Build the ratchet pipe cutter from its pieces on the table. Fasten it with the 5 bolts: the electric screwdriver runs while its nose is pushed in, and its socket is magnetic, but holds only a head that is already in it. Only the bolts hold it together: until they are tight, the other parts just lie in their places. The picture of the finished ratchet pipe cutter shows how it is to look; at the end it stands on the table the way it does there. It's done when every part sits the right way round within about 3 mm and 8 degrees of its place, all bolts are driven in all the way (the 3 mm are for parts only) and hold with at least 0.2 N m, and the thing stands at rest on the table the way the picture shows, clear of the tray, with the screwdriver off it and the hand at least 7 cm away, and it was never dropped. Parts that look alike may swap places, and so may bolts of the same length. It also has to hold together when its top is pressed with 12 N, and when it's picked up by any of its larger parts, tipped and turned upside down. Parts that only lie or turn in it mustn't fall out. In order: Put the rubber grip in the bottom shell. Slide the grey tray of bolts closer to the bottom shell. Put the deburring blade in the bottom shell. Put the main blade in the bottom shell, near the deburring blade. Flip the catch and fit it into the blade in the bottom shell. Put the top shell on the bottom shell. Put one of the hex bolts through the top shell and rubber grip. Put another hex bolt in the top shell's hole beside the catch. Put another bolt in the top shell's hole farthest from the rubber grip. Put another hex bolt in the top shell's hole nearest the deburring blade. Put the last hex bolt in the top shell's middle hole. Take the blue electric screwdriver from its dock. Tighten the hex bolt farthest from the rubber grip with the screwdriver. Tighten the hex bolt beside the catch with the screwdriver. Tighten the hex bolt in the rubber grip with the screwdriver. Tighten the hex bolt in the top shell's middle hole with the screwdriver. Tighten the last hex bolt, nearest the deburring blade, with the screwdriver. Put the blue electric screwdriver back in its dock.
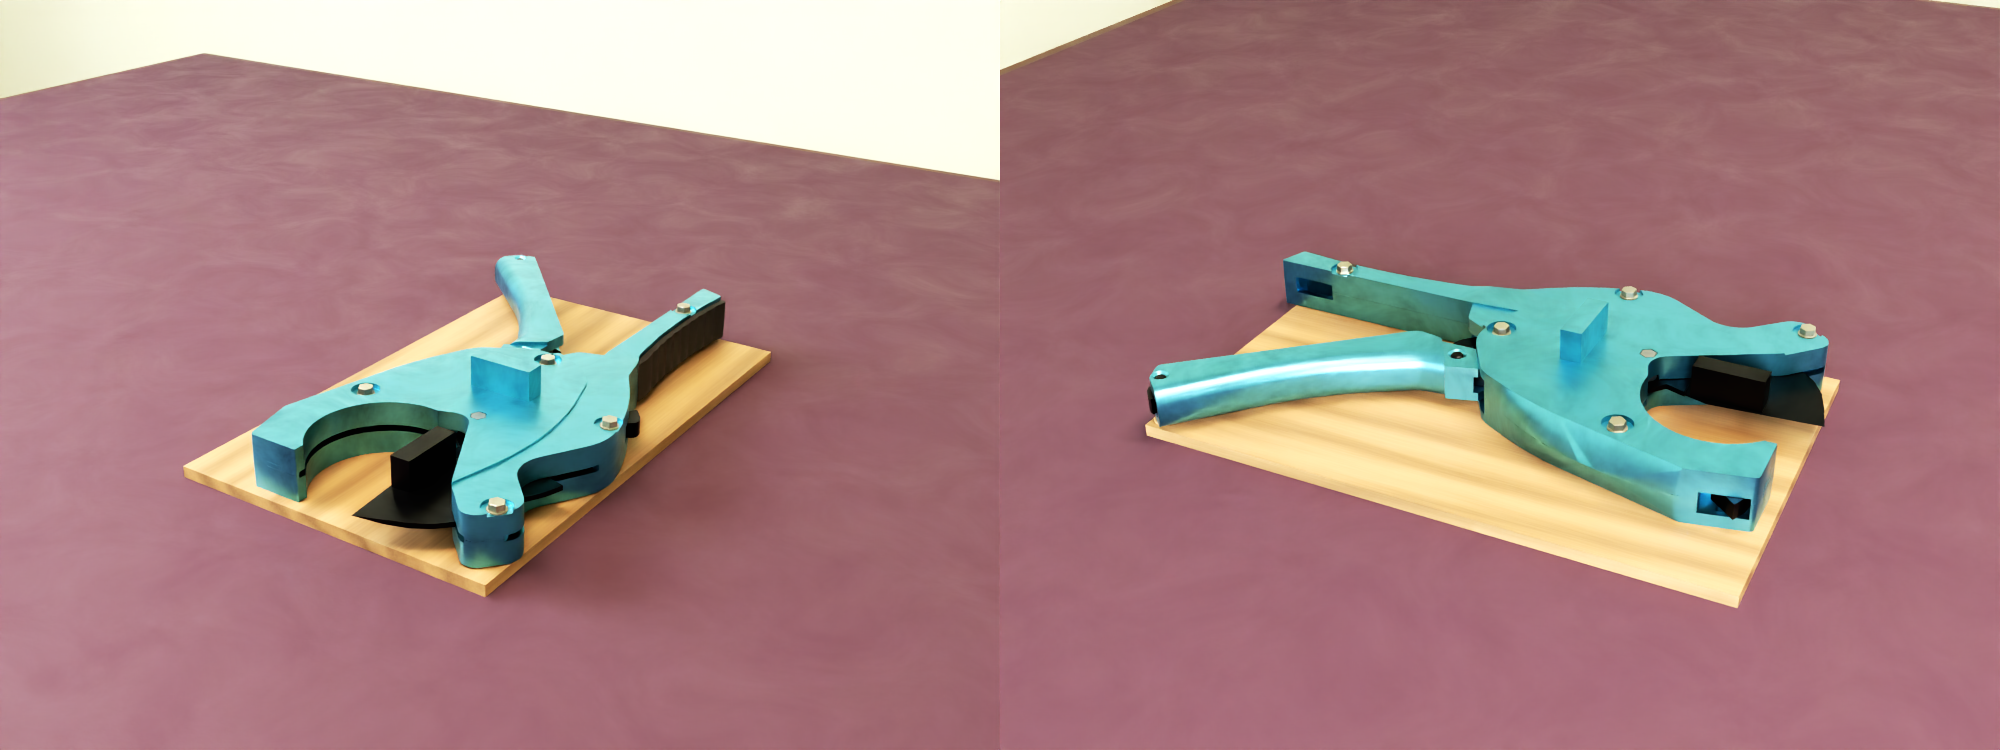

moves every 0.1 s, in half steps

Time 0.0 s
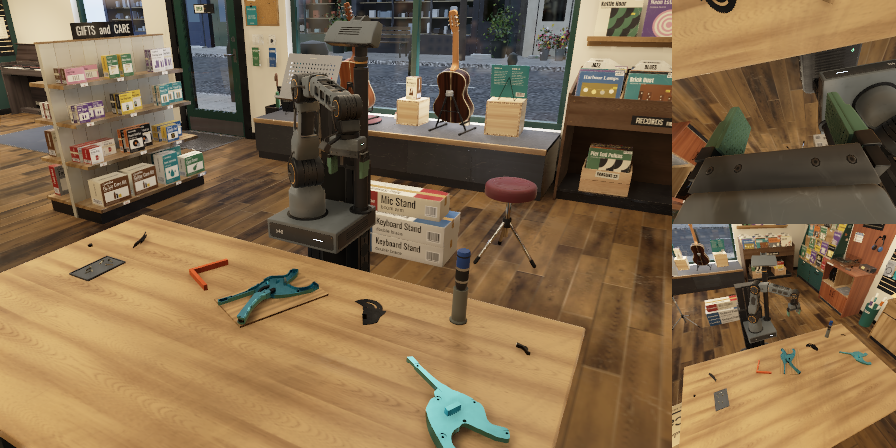C523 R509619620501600500414501551094e476567698

hold
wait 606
R496502501
R488504504
R477510506500502500500
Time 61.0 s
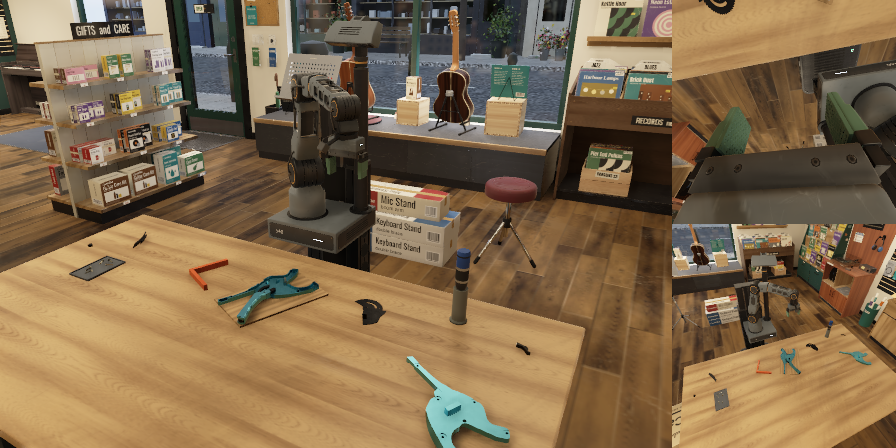C523 R507620621501600500414501551094e476566699

R461518510500506500500
R446524515500506500500
R428526521500508500500
R417528525500510500500
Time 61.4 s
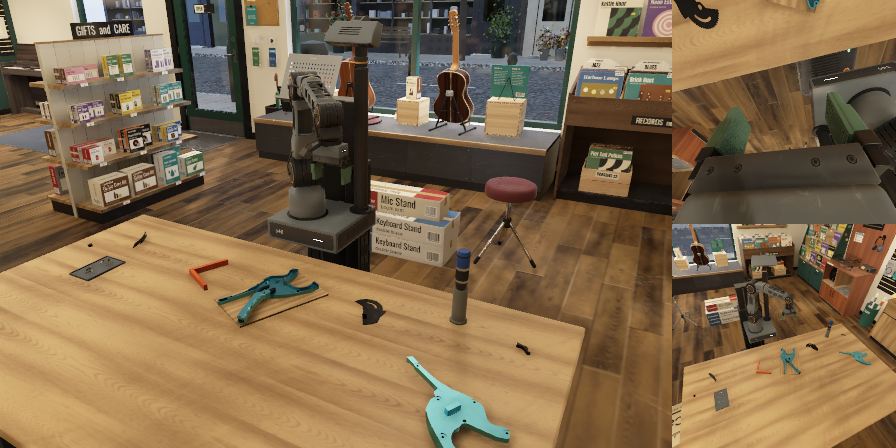C523 R496625624501600500417501555094e473566705

R409532528500510500500
R405534529500510502500
R403534529500510502500
R405534529500510502500
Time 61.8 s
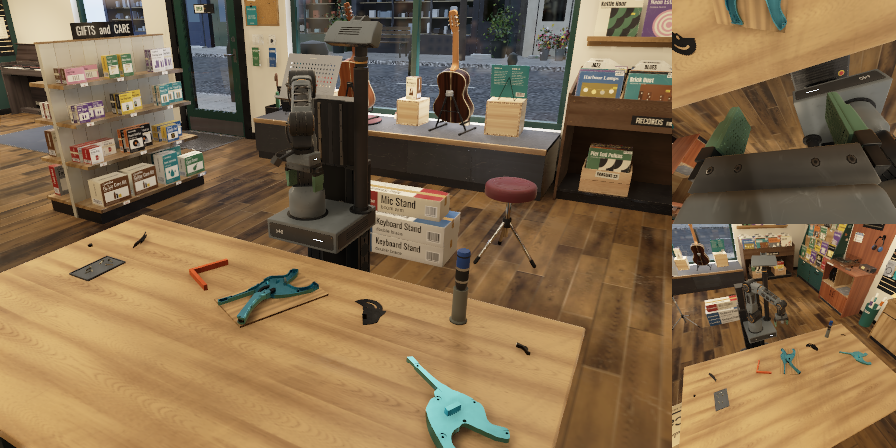C523 R472633631501600500422501563094e471565713

R407534527500510502500
R409536526500510500500
R411538526500510500500
R409538526500510502500
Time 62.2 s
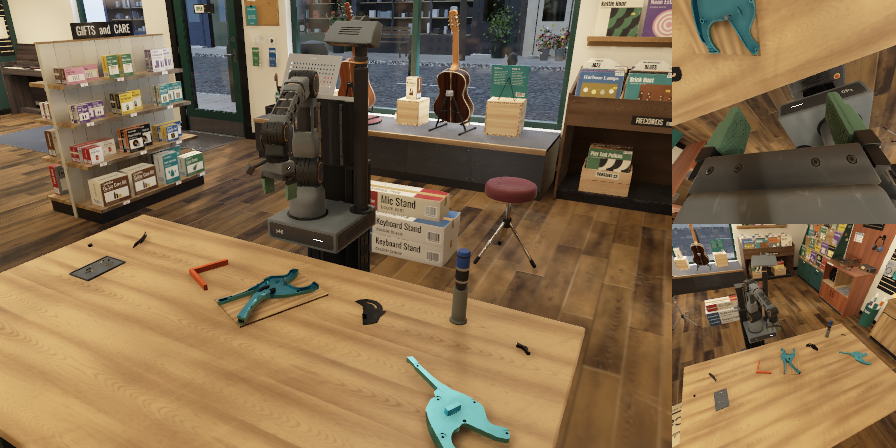C523 R452642636502600499427502569094e472566715

R409540526500510502500
R409540526500510502500
R409540524500510502500
R408538522500510502500
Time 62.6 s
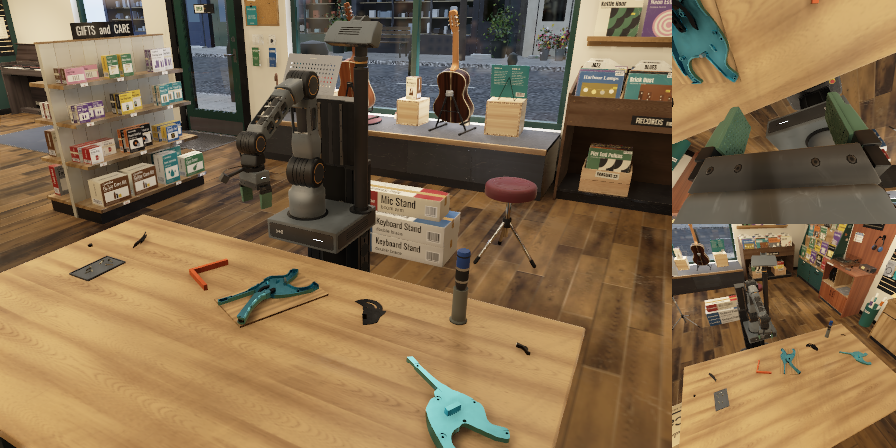C523 R432650642501600499433501574094e471565710

R409536524502510502500
R411534526502510502500
R411536526500510502500
R409536526500510502500
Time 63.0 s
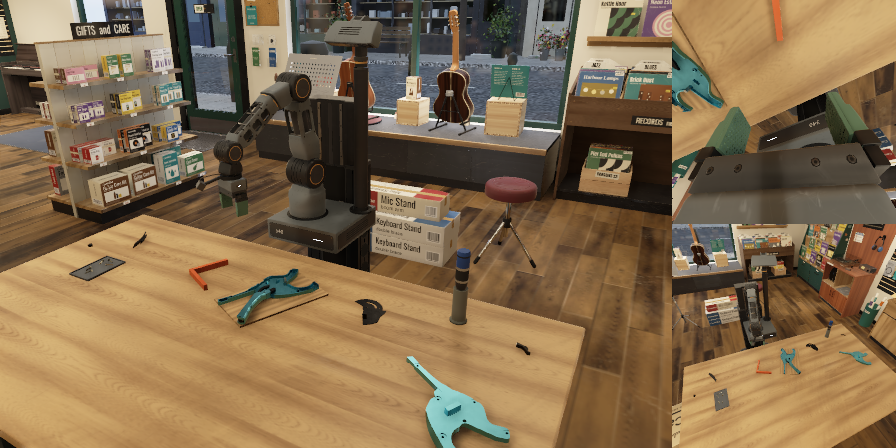C523 R413658648501600500439501579094e464566702

R407536529500510502500
R407536529500510502500
R405540527500510502500
R402542523500510502500
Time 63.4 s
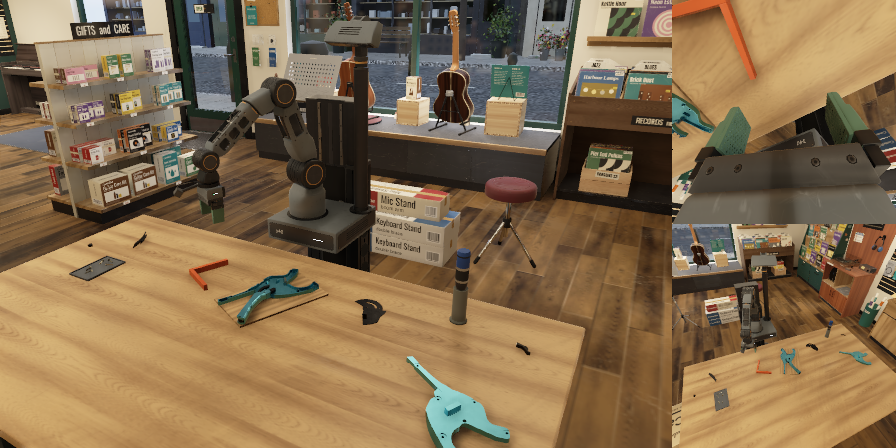C523 R395666653501600500444501583094e451569696

R402540523500510502500
R405538525500510502500
R407536527500510500500
R407536527500510500500
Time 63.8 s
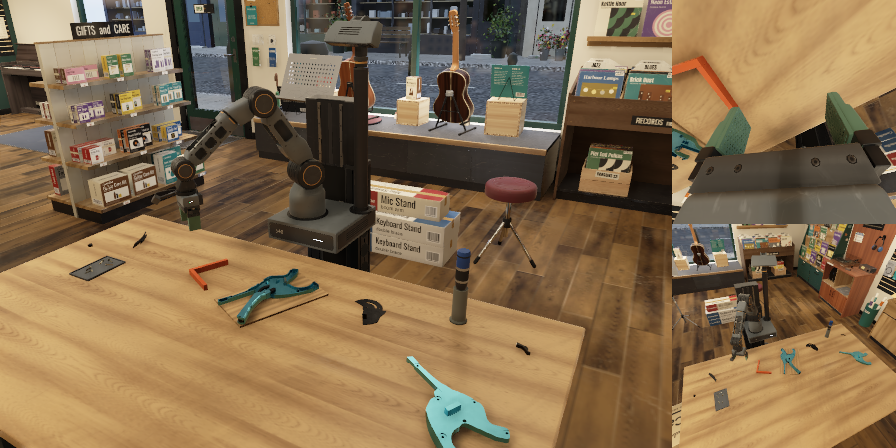C523 R371675659501600500452501588094e435577692

R409534524500510502500
R416530519500508502500
R429528513500506502500
R445524511500506502500
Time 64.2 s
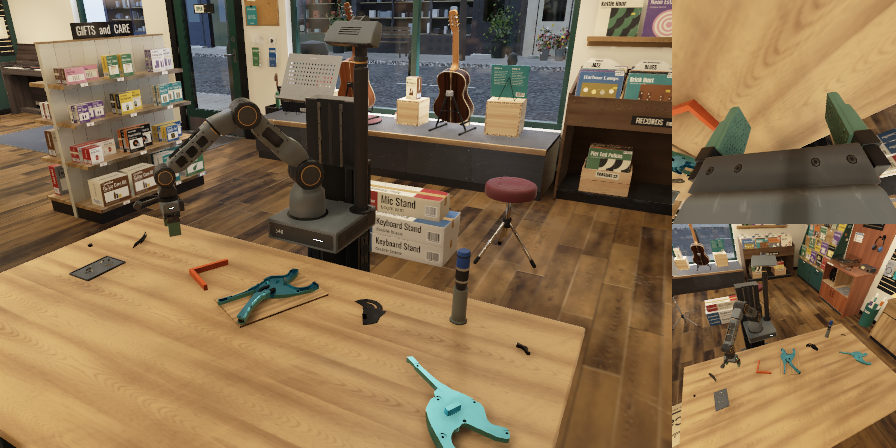C523 R354681663501600500457501590094e422586690

R463516508
R477508506500502500500
R488502502500502500500
hold
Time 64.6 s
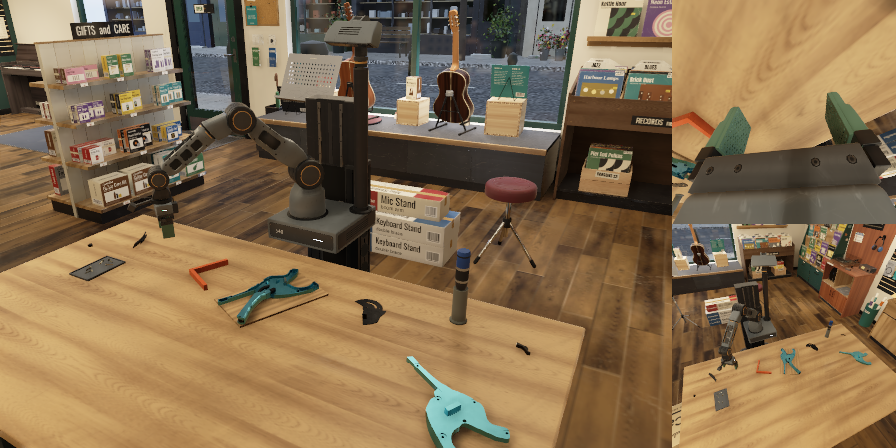C523 R350683664501600500459501591094e418590690

R500500500
hold
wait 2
R502500498 B496500504
R506500489500498500500 B487500514
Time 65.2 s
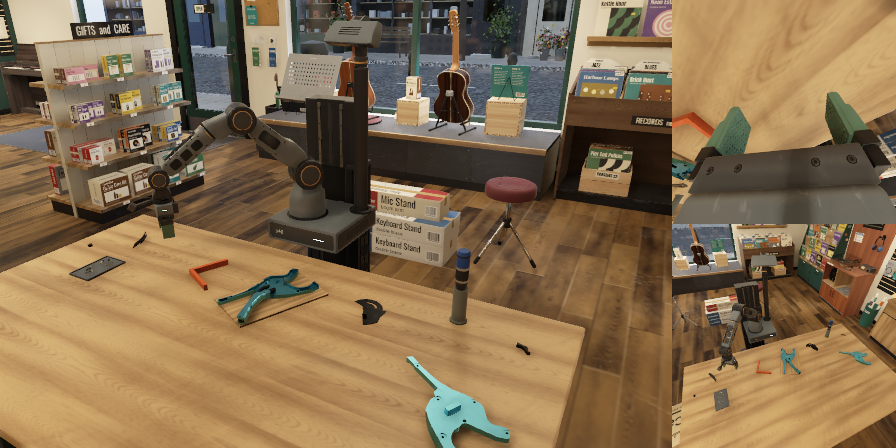C523 R350683664501600500459500591094e418590691

R514498475500494500500 B475499526
R520498462500492502500 B464499538
R524498460500490502500 B454498547
R527498463500490500500 B446497555
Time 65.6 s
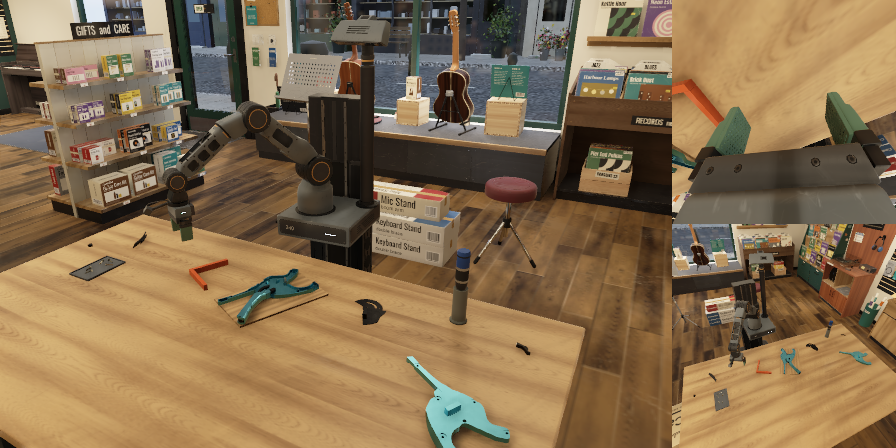C523 R369683657500600500444500583094e431589695

R528498469500492500500 B441497561
R521500477500494500500 B438496563
R514502484498496498500 B437496565
R509500491 B437496563
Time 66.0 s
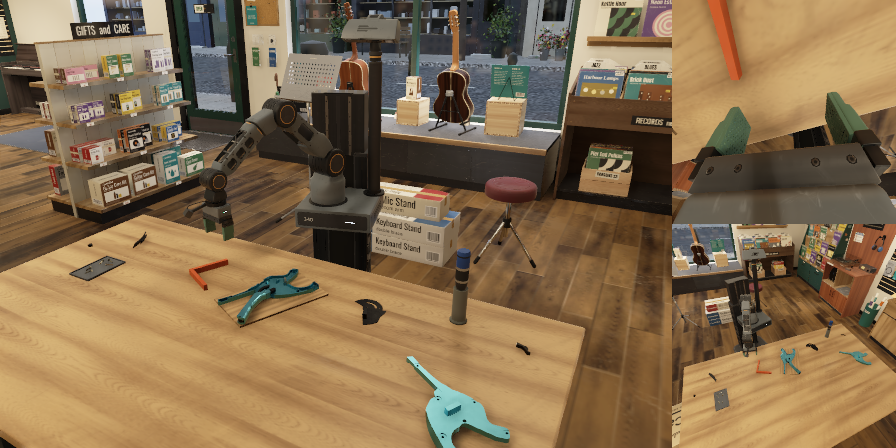C523 R398683656500600500427500569094e452589708

R500500500500500500500 B441497559
R491500507 B446497554
R483502511500504500500 B454498546
R474502514500506500500 B464498536
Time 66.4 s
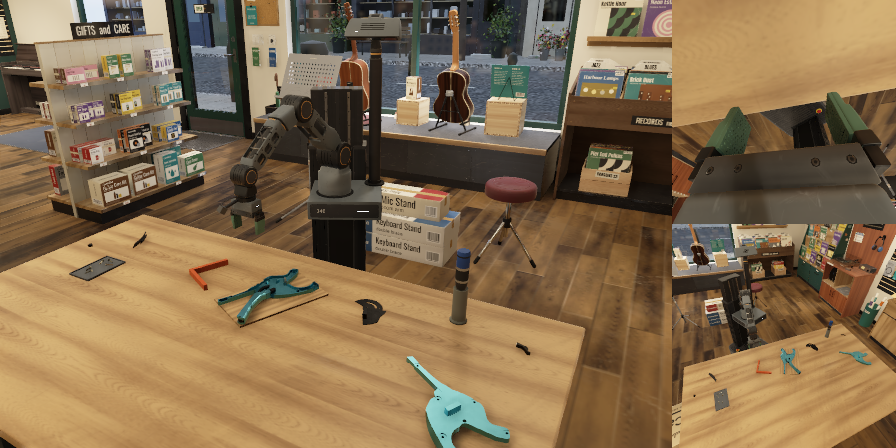C523 R422683666500600500416500555094e465589726

R464500518500508500500 B475499525
R461502522500508500500 B487499512
R456502527500510500500 B496499500
R457502525500510500500 B500499492
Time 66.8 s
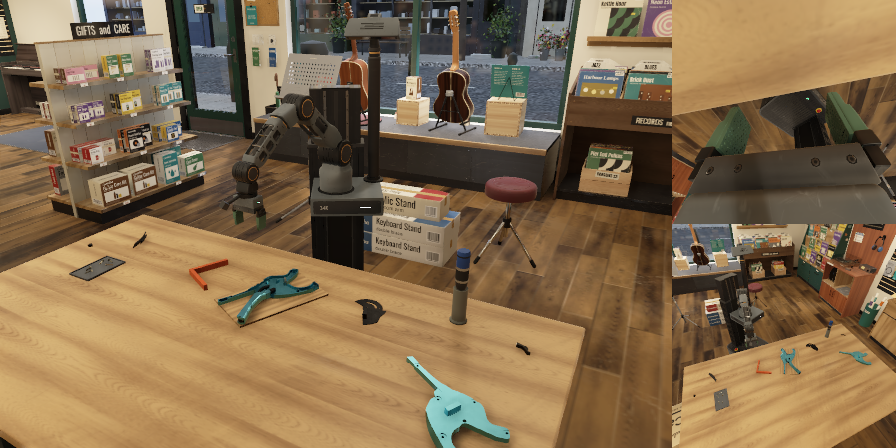C523 R421683675500600499416500555094e464589734

R463500524500510500500 B501499484
R468498525500508500500 B501499476
R469498523500508500500 B500499467
R471500525500508500500 B500499459
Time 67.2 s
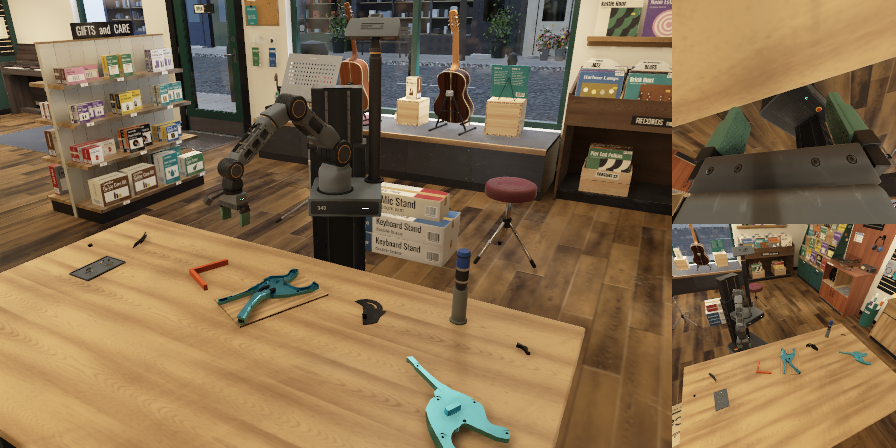C523 R404683687500600499425501567094e456590739

R474500526500508500500 B500499452
R477500524502506500500 B500499445
R479500523502506500500 B499499439
R481500523500506500500 B499499434
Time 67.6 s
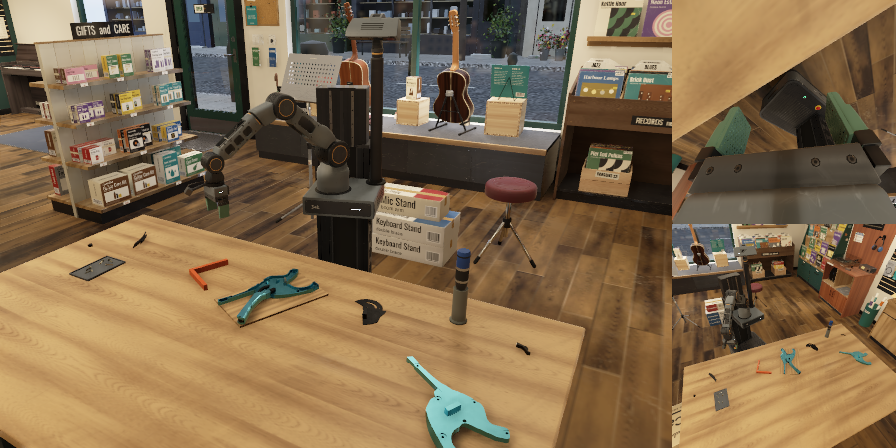C523 R383683711500600500442500581094e446590749

R485500521500506500500 B499499429
R489500518500504500500 B499499425
R491500518500504500500 B499499422
R494500515 B499499420
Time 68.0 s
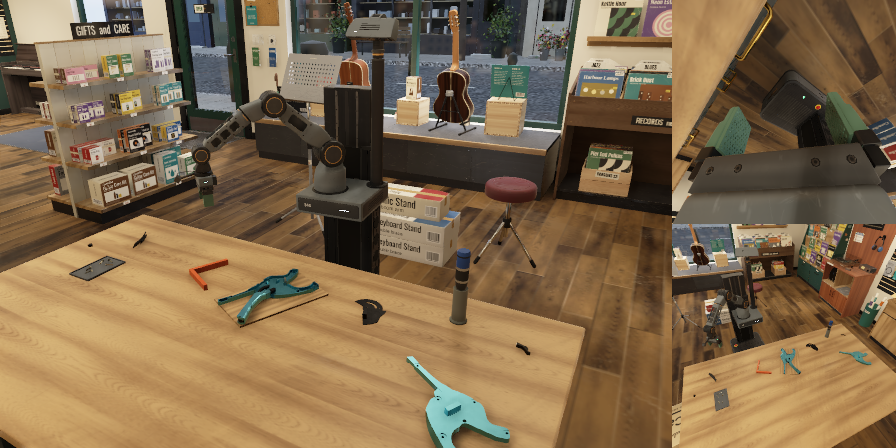C523 R366683744501600500465500594094e436591764

R496500513500502500500 B499499419
R497500509 B499499418
B499499419
B499499421
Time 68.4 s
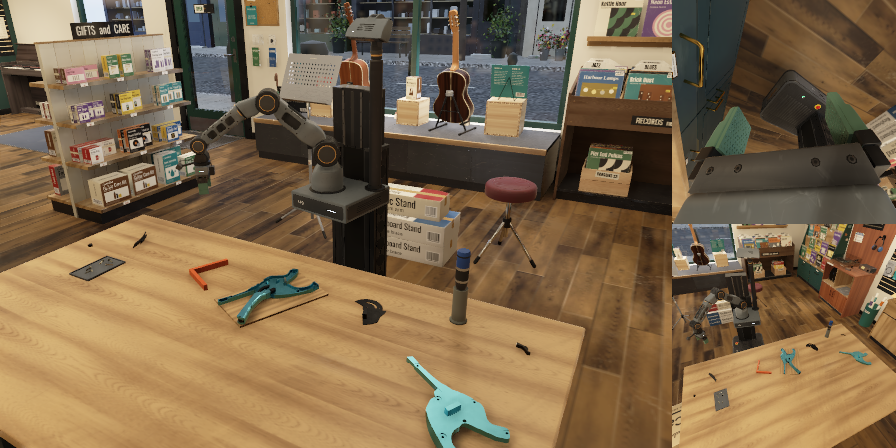C523 R357683780501600500490500600094e430591781

R501500496 B499499424
R500500490 B499499428
R500498486500498502500 B499499432
R499498482500496502500 B498499437
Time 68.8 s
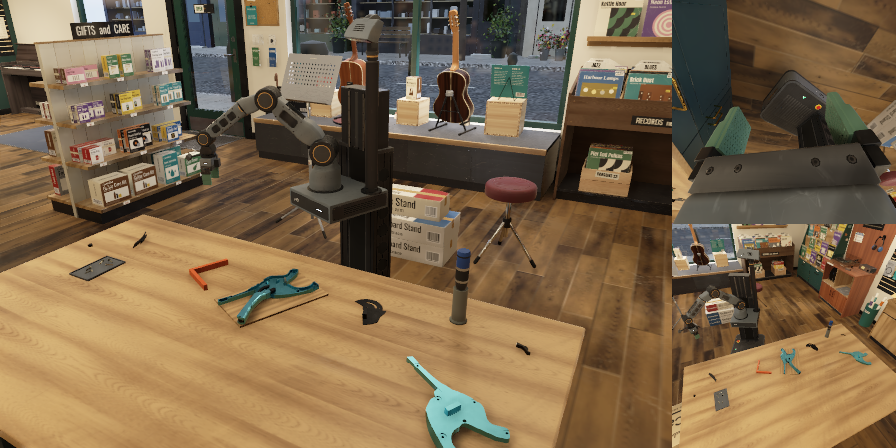C523 R357683810500600500512500599094e429590796

R499500480500496500500 B498499444
R496500476500494500500 B499499449
R494500475500494500500 B499499457
R493500471500494500500 B499499465
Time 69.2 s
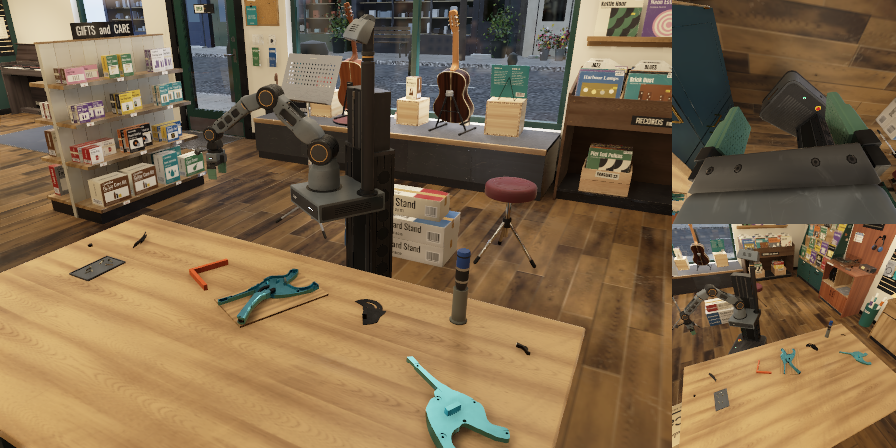C523 R360683827500600500524500597094e430590805

R493500467500494500500 B499499473
R490500465500494500500 B499499481
R490500465500492500500 B499499490
R492500465500492500500
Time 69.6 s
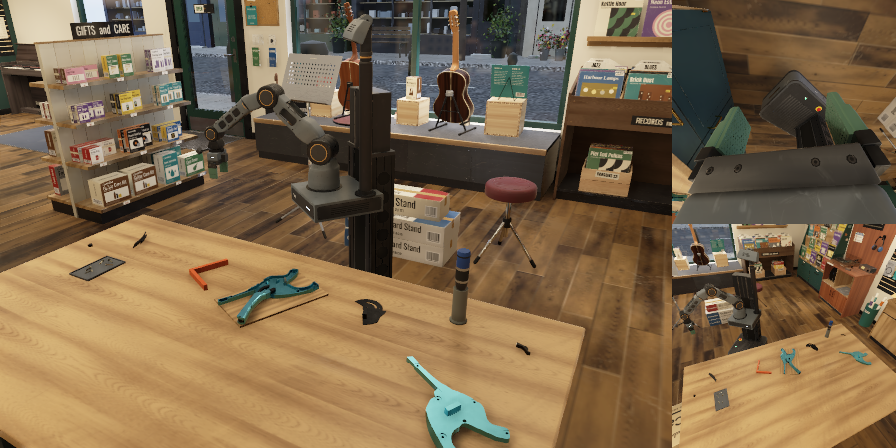C523 R361683828500600500525500597094e430590806

R493500469500494500500
R495500479500496500500
R496500488
R499500494500498500500
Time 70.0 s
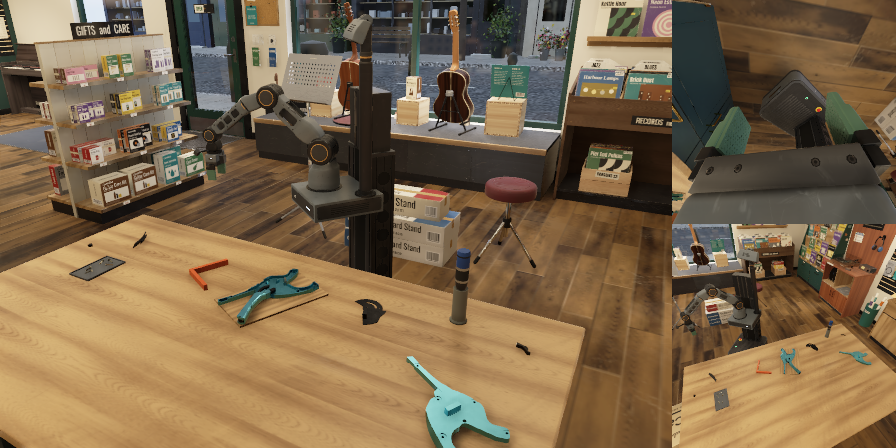C523 R360683823500600500521500598094e430590804

hold
hold
hold
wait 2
B500500500
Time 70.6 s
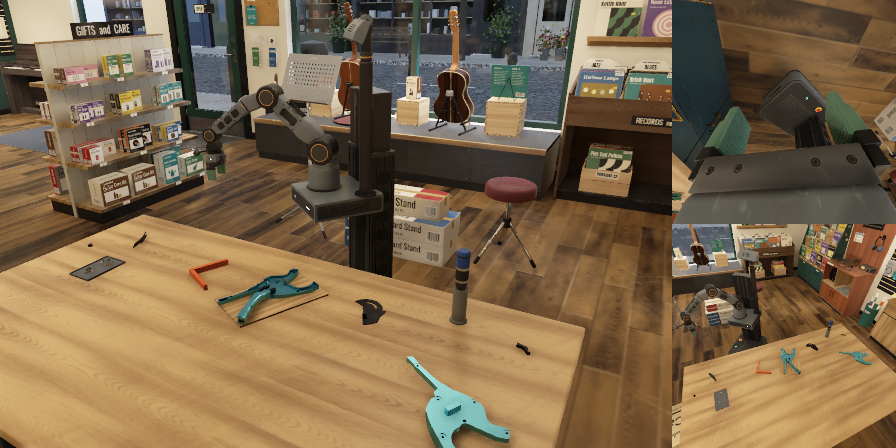C523 R360683823500600500521500598094e430590803

hold
R499500496 B504500505
R498500486500498500500 B513500516
R491502467500492500500 B524501533
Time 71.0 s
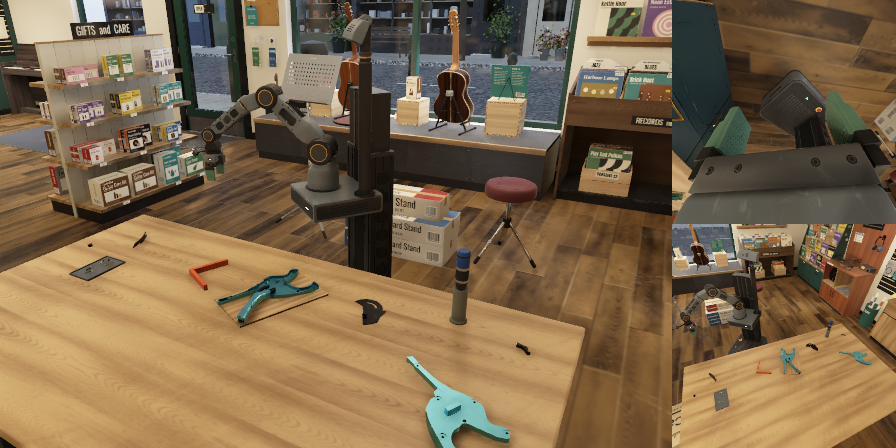C523 R358683821500600500520500598094e428589802

R487502445500488500500 B534502552
R489500433500486500500 B543503565
R494500436500488500500 B551504573
R498500450500490500500 B556506580
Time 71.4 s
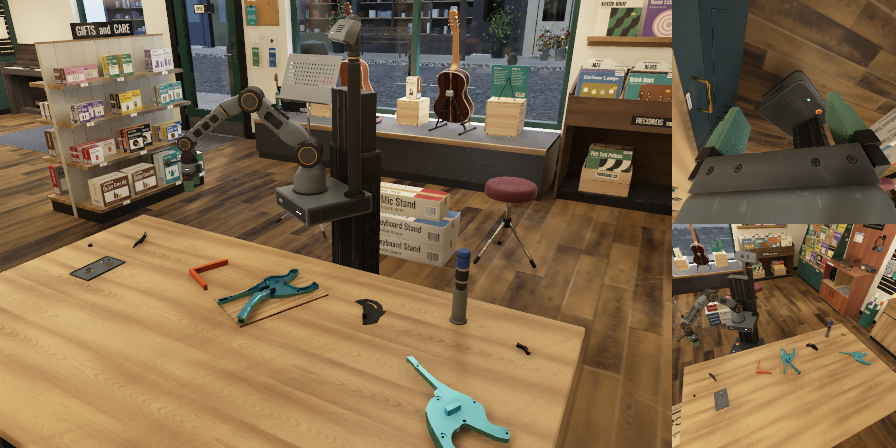C523 R339683778499600499495501600094e411589777

R500500464502492500500 B559507583
R505500477 B561507581
R503502493 B562507577
R499500506 B559506572
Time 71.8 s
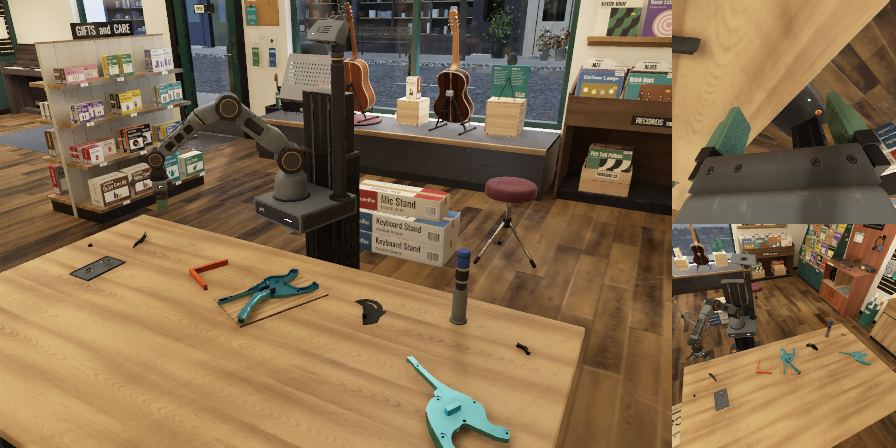C523 R326683722500600500468500595094e395589742

R496498515498502500500 B554506565
R494498523498504500500 B548505556
R490500530500506500500 B540504545
R485500537500510500500 B530503532
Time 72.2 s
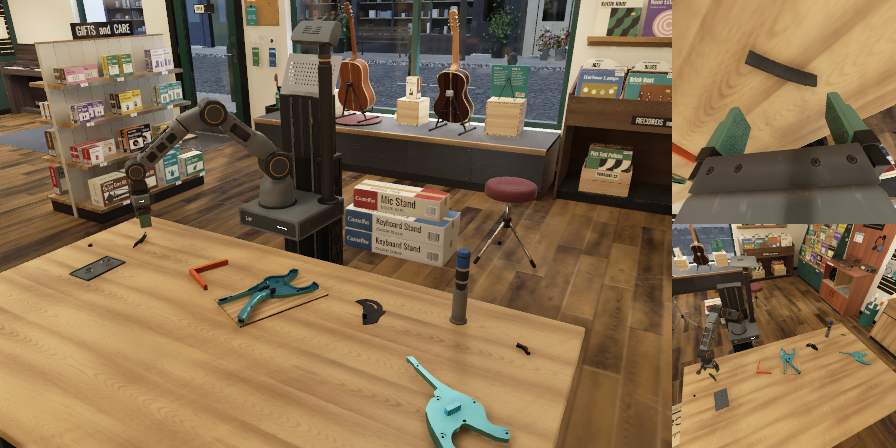C523 R322683688500600500454500589094e387589716

R481498546500512500500 B520503520
R479498548500510500500 B509503507
R479500548500510500500
R484500539500508500500
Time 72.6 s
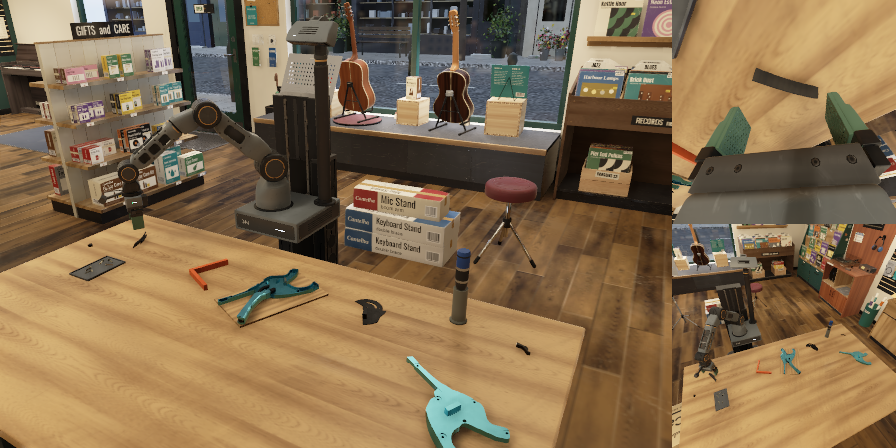C523 R316683687500600500458500591094e383589713

R493500517500504500500
hold
hold
hold
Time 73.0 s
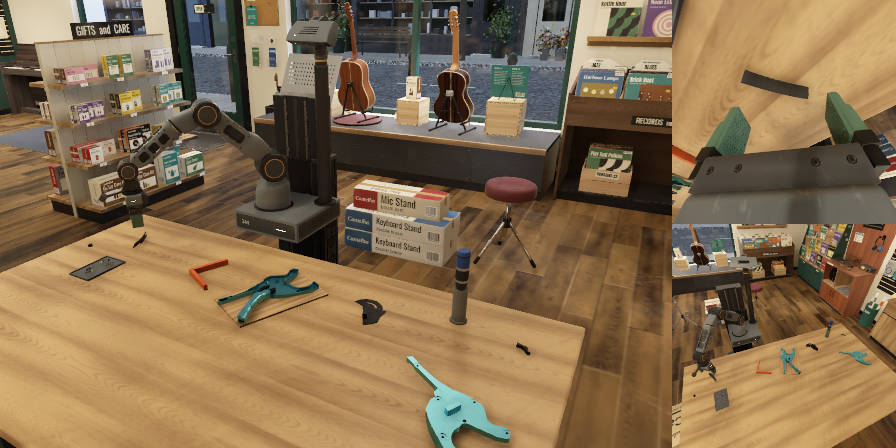C523 R315683689500600500459500591094e383589714

R500500500
hold
R498500502
R500500500 B500500500
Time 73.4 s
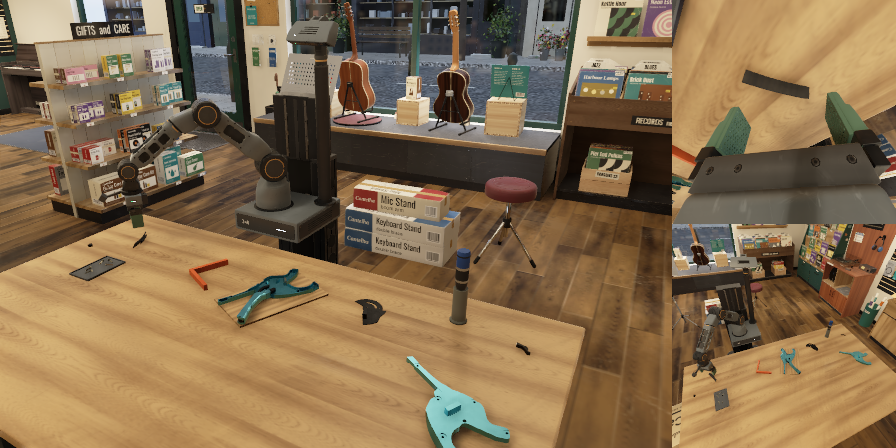C523 R315683689500600500459500591094e383589714

hold
hold
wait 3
R500500500500500500460
R500502498500502500460
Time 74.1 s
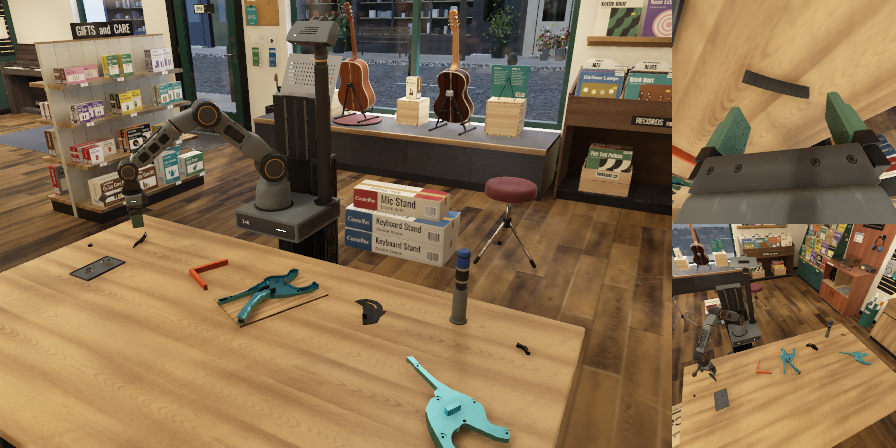C523 R315683689500600500459500591094e383589714

R500504498500508500460
R499508496500516500460
R499512494500522500460
R499516492500528500460
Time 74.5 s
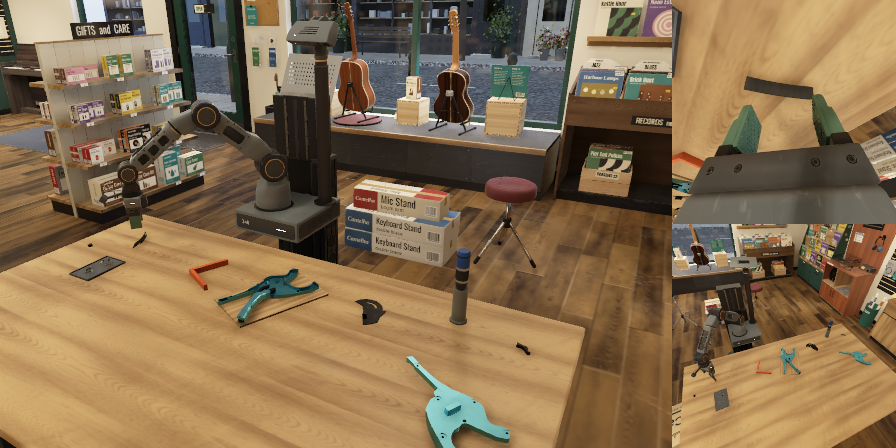C523 R315685688500600500469500595064e382590714

R498520490500536500466
R498520490500536500500
R499518492500530500500
R499514494500524500500
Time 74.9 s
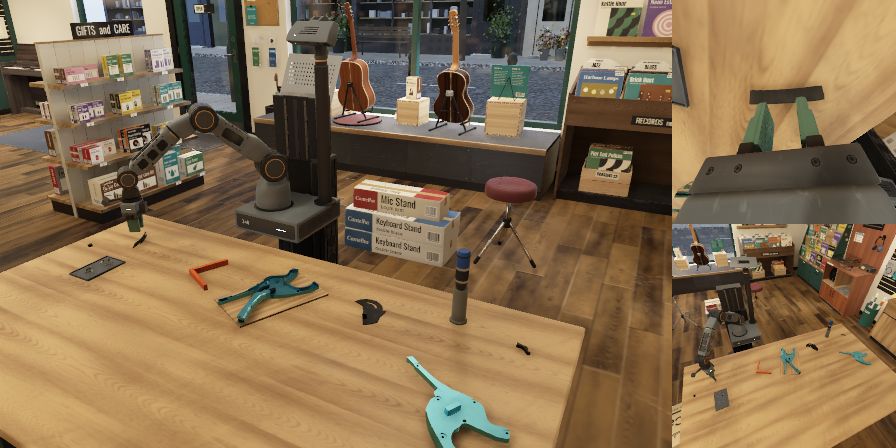C523 R315690686500600500497500600030e381593712

R499510496500516500500
R502506498500508500500
hold
R500500500
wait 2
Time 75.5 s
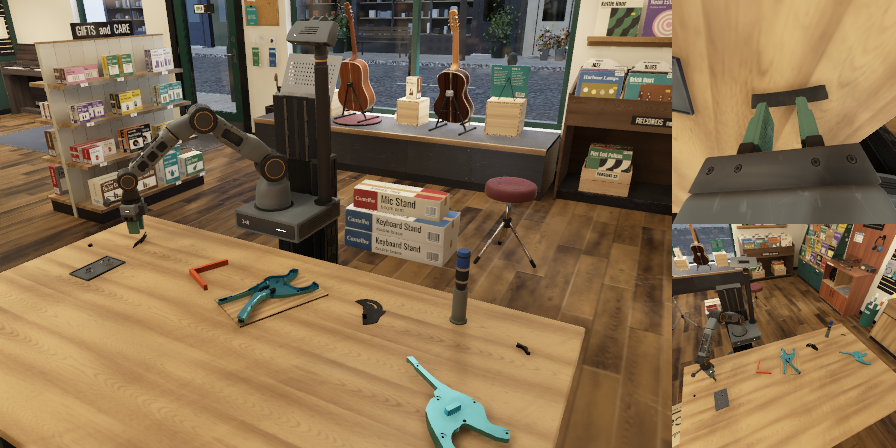C523 R315691685500600500502500600030e380594712

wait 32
R500500500500500500492
R502500500502496502500
R504500501505490505500
R505500503509480509500
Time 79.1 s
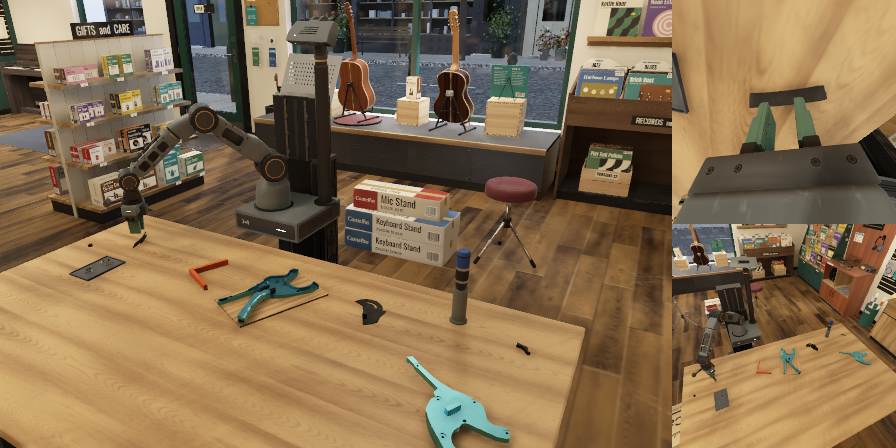C523 R315691685497600503497497600022e381593711

R505500505514470512500
R507502507521460515500
R507500509523452519500
R509498507523446519500
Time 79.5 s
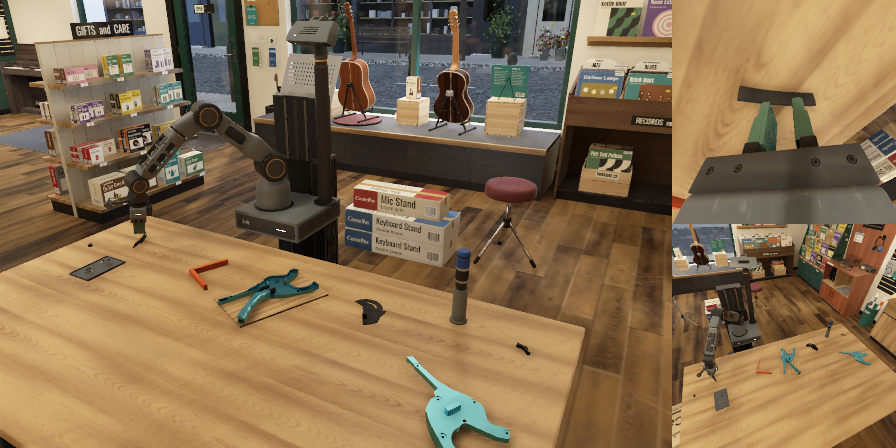C523 R317691687482597514466480592022e384590709

R511498504525442516500
R510500502525440514500
R511500504520438513500
R511498504520438511500
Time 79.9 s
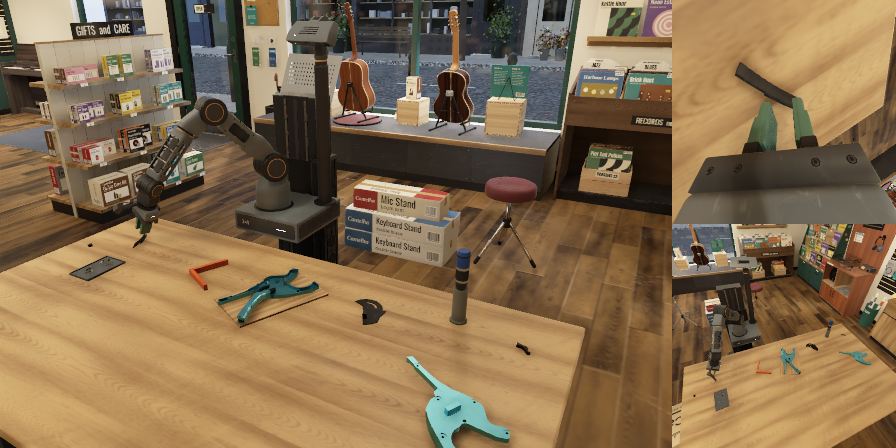C523 R319691688466592518436463567022e389586708

R510498502518438509500
R510500502517438507500
R511500504515442506500
R510502502512450502500
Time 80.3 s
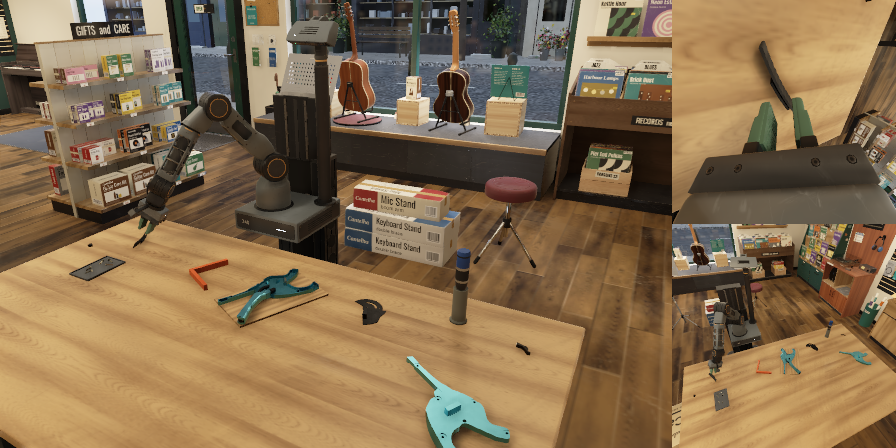C523 R322691689453588510416452526022e393583710

R508502501510460502500
R504500501506472501500
R504500501504482499500
R502500502502490500500
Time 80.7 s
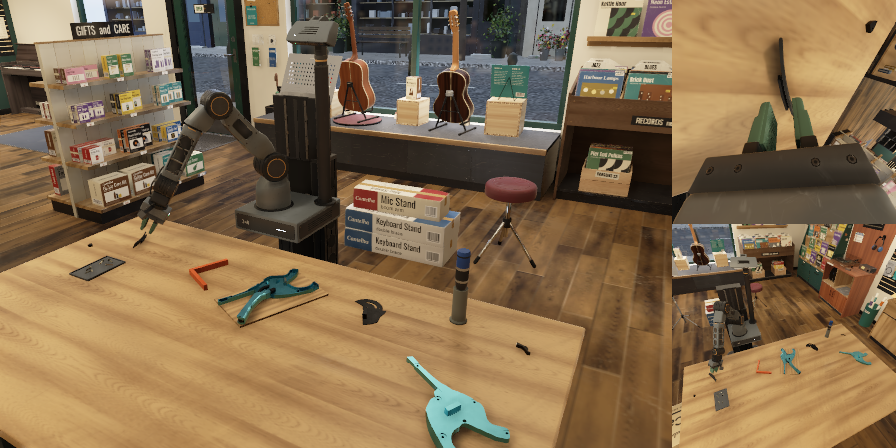C523 R323691689450587504413450501022e394581712

hold
hold
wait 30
R498502500
R496508501
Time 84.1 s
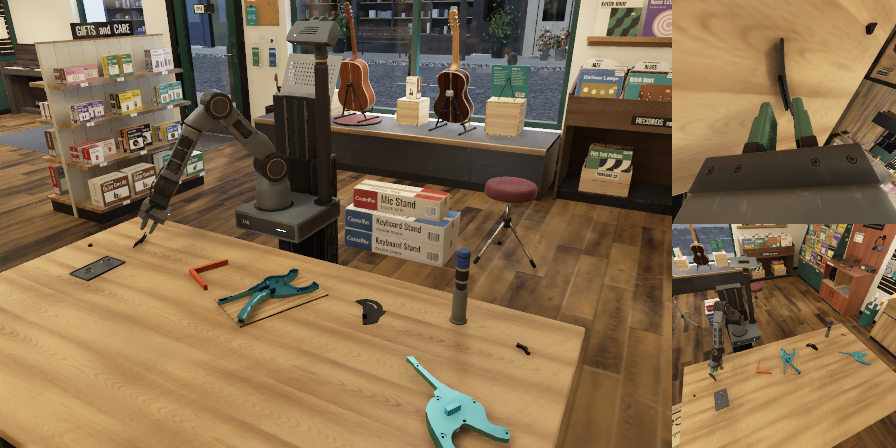C523 R323691689450587503413450501022e394581712

R492514501
R488520502
R484524500
R482524499
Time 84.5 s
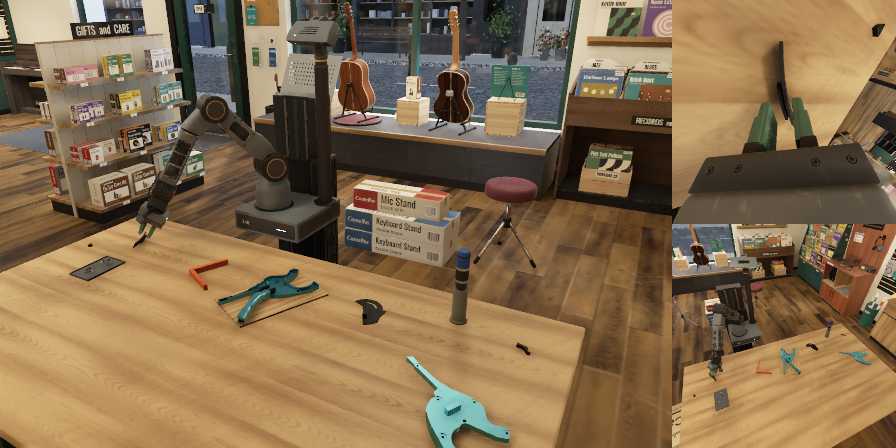C523 R320696689451587503413451501022e390584711

R484522500
R488518502
R494512501
R498506500
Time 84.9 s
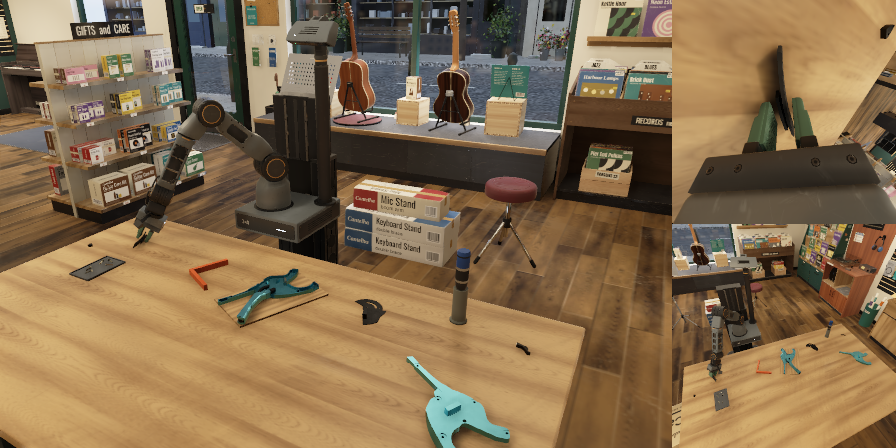C523 R318700689451587503413451501022e387588710

R498502500
hold
hold
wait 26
R500500500500500502478
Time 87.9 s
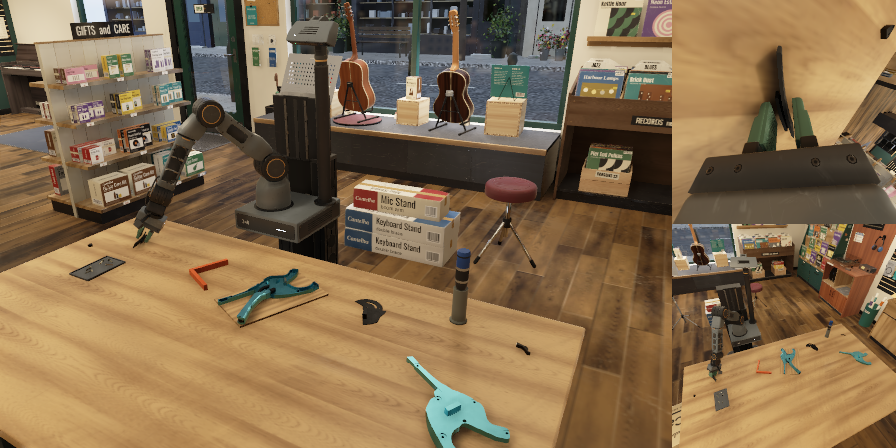C523 R318700689450587503413450501022e387588710

hold
hold
hold
hold
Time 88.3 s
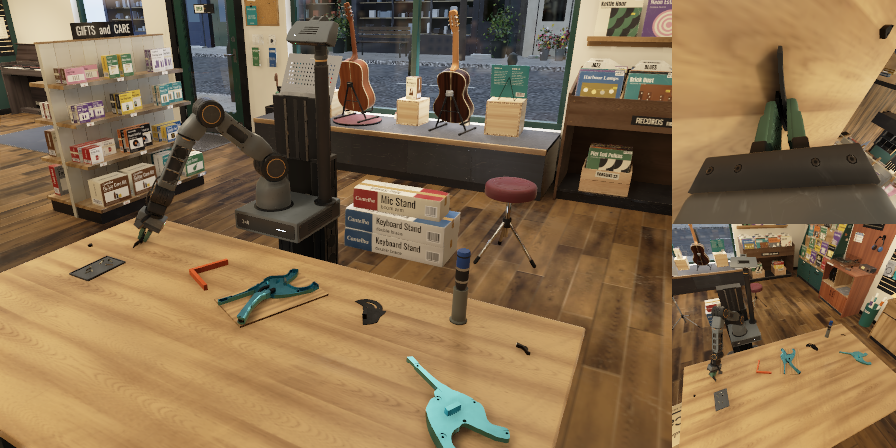C523 R318700689450586504414450501011e387588710

hold
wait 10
R500496500
R502490500
R505484495498502500500
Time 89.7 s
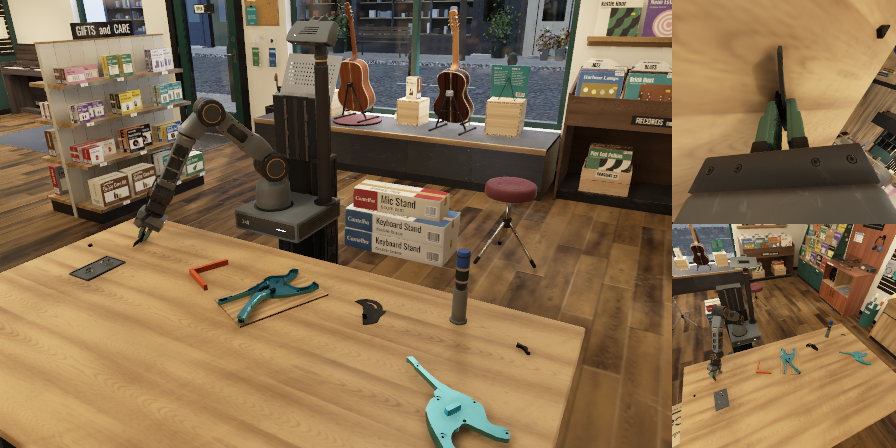C523 R318699689450586503414450501010e387587710

R508480489
R519478479498506500500
R532476469496510503500
R544480457494512503500
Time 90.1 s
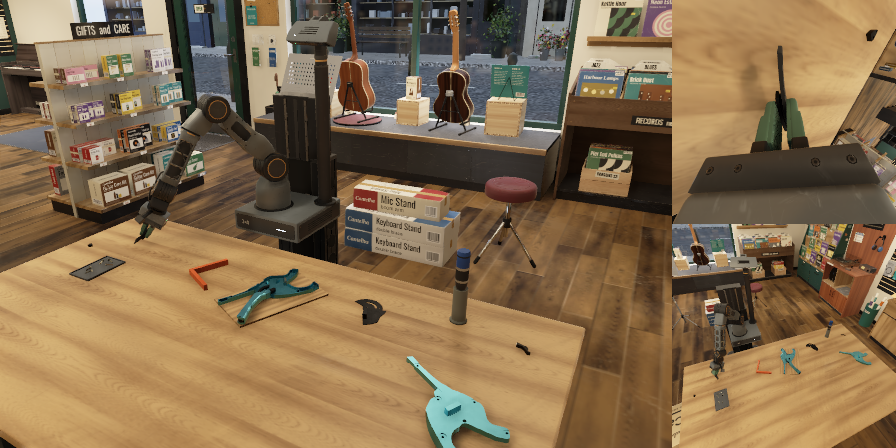C523 R323693683449586504415448507010e392584709

R554490445492516503500
R563494436490518504500
R566492429488520504500
R568492431488520502500
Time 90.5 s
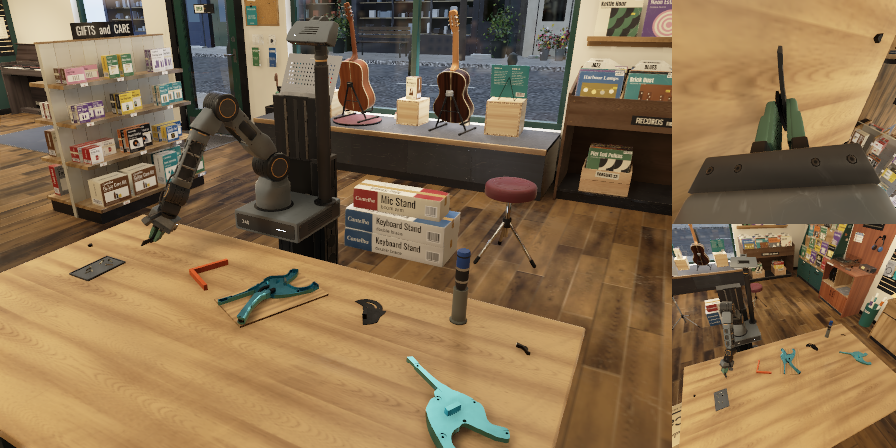C523 R337692669447585505418447524010e400582702

R570494432488520500500
R571494434488520498500
R570494432488518498500
R572496428487518496500
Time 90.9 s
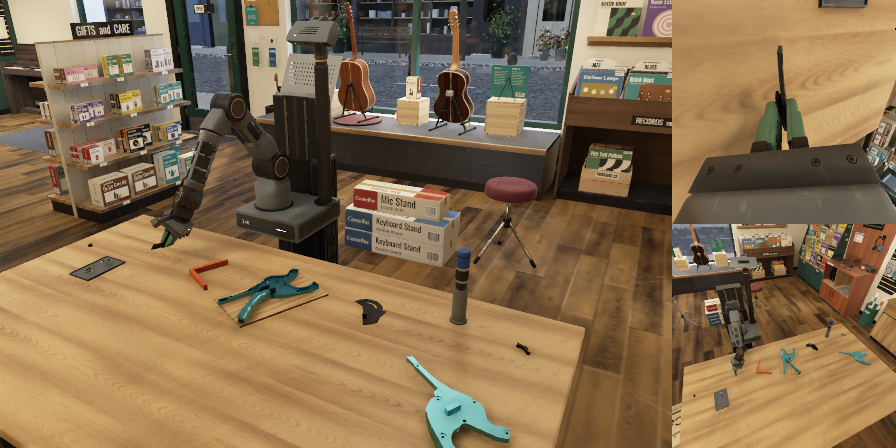C523 R353690654449586505423451540010e408581696

R572498428487518494500
R570500428489518494500
R568500431489516492500
R566500429488516490500
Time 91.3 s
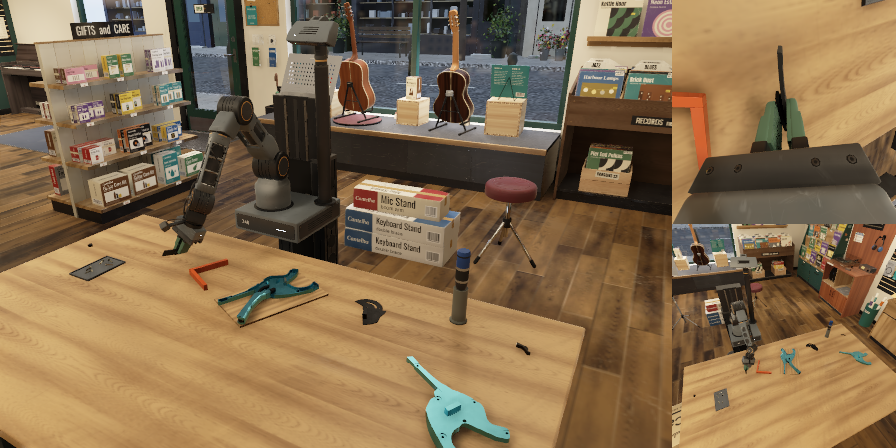C523 R369690639454589504427460555010e415583690

R567498427488516490500
R569498426488514488500
R571498426490514485500
R573498426492514485500
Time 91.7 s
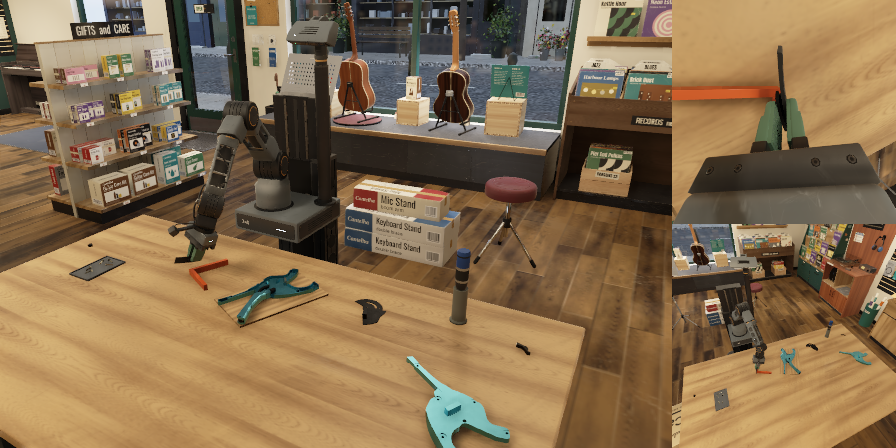C523 R385689622463593502431471566010e420586683

R573500426492512485500
R572500428491512483500
R572500430493512481500
R572500430495510479500
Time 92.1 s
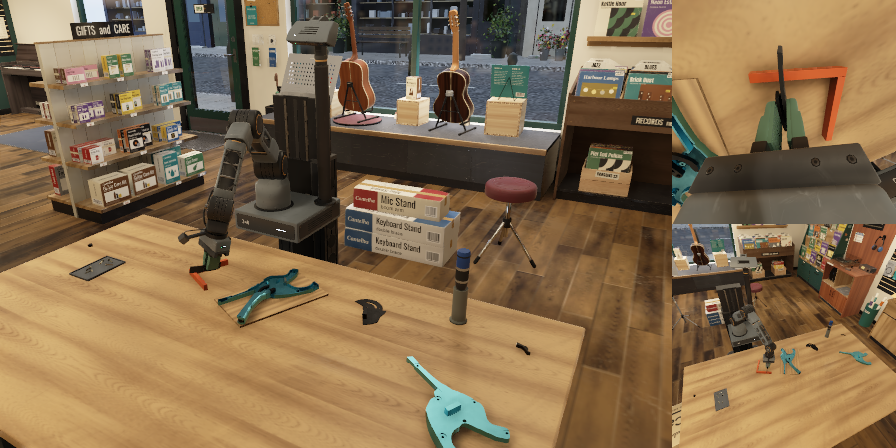C523 R402689606476597500434484573010e425592676

R572498430495510479500
R570496430497508478500
R570496432499506478500
R561502438499506480500
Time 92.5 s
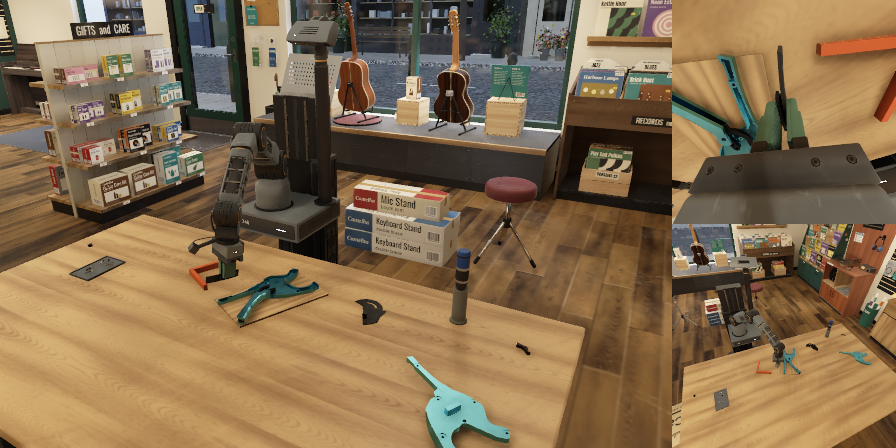C523 R418688592492600500437495578010e429601669

R552506447500506484500
R539508462500504488500
R528510471498502490500
R515512481
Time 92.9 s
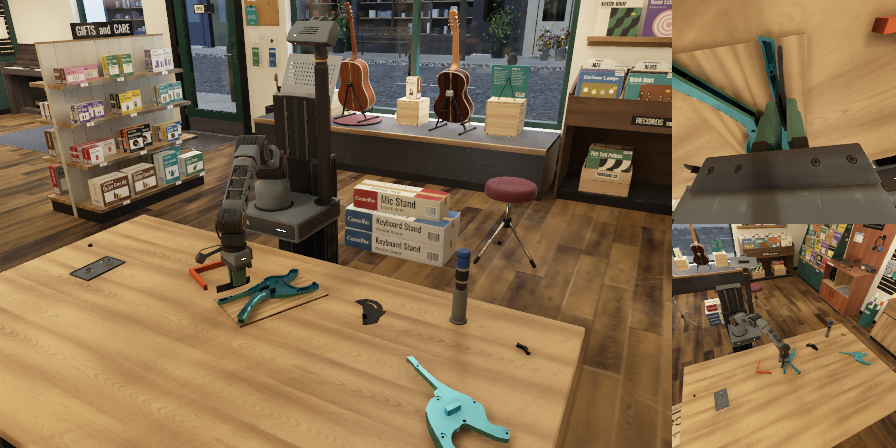C523 R426690584501600500439501579010e431611663

R505510491500500498500
R500506498
hold
hold
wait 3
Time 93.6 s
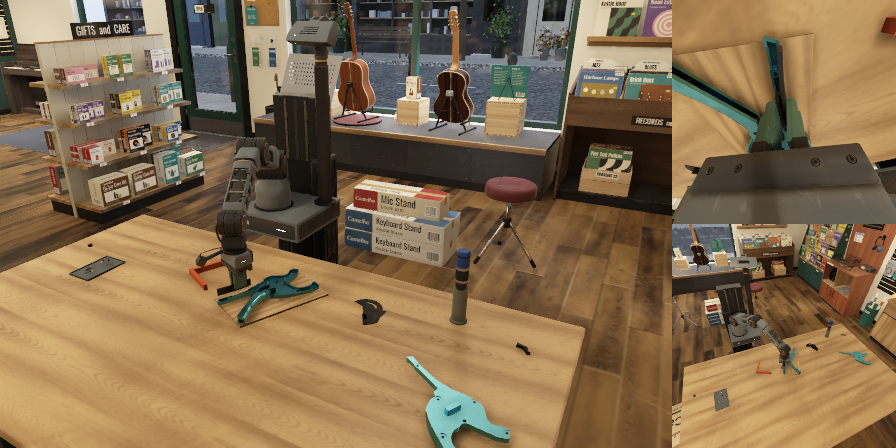C523 R427692583501600500439501579010e431613662

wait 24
R498502500
R498506502
R496510503
R496512503
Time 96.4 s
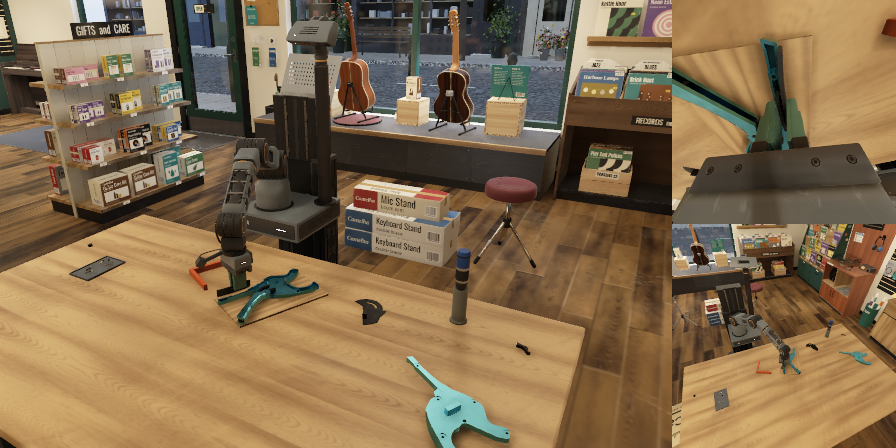C523 R426693583501600500439501579010e431613662

R498512500
R500510500
R502508498
hold
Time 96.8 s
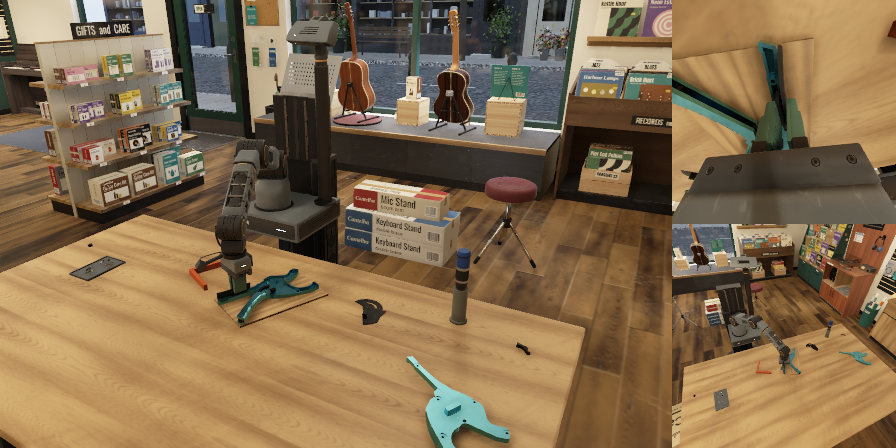C523 R426695583501600500439501579010e431614662

hold
R500500500
hold
hold
R500500500
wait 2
R500500500500498500500
R500502500500496500500
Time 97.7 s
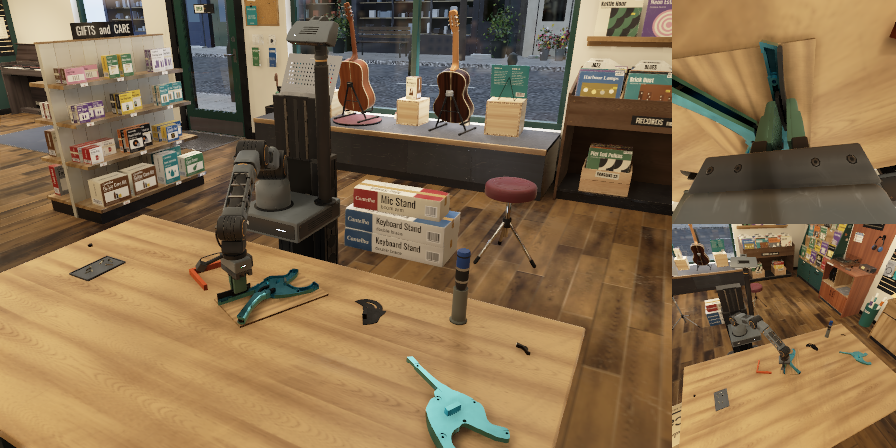C523 R426696583501600500438501579010e431614662

R500504498
R500504498500500500500
R500504498500502498500
R500506498500504498500
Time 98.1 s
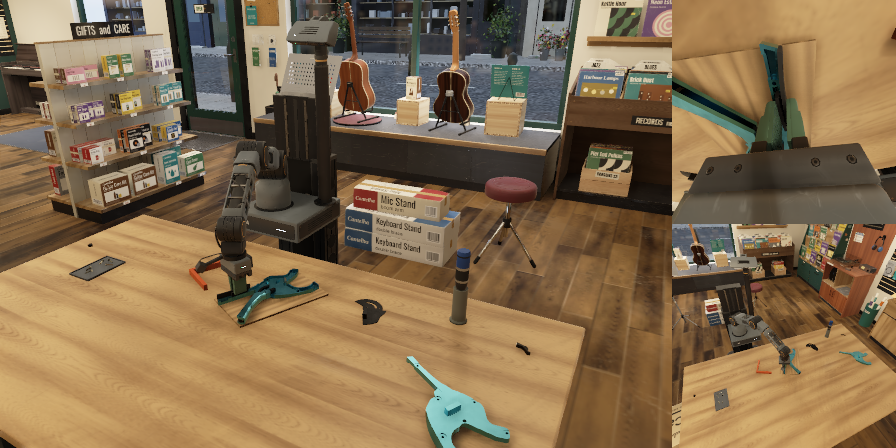C523 R426696583502600500439501579010e431615661

R500504500500502500500
R502500502500498500500
R502500502
R502502502500496500500
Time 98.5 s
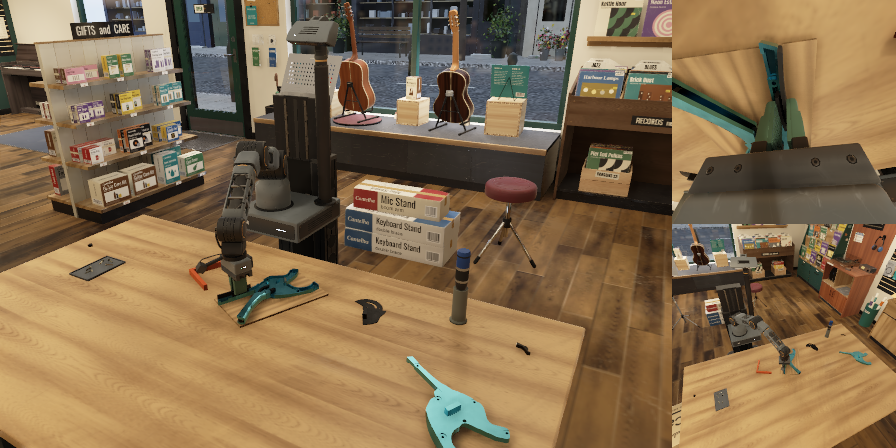C523 R426697583502600500438501579010e431615661

R500504500500498500500
R500504500500502500500
R500504500
R500502498500502500500
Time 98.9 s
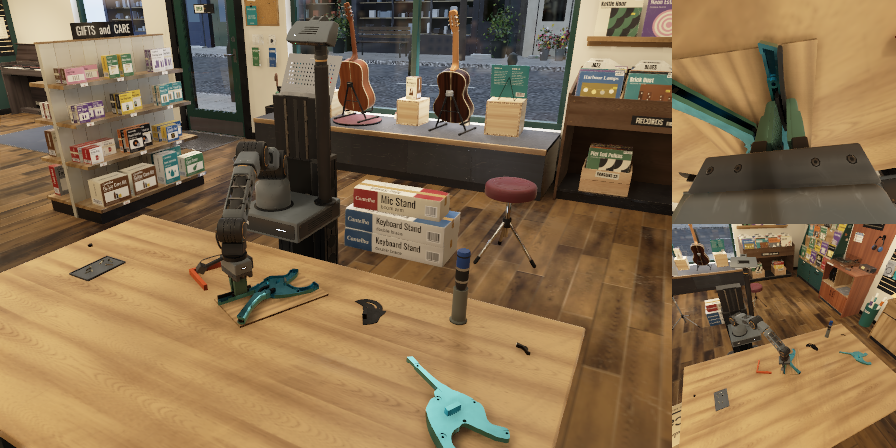C523 R426697583501600500439501579010e431615661

R498504498
R498504498498500500500
R498504498498498500500
R498504498500496500500
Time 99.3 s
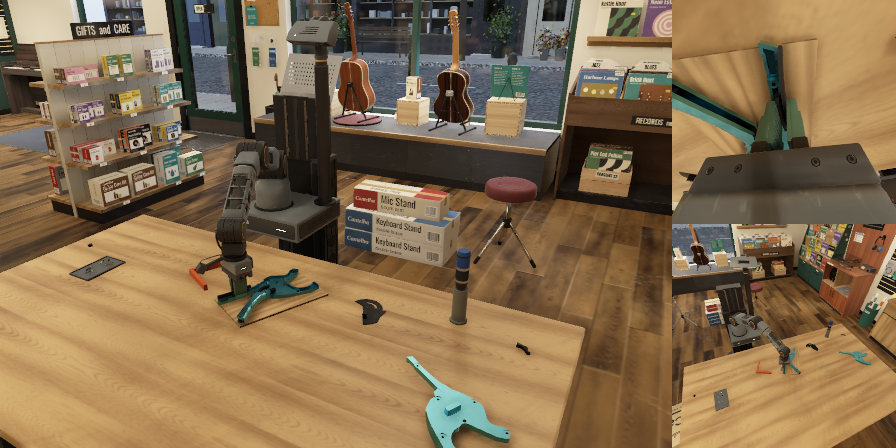C523 R426697583502600500438501579010e431615661

R500504498
R500504500500500500500
R500504500498502500500
R502504500500504500500
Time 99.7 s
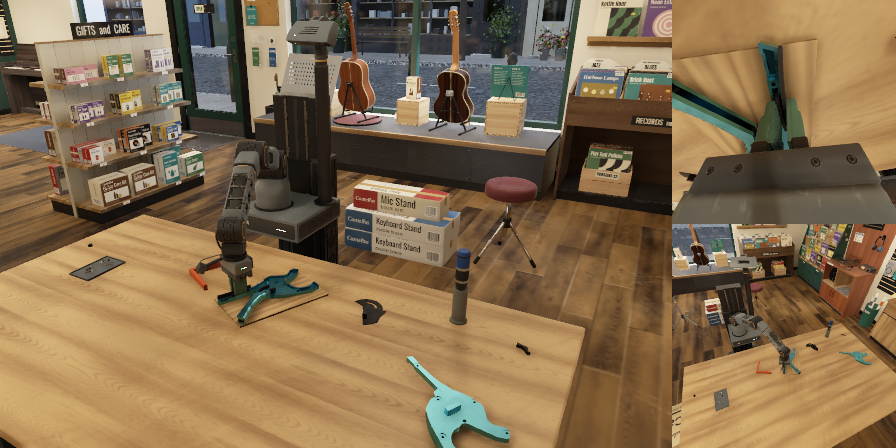C523 R426697583502600499439501579010e431615661

R500504500500502500500
hold
R498504500500498500500
hold
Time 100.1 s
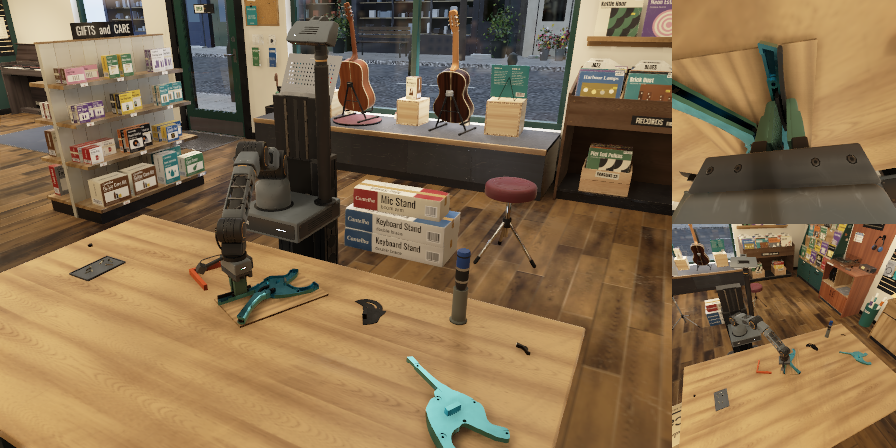C523 R426697583502600500439501579010e431615661

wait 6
R498504500500500502514
R498504500500500502508
R500504500500500500500
R500502500
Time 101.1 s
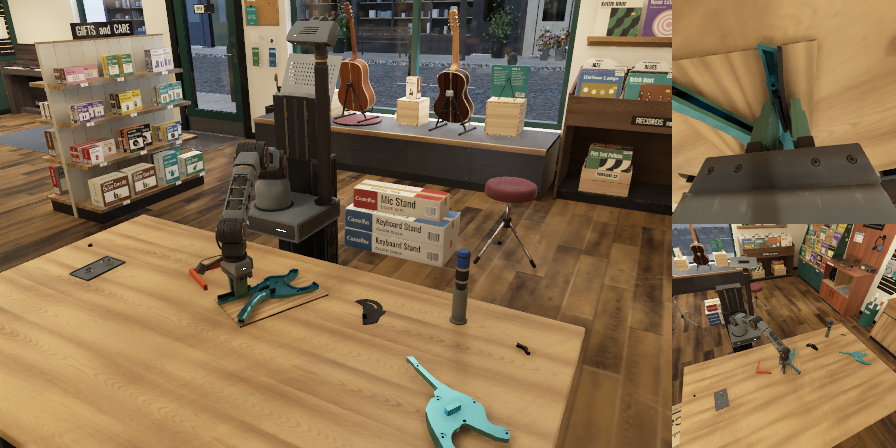C523 R426697583501600500439501579018e431616661

hold
R498494500
R498492500
R500486500
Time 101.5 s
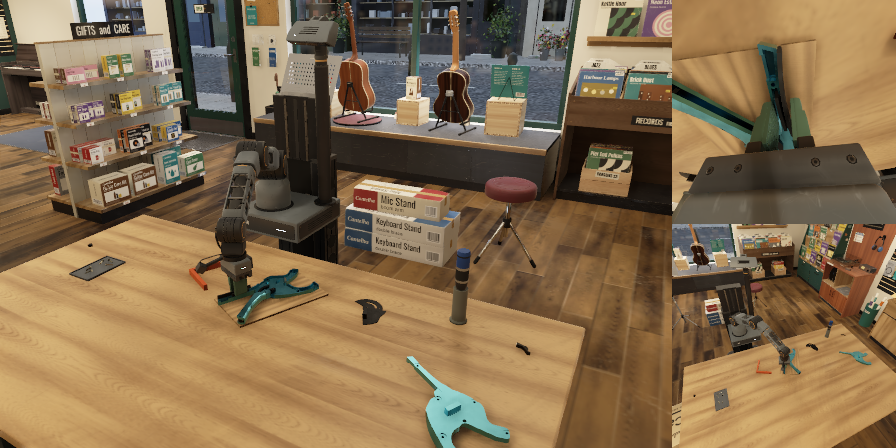C523 R426697583501600500439501579018e431615661

R500480498
R500478500
R500480502
R502484502
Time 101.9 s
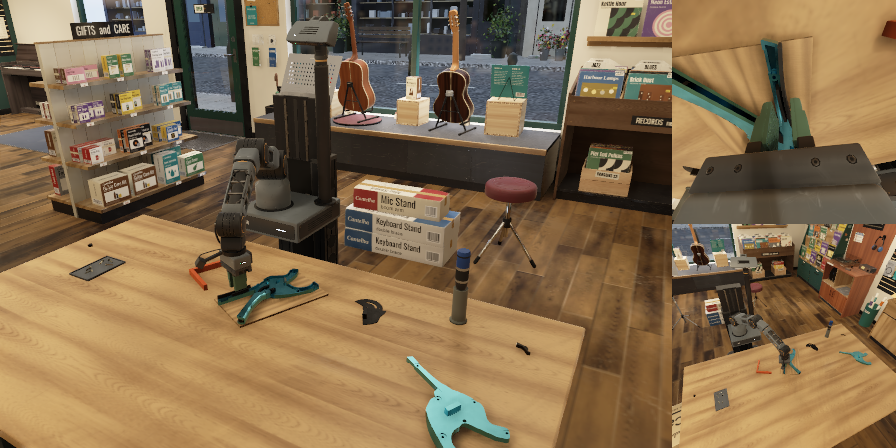C523 R426693583501600500439501579018e431613662

R502490500
hold
hold
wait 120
R496498501
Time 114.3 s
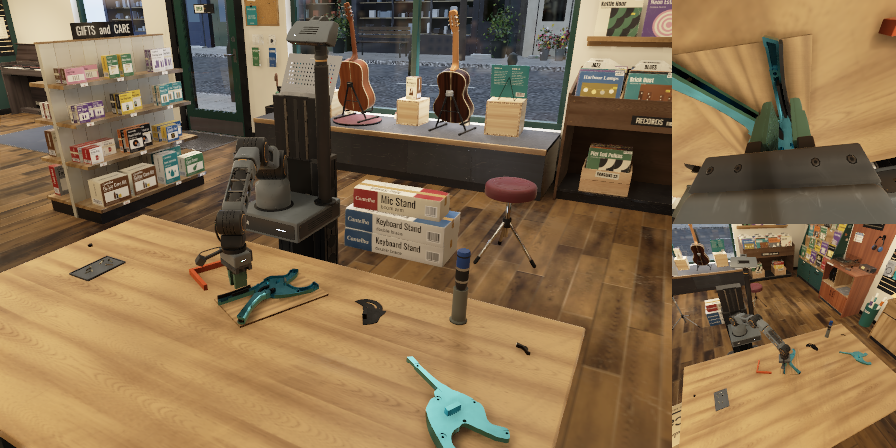C523 R426691583501600500439501579018e431612663

R486498504500498500500
R473498506500494500500
R457496509500490500500
R439494512500488500500
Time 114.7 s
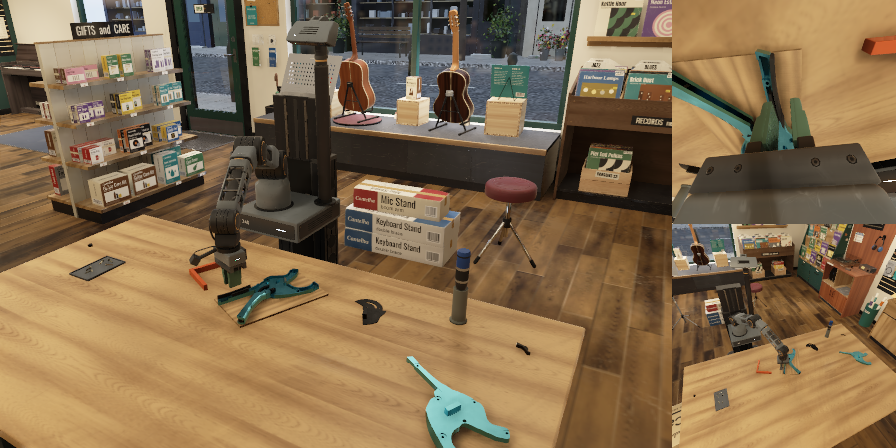C523 R421690584501600500435501576018e428611663

R422494516500484500500
R412494518500482500500
R406492521500480500500
R404490521500480502500
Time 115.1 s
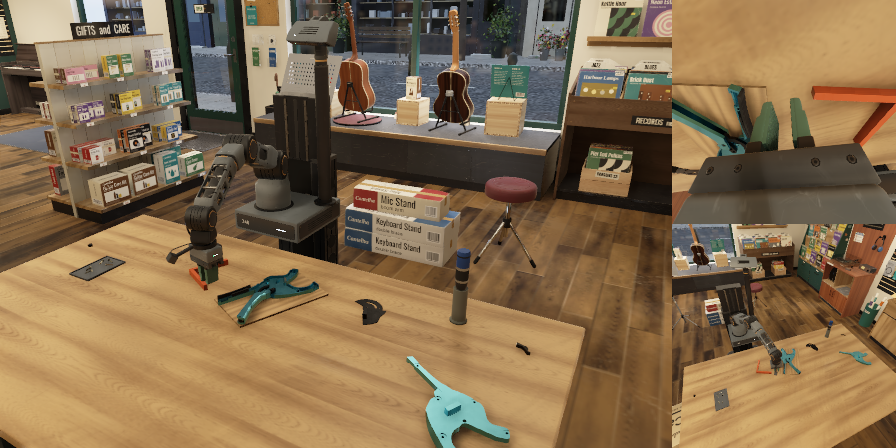C523 R402689588502600500426501567018e419610665

R402490519500480502500
R403492517500480500500
R407492516500480500500
R416492517500482502500
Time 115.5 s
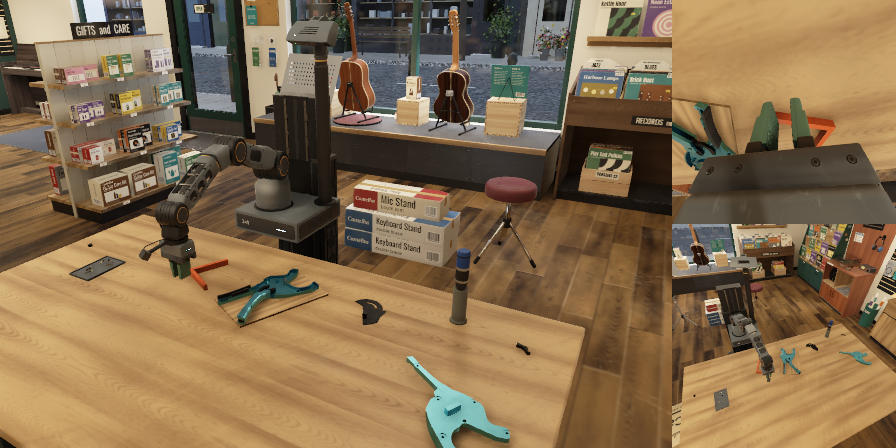C523 R383687591501600500417501556018e409612667

R426492516500486502500
R441494511500490500500
R461496508500492500500
R479498505
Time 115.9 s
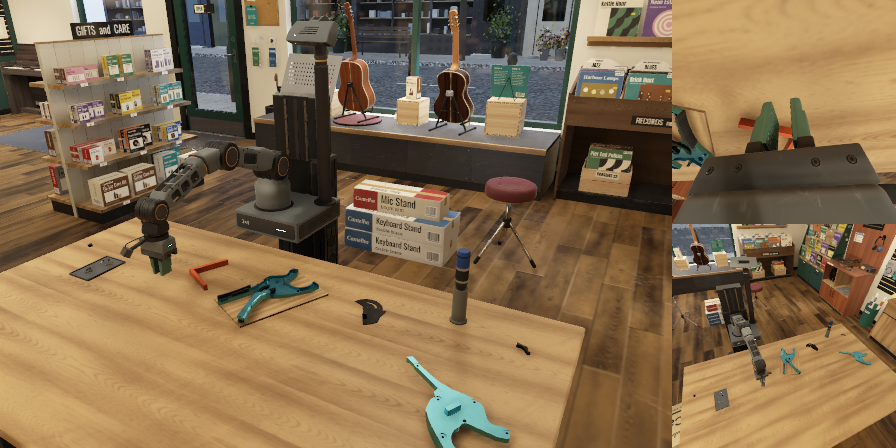C523 R367685594501600500411501546018e403616668

R492498501500498500500
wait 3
R500500500
hold
R502500500 B499500502
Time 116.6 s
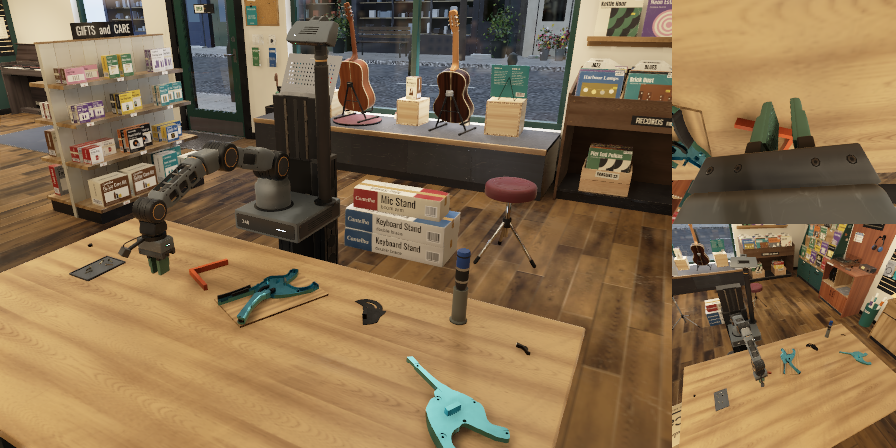C523 R366685595501600500411501546018e403617668

R508500497 B497500508
R517500491500496502500 B495500515
R528498487500494502500 B493500523
R532500485500494500500 B491500529
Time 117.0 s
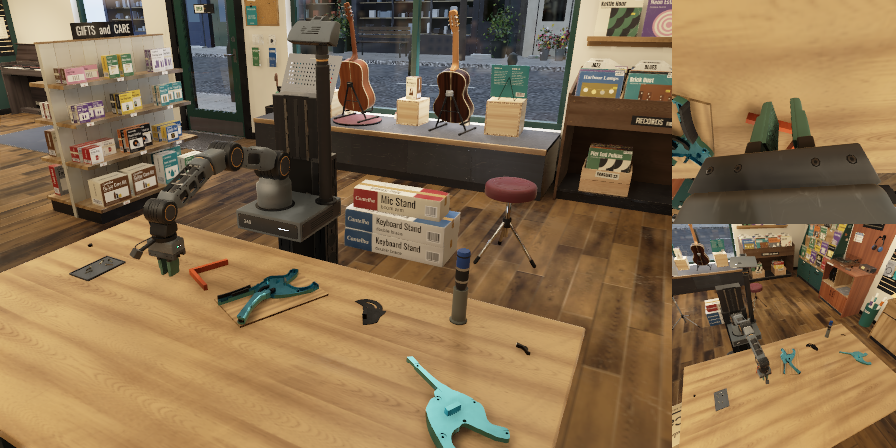C523 R377685592500600500408500540018e409616668

R532500487500494500500 B489500535
R533500489500494500500 B487499540
R531498489500494500500 B485499546
R531498491 B484499551
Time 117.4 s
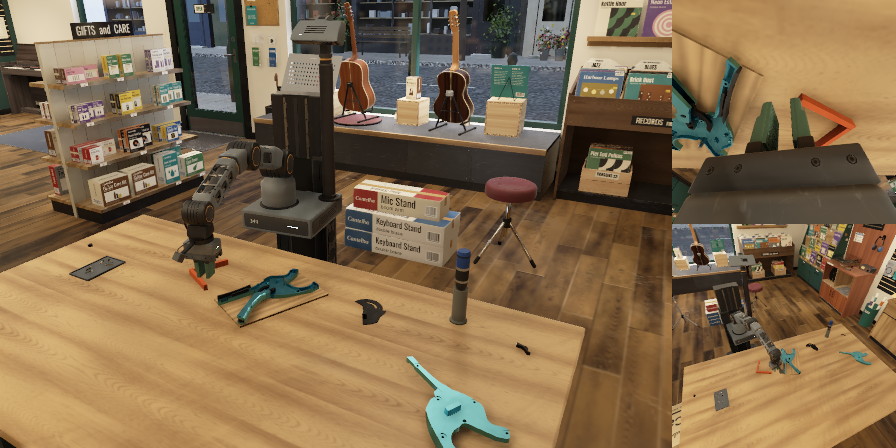C523 R402685588500600500404500526018e425617668

R527500494500496500500 B482499556
R528500496500494500500 B480499561
R528500498 B478499566
R526500498500496500500 B477498569
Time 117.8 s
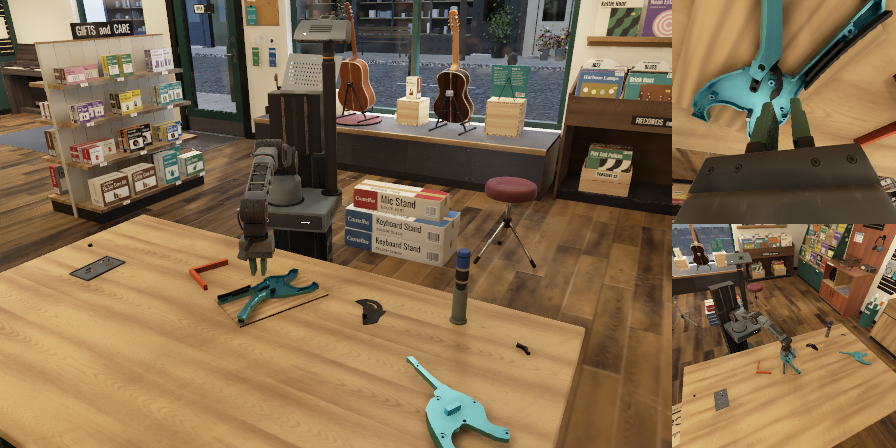C523 R447685591500600500400500502018e447617674

R522500499500496498500 B476498573
R520500501500496498500 B476498575
R514500502 B475498576
R512500502500498500500 B474498580
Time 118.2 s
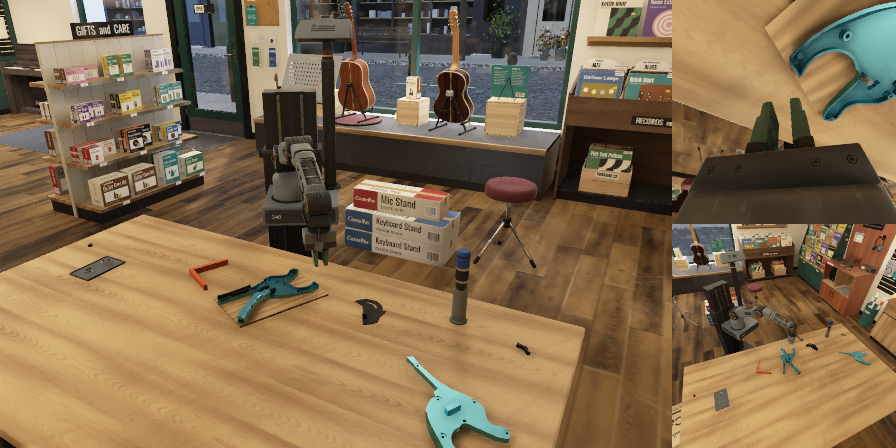C523 R492686607501600500403501476018e470617687

R511498506 B473498581
R509500505500498500500 B473498582
R507500503 B473498582
R504500501 B473498583
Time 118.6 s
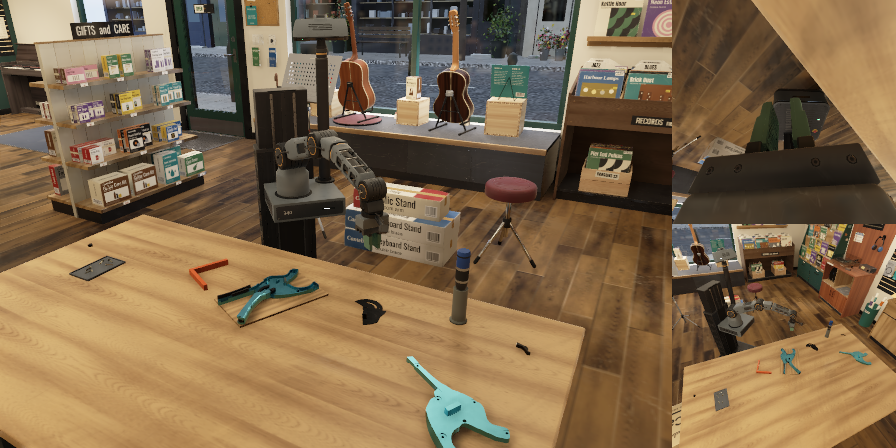C523 R528685632500600501411501454018e490617707

R502500502 B473497583
R500498500 B474497581
R495500497 B474498577
R488500490500502500500 B475498574
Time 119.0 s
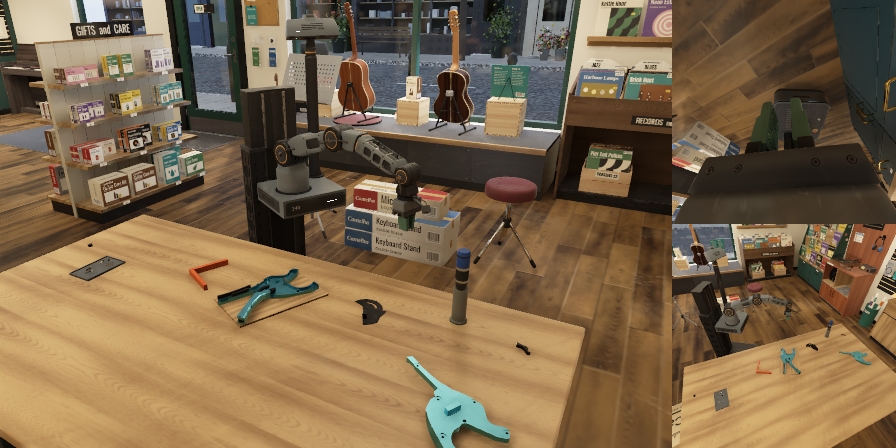C523 R562685673500600501428500431018e504617731

R486500488 B476498573
R493500493 B477498571
R493500491500502500500 B478498567
R490498485500504500500 B479498563
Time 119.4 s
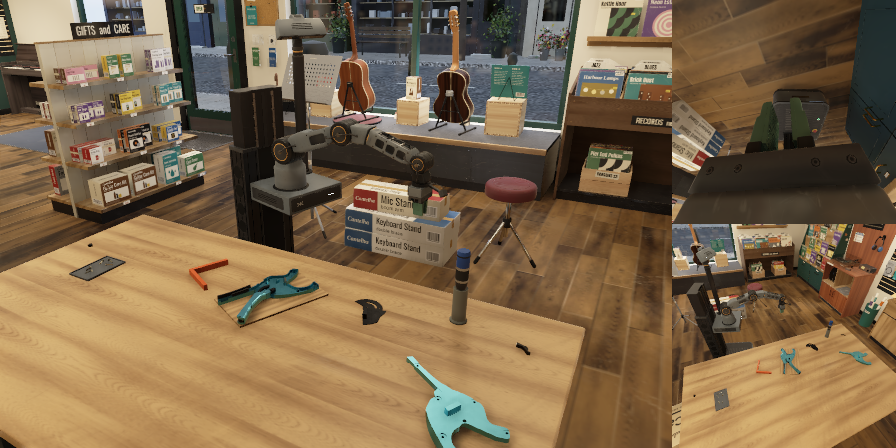C523 R578685708500600501443500418018e509617753

R487500482500504500500 B481498558
R487500480500504498500 B483498553
R486500476500504500500 B484498548
R486500474500504500500 B486499542
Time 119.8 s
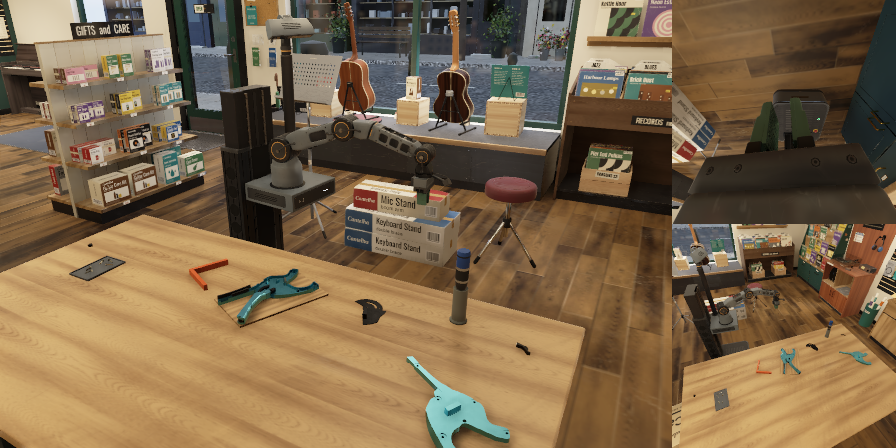C523 R584685734500600501455501411018e510617769

R486500474500504500500 B488499536
R487500472500506500500 B490499531
R488500474 B492499526
R488500474500504500500 B495499519
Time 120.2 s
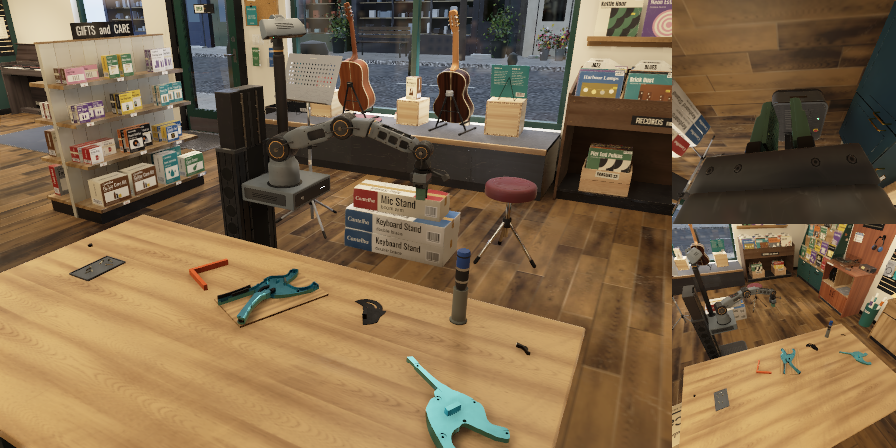C523 R584685745500600500461500408018e508617776

R487500470500506500500 B497499513
R487500468500506500500 B498499507
R485500470500506500500 B495499499
R482500464500506500500 B486499488
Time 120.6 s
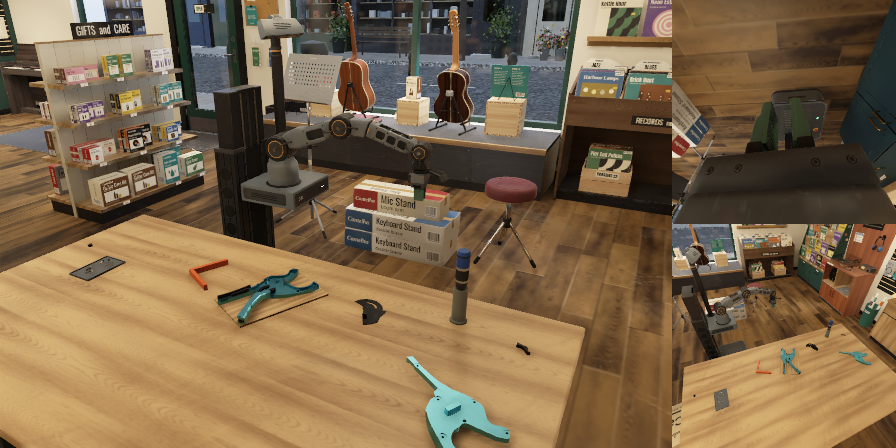C523 R583685743500600500459500409018e506616776

R477498455500508500500 B475500474
R469496444500510500500 B464501458
R463500435500512500500 B455502447
R463498445500512498500 B447503441
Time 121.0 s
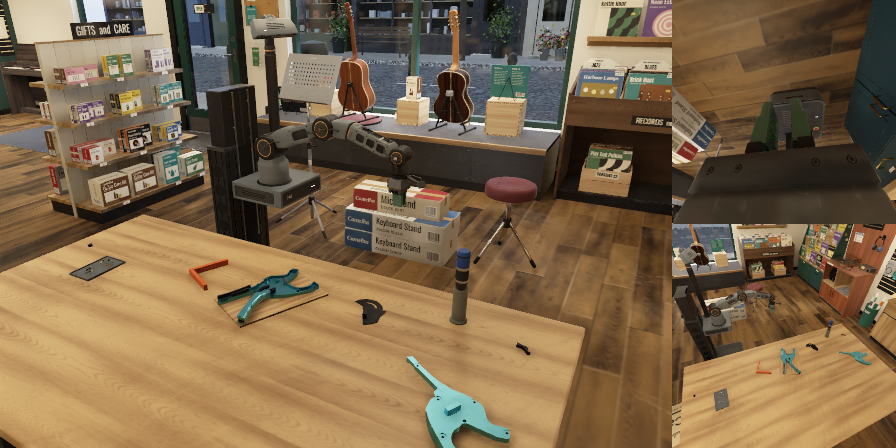C523 R555686725500600501445500417018e486617771

R469498460500510498500 B441504436
R475498471500506500500 B437504433
R483500482 B436505433
R493500493498502500500 B436505434
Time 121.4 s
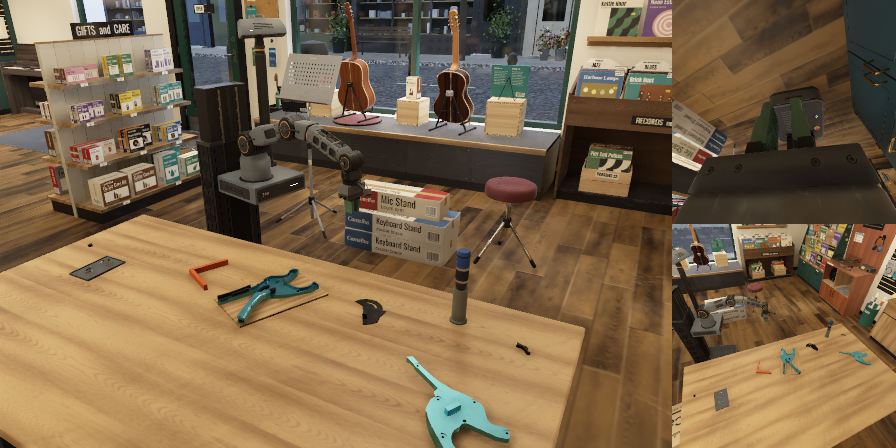C523 R513685712500600501428501430018e452616773

R500500500 B438505439
R512500510500498500500 B443504446
R525502516500496500500 B450504453
R532502521500494500500 B459503461
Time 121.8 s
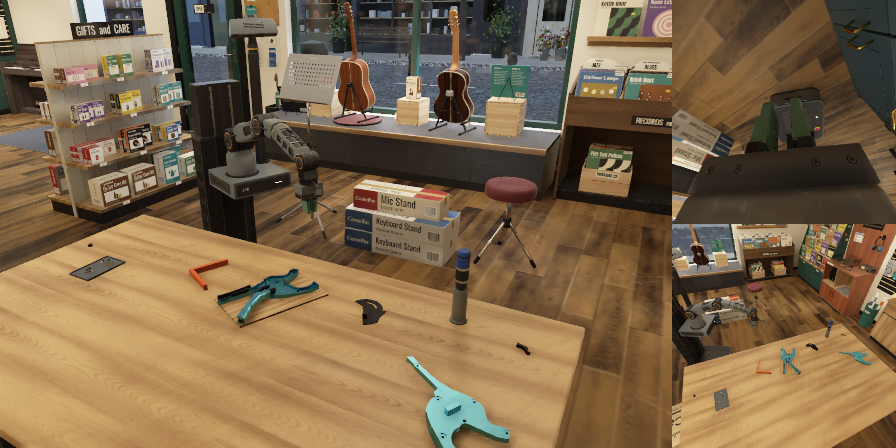C523 R470685714501600500416501445018e425616783

R538500524500492502500 B469502472
R547500527500492502500 B480502484
R551502530500490500500
R547502529500490500500
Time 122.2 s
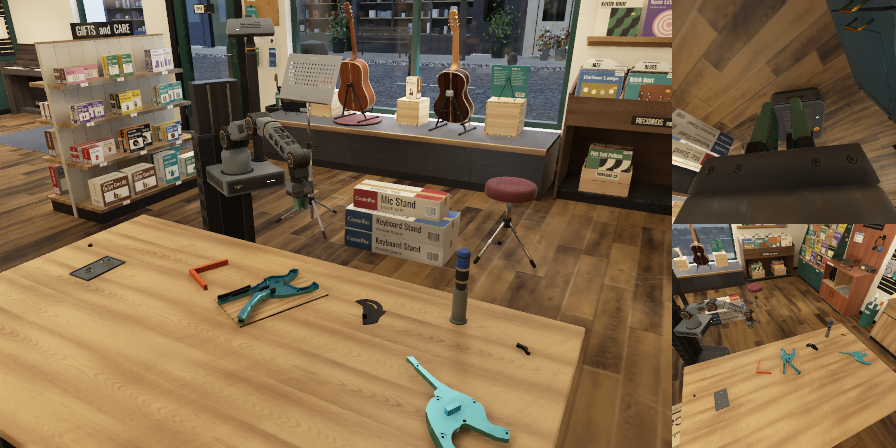C523 R465685723500600500416500445018e419616791

R538502522500494500500
R518500513500496500500
hold
hold
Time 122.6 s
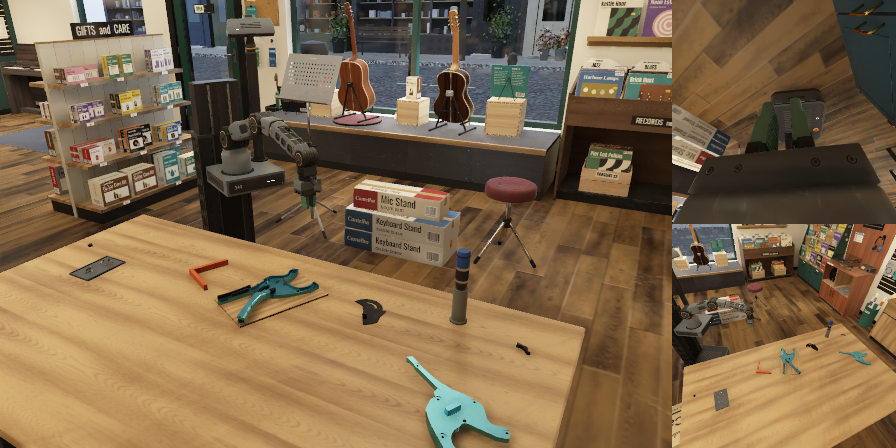C523 R471685726500600500419500442018e422616793

R498500498
hold
R500500500
hold
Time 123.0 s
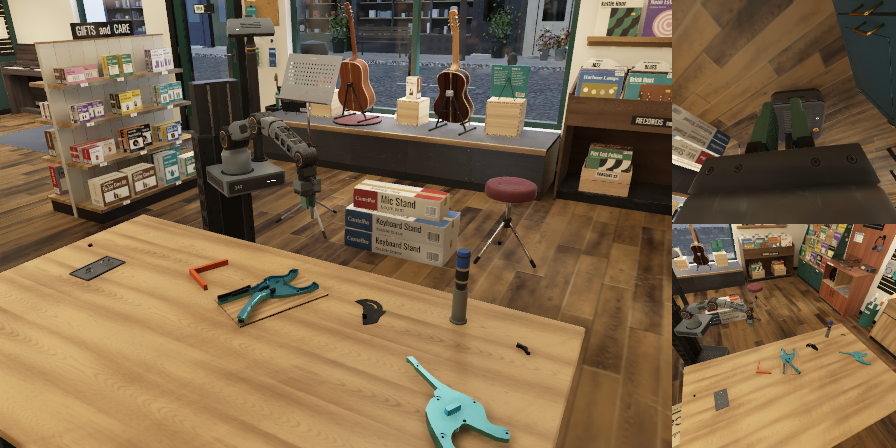C523 R471685726500600500419500442018e422616793

R500500500 B500500500
hold
B500500499
R495500497 B503500494
R486500490500502500500 B507500486
R473500480500506500500 B512500475
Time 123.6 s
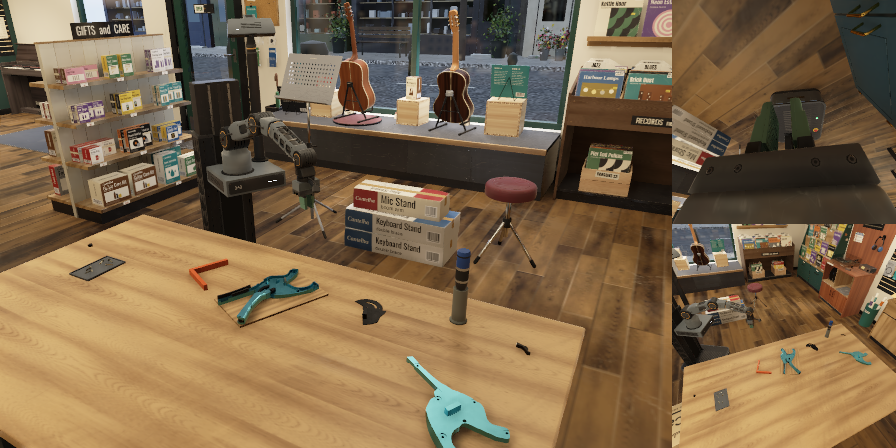C523 R469685723500600500418500443018e421616790

R459500474500508500500 B516499464
R455500473500510500500 B520499454
R456502475500510500500 B524499447
R460500480500508500500 B528498439
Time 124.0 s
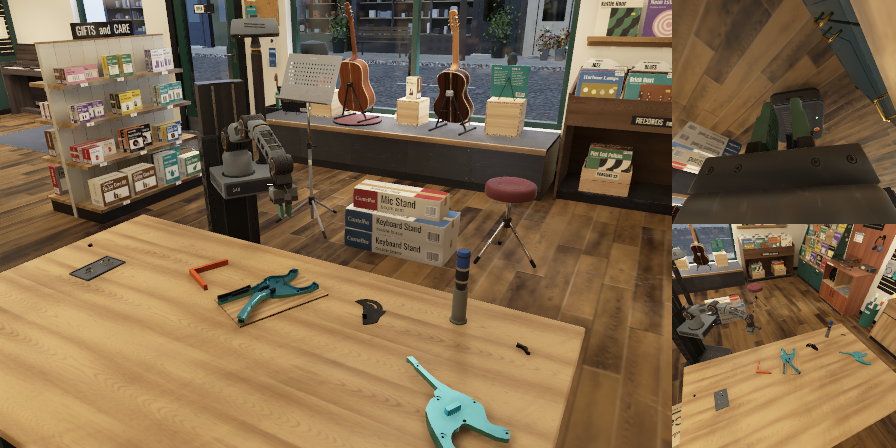C523 R446685700500600499409500459018e412616776

R461502482500506500500 B531497430
R459500486500506500500 B534497425
R466500491500506500500 B537497423
R477500495500504500500 B539496420
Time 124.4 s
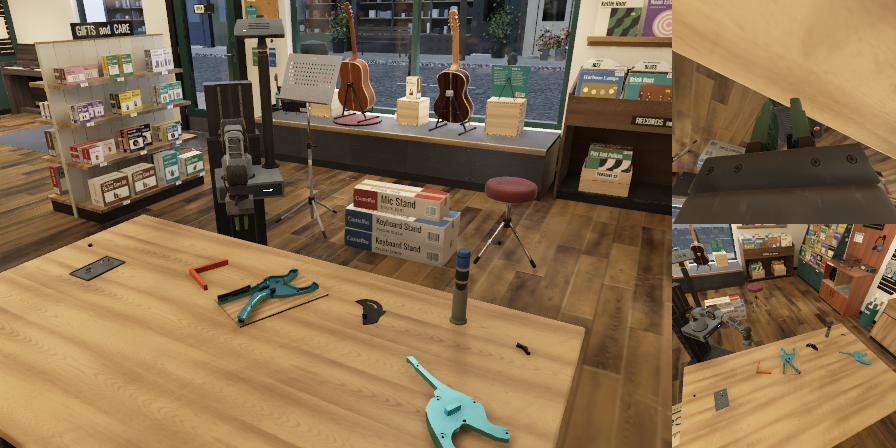C523 R409685674500600499401500484018e395616755

R481500497500504500500 B540496416
R484500499 B541496417
B541496418
R498500500 B541495418
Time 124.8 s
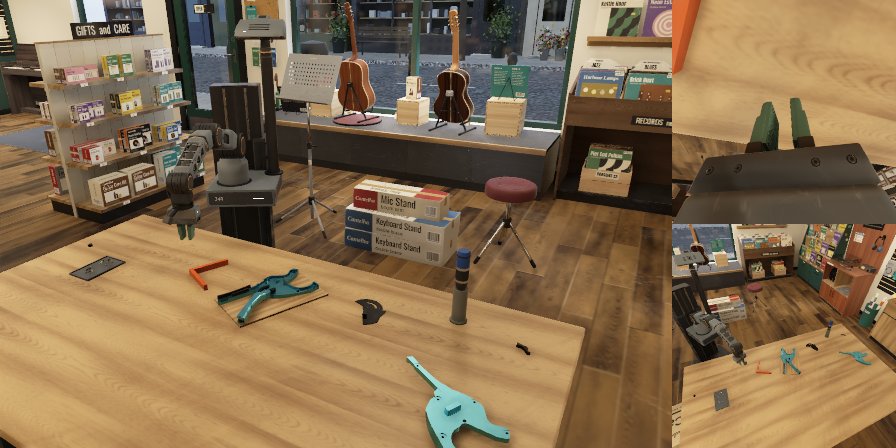C523 R370685656500600499400500507018e373616736

B540495420
R504500499 B539496425
R515500496500498500500 B537496430
R521500495500496500500 B535496433
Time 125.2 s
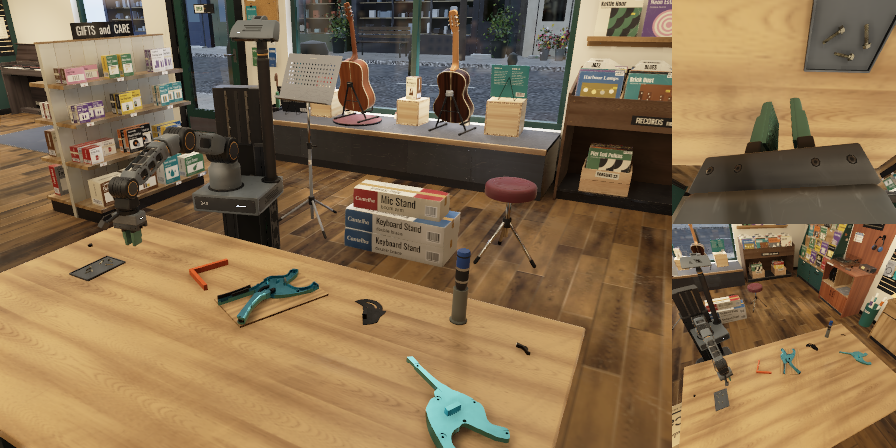C523 R322685646500600500406500534018e350616724

R519498493500496500500 B533497439
R525498490500496500500 B530497447
R530500487500494500500 B526497452
R526500488500494500500 B521498458
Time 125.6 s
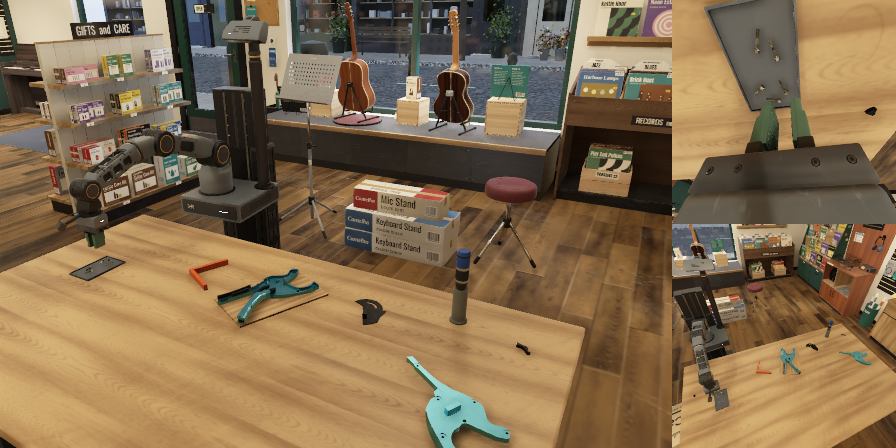C523 R294686643500600500412500547018e333616716

R530498485500494500500 B517498468
R536498482500494500500 B514498475
R533498481500494500500 B510498482
R533500481500494500500 B505498491
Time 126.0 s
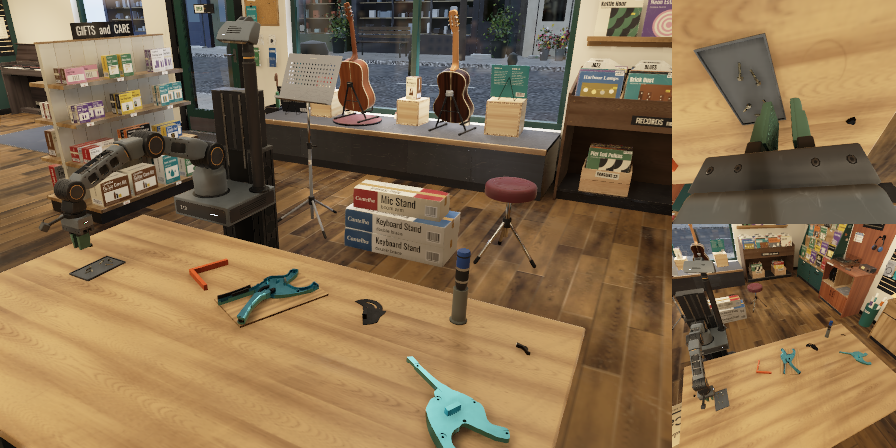C523 R285685641500600500414500550018e327616712

R537500480500492500500
R532500483500494500500
R519500491500496500500
hold
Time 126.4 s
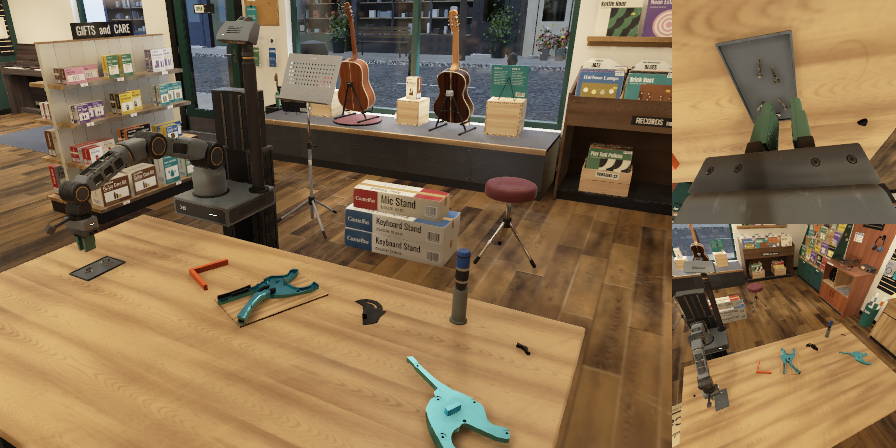C523 R292686637500600500411500546018e330616710

hold
R500500500
R502500498
hold
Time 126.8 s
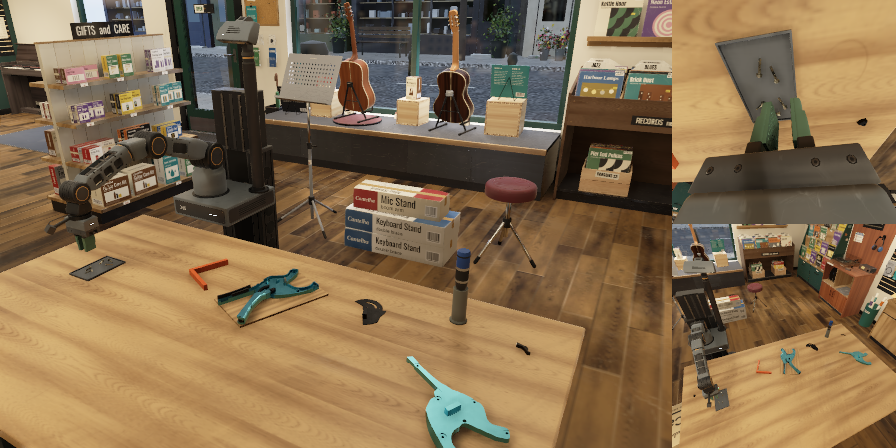C523 R292685637500600500411500546018e330616711

R502500500
R502500500
R500500500 B500500500
R498500500
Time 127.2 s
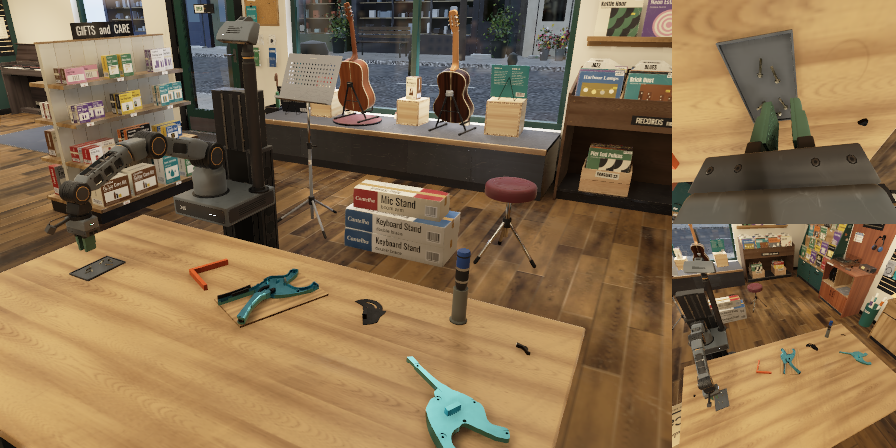C523 R292685637500600500412500547018e330616711

hold
R498500500500500500496
R496504501
R494508503500502500500
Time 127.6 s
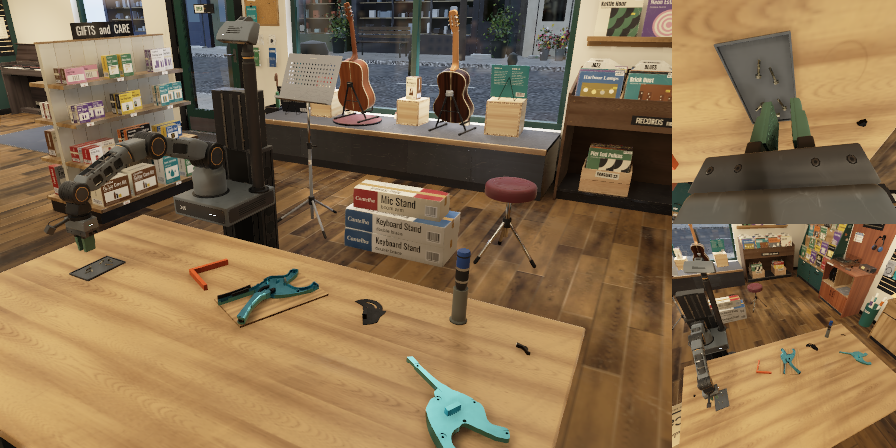C523 R291686637500600500412500547018e329617710

R491514505500504500506
R489518506
R489518506500502500500
R491516505498502500500
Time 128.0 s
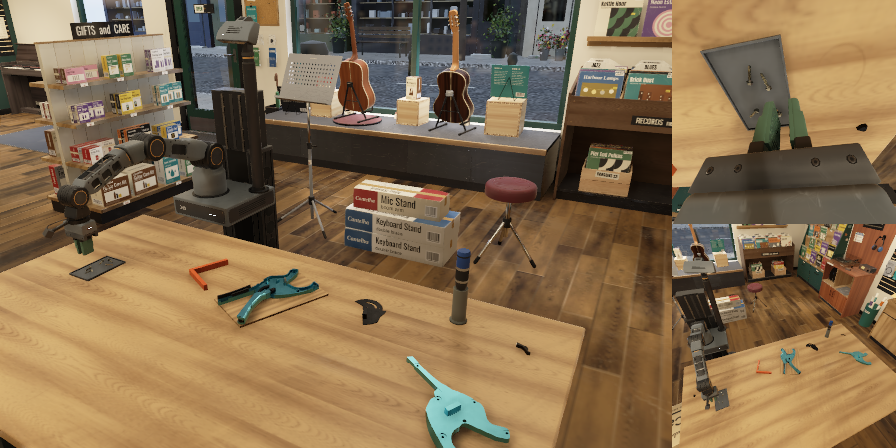C523 R289690639500600500413500549014e328618711

R492512503498502500500
R494506503500502500500
hold
hold
hold
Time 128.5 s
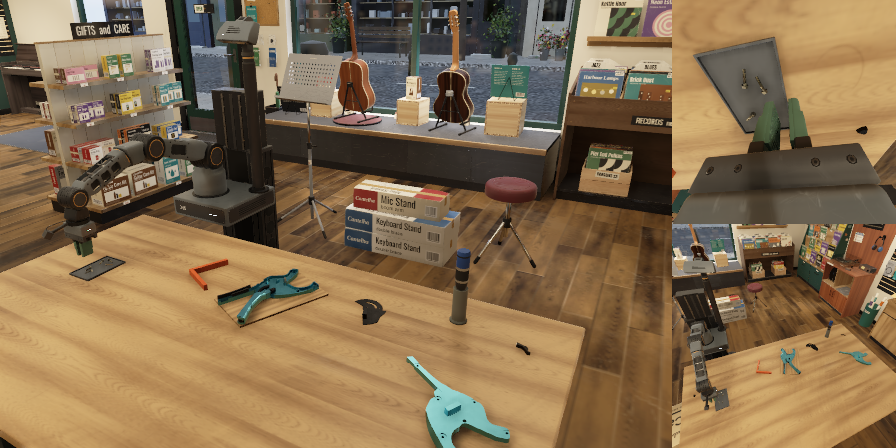C523 R288691639500600500413500550014e327619711

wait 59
R500502500
R498506498
R495512495
R493520491
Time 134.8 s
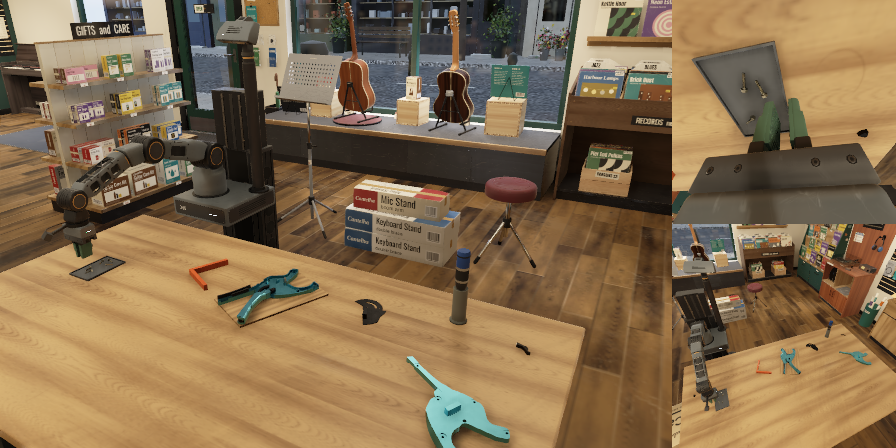C523 R287693638500600500413500550014e327621710

R490526487
R489530483
R490530485502500500500
R492528489
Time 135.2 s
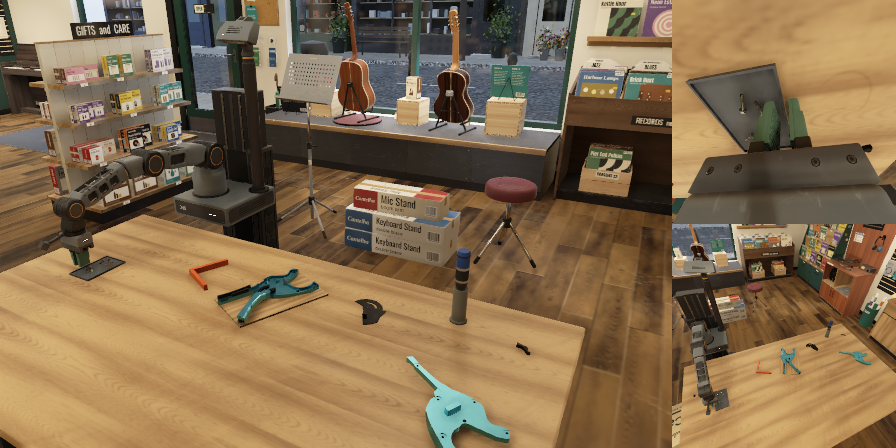C523 R285699635500600501413500550014e326633708

R497522492
R499512496
R500506500
hold
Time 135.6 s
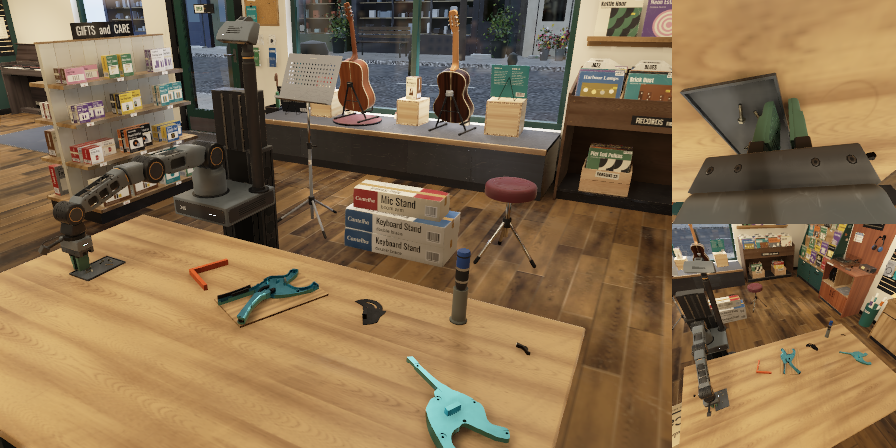C523 R285702635500600501413500550014e325638707

R500500500
hold
hold
hold
R500500500500502500486
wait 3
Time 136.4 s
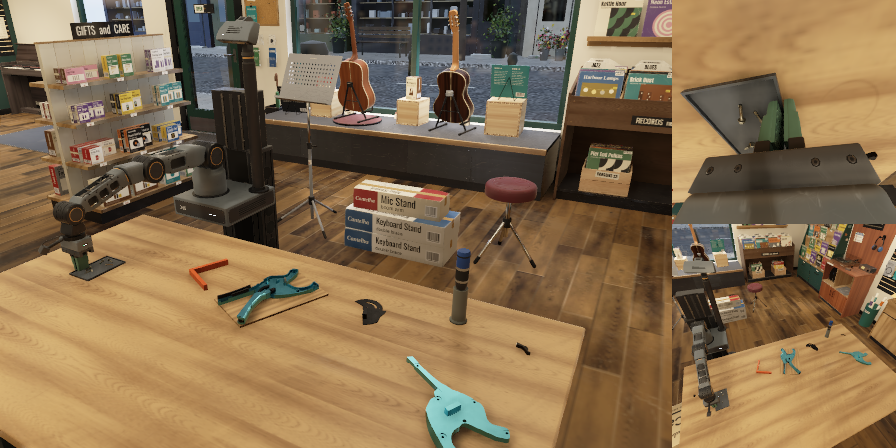C523 R285702634500600501414500550003e325638707

hold
hold
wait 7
R502500502
R511500504
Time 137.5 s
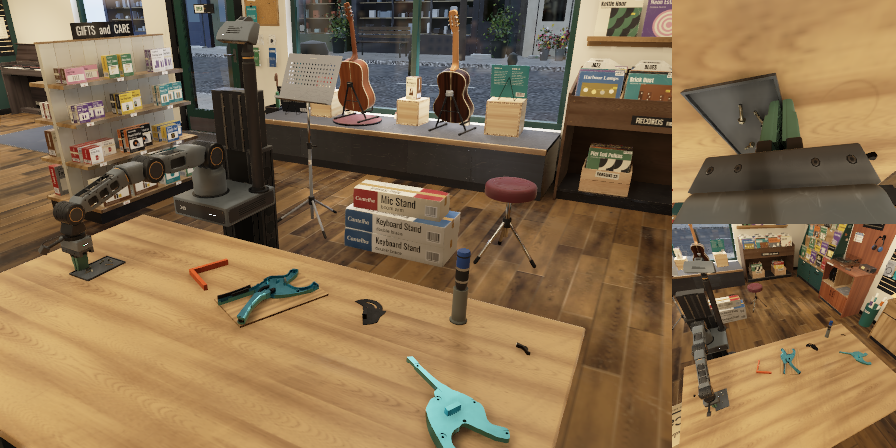C523 R285702635500600501414500550003e325638707

R522500509
R534500513
R549500517
R566500520
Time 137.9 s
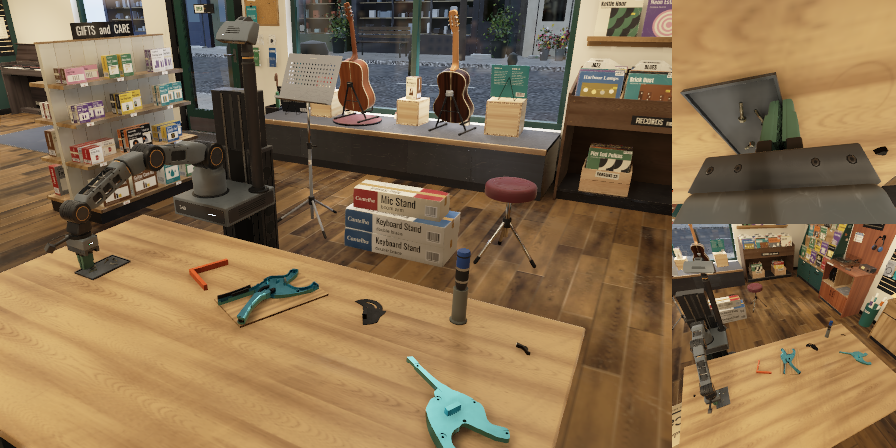C523 R288702636499600500414499552003e328625708

R578502522502496498500
R589502529
R592504530
R589504527
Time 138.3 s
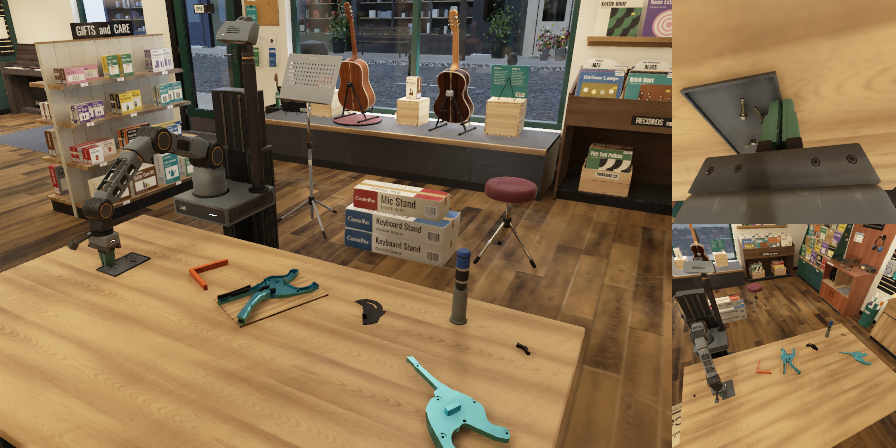C523 R307702642499600499413500550003e336610710

R585502527
R588496533
R588500533
R583496527
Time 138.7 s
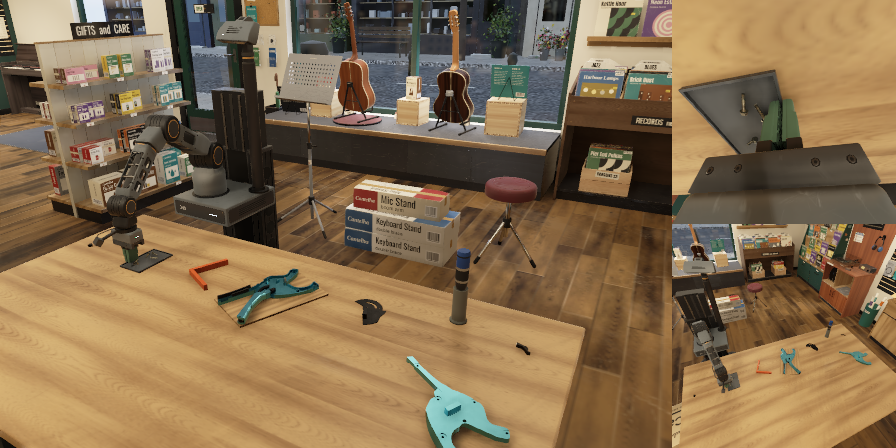C523 R322702648500600500414500550002e344601713

R585496527
R587494525
R580494522
R579496524
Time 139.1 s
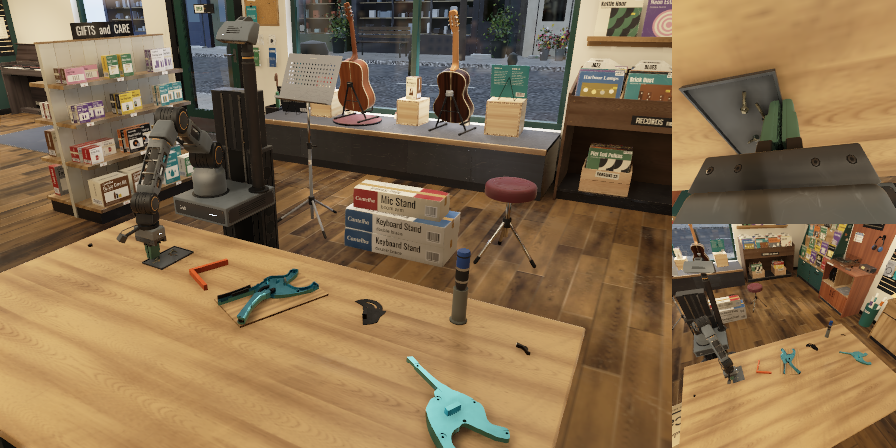C523 R339701653499600500414499551002e353595716

R577498526
R577498526
R577498524
R570500521
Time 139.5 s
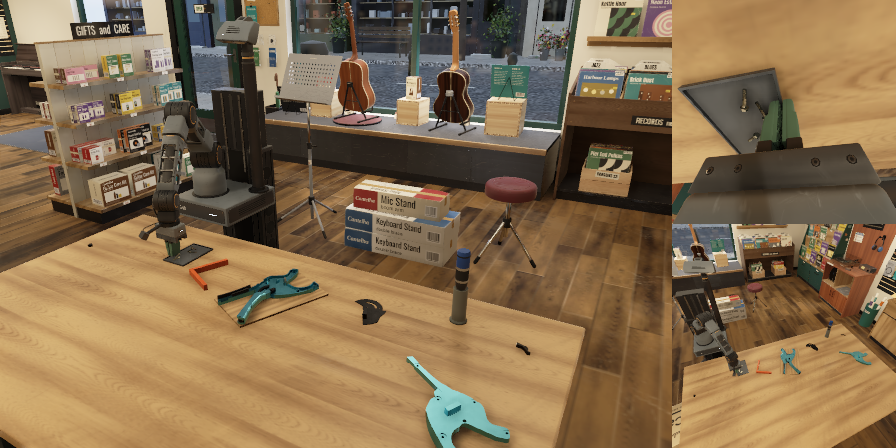C523 R357701659499600501414499551002e361591718

R562500521
R552502520
R539502516
R528502512
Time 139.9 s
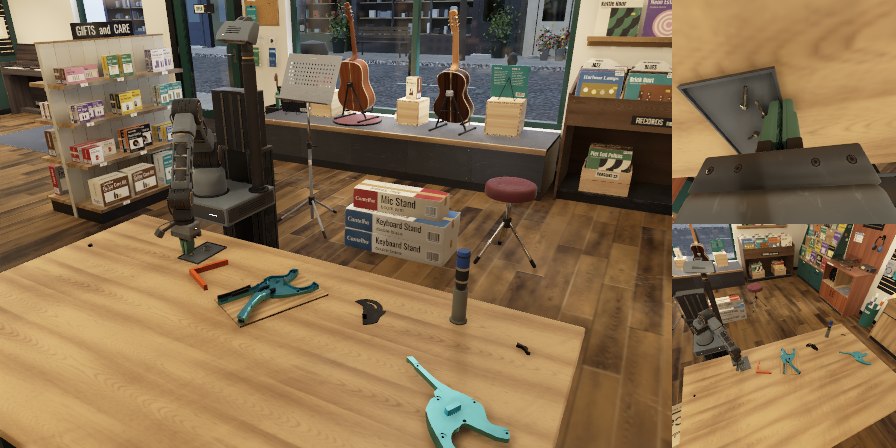C523 R367702662500600500414500550003e366589720

R519502507
hold
hold
hold
hold
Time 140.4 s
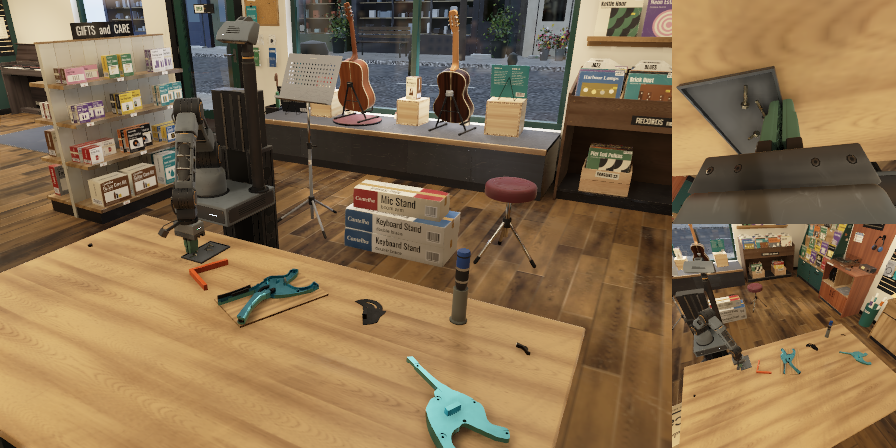C523 R370702664500600500414500550003e367589720

hold
R502506502500498500515
R502506502500498500509
hold
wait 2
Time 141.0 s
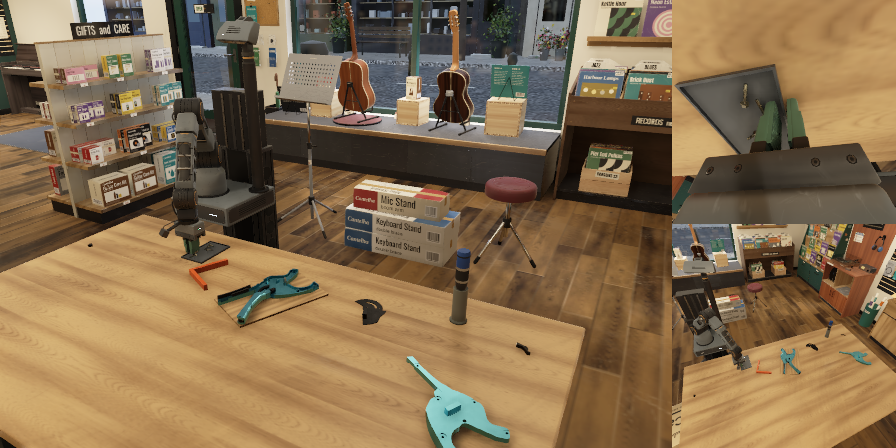C523 R370702664500600500413500550011e367589720

hold
hold
R500500500
R500492500
R500478500
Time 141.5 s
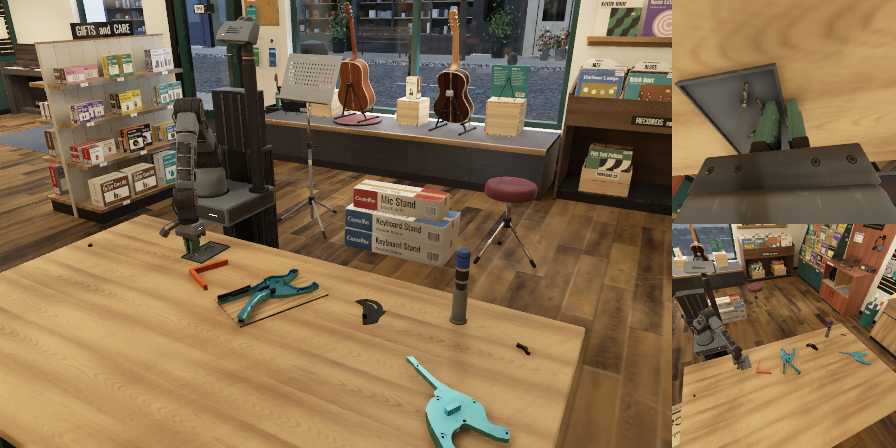C523 R371701664500600501413500549012e367589720

R500468498
R498464498
R498466500
R498474500
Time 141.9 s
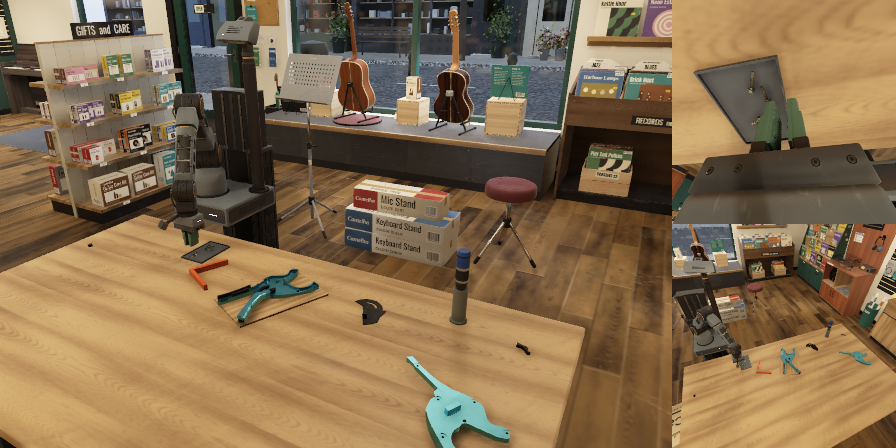C523 R371695664500600500413500549012e367585724

R500484500
hold
R500498500
hold
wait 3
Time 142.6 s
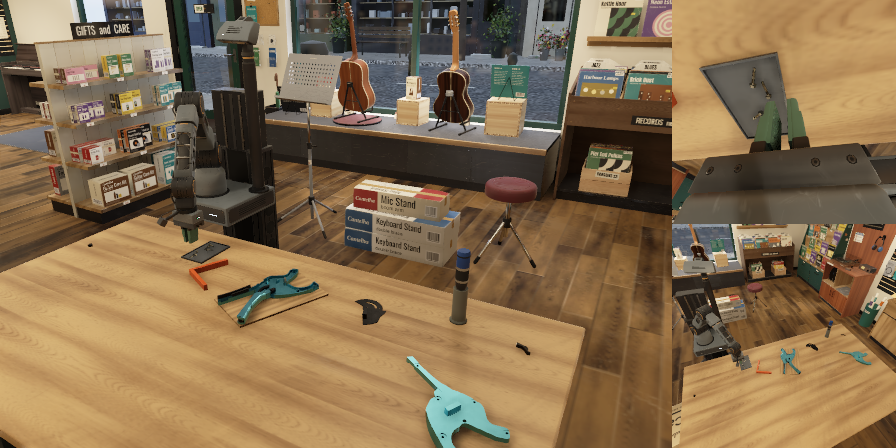C523 R370692664500600500413500549012e367584725

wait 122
R496500501500498500518
R486498504498492502500
R473498506499482506500
R461500508498472510500
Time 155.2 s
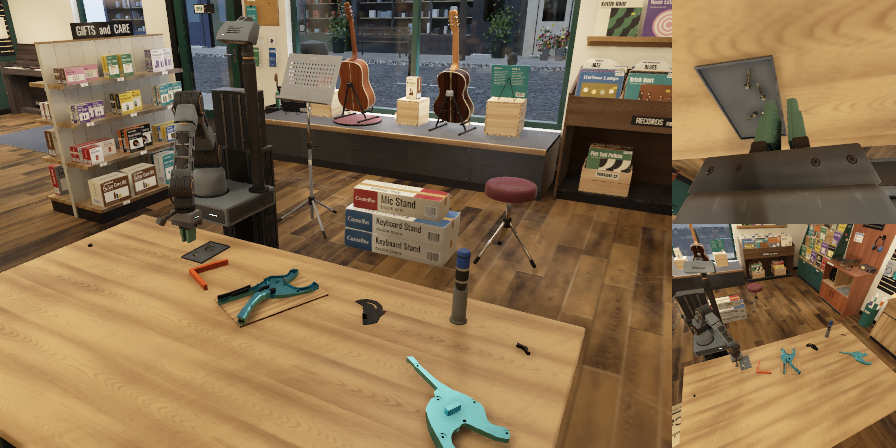C523 R367692665498600500410498543012e366583726

R445502511498464514500
R428500515499454518500
R416500517499446520500
R409498516501444522500
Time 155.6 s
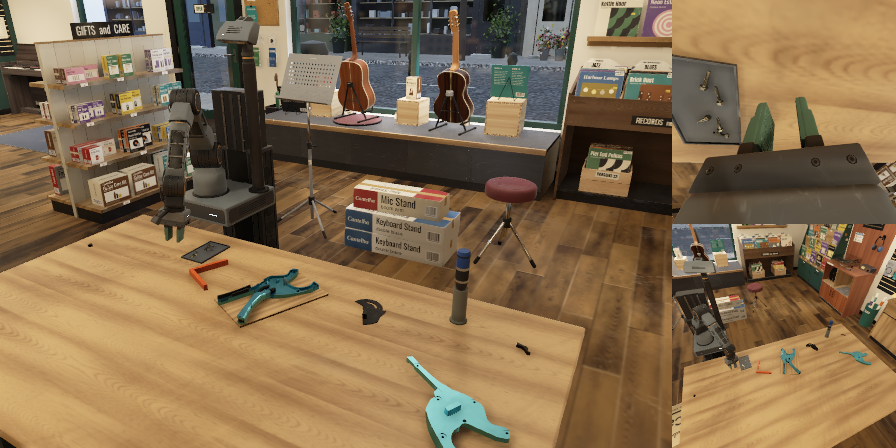C523 R352692668486599495401486510030e361581728

R407496513503442522500
R411498512508442523500
R413500514510442523500
R413498514512442522500
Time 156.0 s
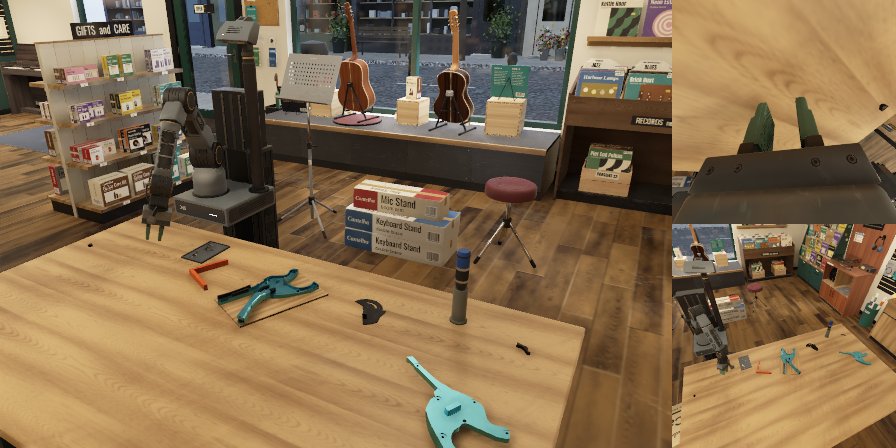C523 R332692670473596491410471467030e355580730

R413496514512444522500
R415498513514444524500
R417500513518444524500
R419498513520444521500
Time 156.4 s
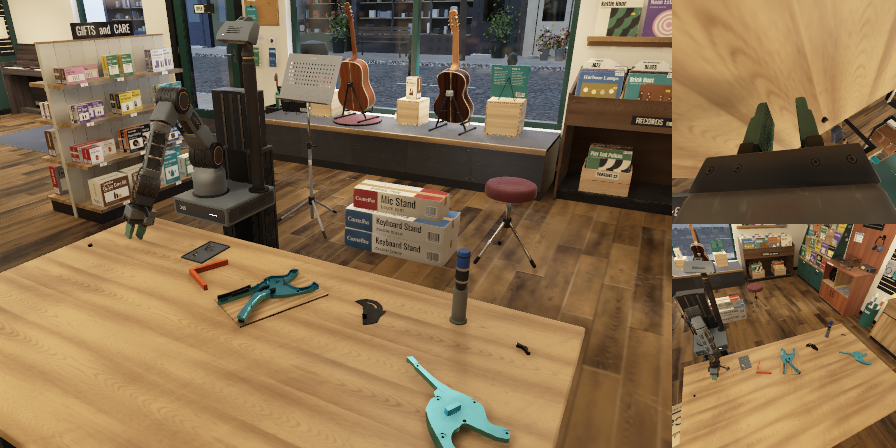C523 R314691673462591486439464430030e349581732

R417498515520444521500
R413502516521444521500
R413502514523446521500
R413500514523446521500
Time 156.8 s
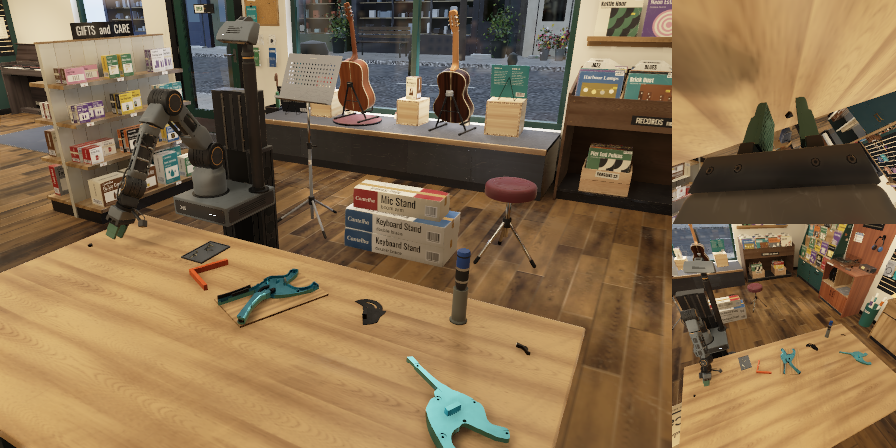C523 R295691676454587483480471406030e342582733

R417500513525448520500
R419502511525450520500
R428502507523454517500
R442500507518462513500
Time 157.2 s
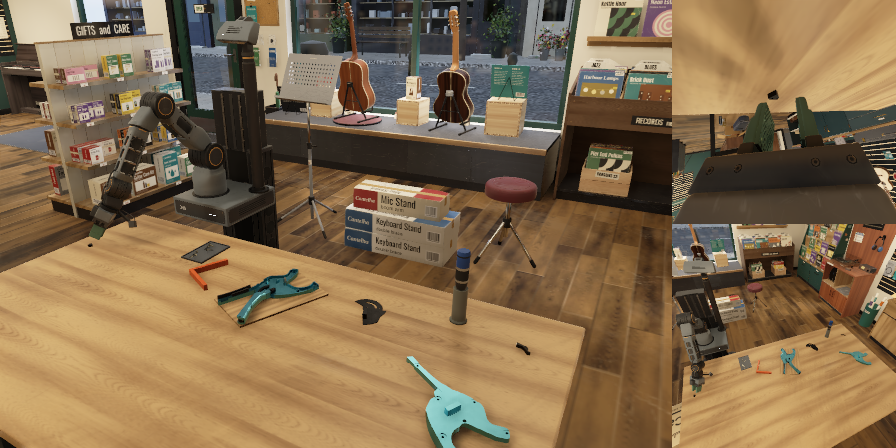C523 R277692679449584480520489403030e334585733

R459500506516472510500
R473500506511482506500
R485498504505490505500
R494498501
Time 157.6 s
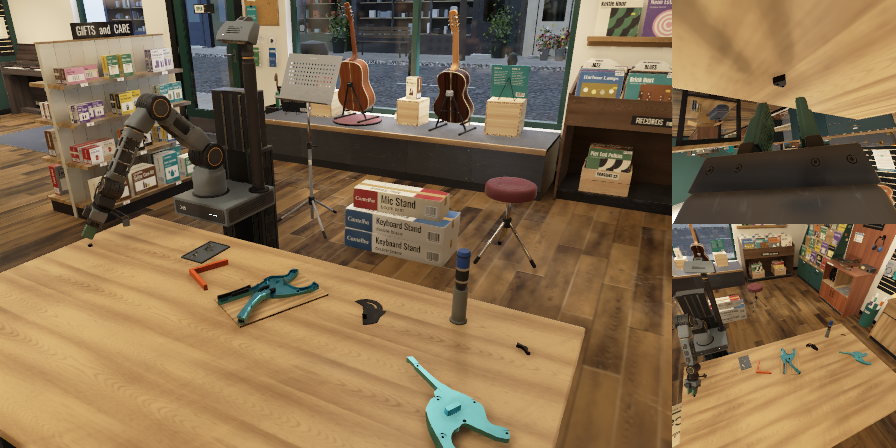C523 R271692680448583479536499407030e331586734

hold
hold
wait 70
R500500500500500500496
R498500500499500504500
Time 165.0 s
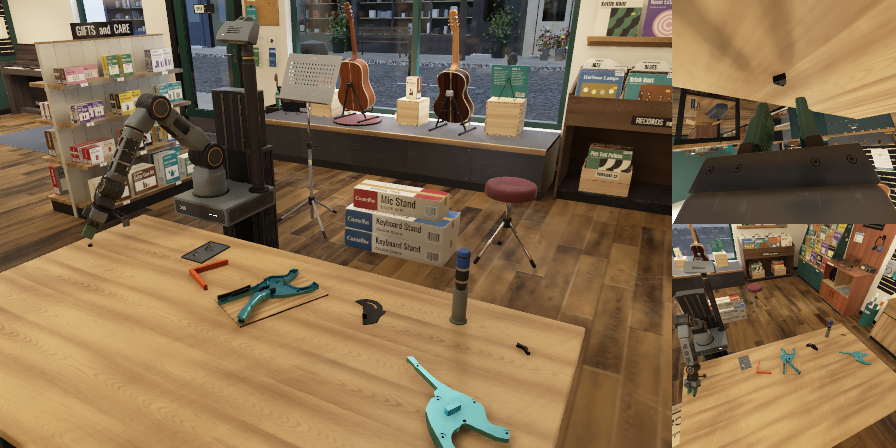C523 R271692680447582479536499407030e331586734

R498502500497500509500
R500506502495502517500
R498508502492502526500
R498508498489502532500
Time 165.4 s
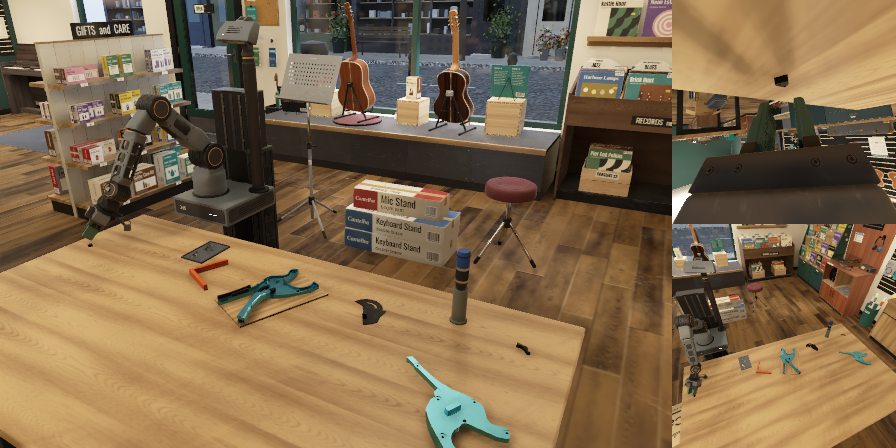C523 R270693680439576477535500406026e331587732

R500508498485502537500
R500508498485500535500
R500508498489500530500
R500510500492502524500
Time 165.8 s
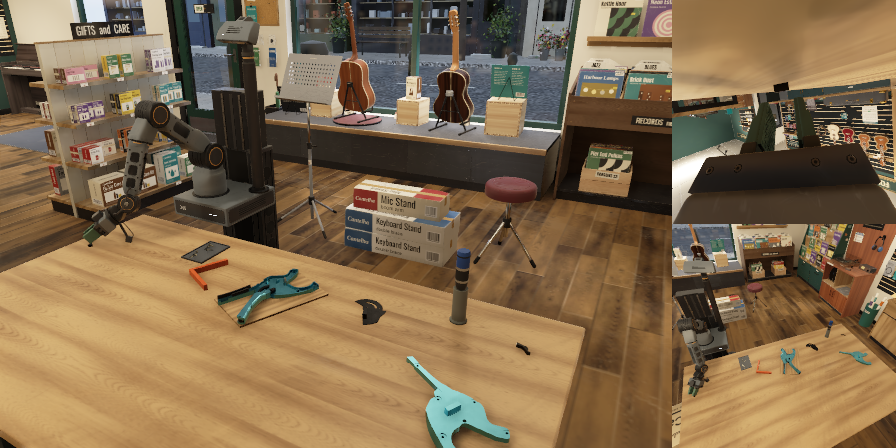C523 R270695680422556471534500406026e331593726

R502512500494500515500
R502512500497500507500
R500512500
R500508500
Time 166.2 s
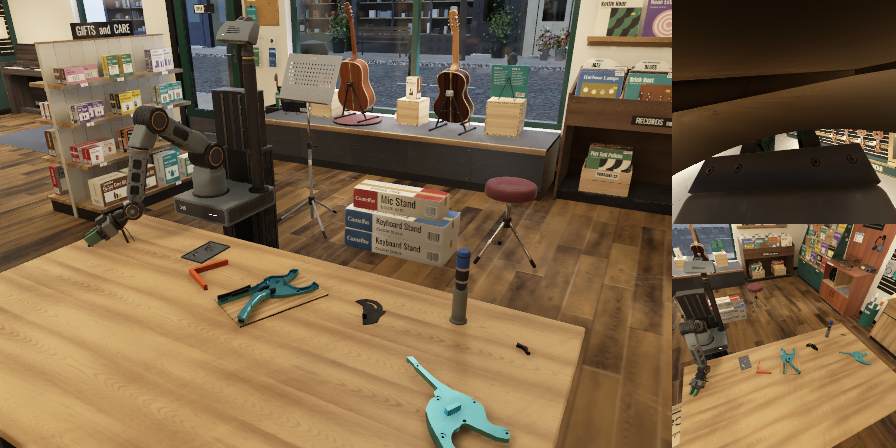C523 R270697680417547470534499406026e330596723

R500506500
hold
R500500500
hold
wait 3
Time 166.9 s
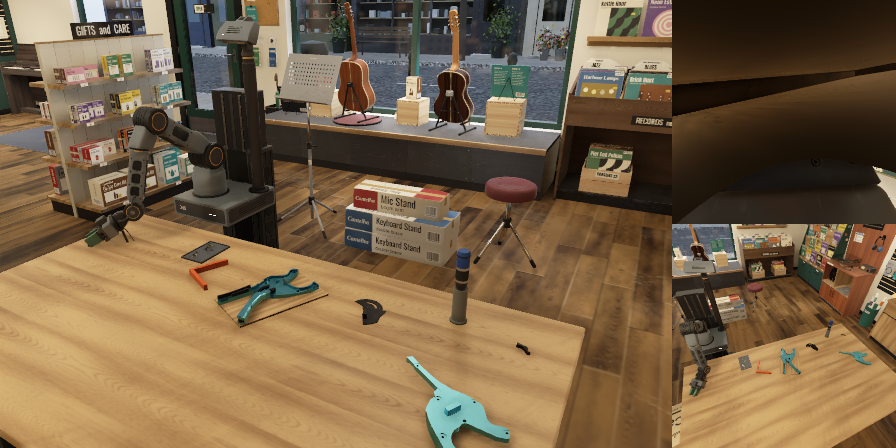C523 R270698680417547470534500406026e330597723

R500500500500500502497
R500500500500500502509
R500500500500500500500
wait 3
R500500500500500500497
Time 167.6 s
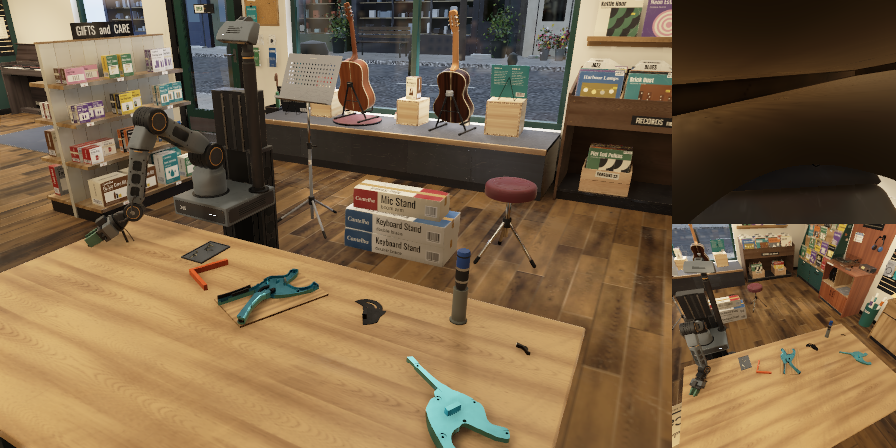C523 R270698680417547470534500406025e330597723

R500500500500500500496
R500500500500500500509
R500500500500500500497
hold
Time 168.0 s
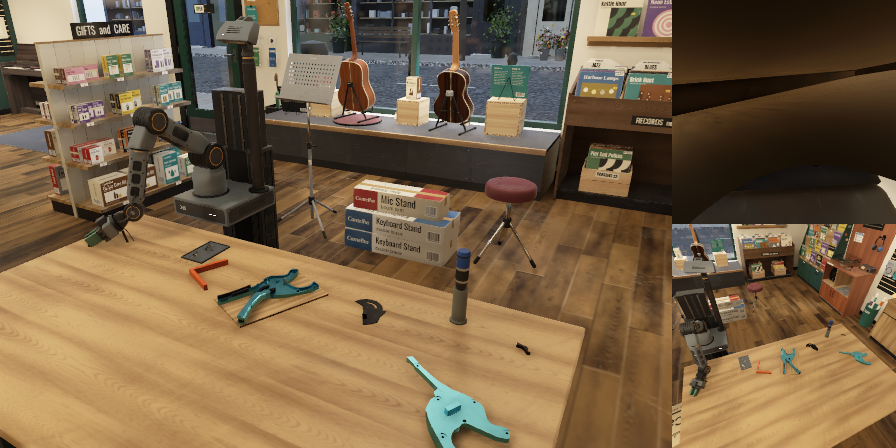C523 R270698680417547470534500406024e330597723

hold
hold
R500500500500500500497
hold
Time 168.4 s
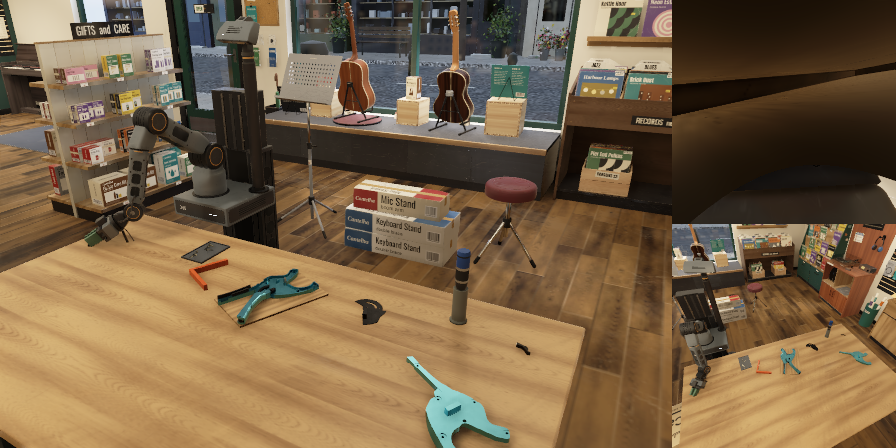C523 R270698680417547470534500406015e330597723

R500500500500500500497
hold
hold
R500500500500500500496
R500500500500500500509
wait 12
R500500500500500498500
R500500500503500493500
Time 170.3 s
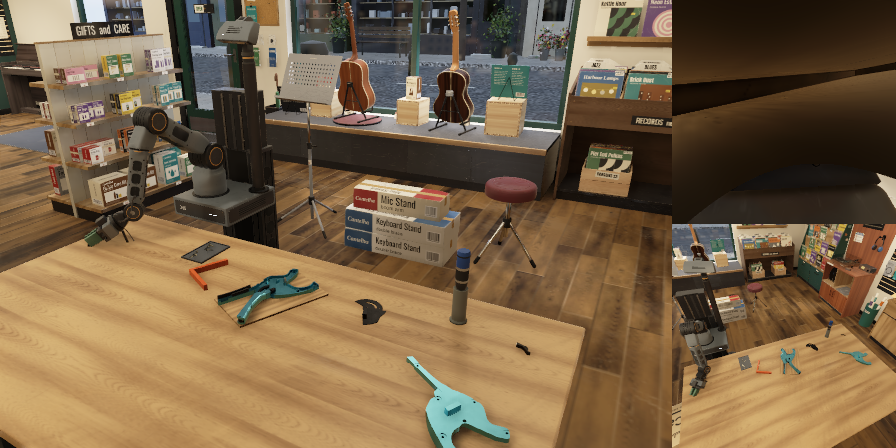C523 R270698680417547470534500406015e330597723

R498498500506500485500
R498498500508500474500
R498498502513500466500
R500500502514500461500
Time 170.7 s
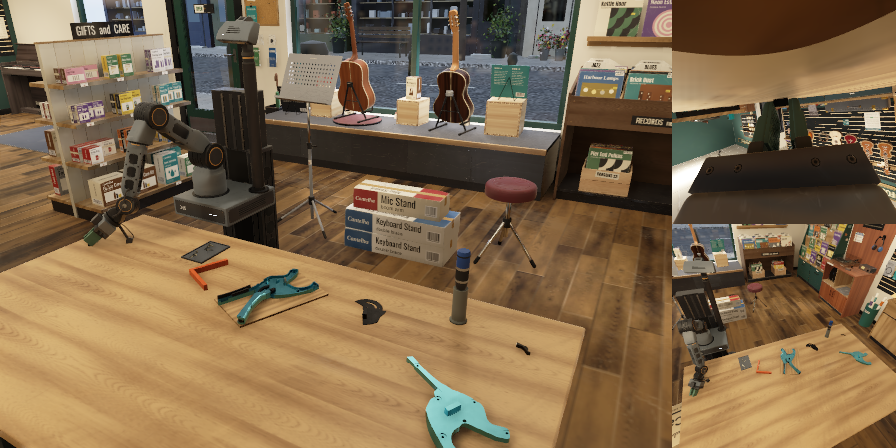C523 R270698680425560473534500406015e330592727

R500498500514500461500
R500500500513500466500
R500500500510500472500
R500500500508500474500
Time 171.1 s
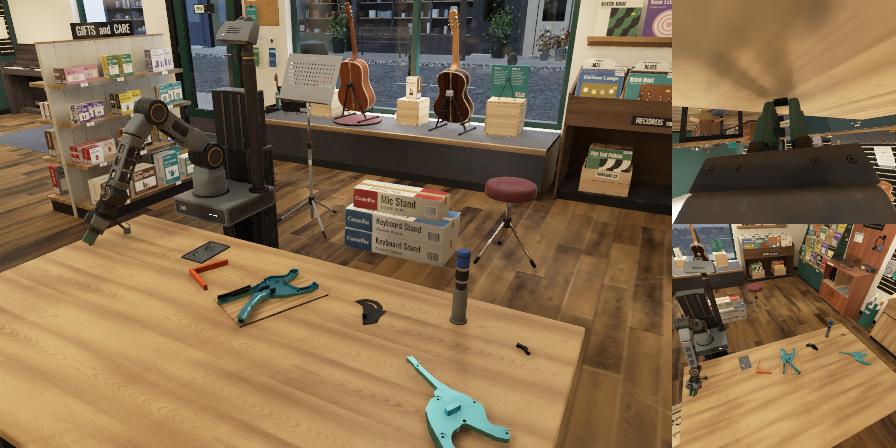C523 R270698680446582480534500406015e329590731

R500500500508500476500
R500502500510500474500
R502504502512500472500
R502504502511498468500
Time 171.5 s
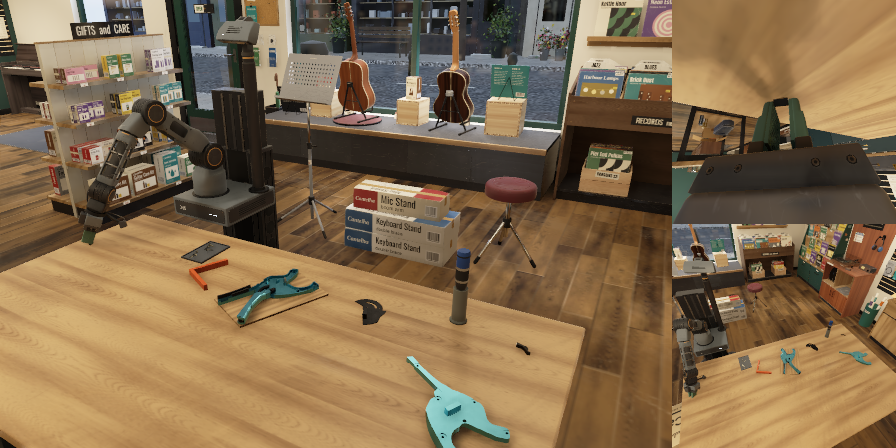C523 R270698680462592487533500406015e326591731

R502504500511500464500
R504504499514500457500
R504506501517498453500
R504506501517498453500
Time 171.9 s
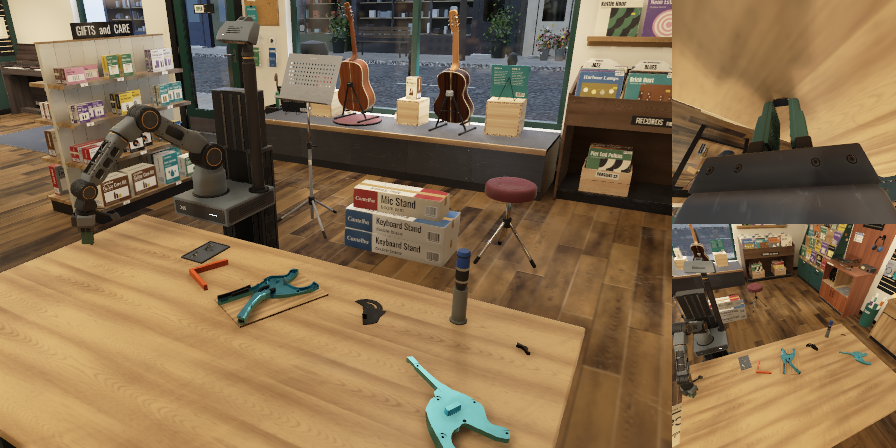C523 R270699680492600497534500406015e320597730

R504508499514500457500
R502508500511500468500
R500508502509500478500
R498506502504500487500
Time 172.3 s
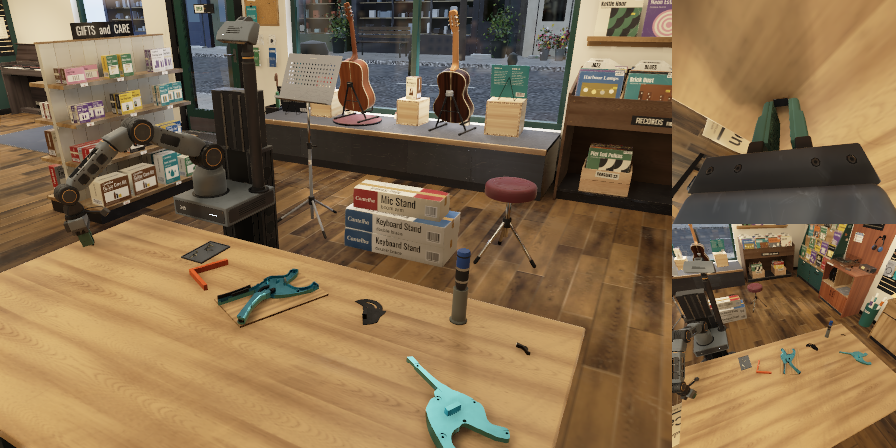C523 R271700680516599506535500406015e314608727

R496504501
R492504499
R491504497
R491502497
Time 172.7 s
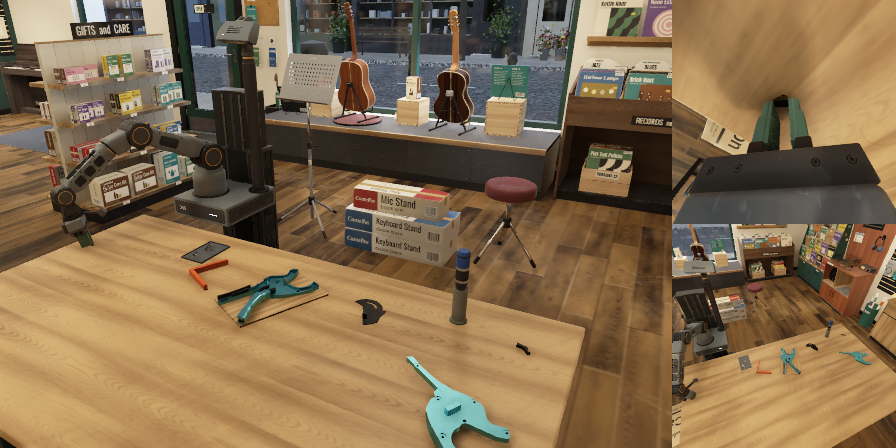C523 R270701680520598507534499406015e312610727

R493502497
R495502497
R499502496
hold
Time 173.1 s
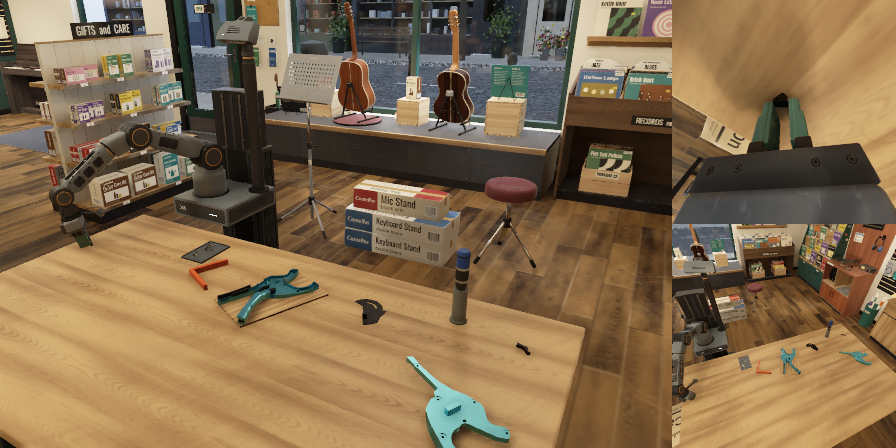C523 R268701679520598507535500406015e312611727

hold
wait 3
R500500500500500502515
R500500500500500502511
hold
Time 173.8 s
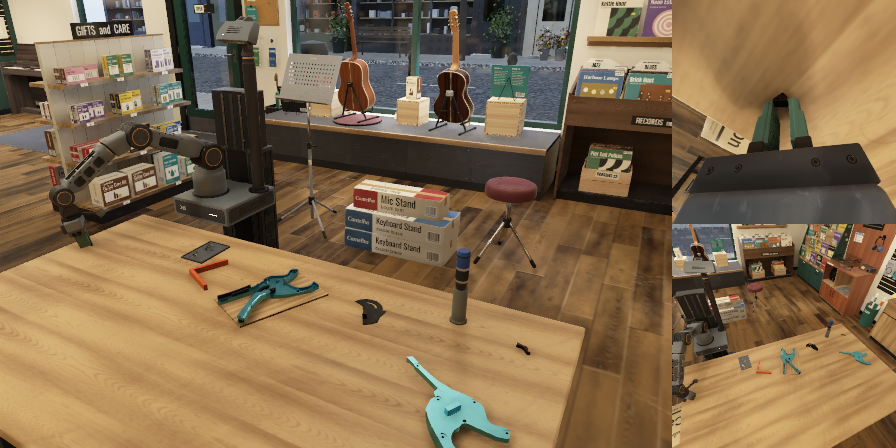C523 R268701679519598507535500406019e312611726

hold
hold
R500498500
R500494500
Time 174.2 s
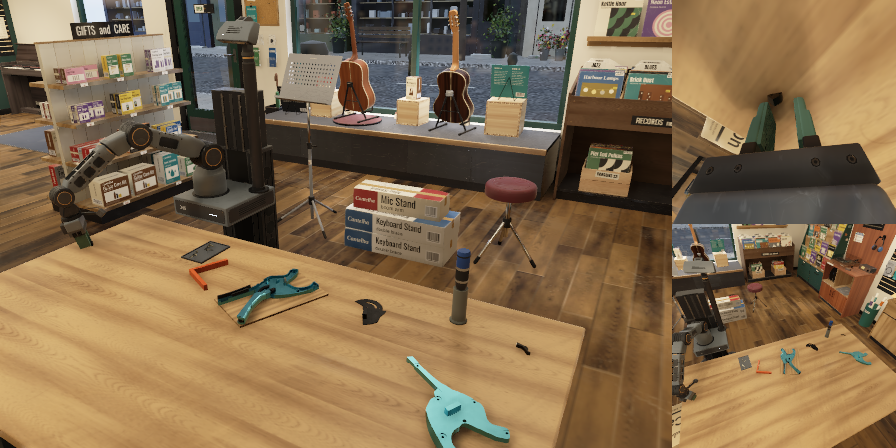C523 R268701679519598507535500406026e312611726

R500490500
R500484502
R502480502
R502478500
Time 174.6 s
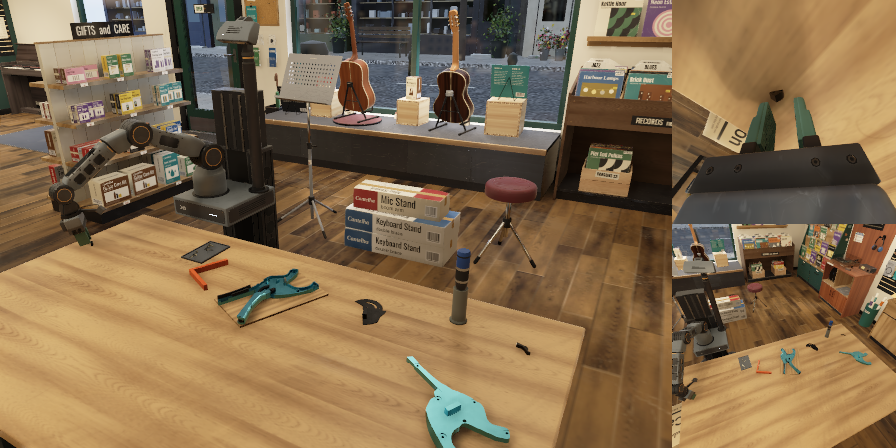C523 R269698679519598507535500406026e313609727

R500482498
R498488498
R498492500
hold
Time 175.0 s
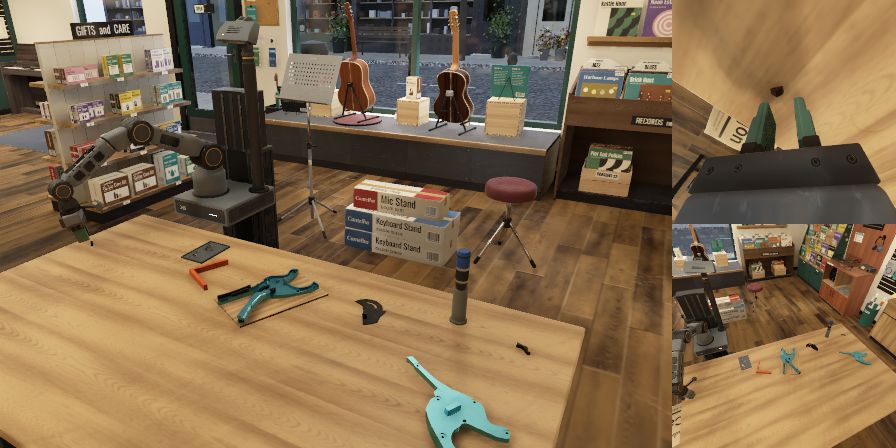C523 R269695679519598507535500406026e313607728

R500500500
hold
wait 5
R502498500500500500504
R504496501498496502500
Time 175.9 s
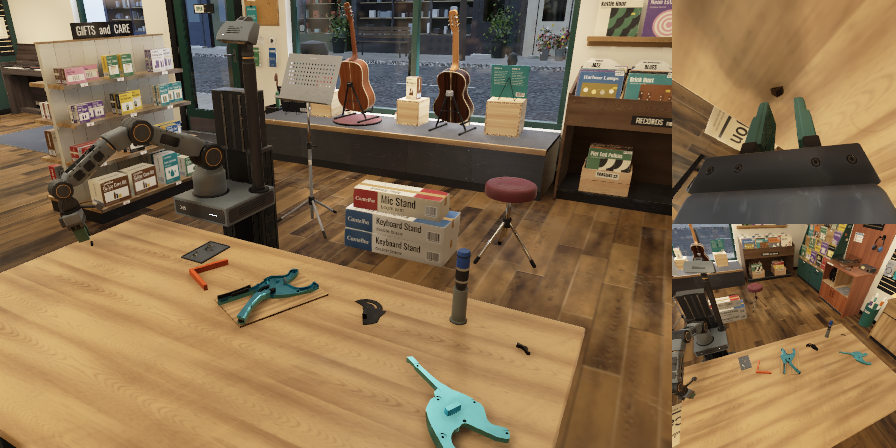C523 R269695679519598507535500406026e313607728

R509494503495490509500
R511494504494486513500
R513492504492482515500
R515492504491480518500
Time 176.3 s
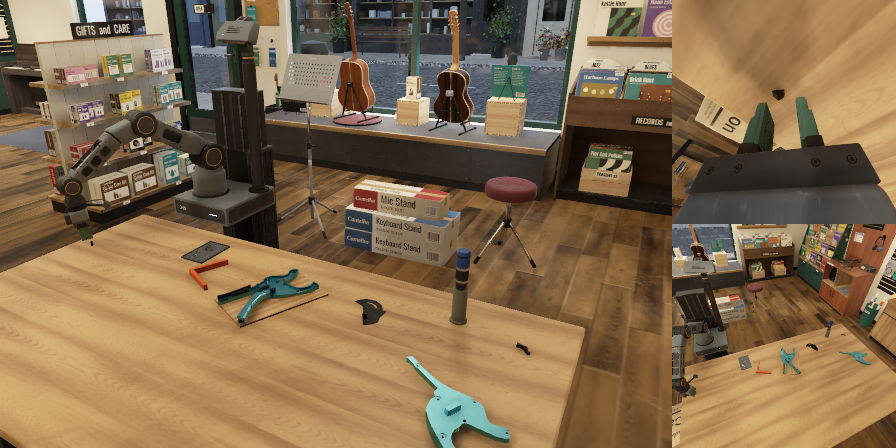C523 R271694680510599504544499410030e317601729

R513492504493482517500
R510494502494486513500
R507496503495490507500
hold
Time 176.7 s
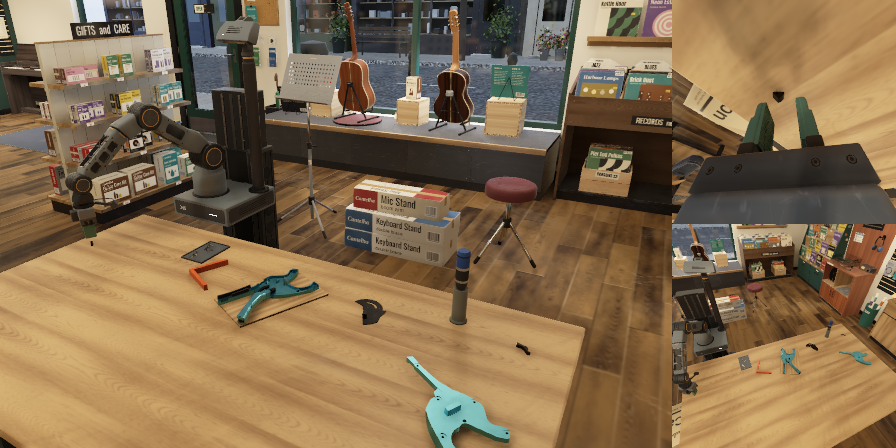C523 R273692681500600499554500416030e321595731

hold
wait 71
R500500500500500500476
R502502502500502500500
R505504505500508500500
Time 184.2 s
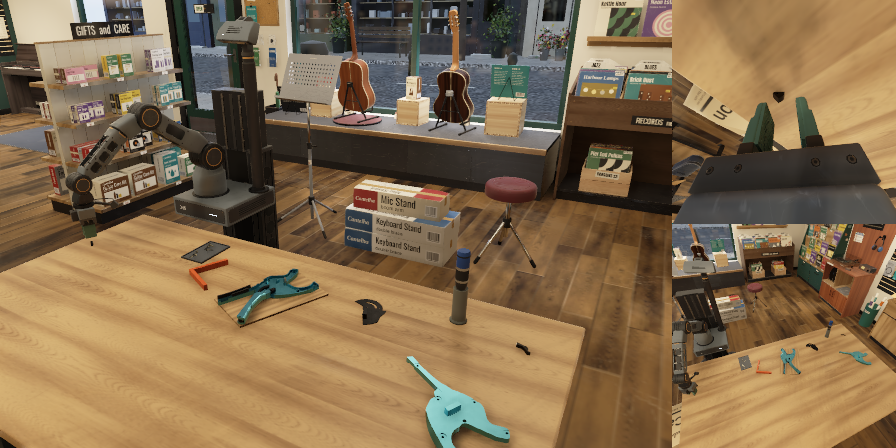C523 R273692681500600499554499416030e321594732

R509508509500514500500
R516510512500518500500
R518510511500520500500
R518510511500520500500
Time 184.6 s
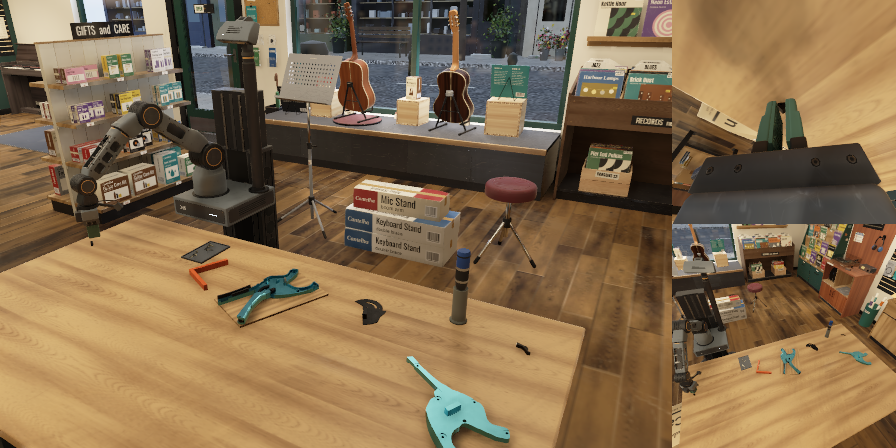C523 R276694683499600499542499409004e323593732

R516512510502516500500
R511514506502512500500
R505516503500506500500
R500516502
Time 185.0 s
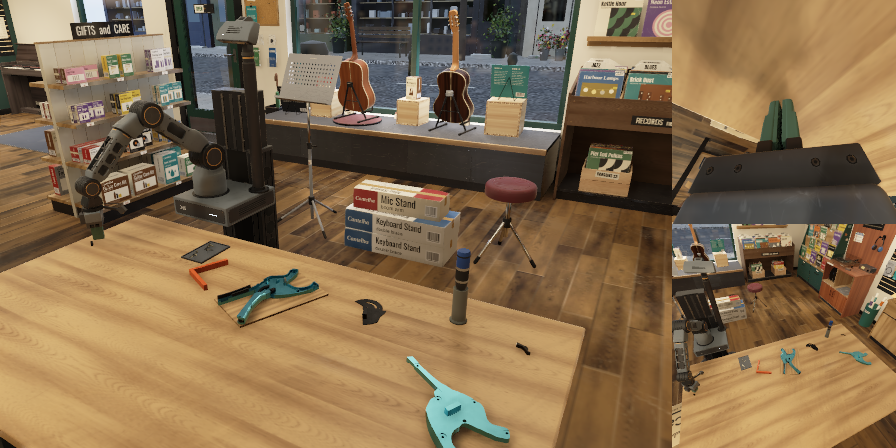C523 R279697685500600500533500406002e323593732

R498512500
R498510498
R494506499
R491502497
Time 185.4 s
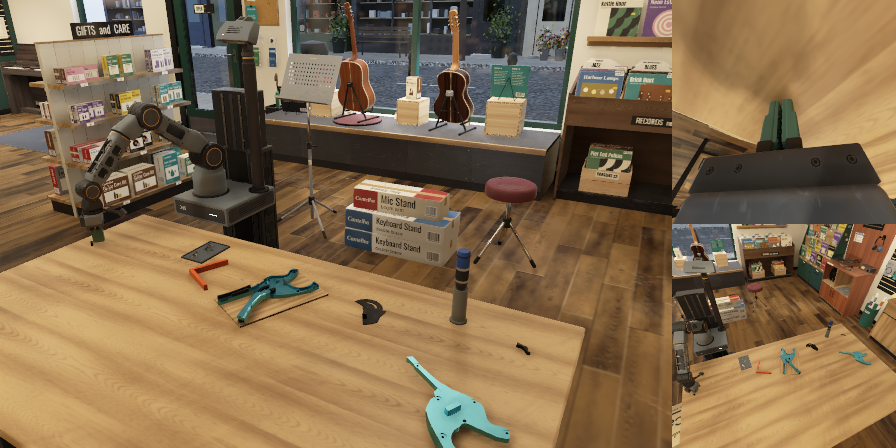C523 R278700685500600500533500406002e322594731

R491498495
R493498497
R491498497
R490496498
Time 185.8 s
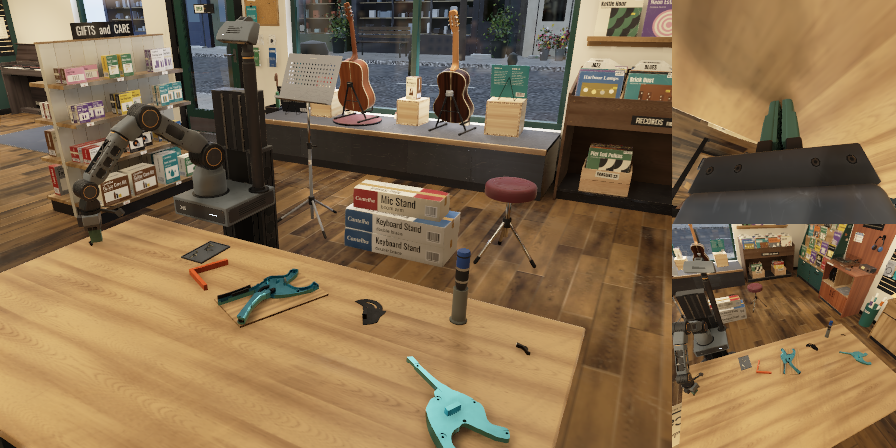C523 R276699684500600500534500406002e321595731

R491496497
R494496499
R494488499
R494480501
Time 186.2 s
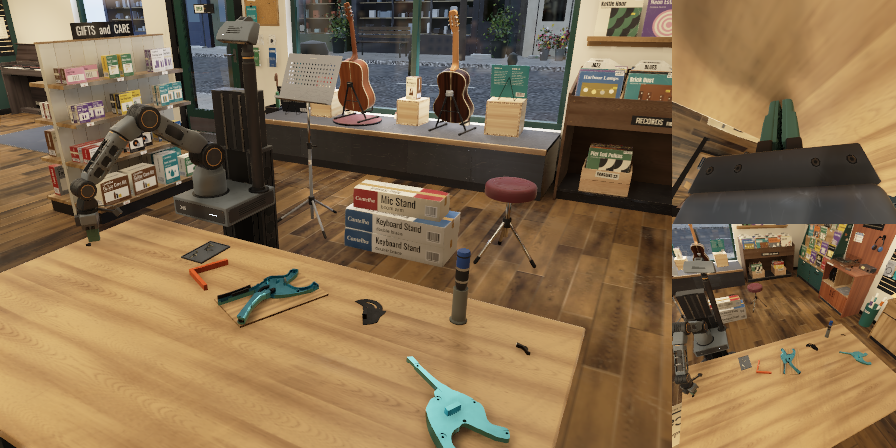C523 R275698683500600500534500406002e321595731

R496478501
R498482498
R500490498
hold
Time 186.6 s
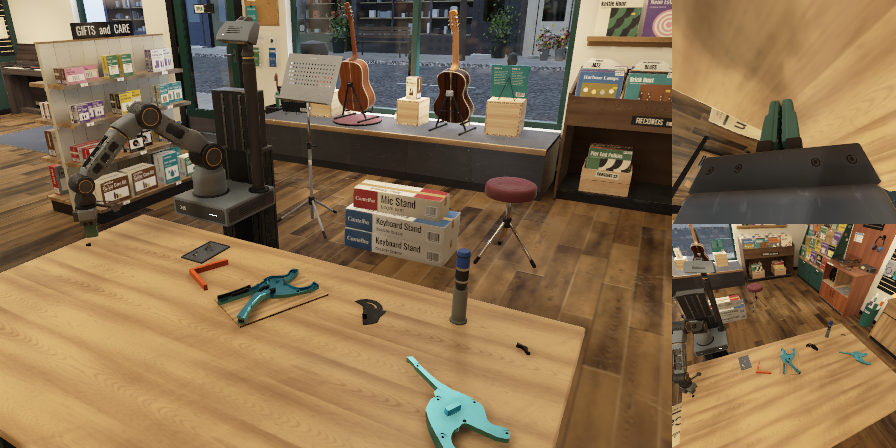C523 R274694683499600500534500406002e321594732

hold
hold
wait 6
R500500500500504500528
R500498498500508500500
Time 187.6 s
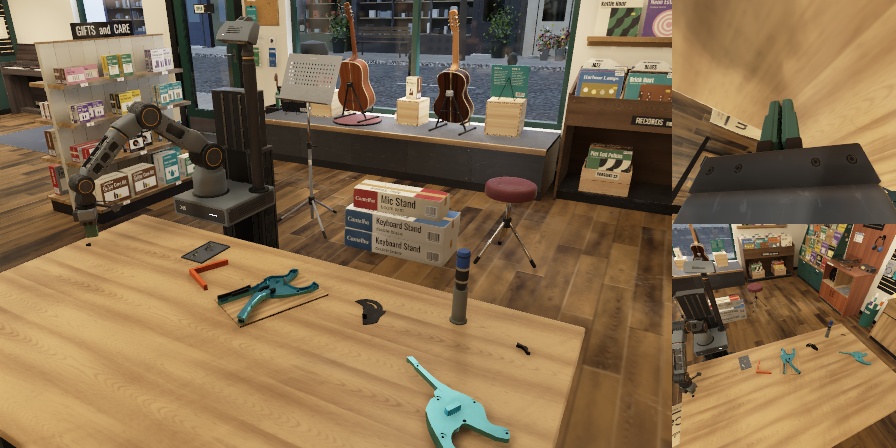C523 R274694683500600500531500405002e321594732

R498496498500516500500
R495494497500528500500
R495494497500538500500
R495494495500548500500
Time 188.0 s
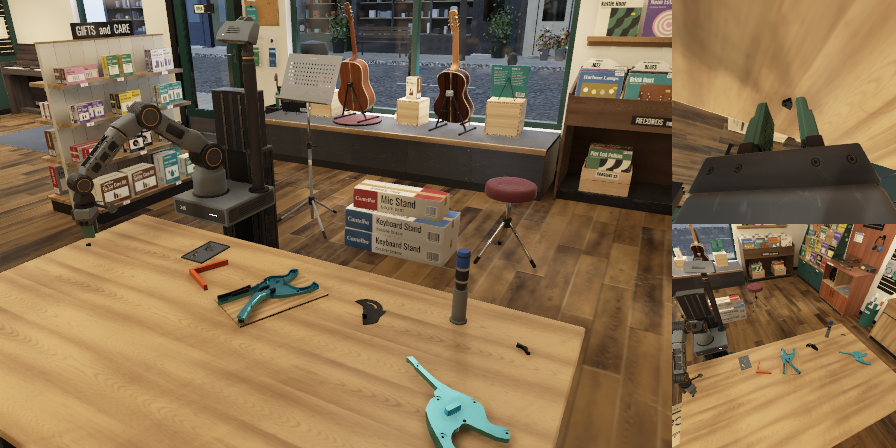C523 R273693682500600500508500400030e321594732

R495492495500554500500
R495492495500554500500
R495494497500552500500
R495496497500544500500
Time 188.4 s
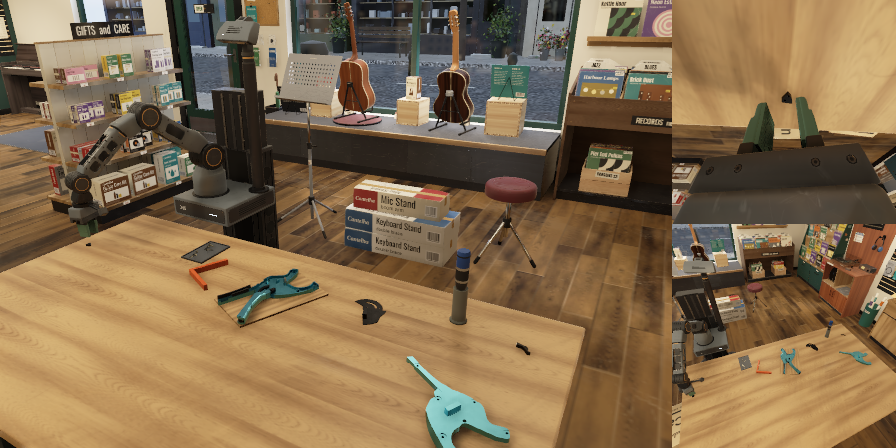C523 R272691681500600500468500405030e321594732

R495498497500534500500
R498498498500522500500
R500498498500512500500
hold
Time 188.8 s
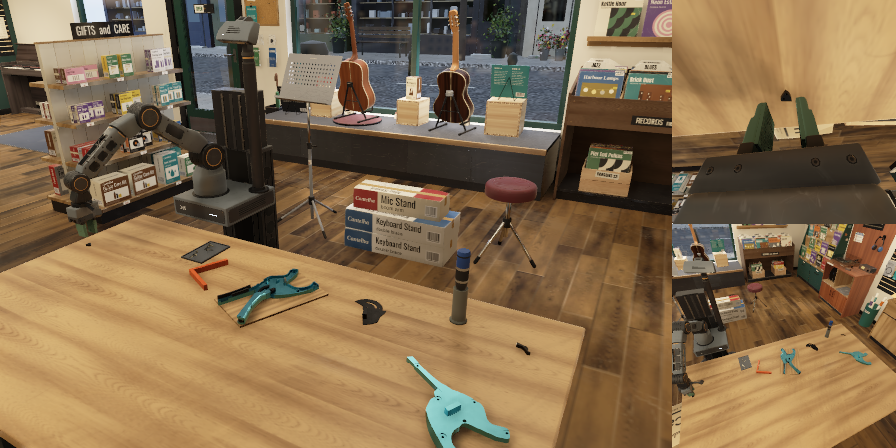C523 R272691681500600500454499411030e321595732

R500500500
R500500502500500500500
hold
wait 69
R500502498
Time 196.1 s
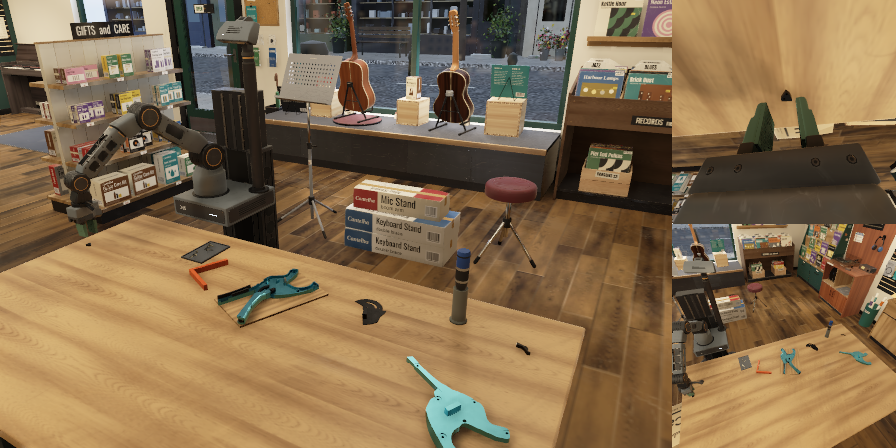C523 R272691681500600500454500411030e321594732

R500508498
R500516500500498498500
R500522500500496498500
R498528500498496498500
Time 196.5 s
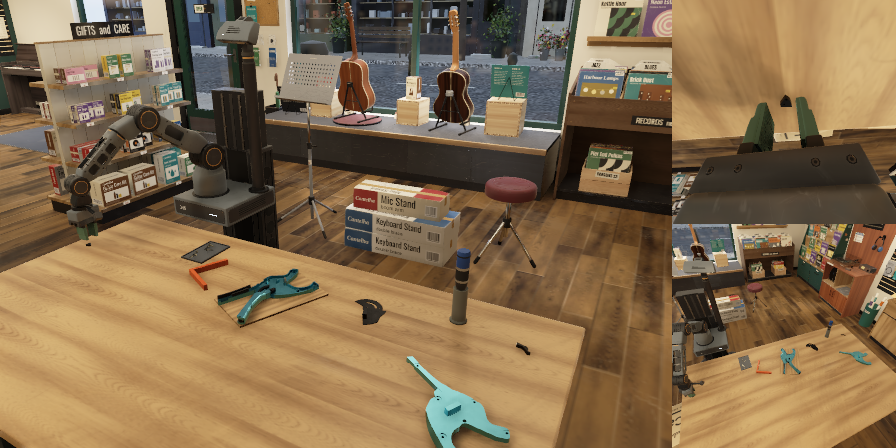C523 R272694681500600500456500410030e320596731

R498532500498496498500
R498528500500496498500
R500520500500498498500
R502514500
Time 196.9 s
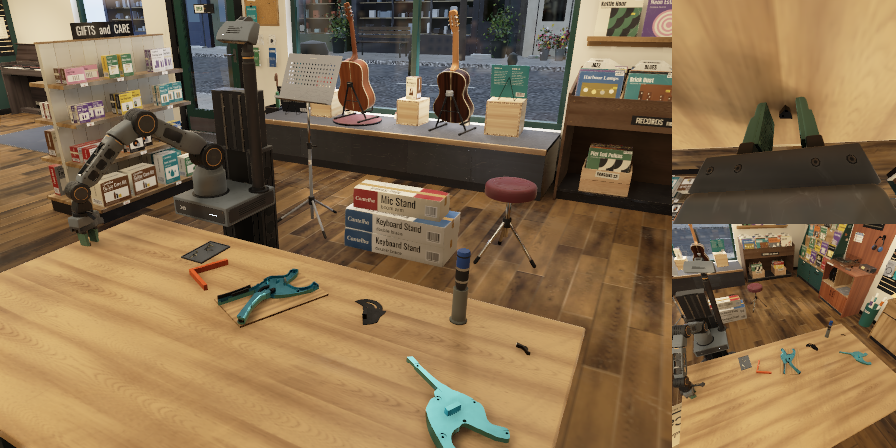C523 R272700681502600499458500409030e318600730

R502508498
hold
hold
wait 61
R498502500
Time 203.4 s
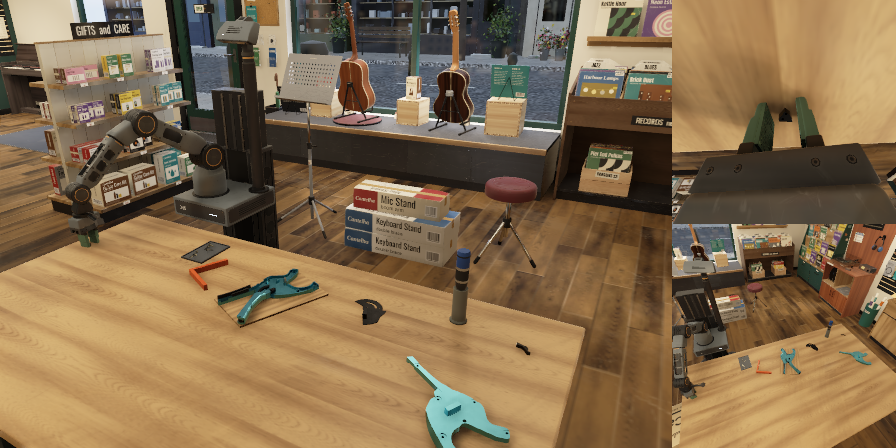C523 R272701681502600499458500409030e318600729

hold
R498502500
R498502502
hold
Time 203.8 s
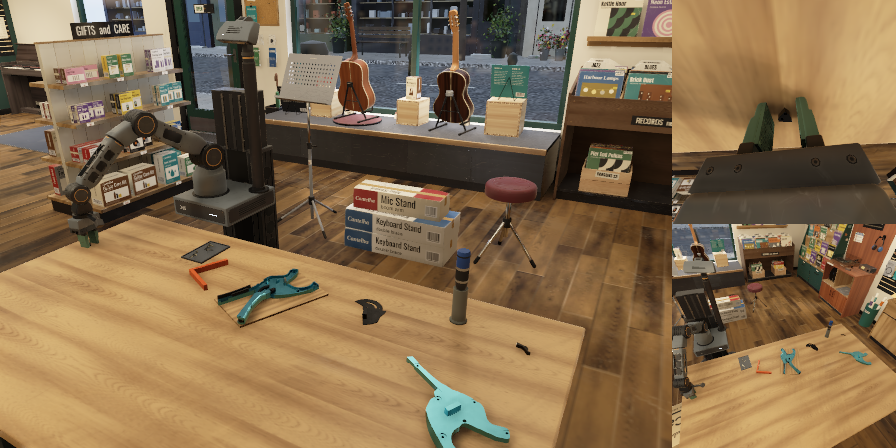C523 R271702681502600499458500409030e317600729

hold
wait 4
R500500500500498500470
hold
hold
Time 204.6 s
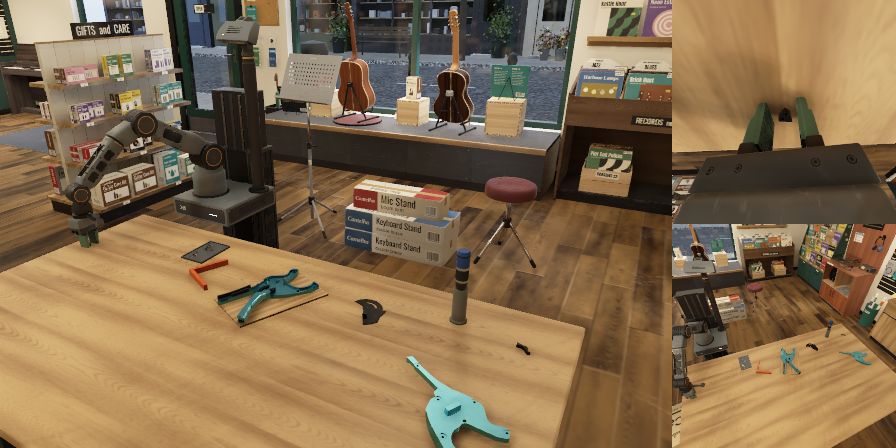C523 R271702681502600499459500409027e317600729

hold
hold
hold
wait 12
R500498500
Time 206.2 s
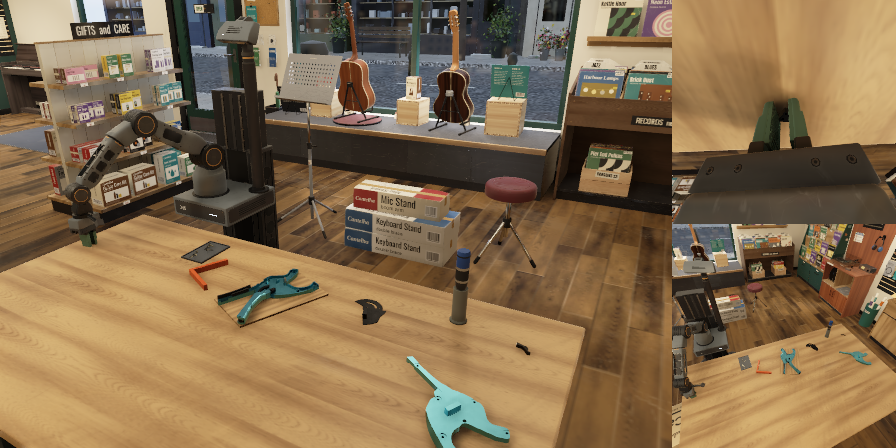C523 R271702681502600499459500409014e317600729

R500492500
R500486500500502500500
R500480502500506500500
R503476504500512500500
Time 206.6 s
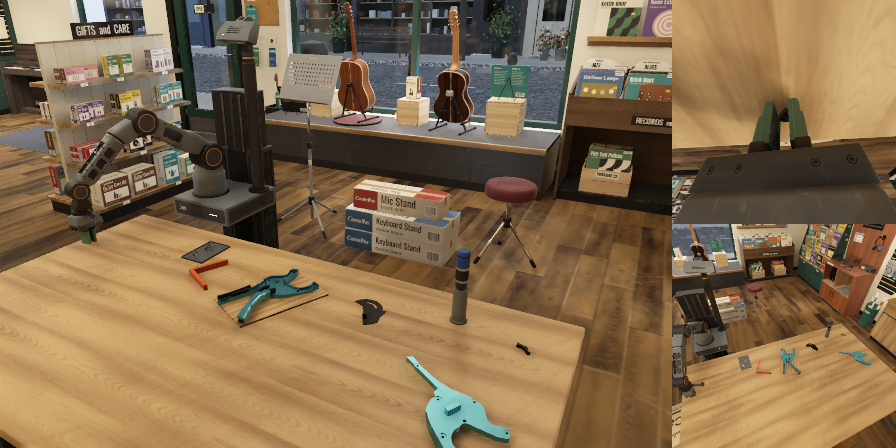C523 R271699681502600499457500410014e318599730

R503476508500522500500
R504478512502532500500
R505482517502544500500
R505488521502554500500
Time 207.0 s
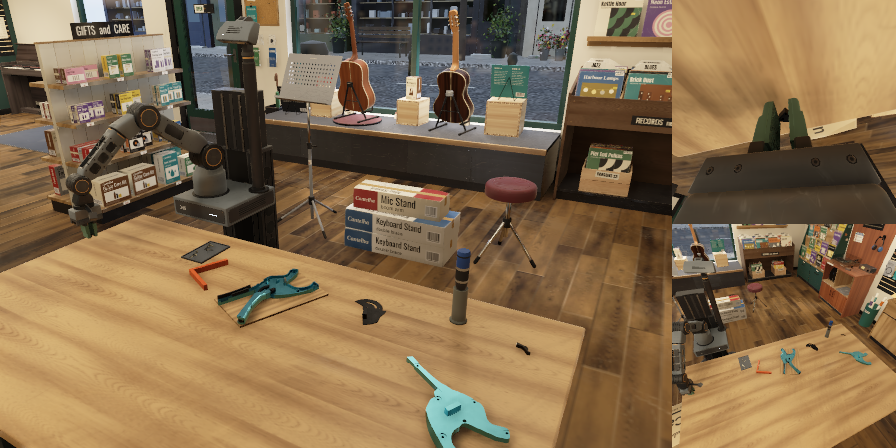C523 R272694684502600499436500423014e320595733

R506494523502560500500
R508498523502564500500
R507496521502564500500
R508496523502564500500
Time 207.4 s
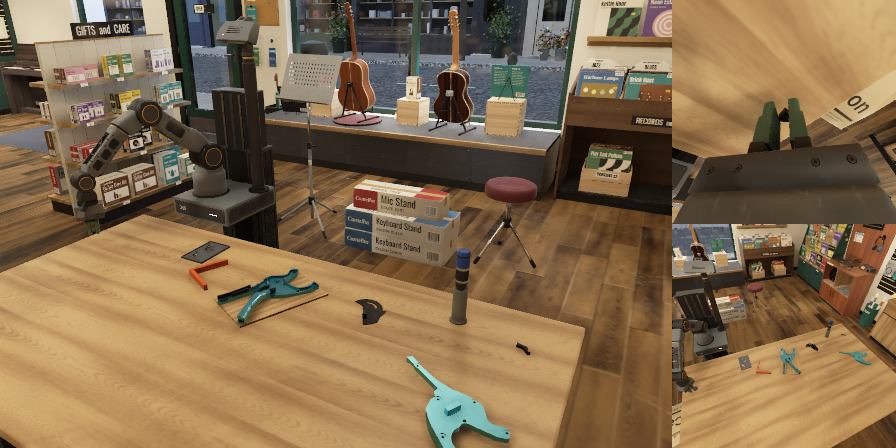C523 R274693689502600499406501467014e321591735

R508498523502564500500
R506498523500564502500
R506498523500564502500
R508498523502564500500
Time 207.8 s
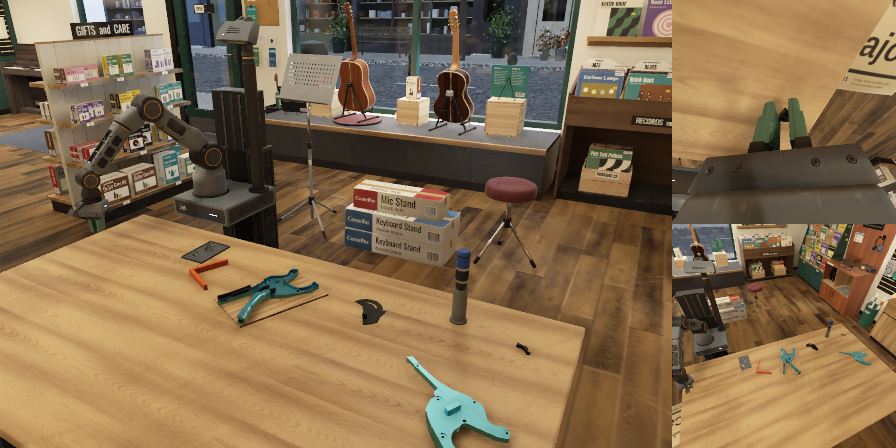C523 R275693694500600499400501510014e323588738

R508498523502564500500
R505496521500566500500
R506496523500566500500
R506496523500564500500
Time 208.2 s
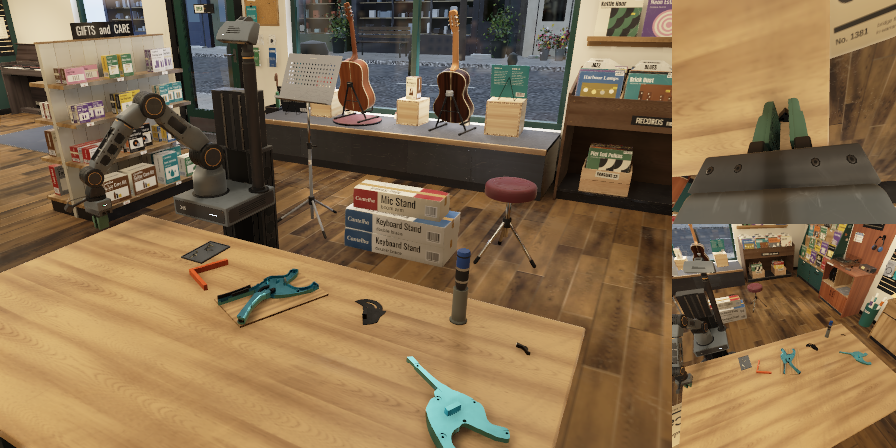C523 R277692699500600499421501562014e324586741

R506496523500564502500
R506498523502564500500
R506496523500564500500
R508496523500564502500
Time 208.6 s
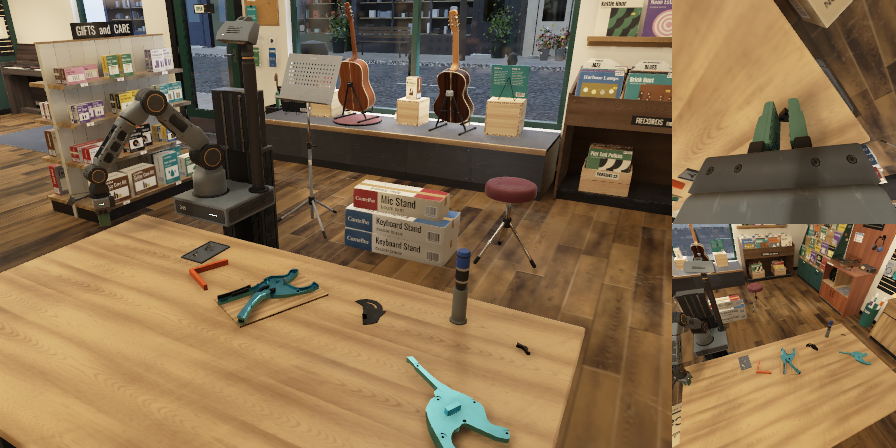C523 R278691704500600499455500589014e325583744

R510496523500564502500
R507494521500564500500
R506496523500564500500
R506498525500566500500
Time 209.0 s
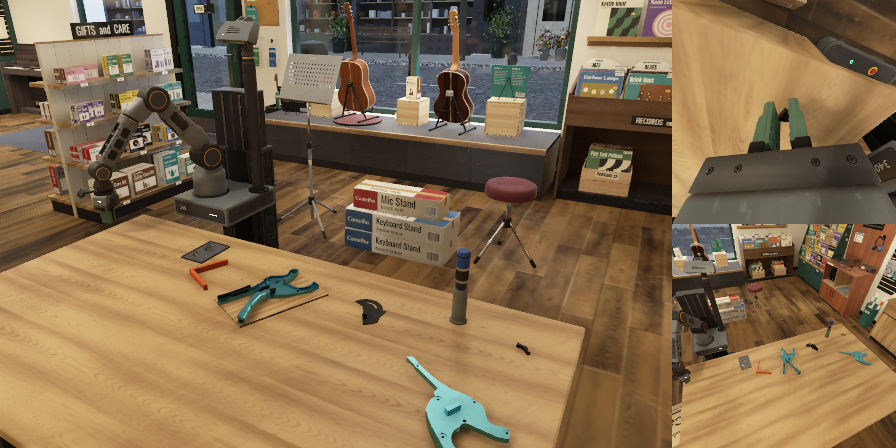C523 R280690710499600500509500600014e327581747

R506498523498564502500
R506498523498564502500
R508498523500564500500
R508498523500564500500
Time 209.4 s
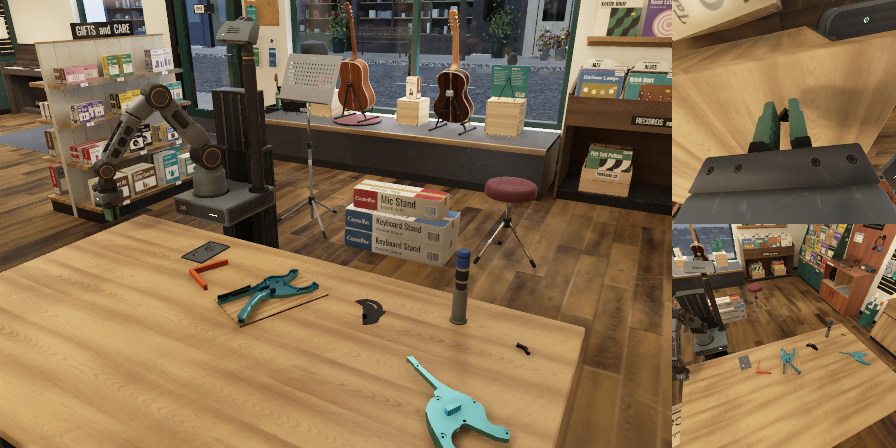C523 R281690715498600500555501583014e328579750

R508498523500562502500
R507498521498558502500
R507498517498550500500
R506498513500538500500
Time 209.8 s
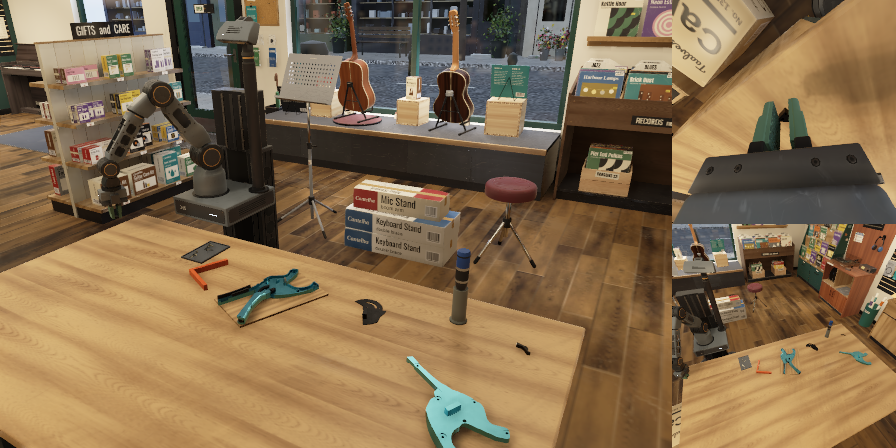C523 R282690719497600500584503554014e330577752

R505500509500526500500
R503500506500516500500
R500500502500508500500
hold
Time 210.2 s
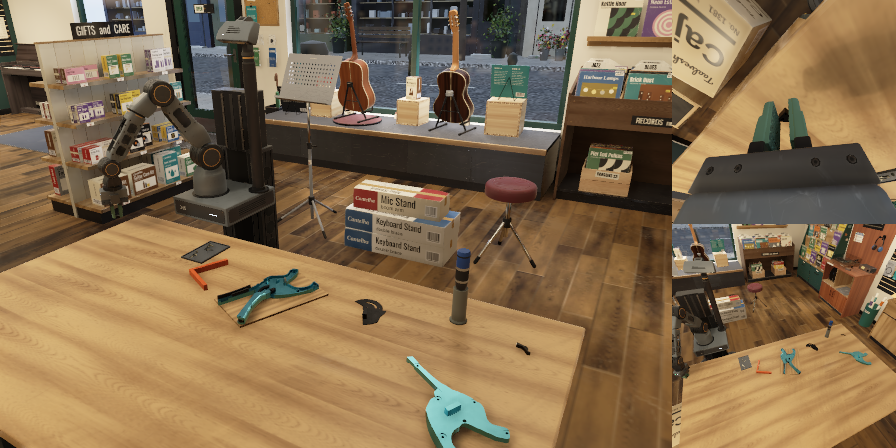C523 R283690720497600500589503545014e331576753

hold
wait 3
B499500498
R497500505 B498500494
R493500509500502500500 B496500488
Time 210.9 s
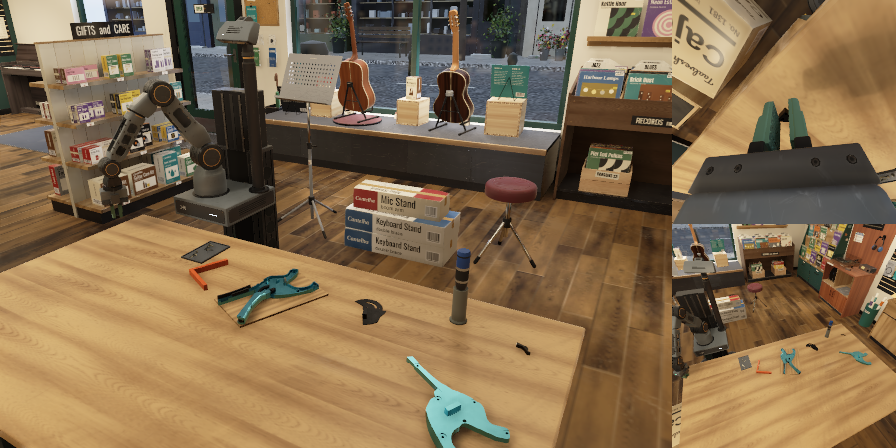C523 R283690722497600500590503544014e330576753

R490500512500504500500 B493500482
R490500516500506500500 B491500477
R491500518 B490500472
R490500516500504500500 B488500467
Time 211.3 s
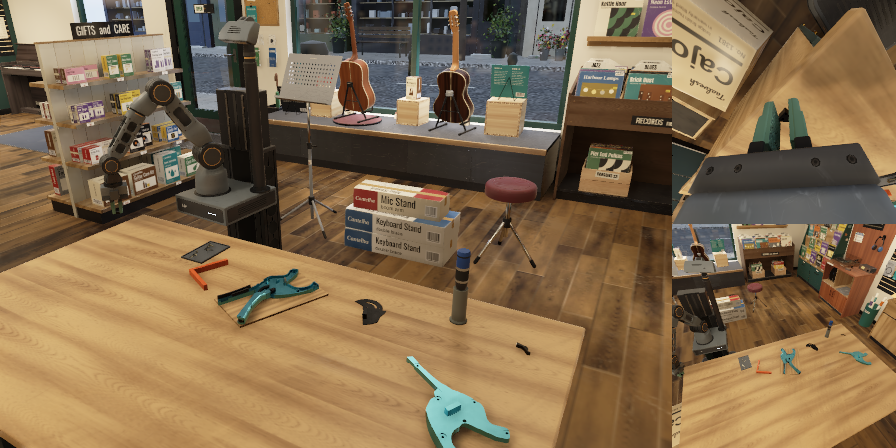C523 R278690734497600500594503535014e329577761

R490500514500506500500 B486501462
R492498515 B484501457
R492500515500504500500 B483501454
R494500513500504500500 B481501450
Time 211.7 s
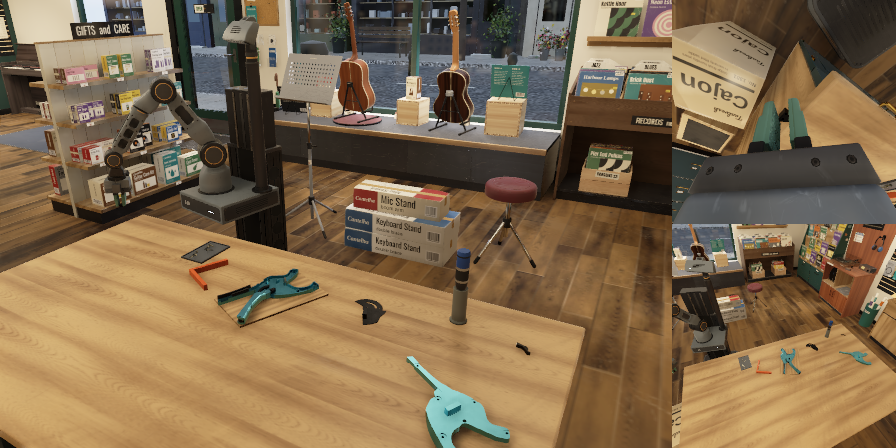C523 R274690756497600501598503519014e329577773

R494500513500504500500 B479501445
R496498515500504502500 B478501441
R496500515500504502500 B477501438
R496500513 B475502434
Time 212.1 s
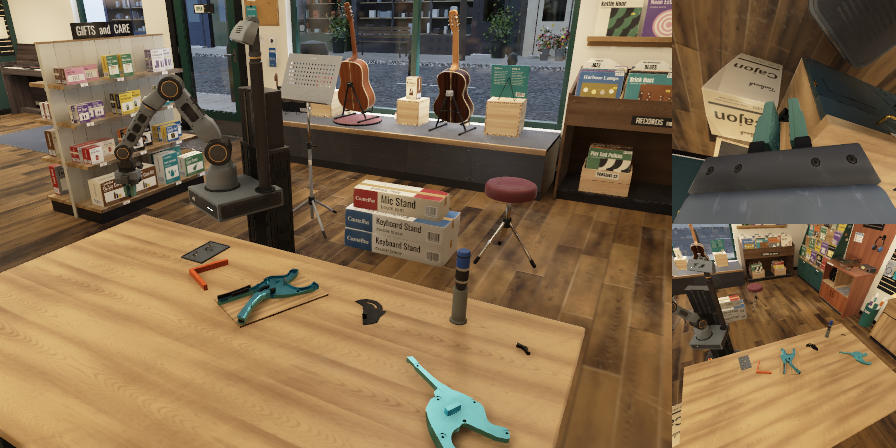C523 R275690780497600501600503501014e333577790

R498500514500502500500 B473502430
R500498514500504500500 B473502429
R499500508 B472502427
R499500508500502500500 B471502423
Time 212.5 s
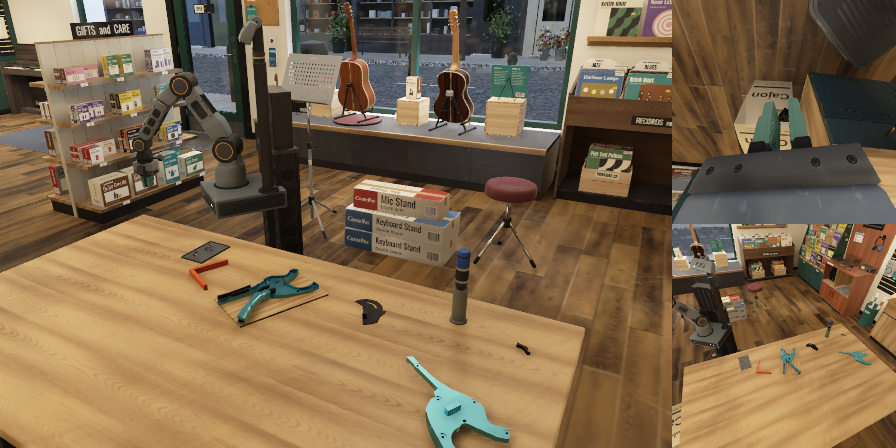C523 R284690818497600502596503474014e341577809

R502500510500502500500 B470502421
R502500510500502500500 B470503419
R501500508500502500500 B469503418
R503500504500502500500 B469503418
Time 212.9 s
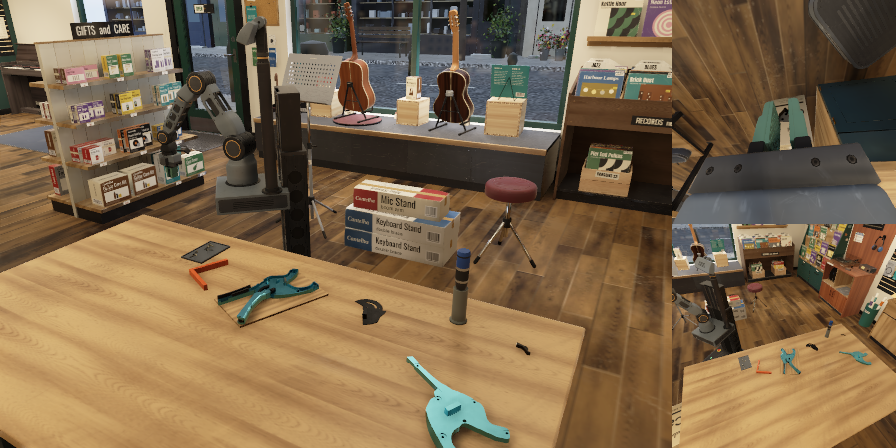C523 R303690852498600503586503449014e356577828

R502498500 B469503418
R500500502 B468503417
R500500502 B468503418
B468503417
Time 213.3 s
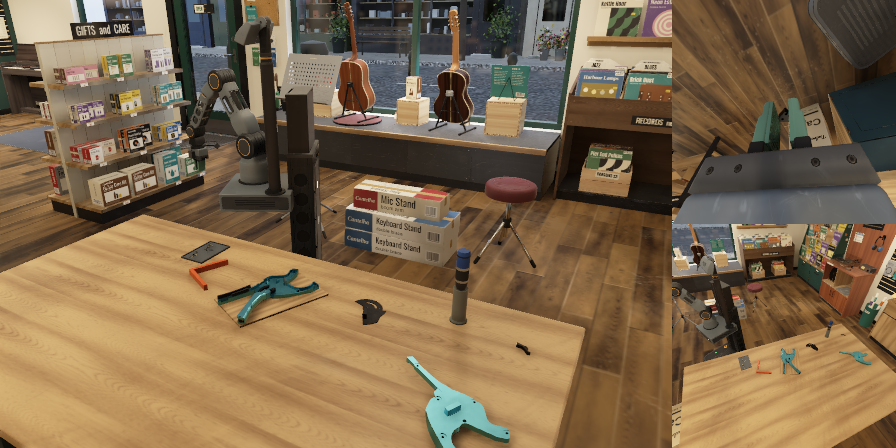C523 R331690878499600503570503428014e376577841

B469503417
B470503418
R498500498 B470503420
R495500497 B470503422
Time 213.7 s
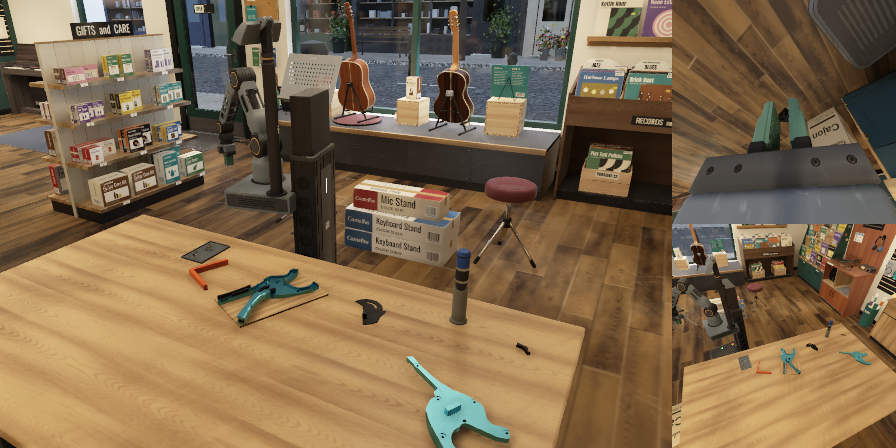C523 R364690897500600503549503413014e398577849

R497498494500498500500 B471503424
R495500495 B472503426
R493500495500498500500 B473503429
R491500495 B474502432
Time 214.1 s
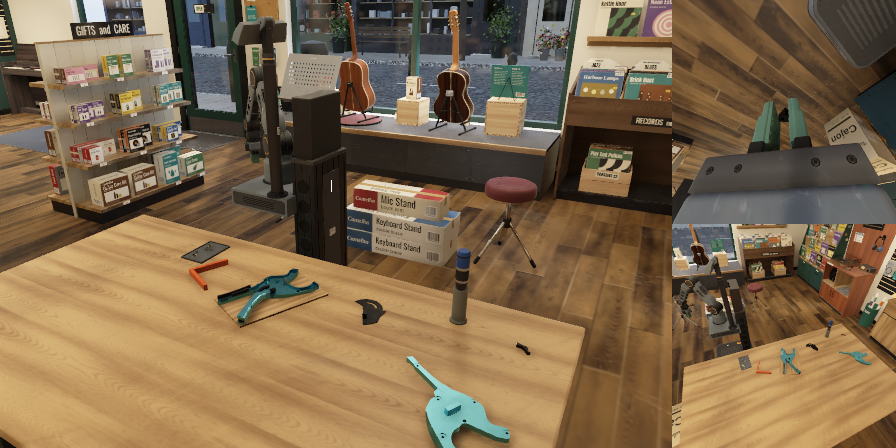C523 R396690904500600503528503404014e418577851

R491500495500498500500 B475502436
R489500496500496500500 B476502438
R489500496 B478502441
R489500496500498500500 B480502446
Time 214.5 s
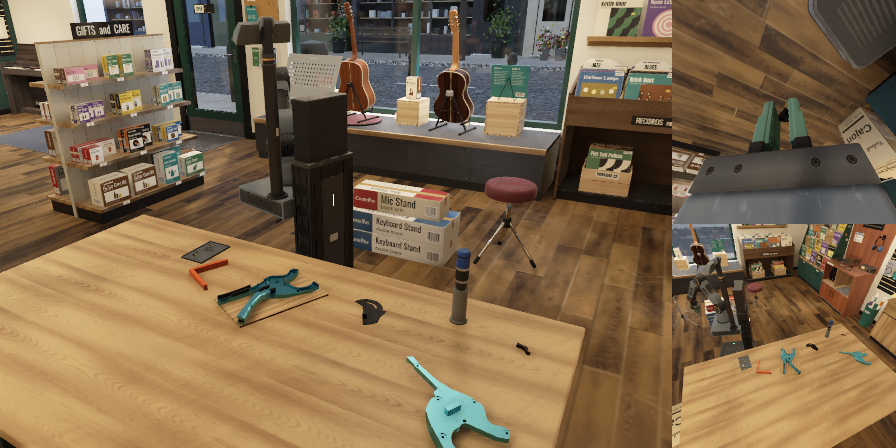C523 R423690905501600503511503401014e435577849

R487500496500496500500 B481502449
R487500496 B482502454
R485500496500496500500 B484502458
R483500497500496500500 B486502463
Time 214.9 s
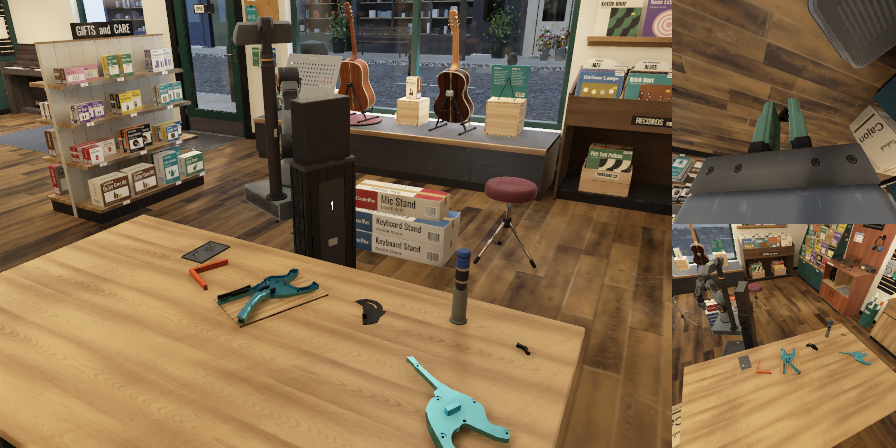C523 R441690902501600503498503400014e447577844

R483500497500496500500 B488501468
R483500497500496500500 B489501473
R484500499500496500500 B491501477
R484500499500496500500 B493501481
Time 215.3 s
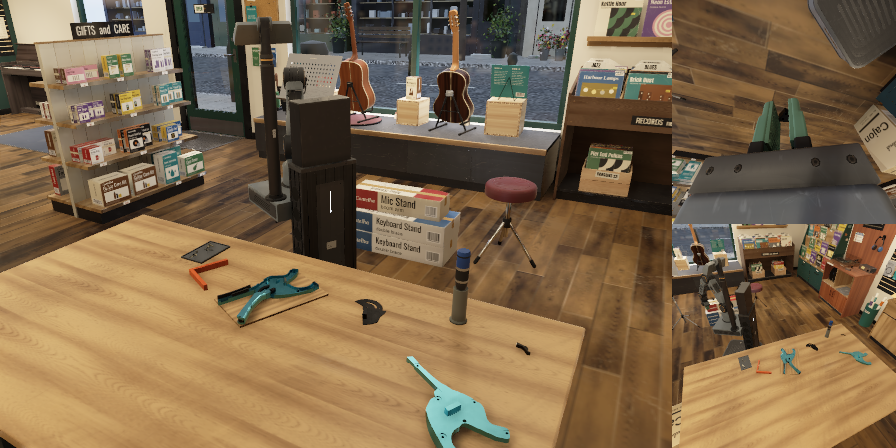C523 R450690899501600503493503400014e453577841

R484500499500496500500 B495501486
R483500497500496500500 B497501490
R484500499500496500500
R486500498500496500500 B498501499
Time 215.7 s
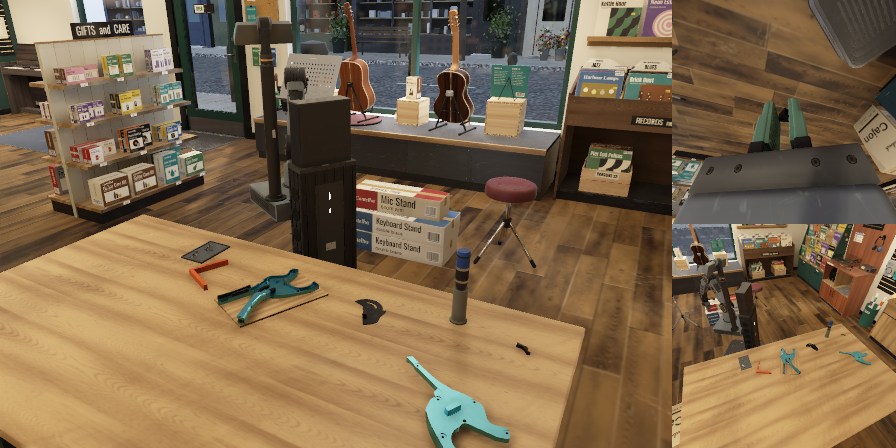C523 R451690897501600503493503400014e454576840

R486500498500496500500 B494501502
R487498496500496500500 B489501507
R485498496500496500500 B484501513
R481500497500496500500 B480501520
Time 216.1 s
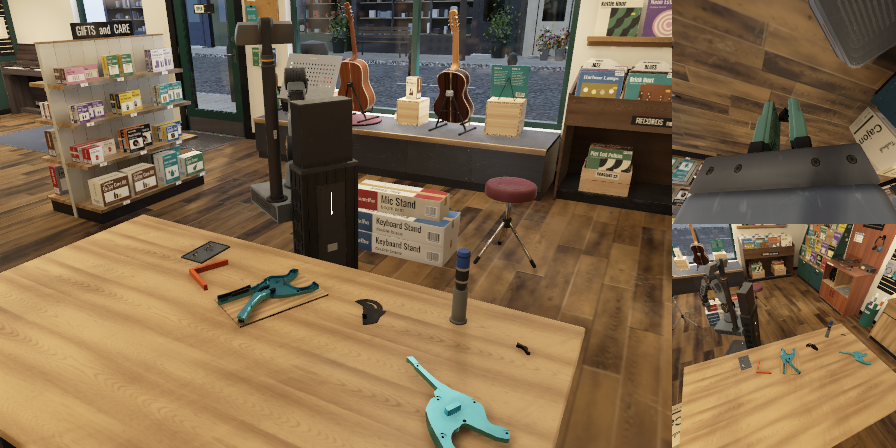C523 R449690892502600503496503400014e455576835

R479500497500494500500 B475500526
R479500497500494500500 B470500532
R483498495500496500500 B466499535
R485500494500496502500 B462499539
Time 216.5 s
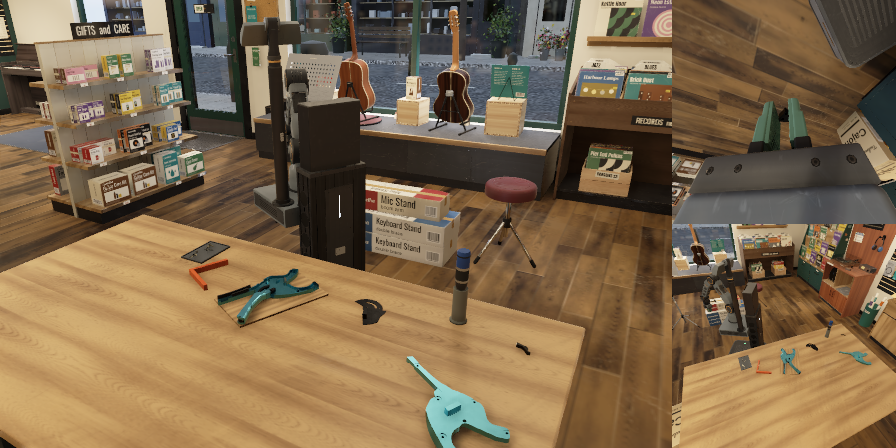C523 R445690879501600503505503400014e456576823

R487500496500496502500 B458498541
R491498497 B454497542
R494500499500498500500 B450497543
R496500499 B447496543
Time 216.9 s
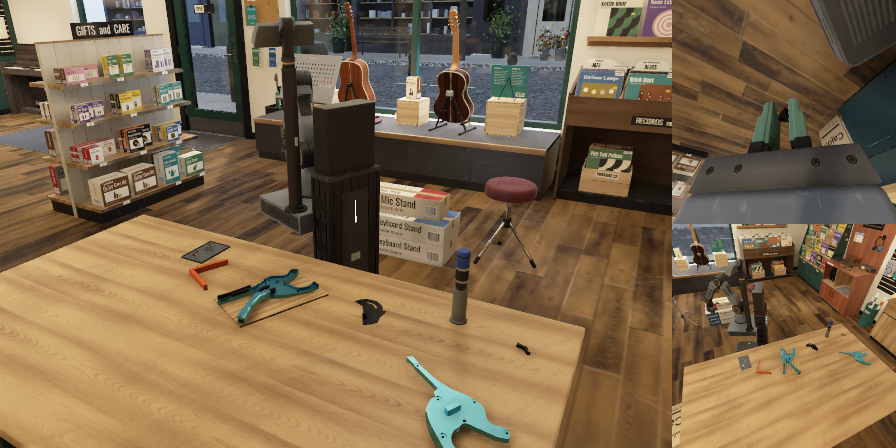C523 R443690862500600503516503401014e462576804

B444496544
R498500498 B440496544
B437495544
B435495546
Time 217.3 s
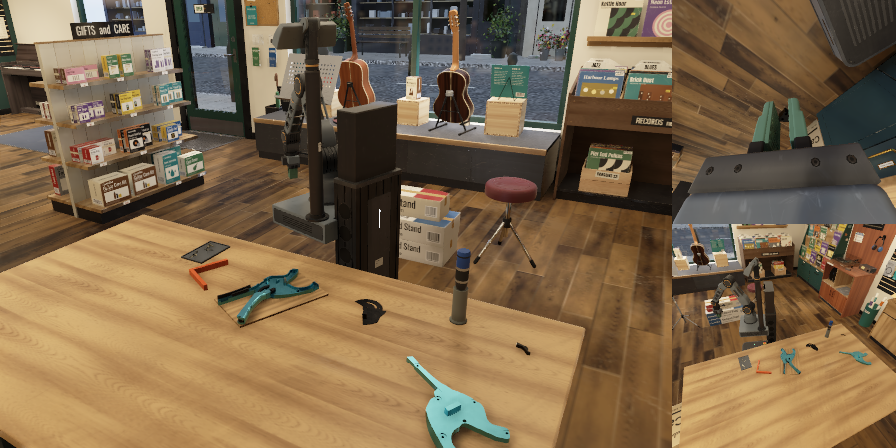C523 R447690833500600503531503405014e473576781

B433495544
B432495543
B430495544
B429495544
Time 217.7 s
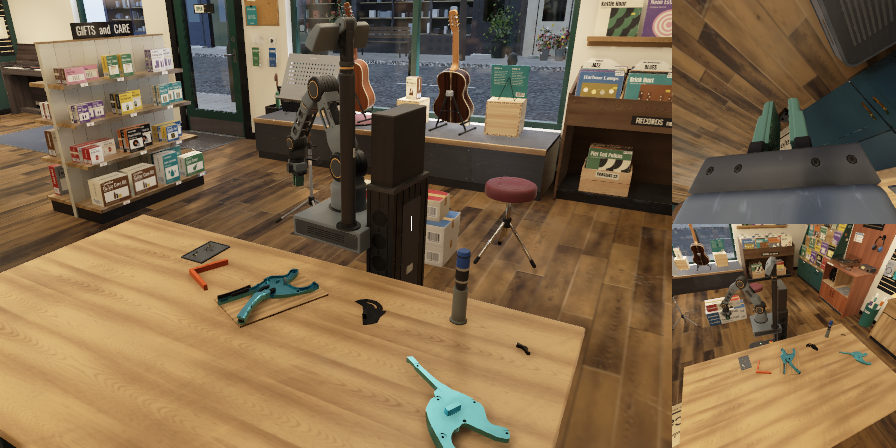C523 R457690804500600503545503411014e490576757

B427495544
B427495545
B427496545
R498500498 B426496545
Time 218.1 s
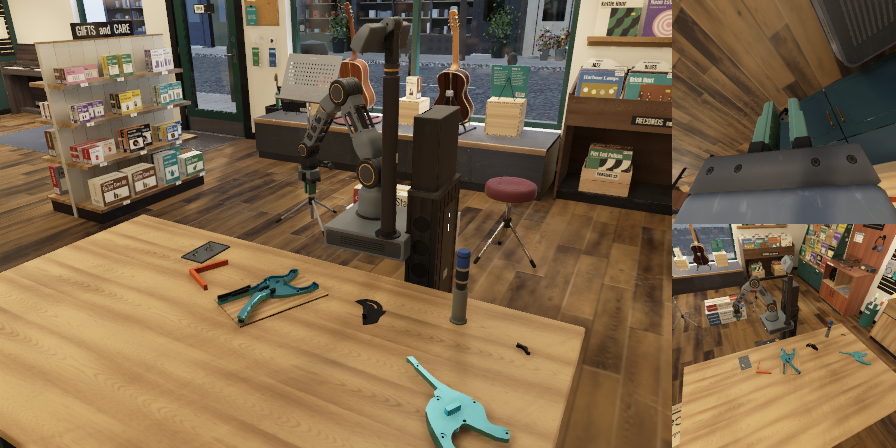C523 R472690776499600503558503418014e512576734

B426496546
R498498498500498500500 B427496546
R498500500 B428496545
R502500502 B429496544
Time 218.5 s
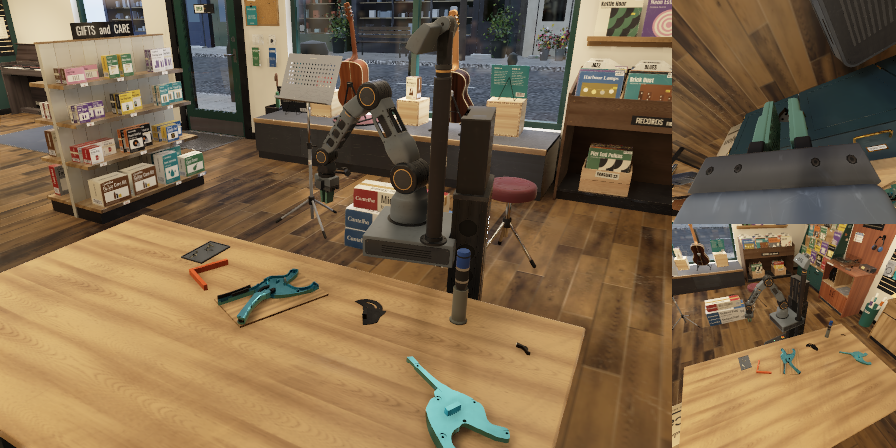C523 R491690749499600503570503429014e537576714

R502500502500502500500 B430496543
R503500504 B432497540
R503500506 B434497539
R503500506500502500500 B436497538
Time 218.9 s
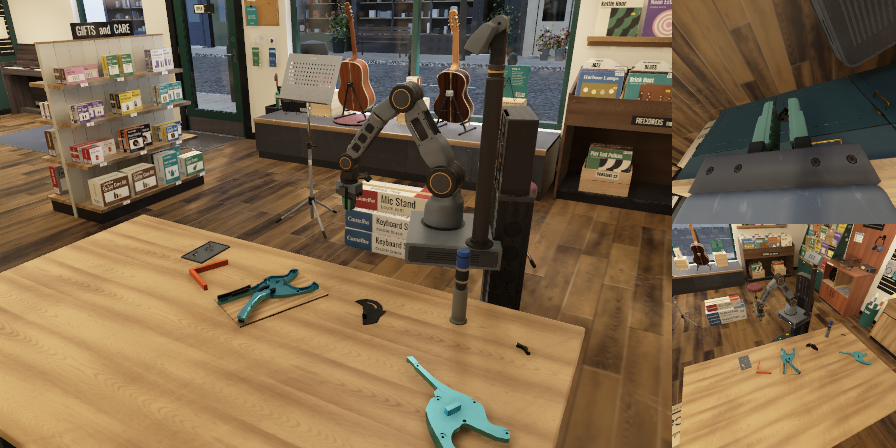C523 R513690728498600503579503439014e563576700

R501500504 B438498537
R501500506 B441498534
R503500508 B444498534
R503500504500502500500 B448499531
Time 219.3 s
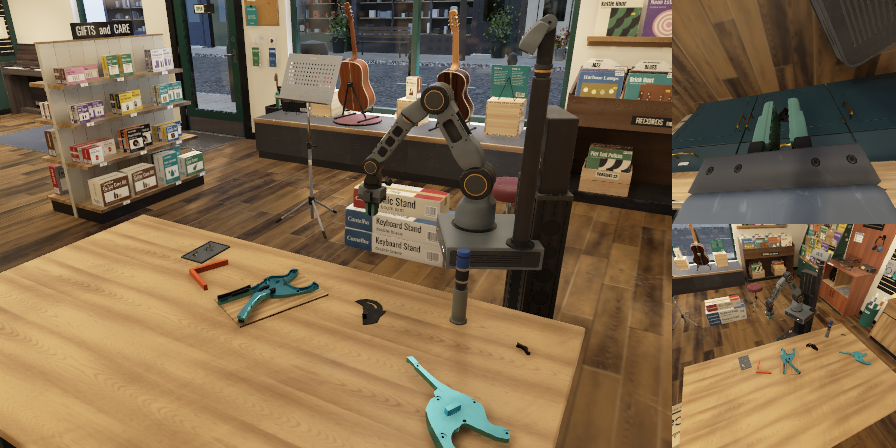C523 R532690715498600503585503447014e588576691

R501500506 B451499528
R501500508500502498500 B454499528
R501500506 B458499526
R501500508500502500500 B462500523
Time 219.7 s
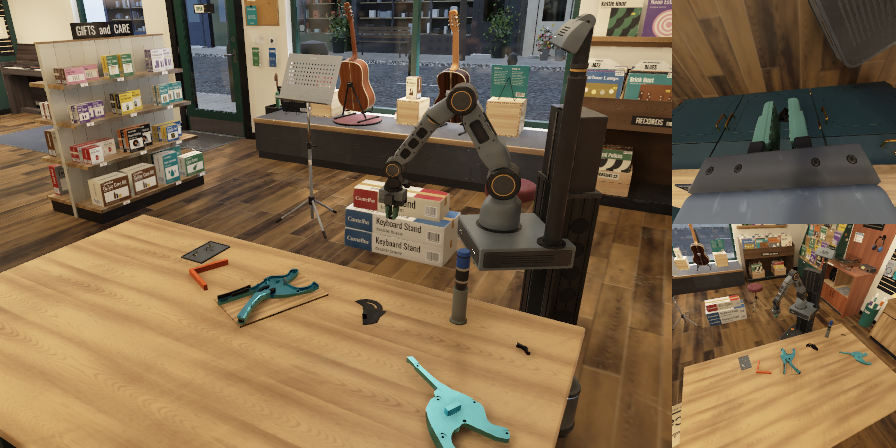C523 R551689706498600502589503454014e607576687

R502502510 B466500520
R503500508500502500500 B470500519
R501500506 B474500517
R501500508500502500500 B479500513
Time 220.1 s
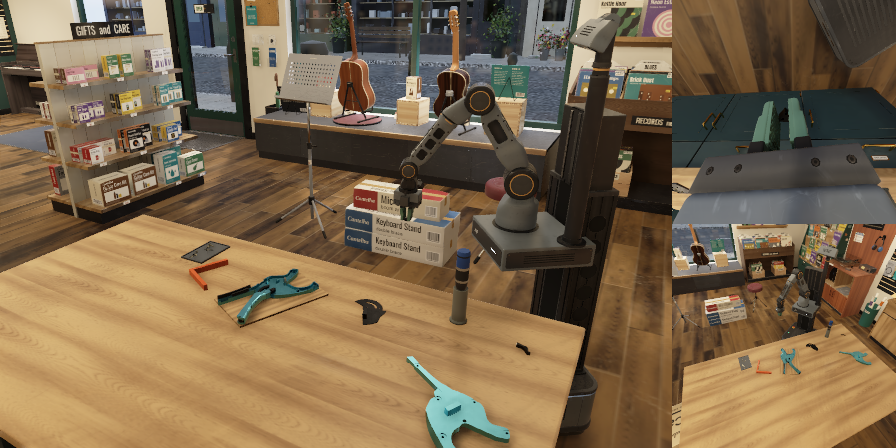C523 R565690701498600502591503459014e620576685

R502502510500502500500 B483500511
R502500510500502500500 B488500509
R501500508500502500500 B493500506
R499500508500504500500
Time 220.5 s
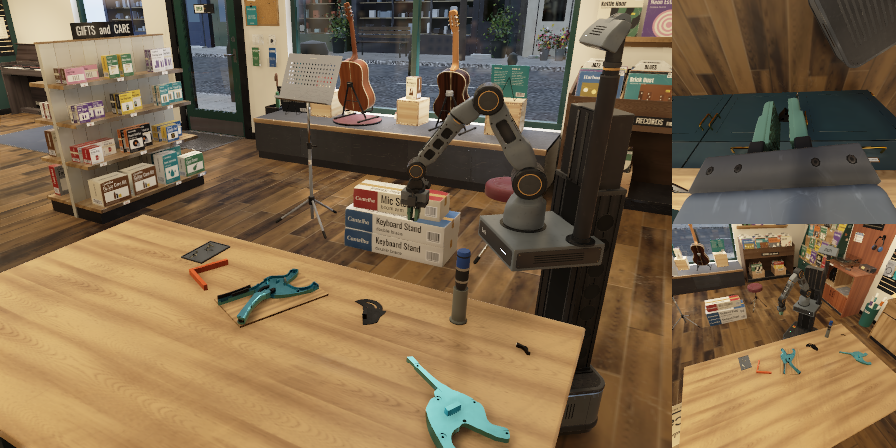C523 R571690701498600502592503460014e626576685

R501500508
R501500506
R501500504
hold
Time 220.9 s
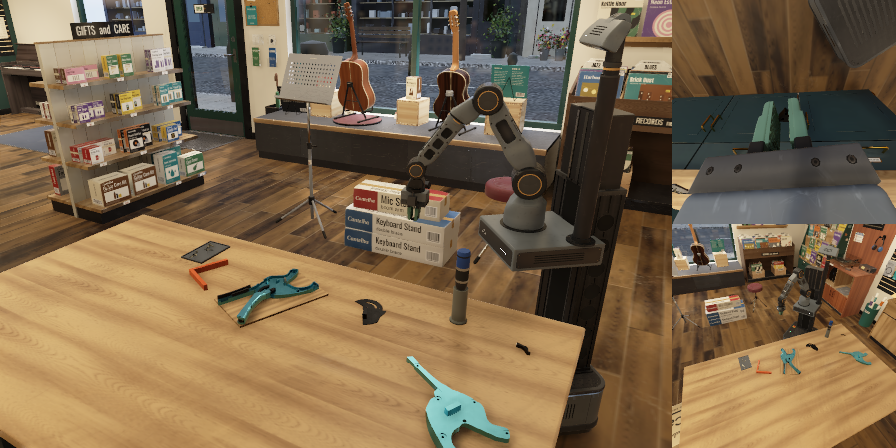C523 R571690703498600502591503459014e626576686

hold
R500500502
hold
R500500502500502500500
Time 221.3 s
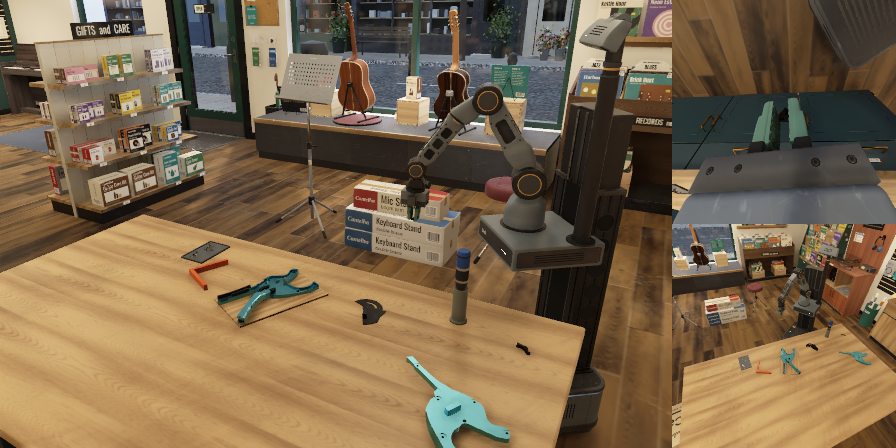C523 R571690703498600502591503459014e626576686

hold
R500500500500500500500
hold
B503500500
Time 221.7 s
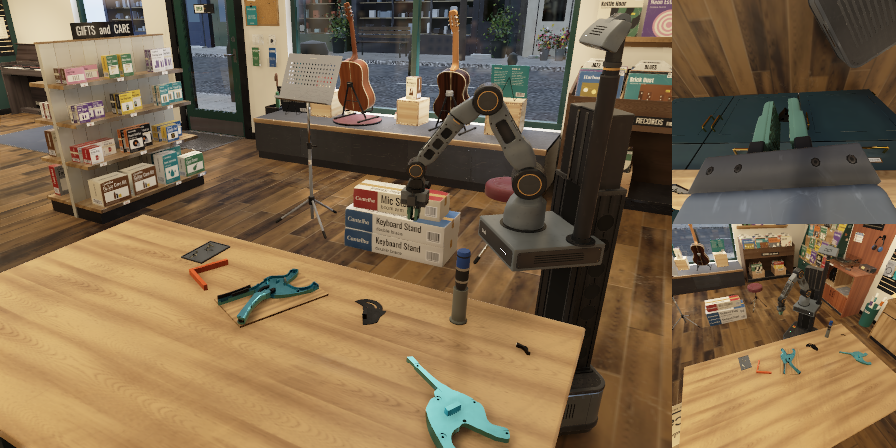C523 R571690703498600502591503458014e626576686

B514500500
B525500500
B527500501
R500500498 B518500502
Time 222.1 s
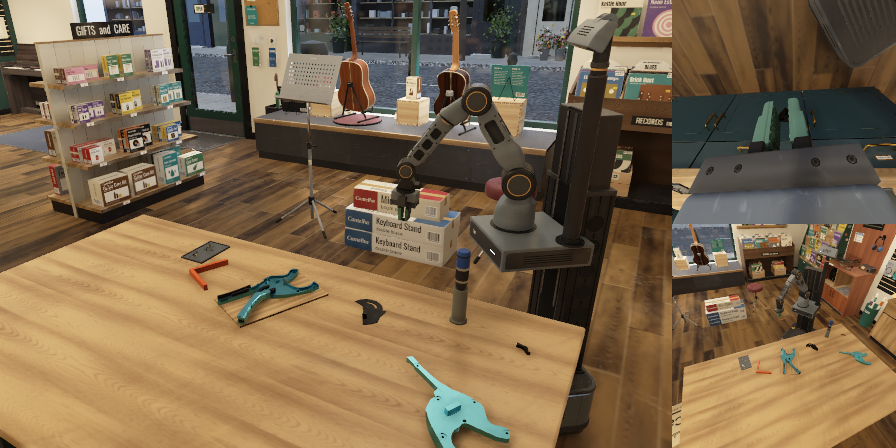C523 R561690702498600502591503458014e617576685

R501498496500498500500 B507500505
R501498492 B505500511
R498500486500496500500 B510500519
R492502477500494500500 B515501530
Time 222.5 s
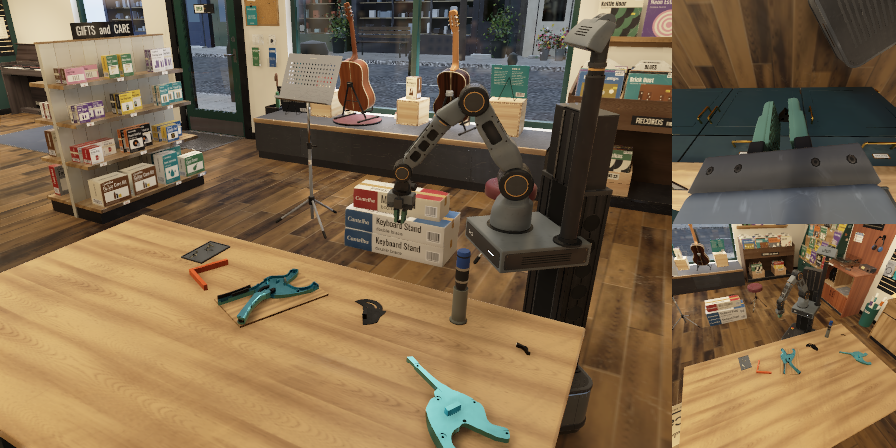C523 R556690694498600502593503464014e613576682

R493500471500492500500 B520501541
R497498468500492500500 B524501549
R495500470500492500500 B528502556
R498500472500492500500 B532502564
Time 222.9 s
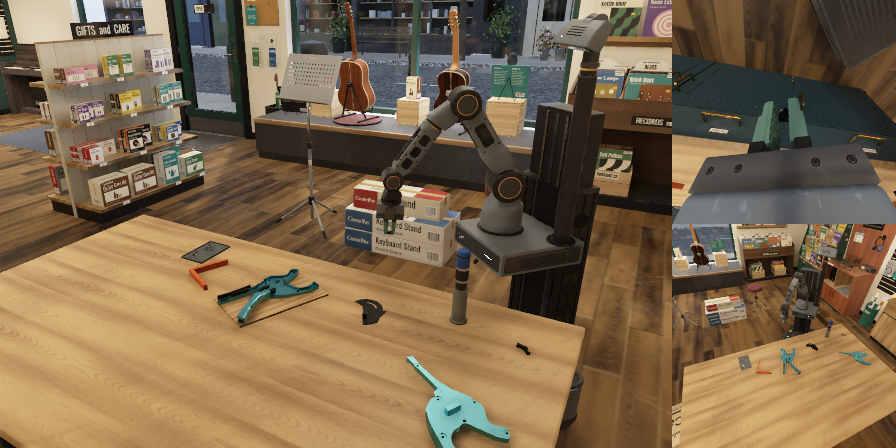C523 R545690671497600502598503482014e603576669

R500500474500492500500 B535502568
R501500480500494500500 B537503573
R503500481500496500500 B539503578
R504500485500496500500 B539503579
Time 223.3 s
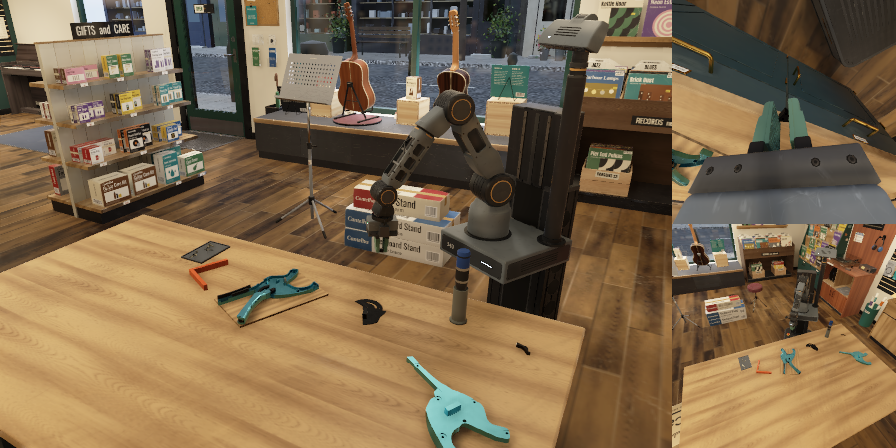C523 R534690631497600501599503513014e591576649

R503500491 B540503579
R501500496 B540503579
R500500498 B539503576
R498500502 B537503573
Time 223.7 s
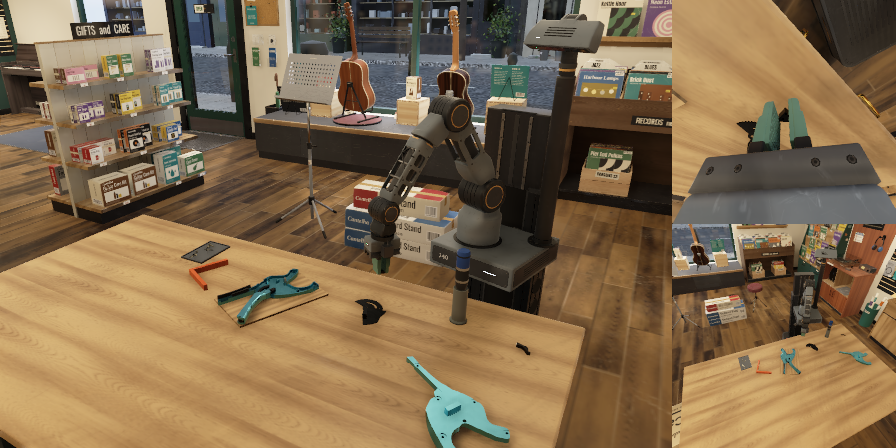C523 R532690595497600500593503537014e582576626

R497500509500502500500 B535503567
R494500513500504500500 B532503562
R490500514500504500500 B528502554
R488498516500506500500 B525502546
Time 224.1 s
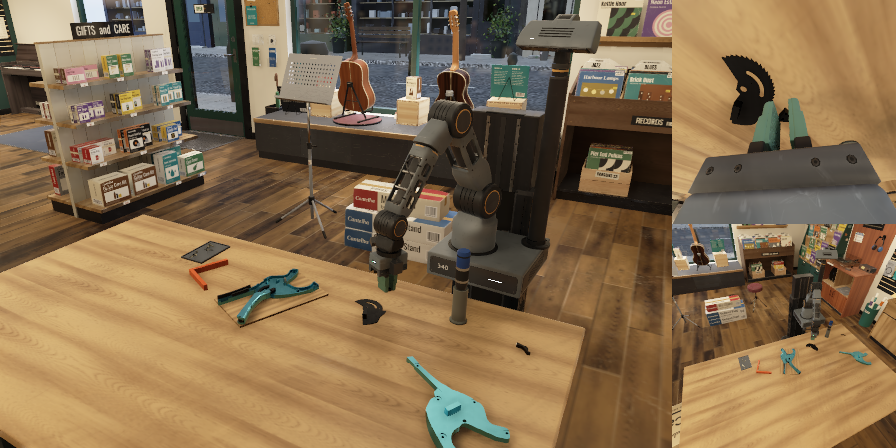C523 R534690570497600500586503551014e579576608

R485500521500508500500 B521501538
R483500521500506500500 B516501530
R483498521498506500500 B510501520
R481498521498508500500 B505501512
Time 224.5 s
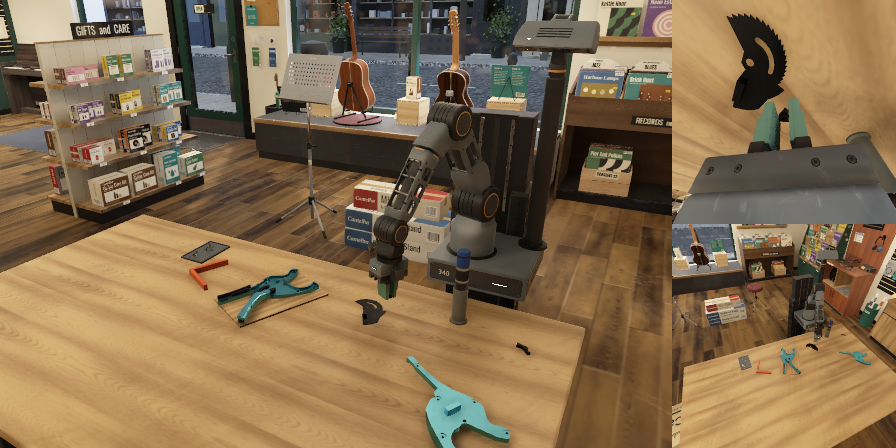C523 R534690562497600499584503554014e577576600

R481500523500508500500
R483500521500508500500
R488500514
R495500507
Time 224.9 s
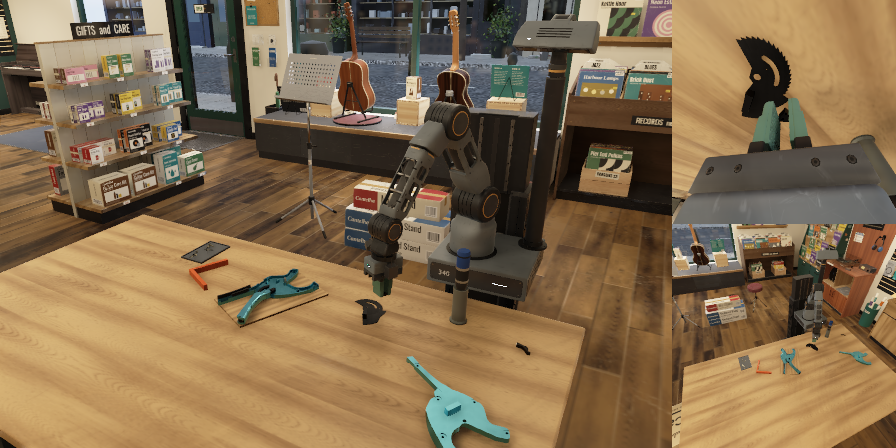C523 R530690566497600499587503550014e576576601

R498500502
R498500502502502500500
hold
hold
hold
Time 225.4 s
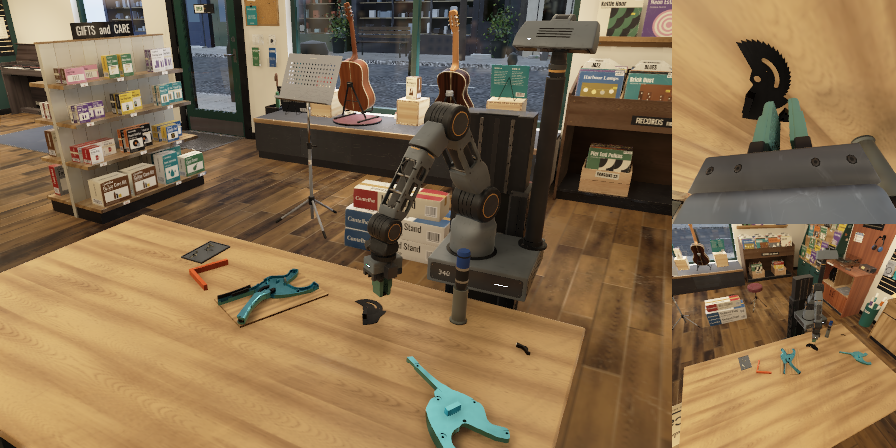C523 R530690566497600500587502549014e576576601

hold
B500500500
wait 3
R500496500
R498492500
R492488503500502500500
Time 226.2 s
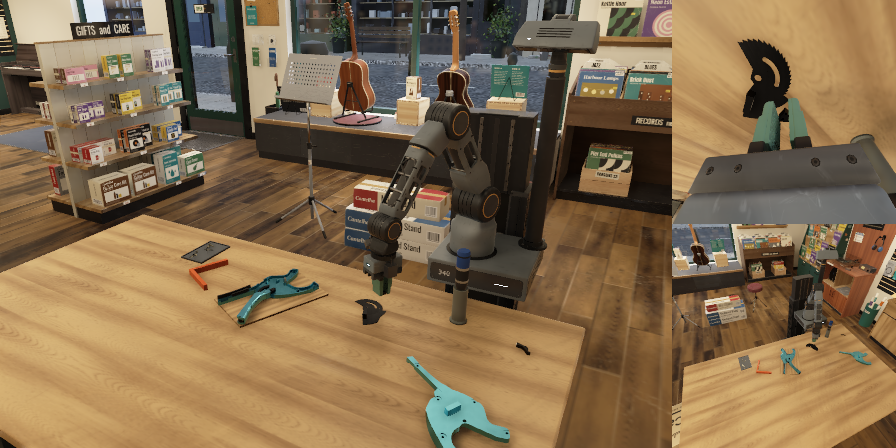C523 R530689566497600500587503549014e576576601

R485488508500504500500
R472488516500506500500
R457490525500510500500
R444494533500512500500
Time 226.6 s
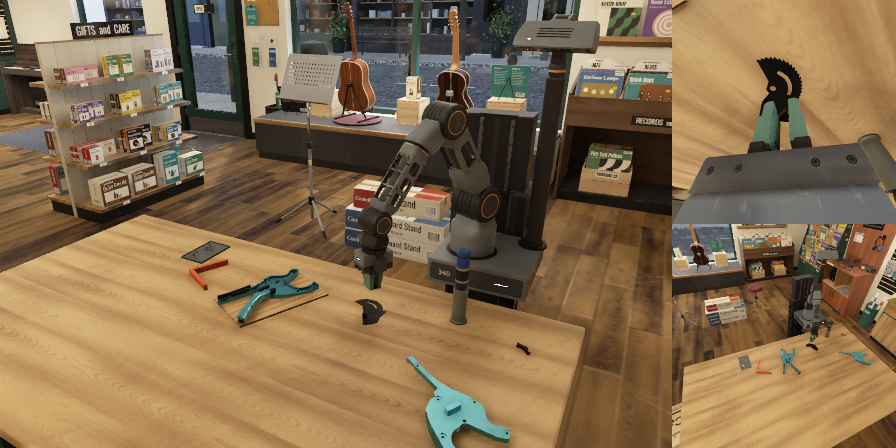C523 R522686570497600500590503544014e574576603

R433498537500514500500
R425504540500518500500
R424508544500518502500
R423512549500516502500
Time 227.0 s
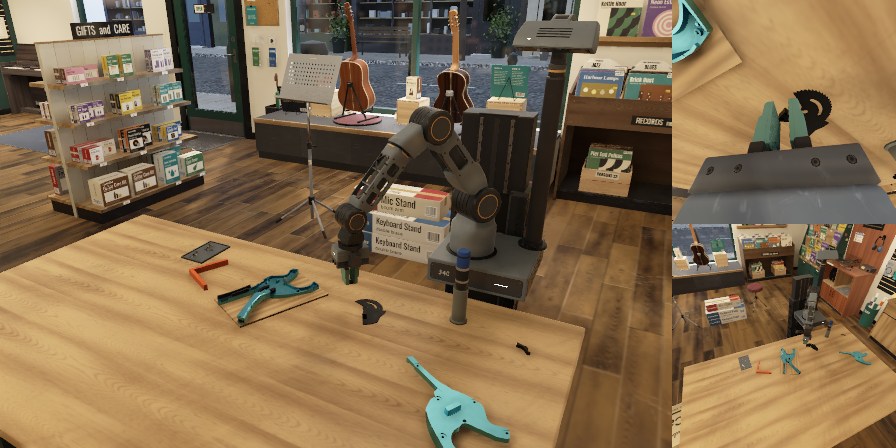C523 R508687578497600500594502533014e566580606

R422512547502518500500
R424514542502518500500
R427514540500516502500
R437516536500514502500
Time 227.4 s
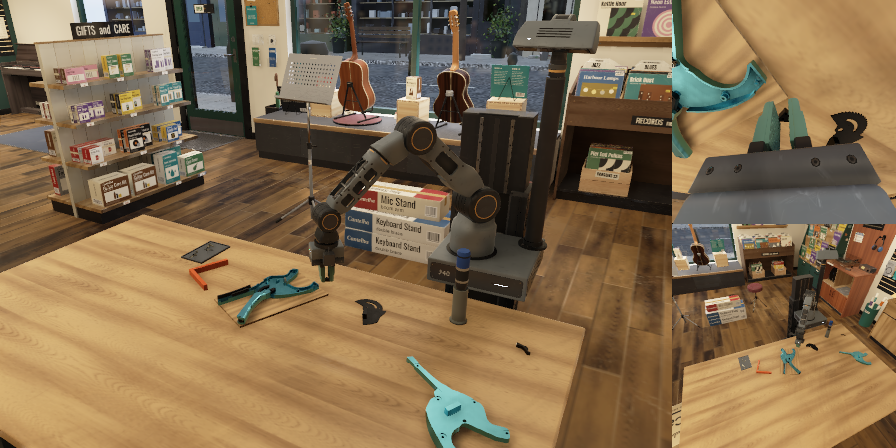C523 R489690589498600501598502519014e555588608

R448516532500512502500
R463518524500508502500
R474518518500506500500
R485514508
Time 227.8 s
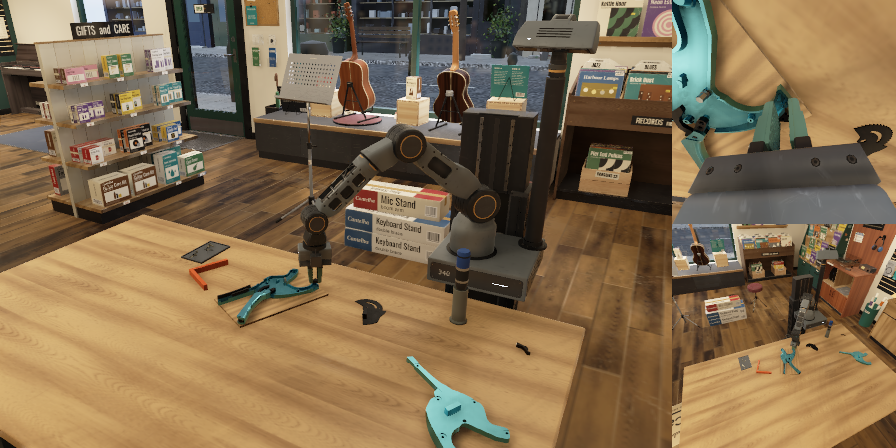C523 R482694594498600501599502514014e549594610

R494510503
R500506500
hold
hold
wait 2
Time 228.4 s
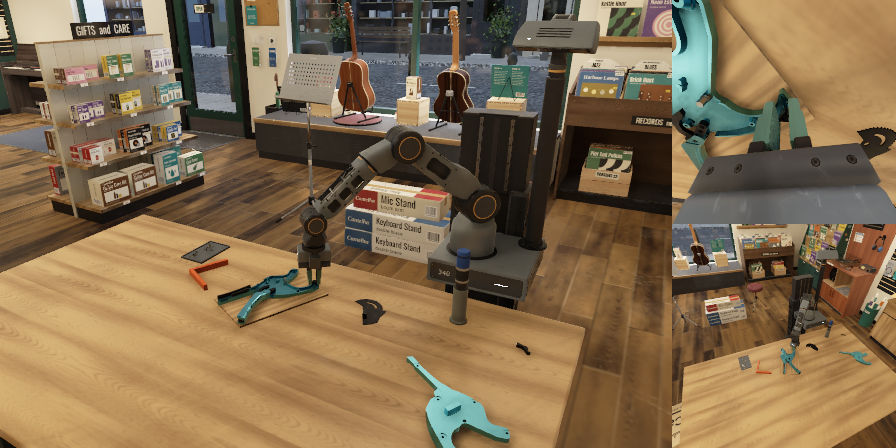C523 R481695594498600501599502513014e548595610

hold
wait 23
R502502500499502496500
R504504499501504492500
R504508499500504490500
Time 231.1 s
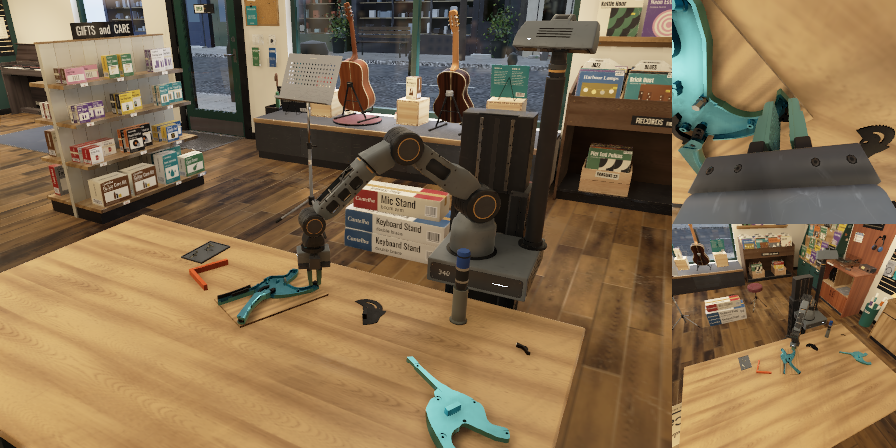C523 R482696594501600501599499512014e547596610

R502508498501504492500
R502510500
R502508500
R500500500
hold
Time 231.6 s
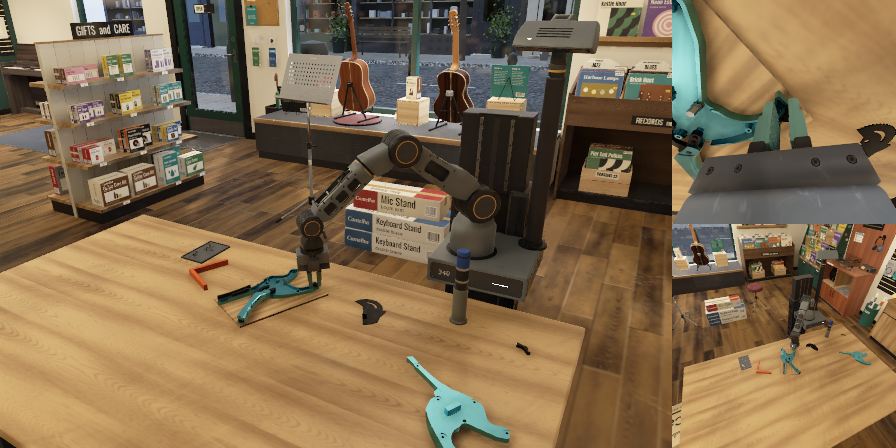C523 R482697594504600502599496510014e546597610

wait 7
R502500502500500498500
R502502502
hold
hold
R500502500
hold
R500502498
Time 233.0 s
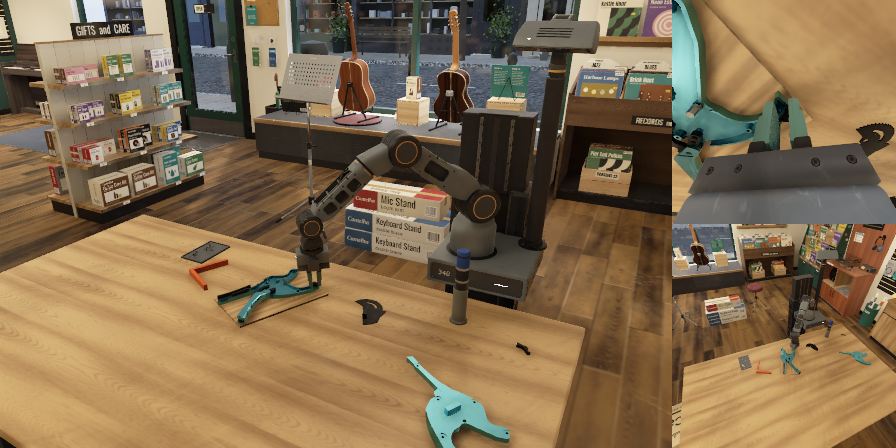C523 R482697594505600501599495510014e546597610

hold
R502502498
R502502500
R502504502
R502502502
hold
R502502500
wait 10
R502502502
hold
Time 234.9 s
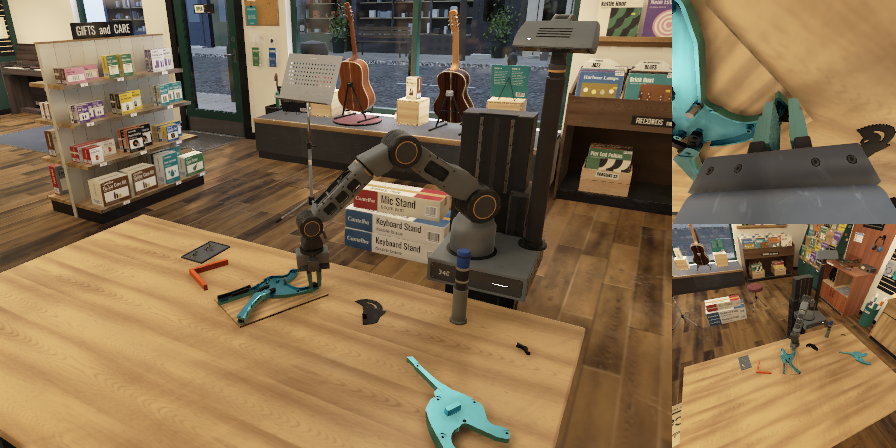C523 R482697594505600501599495510014e546598610

R500504502
hold
R500502500
R500502498
hold
R502502498
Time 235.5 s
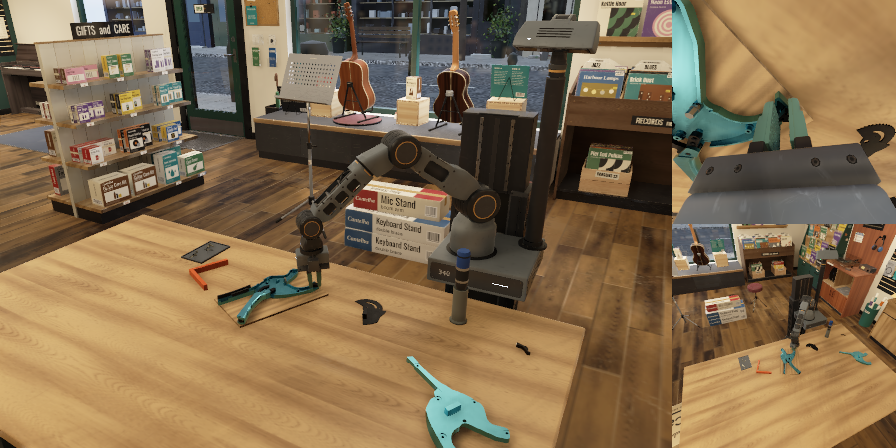C523 R482698594505600501599495510014e546598610

R502502500
hold
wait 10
R502502500502500498514
R502502500502500498508
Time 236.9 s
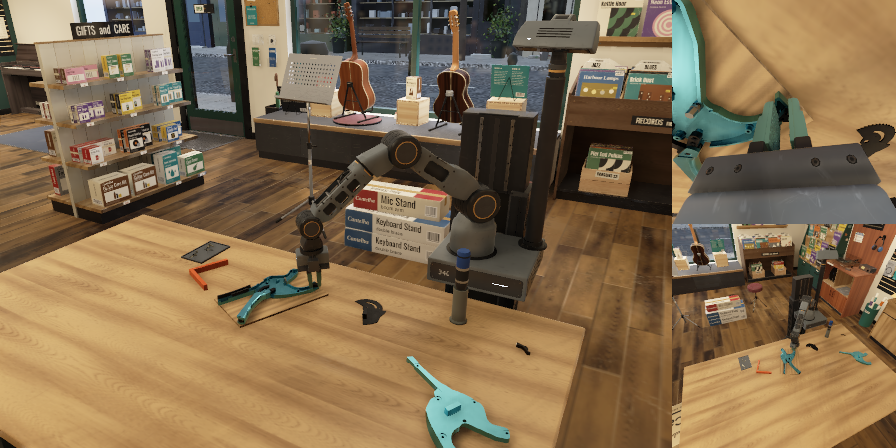C523 R482697594505600502599495510014e546598610

R502502500500500500500
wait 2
R498502500
hold
R498500500
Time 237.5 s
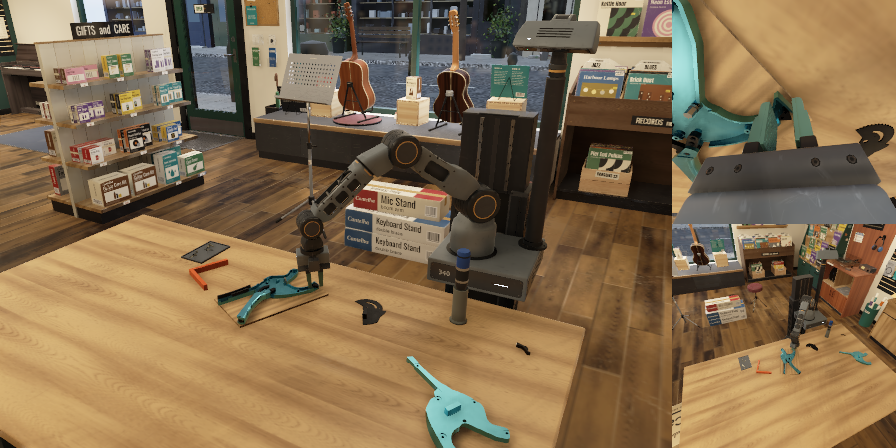C523 R482697594505600502599495510022e546598610

R498496500
R498488500
R498482502
R500480502
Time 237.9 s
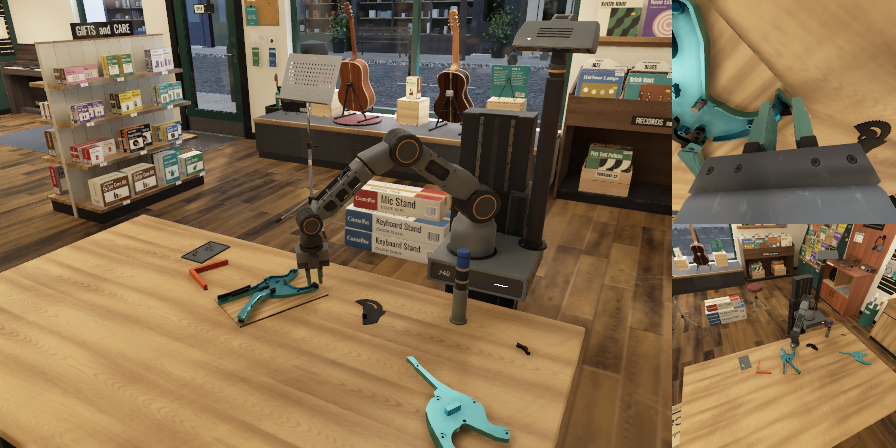C523 R482695594505600502599495510022e547597610

R502482500
R502486500
R500490500
hold
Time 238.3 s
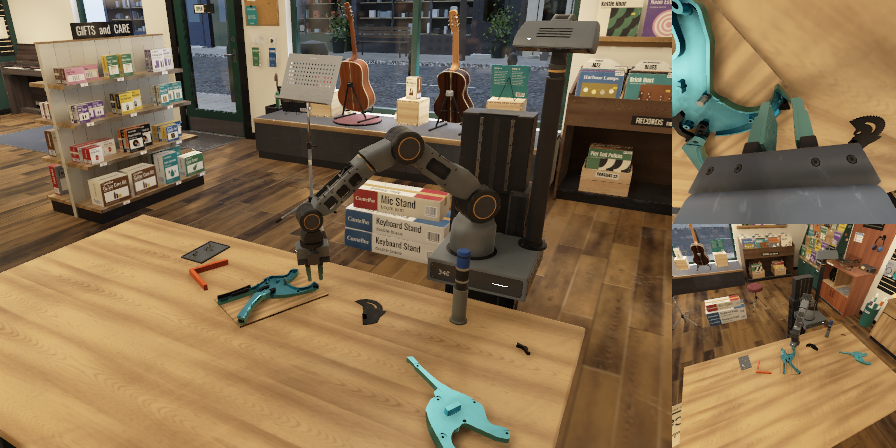C523 R482692594505600502599495510022e548595610

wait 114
R502498498
R505498493
R512496484500502500508
R521496477500504502500
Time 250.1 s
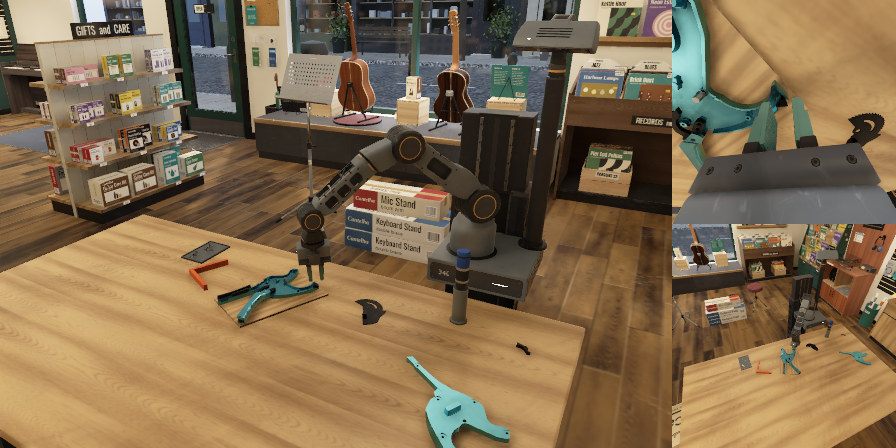C523 R483692592505600502599495510022e549594610

R533498466500504502500
R544498455500506502500
R550500446500508502500
R553498439498508502500
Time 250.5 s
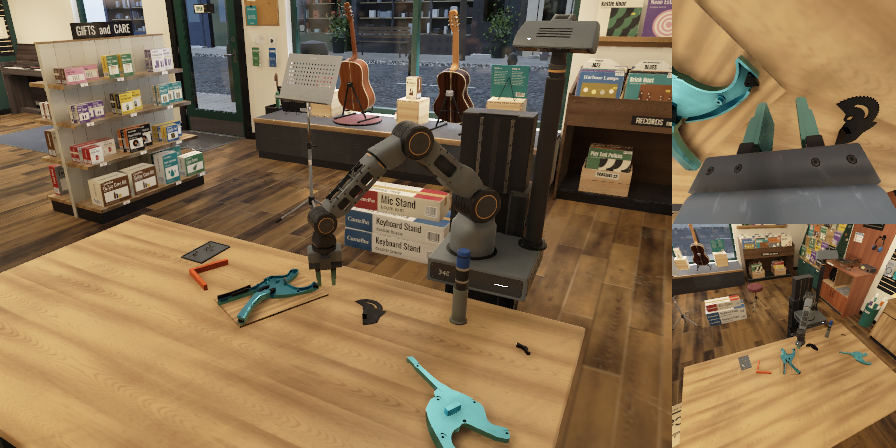C523 R493691583503600502600497505030e554590605

R555498435498510502500
R557498436498510502500
R559500438498510502500
R559500440498508502500
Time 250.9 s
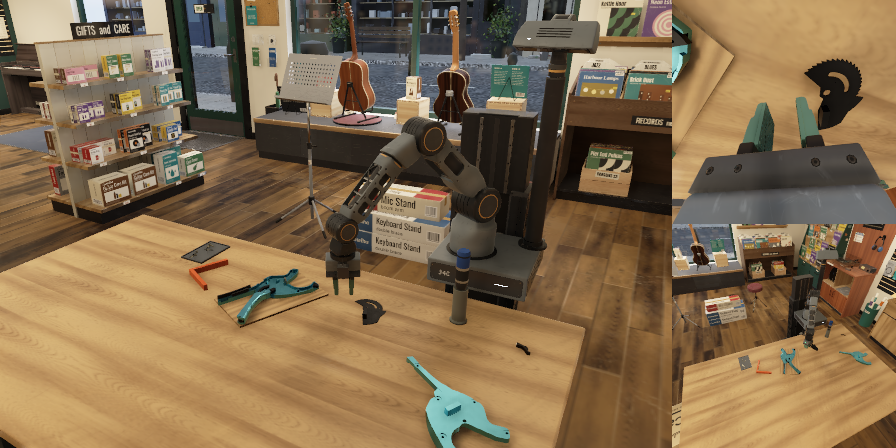C523 R504691571501600501600499498030e561586600

R554500447498508502500
R546500454498508502500
R533498466
R523496478500502500500
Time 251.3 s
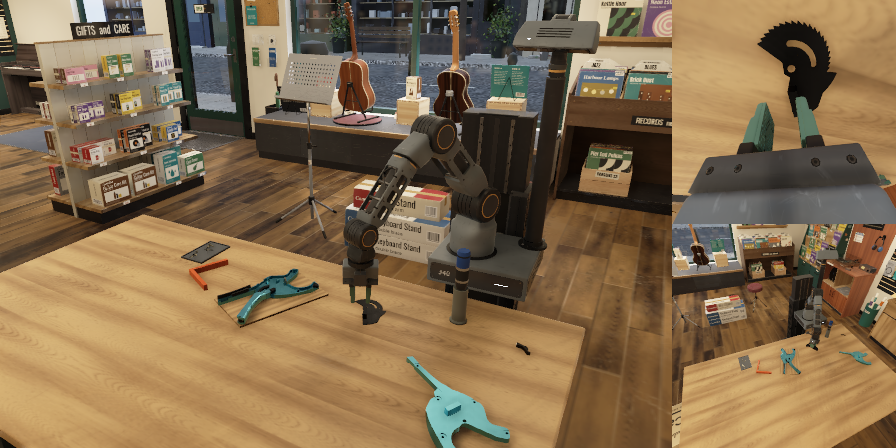C523 R516691559499600500600501492030e566584596

R514498488
hold
hold
hold
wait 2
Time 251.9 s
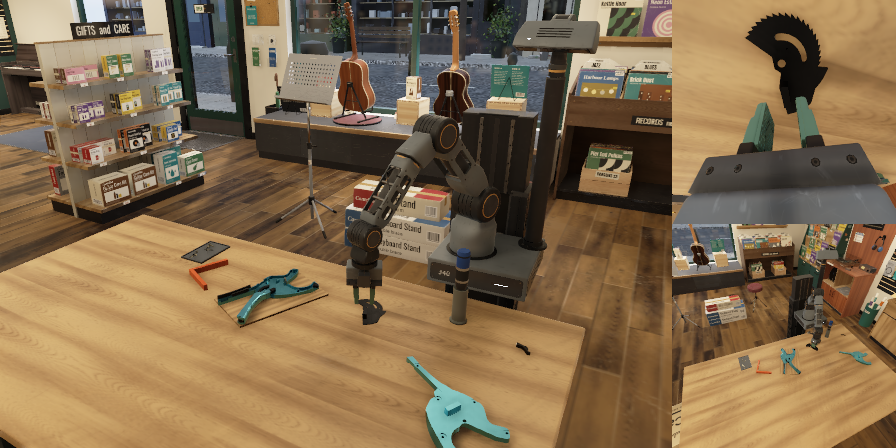C523 R518691557500600500600500492030e567584595

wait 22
R500504500
R502508498
R502516500500502498500
R502522502
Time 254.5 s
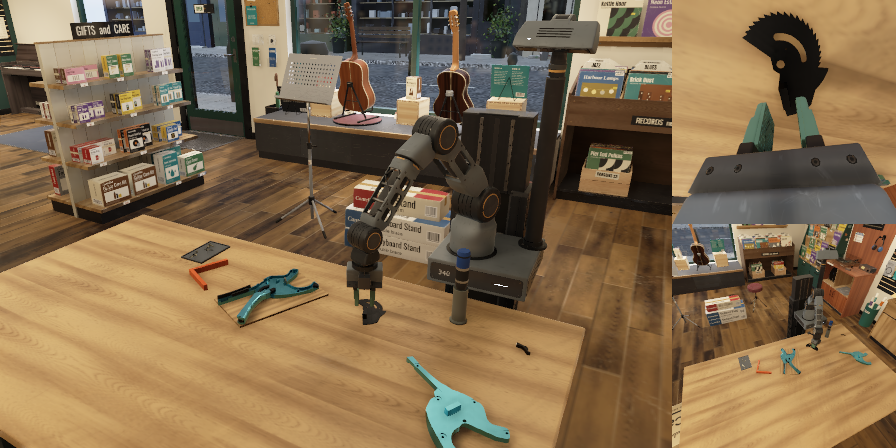C523 R518693557500600500600500491030e567585594

R502524500
R504526499
R504524499
R500520500
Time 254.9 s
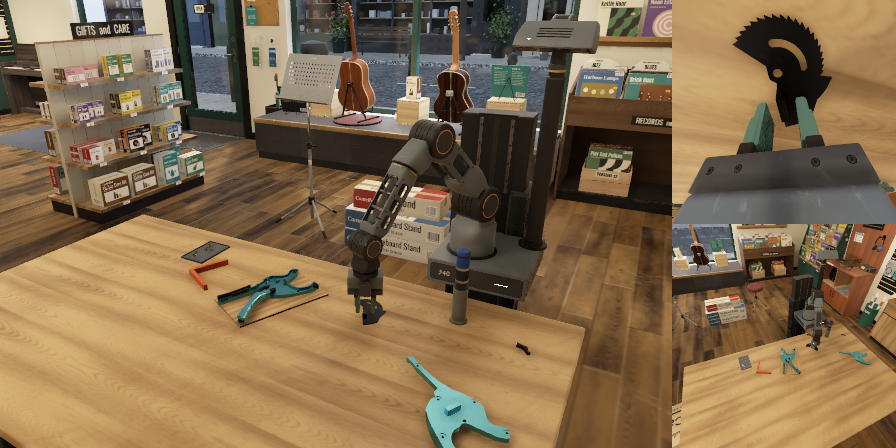C523 R518698557501600500600499491030e565587593

R500516500
R500514500
R500510500
R500506500
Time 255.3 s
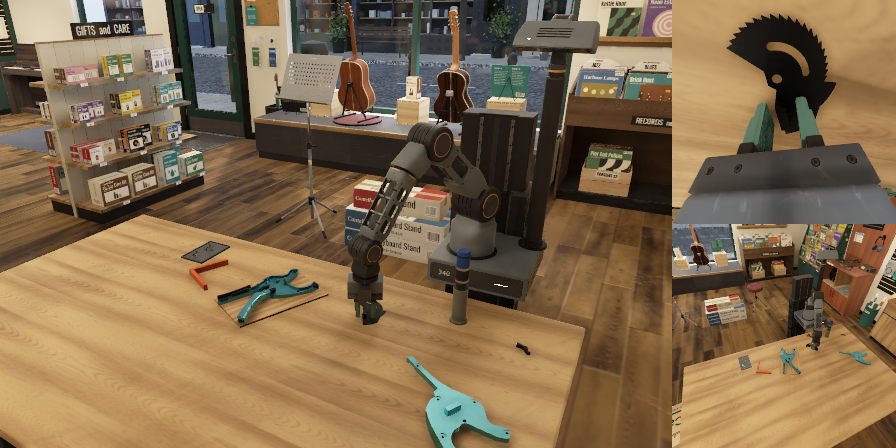C523 R518701557501600500600499491030e563589592

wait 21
R500500500500500500470
hold
hold
hold
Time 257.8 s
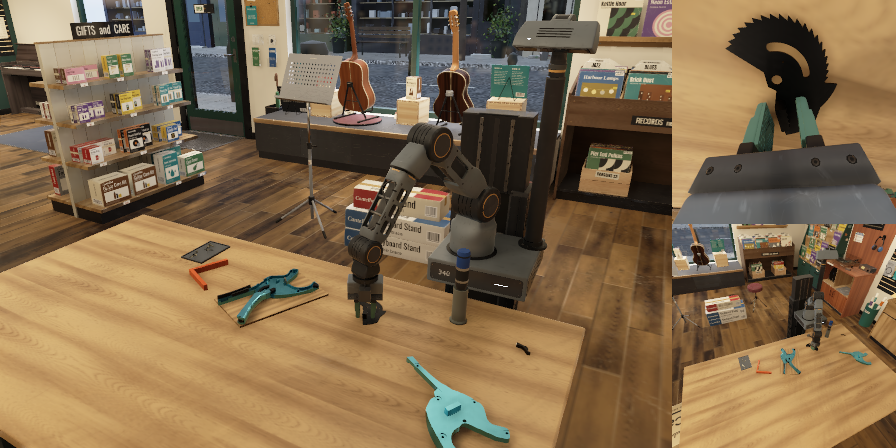C523 R518702557501600500600499491030e563589592

hold
hold
hold
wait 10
R500498500
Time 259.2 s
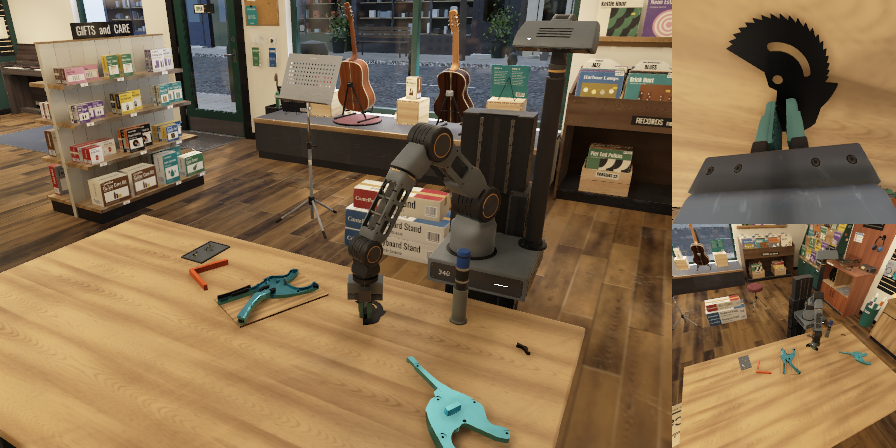C523 R518702557500600500600500491010e563589592

R500492500
R498484500500498500500
R492478503500494500500
R487474510500486500500
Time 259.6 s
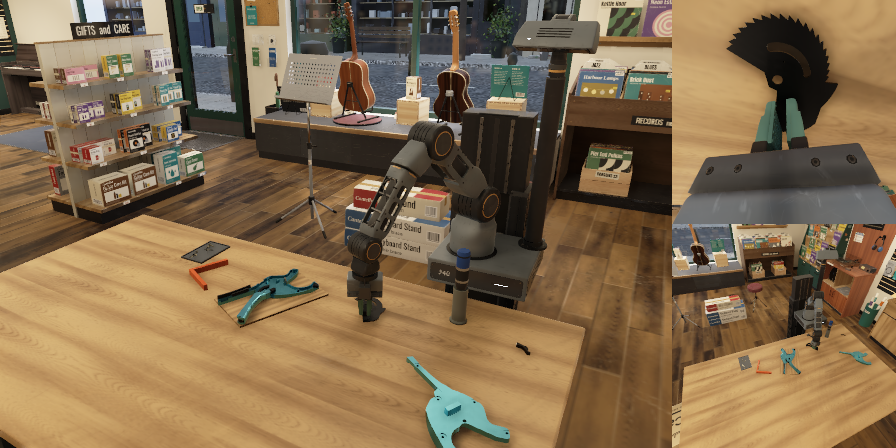C523 R518699558500600500600500493010e564587593

R481472519500476500500
R472474529500464500500
R463478536500452498500
R456484541500444498500
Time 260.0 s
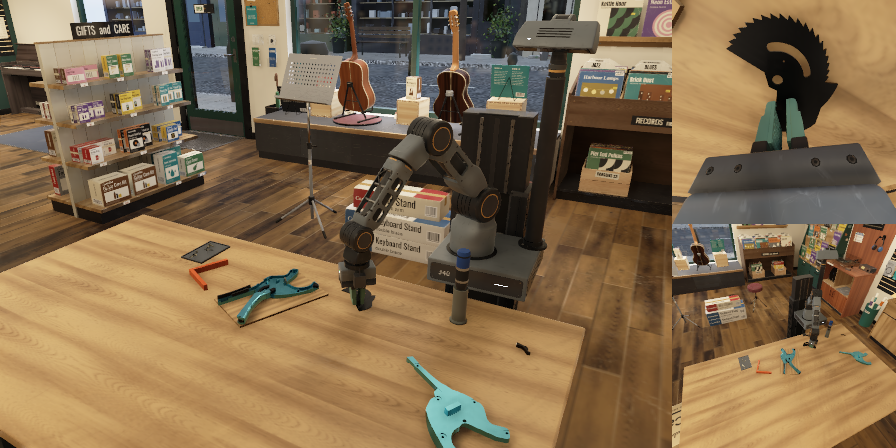C523 R512693563501600499598499520010e563586597

R452486544500438500500
R449486547500436500500
R449486547500434500500
R449490547500434500500
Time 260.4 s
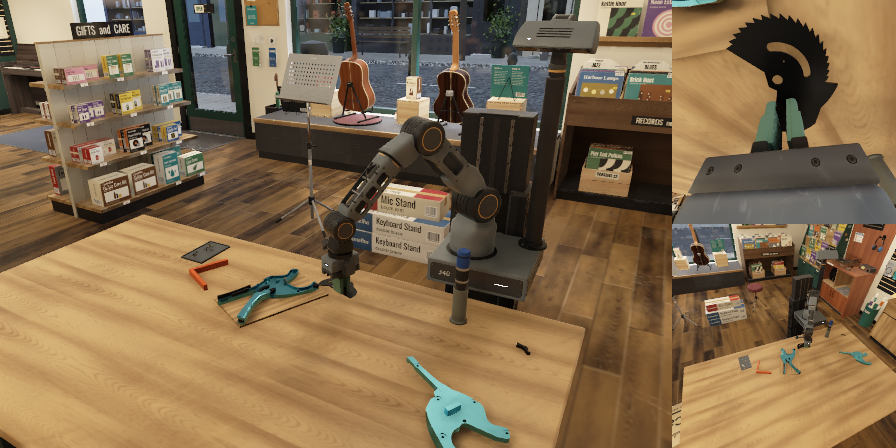C523 R500690573501600499577500564010e559587602

R451496546500434500500
R450500544500434500500
R450498544500434500500
R451498546500434500500
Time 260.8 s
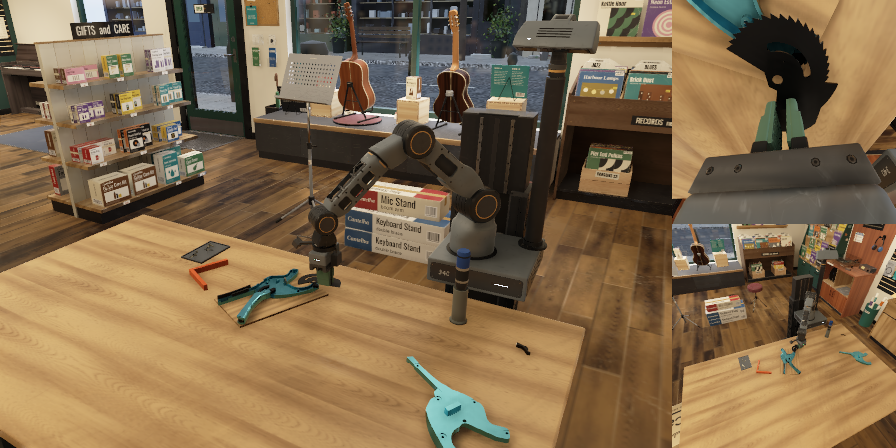C523 R489690583501600500536500593010e553590606

R451496548500434500500
R451498548498434500500
R451498546498434502500
R452500544500436502500
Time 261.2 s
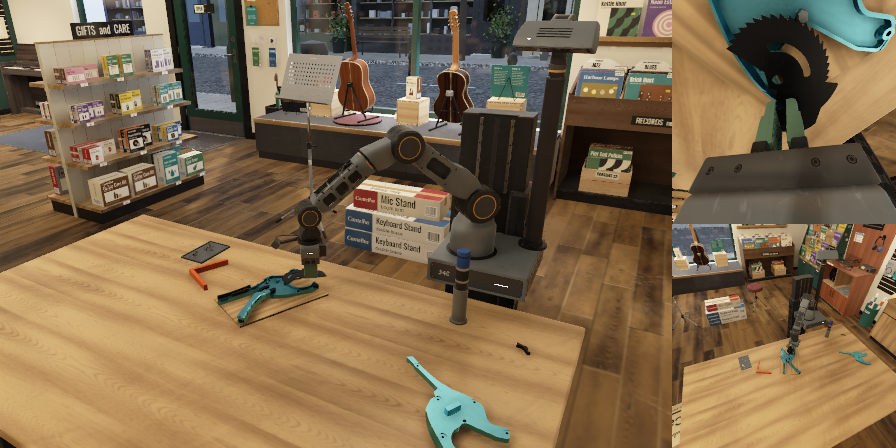C523 R479690593502600499492501600010e548595611

R454502540500442500500
R459504535500450500500
R468506529500462502500
R479504521500472502500
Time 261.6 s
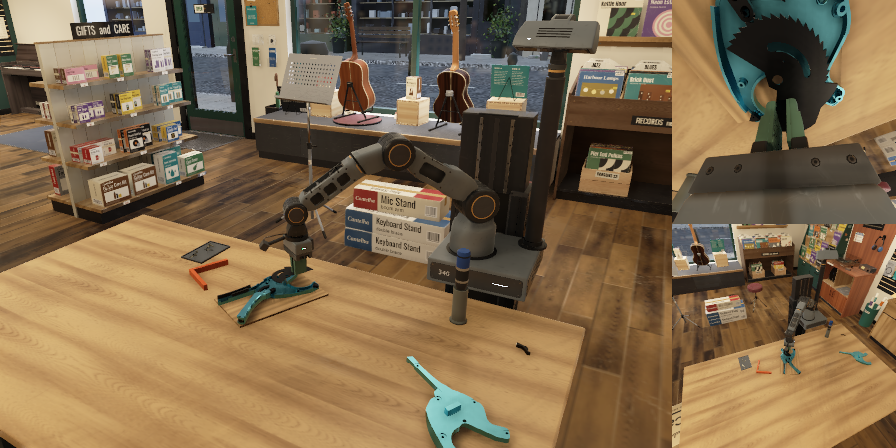C523 R469691602501600500450501586010e542601614

R488504514500484500500
R495502507500494500500
R498502502
R500500500500500502500
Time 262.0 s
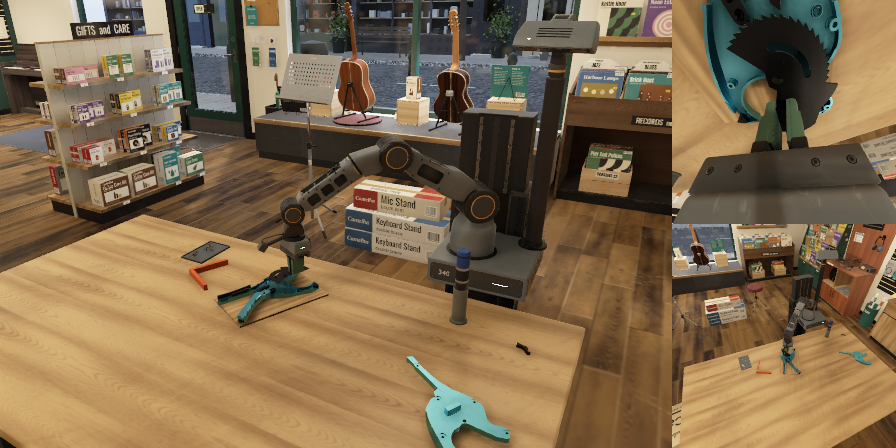C523 R467691604501600500443501582010e541603615

hold
hold
hold
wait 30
R500500500
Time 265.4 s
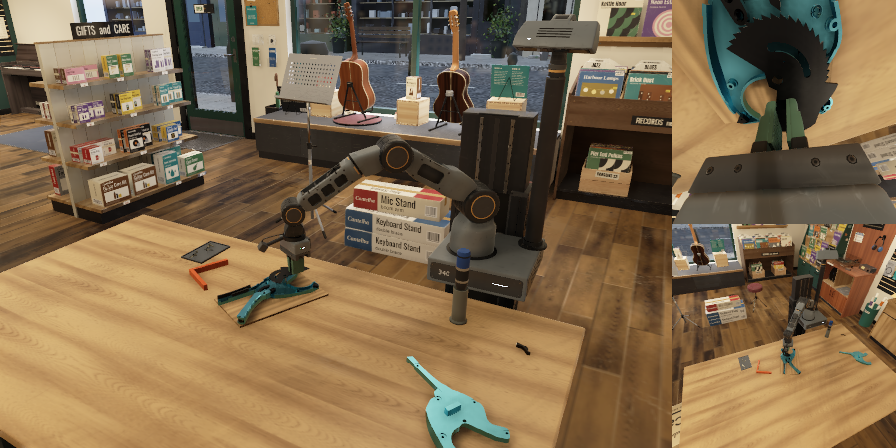C523 R467692604501600500443500582010e541602615

R500502500
R500506502
R498508502500500502500
R498510502
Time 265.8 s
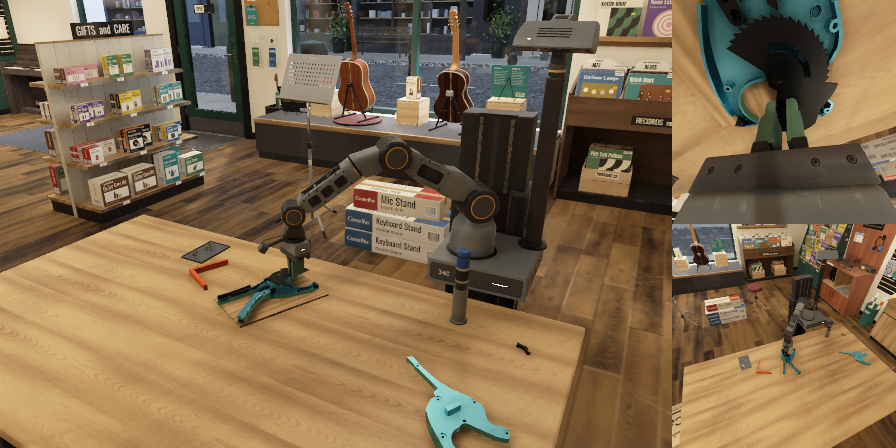C523 R467693604500600500443500582010e541603615

R500510500
R500510500
R500508500
R500508500
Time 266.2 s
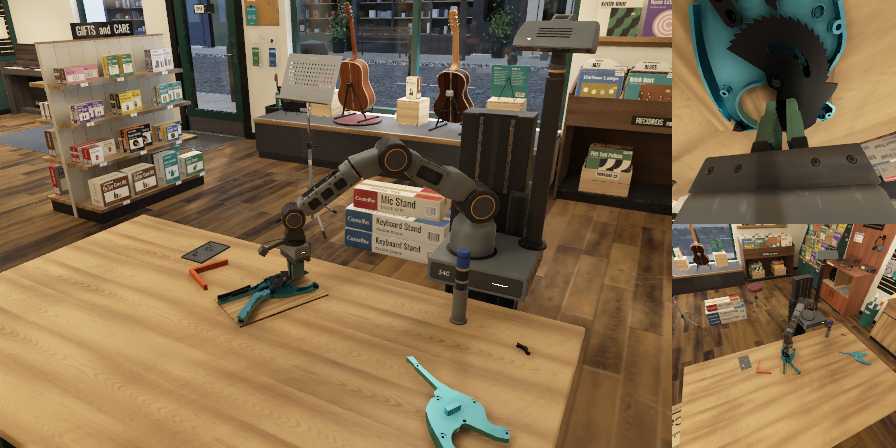C523 R467696604500600500443500582010e540604615

R500510500
R500498500
hold
hold
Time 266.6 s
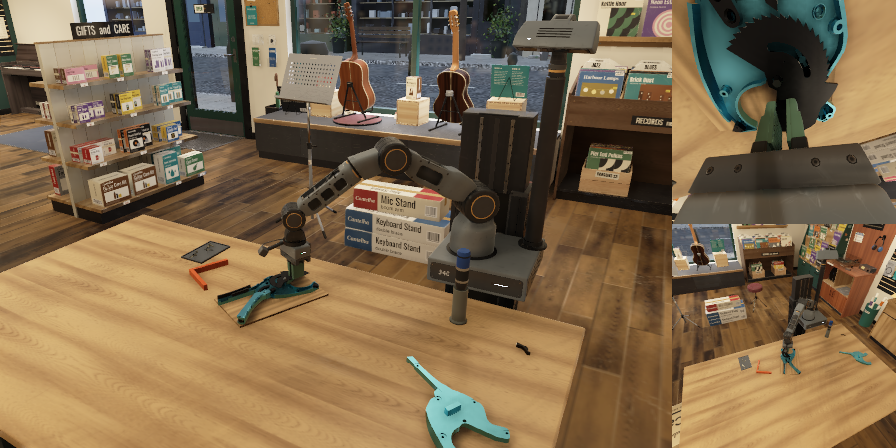C523 R467696604500600500443500582010e540604615

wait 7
R502500500
R502502498
R502502500
R502504502
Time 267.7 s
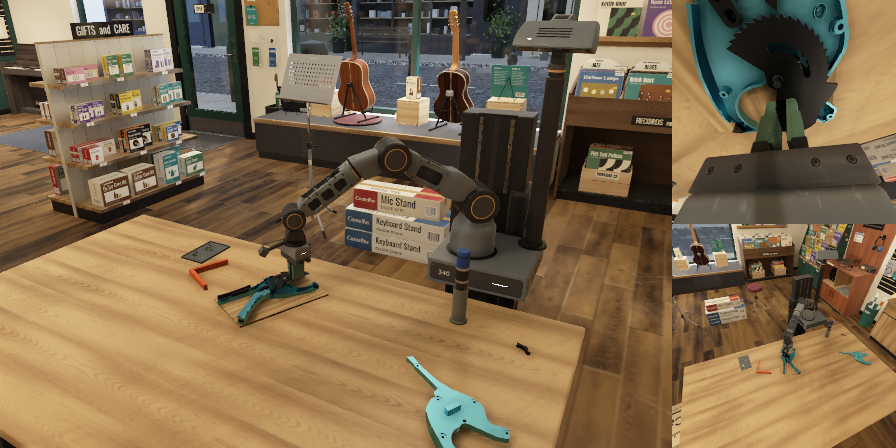C523 R467696604500600500444500583010e540604615

R500502502
R500502502
hold
R498502500502502500500
hold
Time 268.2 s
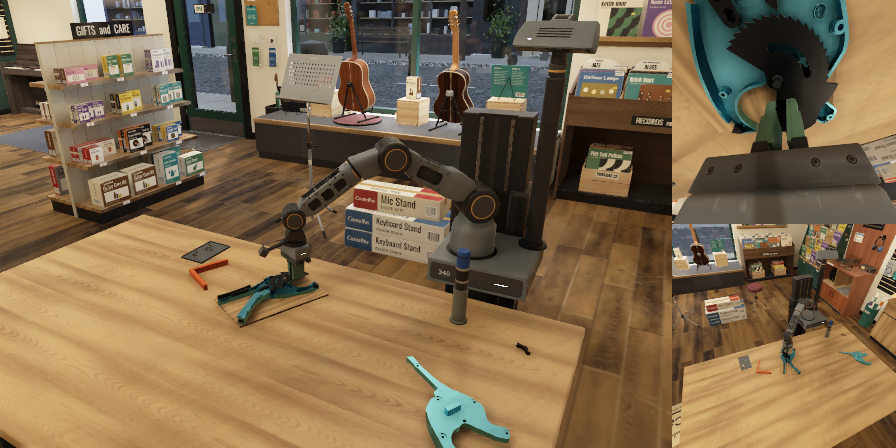C523 R467696604499600500444500583010e540604615

R500502498
hold
R502500500
hold
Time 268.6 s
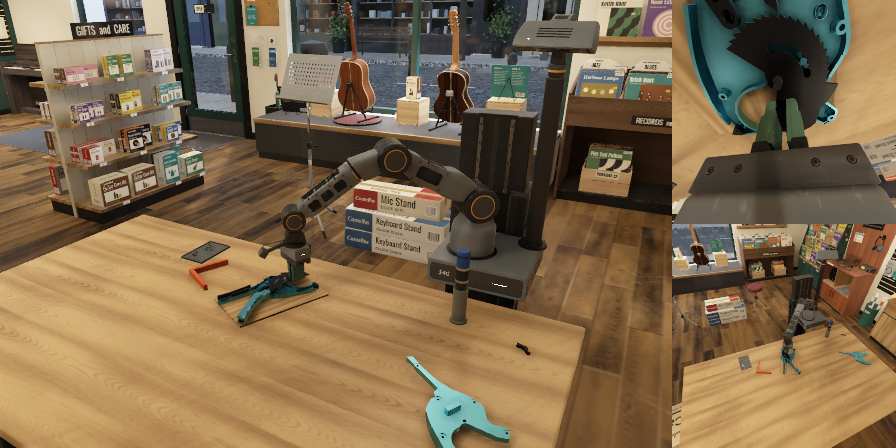C523 R467697604500600501444499583010e540605615

R502498502
R500500502
R500502500
hold
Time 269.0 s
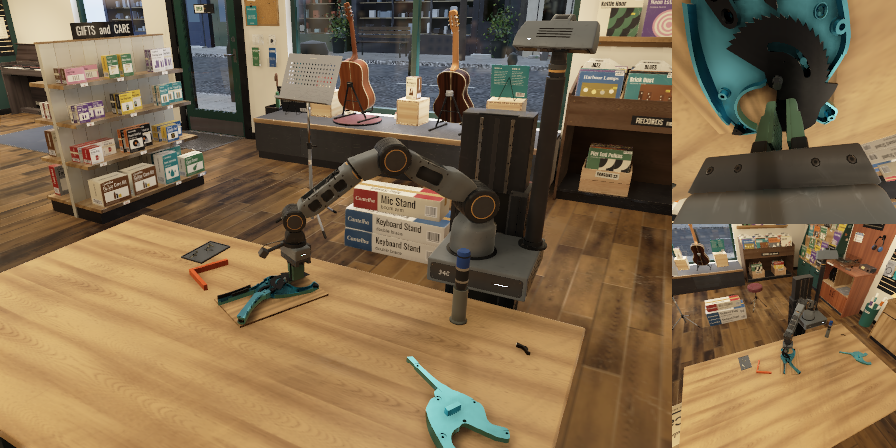C523 R467697604500600501444499583010e540605615

R500502500
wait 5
R500500500500500500514
R500500500500500500512
hold
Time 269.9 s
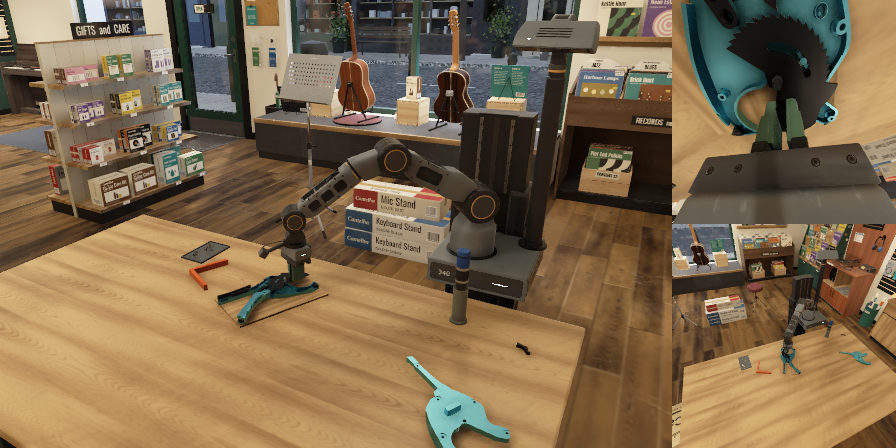C523 R467697604500600501444499583012e540605615

hold
hold
R500498500
R500494500
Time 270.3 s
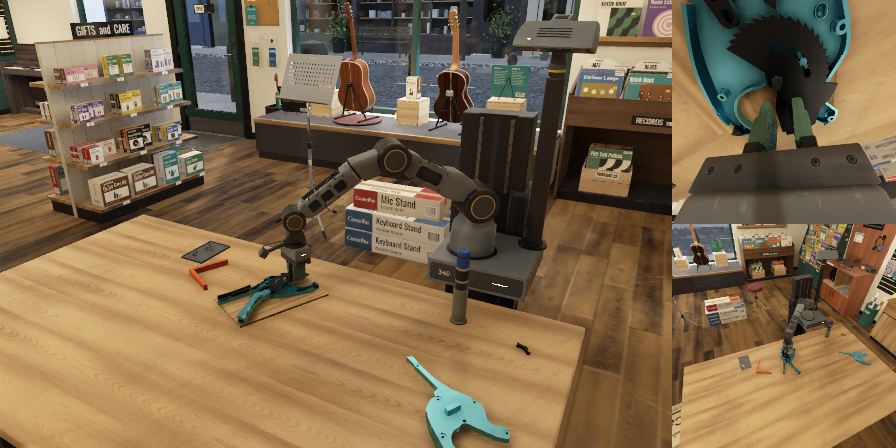C523 R467697604500600501444499583022e540605615

R500486500
R500478500
R498476498
R500476498
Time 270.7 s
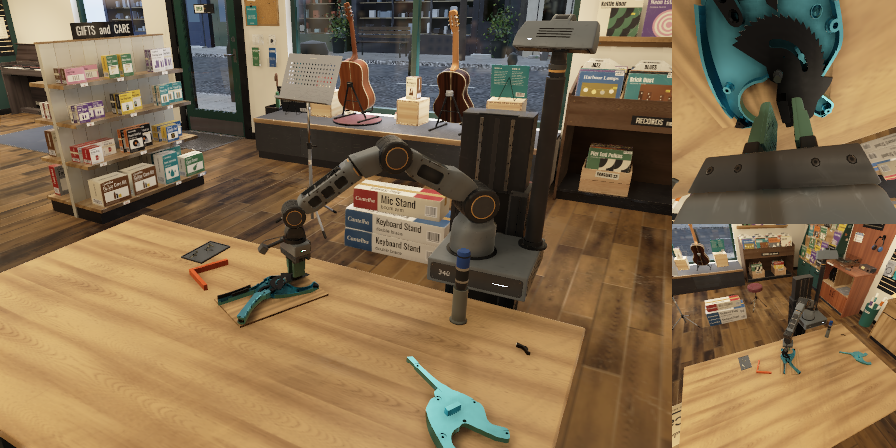C523 R467694604500600501444499583022e541603615

R500478500
R500484500
R500492500
hold
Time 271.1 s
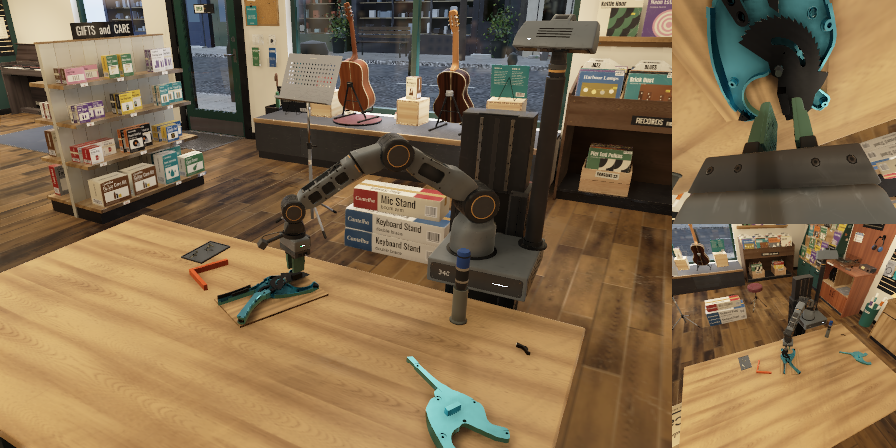C523 R467689604500600501444499583022e542601615

hold
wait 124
R502498500500498500508
R509496495
R518492487500496498500
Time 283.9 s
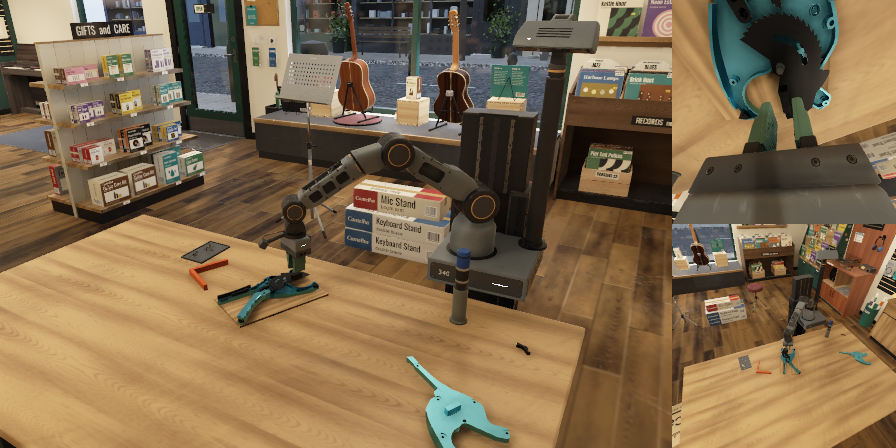C523 R468689603500600501443499582022e543600615

R531486479502492498500
R546482473501490496500
R563476462501486496500
R574474456501484496500
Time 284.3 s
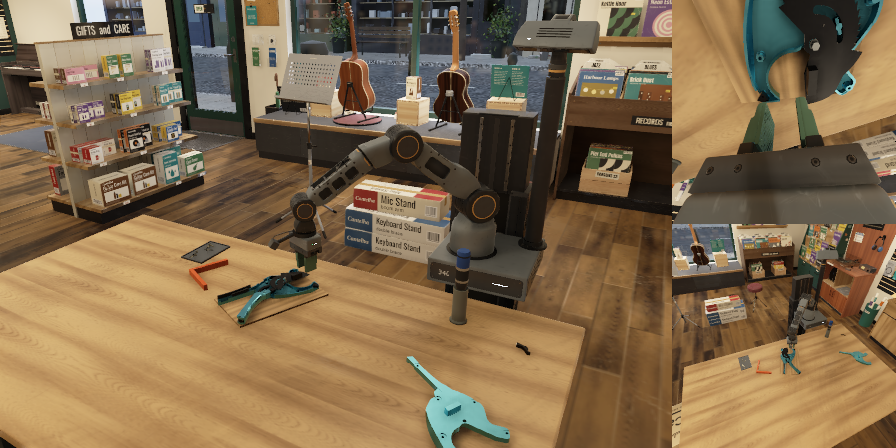C523 R478685597502600501437500578030e549593613

R581468451503482493500
R583464447503482493500
R582464445503482495500
R580464445503482493500
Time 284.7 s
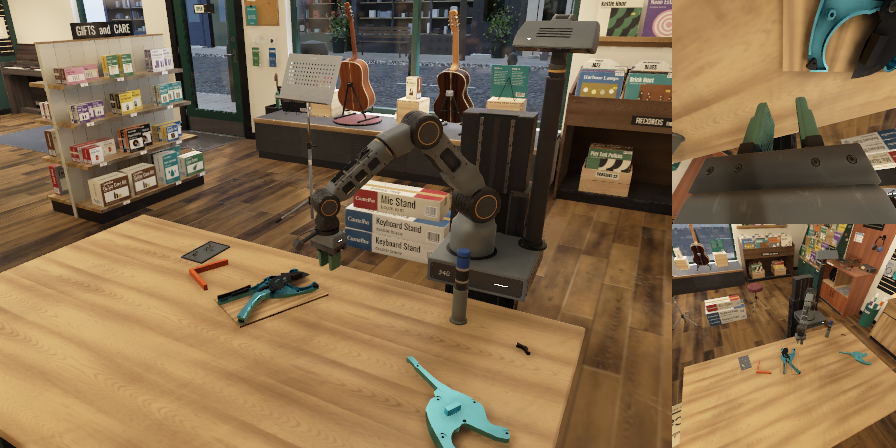C523 R496678586505600504427500568030e561583609

R582462445503482493500
R585462446503482493500
R583466447503482495500
R583468449503480495500
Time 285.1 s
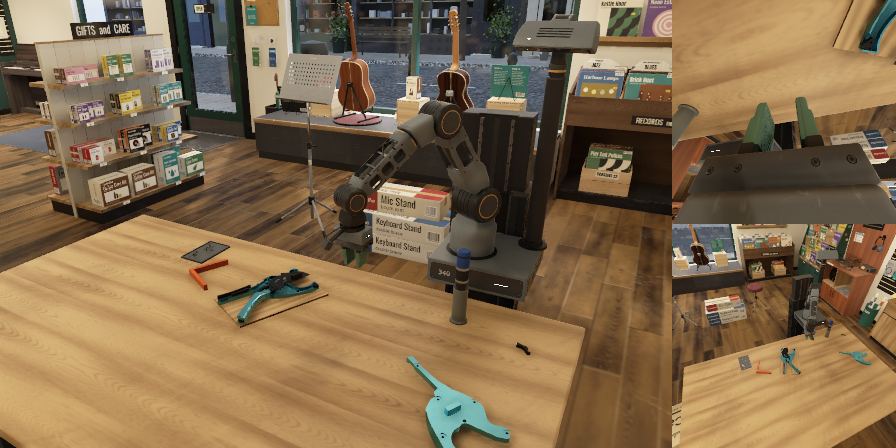C523 R515670574507599508418501557030e574576606

R584466453503480495500
R584464454505482495500
R579466451505482495500
R579466447505482495500
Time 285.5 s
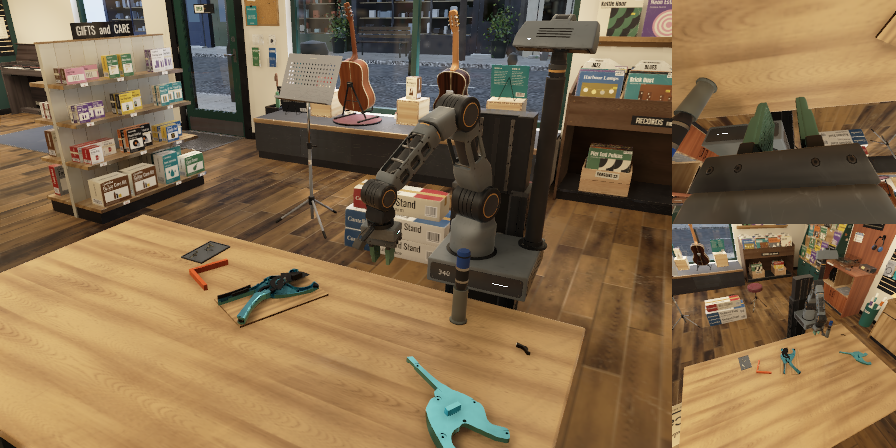C523 R533662564508599513411502545030e585571606

R580466445503482495500
R582466445503482495500
R583466447506480497500
R583466447506482497500
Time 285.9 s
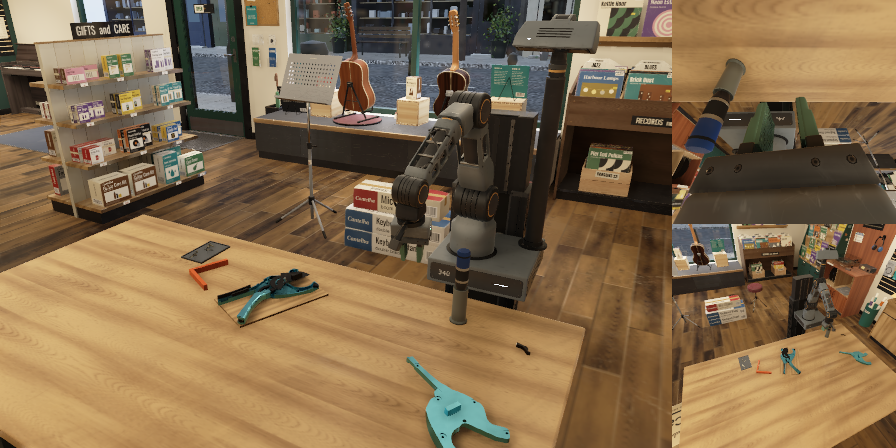C523 R551655552508598518405502532030e592570605

R582468445506482497500
R582474445506482497500
R580486445506482497500
R579500447506482499500
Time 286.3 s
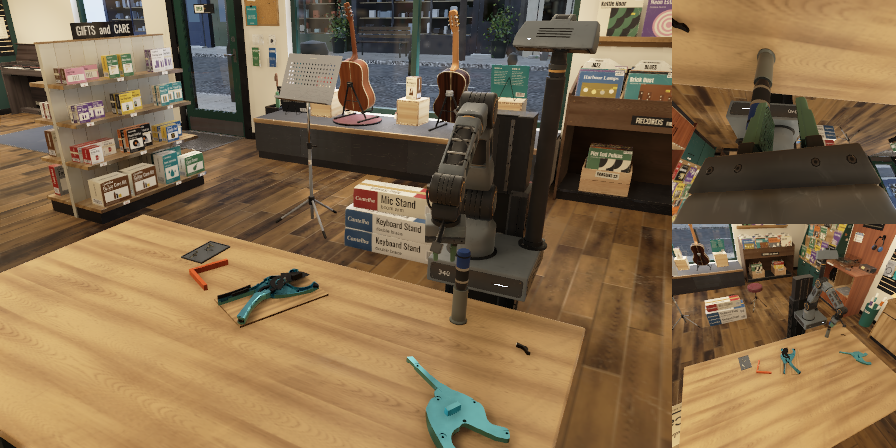C523 R567650542507597522402502520030e597570602

R575522450504482499500
R572542456504484499500
R571556461504486499500
R569566463504486499500
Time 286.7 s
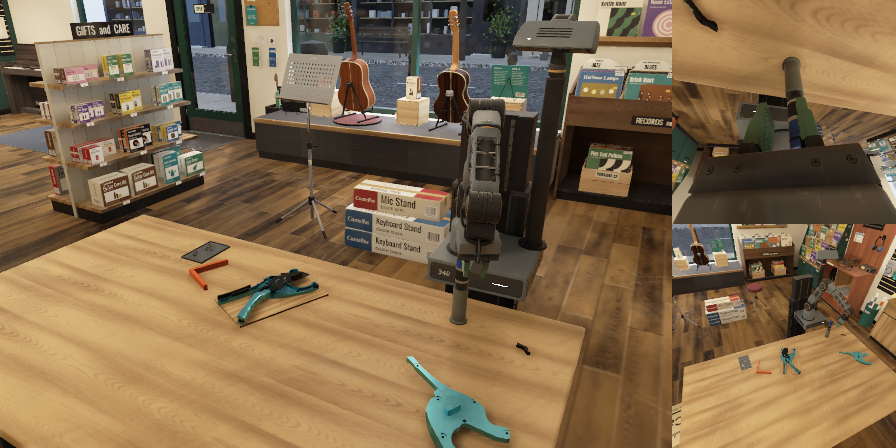C523 R586658531503596527400501506030e600573592

R563570464504486499500
R559570464504486499500
R557570465504486499500
R557572463502486500500
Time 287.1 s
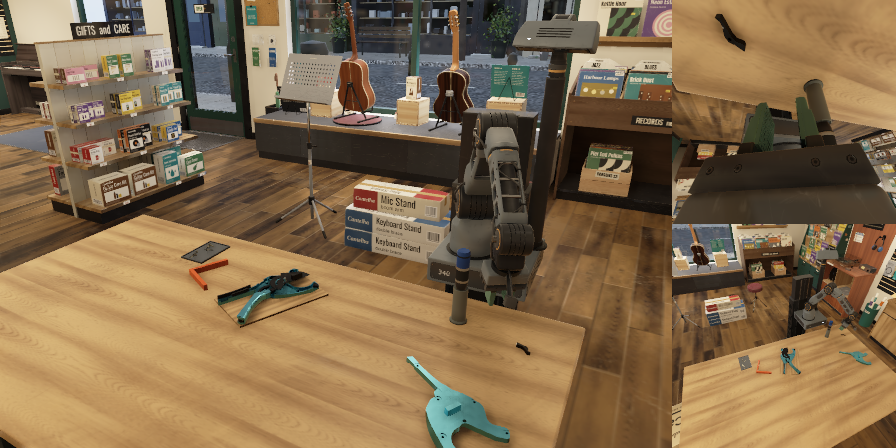C523 R599673524499595531400501495030e604581579

R555570463502486502500
R553566463502488502500
R547556466502490500500
R536542472502492500500
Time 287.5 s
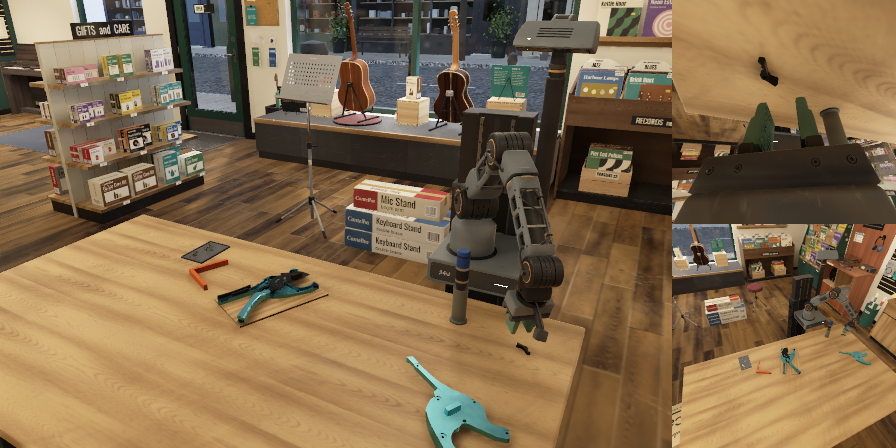C523 R611687516495594533401500485030e610591568

R526530482502494500500
R517520489500496500500
R507510495
R502502498
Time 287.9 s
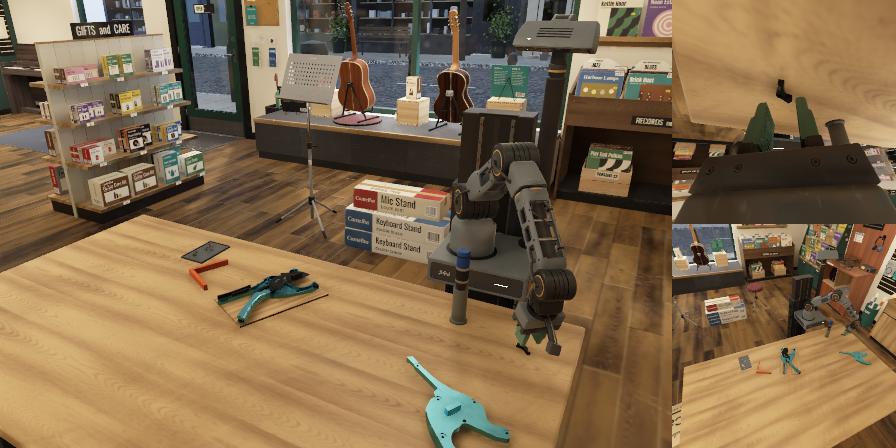C523 R615692513494594534402500482030e612595564

hold
hold
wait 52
R500500500502500502494
R500502500508500501500
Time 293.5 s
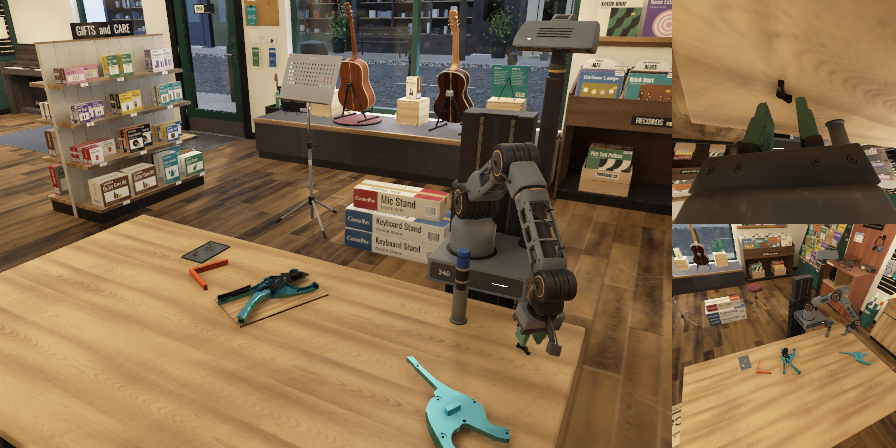C523 R615692513494593535402500482029e612596564

R500504500514500502500
R498506498523500505500
R500508498531500505500
R500512500537500506500
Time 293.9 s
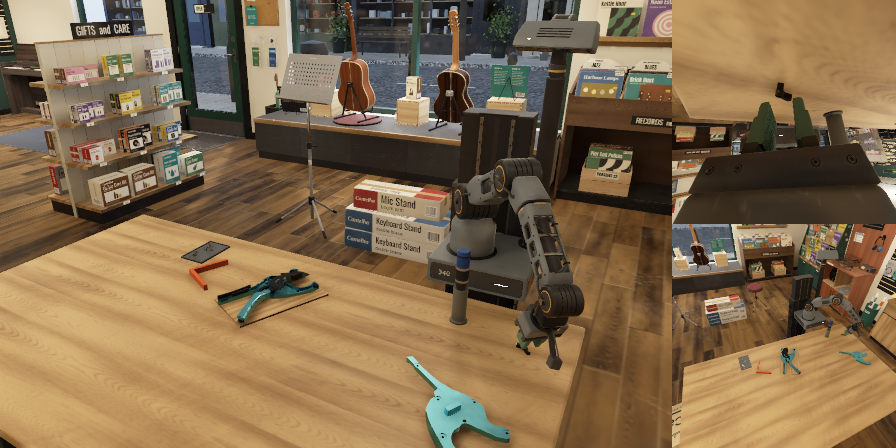C523 R615694512491585553402500482024e613604558

R500512500537500506500
R500512500533502507500
R500512500527502506500
R500512500519500503500
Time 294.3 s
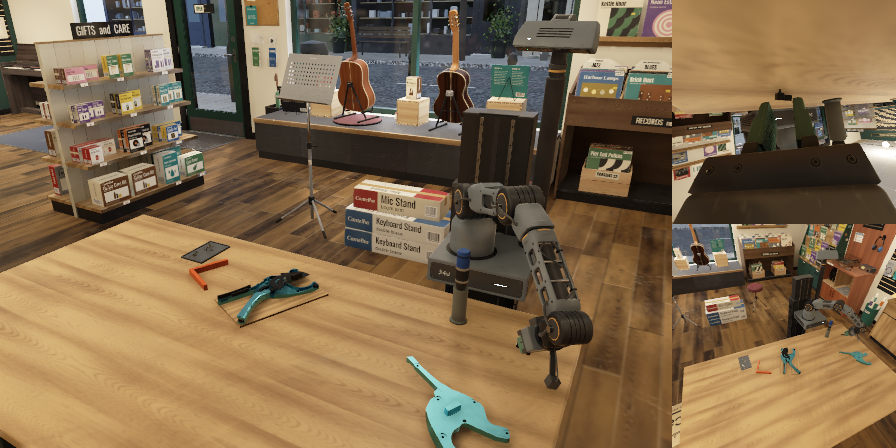C523 R615696512488570571401500483024e614619551

R498510500512500502500
R498510500
R500510500
R500506500
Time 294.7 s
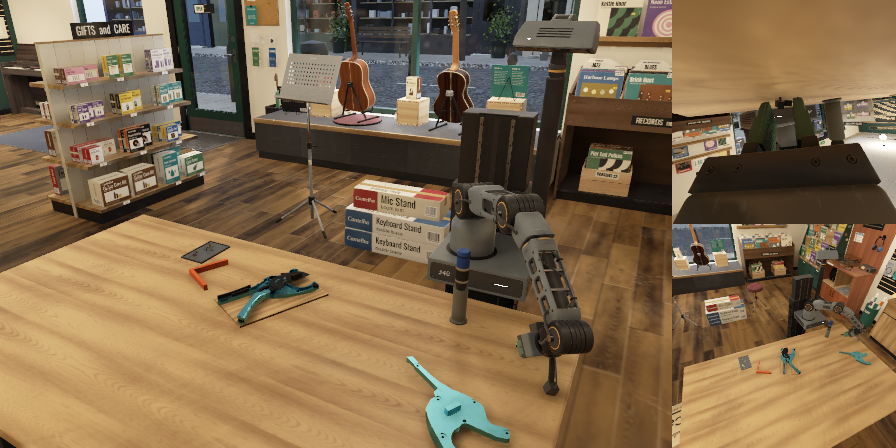C523 R615698512487567574401500483024e614625550

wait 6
R500500500500500500497
R500500500500500500508
hold
hold
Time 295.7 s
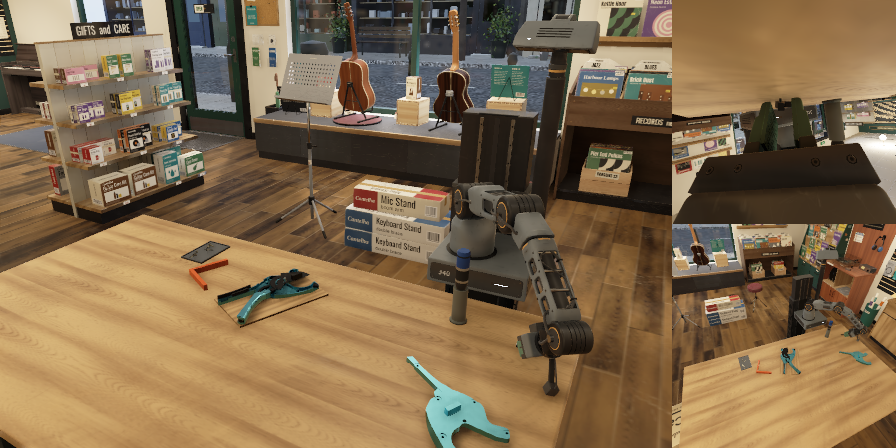C523 R615698512487567573401500483021e614625550

R500500500500500500497
hold
hold
R500500500500500500497
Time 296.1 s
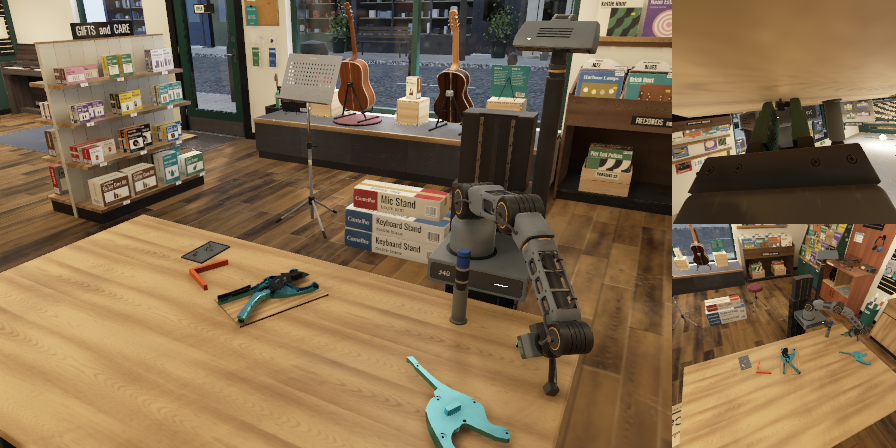C523 R615698512487567573401500483018e614625550

hold
R500500500500500500497
hold
R500500500500500500497
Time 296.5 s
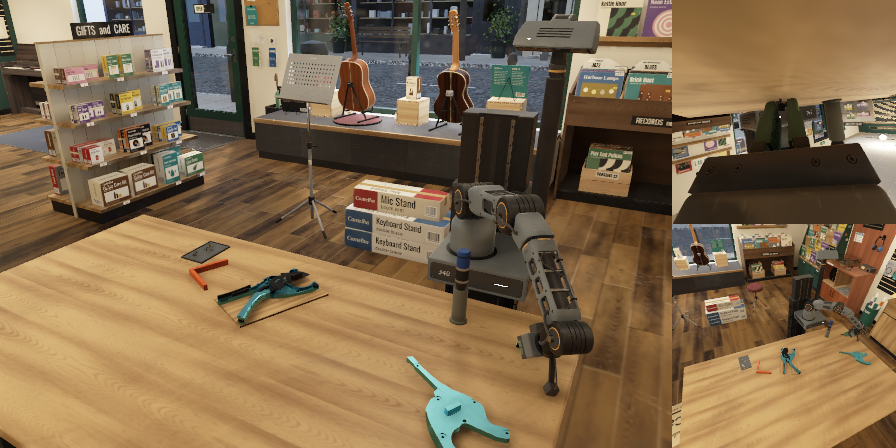C523 R615699512487567573401500483008e614625550

hold
R500500500500500500497
hold
hold
hold
hold
R500500500500500500508
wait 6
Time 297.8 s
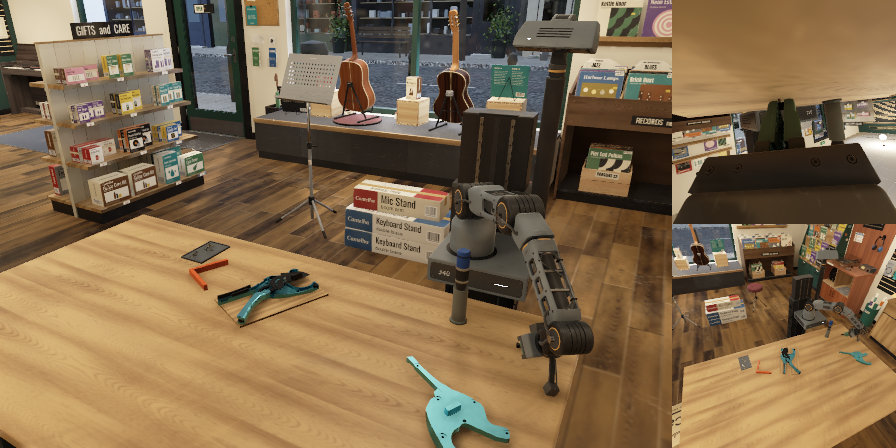C523 R615699512487567573401500483006e614625550

hold
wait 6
R498498502496500499500
R499496504490502498500
R497492505479508497500
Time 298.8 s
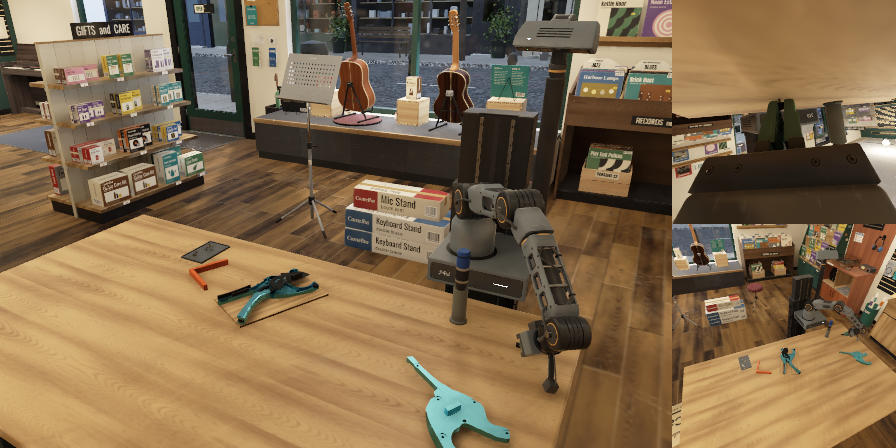C523 R615698513489571570401500485006e614622551

R494488503467514497500
R494484503459518496500
R494482501455524497500
R492482501454528501500
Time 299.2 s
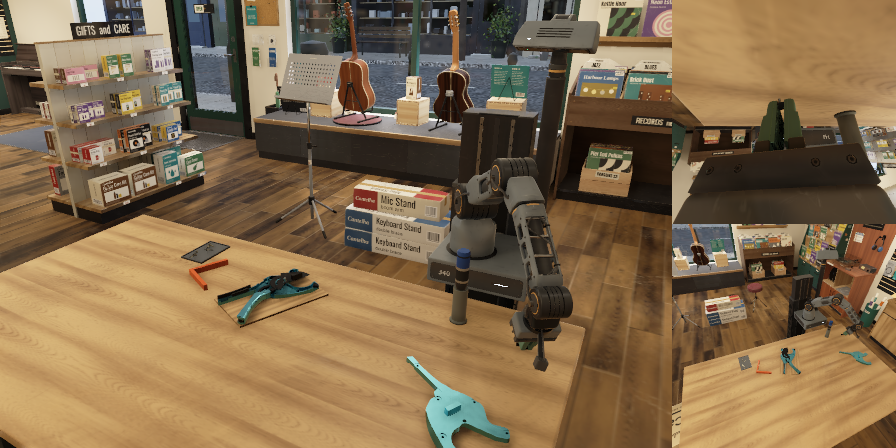C523 R614695513500589545400500501006e611604558

R492486503454532503500
R493488505454534505500
R494490503457536507500
R496490501459536510500
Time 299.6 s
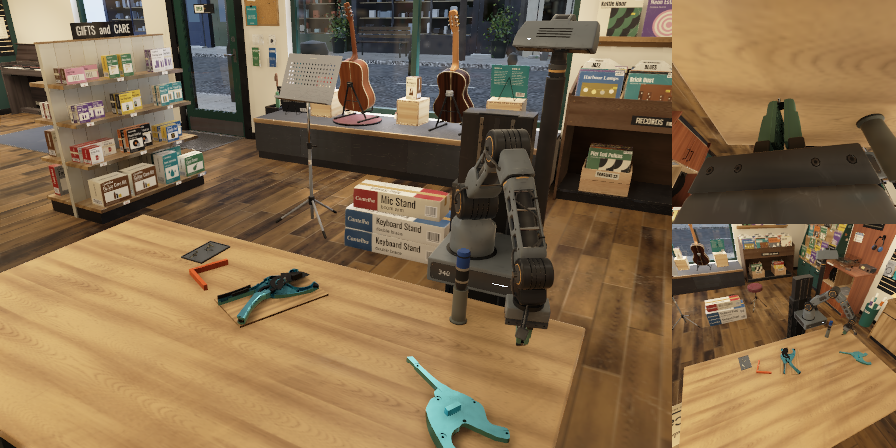C523 R612693514503599512404500528006e609588570

R496492501462538514500
R496494501464538516500
R494496499466540517500
R491496497469540521500
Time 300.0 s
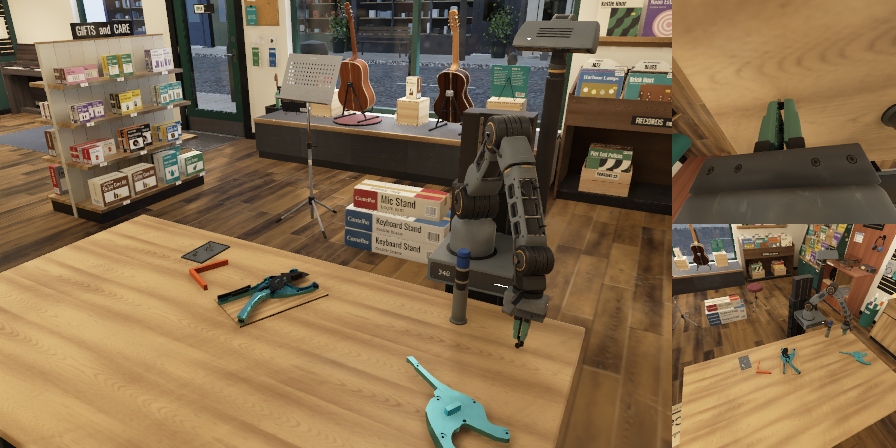C523 R611692514492599488415500552006e611581579

R492498499471540523500
R492500499473542522500
R491500497473542524500
R491500497476544528500
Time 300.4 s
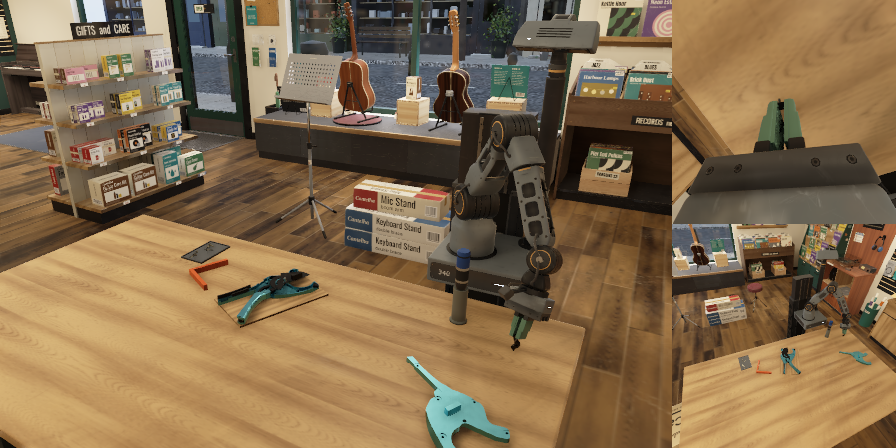C523 R609691514466590473438500578006e615580580

R490502500478546530500
R490502498483546531500
R490502498487544530500
R492502501488538528500
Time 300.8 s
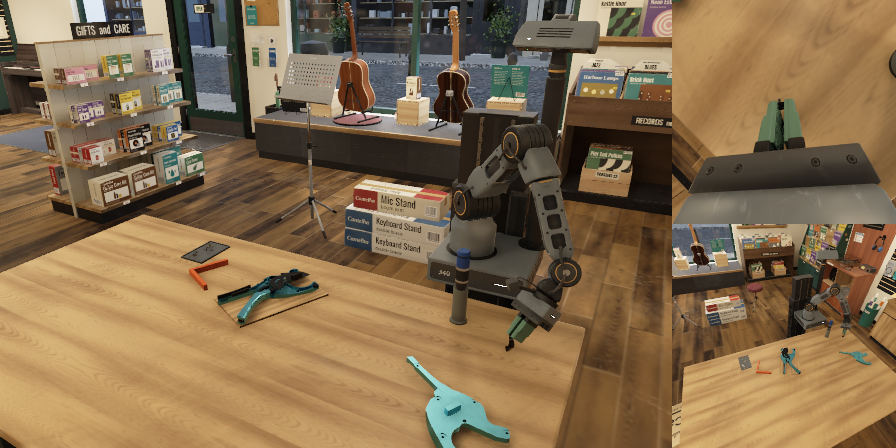C523 R607692514439576479468500595006e622586575

R494504503492532524500
R498506502495524517500
R504508501498514510500
R509506503499506504500
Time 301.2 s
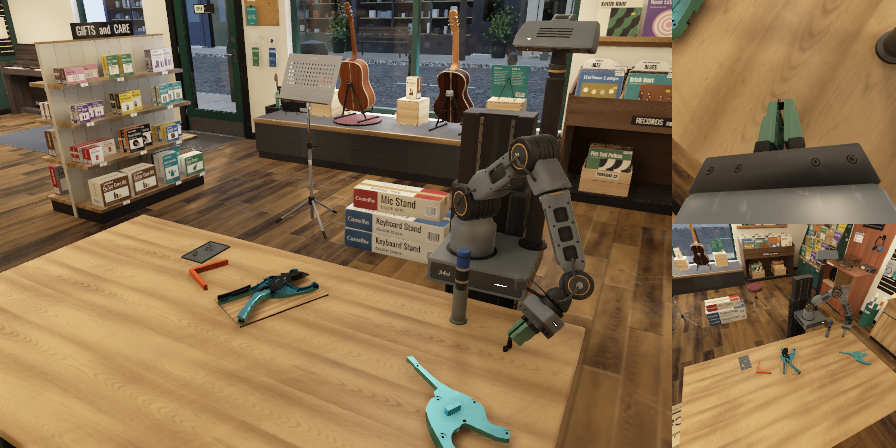C523 R607693514428568487482500598006e626592570

R510502502
R514502502
R517502503
R517504503
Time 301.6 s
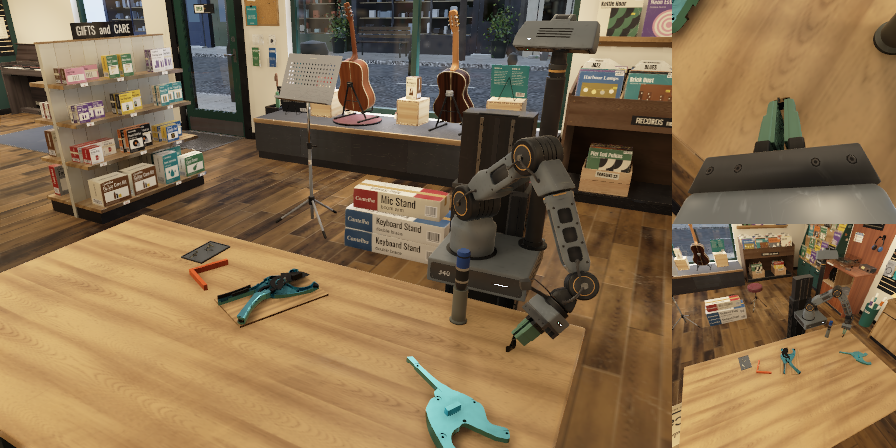C523 R610694515428568487483500598006e628593570

R517504503
R516506501
R514506502
R514508502
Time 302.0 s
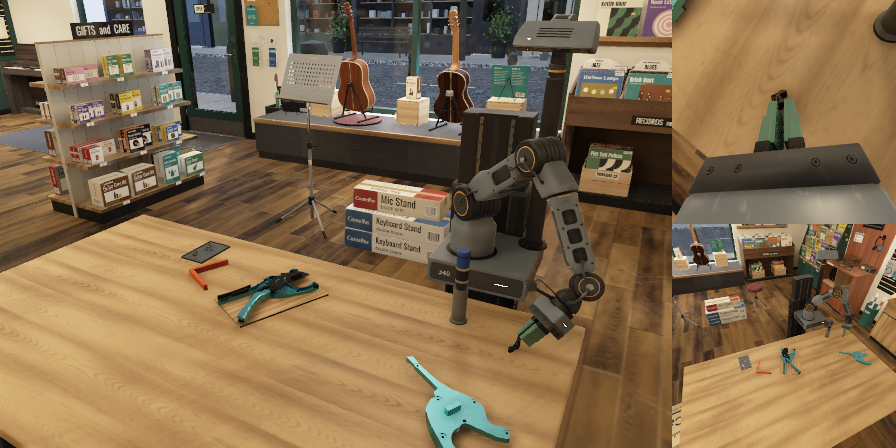C523 R613695515428568487483501598005e630594570

R515510504
R515512504
R516512501
R514510500501500496500
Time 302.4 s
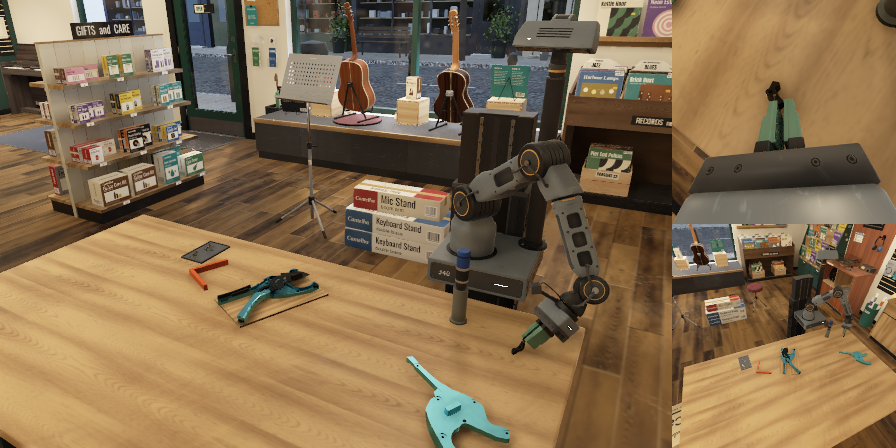C523 R617698516428568487483500598005e632596569

R512510500501500492500
R512510502503500481500
R512510502506500471500
R512510502506500461500
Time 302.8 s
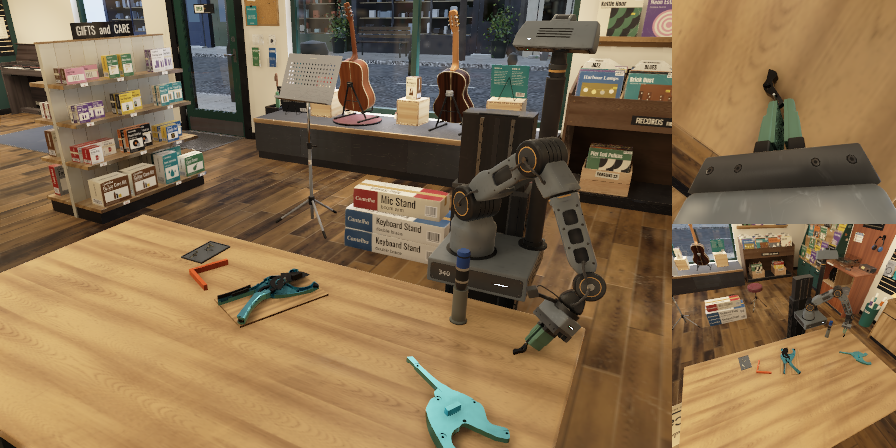C523 R620700516440580489483500599005e631594570

R512510502508500450500
R512510502509500444500
R510510502509500444500
R509510503510500448500
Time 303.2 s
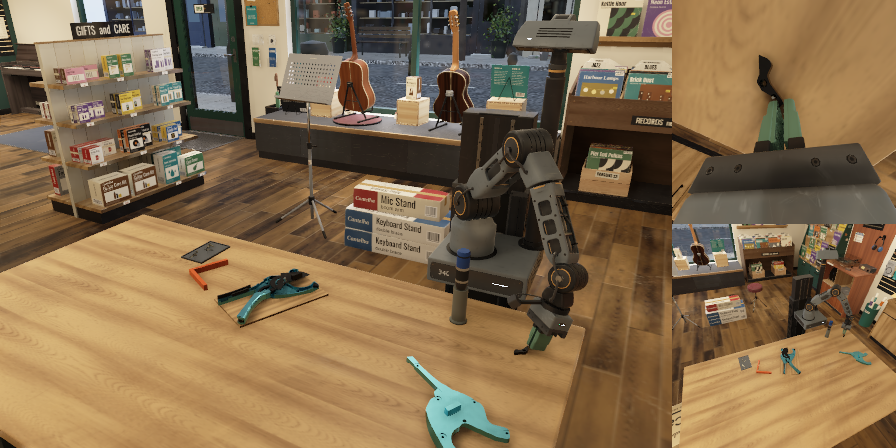C523 R623701517477597496483500599005e622589572

R506508501507500454500
R504506499505500465500
R504502499505500477500
R502502500502500488500
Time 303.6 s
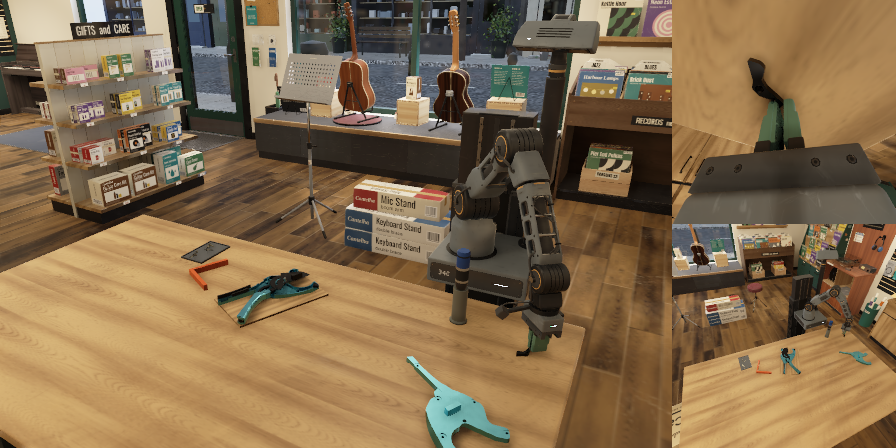C523 R624702517499600499483500599005e616588571

R500502500
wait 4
R500502500500500500519
hold
hold
hold
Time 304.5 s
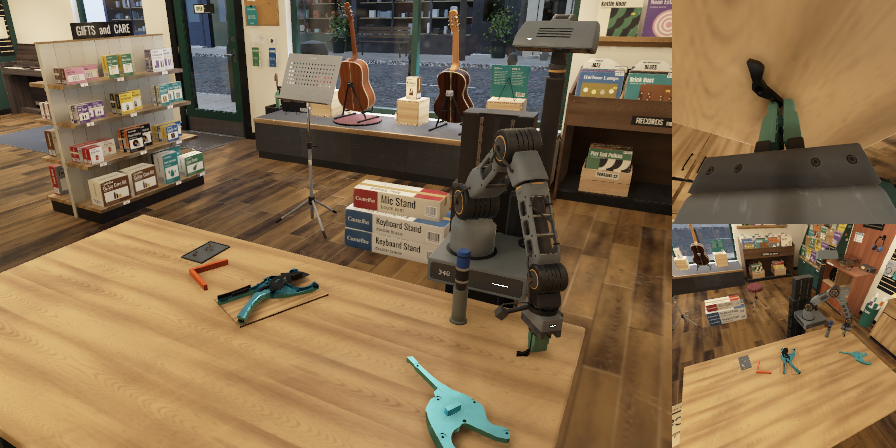C523 R624702517501600499483501599008e615588571

hold
hold
hold
R500496502
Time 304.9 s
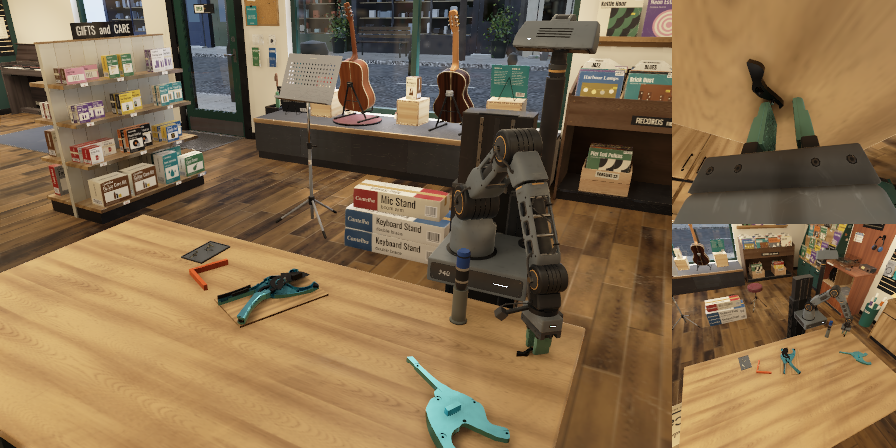C523 R624703517501600499483501599024e615588571

R500492502
R500486500
R500482500
R500480500
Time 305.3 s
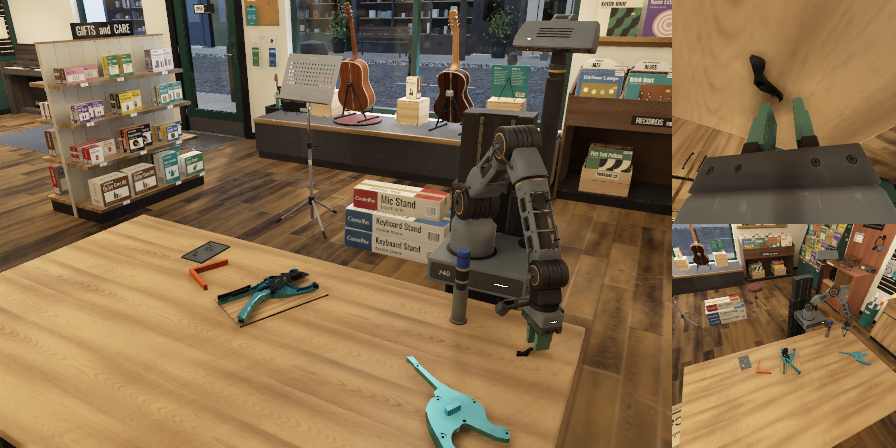C523 R624699517501600499483501599024e615586573

R500482500
R500486500
R500490500
hold
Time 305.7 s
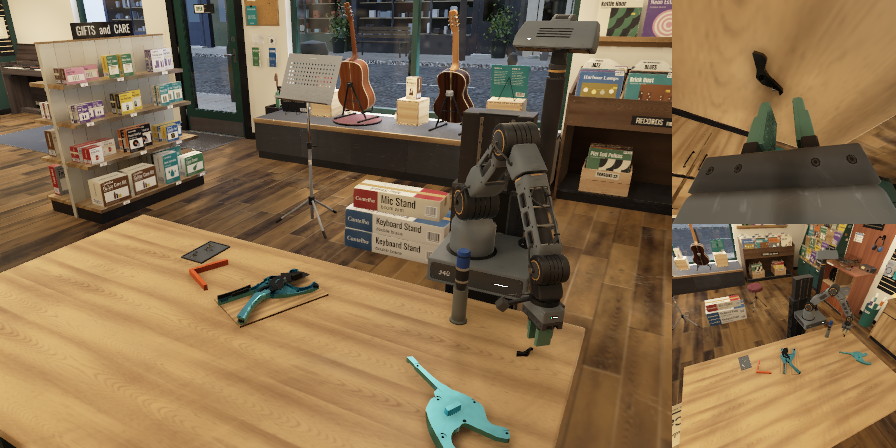C523 R624696517501600499483501599024e615585575

hold
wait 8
R500498500500498500489
R500498500500492500500
R500496500500484500500
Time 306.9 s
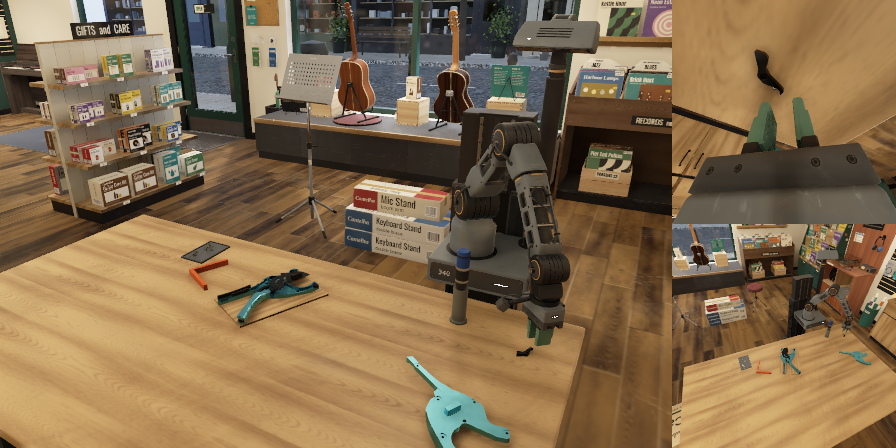C523 R624696517501600499479501598024e615585575

R500494500500474500500
R498492500500460500500
R498492500500450500500
R498494500502442500500
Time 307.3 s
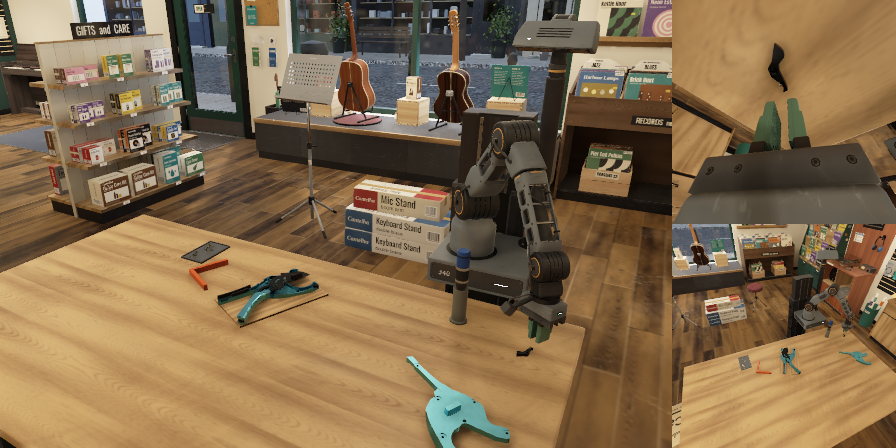C523 R623694517501600499448501586013e615584576

R498496498502436500500
R498496498500434500500
R498496498498434500500
R498496498500432500500
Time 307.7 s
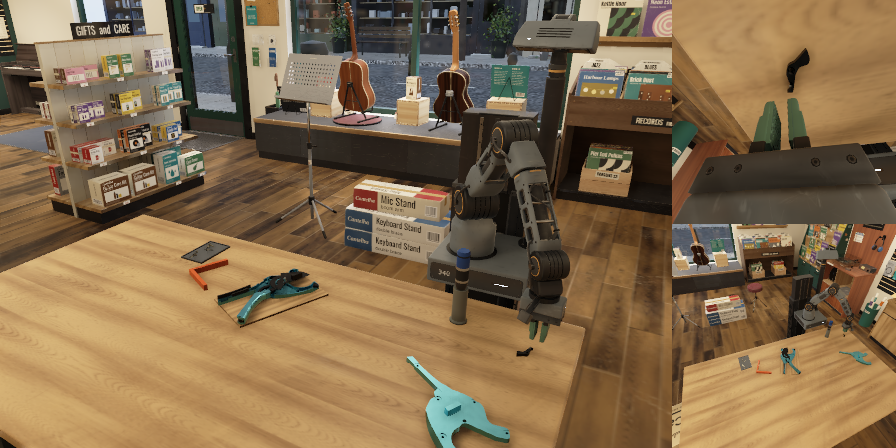C523 R623694517501600500417501555013e614584576

R498498500500432500500
R498498500500434500500
R498496500500434500500
R498494498500432500500
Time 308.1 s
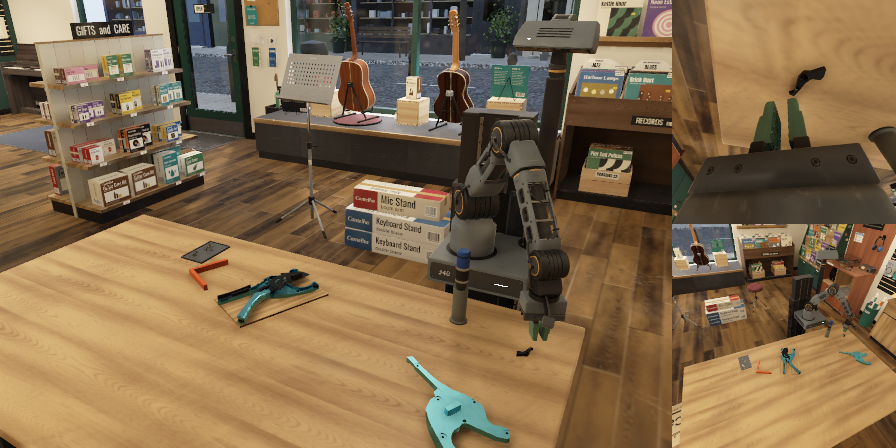C523 R623693516501600500400501500013e614583576

R498494498500434500500
R498496498500434500500
R498496500500432500500
R498496500500432500500
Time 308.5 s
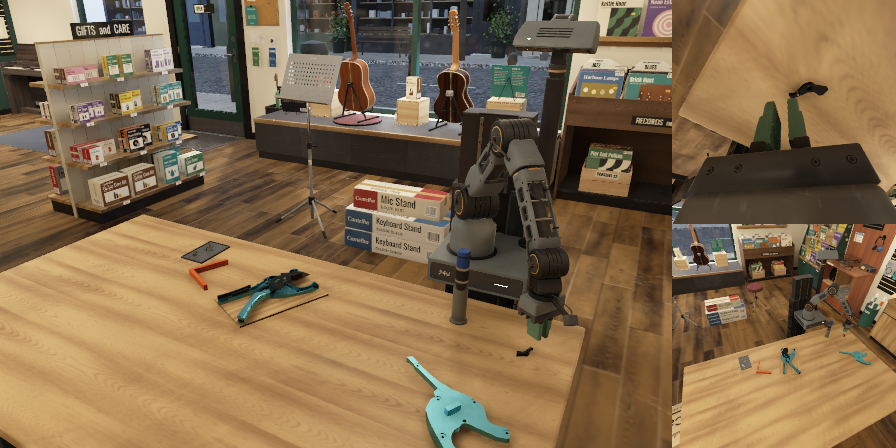C523 R622692516500600500413500450013e614583577

R498496500500434500500
R498496500500434500500
R498496498500432500500
R498496498498432500500
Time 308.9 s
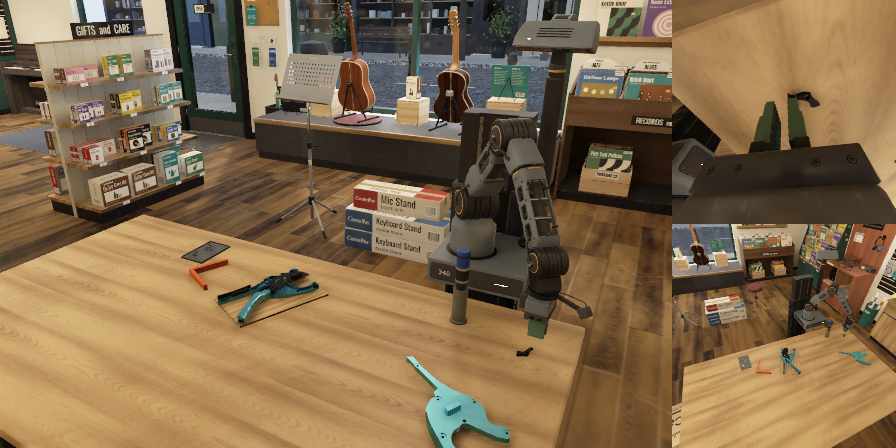C523 R622691516500600500444500417013e614583577

R498498498498434500500
R498496500500434500500
R498496500500436500500
R500496500500442500500
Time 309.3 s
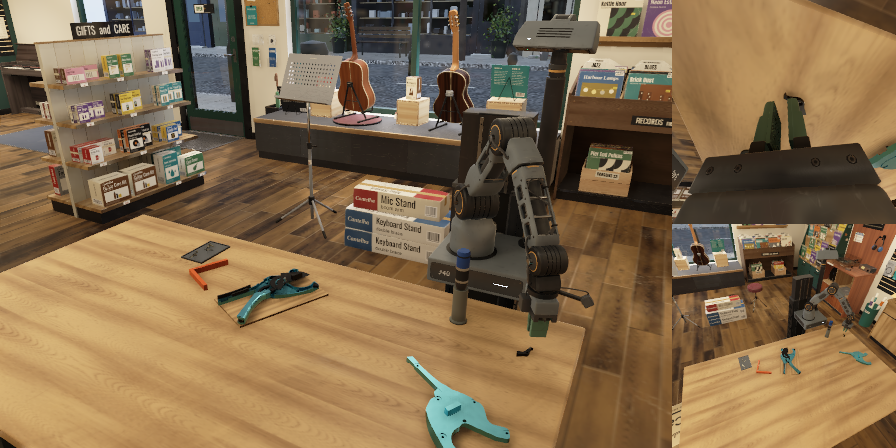C523 R621690516500600499496499400013e613582577

R500498500500452500500
R498498498500464500500
R498498498500476500500
R498500500500488500500
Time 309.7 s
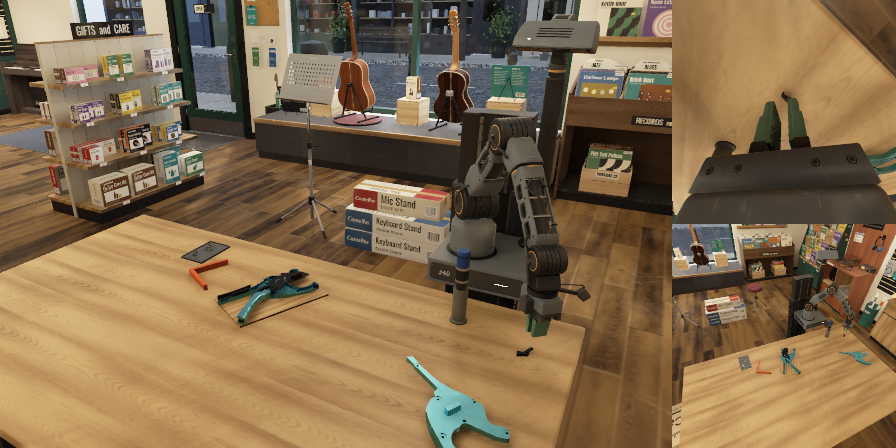C523 R621690516500600499521499402013e613582578

hold
R500500500
R500500500500500500500
hold
R500500500
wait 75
R500502500500498500500
R500506500500492500500
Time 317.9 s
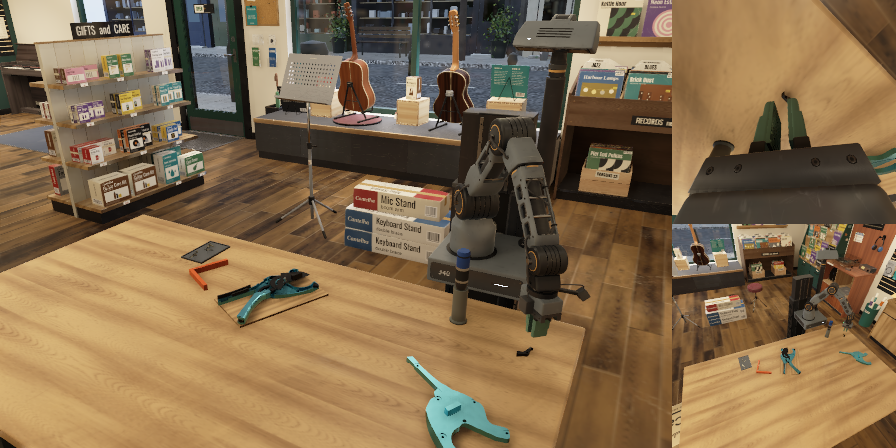C523 R621690516500600499522499403013e613582577

R500512500500482500500
R500520498500472502500
R500526498500464502500
R498530500500462500500
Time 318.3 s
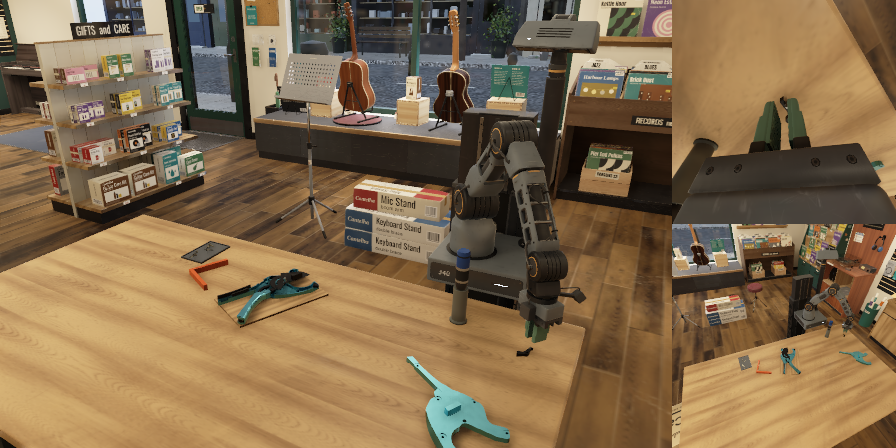C523 R621694516499600499541500409013e614584575

R498528502500468500500
R498524502500478500500
R498518500500488500500
R498510498
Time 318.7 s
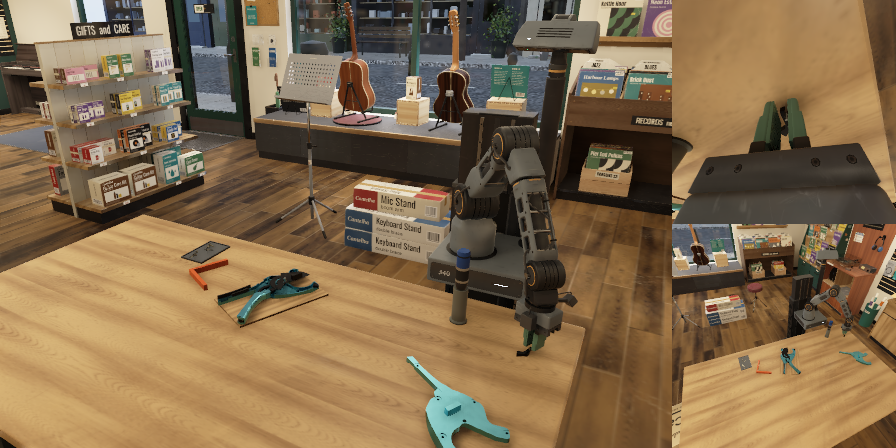C523 R621699516499600500556500417013e614587572

R500504500500498500500
hold
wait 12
R500500500500500500487
hold
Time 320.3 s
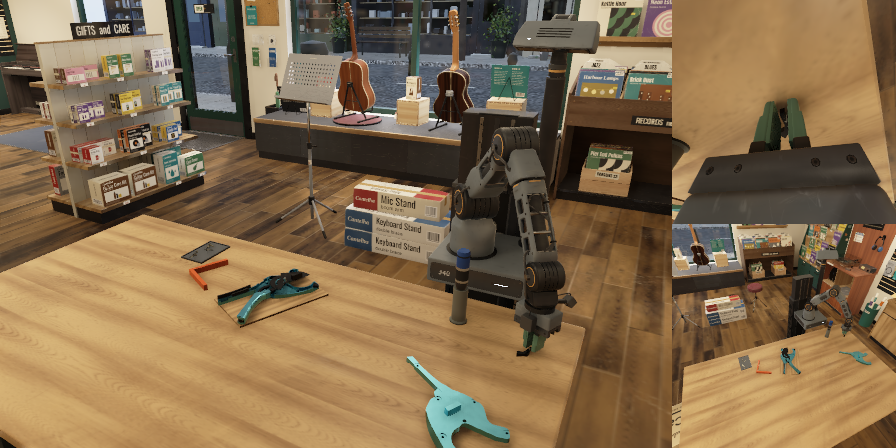C523 R621700516499600499558500418013e614587572

hold
hold
hold
hold
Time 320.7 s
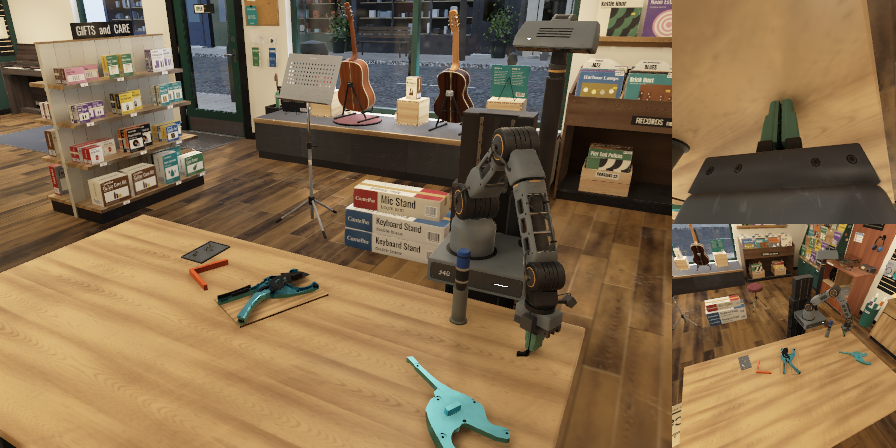C523 R621700516499600499558500418002e614587572

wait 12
R500496500
R500490498
R498482500500502500500
R492474501500508500500
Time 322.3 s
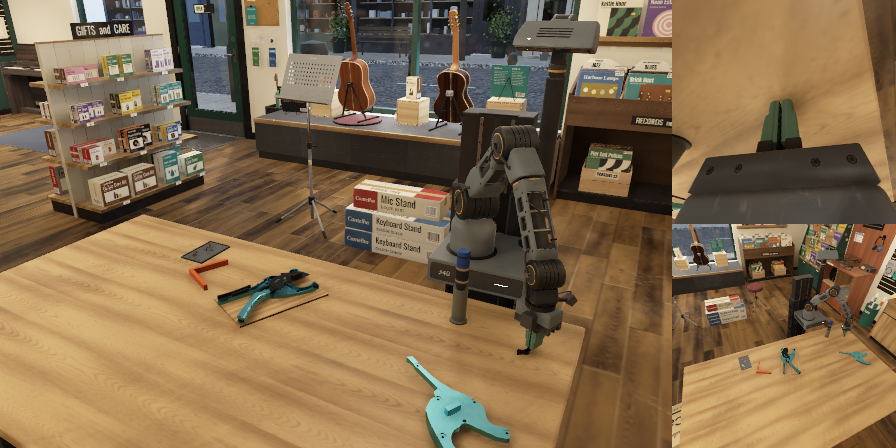C523 R620698516499600500557500418002e614586573

R483466505498516500500
R473458508500526500500
R459452510500538500500
R445450513500548500500
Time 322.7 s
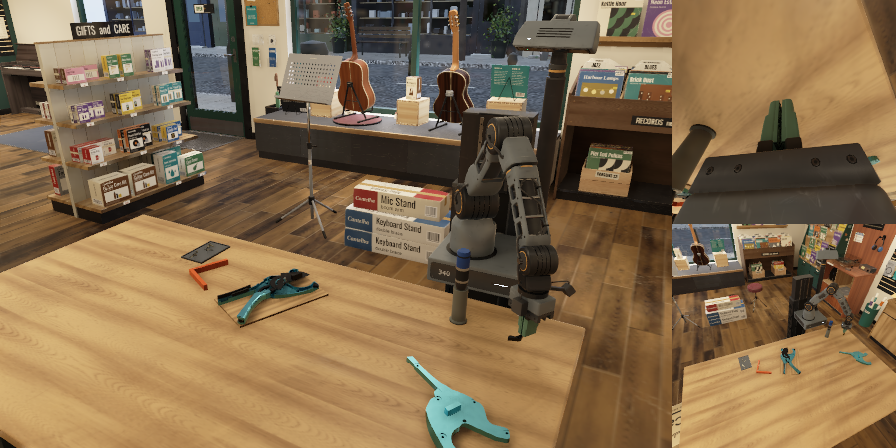C523 R615689517499600499540499408002e610581579

R436452516500558500500
R432456521500564500500
R430456521500566502500
R428454521502566502500
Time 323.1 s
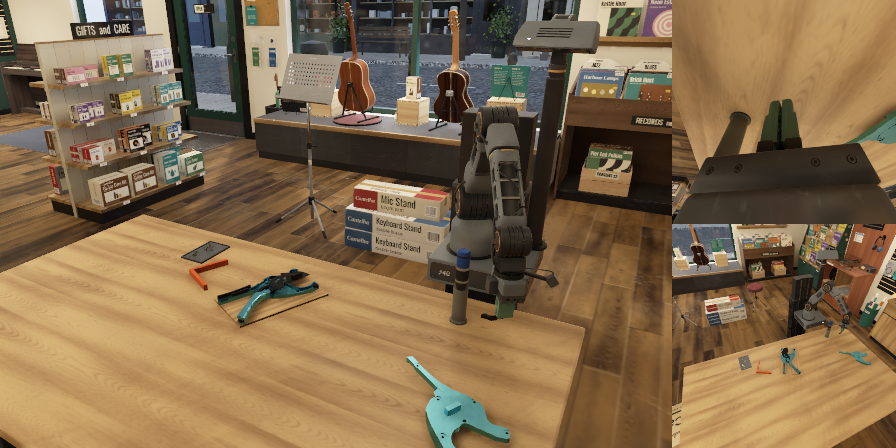C523 R602680521500600499500499400002e605576587

R428452519502564500500
R428452519500564500500
R430456519500566502500
R432460519500566502500
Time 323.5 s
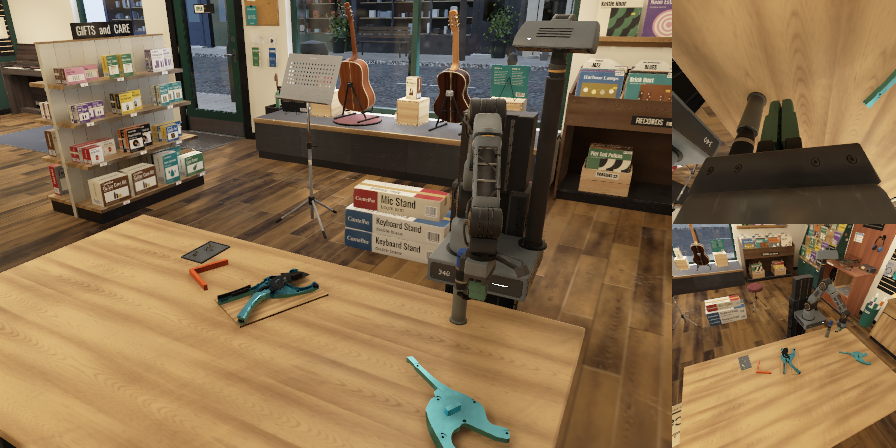C523 R584669526499600500446499416002e600572595

R434468518500566500500
R436480518500566500500
R436490518500566500500
R433500523500566502500
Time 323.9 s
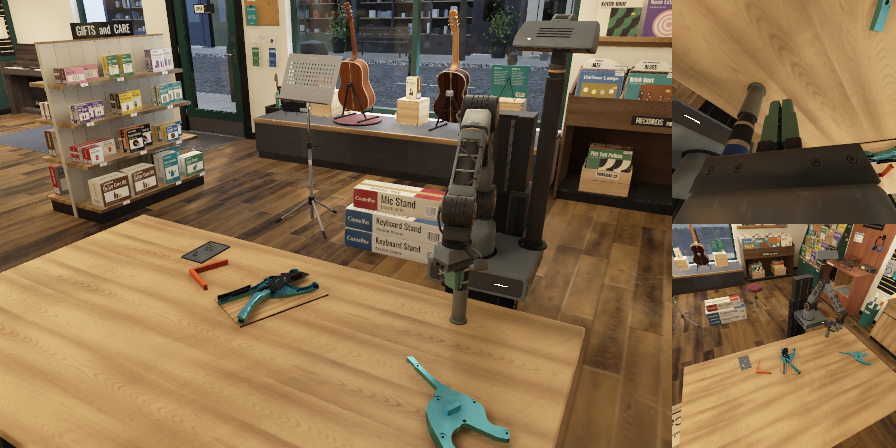C523 R569664530500600500411500454002e596571598

R431508527500566502500
R435512524500564500500
R435514524500564500500
R436516528500566500500
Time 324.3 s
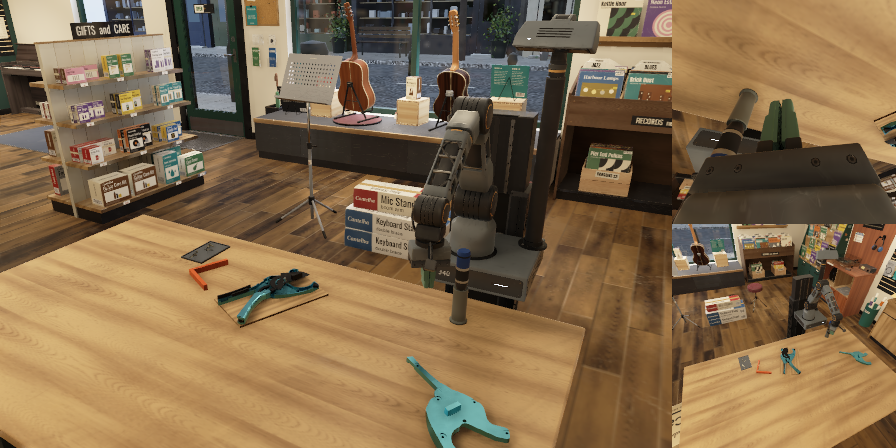C523 R554666535500600500400500502002e591572598

R434514529500566502500
R430514529500566502500
R432514531500566500500
R438512532500566500500
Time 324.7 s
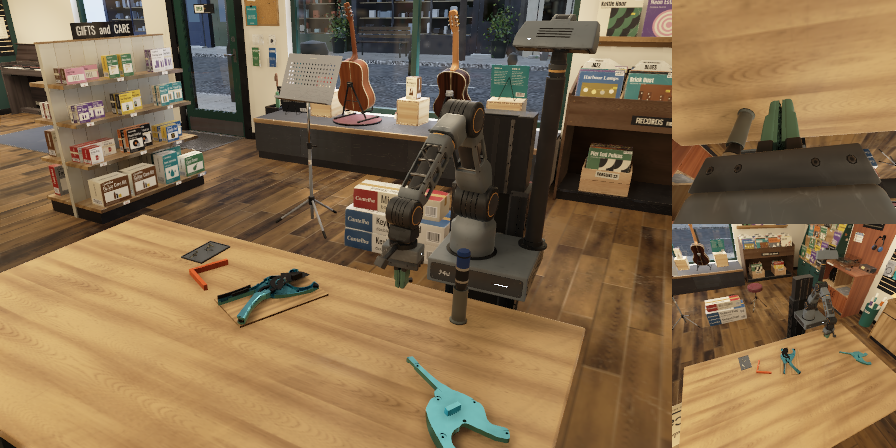C523 R539669542500600500414500551002e584574597

R440510532500566502500
R436510530500564502500
R434510533500564500500
R439510536500566500500
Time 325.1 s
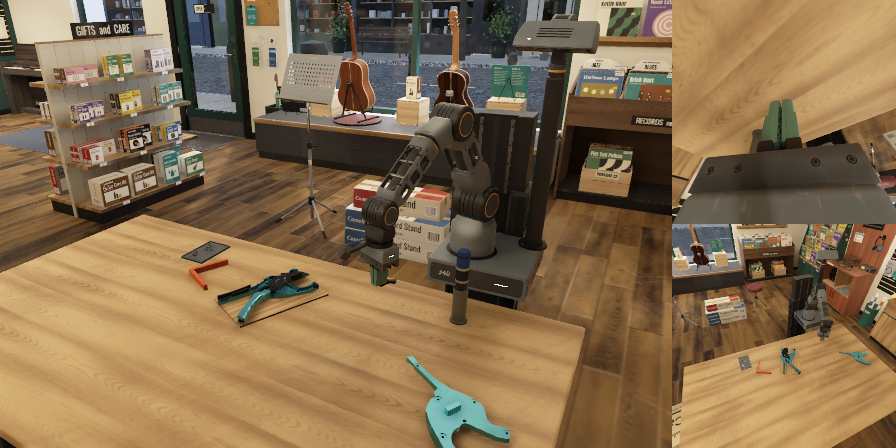C523 R527671548500600500444500583002e578577598

R441512538500566500500
R441514538500566502500
R439514538500566502500
R439514538500566500500
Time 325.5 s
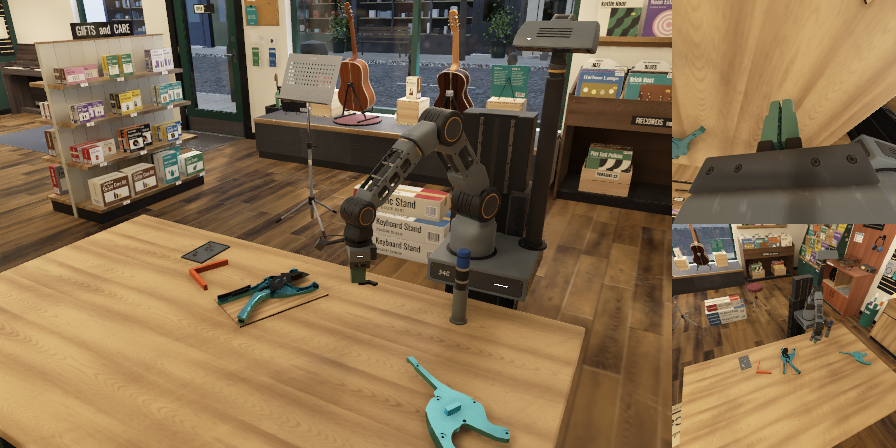C523 R512674557500600500499500600002e570580599

R441514540500566500500
R444512543500564502500
R444512545500564502500
R440514544500566500500
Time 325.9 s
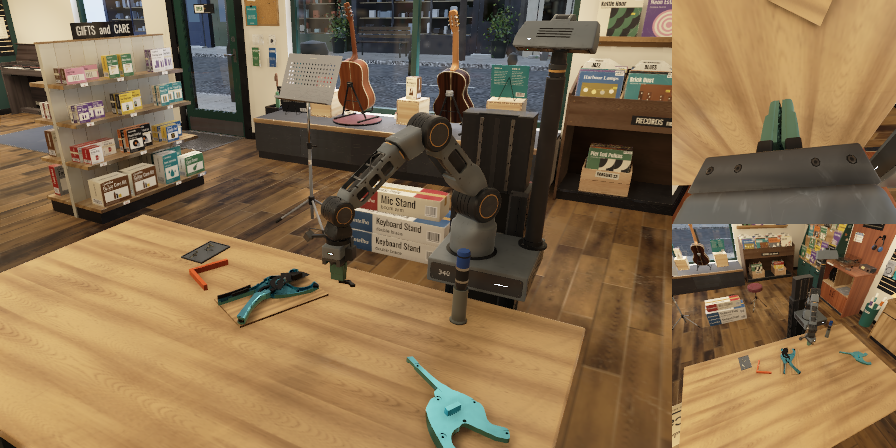C523 R499677566500600500548500588002e563584601

R440514542500566500500
R440512544500566502500
R442512545500566502500
R446512545500566500500
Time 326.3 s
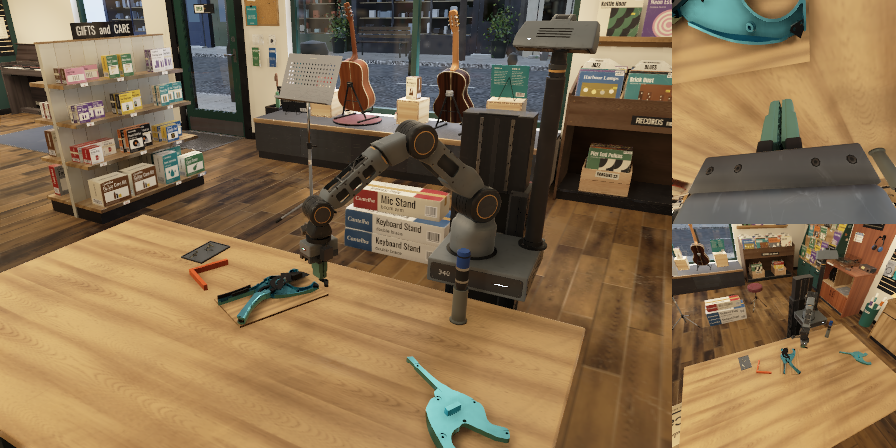C523 R487680575500600499581500559002e554590604

R446512545500566500500
R446510545500566502500
R446512545500566502500
R446512545500566500500
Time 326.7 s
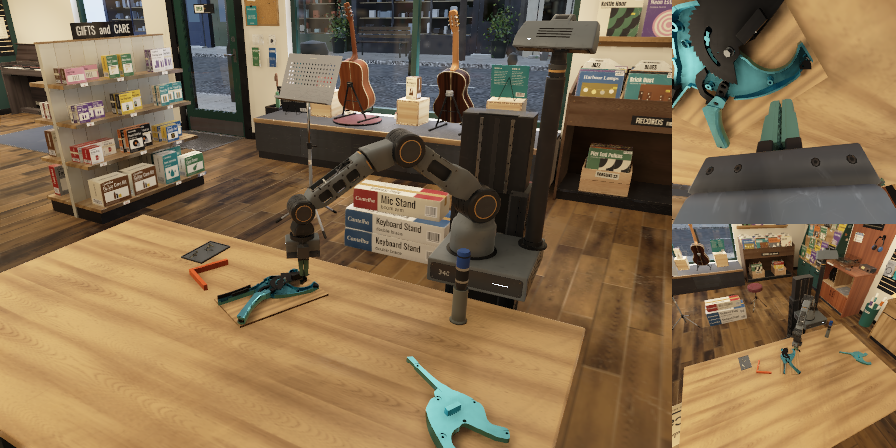C523 R473683586500600499600500505002e547597608

R446514545500564500500
R445514547500564502500
R447512549500566502500
R449512548500564500500
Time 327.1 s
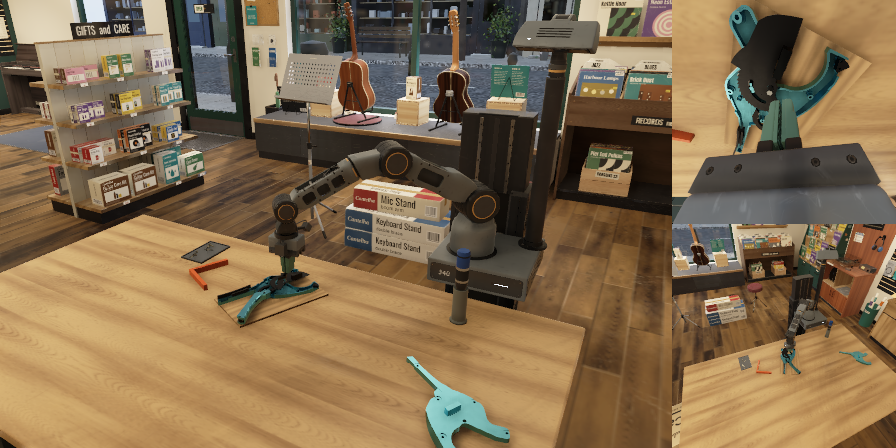C523 R461686596500600499590500456002e539607612

R454516542500558500500
R459520537500550502500
R466520530500538502500
R477520520500526502500
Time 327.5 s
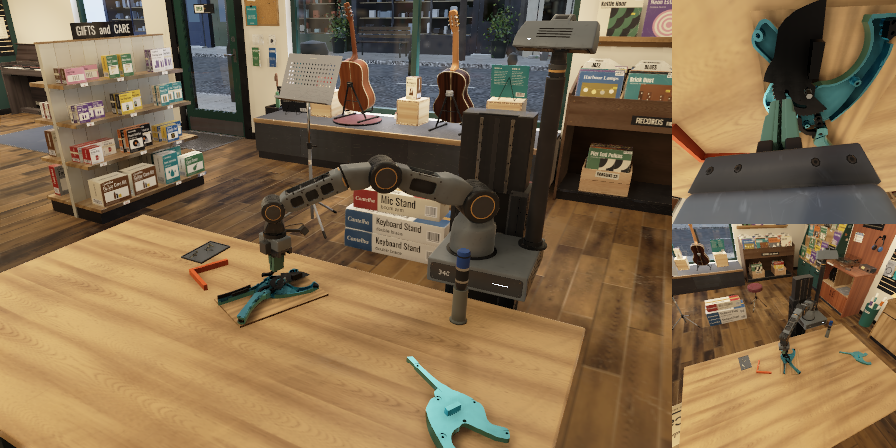C523 R452689604499600499569500427002e533619616

R485518510500516502500
R495512505500508500500
R498508502
R500504500
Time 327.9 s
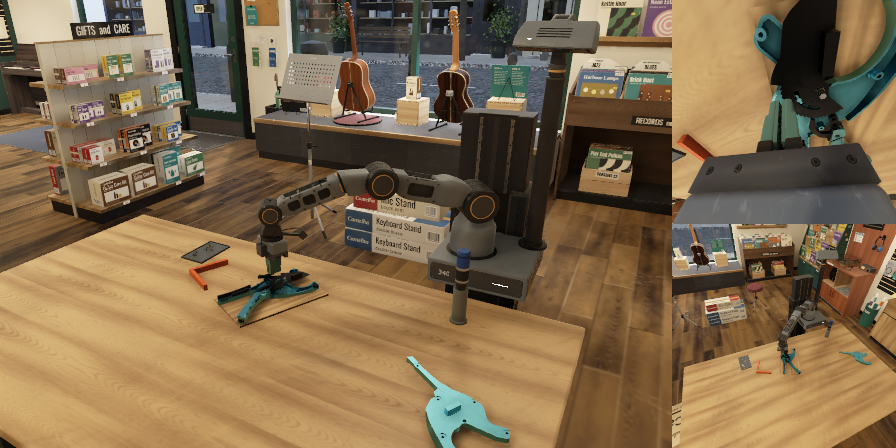C523 R450693606499600499560500420002e532624616

hold
hold
hold
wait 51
R500502500500496500500
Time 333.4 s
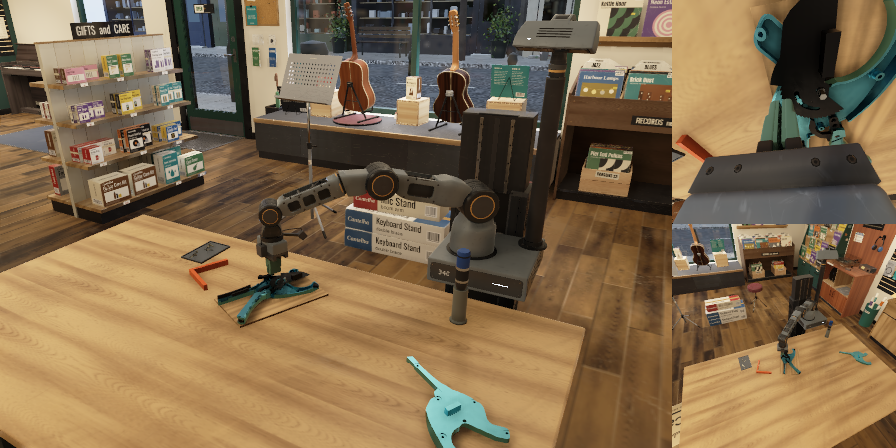C523 R450693606499600499560500420001e532624616

R498504500500492500500
R496508501500492500500
R498508500502492498500
R500510500
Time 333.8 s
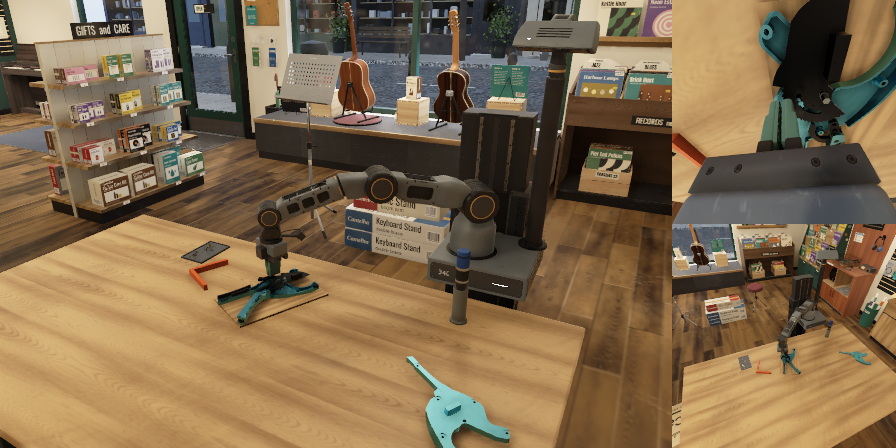C523 R449694606500600500565500424001e531626616

R500508500
R502506500500502500500
R502504500500504500500
R500502498500506502500
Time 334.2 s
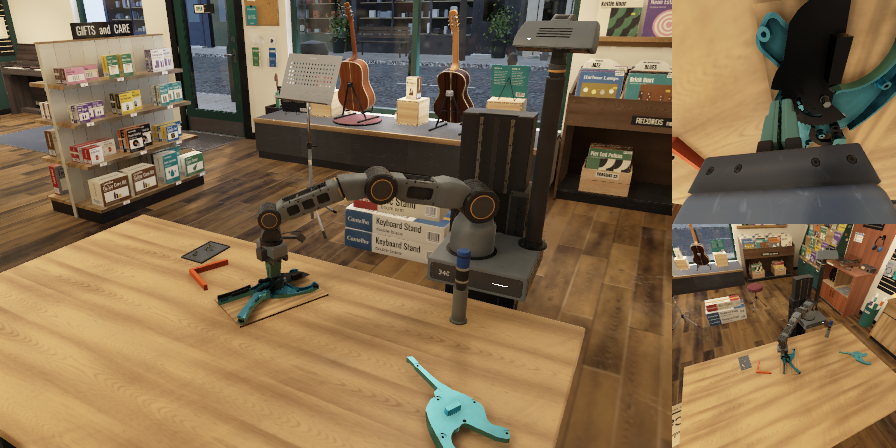C523 R449696606500600500564500423001e531627616

R500500498500506502500
R502498498500506500500
R502500500500506500500
R502500500500504500500
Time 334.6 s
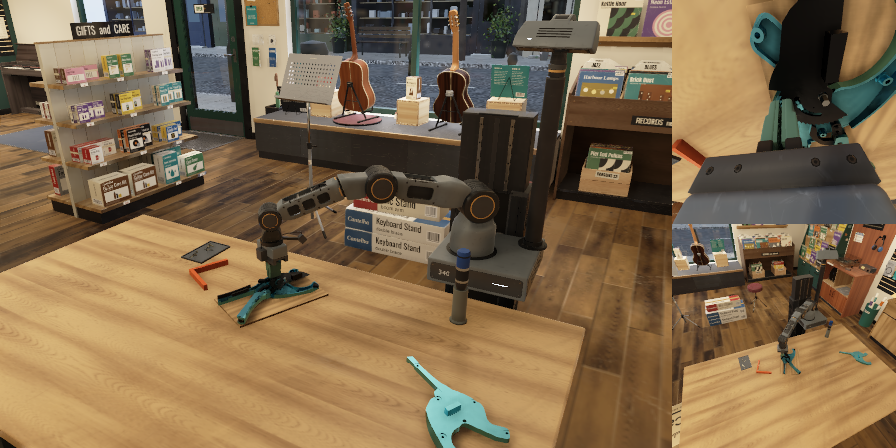C523 R450696606499600500561501420001e531626616

R502500500500504500500
R502500500
hold
R502500500
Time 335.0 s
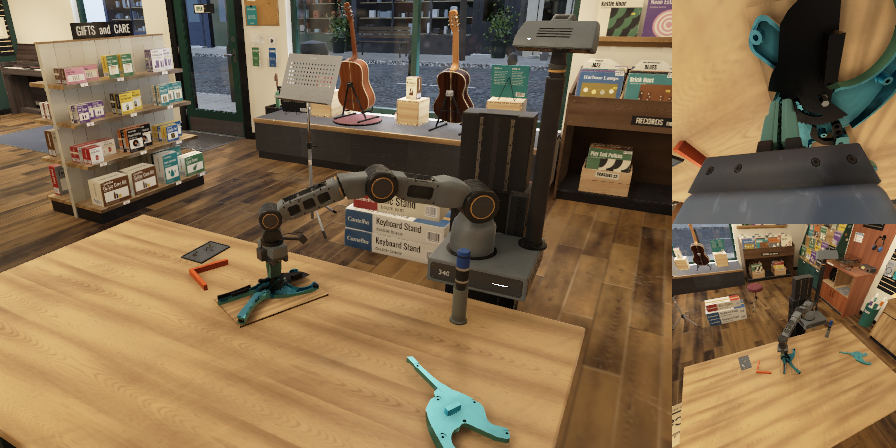C523 R450696606499600500559501419001e532625616

hold
hold
hold
hold
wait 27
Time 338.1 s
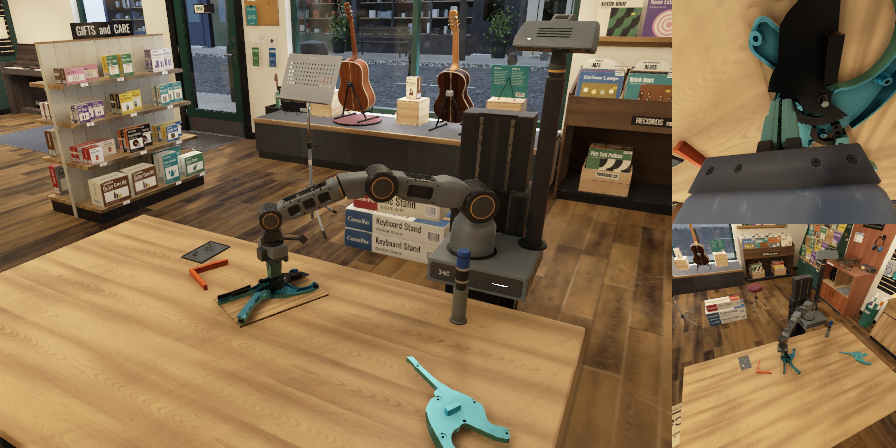C523 R450696606499600500559501419001e532625616

R500500500500500498514
R500500500500500498508
hold
hold
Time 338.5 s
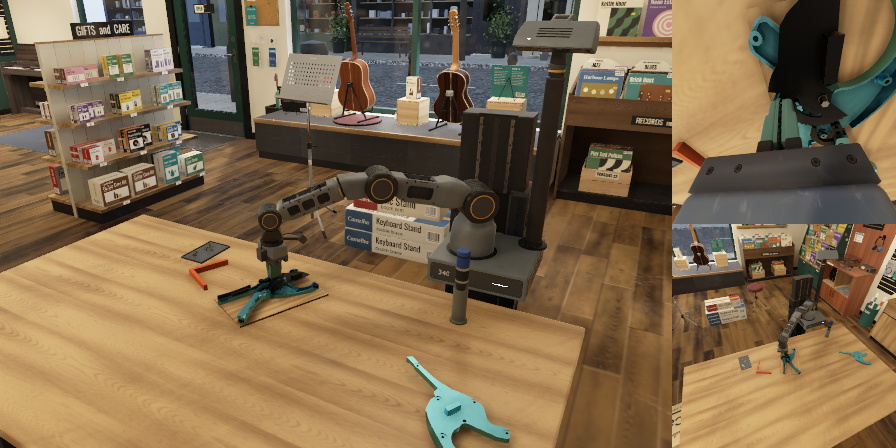C523 R450696606500600500559500419001e531626616

hold
hold
hold
R500496500
R500490500
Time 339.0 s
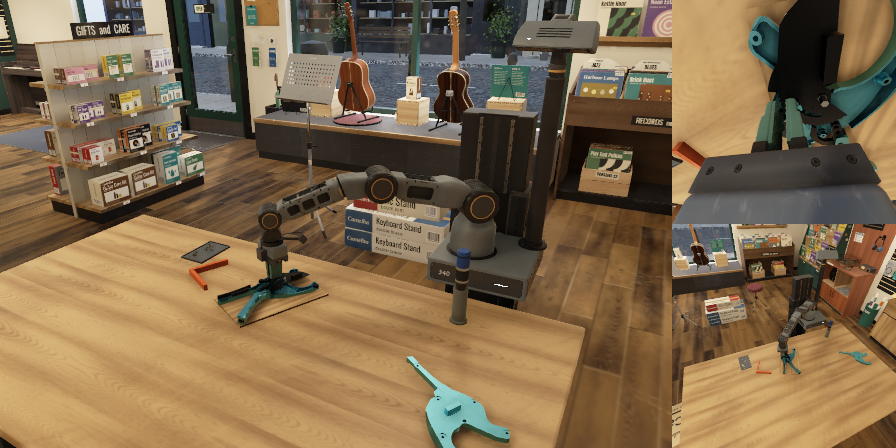C523 R450696606500600500559500419009e531626616

R500484500
R500480500
R500480500
R502484500
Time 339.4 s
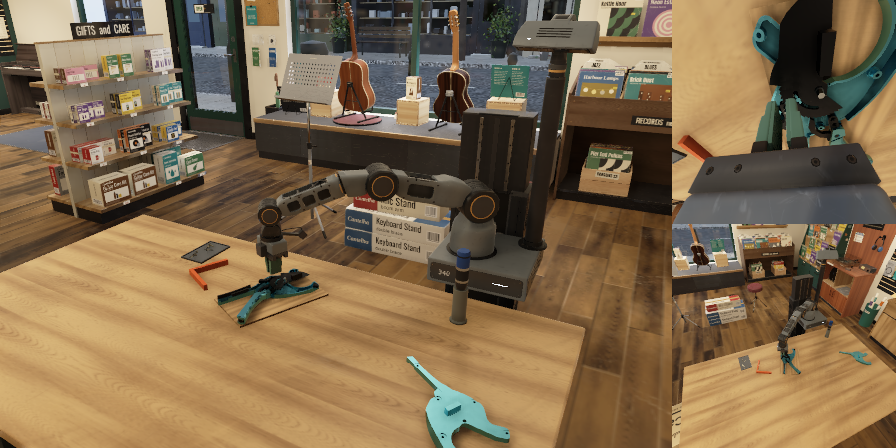C523 R450692606500600500559500419009e532624616

R502490500
hold
hold
hold
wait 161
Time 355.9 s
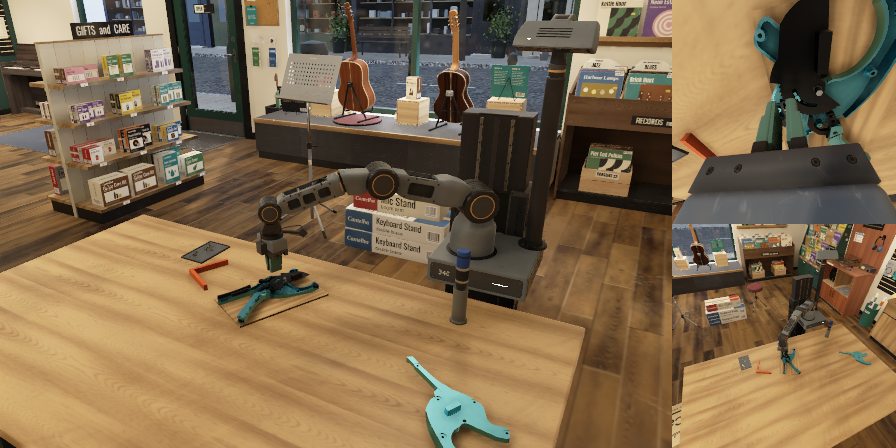C523 R450691606500600500559500419009e532623616

R502500498500494502500
R505498493500488502500
R508498485502476502500
R510496476502466502500
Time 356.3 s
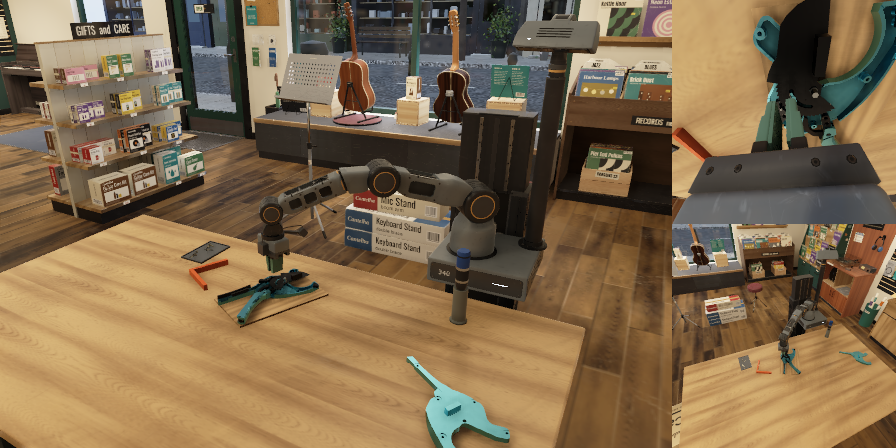C523 R451691605499600501565501424009e533620615

R517494467504454501500
R520492460507444503500
R522492458507438503500
R521492456506436501500
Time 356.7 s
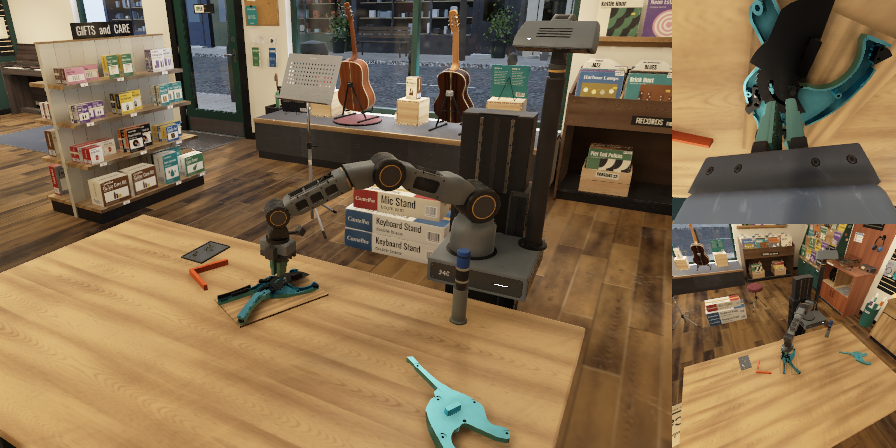C523 R455689596496600504591506459009e536614610

R521494452506436501500
R521494450506436501500
R523492450508434501500
R521494450508434501500
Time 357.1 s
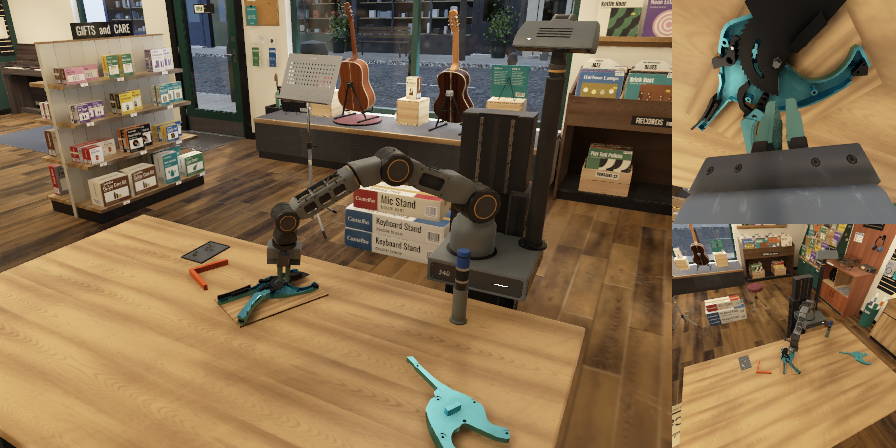C523 R460688585492599507599508508009e540609605

R521496452510436500500
R521494452510436500500
R523494454510436500500
R521494456510436498500
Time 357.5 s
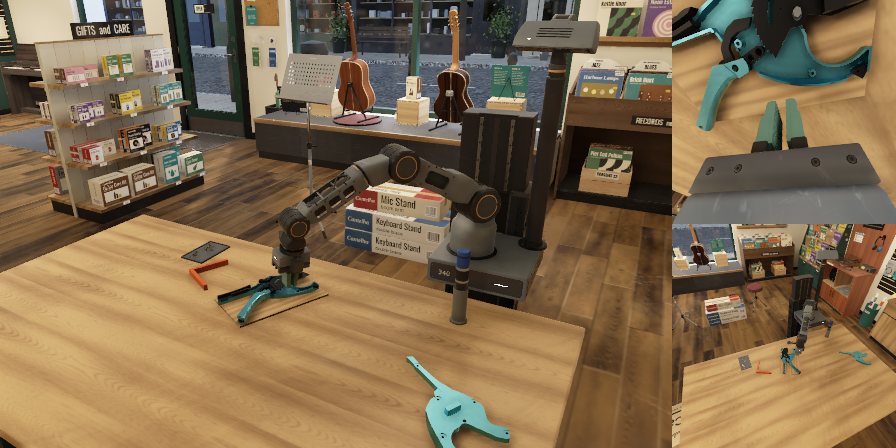C523 R464687576488599509586506550009e544605600

R518492457510436498500
R517494455512436500500
R517494455512436500500
R519494453512436498500
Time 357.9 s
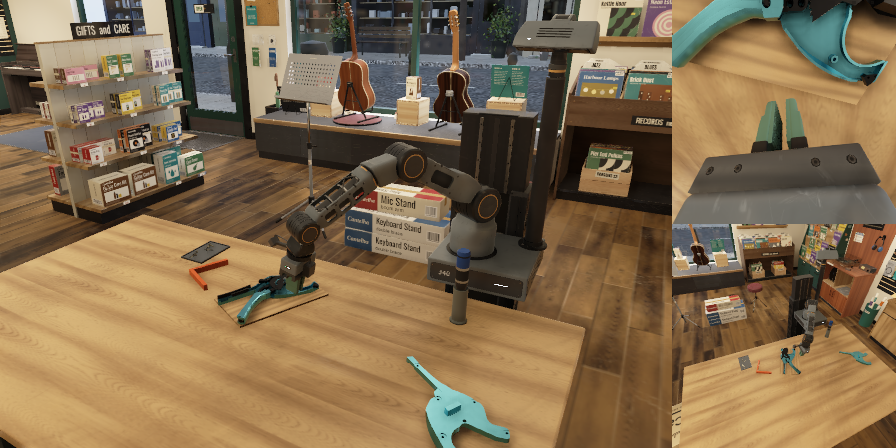C523 R469685565482598511546499589009e548603595

R521494452514436500500
R521494454514436500500
R520494458514436500500
R520494460516436500500
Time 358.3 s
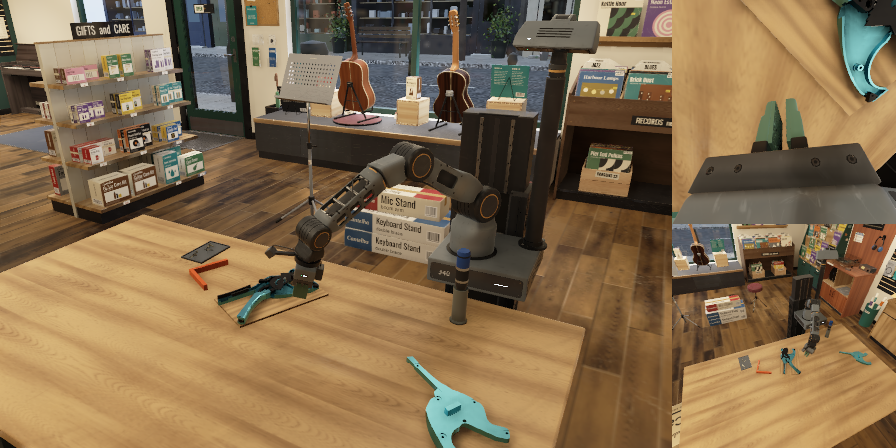C523 R474684555476597511498488599009e551602590

R521494456516438500500
R521494454516438500500
R521494454516436500500
R521494454518436499500
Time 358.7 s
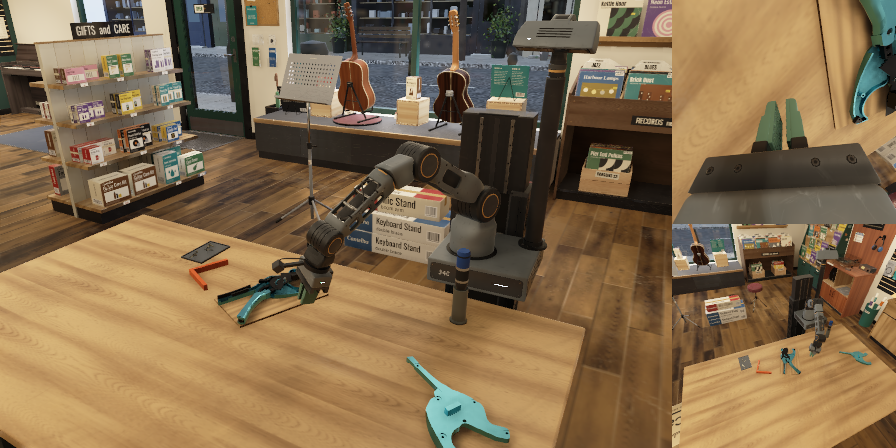C523 R478683546472595511458477588009e555601586

R519496454518438499500
R519496454518438501500
R519496453518438501500
R519494453520438501500
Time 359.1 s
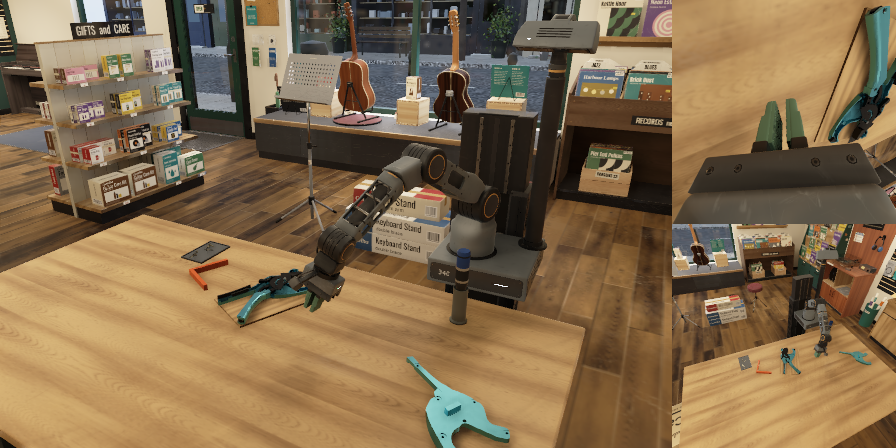C523 R483682535466593509420466549009e558601582

R521492452520438501500
R523490452521438503500
R521490452521438503500
R519492453523438503500
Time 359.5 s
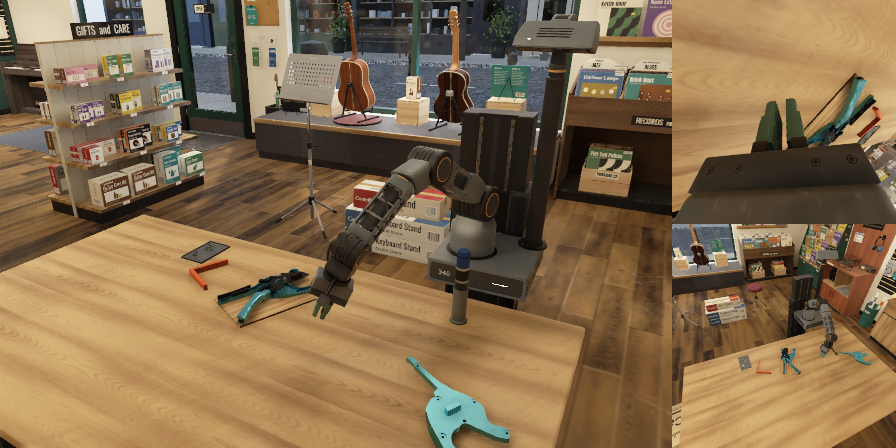C523 R488680524460591506408460500009e562602578

R521492452523440503500
R523494452523440505500
R523496452523438505500
R519496454523442505500
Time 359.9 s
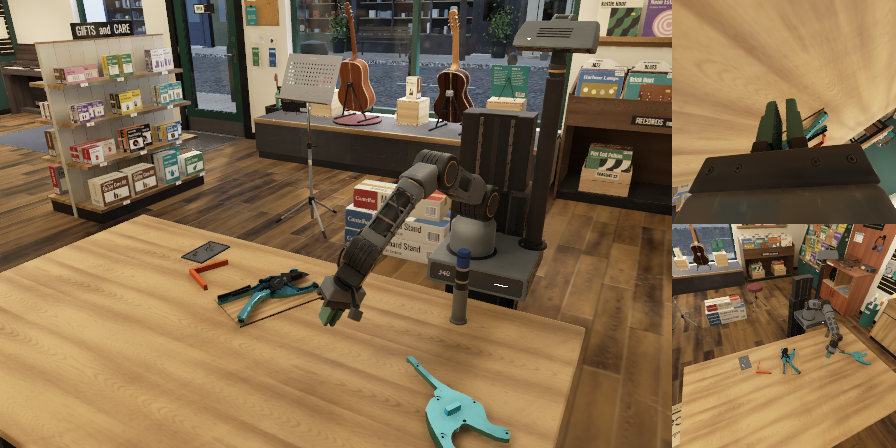C523 R493678513455589502421462451009e565603573

R512496472514464502500
R505500491504488501500
R500500500500498500500
hold
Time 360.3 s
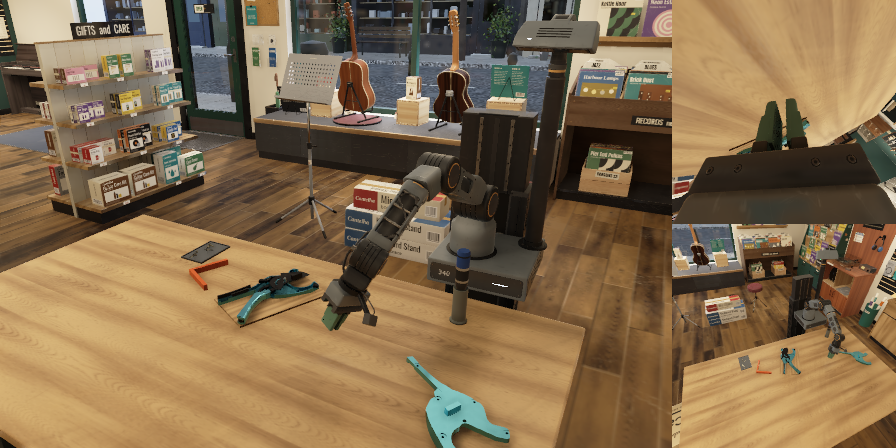C523 R495678510454589501431465437009e566604572

hold
hold
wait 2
R502500498502498500500
R509498482510476502500
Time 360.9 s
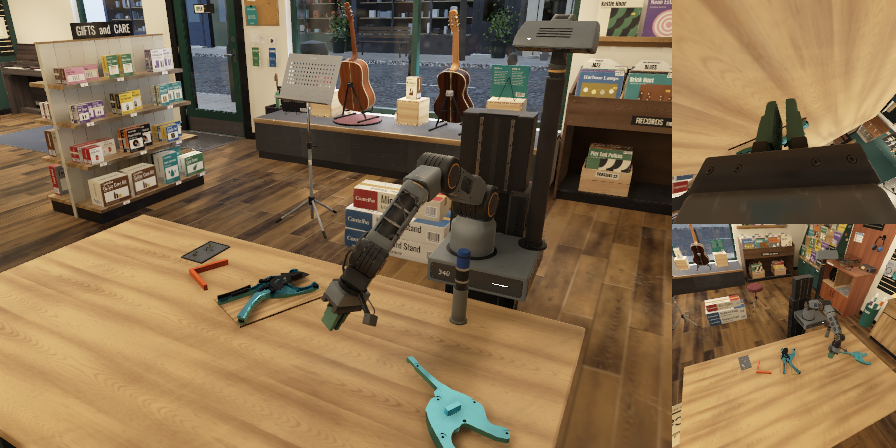C523 R495678510454589501432465436009e566604572

R516496463519452505500
R521494452525442506500
R523494450526440508500
R523496452526440508500
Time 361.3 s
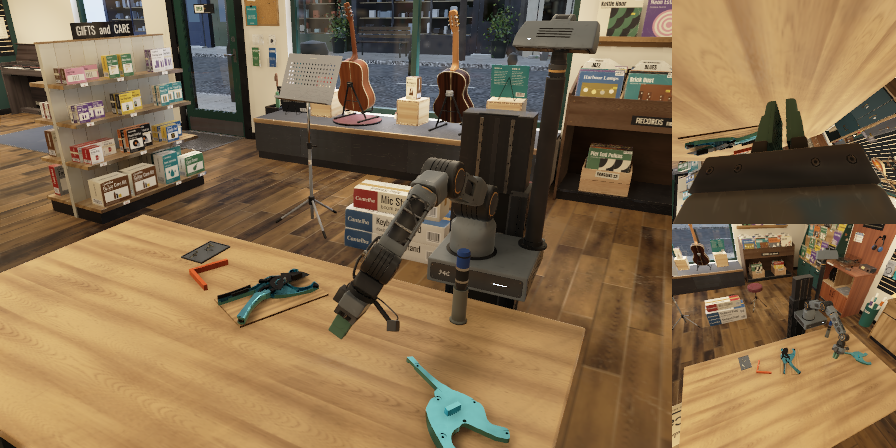C523 R500677499449586495471478407009e569606568

R523496452526442508500
R519496454526444510500
R518494459526446510500
R515494463521452507500
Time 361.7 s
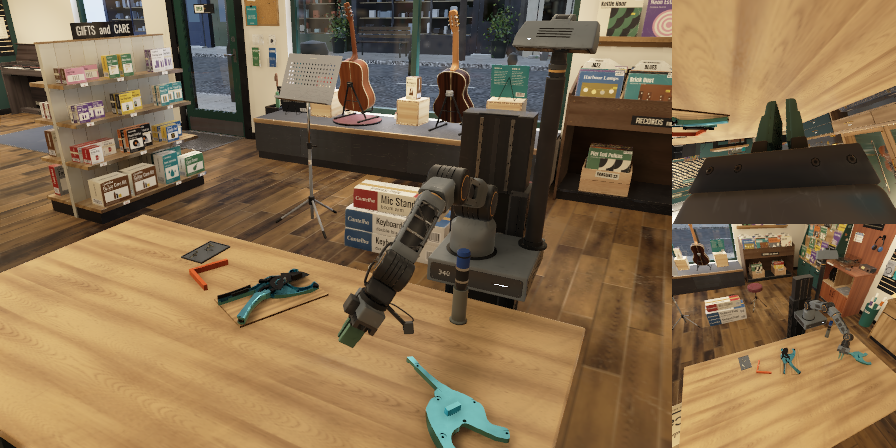C523 R504676490446584491509495401009e571610565

R513494470517462505500
R509496480513472504500
R506498487509482503500
R503498491502492502500
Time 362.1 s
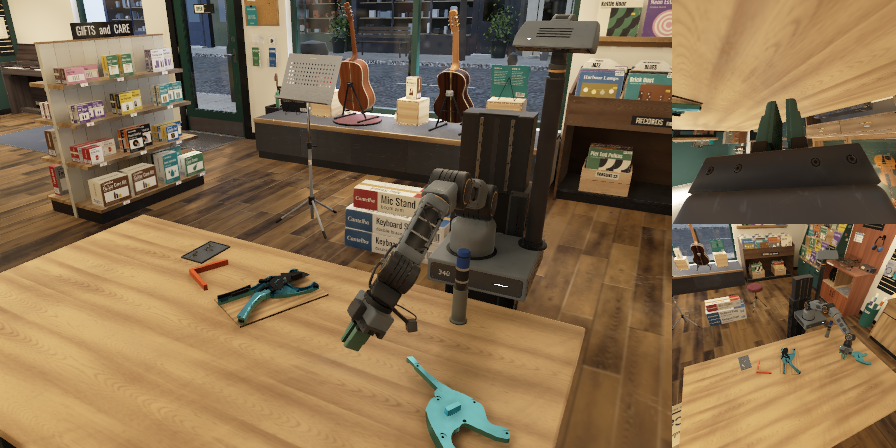C523 R506675485446583487531506405009e572612563

R502498498500498502500
hold
R498500500
hold
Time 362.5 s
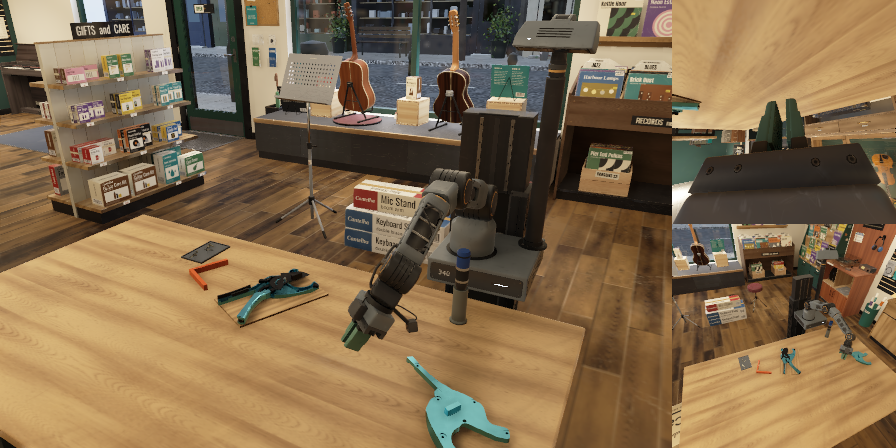C523 R506675485445583487532506405009e573612563

hold
hold
B499500498
R493500505 B497500490
R476500518500504500500 B494500478
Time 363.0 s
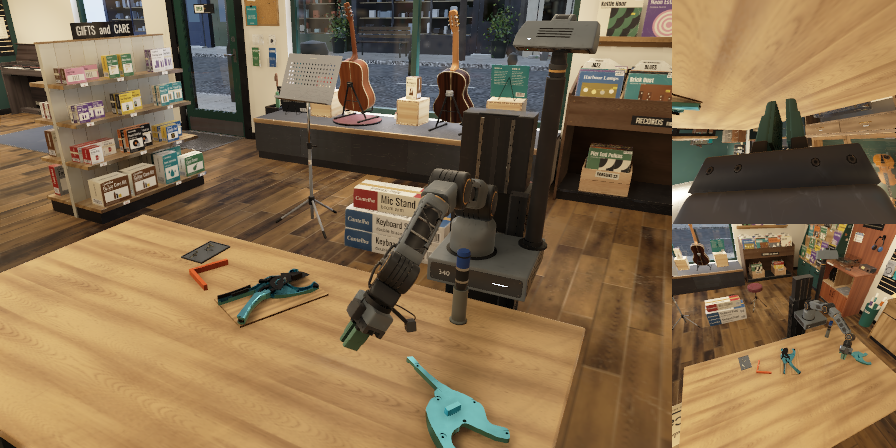C523 R505675486445583487531506405009e572612564

R457500533500508500500 B490500465
R450500542500510500500 B486501454
R453498546500510500500 B483501445
R458498545500510500500 B481501438
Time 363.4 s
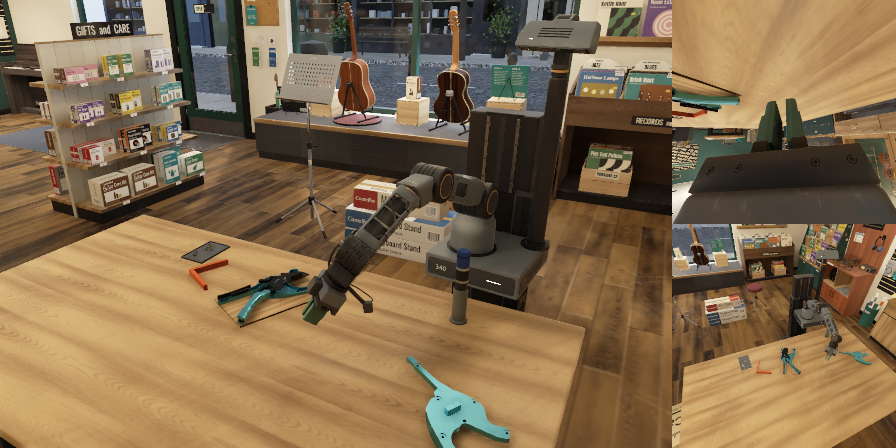C523 R479675517444583499511507401009e561612579

R467500537498508500500 B480501433
R475500532500506500500 B478502427
R482498527500504500500 B477502425
R489498522500504500500 B477502425
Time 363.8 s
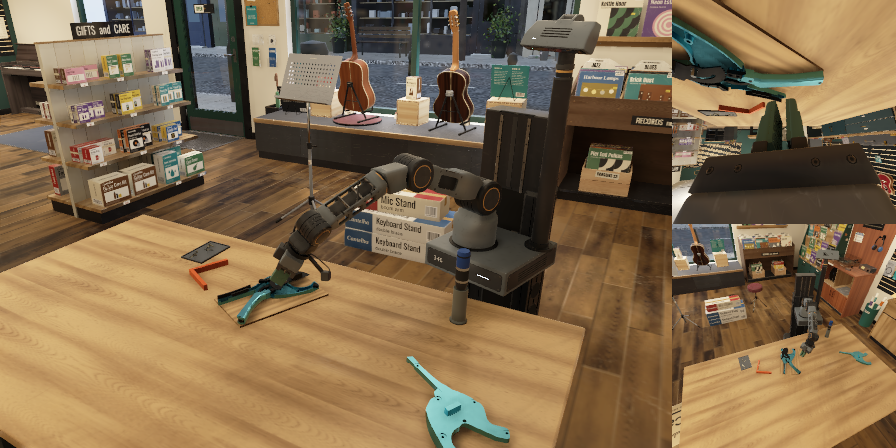C523 R458675560445583513487506401009e552612603

R497500507 B478502428
R501502496500500500500 B479502431
R506500487500498500500 B480501436
R508498476500496500500 B482501443
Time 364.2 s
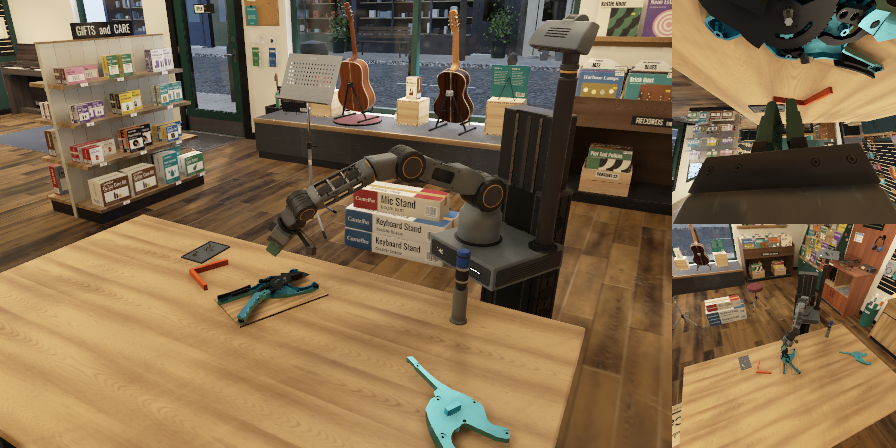C523 R450675610450583526463506407009e552612625

R509500464500494500500 B485501451
R509500456500494500500 B489501461
R510500448500492500500 B492501473
R511500440500490500500 B495500485
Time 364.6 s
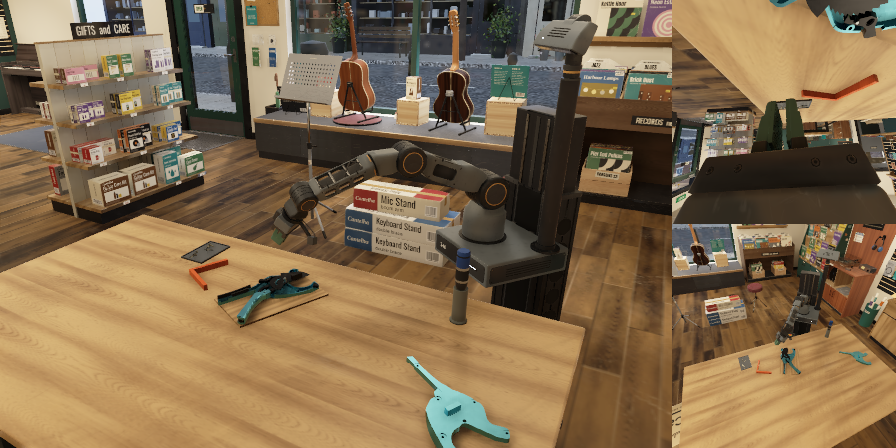C523 R452675626452583529456506410009e554612634

R512500435500490500500 B496500497
R514500431500490500500 B490500508
R516500433500490500500 B477500520
R520496432500490500500 B463499532
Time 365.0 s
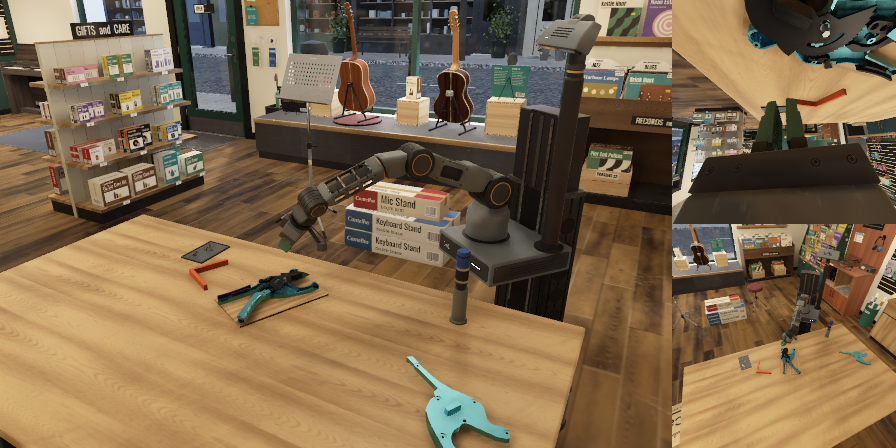C523 R460675610450583525464506407009e562612628

R524496432500488500500 B452498543
R525500437500490502500 B445498548
R520500456500494502500 B441497550
R510498476500496500500 B441497551
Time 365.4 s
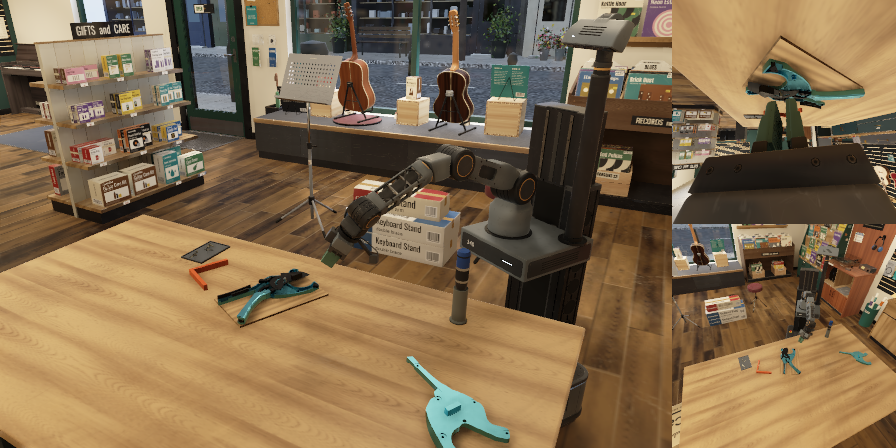C523 R497675583445583514484506401009e591612622

R504500489 B443497547
R495500509 B450498540
R485500523498504500500 B459499532
R475502532500506500500 B471499523
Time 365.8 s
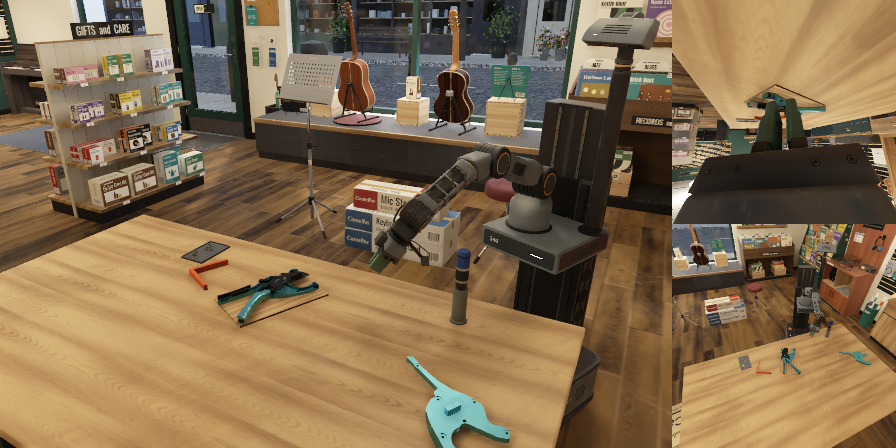C523 R528674575444583507497506400009e616612626

R470502543500508500500 B485500513
R467502546500508498500
R467502546500508498500
R477500536500506500500
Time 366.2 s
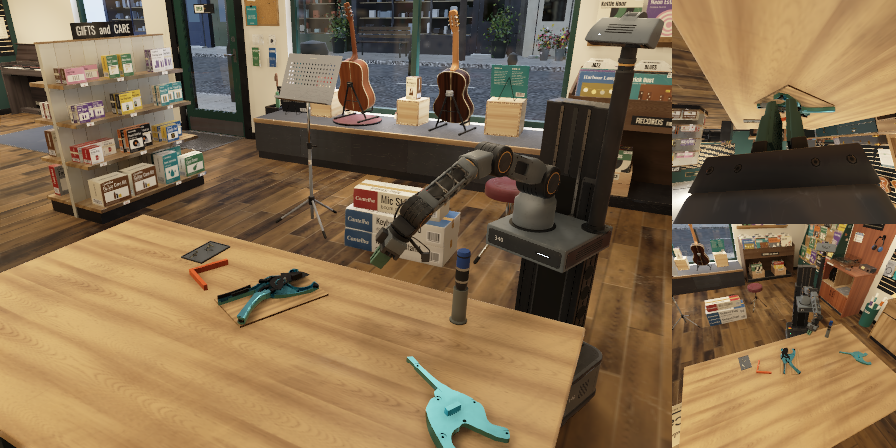C523 R526675584445583509494506400009e617612631

R492498515
R497500505
hold
R502500498
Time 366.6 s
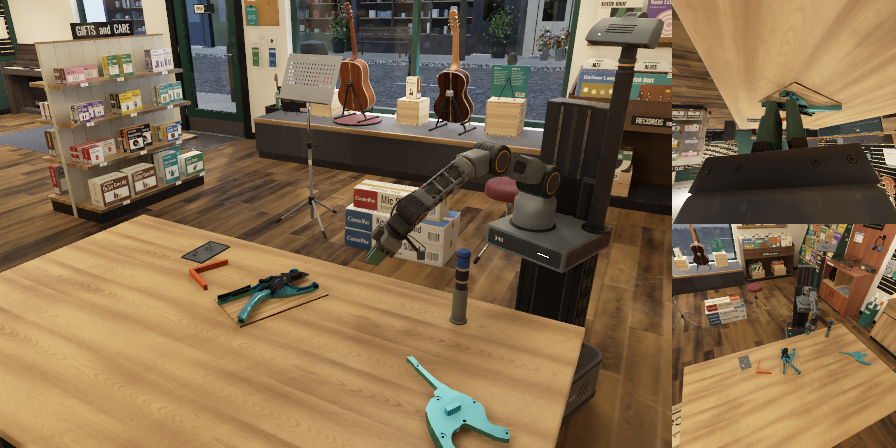C523 R525675586445583509492506400009e617612632

hold
hold
hold
hold
hold
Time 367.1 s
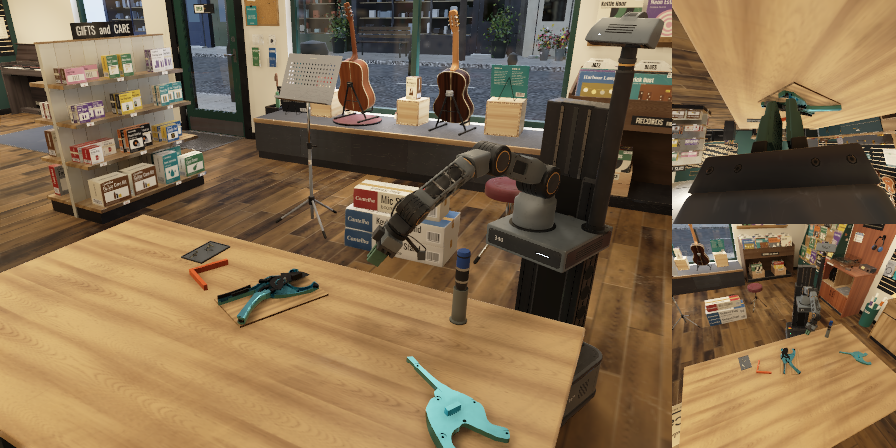C523 R525675586445583509492506400009e617612631

R502500498 B506500505
R508500487500498500500 B517500513
R515502469500494500500 B529501522
R521502464500494500500 B539501529
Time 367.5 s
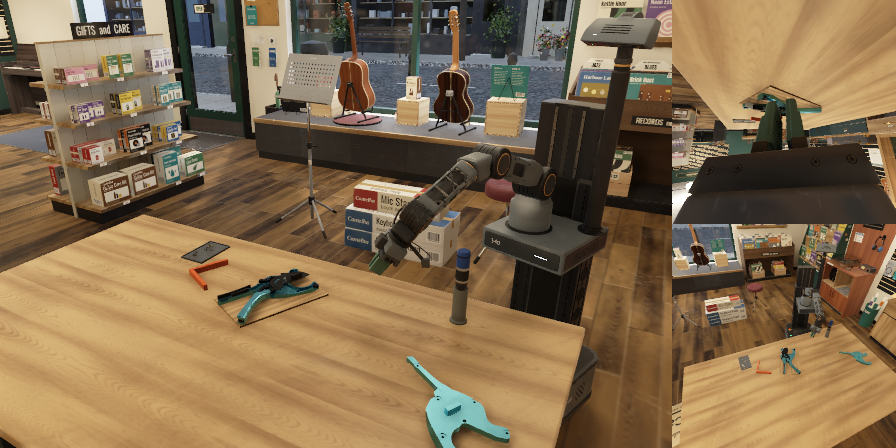C523 R526675568444583505500506400009e614612623

R523500466500494500500 B549501535
R522502470500494500500 B556502540
R520502473500494500500 B561502546
R521500477 B563503548
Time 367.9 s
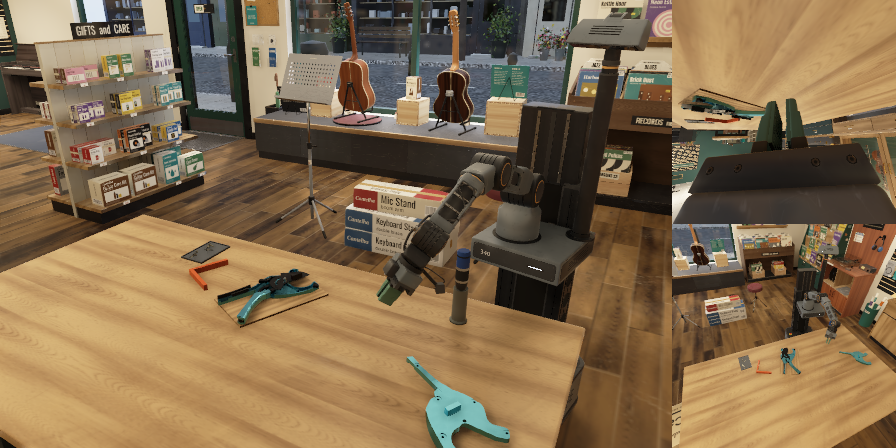C523 R529675526444583495517506402009e607612597

R514500486502498500500 B563503548
R507500493500498500500 B561503545
R496500503 B557502541
R487500510500502500500 B550502536
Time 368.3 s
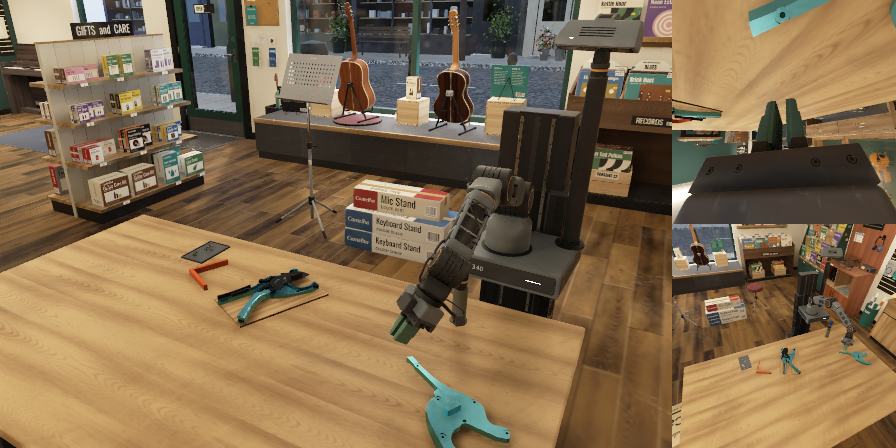C523 R533675491445583488530506405009e601612568

R484496515500504500500 B542501531
R478498518500504500500 B531501522
R469498525500506500500 B519500514
R466498528500506500500 B508500506
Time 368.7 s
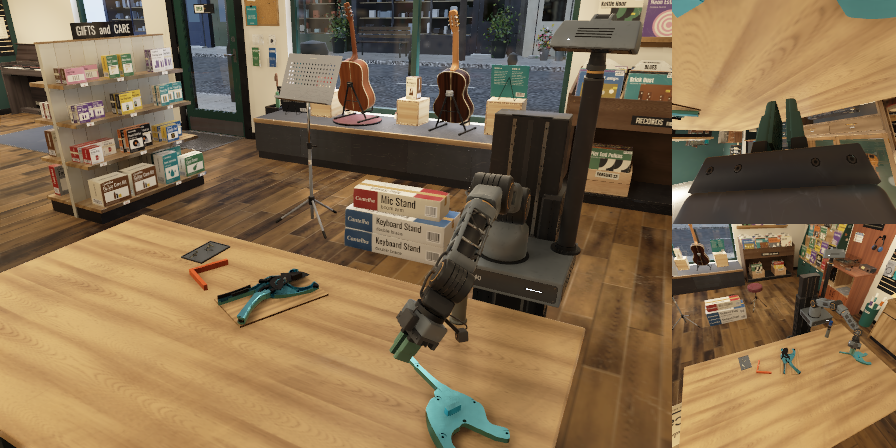C523 R531675475446583486533506406009e597612554

R466498528500506500500
R473498522500506500500
R485500510
R494500503
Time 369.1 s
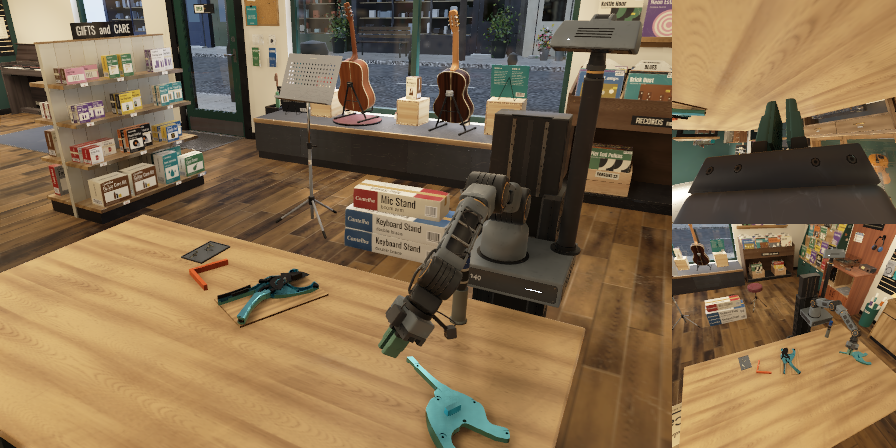C523 R526675479445583488530506405009e594612555

R498500502
R498500502
R496500503
hold
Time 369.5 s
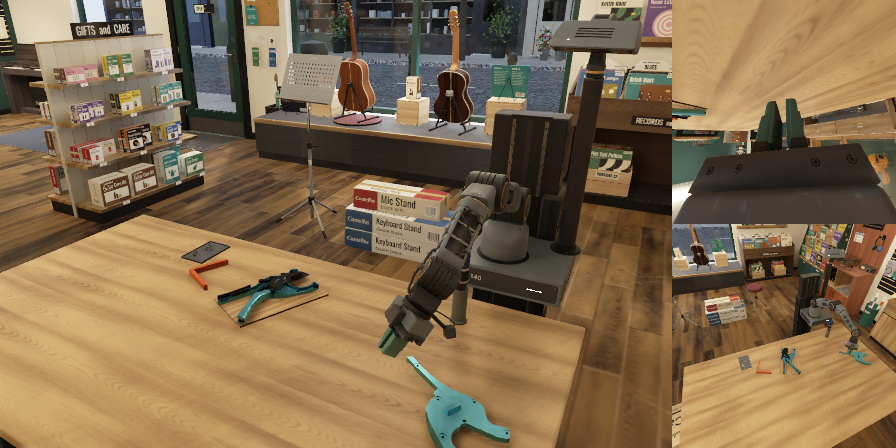C523 R526675479445583488530506405009e594612556

hold
R500500500
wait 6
R502500500500500500521
R507502495500498500500
R515502490
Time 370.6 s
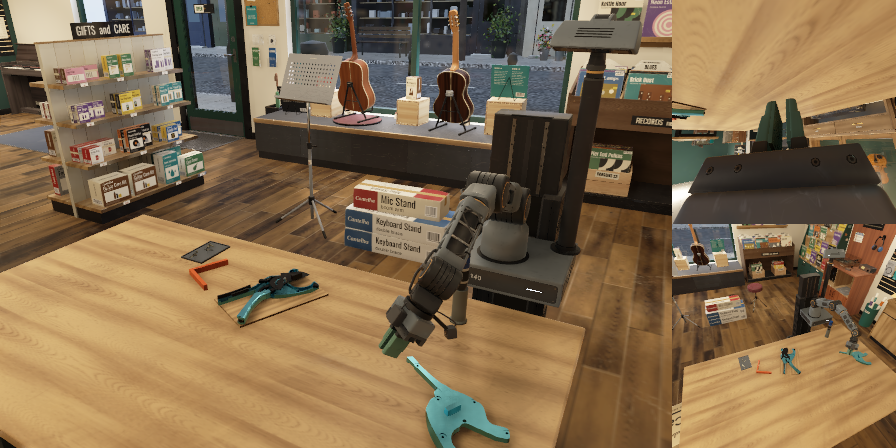C523 R527675479446583488531506405009e594612556

R526508484500496500500
R537514478500492500500
R554518471500490500500
R567520465500490500500
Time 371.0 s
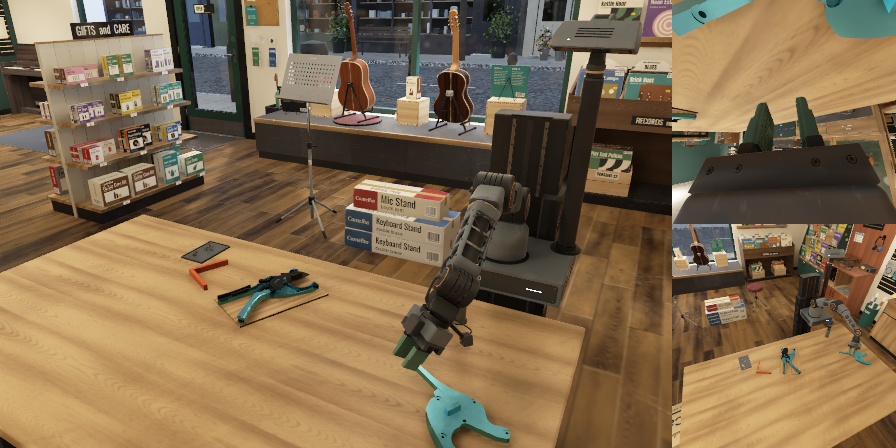C523 R535678474446583485536506407030e598612554

R573522460500490500500
R572524458500488500500
R567522459500488500500
R561520462500488498500
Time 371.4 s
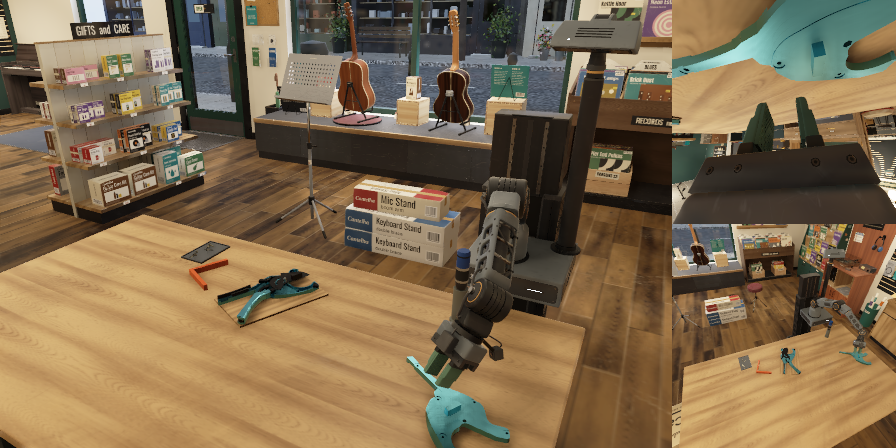C523 R550682465447583481544507410030e605614550

R552518468500490498500
R541512475498492500500
R530508485
R519506491500496500500
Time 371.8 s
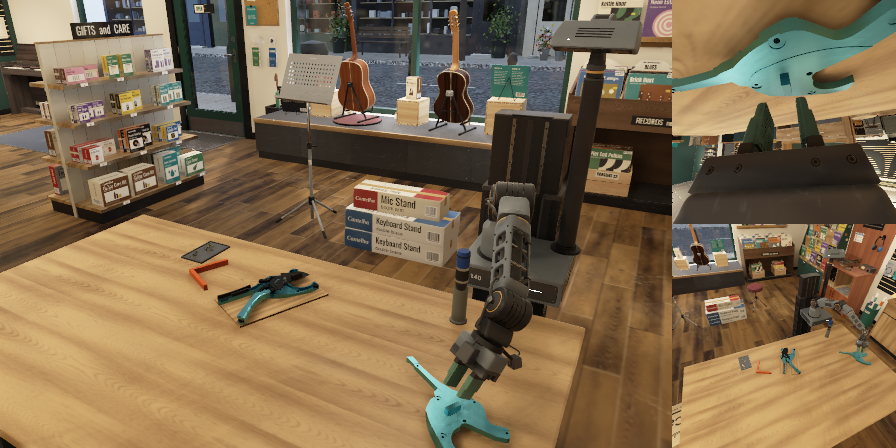C523 R560686460449583477549506413030e609616547

R507502495
hold
hold
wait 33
R498504498
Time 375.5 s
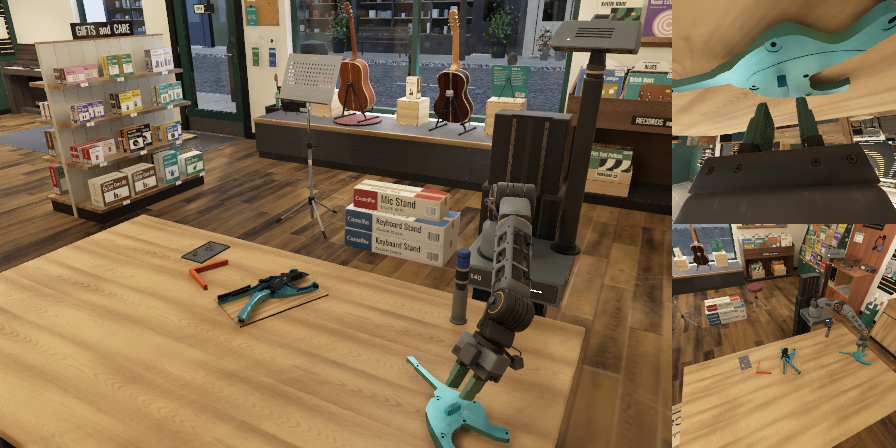C523 R561686459449583477550506414030e609616547

R495508495
R491516493500502500500
R489520494
R489520494
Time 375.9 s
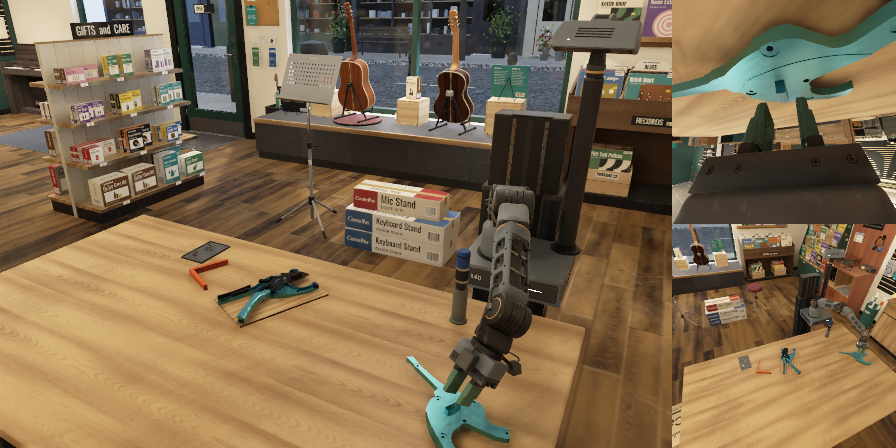C523 R560688458449583477549506413030e608621546

R489518496
R491516495
R493514497
R493510497
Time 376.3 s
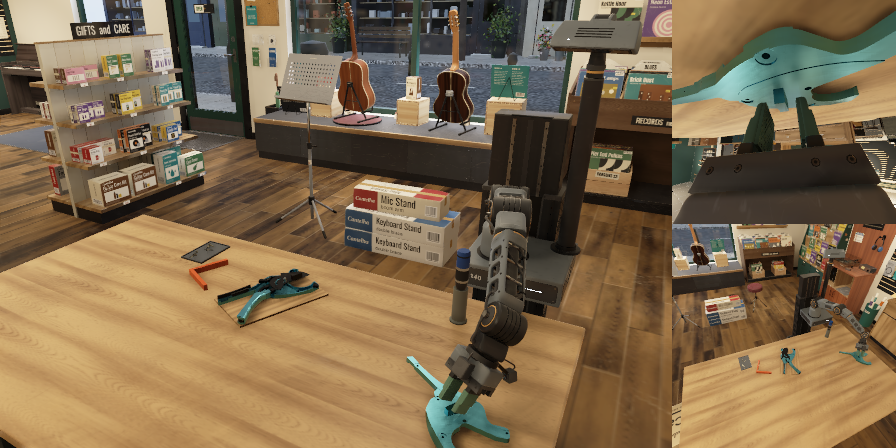C523 R557693457449583477549506413030e607625545

R495506497
R496504499
hold
hold
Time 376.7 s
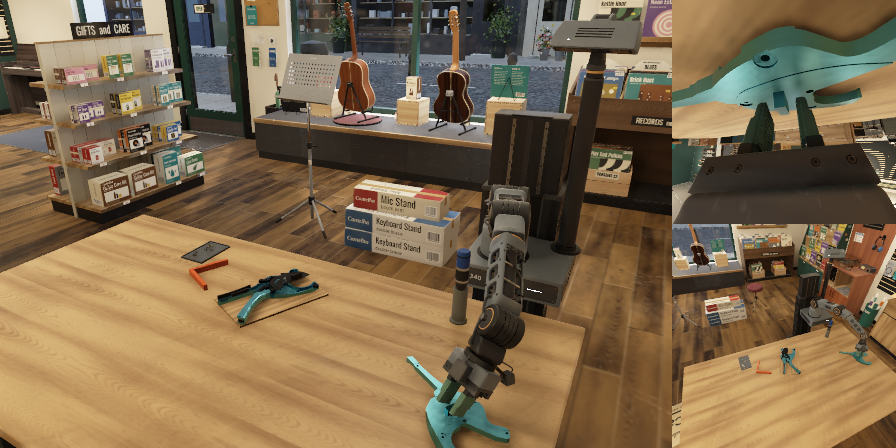C523 R556694457449583477549506413030e607627545

hold
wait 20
R500502498
hold
R500502498
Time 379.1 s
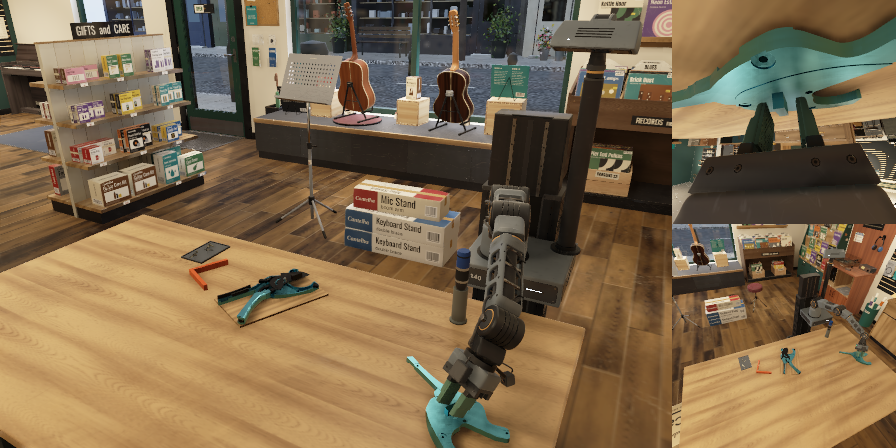C523 R556694456449583477549506413030e607627545

hold
R500502500
hold
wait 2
R500500500502500500470
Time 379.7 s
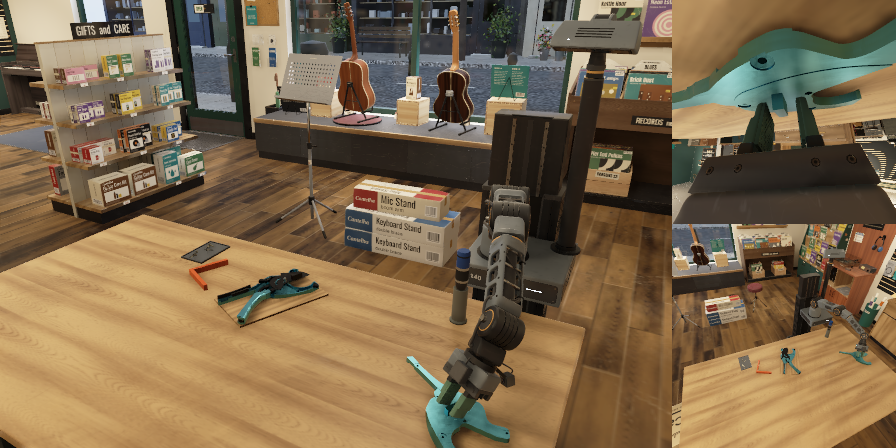C523 R556694456449583477549506413030e607628544

hold
hold
R500498500
hold
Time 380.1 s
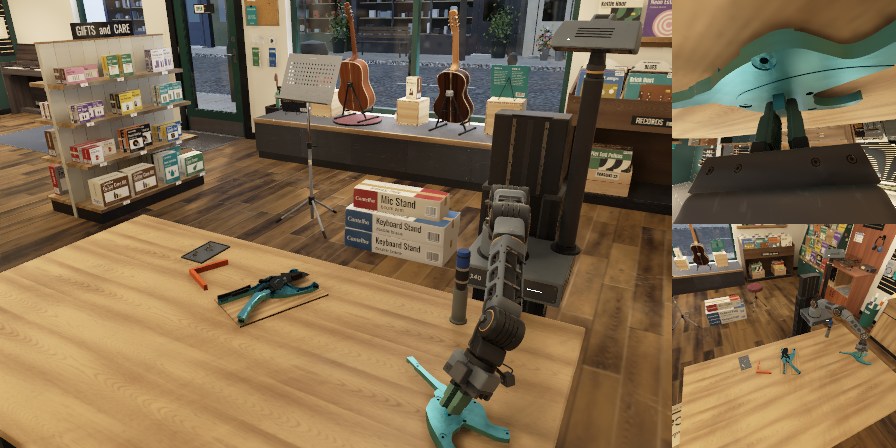C523 R556694456449583478549507413010e606628544

hold
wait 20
R500496500
R500492500
R500484500498502498500
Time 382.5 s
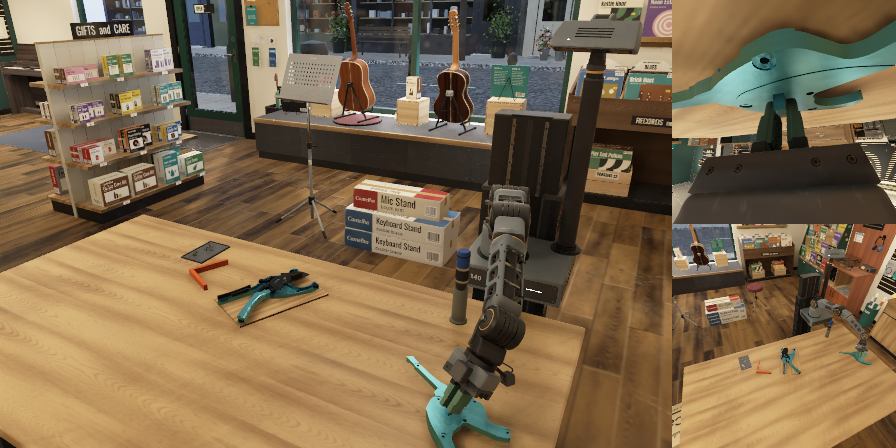C523 R556693456449583478549506413010e607628544

R501474504497506496500
R504464510495512495500
R507458517493520491500
R508456525488530488500
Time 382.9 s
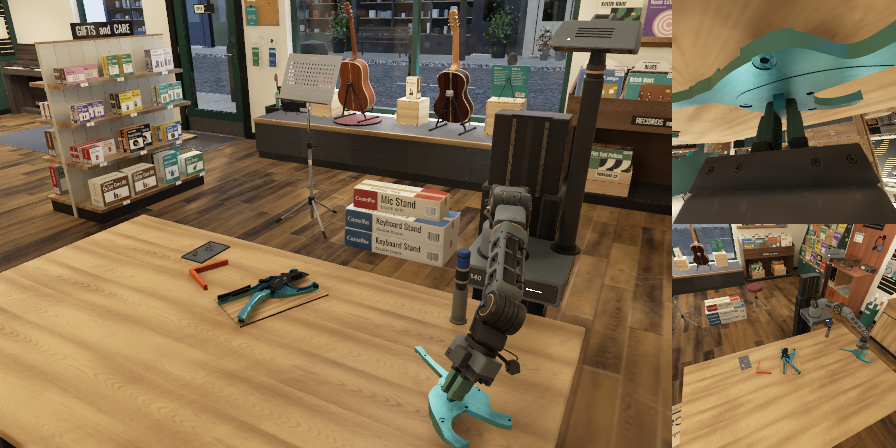C523 R557686459451585479538499408010e607622546

R511456535483542482500
R518454540480550479500
R519454544480554477500
R519456546480558477500
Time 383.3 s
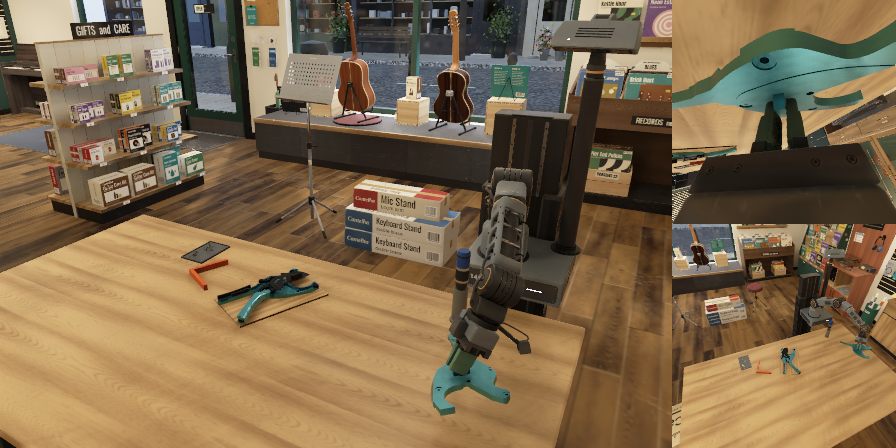C523 R561676468459590484499482402010e608608551

R518456548480560477500
R520456548480560477500
R522456549480562477500
R522456549482562476500
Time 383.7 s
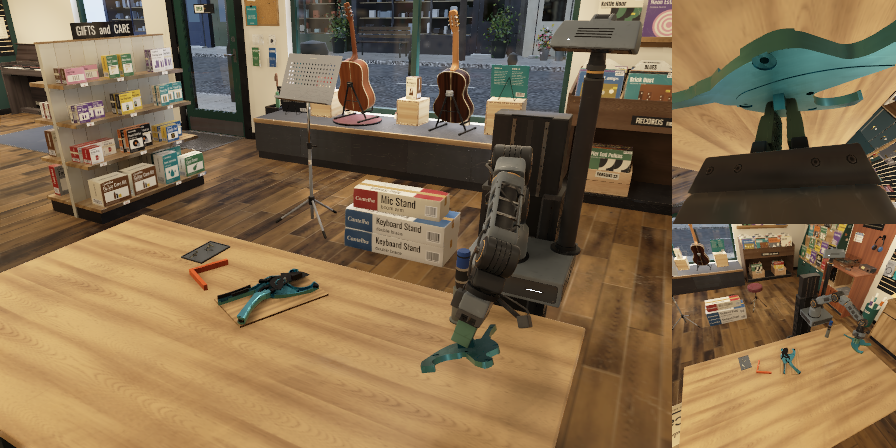C523 R565668477467593487457472414010e609596559

R522456549484562476500
R520456548484562476500
R518456548484562478500
R518456548486562478500
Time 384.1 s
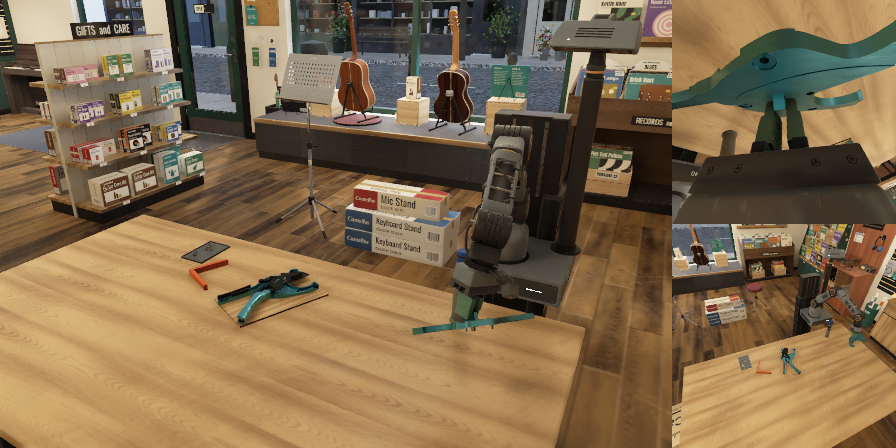C523 R570657489479597488415476453010e610586569

R519456546488562478500
R519454544488564478500
R519452542490564477500
R517452542490562477500
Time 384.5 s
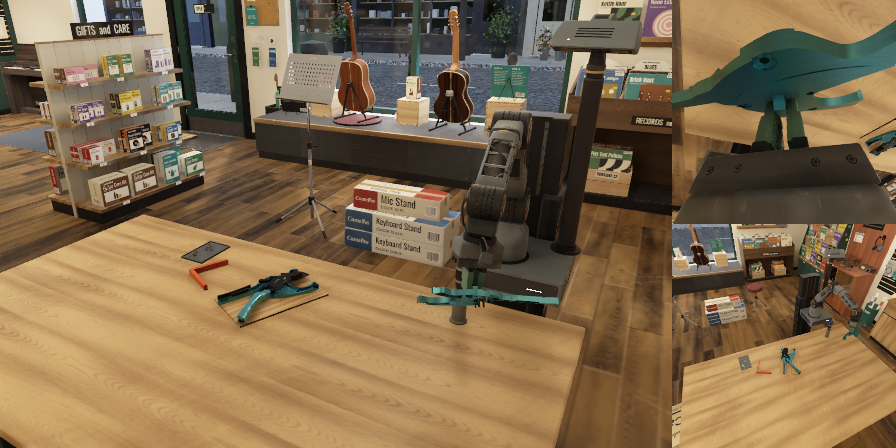C523 R573648498489599488401488495010e612578578

R517456544490562477500
R519456546492564477500
R522454547494564477500
R522454549496562474500
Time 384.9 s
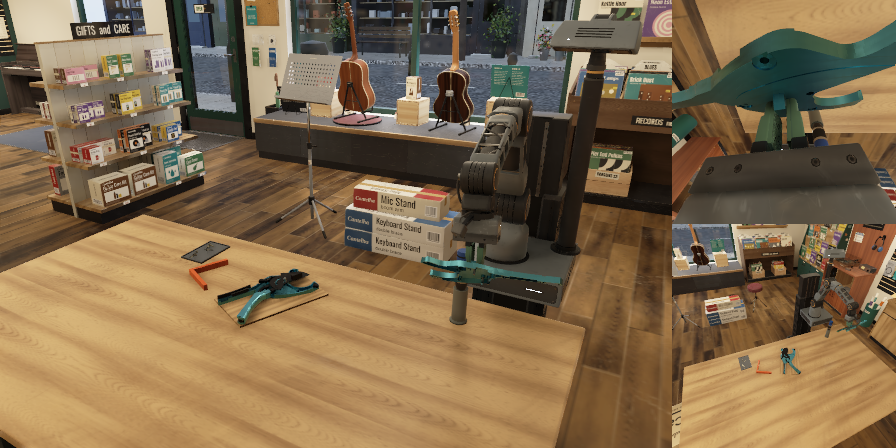C523 R577639508500599484410507543010e615572589

R520456548496562474500
R517460544496562476500
R517464542498562476500
R517470542500562474500
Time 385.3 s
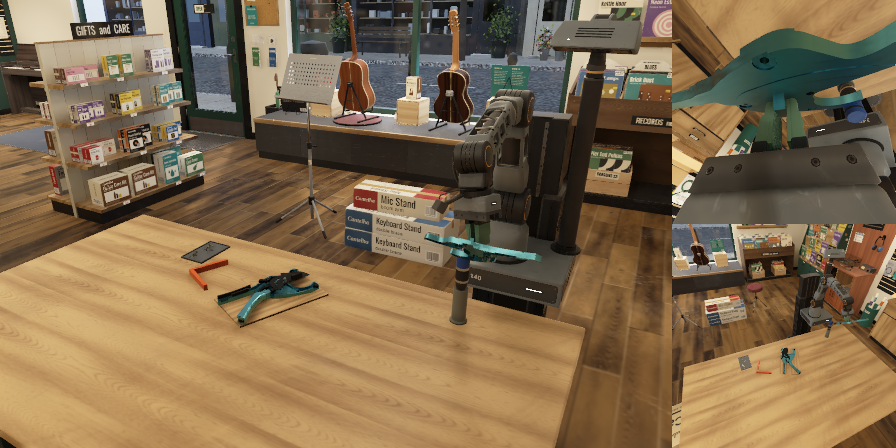C523 R582630518510597479443523579010e619568600

R519480542500562474500
R521492541500562474500
R521504543502560471500
R519512544504558471500
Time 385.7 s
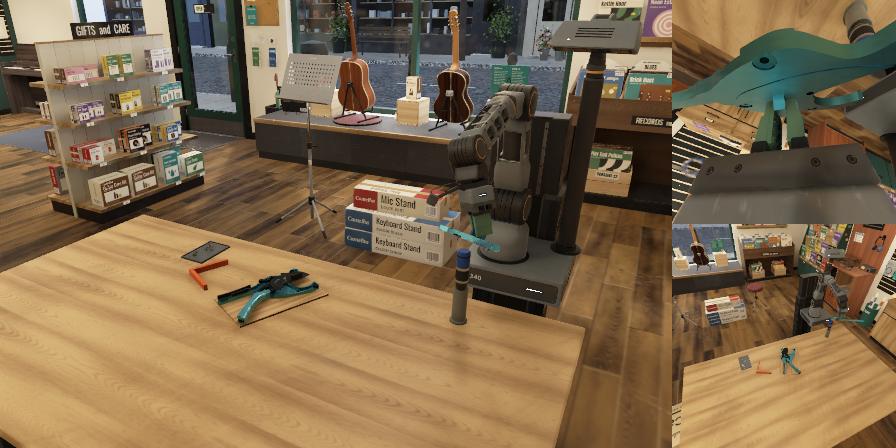C523 R586629528521594472498530596010e624566609

R517516542504558471500
R517518542503560469500
R517520546505560469500
R518520548505556469500
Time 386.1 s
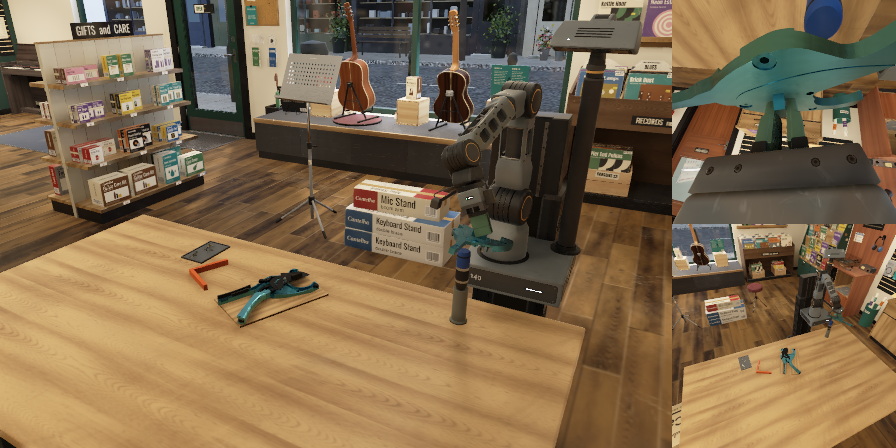C523 R590633538528589463547521586010e629565617

R517518544505554469500
R514516538505550469500
R511514531504542473500
R508512523503530481500
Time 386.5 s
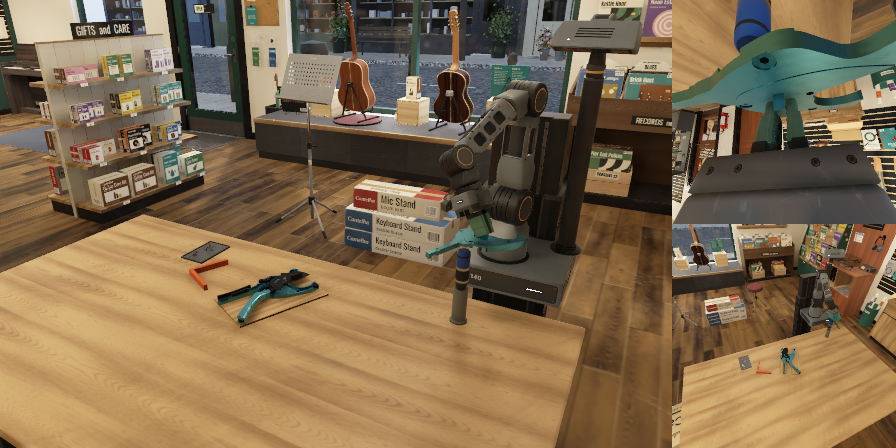C523 R593637545532584456575506566010e635566622

R506508515502520488500
R505504509503512491500
R501500504501506496500
hold
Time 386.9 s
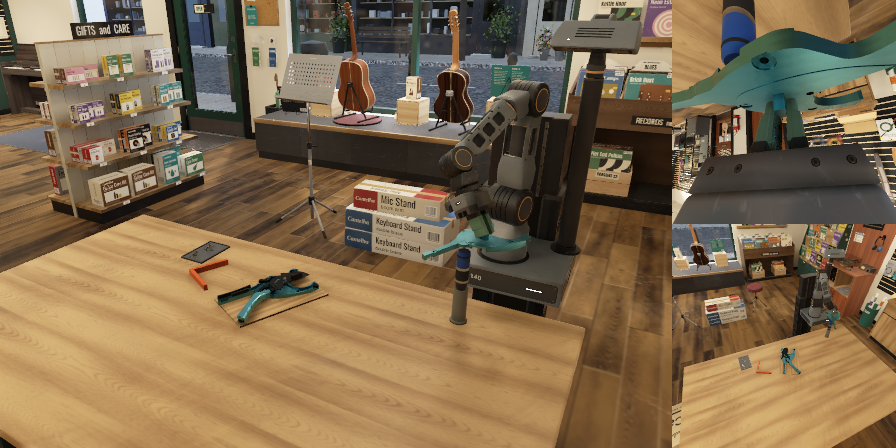C523 R594638548533582453582500557010e636566623

hold
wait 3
R502500500 B499500502
R504500499 B497500507
R510498496500498500500 B495500514
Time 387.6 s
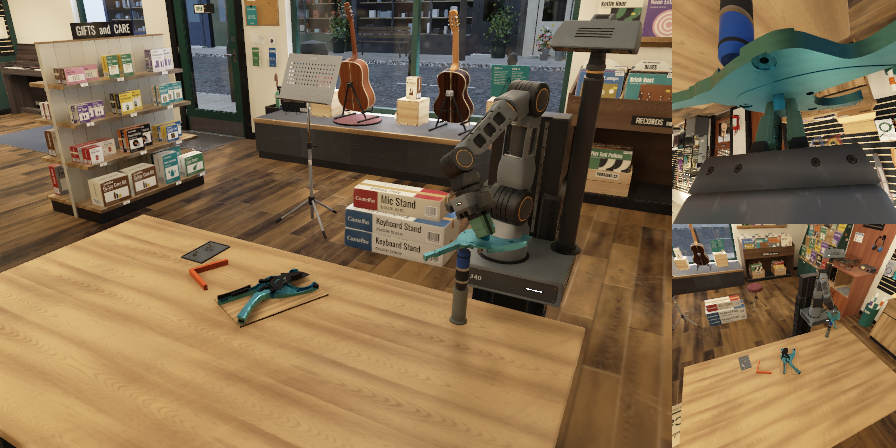C523 R594638548533582453582500558010e637566624

R513498494500494500500 B493500520
R515498494500494500500 B491500526
R515498494500496500500 B489500531
R515498496500496500500 B487500537
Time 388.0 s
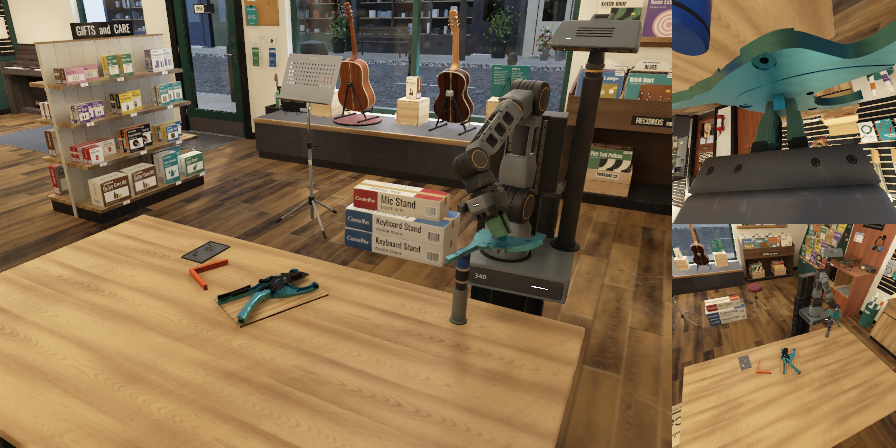C523 R605638547538582457575499566010e639566627

R515498496500494500500 B485499542
R515498496500494500500 B483499547
R514498496500496500500 B481499551
R514498498500496500500 B479499556
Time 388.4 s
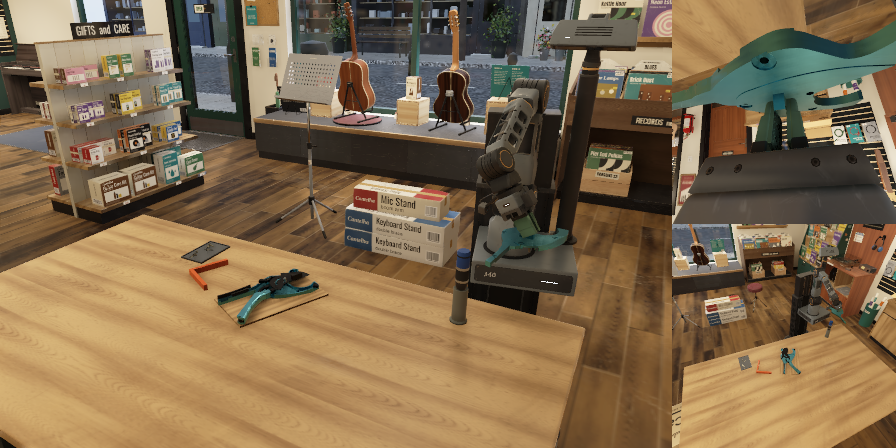C523 R623638548544582465563499578010e642566635

R514498498498496500500 B477499561
R514498500498496500500 B476499565
R512498500500496500500 B475498568
R510498500502496500500 B474498572
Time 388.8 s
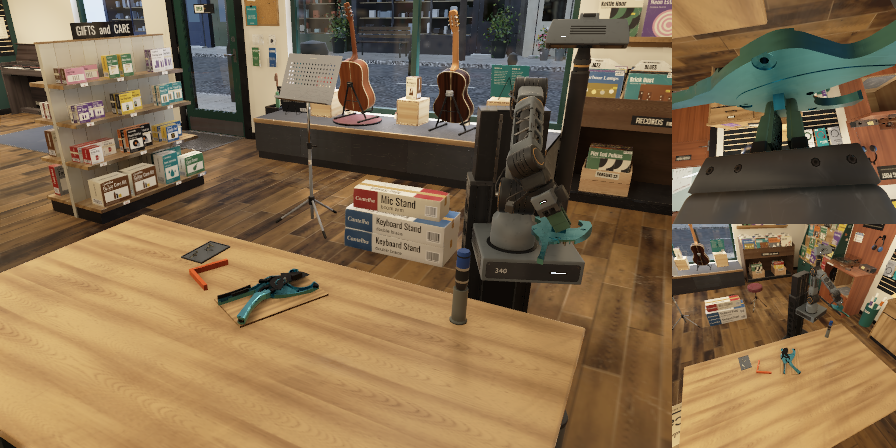C523 R650638558552582477541500591010e645566646

R510498500 B473498573
R508498501500498498500 B472498576
R507500503 B471498579
R507500503500498500500 B470498581
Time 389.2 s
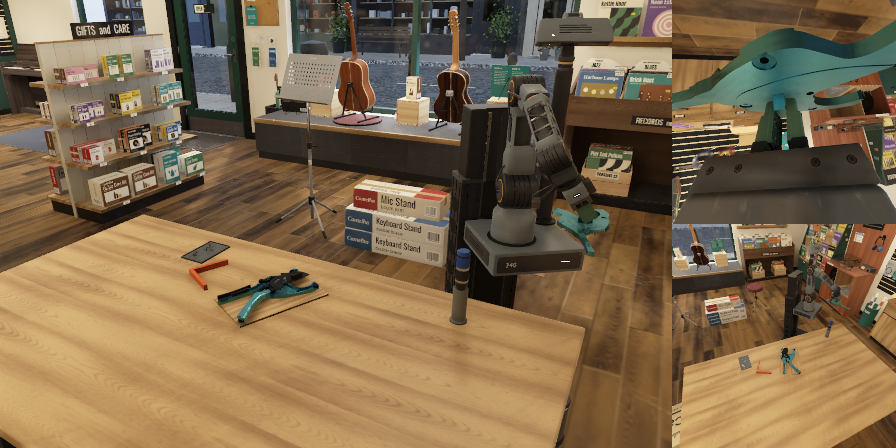C523 R673638575557582491517499599010e647566658

R507498503500496500500 B469497582
R504498501 B469497584
R502498502 B469497583
R500498500 B469497581
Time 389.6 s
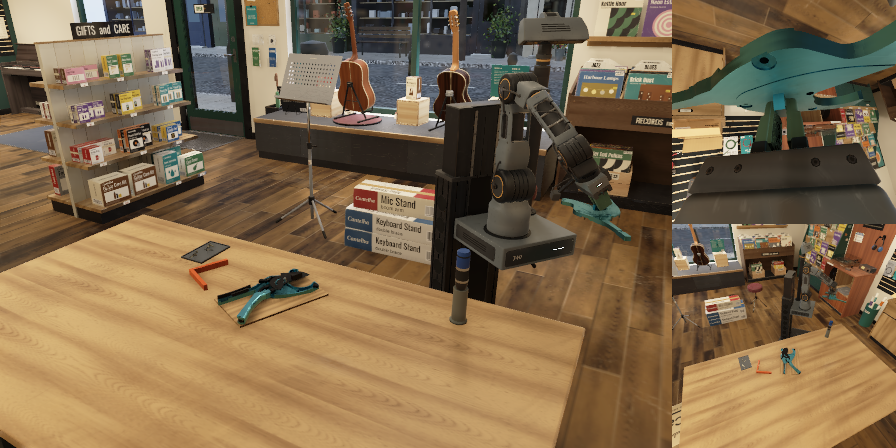C523 R693638599557582507489499599010e644566672

R498498498 B470497582
B470497581
R498498498 B470497579
R496498499 B471497577
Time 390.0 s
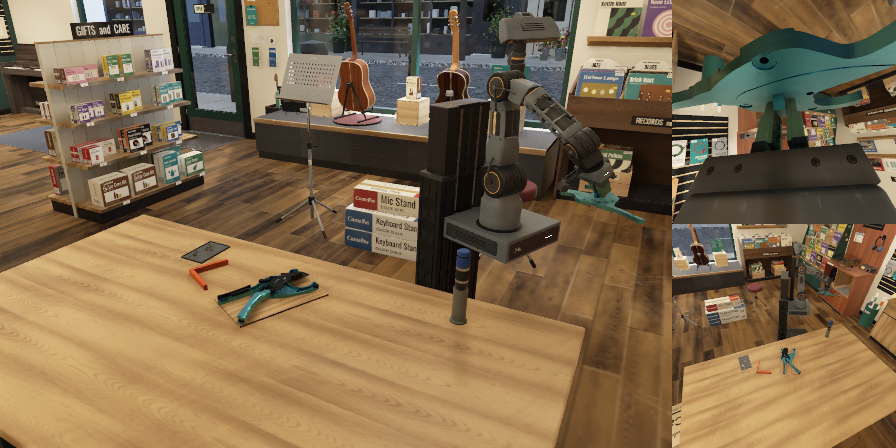C523 R704638627553582521464499593010e639566685

R495498495500502500500 B472497576
R495500495 B473498573
R495498495500502500500 B474498570
R495498493500502500500 B475498568
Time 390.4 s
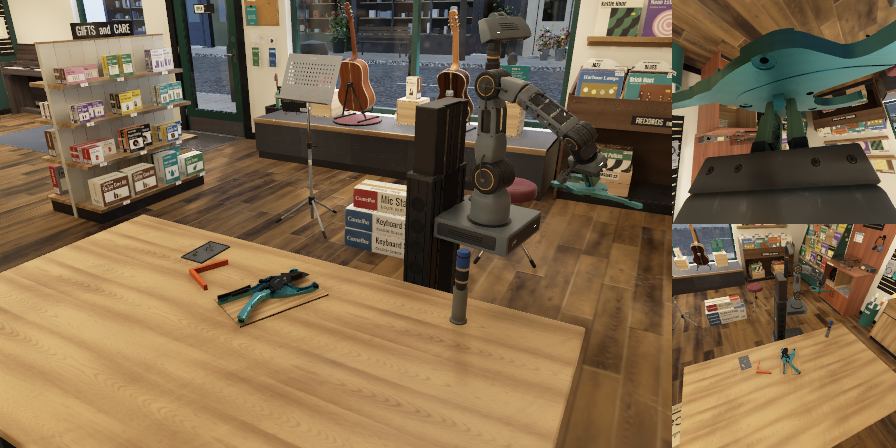C523 R707638652547582532445499583010e631566695

R497498492500502500500 B476498565
R495500491500504500500 B478498560
R494500489 B479498557
R494498489500504500500 B481498552
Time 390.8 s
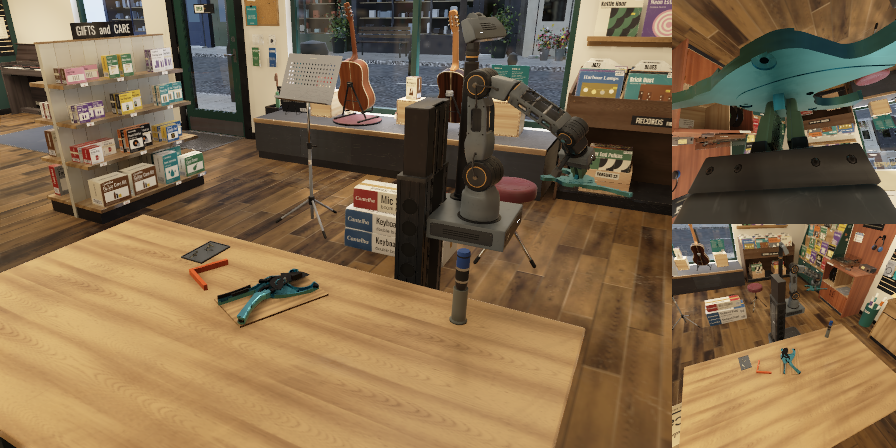C523 R706638670542582539433499574010e623566702

R496498486 B483498547
R496500485500504500500 B485498542
R496500485500504500500 B487499537
R496498485500506500500 B489499531
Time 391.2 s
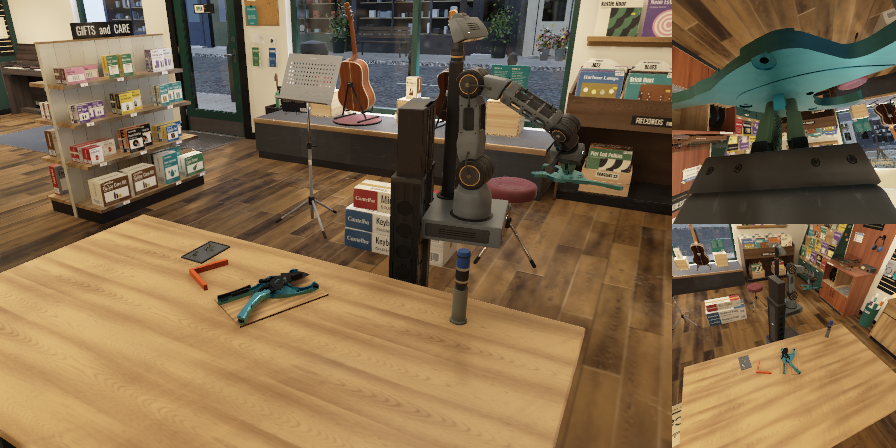C523 R701638684537582544424499565010e618566706

R498498484500506500500 B490499526
R496498485500504500500 B492499521
R496498485500504500500 B495499515
R497500482500504500500 B498499510
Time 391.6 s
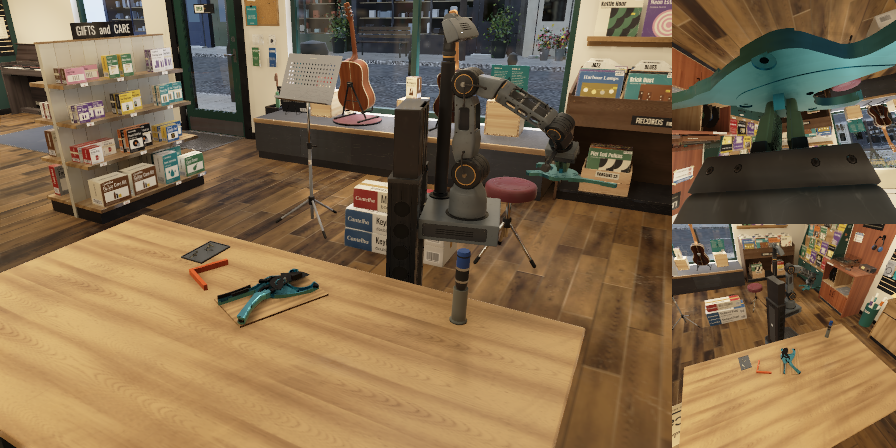C523 R699638688536582544423499564010e614566708

R497500482500504500500 B498499504
R496498485500506500500 B494499497
R493498483500506500500 B486499487
R490498477500508500500 B476499475
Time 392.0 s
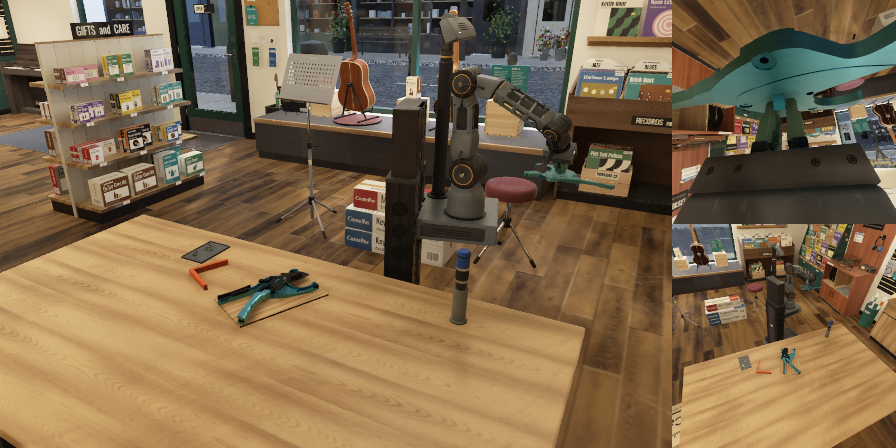C523 R696638685537582543425499566010e612566709

R489498469500510500500 B467500461
R487498466498512500500 B460501449
R487500466498510500500 B453503441
R486498474500508500500 B446504436
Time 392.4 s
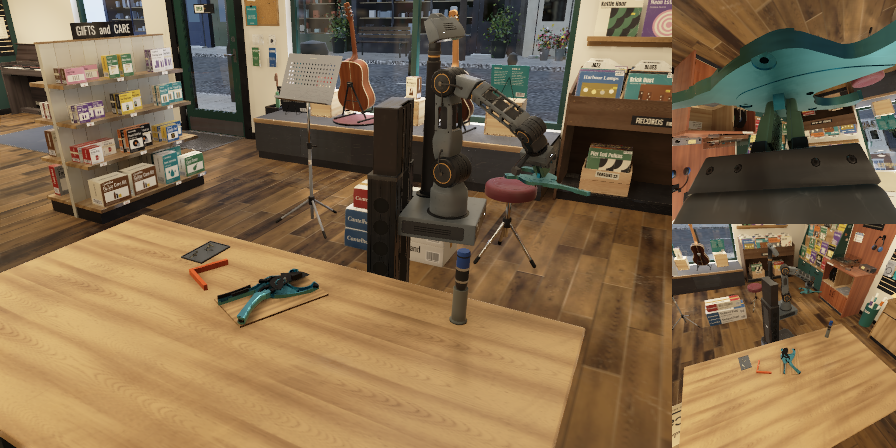C523 R672638674545582535439500580010e596566714

R489498481500506500500 B441504433
R492498489500504500500 B437505432
R495498493500504500500 B433506429
R495498495 B431506429
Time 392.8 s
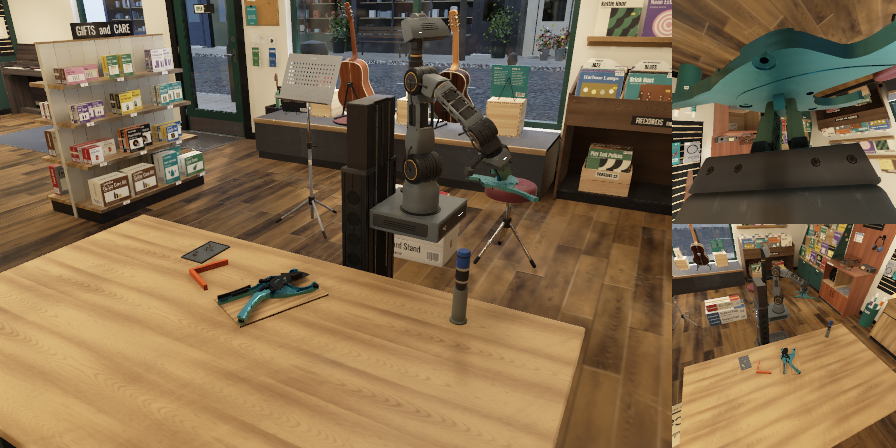C523 R641638668551582525457499590010e572566726

B432506432
R504500501 B432506433
R503498506 B435506437
R507498509500498500500 B438506442
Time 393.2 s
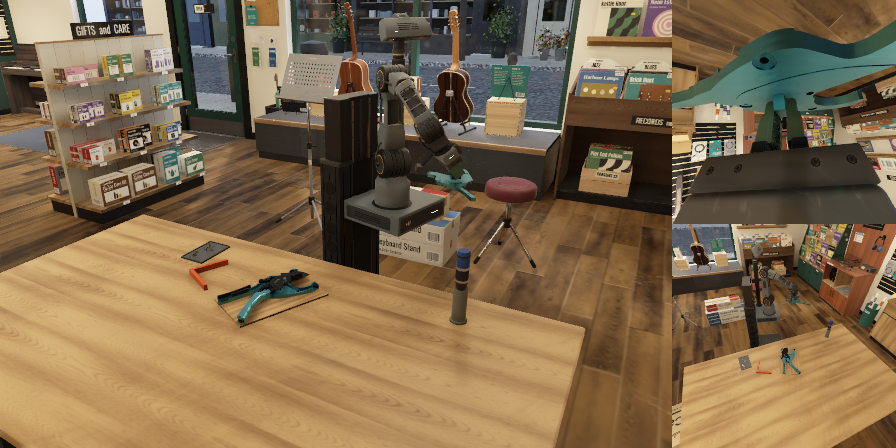C523 R599638674556582512480499598010e549566743

R513500508500496500500 B444505449
R516500510500494500500 B450504456
R518500511500494500500 B456504463
R518498511500494500500 B464503469
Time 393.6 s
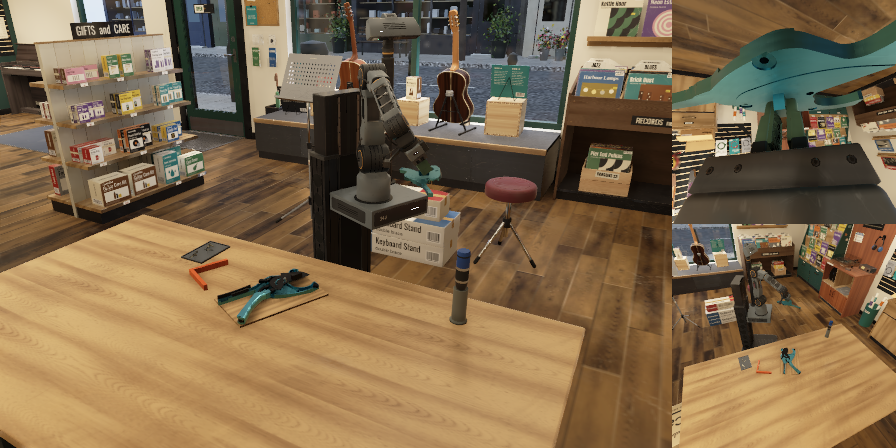C523 R576638685557582505491500600010e533566760

R518498511500494500500 B473503479
R522500513500492500500 B482502487
R522500513500492500500 B491502496
R520498511500492500500
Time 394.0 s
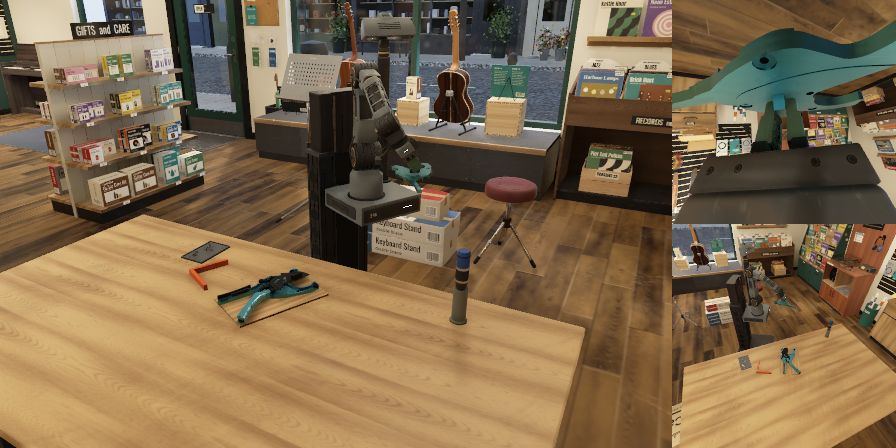C523 R572638693557582505491500600010e528566768

R515498508
hold
hold
hold
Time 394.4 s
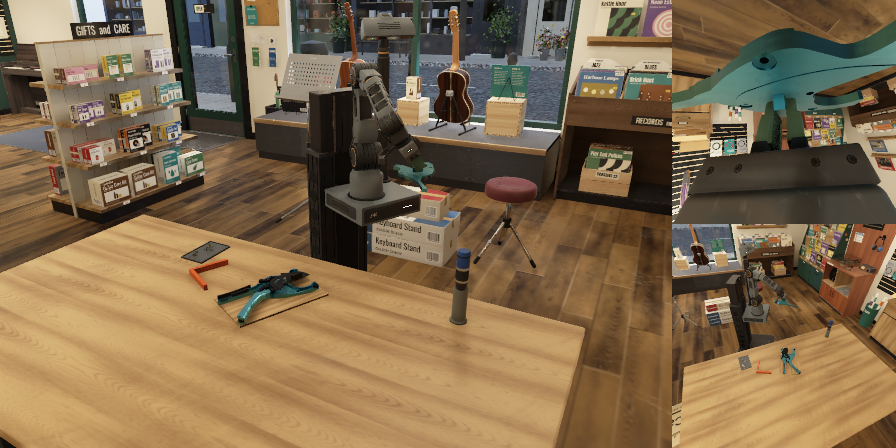C523 R575638695557582507488500599010e528566768

hold
hold
hold
R502500502
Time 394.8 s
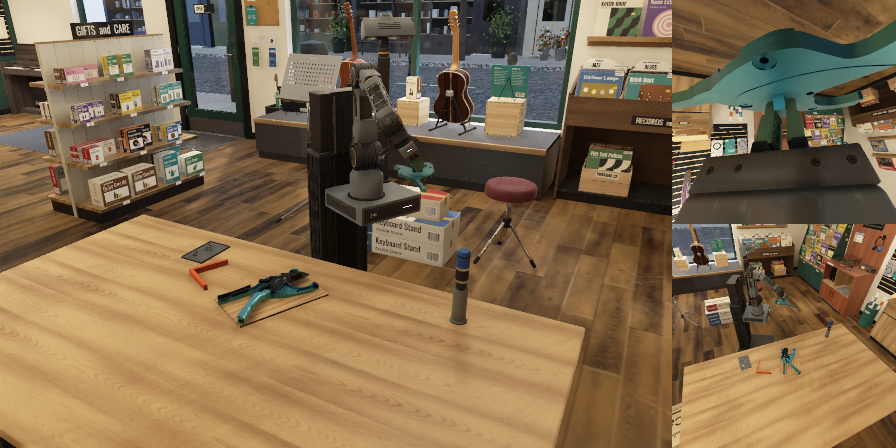C523 R574638694557582507489500599010e528566768

hold
R498498498 B500500500
hold
R498498498 B501500496
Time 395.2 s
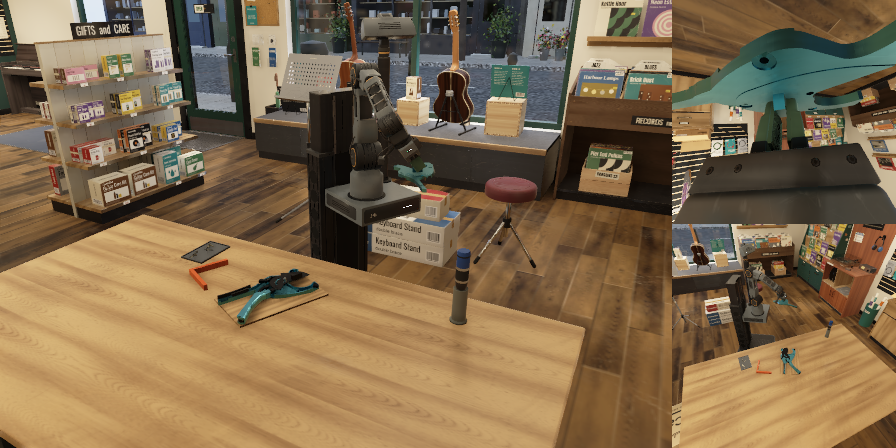C523 R574638694557582507489500599010e528566767

R493498497500502500500 B505500489
R487498492500504500500 B510500478
R482500487500508500500 B514500466
R475500484500510500500 B518499456
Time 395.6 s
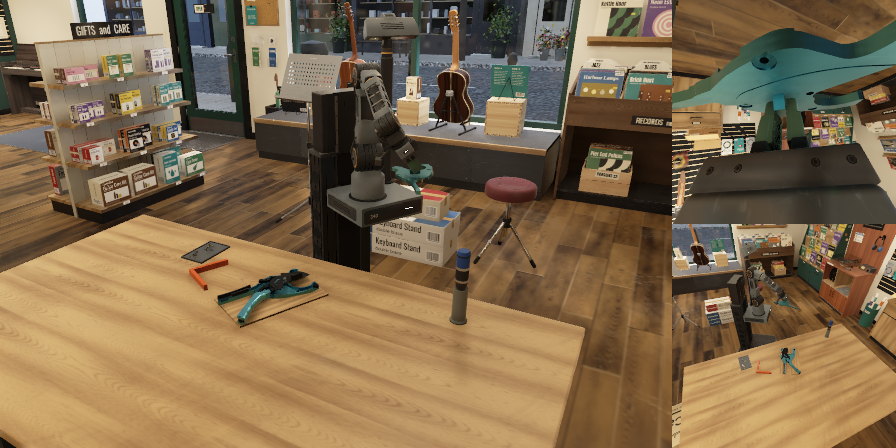C523 R570638687557582502497500600010e530566764

R474498486500508500500 B522499447
R476498488500508500500 B526498439
R476500490500508500500 B529497430
R476500492500508500500 B532497424
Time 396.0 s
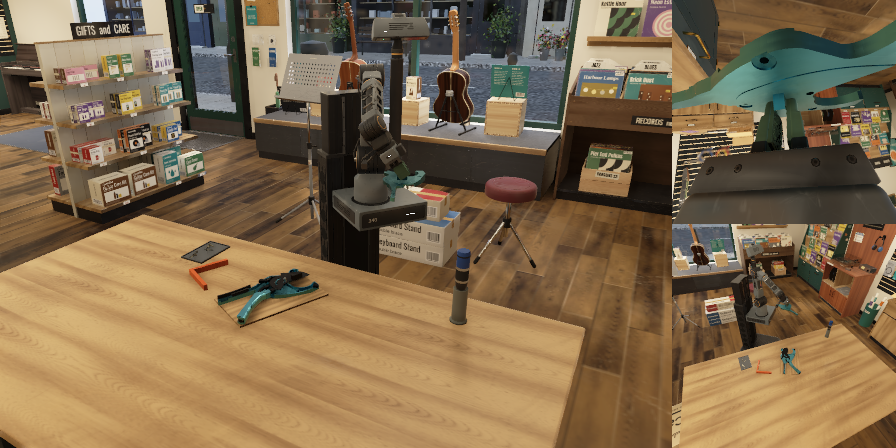C523 R556638669556582489519500598010e534566753

R481500493500506500500 B535496421
R487498496500504500500 B537496418
R488498498500504500500 B539496416
B539495416
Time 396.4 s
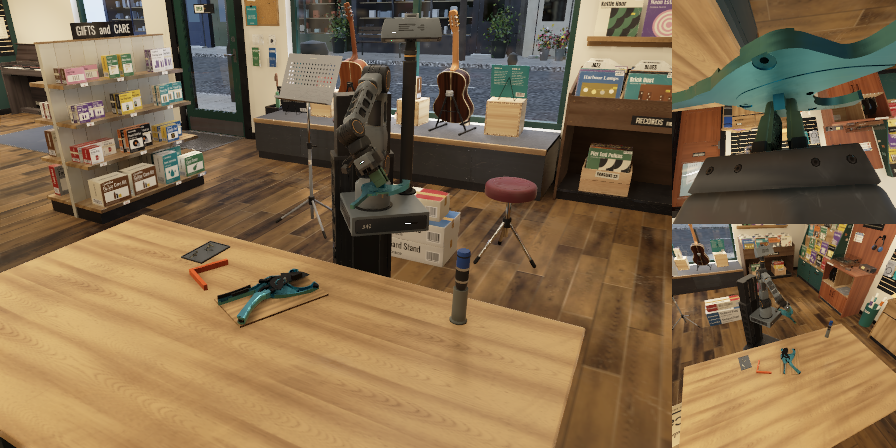C523 R537638651552582476541500591010e537566735

R494500501 B540495414
B540495416
R500500500 B540495420
R504498501 B539495423
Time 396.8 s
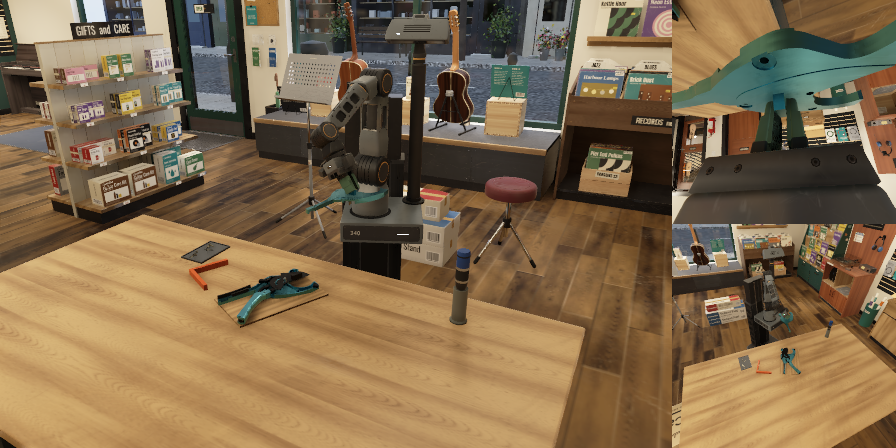C523 R510638635543582462566500575010e535566717

R508498497500498500500 B537496428
R510498496500496500500 B535496433
R512498496500496500500 B533496437
R512498496500496500500 B530497442
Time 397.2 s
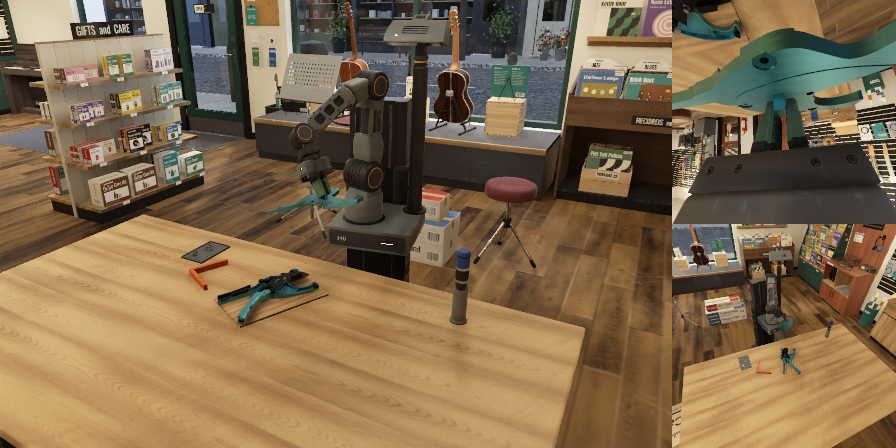C523 R490638626535582455579500562010e529566701

R512498496500496500500 B526497450
R515498496500494500500 B523497457
R515498492500494500500 B519498464
R517498491500494500500 B515498472
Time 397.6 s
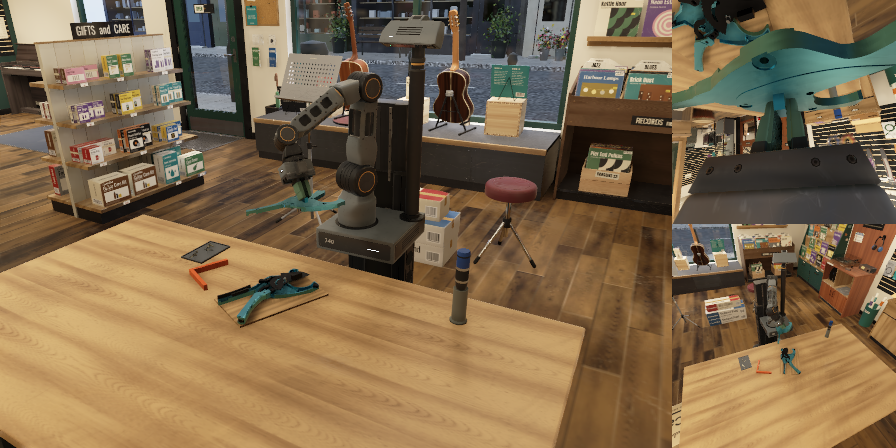C523 R475638621530582451585500552010e523566692

R519498491500494500500 B511498479
R517498491500494500500 B507498486
R517498489500492500500
R519498491500494500500
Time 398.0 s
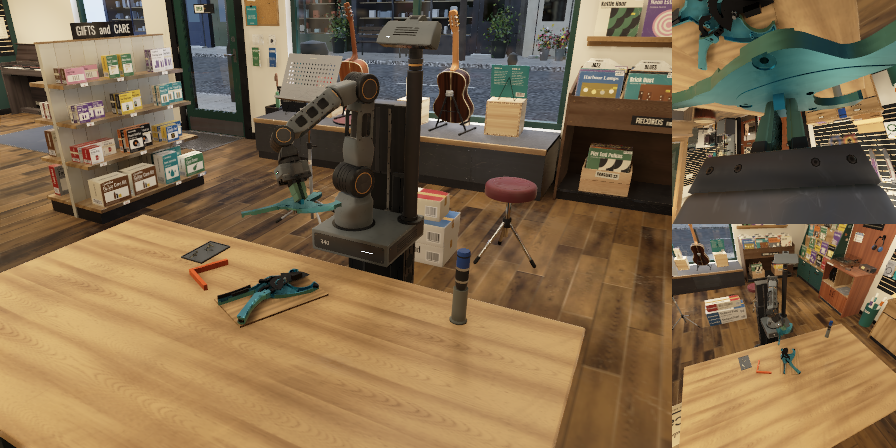C523 R473638617530582452585500552010e521566690

R515498494500496498500
hold
hold
R500500500
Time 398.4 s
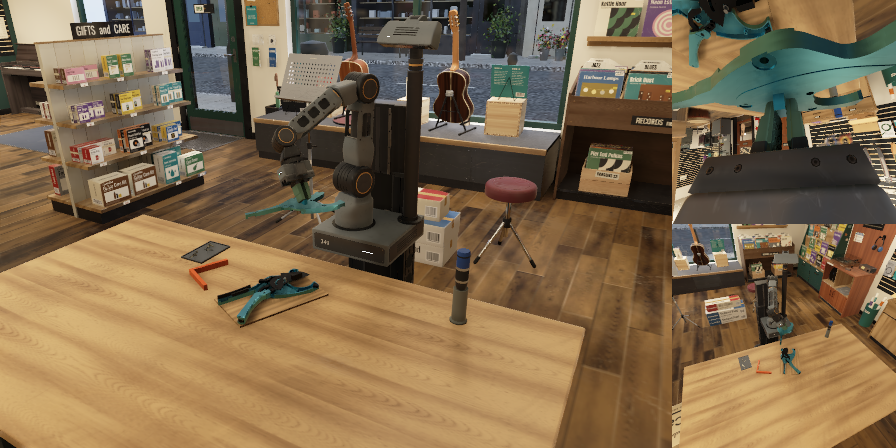C523 R475638617531582452584499554010e521566690

hold
R502498500
R502498500500498502500
hold
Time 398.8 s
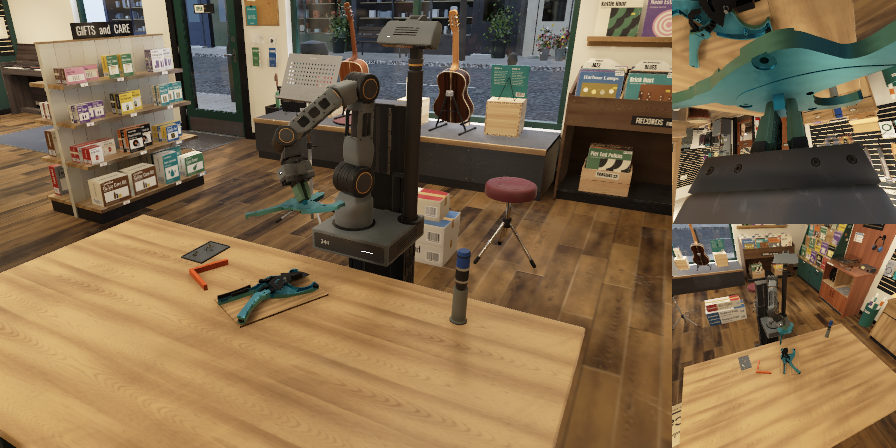C523 R475638617531582452584500554010e521566690

R500498500500500500500 B500500500
hold
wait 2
R500496500
R500492500
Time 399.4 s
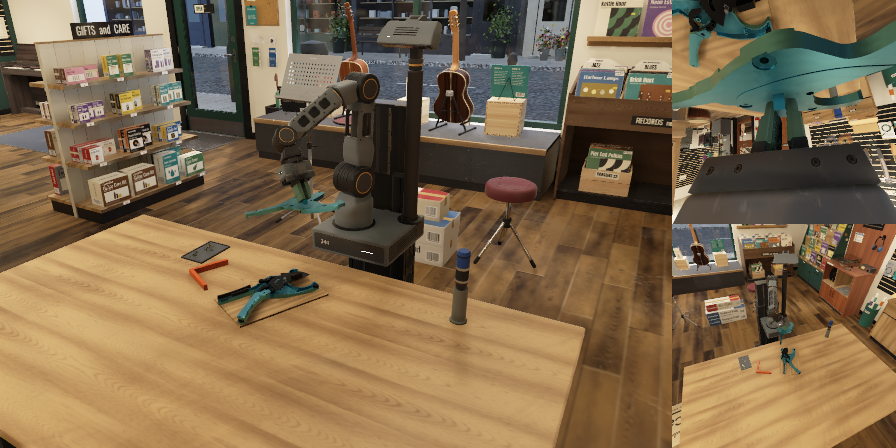C523 R475638616531582452584500554010e521566691

R497492496
R495498493
R490508489500500498500
R483520484498498498500
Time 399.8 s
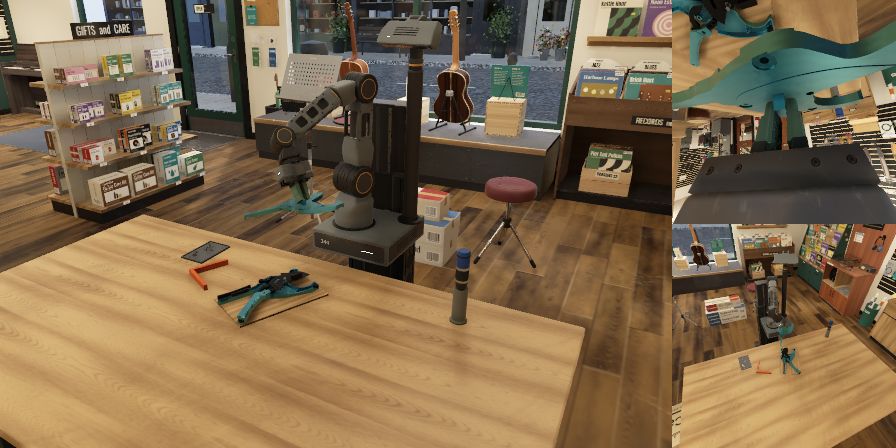C523 R474638615532582452584499554010e519566689

R479536479498498498500
R475556469
R474568464498498498500
R472574462
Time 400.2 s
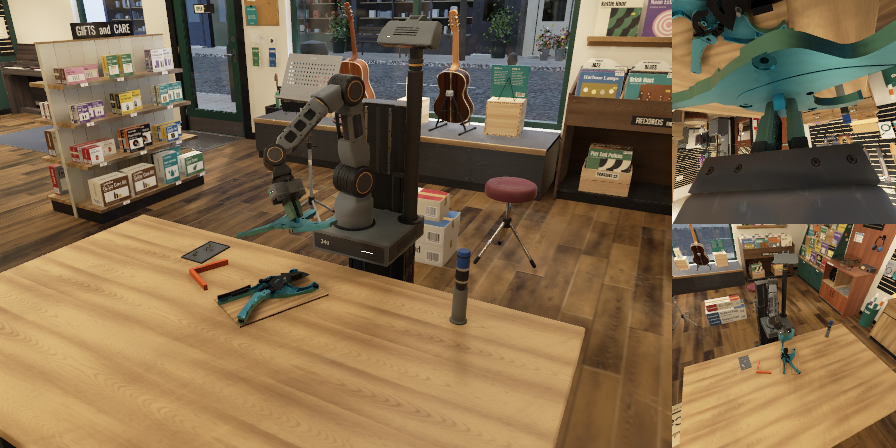C523 R468652607534581452583499556010e508566680

R470574462
R469574460500500500500
R465574459500498500500
R464572461502498500500
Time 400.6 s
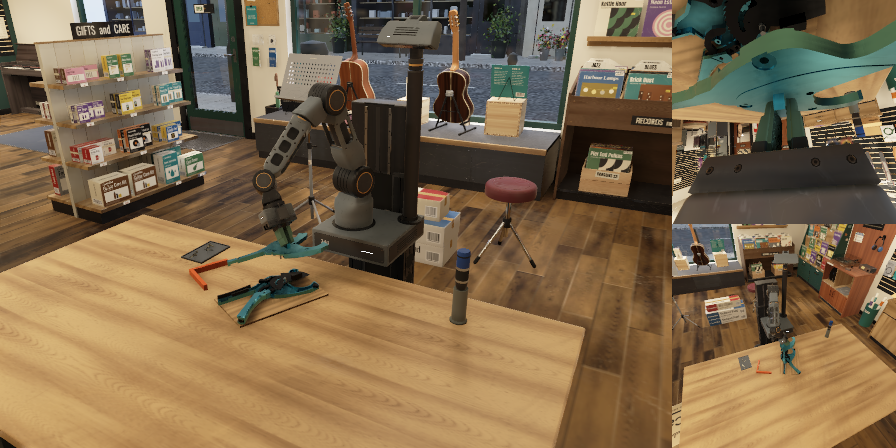C523 R461668598535581453582498557010e493571666

R464568467
R471564470502500502500
R478556475
R485544482
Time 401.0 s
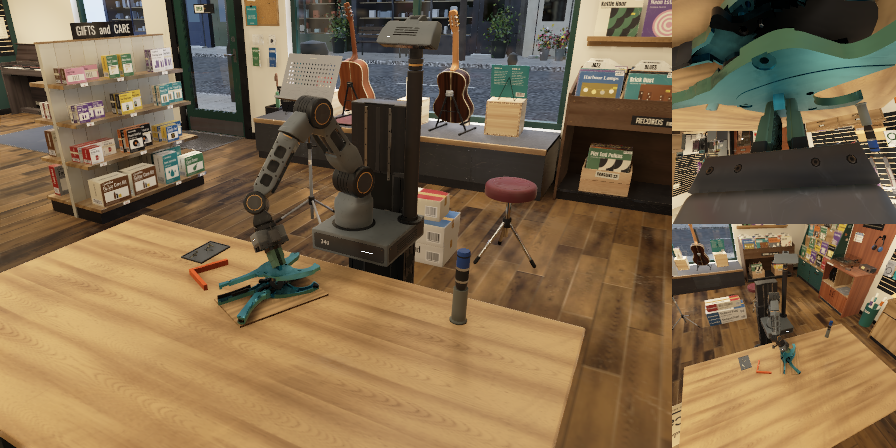C523 R456681592535582454582498557010e482579655

R490532489
R495520495
R498510498
hold
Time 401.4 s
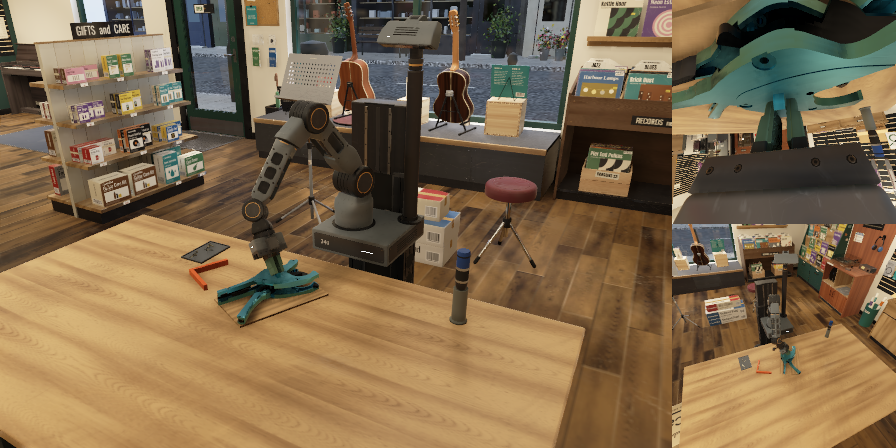C523 R455686591534582454582498557010e479582652

R500498500
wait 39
R500500500
R500502500
R500504500502500502500
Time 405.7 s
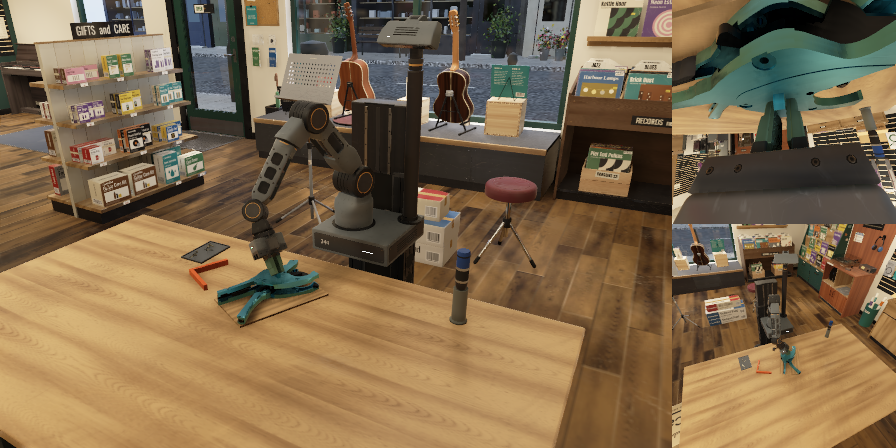C523 R455686591534582454582498557010e479582652

R500504500
R500504500
R500506500
R500504500
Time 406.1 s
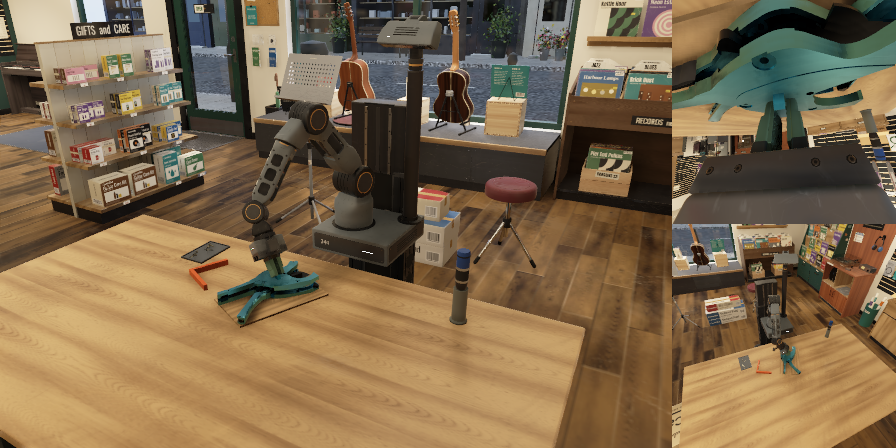C523 R455688591534583455582498557010e479583651

hold
hold
R498500500
R498500498
hold
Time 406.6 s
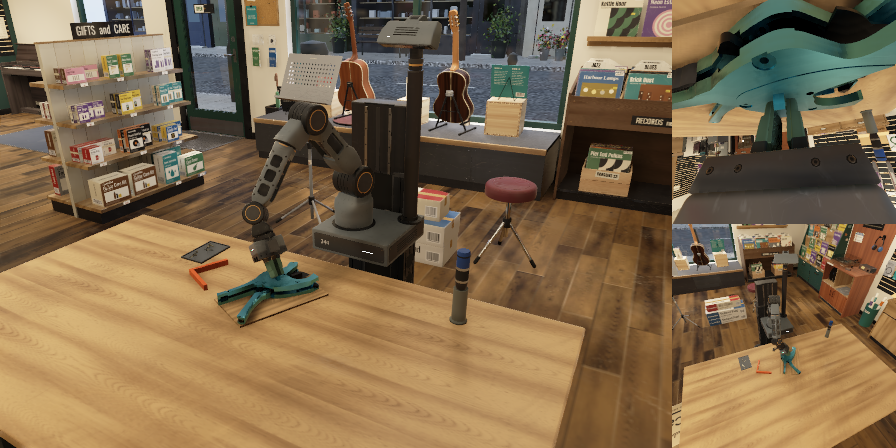C523 R454688591534583455582498557010e478583651

R502500498
hold
R502500500
R502500502
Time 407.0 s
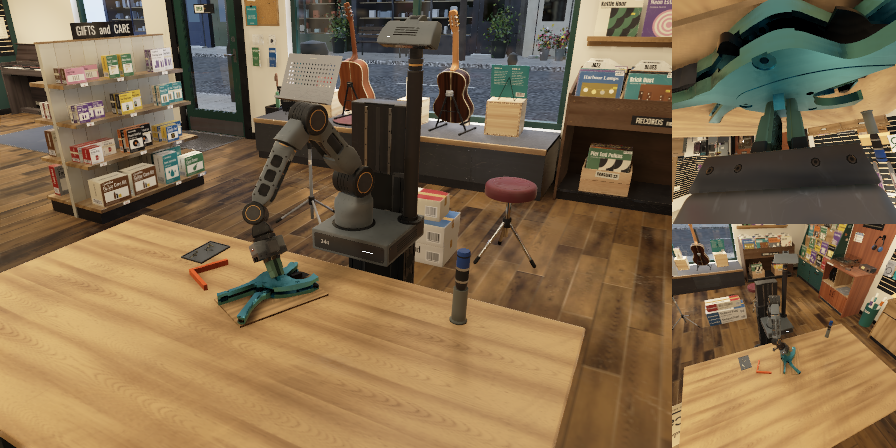C523 R455689590533583455582498557010e478583651

hold
R498502502
hold
R500500500
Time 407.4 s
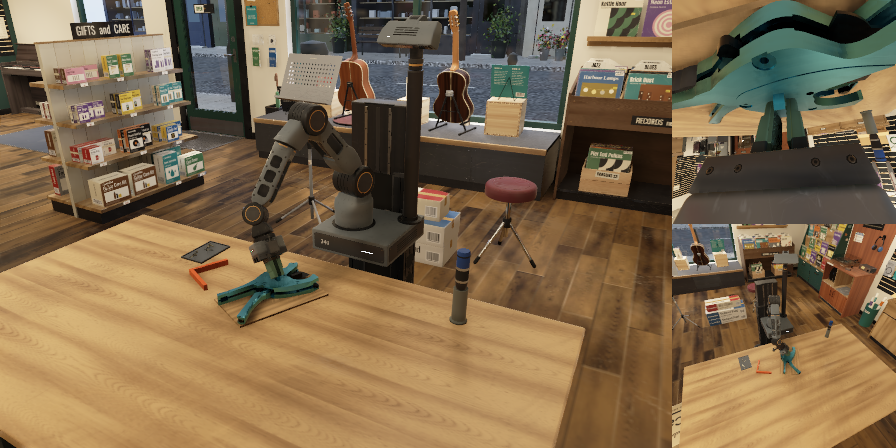C523 R455689591534582455582498557010e478583651

R502498498
hold
hold
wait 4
R500500500
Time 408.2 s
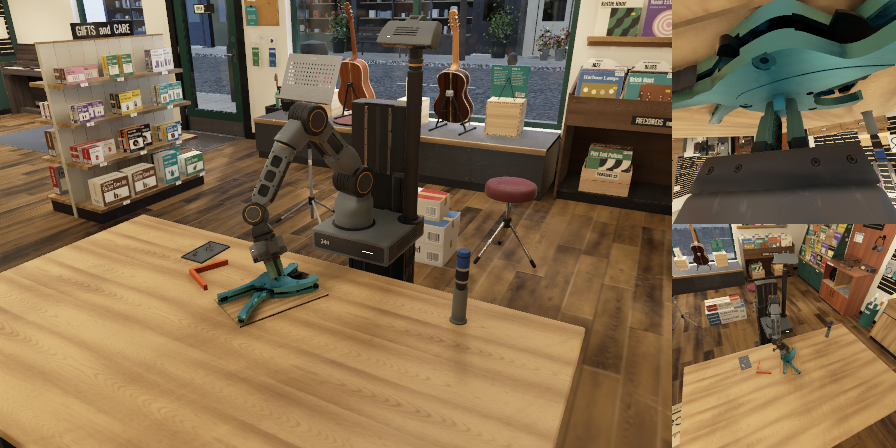C523 R455689591533583455582498557010e478583651

R500500502
R500500502500502500500
R498500502
R498500502500502500500
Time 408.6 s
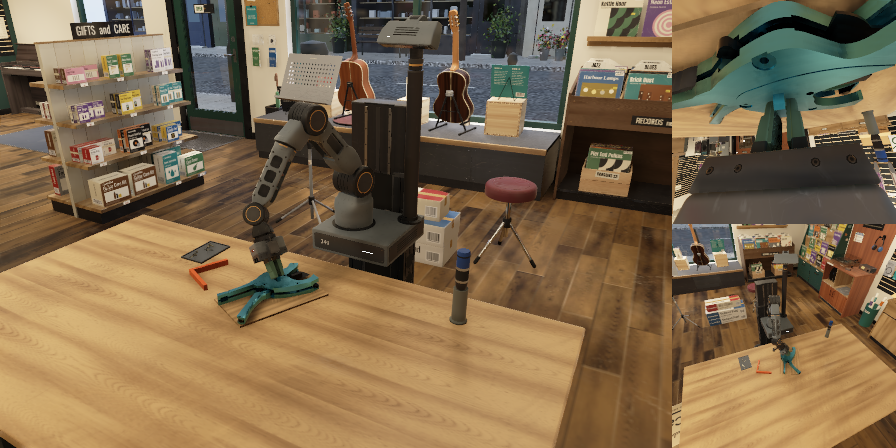C523 R455689591533583454583498556010e478583651

hold
R498500502
hold
R498502502
R498502500
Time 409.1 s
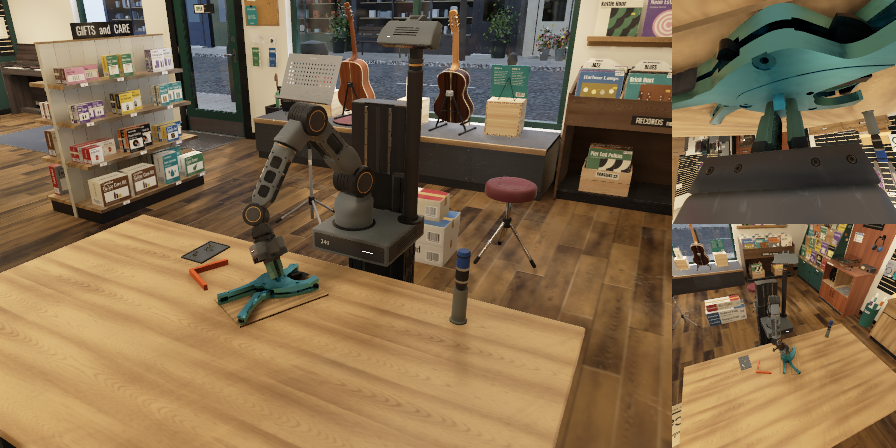C523 R455690591533582454583498556010e478583651

R498502500
hold
R500500500
R500500500500500500500
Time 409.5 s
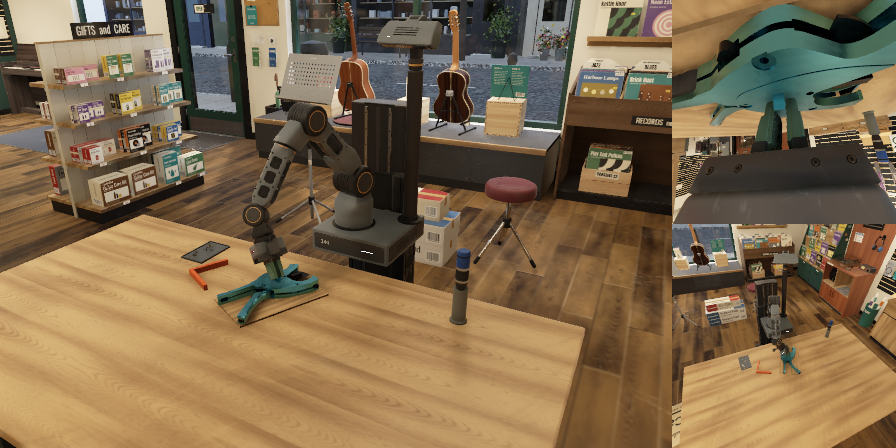C523 R455690591533583454583498556010e478584650

R500502498
hold
R500502500
R500502500500500502500
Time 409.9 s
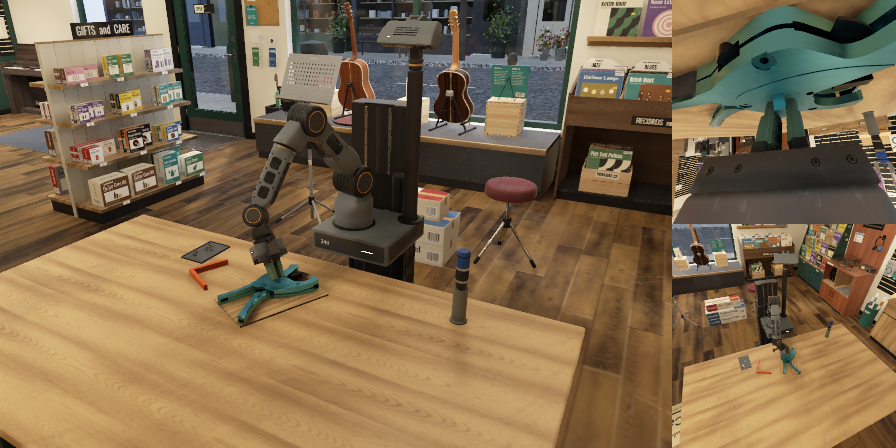C523 R455690591533583454583498556010e478584650

hold
R500502502
R500502500
R500502500500500500500
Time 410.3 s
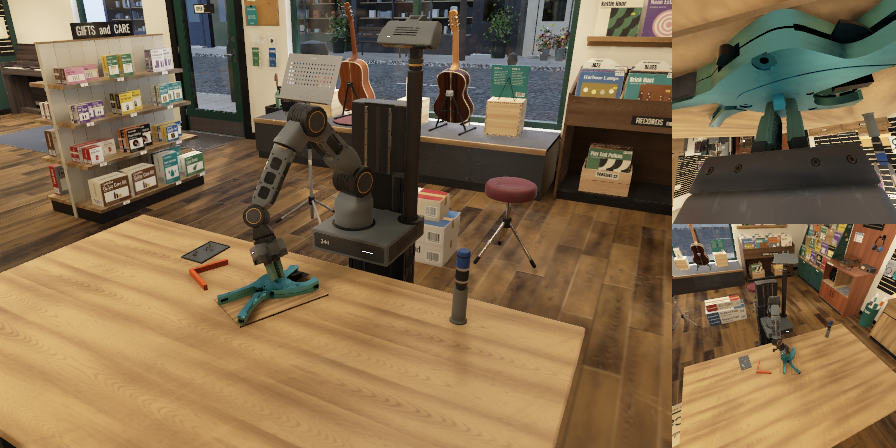C523 R455691591532583454583499556010e478584650

R500502500
R502502500498500500500
R500502500
hold
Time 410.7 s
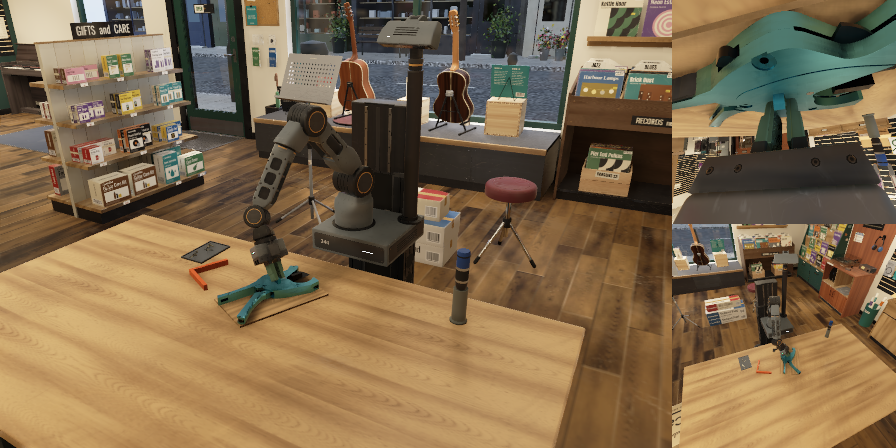C523 R455691591532583454583500556010e478584650

R500500502
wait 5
R502502500500500500514
R502502500500500500512
hold
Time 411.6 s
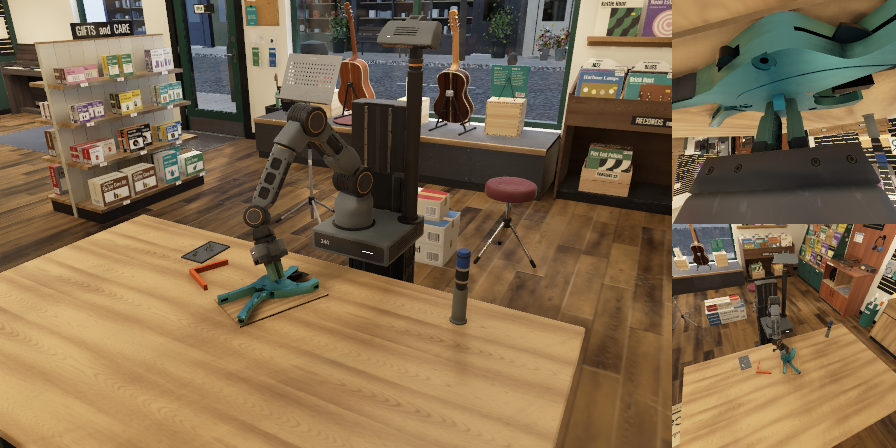C523 R455691591532583454582500557010e478584650

hold
hold
hold
R500498500
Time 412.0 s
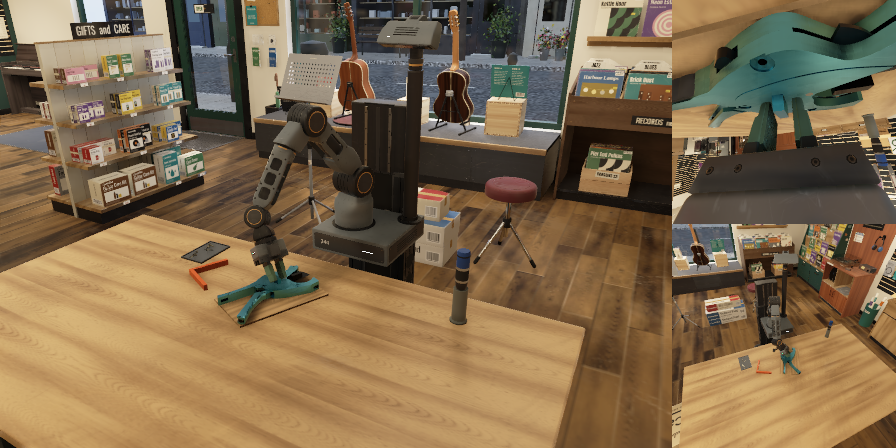C523 R455692591532583454582500557022e478584650

R500494500
R500490500
R500484500
R500480500
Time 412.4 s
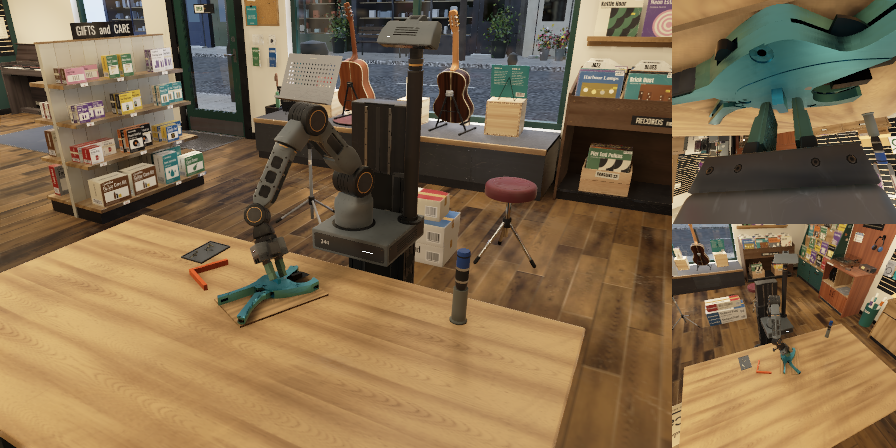C523 R455690591532583454583500556022e478583651

R500478500
R500480500
R500486500
R500490500
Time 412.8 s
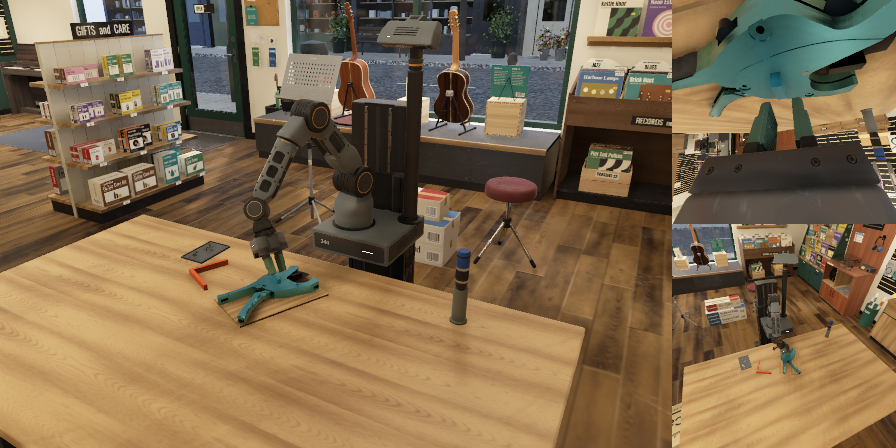C523 R455686591532583454582500557022e480581653

hold
hold
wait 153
R498498502
R495496505
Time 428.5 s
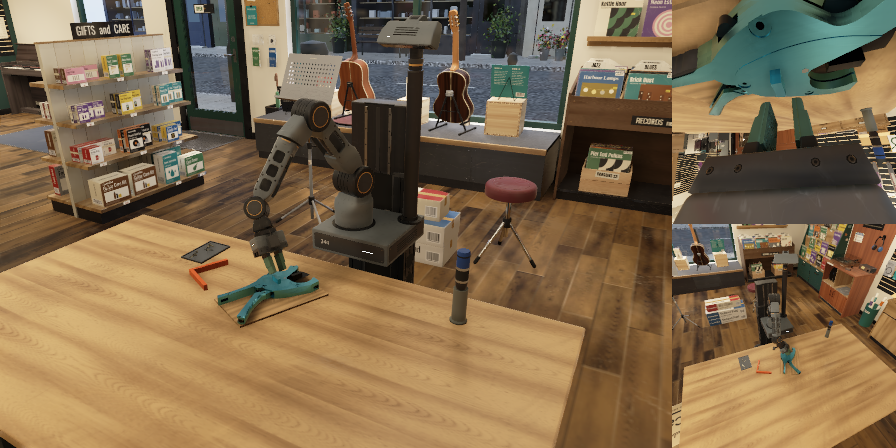C523 R455685591532583454582500557022e481581653

R489494510500504500506
R479492520498508500500
R466494532498514498500
R456498541498518498500
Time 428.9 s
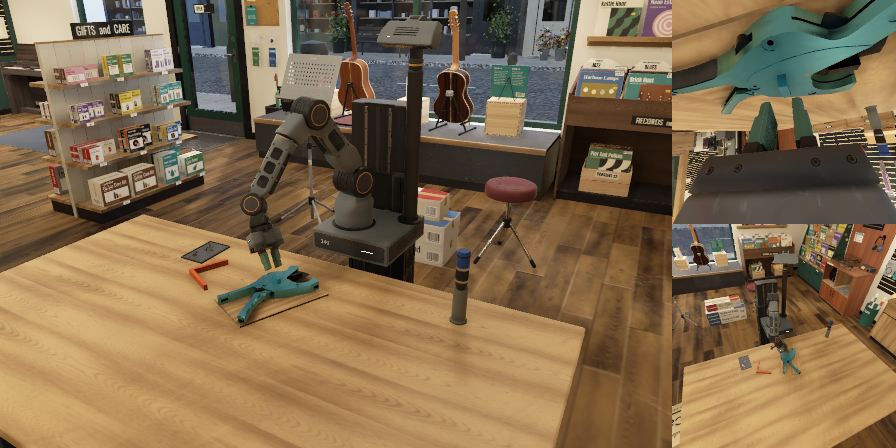C523 R450683595529582451586500551025e480580656

R447502551496522499500
R439506560496526499500
R434508569496526499500
R435508575496526499500
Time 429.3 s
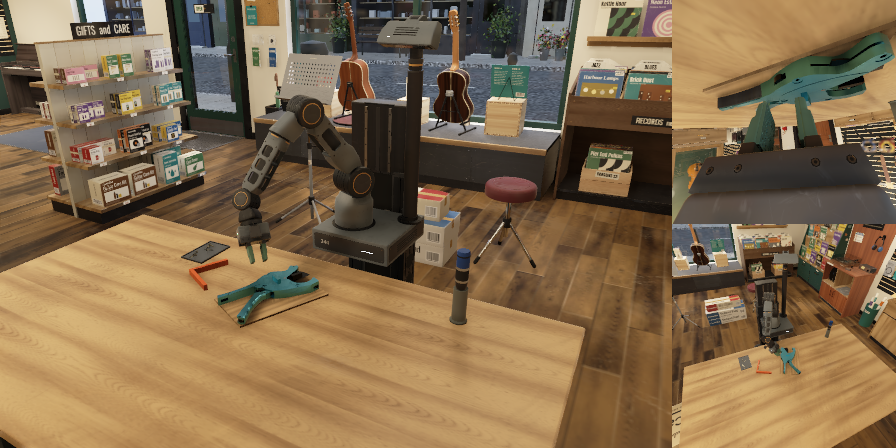C523 R437684608521580444594500535028e475580663

R435508577496528499500
R436508573496528501500
R438510568496528501500
R436510571496528501500
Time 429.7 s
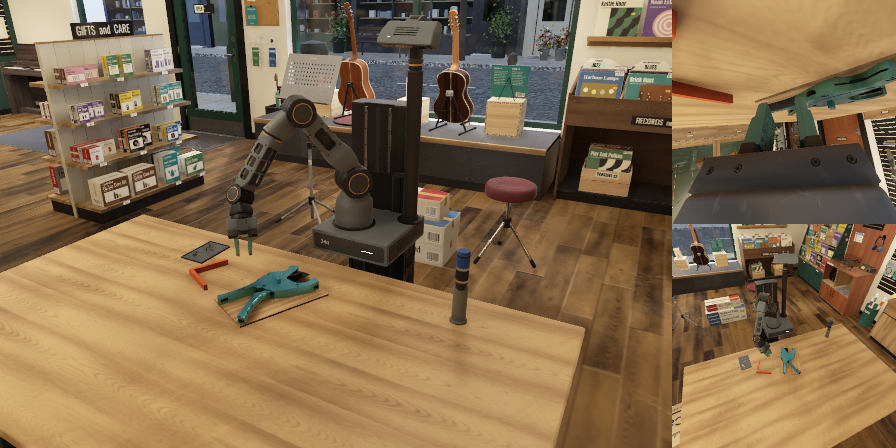C523 R424686623510578438599501517028e469581671

R434510571496528501500
R434512569496528501500
R436512569496528501500
R436506569496528501500
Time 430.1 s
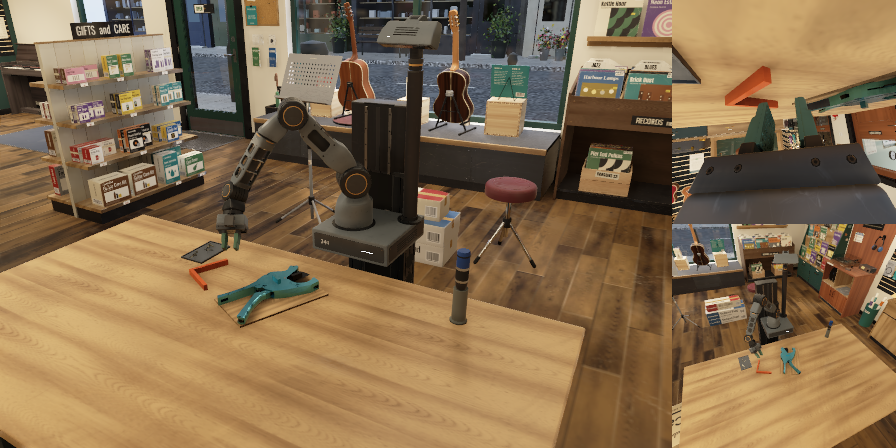C523 R408689640495575434600501493028e463585679

R436506569494528501500
R434510571496528501500
R432512571496528503500
R438510566496526503500
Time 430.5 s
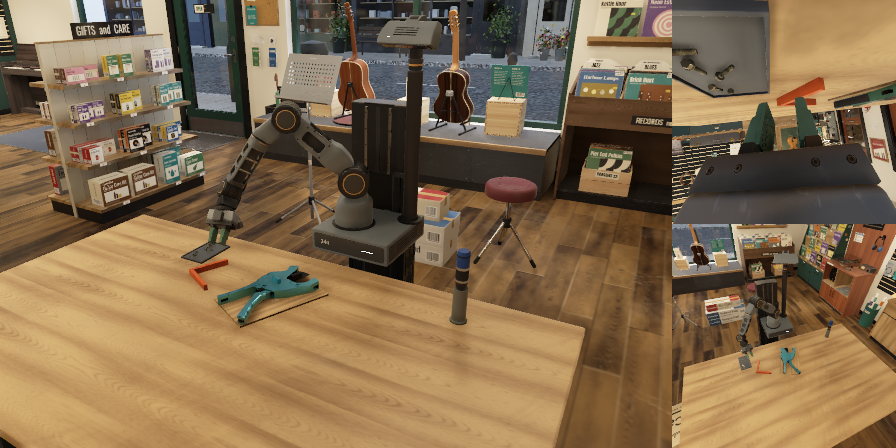C523 R393690656480573434596500472028e458589687

R446508557496522503500
R455506548498518502500
R465506536498514502500
R477506522498510500500
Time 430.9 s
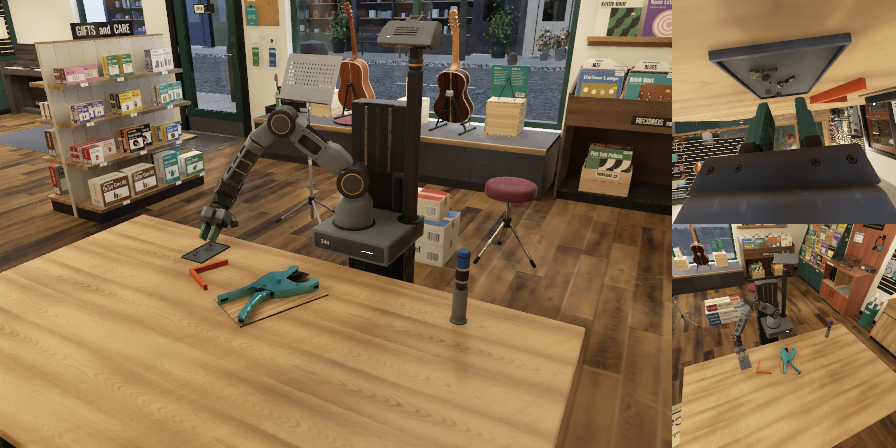C523 R384692666471571436591501459028e454594692

R488504512500506500500
R495502505
hold
hold
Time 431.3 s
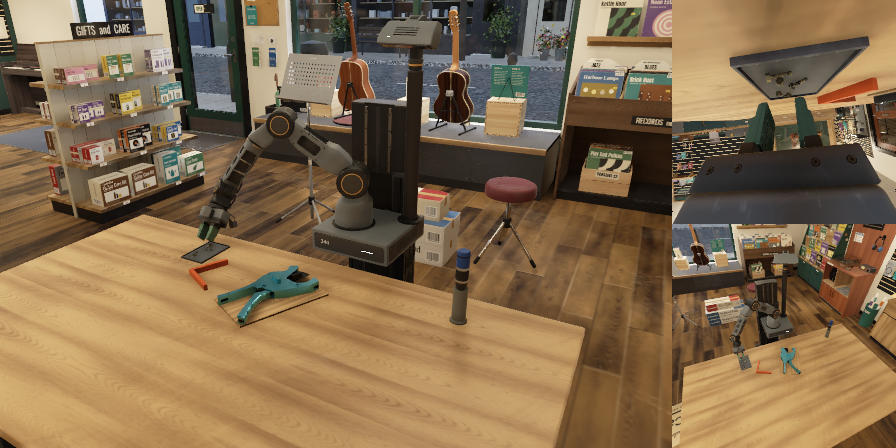C523 R381693668469571437590501456028e454595692

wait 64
R500500500500500500486
hold
R500502498
R500506498
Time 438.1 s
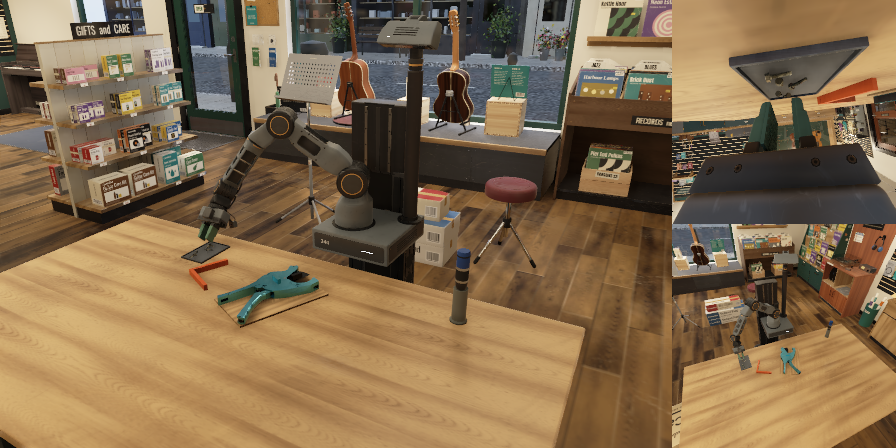C523 R381693668469571437590501456016e454595692

R502508500
R502508502498502498500
R502510502
R502510500
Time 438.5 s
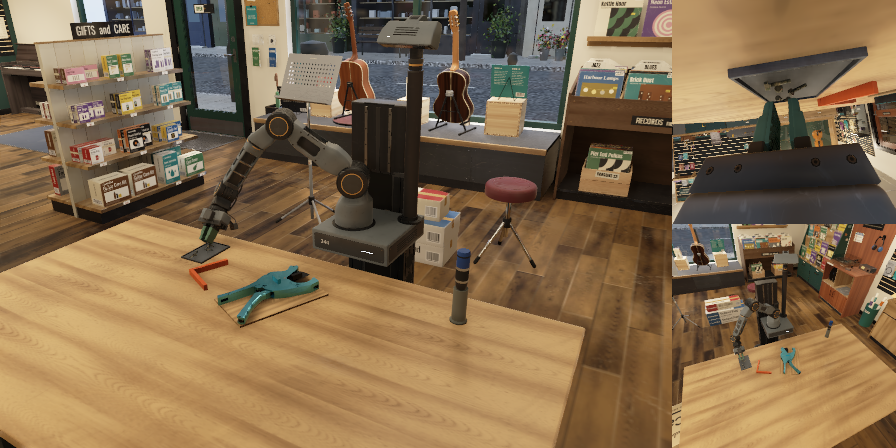C523 R381695668469570436589499455014e453596693

R500510500
R500512500
R500512500
R500510500
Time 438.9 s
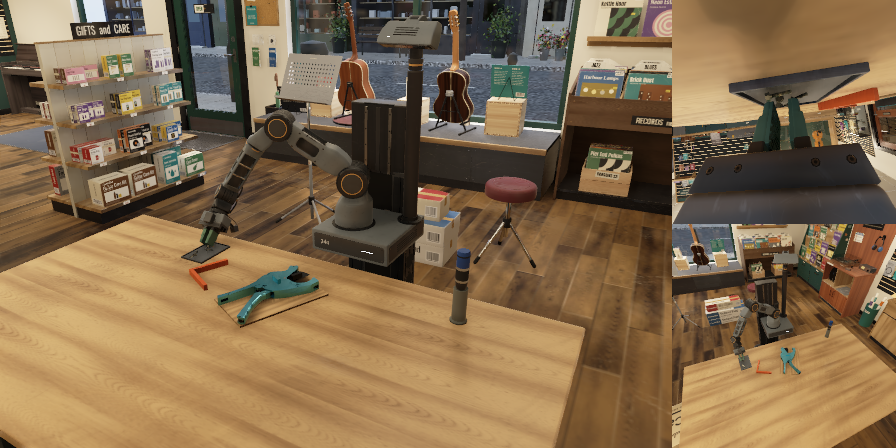C523 R382697668469570436589499455014e452597693

R498510500
R498508500
R498506500
R500500500
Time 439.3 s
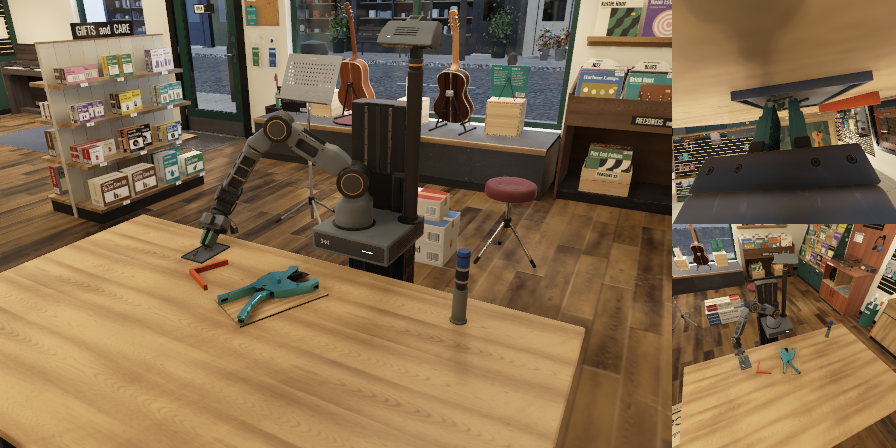C523 R381699668469570436589500455014e451598693

hold
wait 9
R500500500500500500486
hold
hold
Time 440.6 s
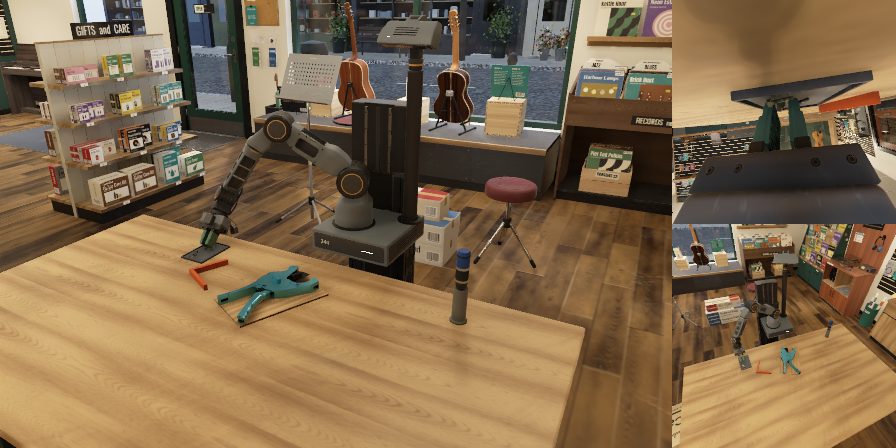C523 R381699668469570436589500455014e451598693

hold
hold
hold
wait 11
R500496500
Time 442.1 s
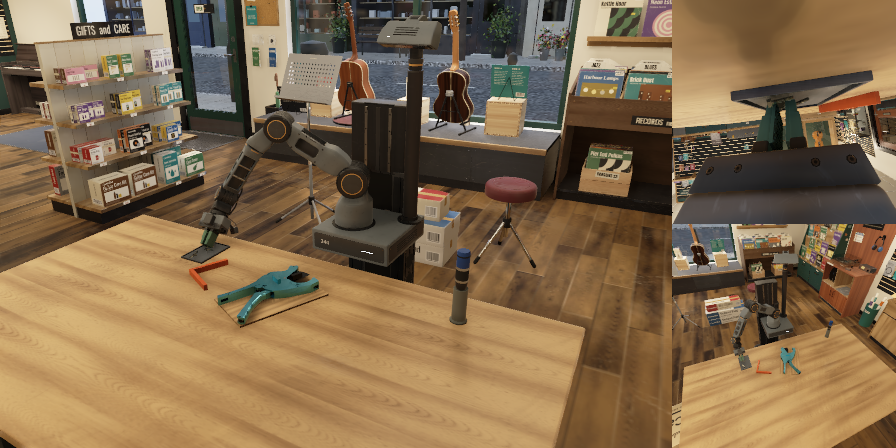C523 R381698668469570436589499455008e451598693

R500490502
R503484495502496500500
R508478487502492498500
R516476471501484496500
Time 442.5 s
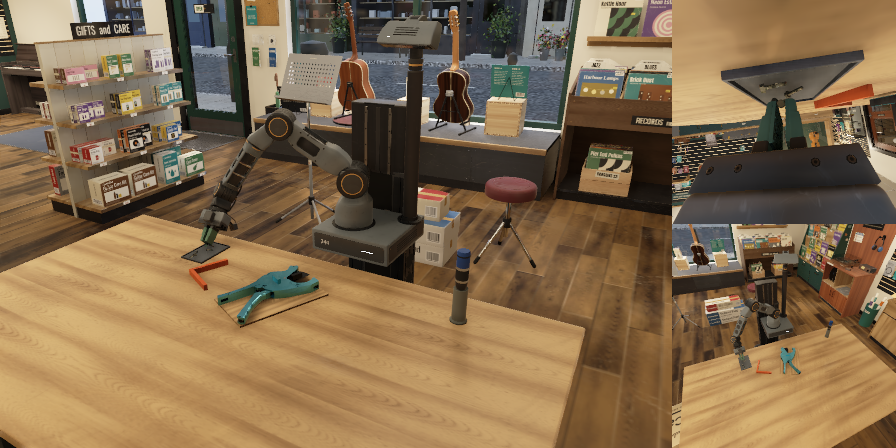C523 R383694666472571436591499459008e452596692

R523476456505474491500
R529480439508466489500
R535486424512458486500
R541494415516452483500
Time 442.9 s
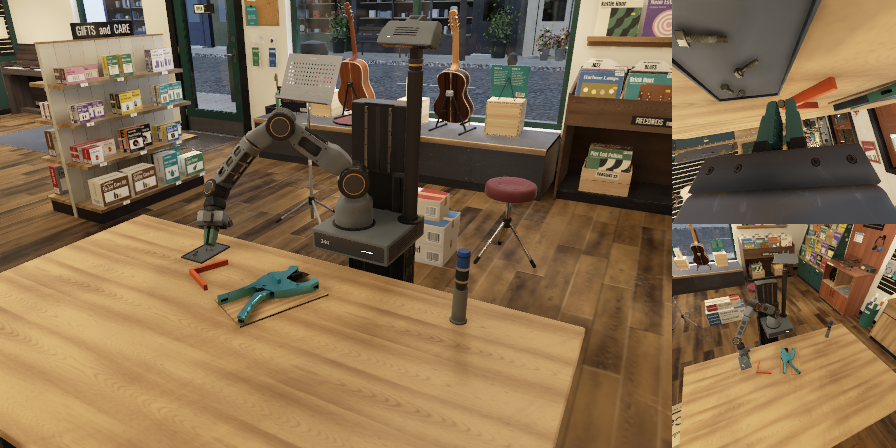C523 R390691652497578437599492486008e454594685

R545496412520450483500
R547494412524450486500
R547494414529454489500
R543494414533458491500
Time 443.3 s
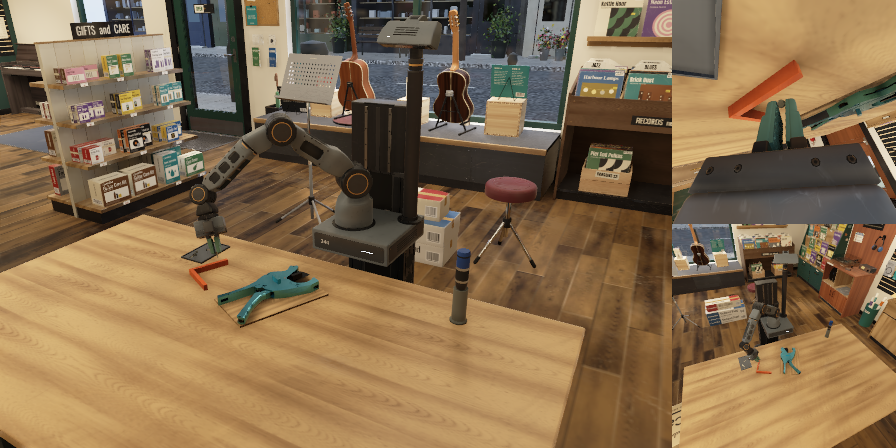C523 R399690634523586455597483516008e454596671

R539492415538458494500
R534492418541462502500
R529492416542464508500
R529492414542468512500
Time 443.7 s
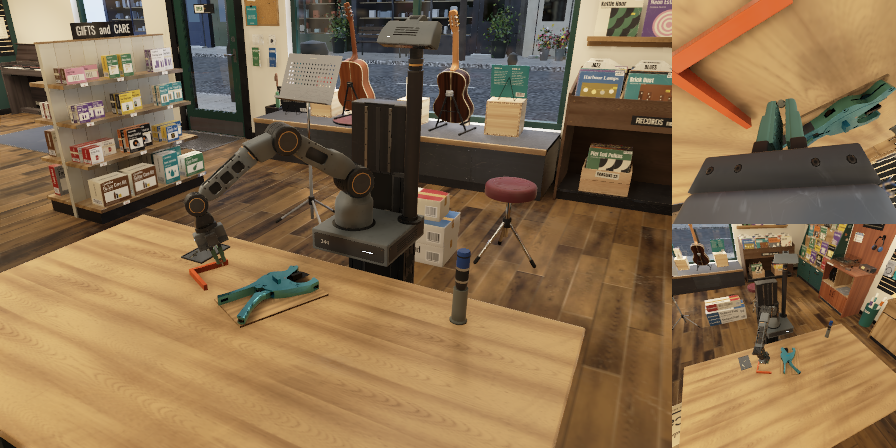C523 R407688616531595491589475538008e457600655

R531490414543470518500
R534488418540474524500
R532488420539476530500
R528490421536478537500
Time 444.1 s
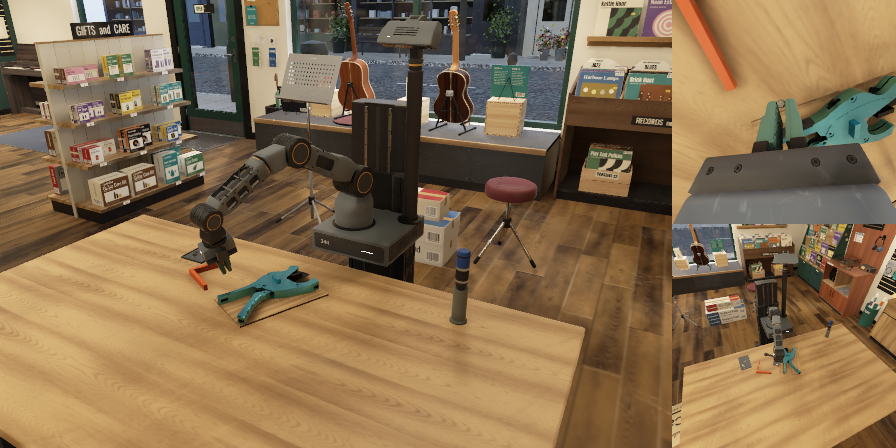C523 R414686597512596527585476548008e465605638

R528494421533480541500
R527500425529482542500
R522508432522484539500
R516514445515488532500
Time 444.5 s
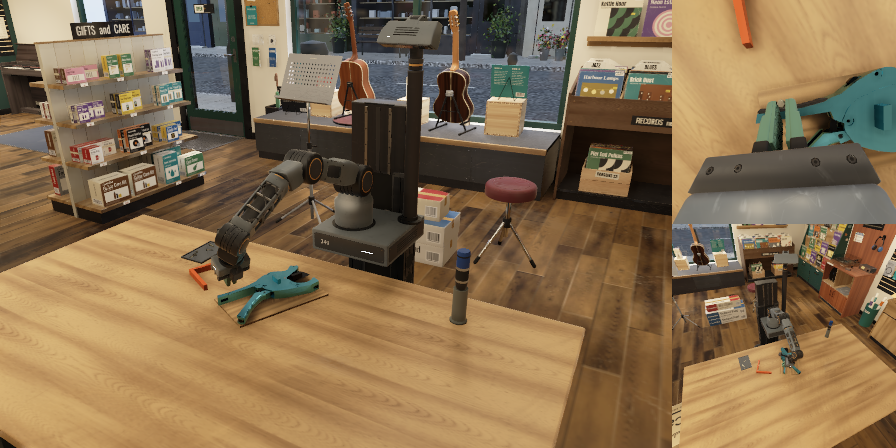C523 R421686579475585547582493556008e475614624

R510514460510492523500
R506512475504496514500
R502512488501498508500
R499508496
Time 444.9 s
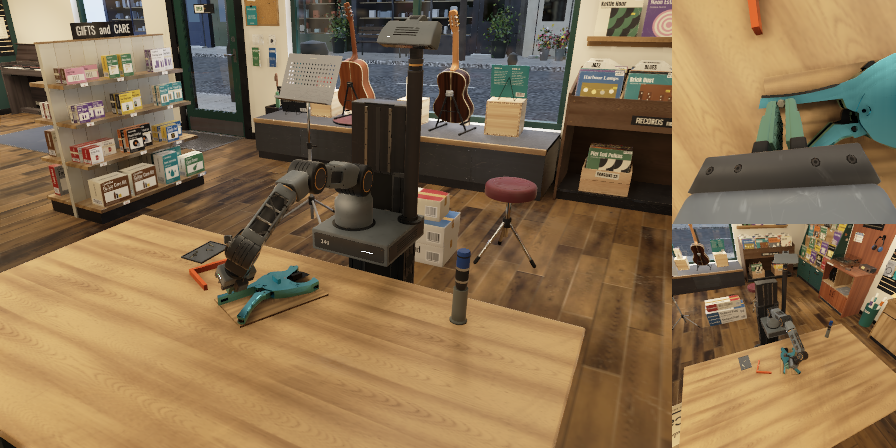C523 R422689574466580549581499558008e478620620

hold
hold
R500500502
hold
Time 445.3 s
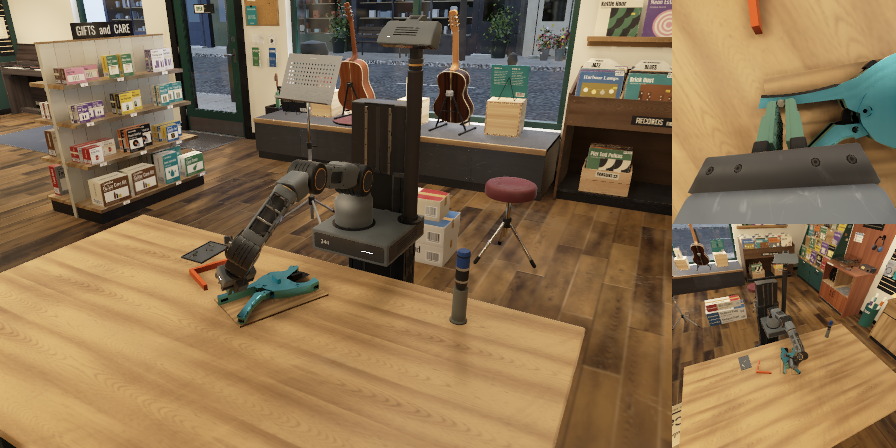C523 R422689574466580549581499559008e478620619

hold
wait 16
R500502500502500500500
R500504500
R498506500
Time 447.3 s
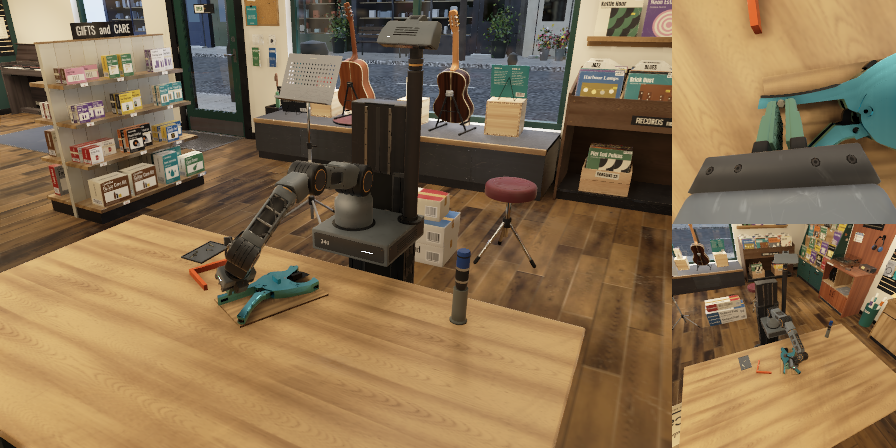C523 R422689574466580550581498559008e478621619

R498508500
R496510501
R496510503
R498510502500502500500
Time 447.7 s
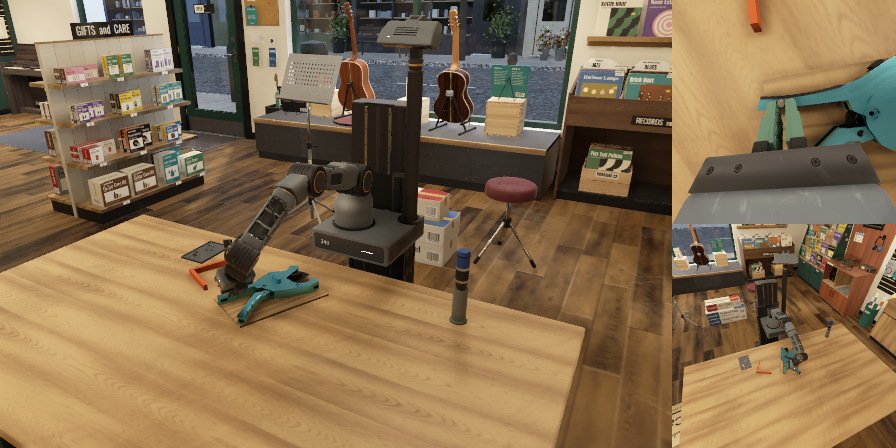C523 R421691575466580550581498559008e477623619

R500510500
R500510500
R500508500
R500508500
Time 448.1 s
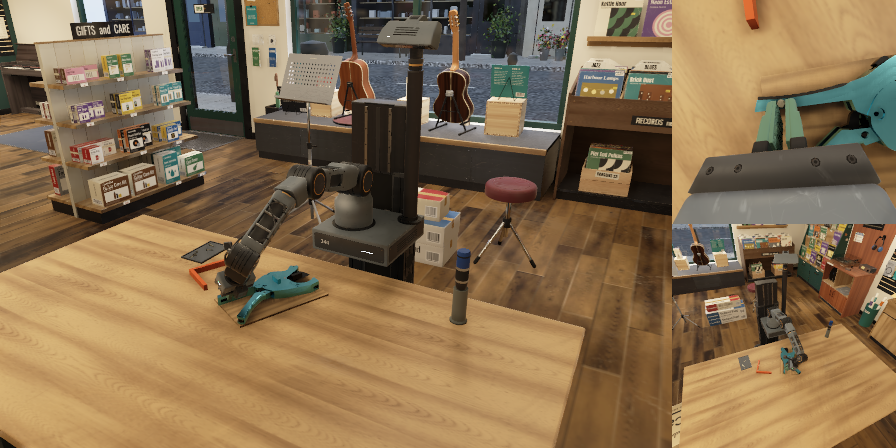C523 R421694575466580550582498558008e477624619

R502510500
R500508500
R498506500
hold
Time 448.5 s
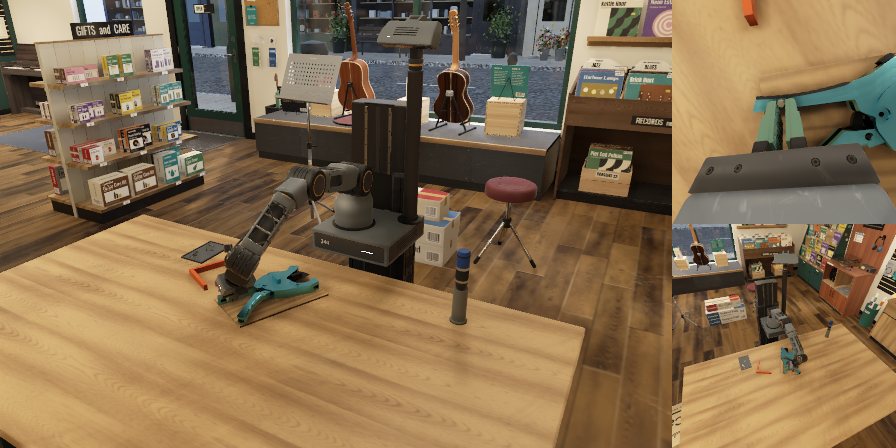C523 R421695575466580550582498558008e477625618

R500500500
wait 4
R500500500500500500514
R500500500500500500508
hold
hold
hold
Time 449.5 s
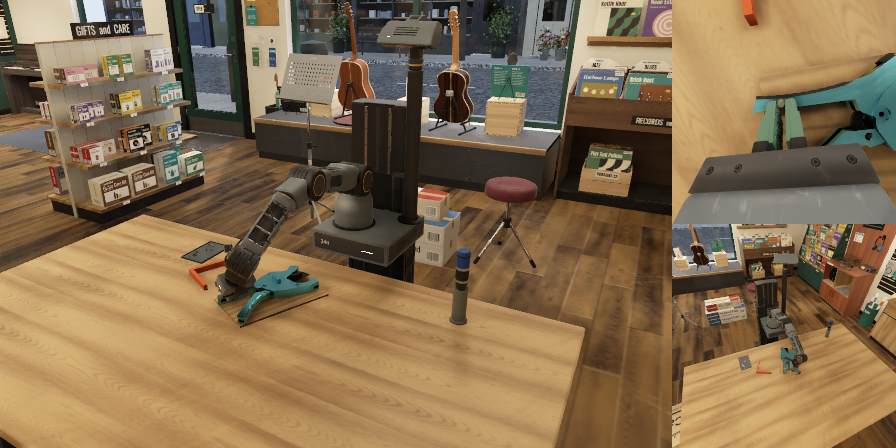C523 R421695575466580550582498558008e477625618

hold
hold
hold
R500496500
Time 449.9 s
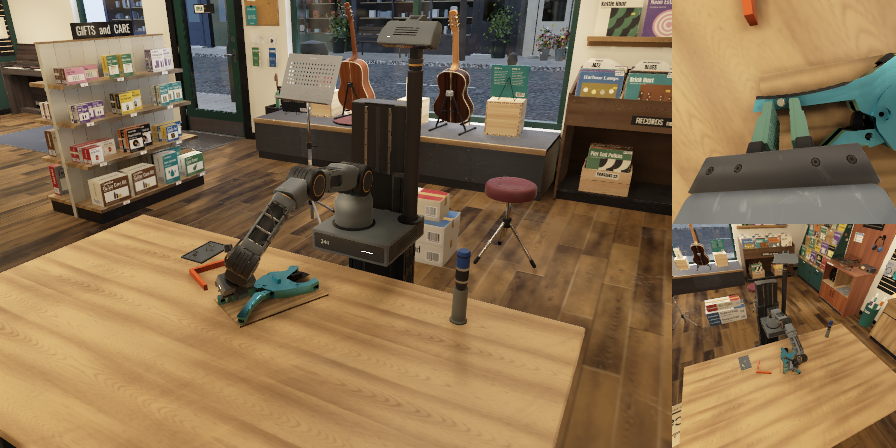C523 R421695575466580550582498558016e477625618

R500492500
R500486500
R500482500
R500482500
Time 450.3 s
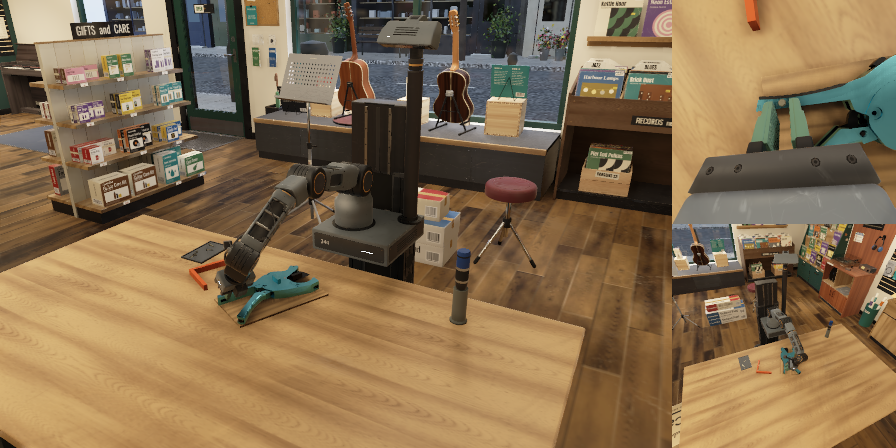C523 R421692575466580550582499558016e477624619

R498484498
R498490498
hold
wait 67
R500498500
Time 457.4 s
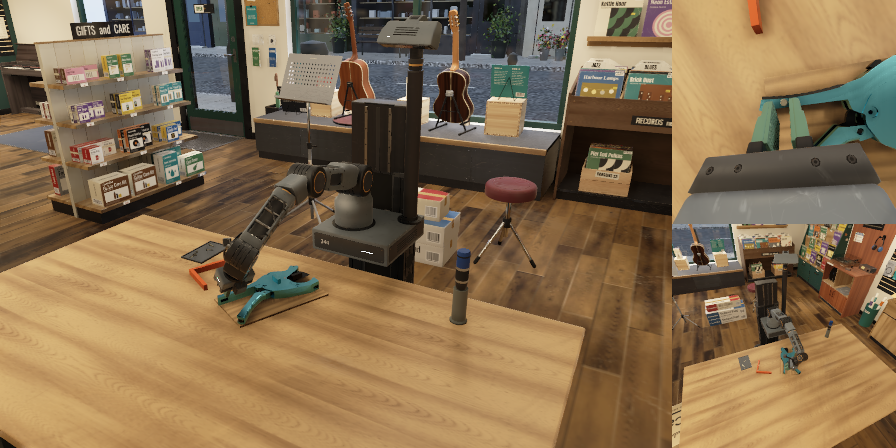C523 R421690574466580550582498558016e477623619

R500492502
R500488502
R498484510501498496500
R493482521504496489512
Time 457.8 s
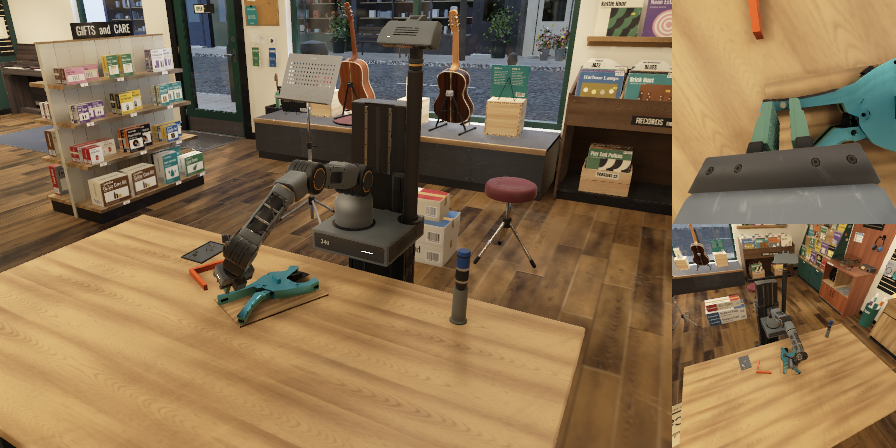C523 R421687576467580550581496559016e477621620

R487480536505492481500
R483484549506490475500
R478490566507488467500
R474498579506486459500
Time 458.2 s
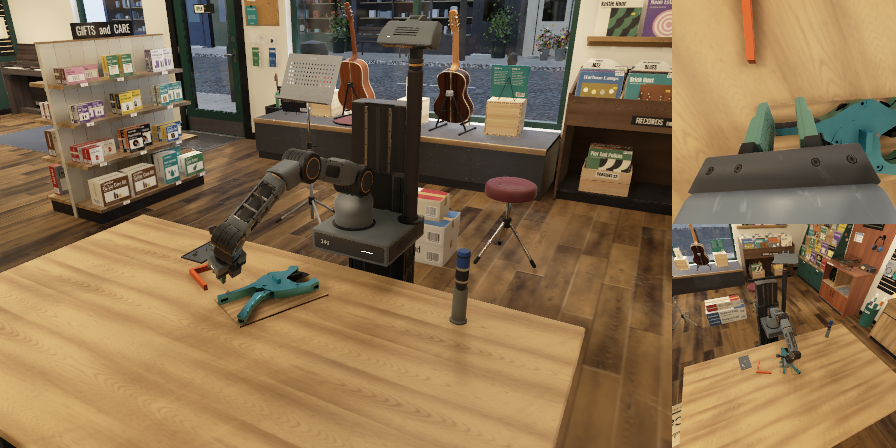C523 R417685586478583552574479564028e473614625

R469502586503484457500
R468504590501482455500
R468508590497480456500
R469510588493480457500
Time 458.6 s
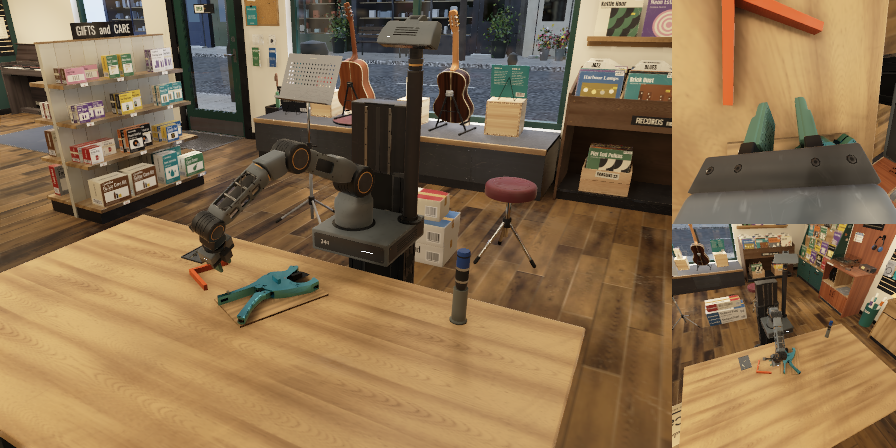C523 R409686608502586550550456574028e465609635

R471512586489480457500
R473512583488480459500
R469512586484480462500
R465510588478478463500
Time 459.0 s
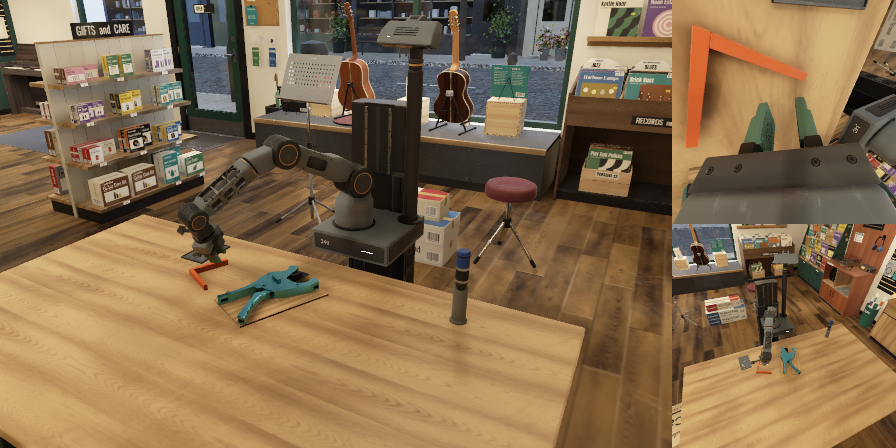C523 R402689627522588542523453585028e457608646

R465510586474478466500
R466510582473478468500
R466510582471478470500
R467510584469478472500
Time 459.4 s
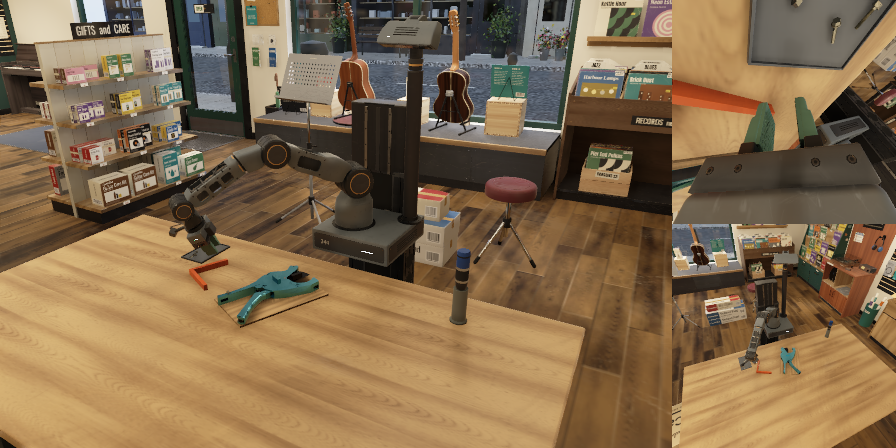C523 R394691646537588528498471596028e448611658

R470510580468478477500
R473510573469480481500
R477508560471484484500
R481504547478488489500
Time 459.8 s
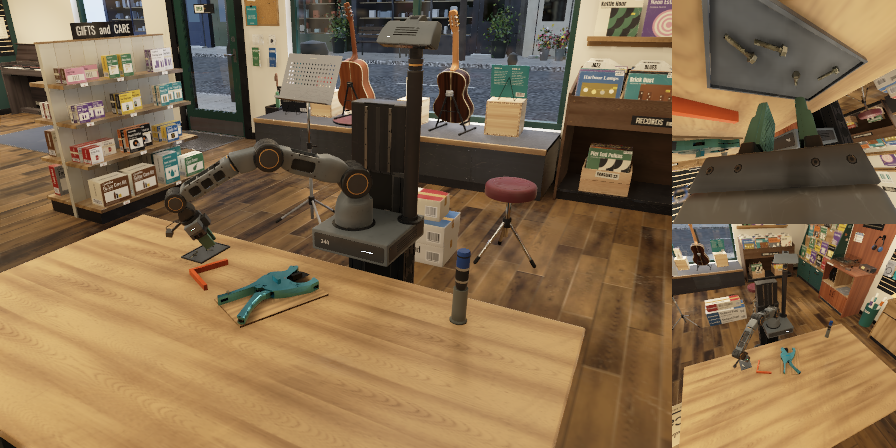C523 R388693661547587514482494598028e442617669

R487504530485492494500
R491506518491496495500
R495504509
R500500502500498500500
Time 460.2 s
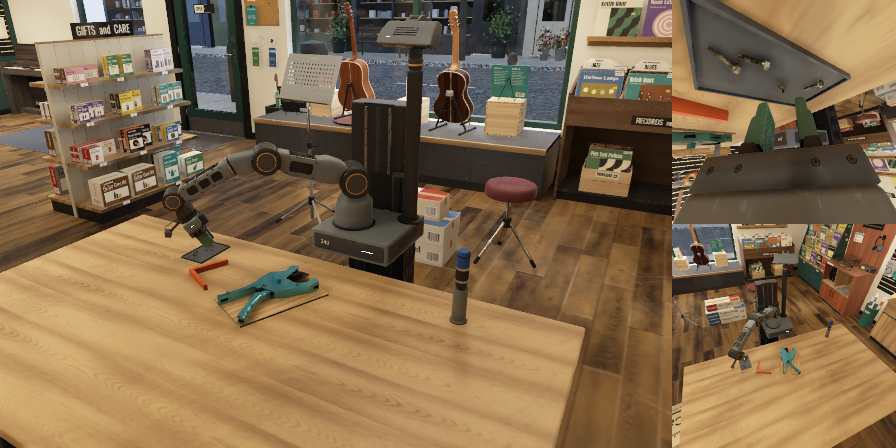C523 R386694664549586510479501598028e440621673

hold
hold
hold
R500500500
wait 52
R500502500500502500486
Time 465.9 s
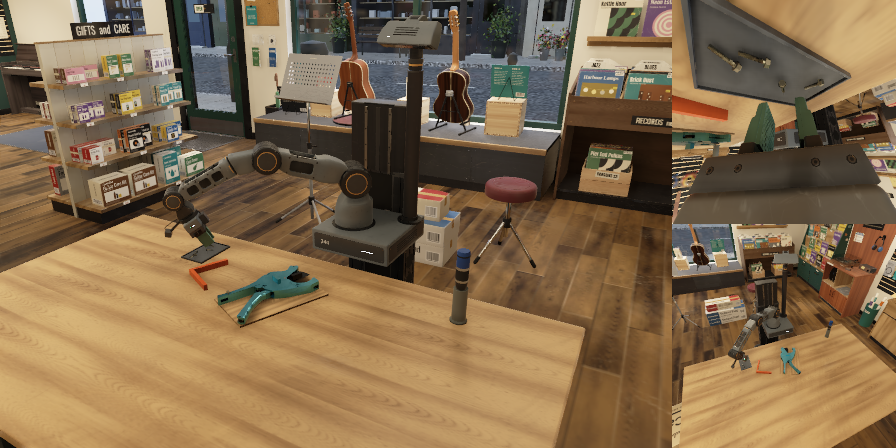C523 R387693664549587510479500598028e441620672

R500502500500504500500
R500504502498508500500
R500506502498510500500
R500508502498510500500
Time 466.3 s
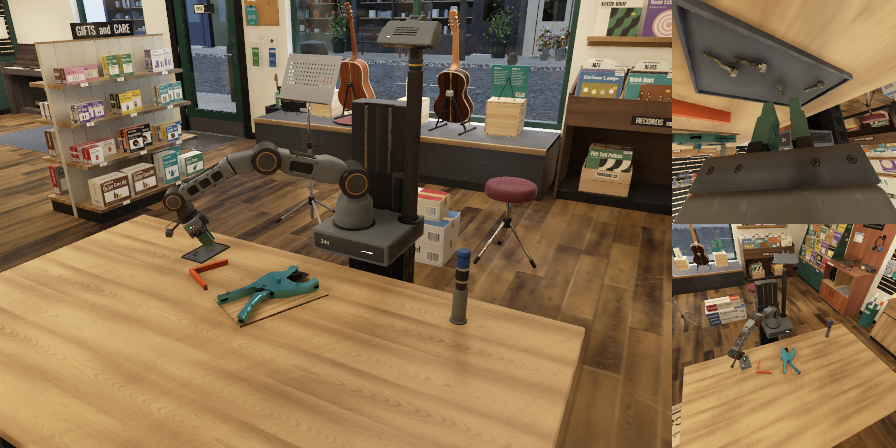C523 R387695665549587507484501599014e440620673

R500510502498508502500
R500510502
R500508500
R500510500
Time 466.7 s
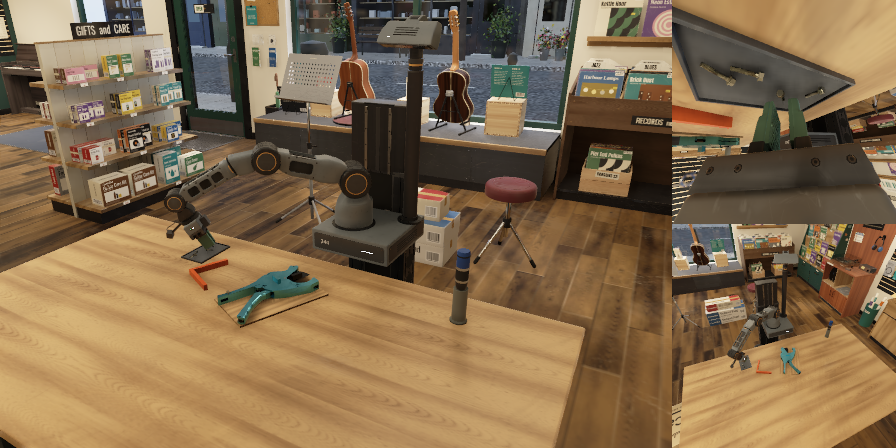C523 R387697665549587505487502599014e440621674

R500508500
R500508500
R500510500
R500508500
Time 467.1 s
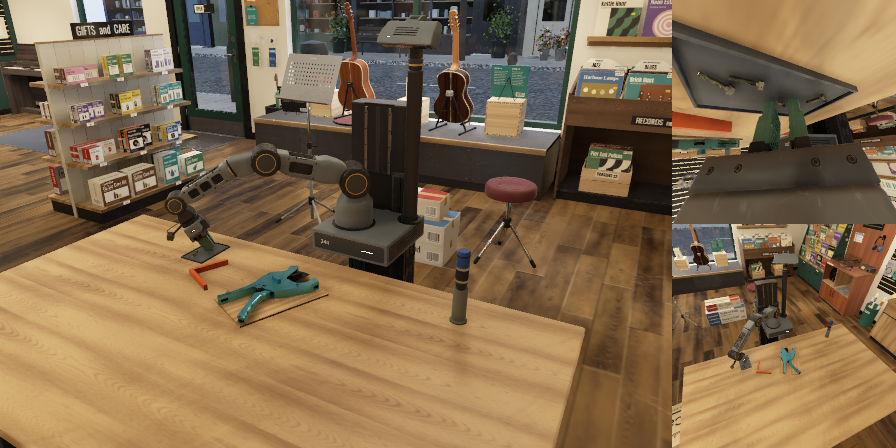C523 R387699665549587505487502599014e440622674

R500506500
R500504500
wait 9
R500500500500500500486
hold
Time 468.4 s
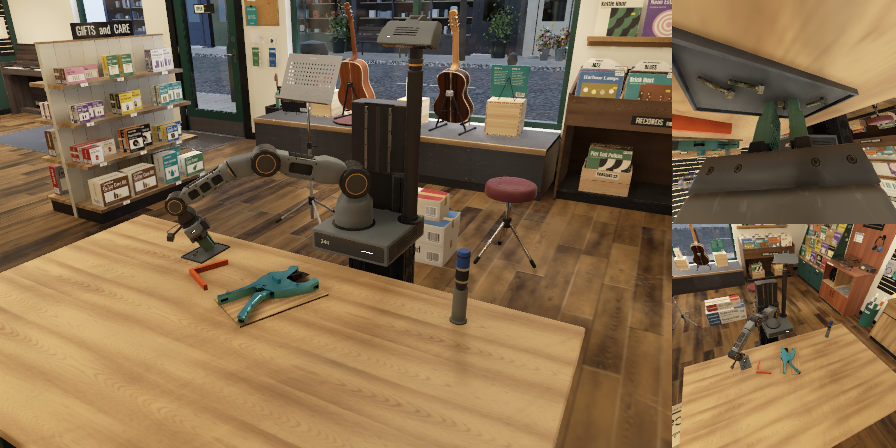C523 R387700665549587505487502599014e440622674

hold
hold
hold
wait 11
R502496500
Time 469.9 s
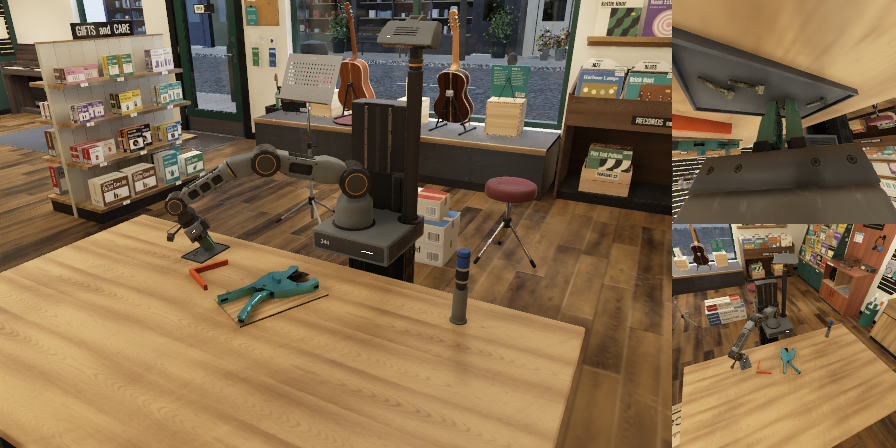C523 R387699665549587505487502599008e440623674

R502490498
R503484495496496499500
R507478495491492497500
R516474487486486498500
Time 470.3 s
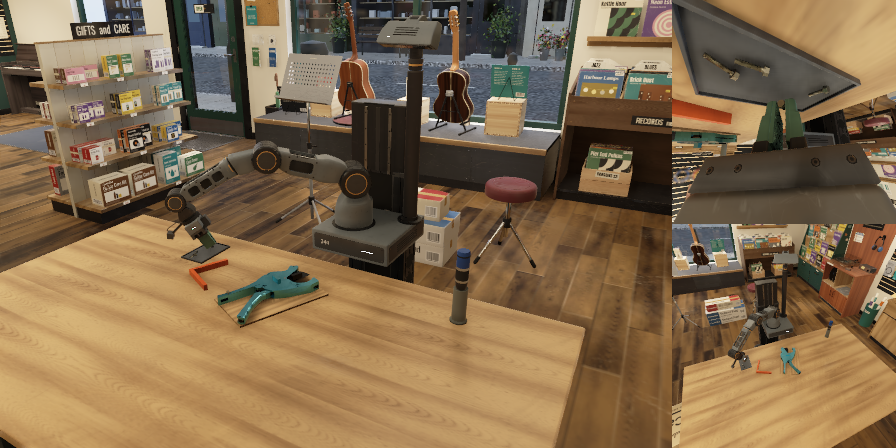C523 R388696664549587503483507598008e440620674

R523474478480480499500
R532480469471470498500
R537486462463462496500
R540488459459458496500
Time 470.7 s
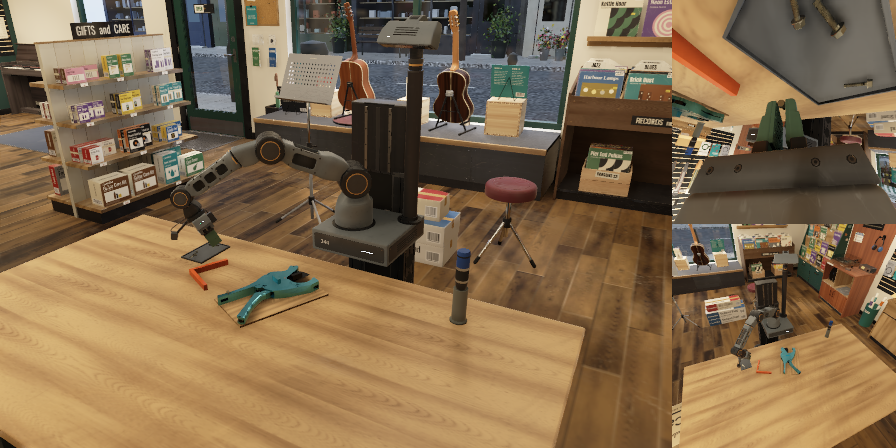C523 R395692657551586495460529587008e444611673

R544490457455456499500
R545490452453456499500
R545490448454456501500
R545488448454456503500
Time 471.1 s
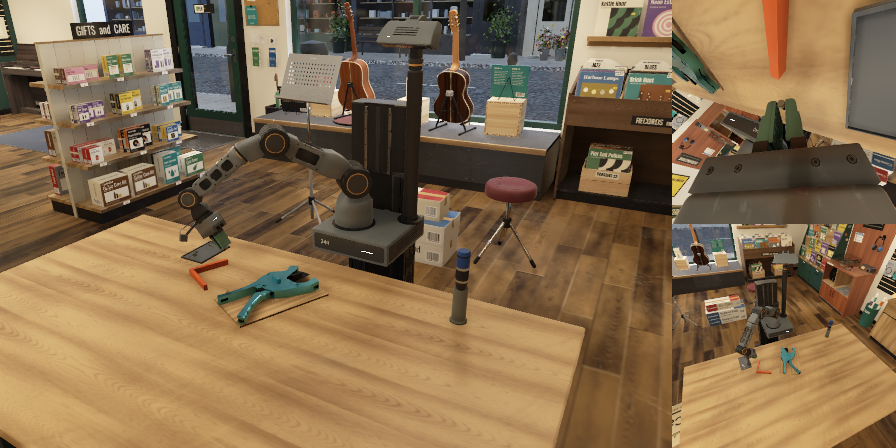C523 R406689646555582484435554553008e448604670

R545488450452458505500
R545490450452458505500
R547492448453458507500
R547492448451460510500
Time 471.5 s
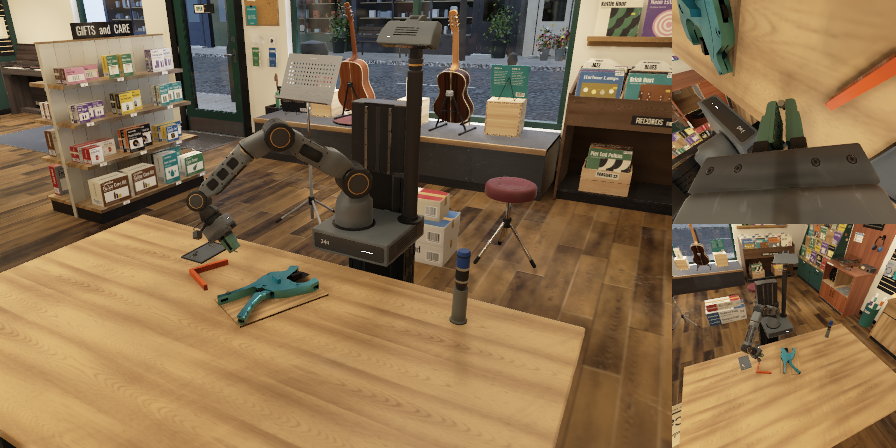C523 R416687635558577473421561507008e452599668

R547492450451460510500
R549494450449462512500
R551492450450464516500
R553490449450464518500
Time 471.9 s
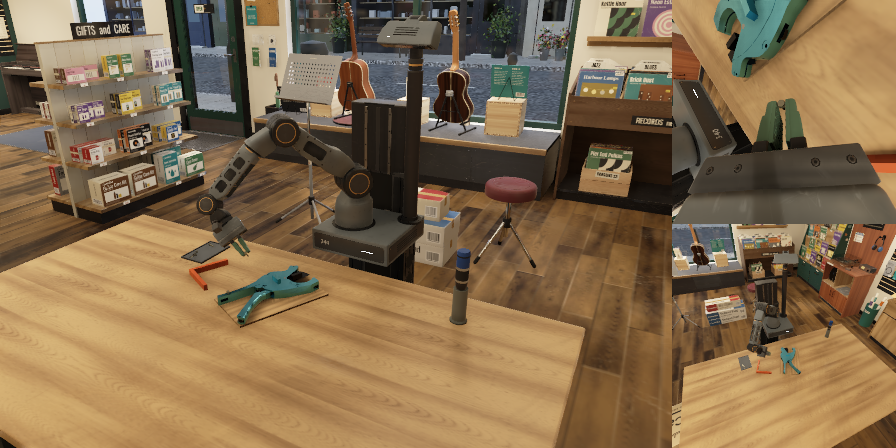C523 R427686624559571461420547463008e456595665

R554490447450464518500
R552490445450466520500
R549486448453468522500
R542488457460474518500
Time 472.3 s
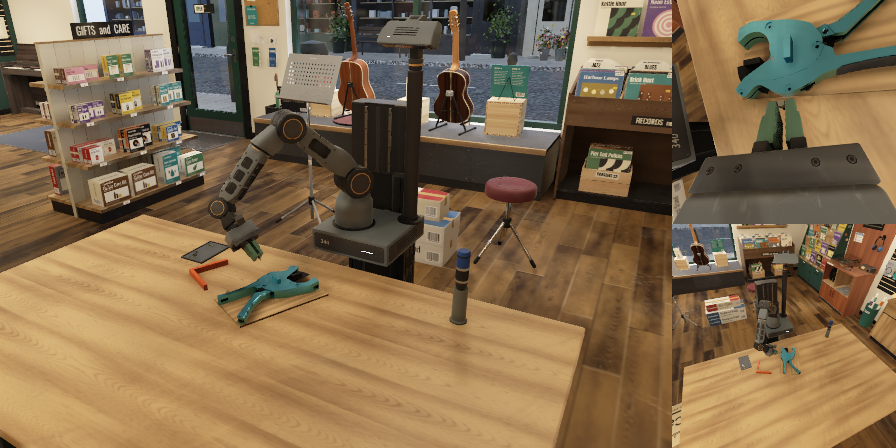C523 R439683612560564452429516431008e461591661

R535492466468480515500
R527494476476486512500
R515496481485490506500
R507496491492494503500
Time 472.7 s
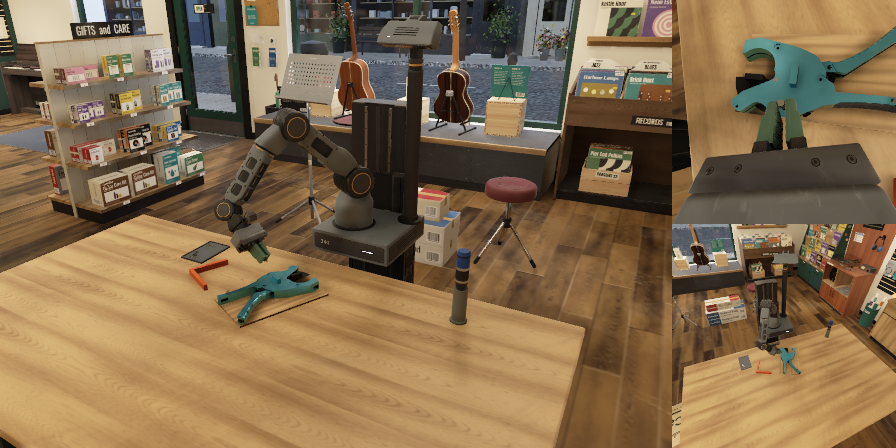C523 R444682607561561449436499423008e464590659

hold
R500500500
hold
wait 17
R500502500
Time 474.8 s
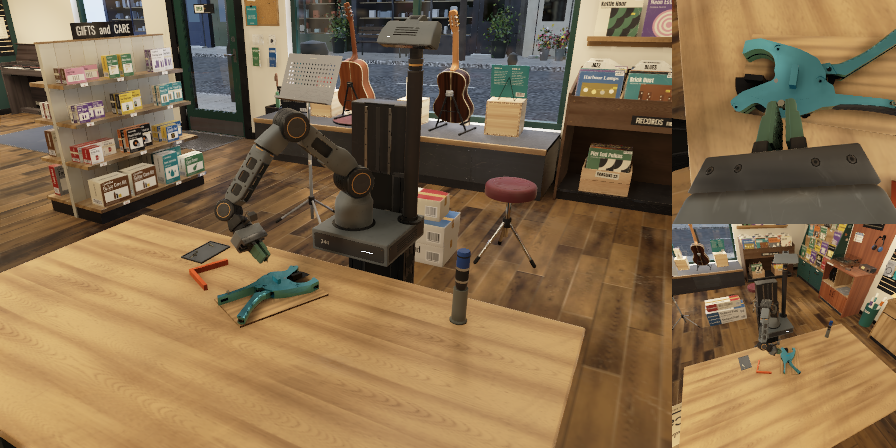C523 R444682607561560448436499423008e464590659

R498506498
R498510498
R498512498
R498512500
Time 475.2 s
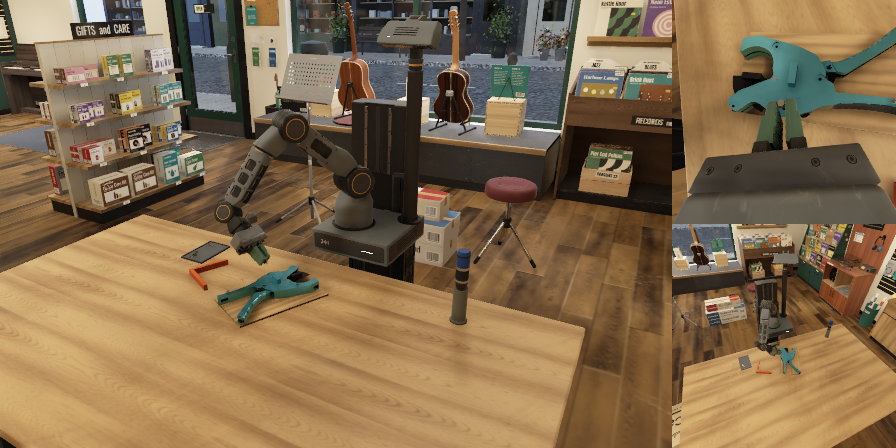C523 R443684607561560448436499423008e463591658

R500510500
R500510502
R500512500
R498512500
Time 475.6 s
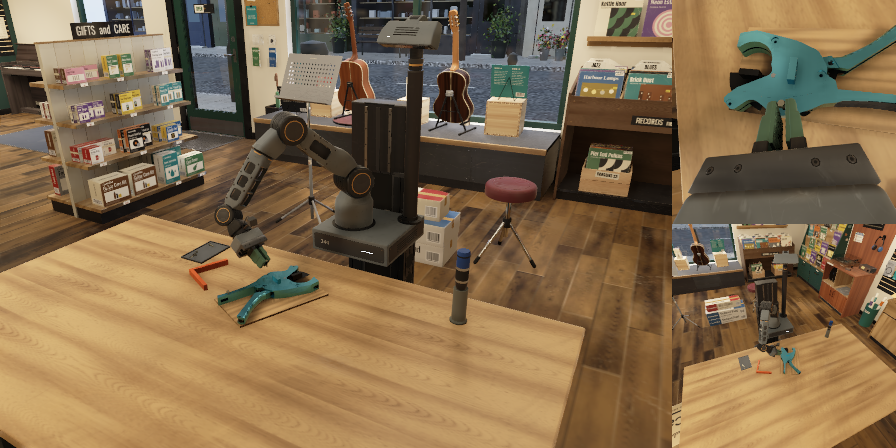C523 R443687607561560448436499423008e462592658

R498512498
R500512498
R500512500
R498512502
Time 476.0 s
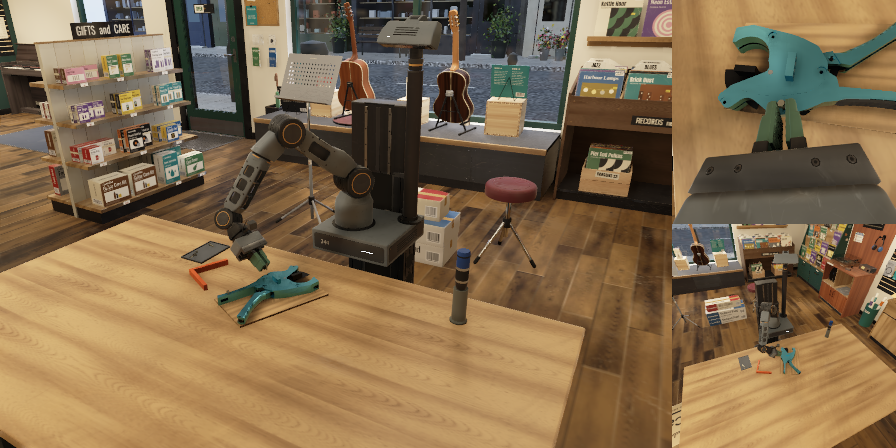C523 R443689606561560449436499423008e461594657

R498512500
R500512498
R502510498
R502508500498500500500
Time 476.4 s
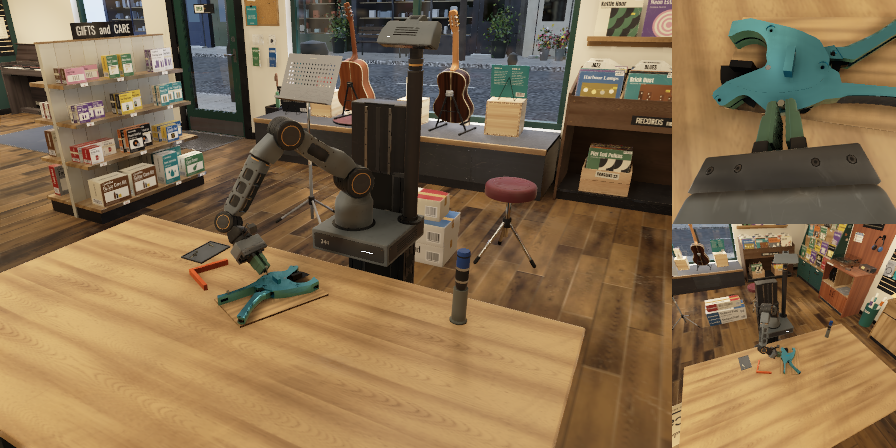C523 R443692606561561449436499423008e459596656

R500510500
R500510500
R500510500
R500500500
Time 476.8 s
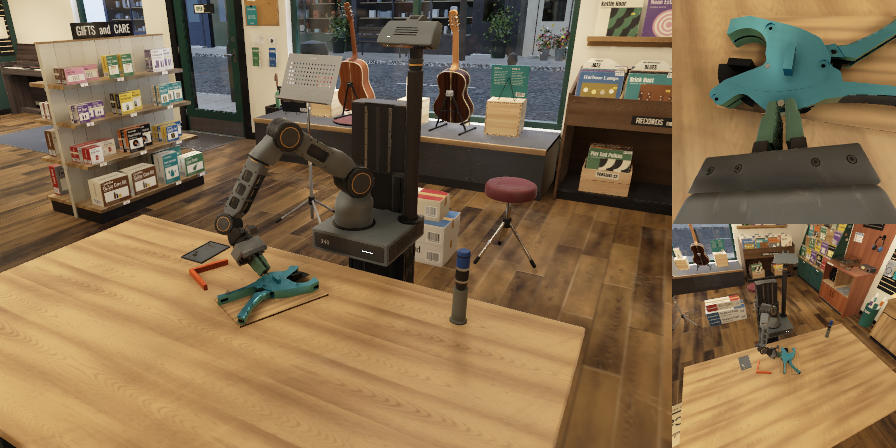C523 R443693606561559448436498423008e458597656

hold
hold
hold
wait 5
R502502502
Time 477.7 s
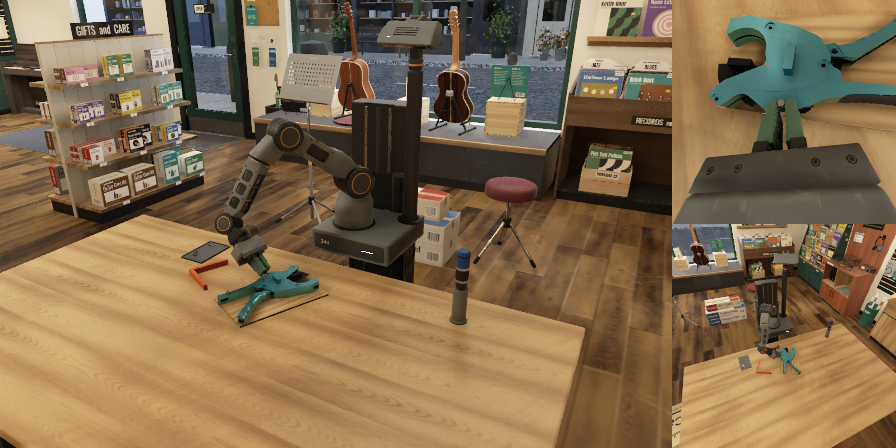C523 R443693606561560448436498423008e459596656

hold
R500502502
R498500500
R498500498
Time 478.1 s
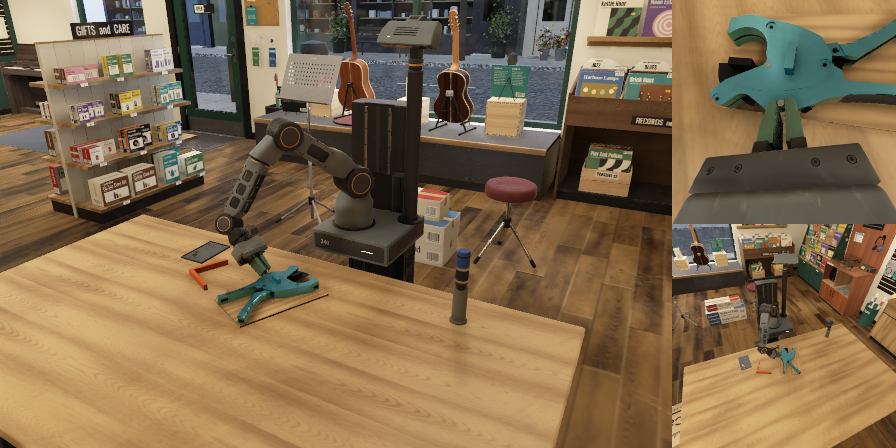C523 R443693607561560448436498423008e459596656

hold
R500502498
hold
hold
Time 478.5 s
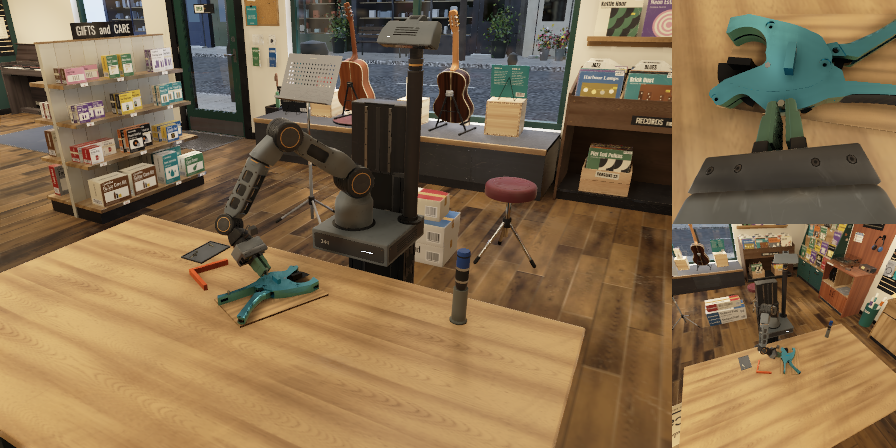C523 R443694607561560448436498423008e459597656

R500500500
R500502500
hold
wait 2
R500502500
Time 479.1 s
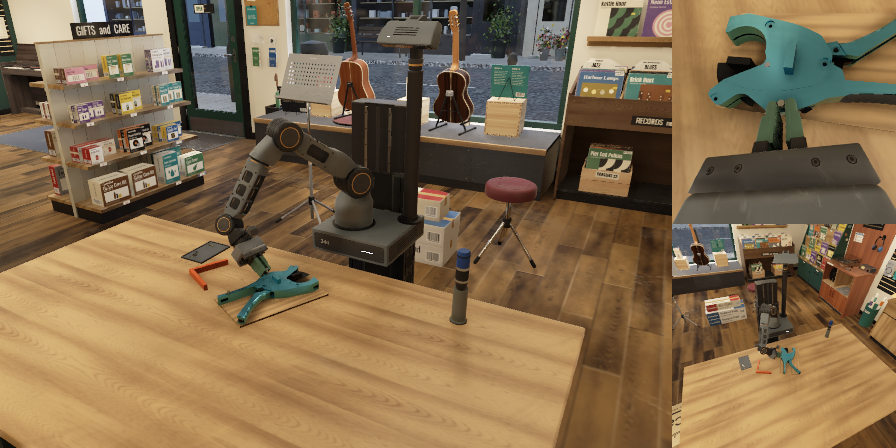C523 R443694607561560448436498423008e459597656

hold
hold
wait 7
R498502500
hold
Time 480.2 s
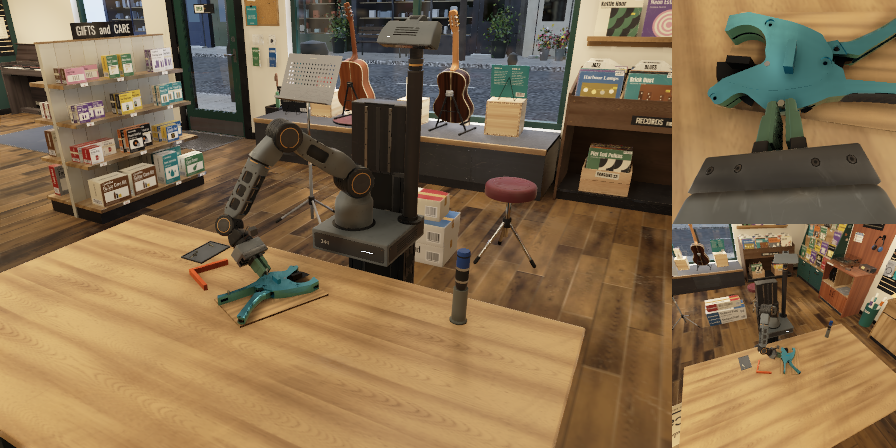C523 R443694607561560448436498423008e458597656

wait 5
R498500500500500500514
R498500500500500500508
hold
hold
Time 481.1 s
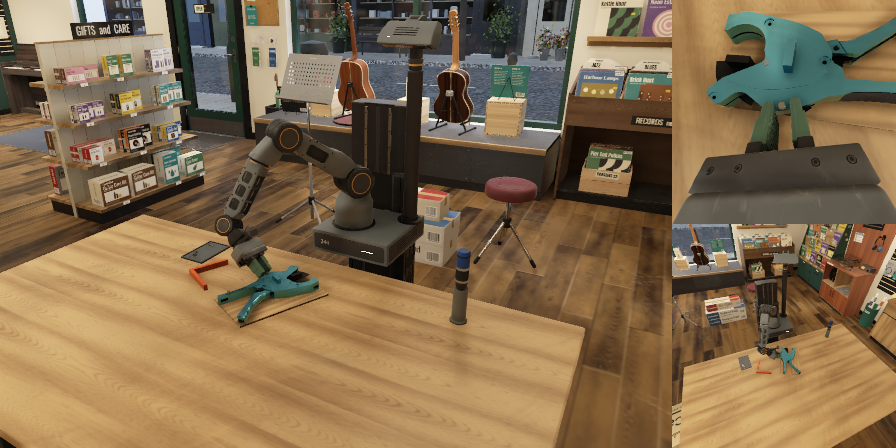C523 R443694607561560448436498423022e458597656

hold
R502496500
R500492500
R500484500
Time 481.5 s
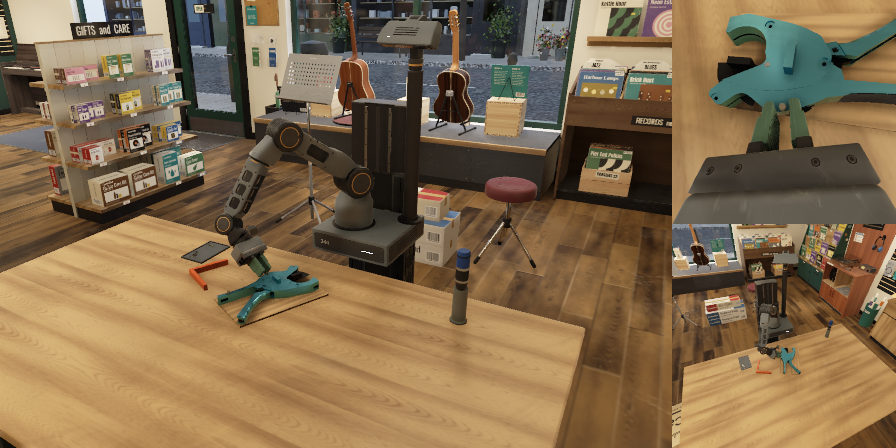C523 R443693607561560448436498423016e459597656

R500478498
R500480498
R500484500
R500488500
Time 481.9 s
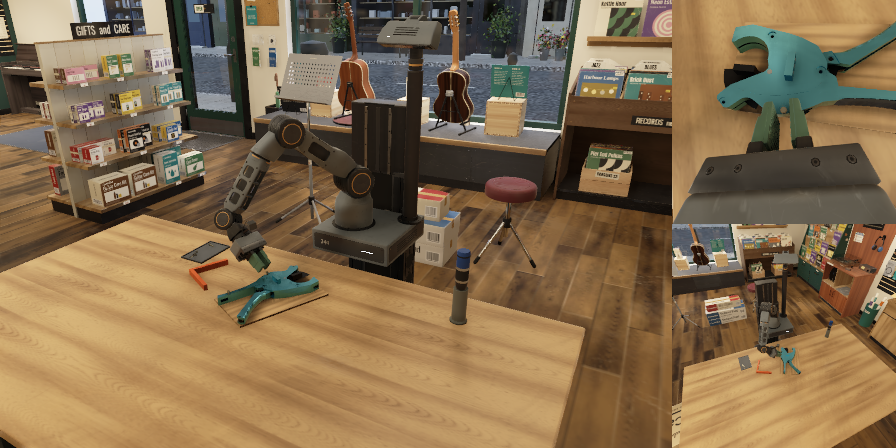C523 R443689606561560448436498423016e460594657

hold
hold
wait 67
R500498500
R500492500502500500500
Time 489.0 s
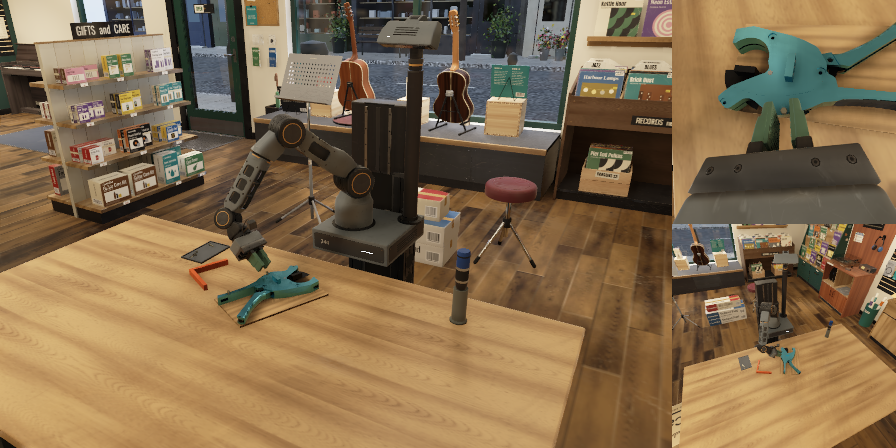C523 R443689606561560448436498423016e461594657

R499488504504502497500
R494486513507508495500
R485484523514514488512
R478486528520520483500
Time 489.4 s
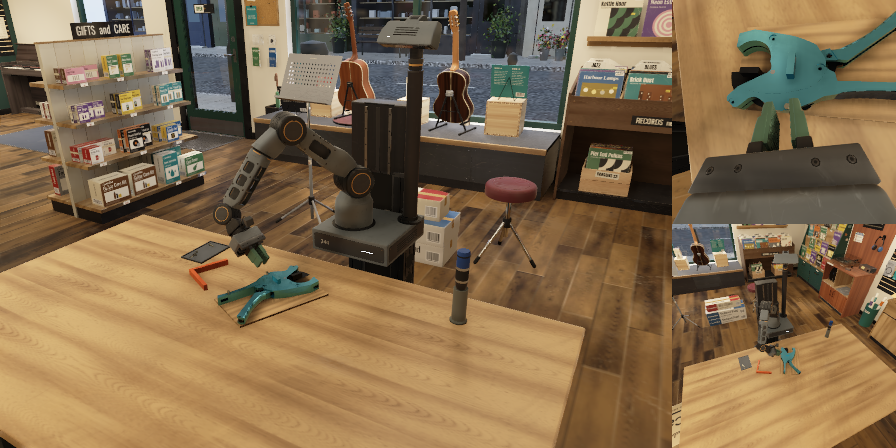C523 R442686608561561448433504426016e461592659

R469492535527526478500
R464498542532532473500
R461504547536538468500
R457506549539540468500
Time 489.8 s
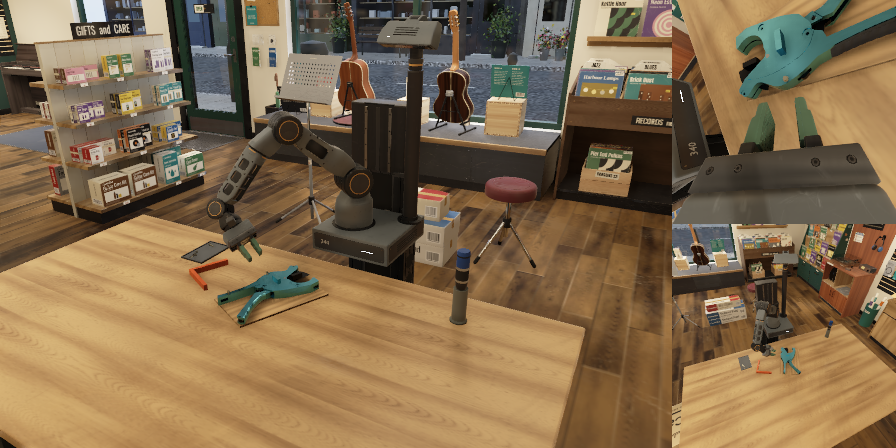C523 R434685618560560448421536450028e458593664

R455506550539540468500
R459506549539538468500
R461506549539538468500
R459504549540540469500
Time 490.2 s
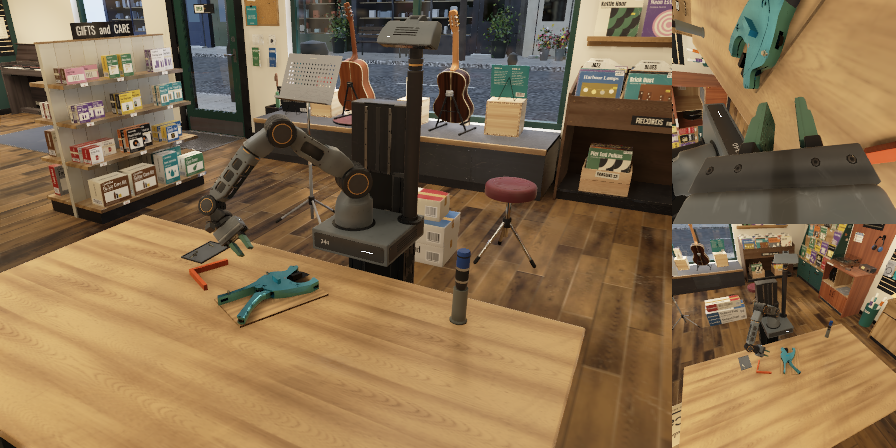C523 R424686629560561448425565490028e453597670

R457504549542540469500
R457502549539540468500
R459504549540540469500
R461508551540540469500
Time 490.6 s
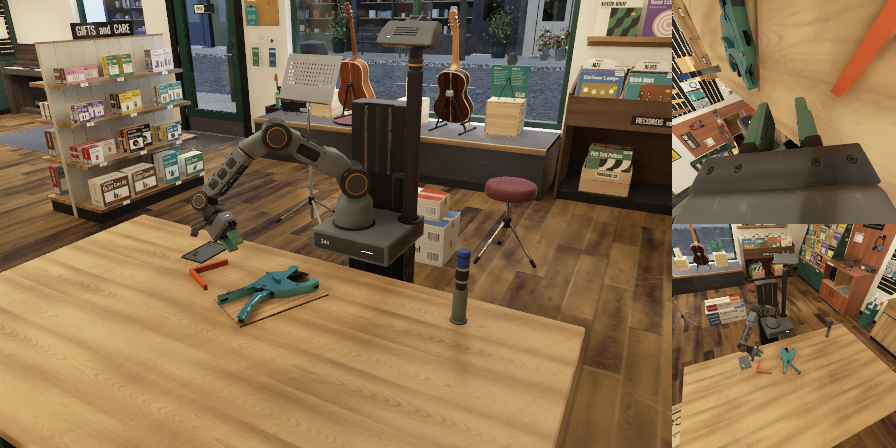C523 R414687640559563449446577533028e449601675

R463510548540540469500
R463510548540540469500
R461508549540540469500
R459508549540542471500
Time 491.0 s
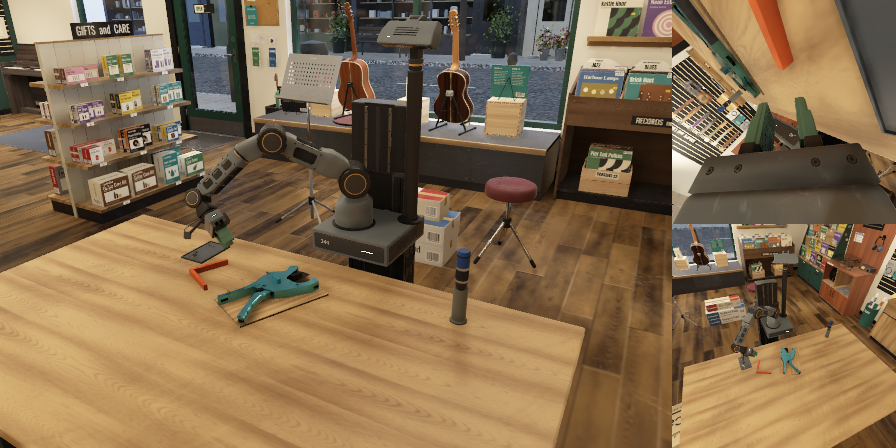C523 R407688649558564450475572564028e445607680

R459506549540542471500
R459504549540542471500
R461506547540542471500
R463506546540542471500
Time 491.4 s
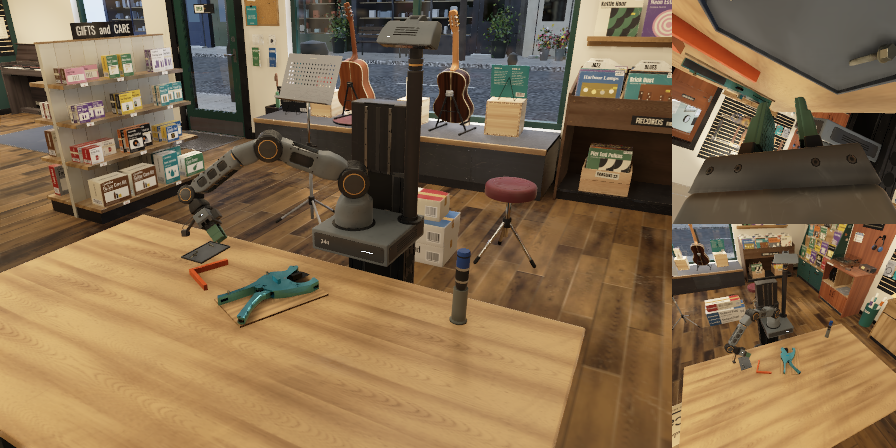C523 R397690660557567452514550585028e442614685

R464506544538542474500
R466506542536540474500
R471508537533536477500
R474510530526530482500
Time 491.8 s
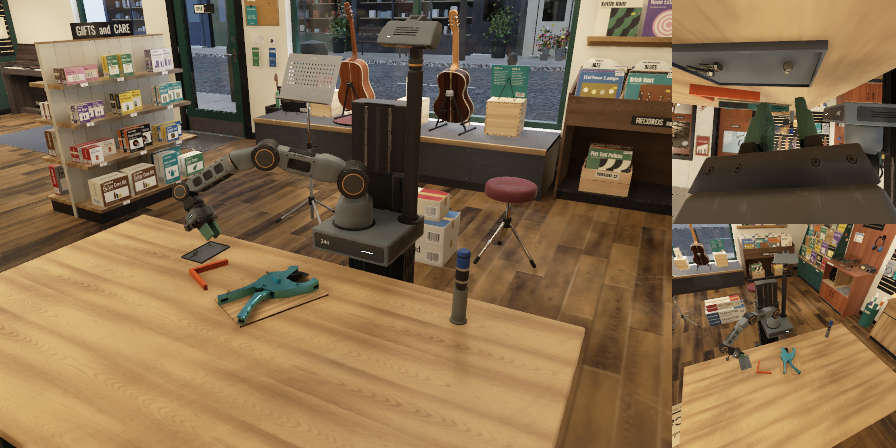C523 R389691671556569454551515585028e439623689

R481508521518522487500
R490504512513514492500
R495502505508508497500
hold
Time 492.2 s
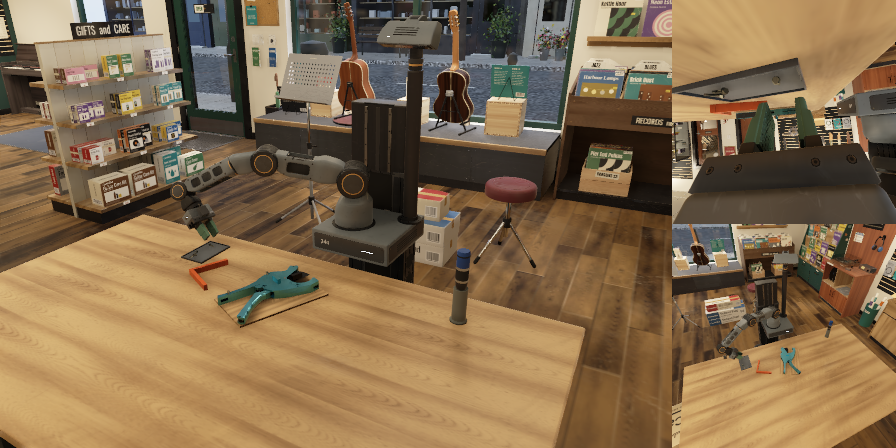C523 R386692674555570454562503579028e438627691

hold
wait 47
R500500500500500500486
hold
R500504498
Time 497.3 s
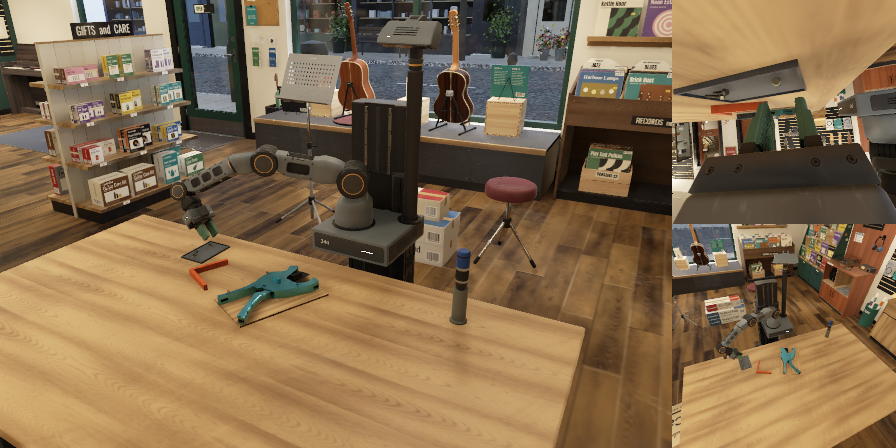C523 R386692674555570454562502578025e438627691

R499506496502500500500
R499506494504502499500
R497508496
R498510498
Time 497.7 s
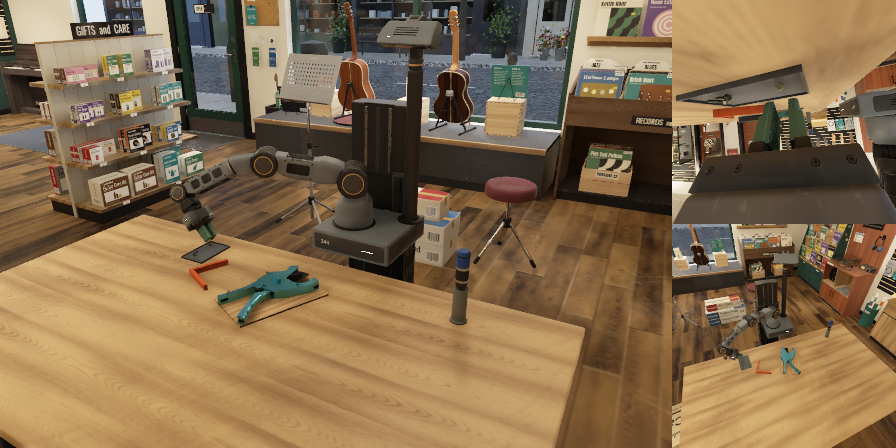C523 R385694673555571455563501578014e437629690

R500510500
R500510500
R500512500
R500512500
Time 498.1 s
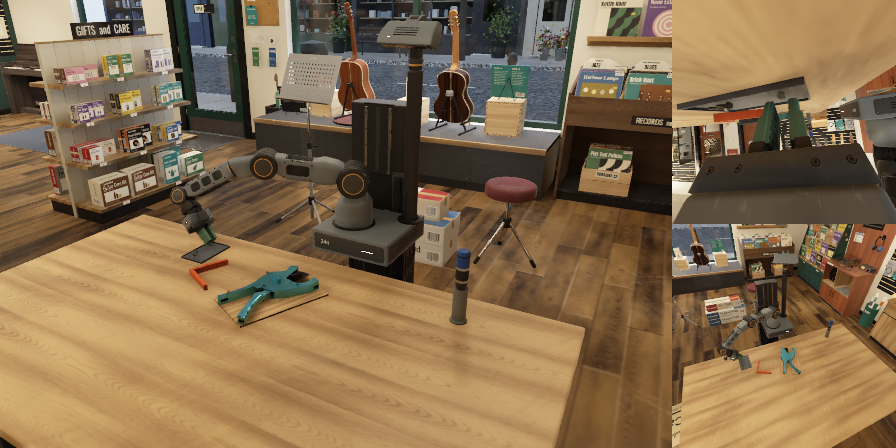C523 R385697673555571455563501578014e437630690

R500510500
R500508500
R500506500
R502506500
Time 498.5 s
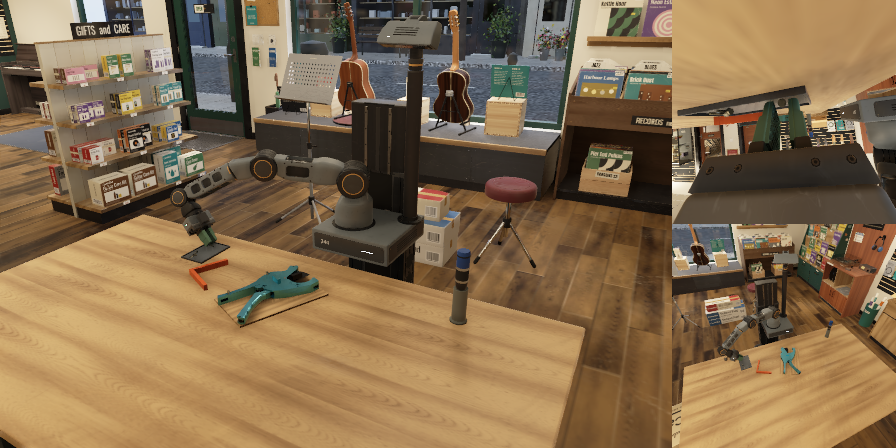C523 R385698673555571455563501578014e437632690

hold
R500500500
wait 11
R500500500500500500486
hold
hold
hold
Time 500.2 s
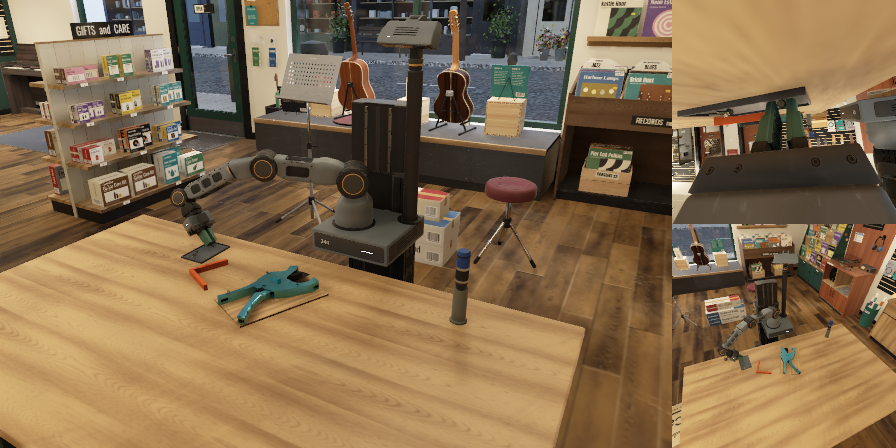C523 R385699673555571455563501578009e437632690

hold
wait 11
R502496500
R502492500
R504484497498498500500
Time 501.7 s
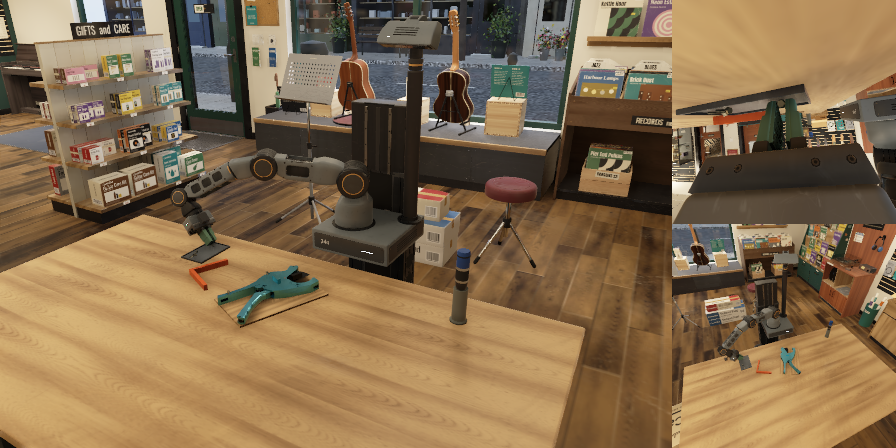C523 R386698673555571455563501578008e437631690

R510478496496494503500
R517476491491488507500
R524476484484482515500
R531480475477476520500
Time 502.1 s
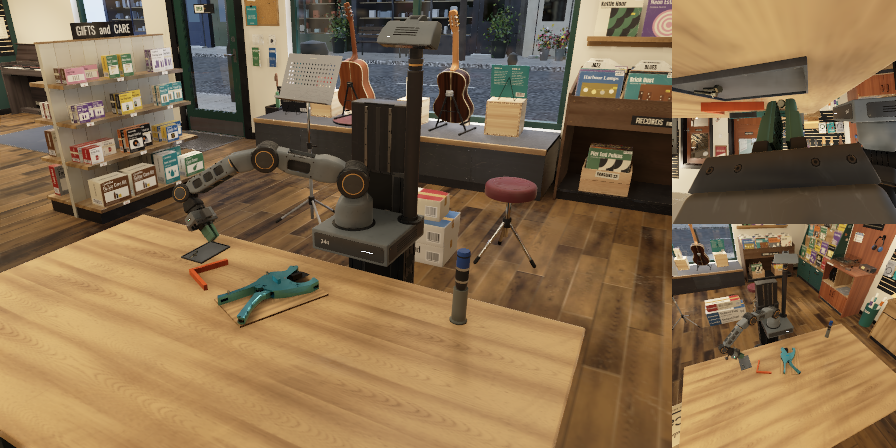C523 R389693671554571455556510583008e439622689

R540484469471468525500
R547490466466464528500
R552494468464462530500
R551494466465460534500
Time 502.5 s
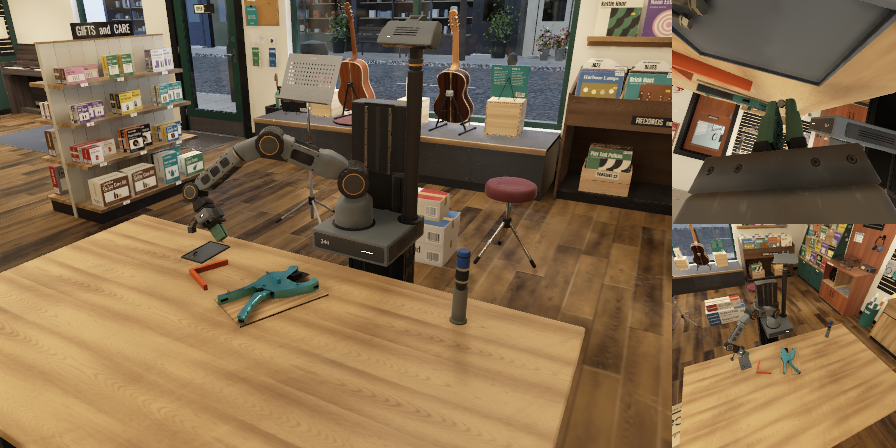C523 R399691664552570451527540587008e444609687

R550492460465458534500
R552492459465460534500
R555494461467460534500
R557494461467460536500
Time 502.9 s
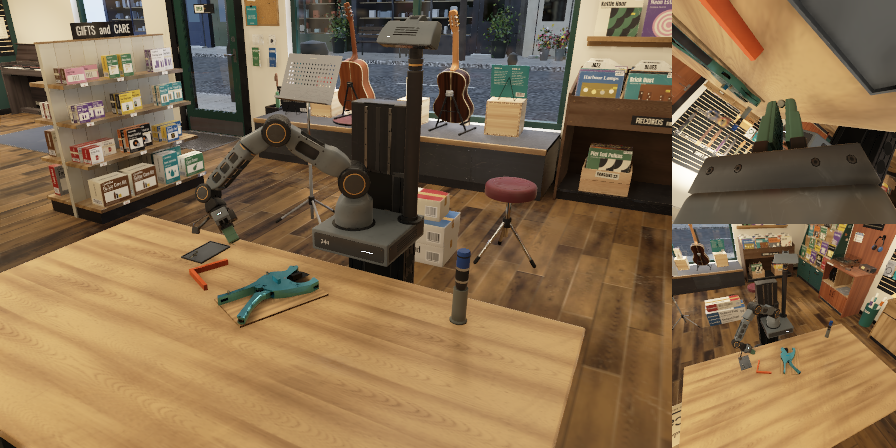C523 R411689655549570448487564575008e451598683

R554494459467460536500
R557494461469458537500
R559494460469458537500
R563494460469458537500
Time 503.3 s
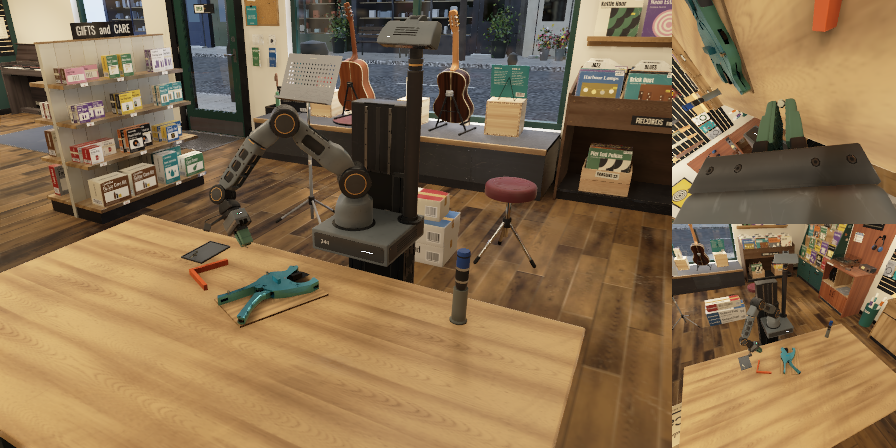C523 R424688647546571446447570548008e458590679

R563494462472458539500
R561494460474458539500
R558494458474456539500
R558496457476456540500
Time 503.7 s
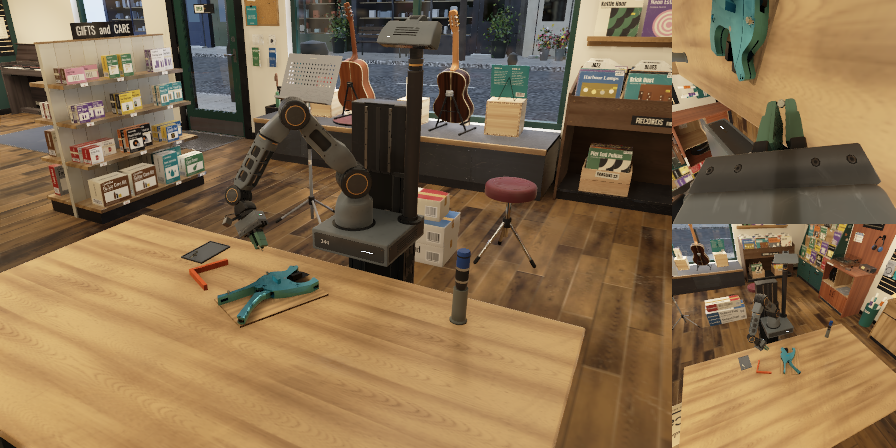C523 R438687638542573446418556512008e466583675

R560496456478456540500
R560494458480456538500
R561492460480454538500
R555494463482456537500
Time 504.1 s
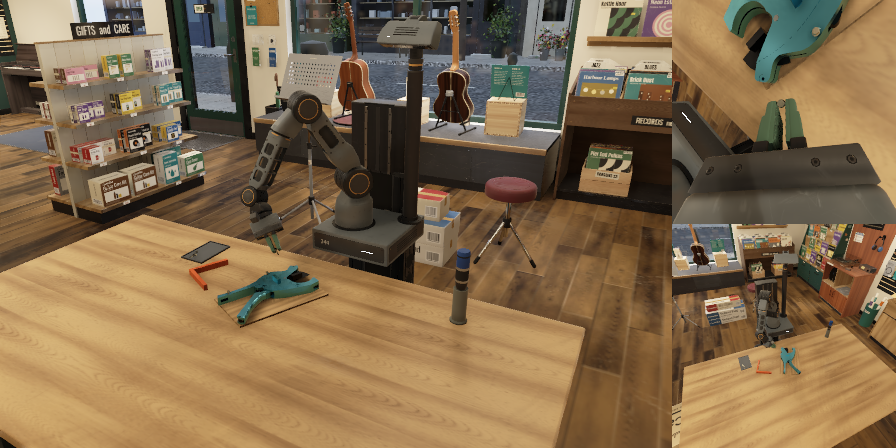C523 R452686628538576447408528474008e476577671

R547500466485462533500
R538502472490468526500
R529504479493476519500
R520506485494484511500
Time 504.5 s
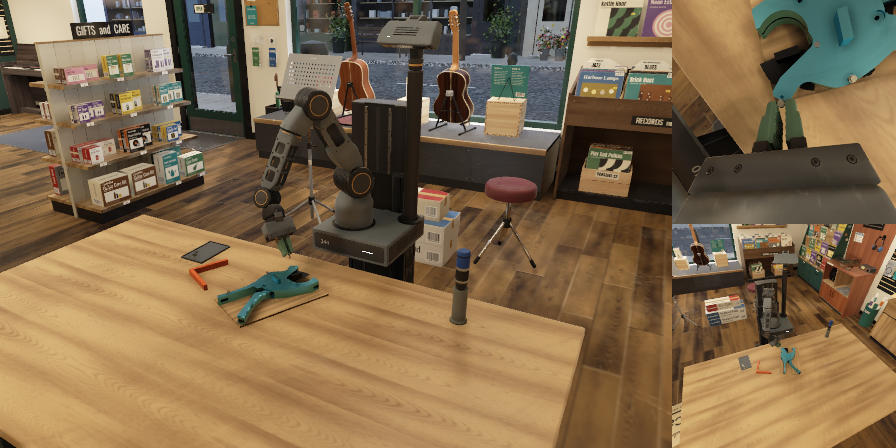C523 R461686622535579450414506450008e482575668

R513508492497492505500
R506506497498498502500
hold
hold
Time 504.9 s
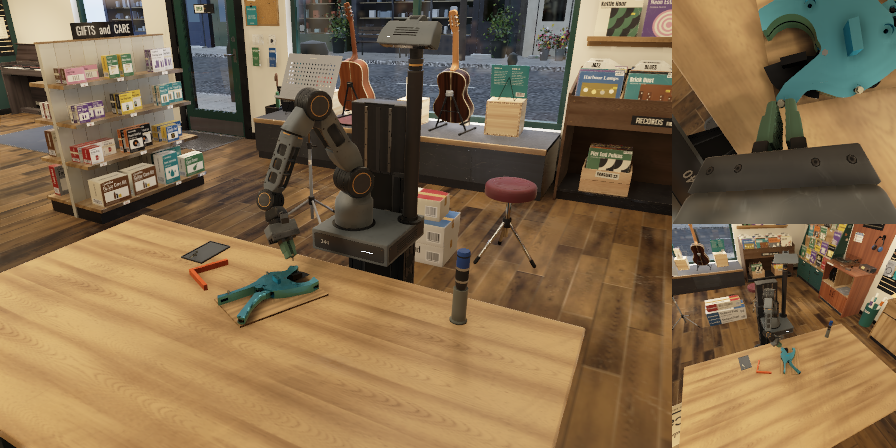C523 R462688621534579449415503447008e482575667

hold
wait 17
R500504500
R500508500
R500508500
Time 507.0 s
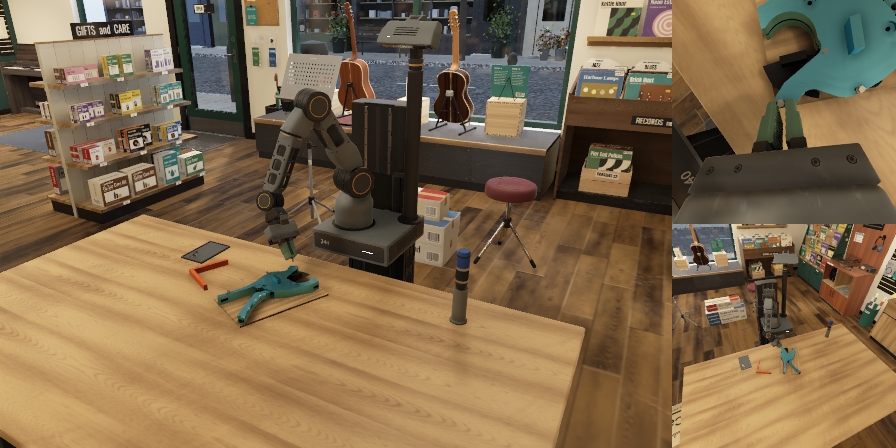C523 R462689621534579450415503447008e481575666

R500510500
R500512502500498500500
R500510502
R500508500
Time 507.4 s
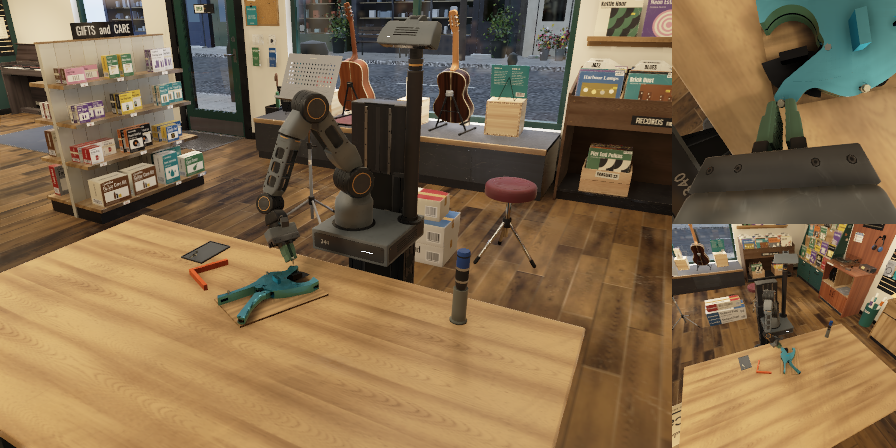C523 R462691621535579450416503446008e479576666

R500508500
R500510500
R500510500
R502510498
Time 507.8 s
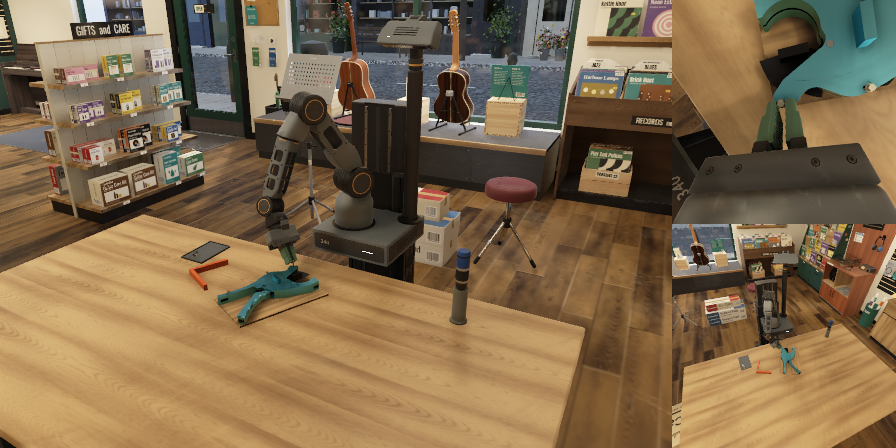C523 R462693621535579450416503446008e478578665

R502508498
R502506500
hold
hold
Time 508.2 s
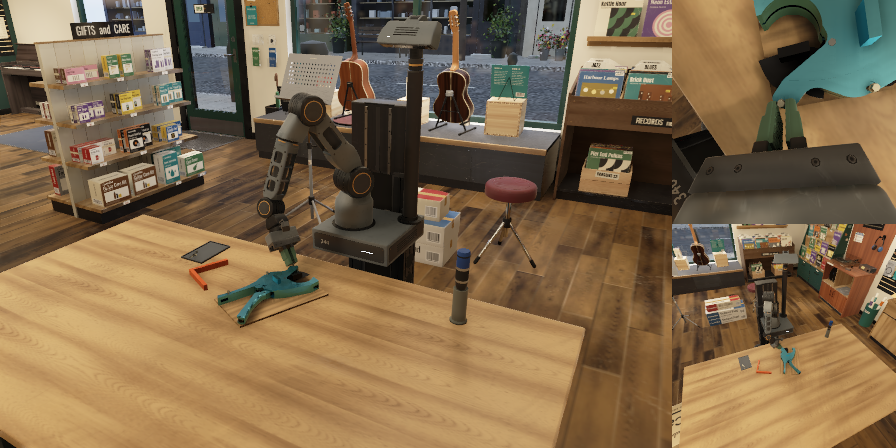C523 R463694621535579450416503446008e477578664

hold
hold
hold
hold
R500500500500500500514
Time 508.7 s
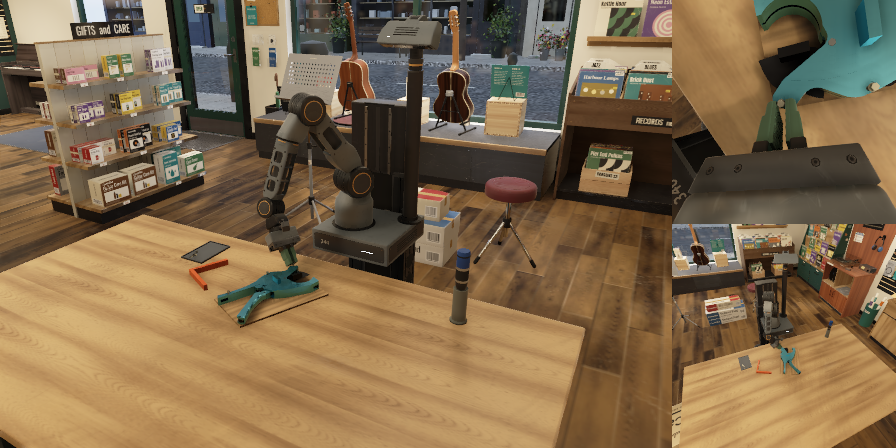C523 R463694621535579450416503446008e477578664

R500500498500500500508
hold
R500500500
hold
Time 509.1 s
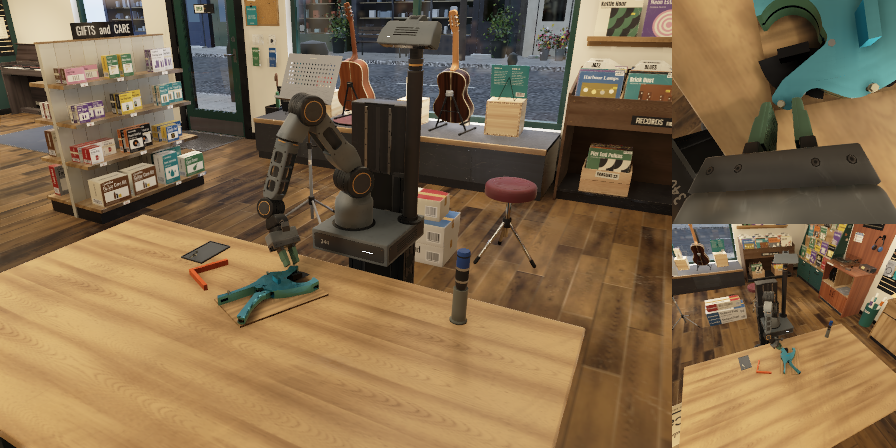C523 R463694621535579450416503446020e477578664

hold
hold
hold
hold
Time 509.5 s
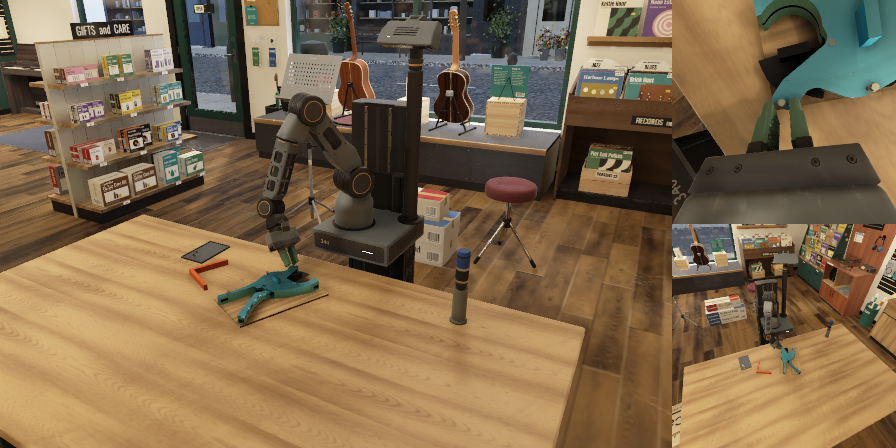C523 R463694621535579450416503446016e477578664

R500494502
R498488502
R498482502
R498482500
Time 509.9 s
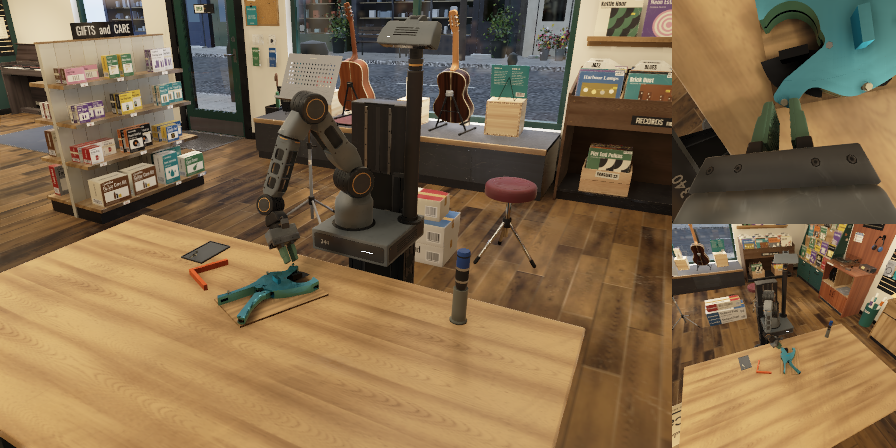C523 R462691621535579450416503446016e479577665

R500484500
R500488498
R500492498
hold
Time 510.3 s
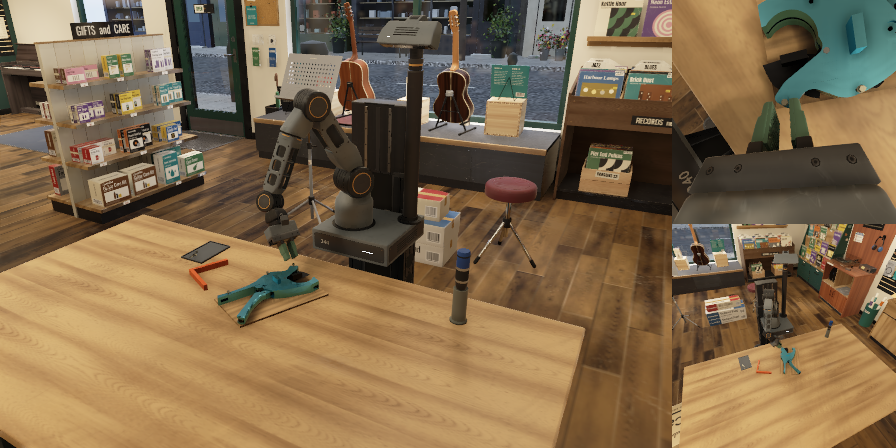C523 R462689621535579450416503446016e481576666

hold
hold
hold
hold
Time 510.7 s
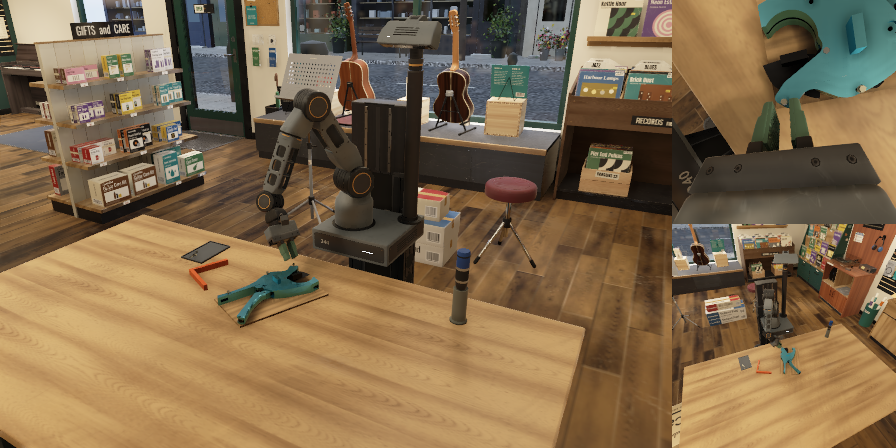C523 R462689621535579450416503446016e481576666

hold
hold
hold
hold
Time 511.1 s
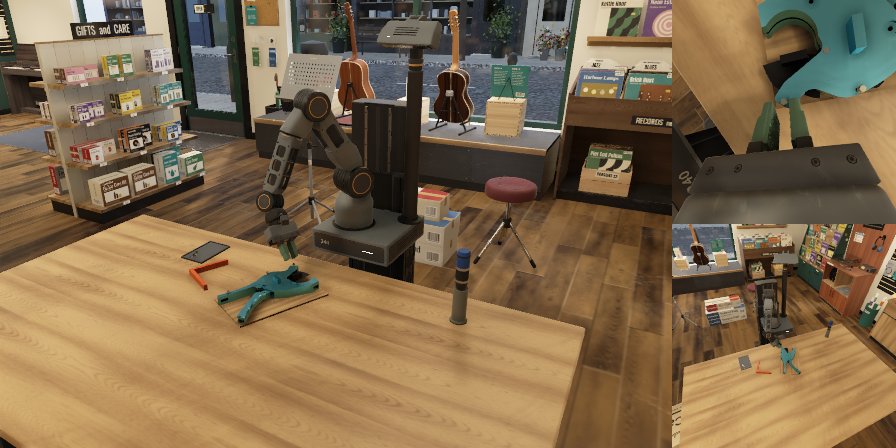C523 R462689621535579450416503446016e481576666

hold
hold
hold
hold
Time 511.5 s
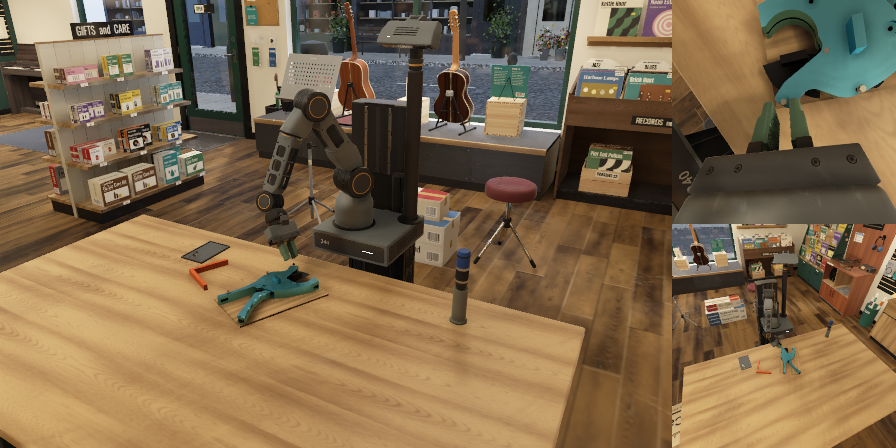C523 R462689621535579450416503446016e481576666

hold
hold
hold
hold
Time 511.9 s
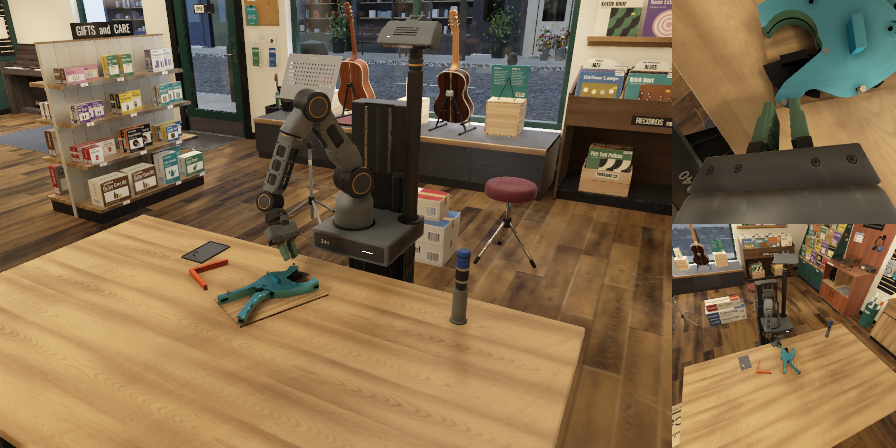C523 R462689621535579450416503446016e481576666

hold
hold
hold
hold
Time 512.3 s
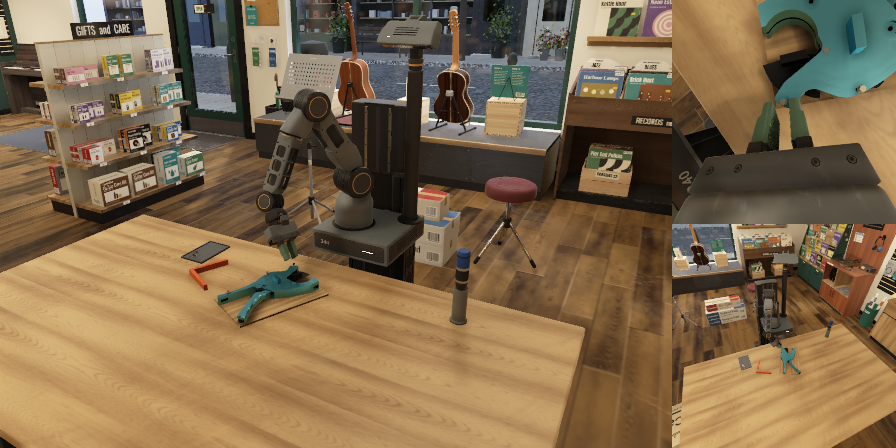C523 R462689621535579450416503446016e481576666

hold
hold
hold
hold
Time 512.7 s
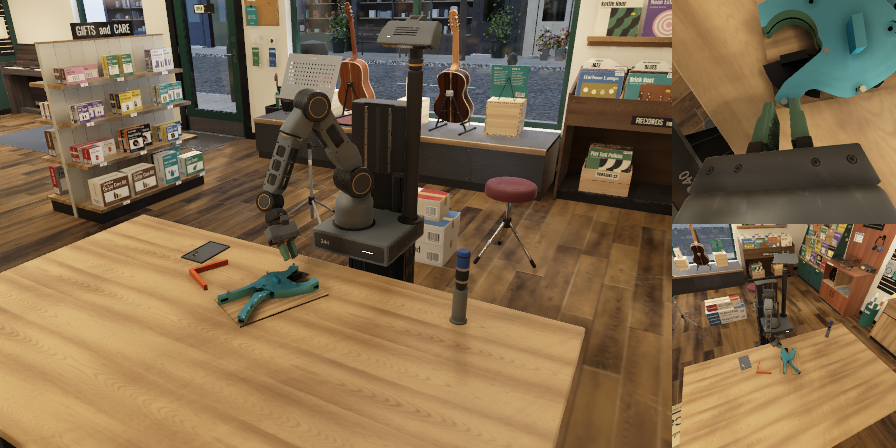C523 R462689621535579450416503446016e481576666

hold
hold
hold
hold
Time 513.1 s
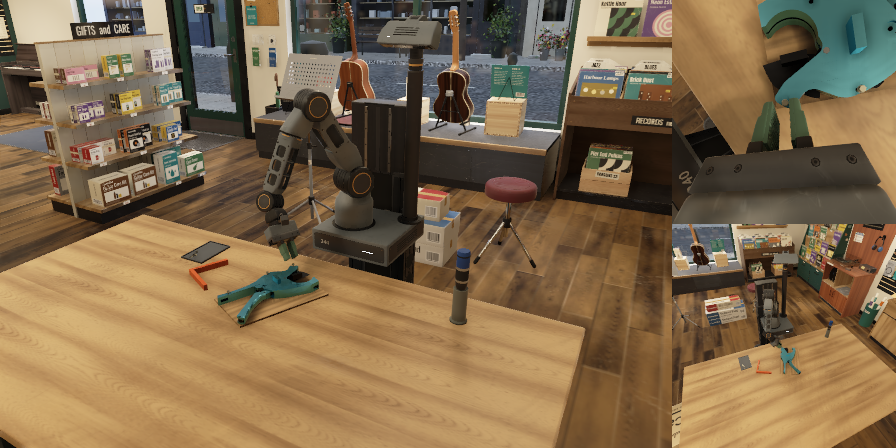C523 R462689621535579450416503446016e481576666

hold
hold
hold
hold
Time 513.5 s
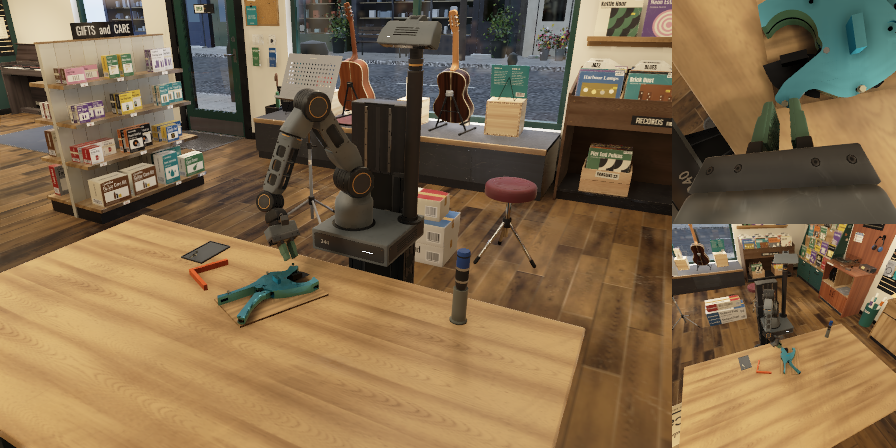C523 R462689621535579450416503446016e481576666

hold
hold
hold
hold
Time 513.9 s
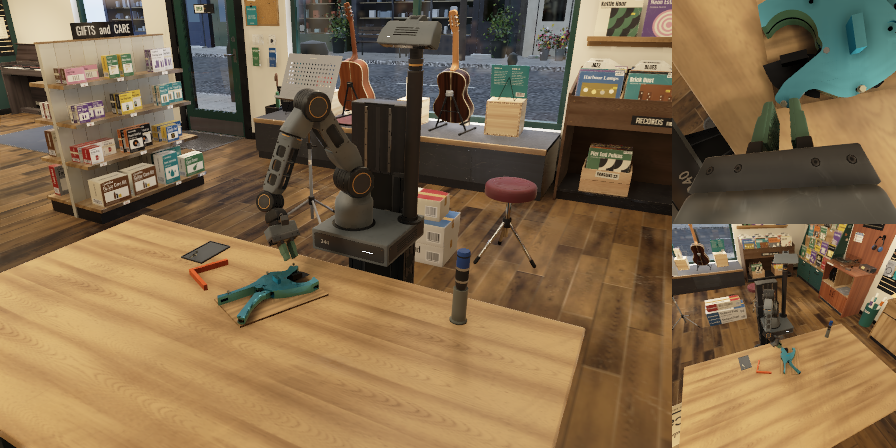C523 R462689621535579450416503446016e481576666

hold
hold
hold
hold
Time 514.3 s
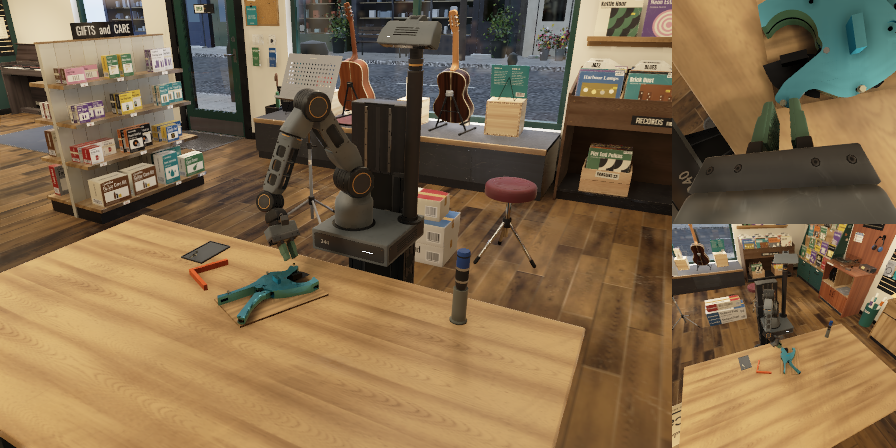C523 R462689621535579450416503446016e481576666

hold
hold
hold
hold
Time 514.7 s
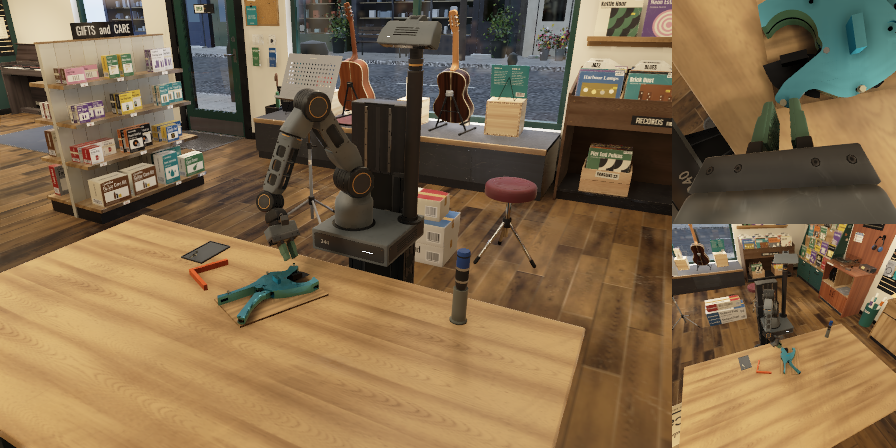C523 R462689621535579450416503446016e481576666

hold
hold
hold
hold
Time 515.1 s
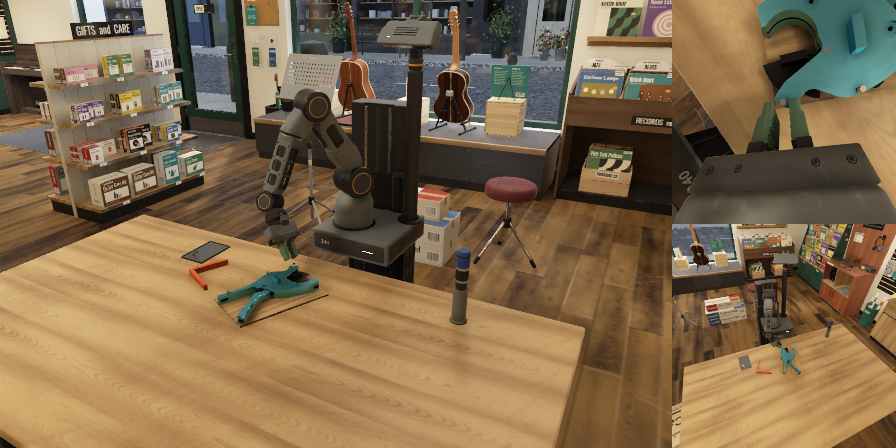C523 R462689621535579450416503446016e481576666

hold
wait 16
R500498500
R498494500502502498500
R492492503503508495512
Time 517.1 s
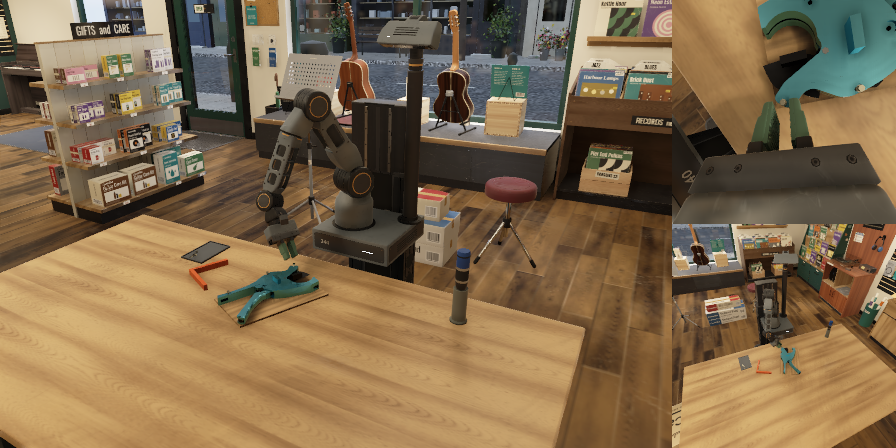C523 R462688621535579450415504448016e481575666

R485492506503516491500
R477492510504526487500
R468494513507536481500
R460494518510544476500
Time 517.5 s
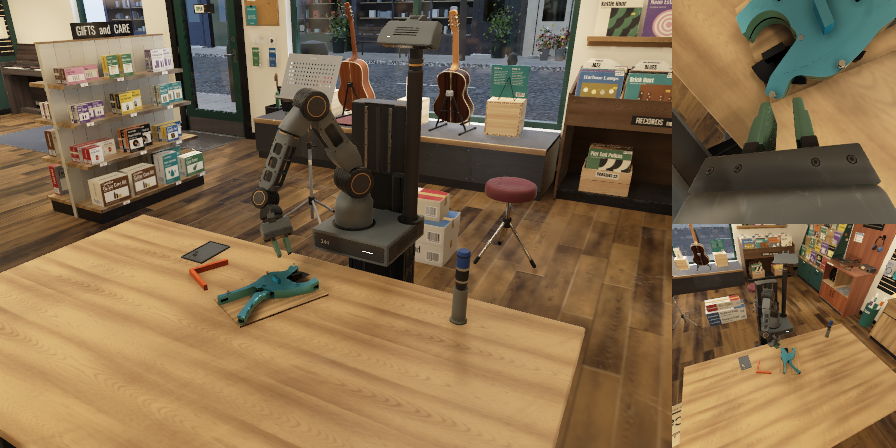C523 R457687623533578446408514464023e480575669

R453498522510550472500
R451502522510554470500
R451504522509556468500
R451504522509556466500
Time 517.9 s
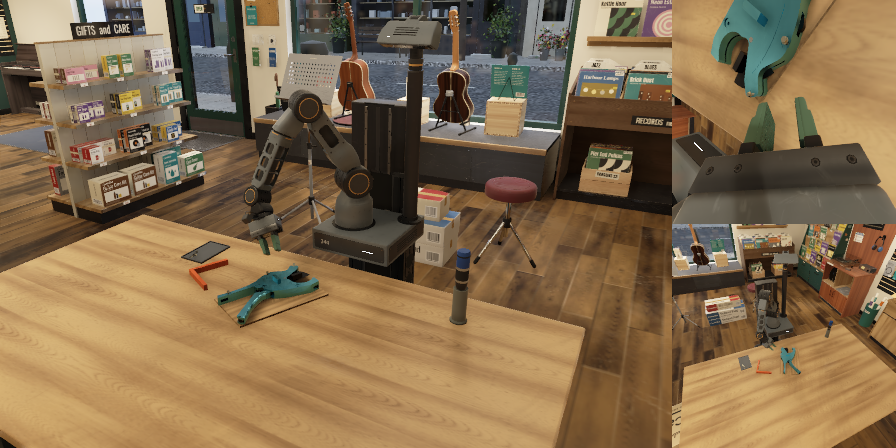C523 R445687629526575439409540510028e475577672

R451504522509556464500
R449502522507556465500
R447500521505556465500
R448500518504554463500
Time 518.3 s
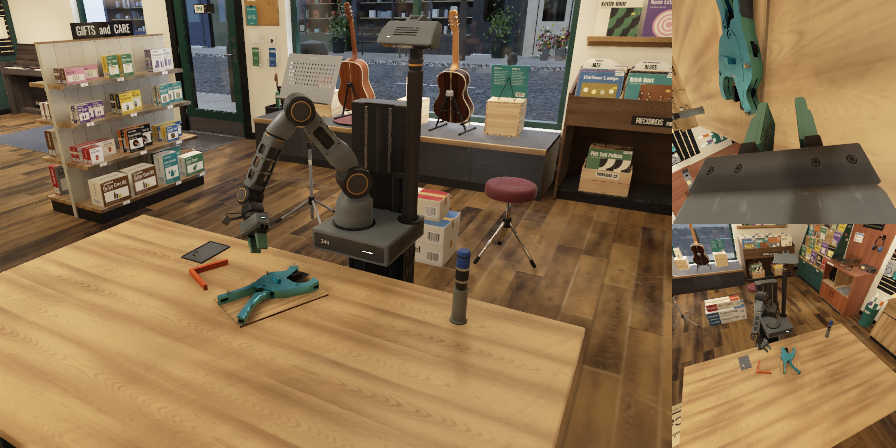C523 R434687633519571433436561547028e470580675

R448500518502554463500
R449502520502554463500
R449502522500554462500
R447502524500552460500
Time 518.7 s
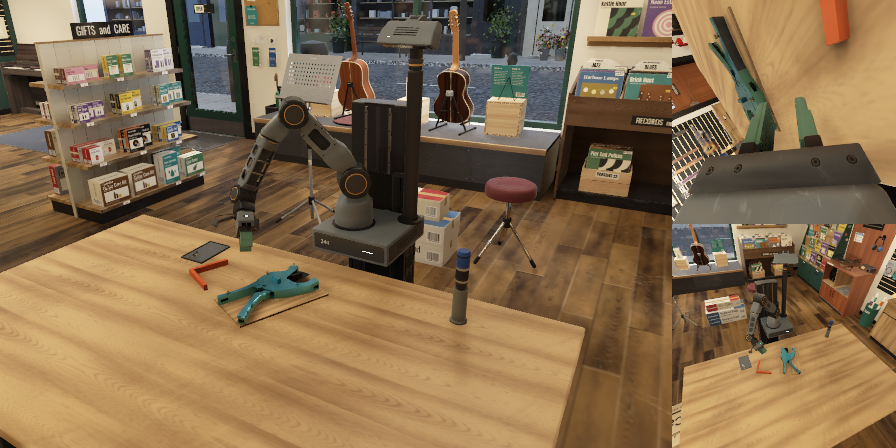C523 R423688637512568428474572564028e465583679

R445500523498552460500
R447500522498552460500
R447502524496552460500
R447502524494552460500
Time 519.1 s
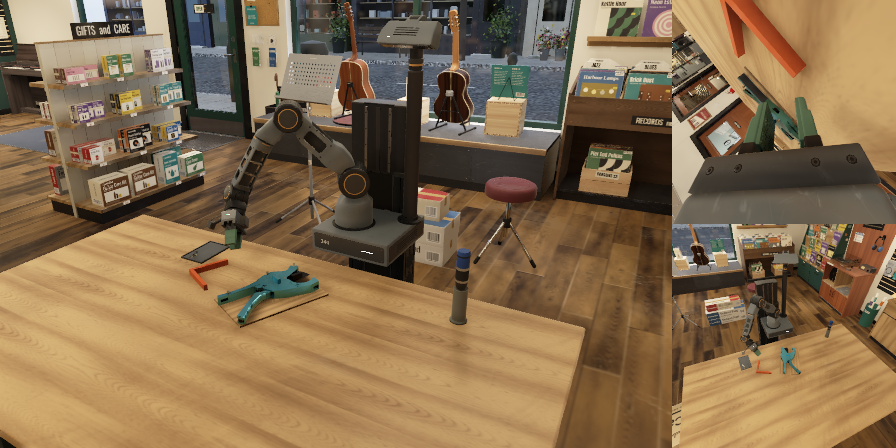C523 R410688643501564423530573561028e460587683

R445502525492550459500
R445504523491550457500
R445506523489548457500
R447504522488548459500
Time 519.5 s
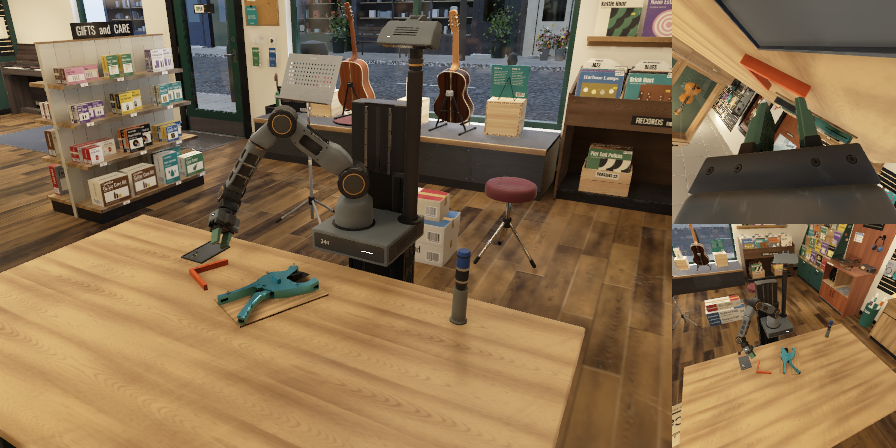C523 R397689648492559419571560536028e455592686

R447504522487548457500
R447502522487548457500
R445504523485548456500
R445506523483546456500
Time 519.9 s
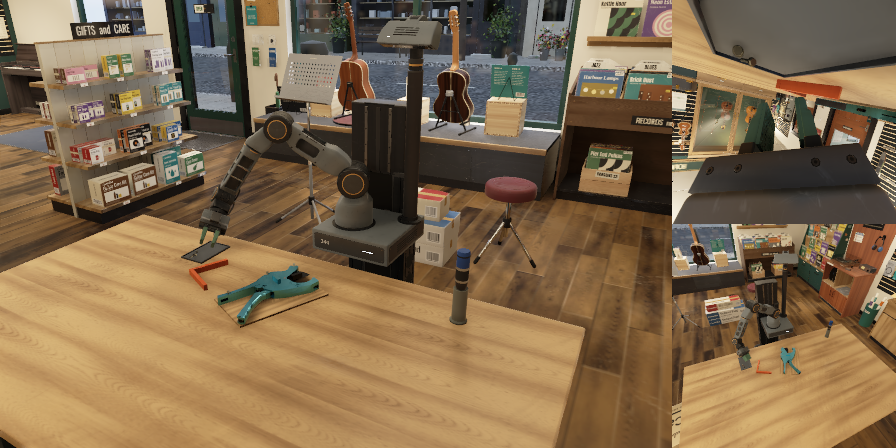C523 R385690653481554418594533500028e451598689

R449506522482544460500
R455504521482540464500
R464502518485532470500
R472502513488524478500
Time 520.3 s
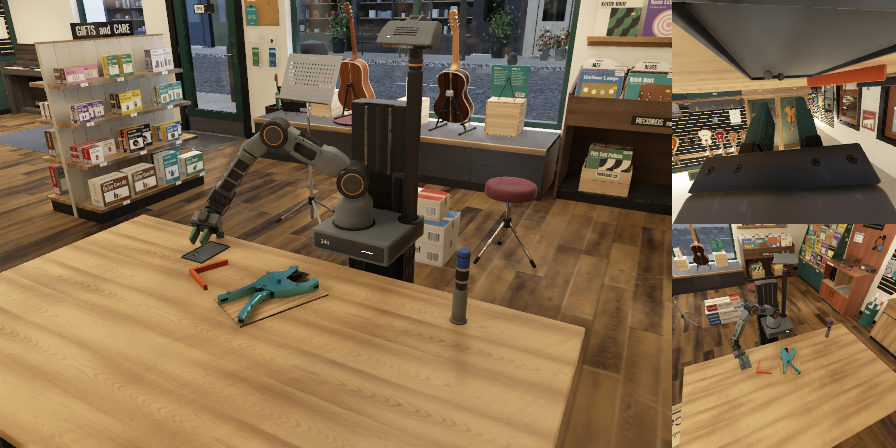C523 R377690657473551418596509474028e448603692

R481504509492516485500
R489502506496510490500
hold
hold
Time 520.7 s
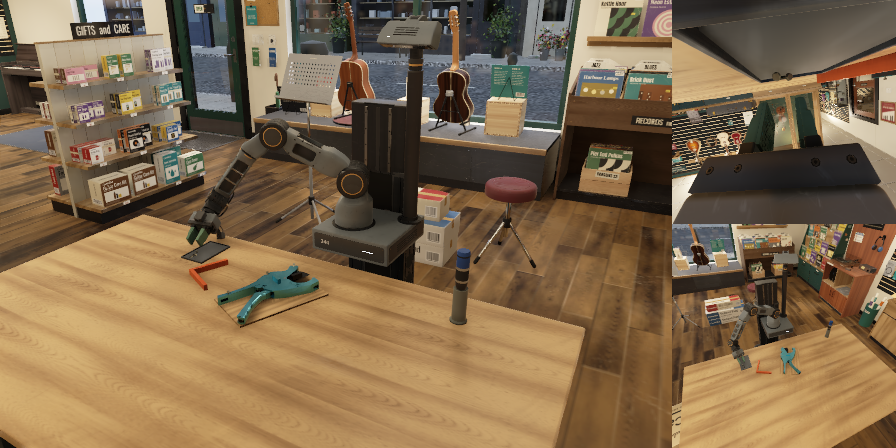C523 R374691658470550419594500465028e447604692

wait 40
R500502500500500500486
R500504500500502500500
R498506498
R500506498500504500500
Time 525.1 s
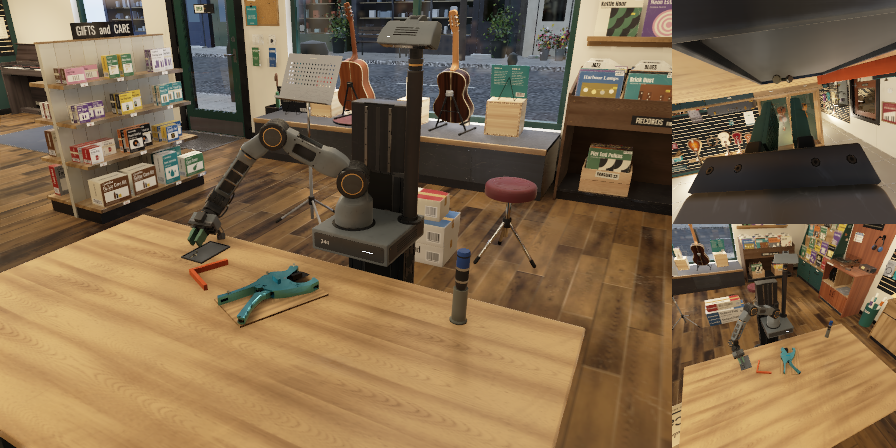C523 R374691658470550419594500465018e447605692

R500508500
R500508500498504500500
R500512498
R500512498500502500500
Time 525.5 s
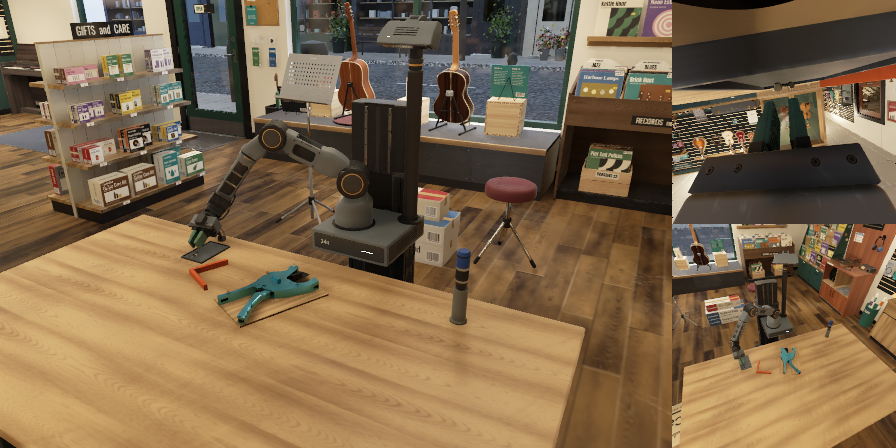C523 R374694658467549419593499462014e446606692

R500510500
R500510502
R500510500
R500510500
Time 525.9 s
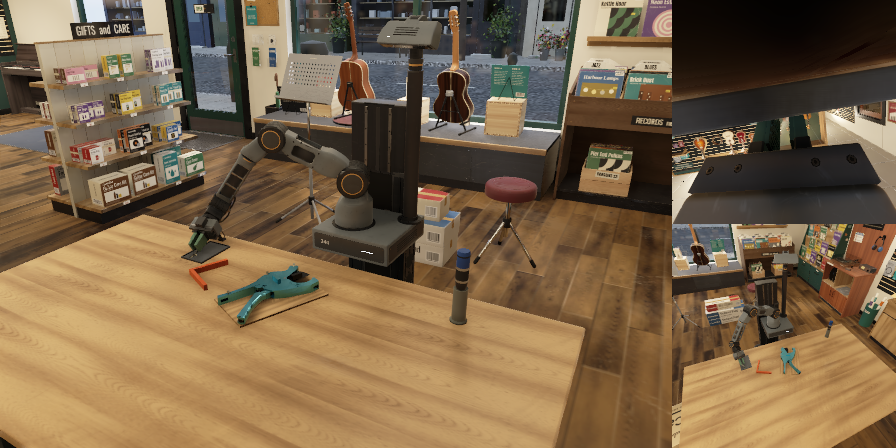C523 R374696658467550420592500462014e445607692

R500510500
R498510500
R498508500
R502506500
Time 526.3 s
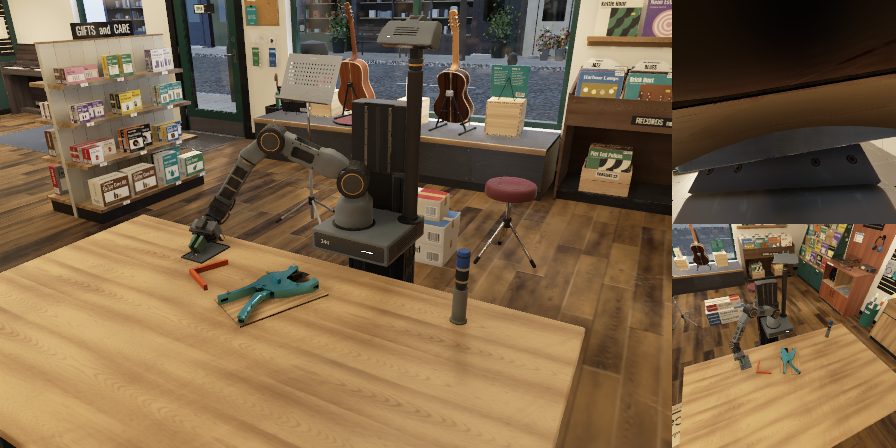C523 R373698658467549420592500462014e445609692

R500500500
R500500500
hold
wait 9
R500500500500500500486
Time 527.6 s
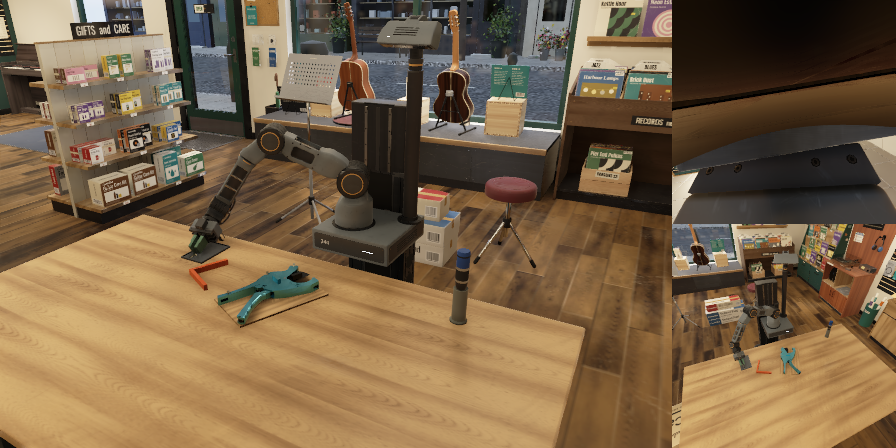C523 R374698658467550420592500462014e445608692

hold
hold
hold
hold
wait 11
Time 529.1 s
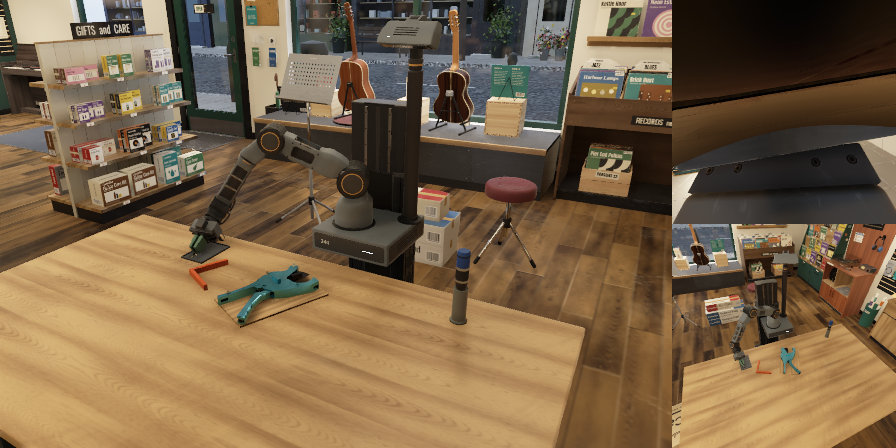C523 R374698658467550420592500462008e445608692

R500496500
R500488500
R506482497502498498500
R515478490501494496500
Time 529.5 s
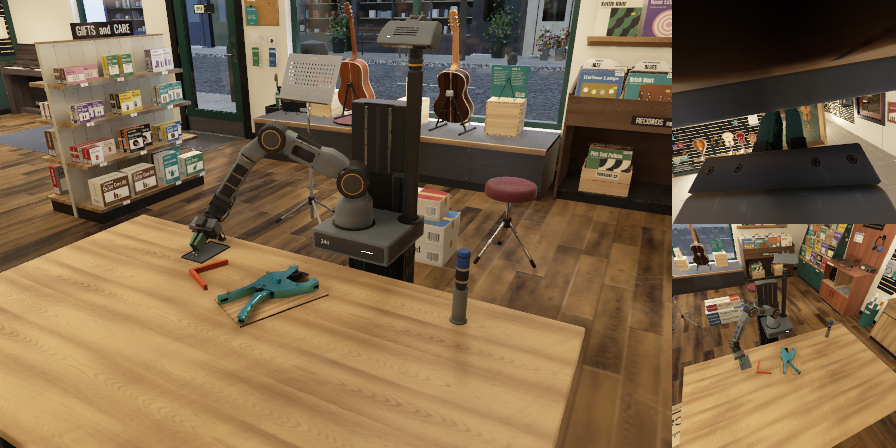C523 R374695658468550420593499463008e446607692

R529476477504486489500
R541474467505480483500
R558480455509472478500
R570486444514466474500
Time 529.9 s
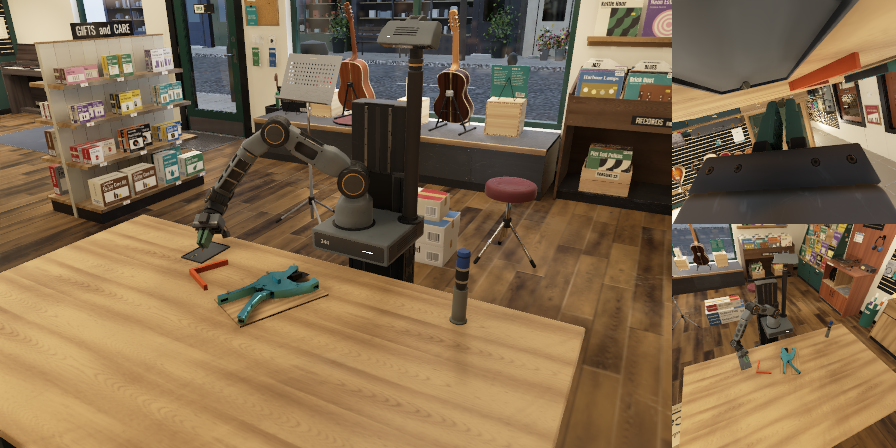C523 R385690649490558419597488479008e449601688

R576490440518464471500
R580490439522464472500
R580488439526466474500
R580488441531466477500
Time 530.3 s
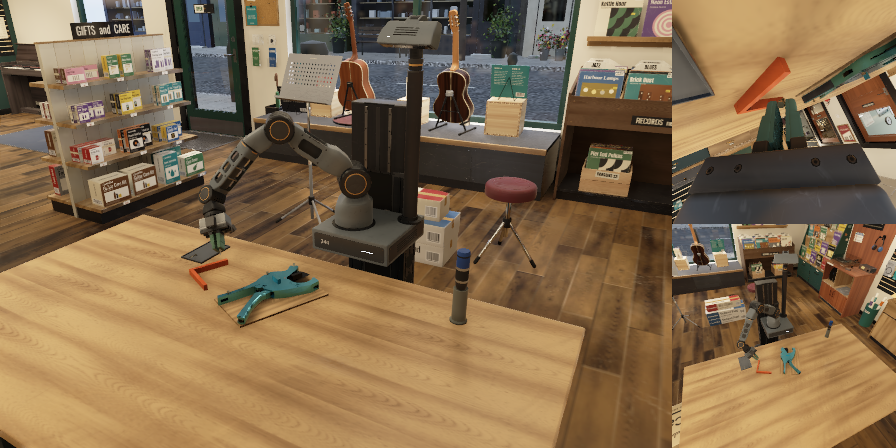C523 R403688636522570433595470500008e453596679

R582492443533468481500
R582492443534470485500
R582492443537472488500
R582494445538474494500
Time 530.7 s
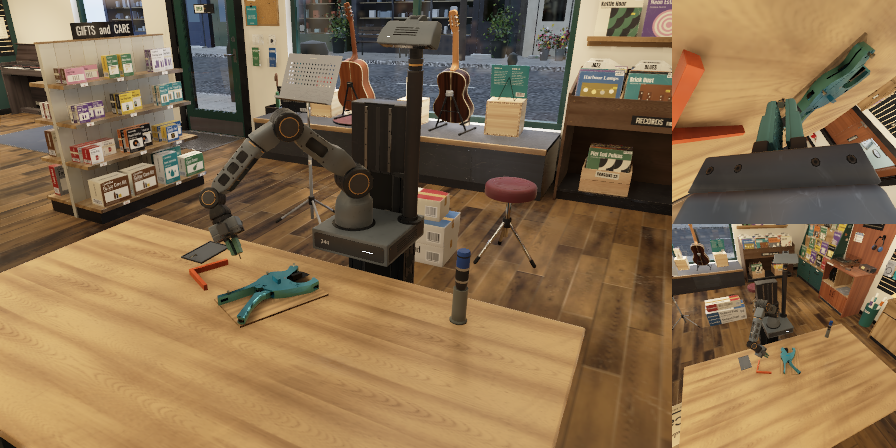C523 R419686625541581457591459510008e459591667

R580492445538474498500
R575492446539476504500
R572492444538478508500
R572492444536480513500
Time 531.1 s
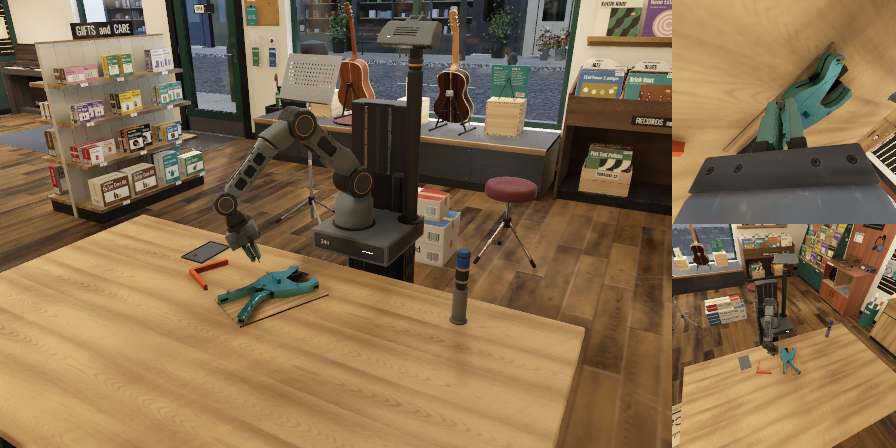C523 R438685611542590494590459515008e469587654

R573494446533480519500
R571494448532480523500
R570496444529482528500
R570498441525484531500
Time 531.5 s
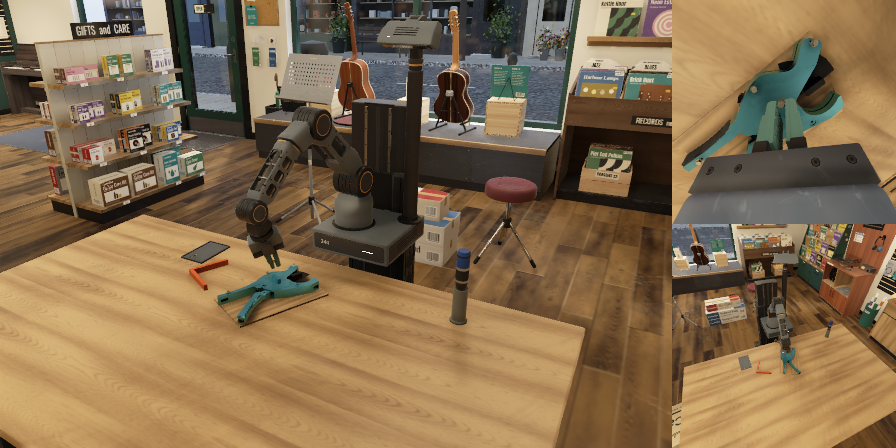C523 R454684599523595521594473520008e482585644

R566502441519484533500
R560506446515486534500
R553512451511488531500
R544516459506490525500
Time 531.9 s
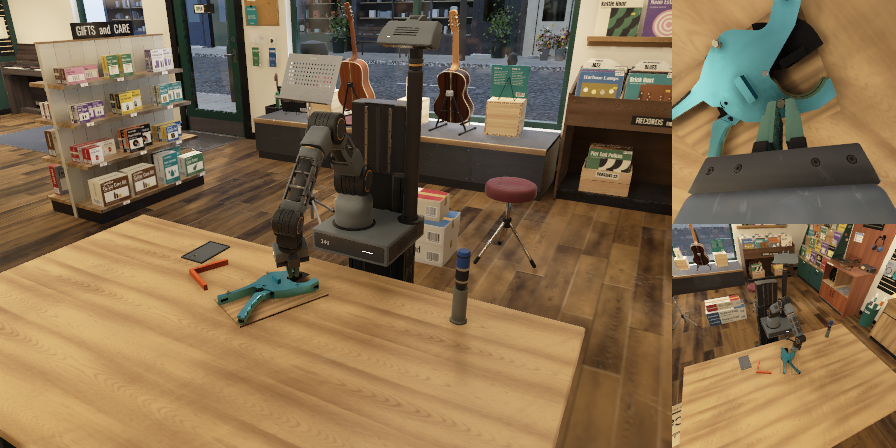C523 R466685589499595532596492527008e493587635

R532518471505492519500
R521514479502494514500
R510512488
R503510495
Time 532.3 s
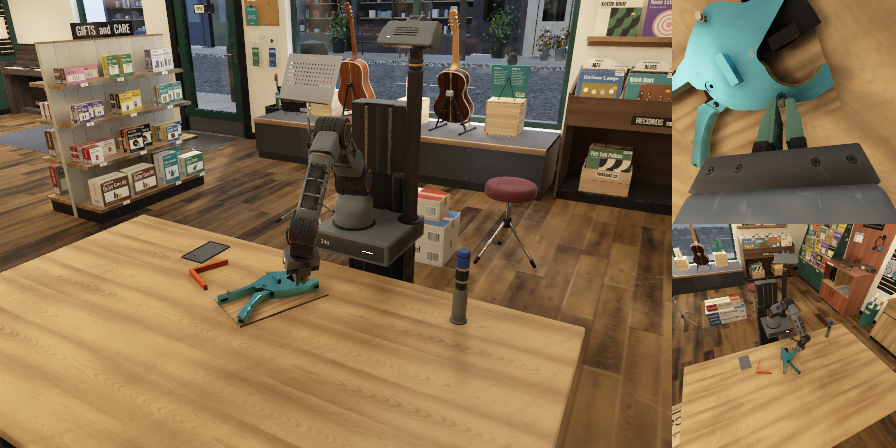C523 R471688584487593534595502531008e497590631

hold
R500502500
hold
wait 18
R498502500502500502500
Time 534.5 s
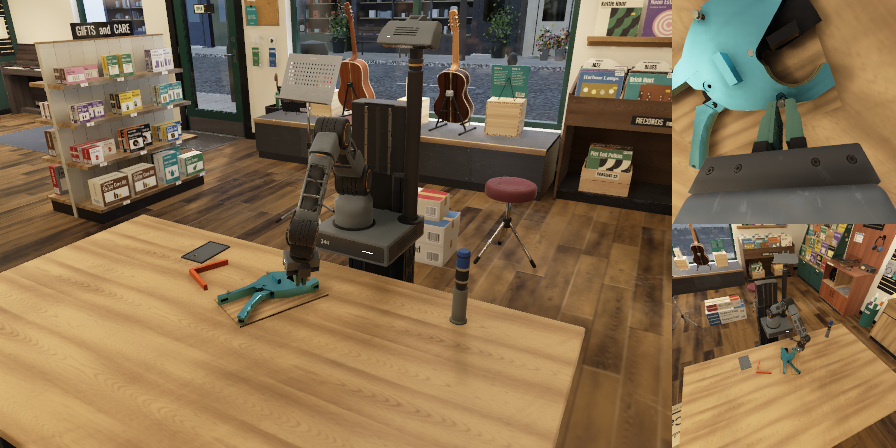C523 R471689584487593534595502531008e497590630

R498506500
R498508500
R498506500500502500500
R496506499
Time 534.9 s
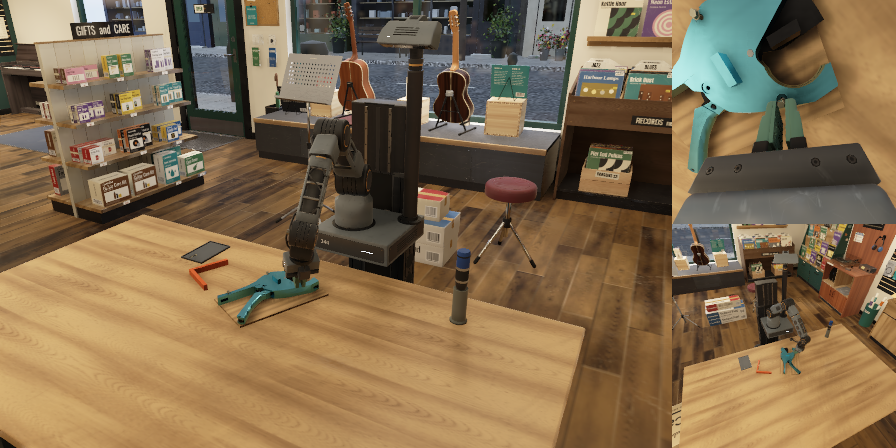C523 R471691584487593535595502530008e497591629

R496508499502500500500
R498508498
R500508500
R500510500
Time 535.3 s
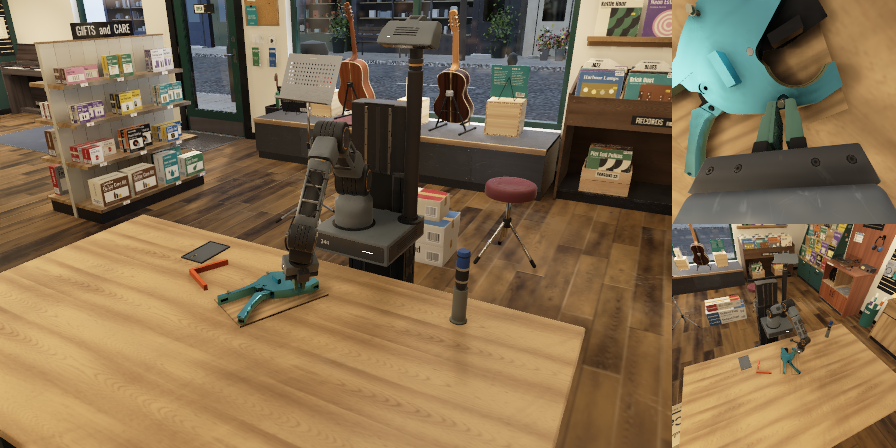C523 R470693584487593536595501530008e496593628

R500510500
R502508500
R502506500
hold
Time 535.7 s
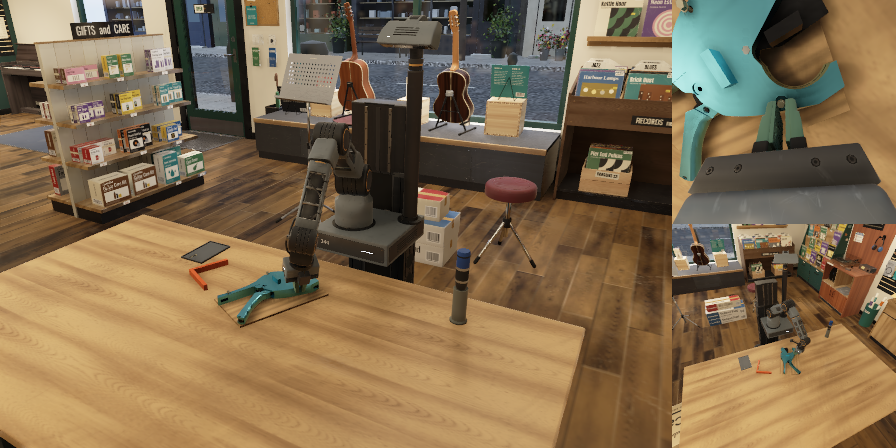C523 R470694584487593536595501530008e496594627

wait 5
R500500500500500500514
R500500500500500500508
hold
hold
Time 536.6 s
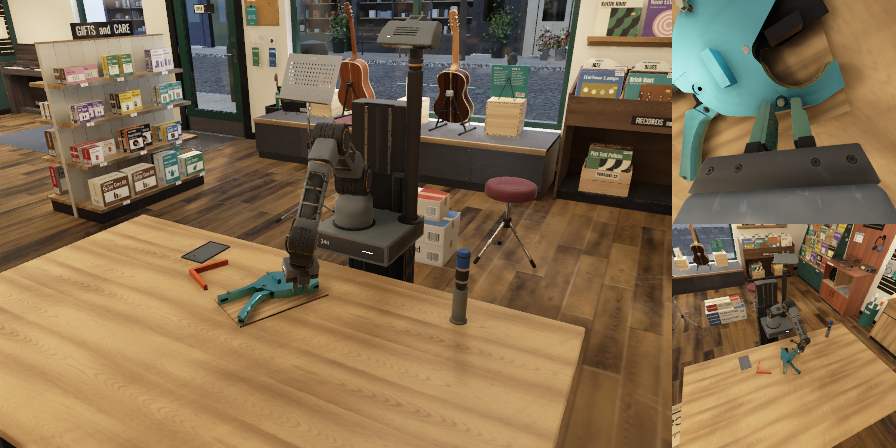C523 R470694583487593536595501530020e496594627

R500498500
R500492500
R500486500
R500482500
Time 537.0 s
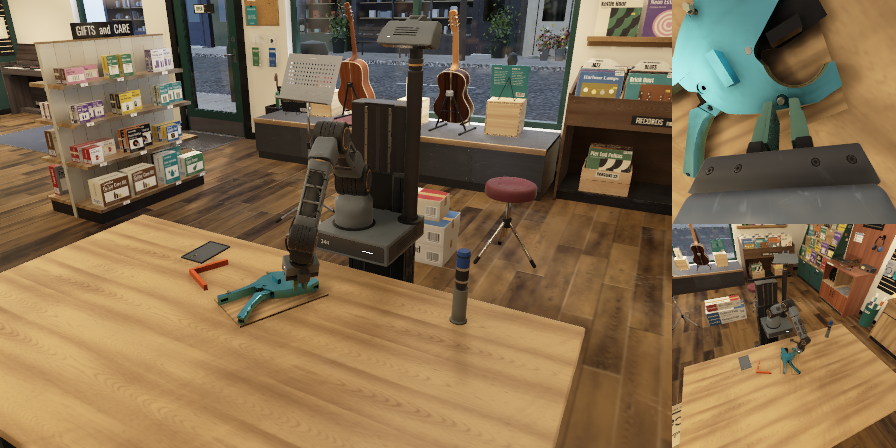C523 R470692583487593536595502530016e497593628

R500482500
R500482500
R500486500
R500492500
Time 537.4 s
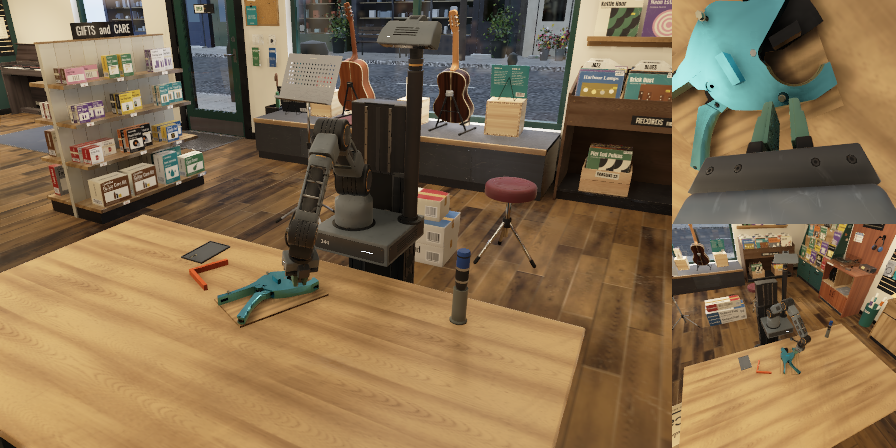C523 R470689583487593536595501530016e497591629

hold
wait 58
R498496502500502498500
R493492505497502494512
R482488515494504485500
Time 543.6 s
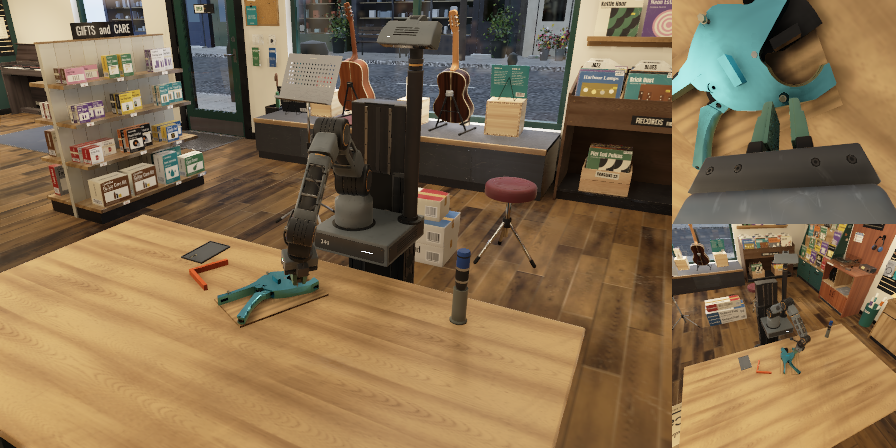C523 R470688584489593535596500530016e496590630

R471488525490508477500
R457490533485512468500
R448492541480516461500
R438494544473518456500
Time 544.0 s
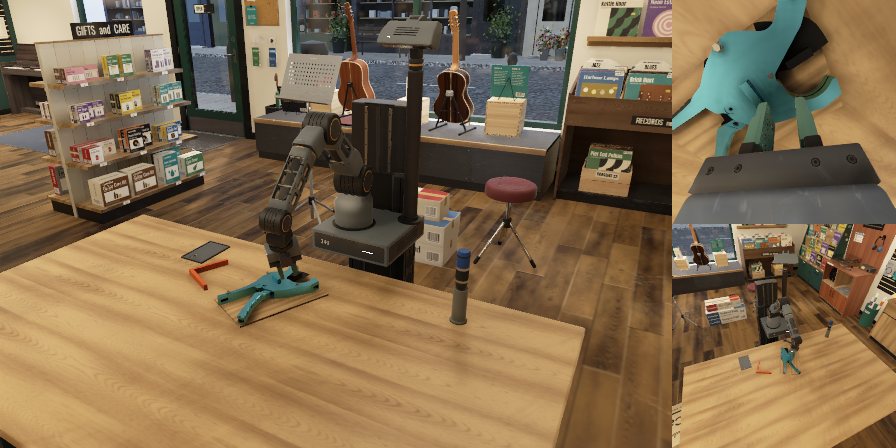C523 R461686591514596524595480522028e487587638

R436498546465520457500
R435500549460524464500
R433500551457526470500
R429502552454528477500
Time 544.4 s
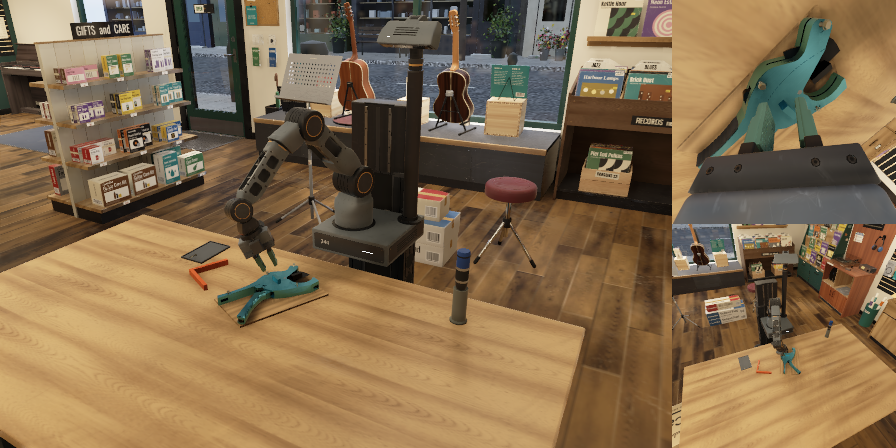C523 R446685602543590491590459515028e474587649

R423504552453532485500
R419506553453536495500
R417508553454538503500
R419506553459540508500
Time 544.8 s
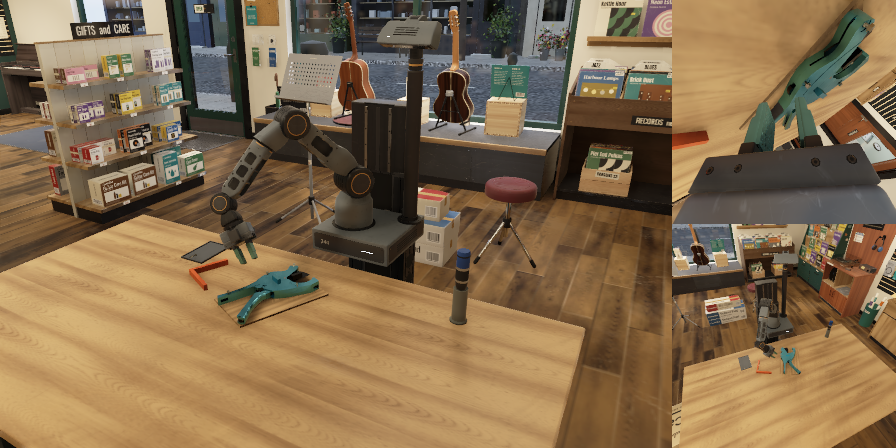C523 R428686613540576449590458507028e463589663

R419504553462544514500
R416502556467548519500
R412502558473550522500
R410504559478552526500
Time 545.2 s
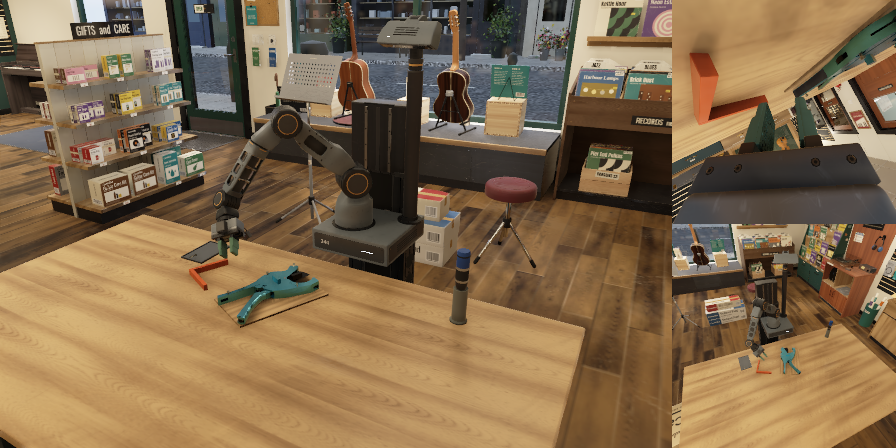C523 R409687626507562422594469483028e458590674

R412508558484554527500
R410512559492556528500
R410514561498556527500
R415512562504554524500
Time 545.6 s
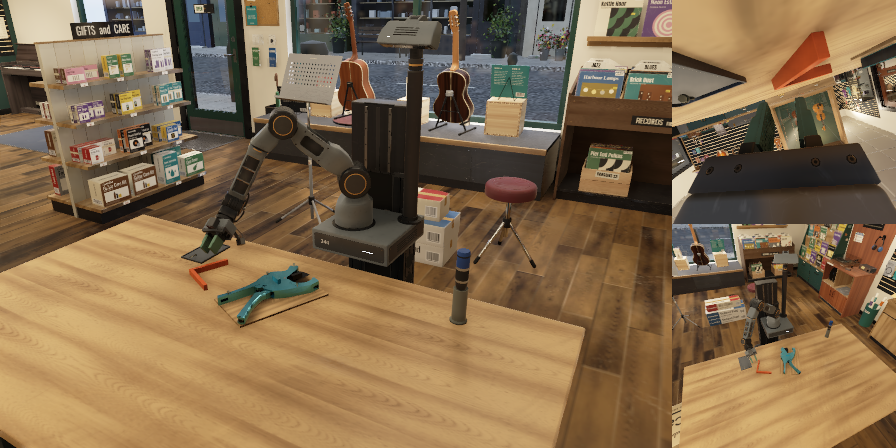C523 R389689640462553424584485447028e455593681

R426512558507550521500
R439510548508542515500
R453508538508534511500
R471504523505522507500
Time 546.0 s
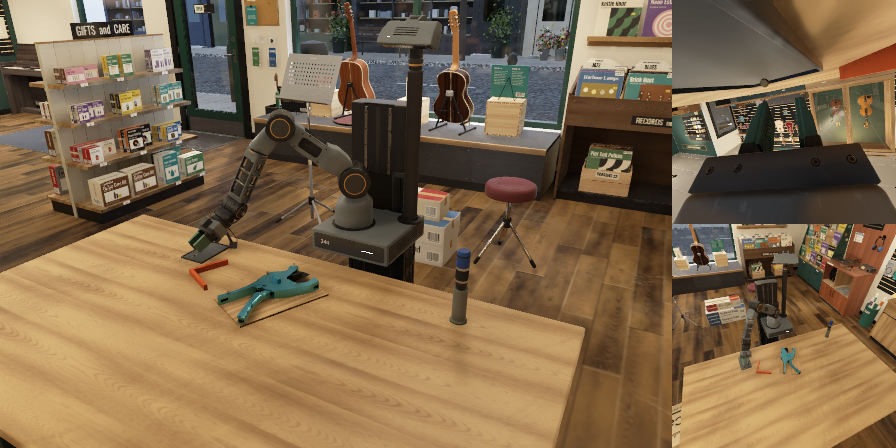C523 R376692650436550442565496424028e453595681

R485500510505512503500
R494500501502506502500
hold
hold
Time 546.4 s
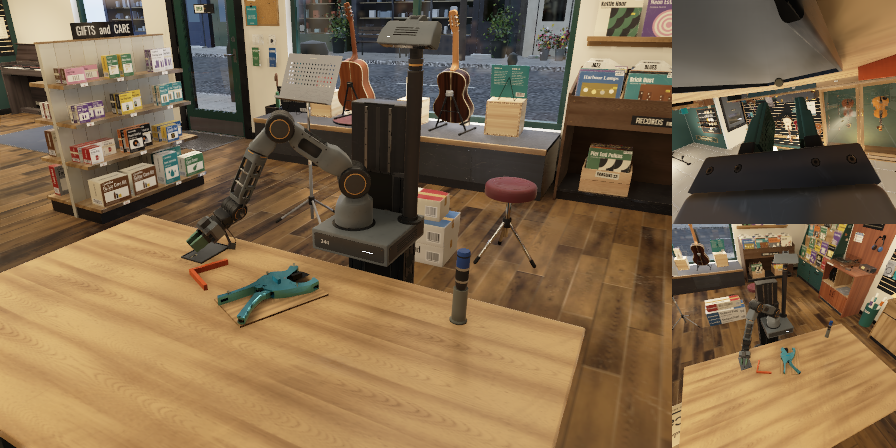C523 R373692653430550449559500419028e453595681

R500498498
hold
hold
hold
hold
R500500500
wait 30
R500500500500500500486
R500502500
R500504500
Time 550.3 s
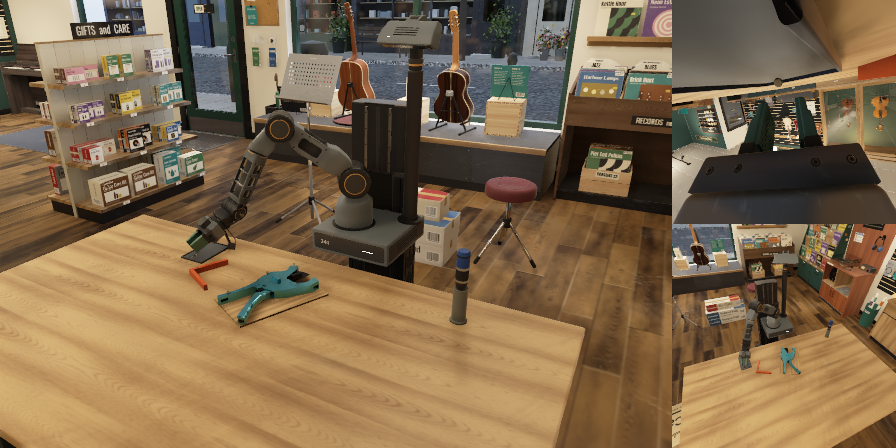C523 R373692653430550449559500419028e453595681

R500506498
R500506498500502500500
R500508500
R500510500
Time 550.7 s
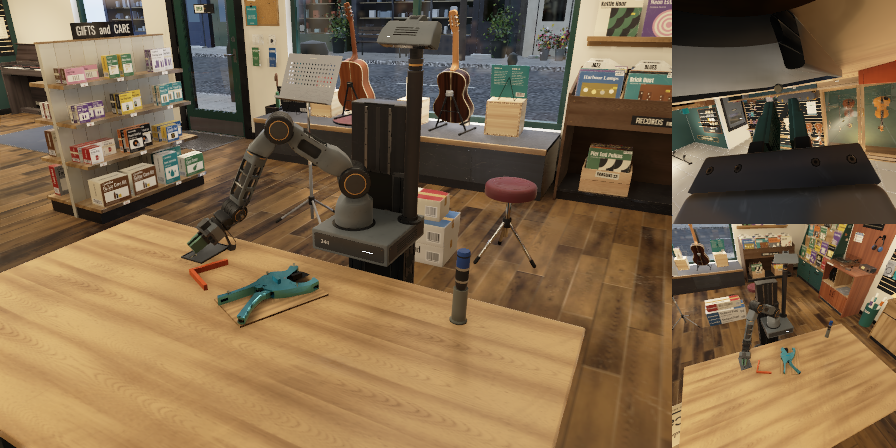C523 R373694652430550450558500419014e452596681

R500510500
R502512500
R500512500
R498510498
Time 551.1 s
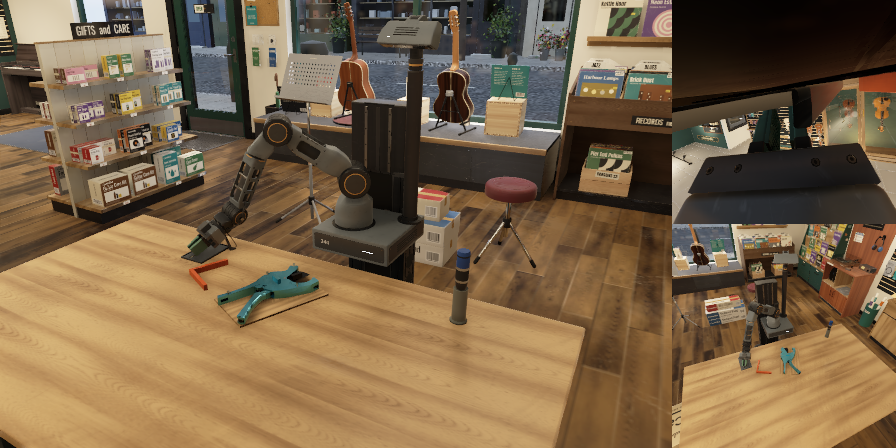C523 R373696652430550450558500419014e451598680

R500510498
R502510500
R500506500
R500500500
hold
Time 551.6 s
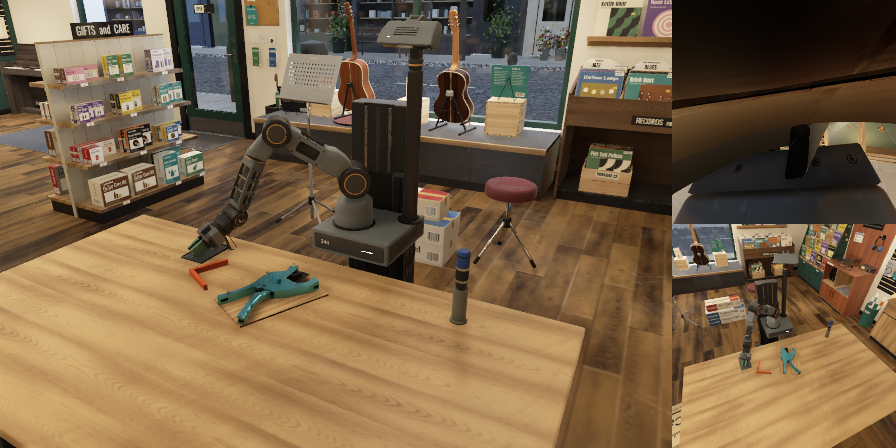C523 R373698652430550450558500419014e450599680

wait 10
R500500500500500500486
hold
hold
hold
hold
hold
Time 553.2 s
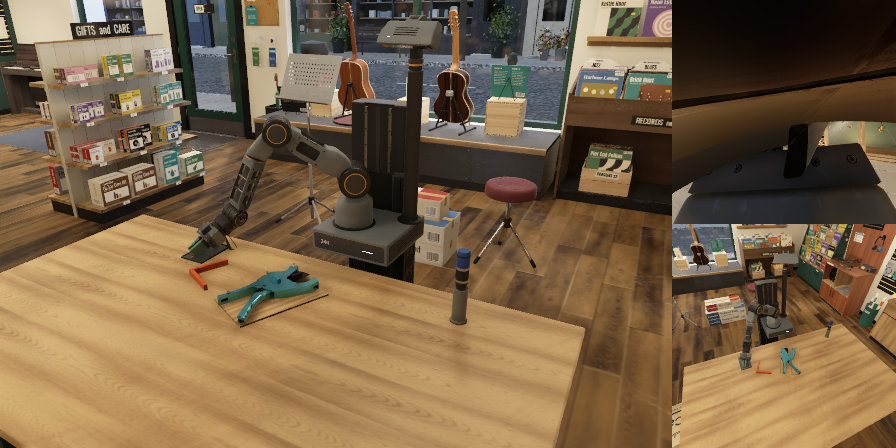C523 R373698652430550450558500419008e450599680

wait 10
R500496500
R500492500
R504484497498498500500
R509478491496492499500
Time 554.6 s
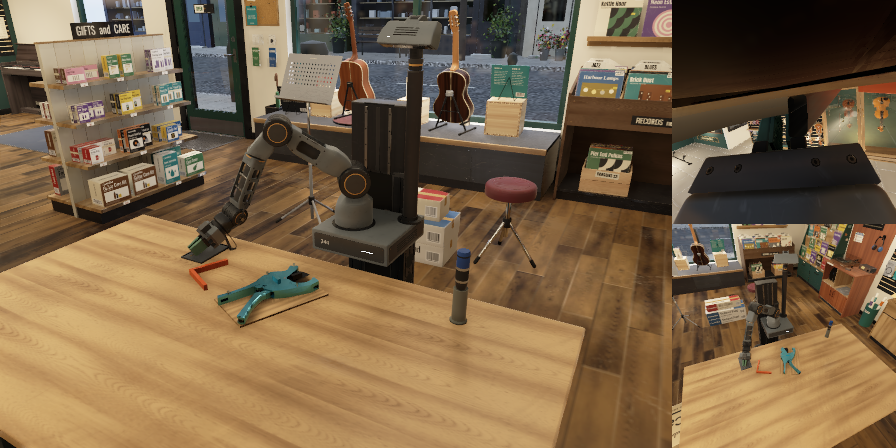C523 R373697652430550449558500419008e451598680

R517476479493484495500
R527476465491476493500
R541478453488466488500
R554480445487456482500
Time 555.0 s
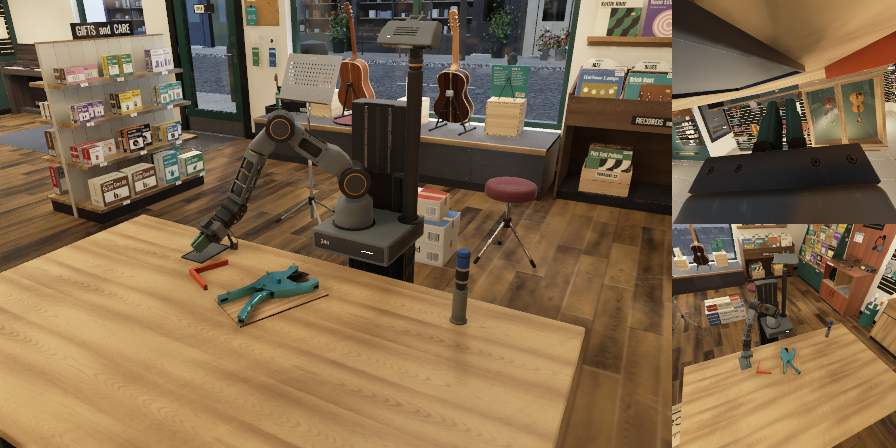C523 R378691646440549437569493428008e453595681

R563482439488450478500
R570488432492446473500
R572490430497444470500
R570490432507446469500
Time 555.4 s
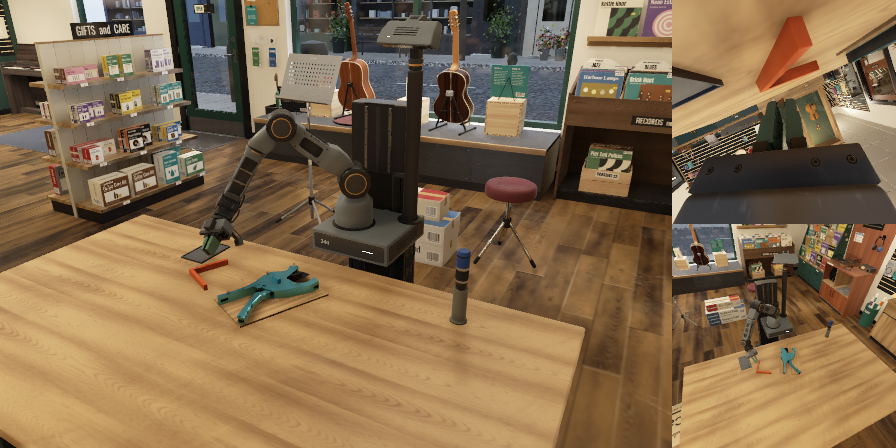C523 R394688631483552417589472464008e454594678

R571492436515450467500
R571494436523452468500
R569494437532456473500
R565492437539458478500
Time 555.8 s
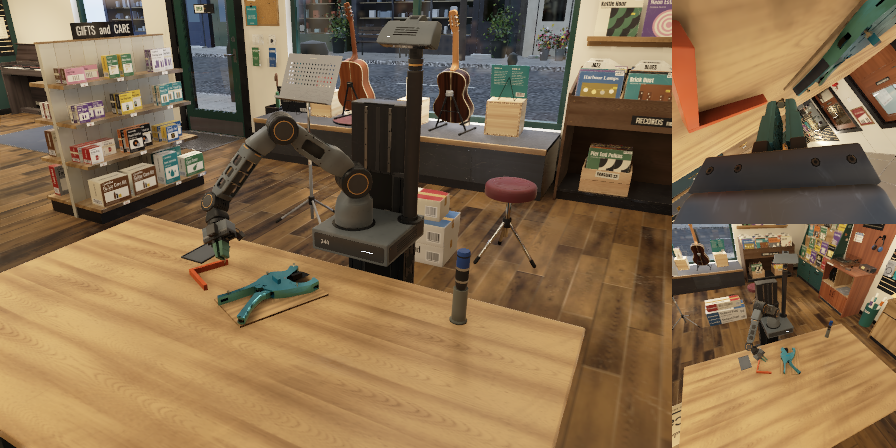C523 R408686618521563425589456488008e456594668

R562490442544462483500
R558494444549468488500
R556496447552474498500
R556498447556476505500
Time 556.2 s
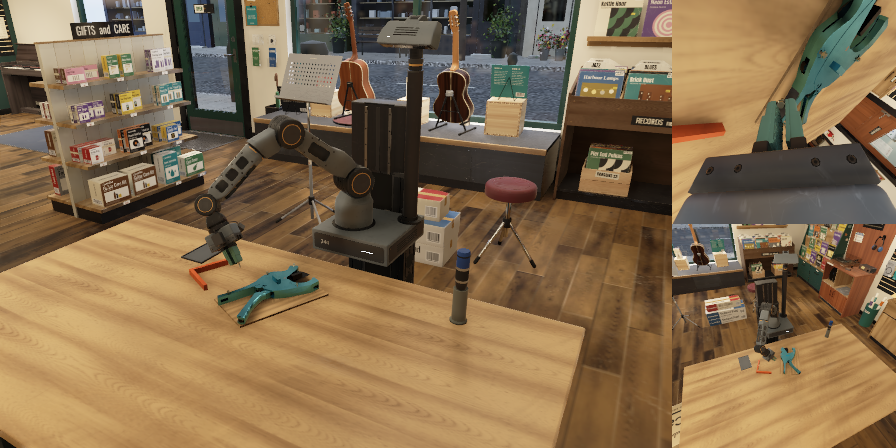C523 R423684604545582465586450494008e461595655

R556496447555482514500
R554494447554486524500
R551496450549490531500
R545504452544492534500
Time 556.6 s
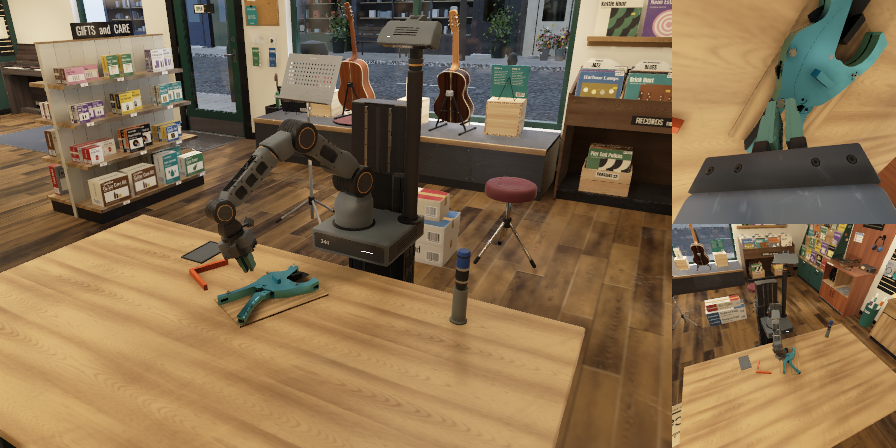C523 R435684592532595506594469487008e471595641

R538512460536494533500
R531514467527498530500
R523516476520498523500
R513518482513498516500
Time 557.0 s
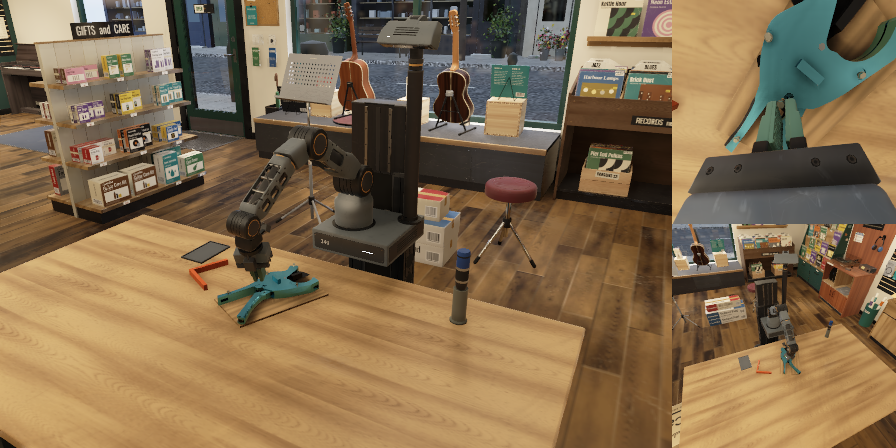C523 R442686585512596527599492485008e479598632

R508518489505500509500
R503514495
R502510500500500500500
hold
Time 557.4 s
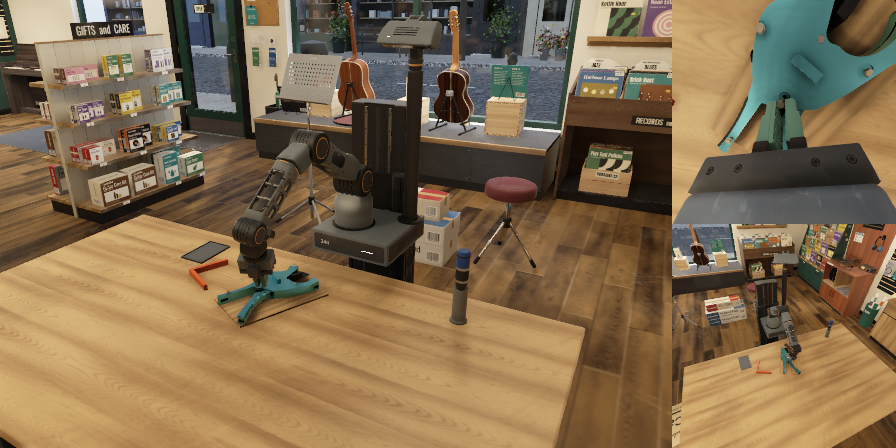C523 R444690583506595531599499486008e480600630

hold
hold
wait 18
R502502500
R504506499
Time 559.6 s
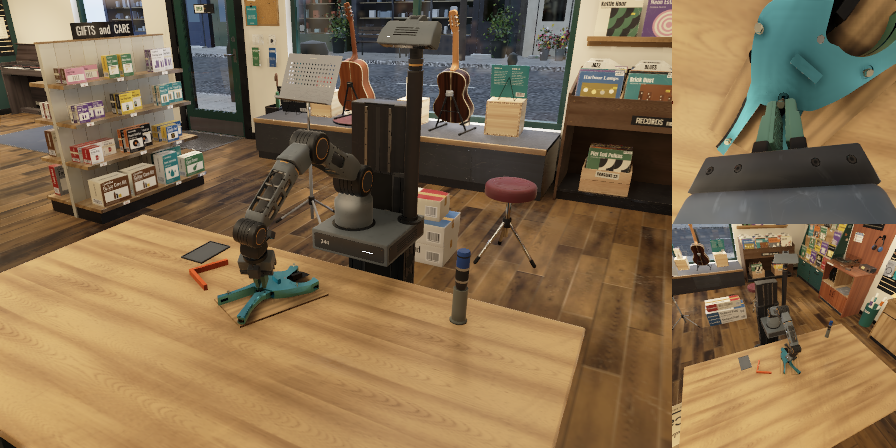C523 R444690583506595531599499486008e480600630

R504510501
R502510500
R500510498
R500510498
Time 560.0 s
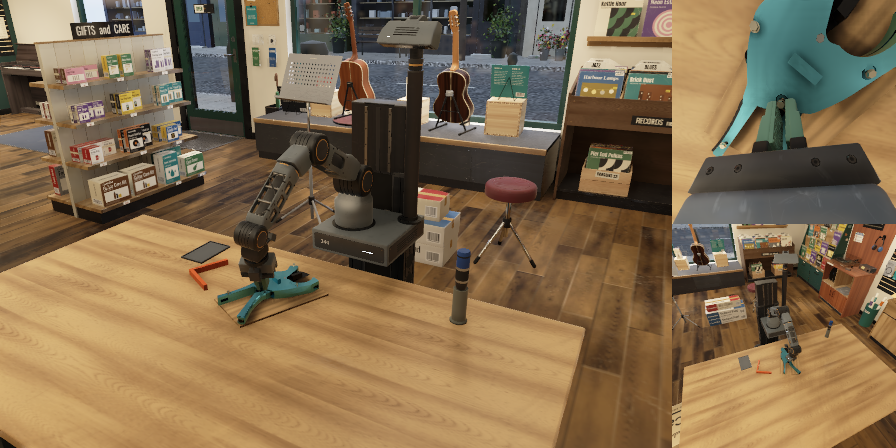C523 R445692583506595531599499486008e480601629

R500500500
hold
hold
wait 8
R498500500
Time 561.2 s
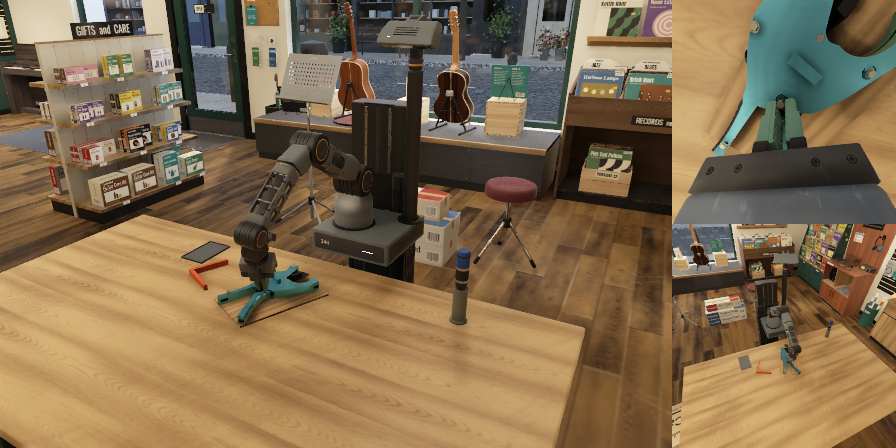C523 R445692583506595531599499486008e480601629

hold
R498502498
R500502498
R502502500
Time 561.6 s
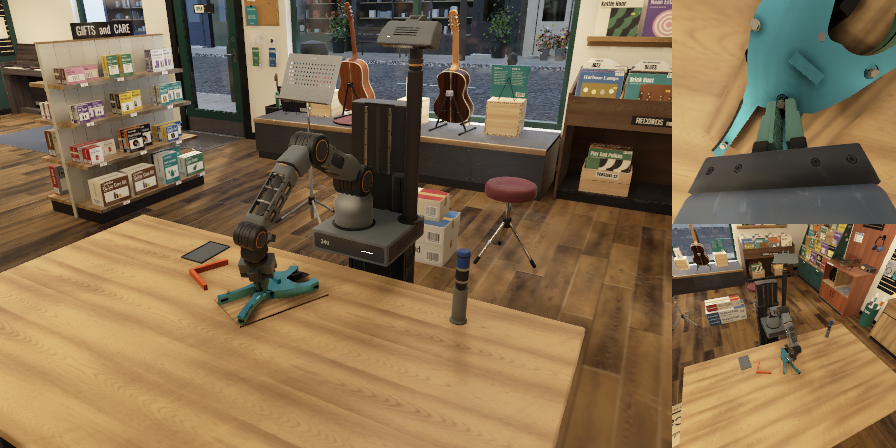C523 R444692583506595531599499486008e480601629

R504502499
hold
R502502502
R500502502
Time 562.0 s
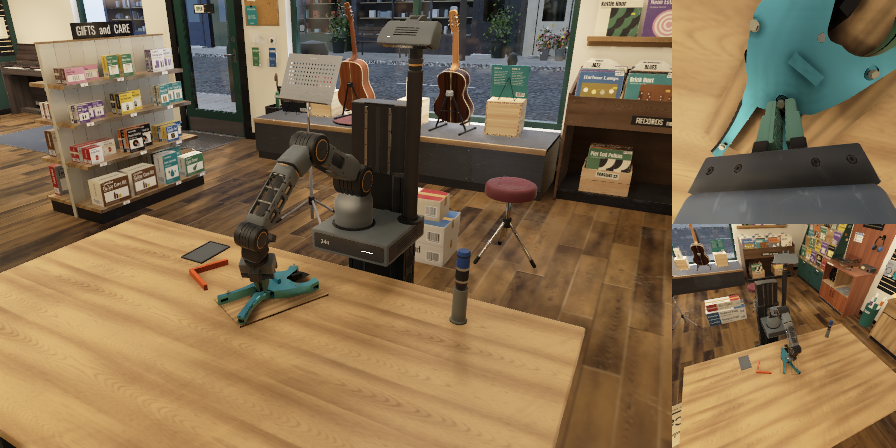C523 R444693583506595531599499486008e480601629

hold
R498502500
hold
hold
R502502500
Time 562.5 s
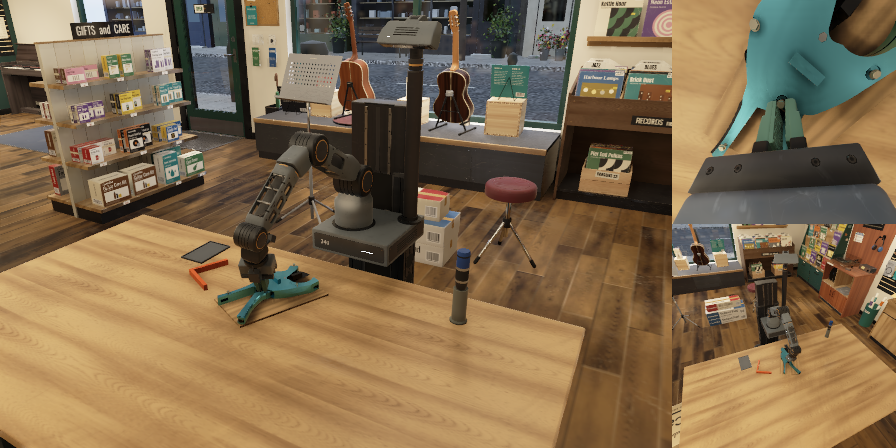C523 R444693583506595531599498486008e479601629

hold
R500502500
hold
hold
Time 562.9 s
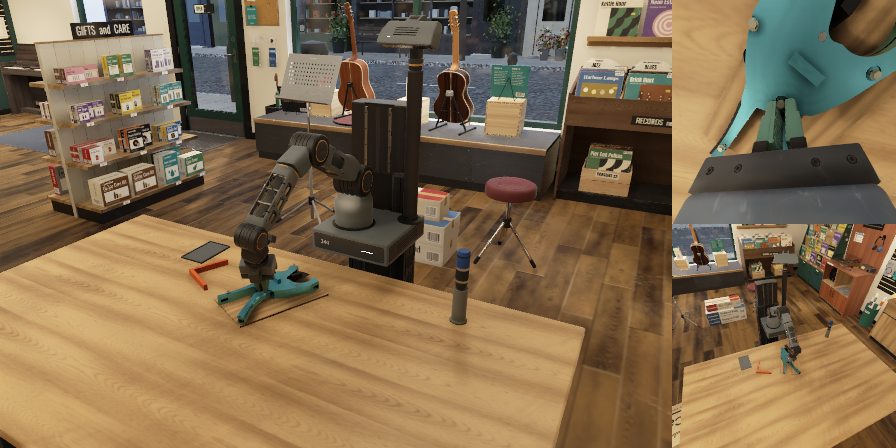C523 R444693583506595531599499486008e479602629

hold
hold
hold
hold
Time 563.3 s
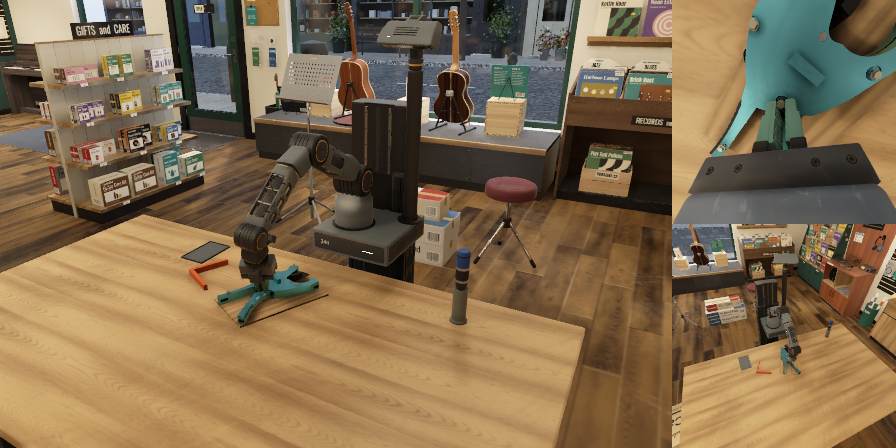C523 R444693583506595531599499486008e479602629

hold
hold
hold
R500502498
R500502498502500500500
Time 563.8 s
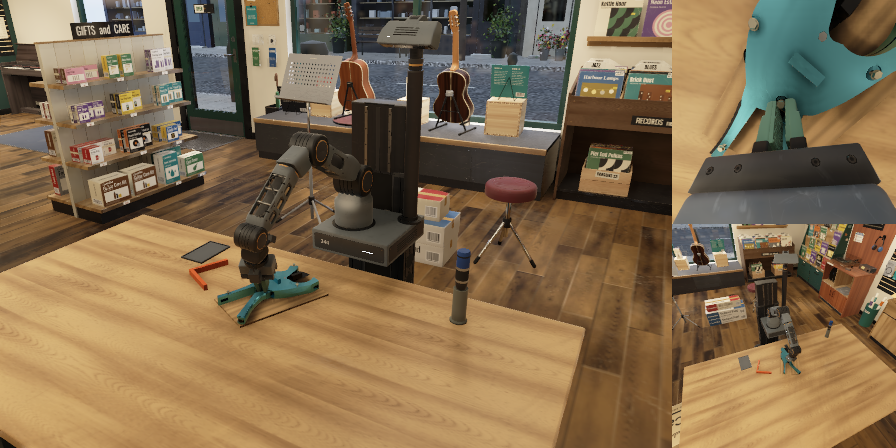C523 R444693583506595531599499486008e479602629

R500500500500500500500
hold
hold
hold
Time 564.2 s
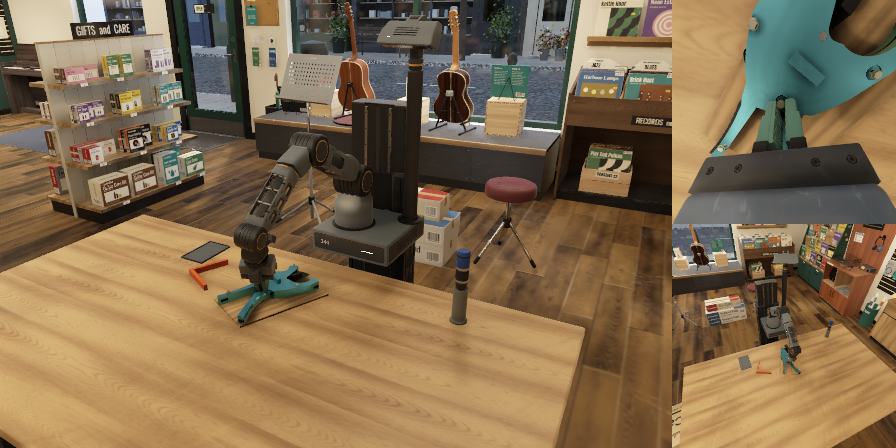C523 R444693583506595531599499486008e479602629

hold
hold
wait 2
R500500500500500500514
R500500500502500500508
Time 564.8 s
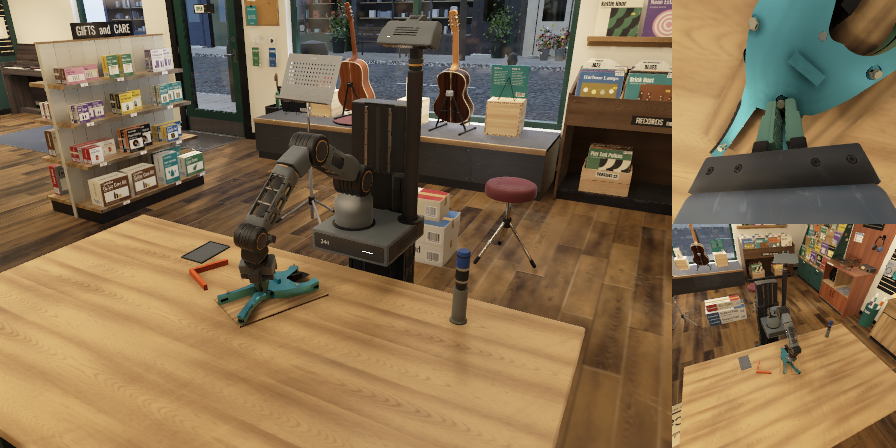C523 R444693583506595531599499486008e479602629

hold
R500500500500500500500
hold
hold
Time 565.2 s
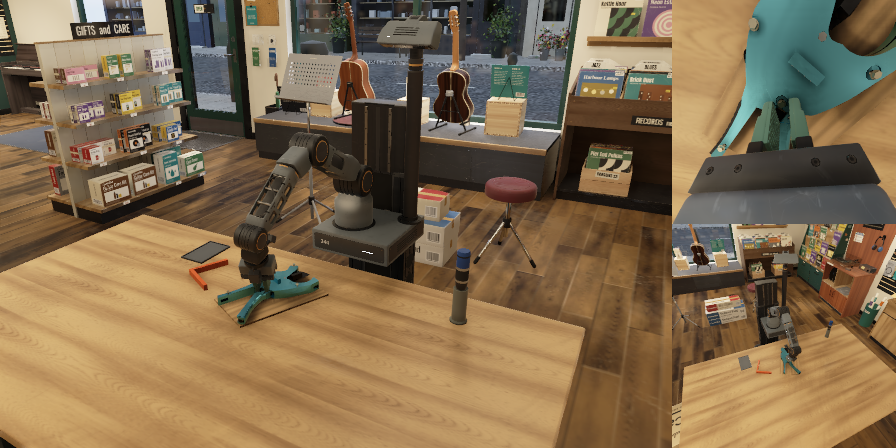C523 R444693583506595532599499486016e479602629

R500498500
R500494500
R500486500
R500480500
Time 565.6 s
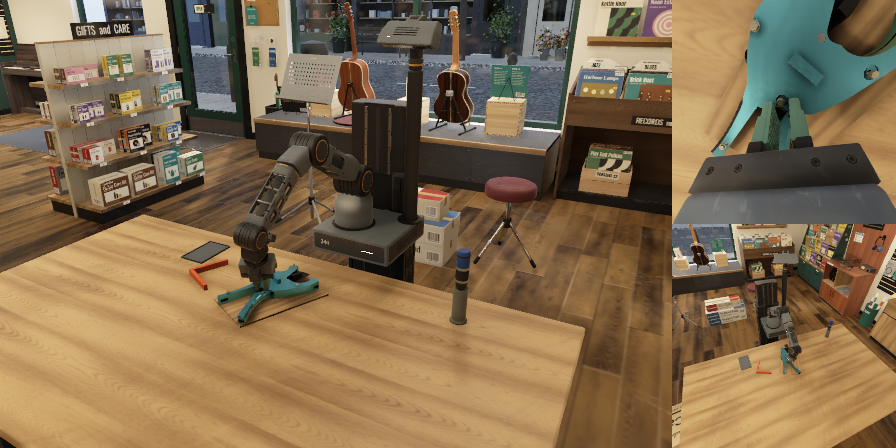C523 R444692583506595532599499486016e480601629

R500480500
R500484500
R500488500
hold
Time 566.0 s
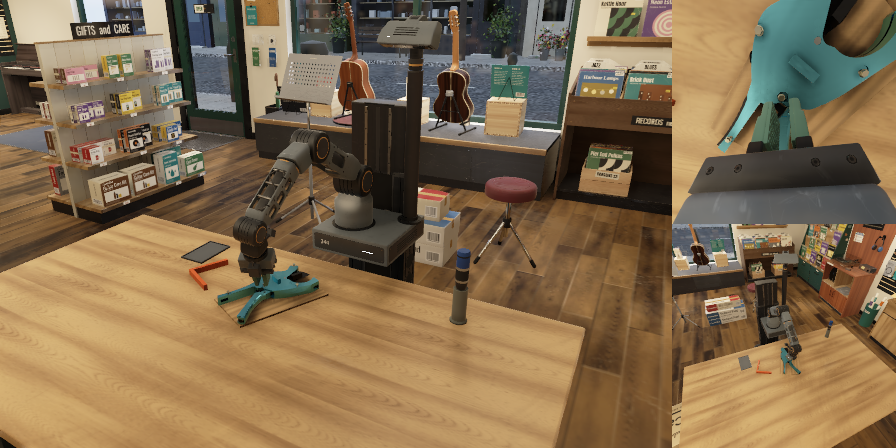C523 R444688583506595532599499486016e480600630

hold
hold
hold
hold
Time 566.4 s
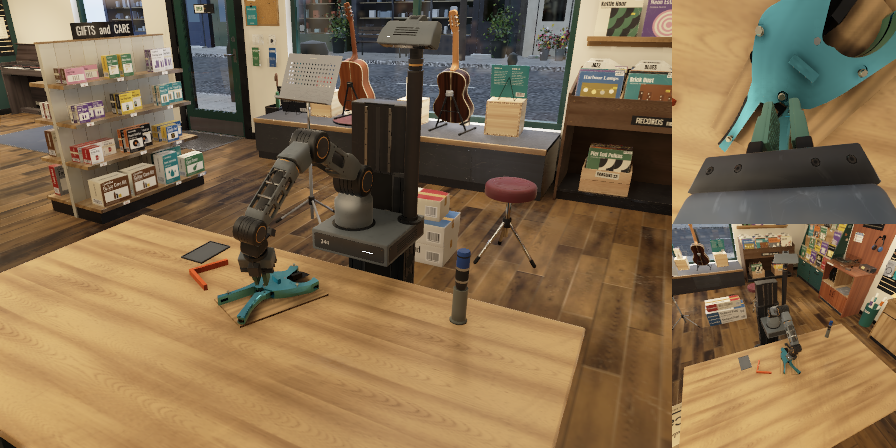C523 R444688583506595532599499486016e480599630

hold
hold
hold
hold
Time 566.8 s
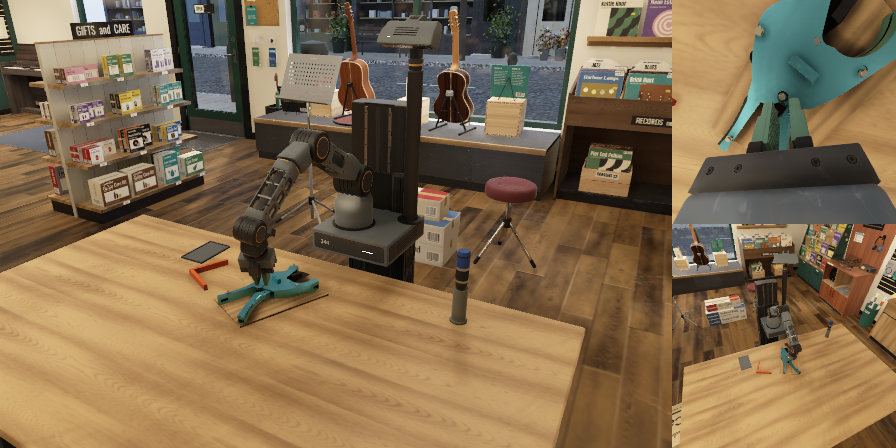C523 R444688583506595532599499486016e480599630

hold
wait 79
R500502500e497492496
hold
Re495486493
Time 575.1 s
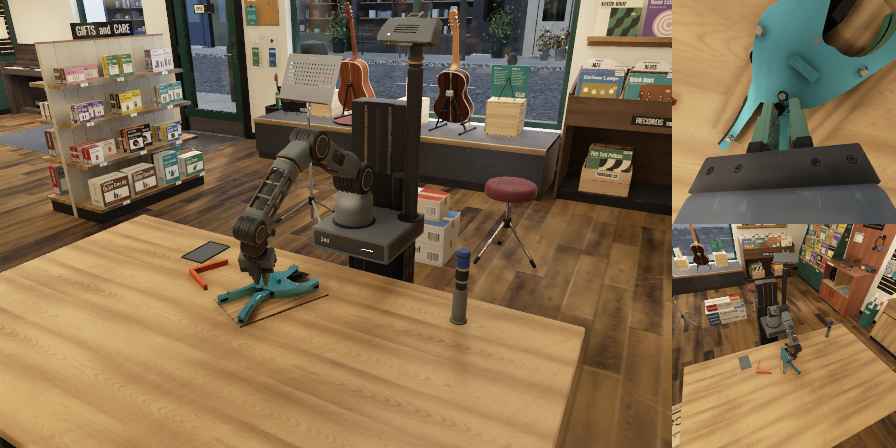C523 R444688583506595532599499486016e480598629

hold
Re495482491
Re492480489
Re492476487
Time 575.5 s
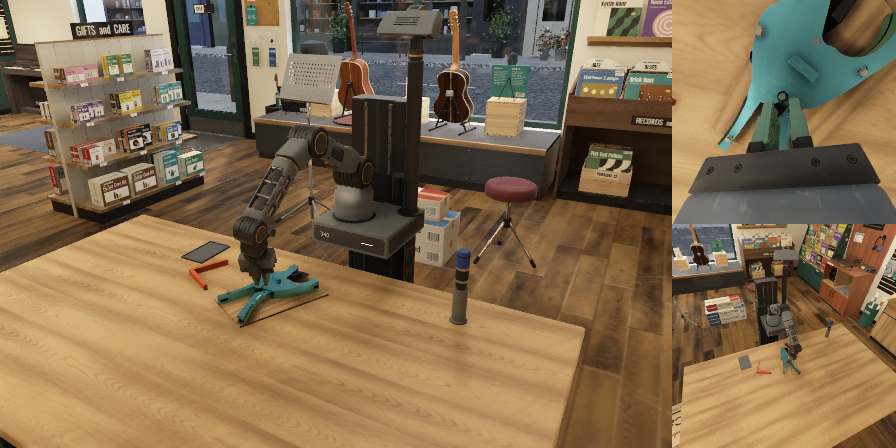C523 R444688583506595532599499486016e479595628

Re492480487
Re492480489
Re494482489
Re494482489
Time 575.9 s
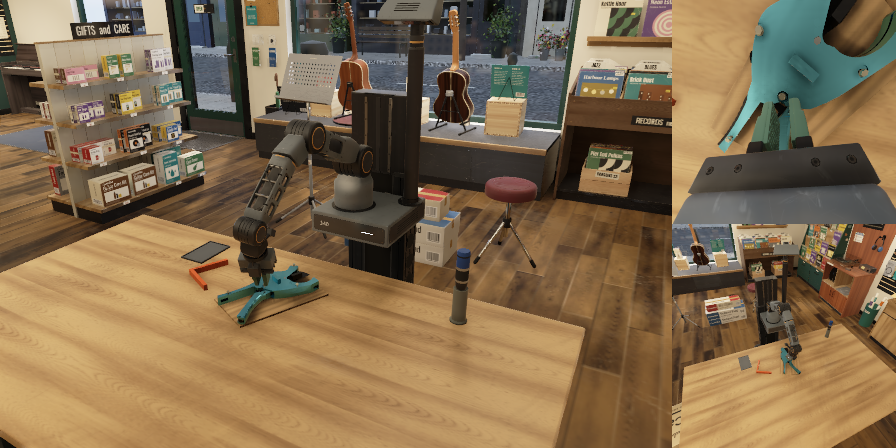C523 R444688583506595532599499485016e477591625

Re494484489
Re495484491
hold
Re495486491
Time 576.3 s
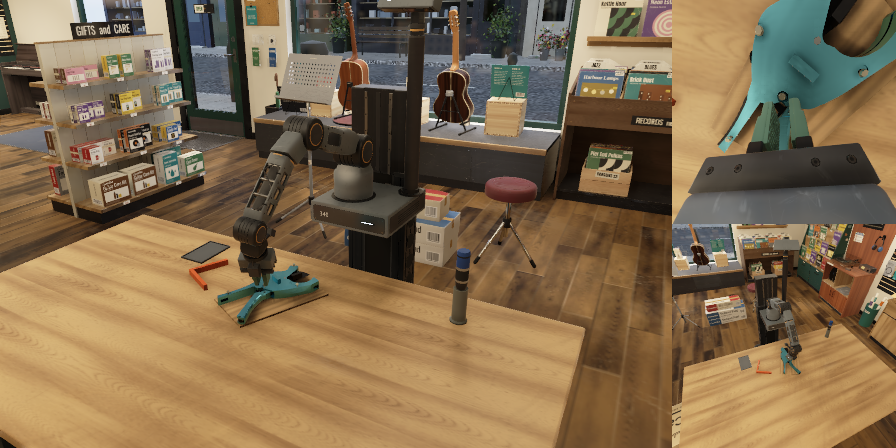C523 R444689583506595532599499485016e476588623

Re495484491
Re492478487
Re492476485
R500498500e489474483
Re489472481
Re489470480
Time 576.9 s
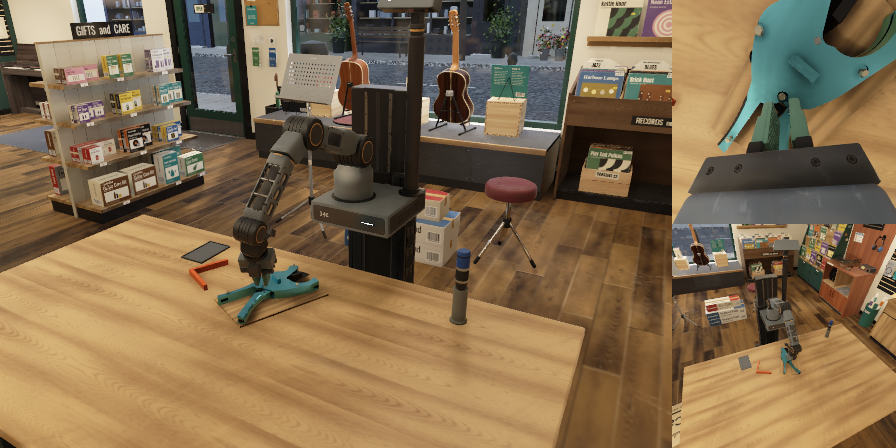C523 R444688583506595532599499486016e476588623

R500496500e487470480
Re487470480
Re489478481
R500506500e492486485
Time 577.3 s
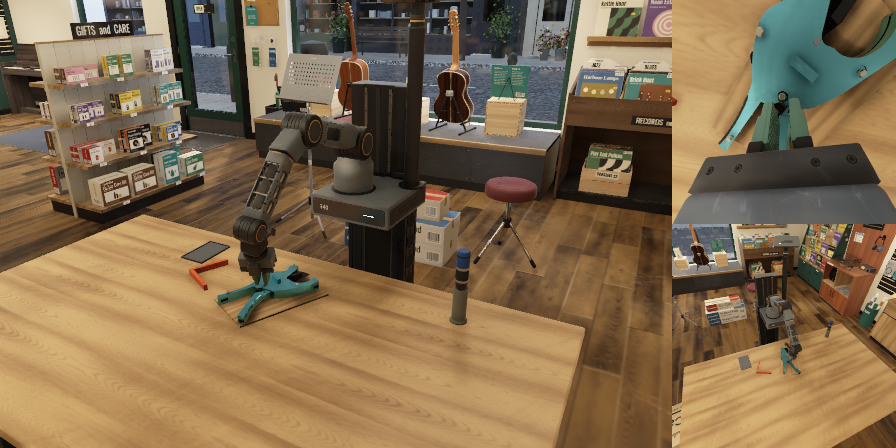C523 R444688583506595532599499486016e475585622

hold
hold
hold
R500496498
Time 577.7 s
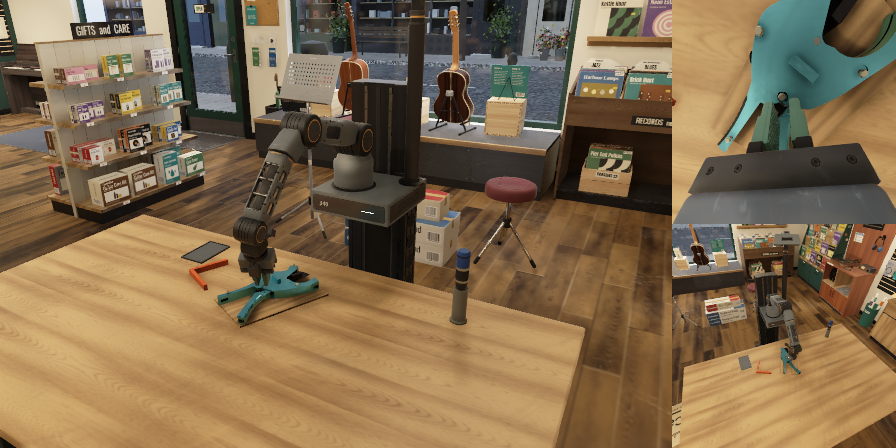C523 R444688583506595532599499486016e475585621

hold
hold
hold
R504494499500498500500
R510488496498496500540
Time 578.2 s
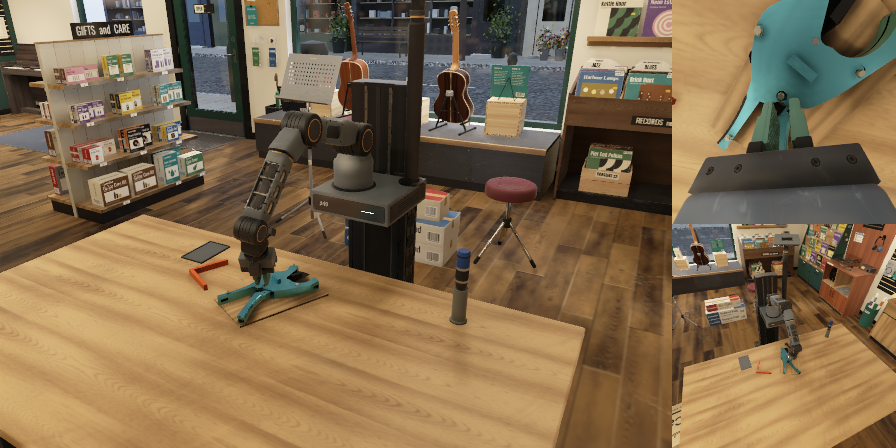C523 R445688583506595532599499486016e475584621

R523484494498490498540
R541480492497484496540
R559476487495478497540
R572474483495474497540
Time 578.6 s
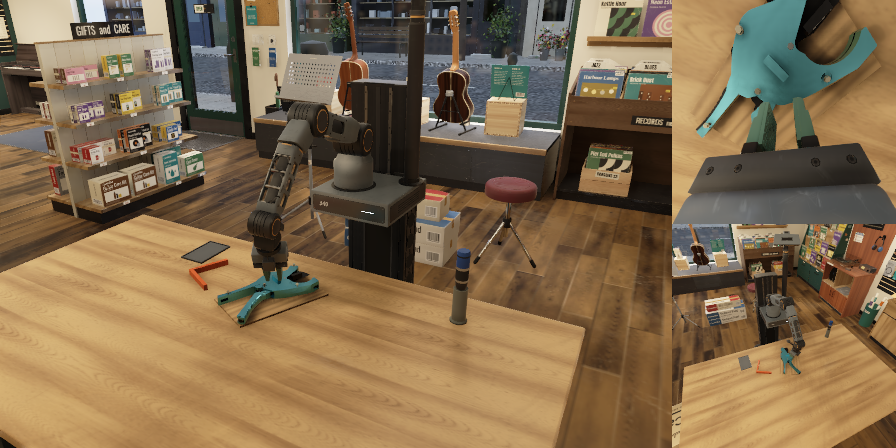C523 R453683581504595530600497498024e480578621

R582474479495468497534
R587474476493464495500
R591472476493464495500
R591470476493464495500
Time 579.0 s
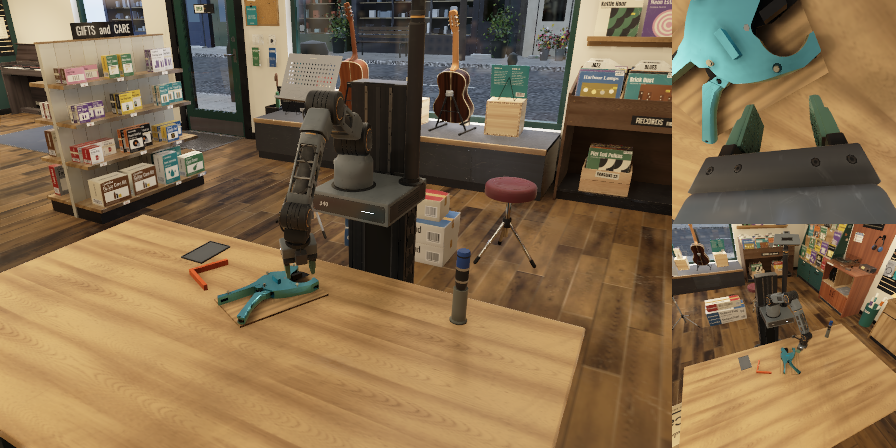C523 R475677576498597525596494528058e492569620

R592472478495462493500
R592476478495462493500
R594472477493464495500
R593468475493464495500
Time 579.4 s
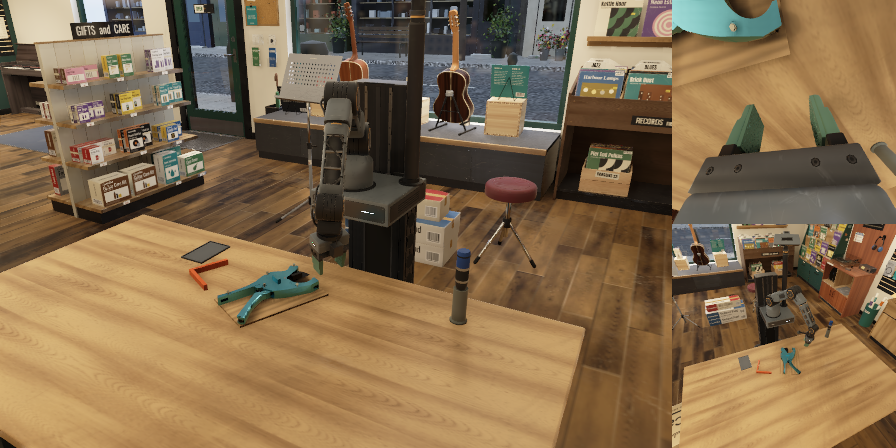C523 R496670571496598519584493554058e505563621

R593468475495464495500
R593470475495462495500
R596472477495462493500
R600470476495464493500
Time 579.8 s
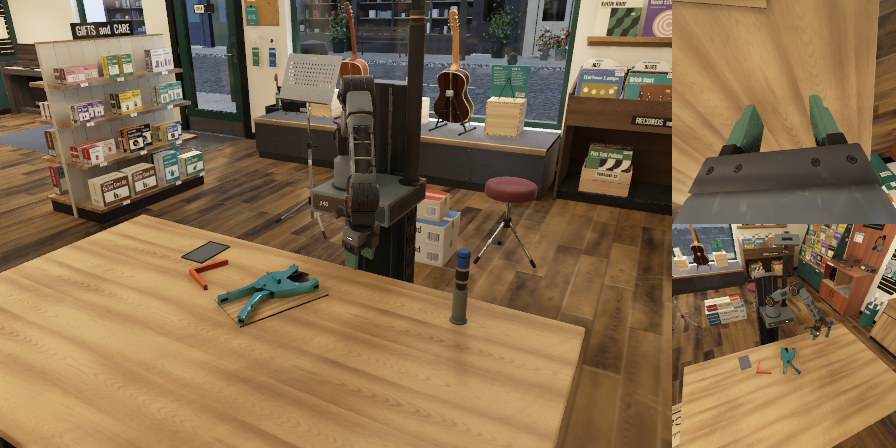C523 R517664566495599514564492576058e516560623

R599470474495462495500
R597470475495462495500
R596470477495462495500
R594470477495462495500
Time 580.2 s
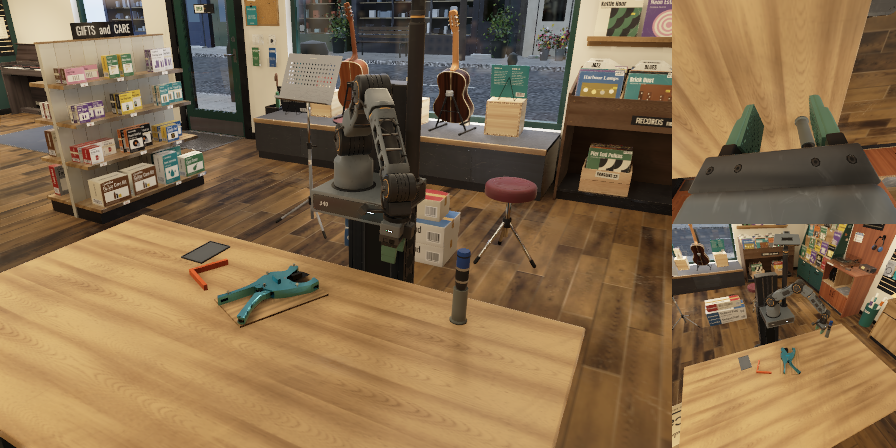C523 R539657560495599509539494592058e526560624

R592472478495462495500
R588472478495462493500
R589472476495462493500
R591472474495464495500
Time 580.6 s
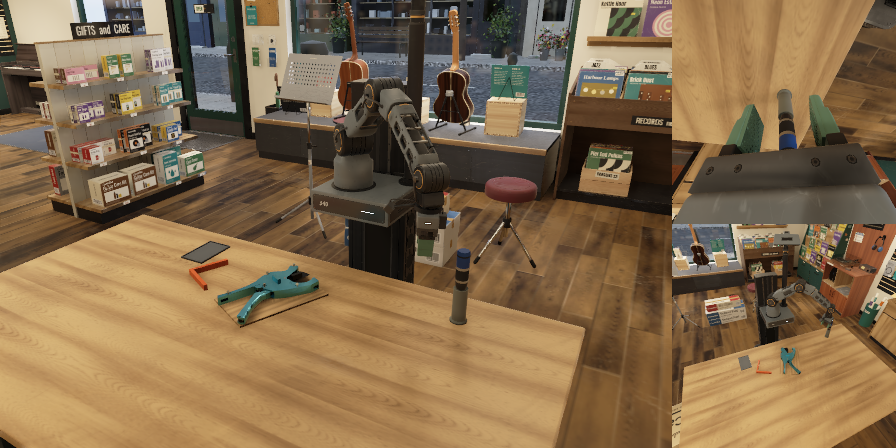C523 R557651556497600504513496599058e535562625

R593476473495464495500
R589480476495464495500
R576484480497470496500
R561490486497476496500
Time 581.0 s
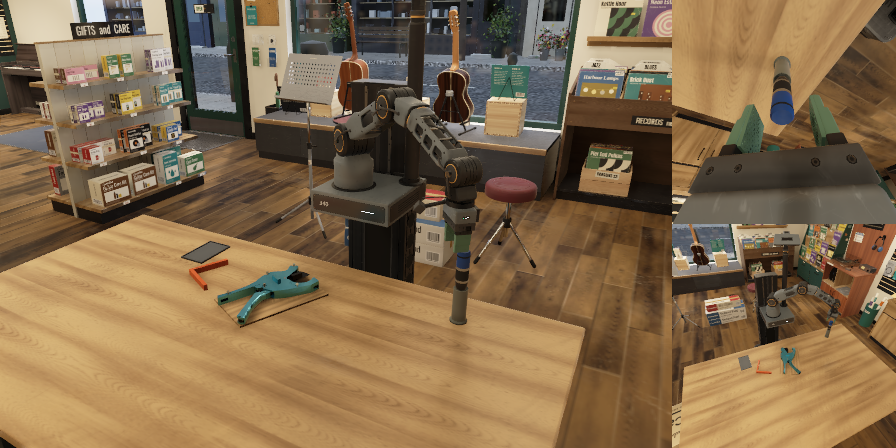C523 R576647551499600501487499599058e543569623

R541494492497482496500
R526498496497490496500
R512498498500496498500
R504500499500498500500
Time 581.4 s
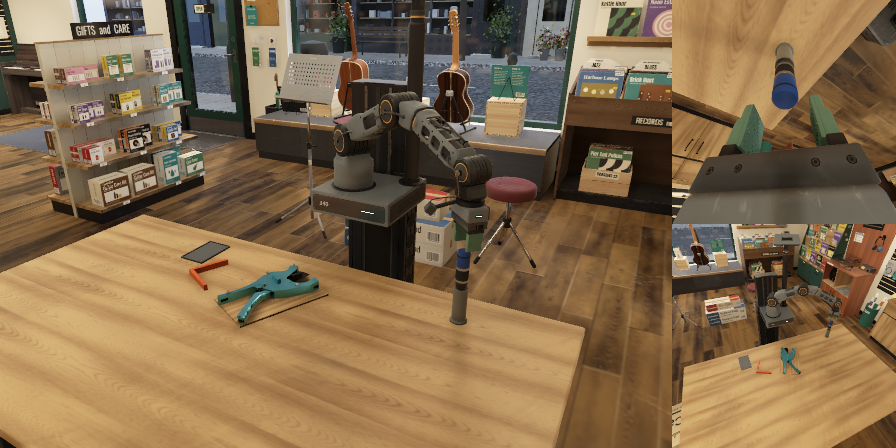C523 R583646550501600500478500597058e546572622

hold
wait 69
R498500500
R498504500
R496510499
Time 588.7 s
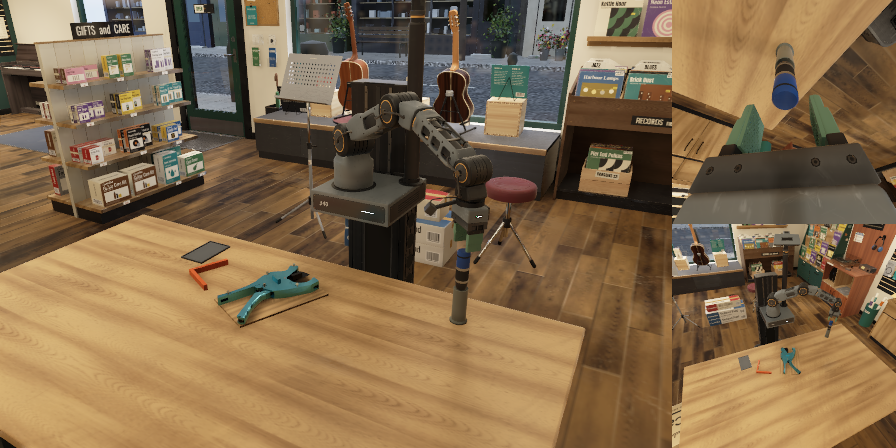C523 R583646550501600500477500597058e546573622

R496520499500500502500
R496528499
R496538501
R496544503500500500490
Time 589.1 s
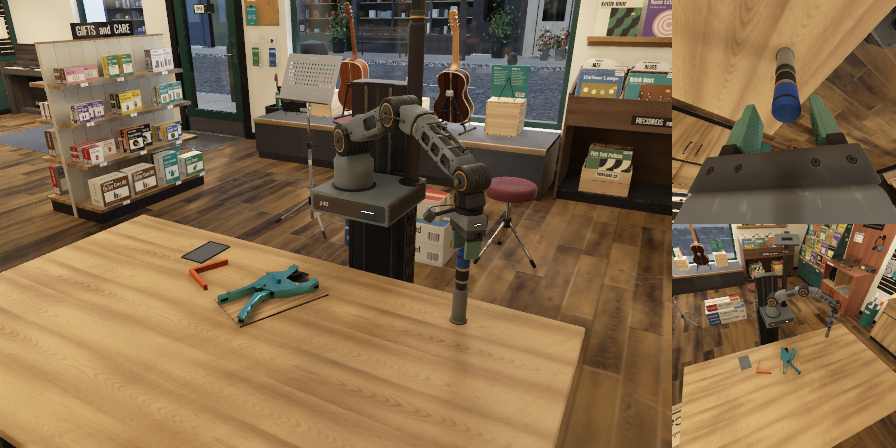C523 R582652550500600500477500597058e546575621

R499542504
R498536502
R498530500
R498522500
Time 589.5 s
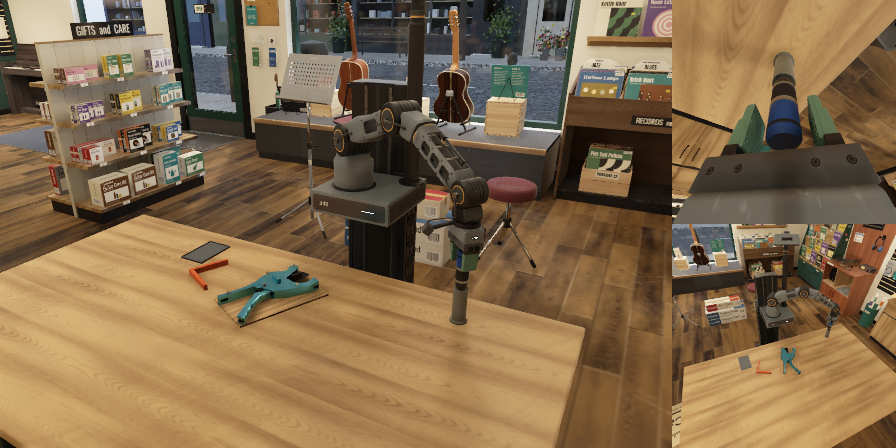C523 R582661550500600500477500597050e547578620

R500512500
R500508500
R500504500
hold
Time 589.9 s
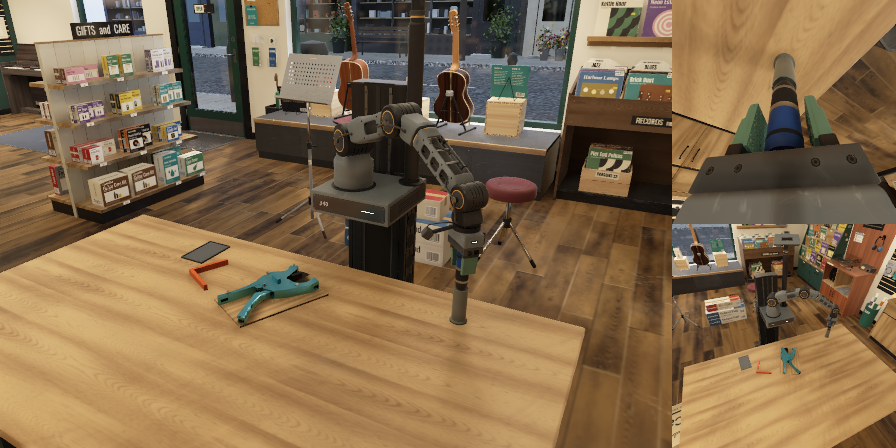C523 R582663550500600500477500597048e547579619

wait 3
R500500500500500500460
R500500500500500500460
R500500500500500500460
hold
R500500500500500500460
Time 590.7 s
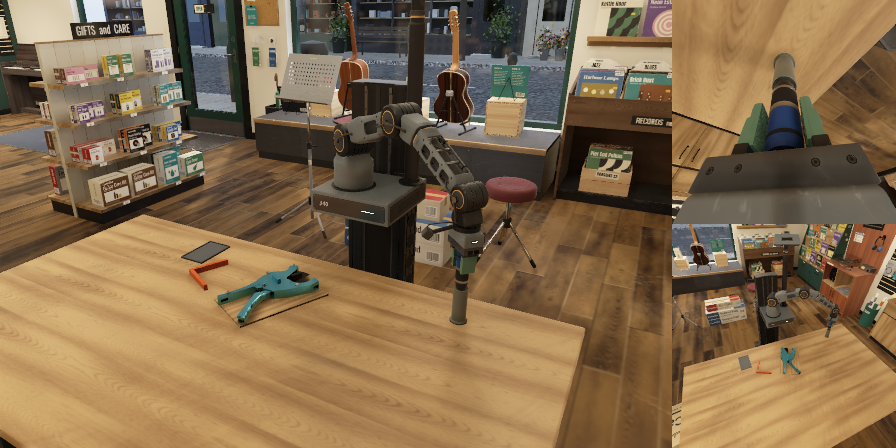C523 R582663550500600500477500597035e547579619

R500500500500500500465
hold
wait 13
R500494500
R500486498
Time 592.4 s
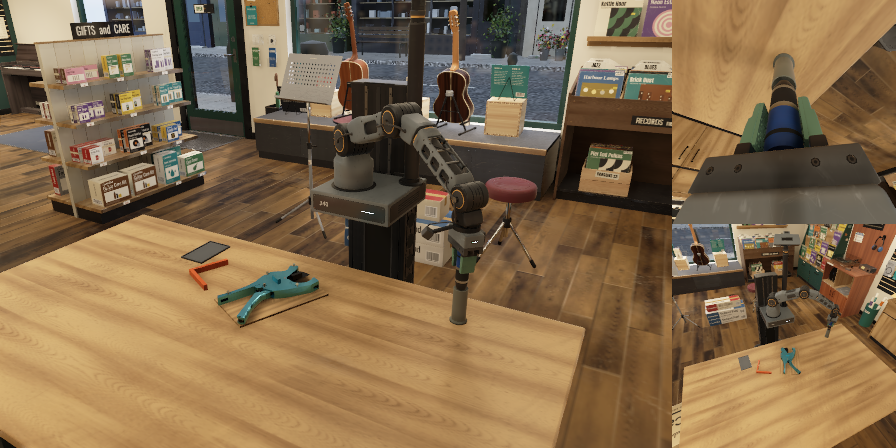C523 R582662550500600500477500597035e547579620

R498470498
R498454500
R500440500
R500434500
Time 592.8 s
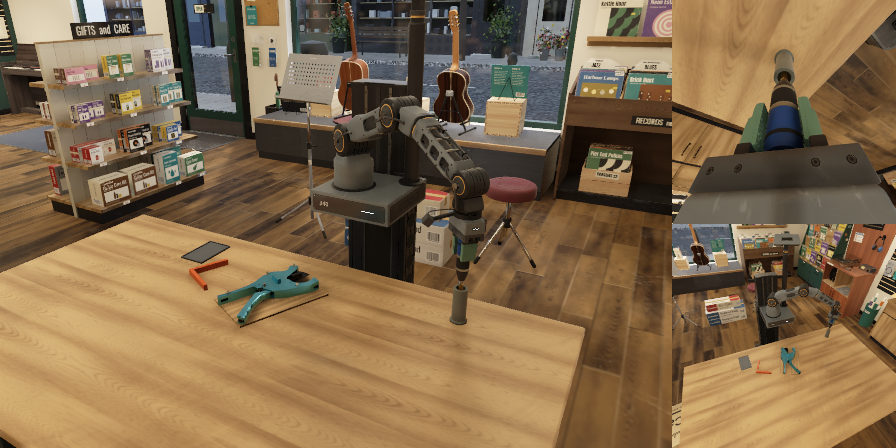C523 R582652550500600500477500597035e546575621

R500432500
R498436498
R498442498
R500452498
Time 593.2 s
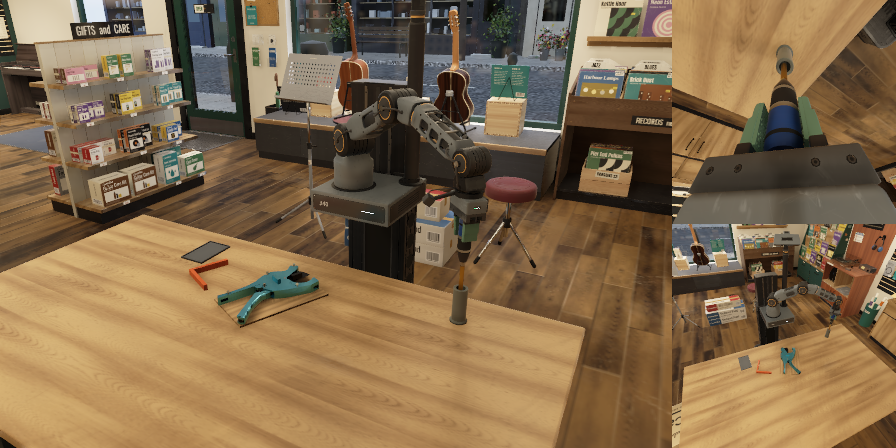C523 R581640550500600500477500597035e545570623

R502464500
R502474500
R500484500
hold
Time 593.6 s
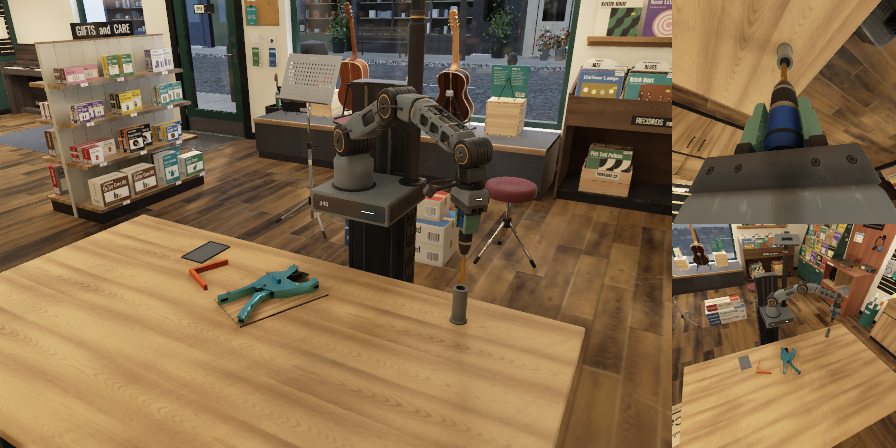C523 R582634549500600500477500597035e545569624

hold
hold
hold
R500498502
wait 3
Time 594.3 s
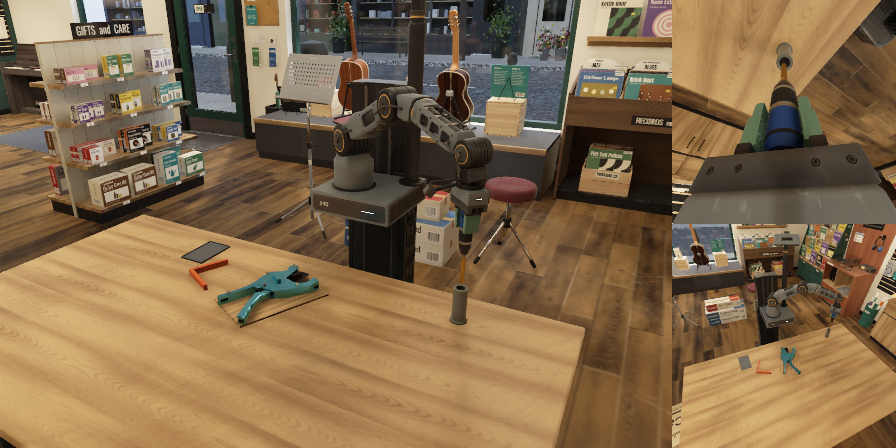C523 R582635550500600500477500597035e545569624

R492498503
R483500511
R469498521
R456496529
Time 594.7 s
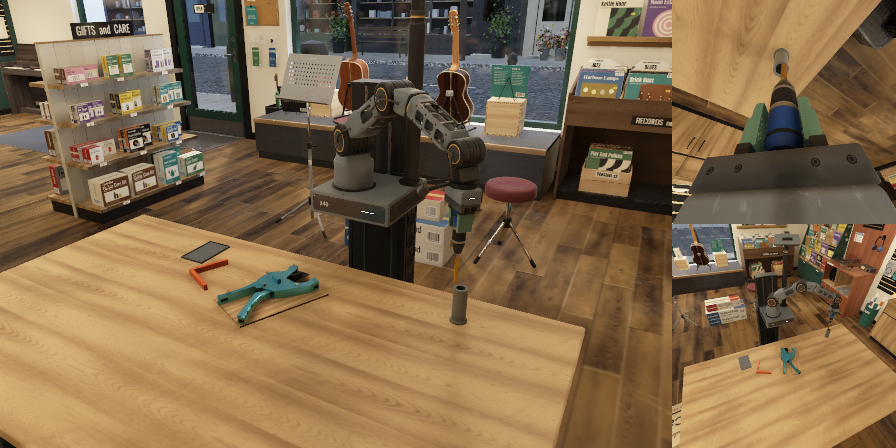C523 R577635553500600500477500597035e543564626

R441500538
R428506546
R419506551
R415506554502500500500
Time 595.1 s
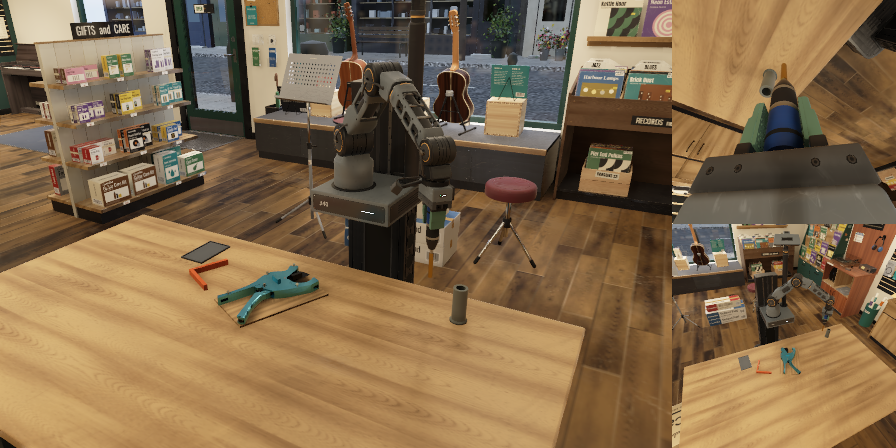C523 R560636563501600500477500597035e535552633

R417506553
R419504551
R417506549
R415508550
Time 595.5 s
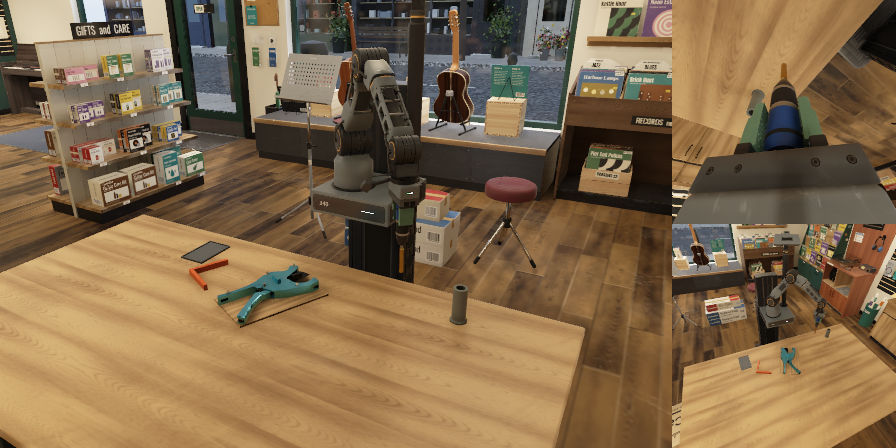C523 R542639574501600500477500597035e526543642

R415510550
R417510549
R414508548
R410506546
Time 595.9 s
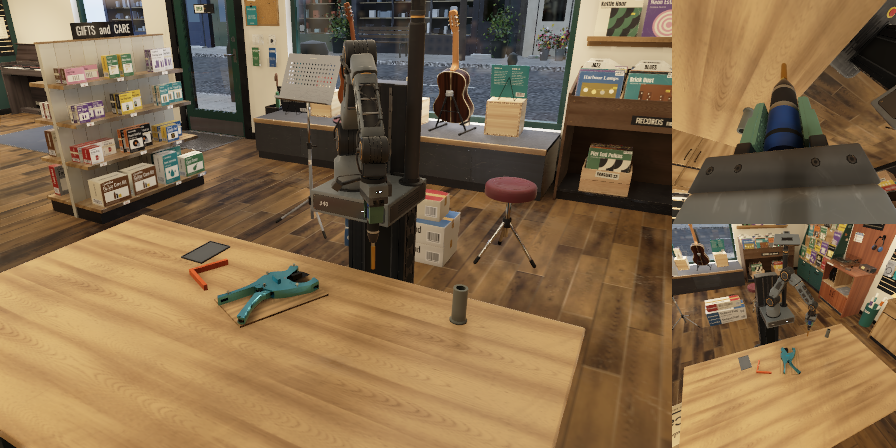C523 R525641583501600500477500597035e518538649

R410506548500500500500
R414506548
R415508550
R413508552502500500500
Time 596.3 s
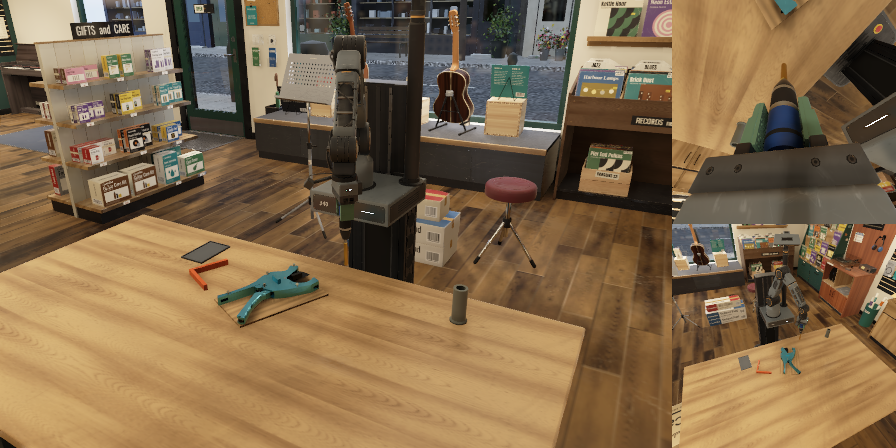C523 R506643594501600500477500597035e511535655

R417508549
R420512547500500500500
R418514547
R412514548
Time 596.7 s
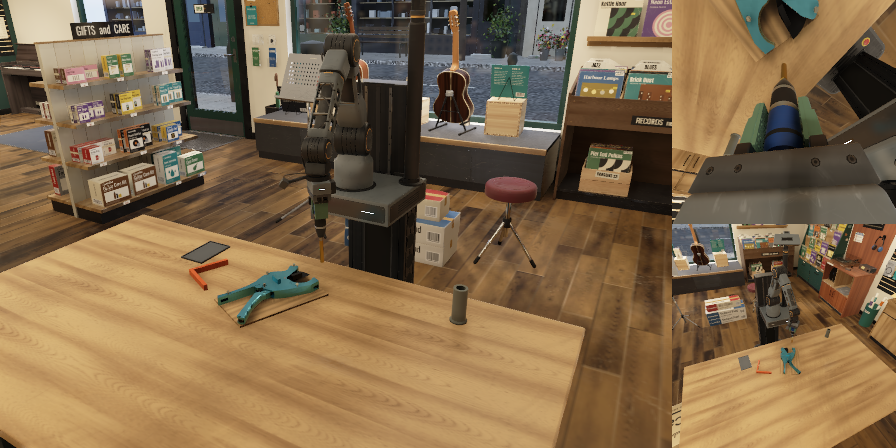C523 R487646605502600500477500597035e505534659

R414512548
R420510547
R431506539
R444502531
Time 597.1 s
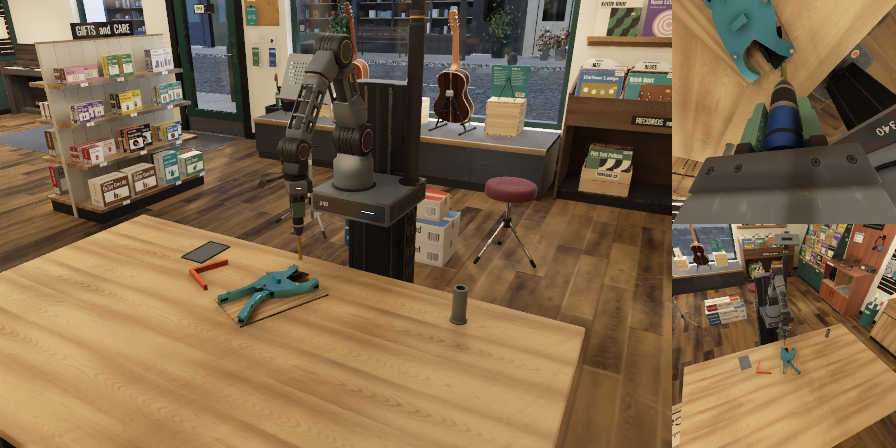C523 R468649616502600500477500597035e499534661

R459500521500500500500
R470498513
R483498507
hold
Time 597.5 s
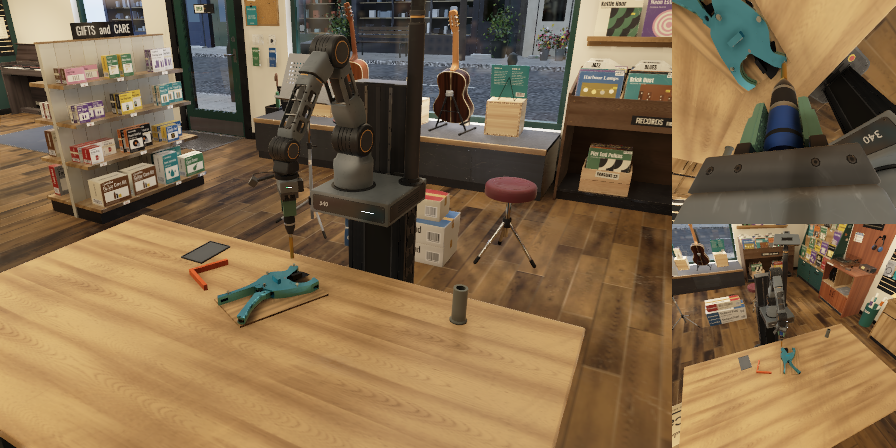C523 R463649618502600500478500597035e496535662

hold
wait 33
R500500500
hold
R502502502
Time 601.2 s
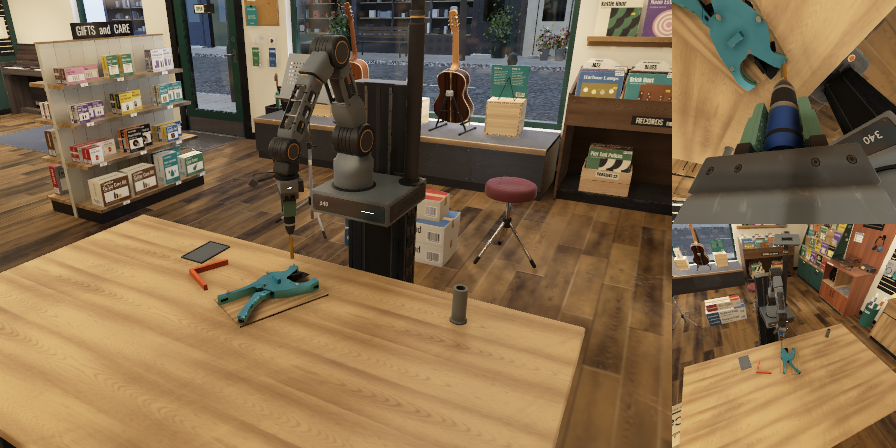C523 R463649618502600500478500597035e496535662

R503504504
R502508502
R502508502
R504506501
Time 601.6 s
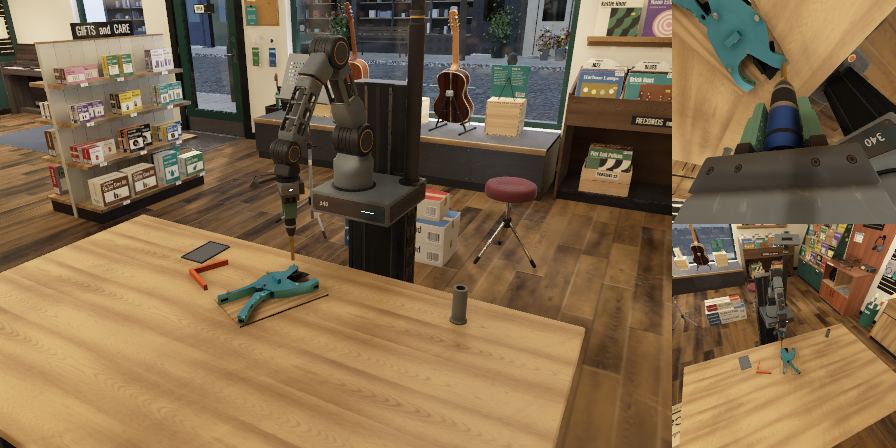C523 R463651619502600500478500597035e496535661

R504506501
R502508502
R500510500
R500510500
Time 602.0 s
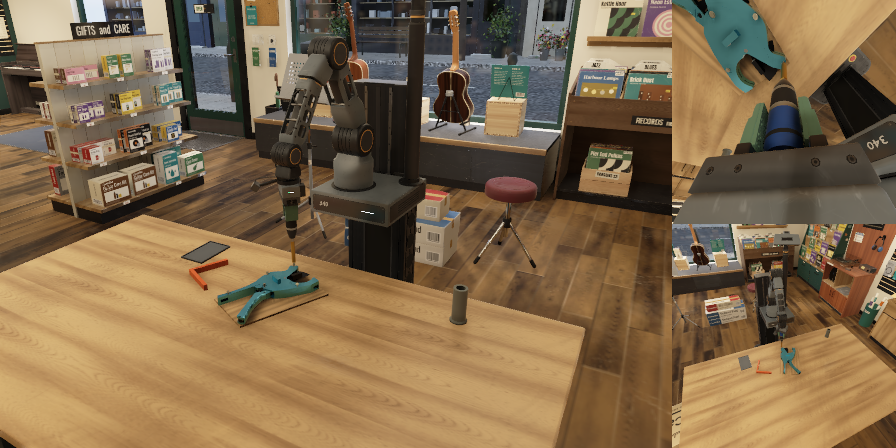C523 R464653619502600500478500597035e495536660

R500510500
R500508500
R500496500
hold
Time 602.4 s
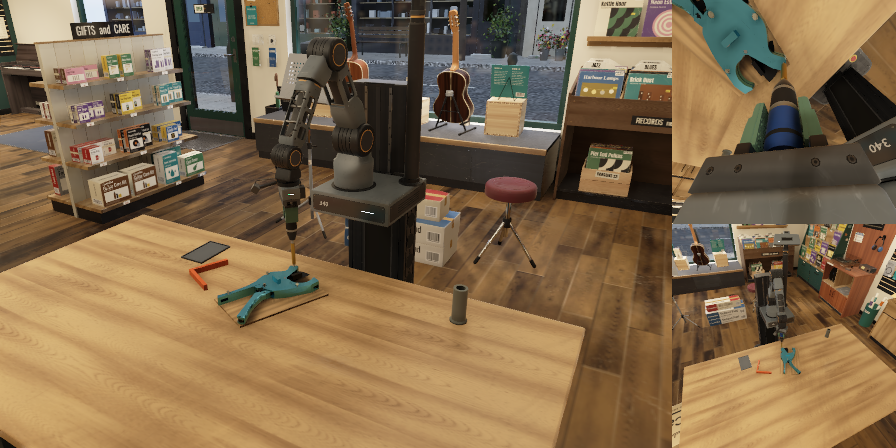C523 R464654619502600500478501597035e494536659

R500498500
hold
hold
hold
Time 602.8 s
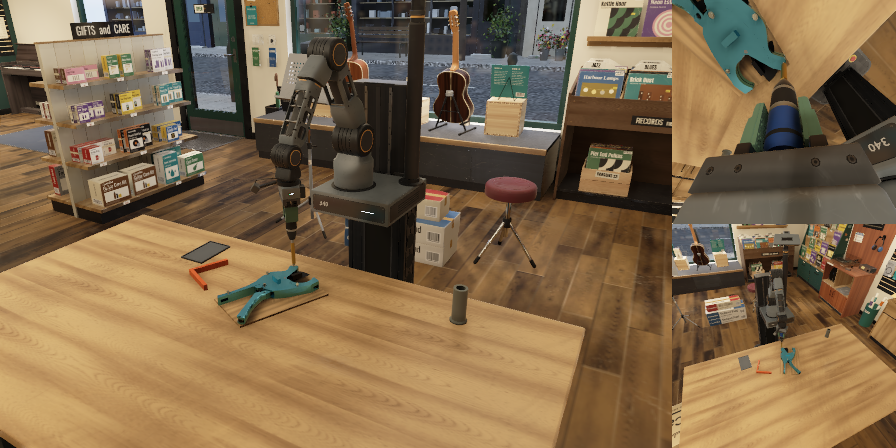C523 R464654619501600500478500597035e494536659

hold
hold
R496500501
R492500501
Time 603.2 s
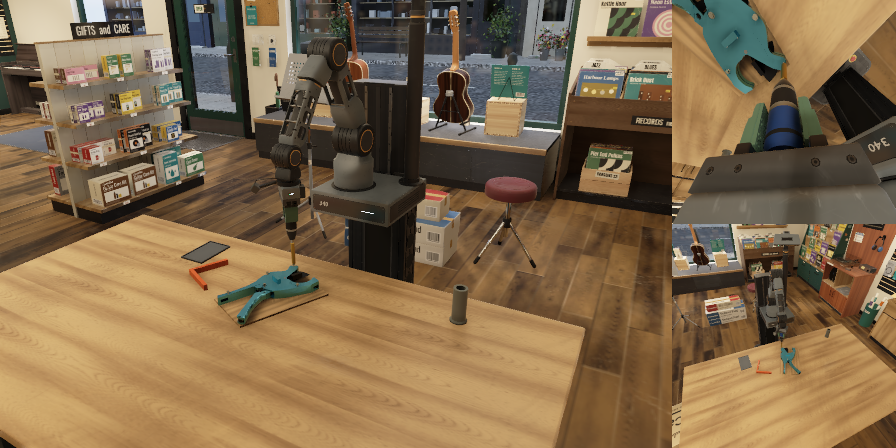C523 R464654619501600500478500597035e494536659

R496500499
R501498496
R504500497
R506500501
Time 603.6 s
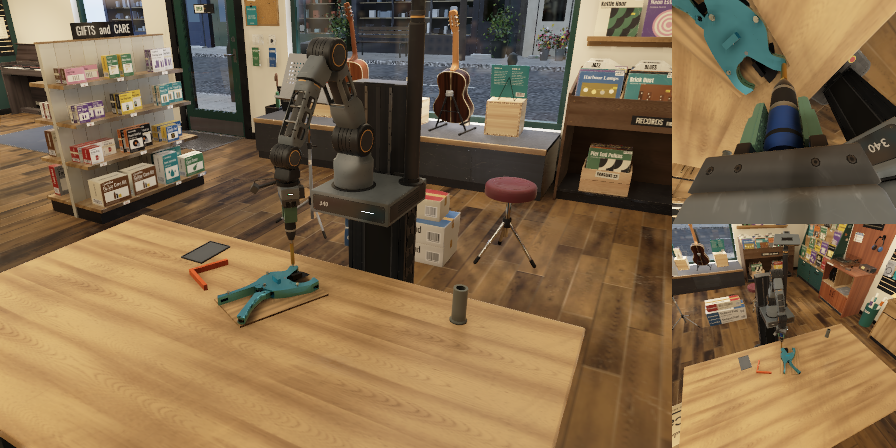C523 R463654618501600500477500597035e494537659

R505500505
R503500506
R497500505
R492498503
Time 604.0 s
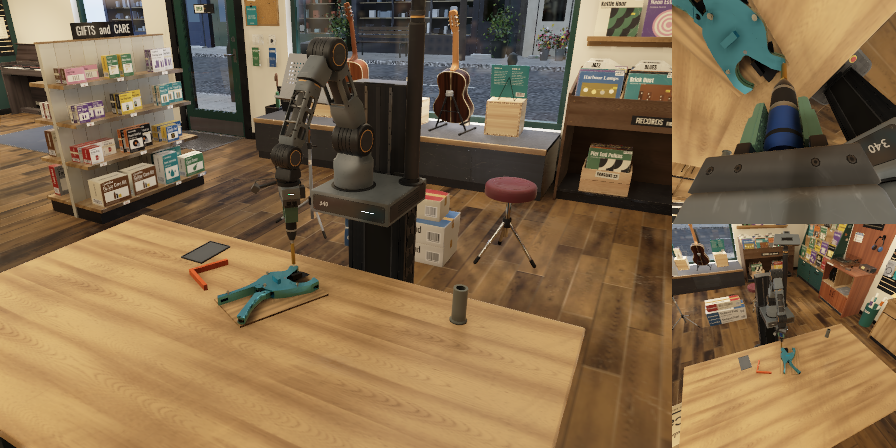C523 R464654619501600500478501597035e494536659

R492500499
R495500495
R501500492
R505500493
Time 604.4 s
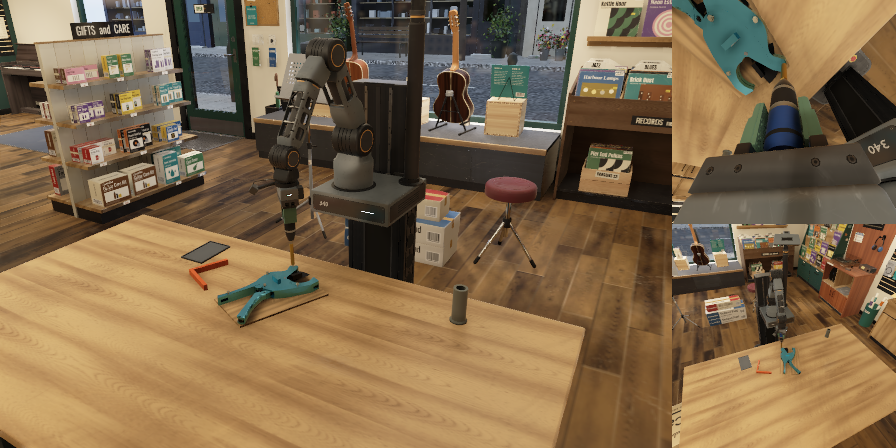C523 R463655619502600500478500597035e493537658

R504502499
R501502504
R501502504
R500500502
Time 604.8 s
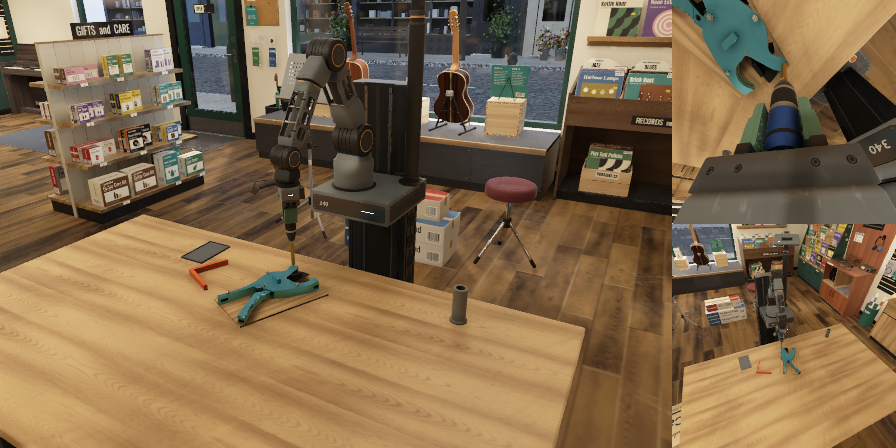C523 R463655619502600500478500597035e494537658

hold
hold
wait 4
R500502500
R500504500
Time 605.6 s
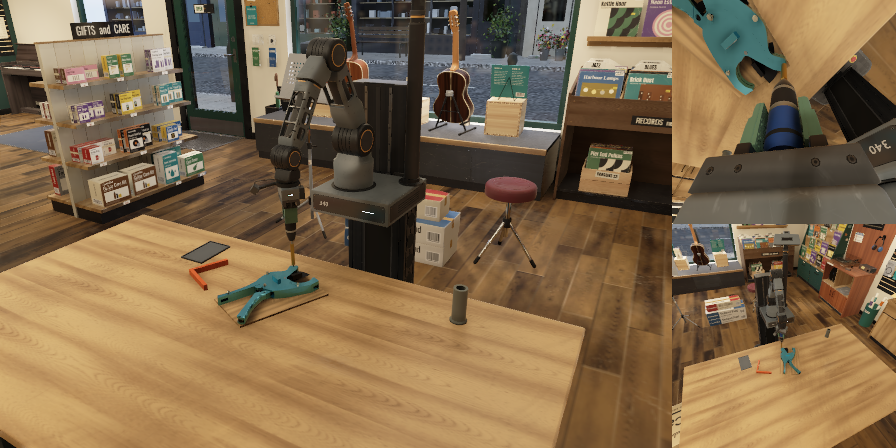C523 R463655619502600500478500597035e494537658

R500508500
hold
R500506500
R500506502
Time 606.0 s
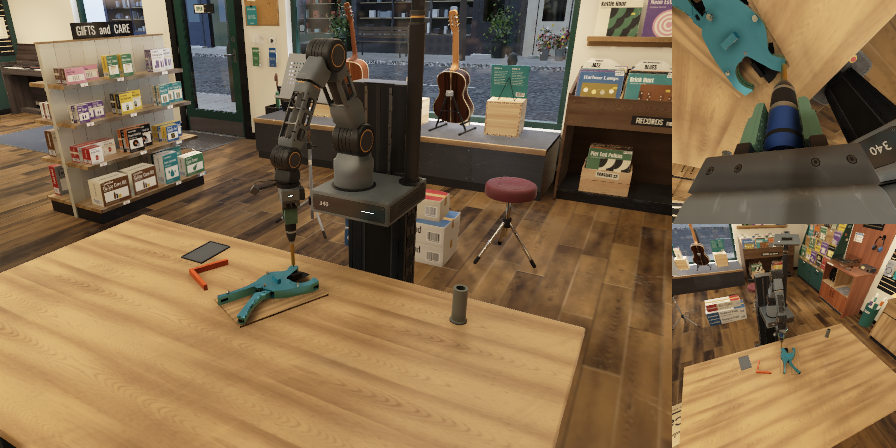C523 R463655619502600500478500597035e493537658

R500508502
hold
R500508500
hold
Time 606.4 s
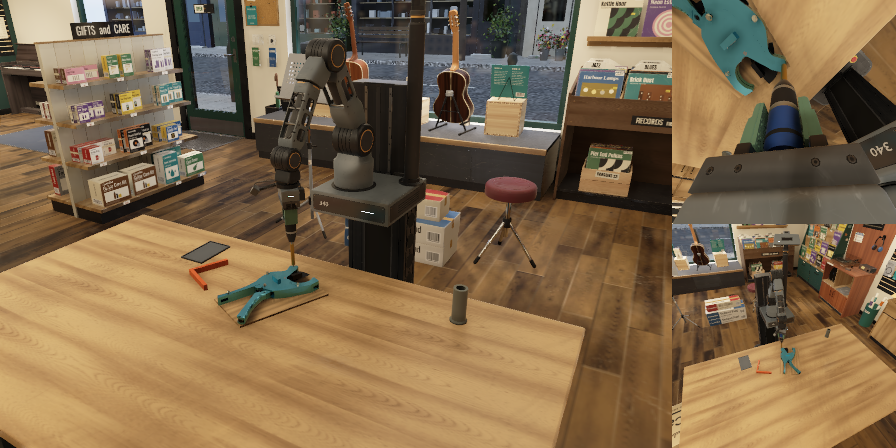C523 R463656619502600500478501597035e493537658

R500508500
hold
hold
R500508502
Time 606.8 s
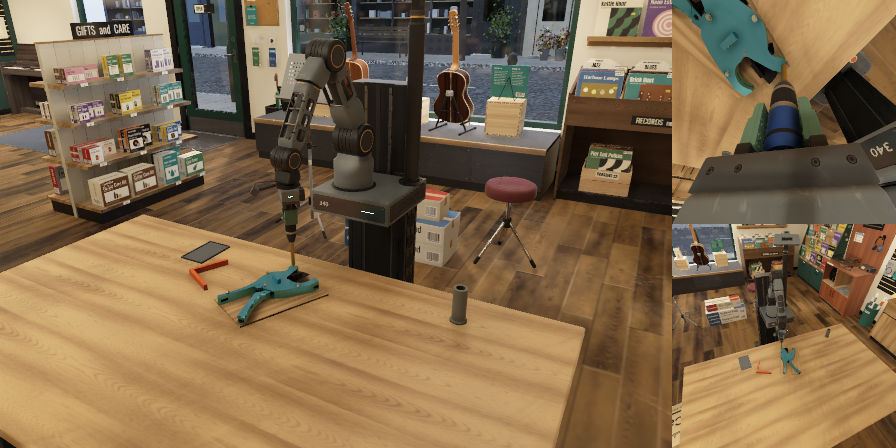C523 R463656619502600500477500597035e493537658

hold
R500508500
R500508500
hold
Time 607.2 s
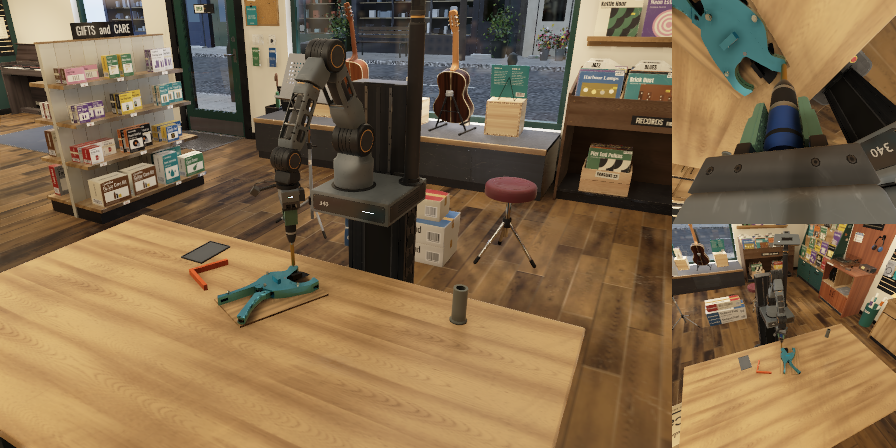C523 R463656619502600500477500597035e493537657

R500510502
hold
R500508500
R500508500
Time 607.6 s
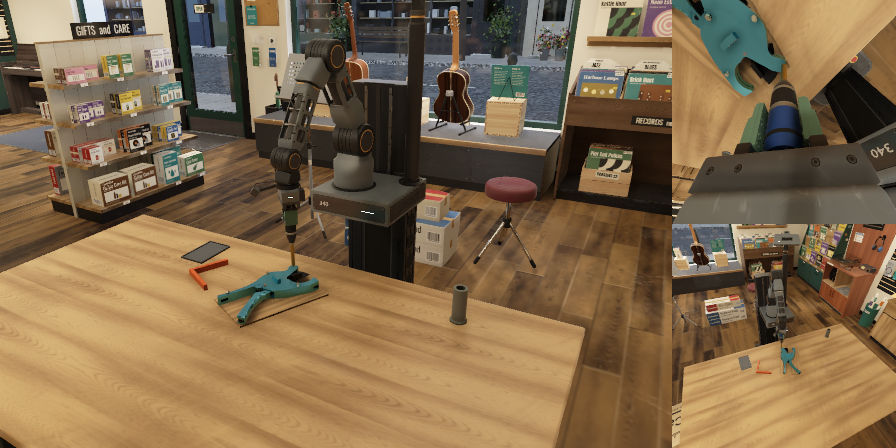C523 R463657619502600500477500597035e493537657

hold
hold
R500508500
R500510500
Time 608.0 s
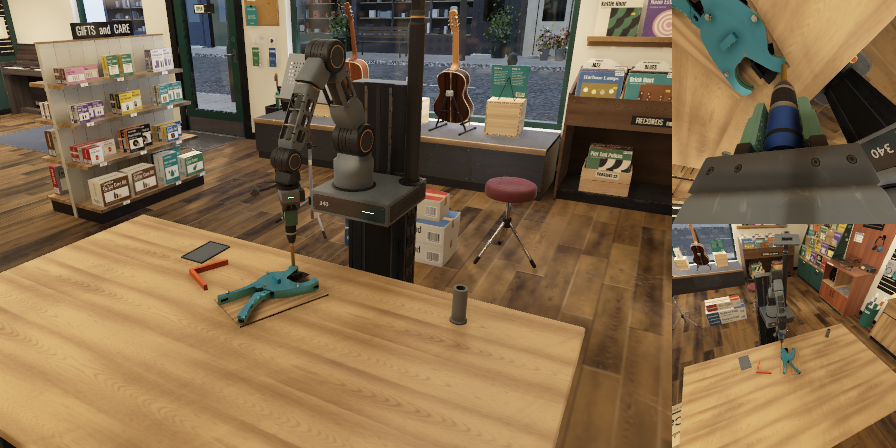C523 R463657619502600500477500597035e493538657

hold
hold
hold
hold
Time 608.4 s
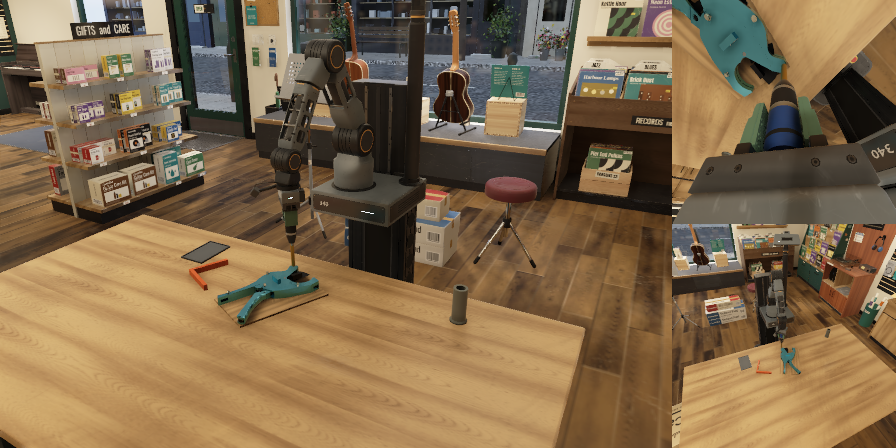C523 R463657619502600500477500597035e493538657

hold
hold
R500508502
R500510502
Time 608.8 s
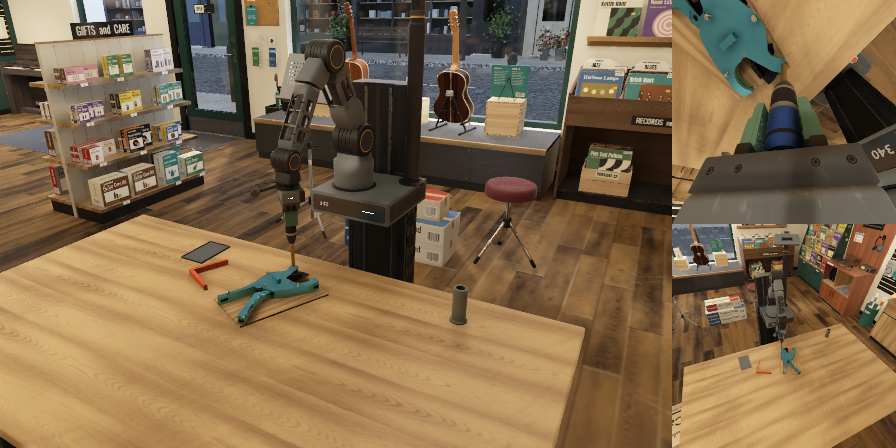C523 R464657619501600500477501597035e493538657

hold
hold
hold
hold
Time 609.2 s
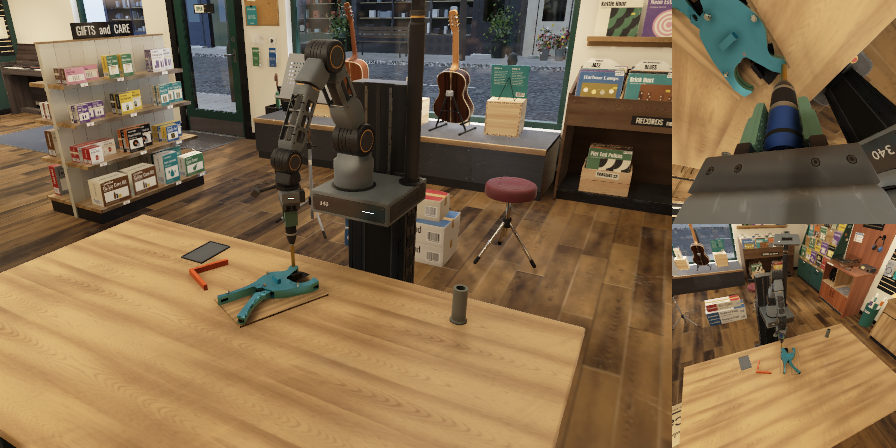C523 R464657619502600500477501597035e492538657

hold
R500510500
hold
hold
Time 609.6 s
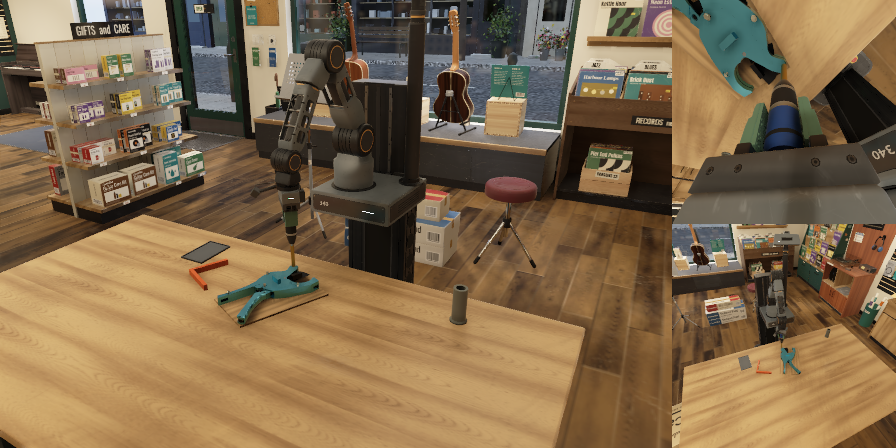C523 R464657619502600500477500597035e492538657

hold
hold
hold
hold
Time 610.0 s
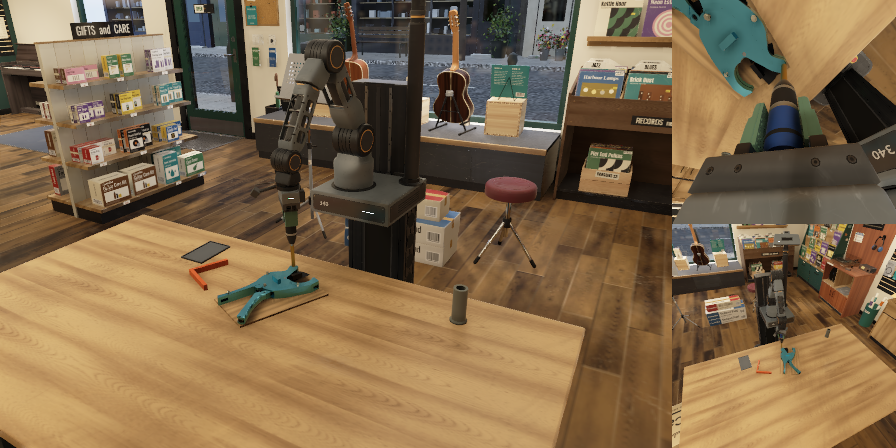C523 R464657619502600500477500597035e492538657

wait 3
R500508500
R500504500
R500496500
R500488498
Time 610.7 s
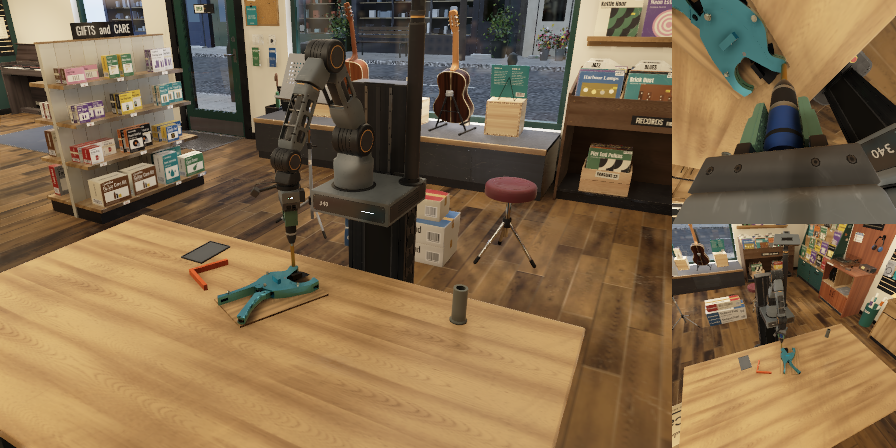C523 R464657619502600500477500597035e493538657

R497478496
R493466495
R484466490
R473472484
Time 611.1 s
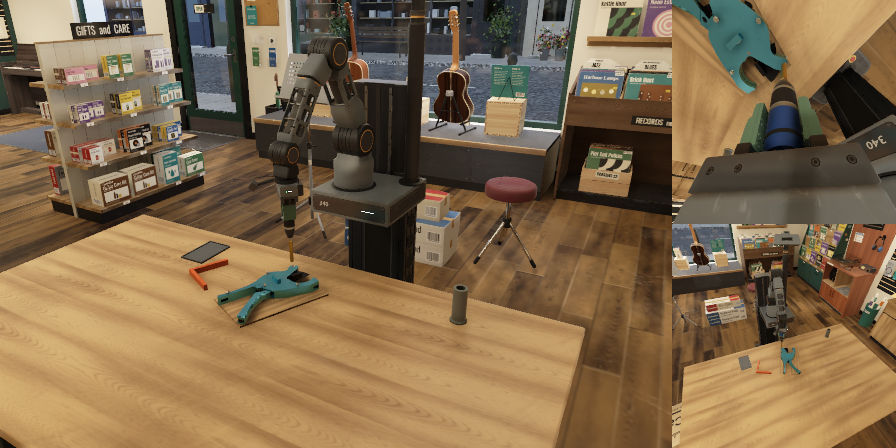C523 R462651617501600500477500597035e495536660

R462480476500500502500
R455486473
R450492467
R450496467
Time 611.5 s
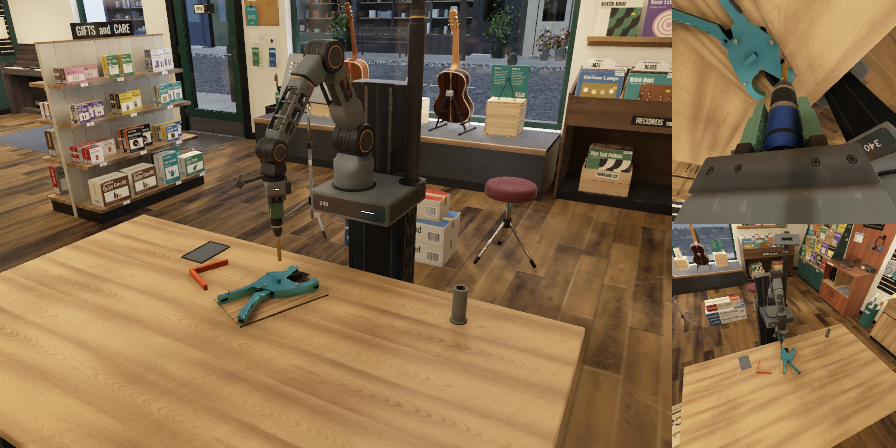C523 R452648611501600500477500597035e491538657

R459500470
R468500475
R477500483
R484500490
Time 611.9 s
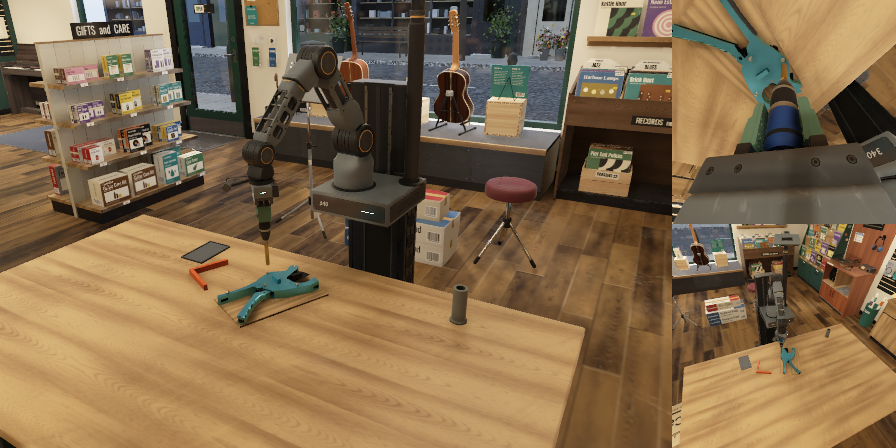C523 R445648606501600500477500597035e486542653

hold
hold
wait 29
R500500500
R500504500
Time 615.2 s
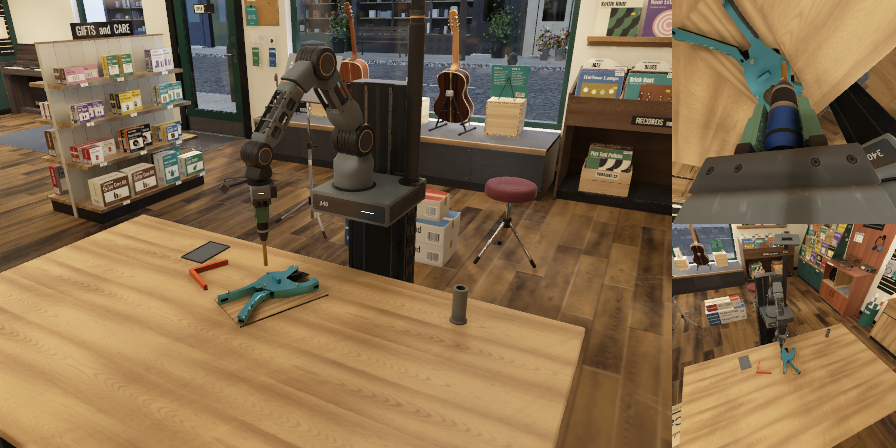C523 R444648605501600500477500597035e486542653

R500508502
R502510502
R502508502
R502508500
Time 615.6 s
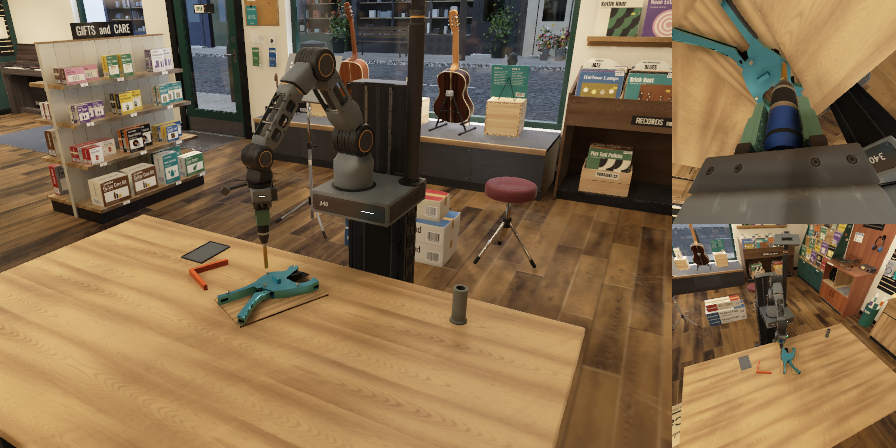C523 R444651605501600500477500597035e485543652

R502510502
R500510502
R498510500
R500510500
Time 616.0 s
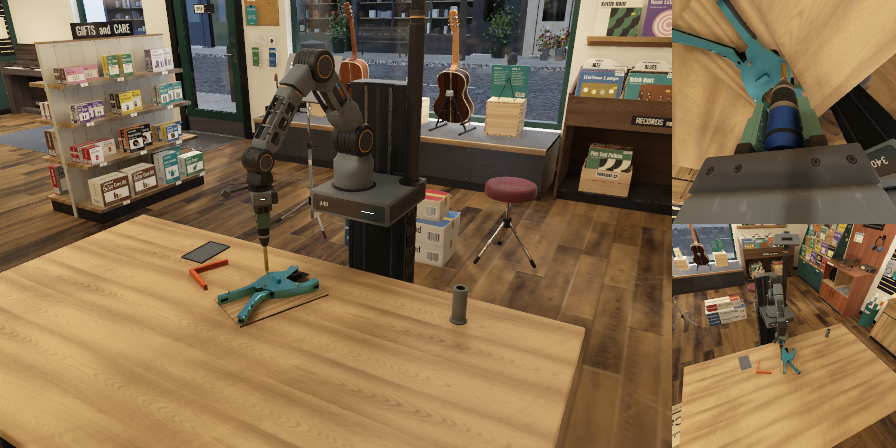C523 R444653606501600500477500597035e484544651

R500508500
R500498500
R500498500
hold
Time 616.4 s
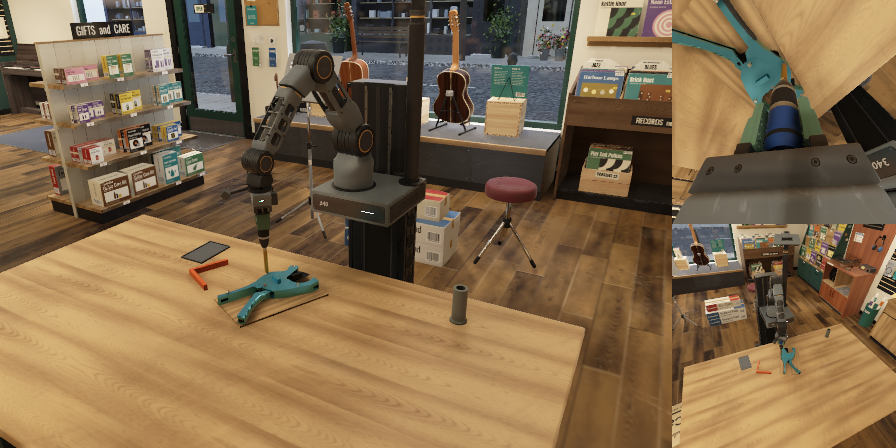C523 R444654605501600500477500597035e484544650

hold
hold
hold
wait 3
R502500502
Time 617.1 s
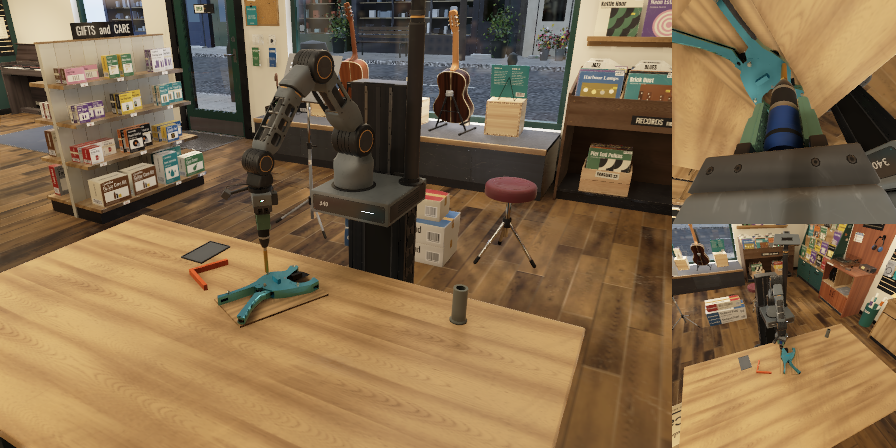C523 R444654605501600500477500597035e484544650

R505500503500500502500
R503500504
R499500504
R494500501
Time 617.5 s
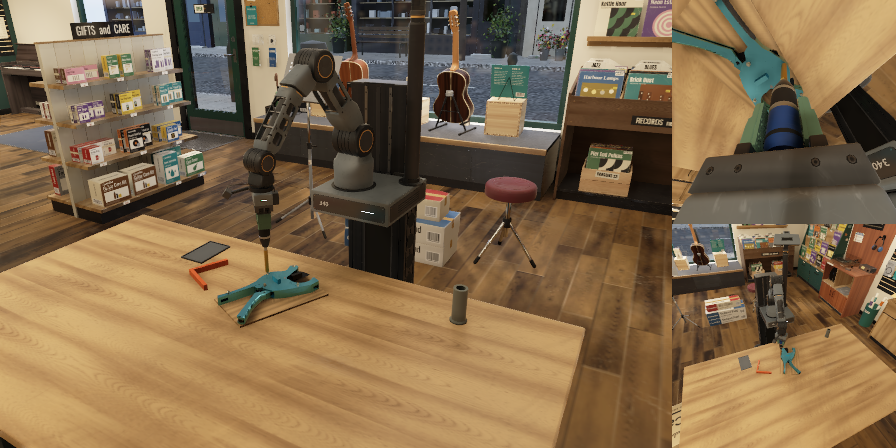C523 R445654606500600500477500597035e484544651

R494500499
R497500494
R501500492
R505500495
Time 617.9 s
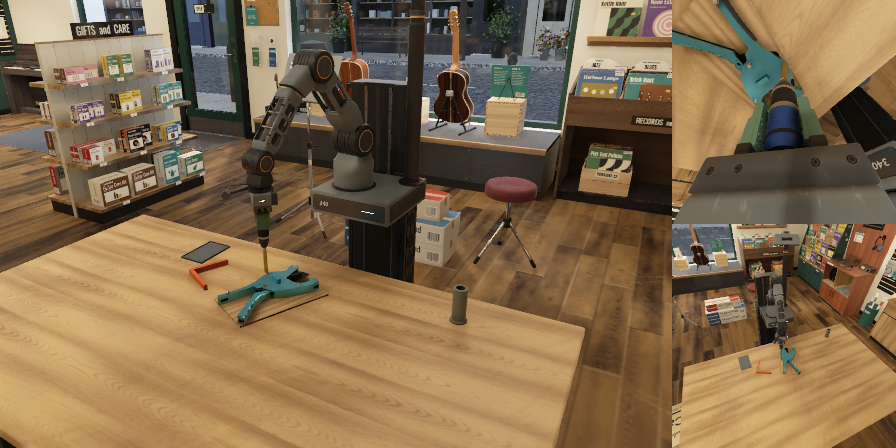C523 R444654605500600500478500597035e484544650

R508500501
R507500505
R503500508
R497500507
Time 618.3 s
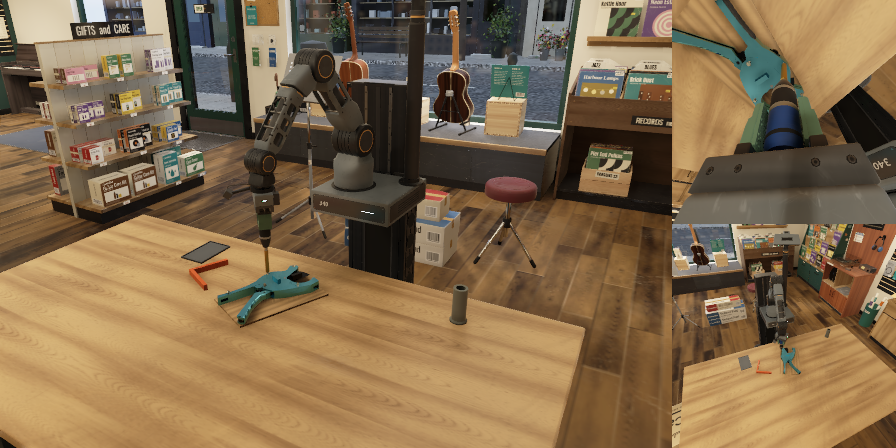C523 R445654606499600500477500597035e485544651

R493500505
R494500501
R499500496
hold
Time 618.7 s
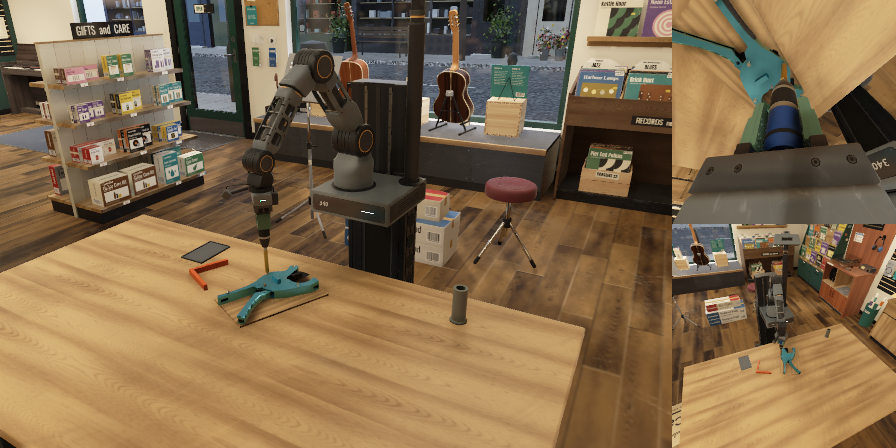C523 R445654606501600499478501597035e484544651

hold
hold
hold
hold
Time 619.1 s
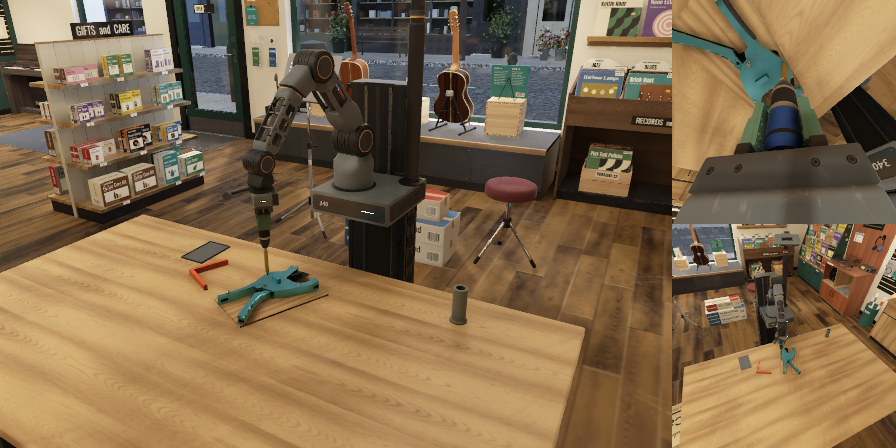C523 R445654606500600500477500597035e484544650

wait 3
R498500500
R498506500
R500510500
R500514502
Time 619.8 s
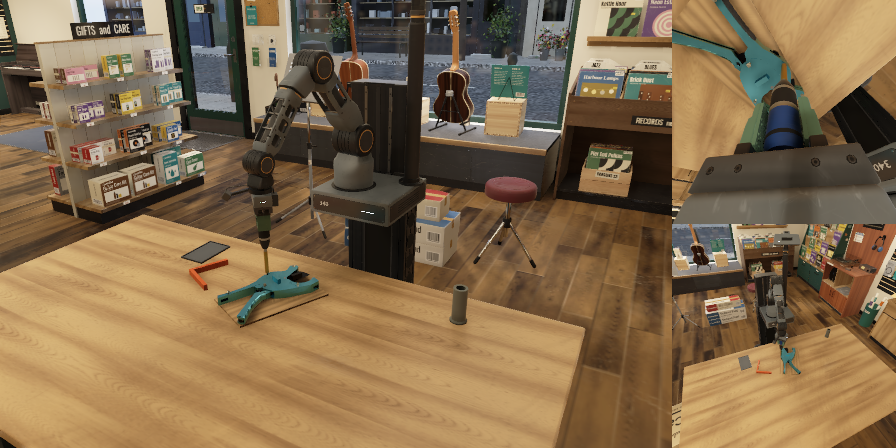C523 R445655606500600500477500597035e484545650

hold
hold
R500508500
R500510500
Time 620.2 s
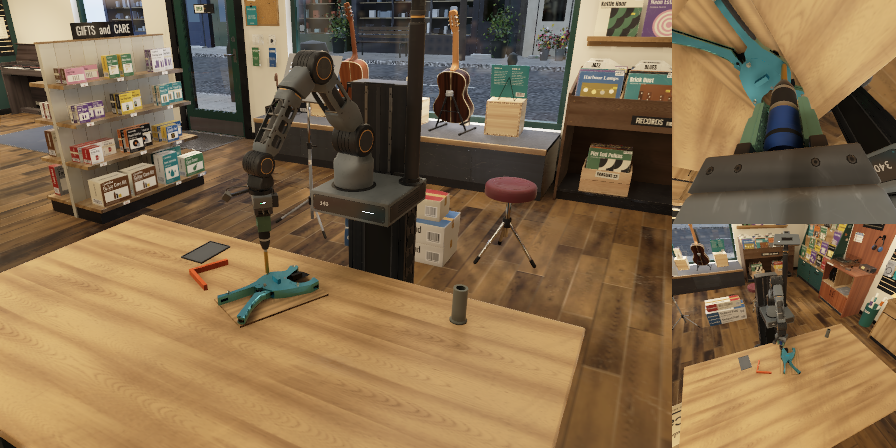C523 R445656606501600500477500597035e483545650

hold
hold
R498510502
hold
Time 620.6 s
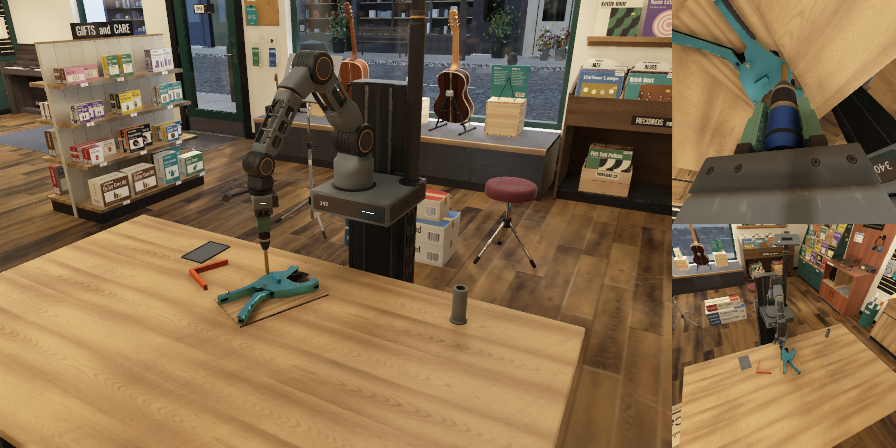C523 R445656606501600500477500597035e483545650

R500510500
R500510500
hold
R498510502
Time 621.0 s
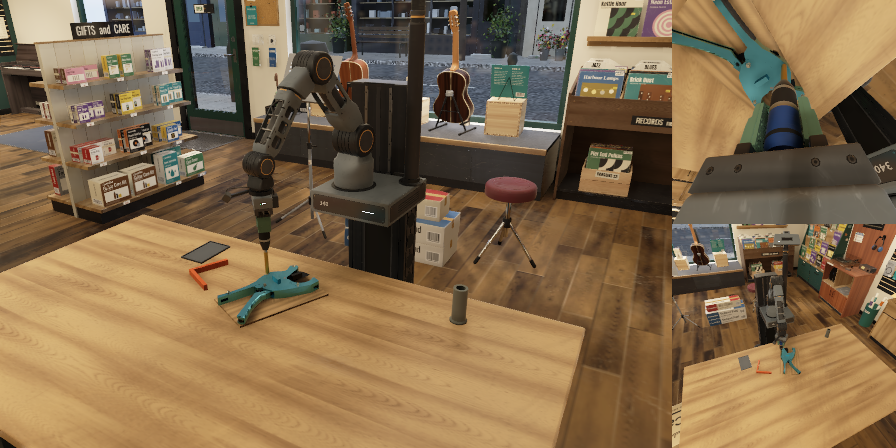C523 R445656605501600500477500597035e483545649

hold
R500510502
R500510500
hold
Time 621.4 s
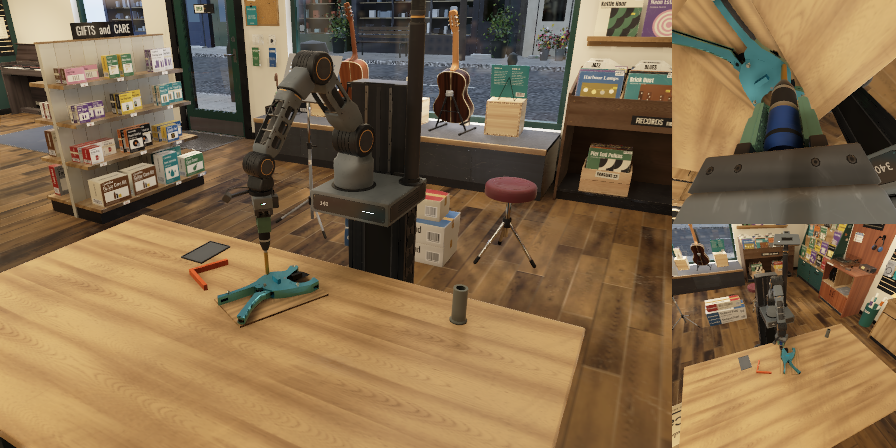C523 R445656605501600500477500597035e483545649

R498510500
R498510502
R500510502
hold
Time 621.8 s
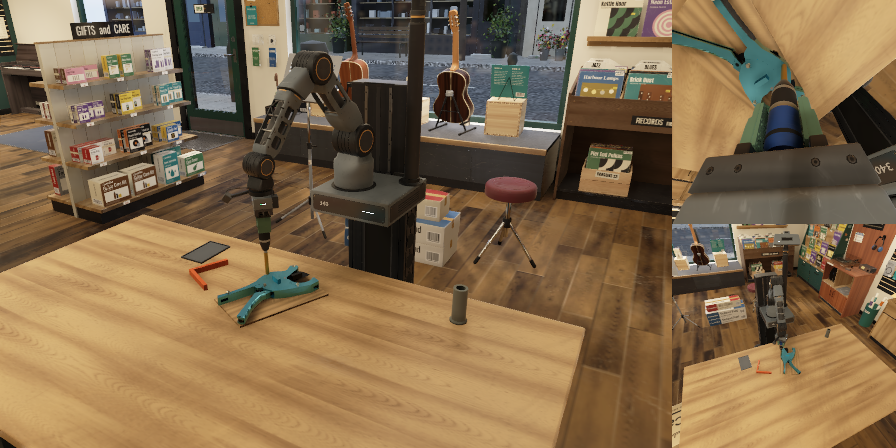C523 R445657606501600500477500597035e483545649

R500510500
hold
R498510502
R498510502
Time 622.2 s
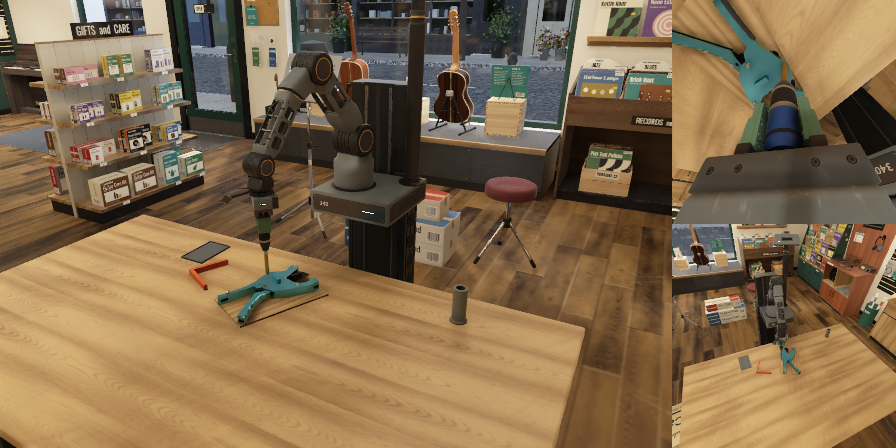C523 R445657606501600500477500597035e483545649

hold
R500512500
hold
hold
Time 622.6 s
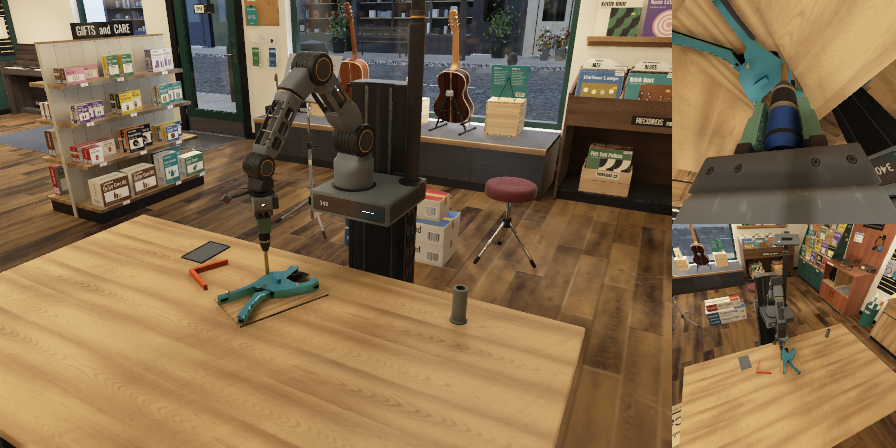C523 R445657605501600500477500597035e483546649

hold
hold
hold
hold
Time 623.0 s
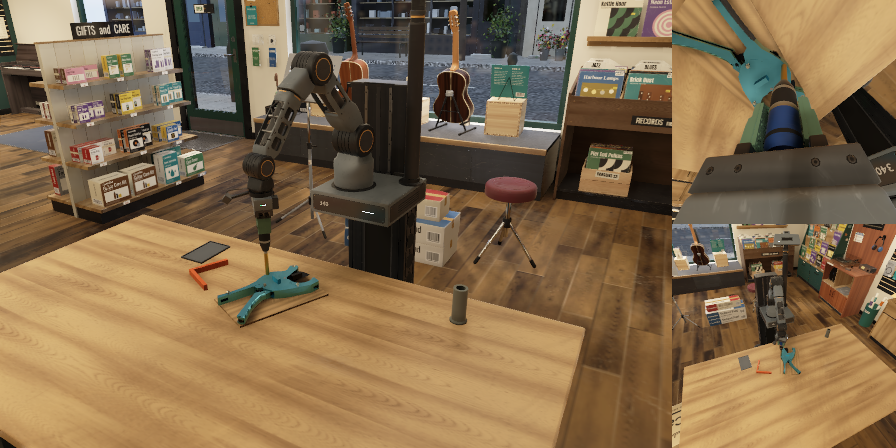C523 R445657605501600500477500597035e483546649

R498510502
hold
R500510502
R500512502
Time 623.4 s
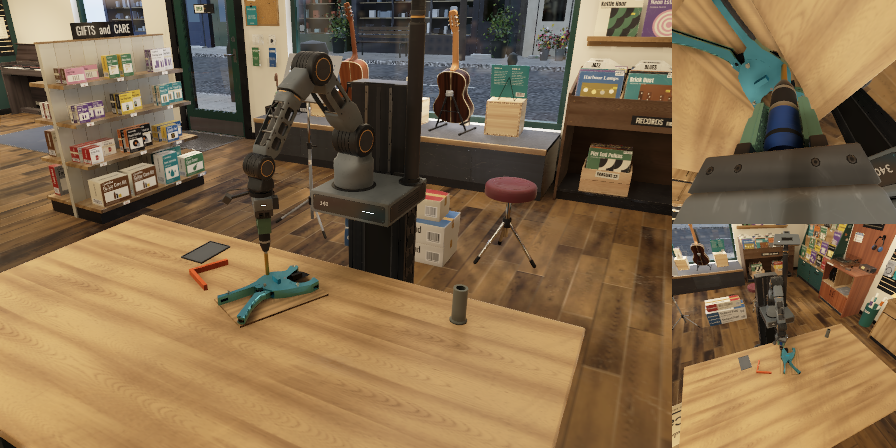C523 R445657606500600500477500597035e483546649

hold
hold
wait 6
R498510500
R498508500
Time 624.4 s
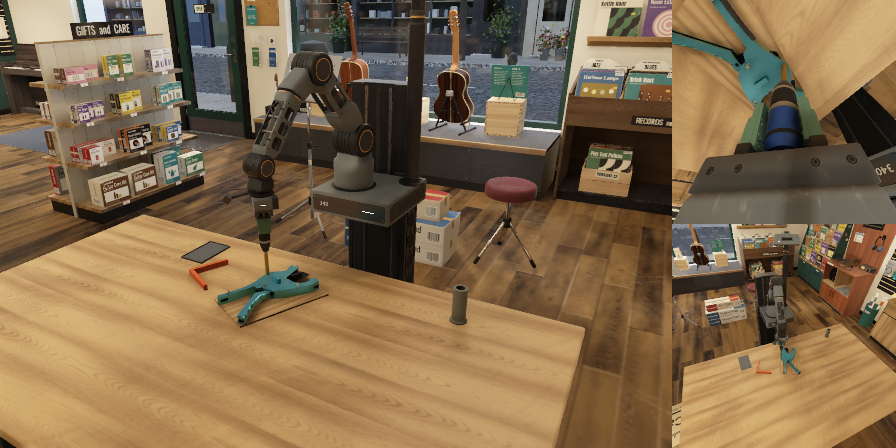C523 R445657605501600500477500597035e483546649

R498504500
R498496500
R498486498
R495478495
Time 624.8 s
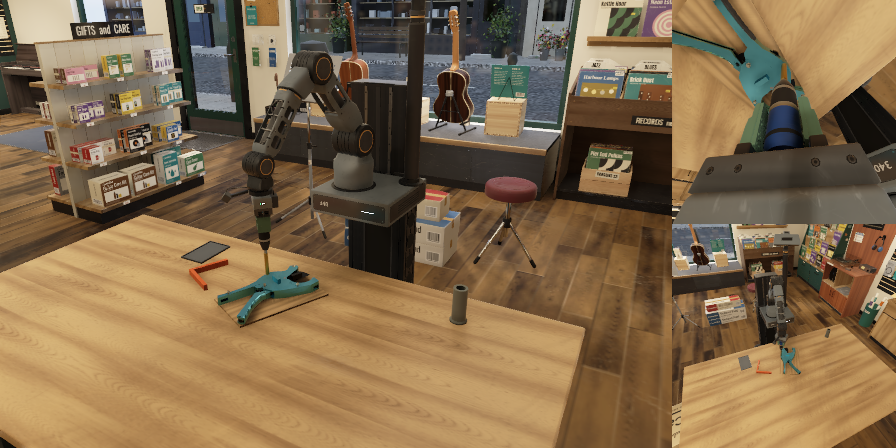C523 R445656605501600500477500597035e483545649

R490468487
R482466478
R473472470
R461480459
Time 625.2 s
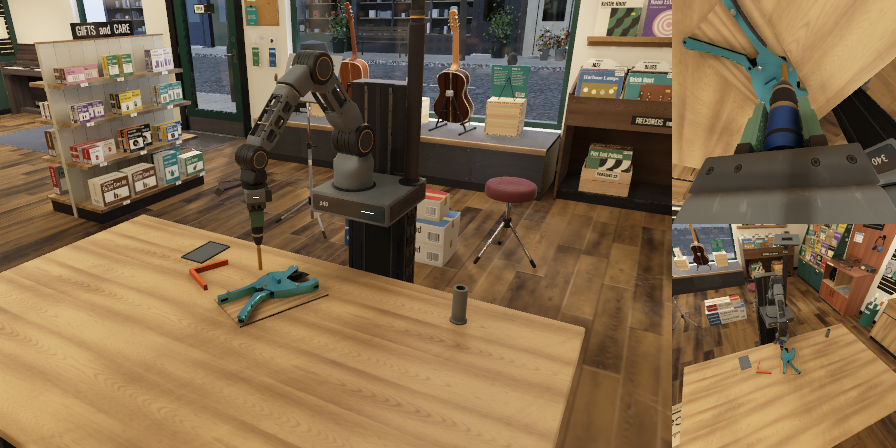C523 R441650601500600500477500597035e483545649

R454488451
R451498445
R448504441498500500500
R448502441
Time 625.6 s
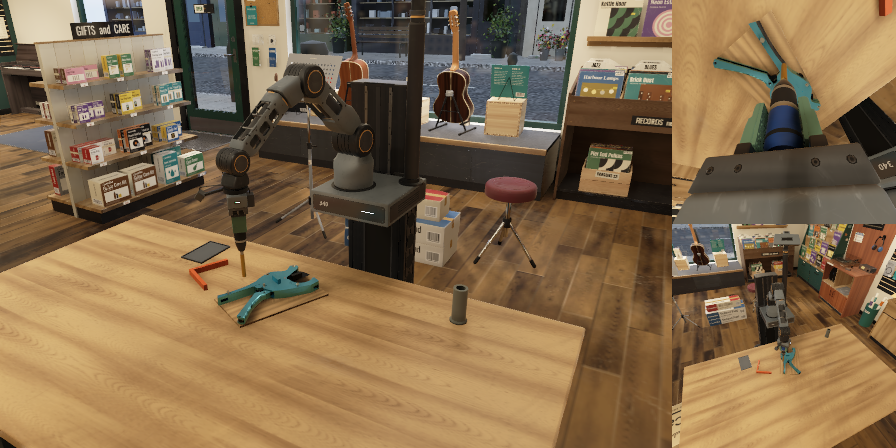C523 R430649589500600500477500597035e477553642

R451500447
R459500456
R468500466
R476500477
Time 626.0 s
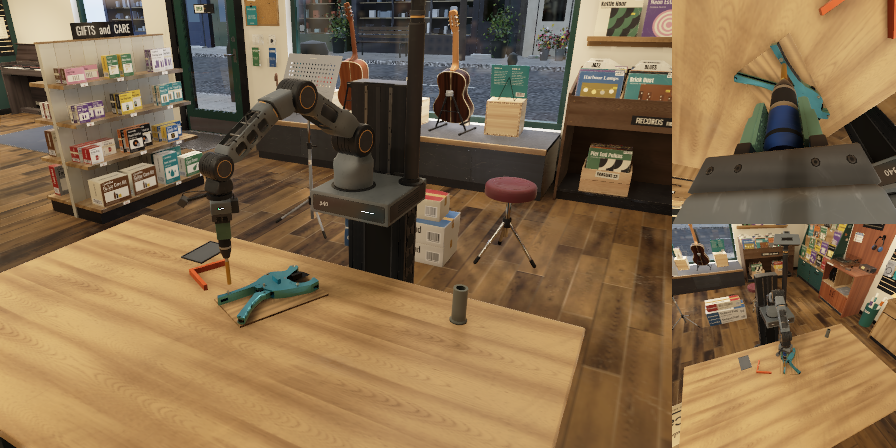C523 R420649578500600500477500597035e472563636

R483498484
hold
hold
hold
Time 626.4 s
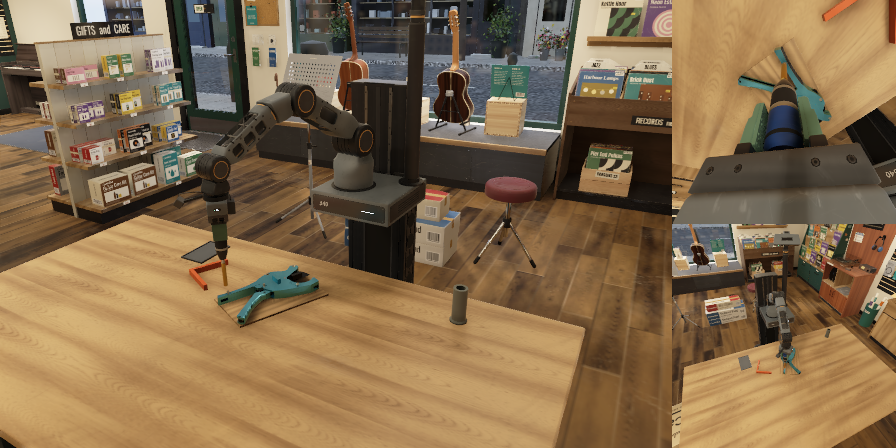C523 R419649576500600500477500597035e470566635

R500498500
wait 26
R502500502
R503504504
R505506503
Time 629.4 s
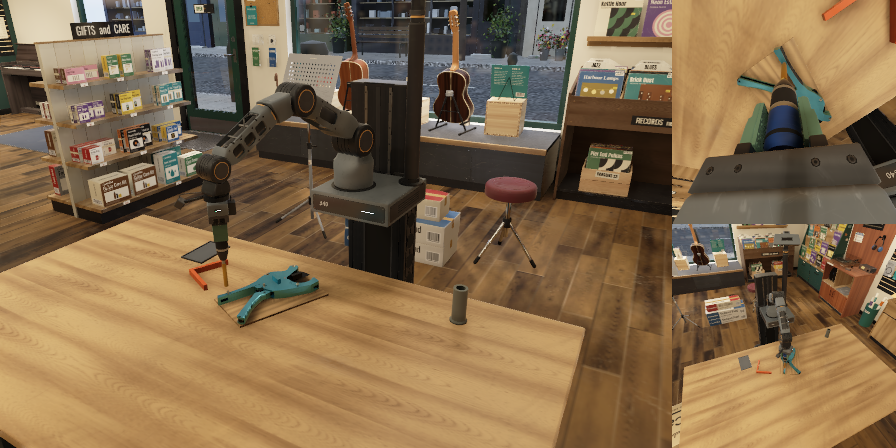C523 R419650577500600500477500597035e470566635

R505506503
R503506504
R502506502
R502508502
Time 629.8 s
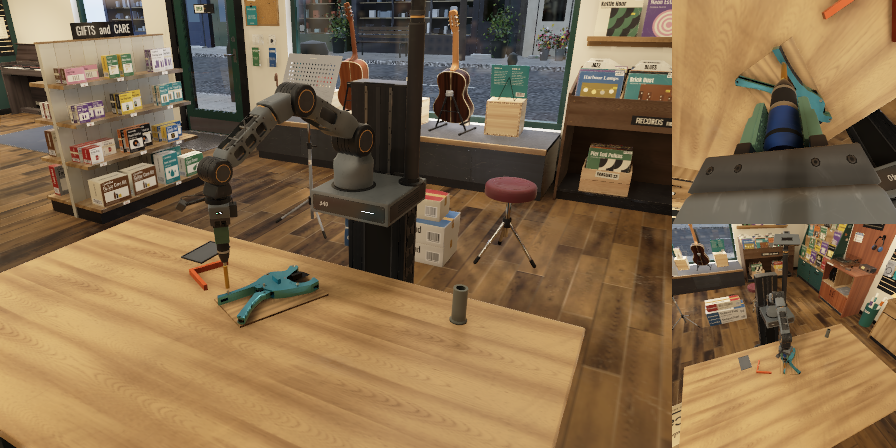C523 R420652577500600500477500597035e470566635

R502508500
R500508500
R500508500
R500506500
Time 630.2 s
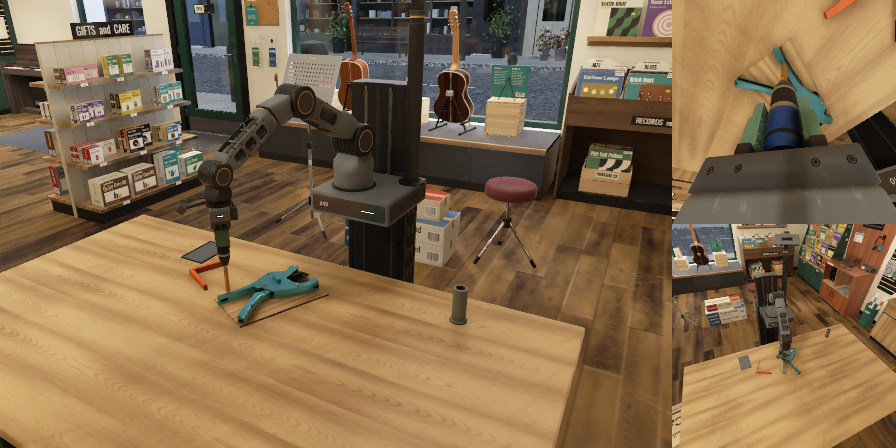C523 R420654577500600499477501597035e470567635

R500498500
hold
hold
hold
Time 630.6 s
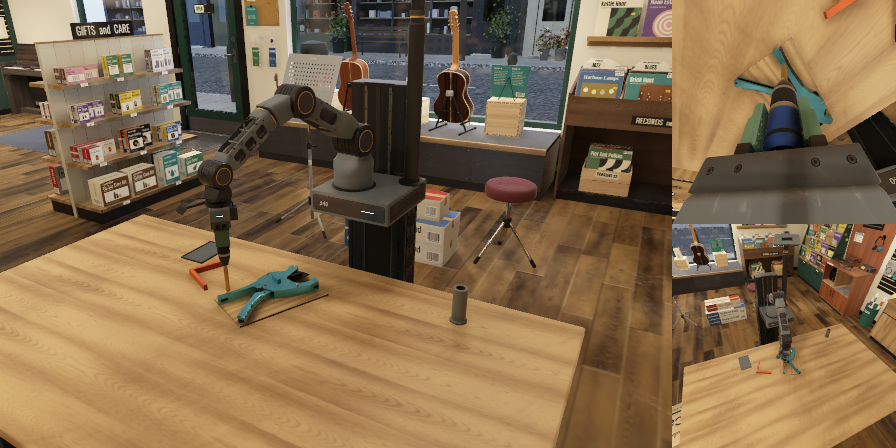C523 R420654577500600499477501597035e470567635

hold
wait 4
R502504500
R502508498
R502512498
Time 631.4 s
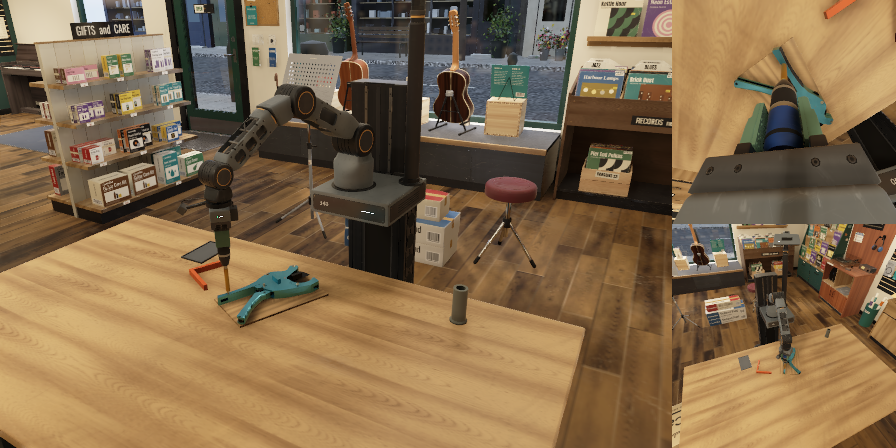C523 R420654577500600500477500597035e470567634

hold
R500510500
R500510500
R502512500
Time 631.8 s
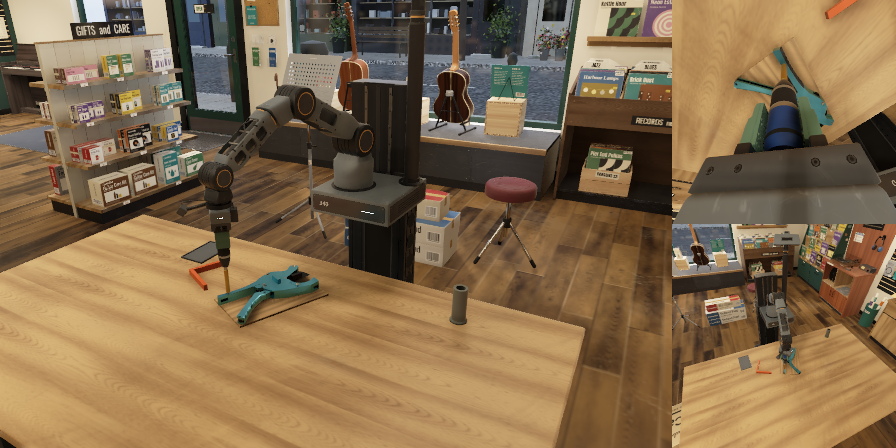C523 R420655577500600500477500597035e470568634

hold
R500510500
R500512500
hold
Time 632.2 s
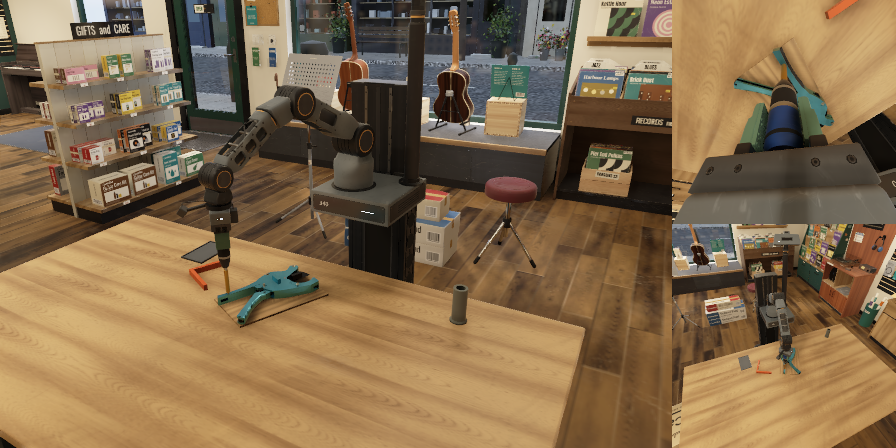C523 R420656577500600500477500597035e470568634

R502512500
hold
R500512500
hold
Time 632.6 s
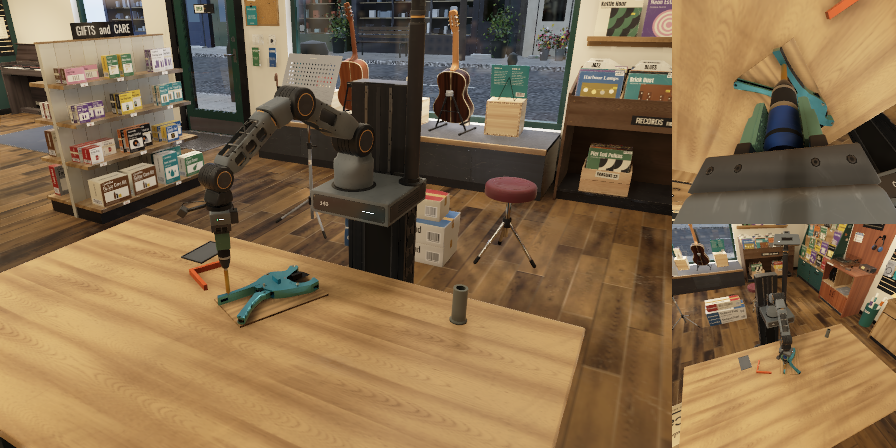C523 R420656577500600500477500597035e470568634

R500512502
hold
R502514500
hold
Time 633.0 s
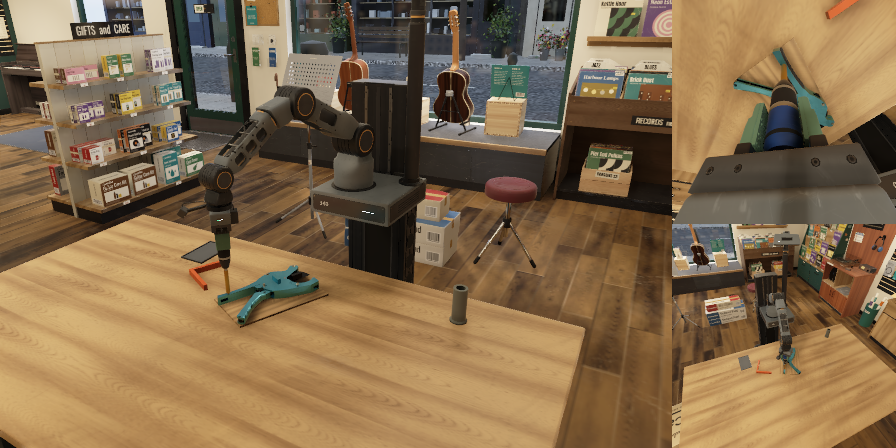C523 R420656577500600500477500597035e470568634

hold
R500514500
hold
hold
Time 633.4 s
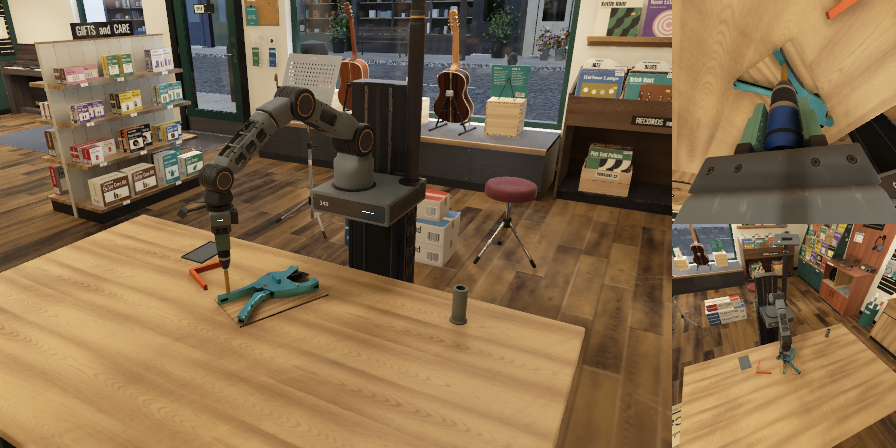C523 R420657577500600500477500597035e470568634

hold
R500514500
hold
hold
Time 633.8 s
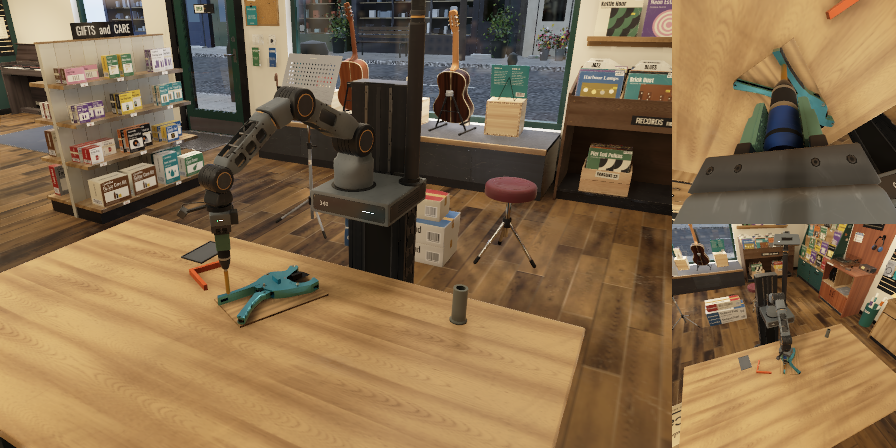C523 R420657577500600500477500597035e470569634

R502514500
hold
hold
R500514500
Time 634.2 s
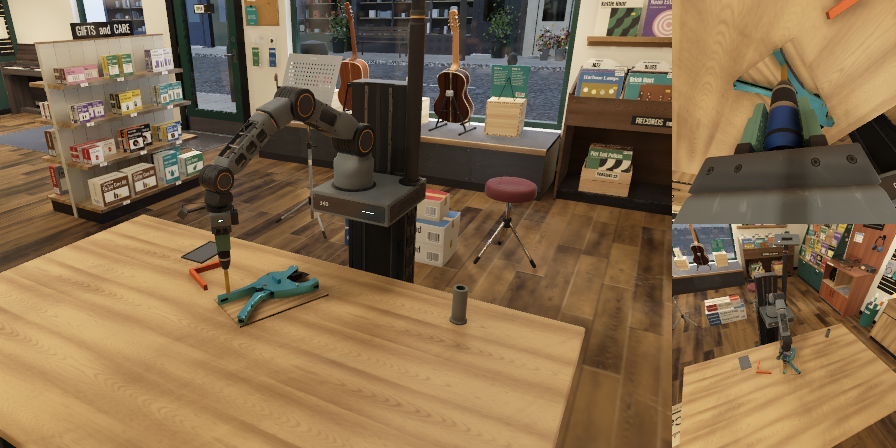C523 R420657577500600500477500597035e470569634

hold
hold
hold
hold
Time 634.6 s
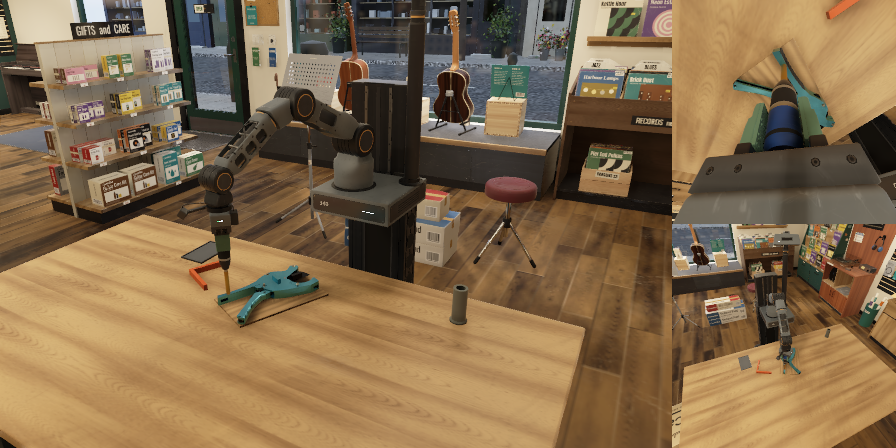C523 R420657577500600500477500597035e470569634

R500514500
hold
hold
hold
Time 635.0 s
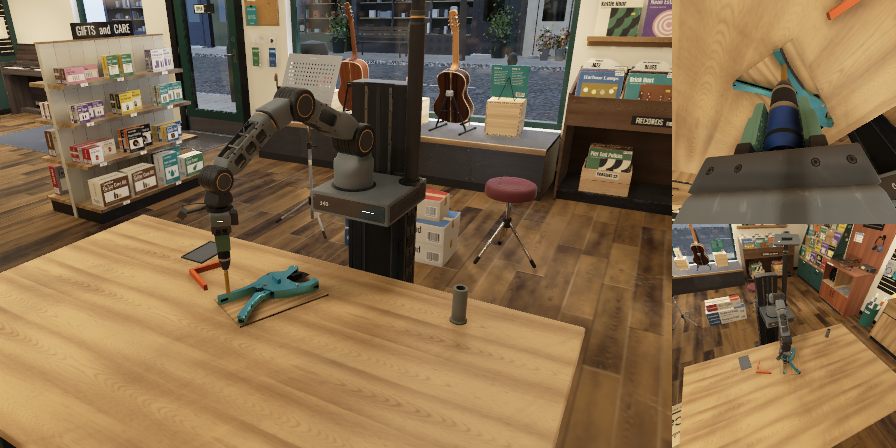C523 R420657577500600500477500597035e469569633

R502514502
hold
hold
R500514500
hold
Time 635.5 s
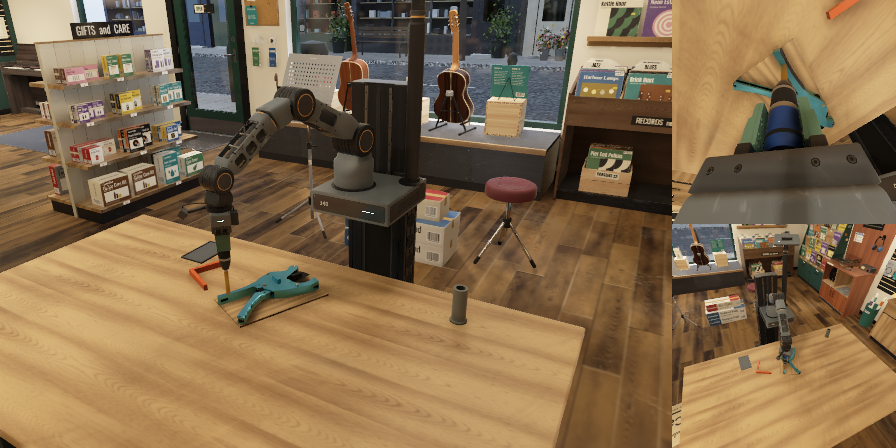C523 R420657577500600499477500597035e470569634

hold
hold
hold
hold
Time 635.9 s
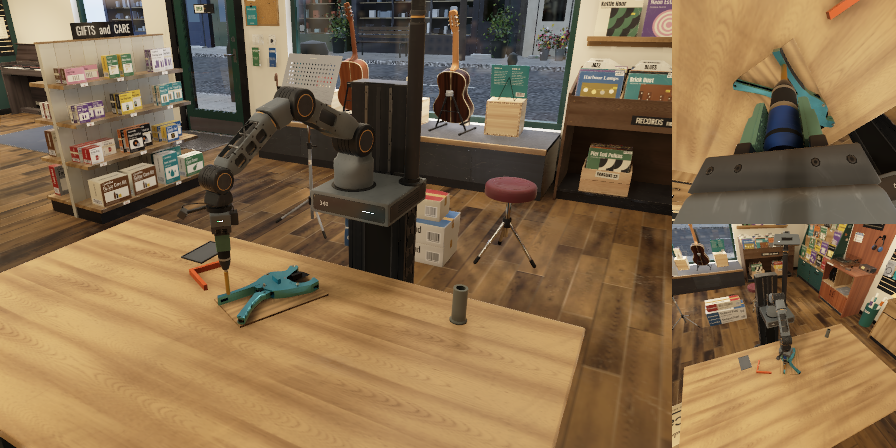C523 R420657577500600500477500597035e469569634

R500512500
R500508500
R502502500
R502494500
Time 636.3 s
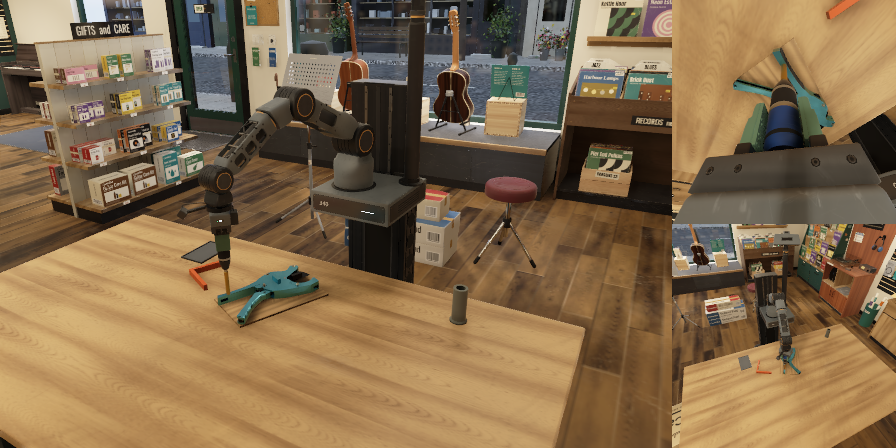C523 R420657577500600500477500597035e470568634

R504484501
R509472503
R519462507
R528466512
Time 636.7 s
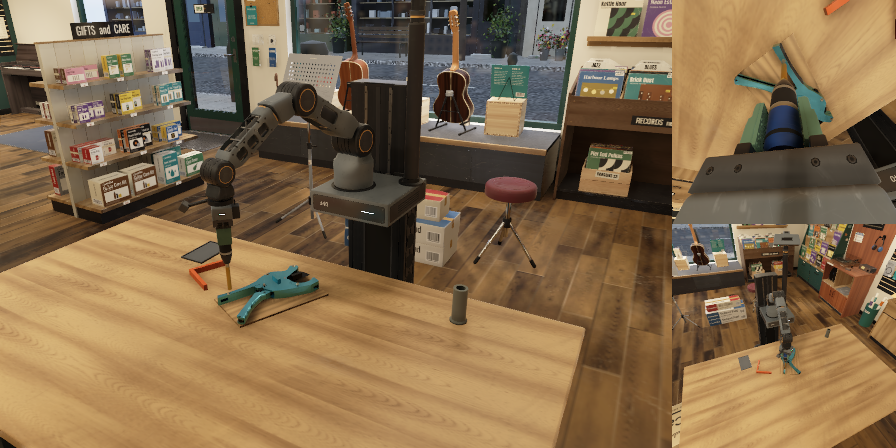C523 R422652578500600499477501597035e472564635

R541476516
R552482520
R560488523
R560496523
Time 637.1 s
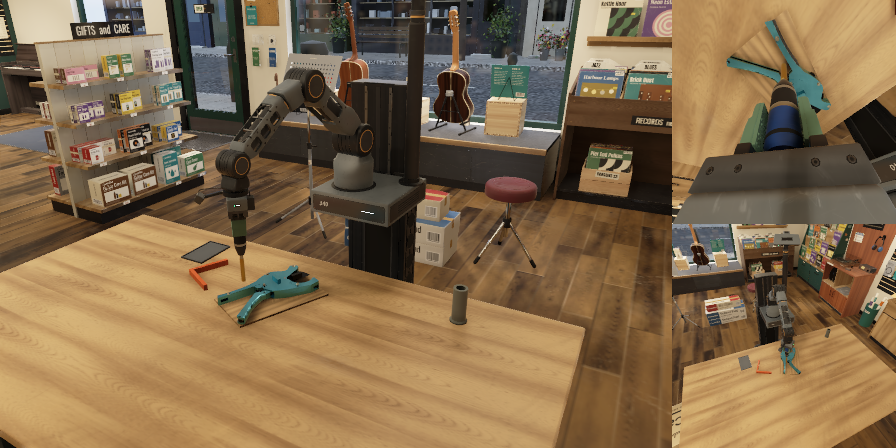C523 R433648582500600499477501597035e478555639

R554500522
R546500519
R532500513
R522500509
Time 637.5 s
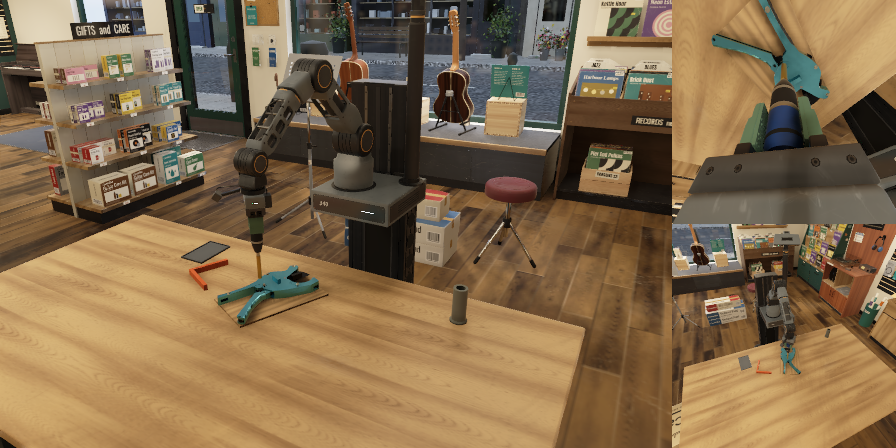C523 R442648586500600499477500597035e483550642

R511498504
hold
hold
hold
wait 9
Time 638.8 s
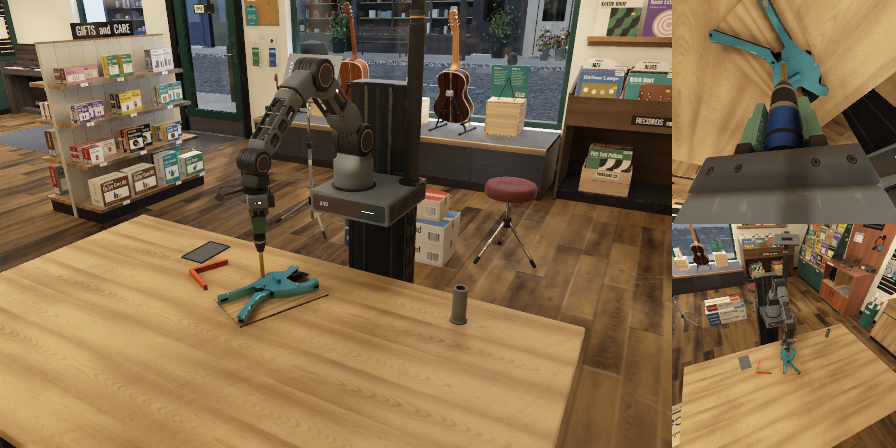C523 R444649587500600500477500597035e484549643

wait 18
R500502502
R502506502
R504508499
R504508499
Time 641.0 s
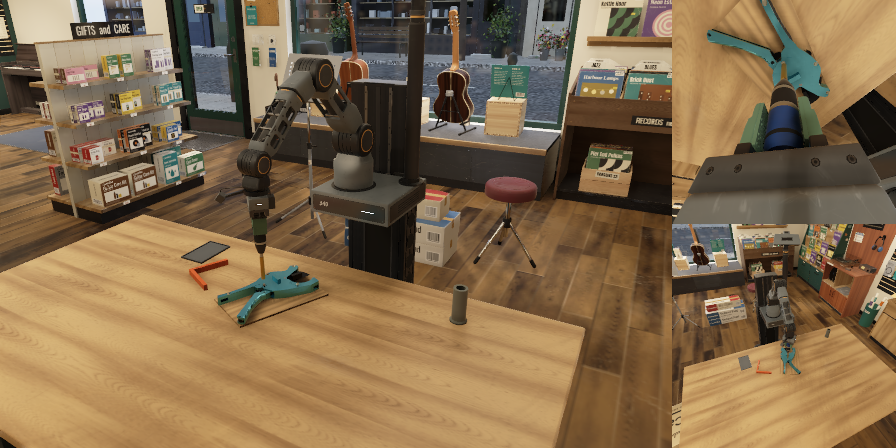C523 R445650587500600500477500597035e484549642

R502508500
R502508500
R502508498
R500508498
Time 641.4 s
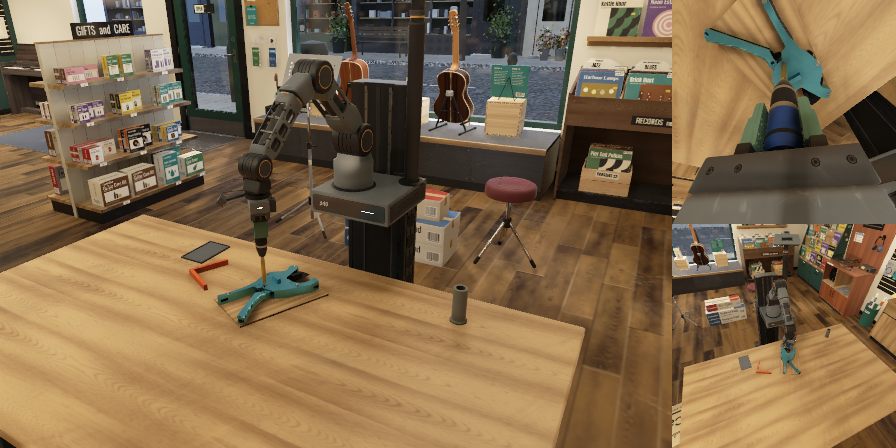C523 R445652586500600500477500597035e484550641

R498508500
R498510502
R498510502
R500506500
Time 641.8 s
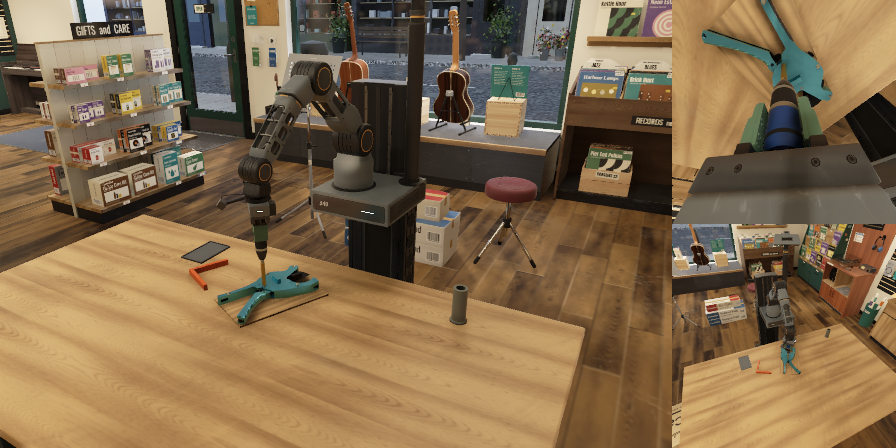C523 R445655586500600500477500597035e483551640

R500498500
hold
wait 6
R500500500
R500504500
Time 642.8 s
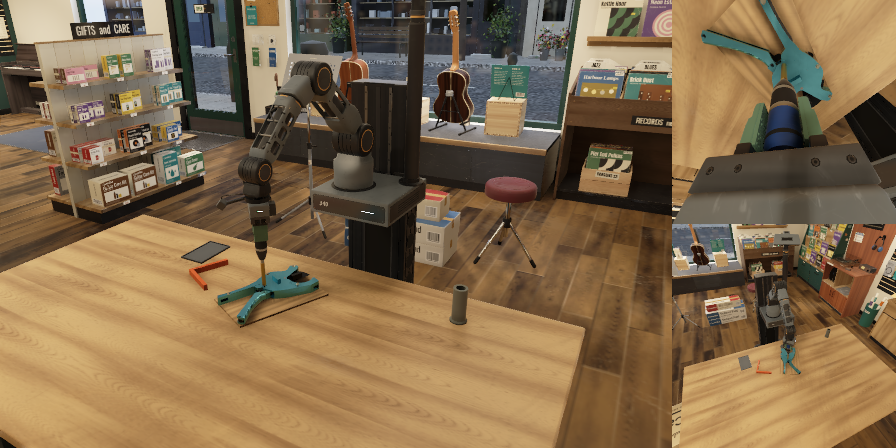C523 R445655587500600500477500597035e483551640

R500508502
R500510502
R500508500
R500510500
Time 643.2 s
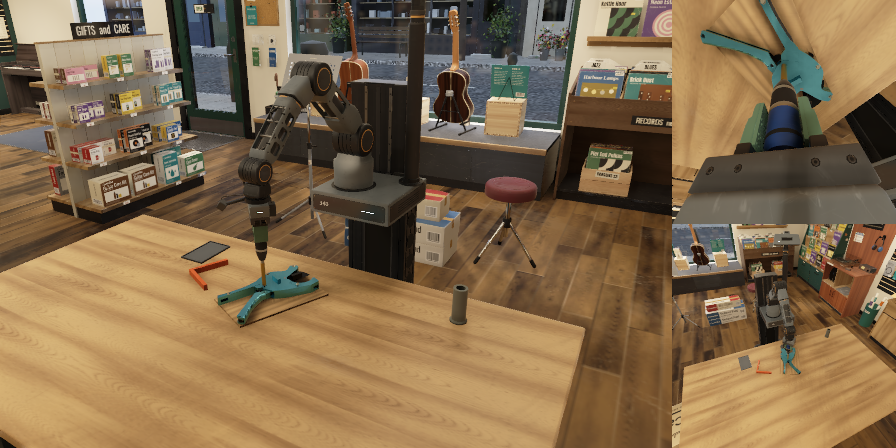C523 R445655587500600499477501597035e483552640

hold
R500510500
hold
R500510500
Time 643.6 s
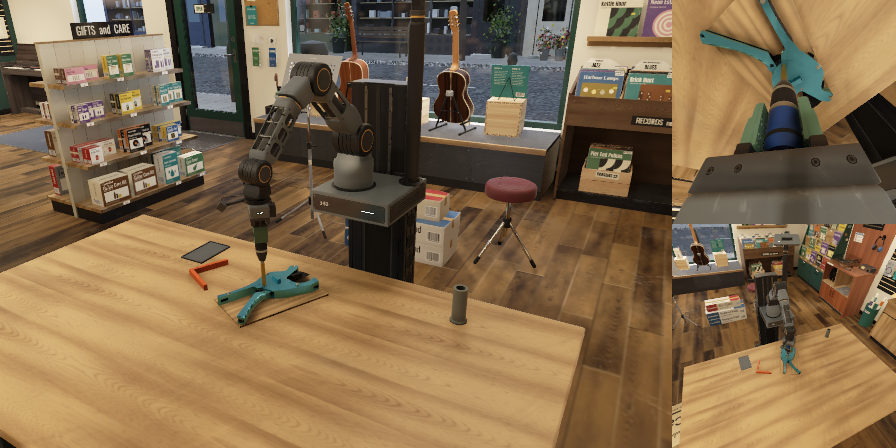C523 R445656587500600500477500597035e482552640

hold
R500510502
R500512502
hold
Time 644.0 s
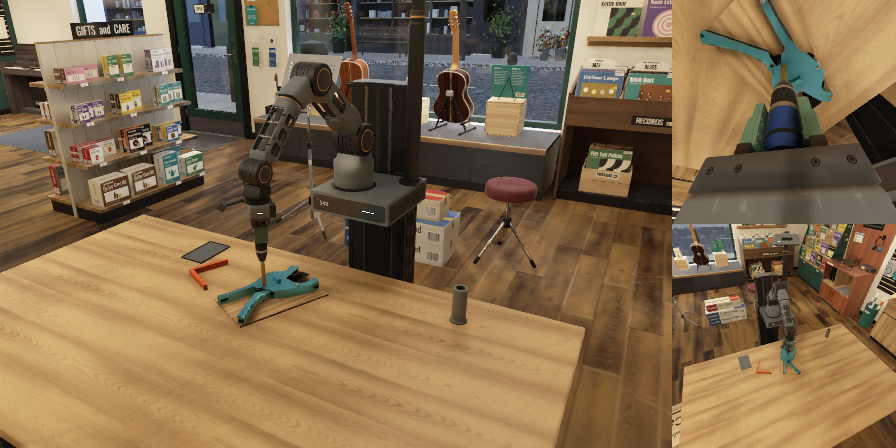C523 R445656587500600499477501597035e482552640

hold
hold
R500512500
hold
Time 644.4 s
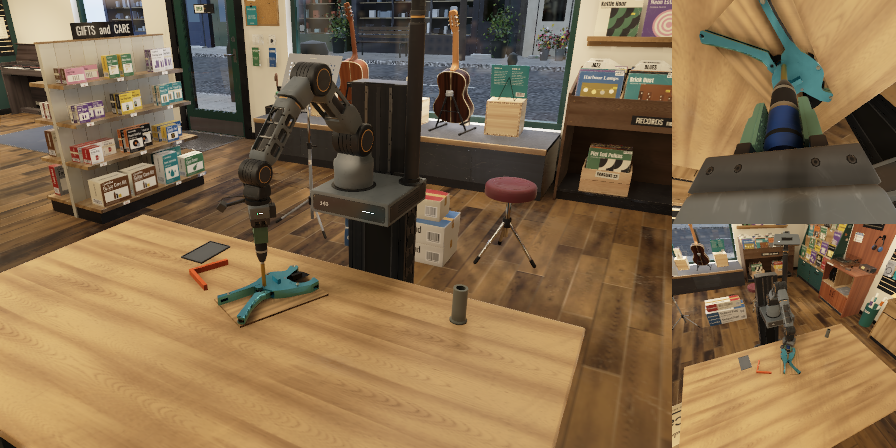C523 R445656587500600499477501597035e482552640

hold
hold
R500512500
hold
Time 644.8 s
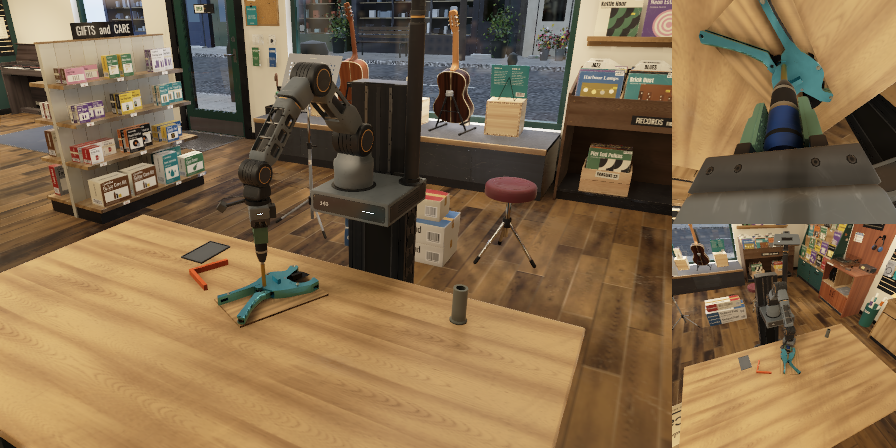C523 R445657587500600500477500597035e482552640

hold
R500512502
hold
R500512500
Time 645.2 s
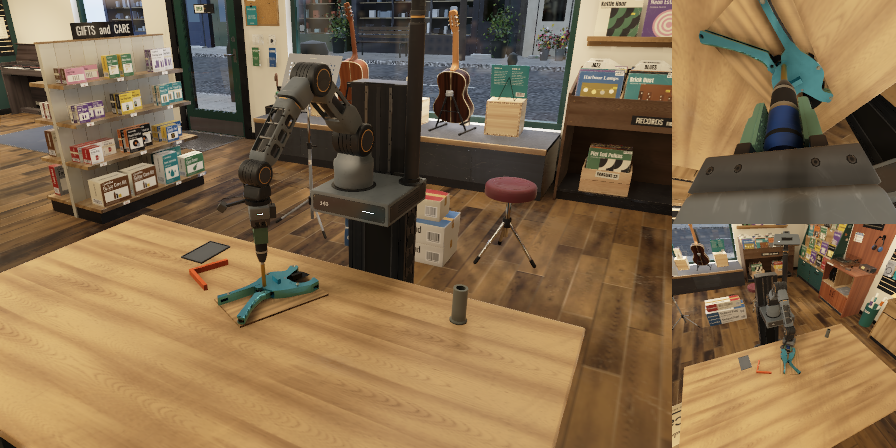C523 R445657587500600499477501597035e482552640

R500512500
hold
hold
R500512500
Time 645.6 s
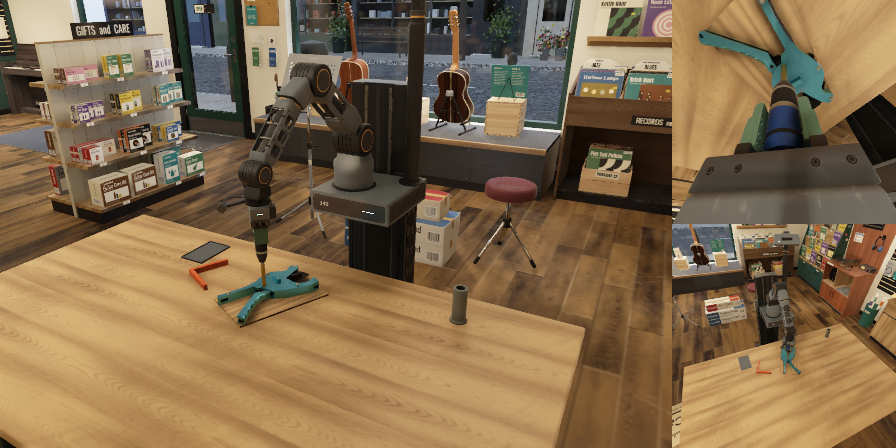C523 R445657587500600500477500597035e482552639

hold
hold
R500512502
hold
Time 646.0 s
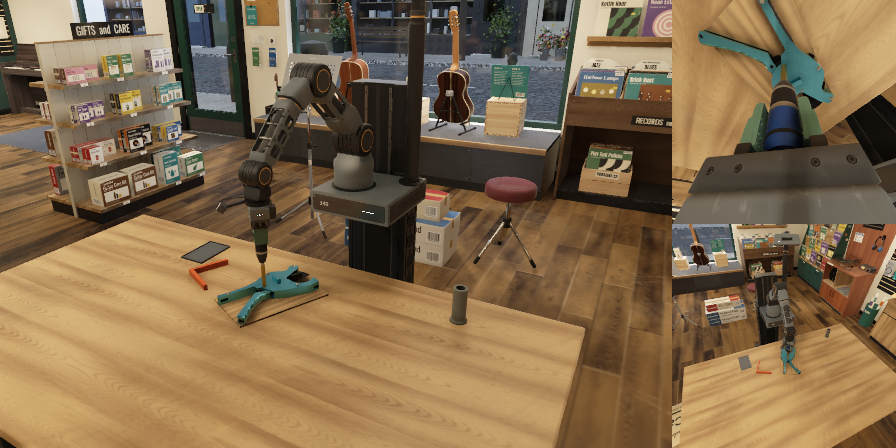C523 R445657587500600500477500597035e482553639

R500512500
R500512500
hold
hold
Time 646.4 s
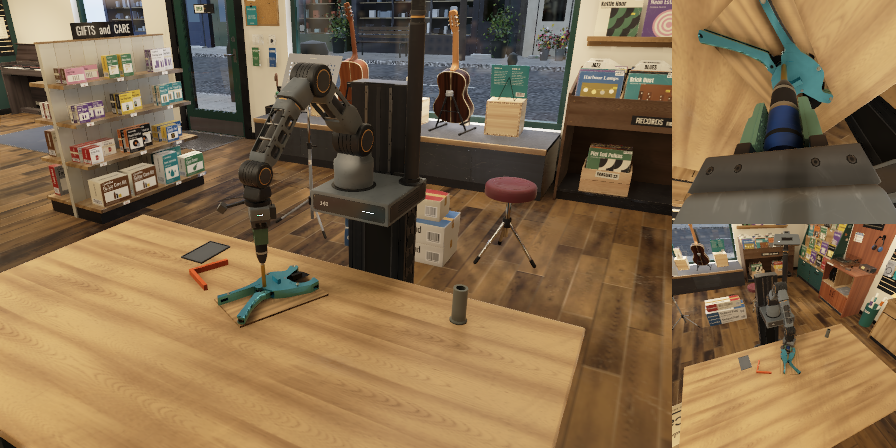C523 R445657587500600500476500597035e482553639

hold
R500514502500502500500
hold
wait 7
R500512500
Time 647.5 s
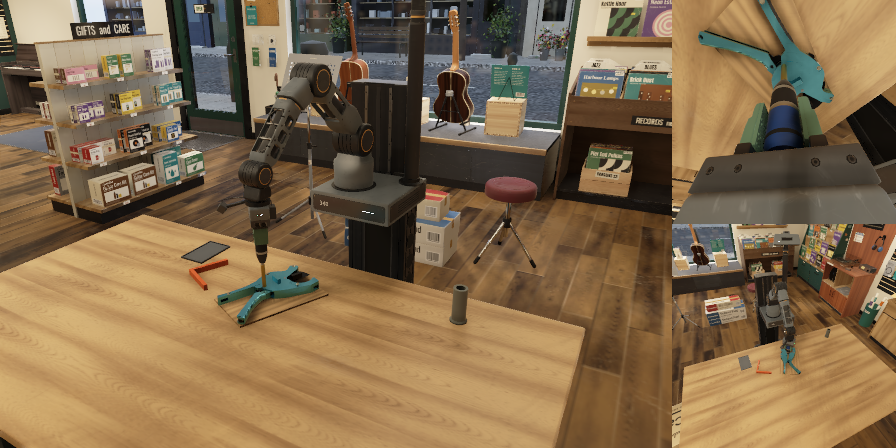C523 R445657587500600499478501597035e482553639

R500510500
R500504502
R500494502
R502482502
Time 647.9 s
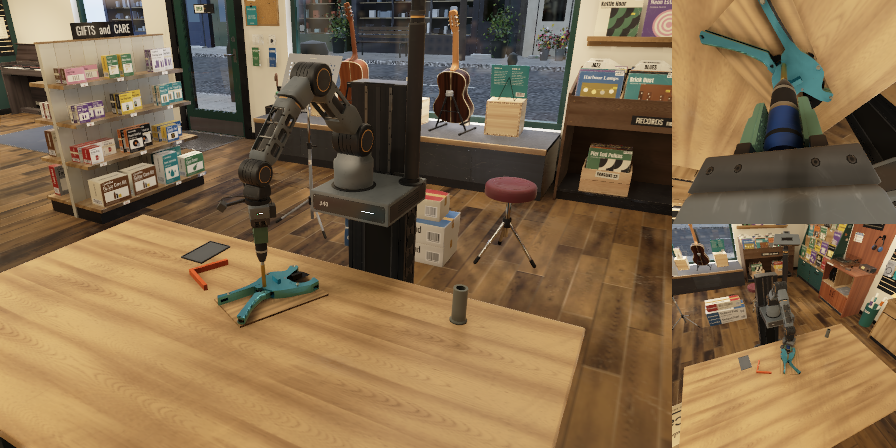C523 R445656587500600499478501597035e482552640

R510474502
R522462501
R536466500
R548474499
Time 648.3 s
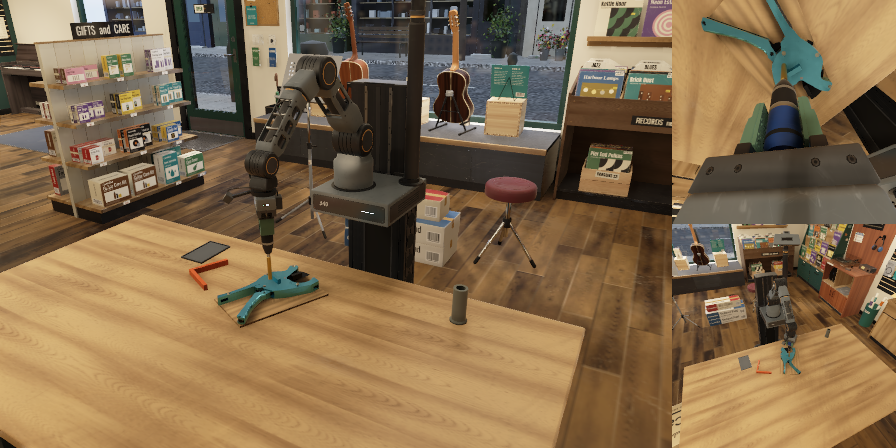C523 R451650587500600500478500598035e486548643

R560484497
R564494496
R560500497502500498500
R548500499
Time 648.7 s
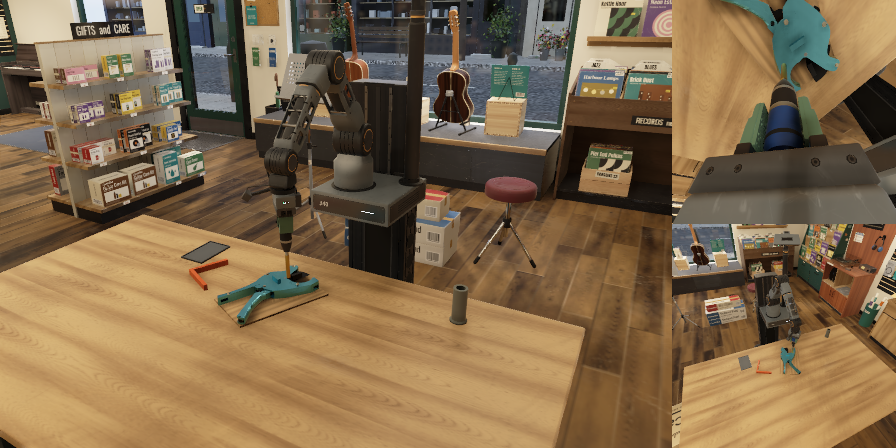C523 R464649586501600500478500597035e493544644

R535500501
R522498501
hold
hold
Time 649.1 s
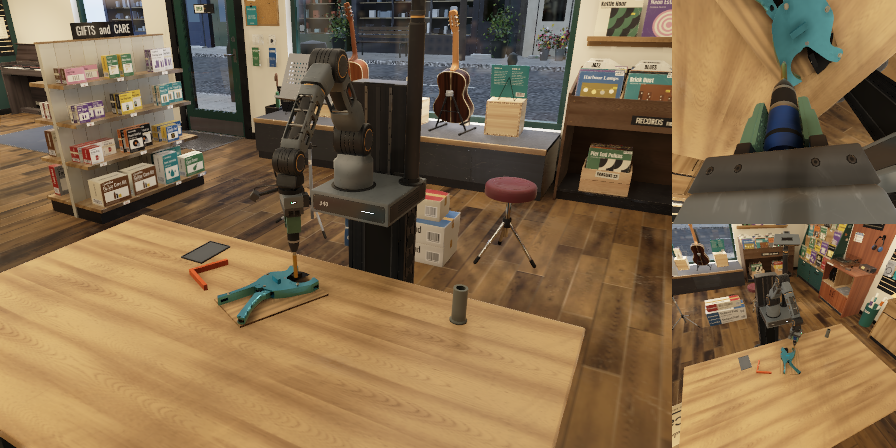C523 R468649586501600500478500597035e495543644

hold
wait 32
R500500502
R502502502
R502504502
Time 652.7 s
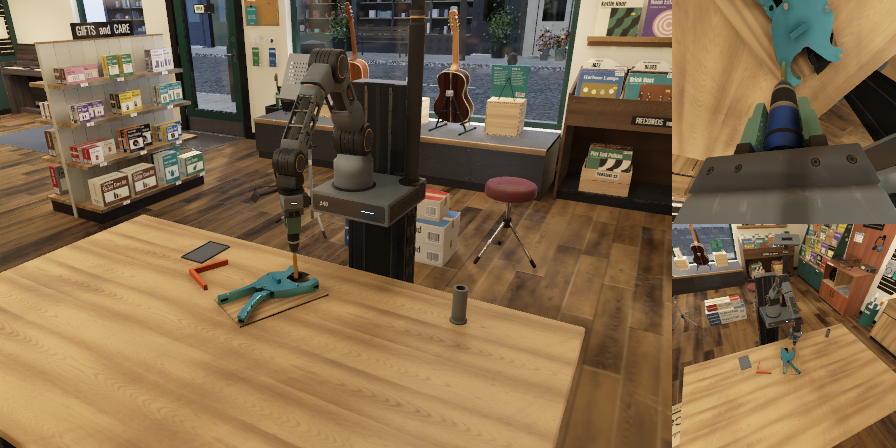C523 R468649586501600500478500597035e495543644

R504506501
R504508501
R504508499
R504508499
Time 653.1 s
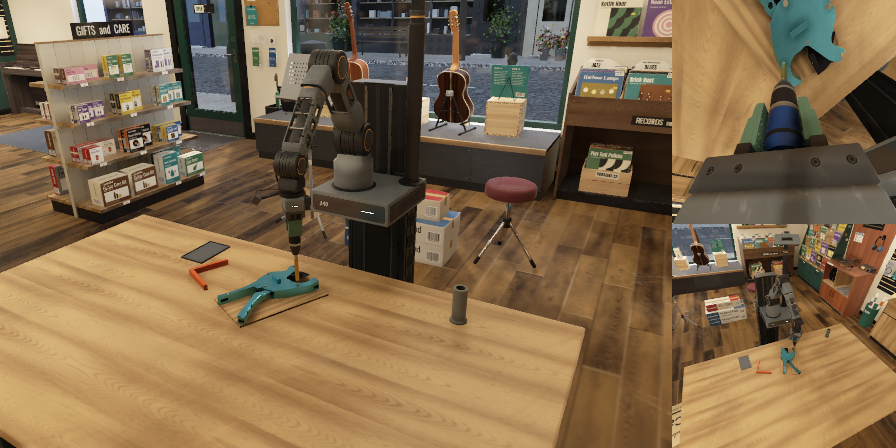C523 R469651587501600500478500598035e495544643

R502508500
R502508500
R500508500
R500508500
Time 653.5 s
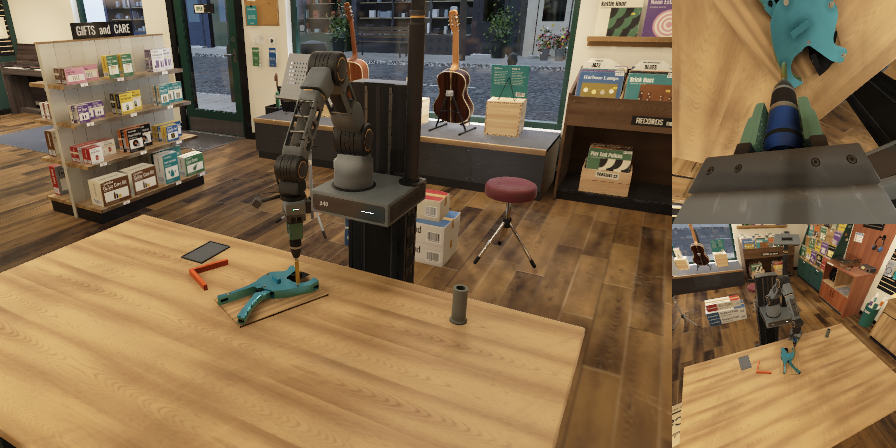C523 R470654586501600500478500597035e495545642

R500508500
R500498502
R500496500
hold
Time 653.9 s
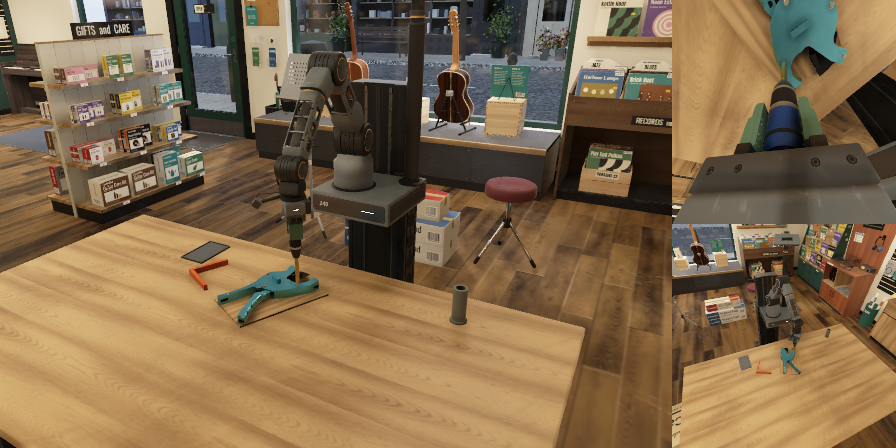C523 R470654586501600500478500597035e495545642

R500498500
hold
hold
hold
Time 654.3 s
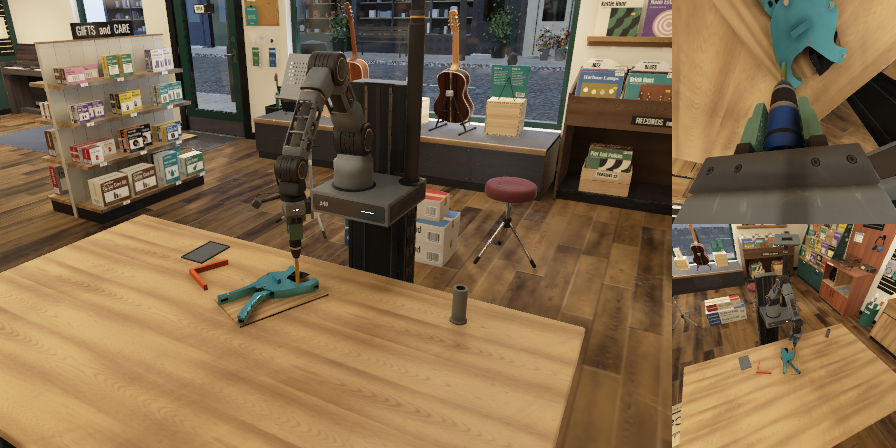C523 R470654586501600500478500597035e495545642

hold
R498498500
R496500501
R494500501
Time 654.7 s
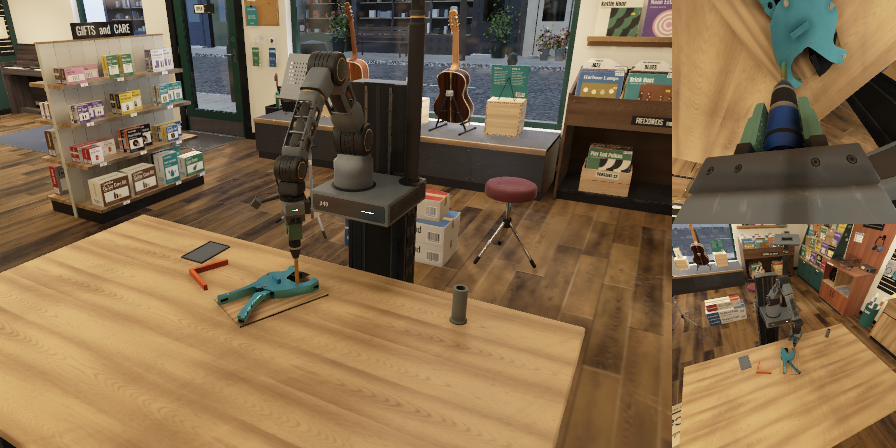C523 R469654586501600500478500597035e494545642

R496502499
R499500496
R504500497
R506498499
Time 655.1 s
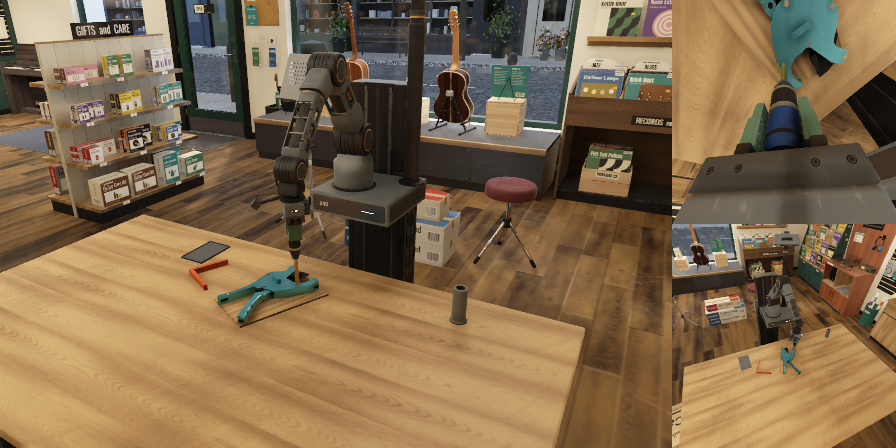C523 R469654586501600501478499598035e494546641

R507500503
R503500506498500500500
R499500506
R495500505
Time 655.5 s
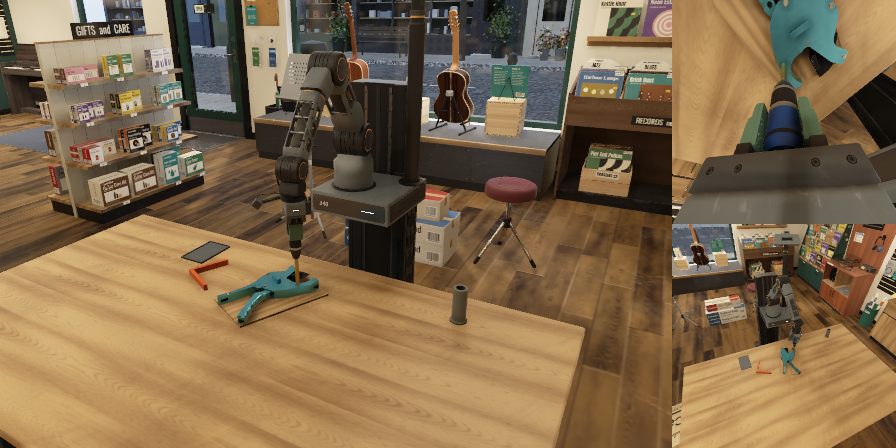C523 R469655587501600500478501597035e495545642

R492502501
R493500497
R497500492
R501500492
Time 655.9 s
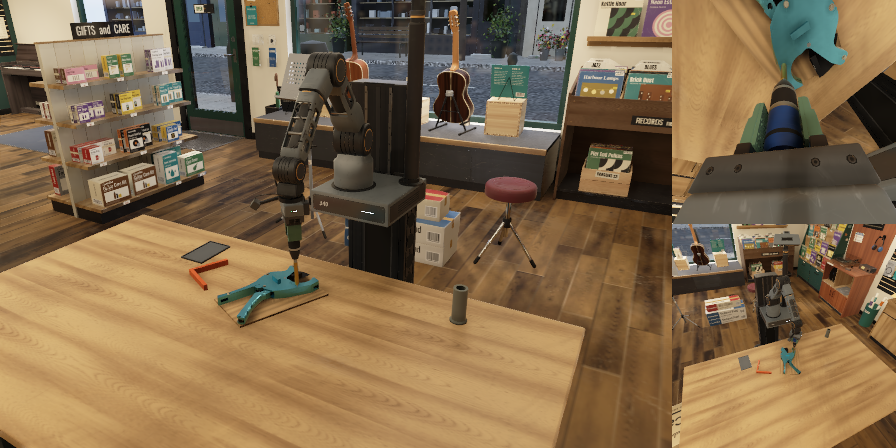C523 R469655586501600500478500598035e494546641

R504500499
hold
hold
R500500500
hold
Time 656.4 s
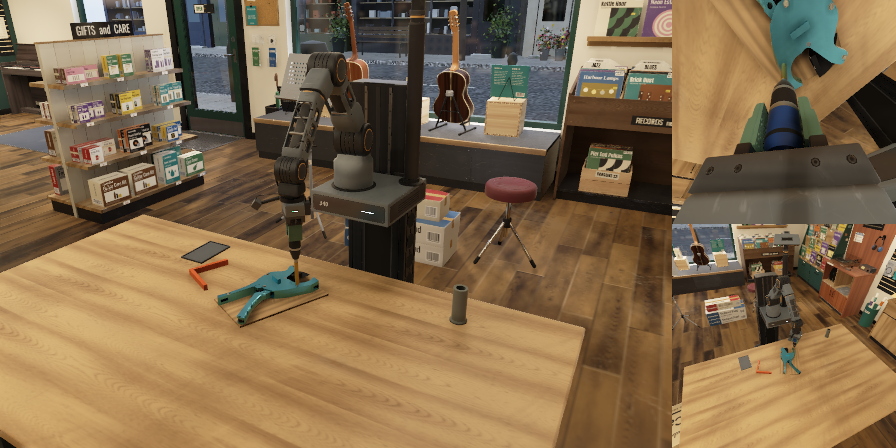C523 R469655587501600500478500598035e494546641

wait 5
R500502500
R500506500
R500508500
R500508500
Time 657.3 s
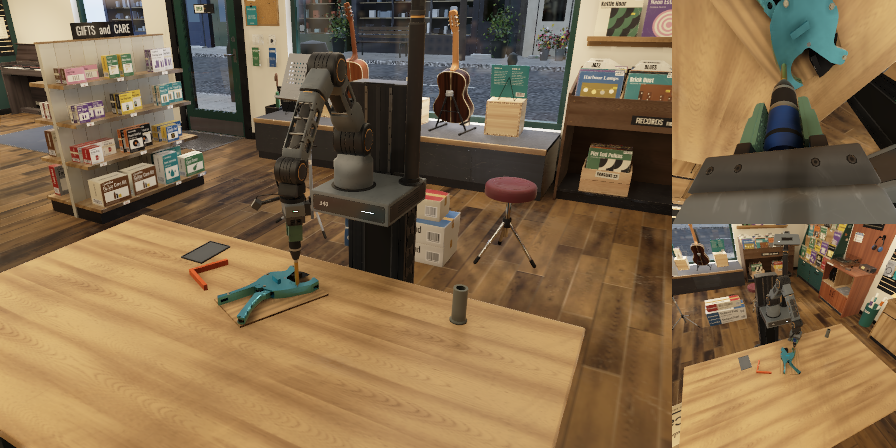C523 R469655587501600500478500598035e494546641

R500508500
R500508500
R500510500
hold
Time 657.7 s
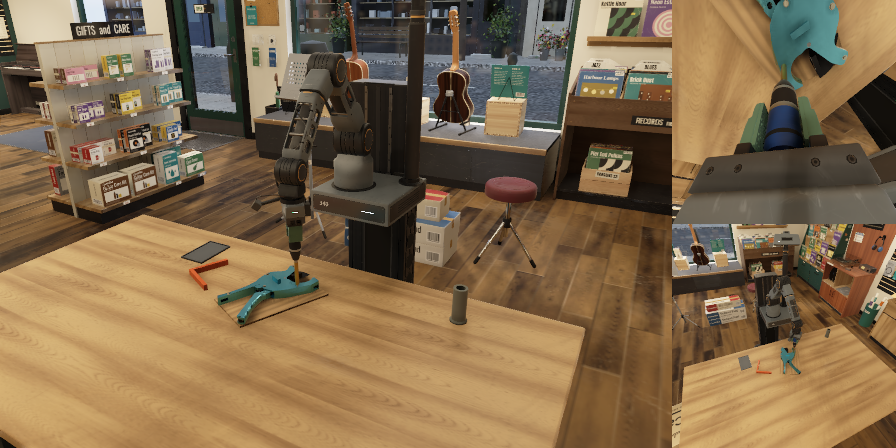C523 R469656587501600500478500598035e494546641

R500508500
R500508500
R500510500
hold
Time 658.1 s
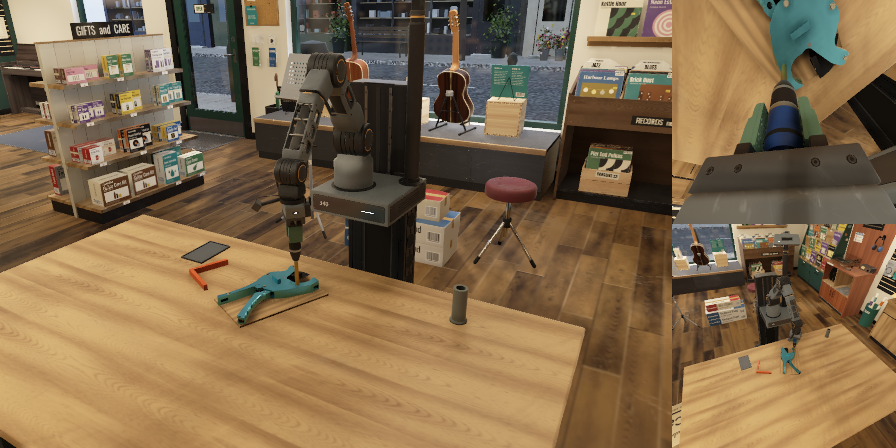C523 R469656587501600500478500598035e494546641

R500510500
hold
hold
R500510500
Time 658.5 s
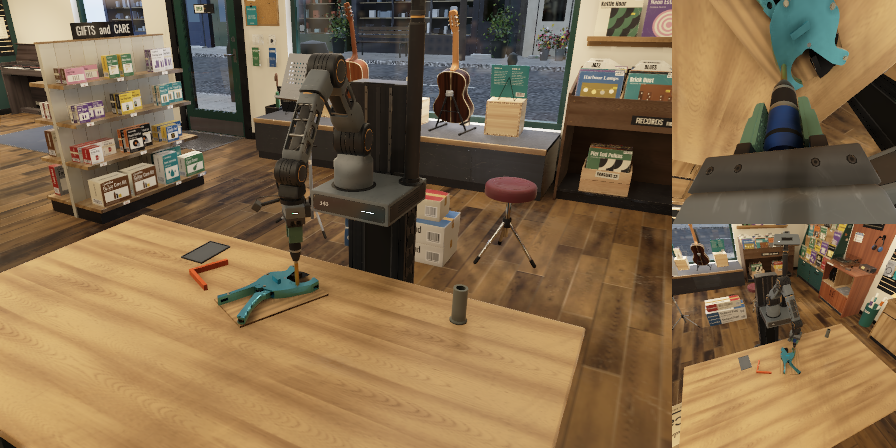C523 R469656587501600500478500597035e494546640

hold
R500510500
hold
R500510500
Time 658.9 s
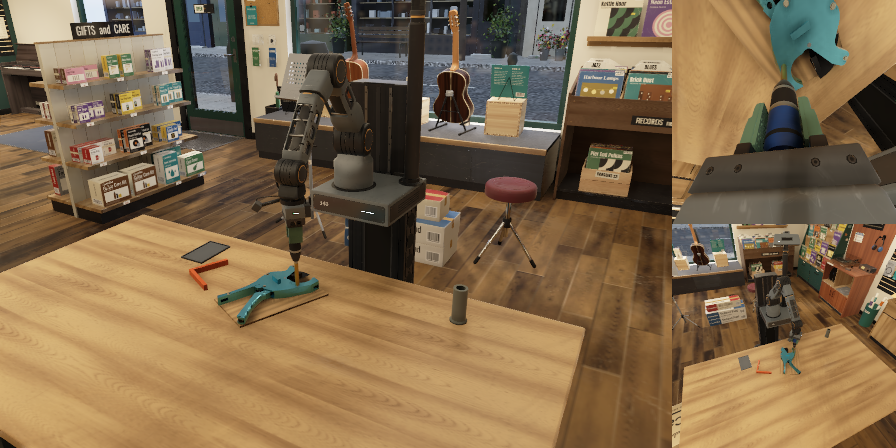C523 R469656587501600500478500598035e494546640

hold
R500510500
hold
R500510500
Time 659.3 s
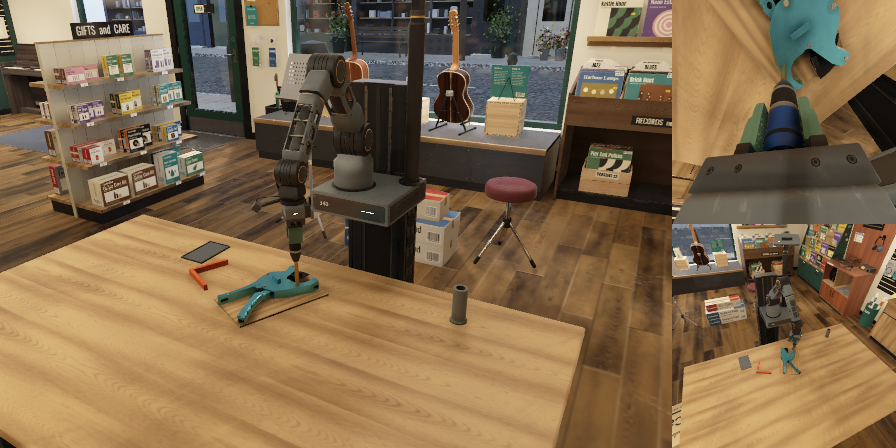C523 R469657587501600500478500598035e494547640

hold
hold
R500510500
hold
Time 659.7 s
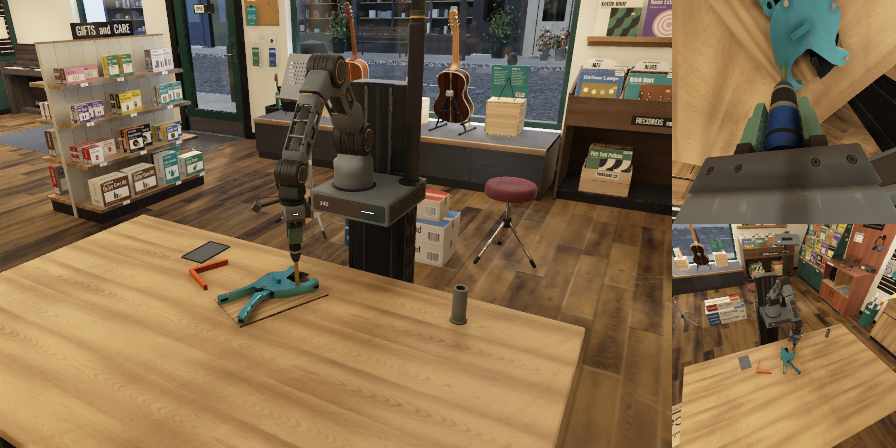C523 R469657587501600500478500598035e494547640

R500510500
hold
R500510500
hold
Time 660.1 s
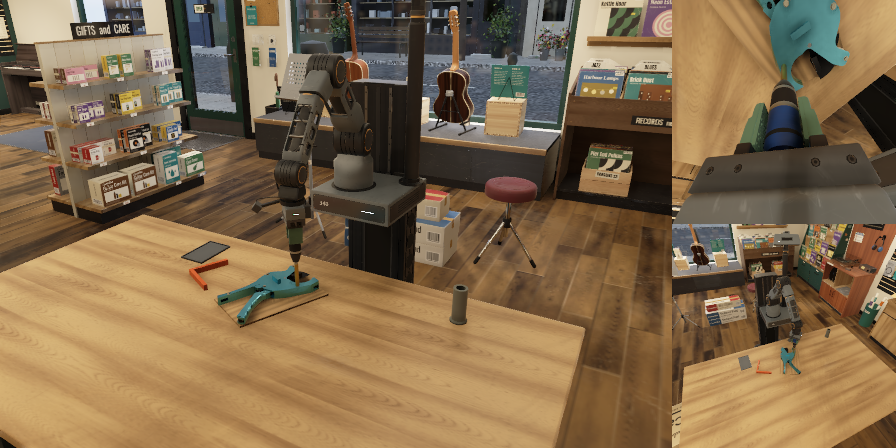C523 R469657587501600500478500598035e494547640

R500510500
hold
R500510500
hold
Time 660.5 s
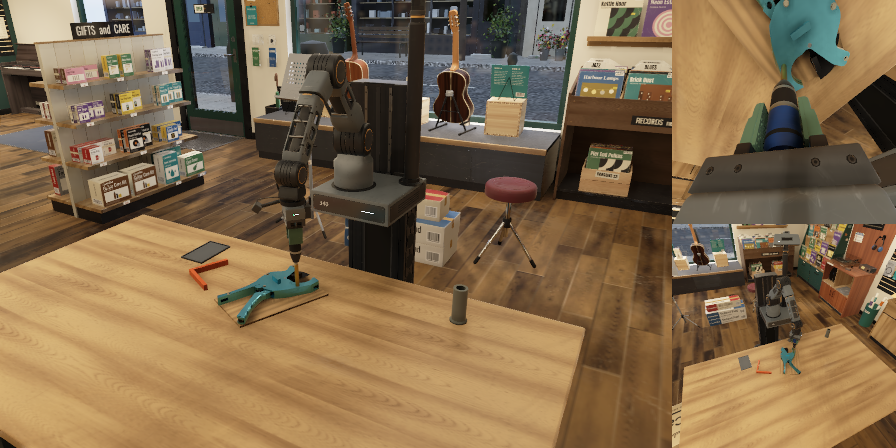C523 R469657587501600500478500597035e494547640

R500510500
hold
hold
hold
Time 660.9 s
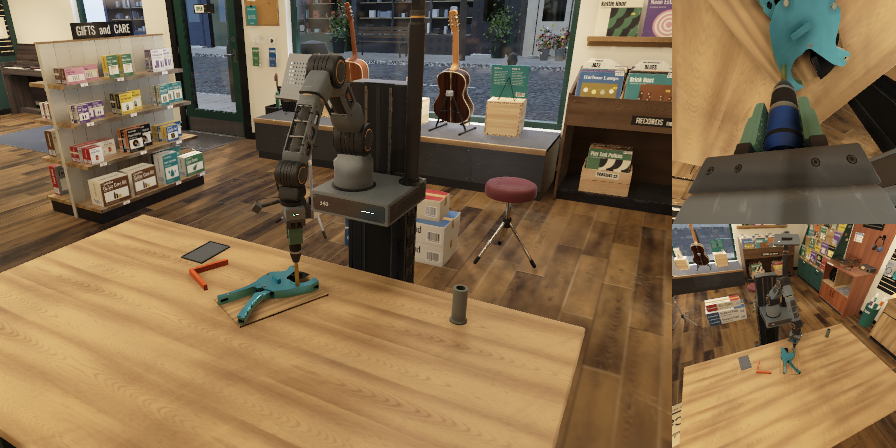C523 R469657587501600500478500597035e494547640

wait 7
R500508500
R500504500
R500498500
R500490500
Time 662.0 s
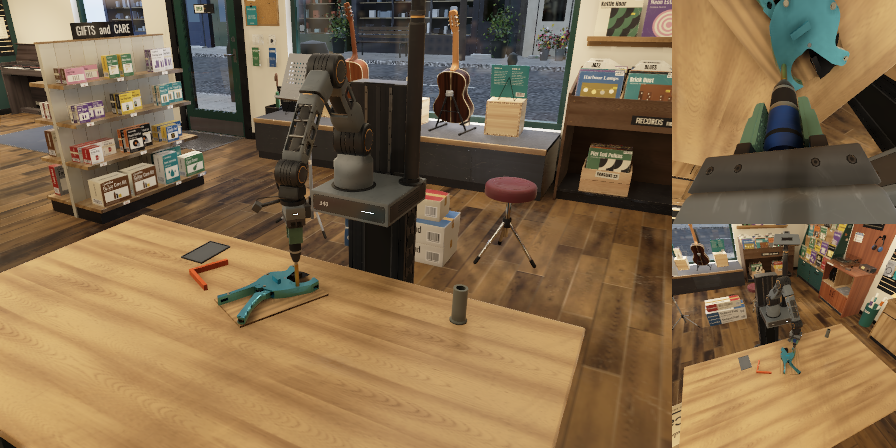C523 R469657587501600500478500597035e494546640

R500480500
R500470498
R502464500
R502468500
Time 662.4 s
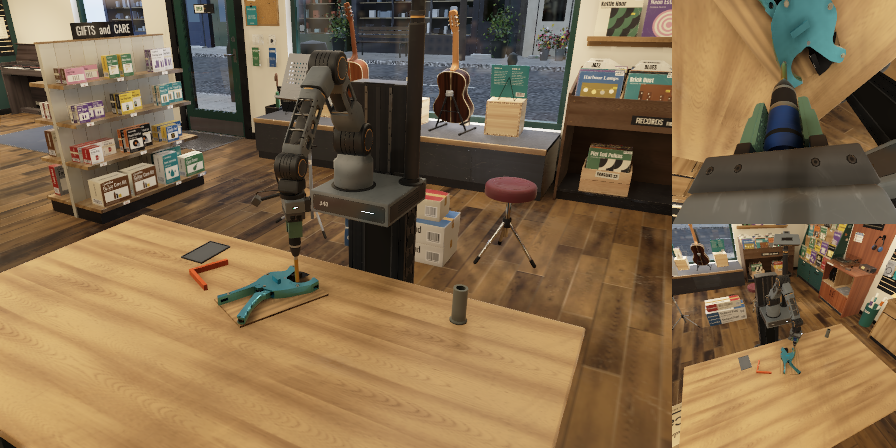C523 R469651586501600500478500598035e495544643

R500478500
R498484500
R498490500
hold
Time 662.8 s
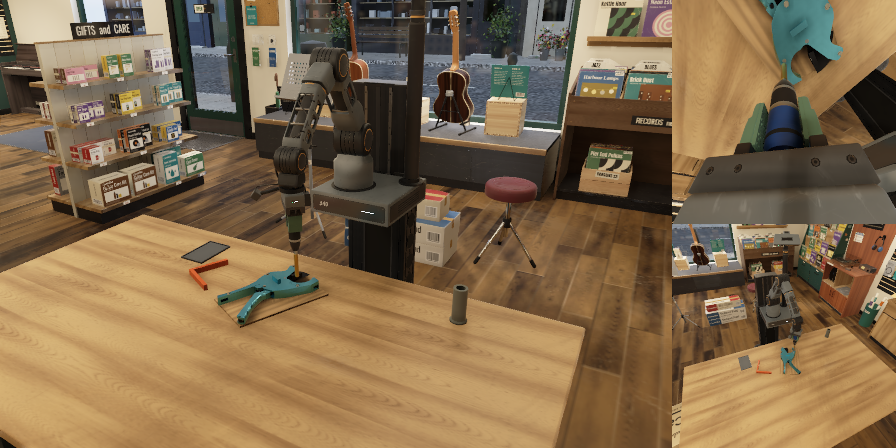C523 R469648586501600500478500598035e496543645

hold
hold
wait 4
R504498499
R514496496
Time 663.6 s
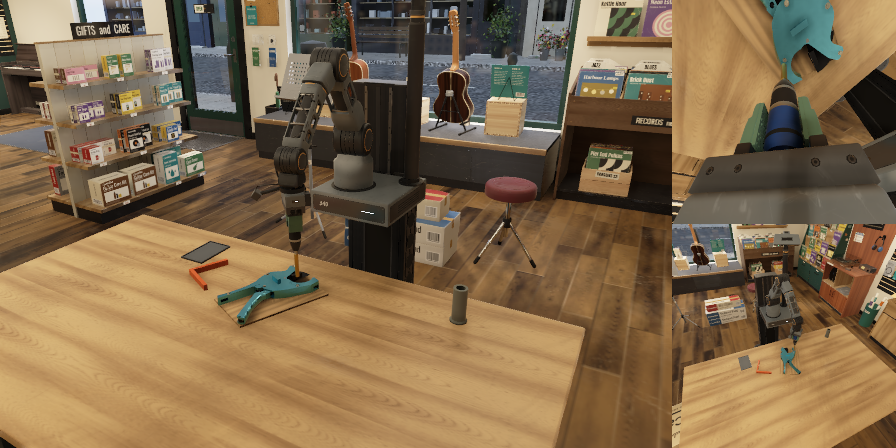C523 R470648586501600500478500598035e496543645

R529492491
R543490487
R560488481
R575484474
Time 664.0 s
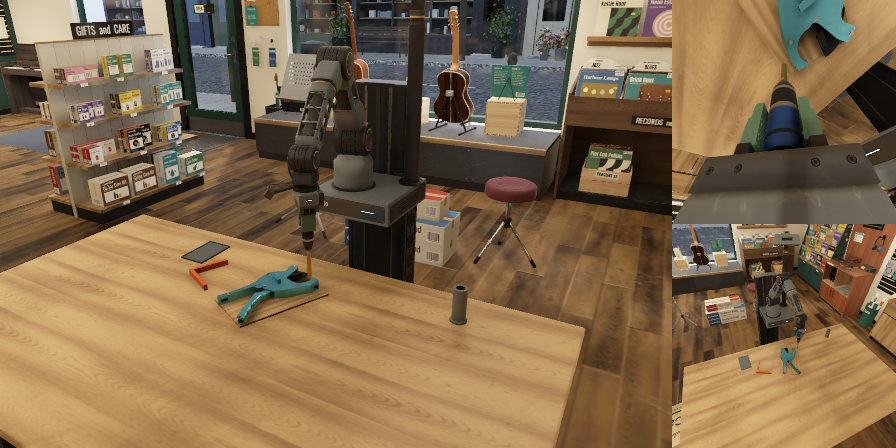C523 R481646583500600500478500598035e500542645

R586484470
R590486470
R592488469
R594490469
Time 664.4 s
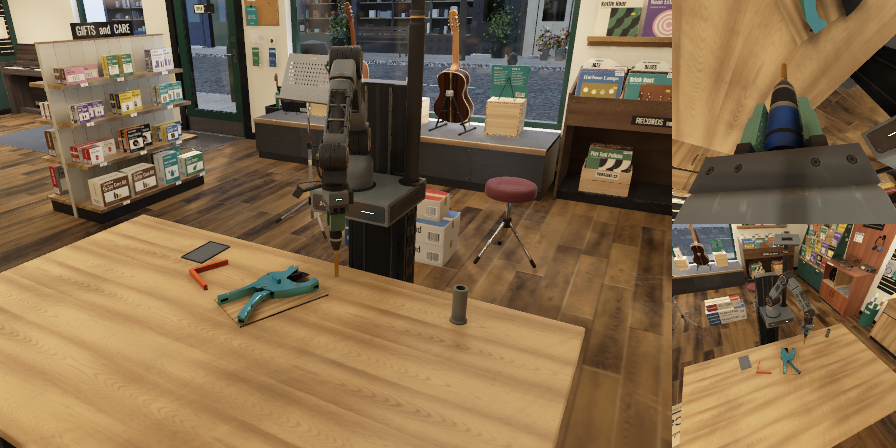C523 R501643576500600500478500598035e508542643

R594490467
R592488465
R592488465
R594486467
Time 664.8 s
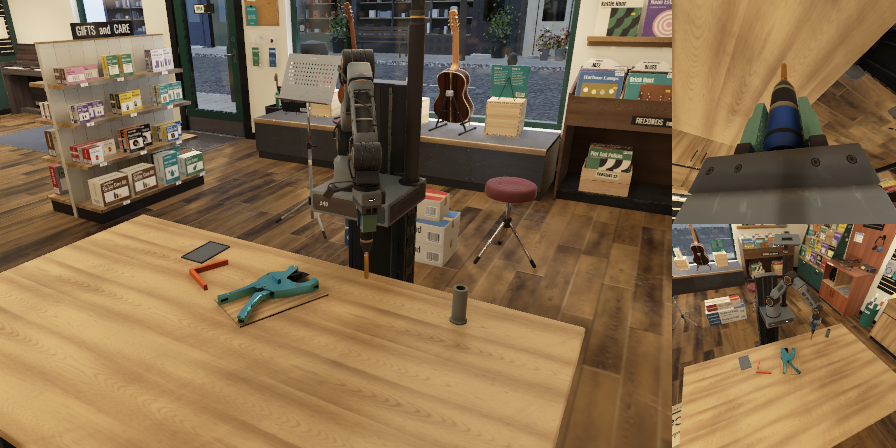C523 R520641570501600500478500598035e516544639

R596484467
R594486467
R594486467
R596484467
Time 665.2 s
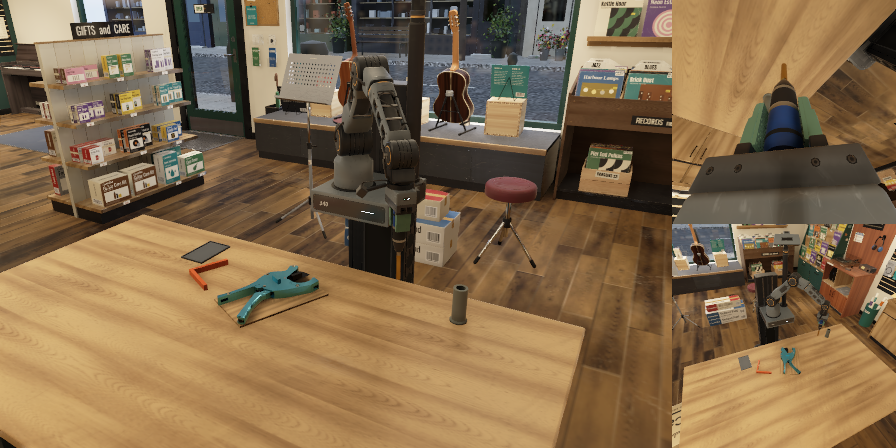C523 R544638562501600500478500598035e525548635

R598484468
R597486471
R593486471498500500500
R588488470
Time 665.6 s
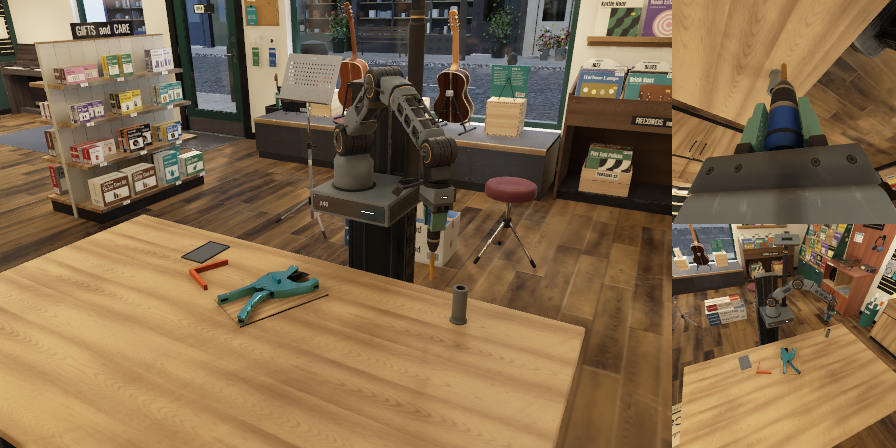C523 R565635555500600500478500597035e535556630

R583490473
R571492477
R556490483
R537490490
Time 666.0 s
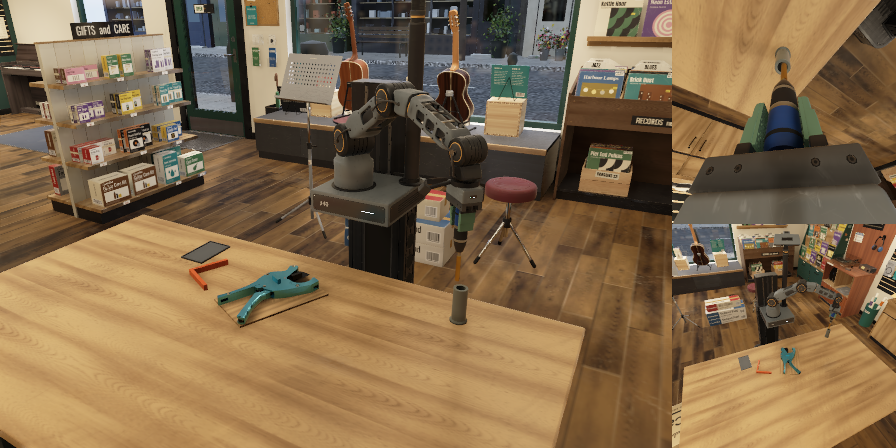C523 R580633551500600500478500597035e543565625

R521494495
R508496497
hold
hold
hold
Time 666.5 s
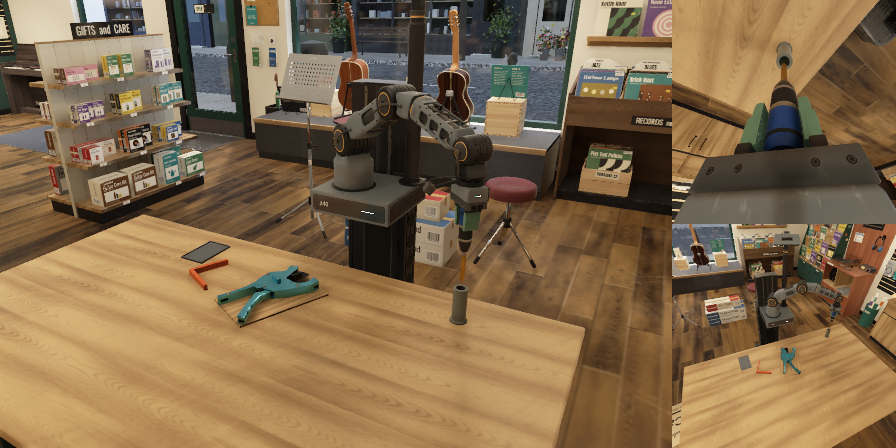C523 R582633550501600500478500597035e544567625

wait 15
R500500500
R502504500
R502512500
R502526502
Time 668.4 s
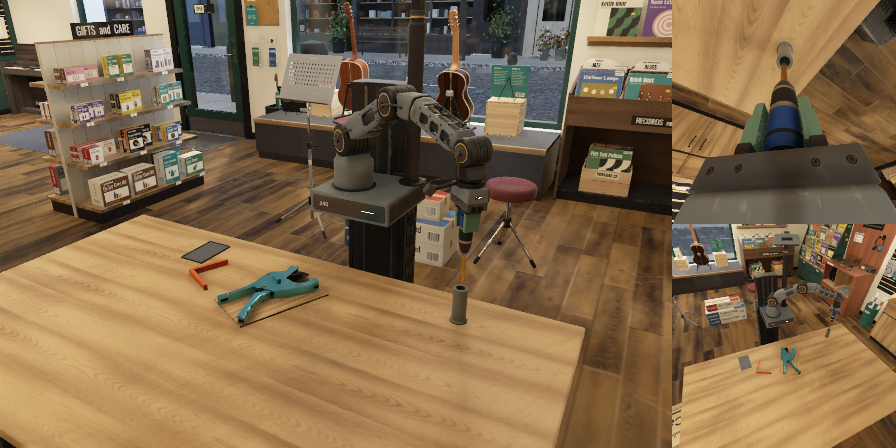C523 R582634550501600500478500597035e545568624

R500538502
R500546502
R500552500
R498556502
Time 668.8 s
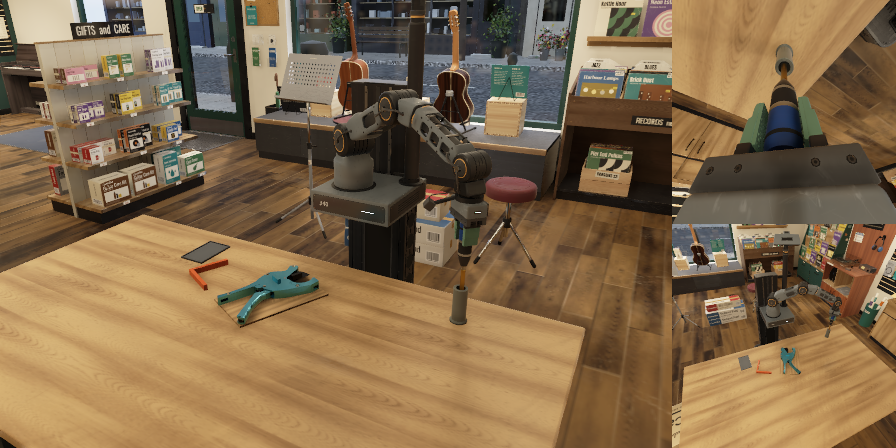C523 R582643550501600500478500597035e546571623

R498552502
R496546501
R496538501
R498526500
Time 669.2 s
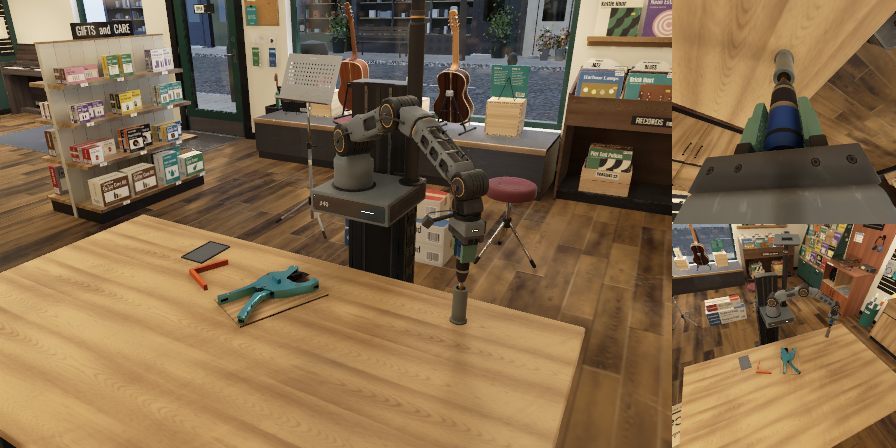C523 R582656550501600500478500597035e546575621

R498514500
hold
hold
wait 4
R500498502
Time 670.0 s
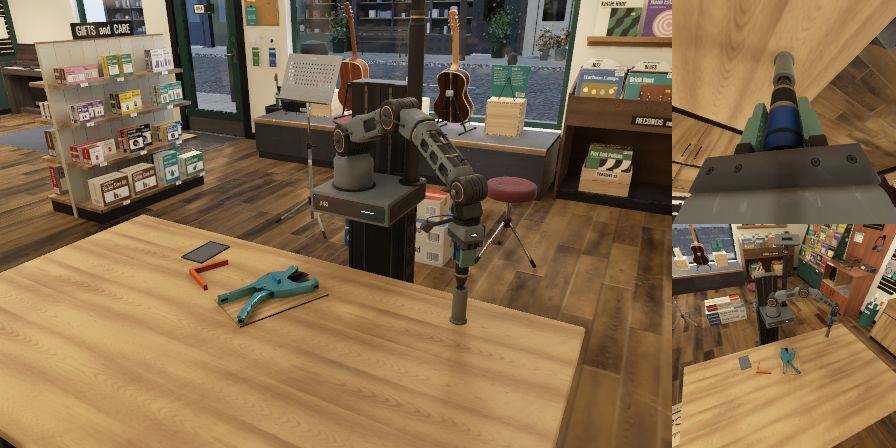C523 R581658550501600500478500597035e546576621

R500500502
R502504500
R502506500
R500508500
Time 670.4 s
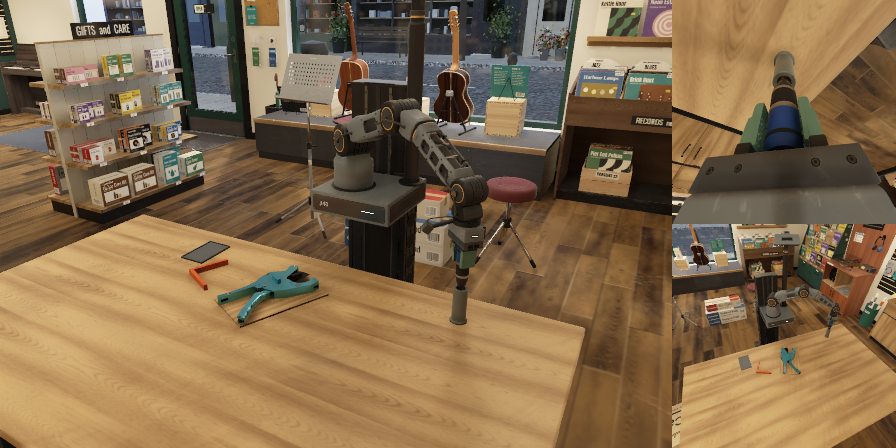C523 R582659550501600500478500597035e547577620

R498508500
R500506500
R500506500
R500506500
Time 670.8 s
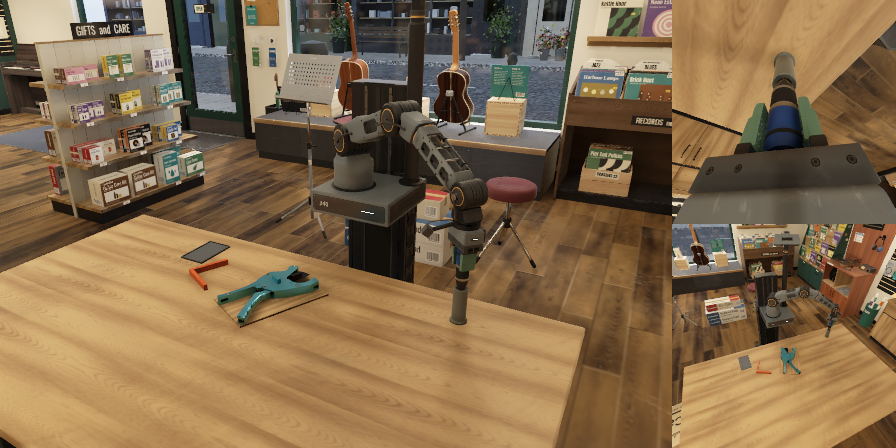C523 R582661550501600500478500597035e547578620

R500506500
R500504500
R500504502
R500498500
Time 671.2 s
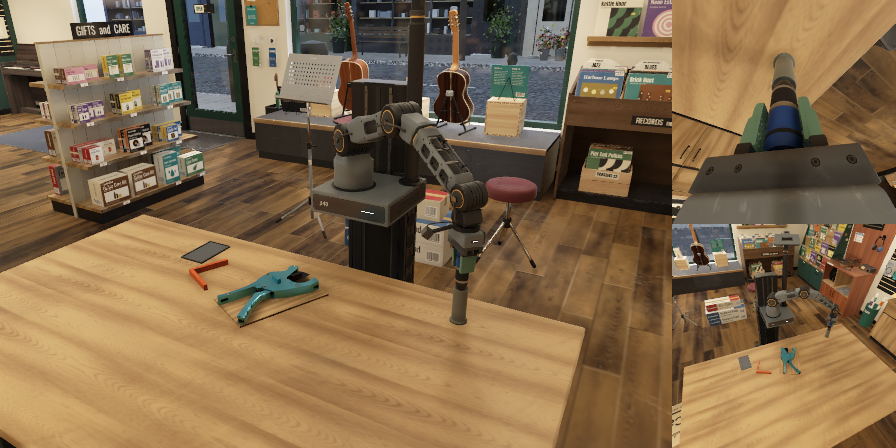C523 R582663550500600500478500597035e547579620

hold
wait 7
R500500500500500500523
hold
hold
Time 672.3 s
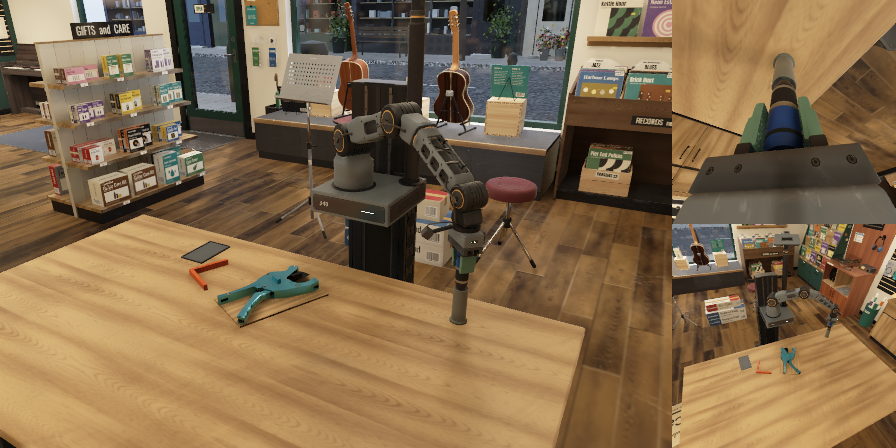C523 R582663550500600500478500597035e547579620

R500498500
hold
hold
hold
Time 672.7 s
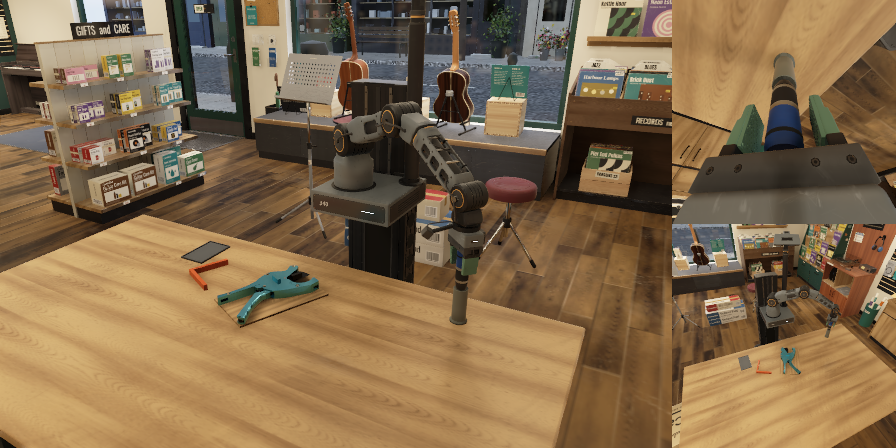C523 R582662550500600500478500597058e547579620

R500494500
R500486502
R500472502
R500458500
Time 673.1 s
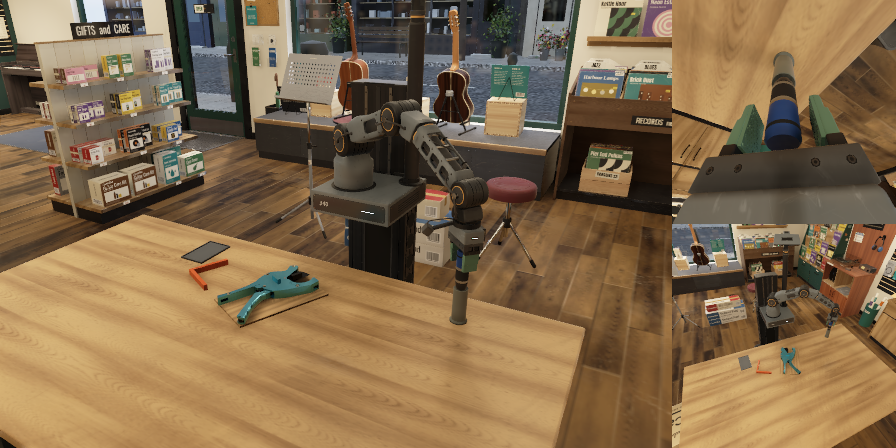C523 R582660550500600500478500597058e547577620

R500444498
R500434498
R498430498
R498432500
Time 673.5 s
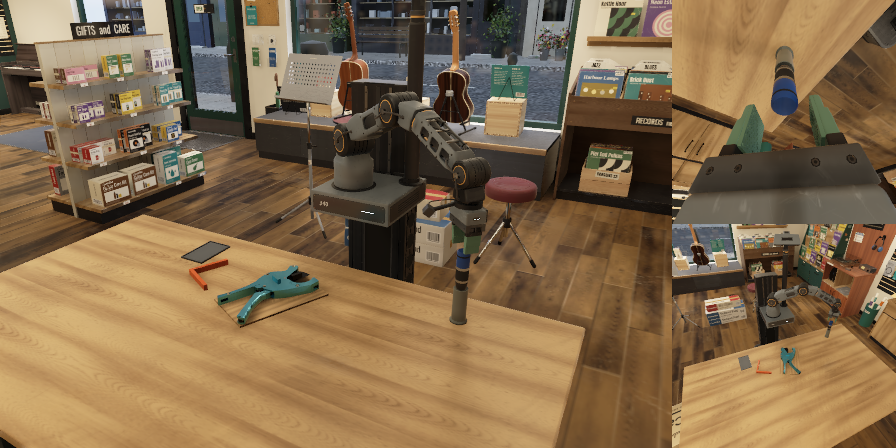C523 R582645550501600500478500597058e545571623

R498438502
R498444502
R498456502
R498470502
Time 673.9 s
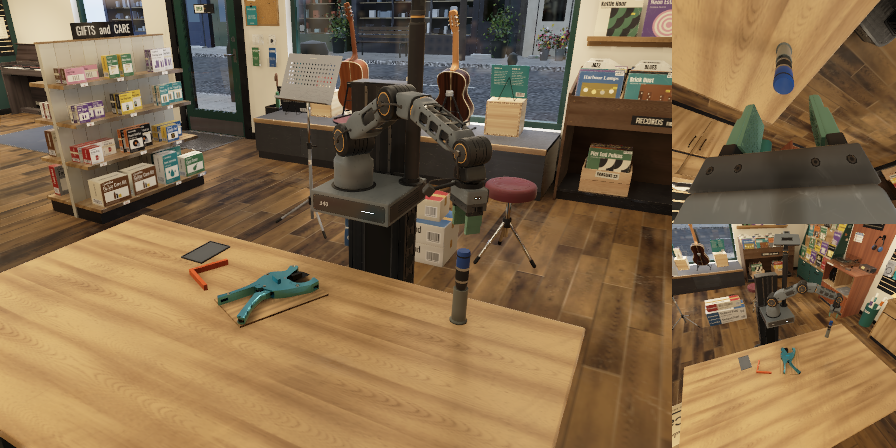C523 R581634550501600500478500597058e544567625

R500484500
R500494500
hold
hold
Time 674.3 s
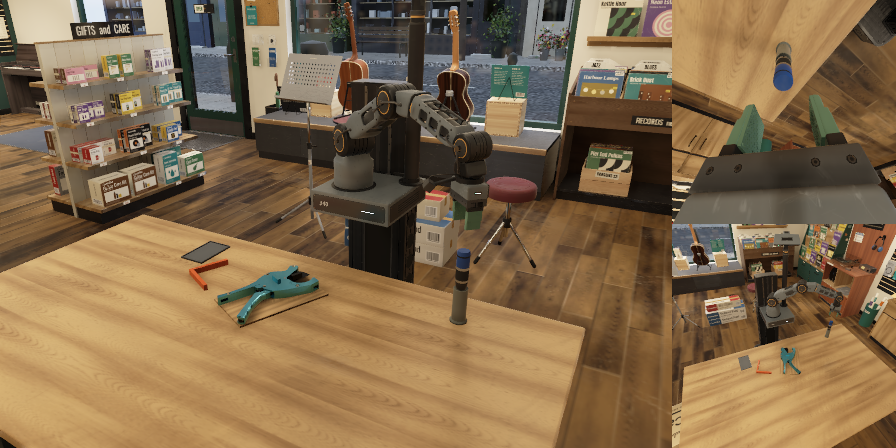C523 R581631550500600500478500597058e544567625

hold
hold
hold
hold
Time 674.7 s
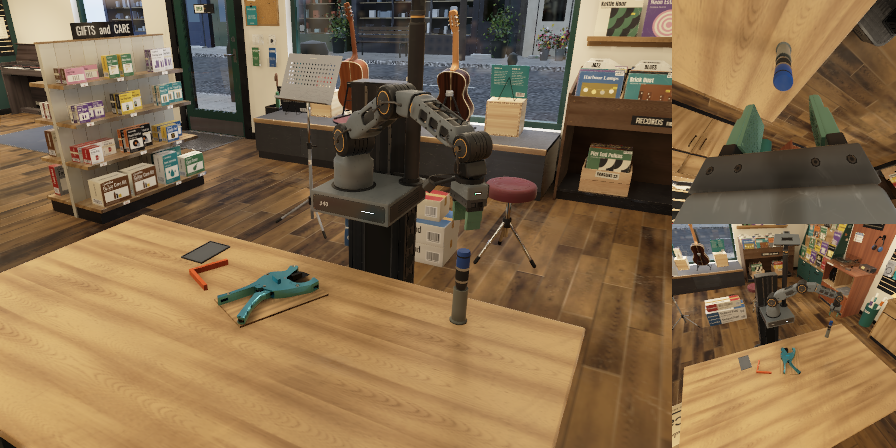C523 R581631550500600500478500597058e544567625

hold
hold
hold
hold
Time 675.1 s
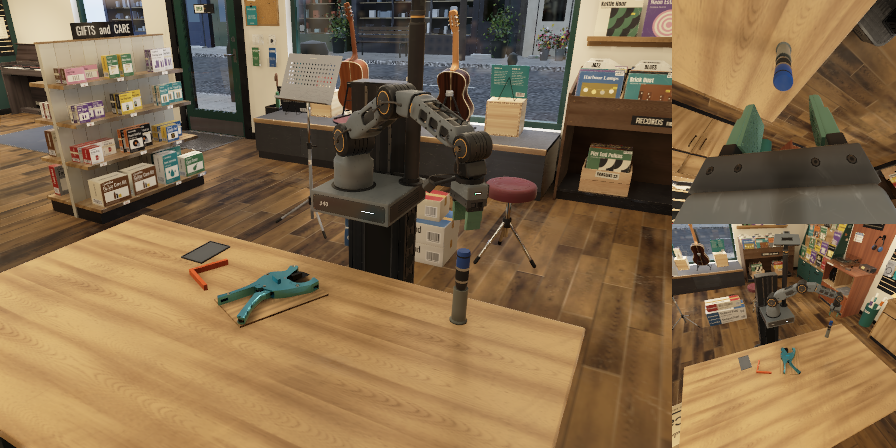C523 R581631550500600500478500597058e544567625

done
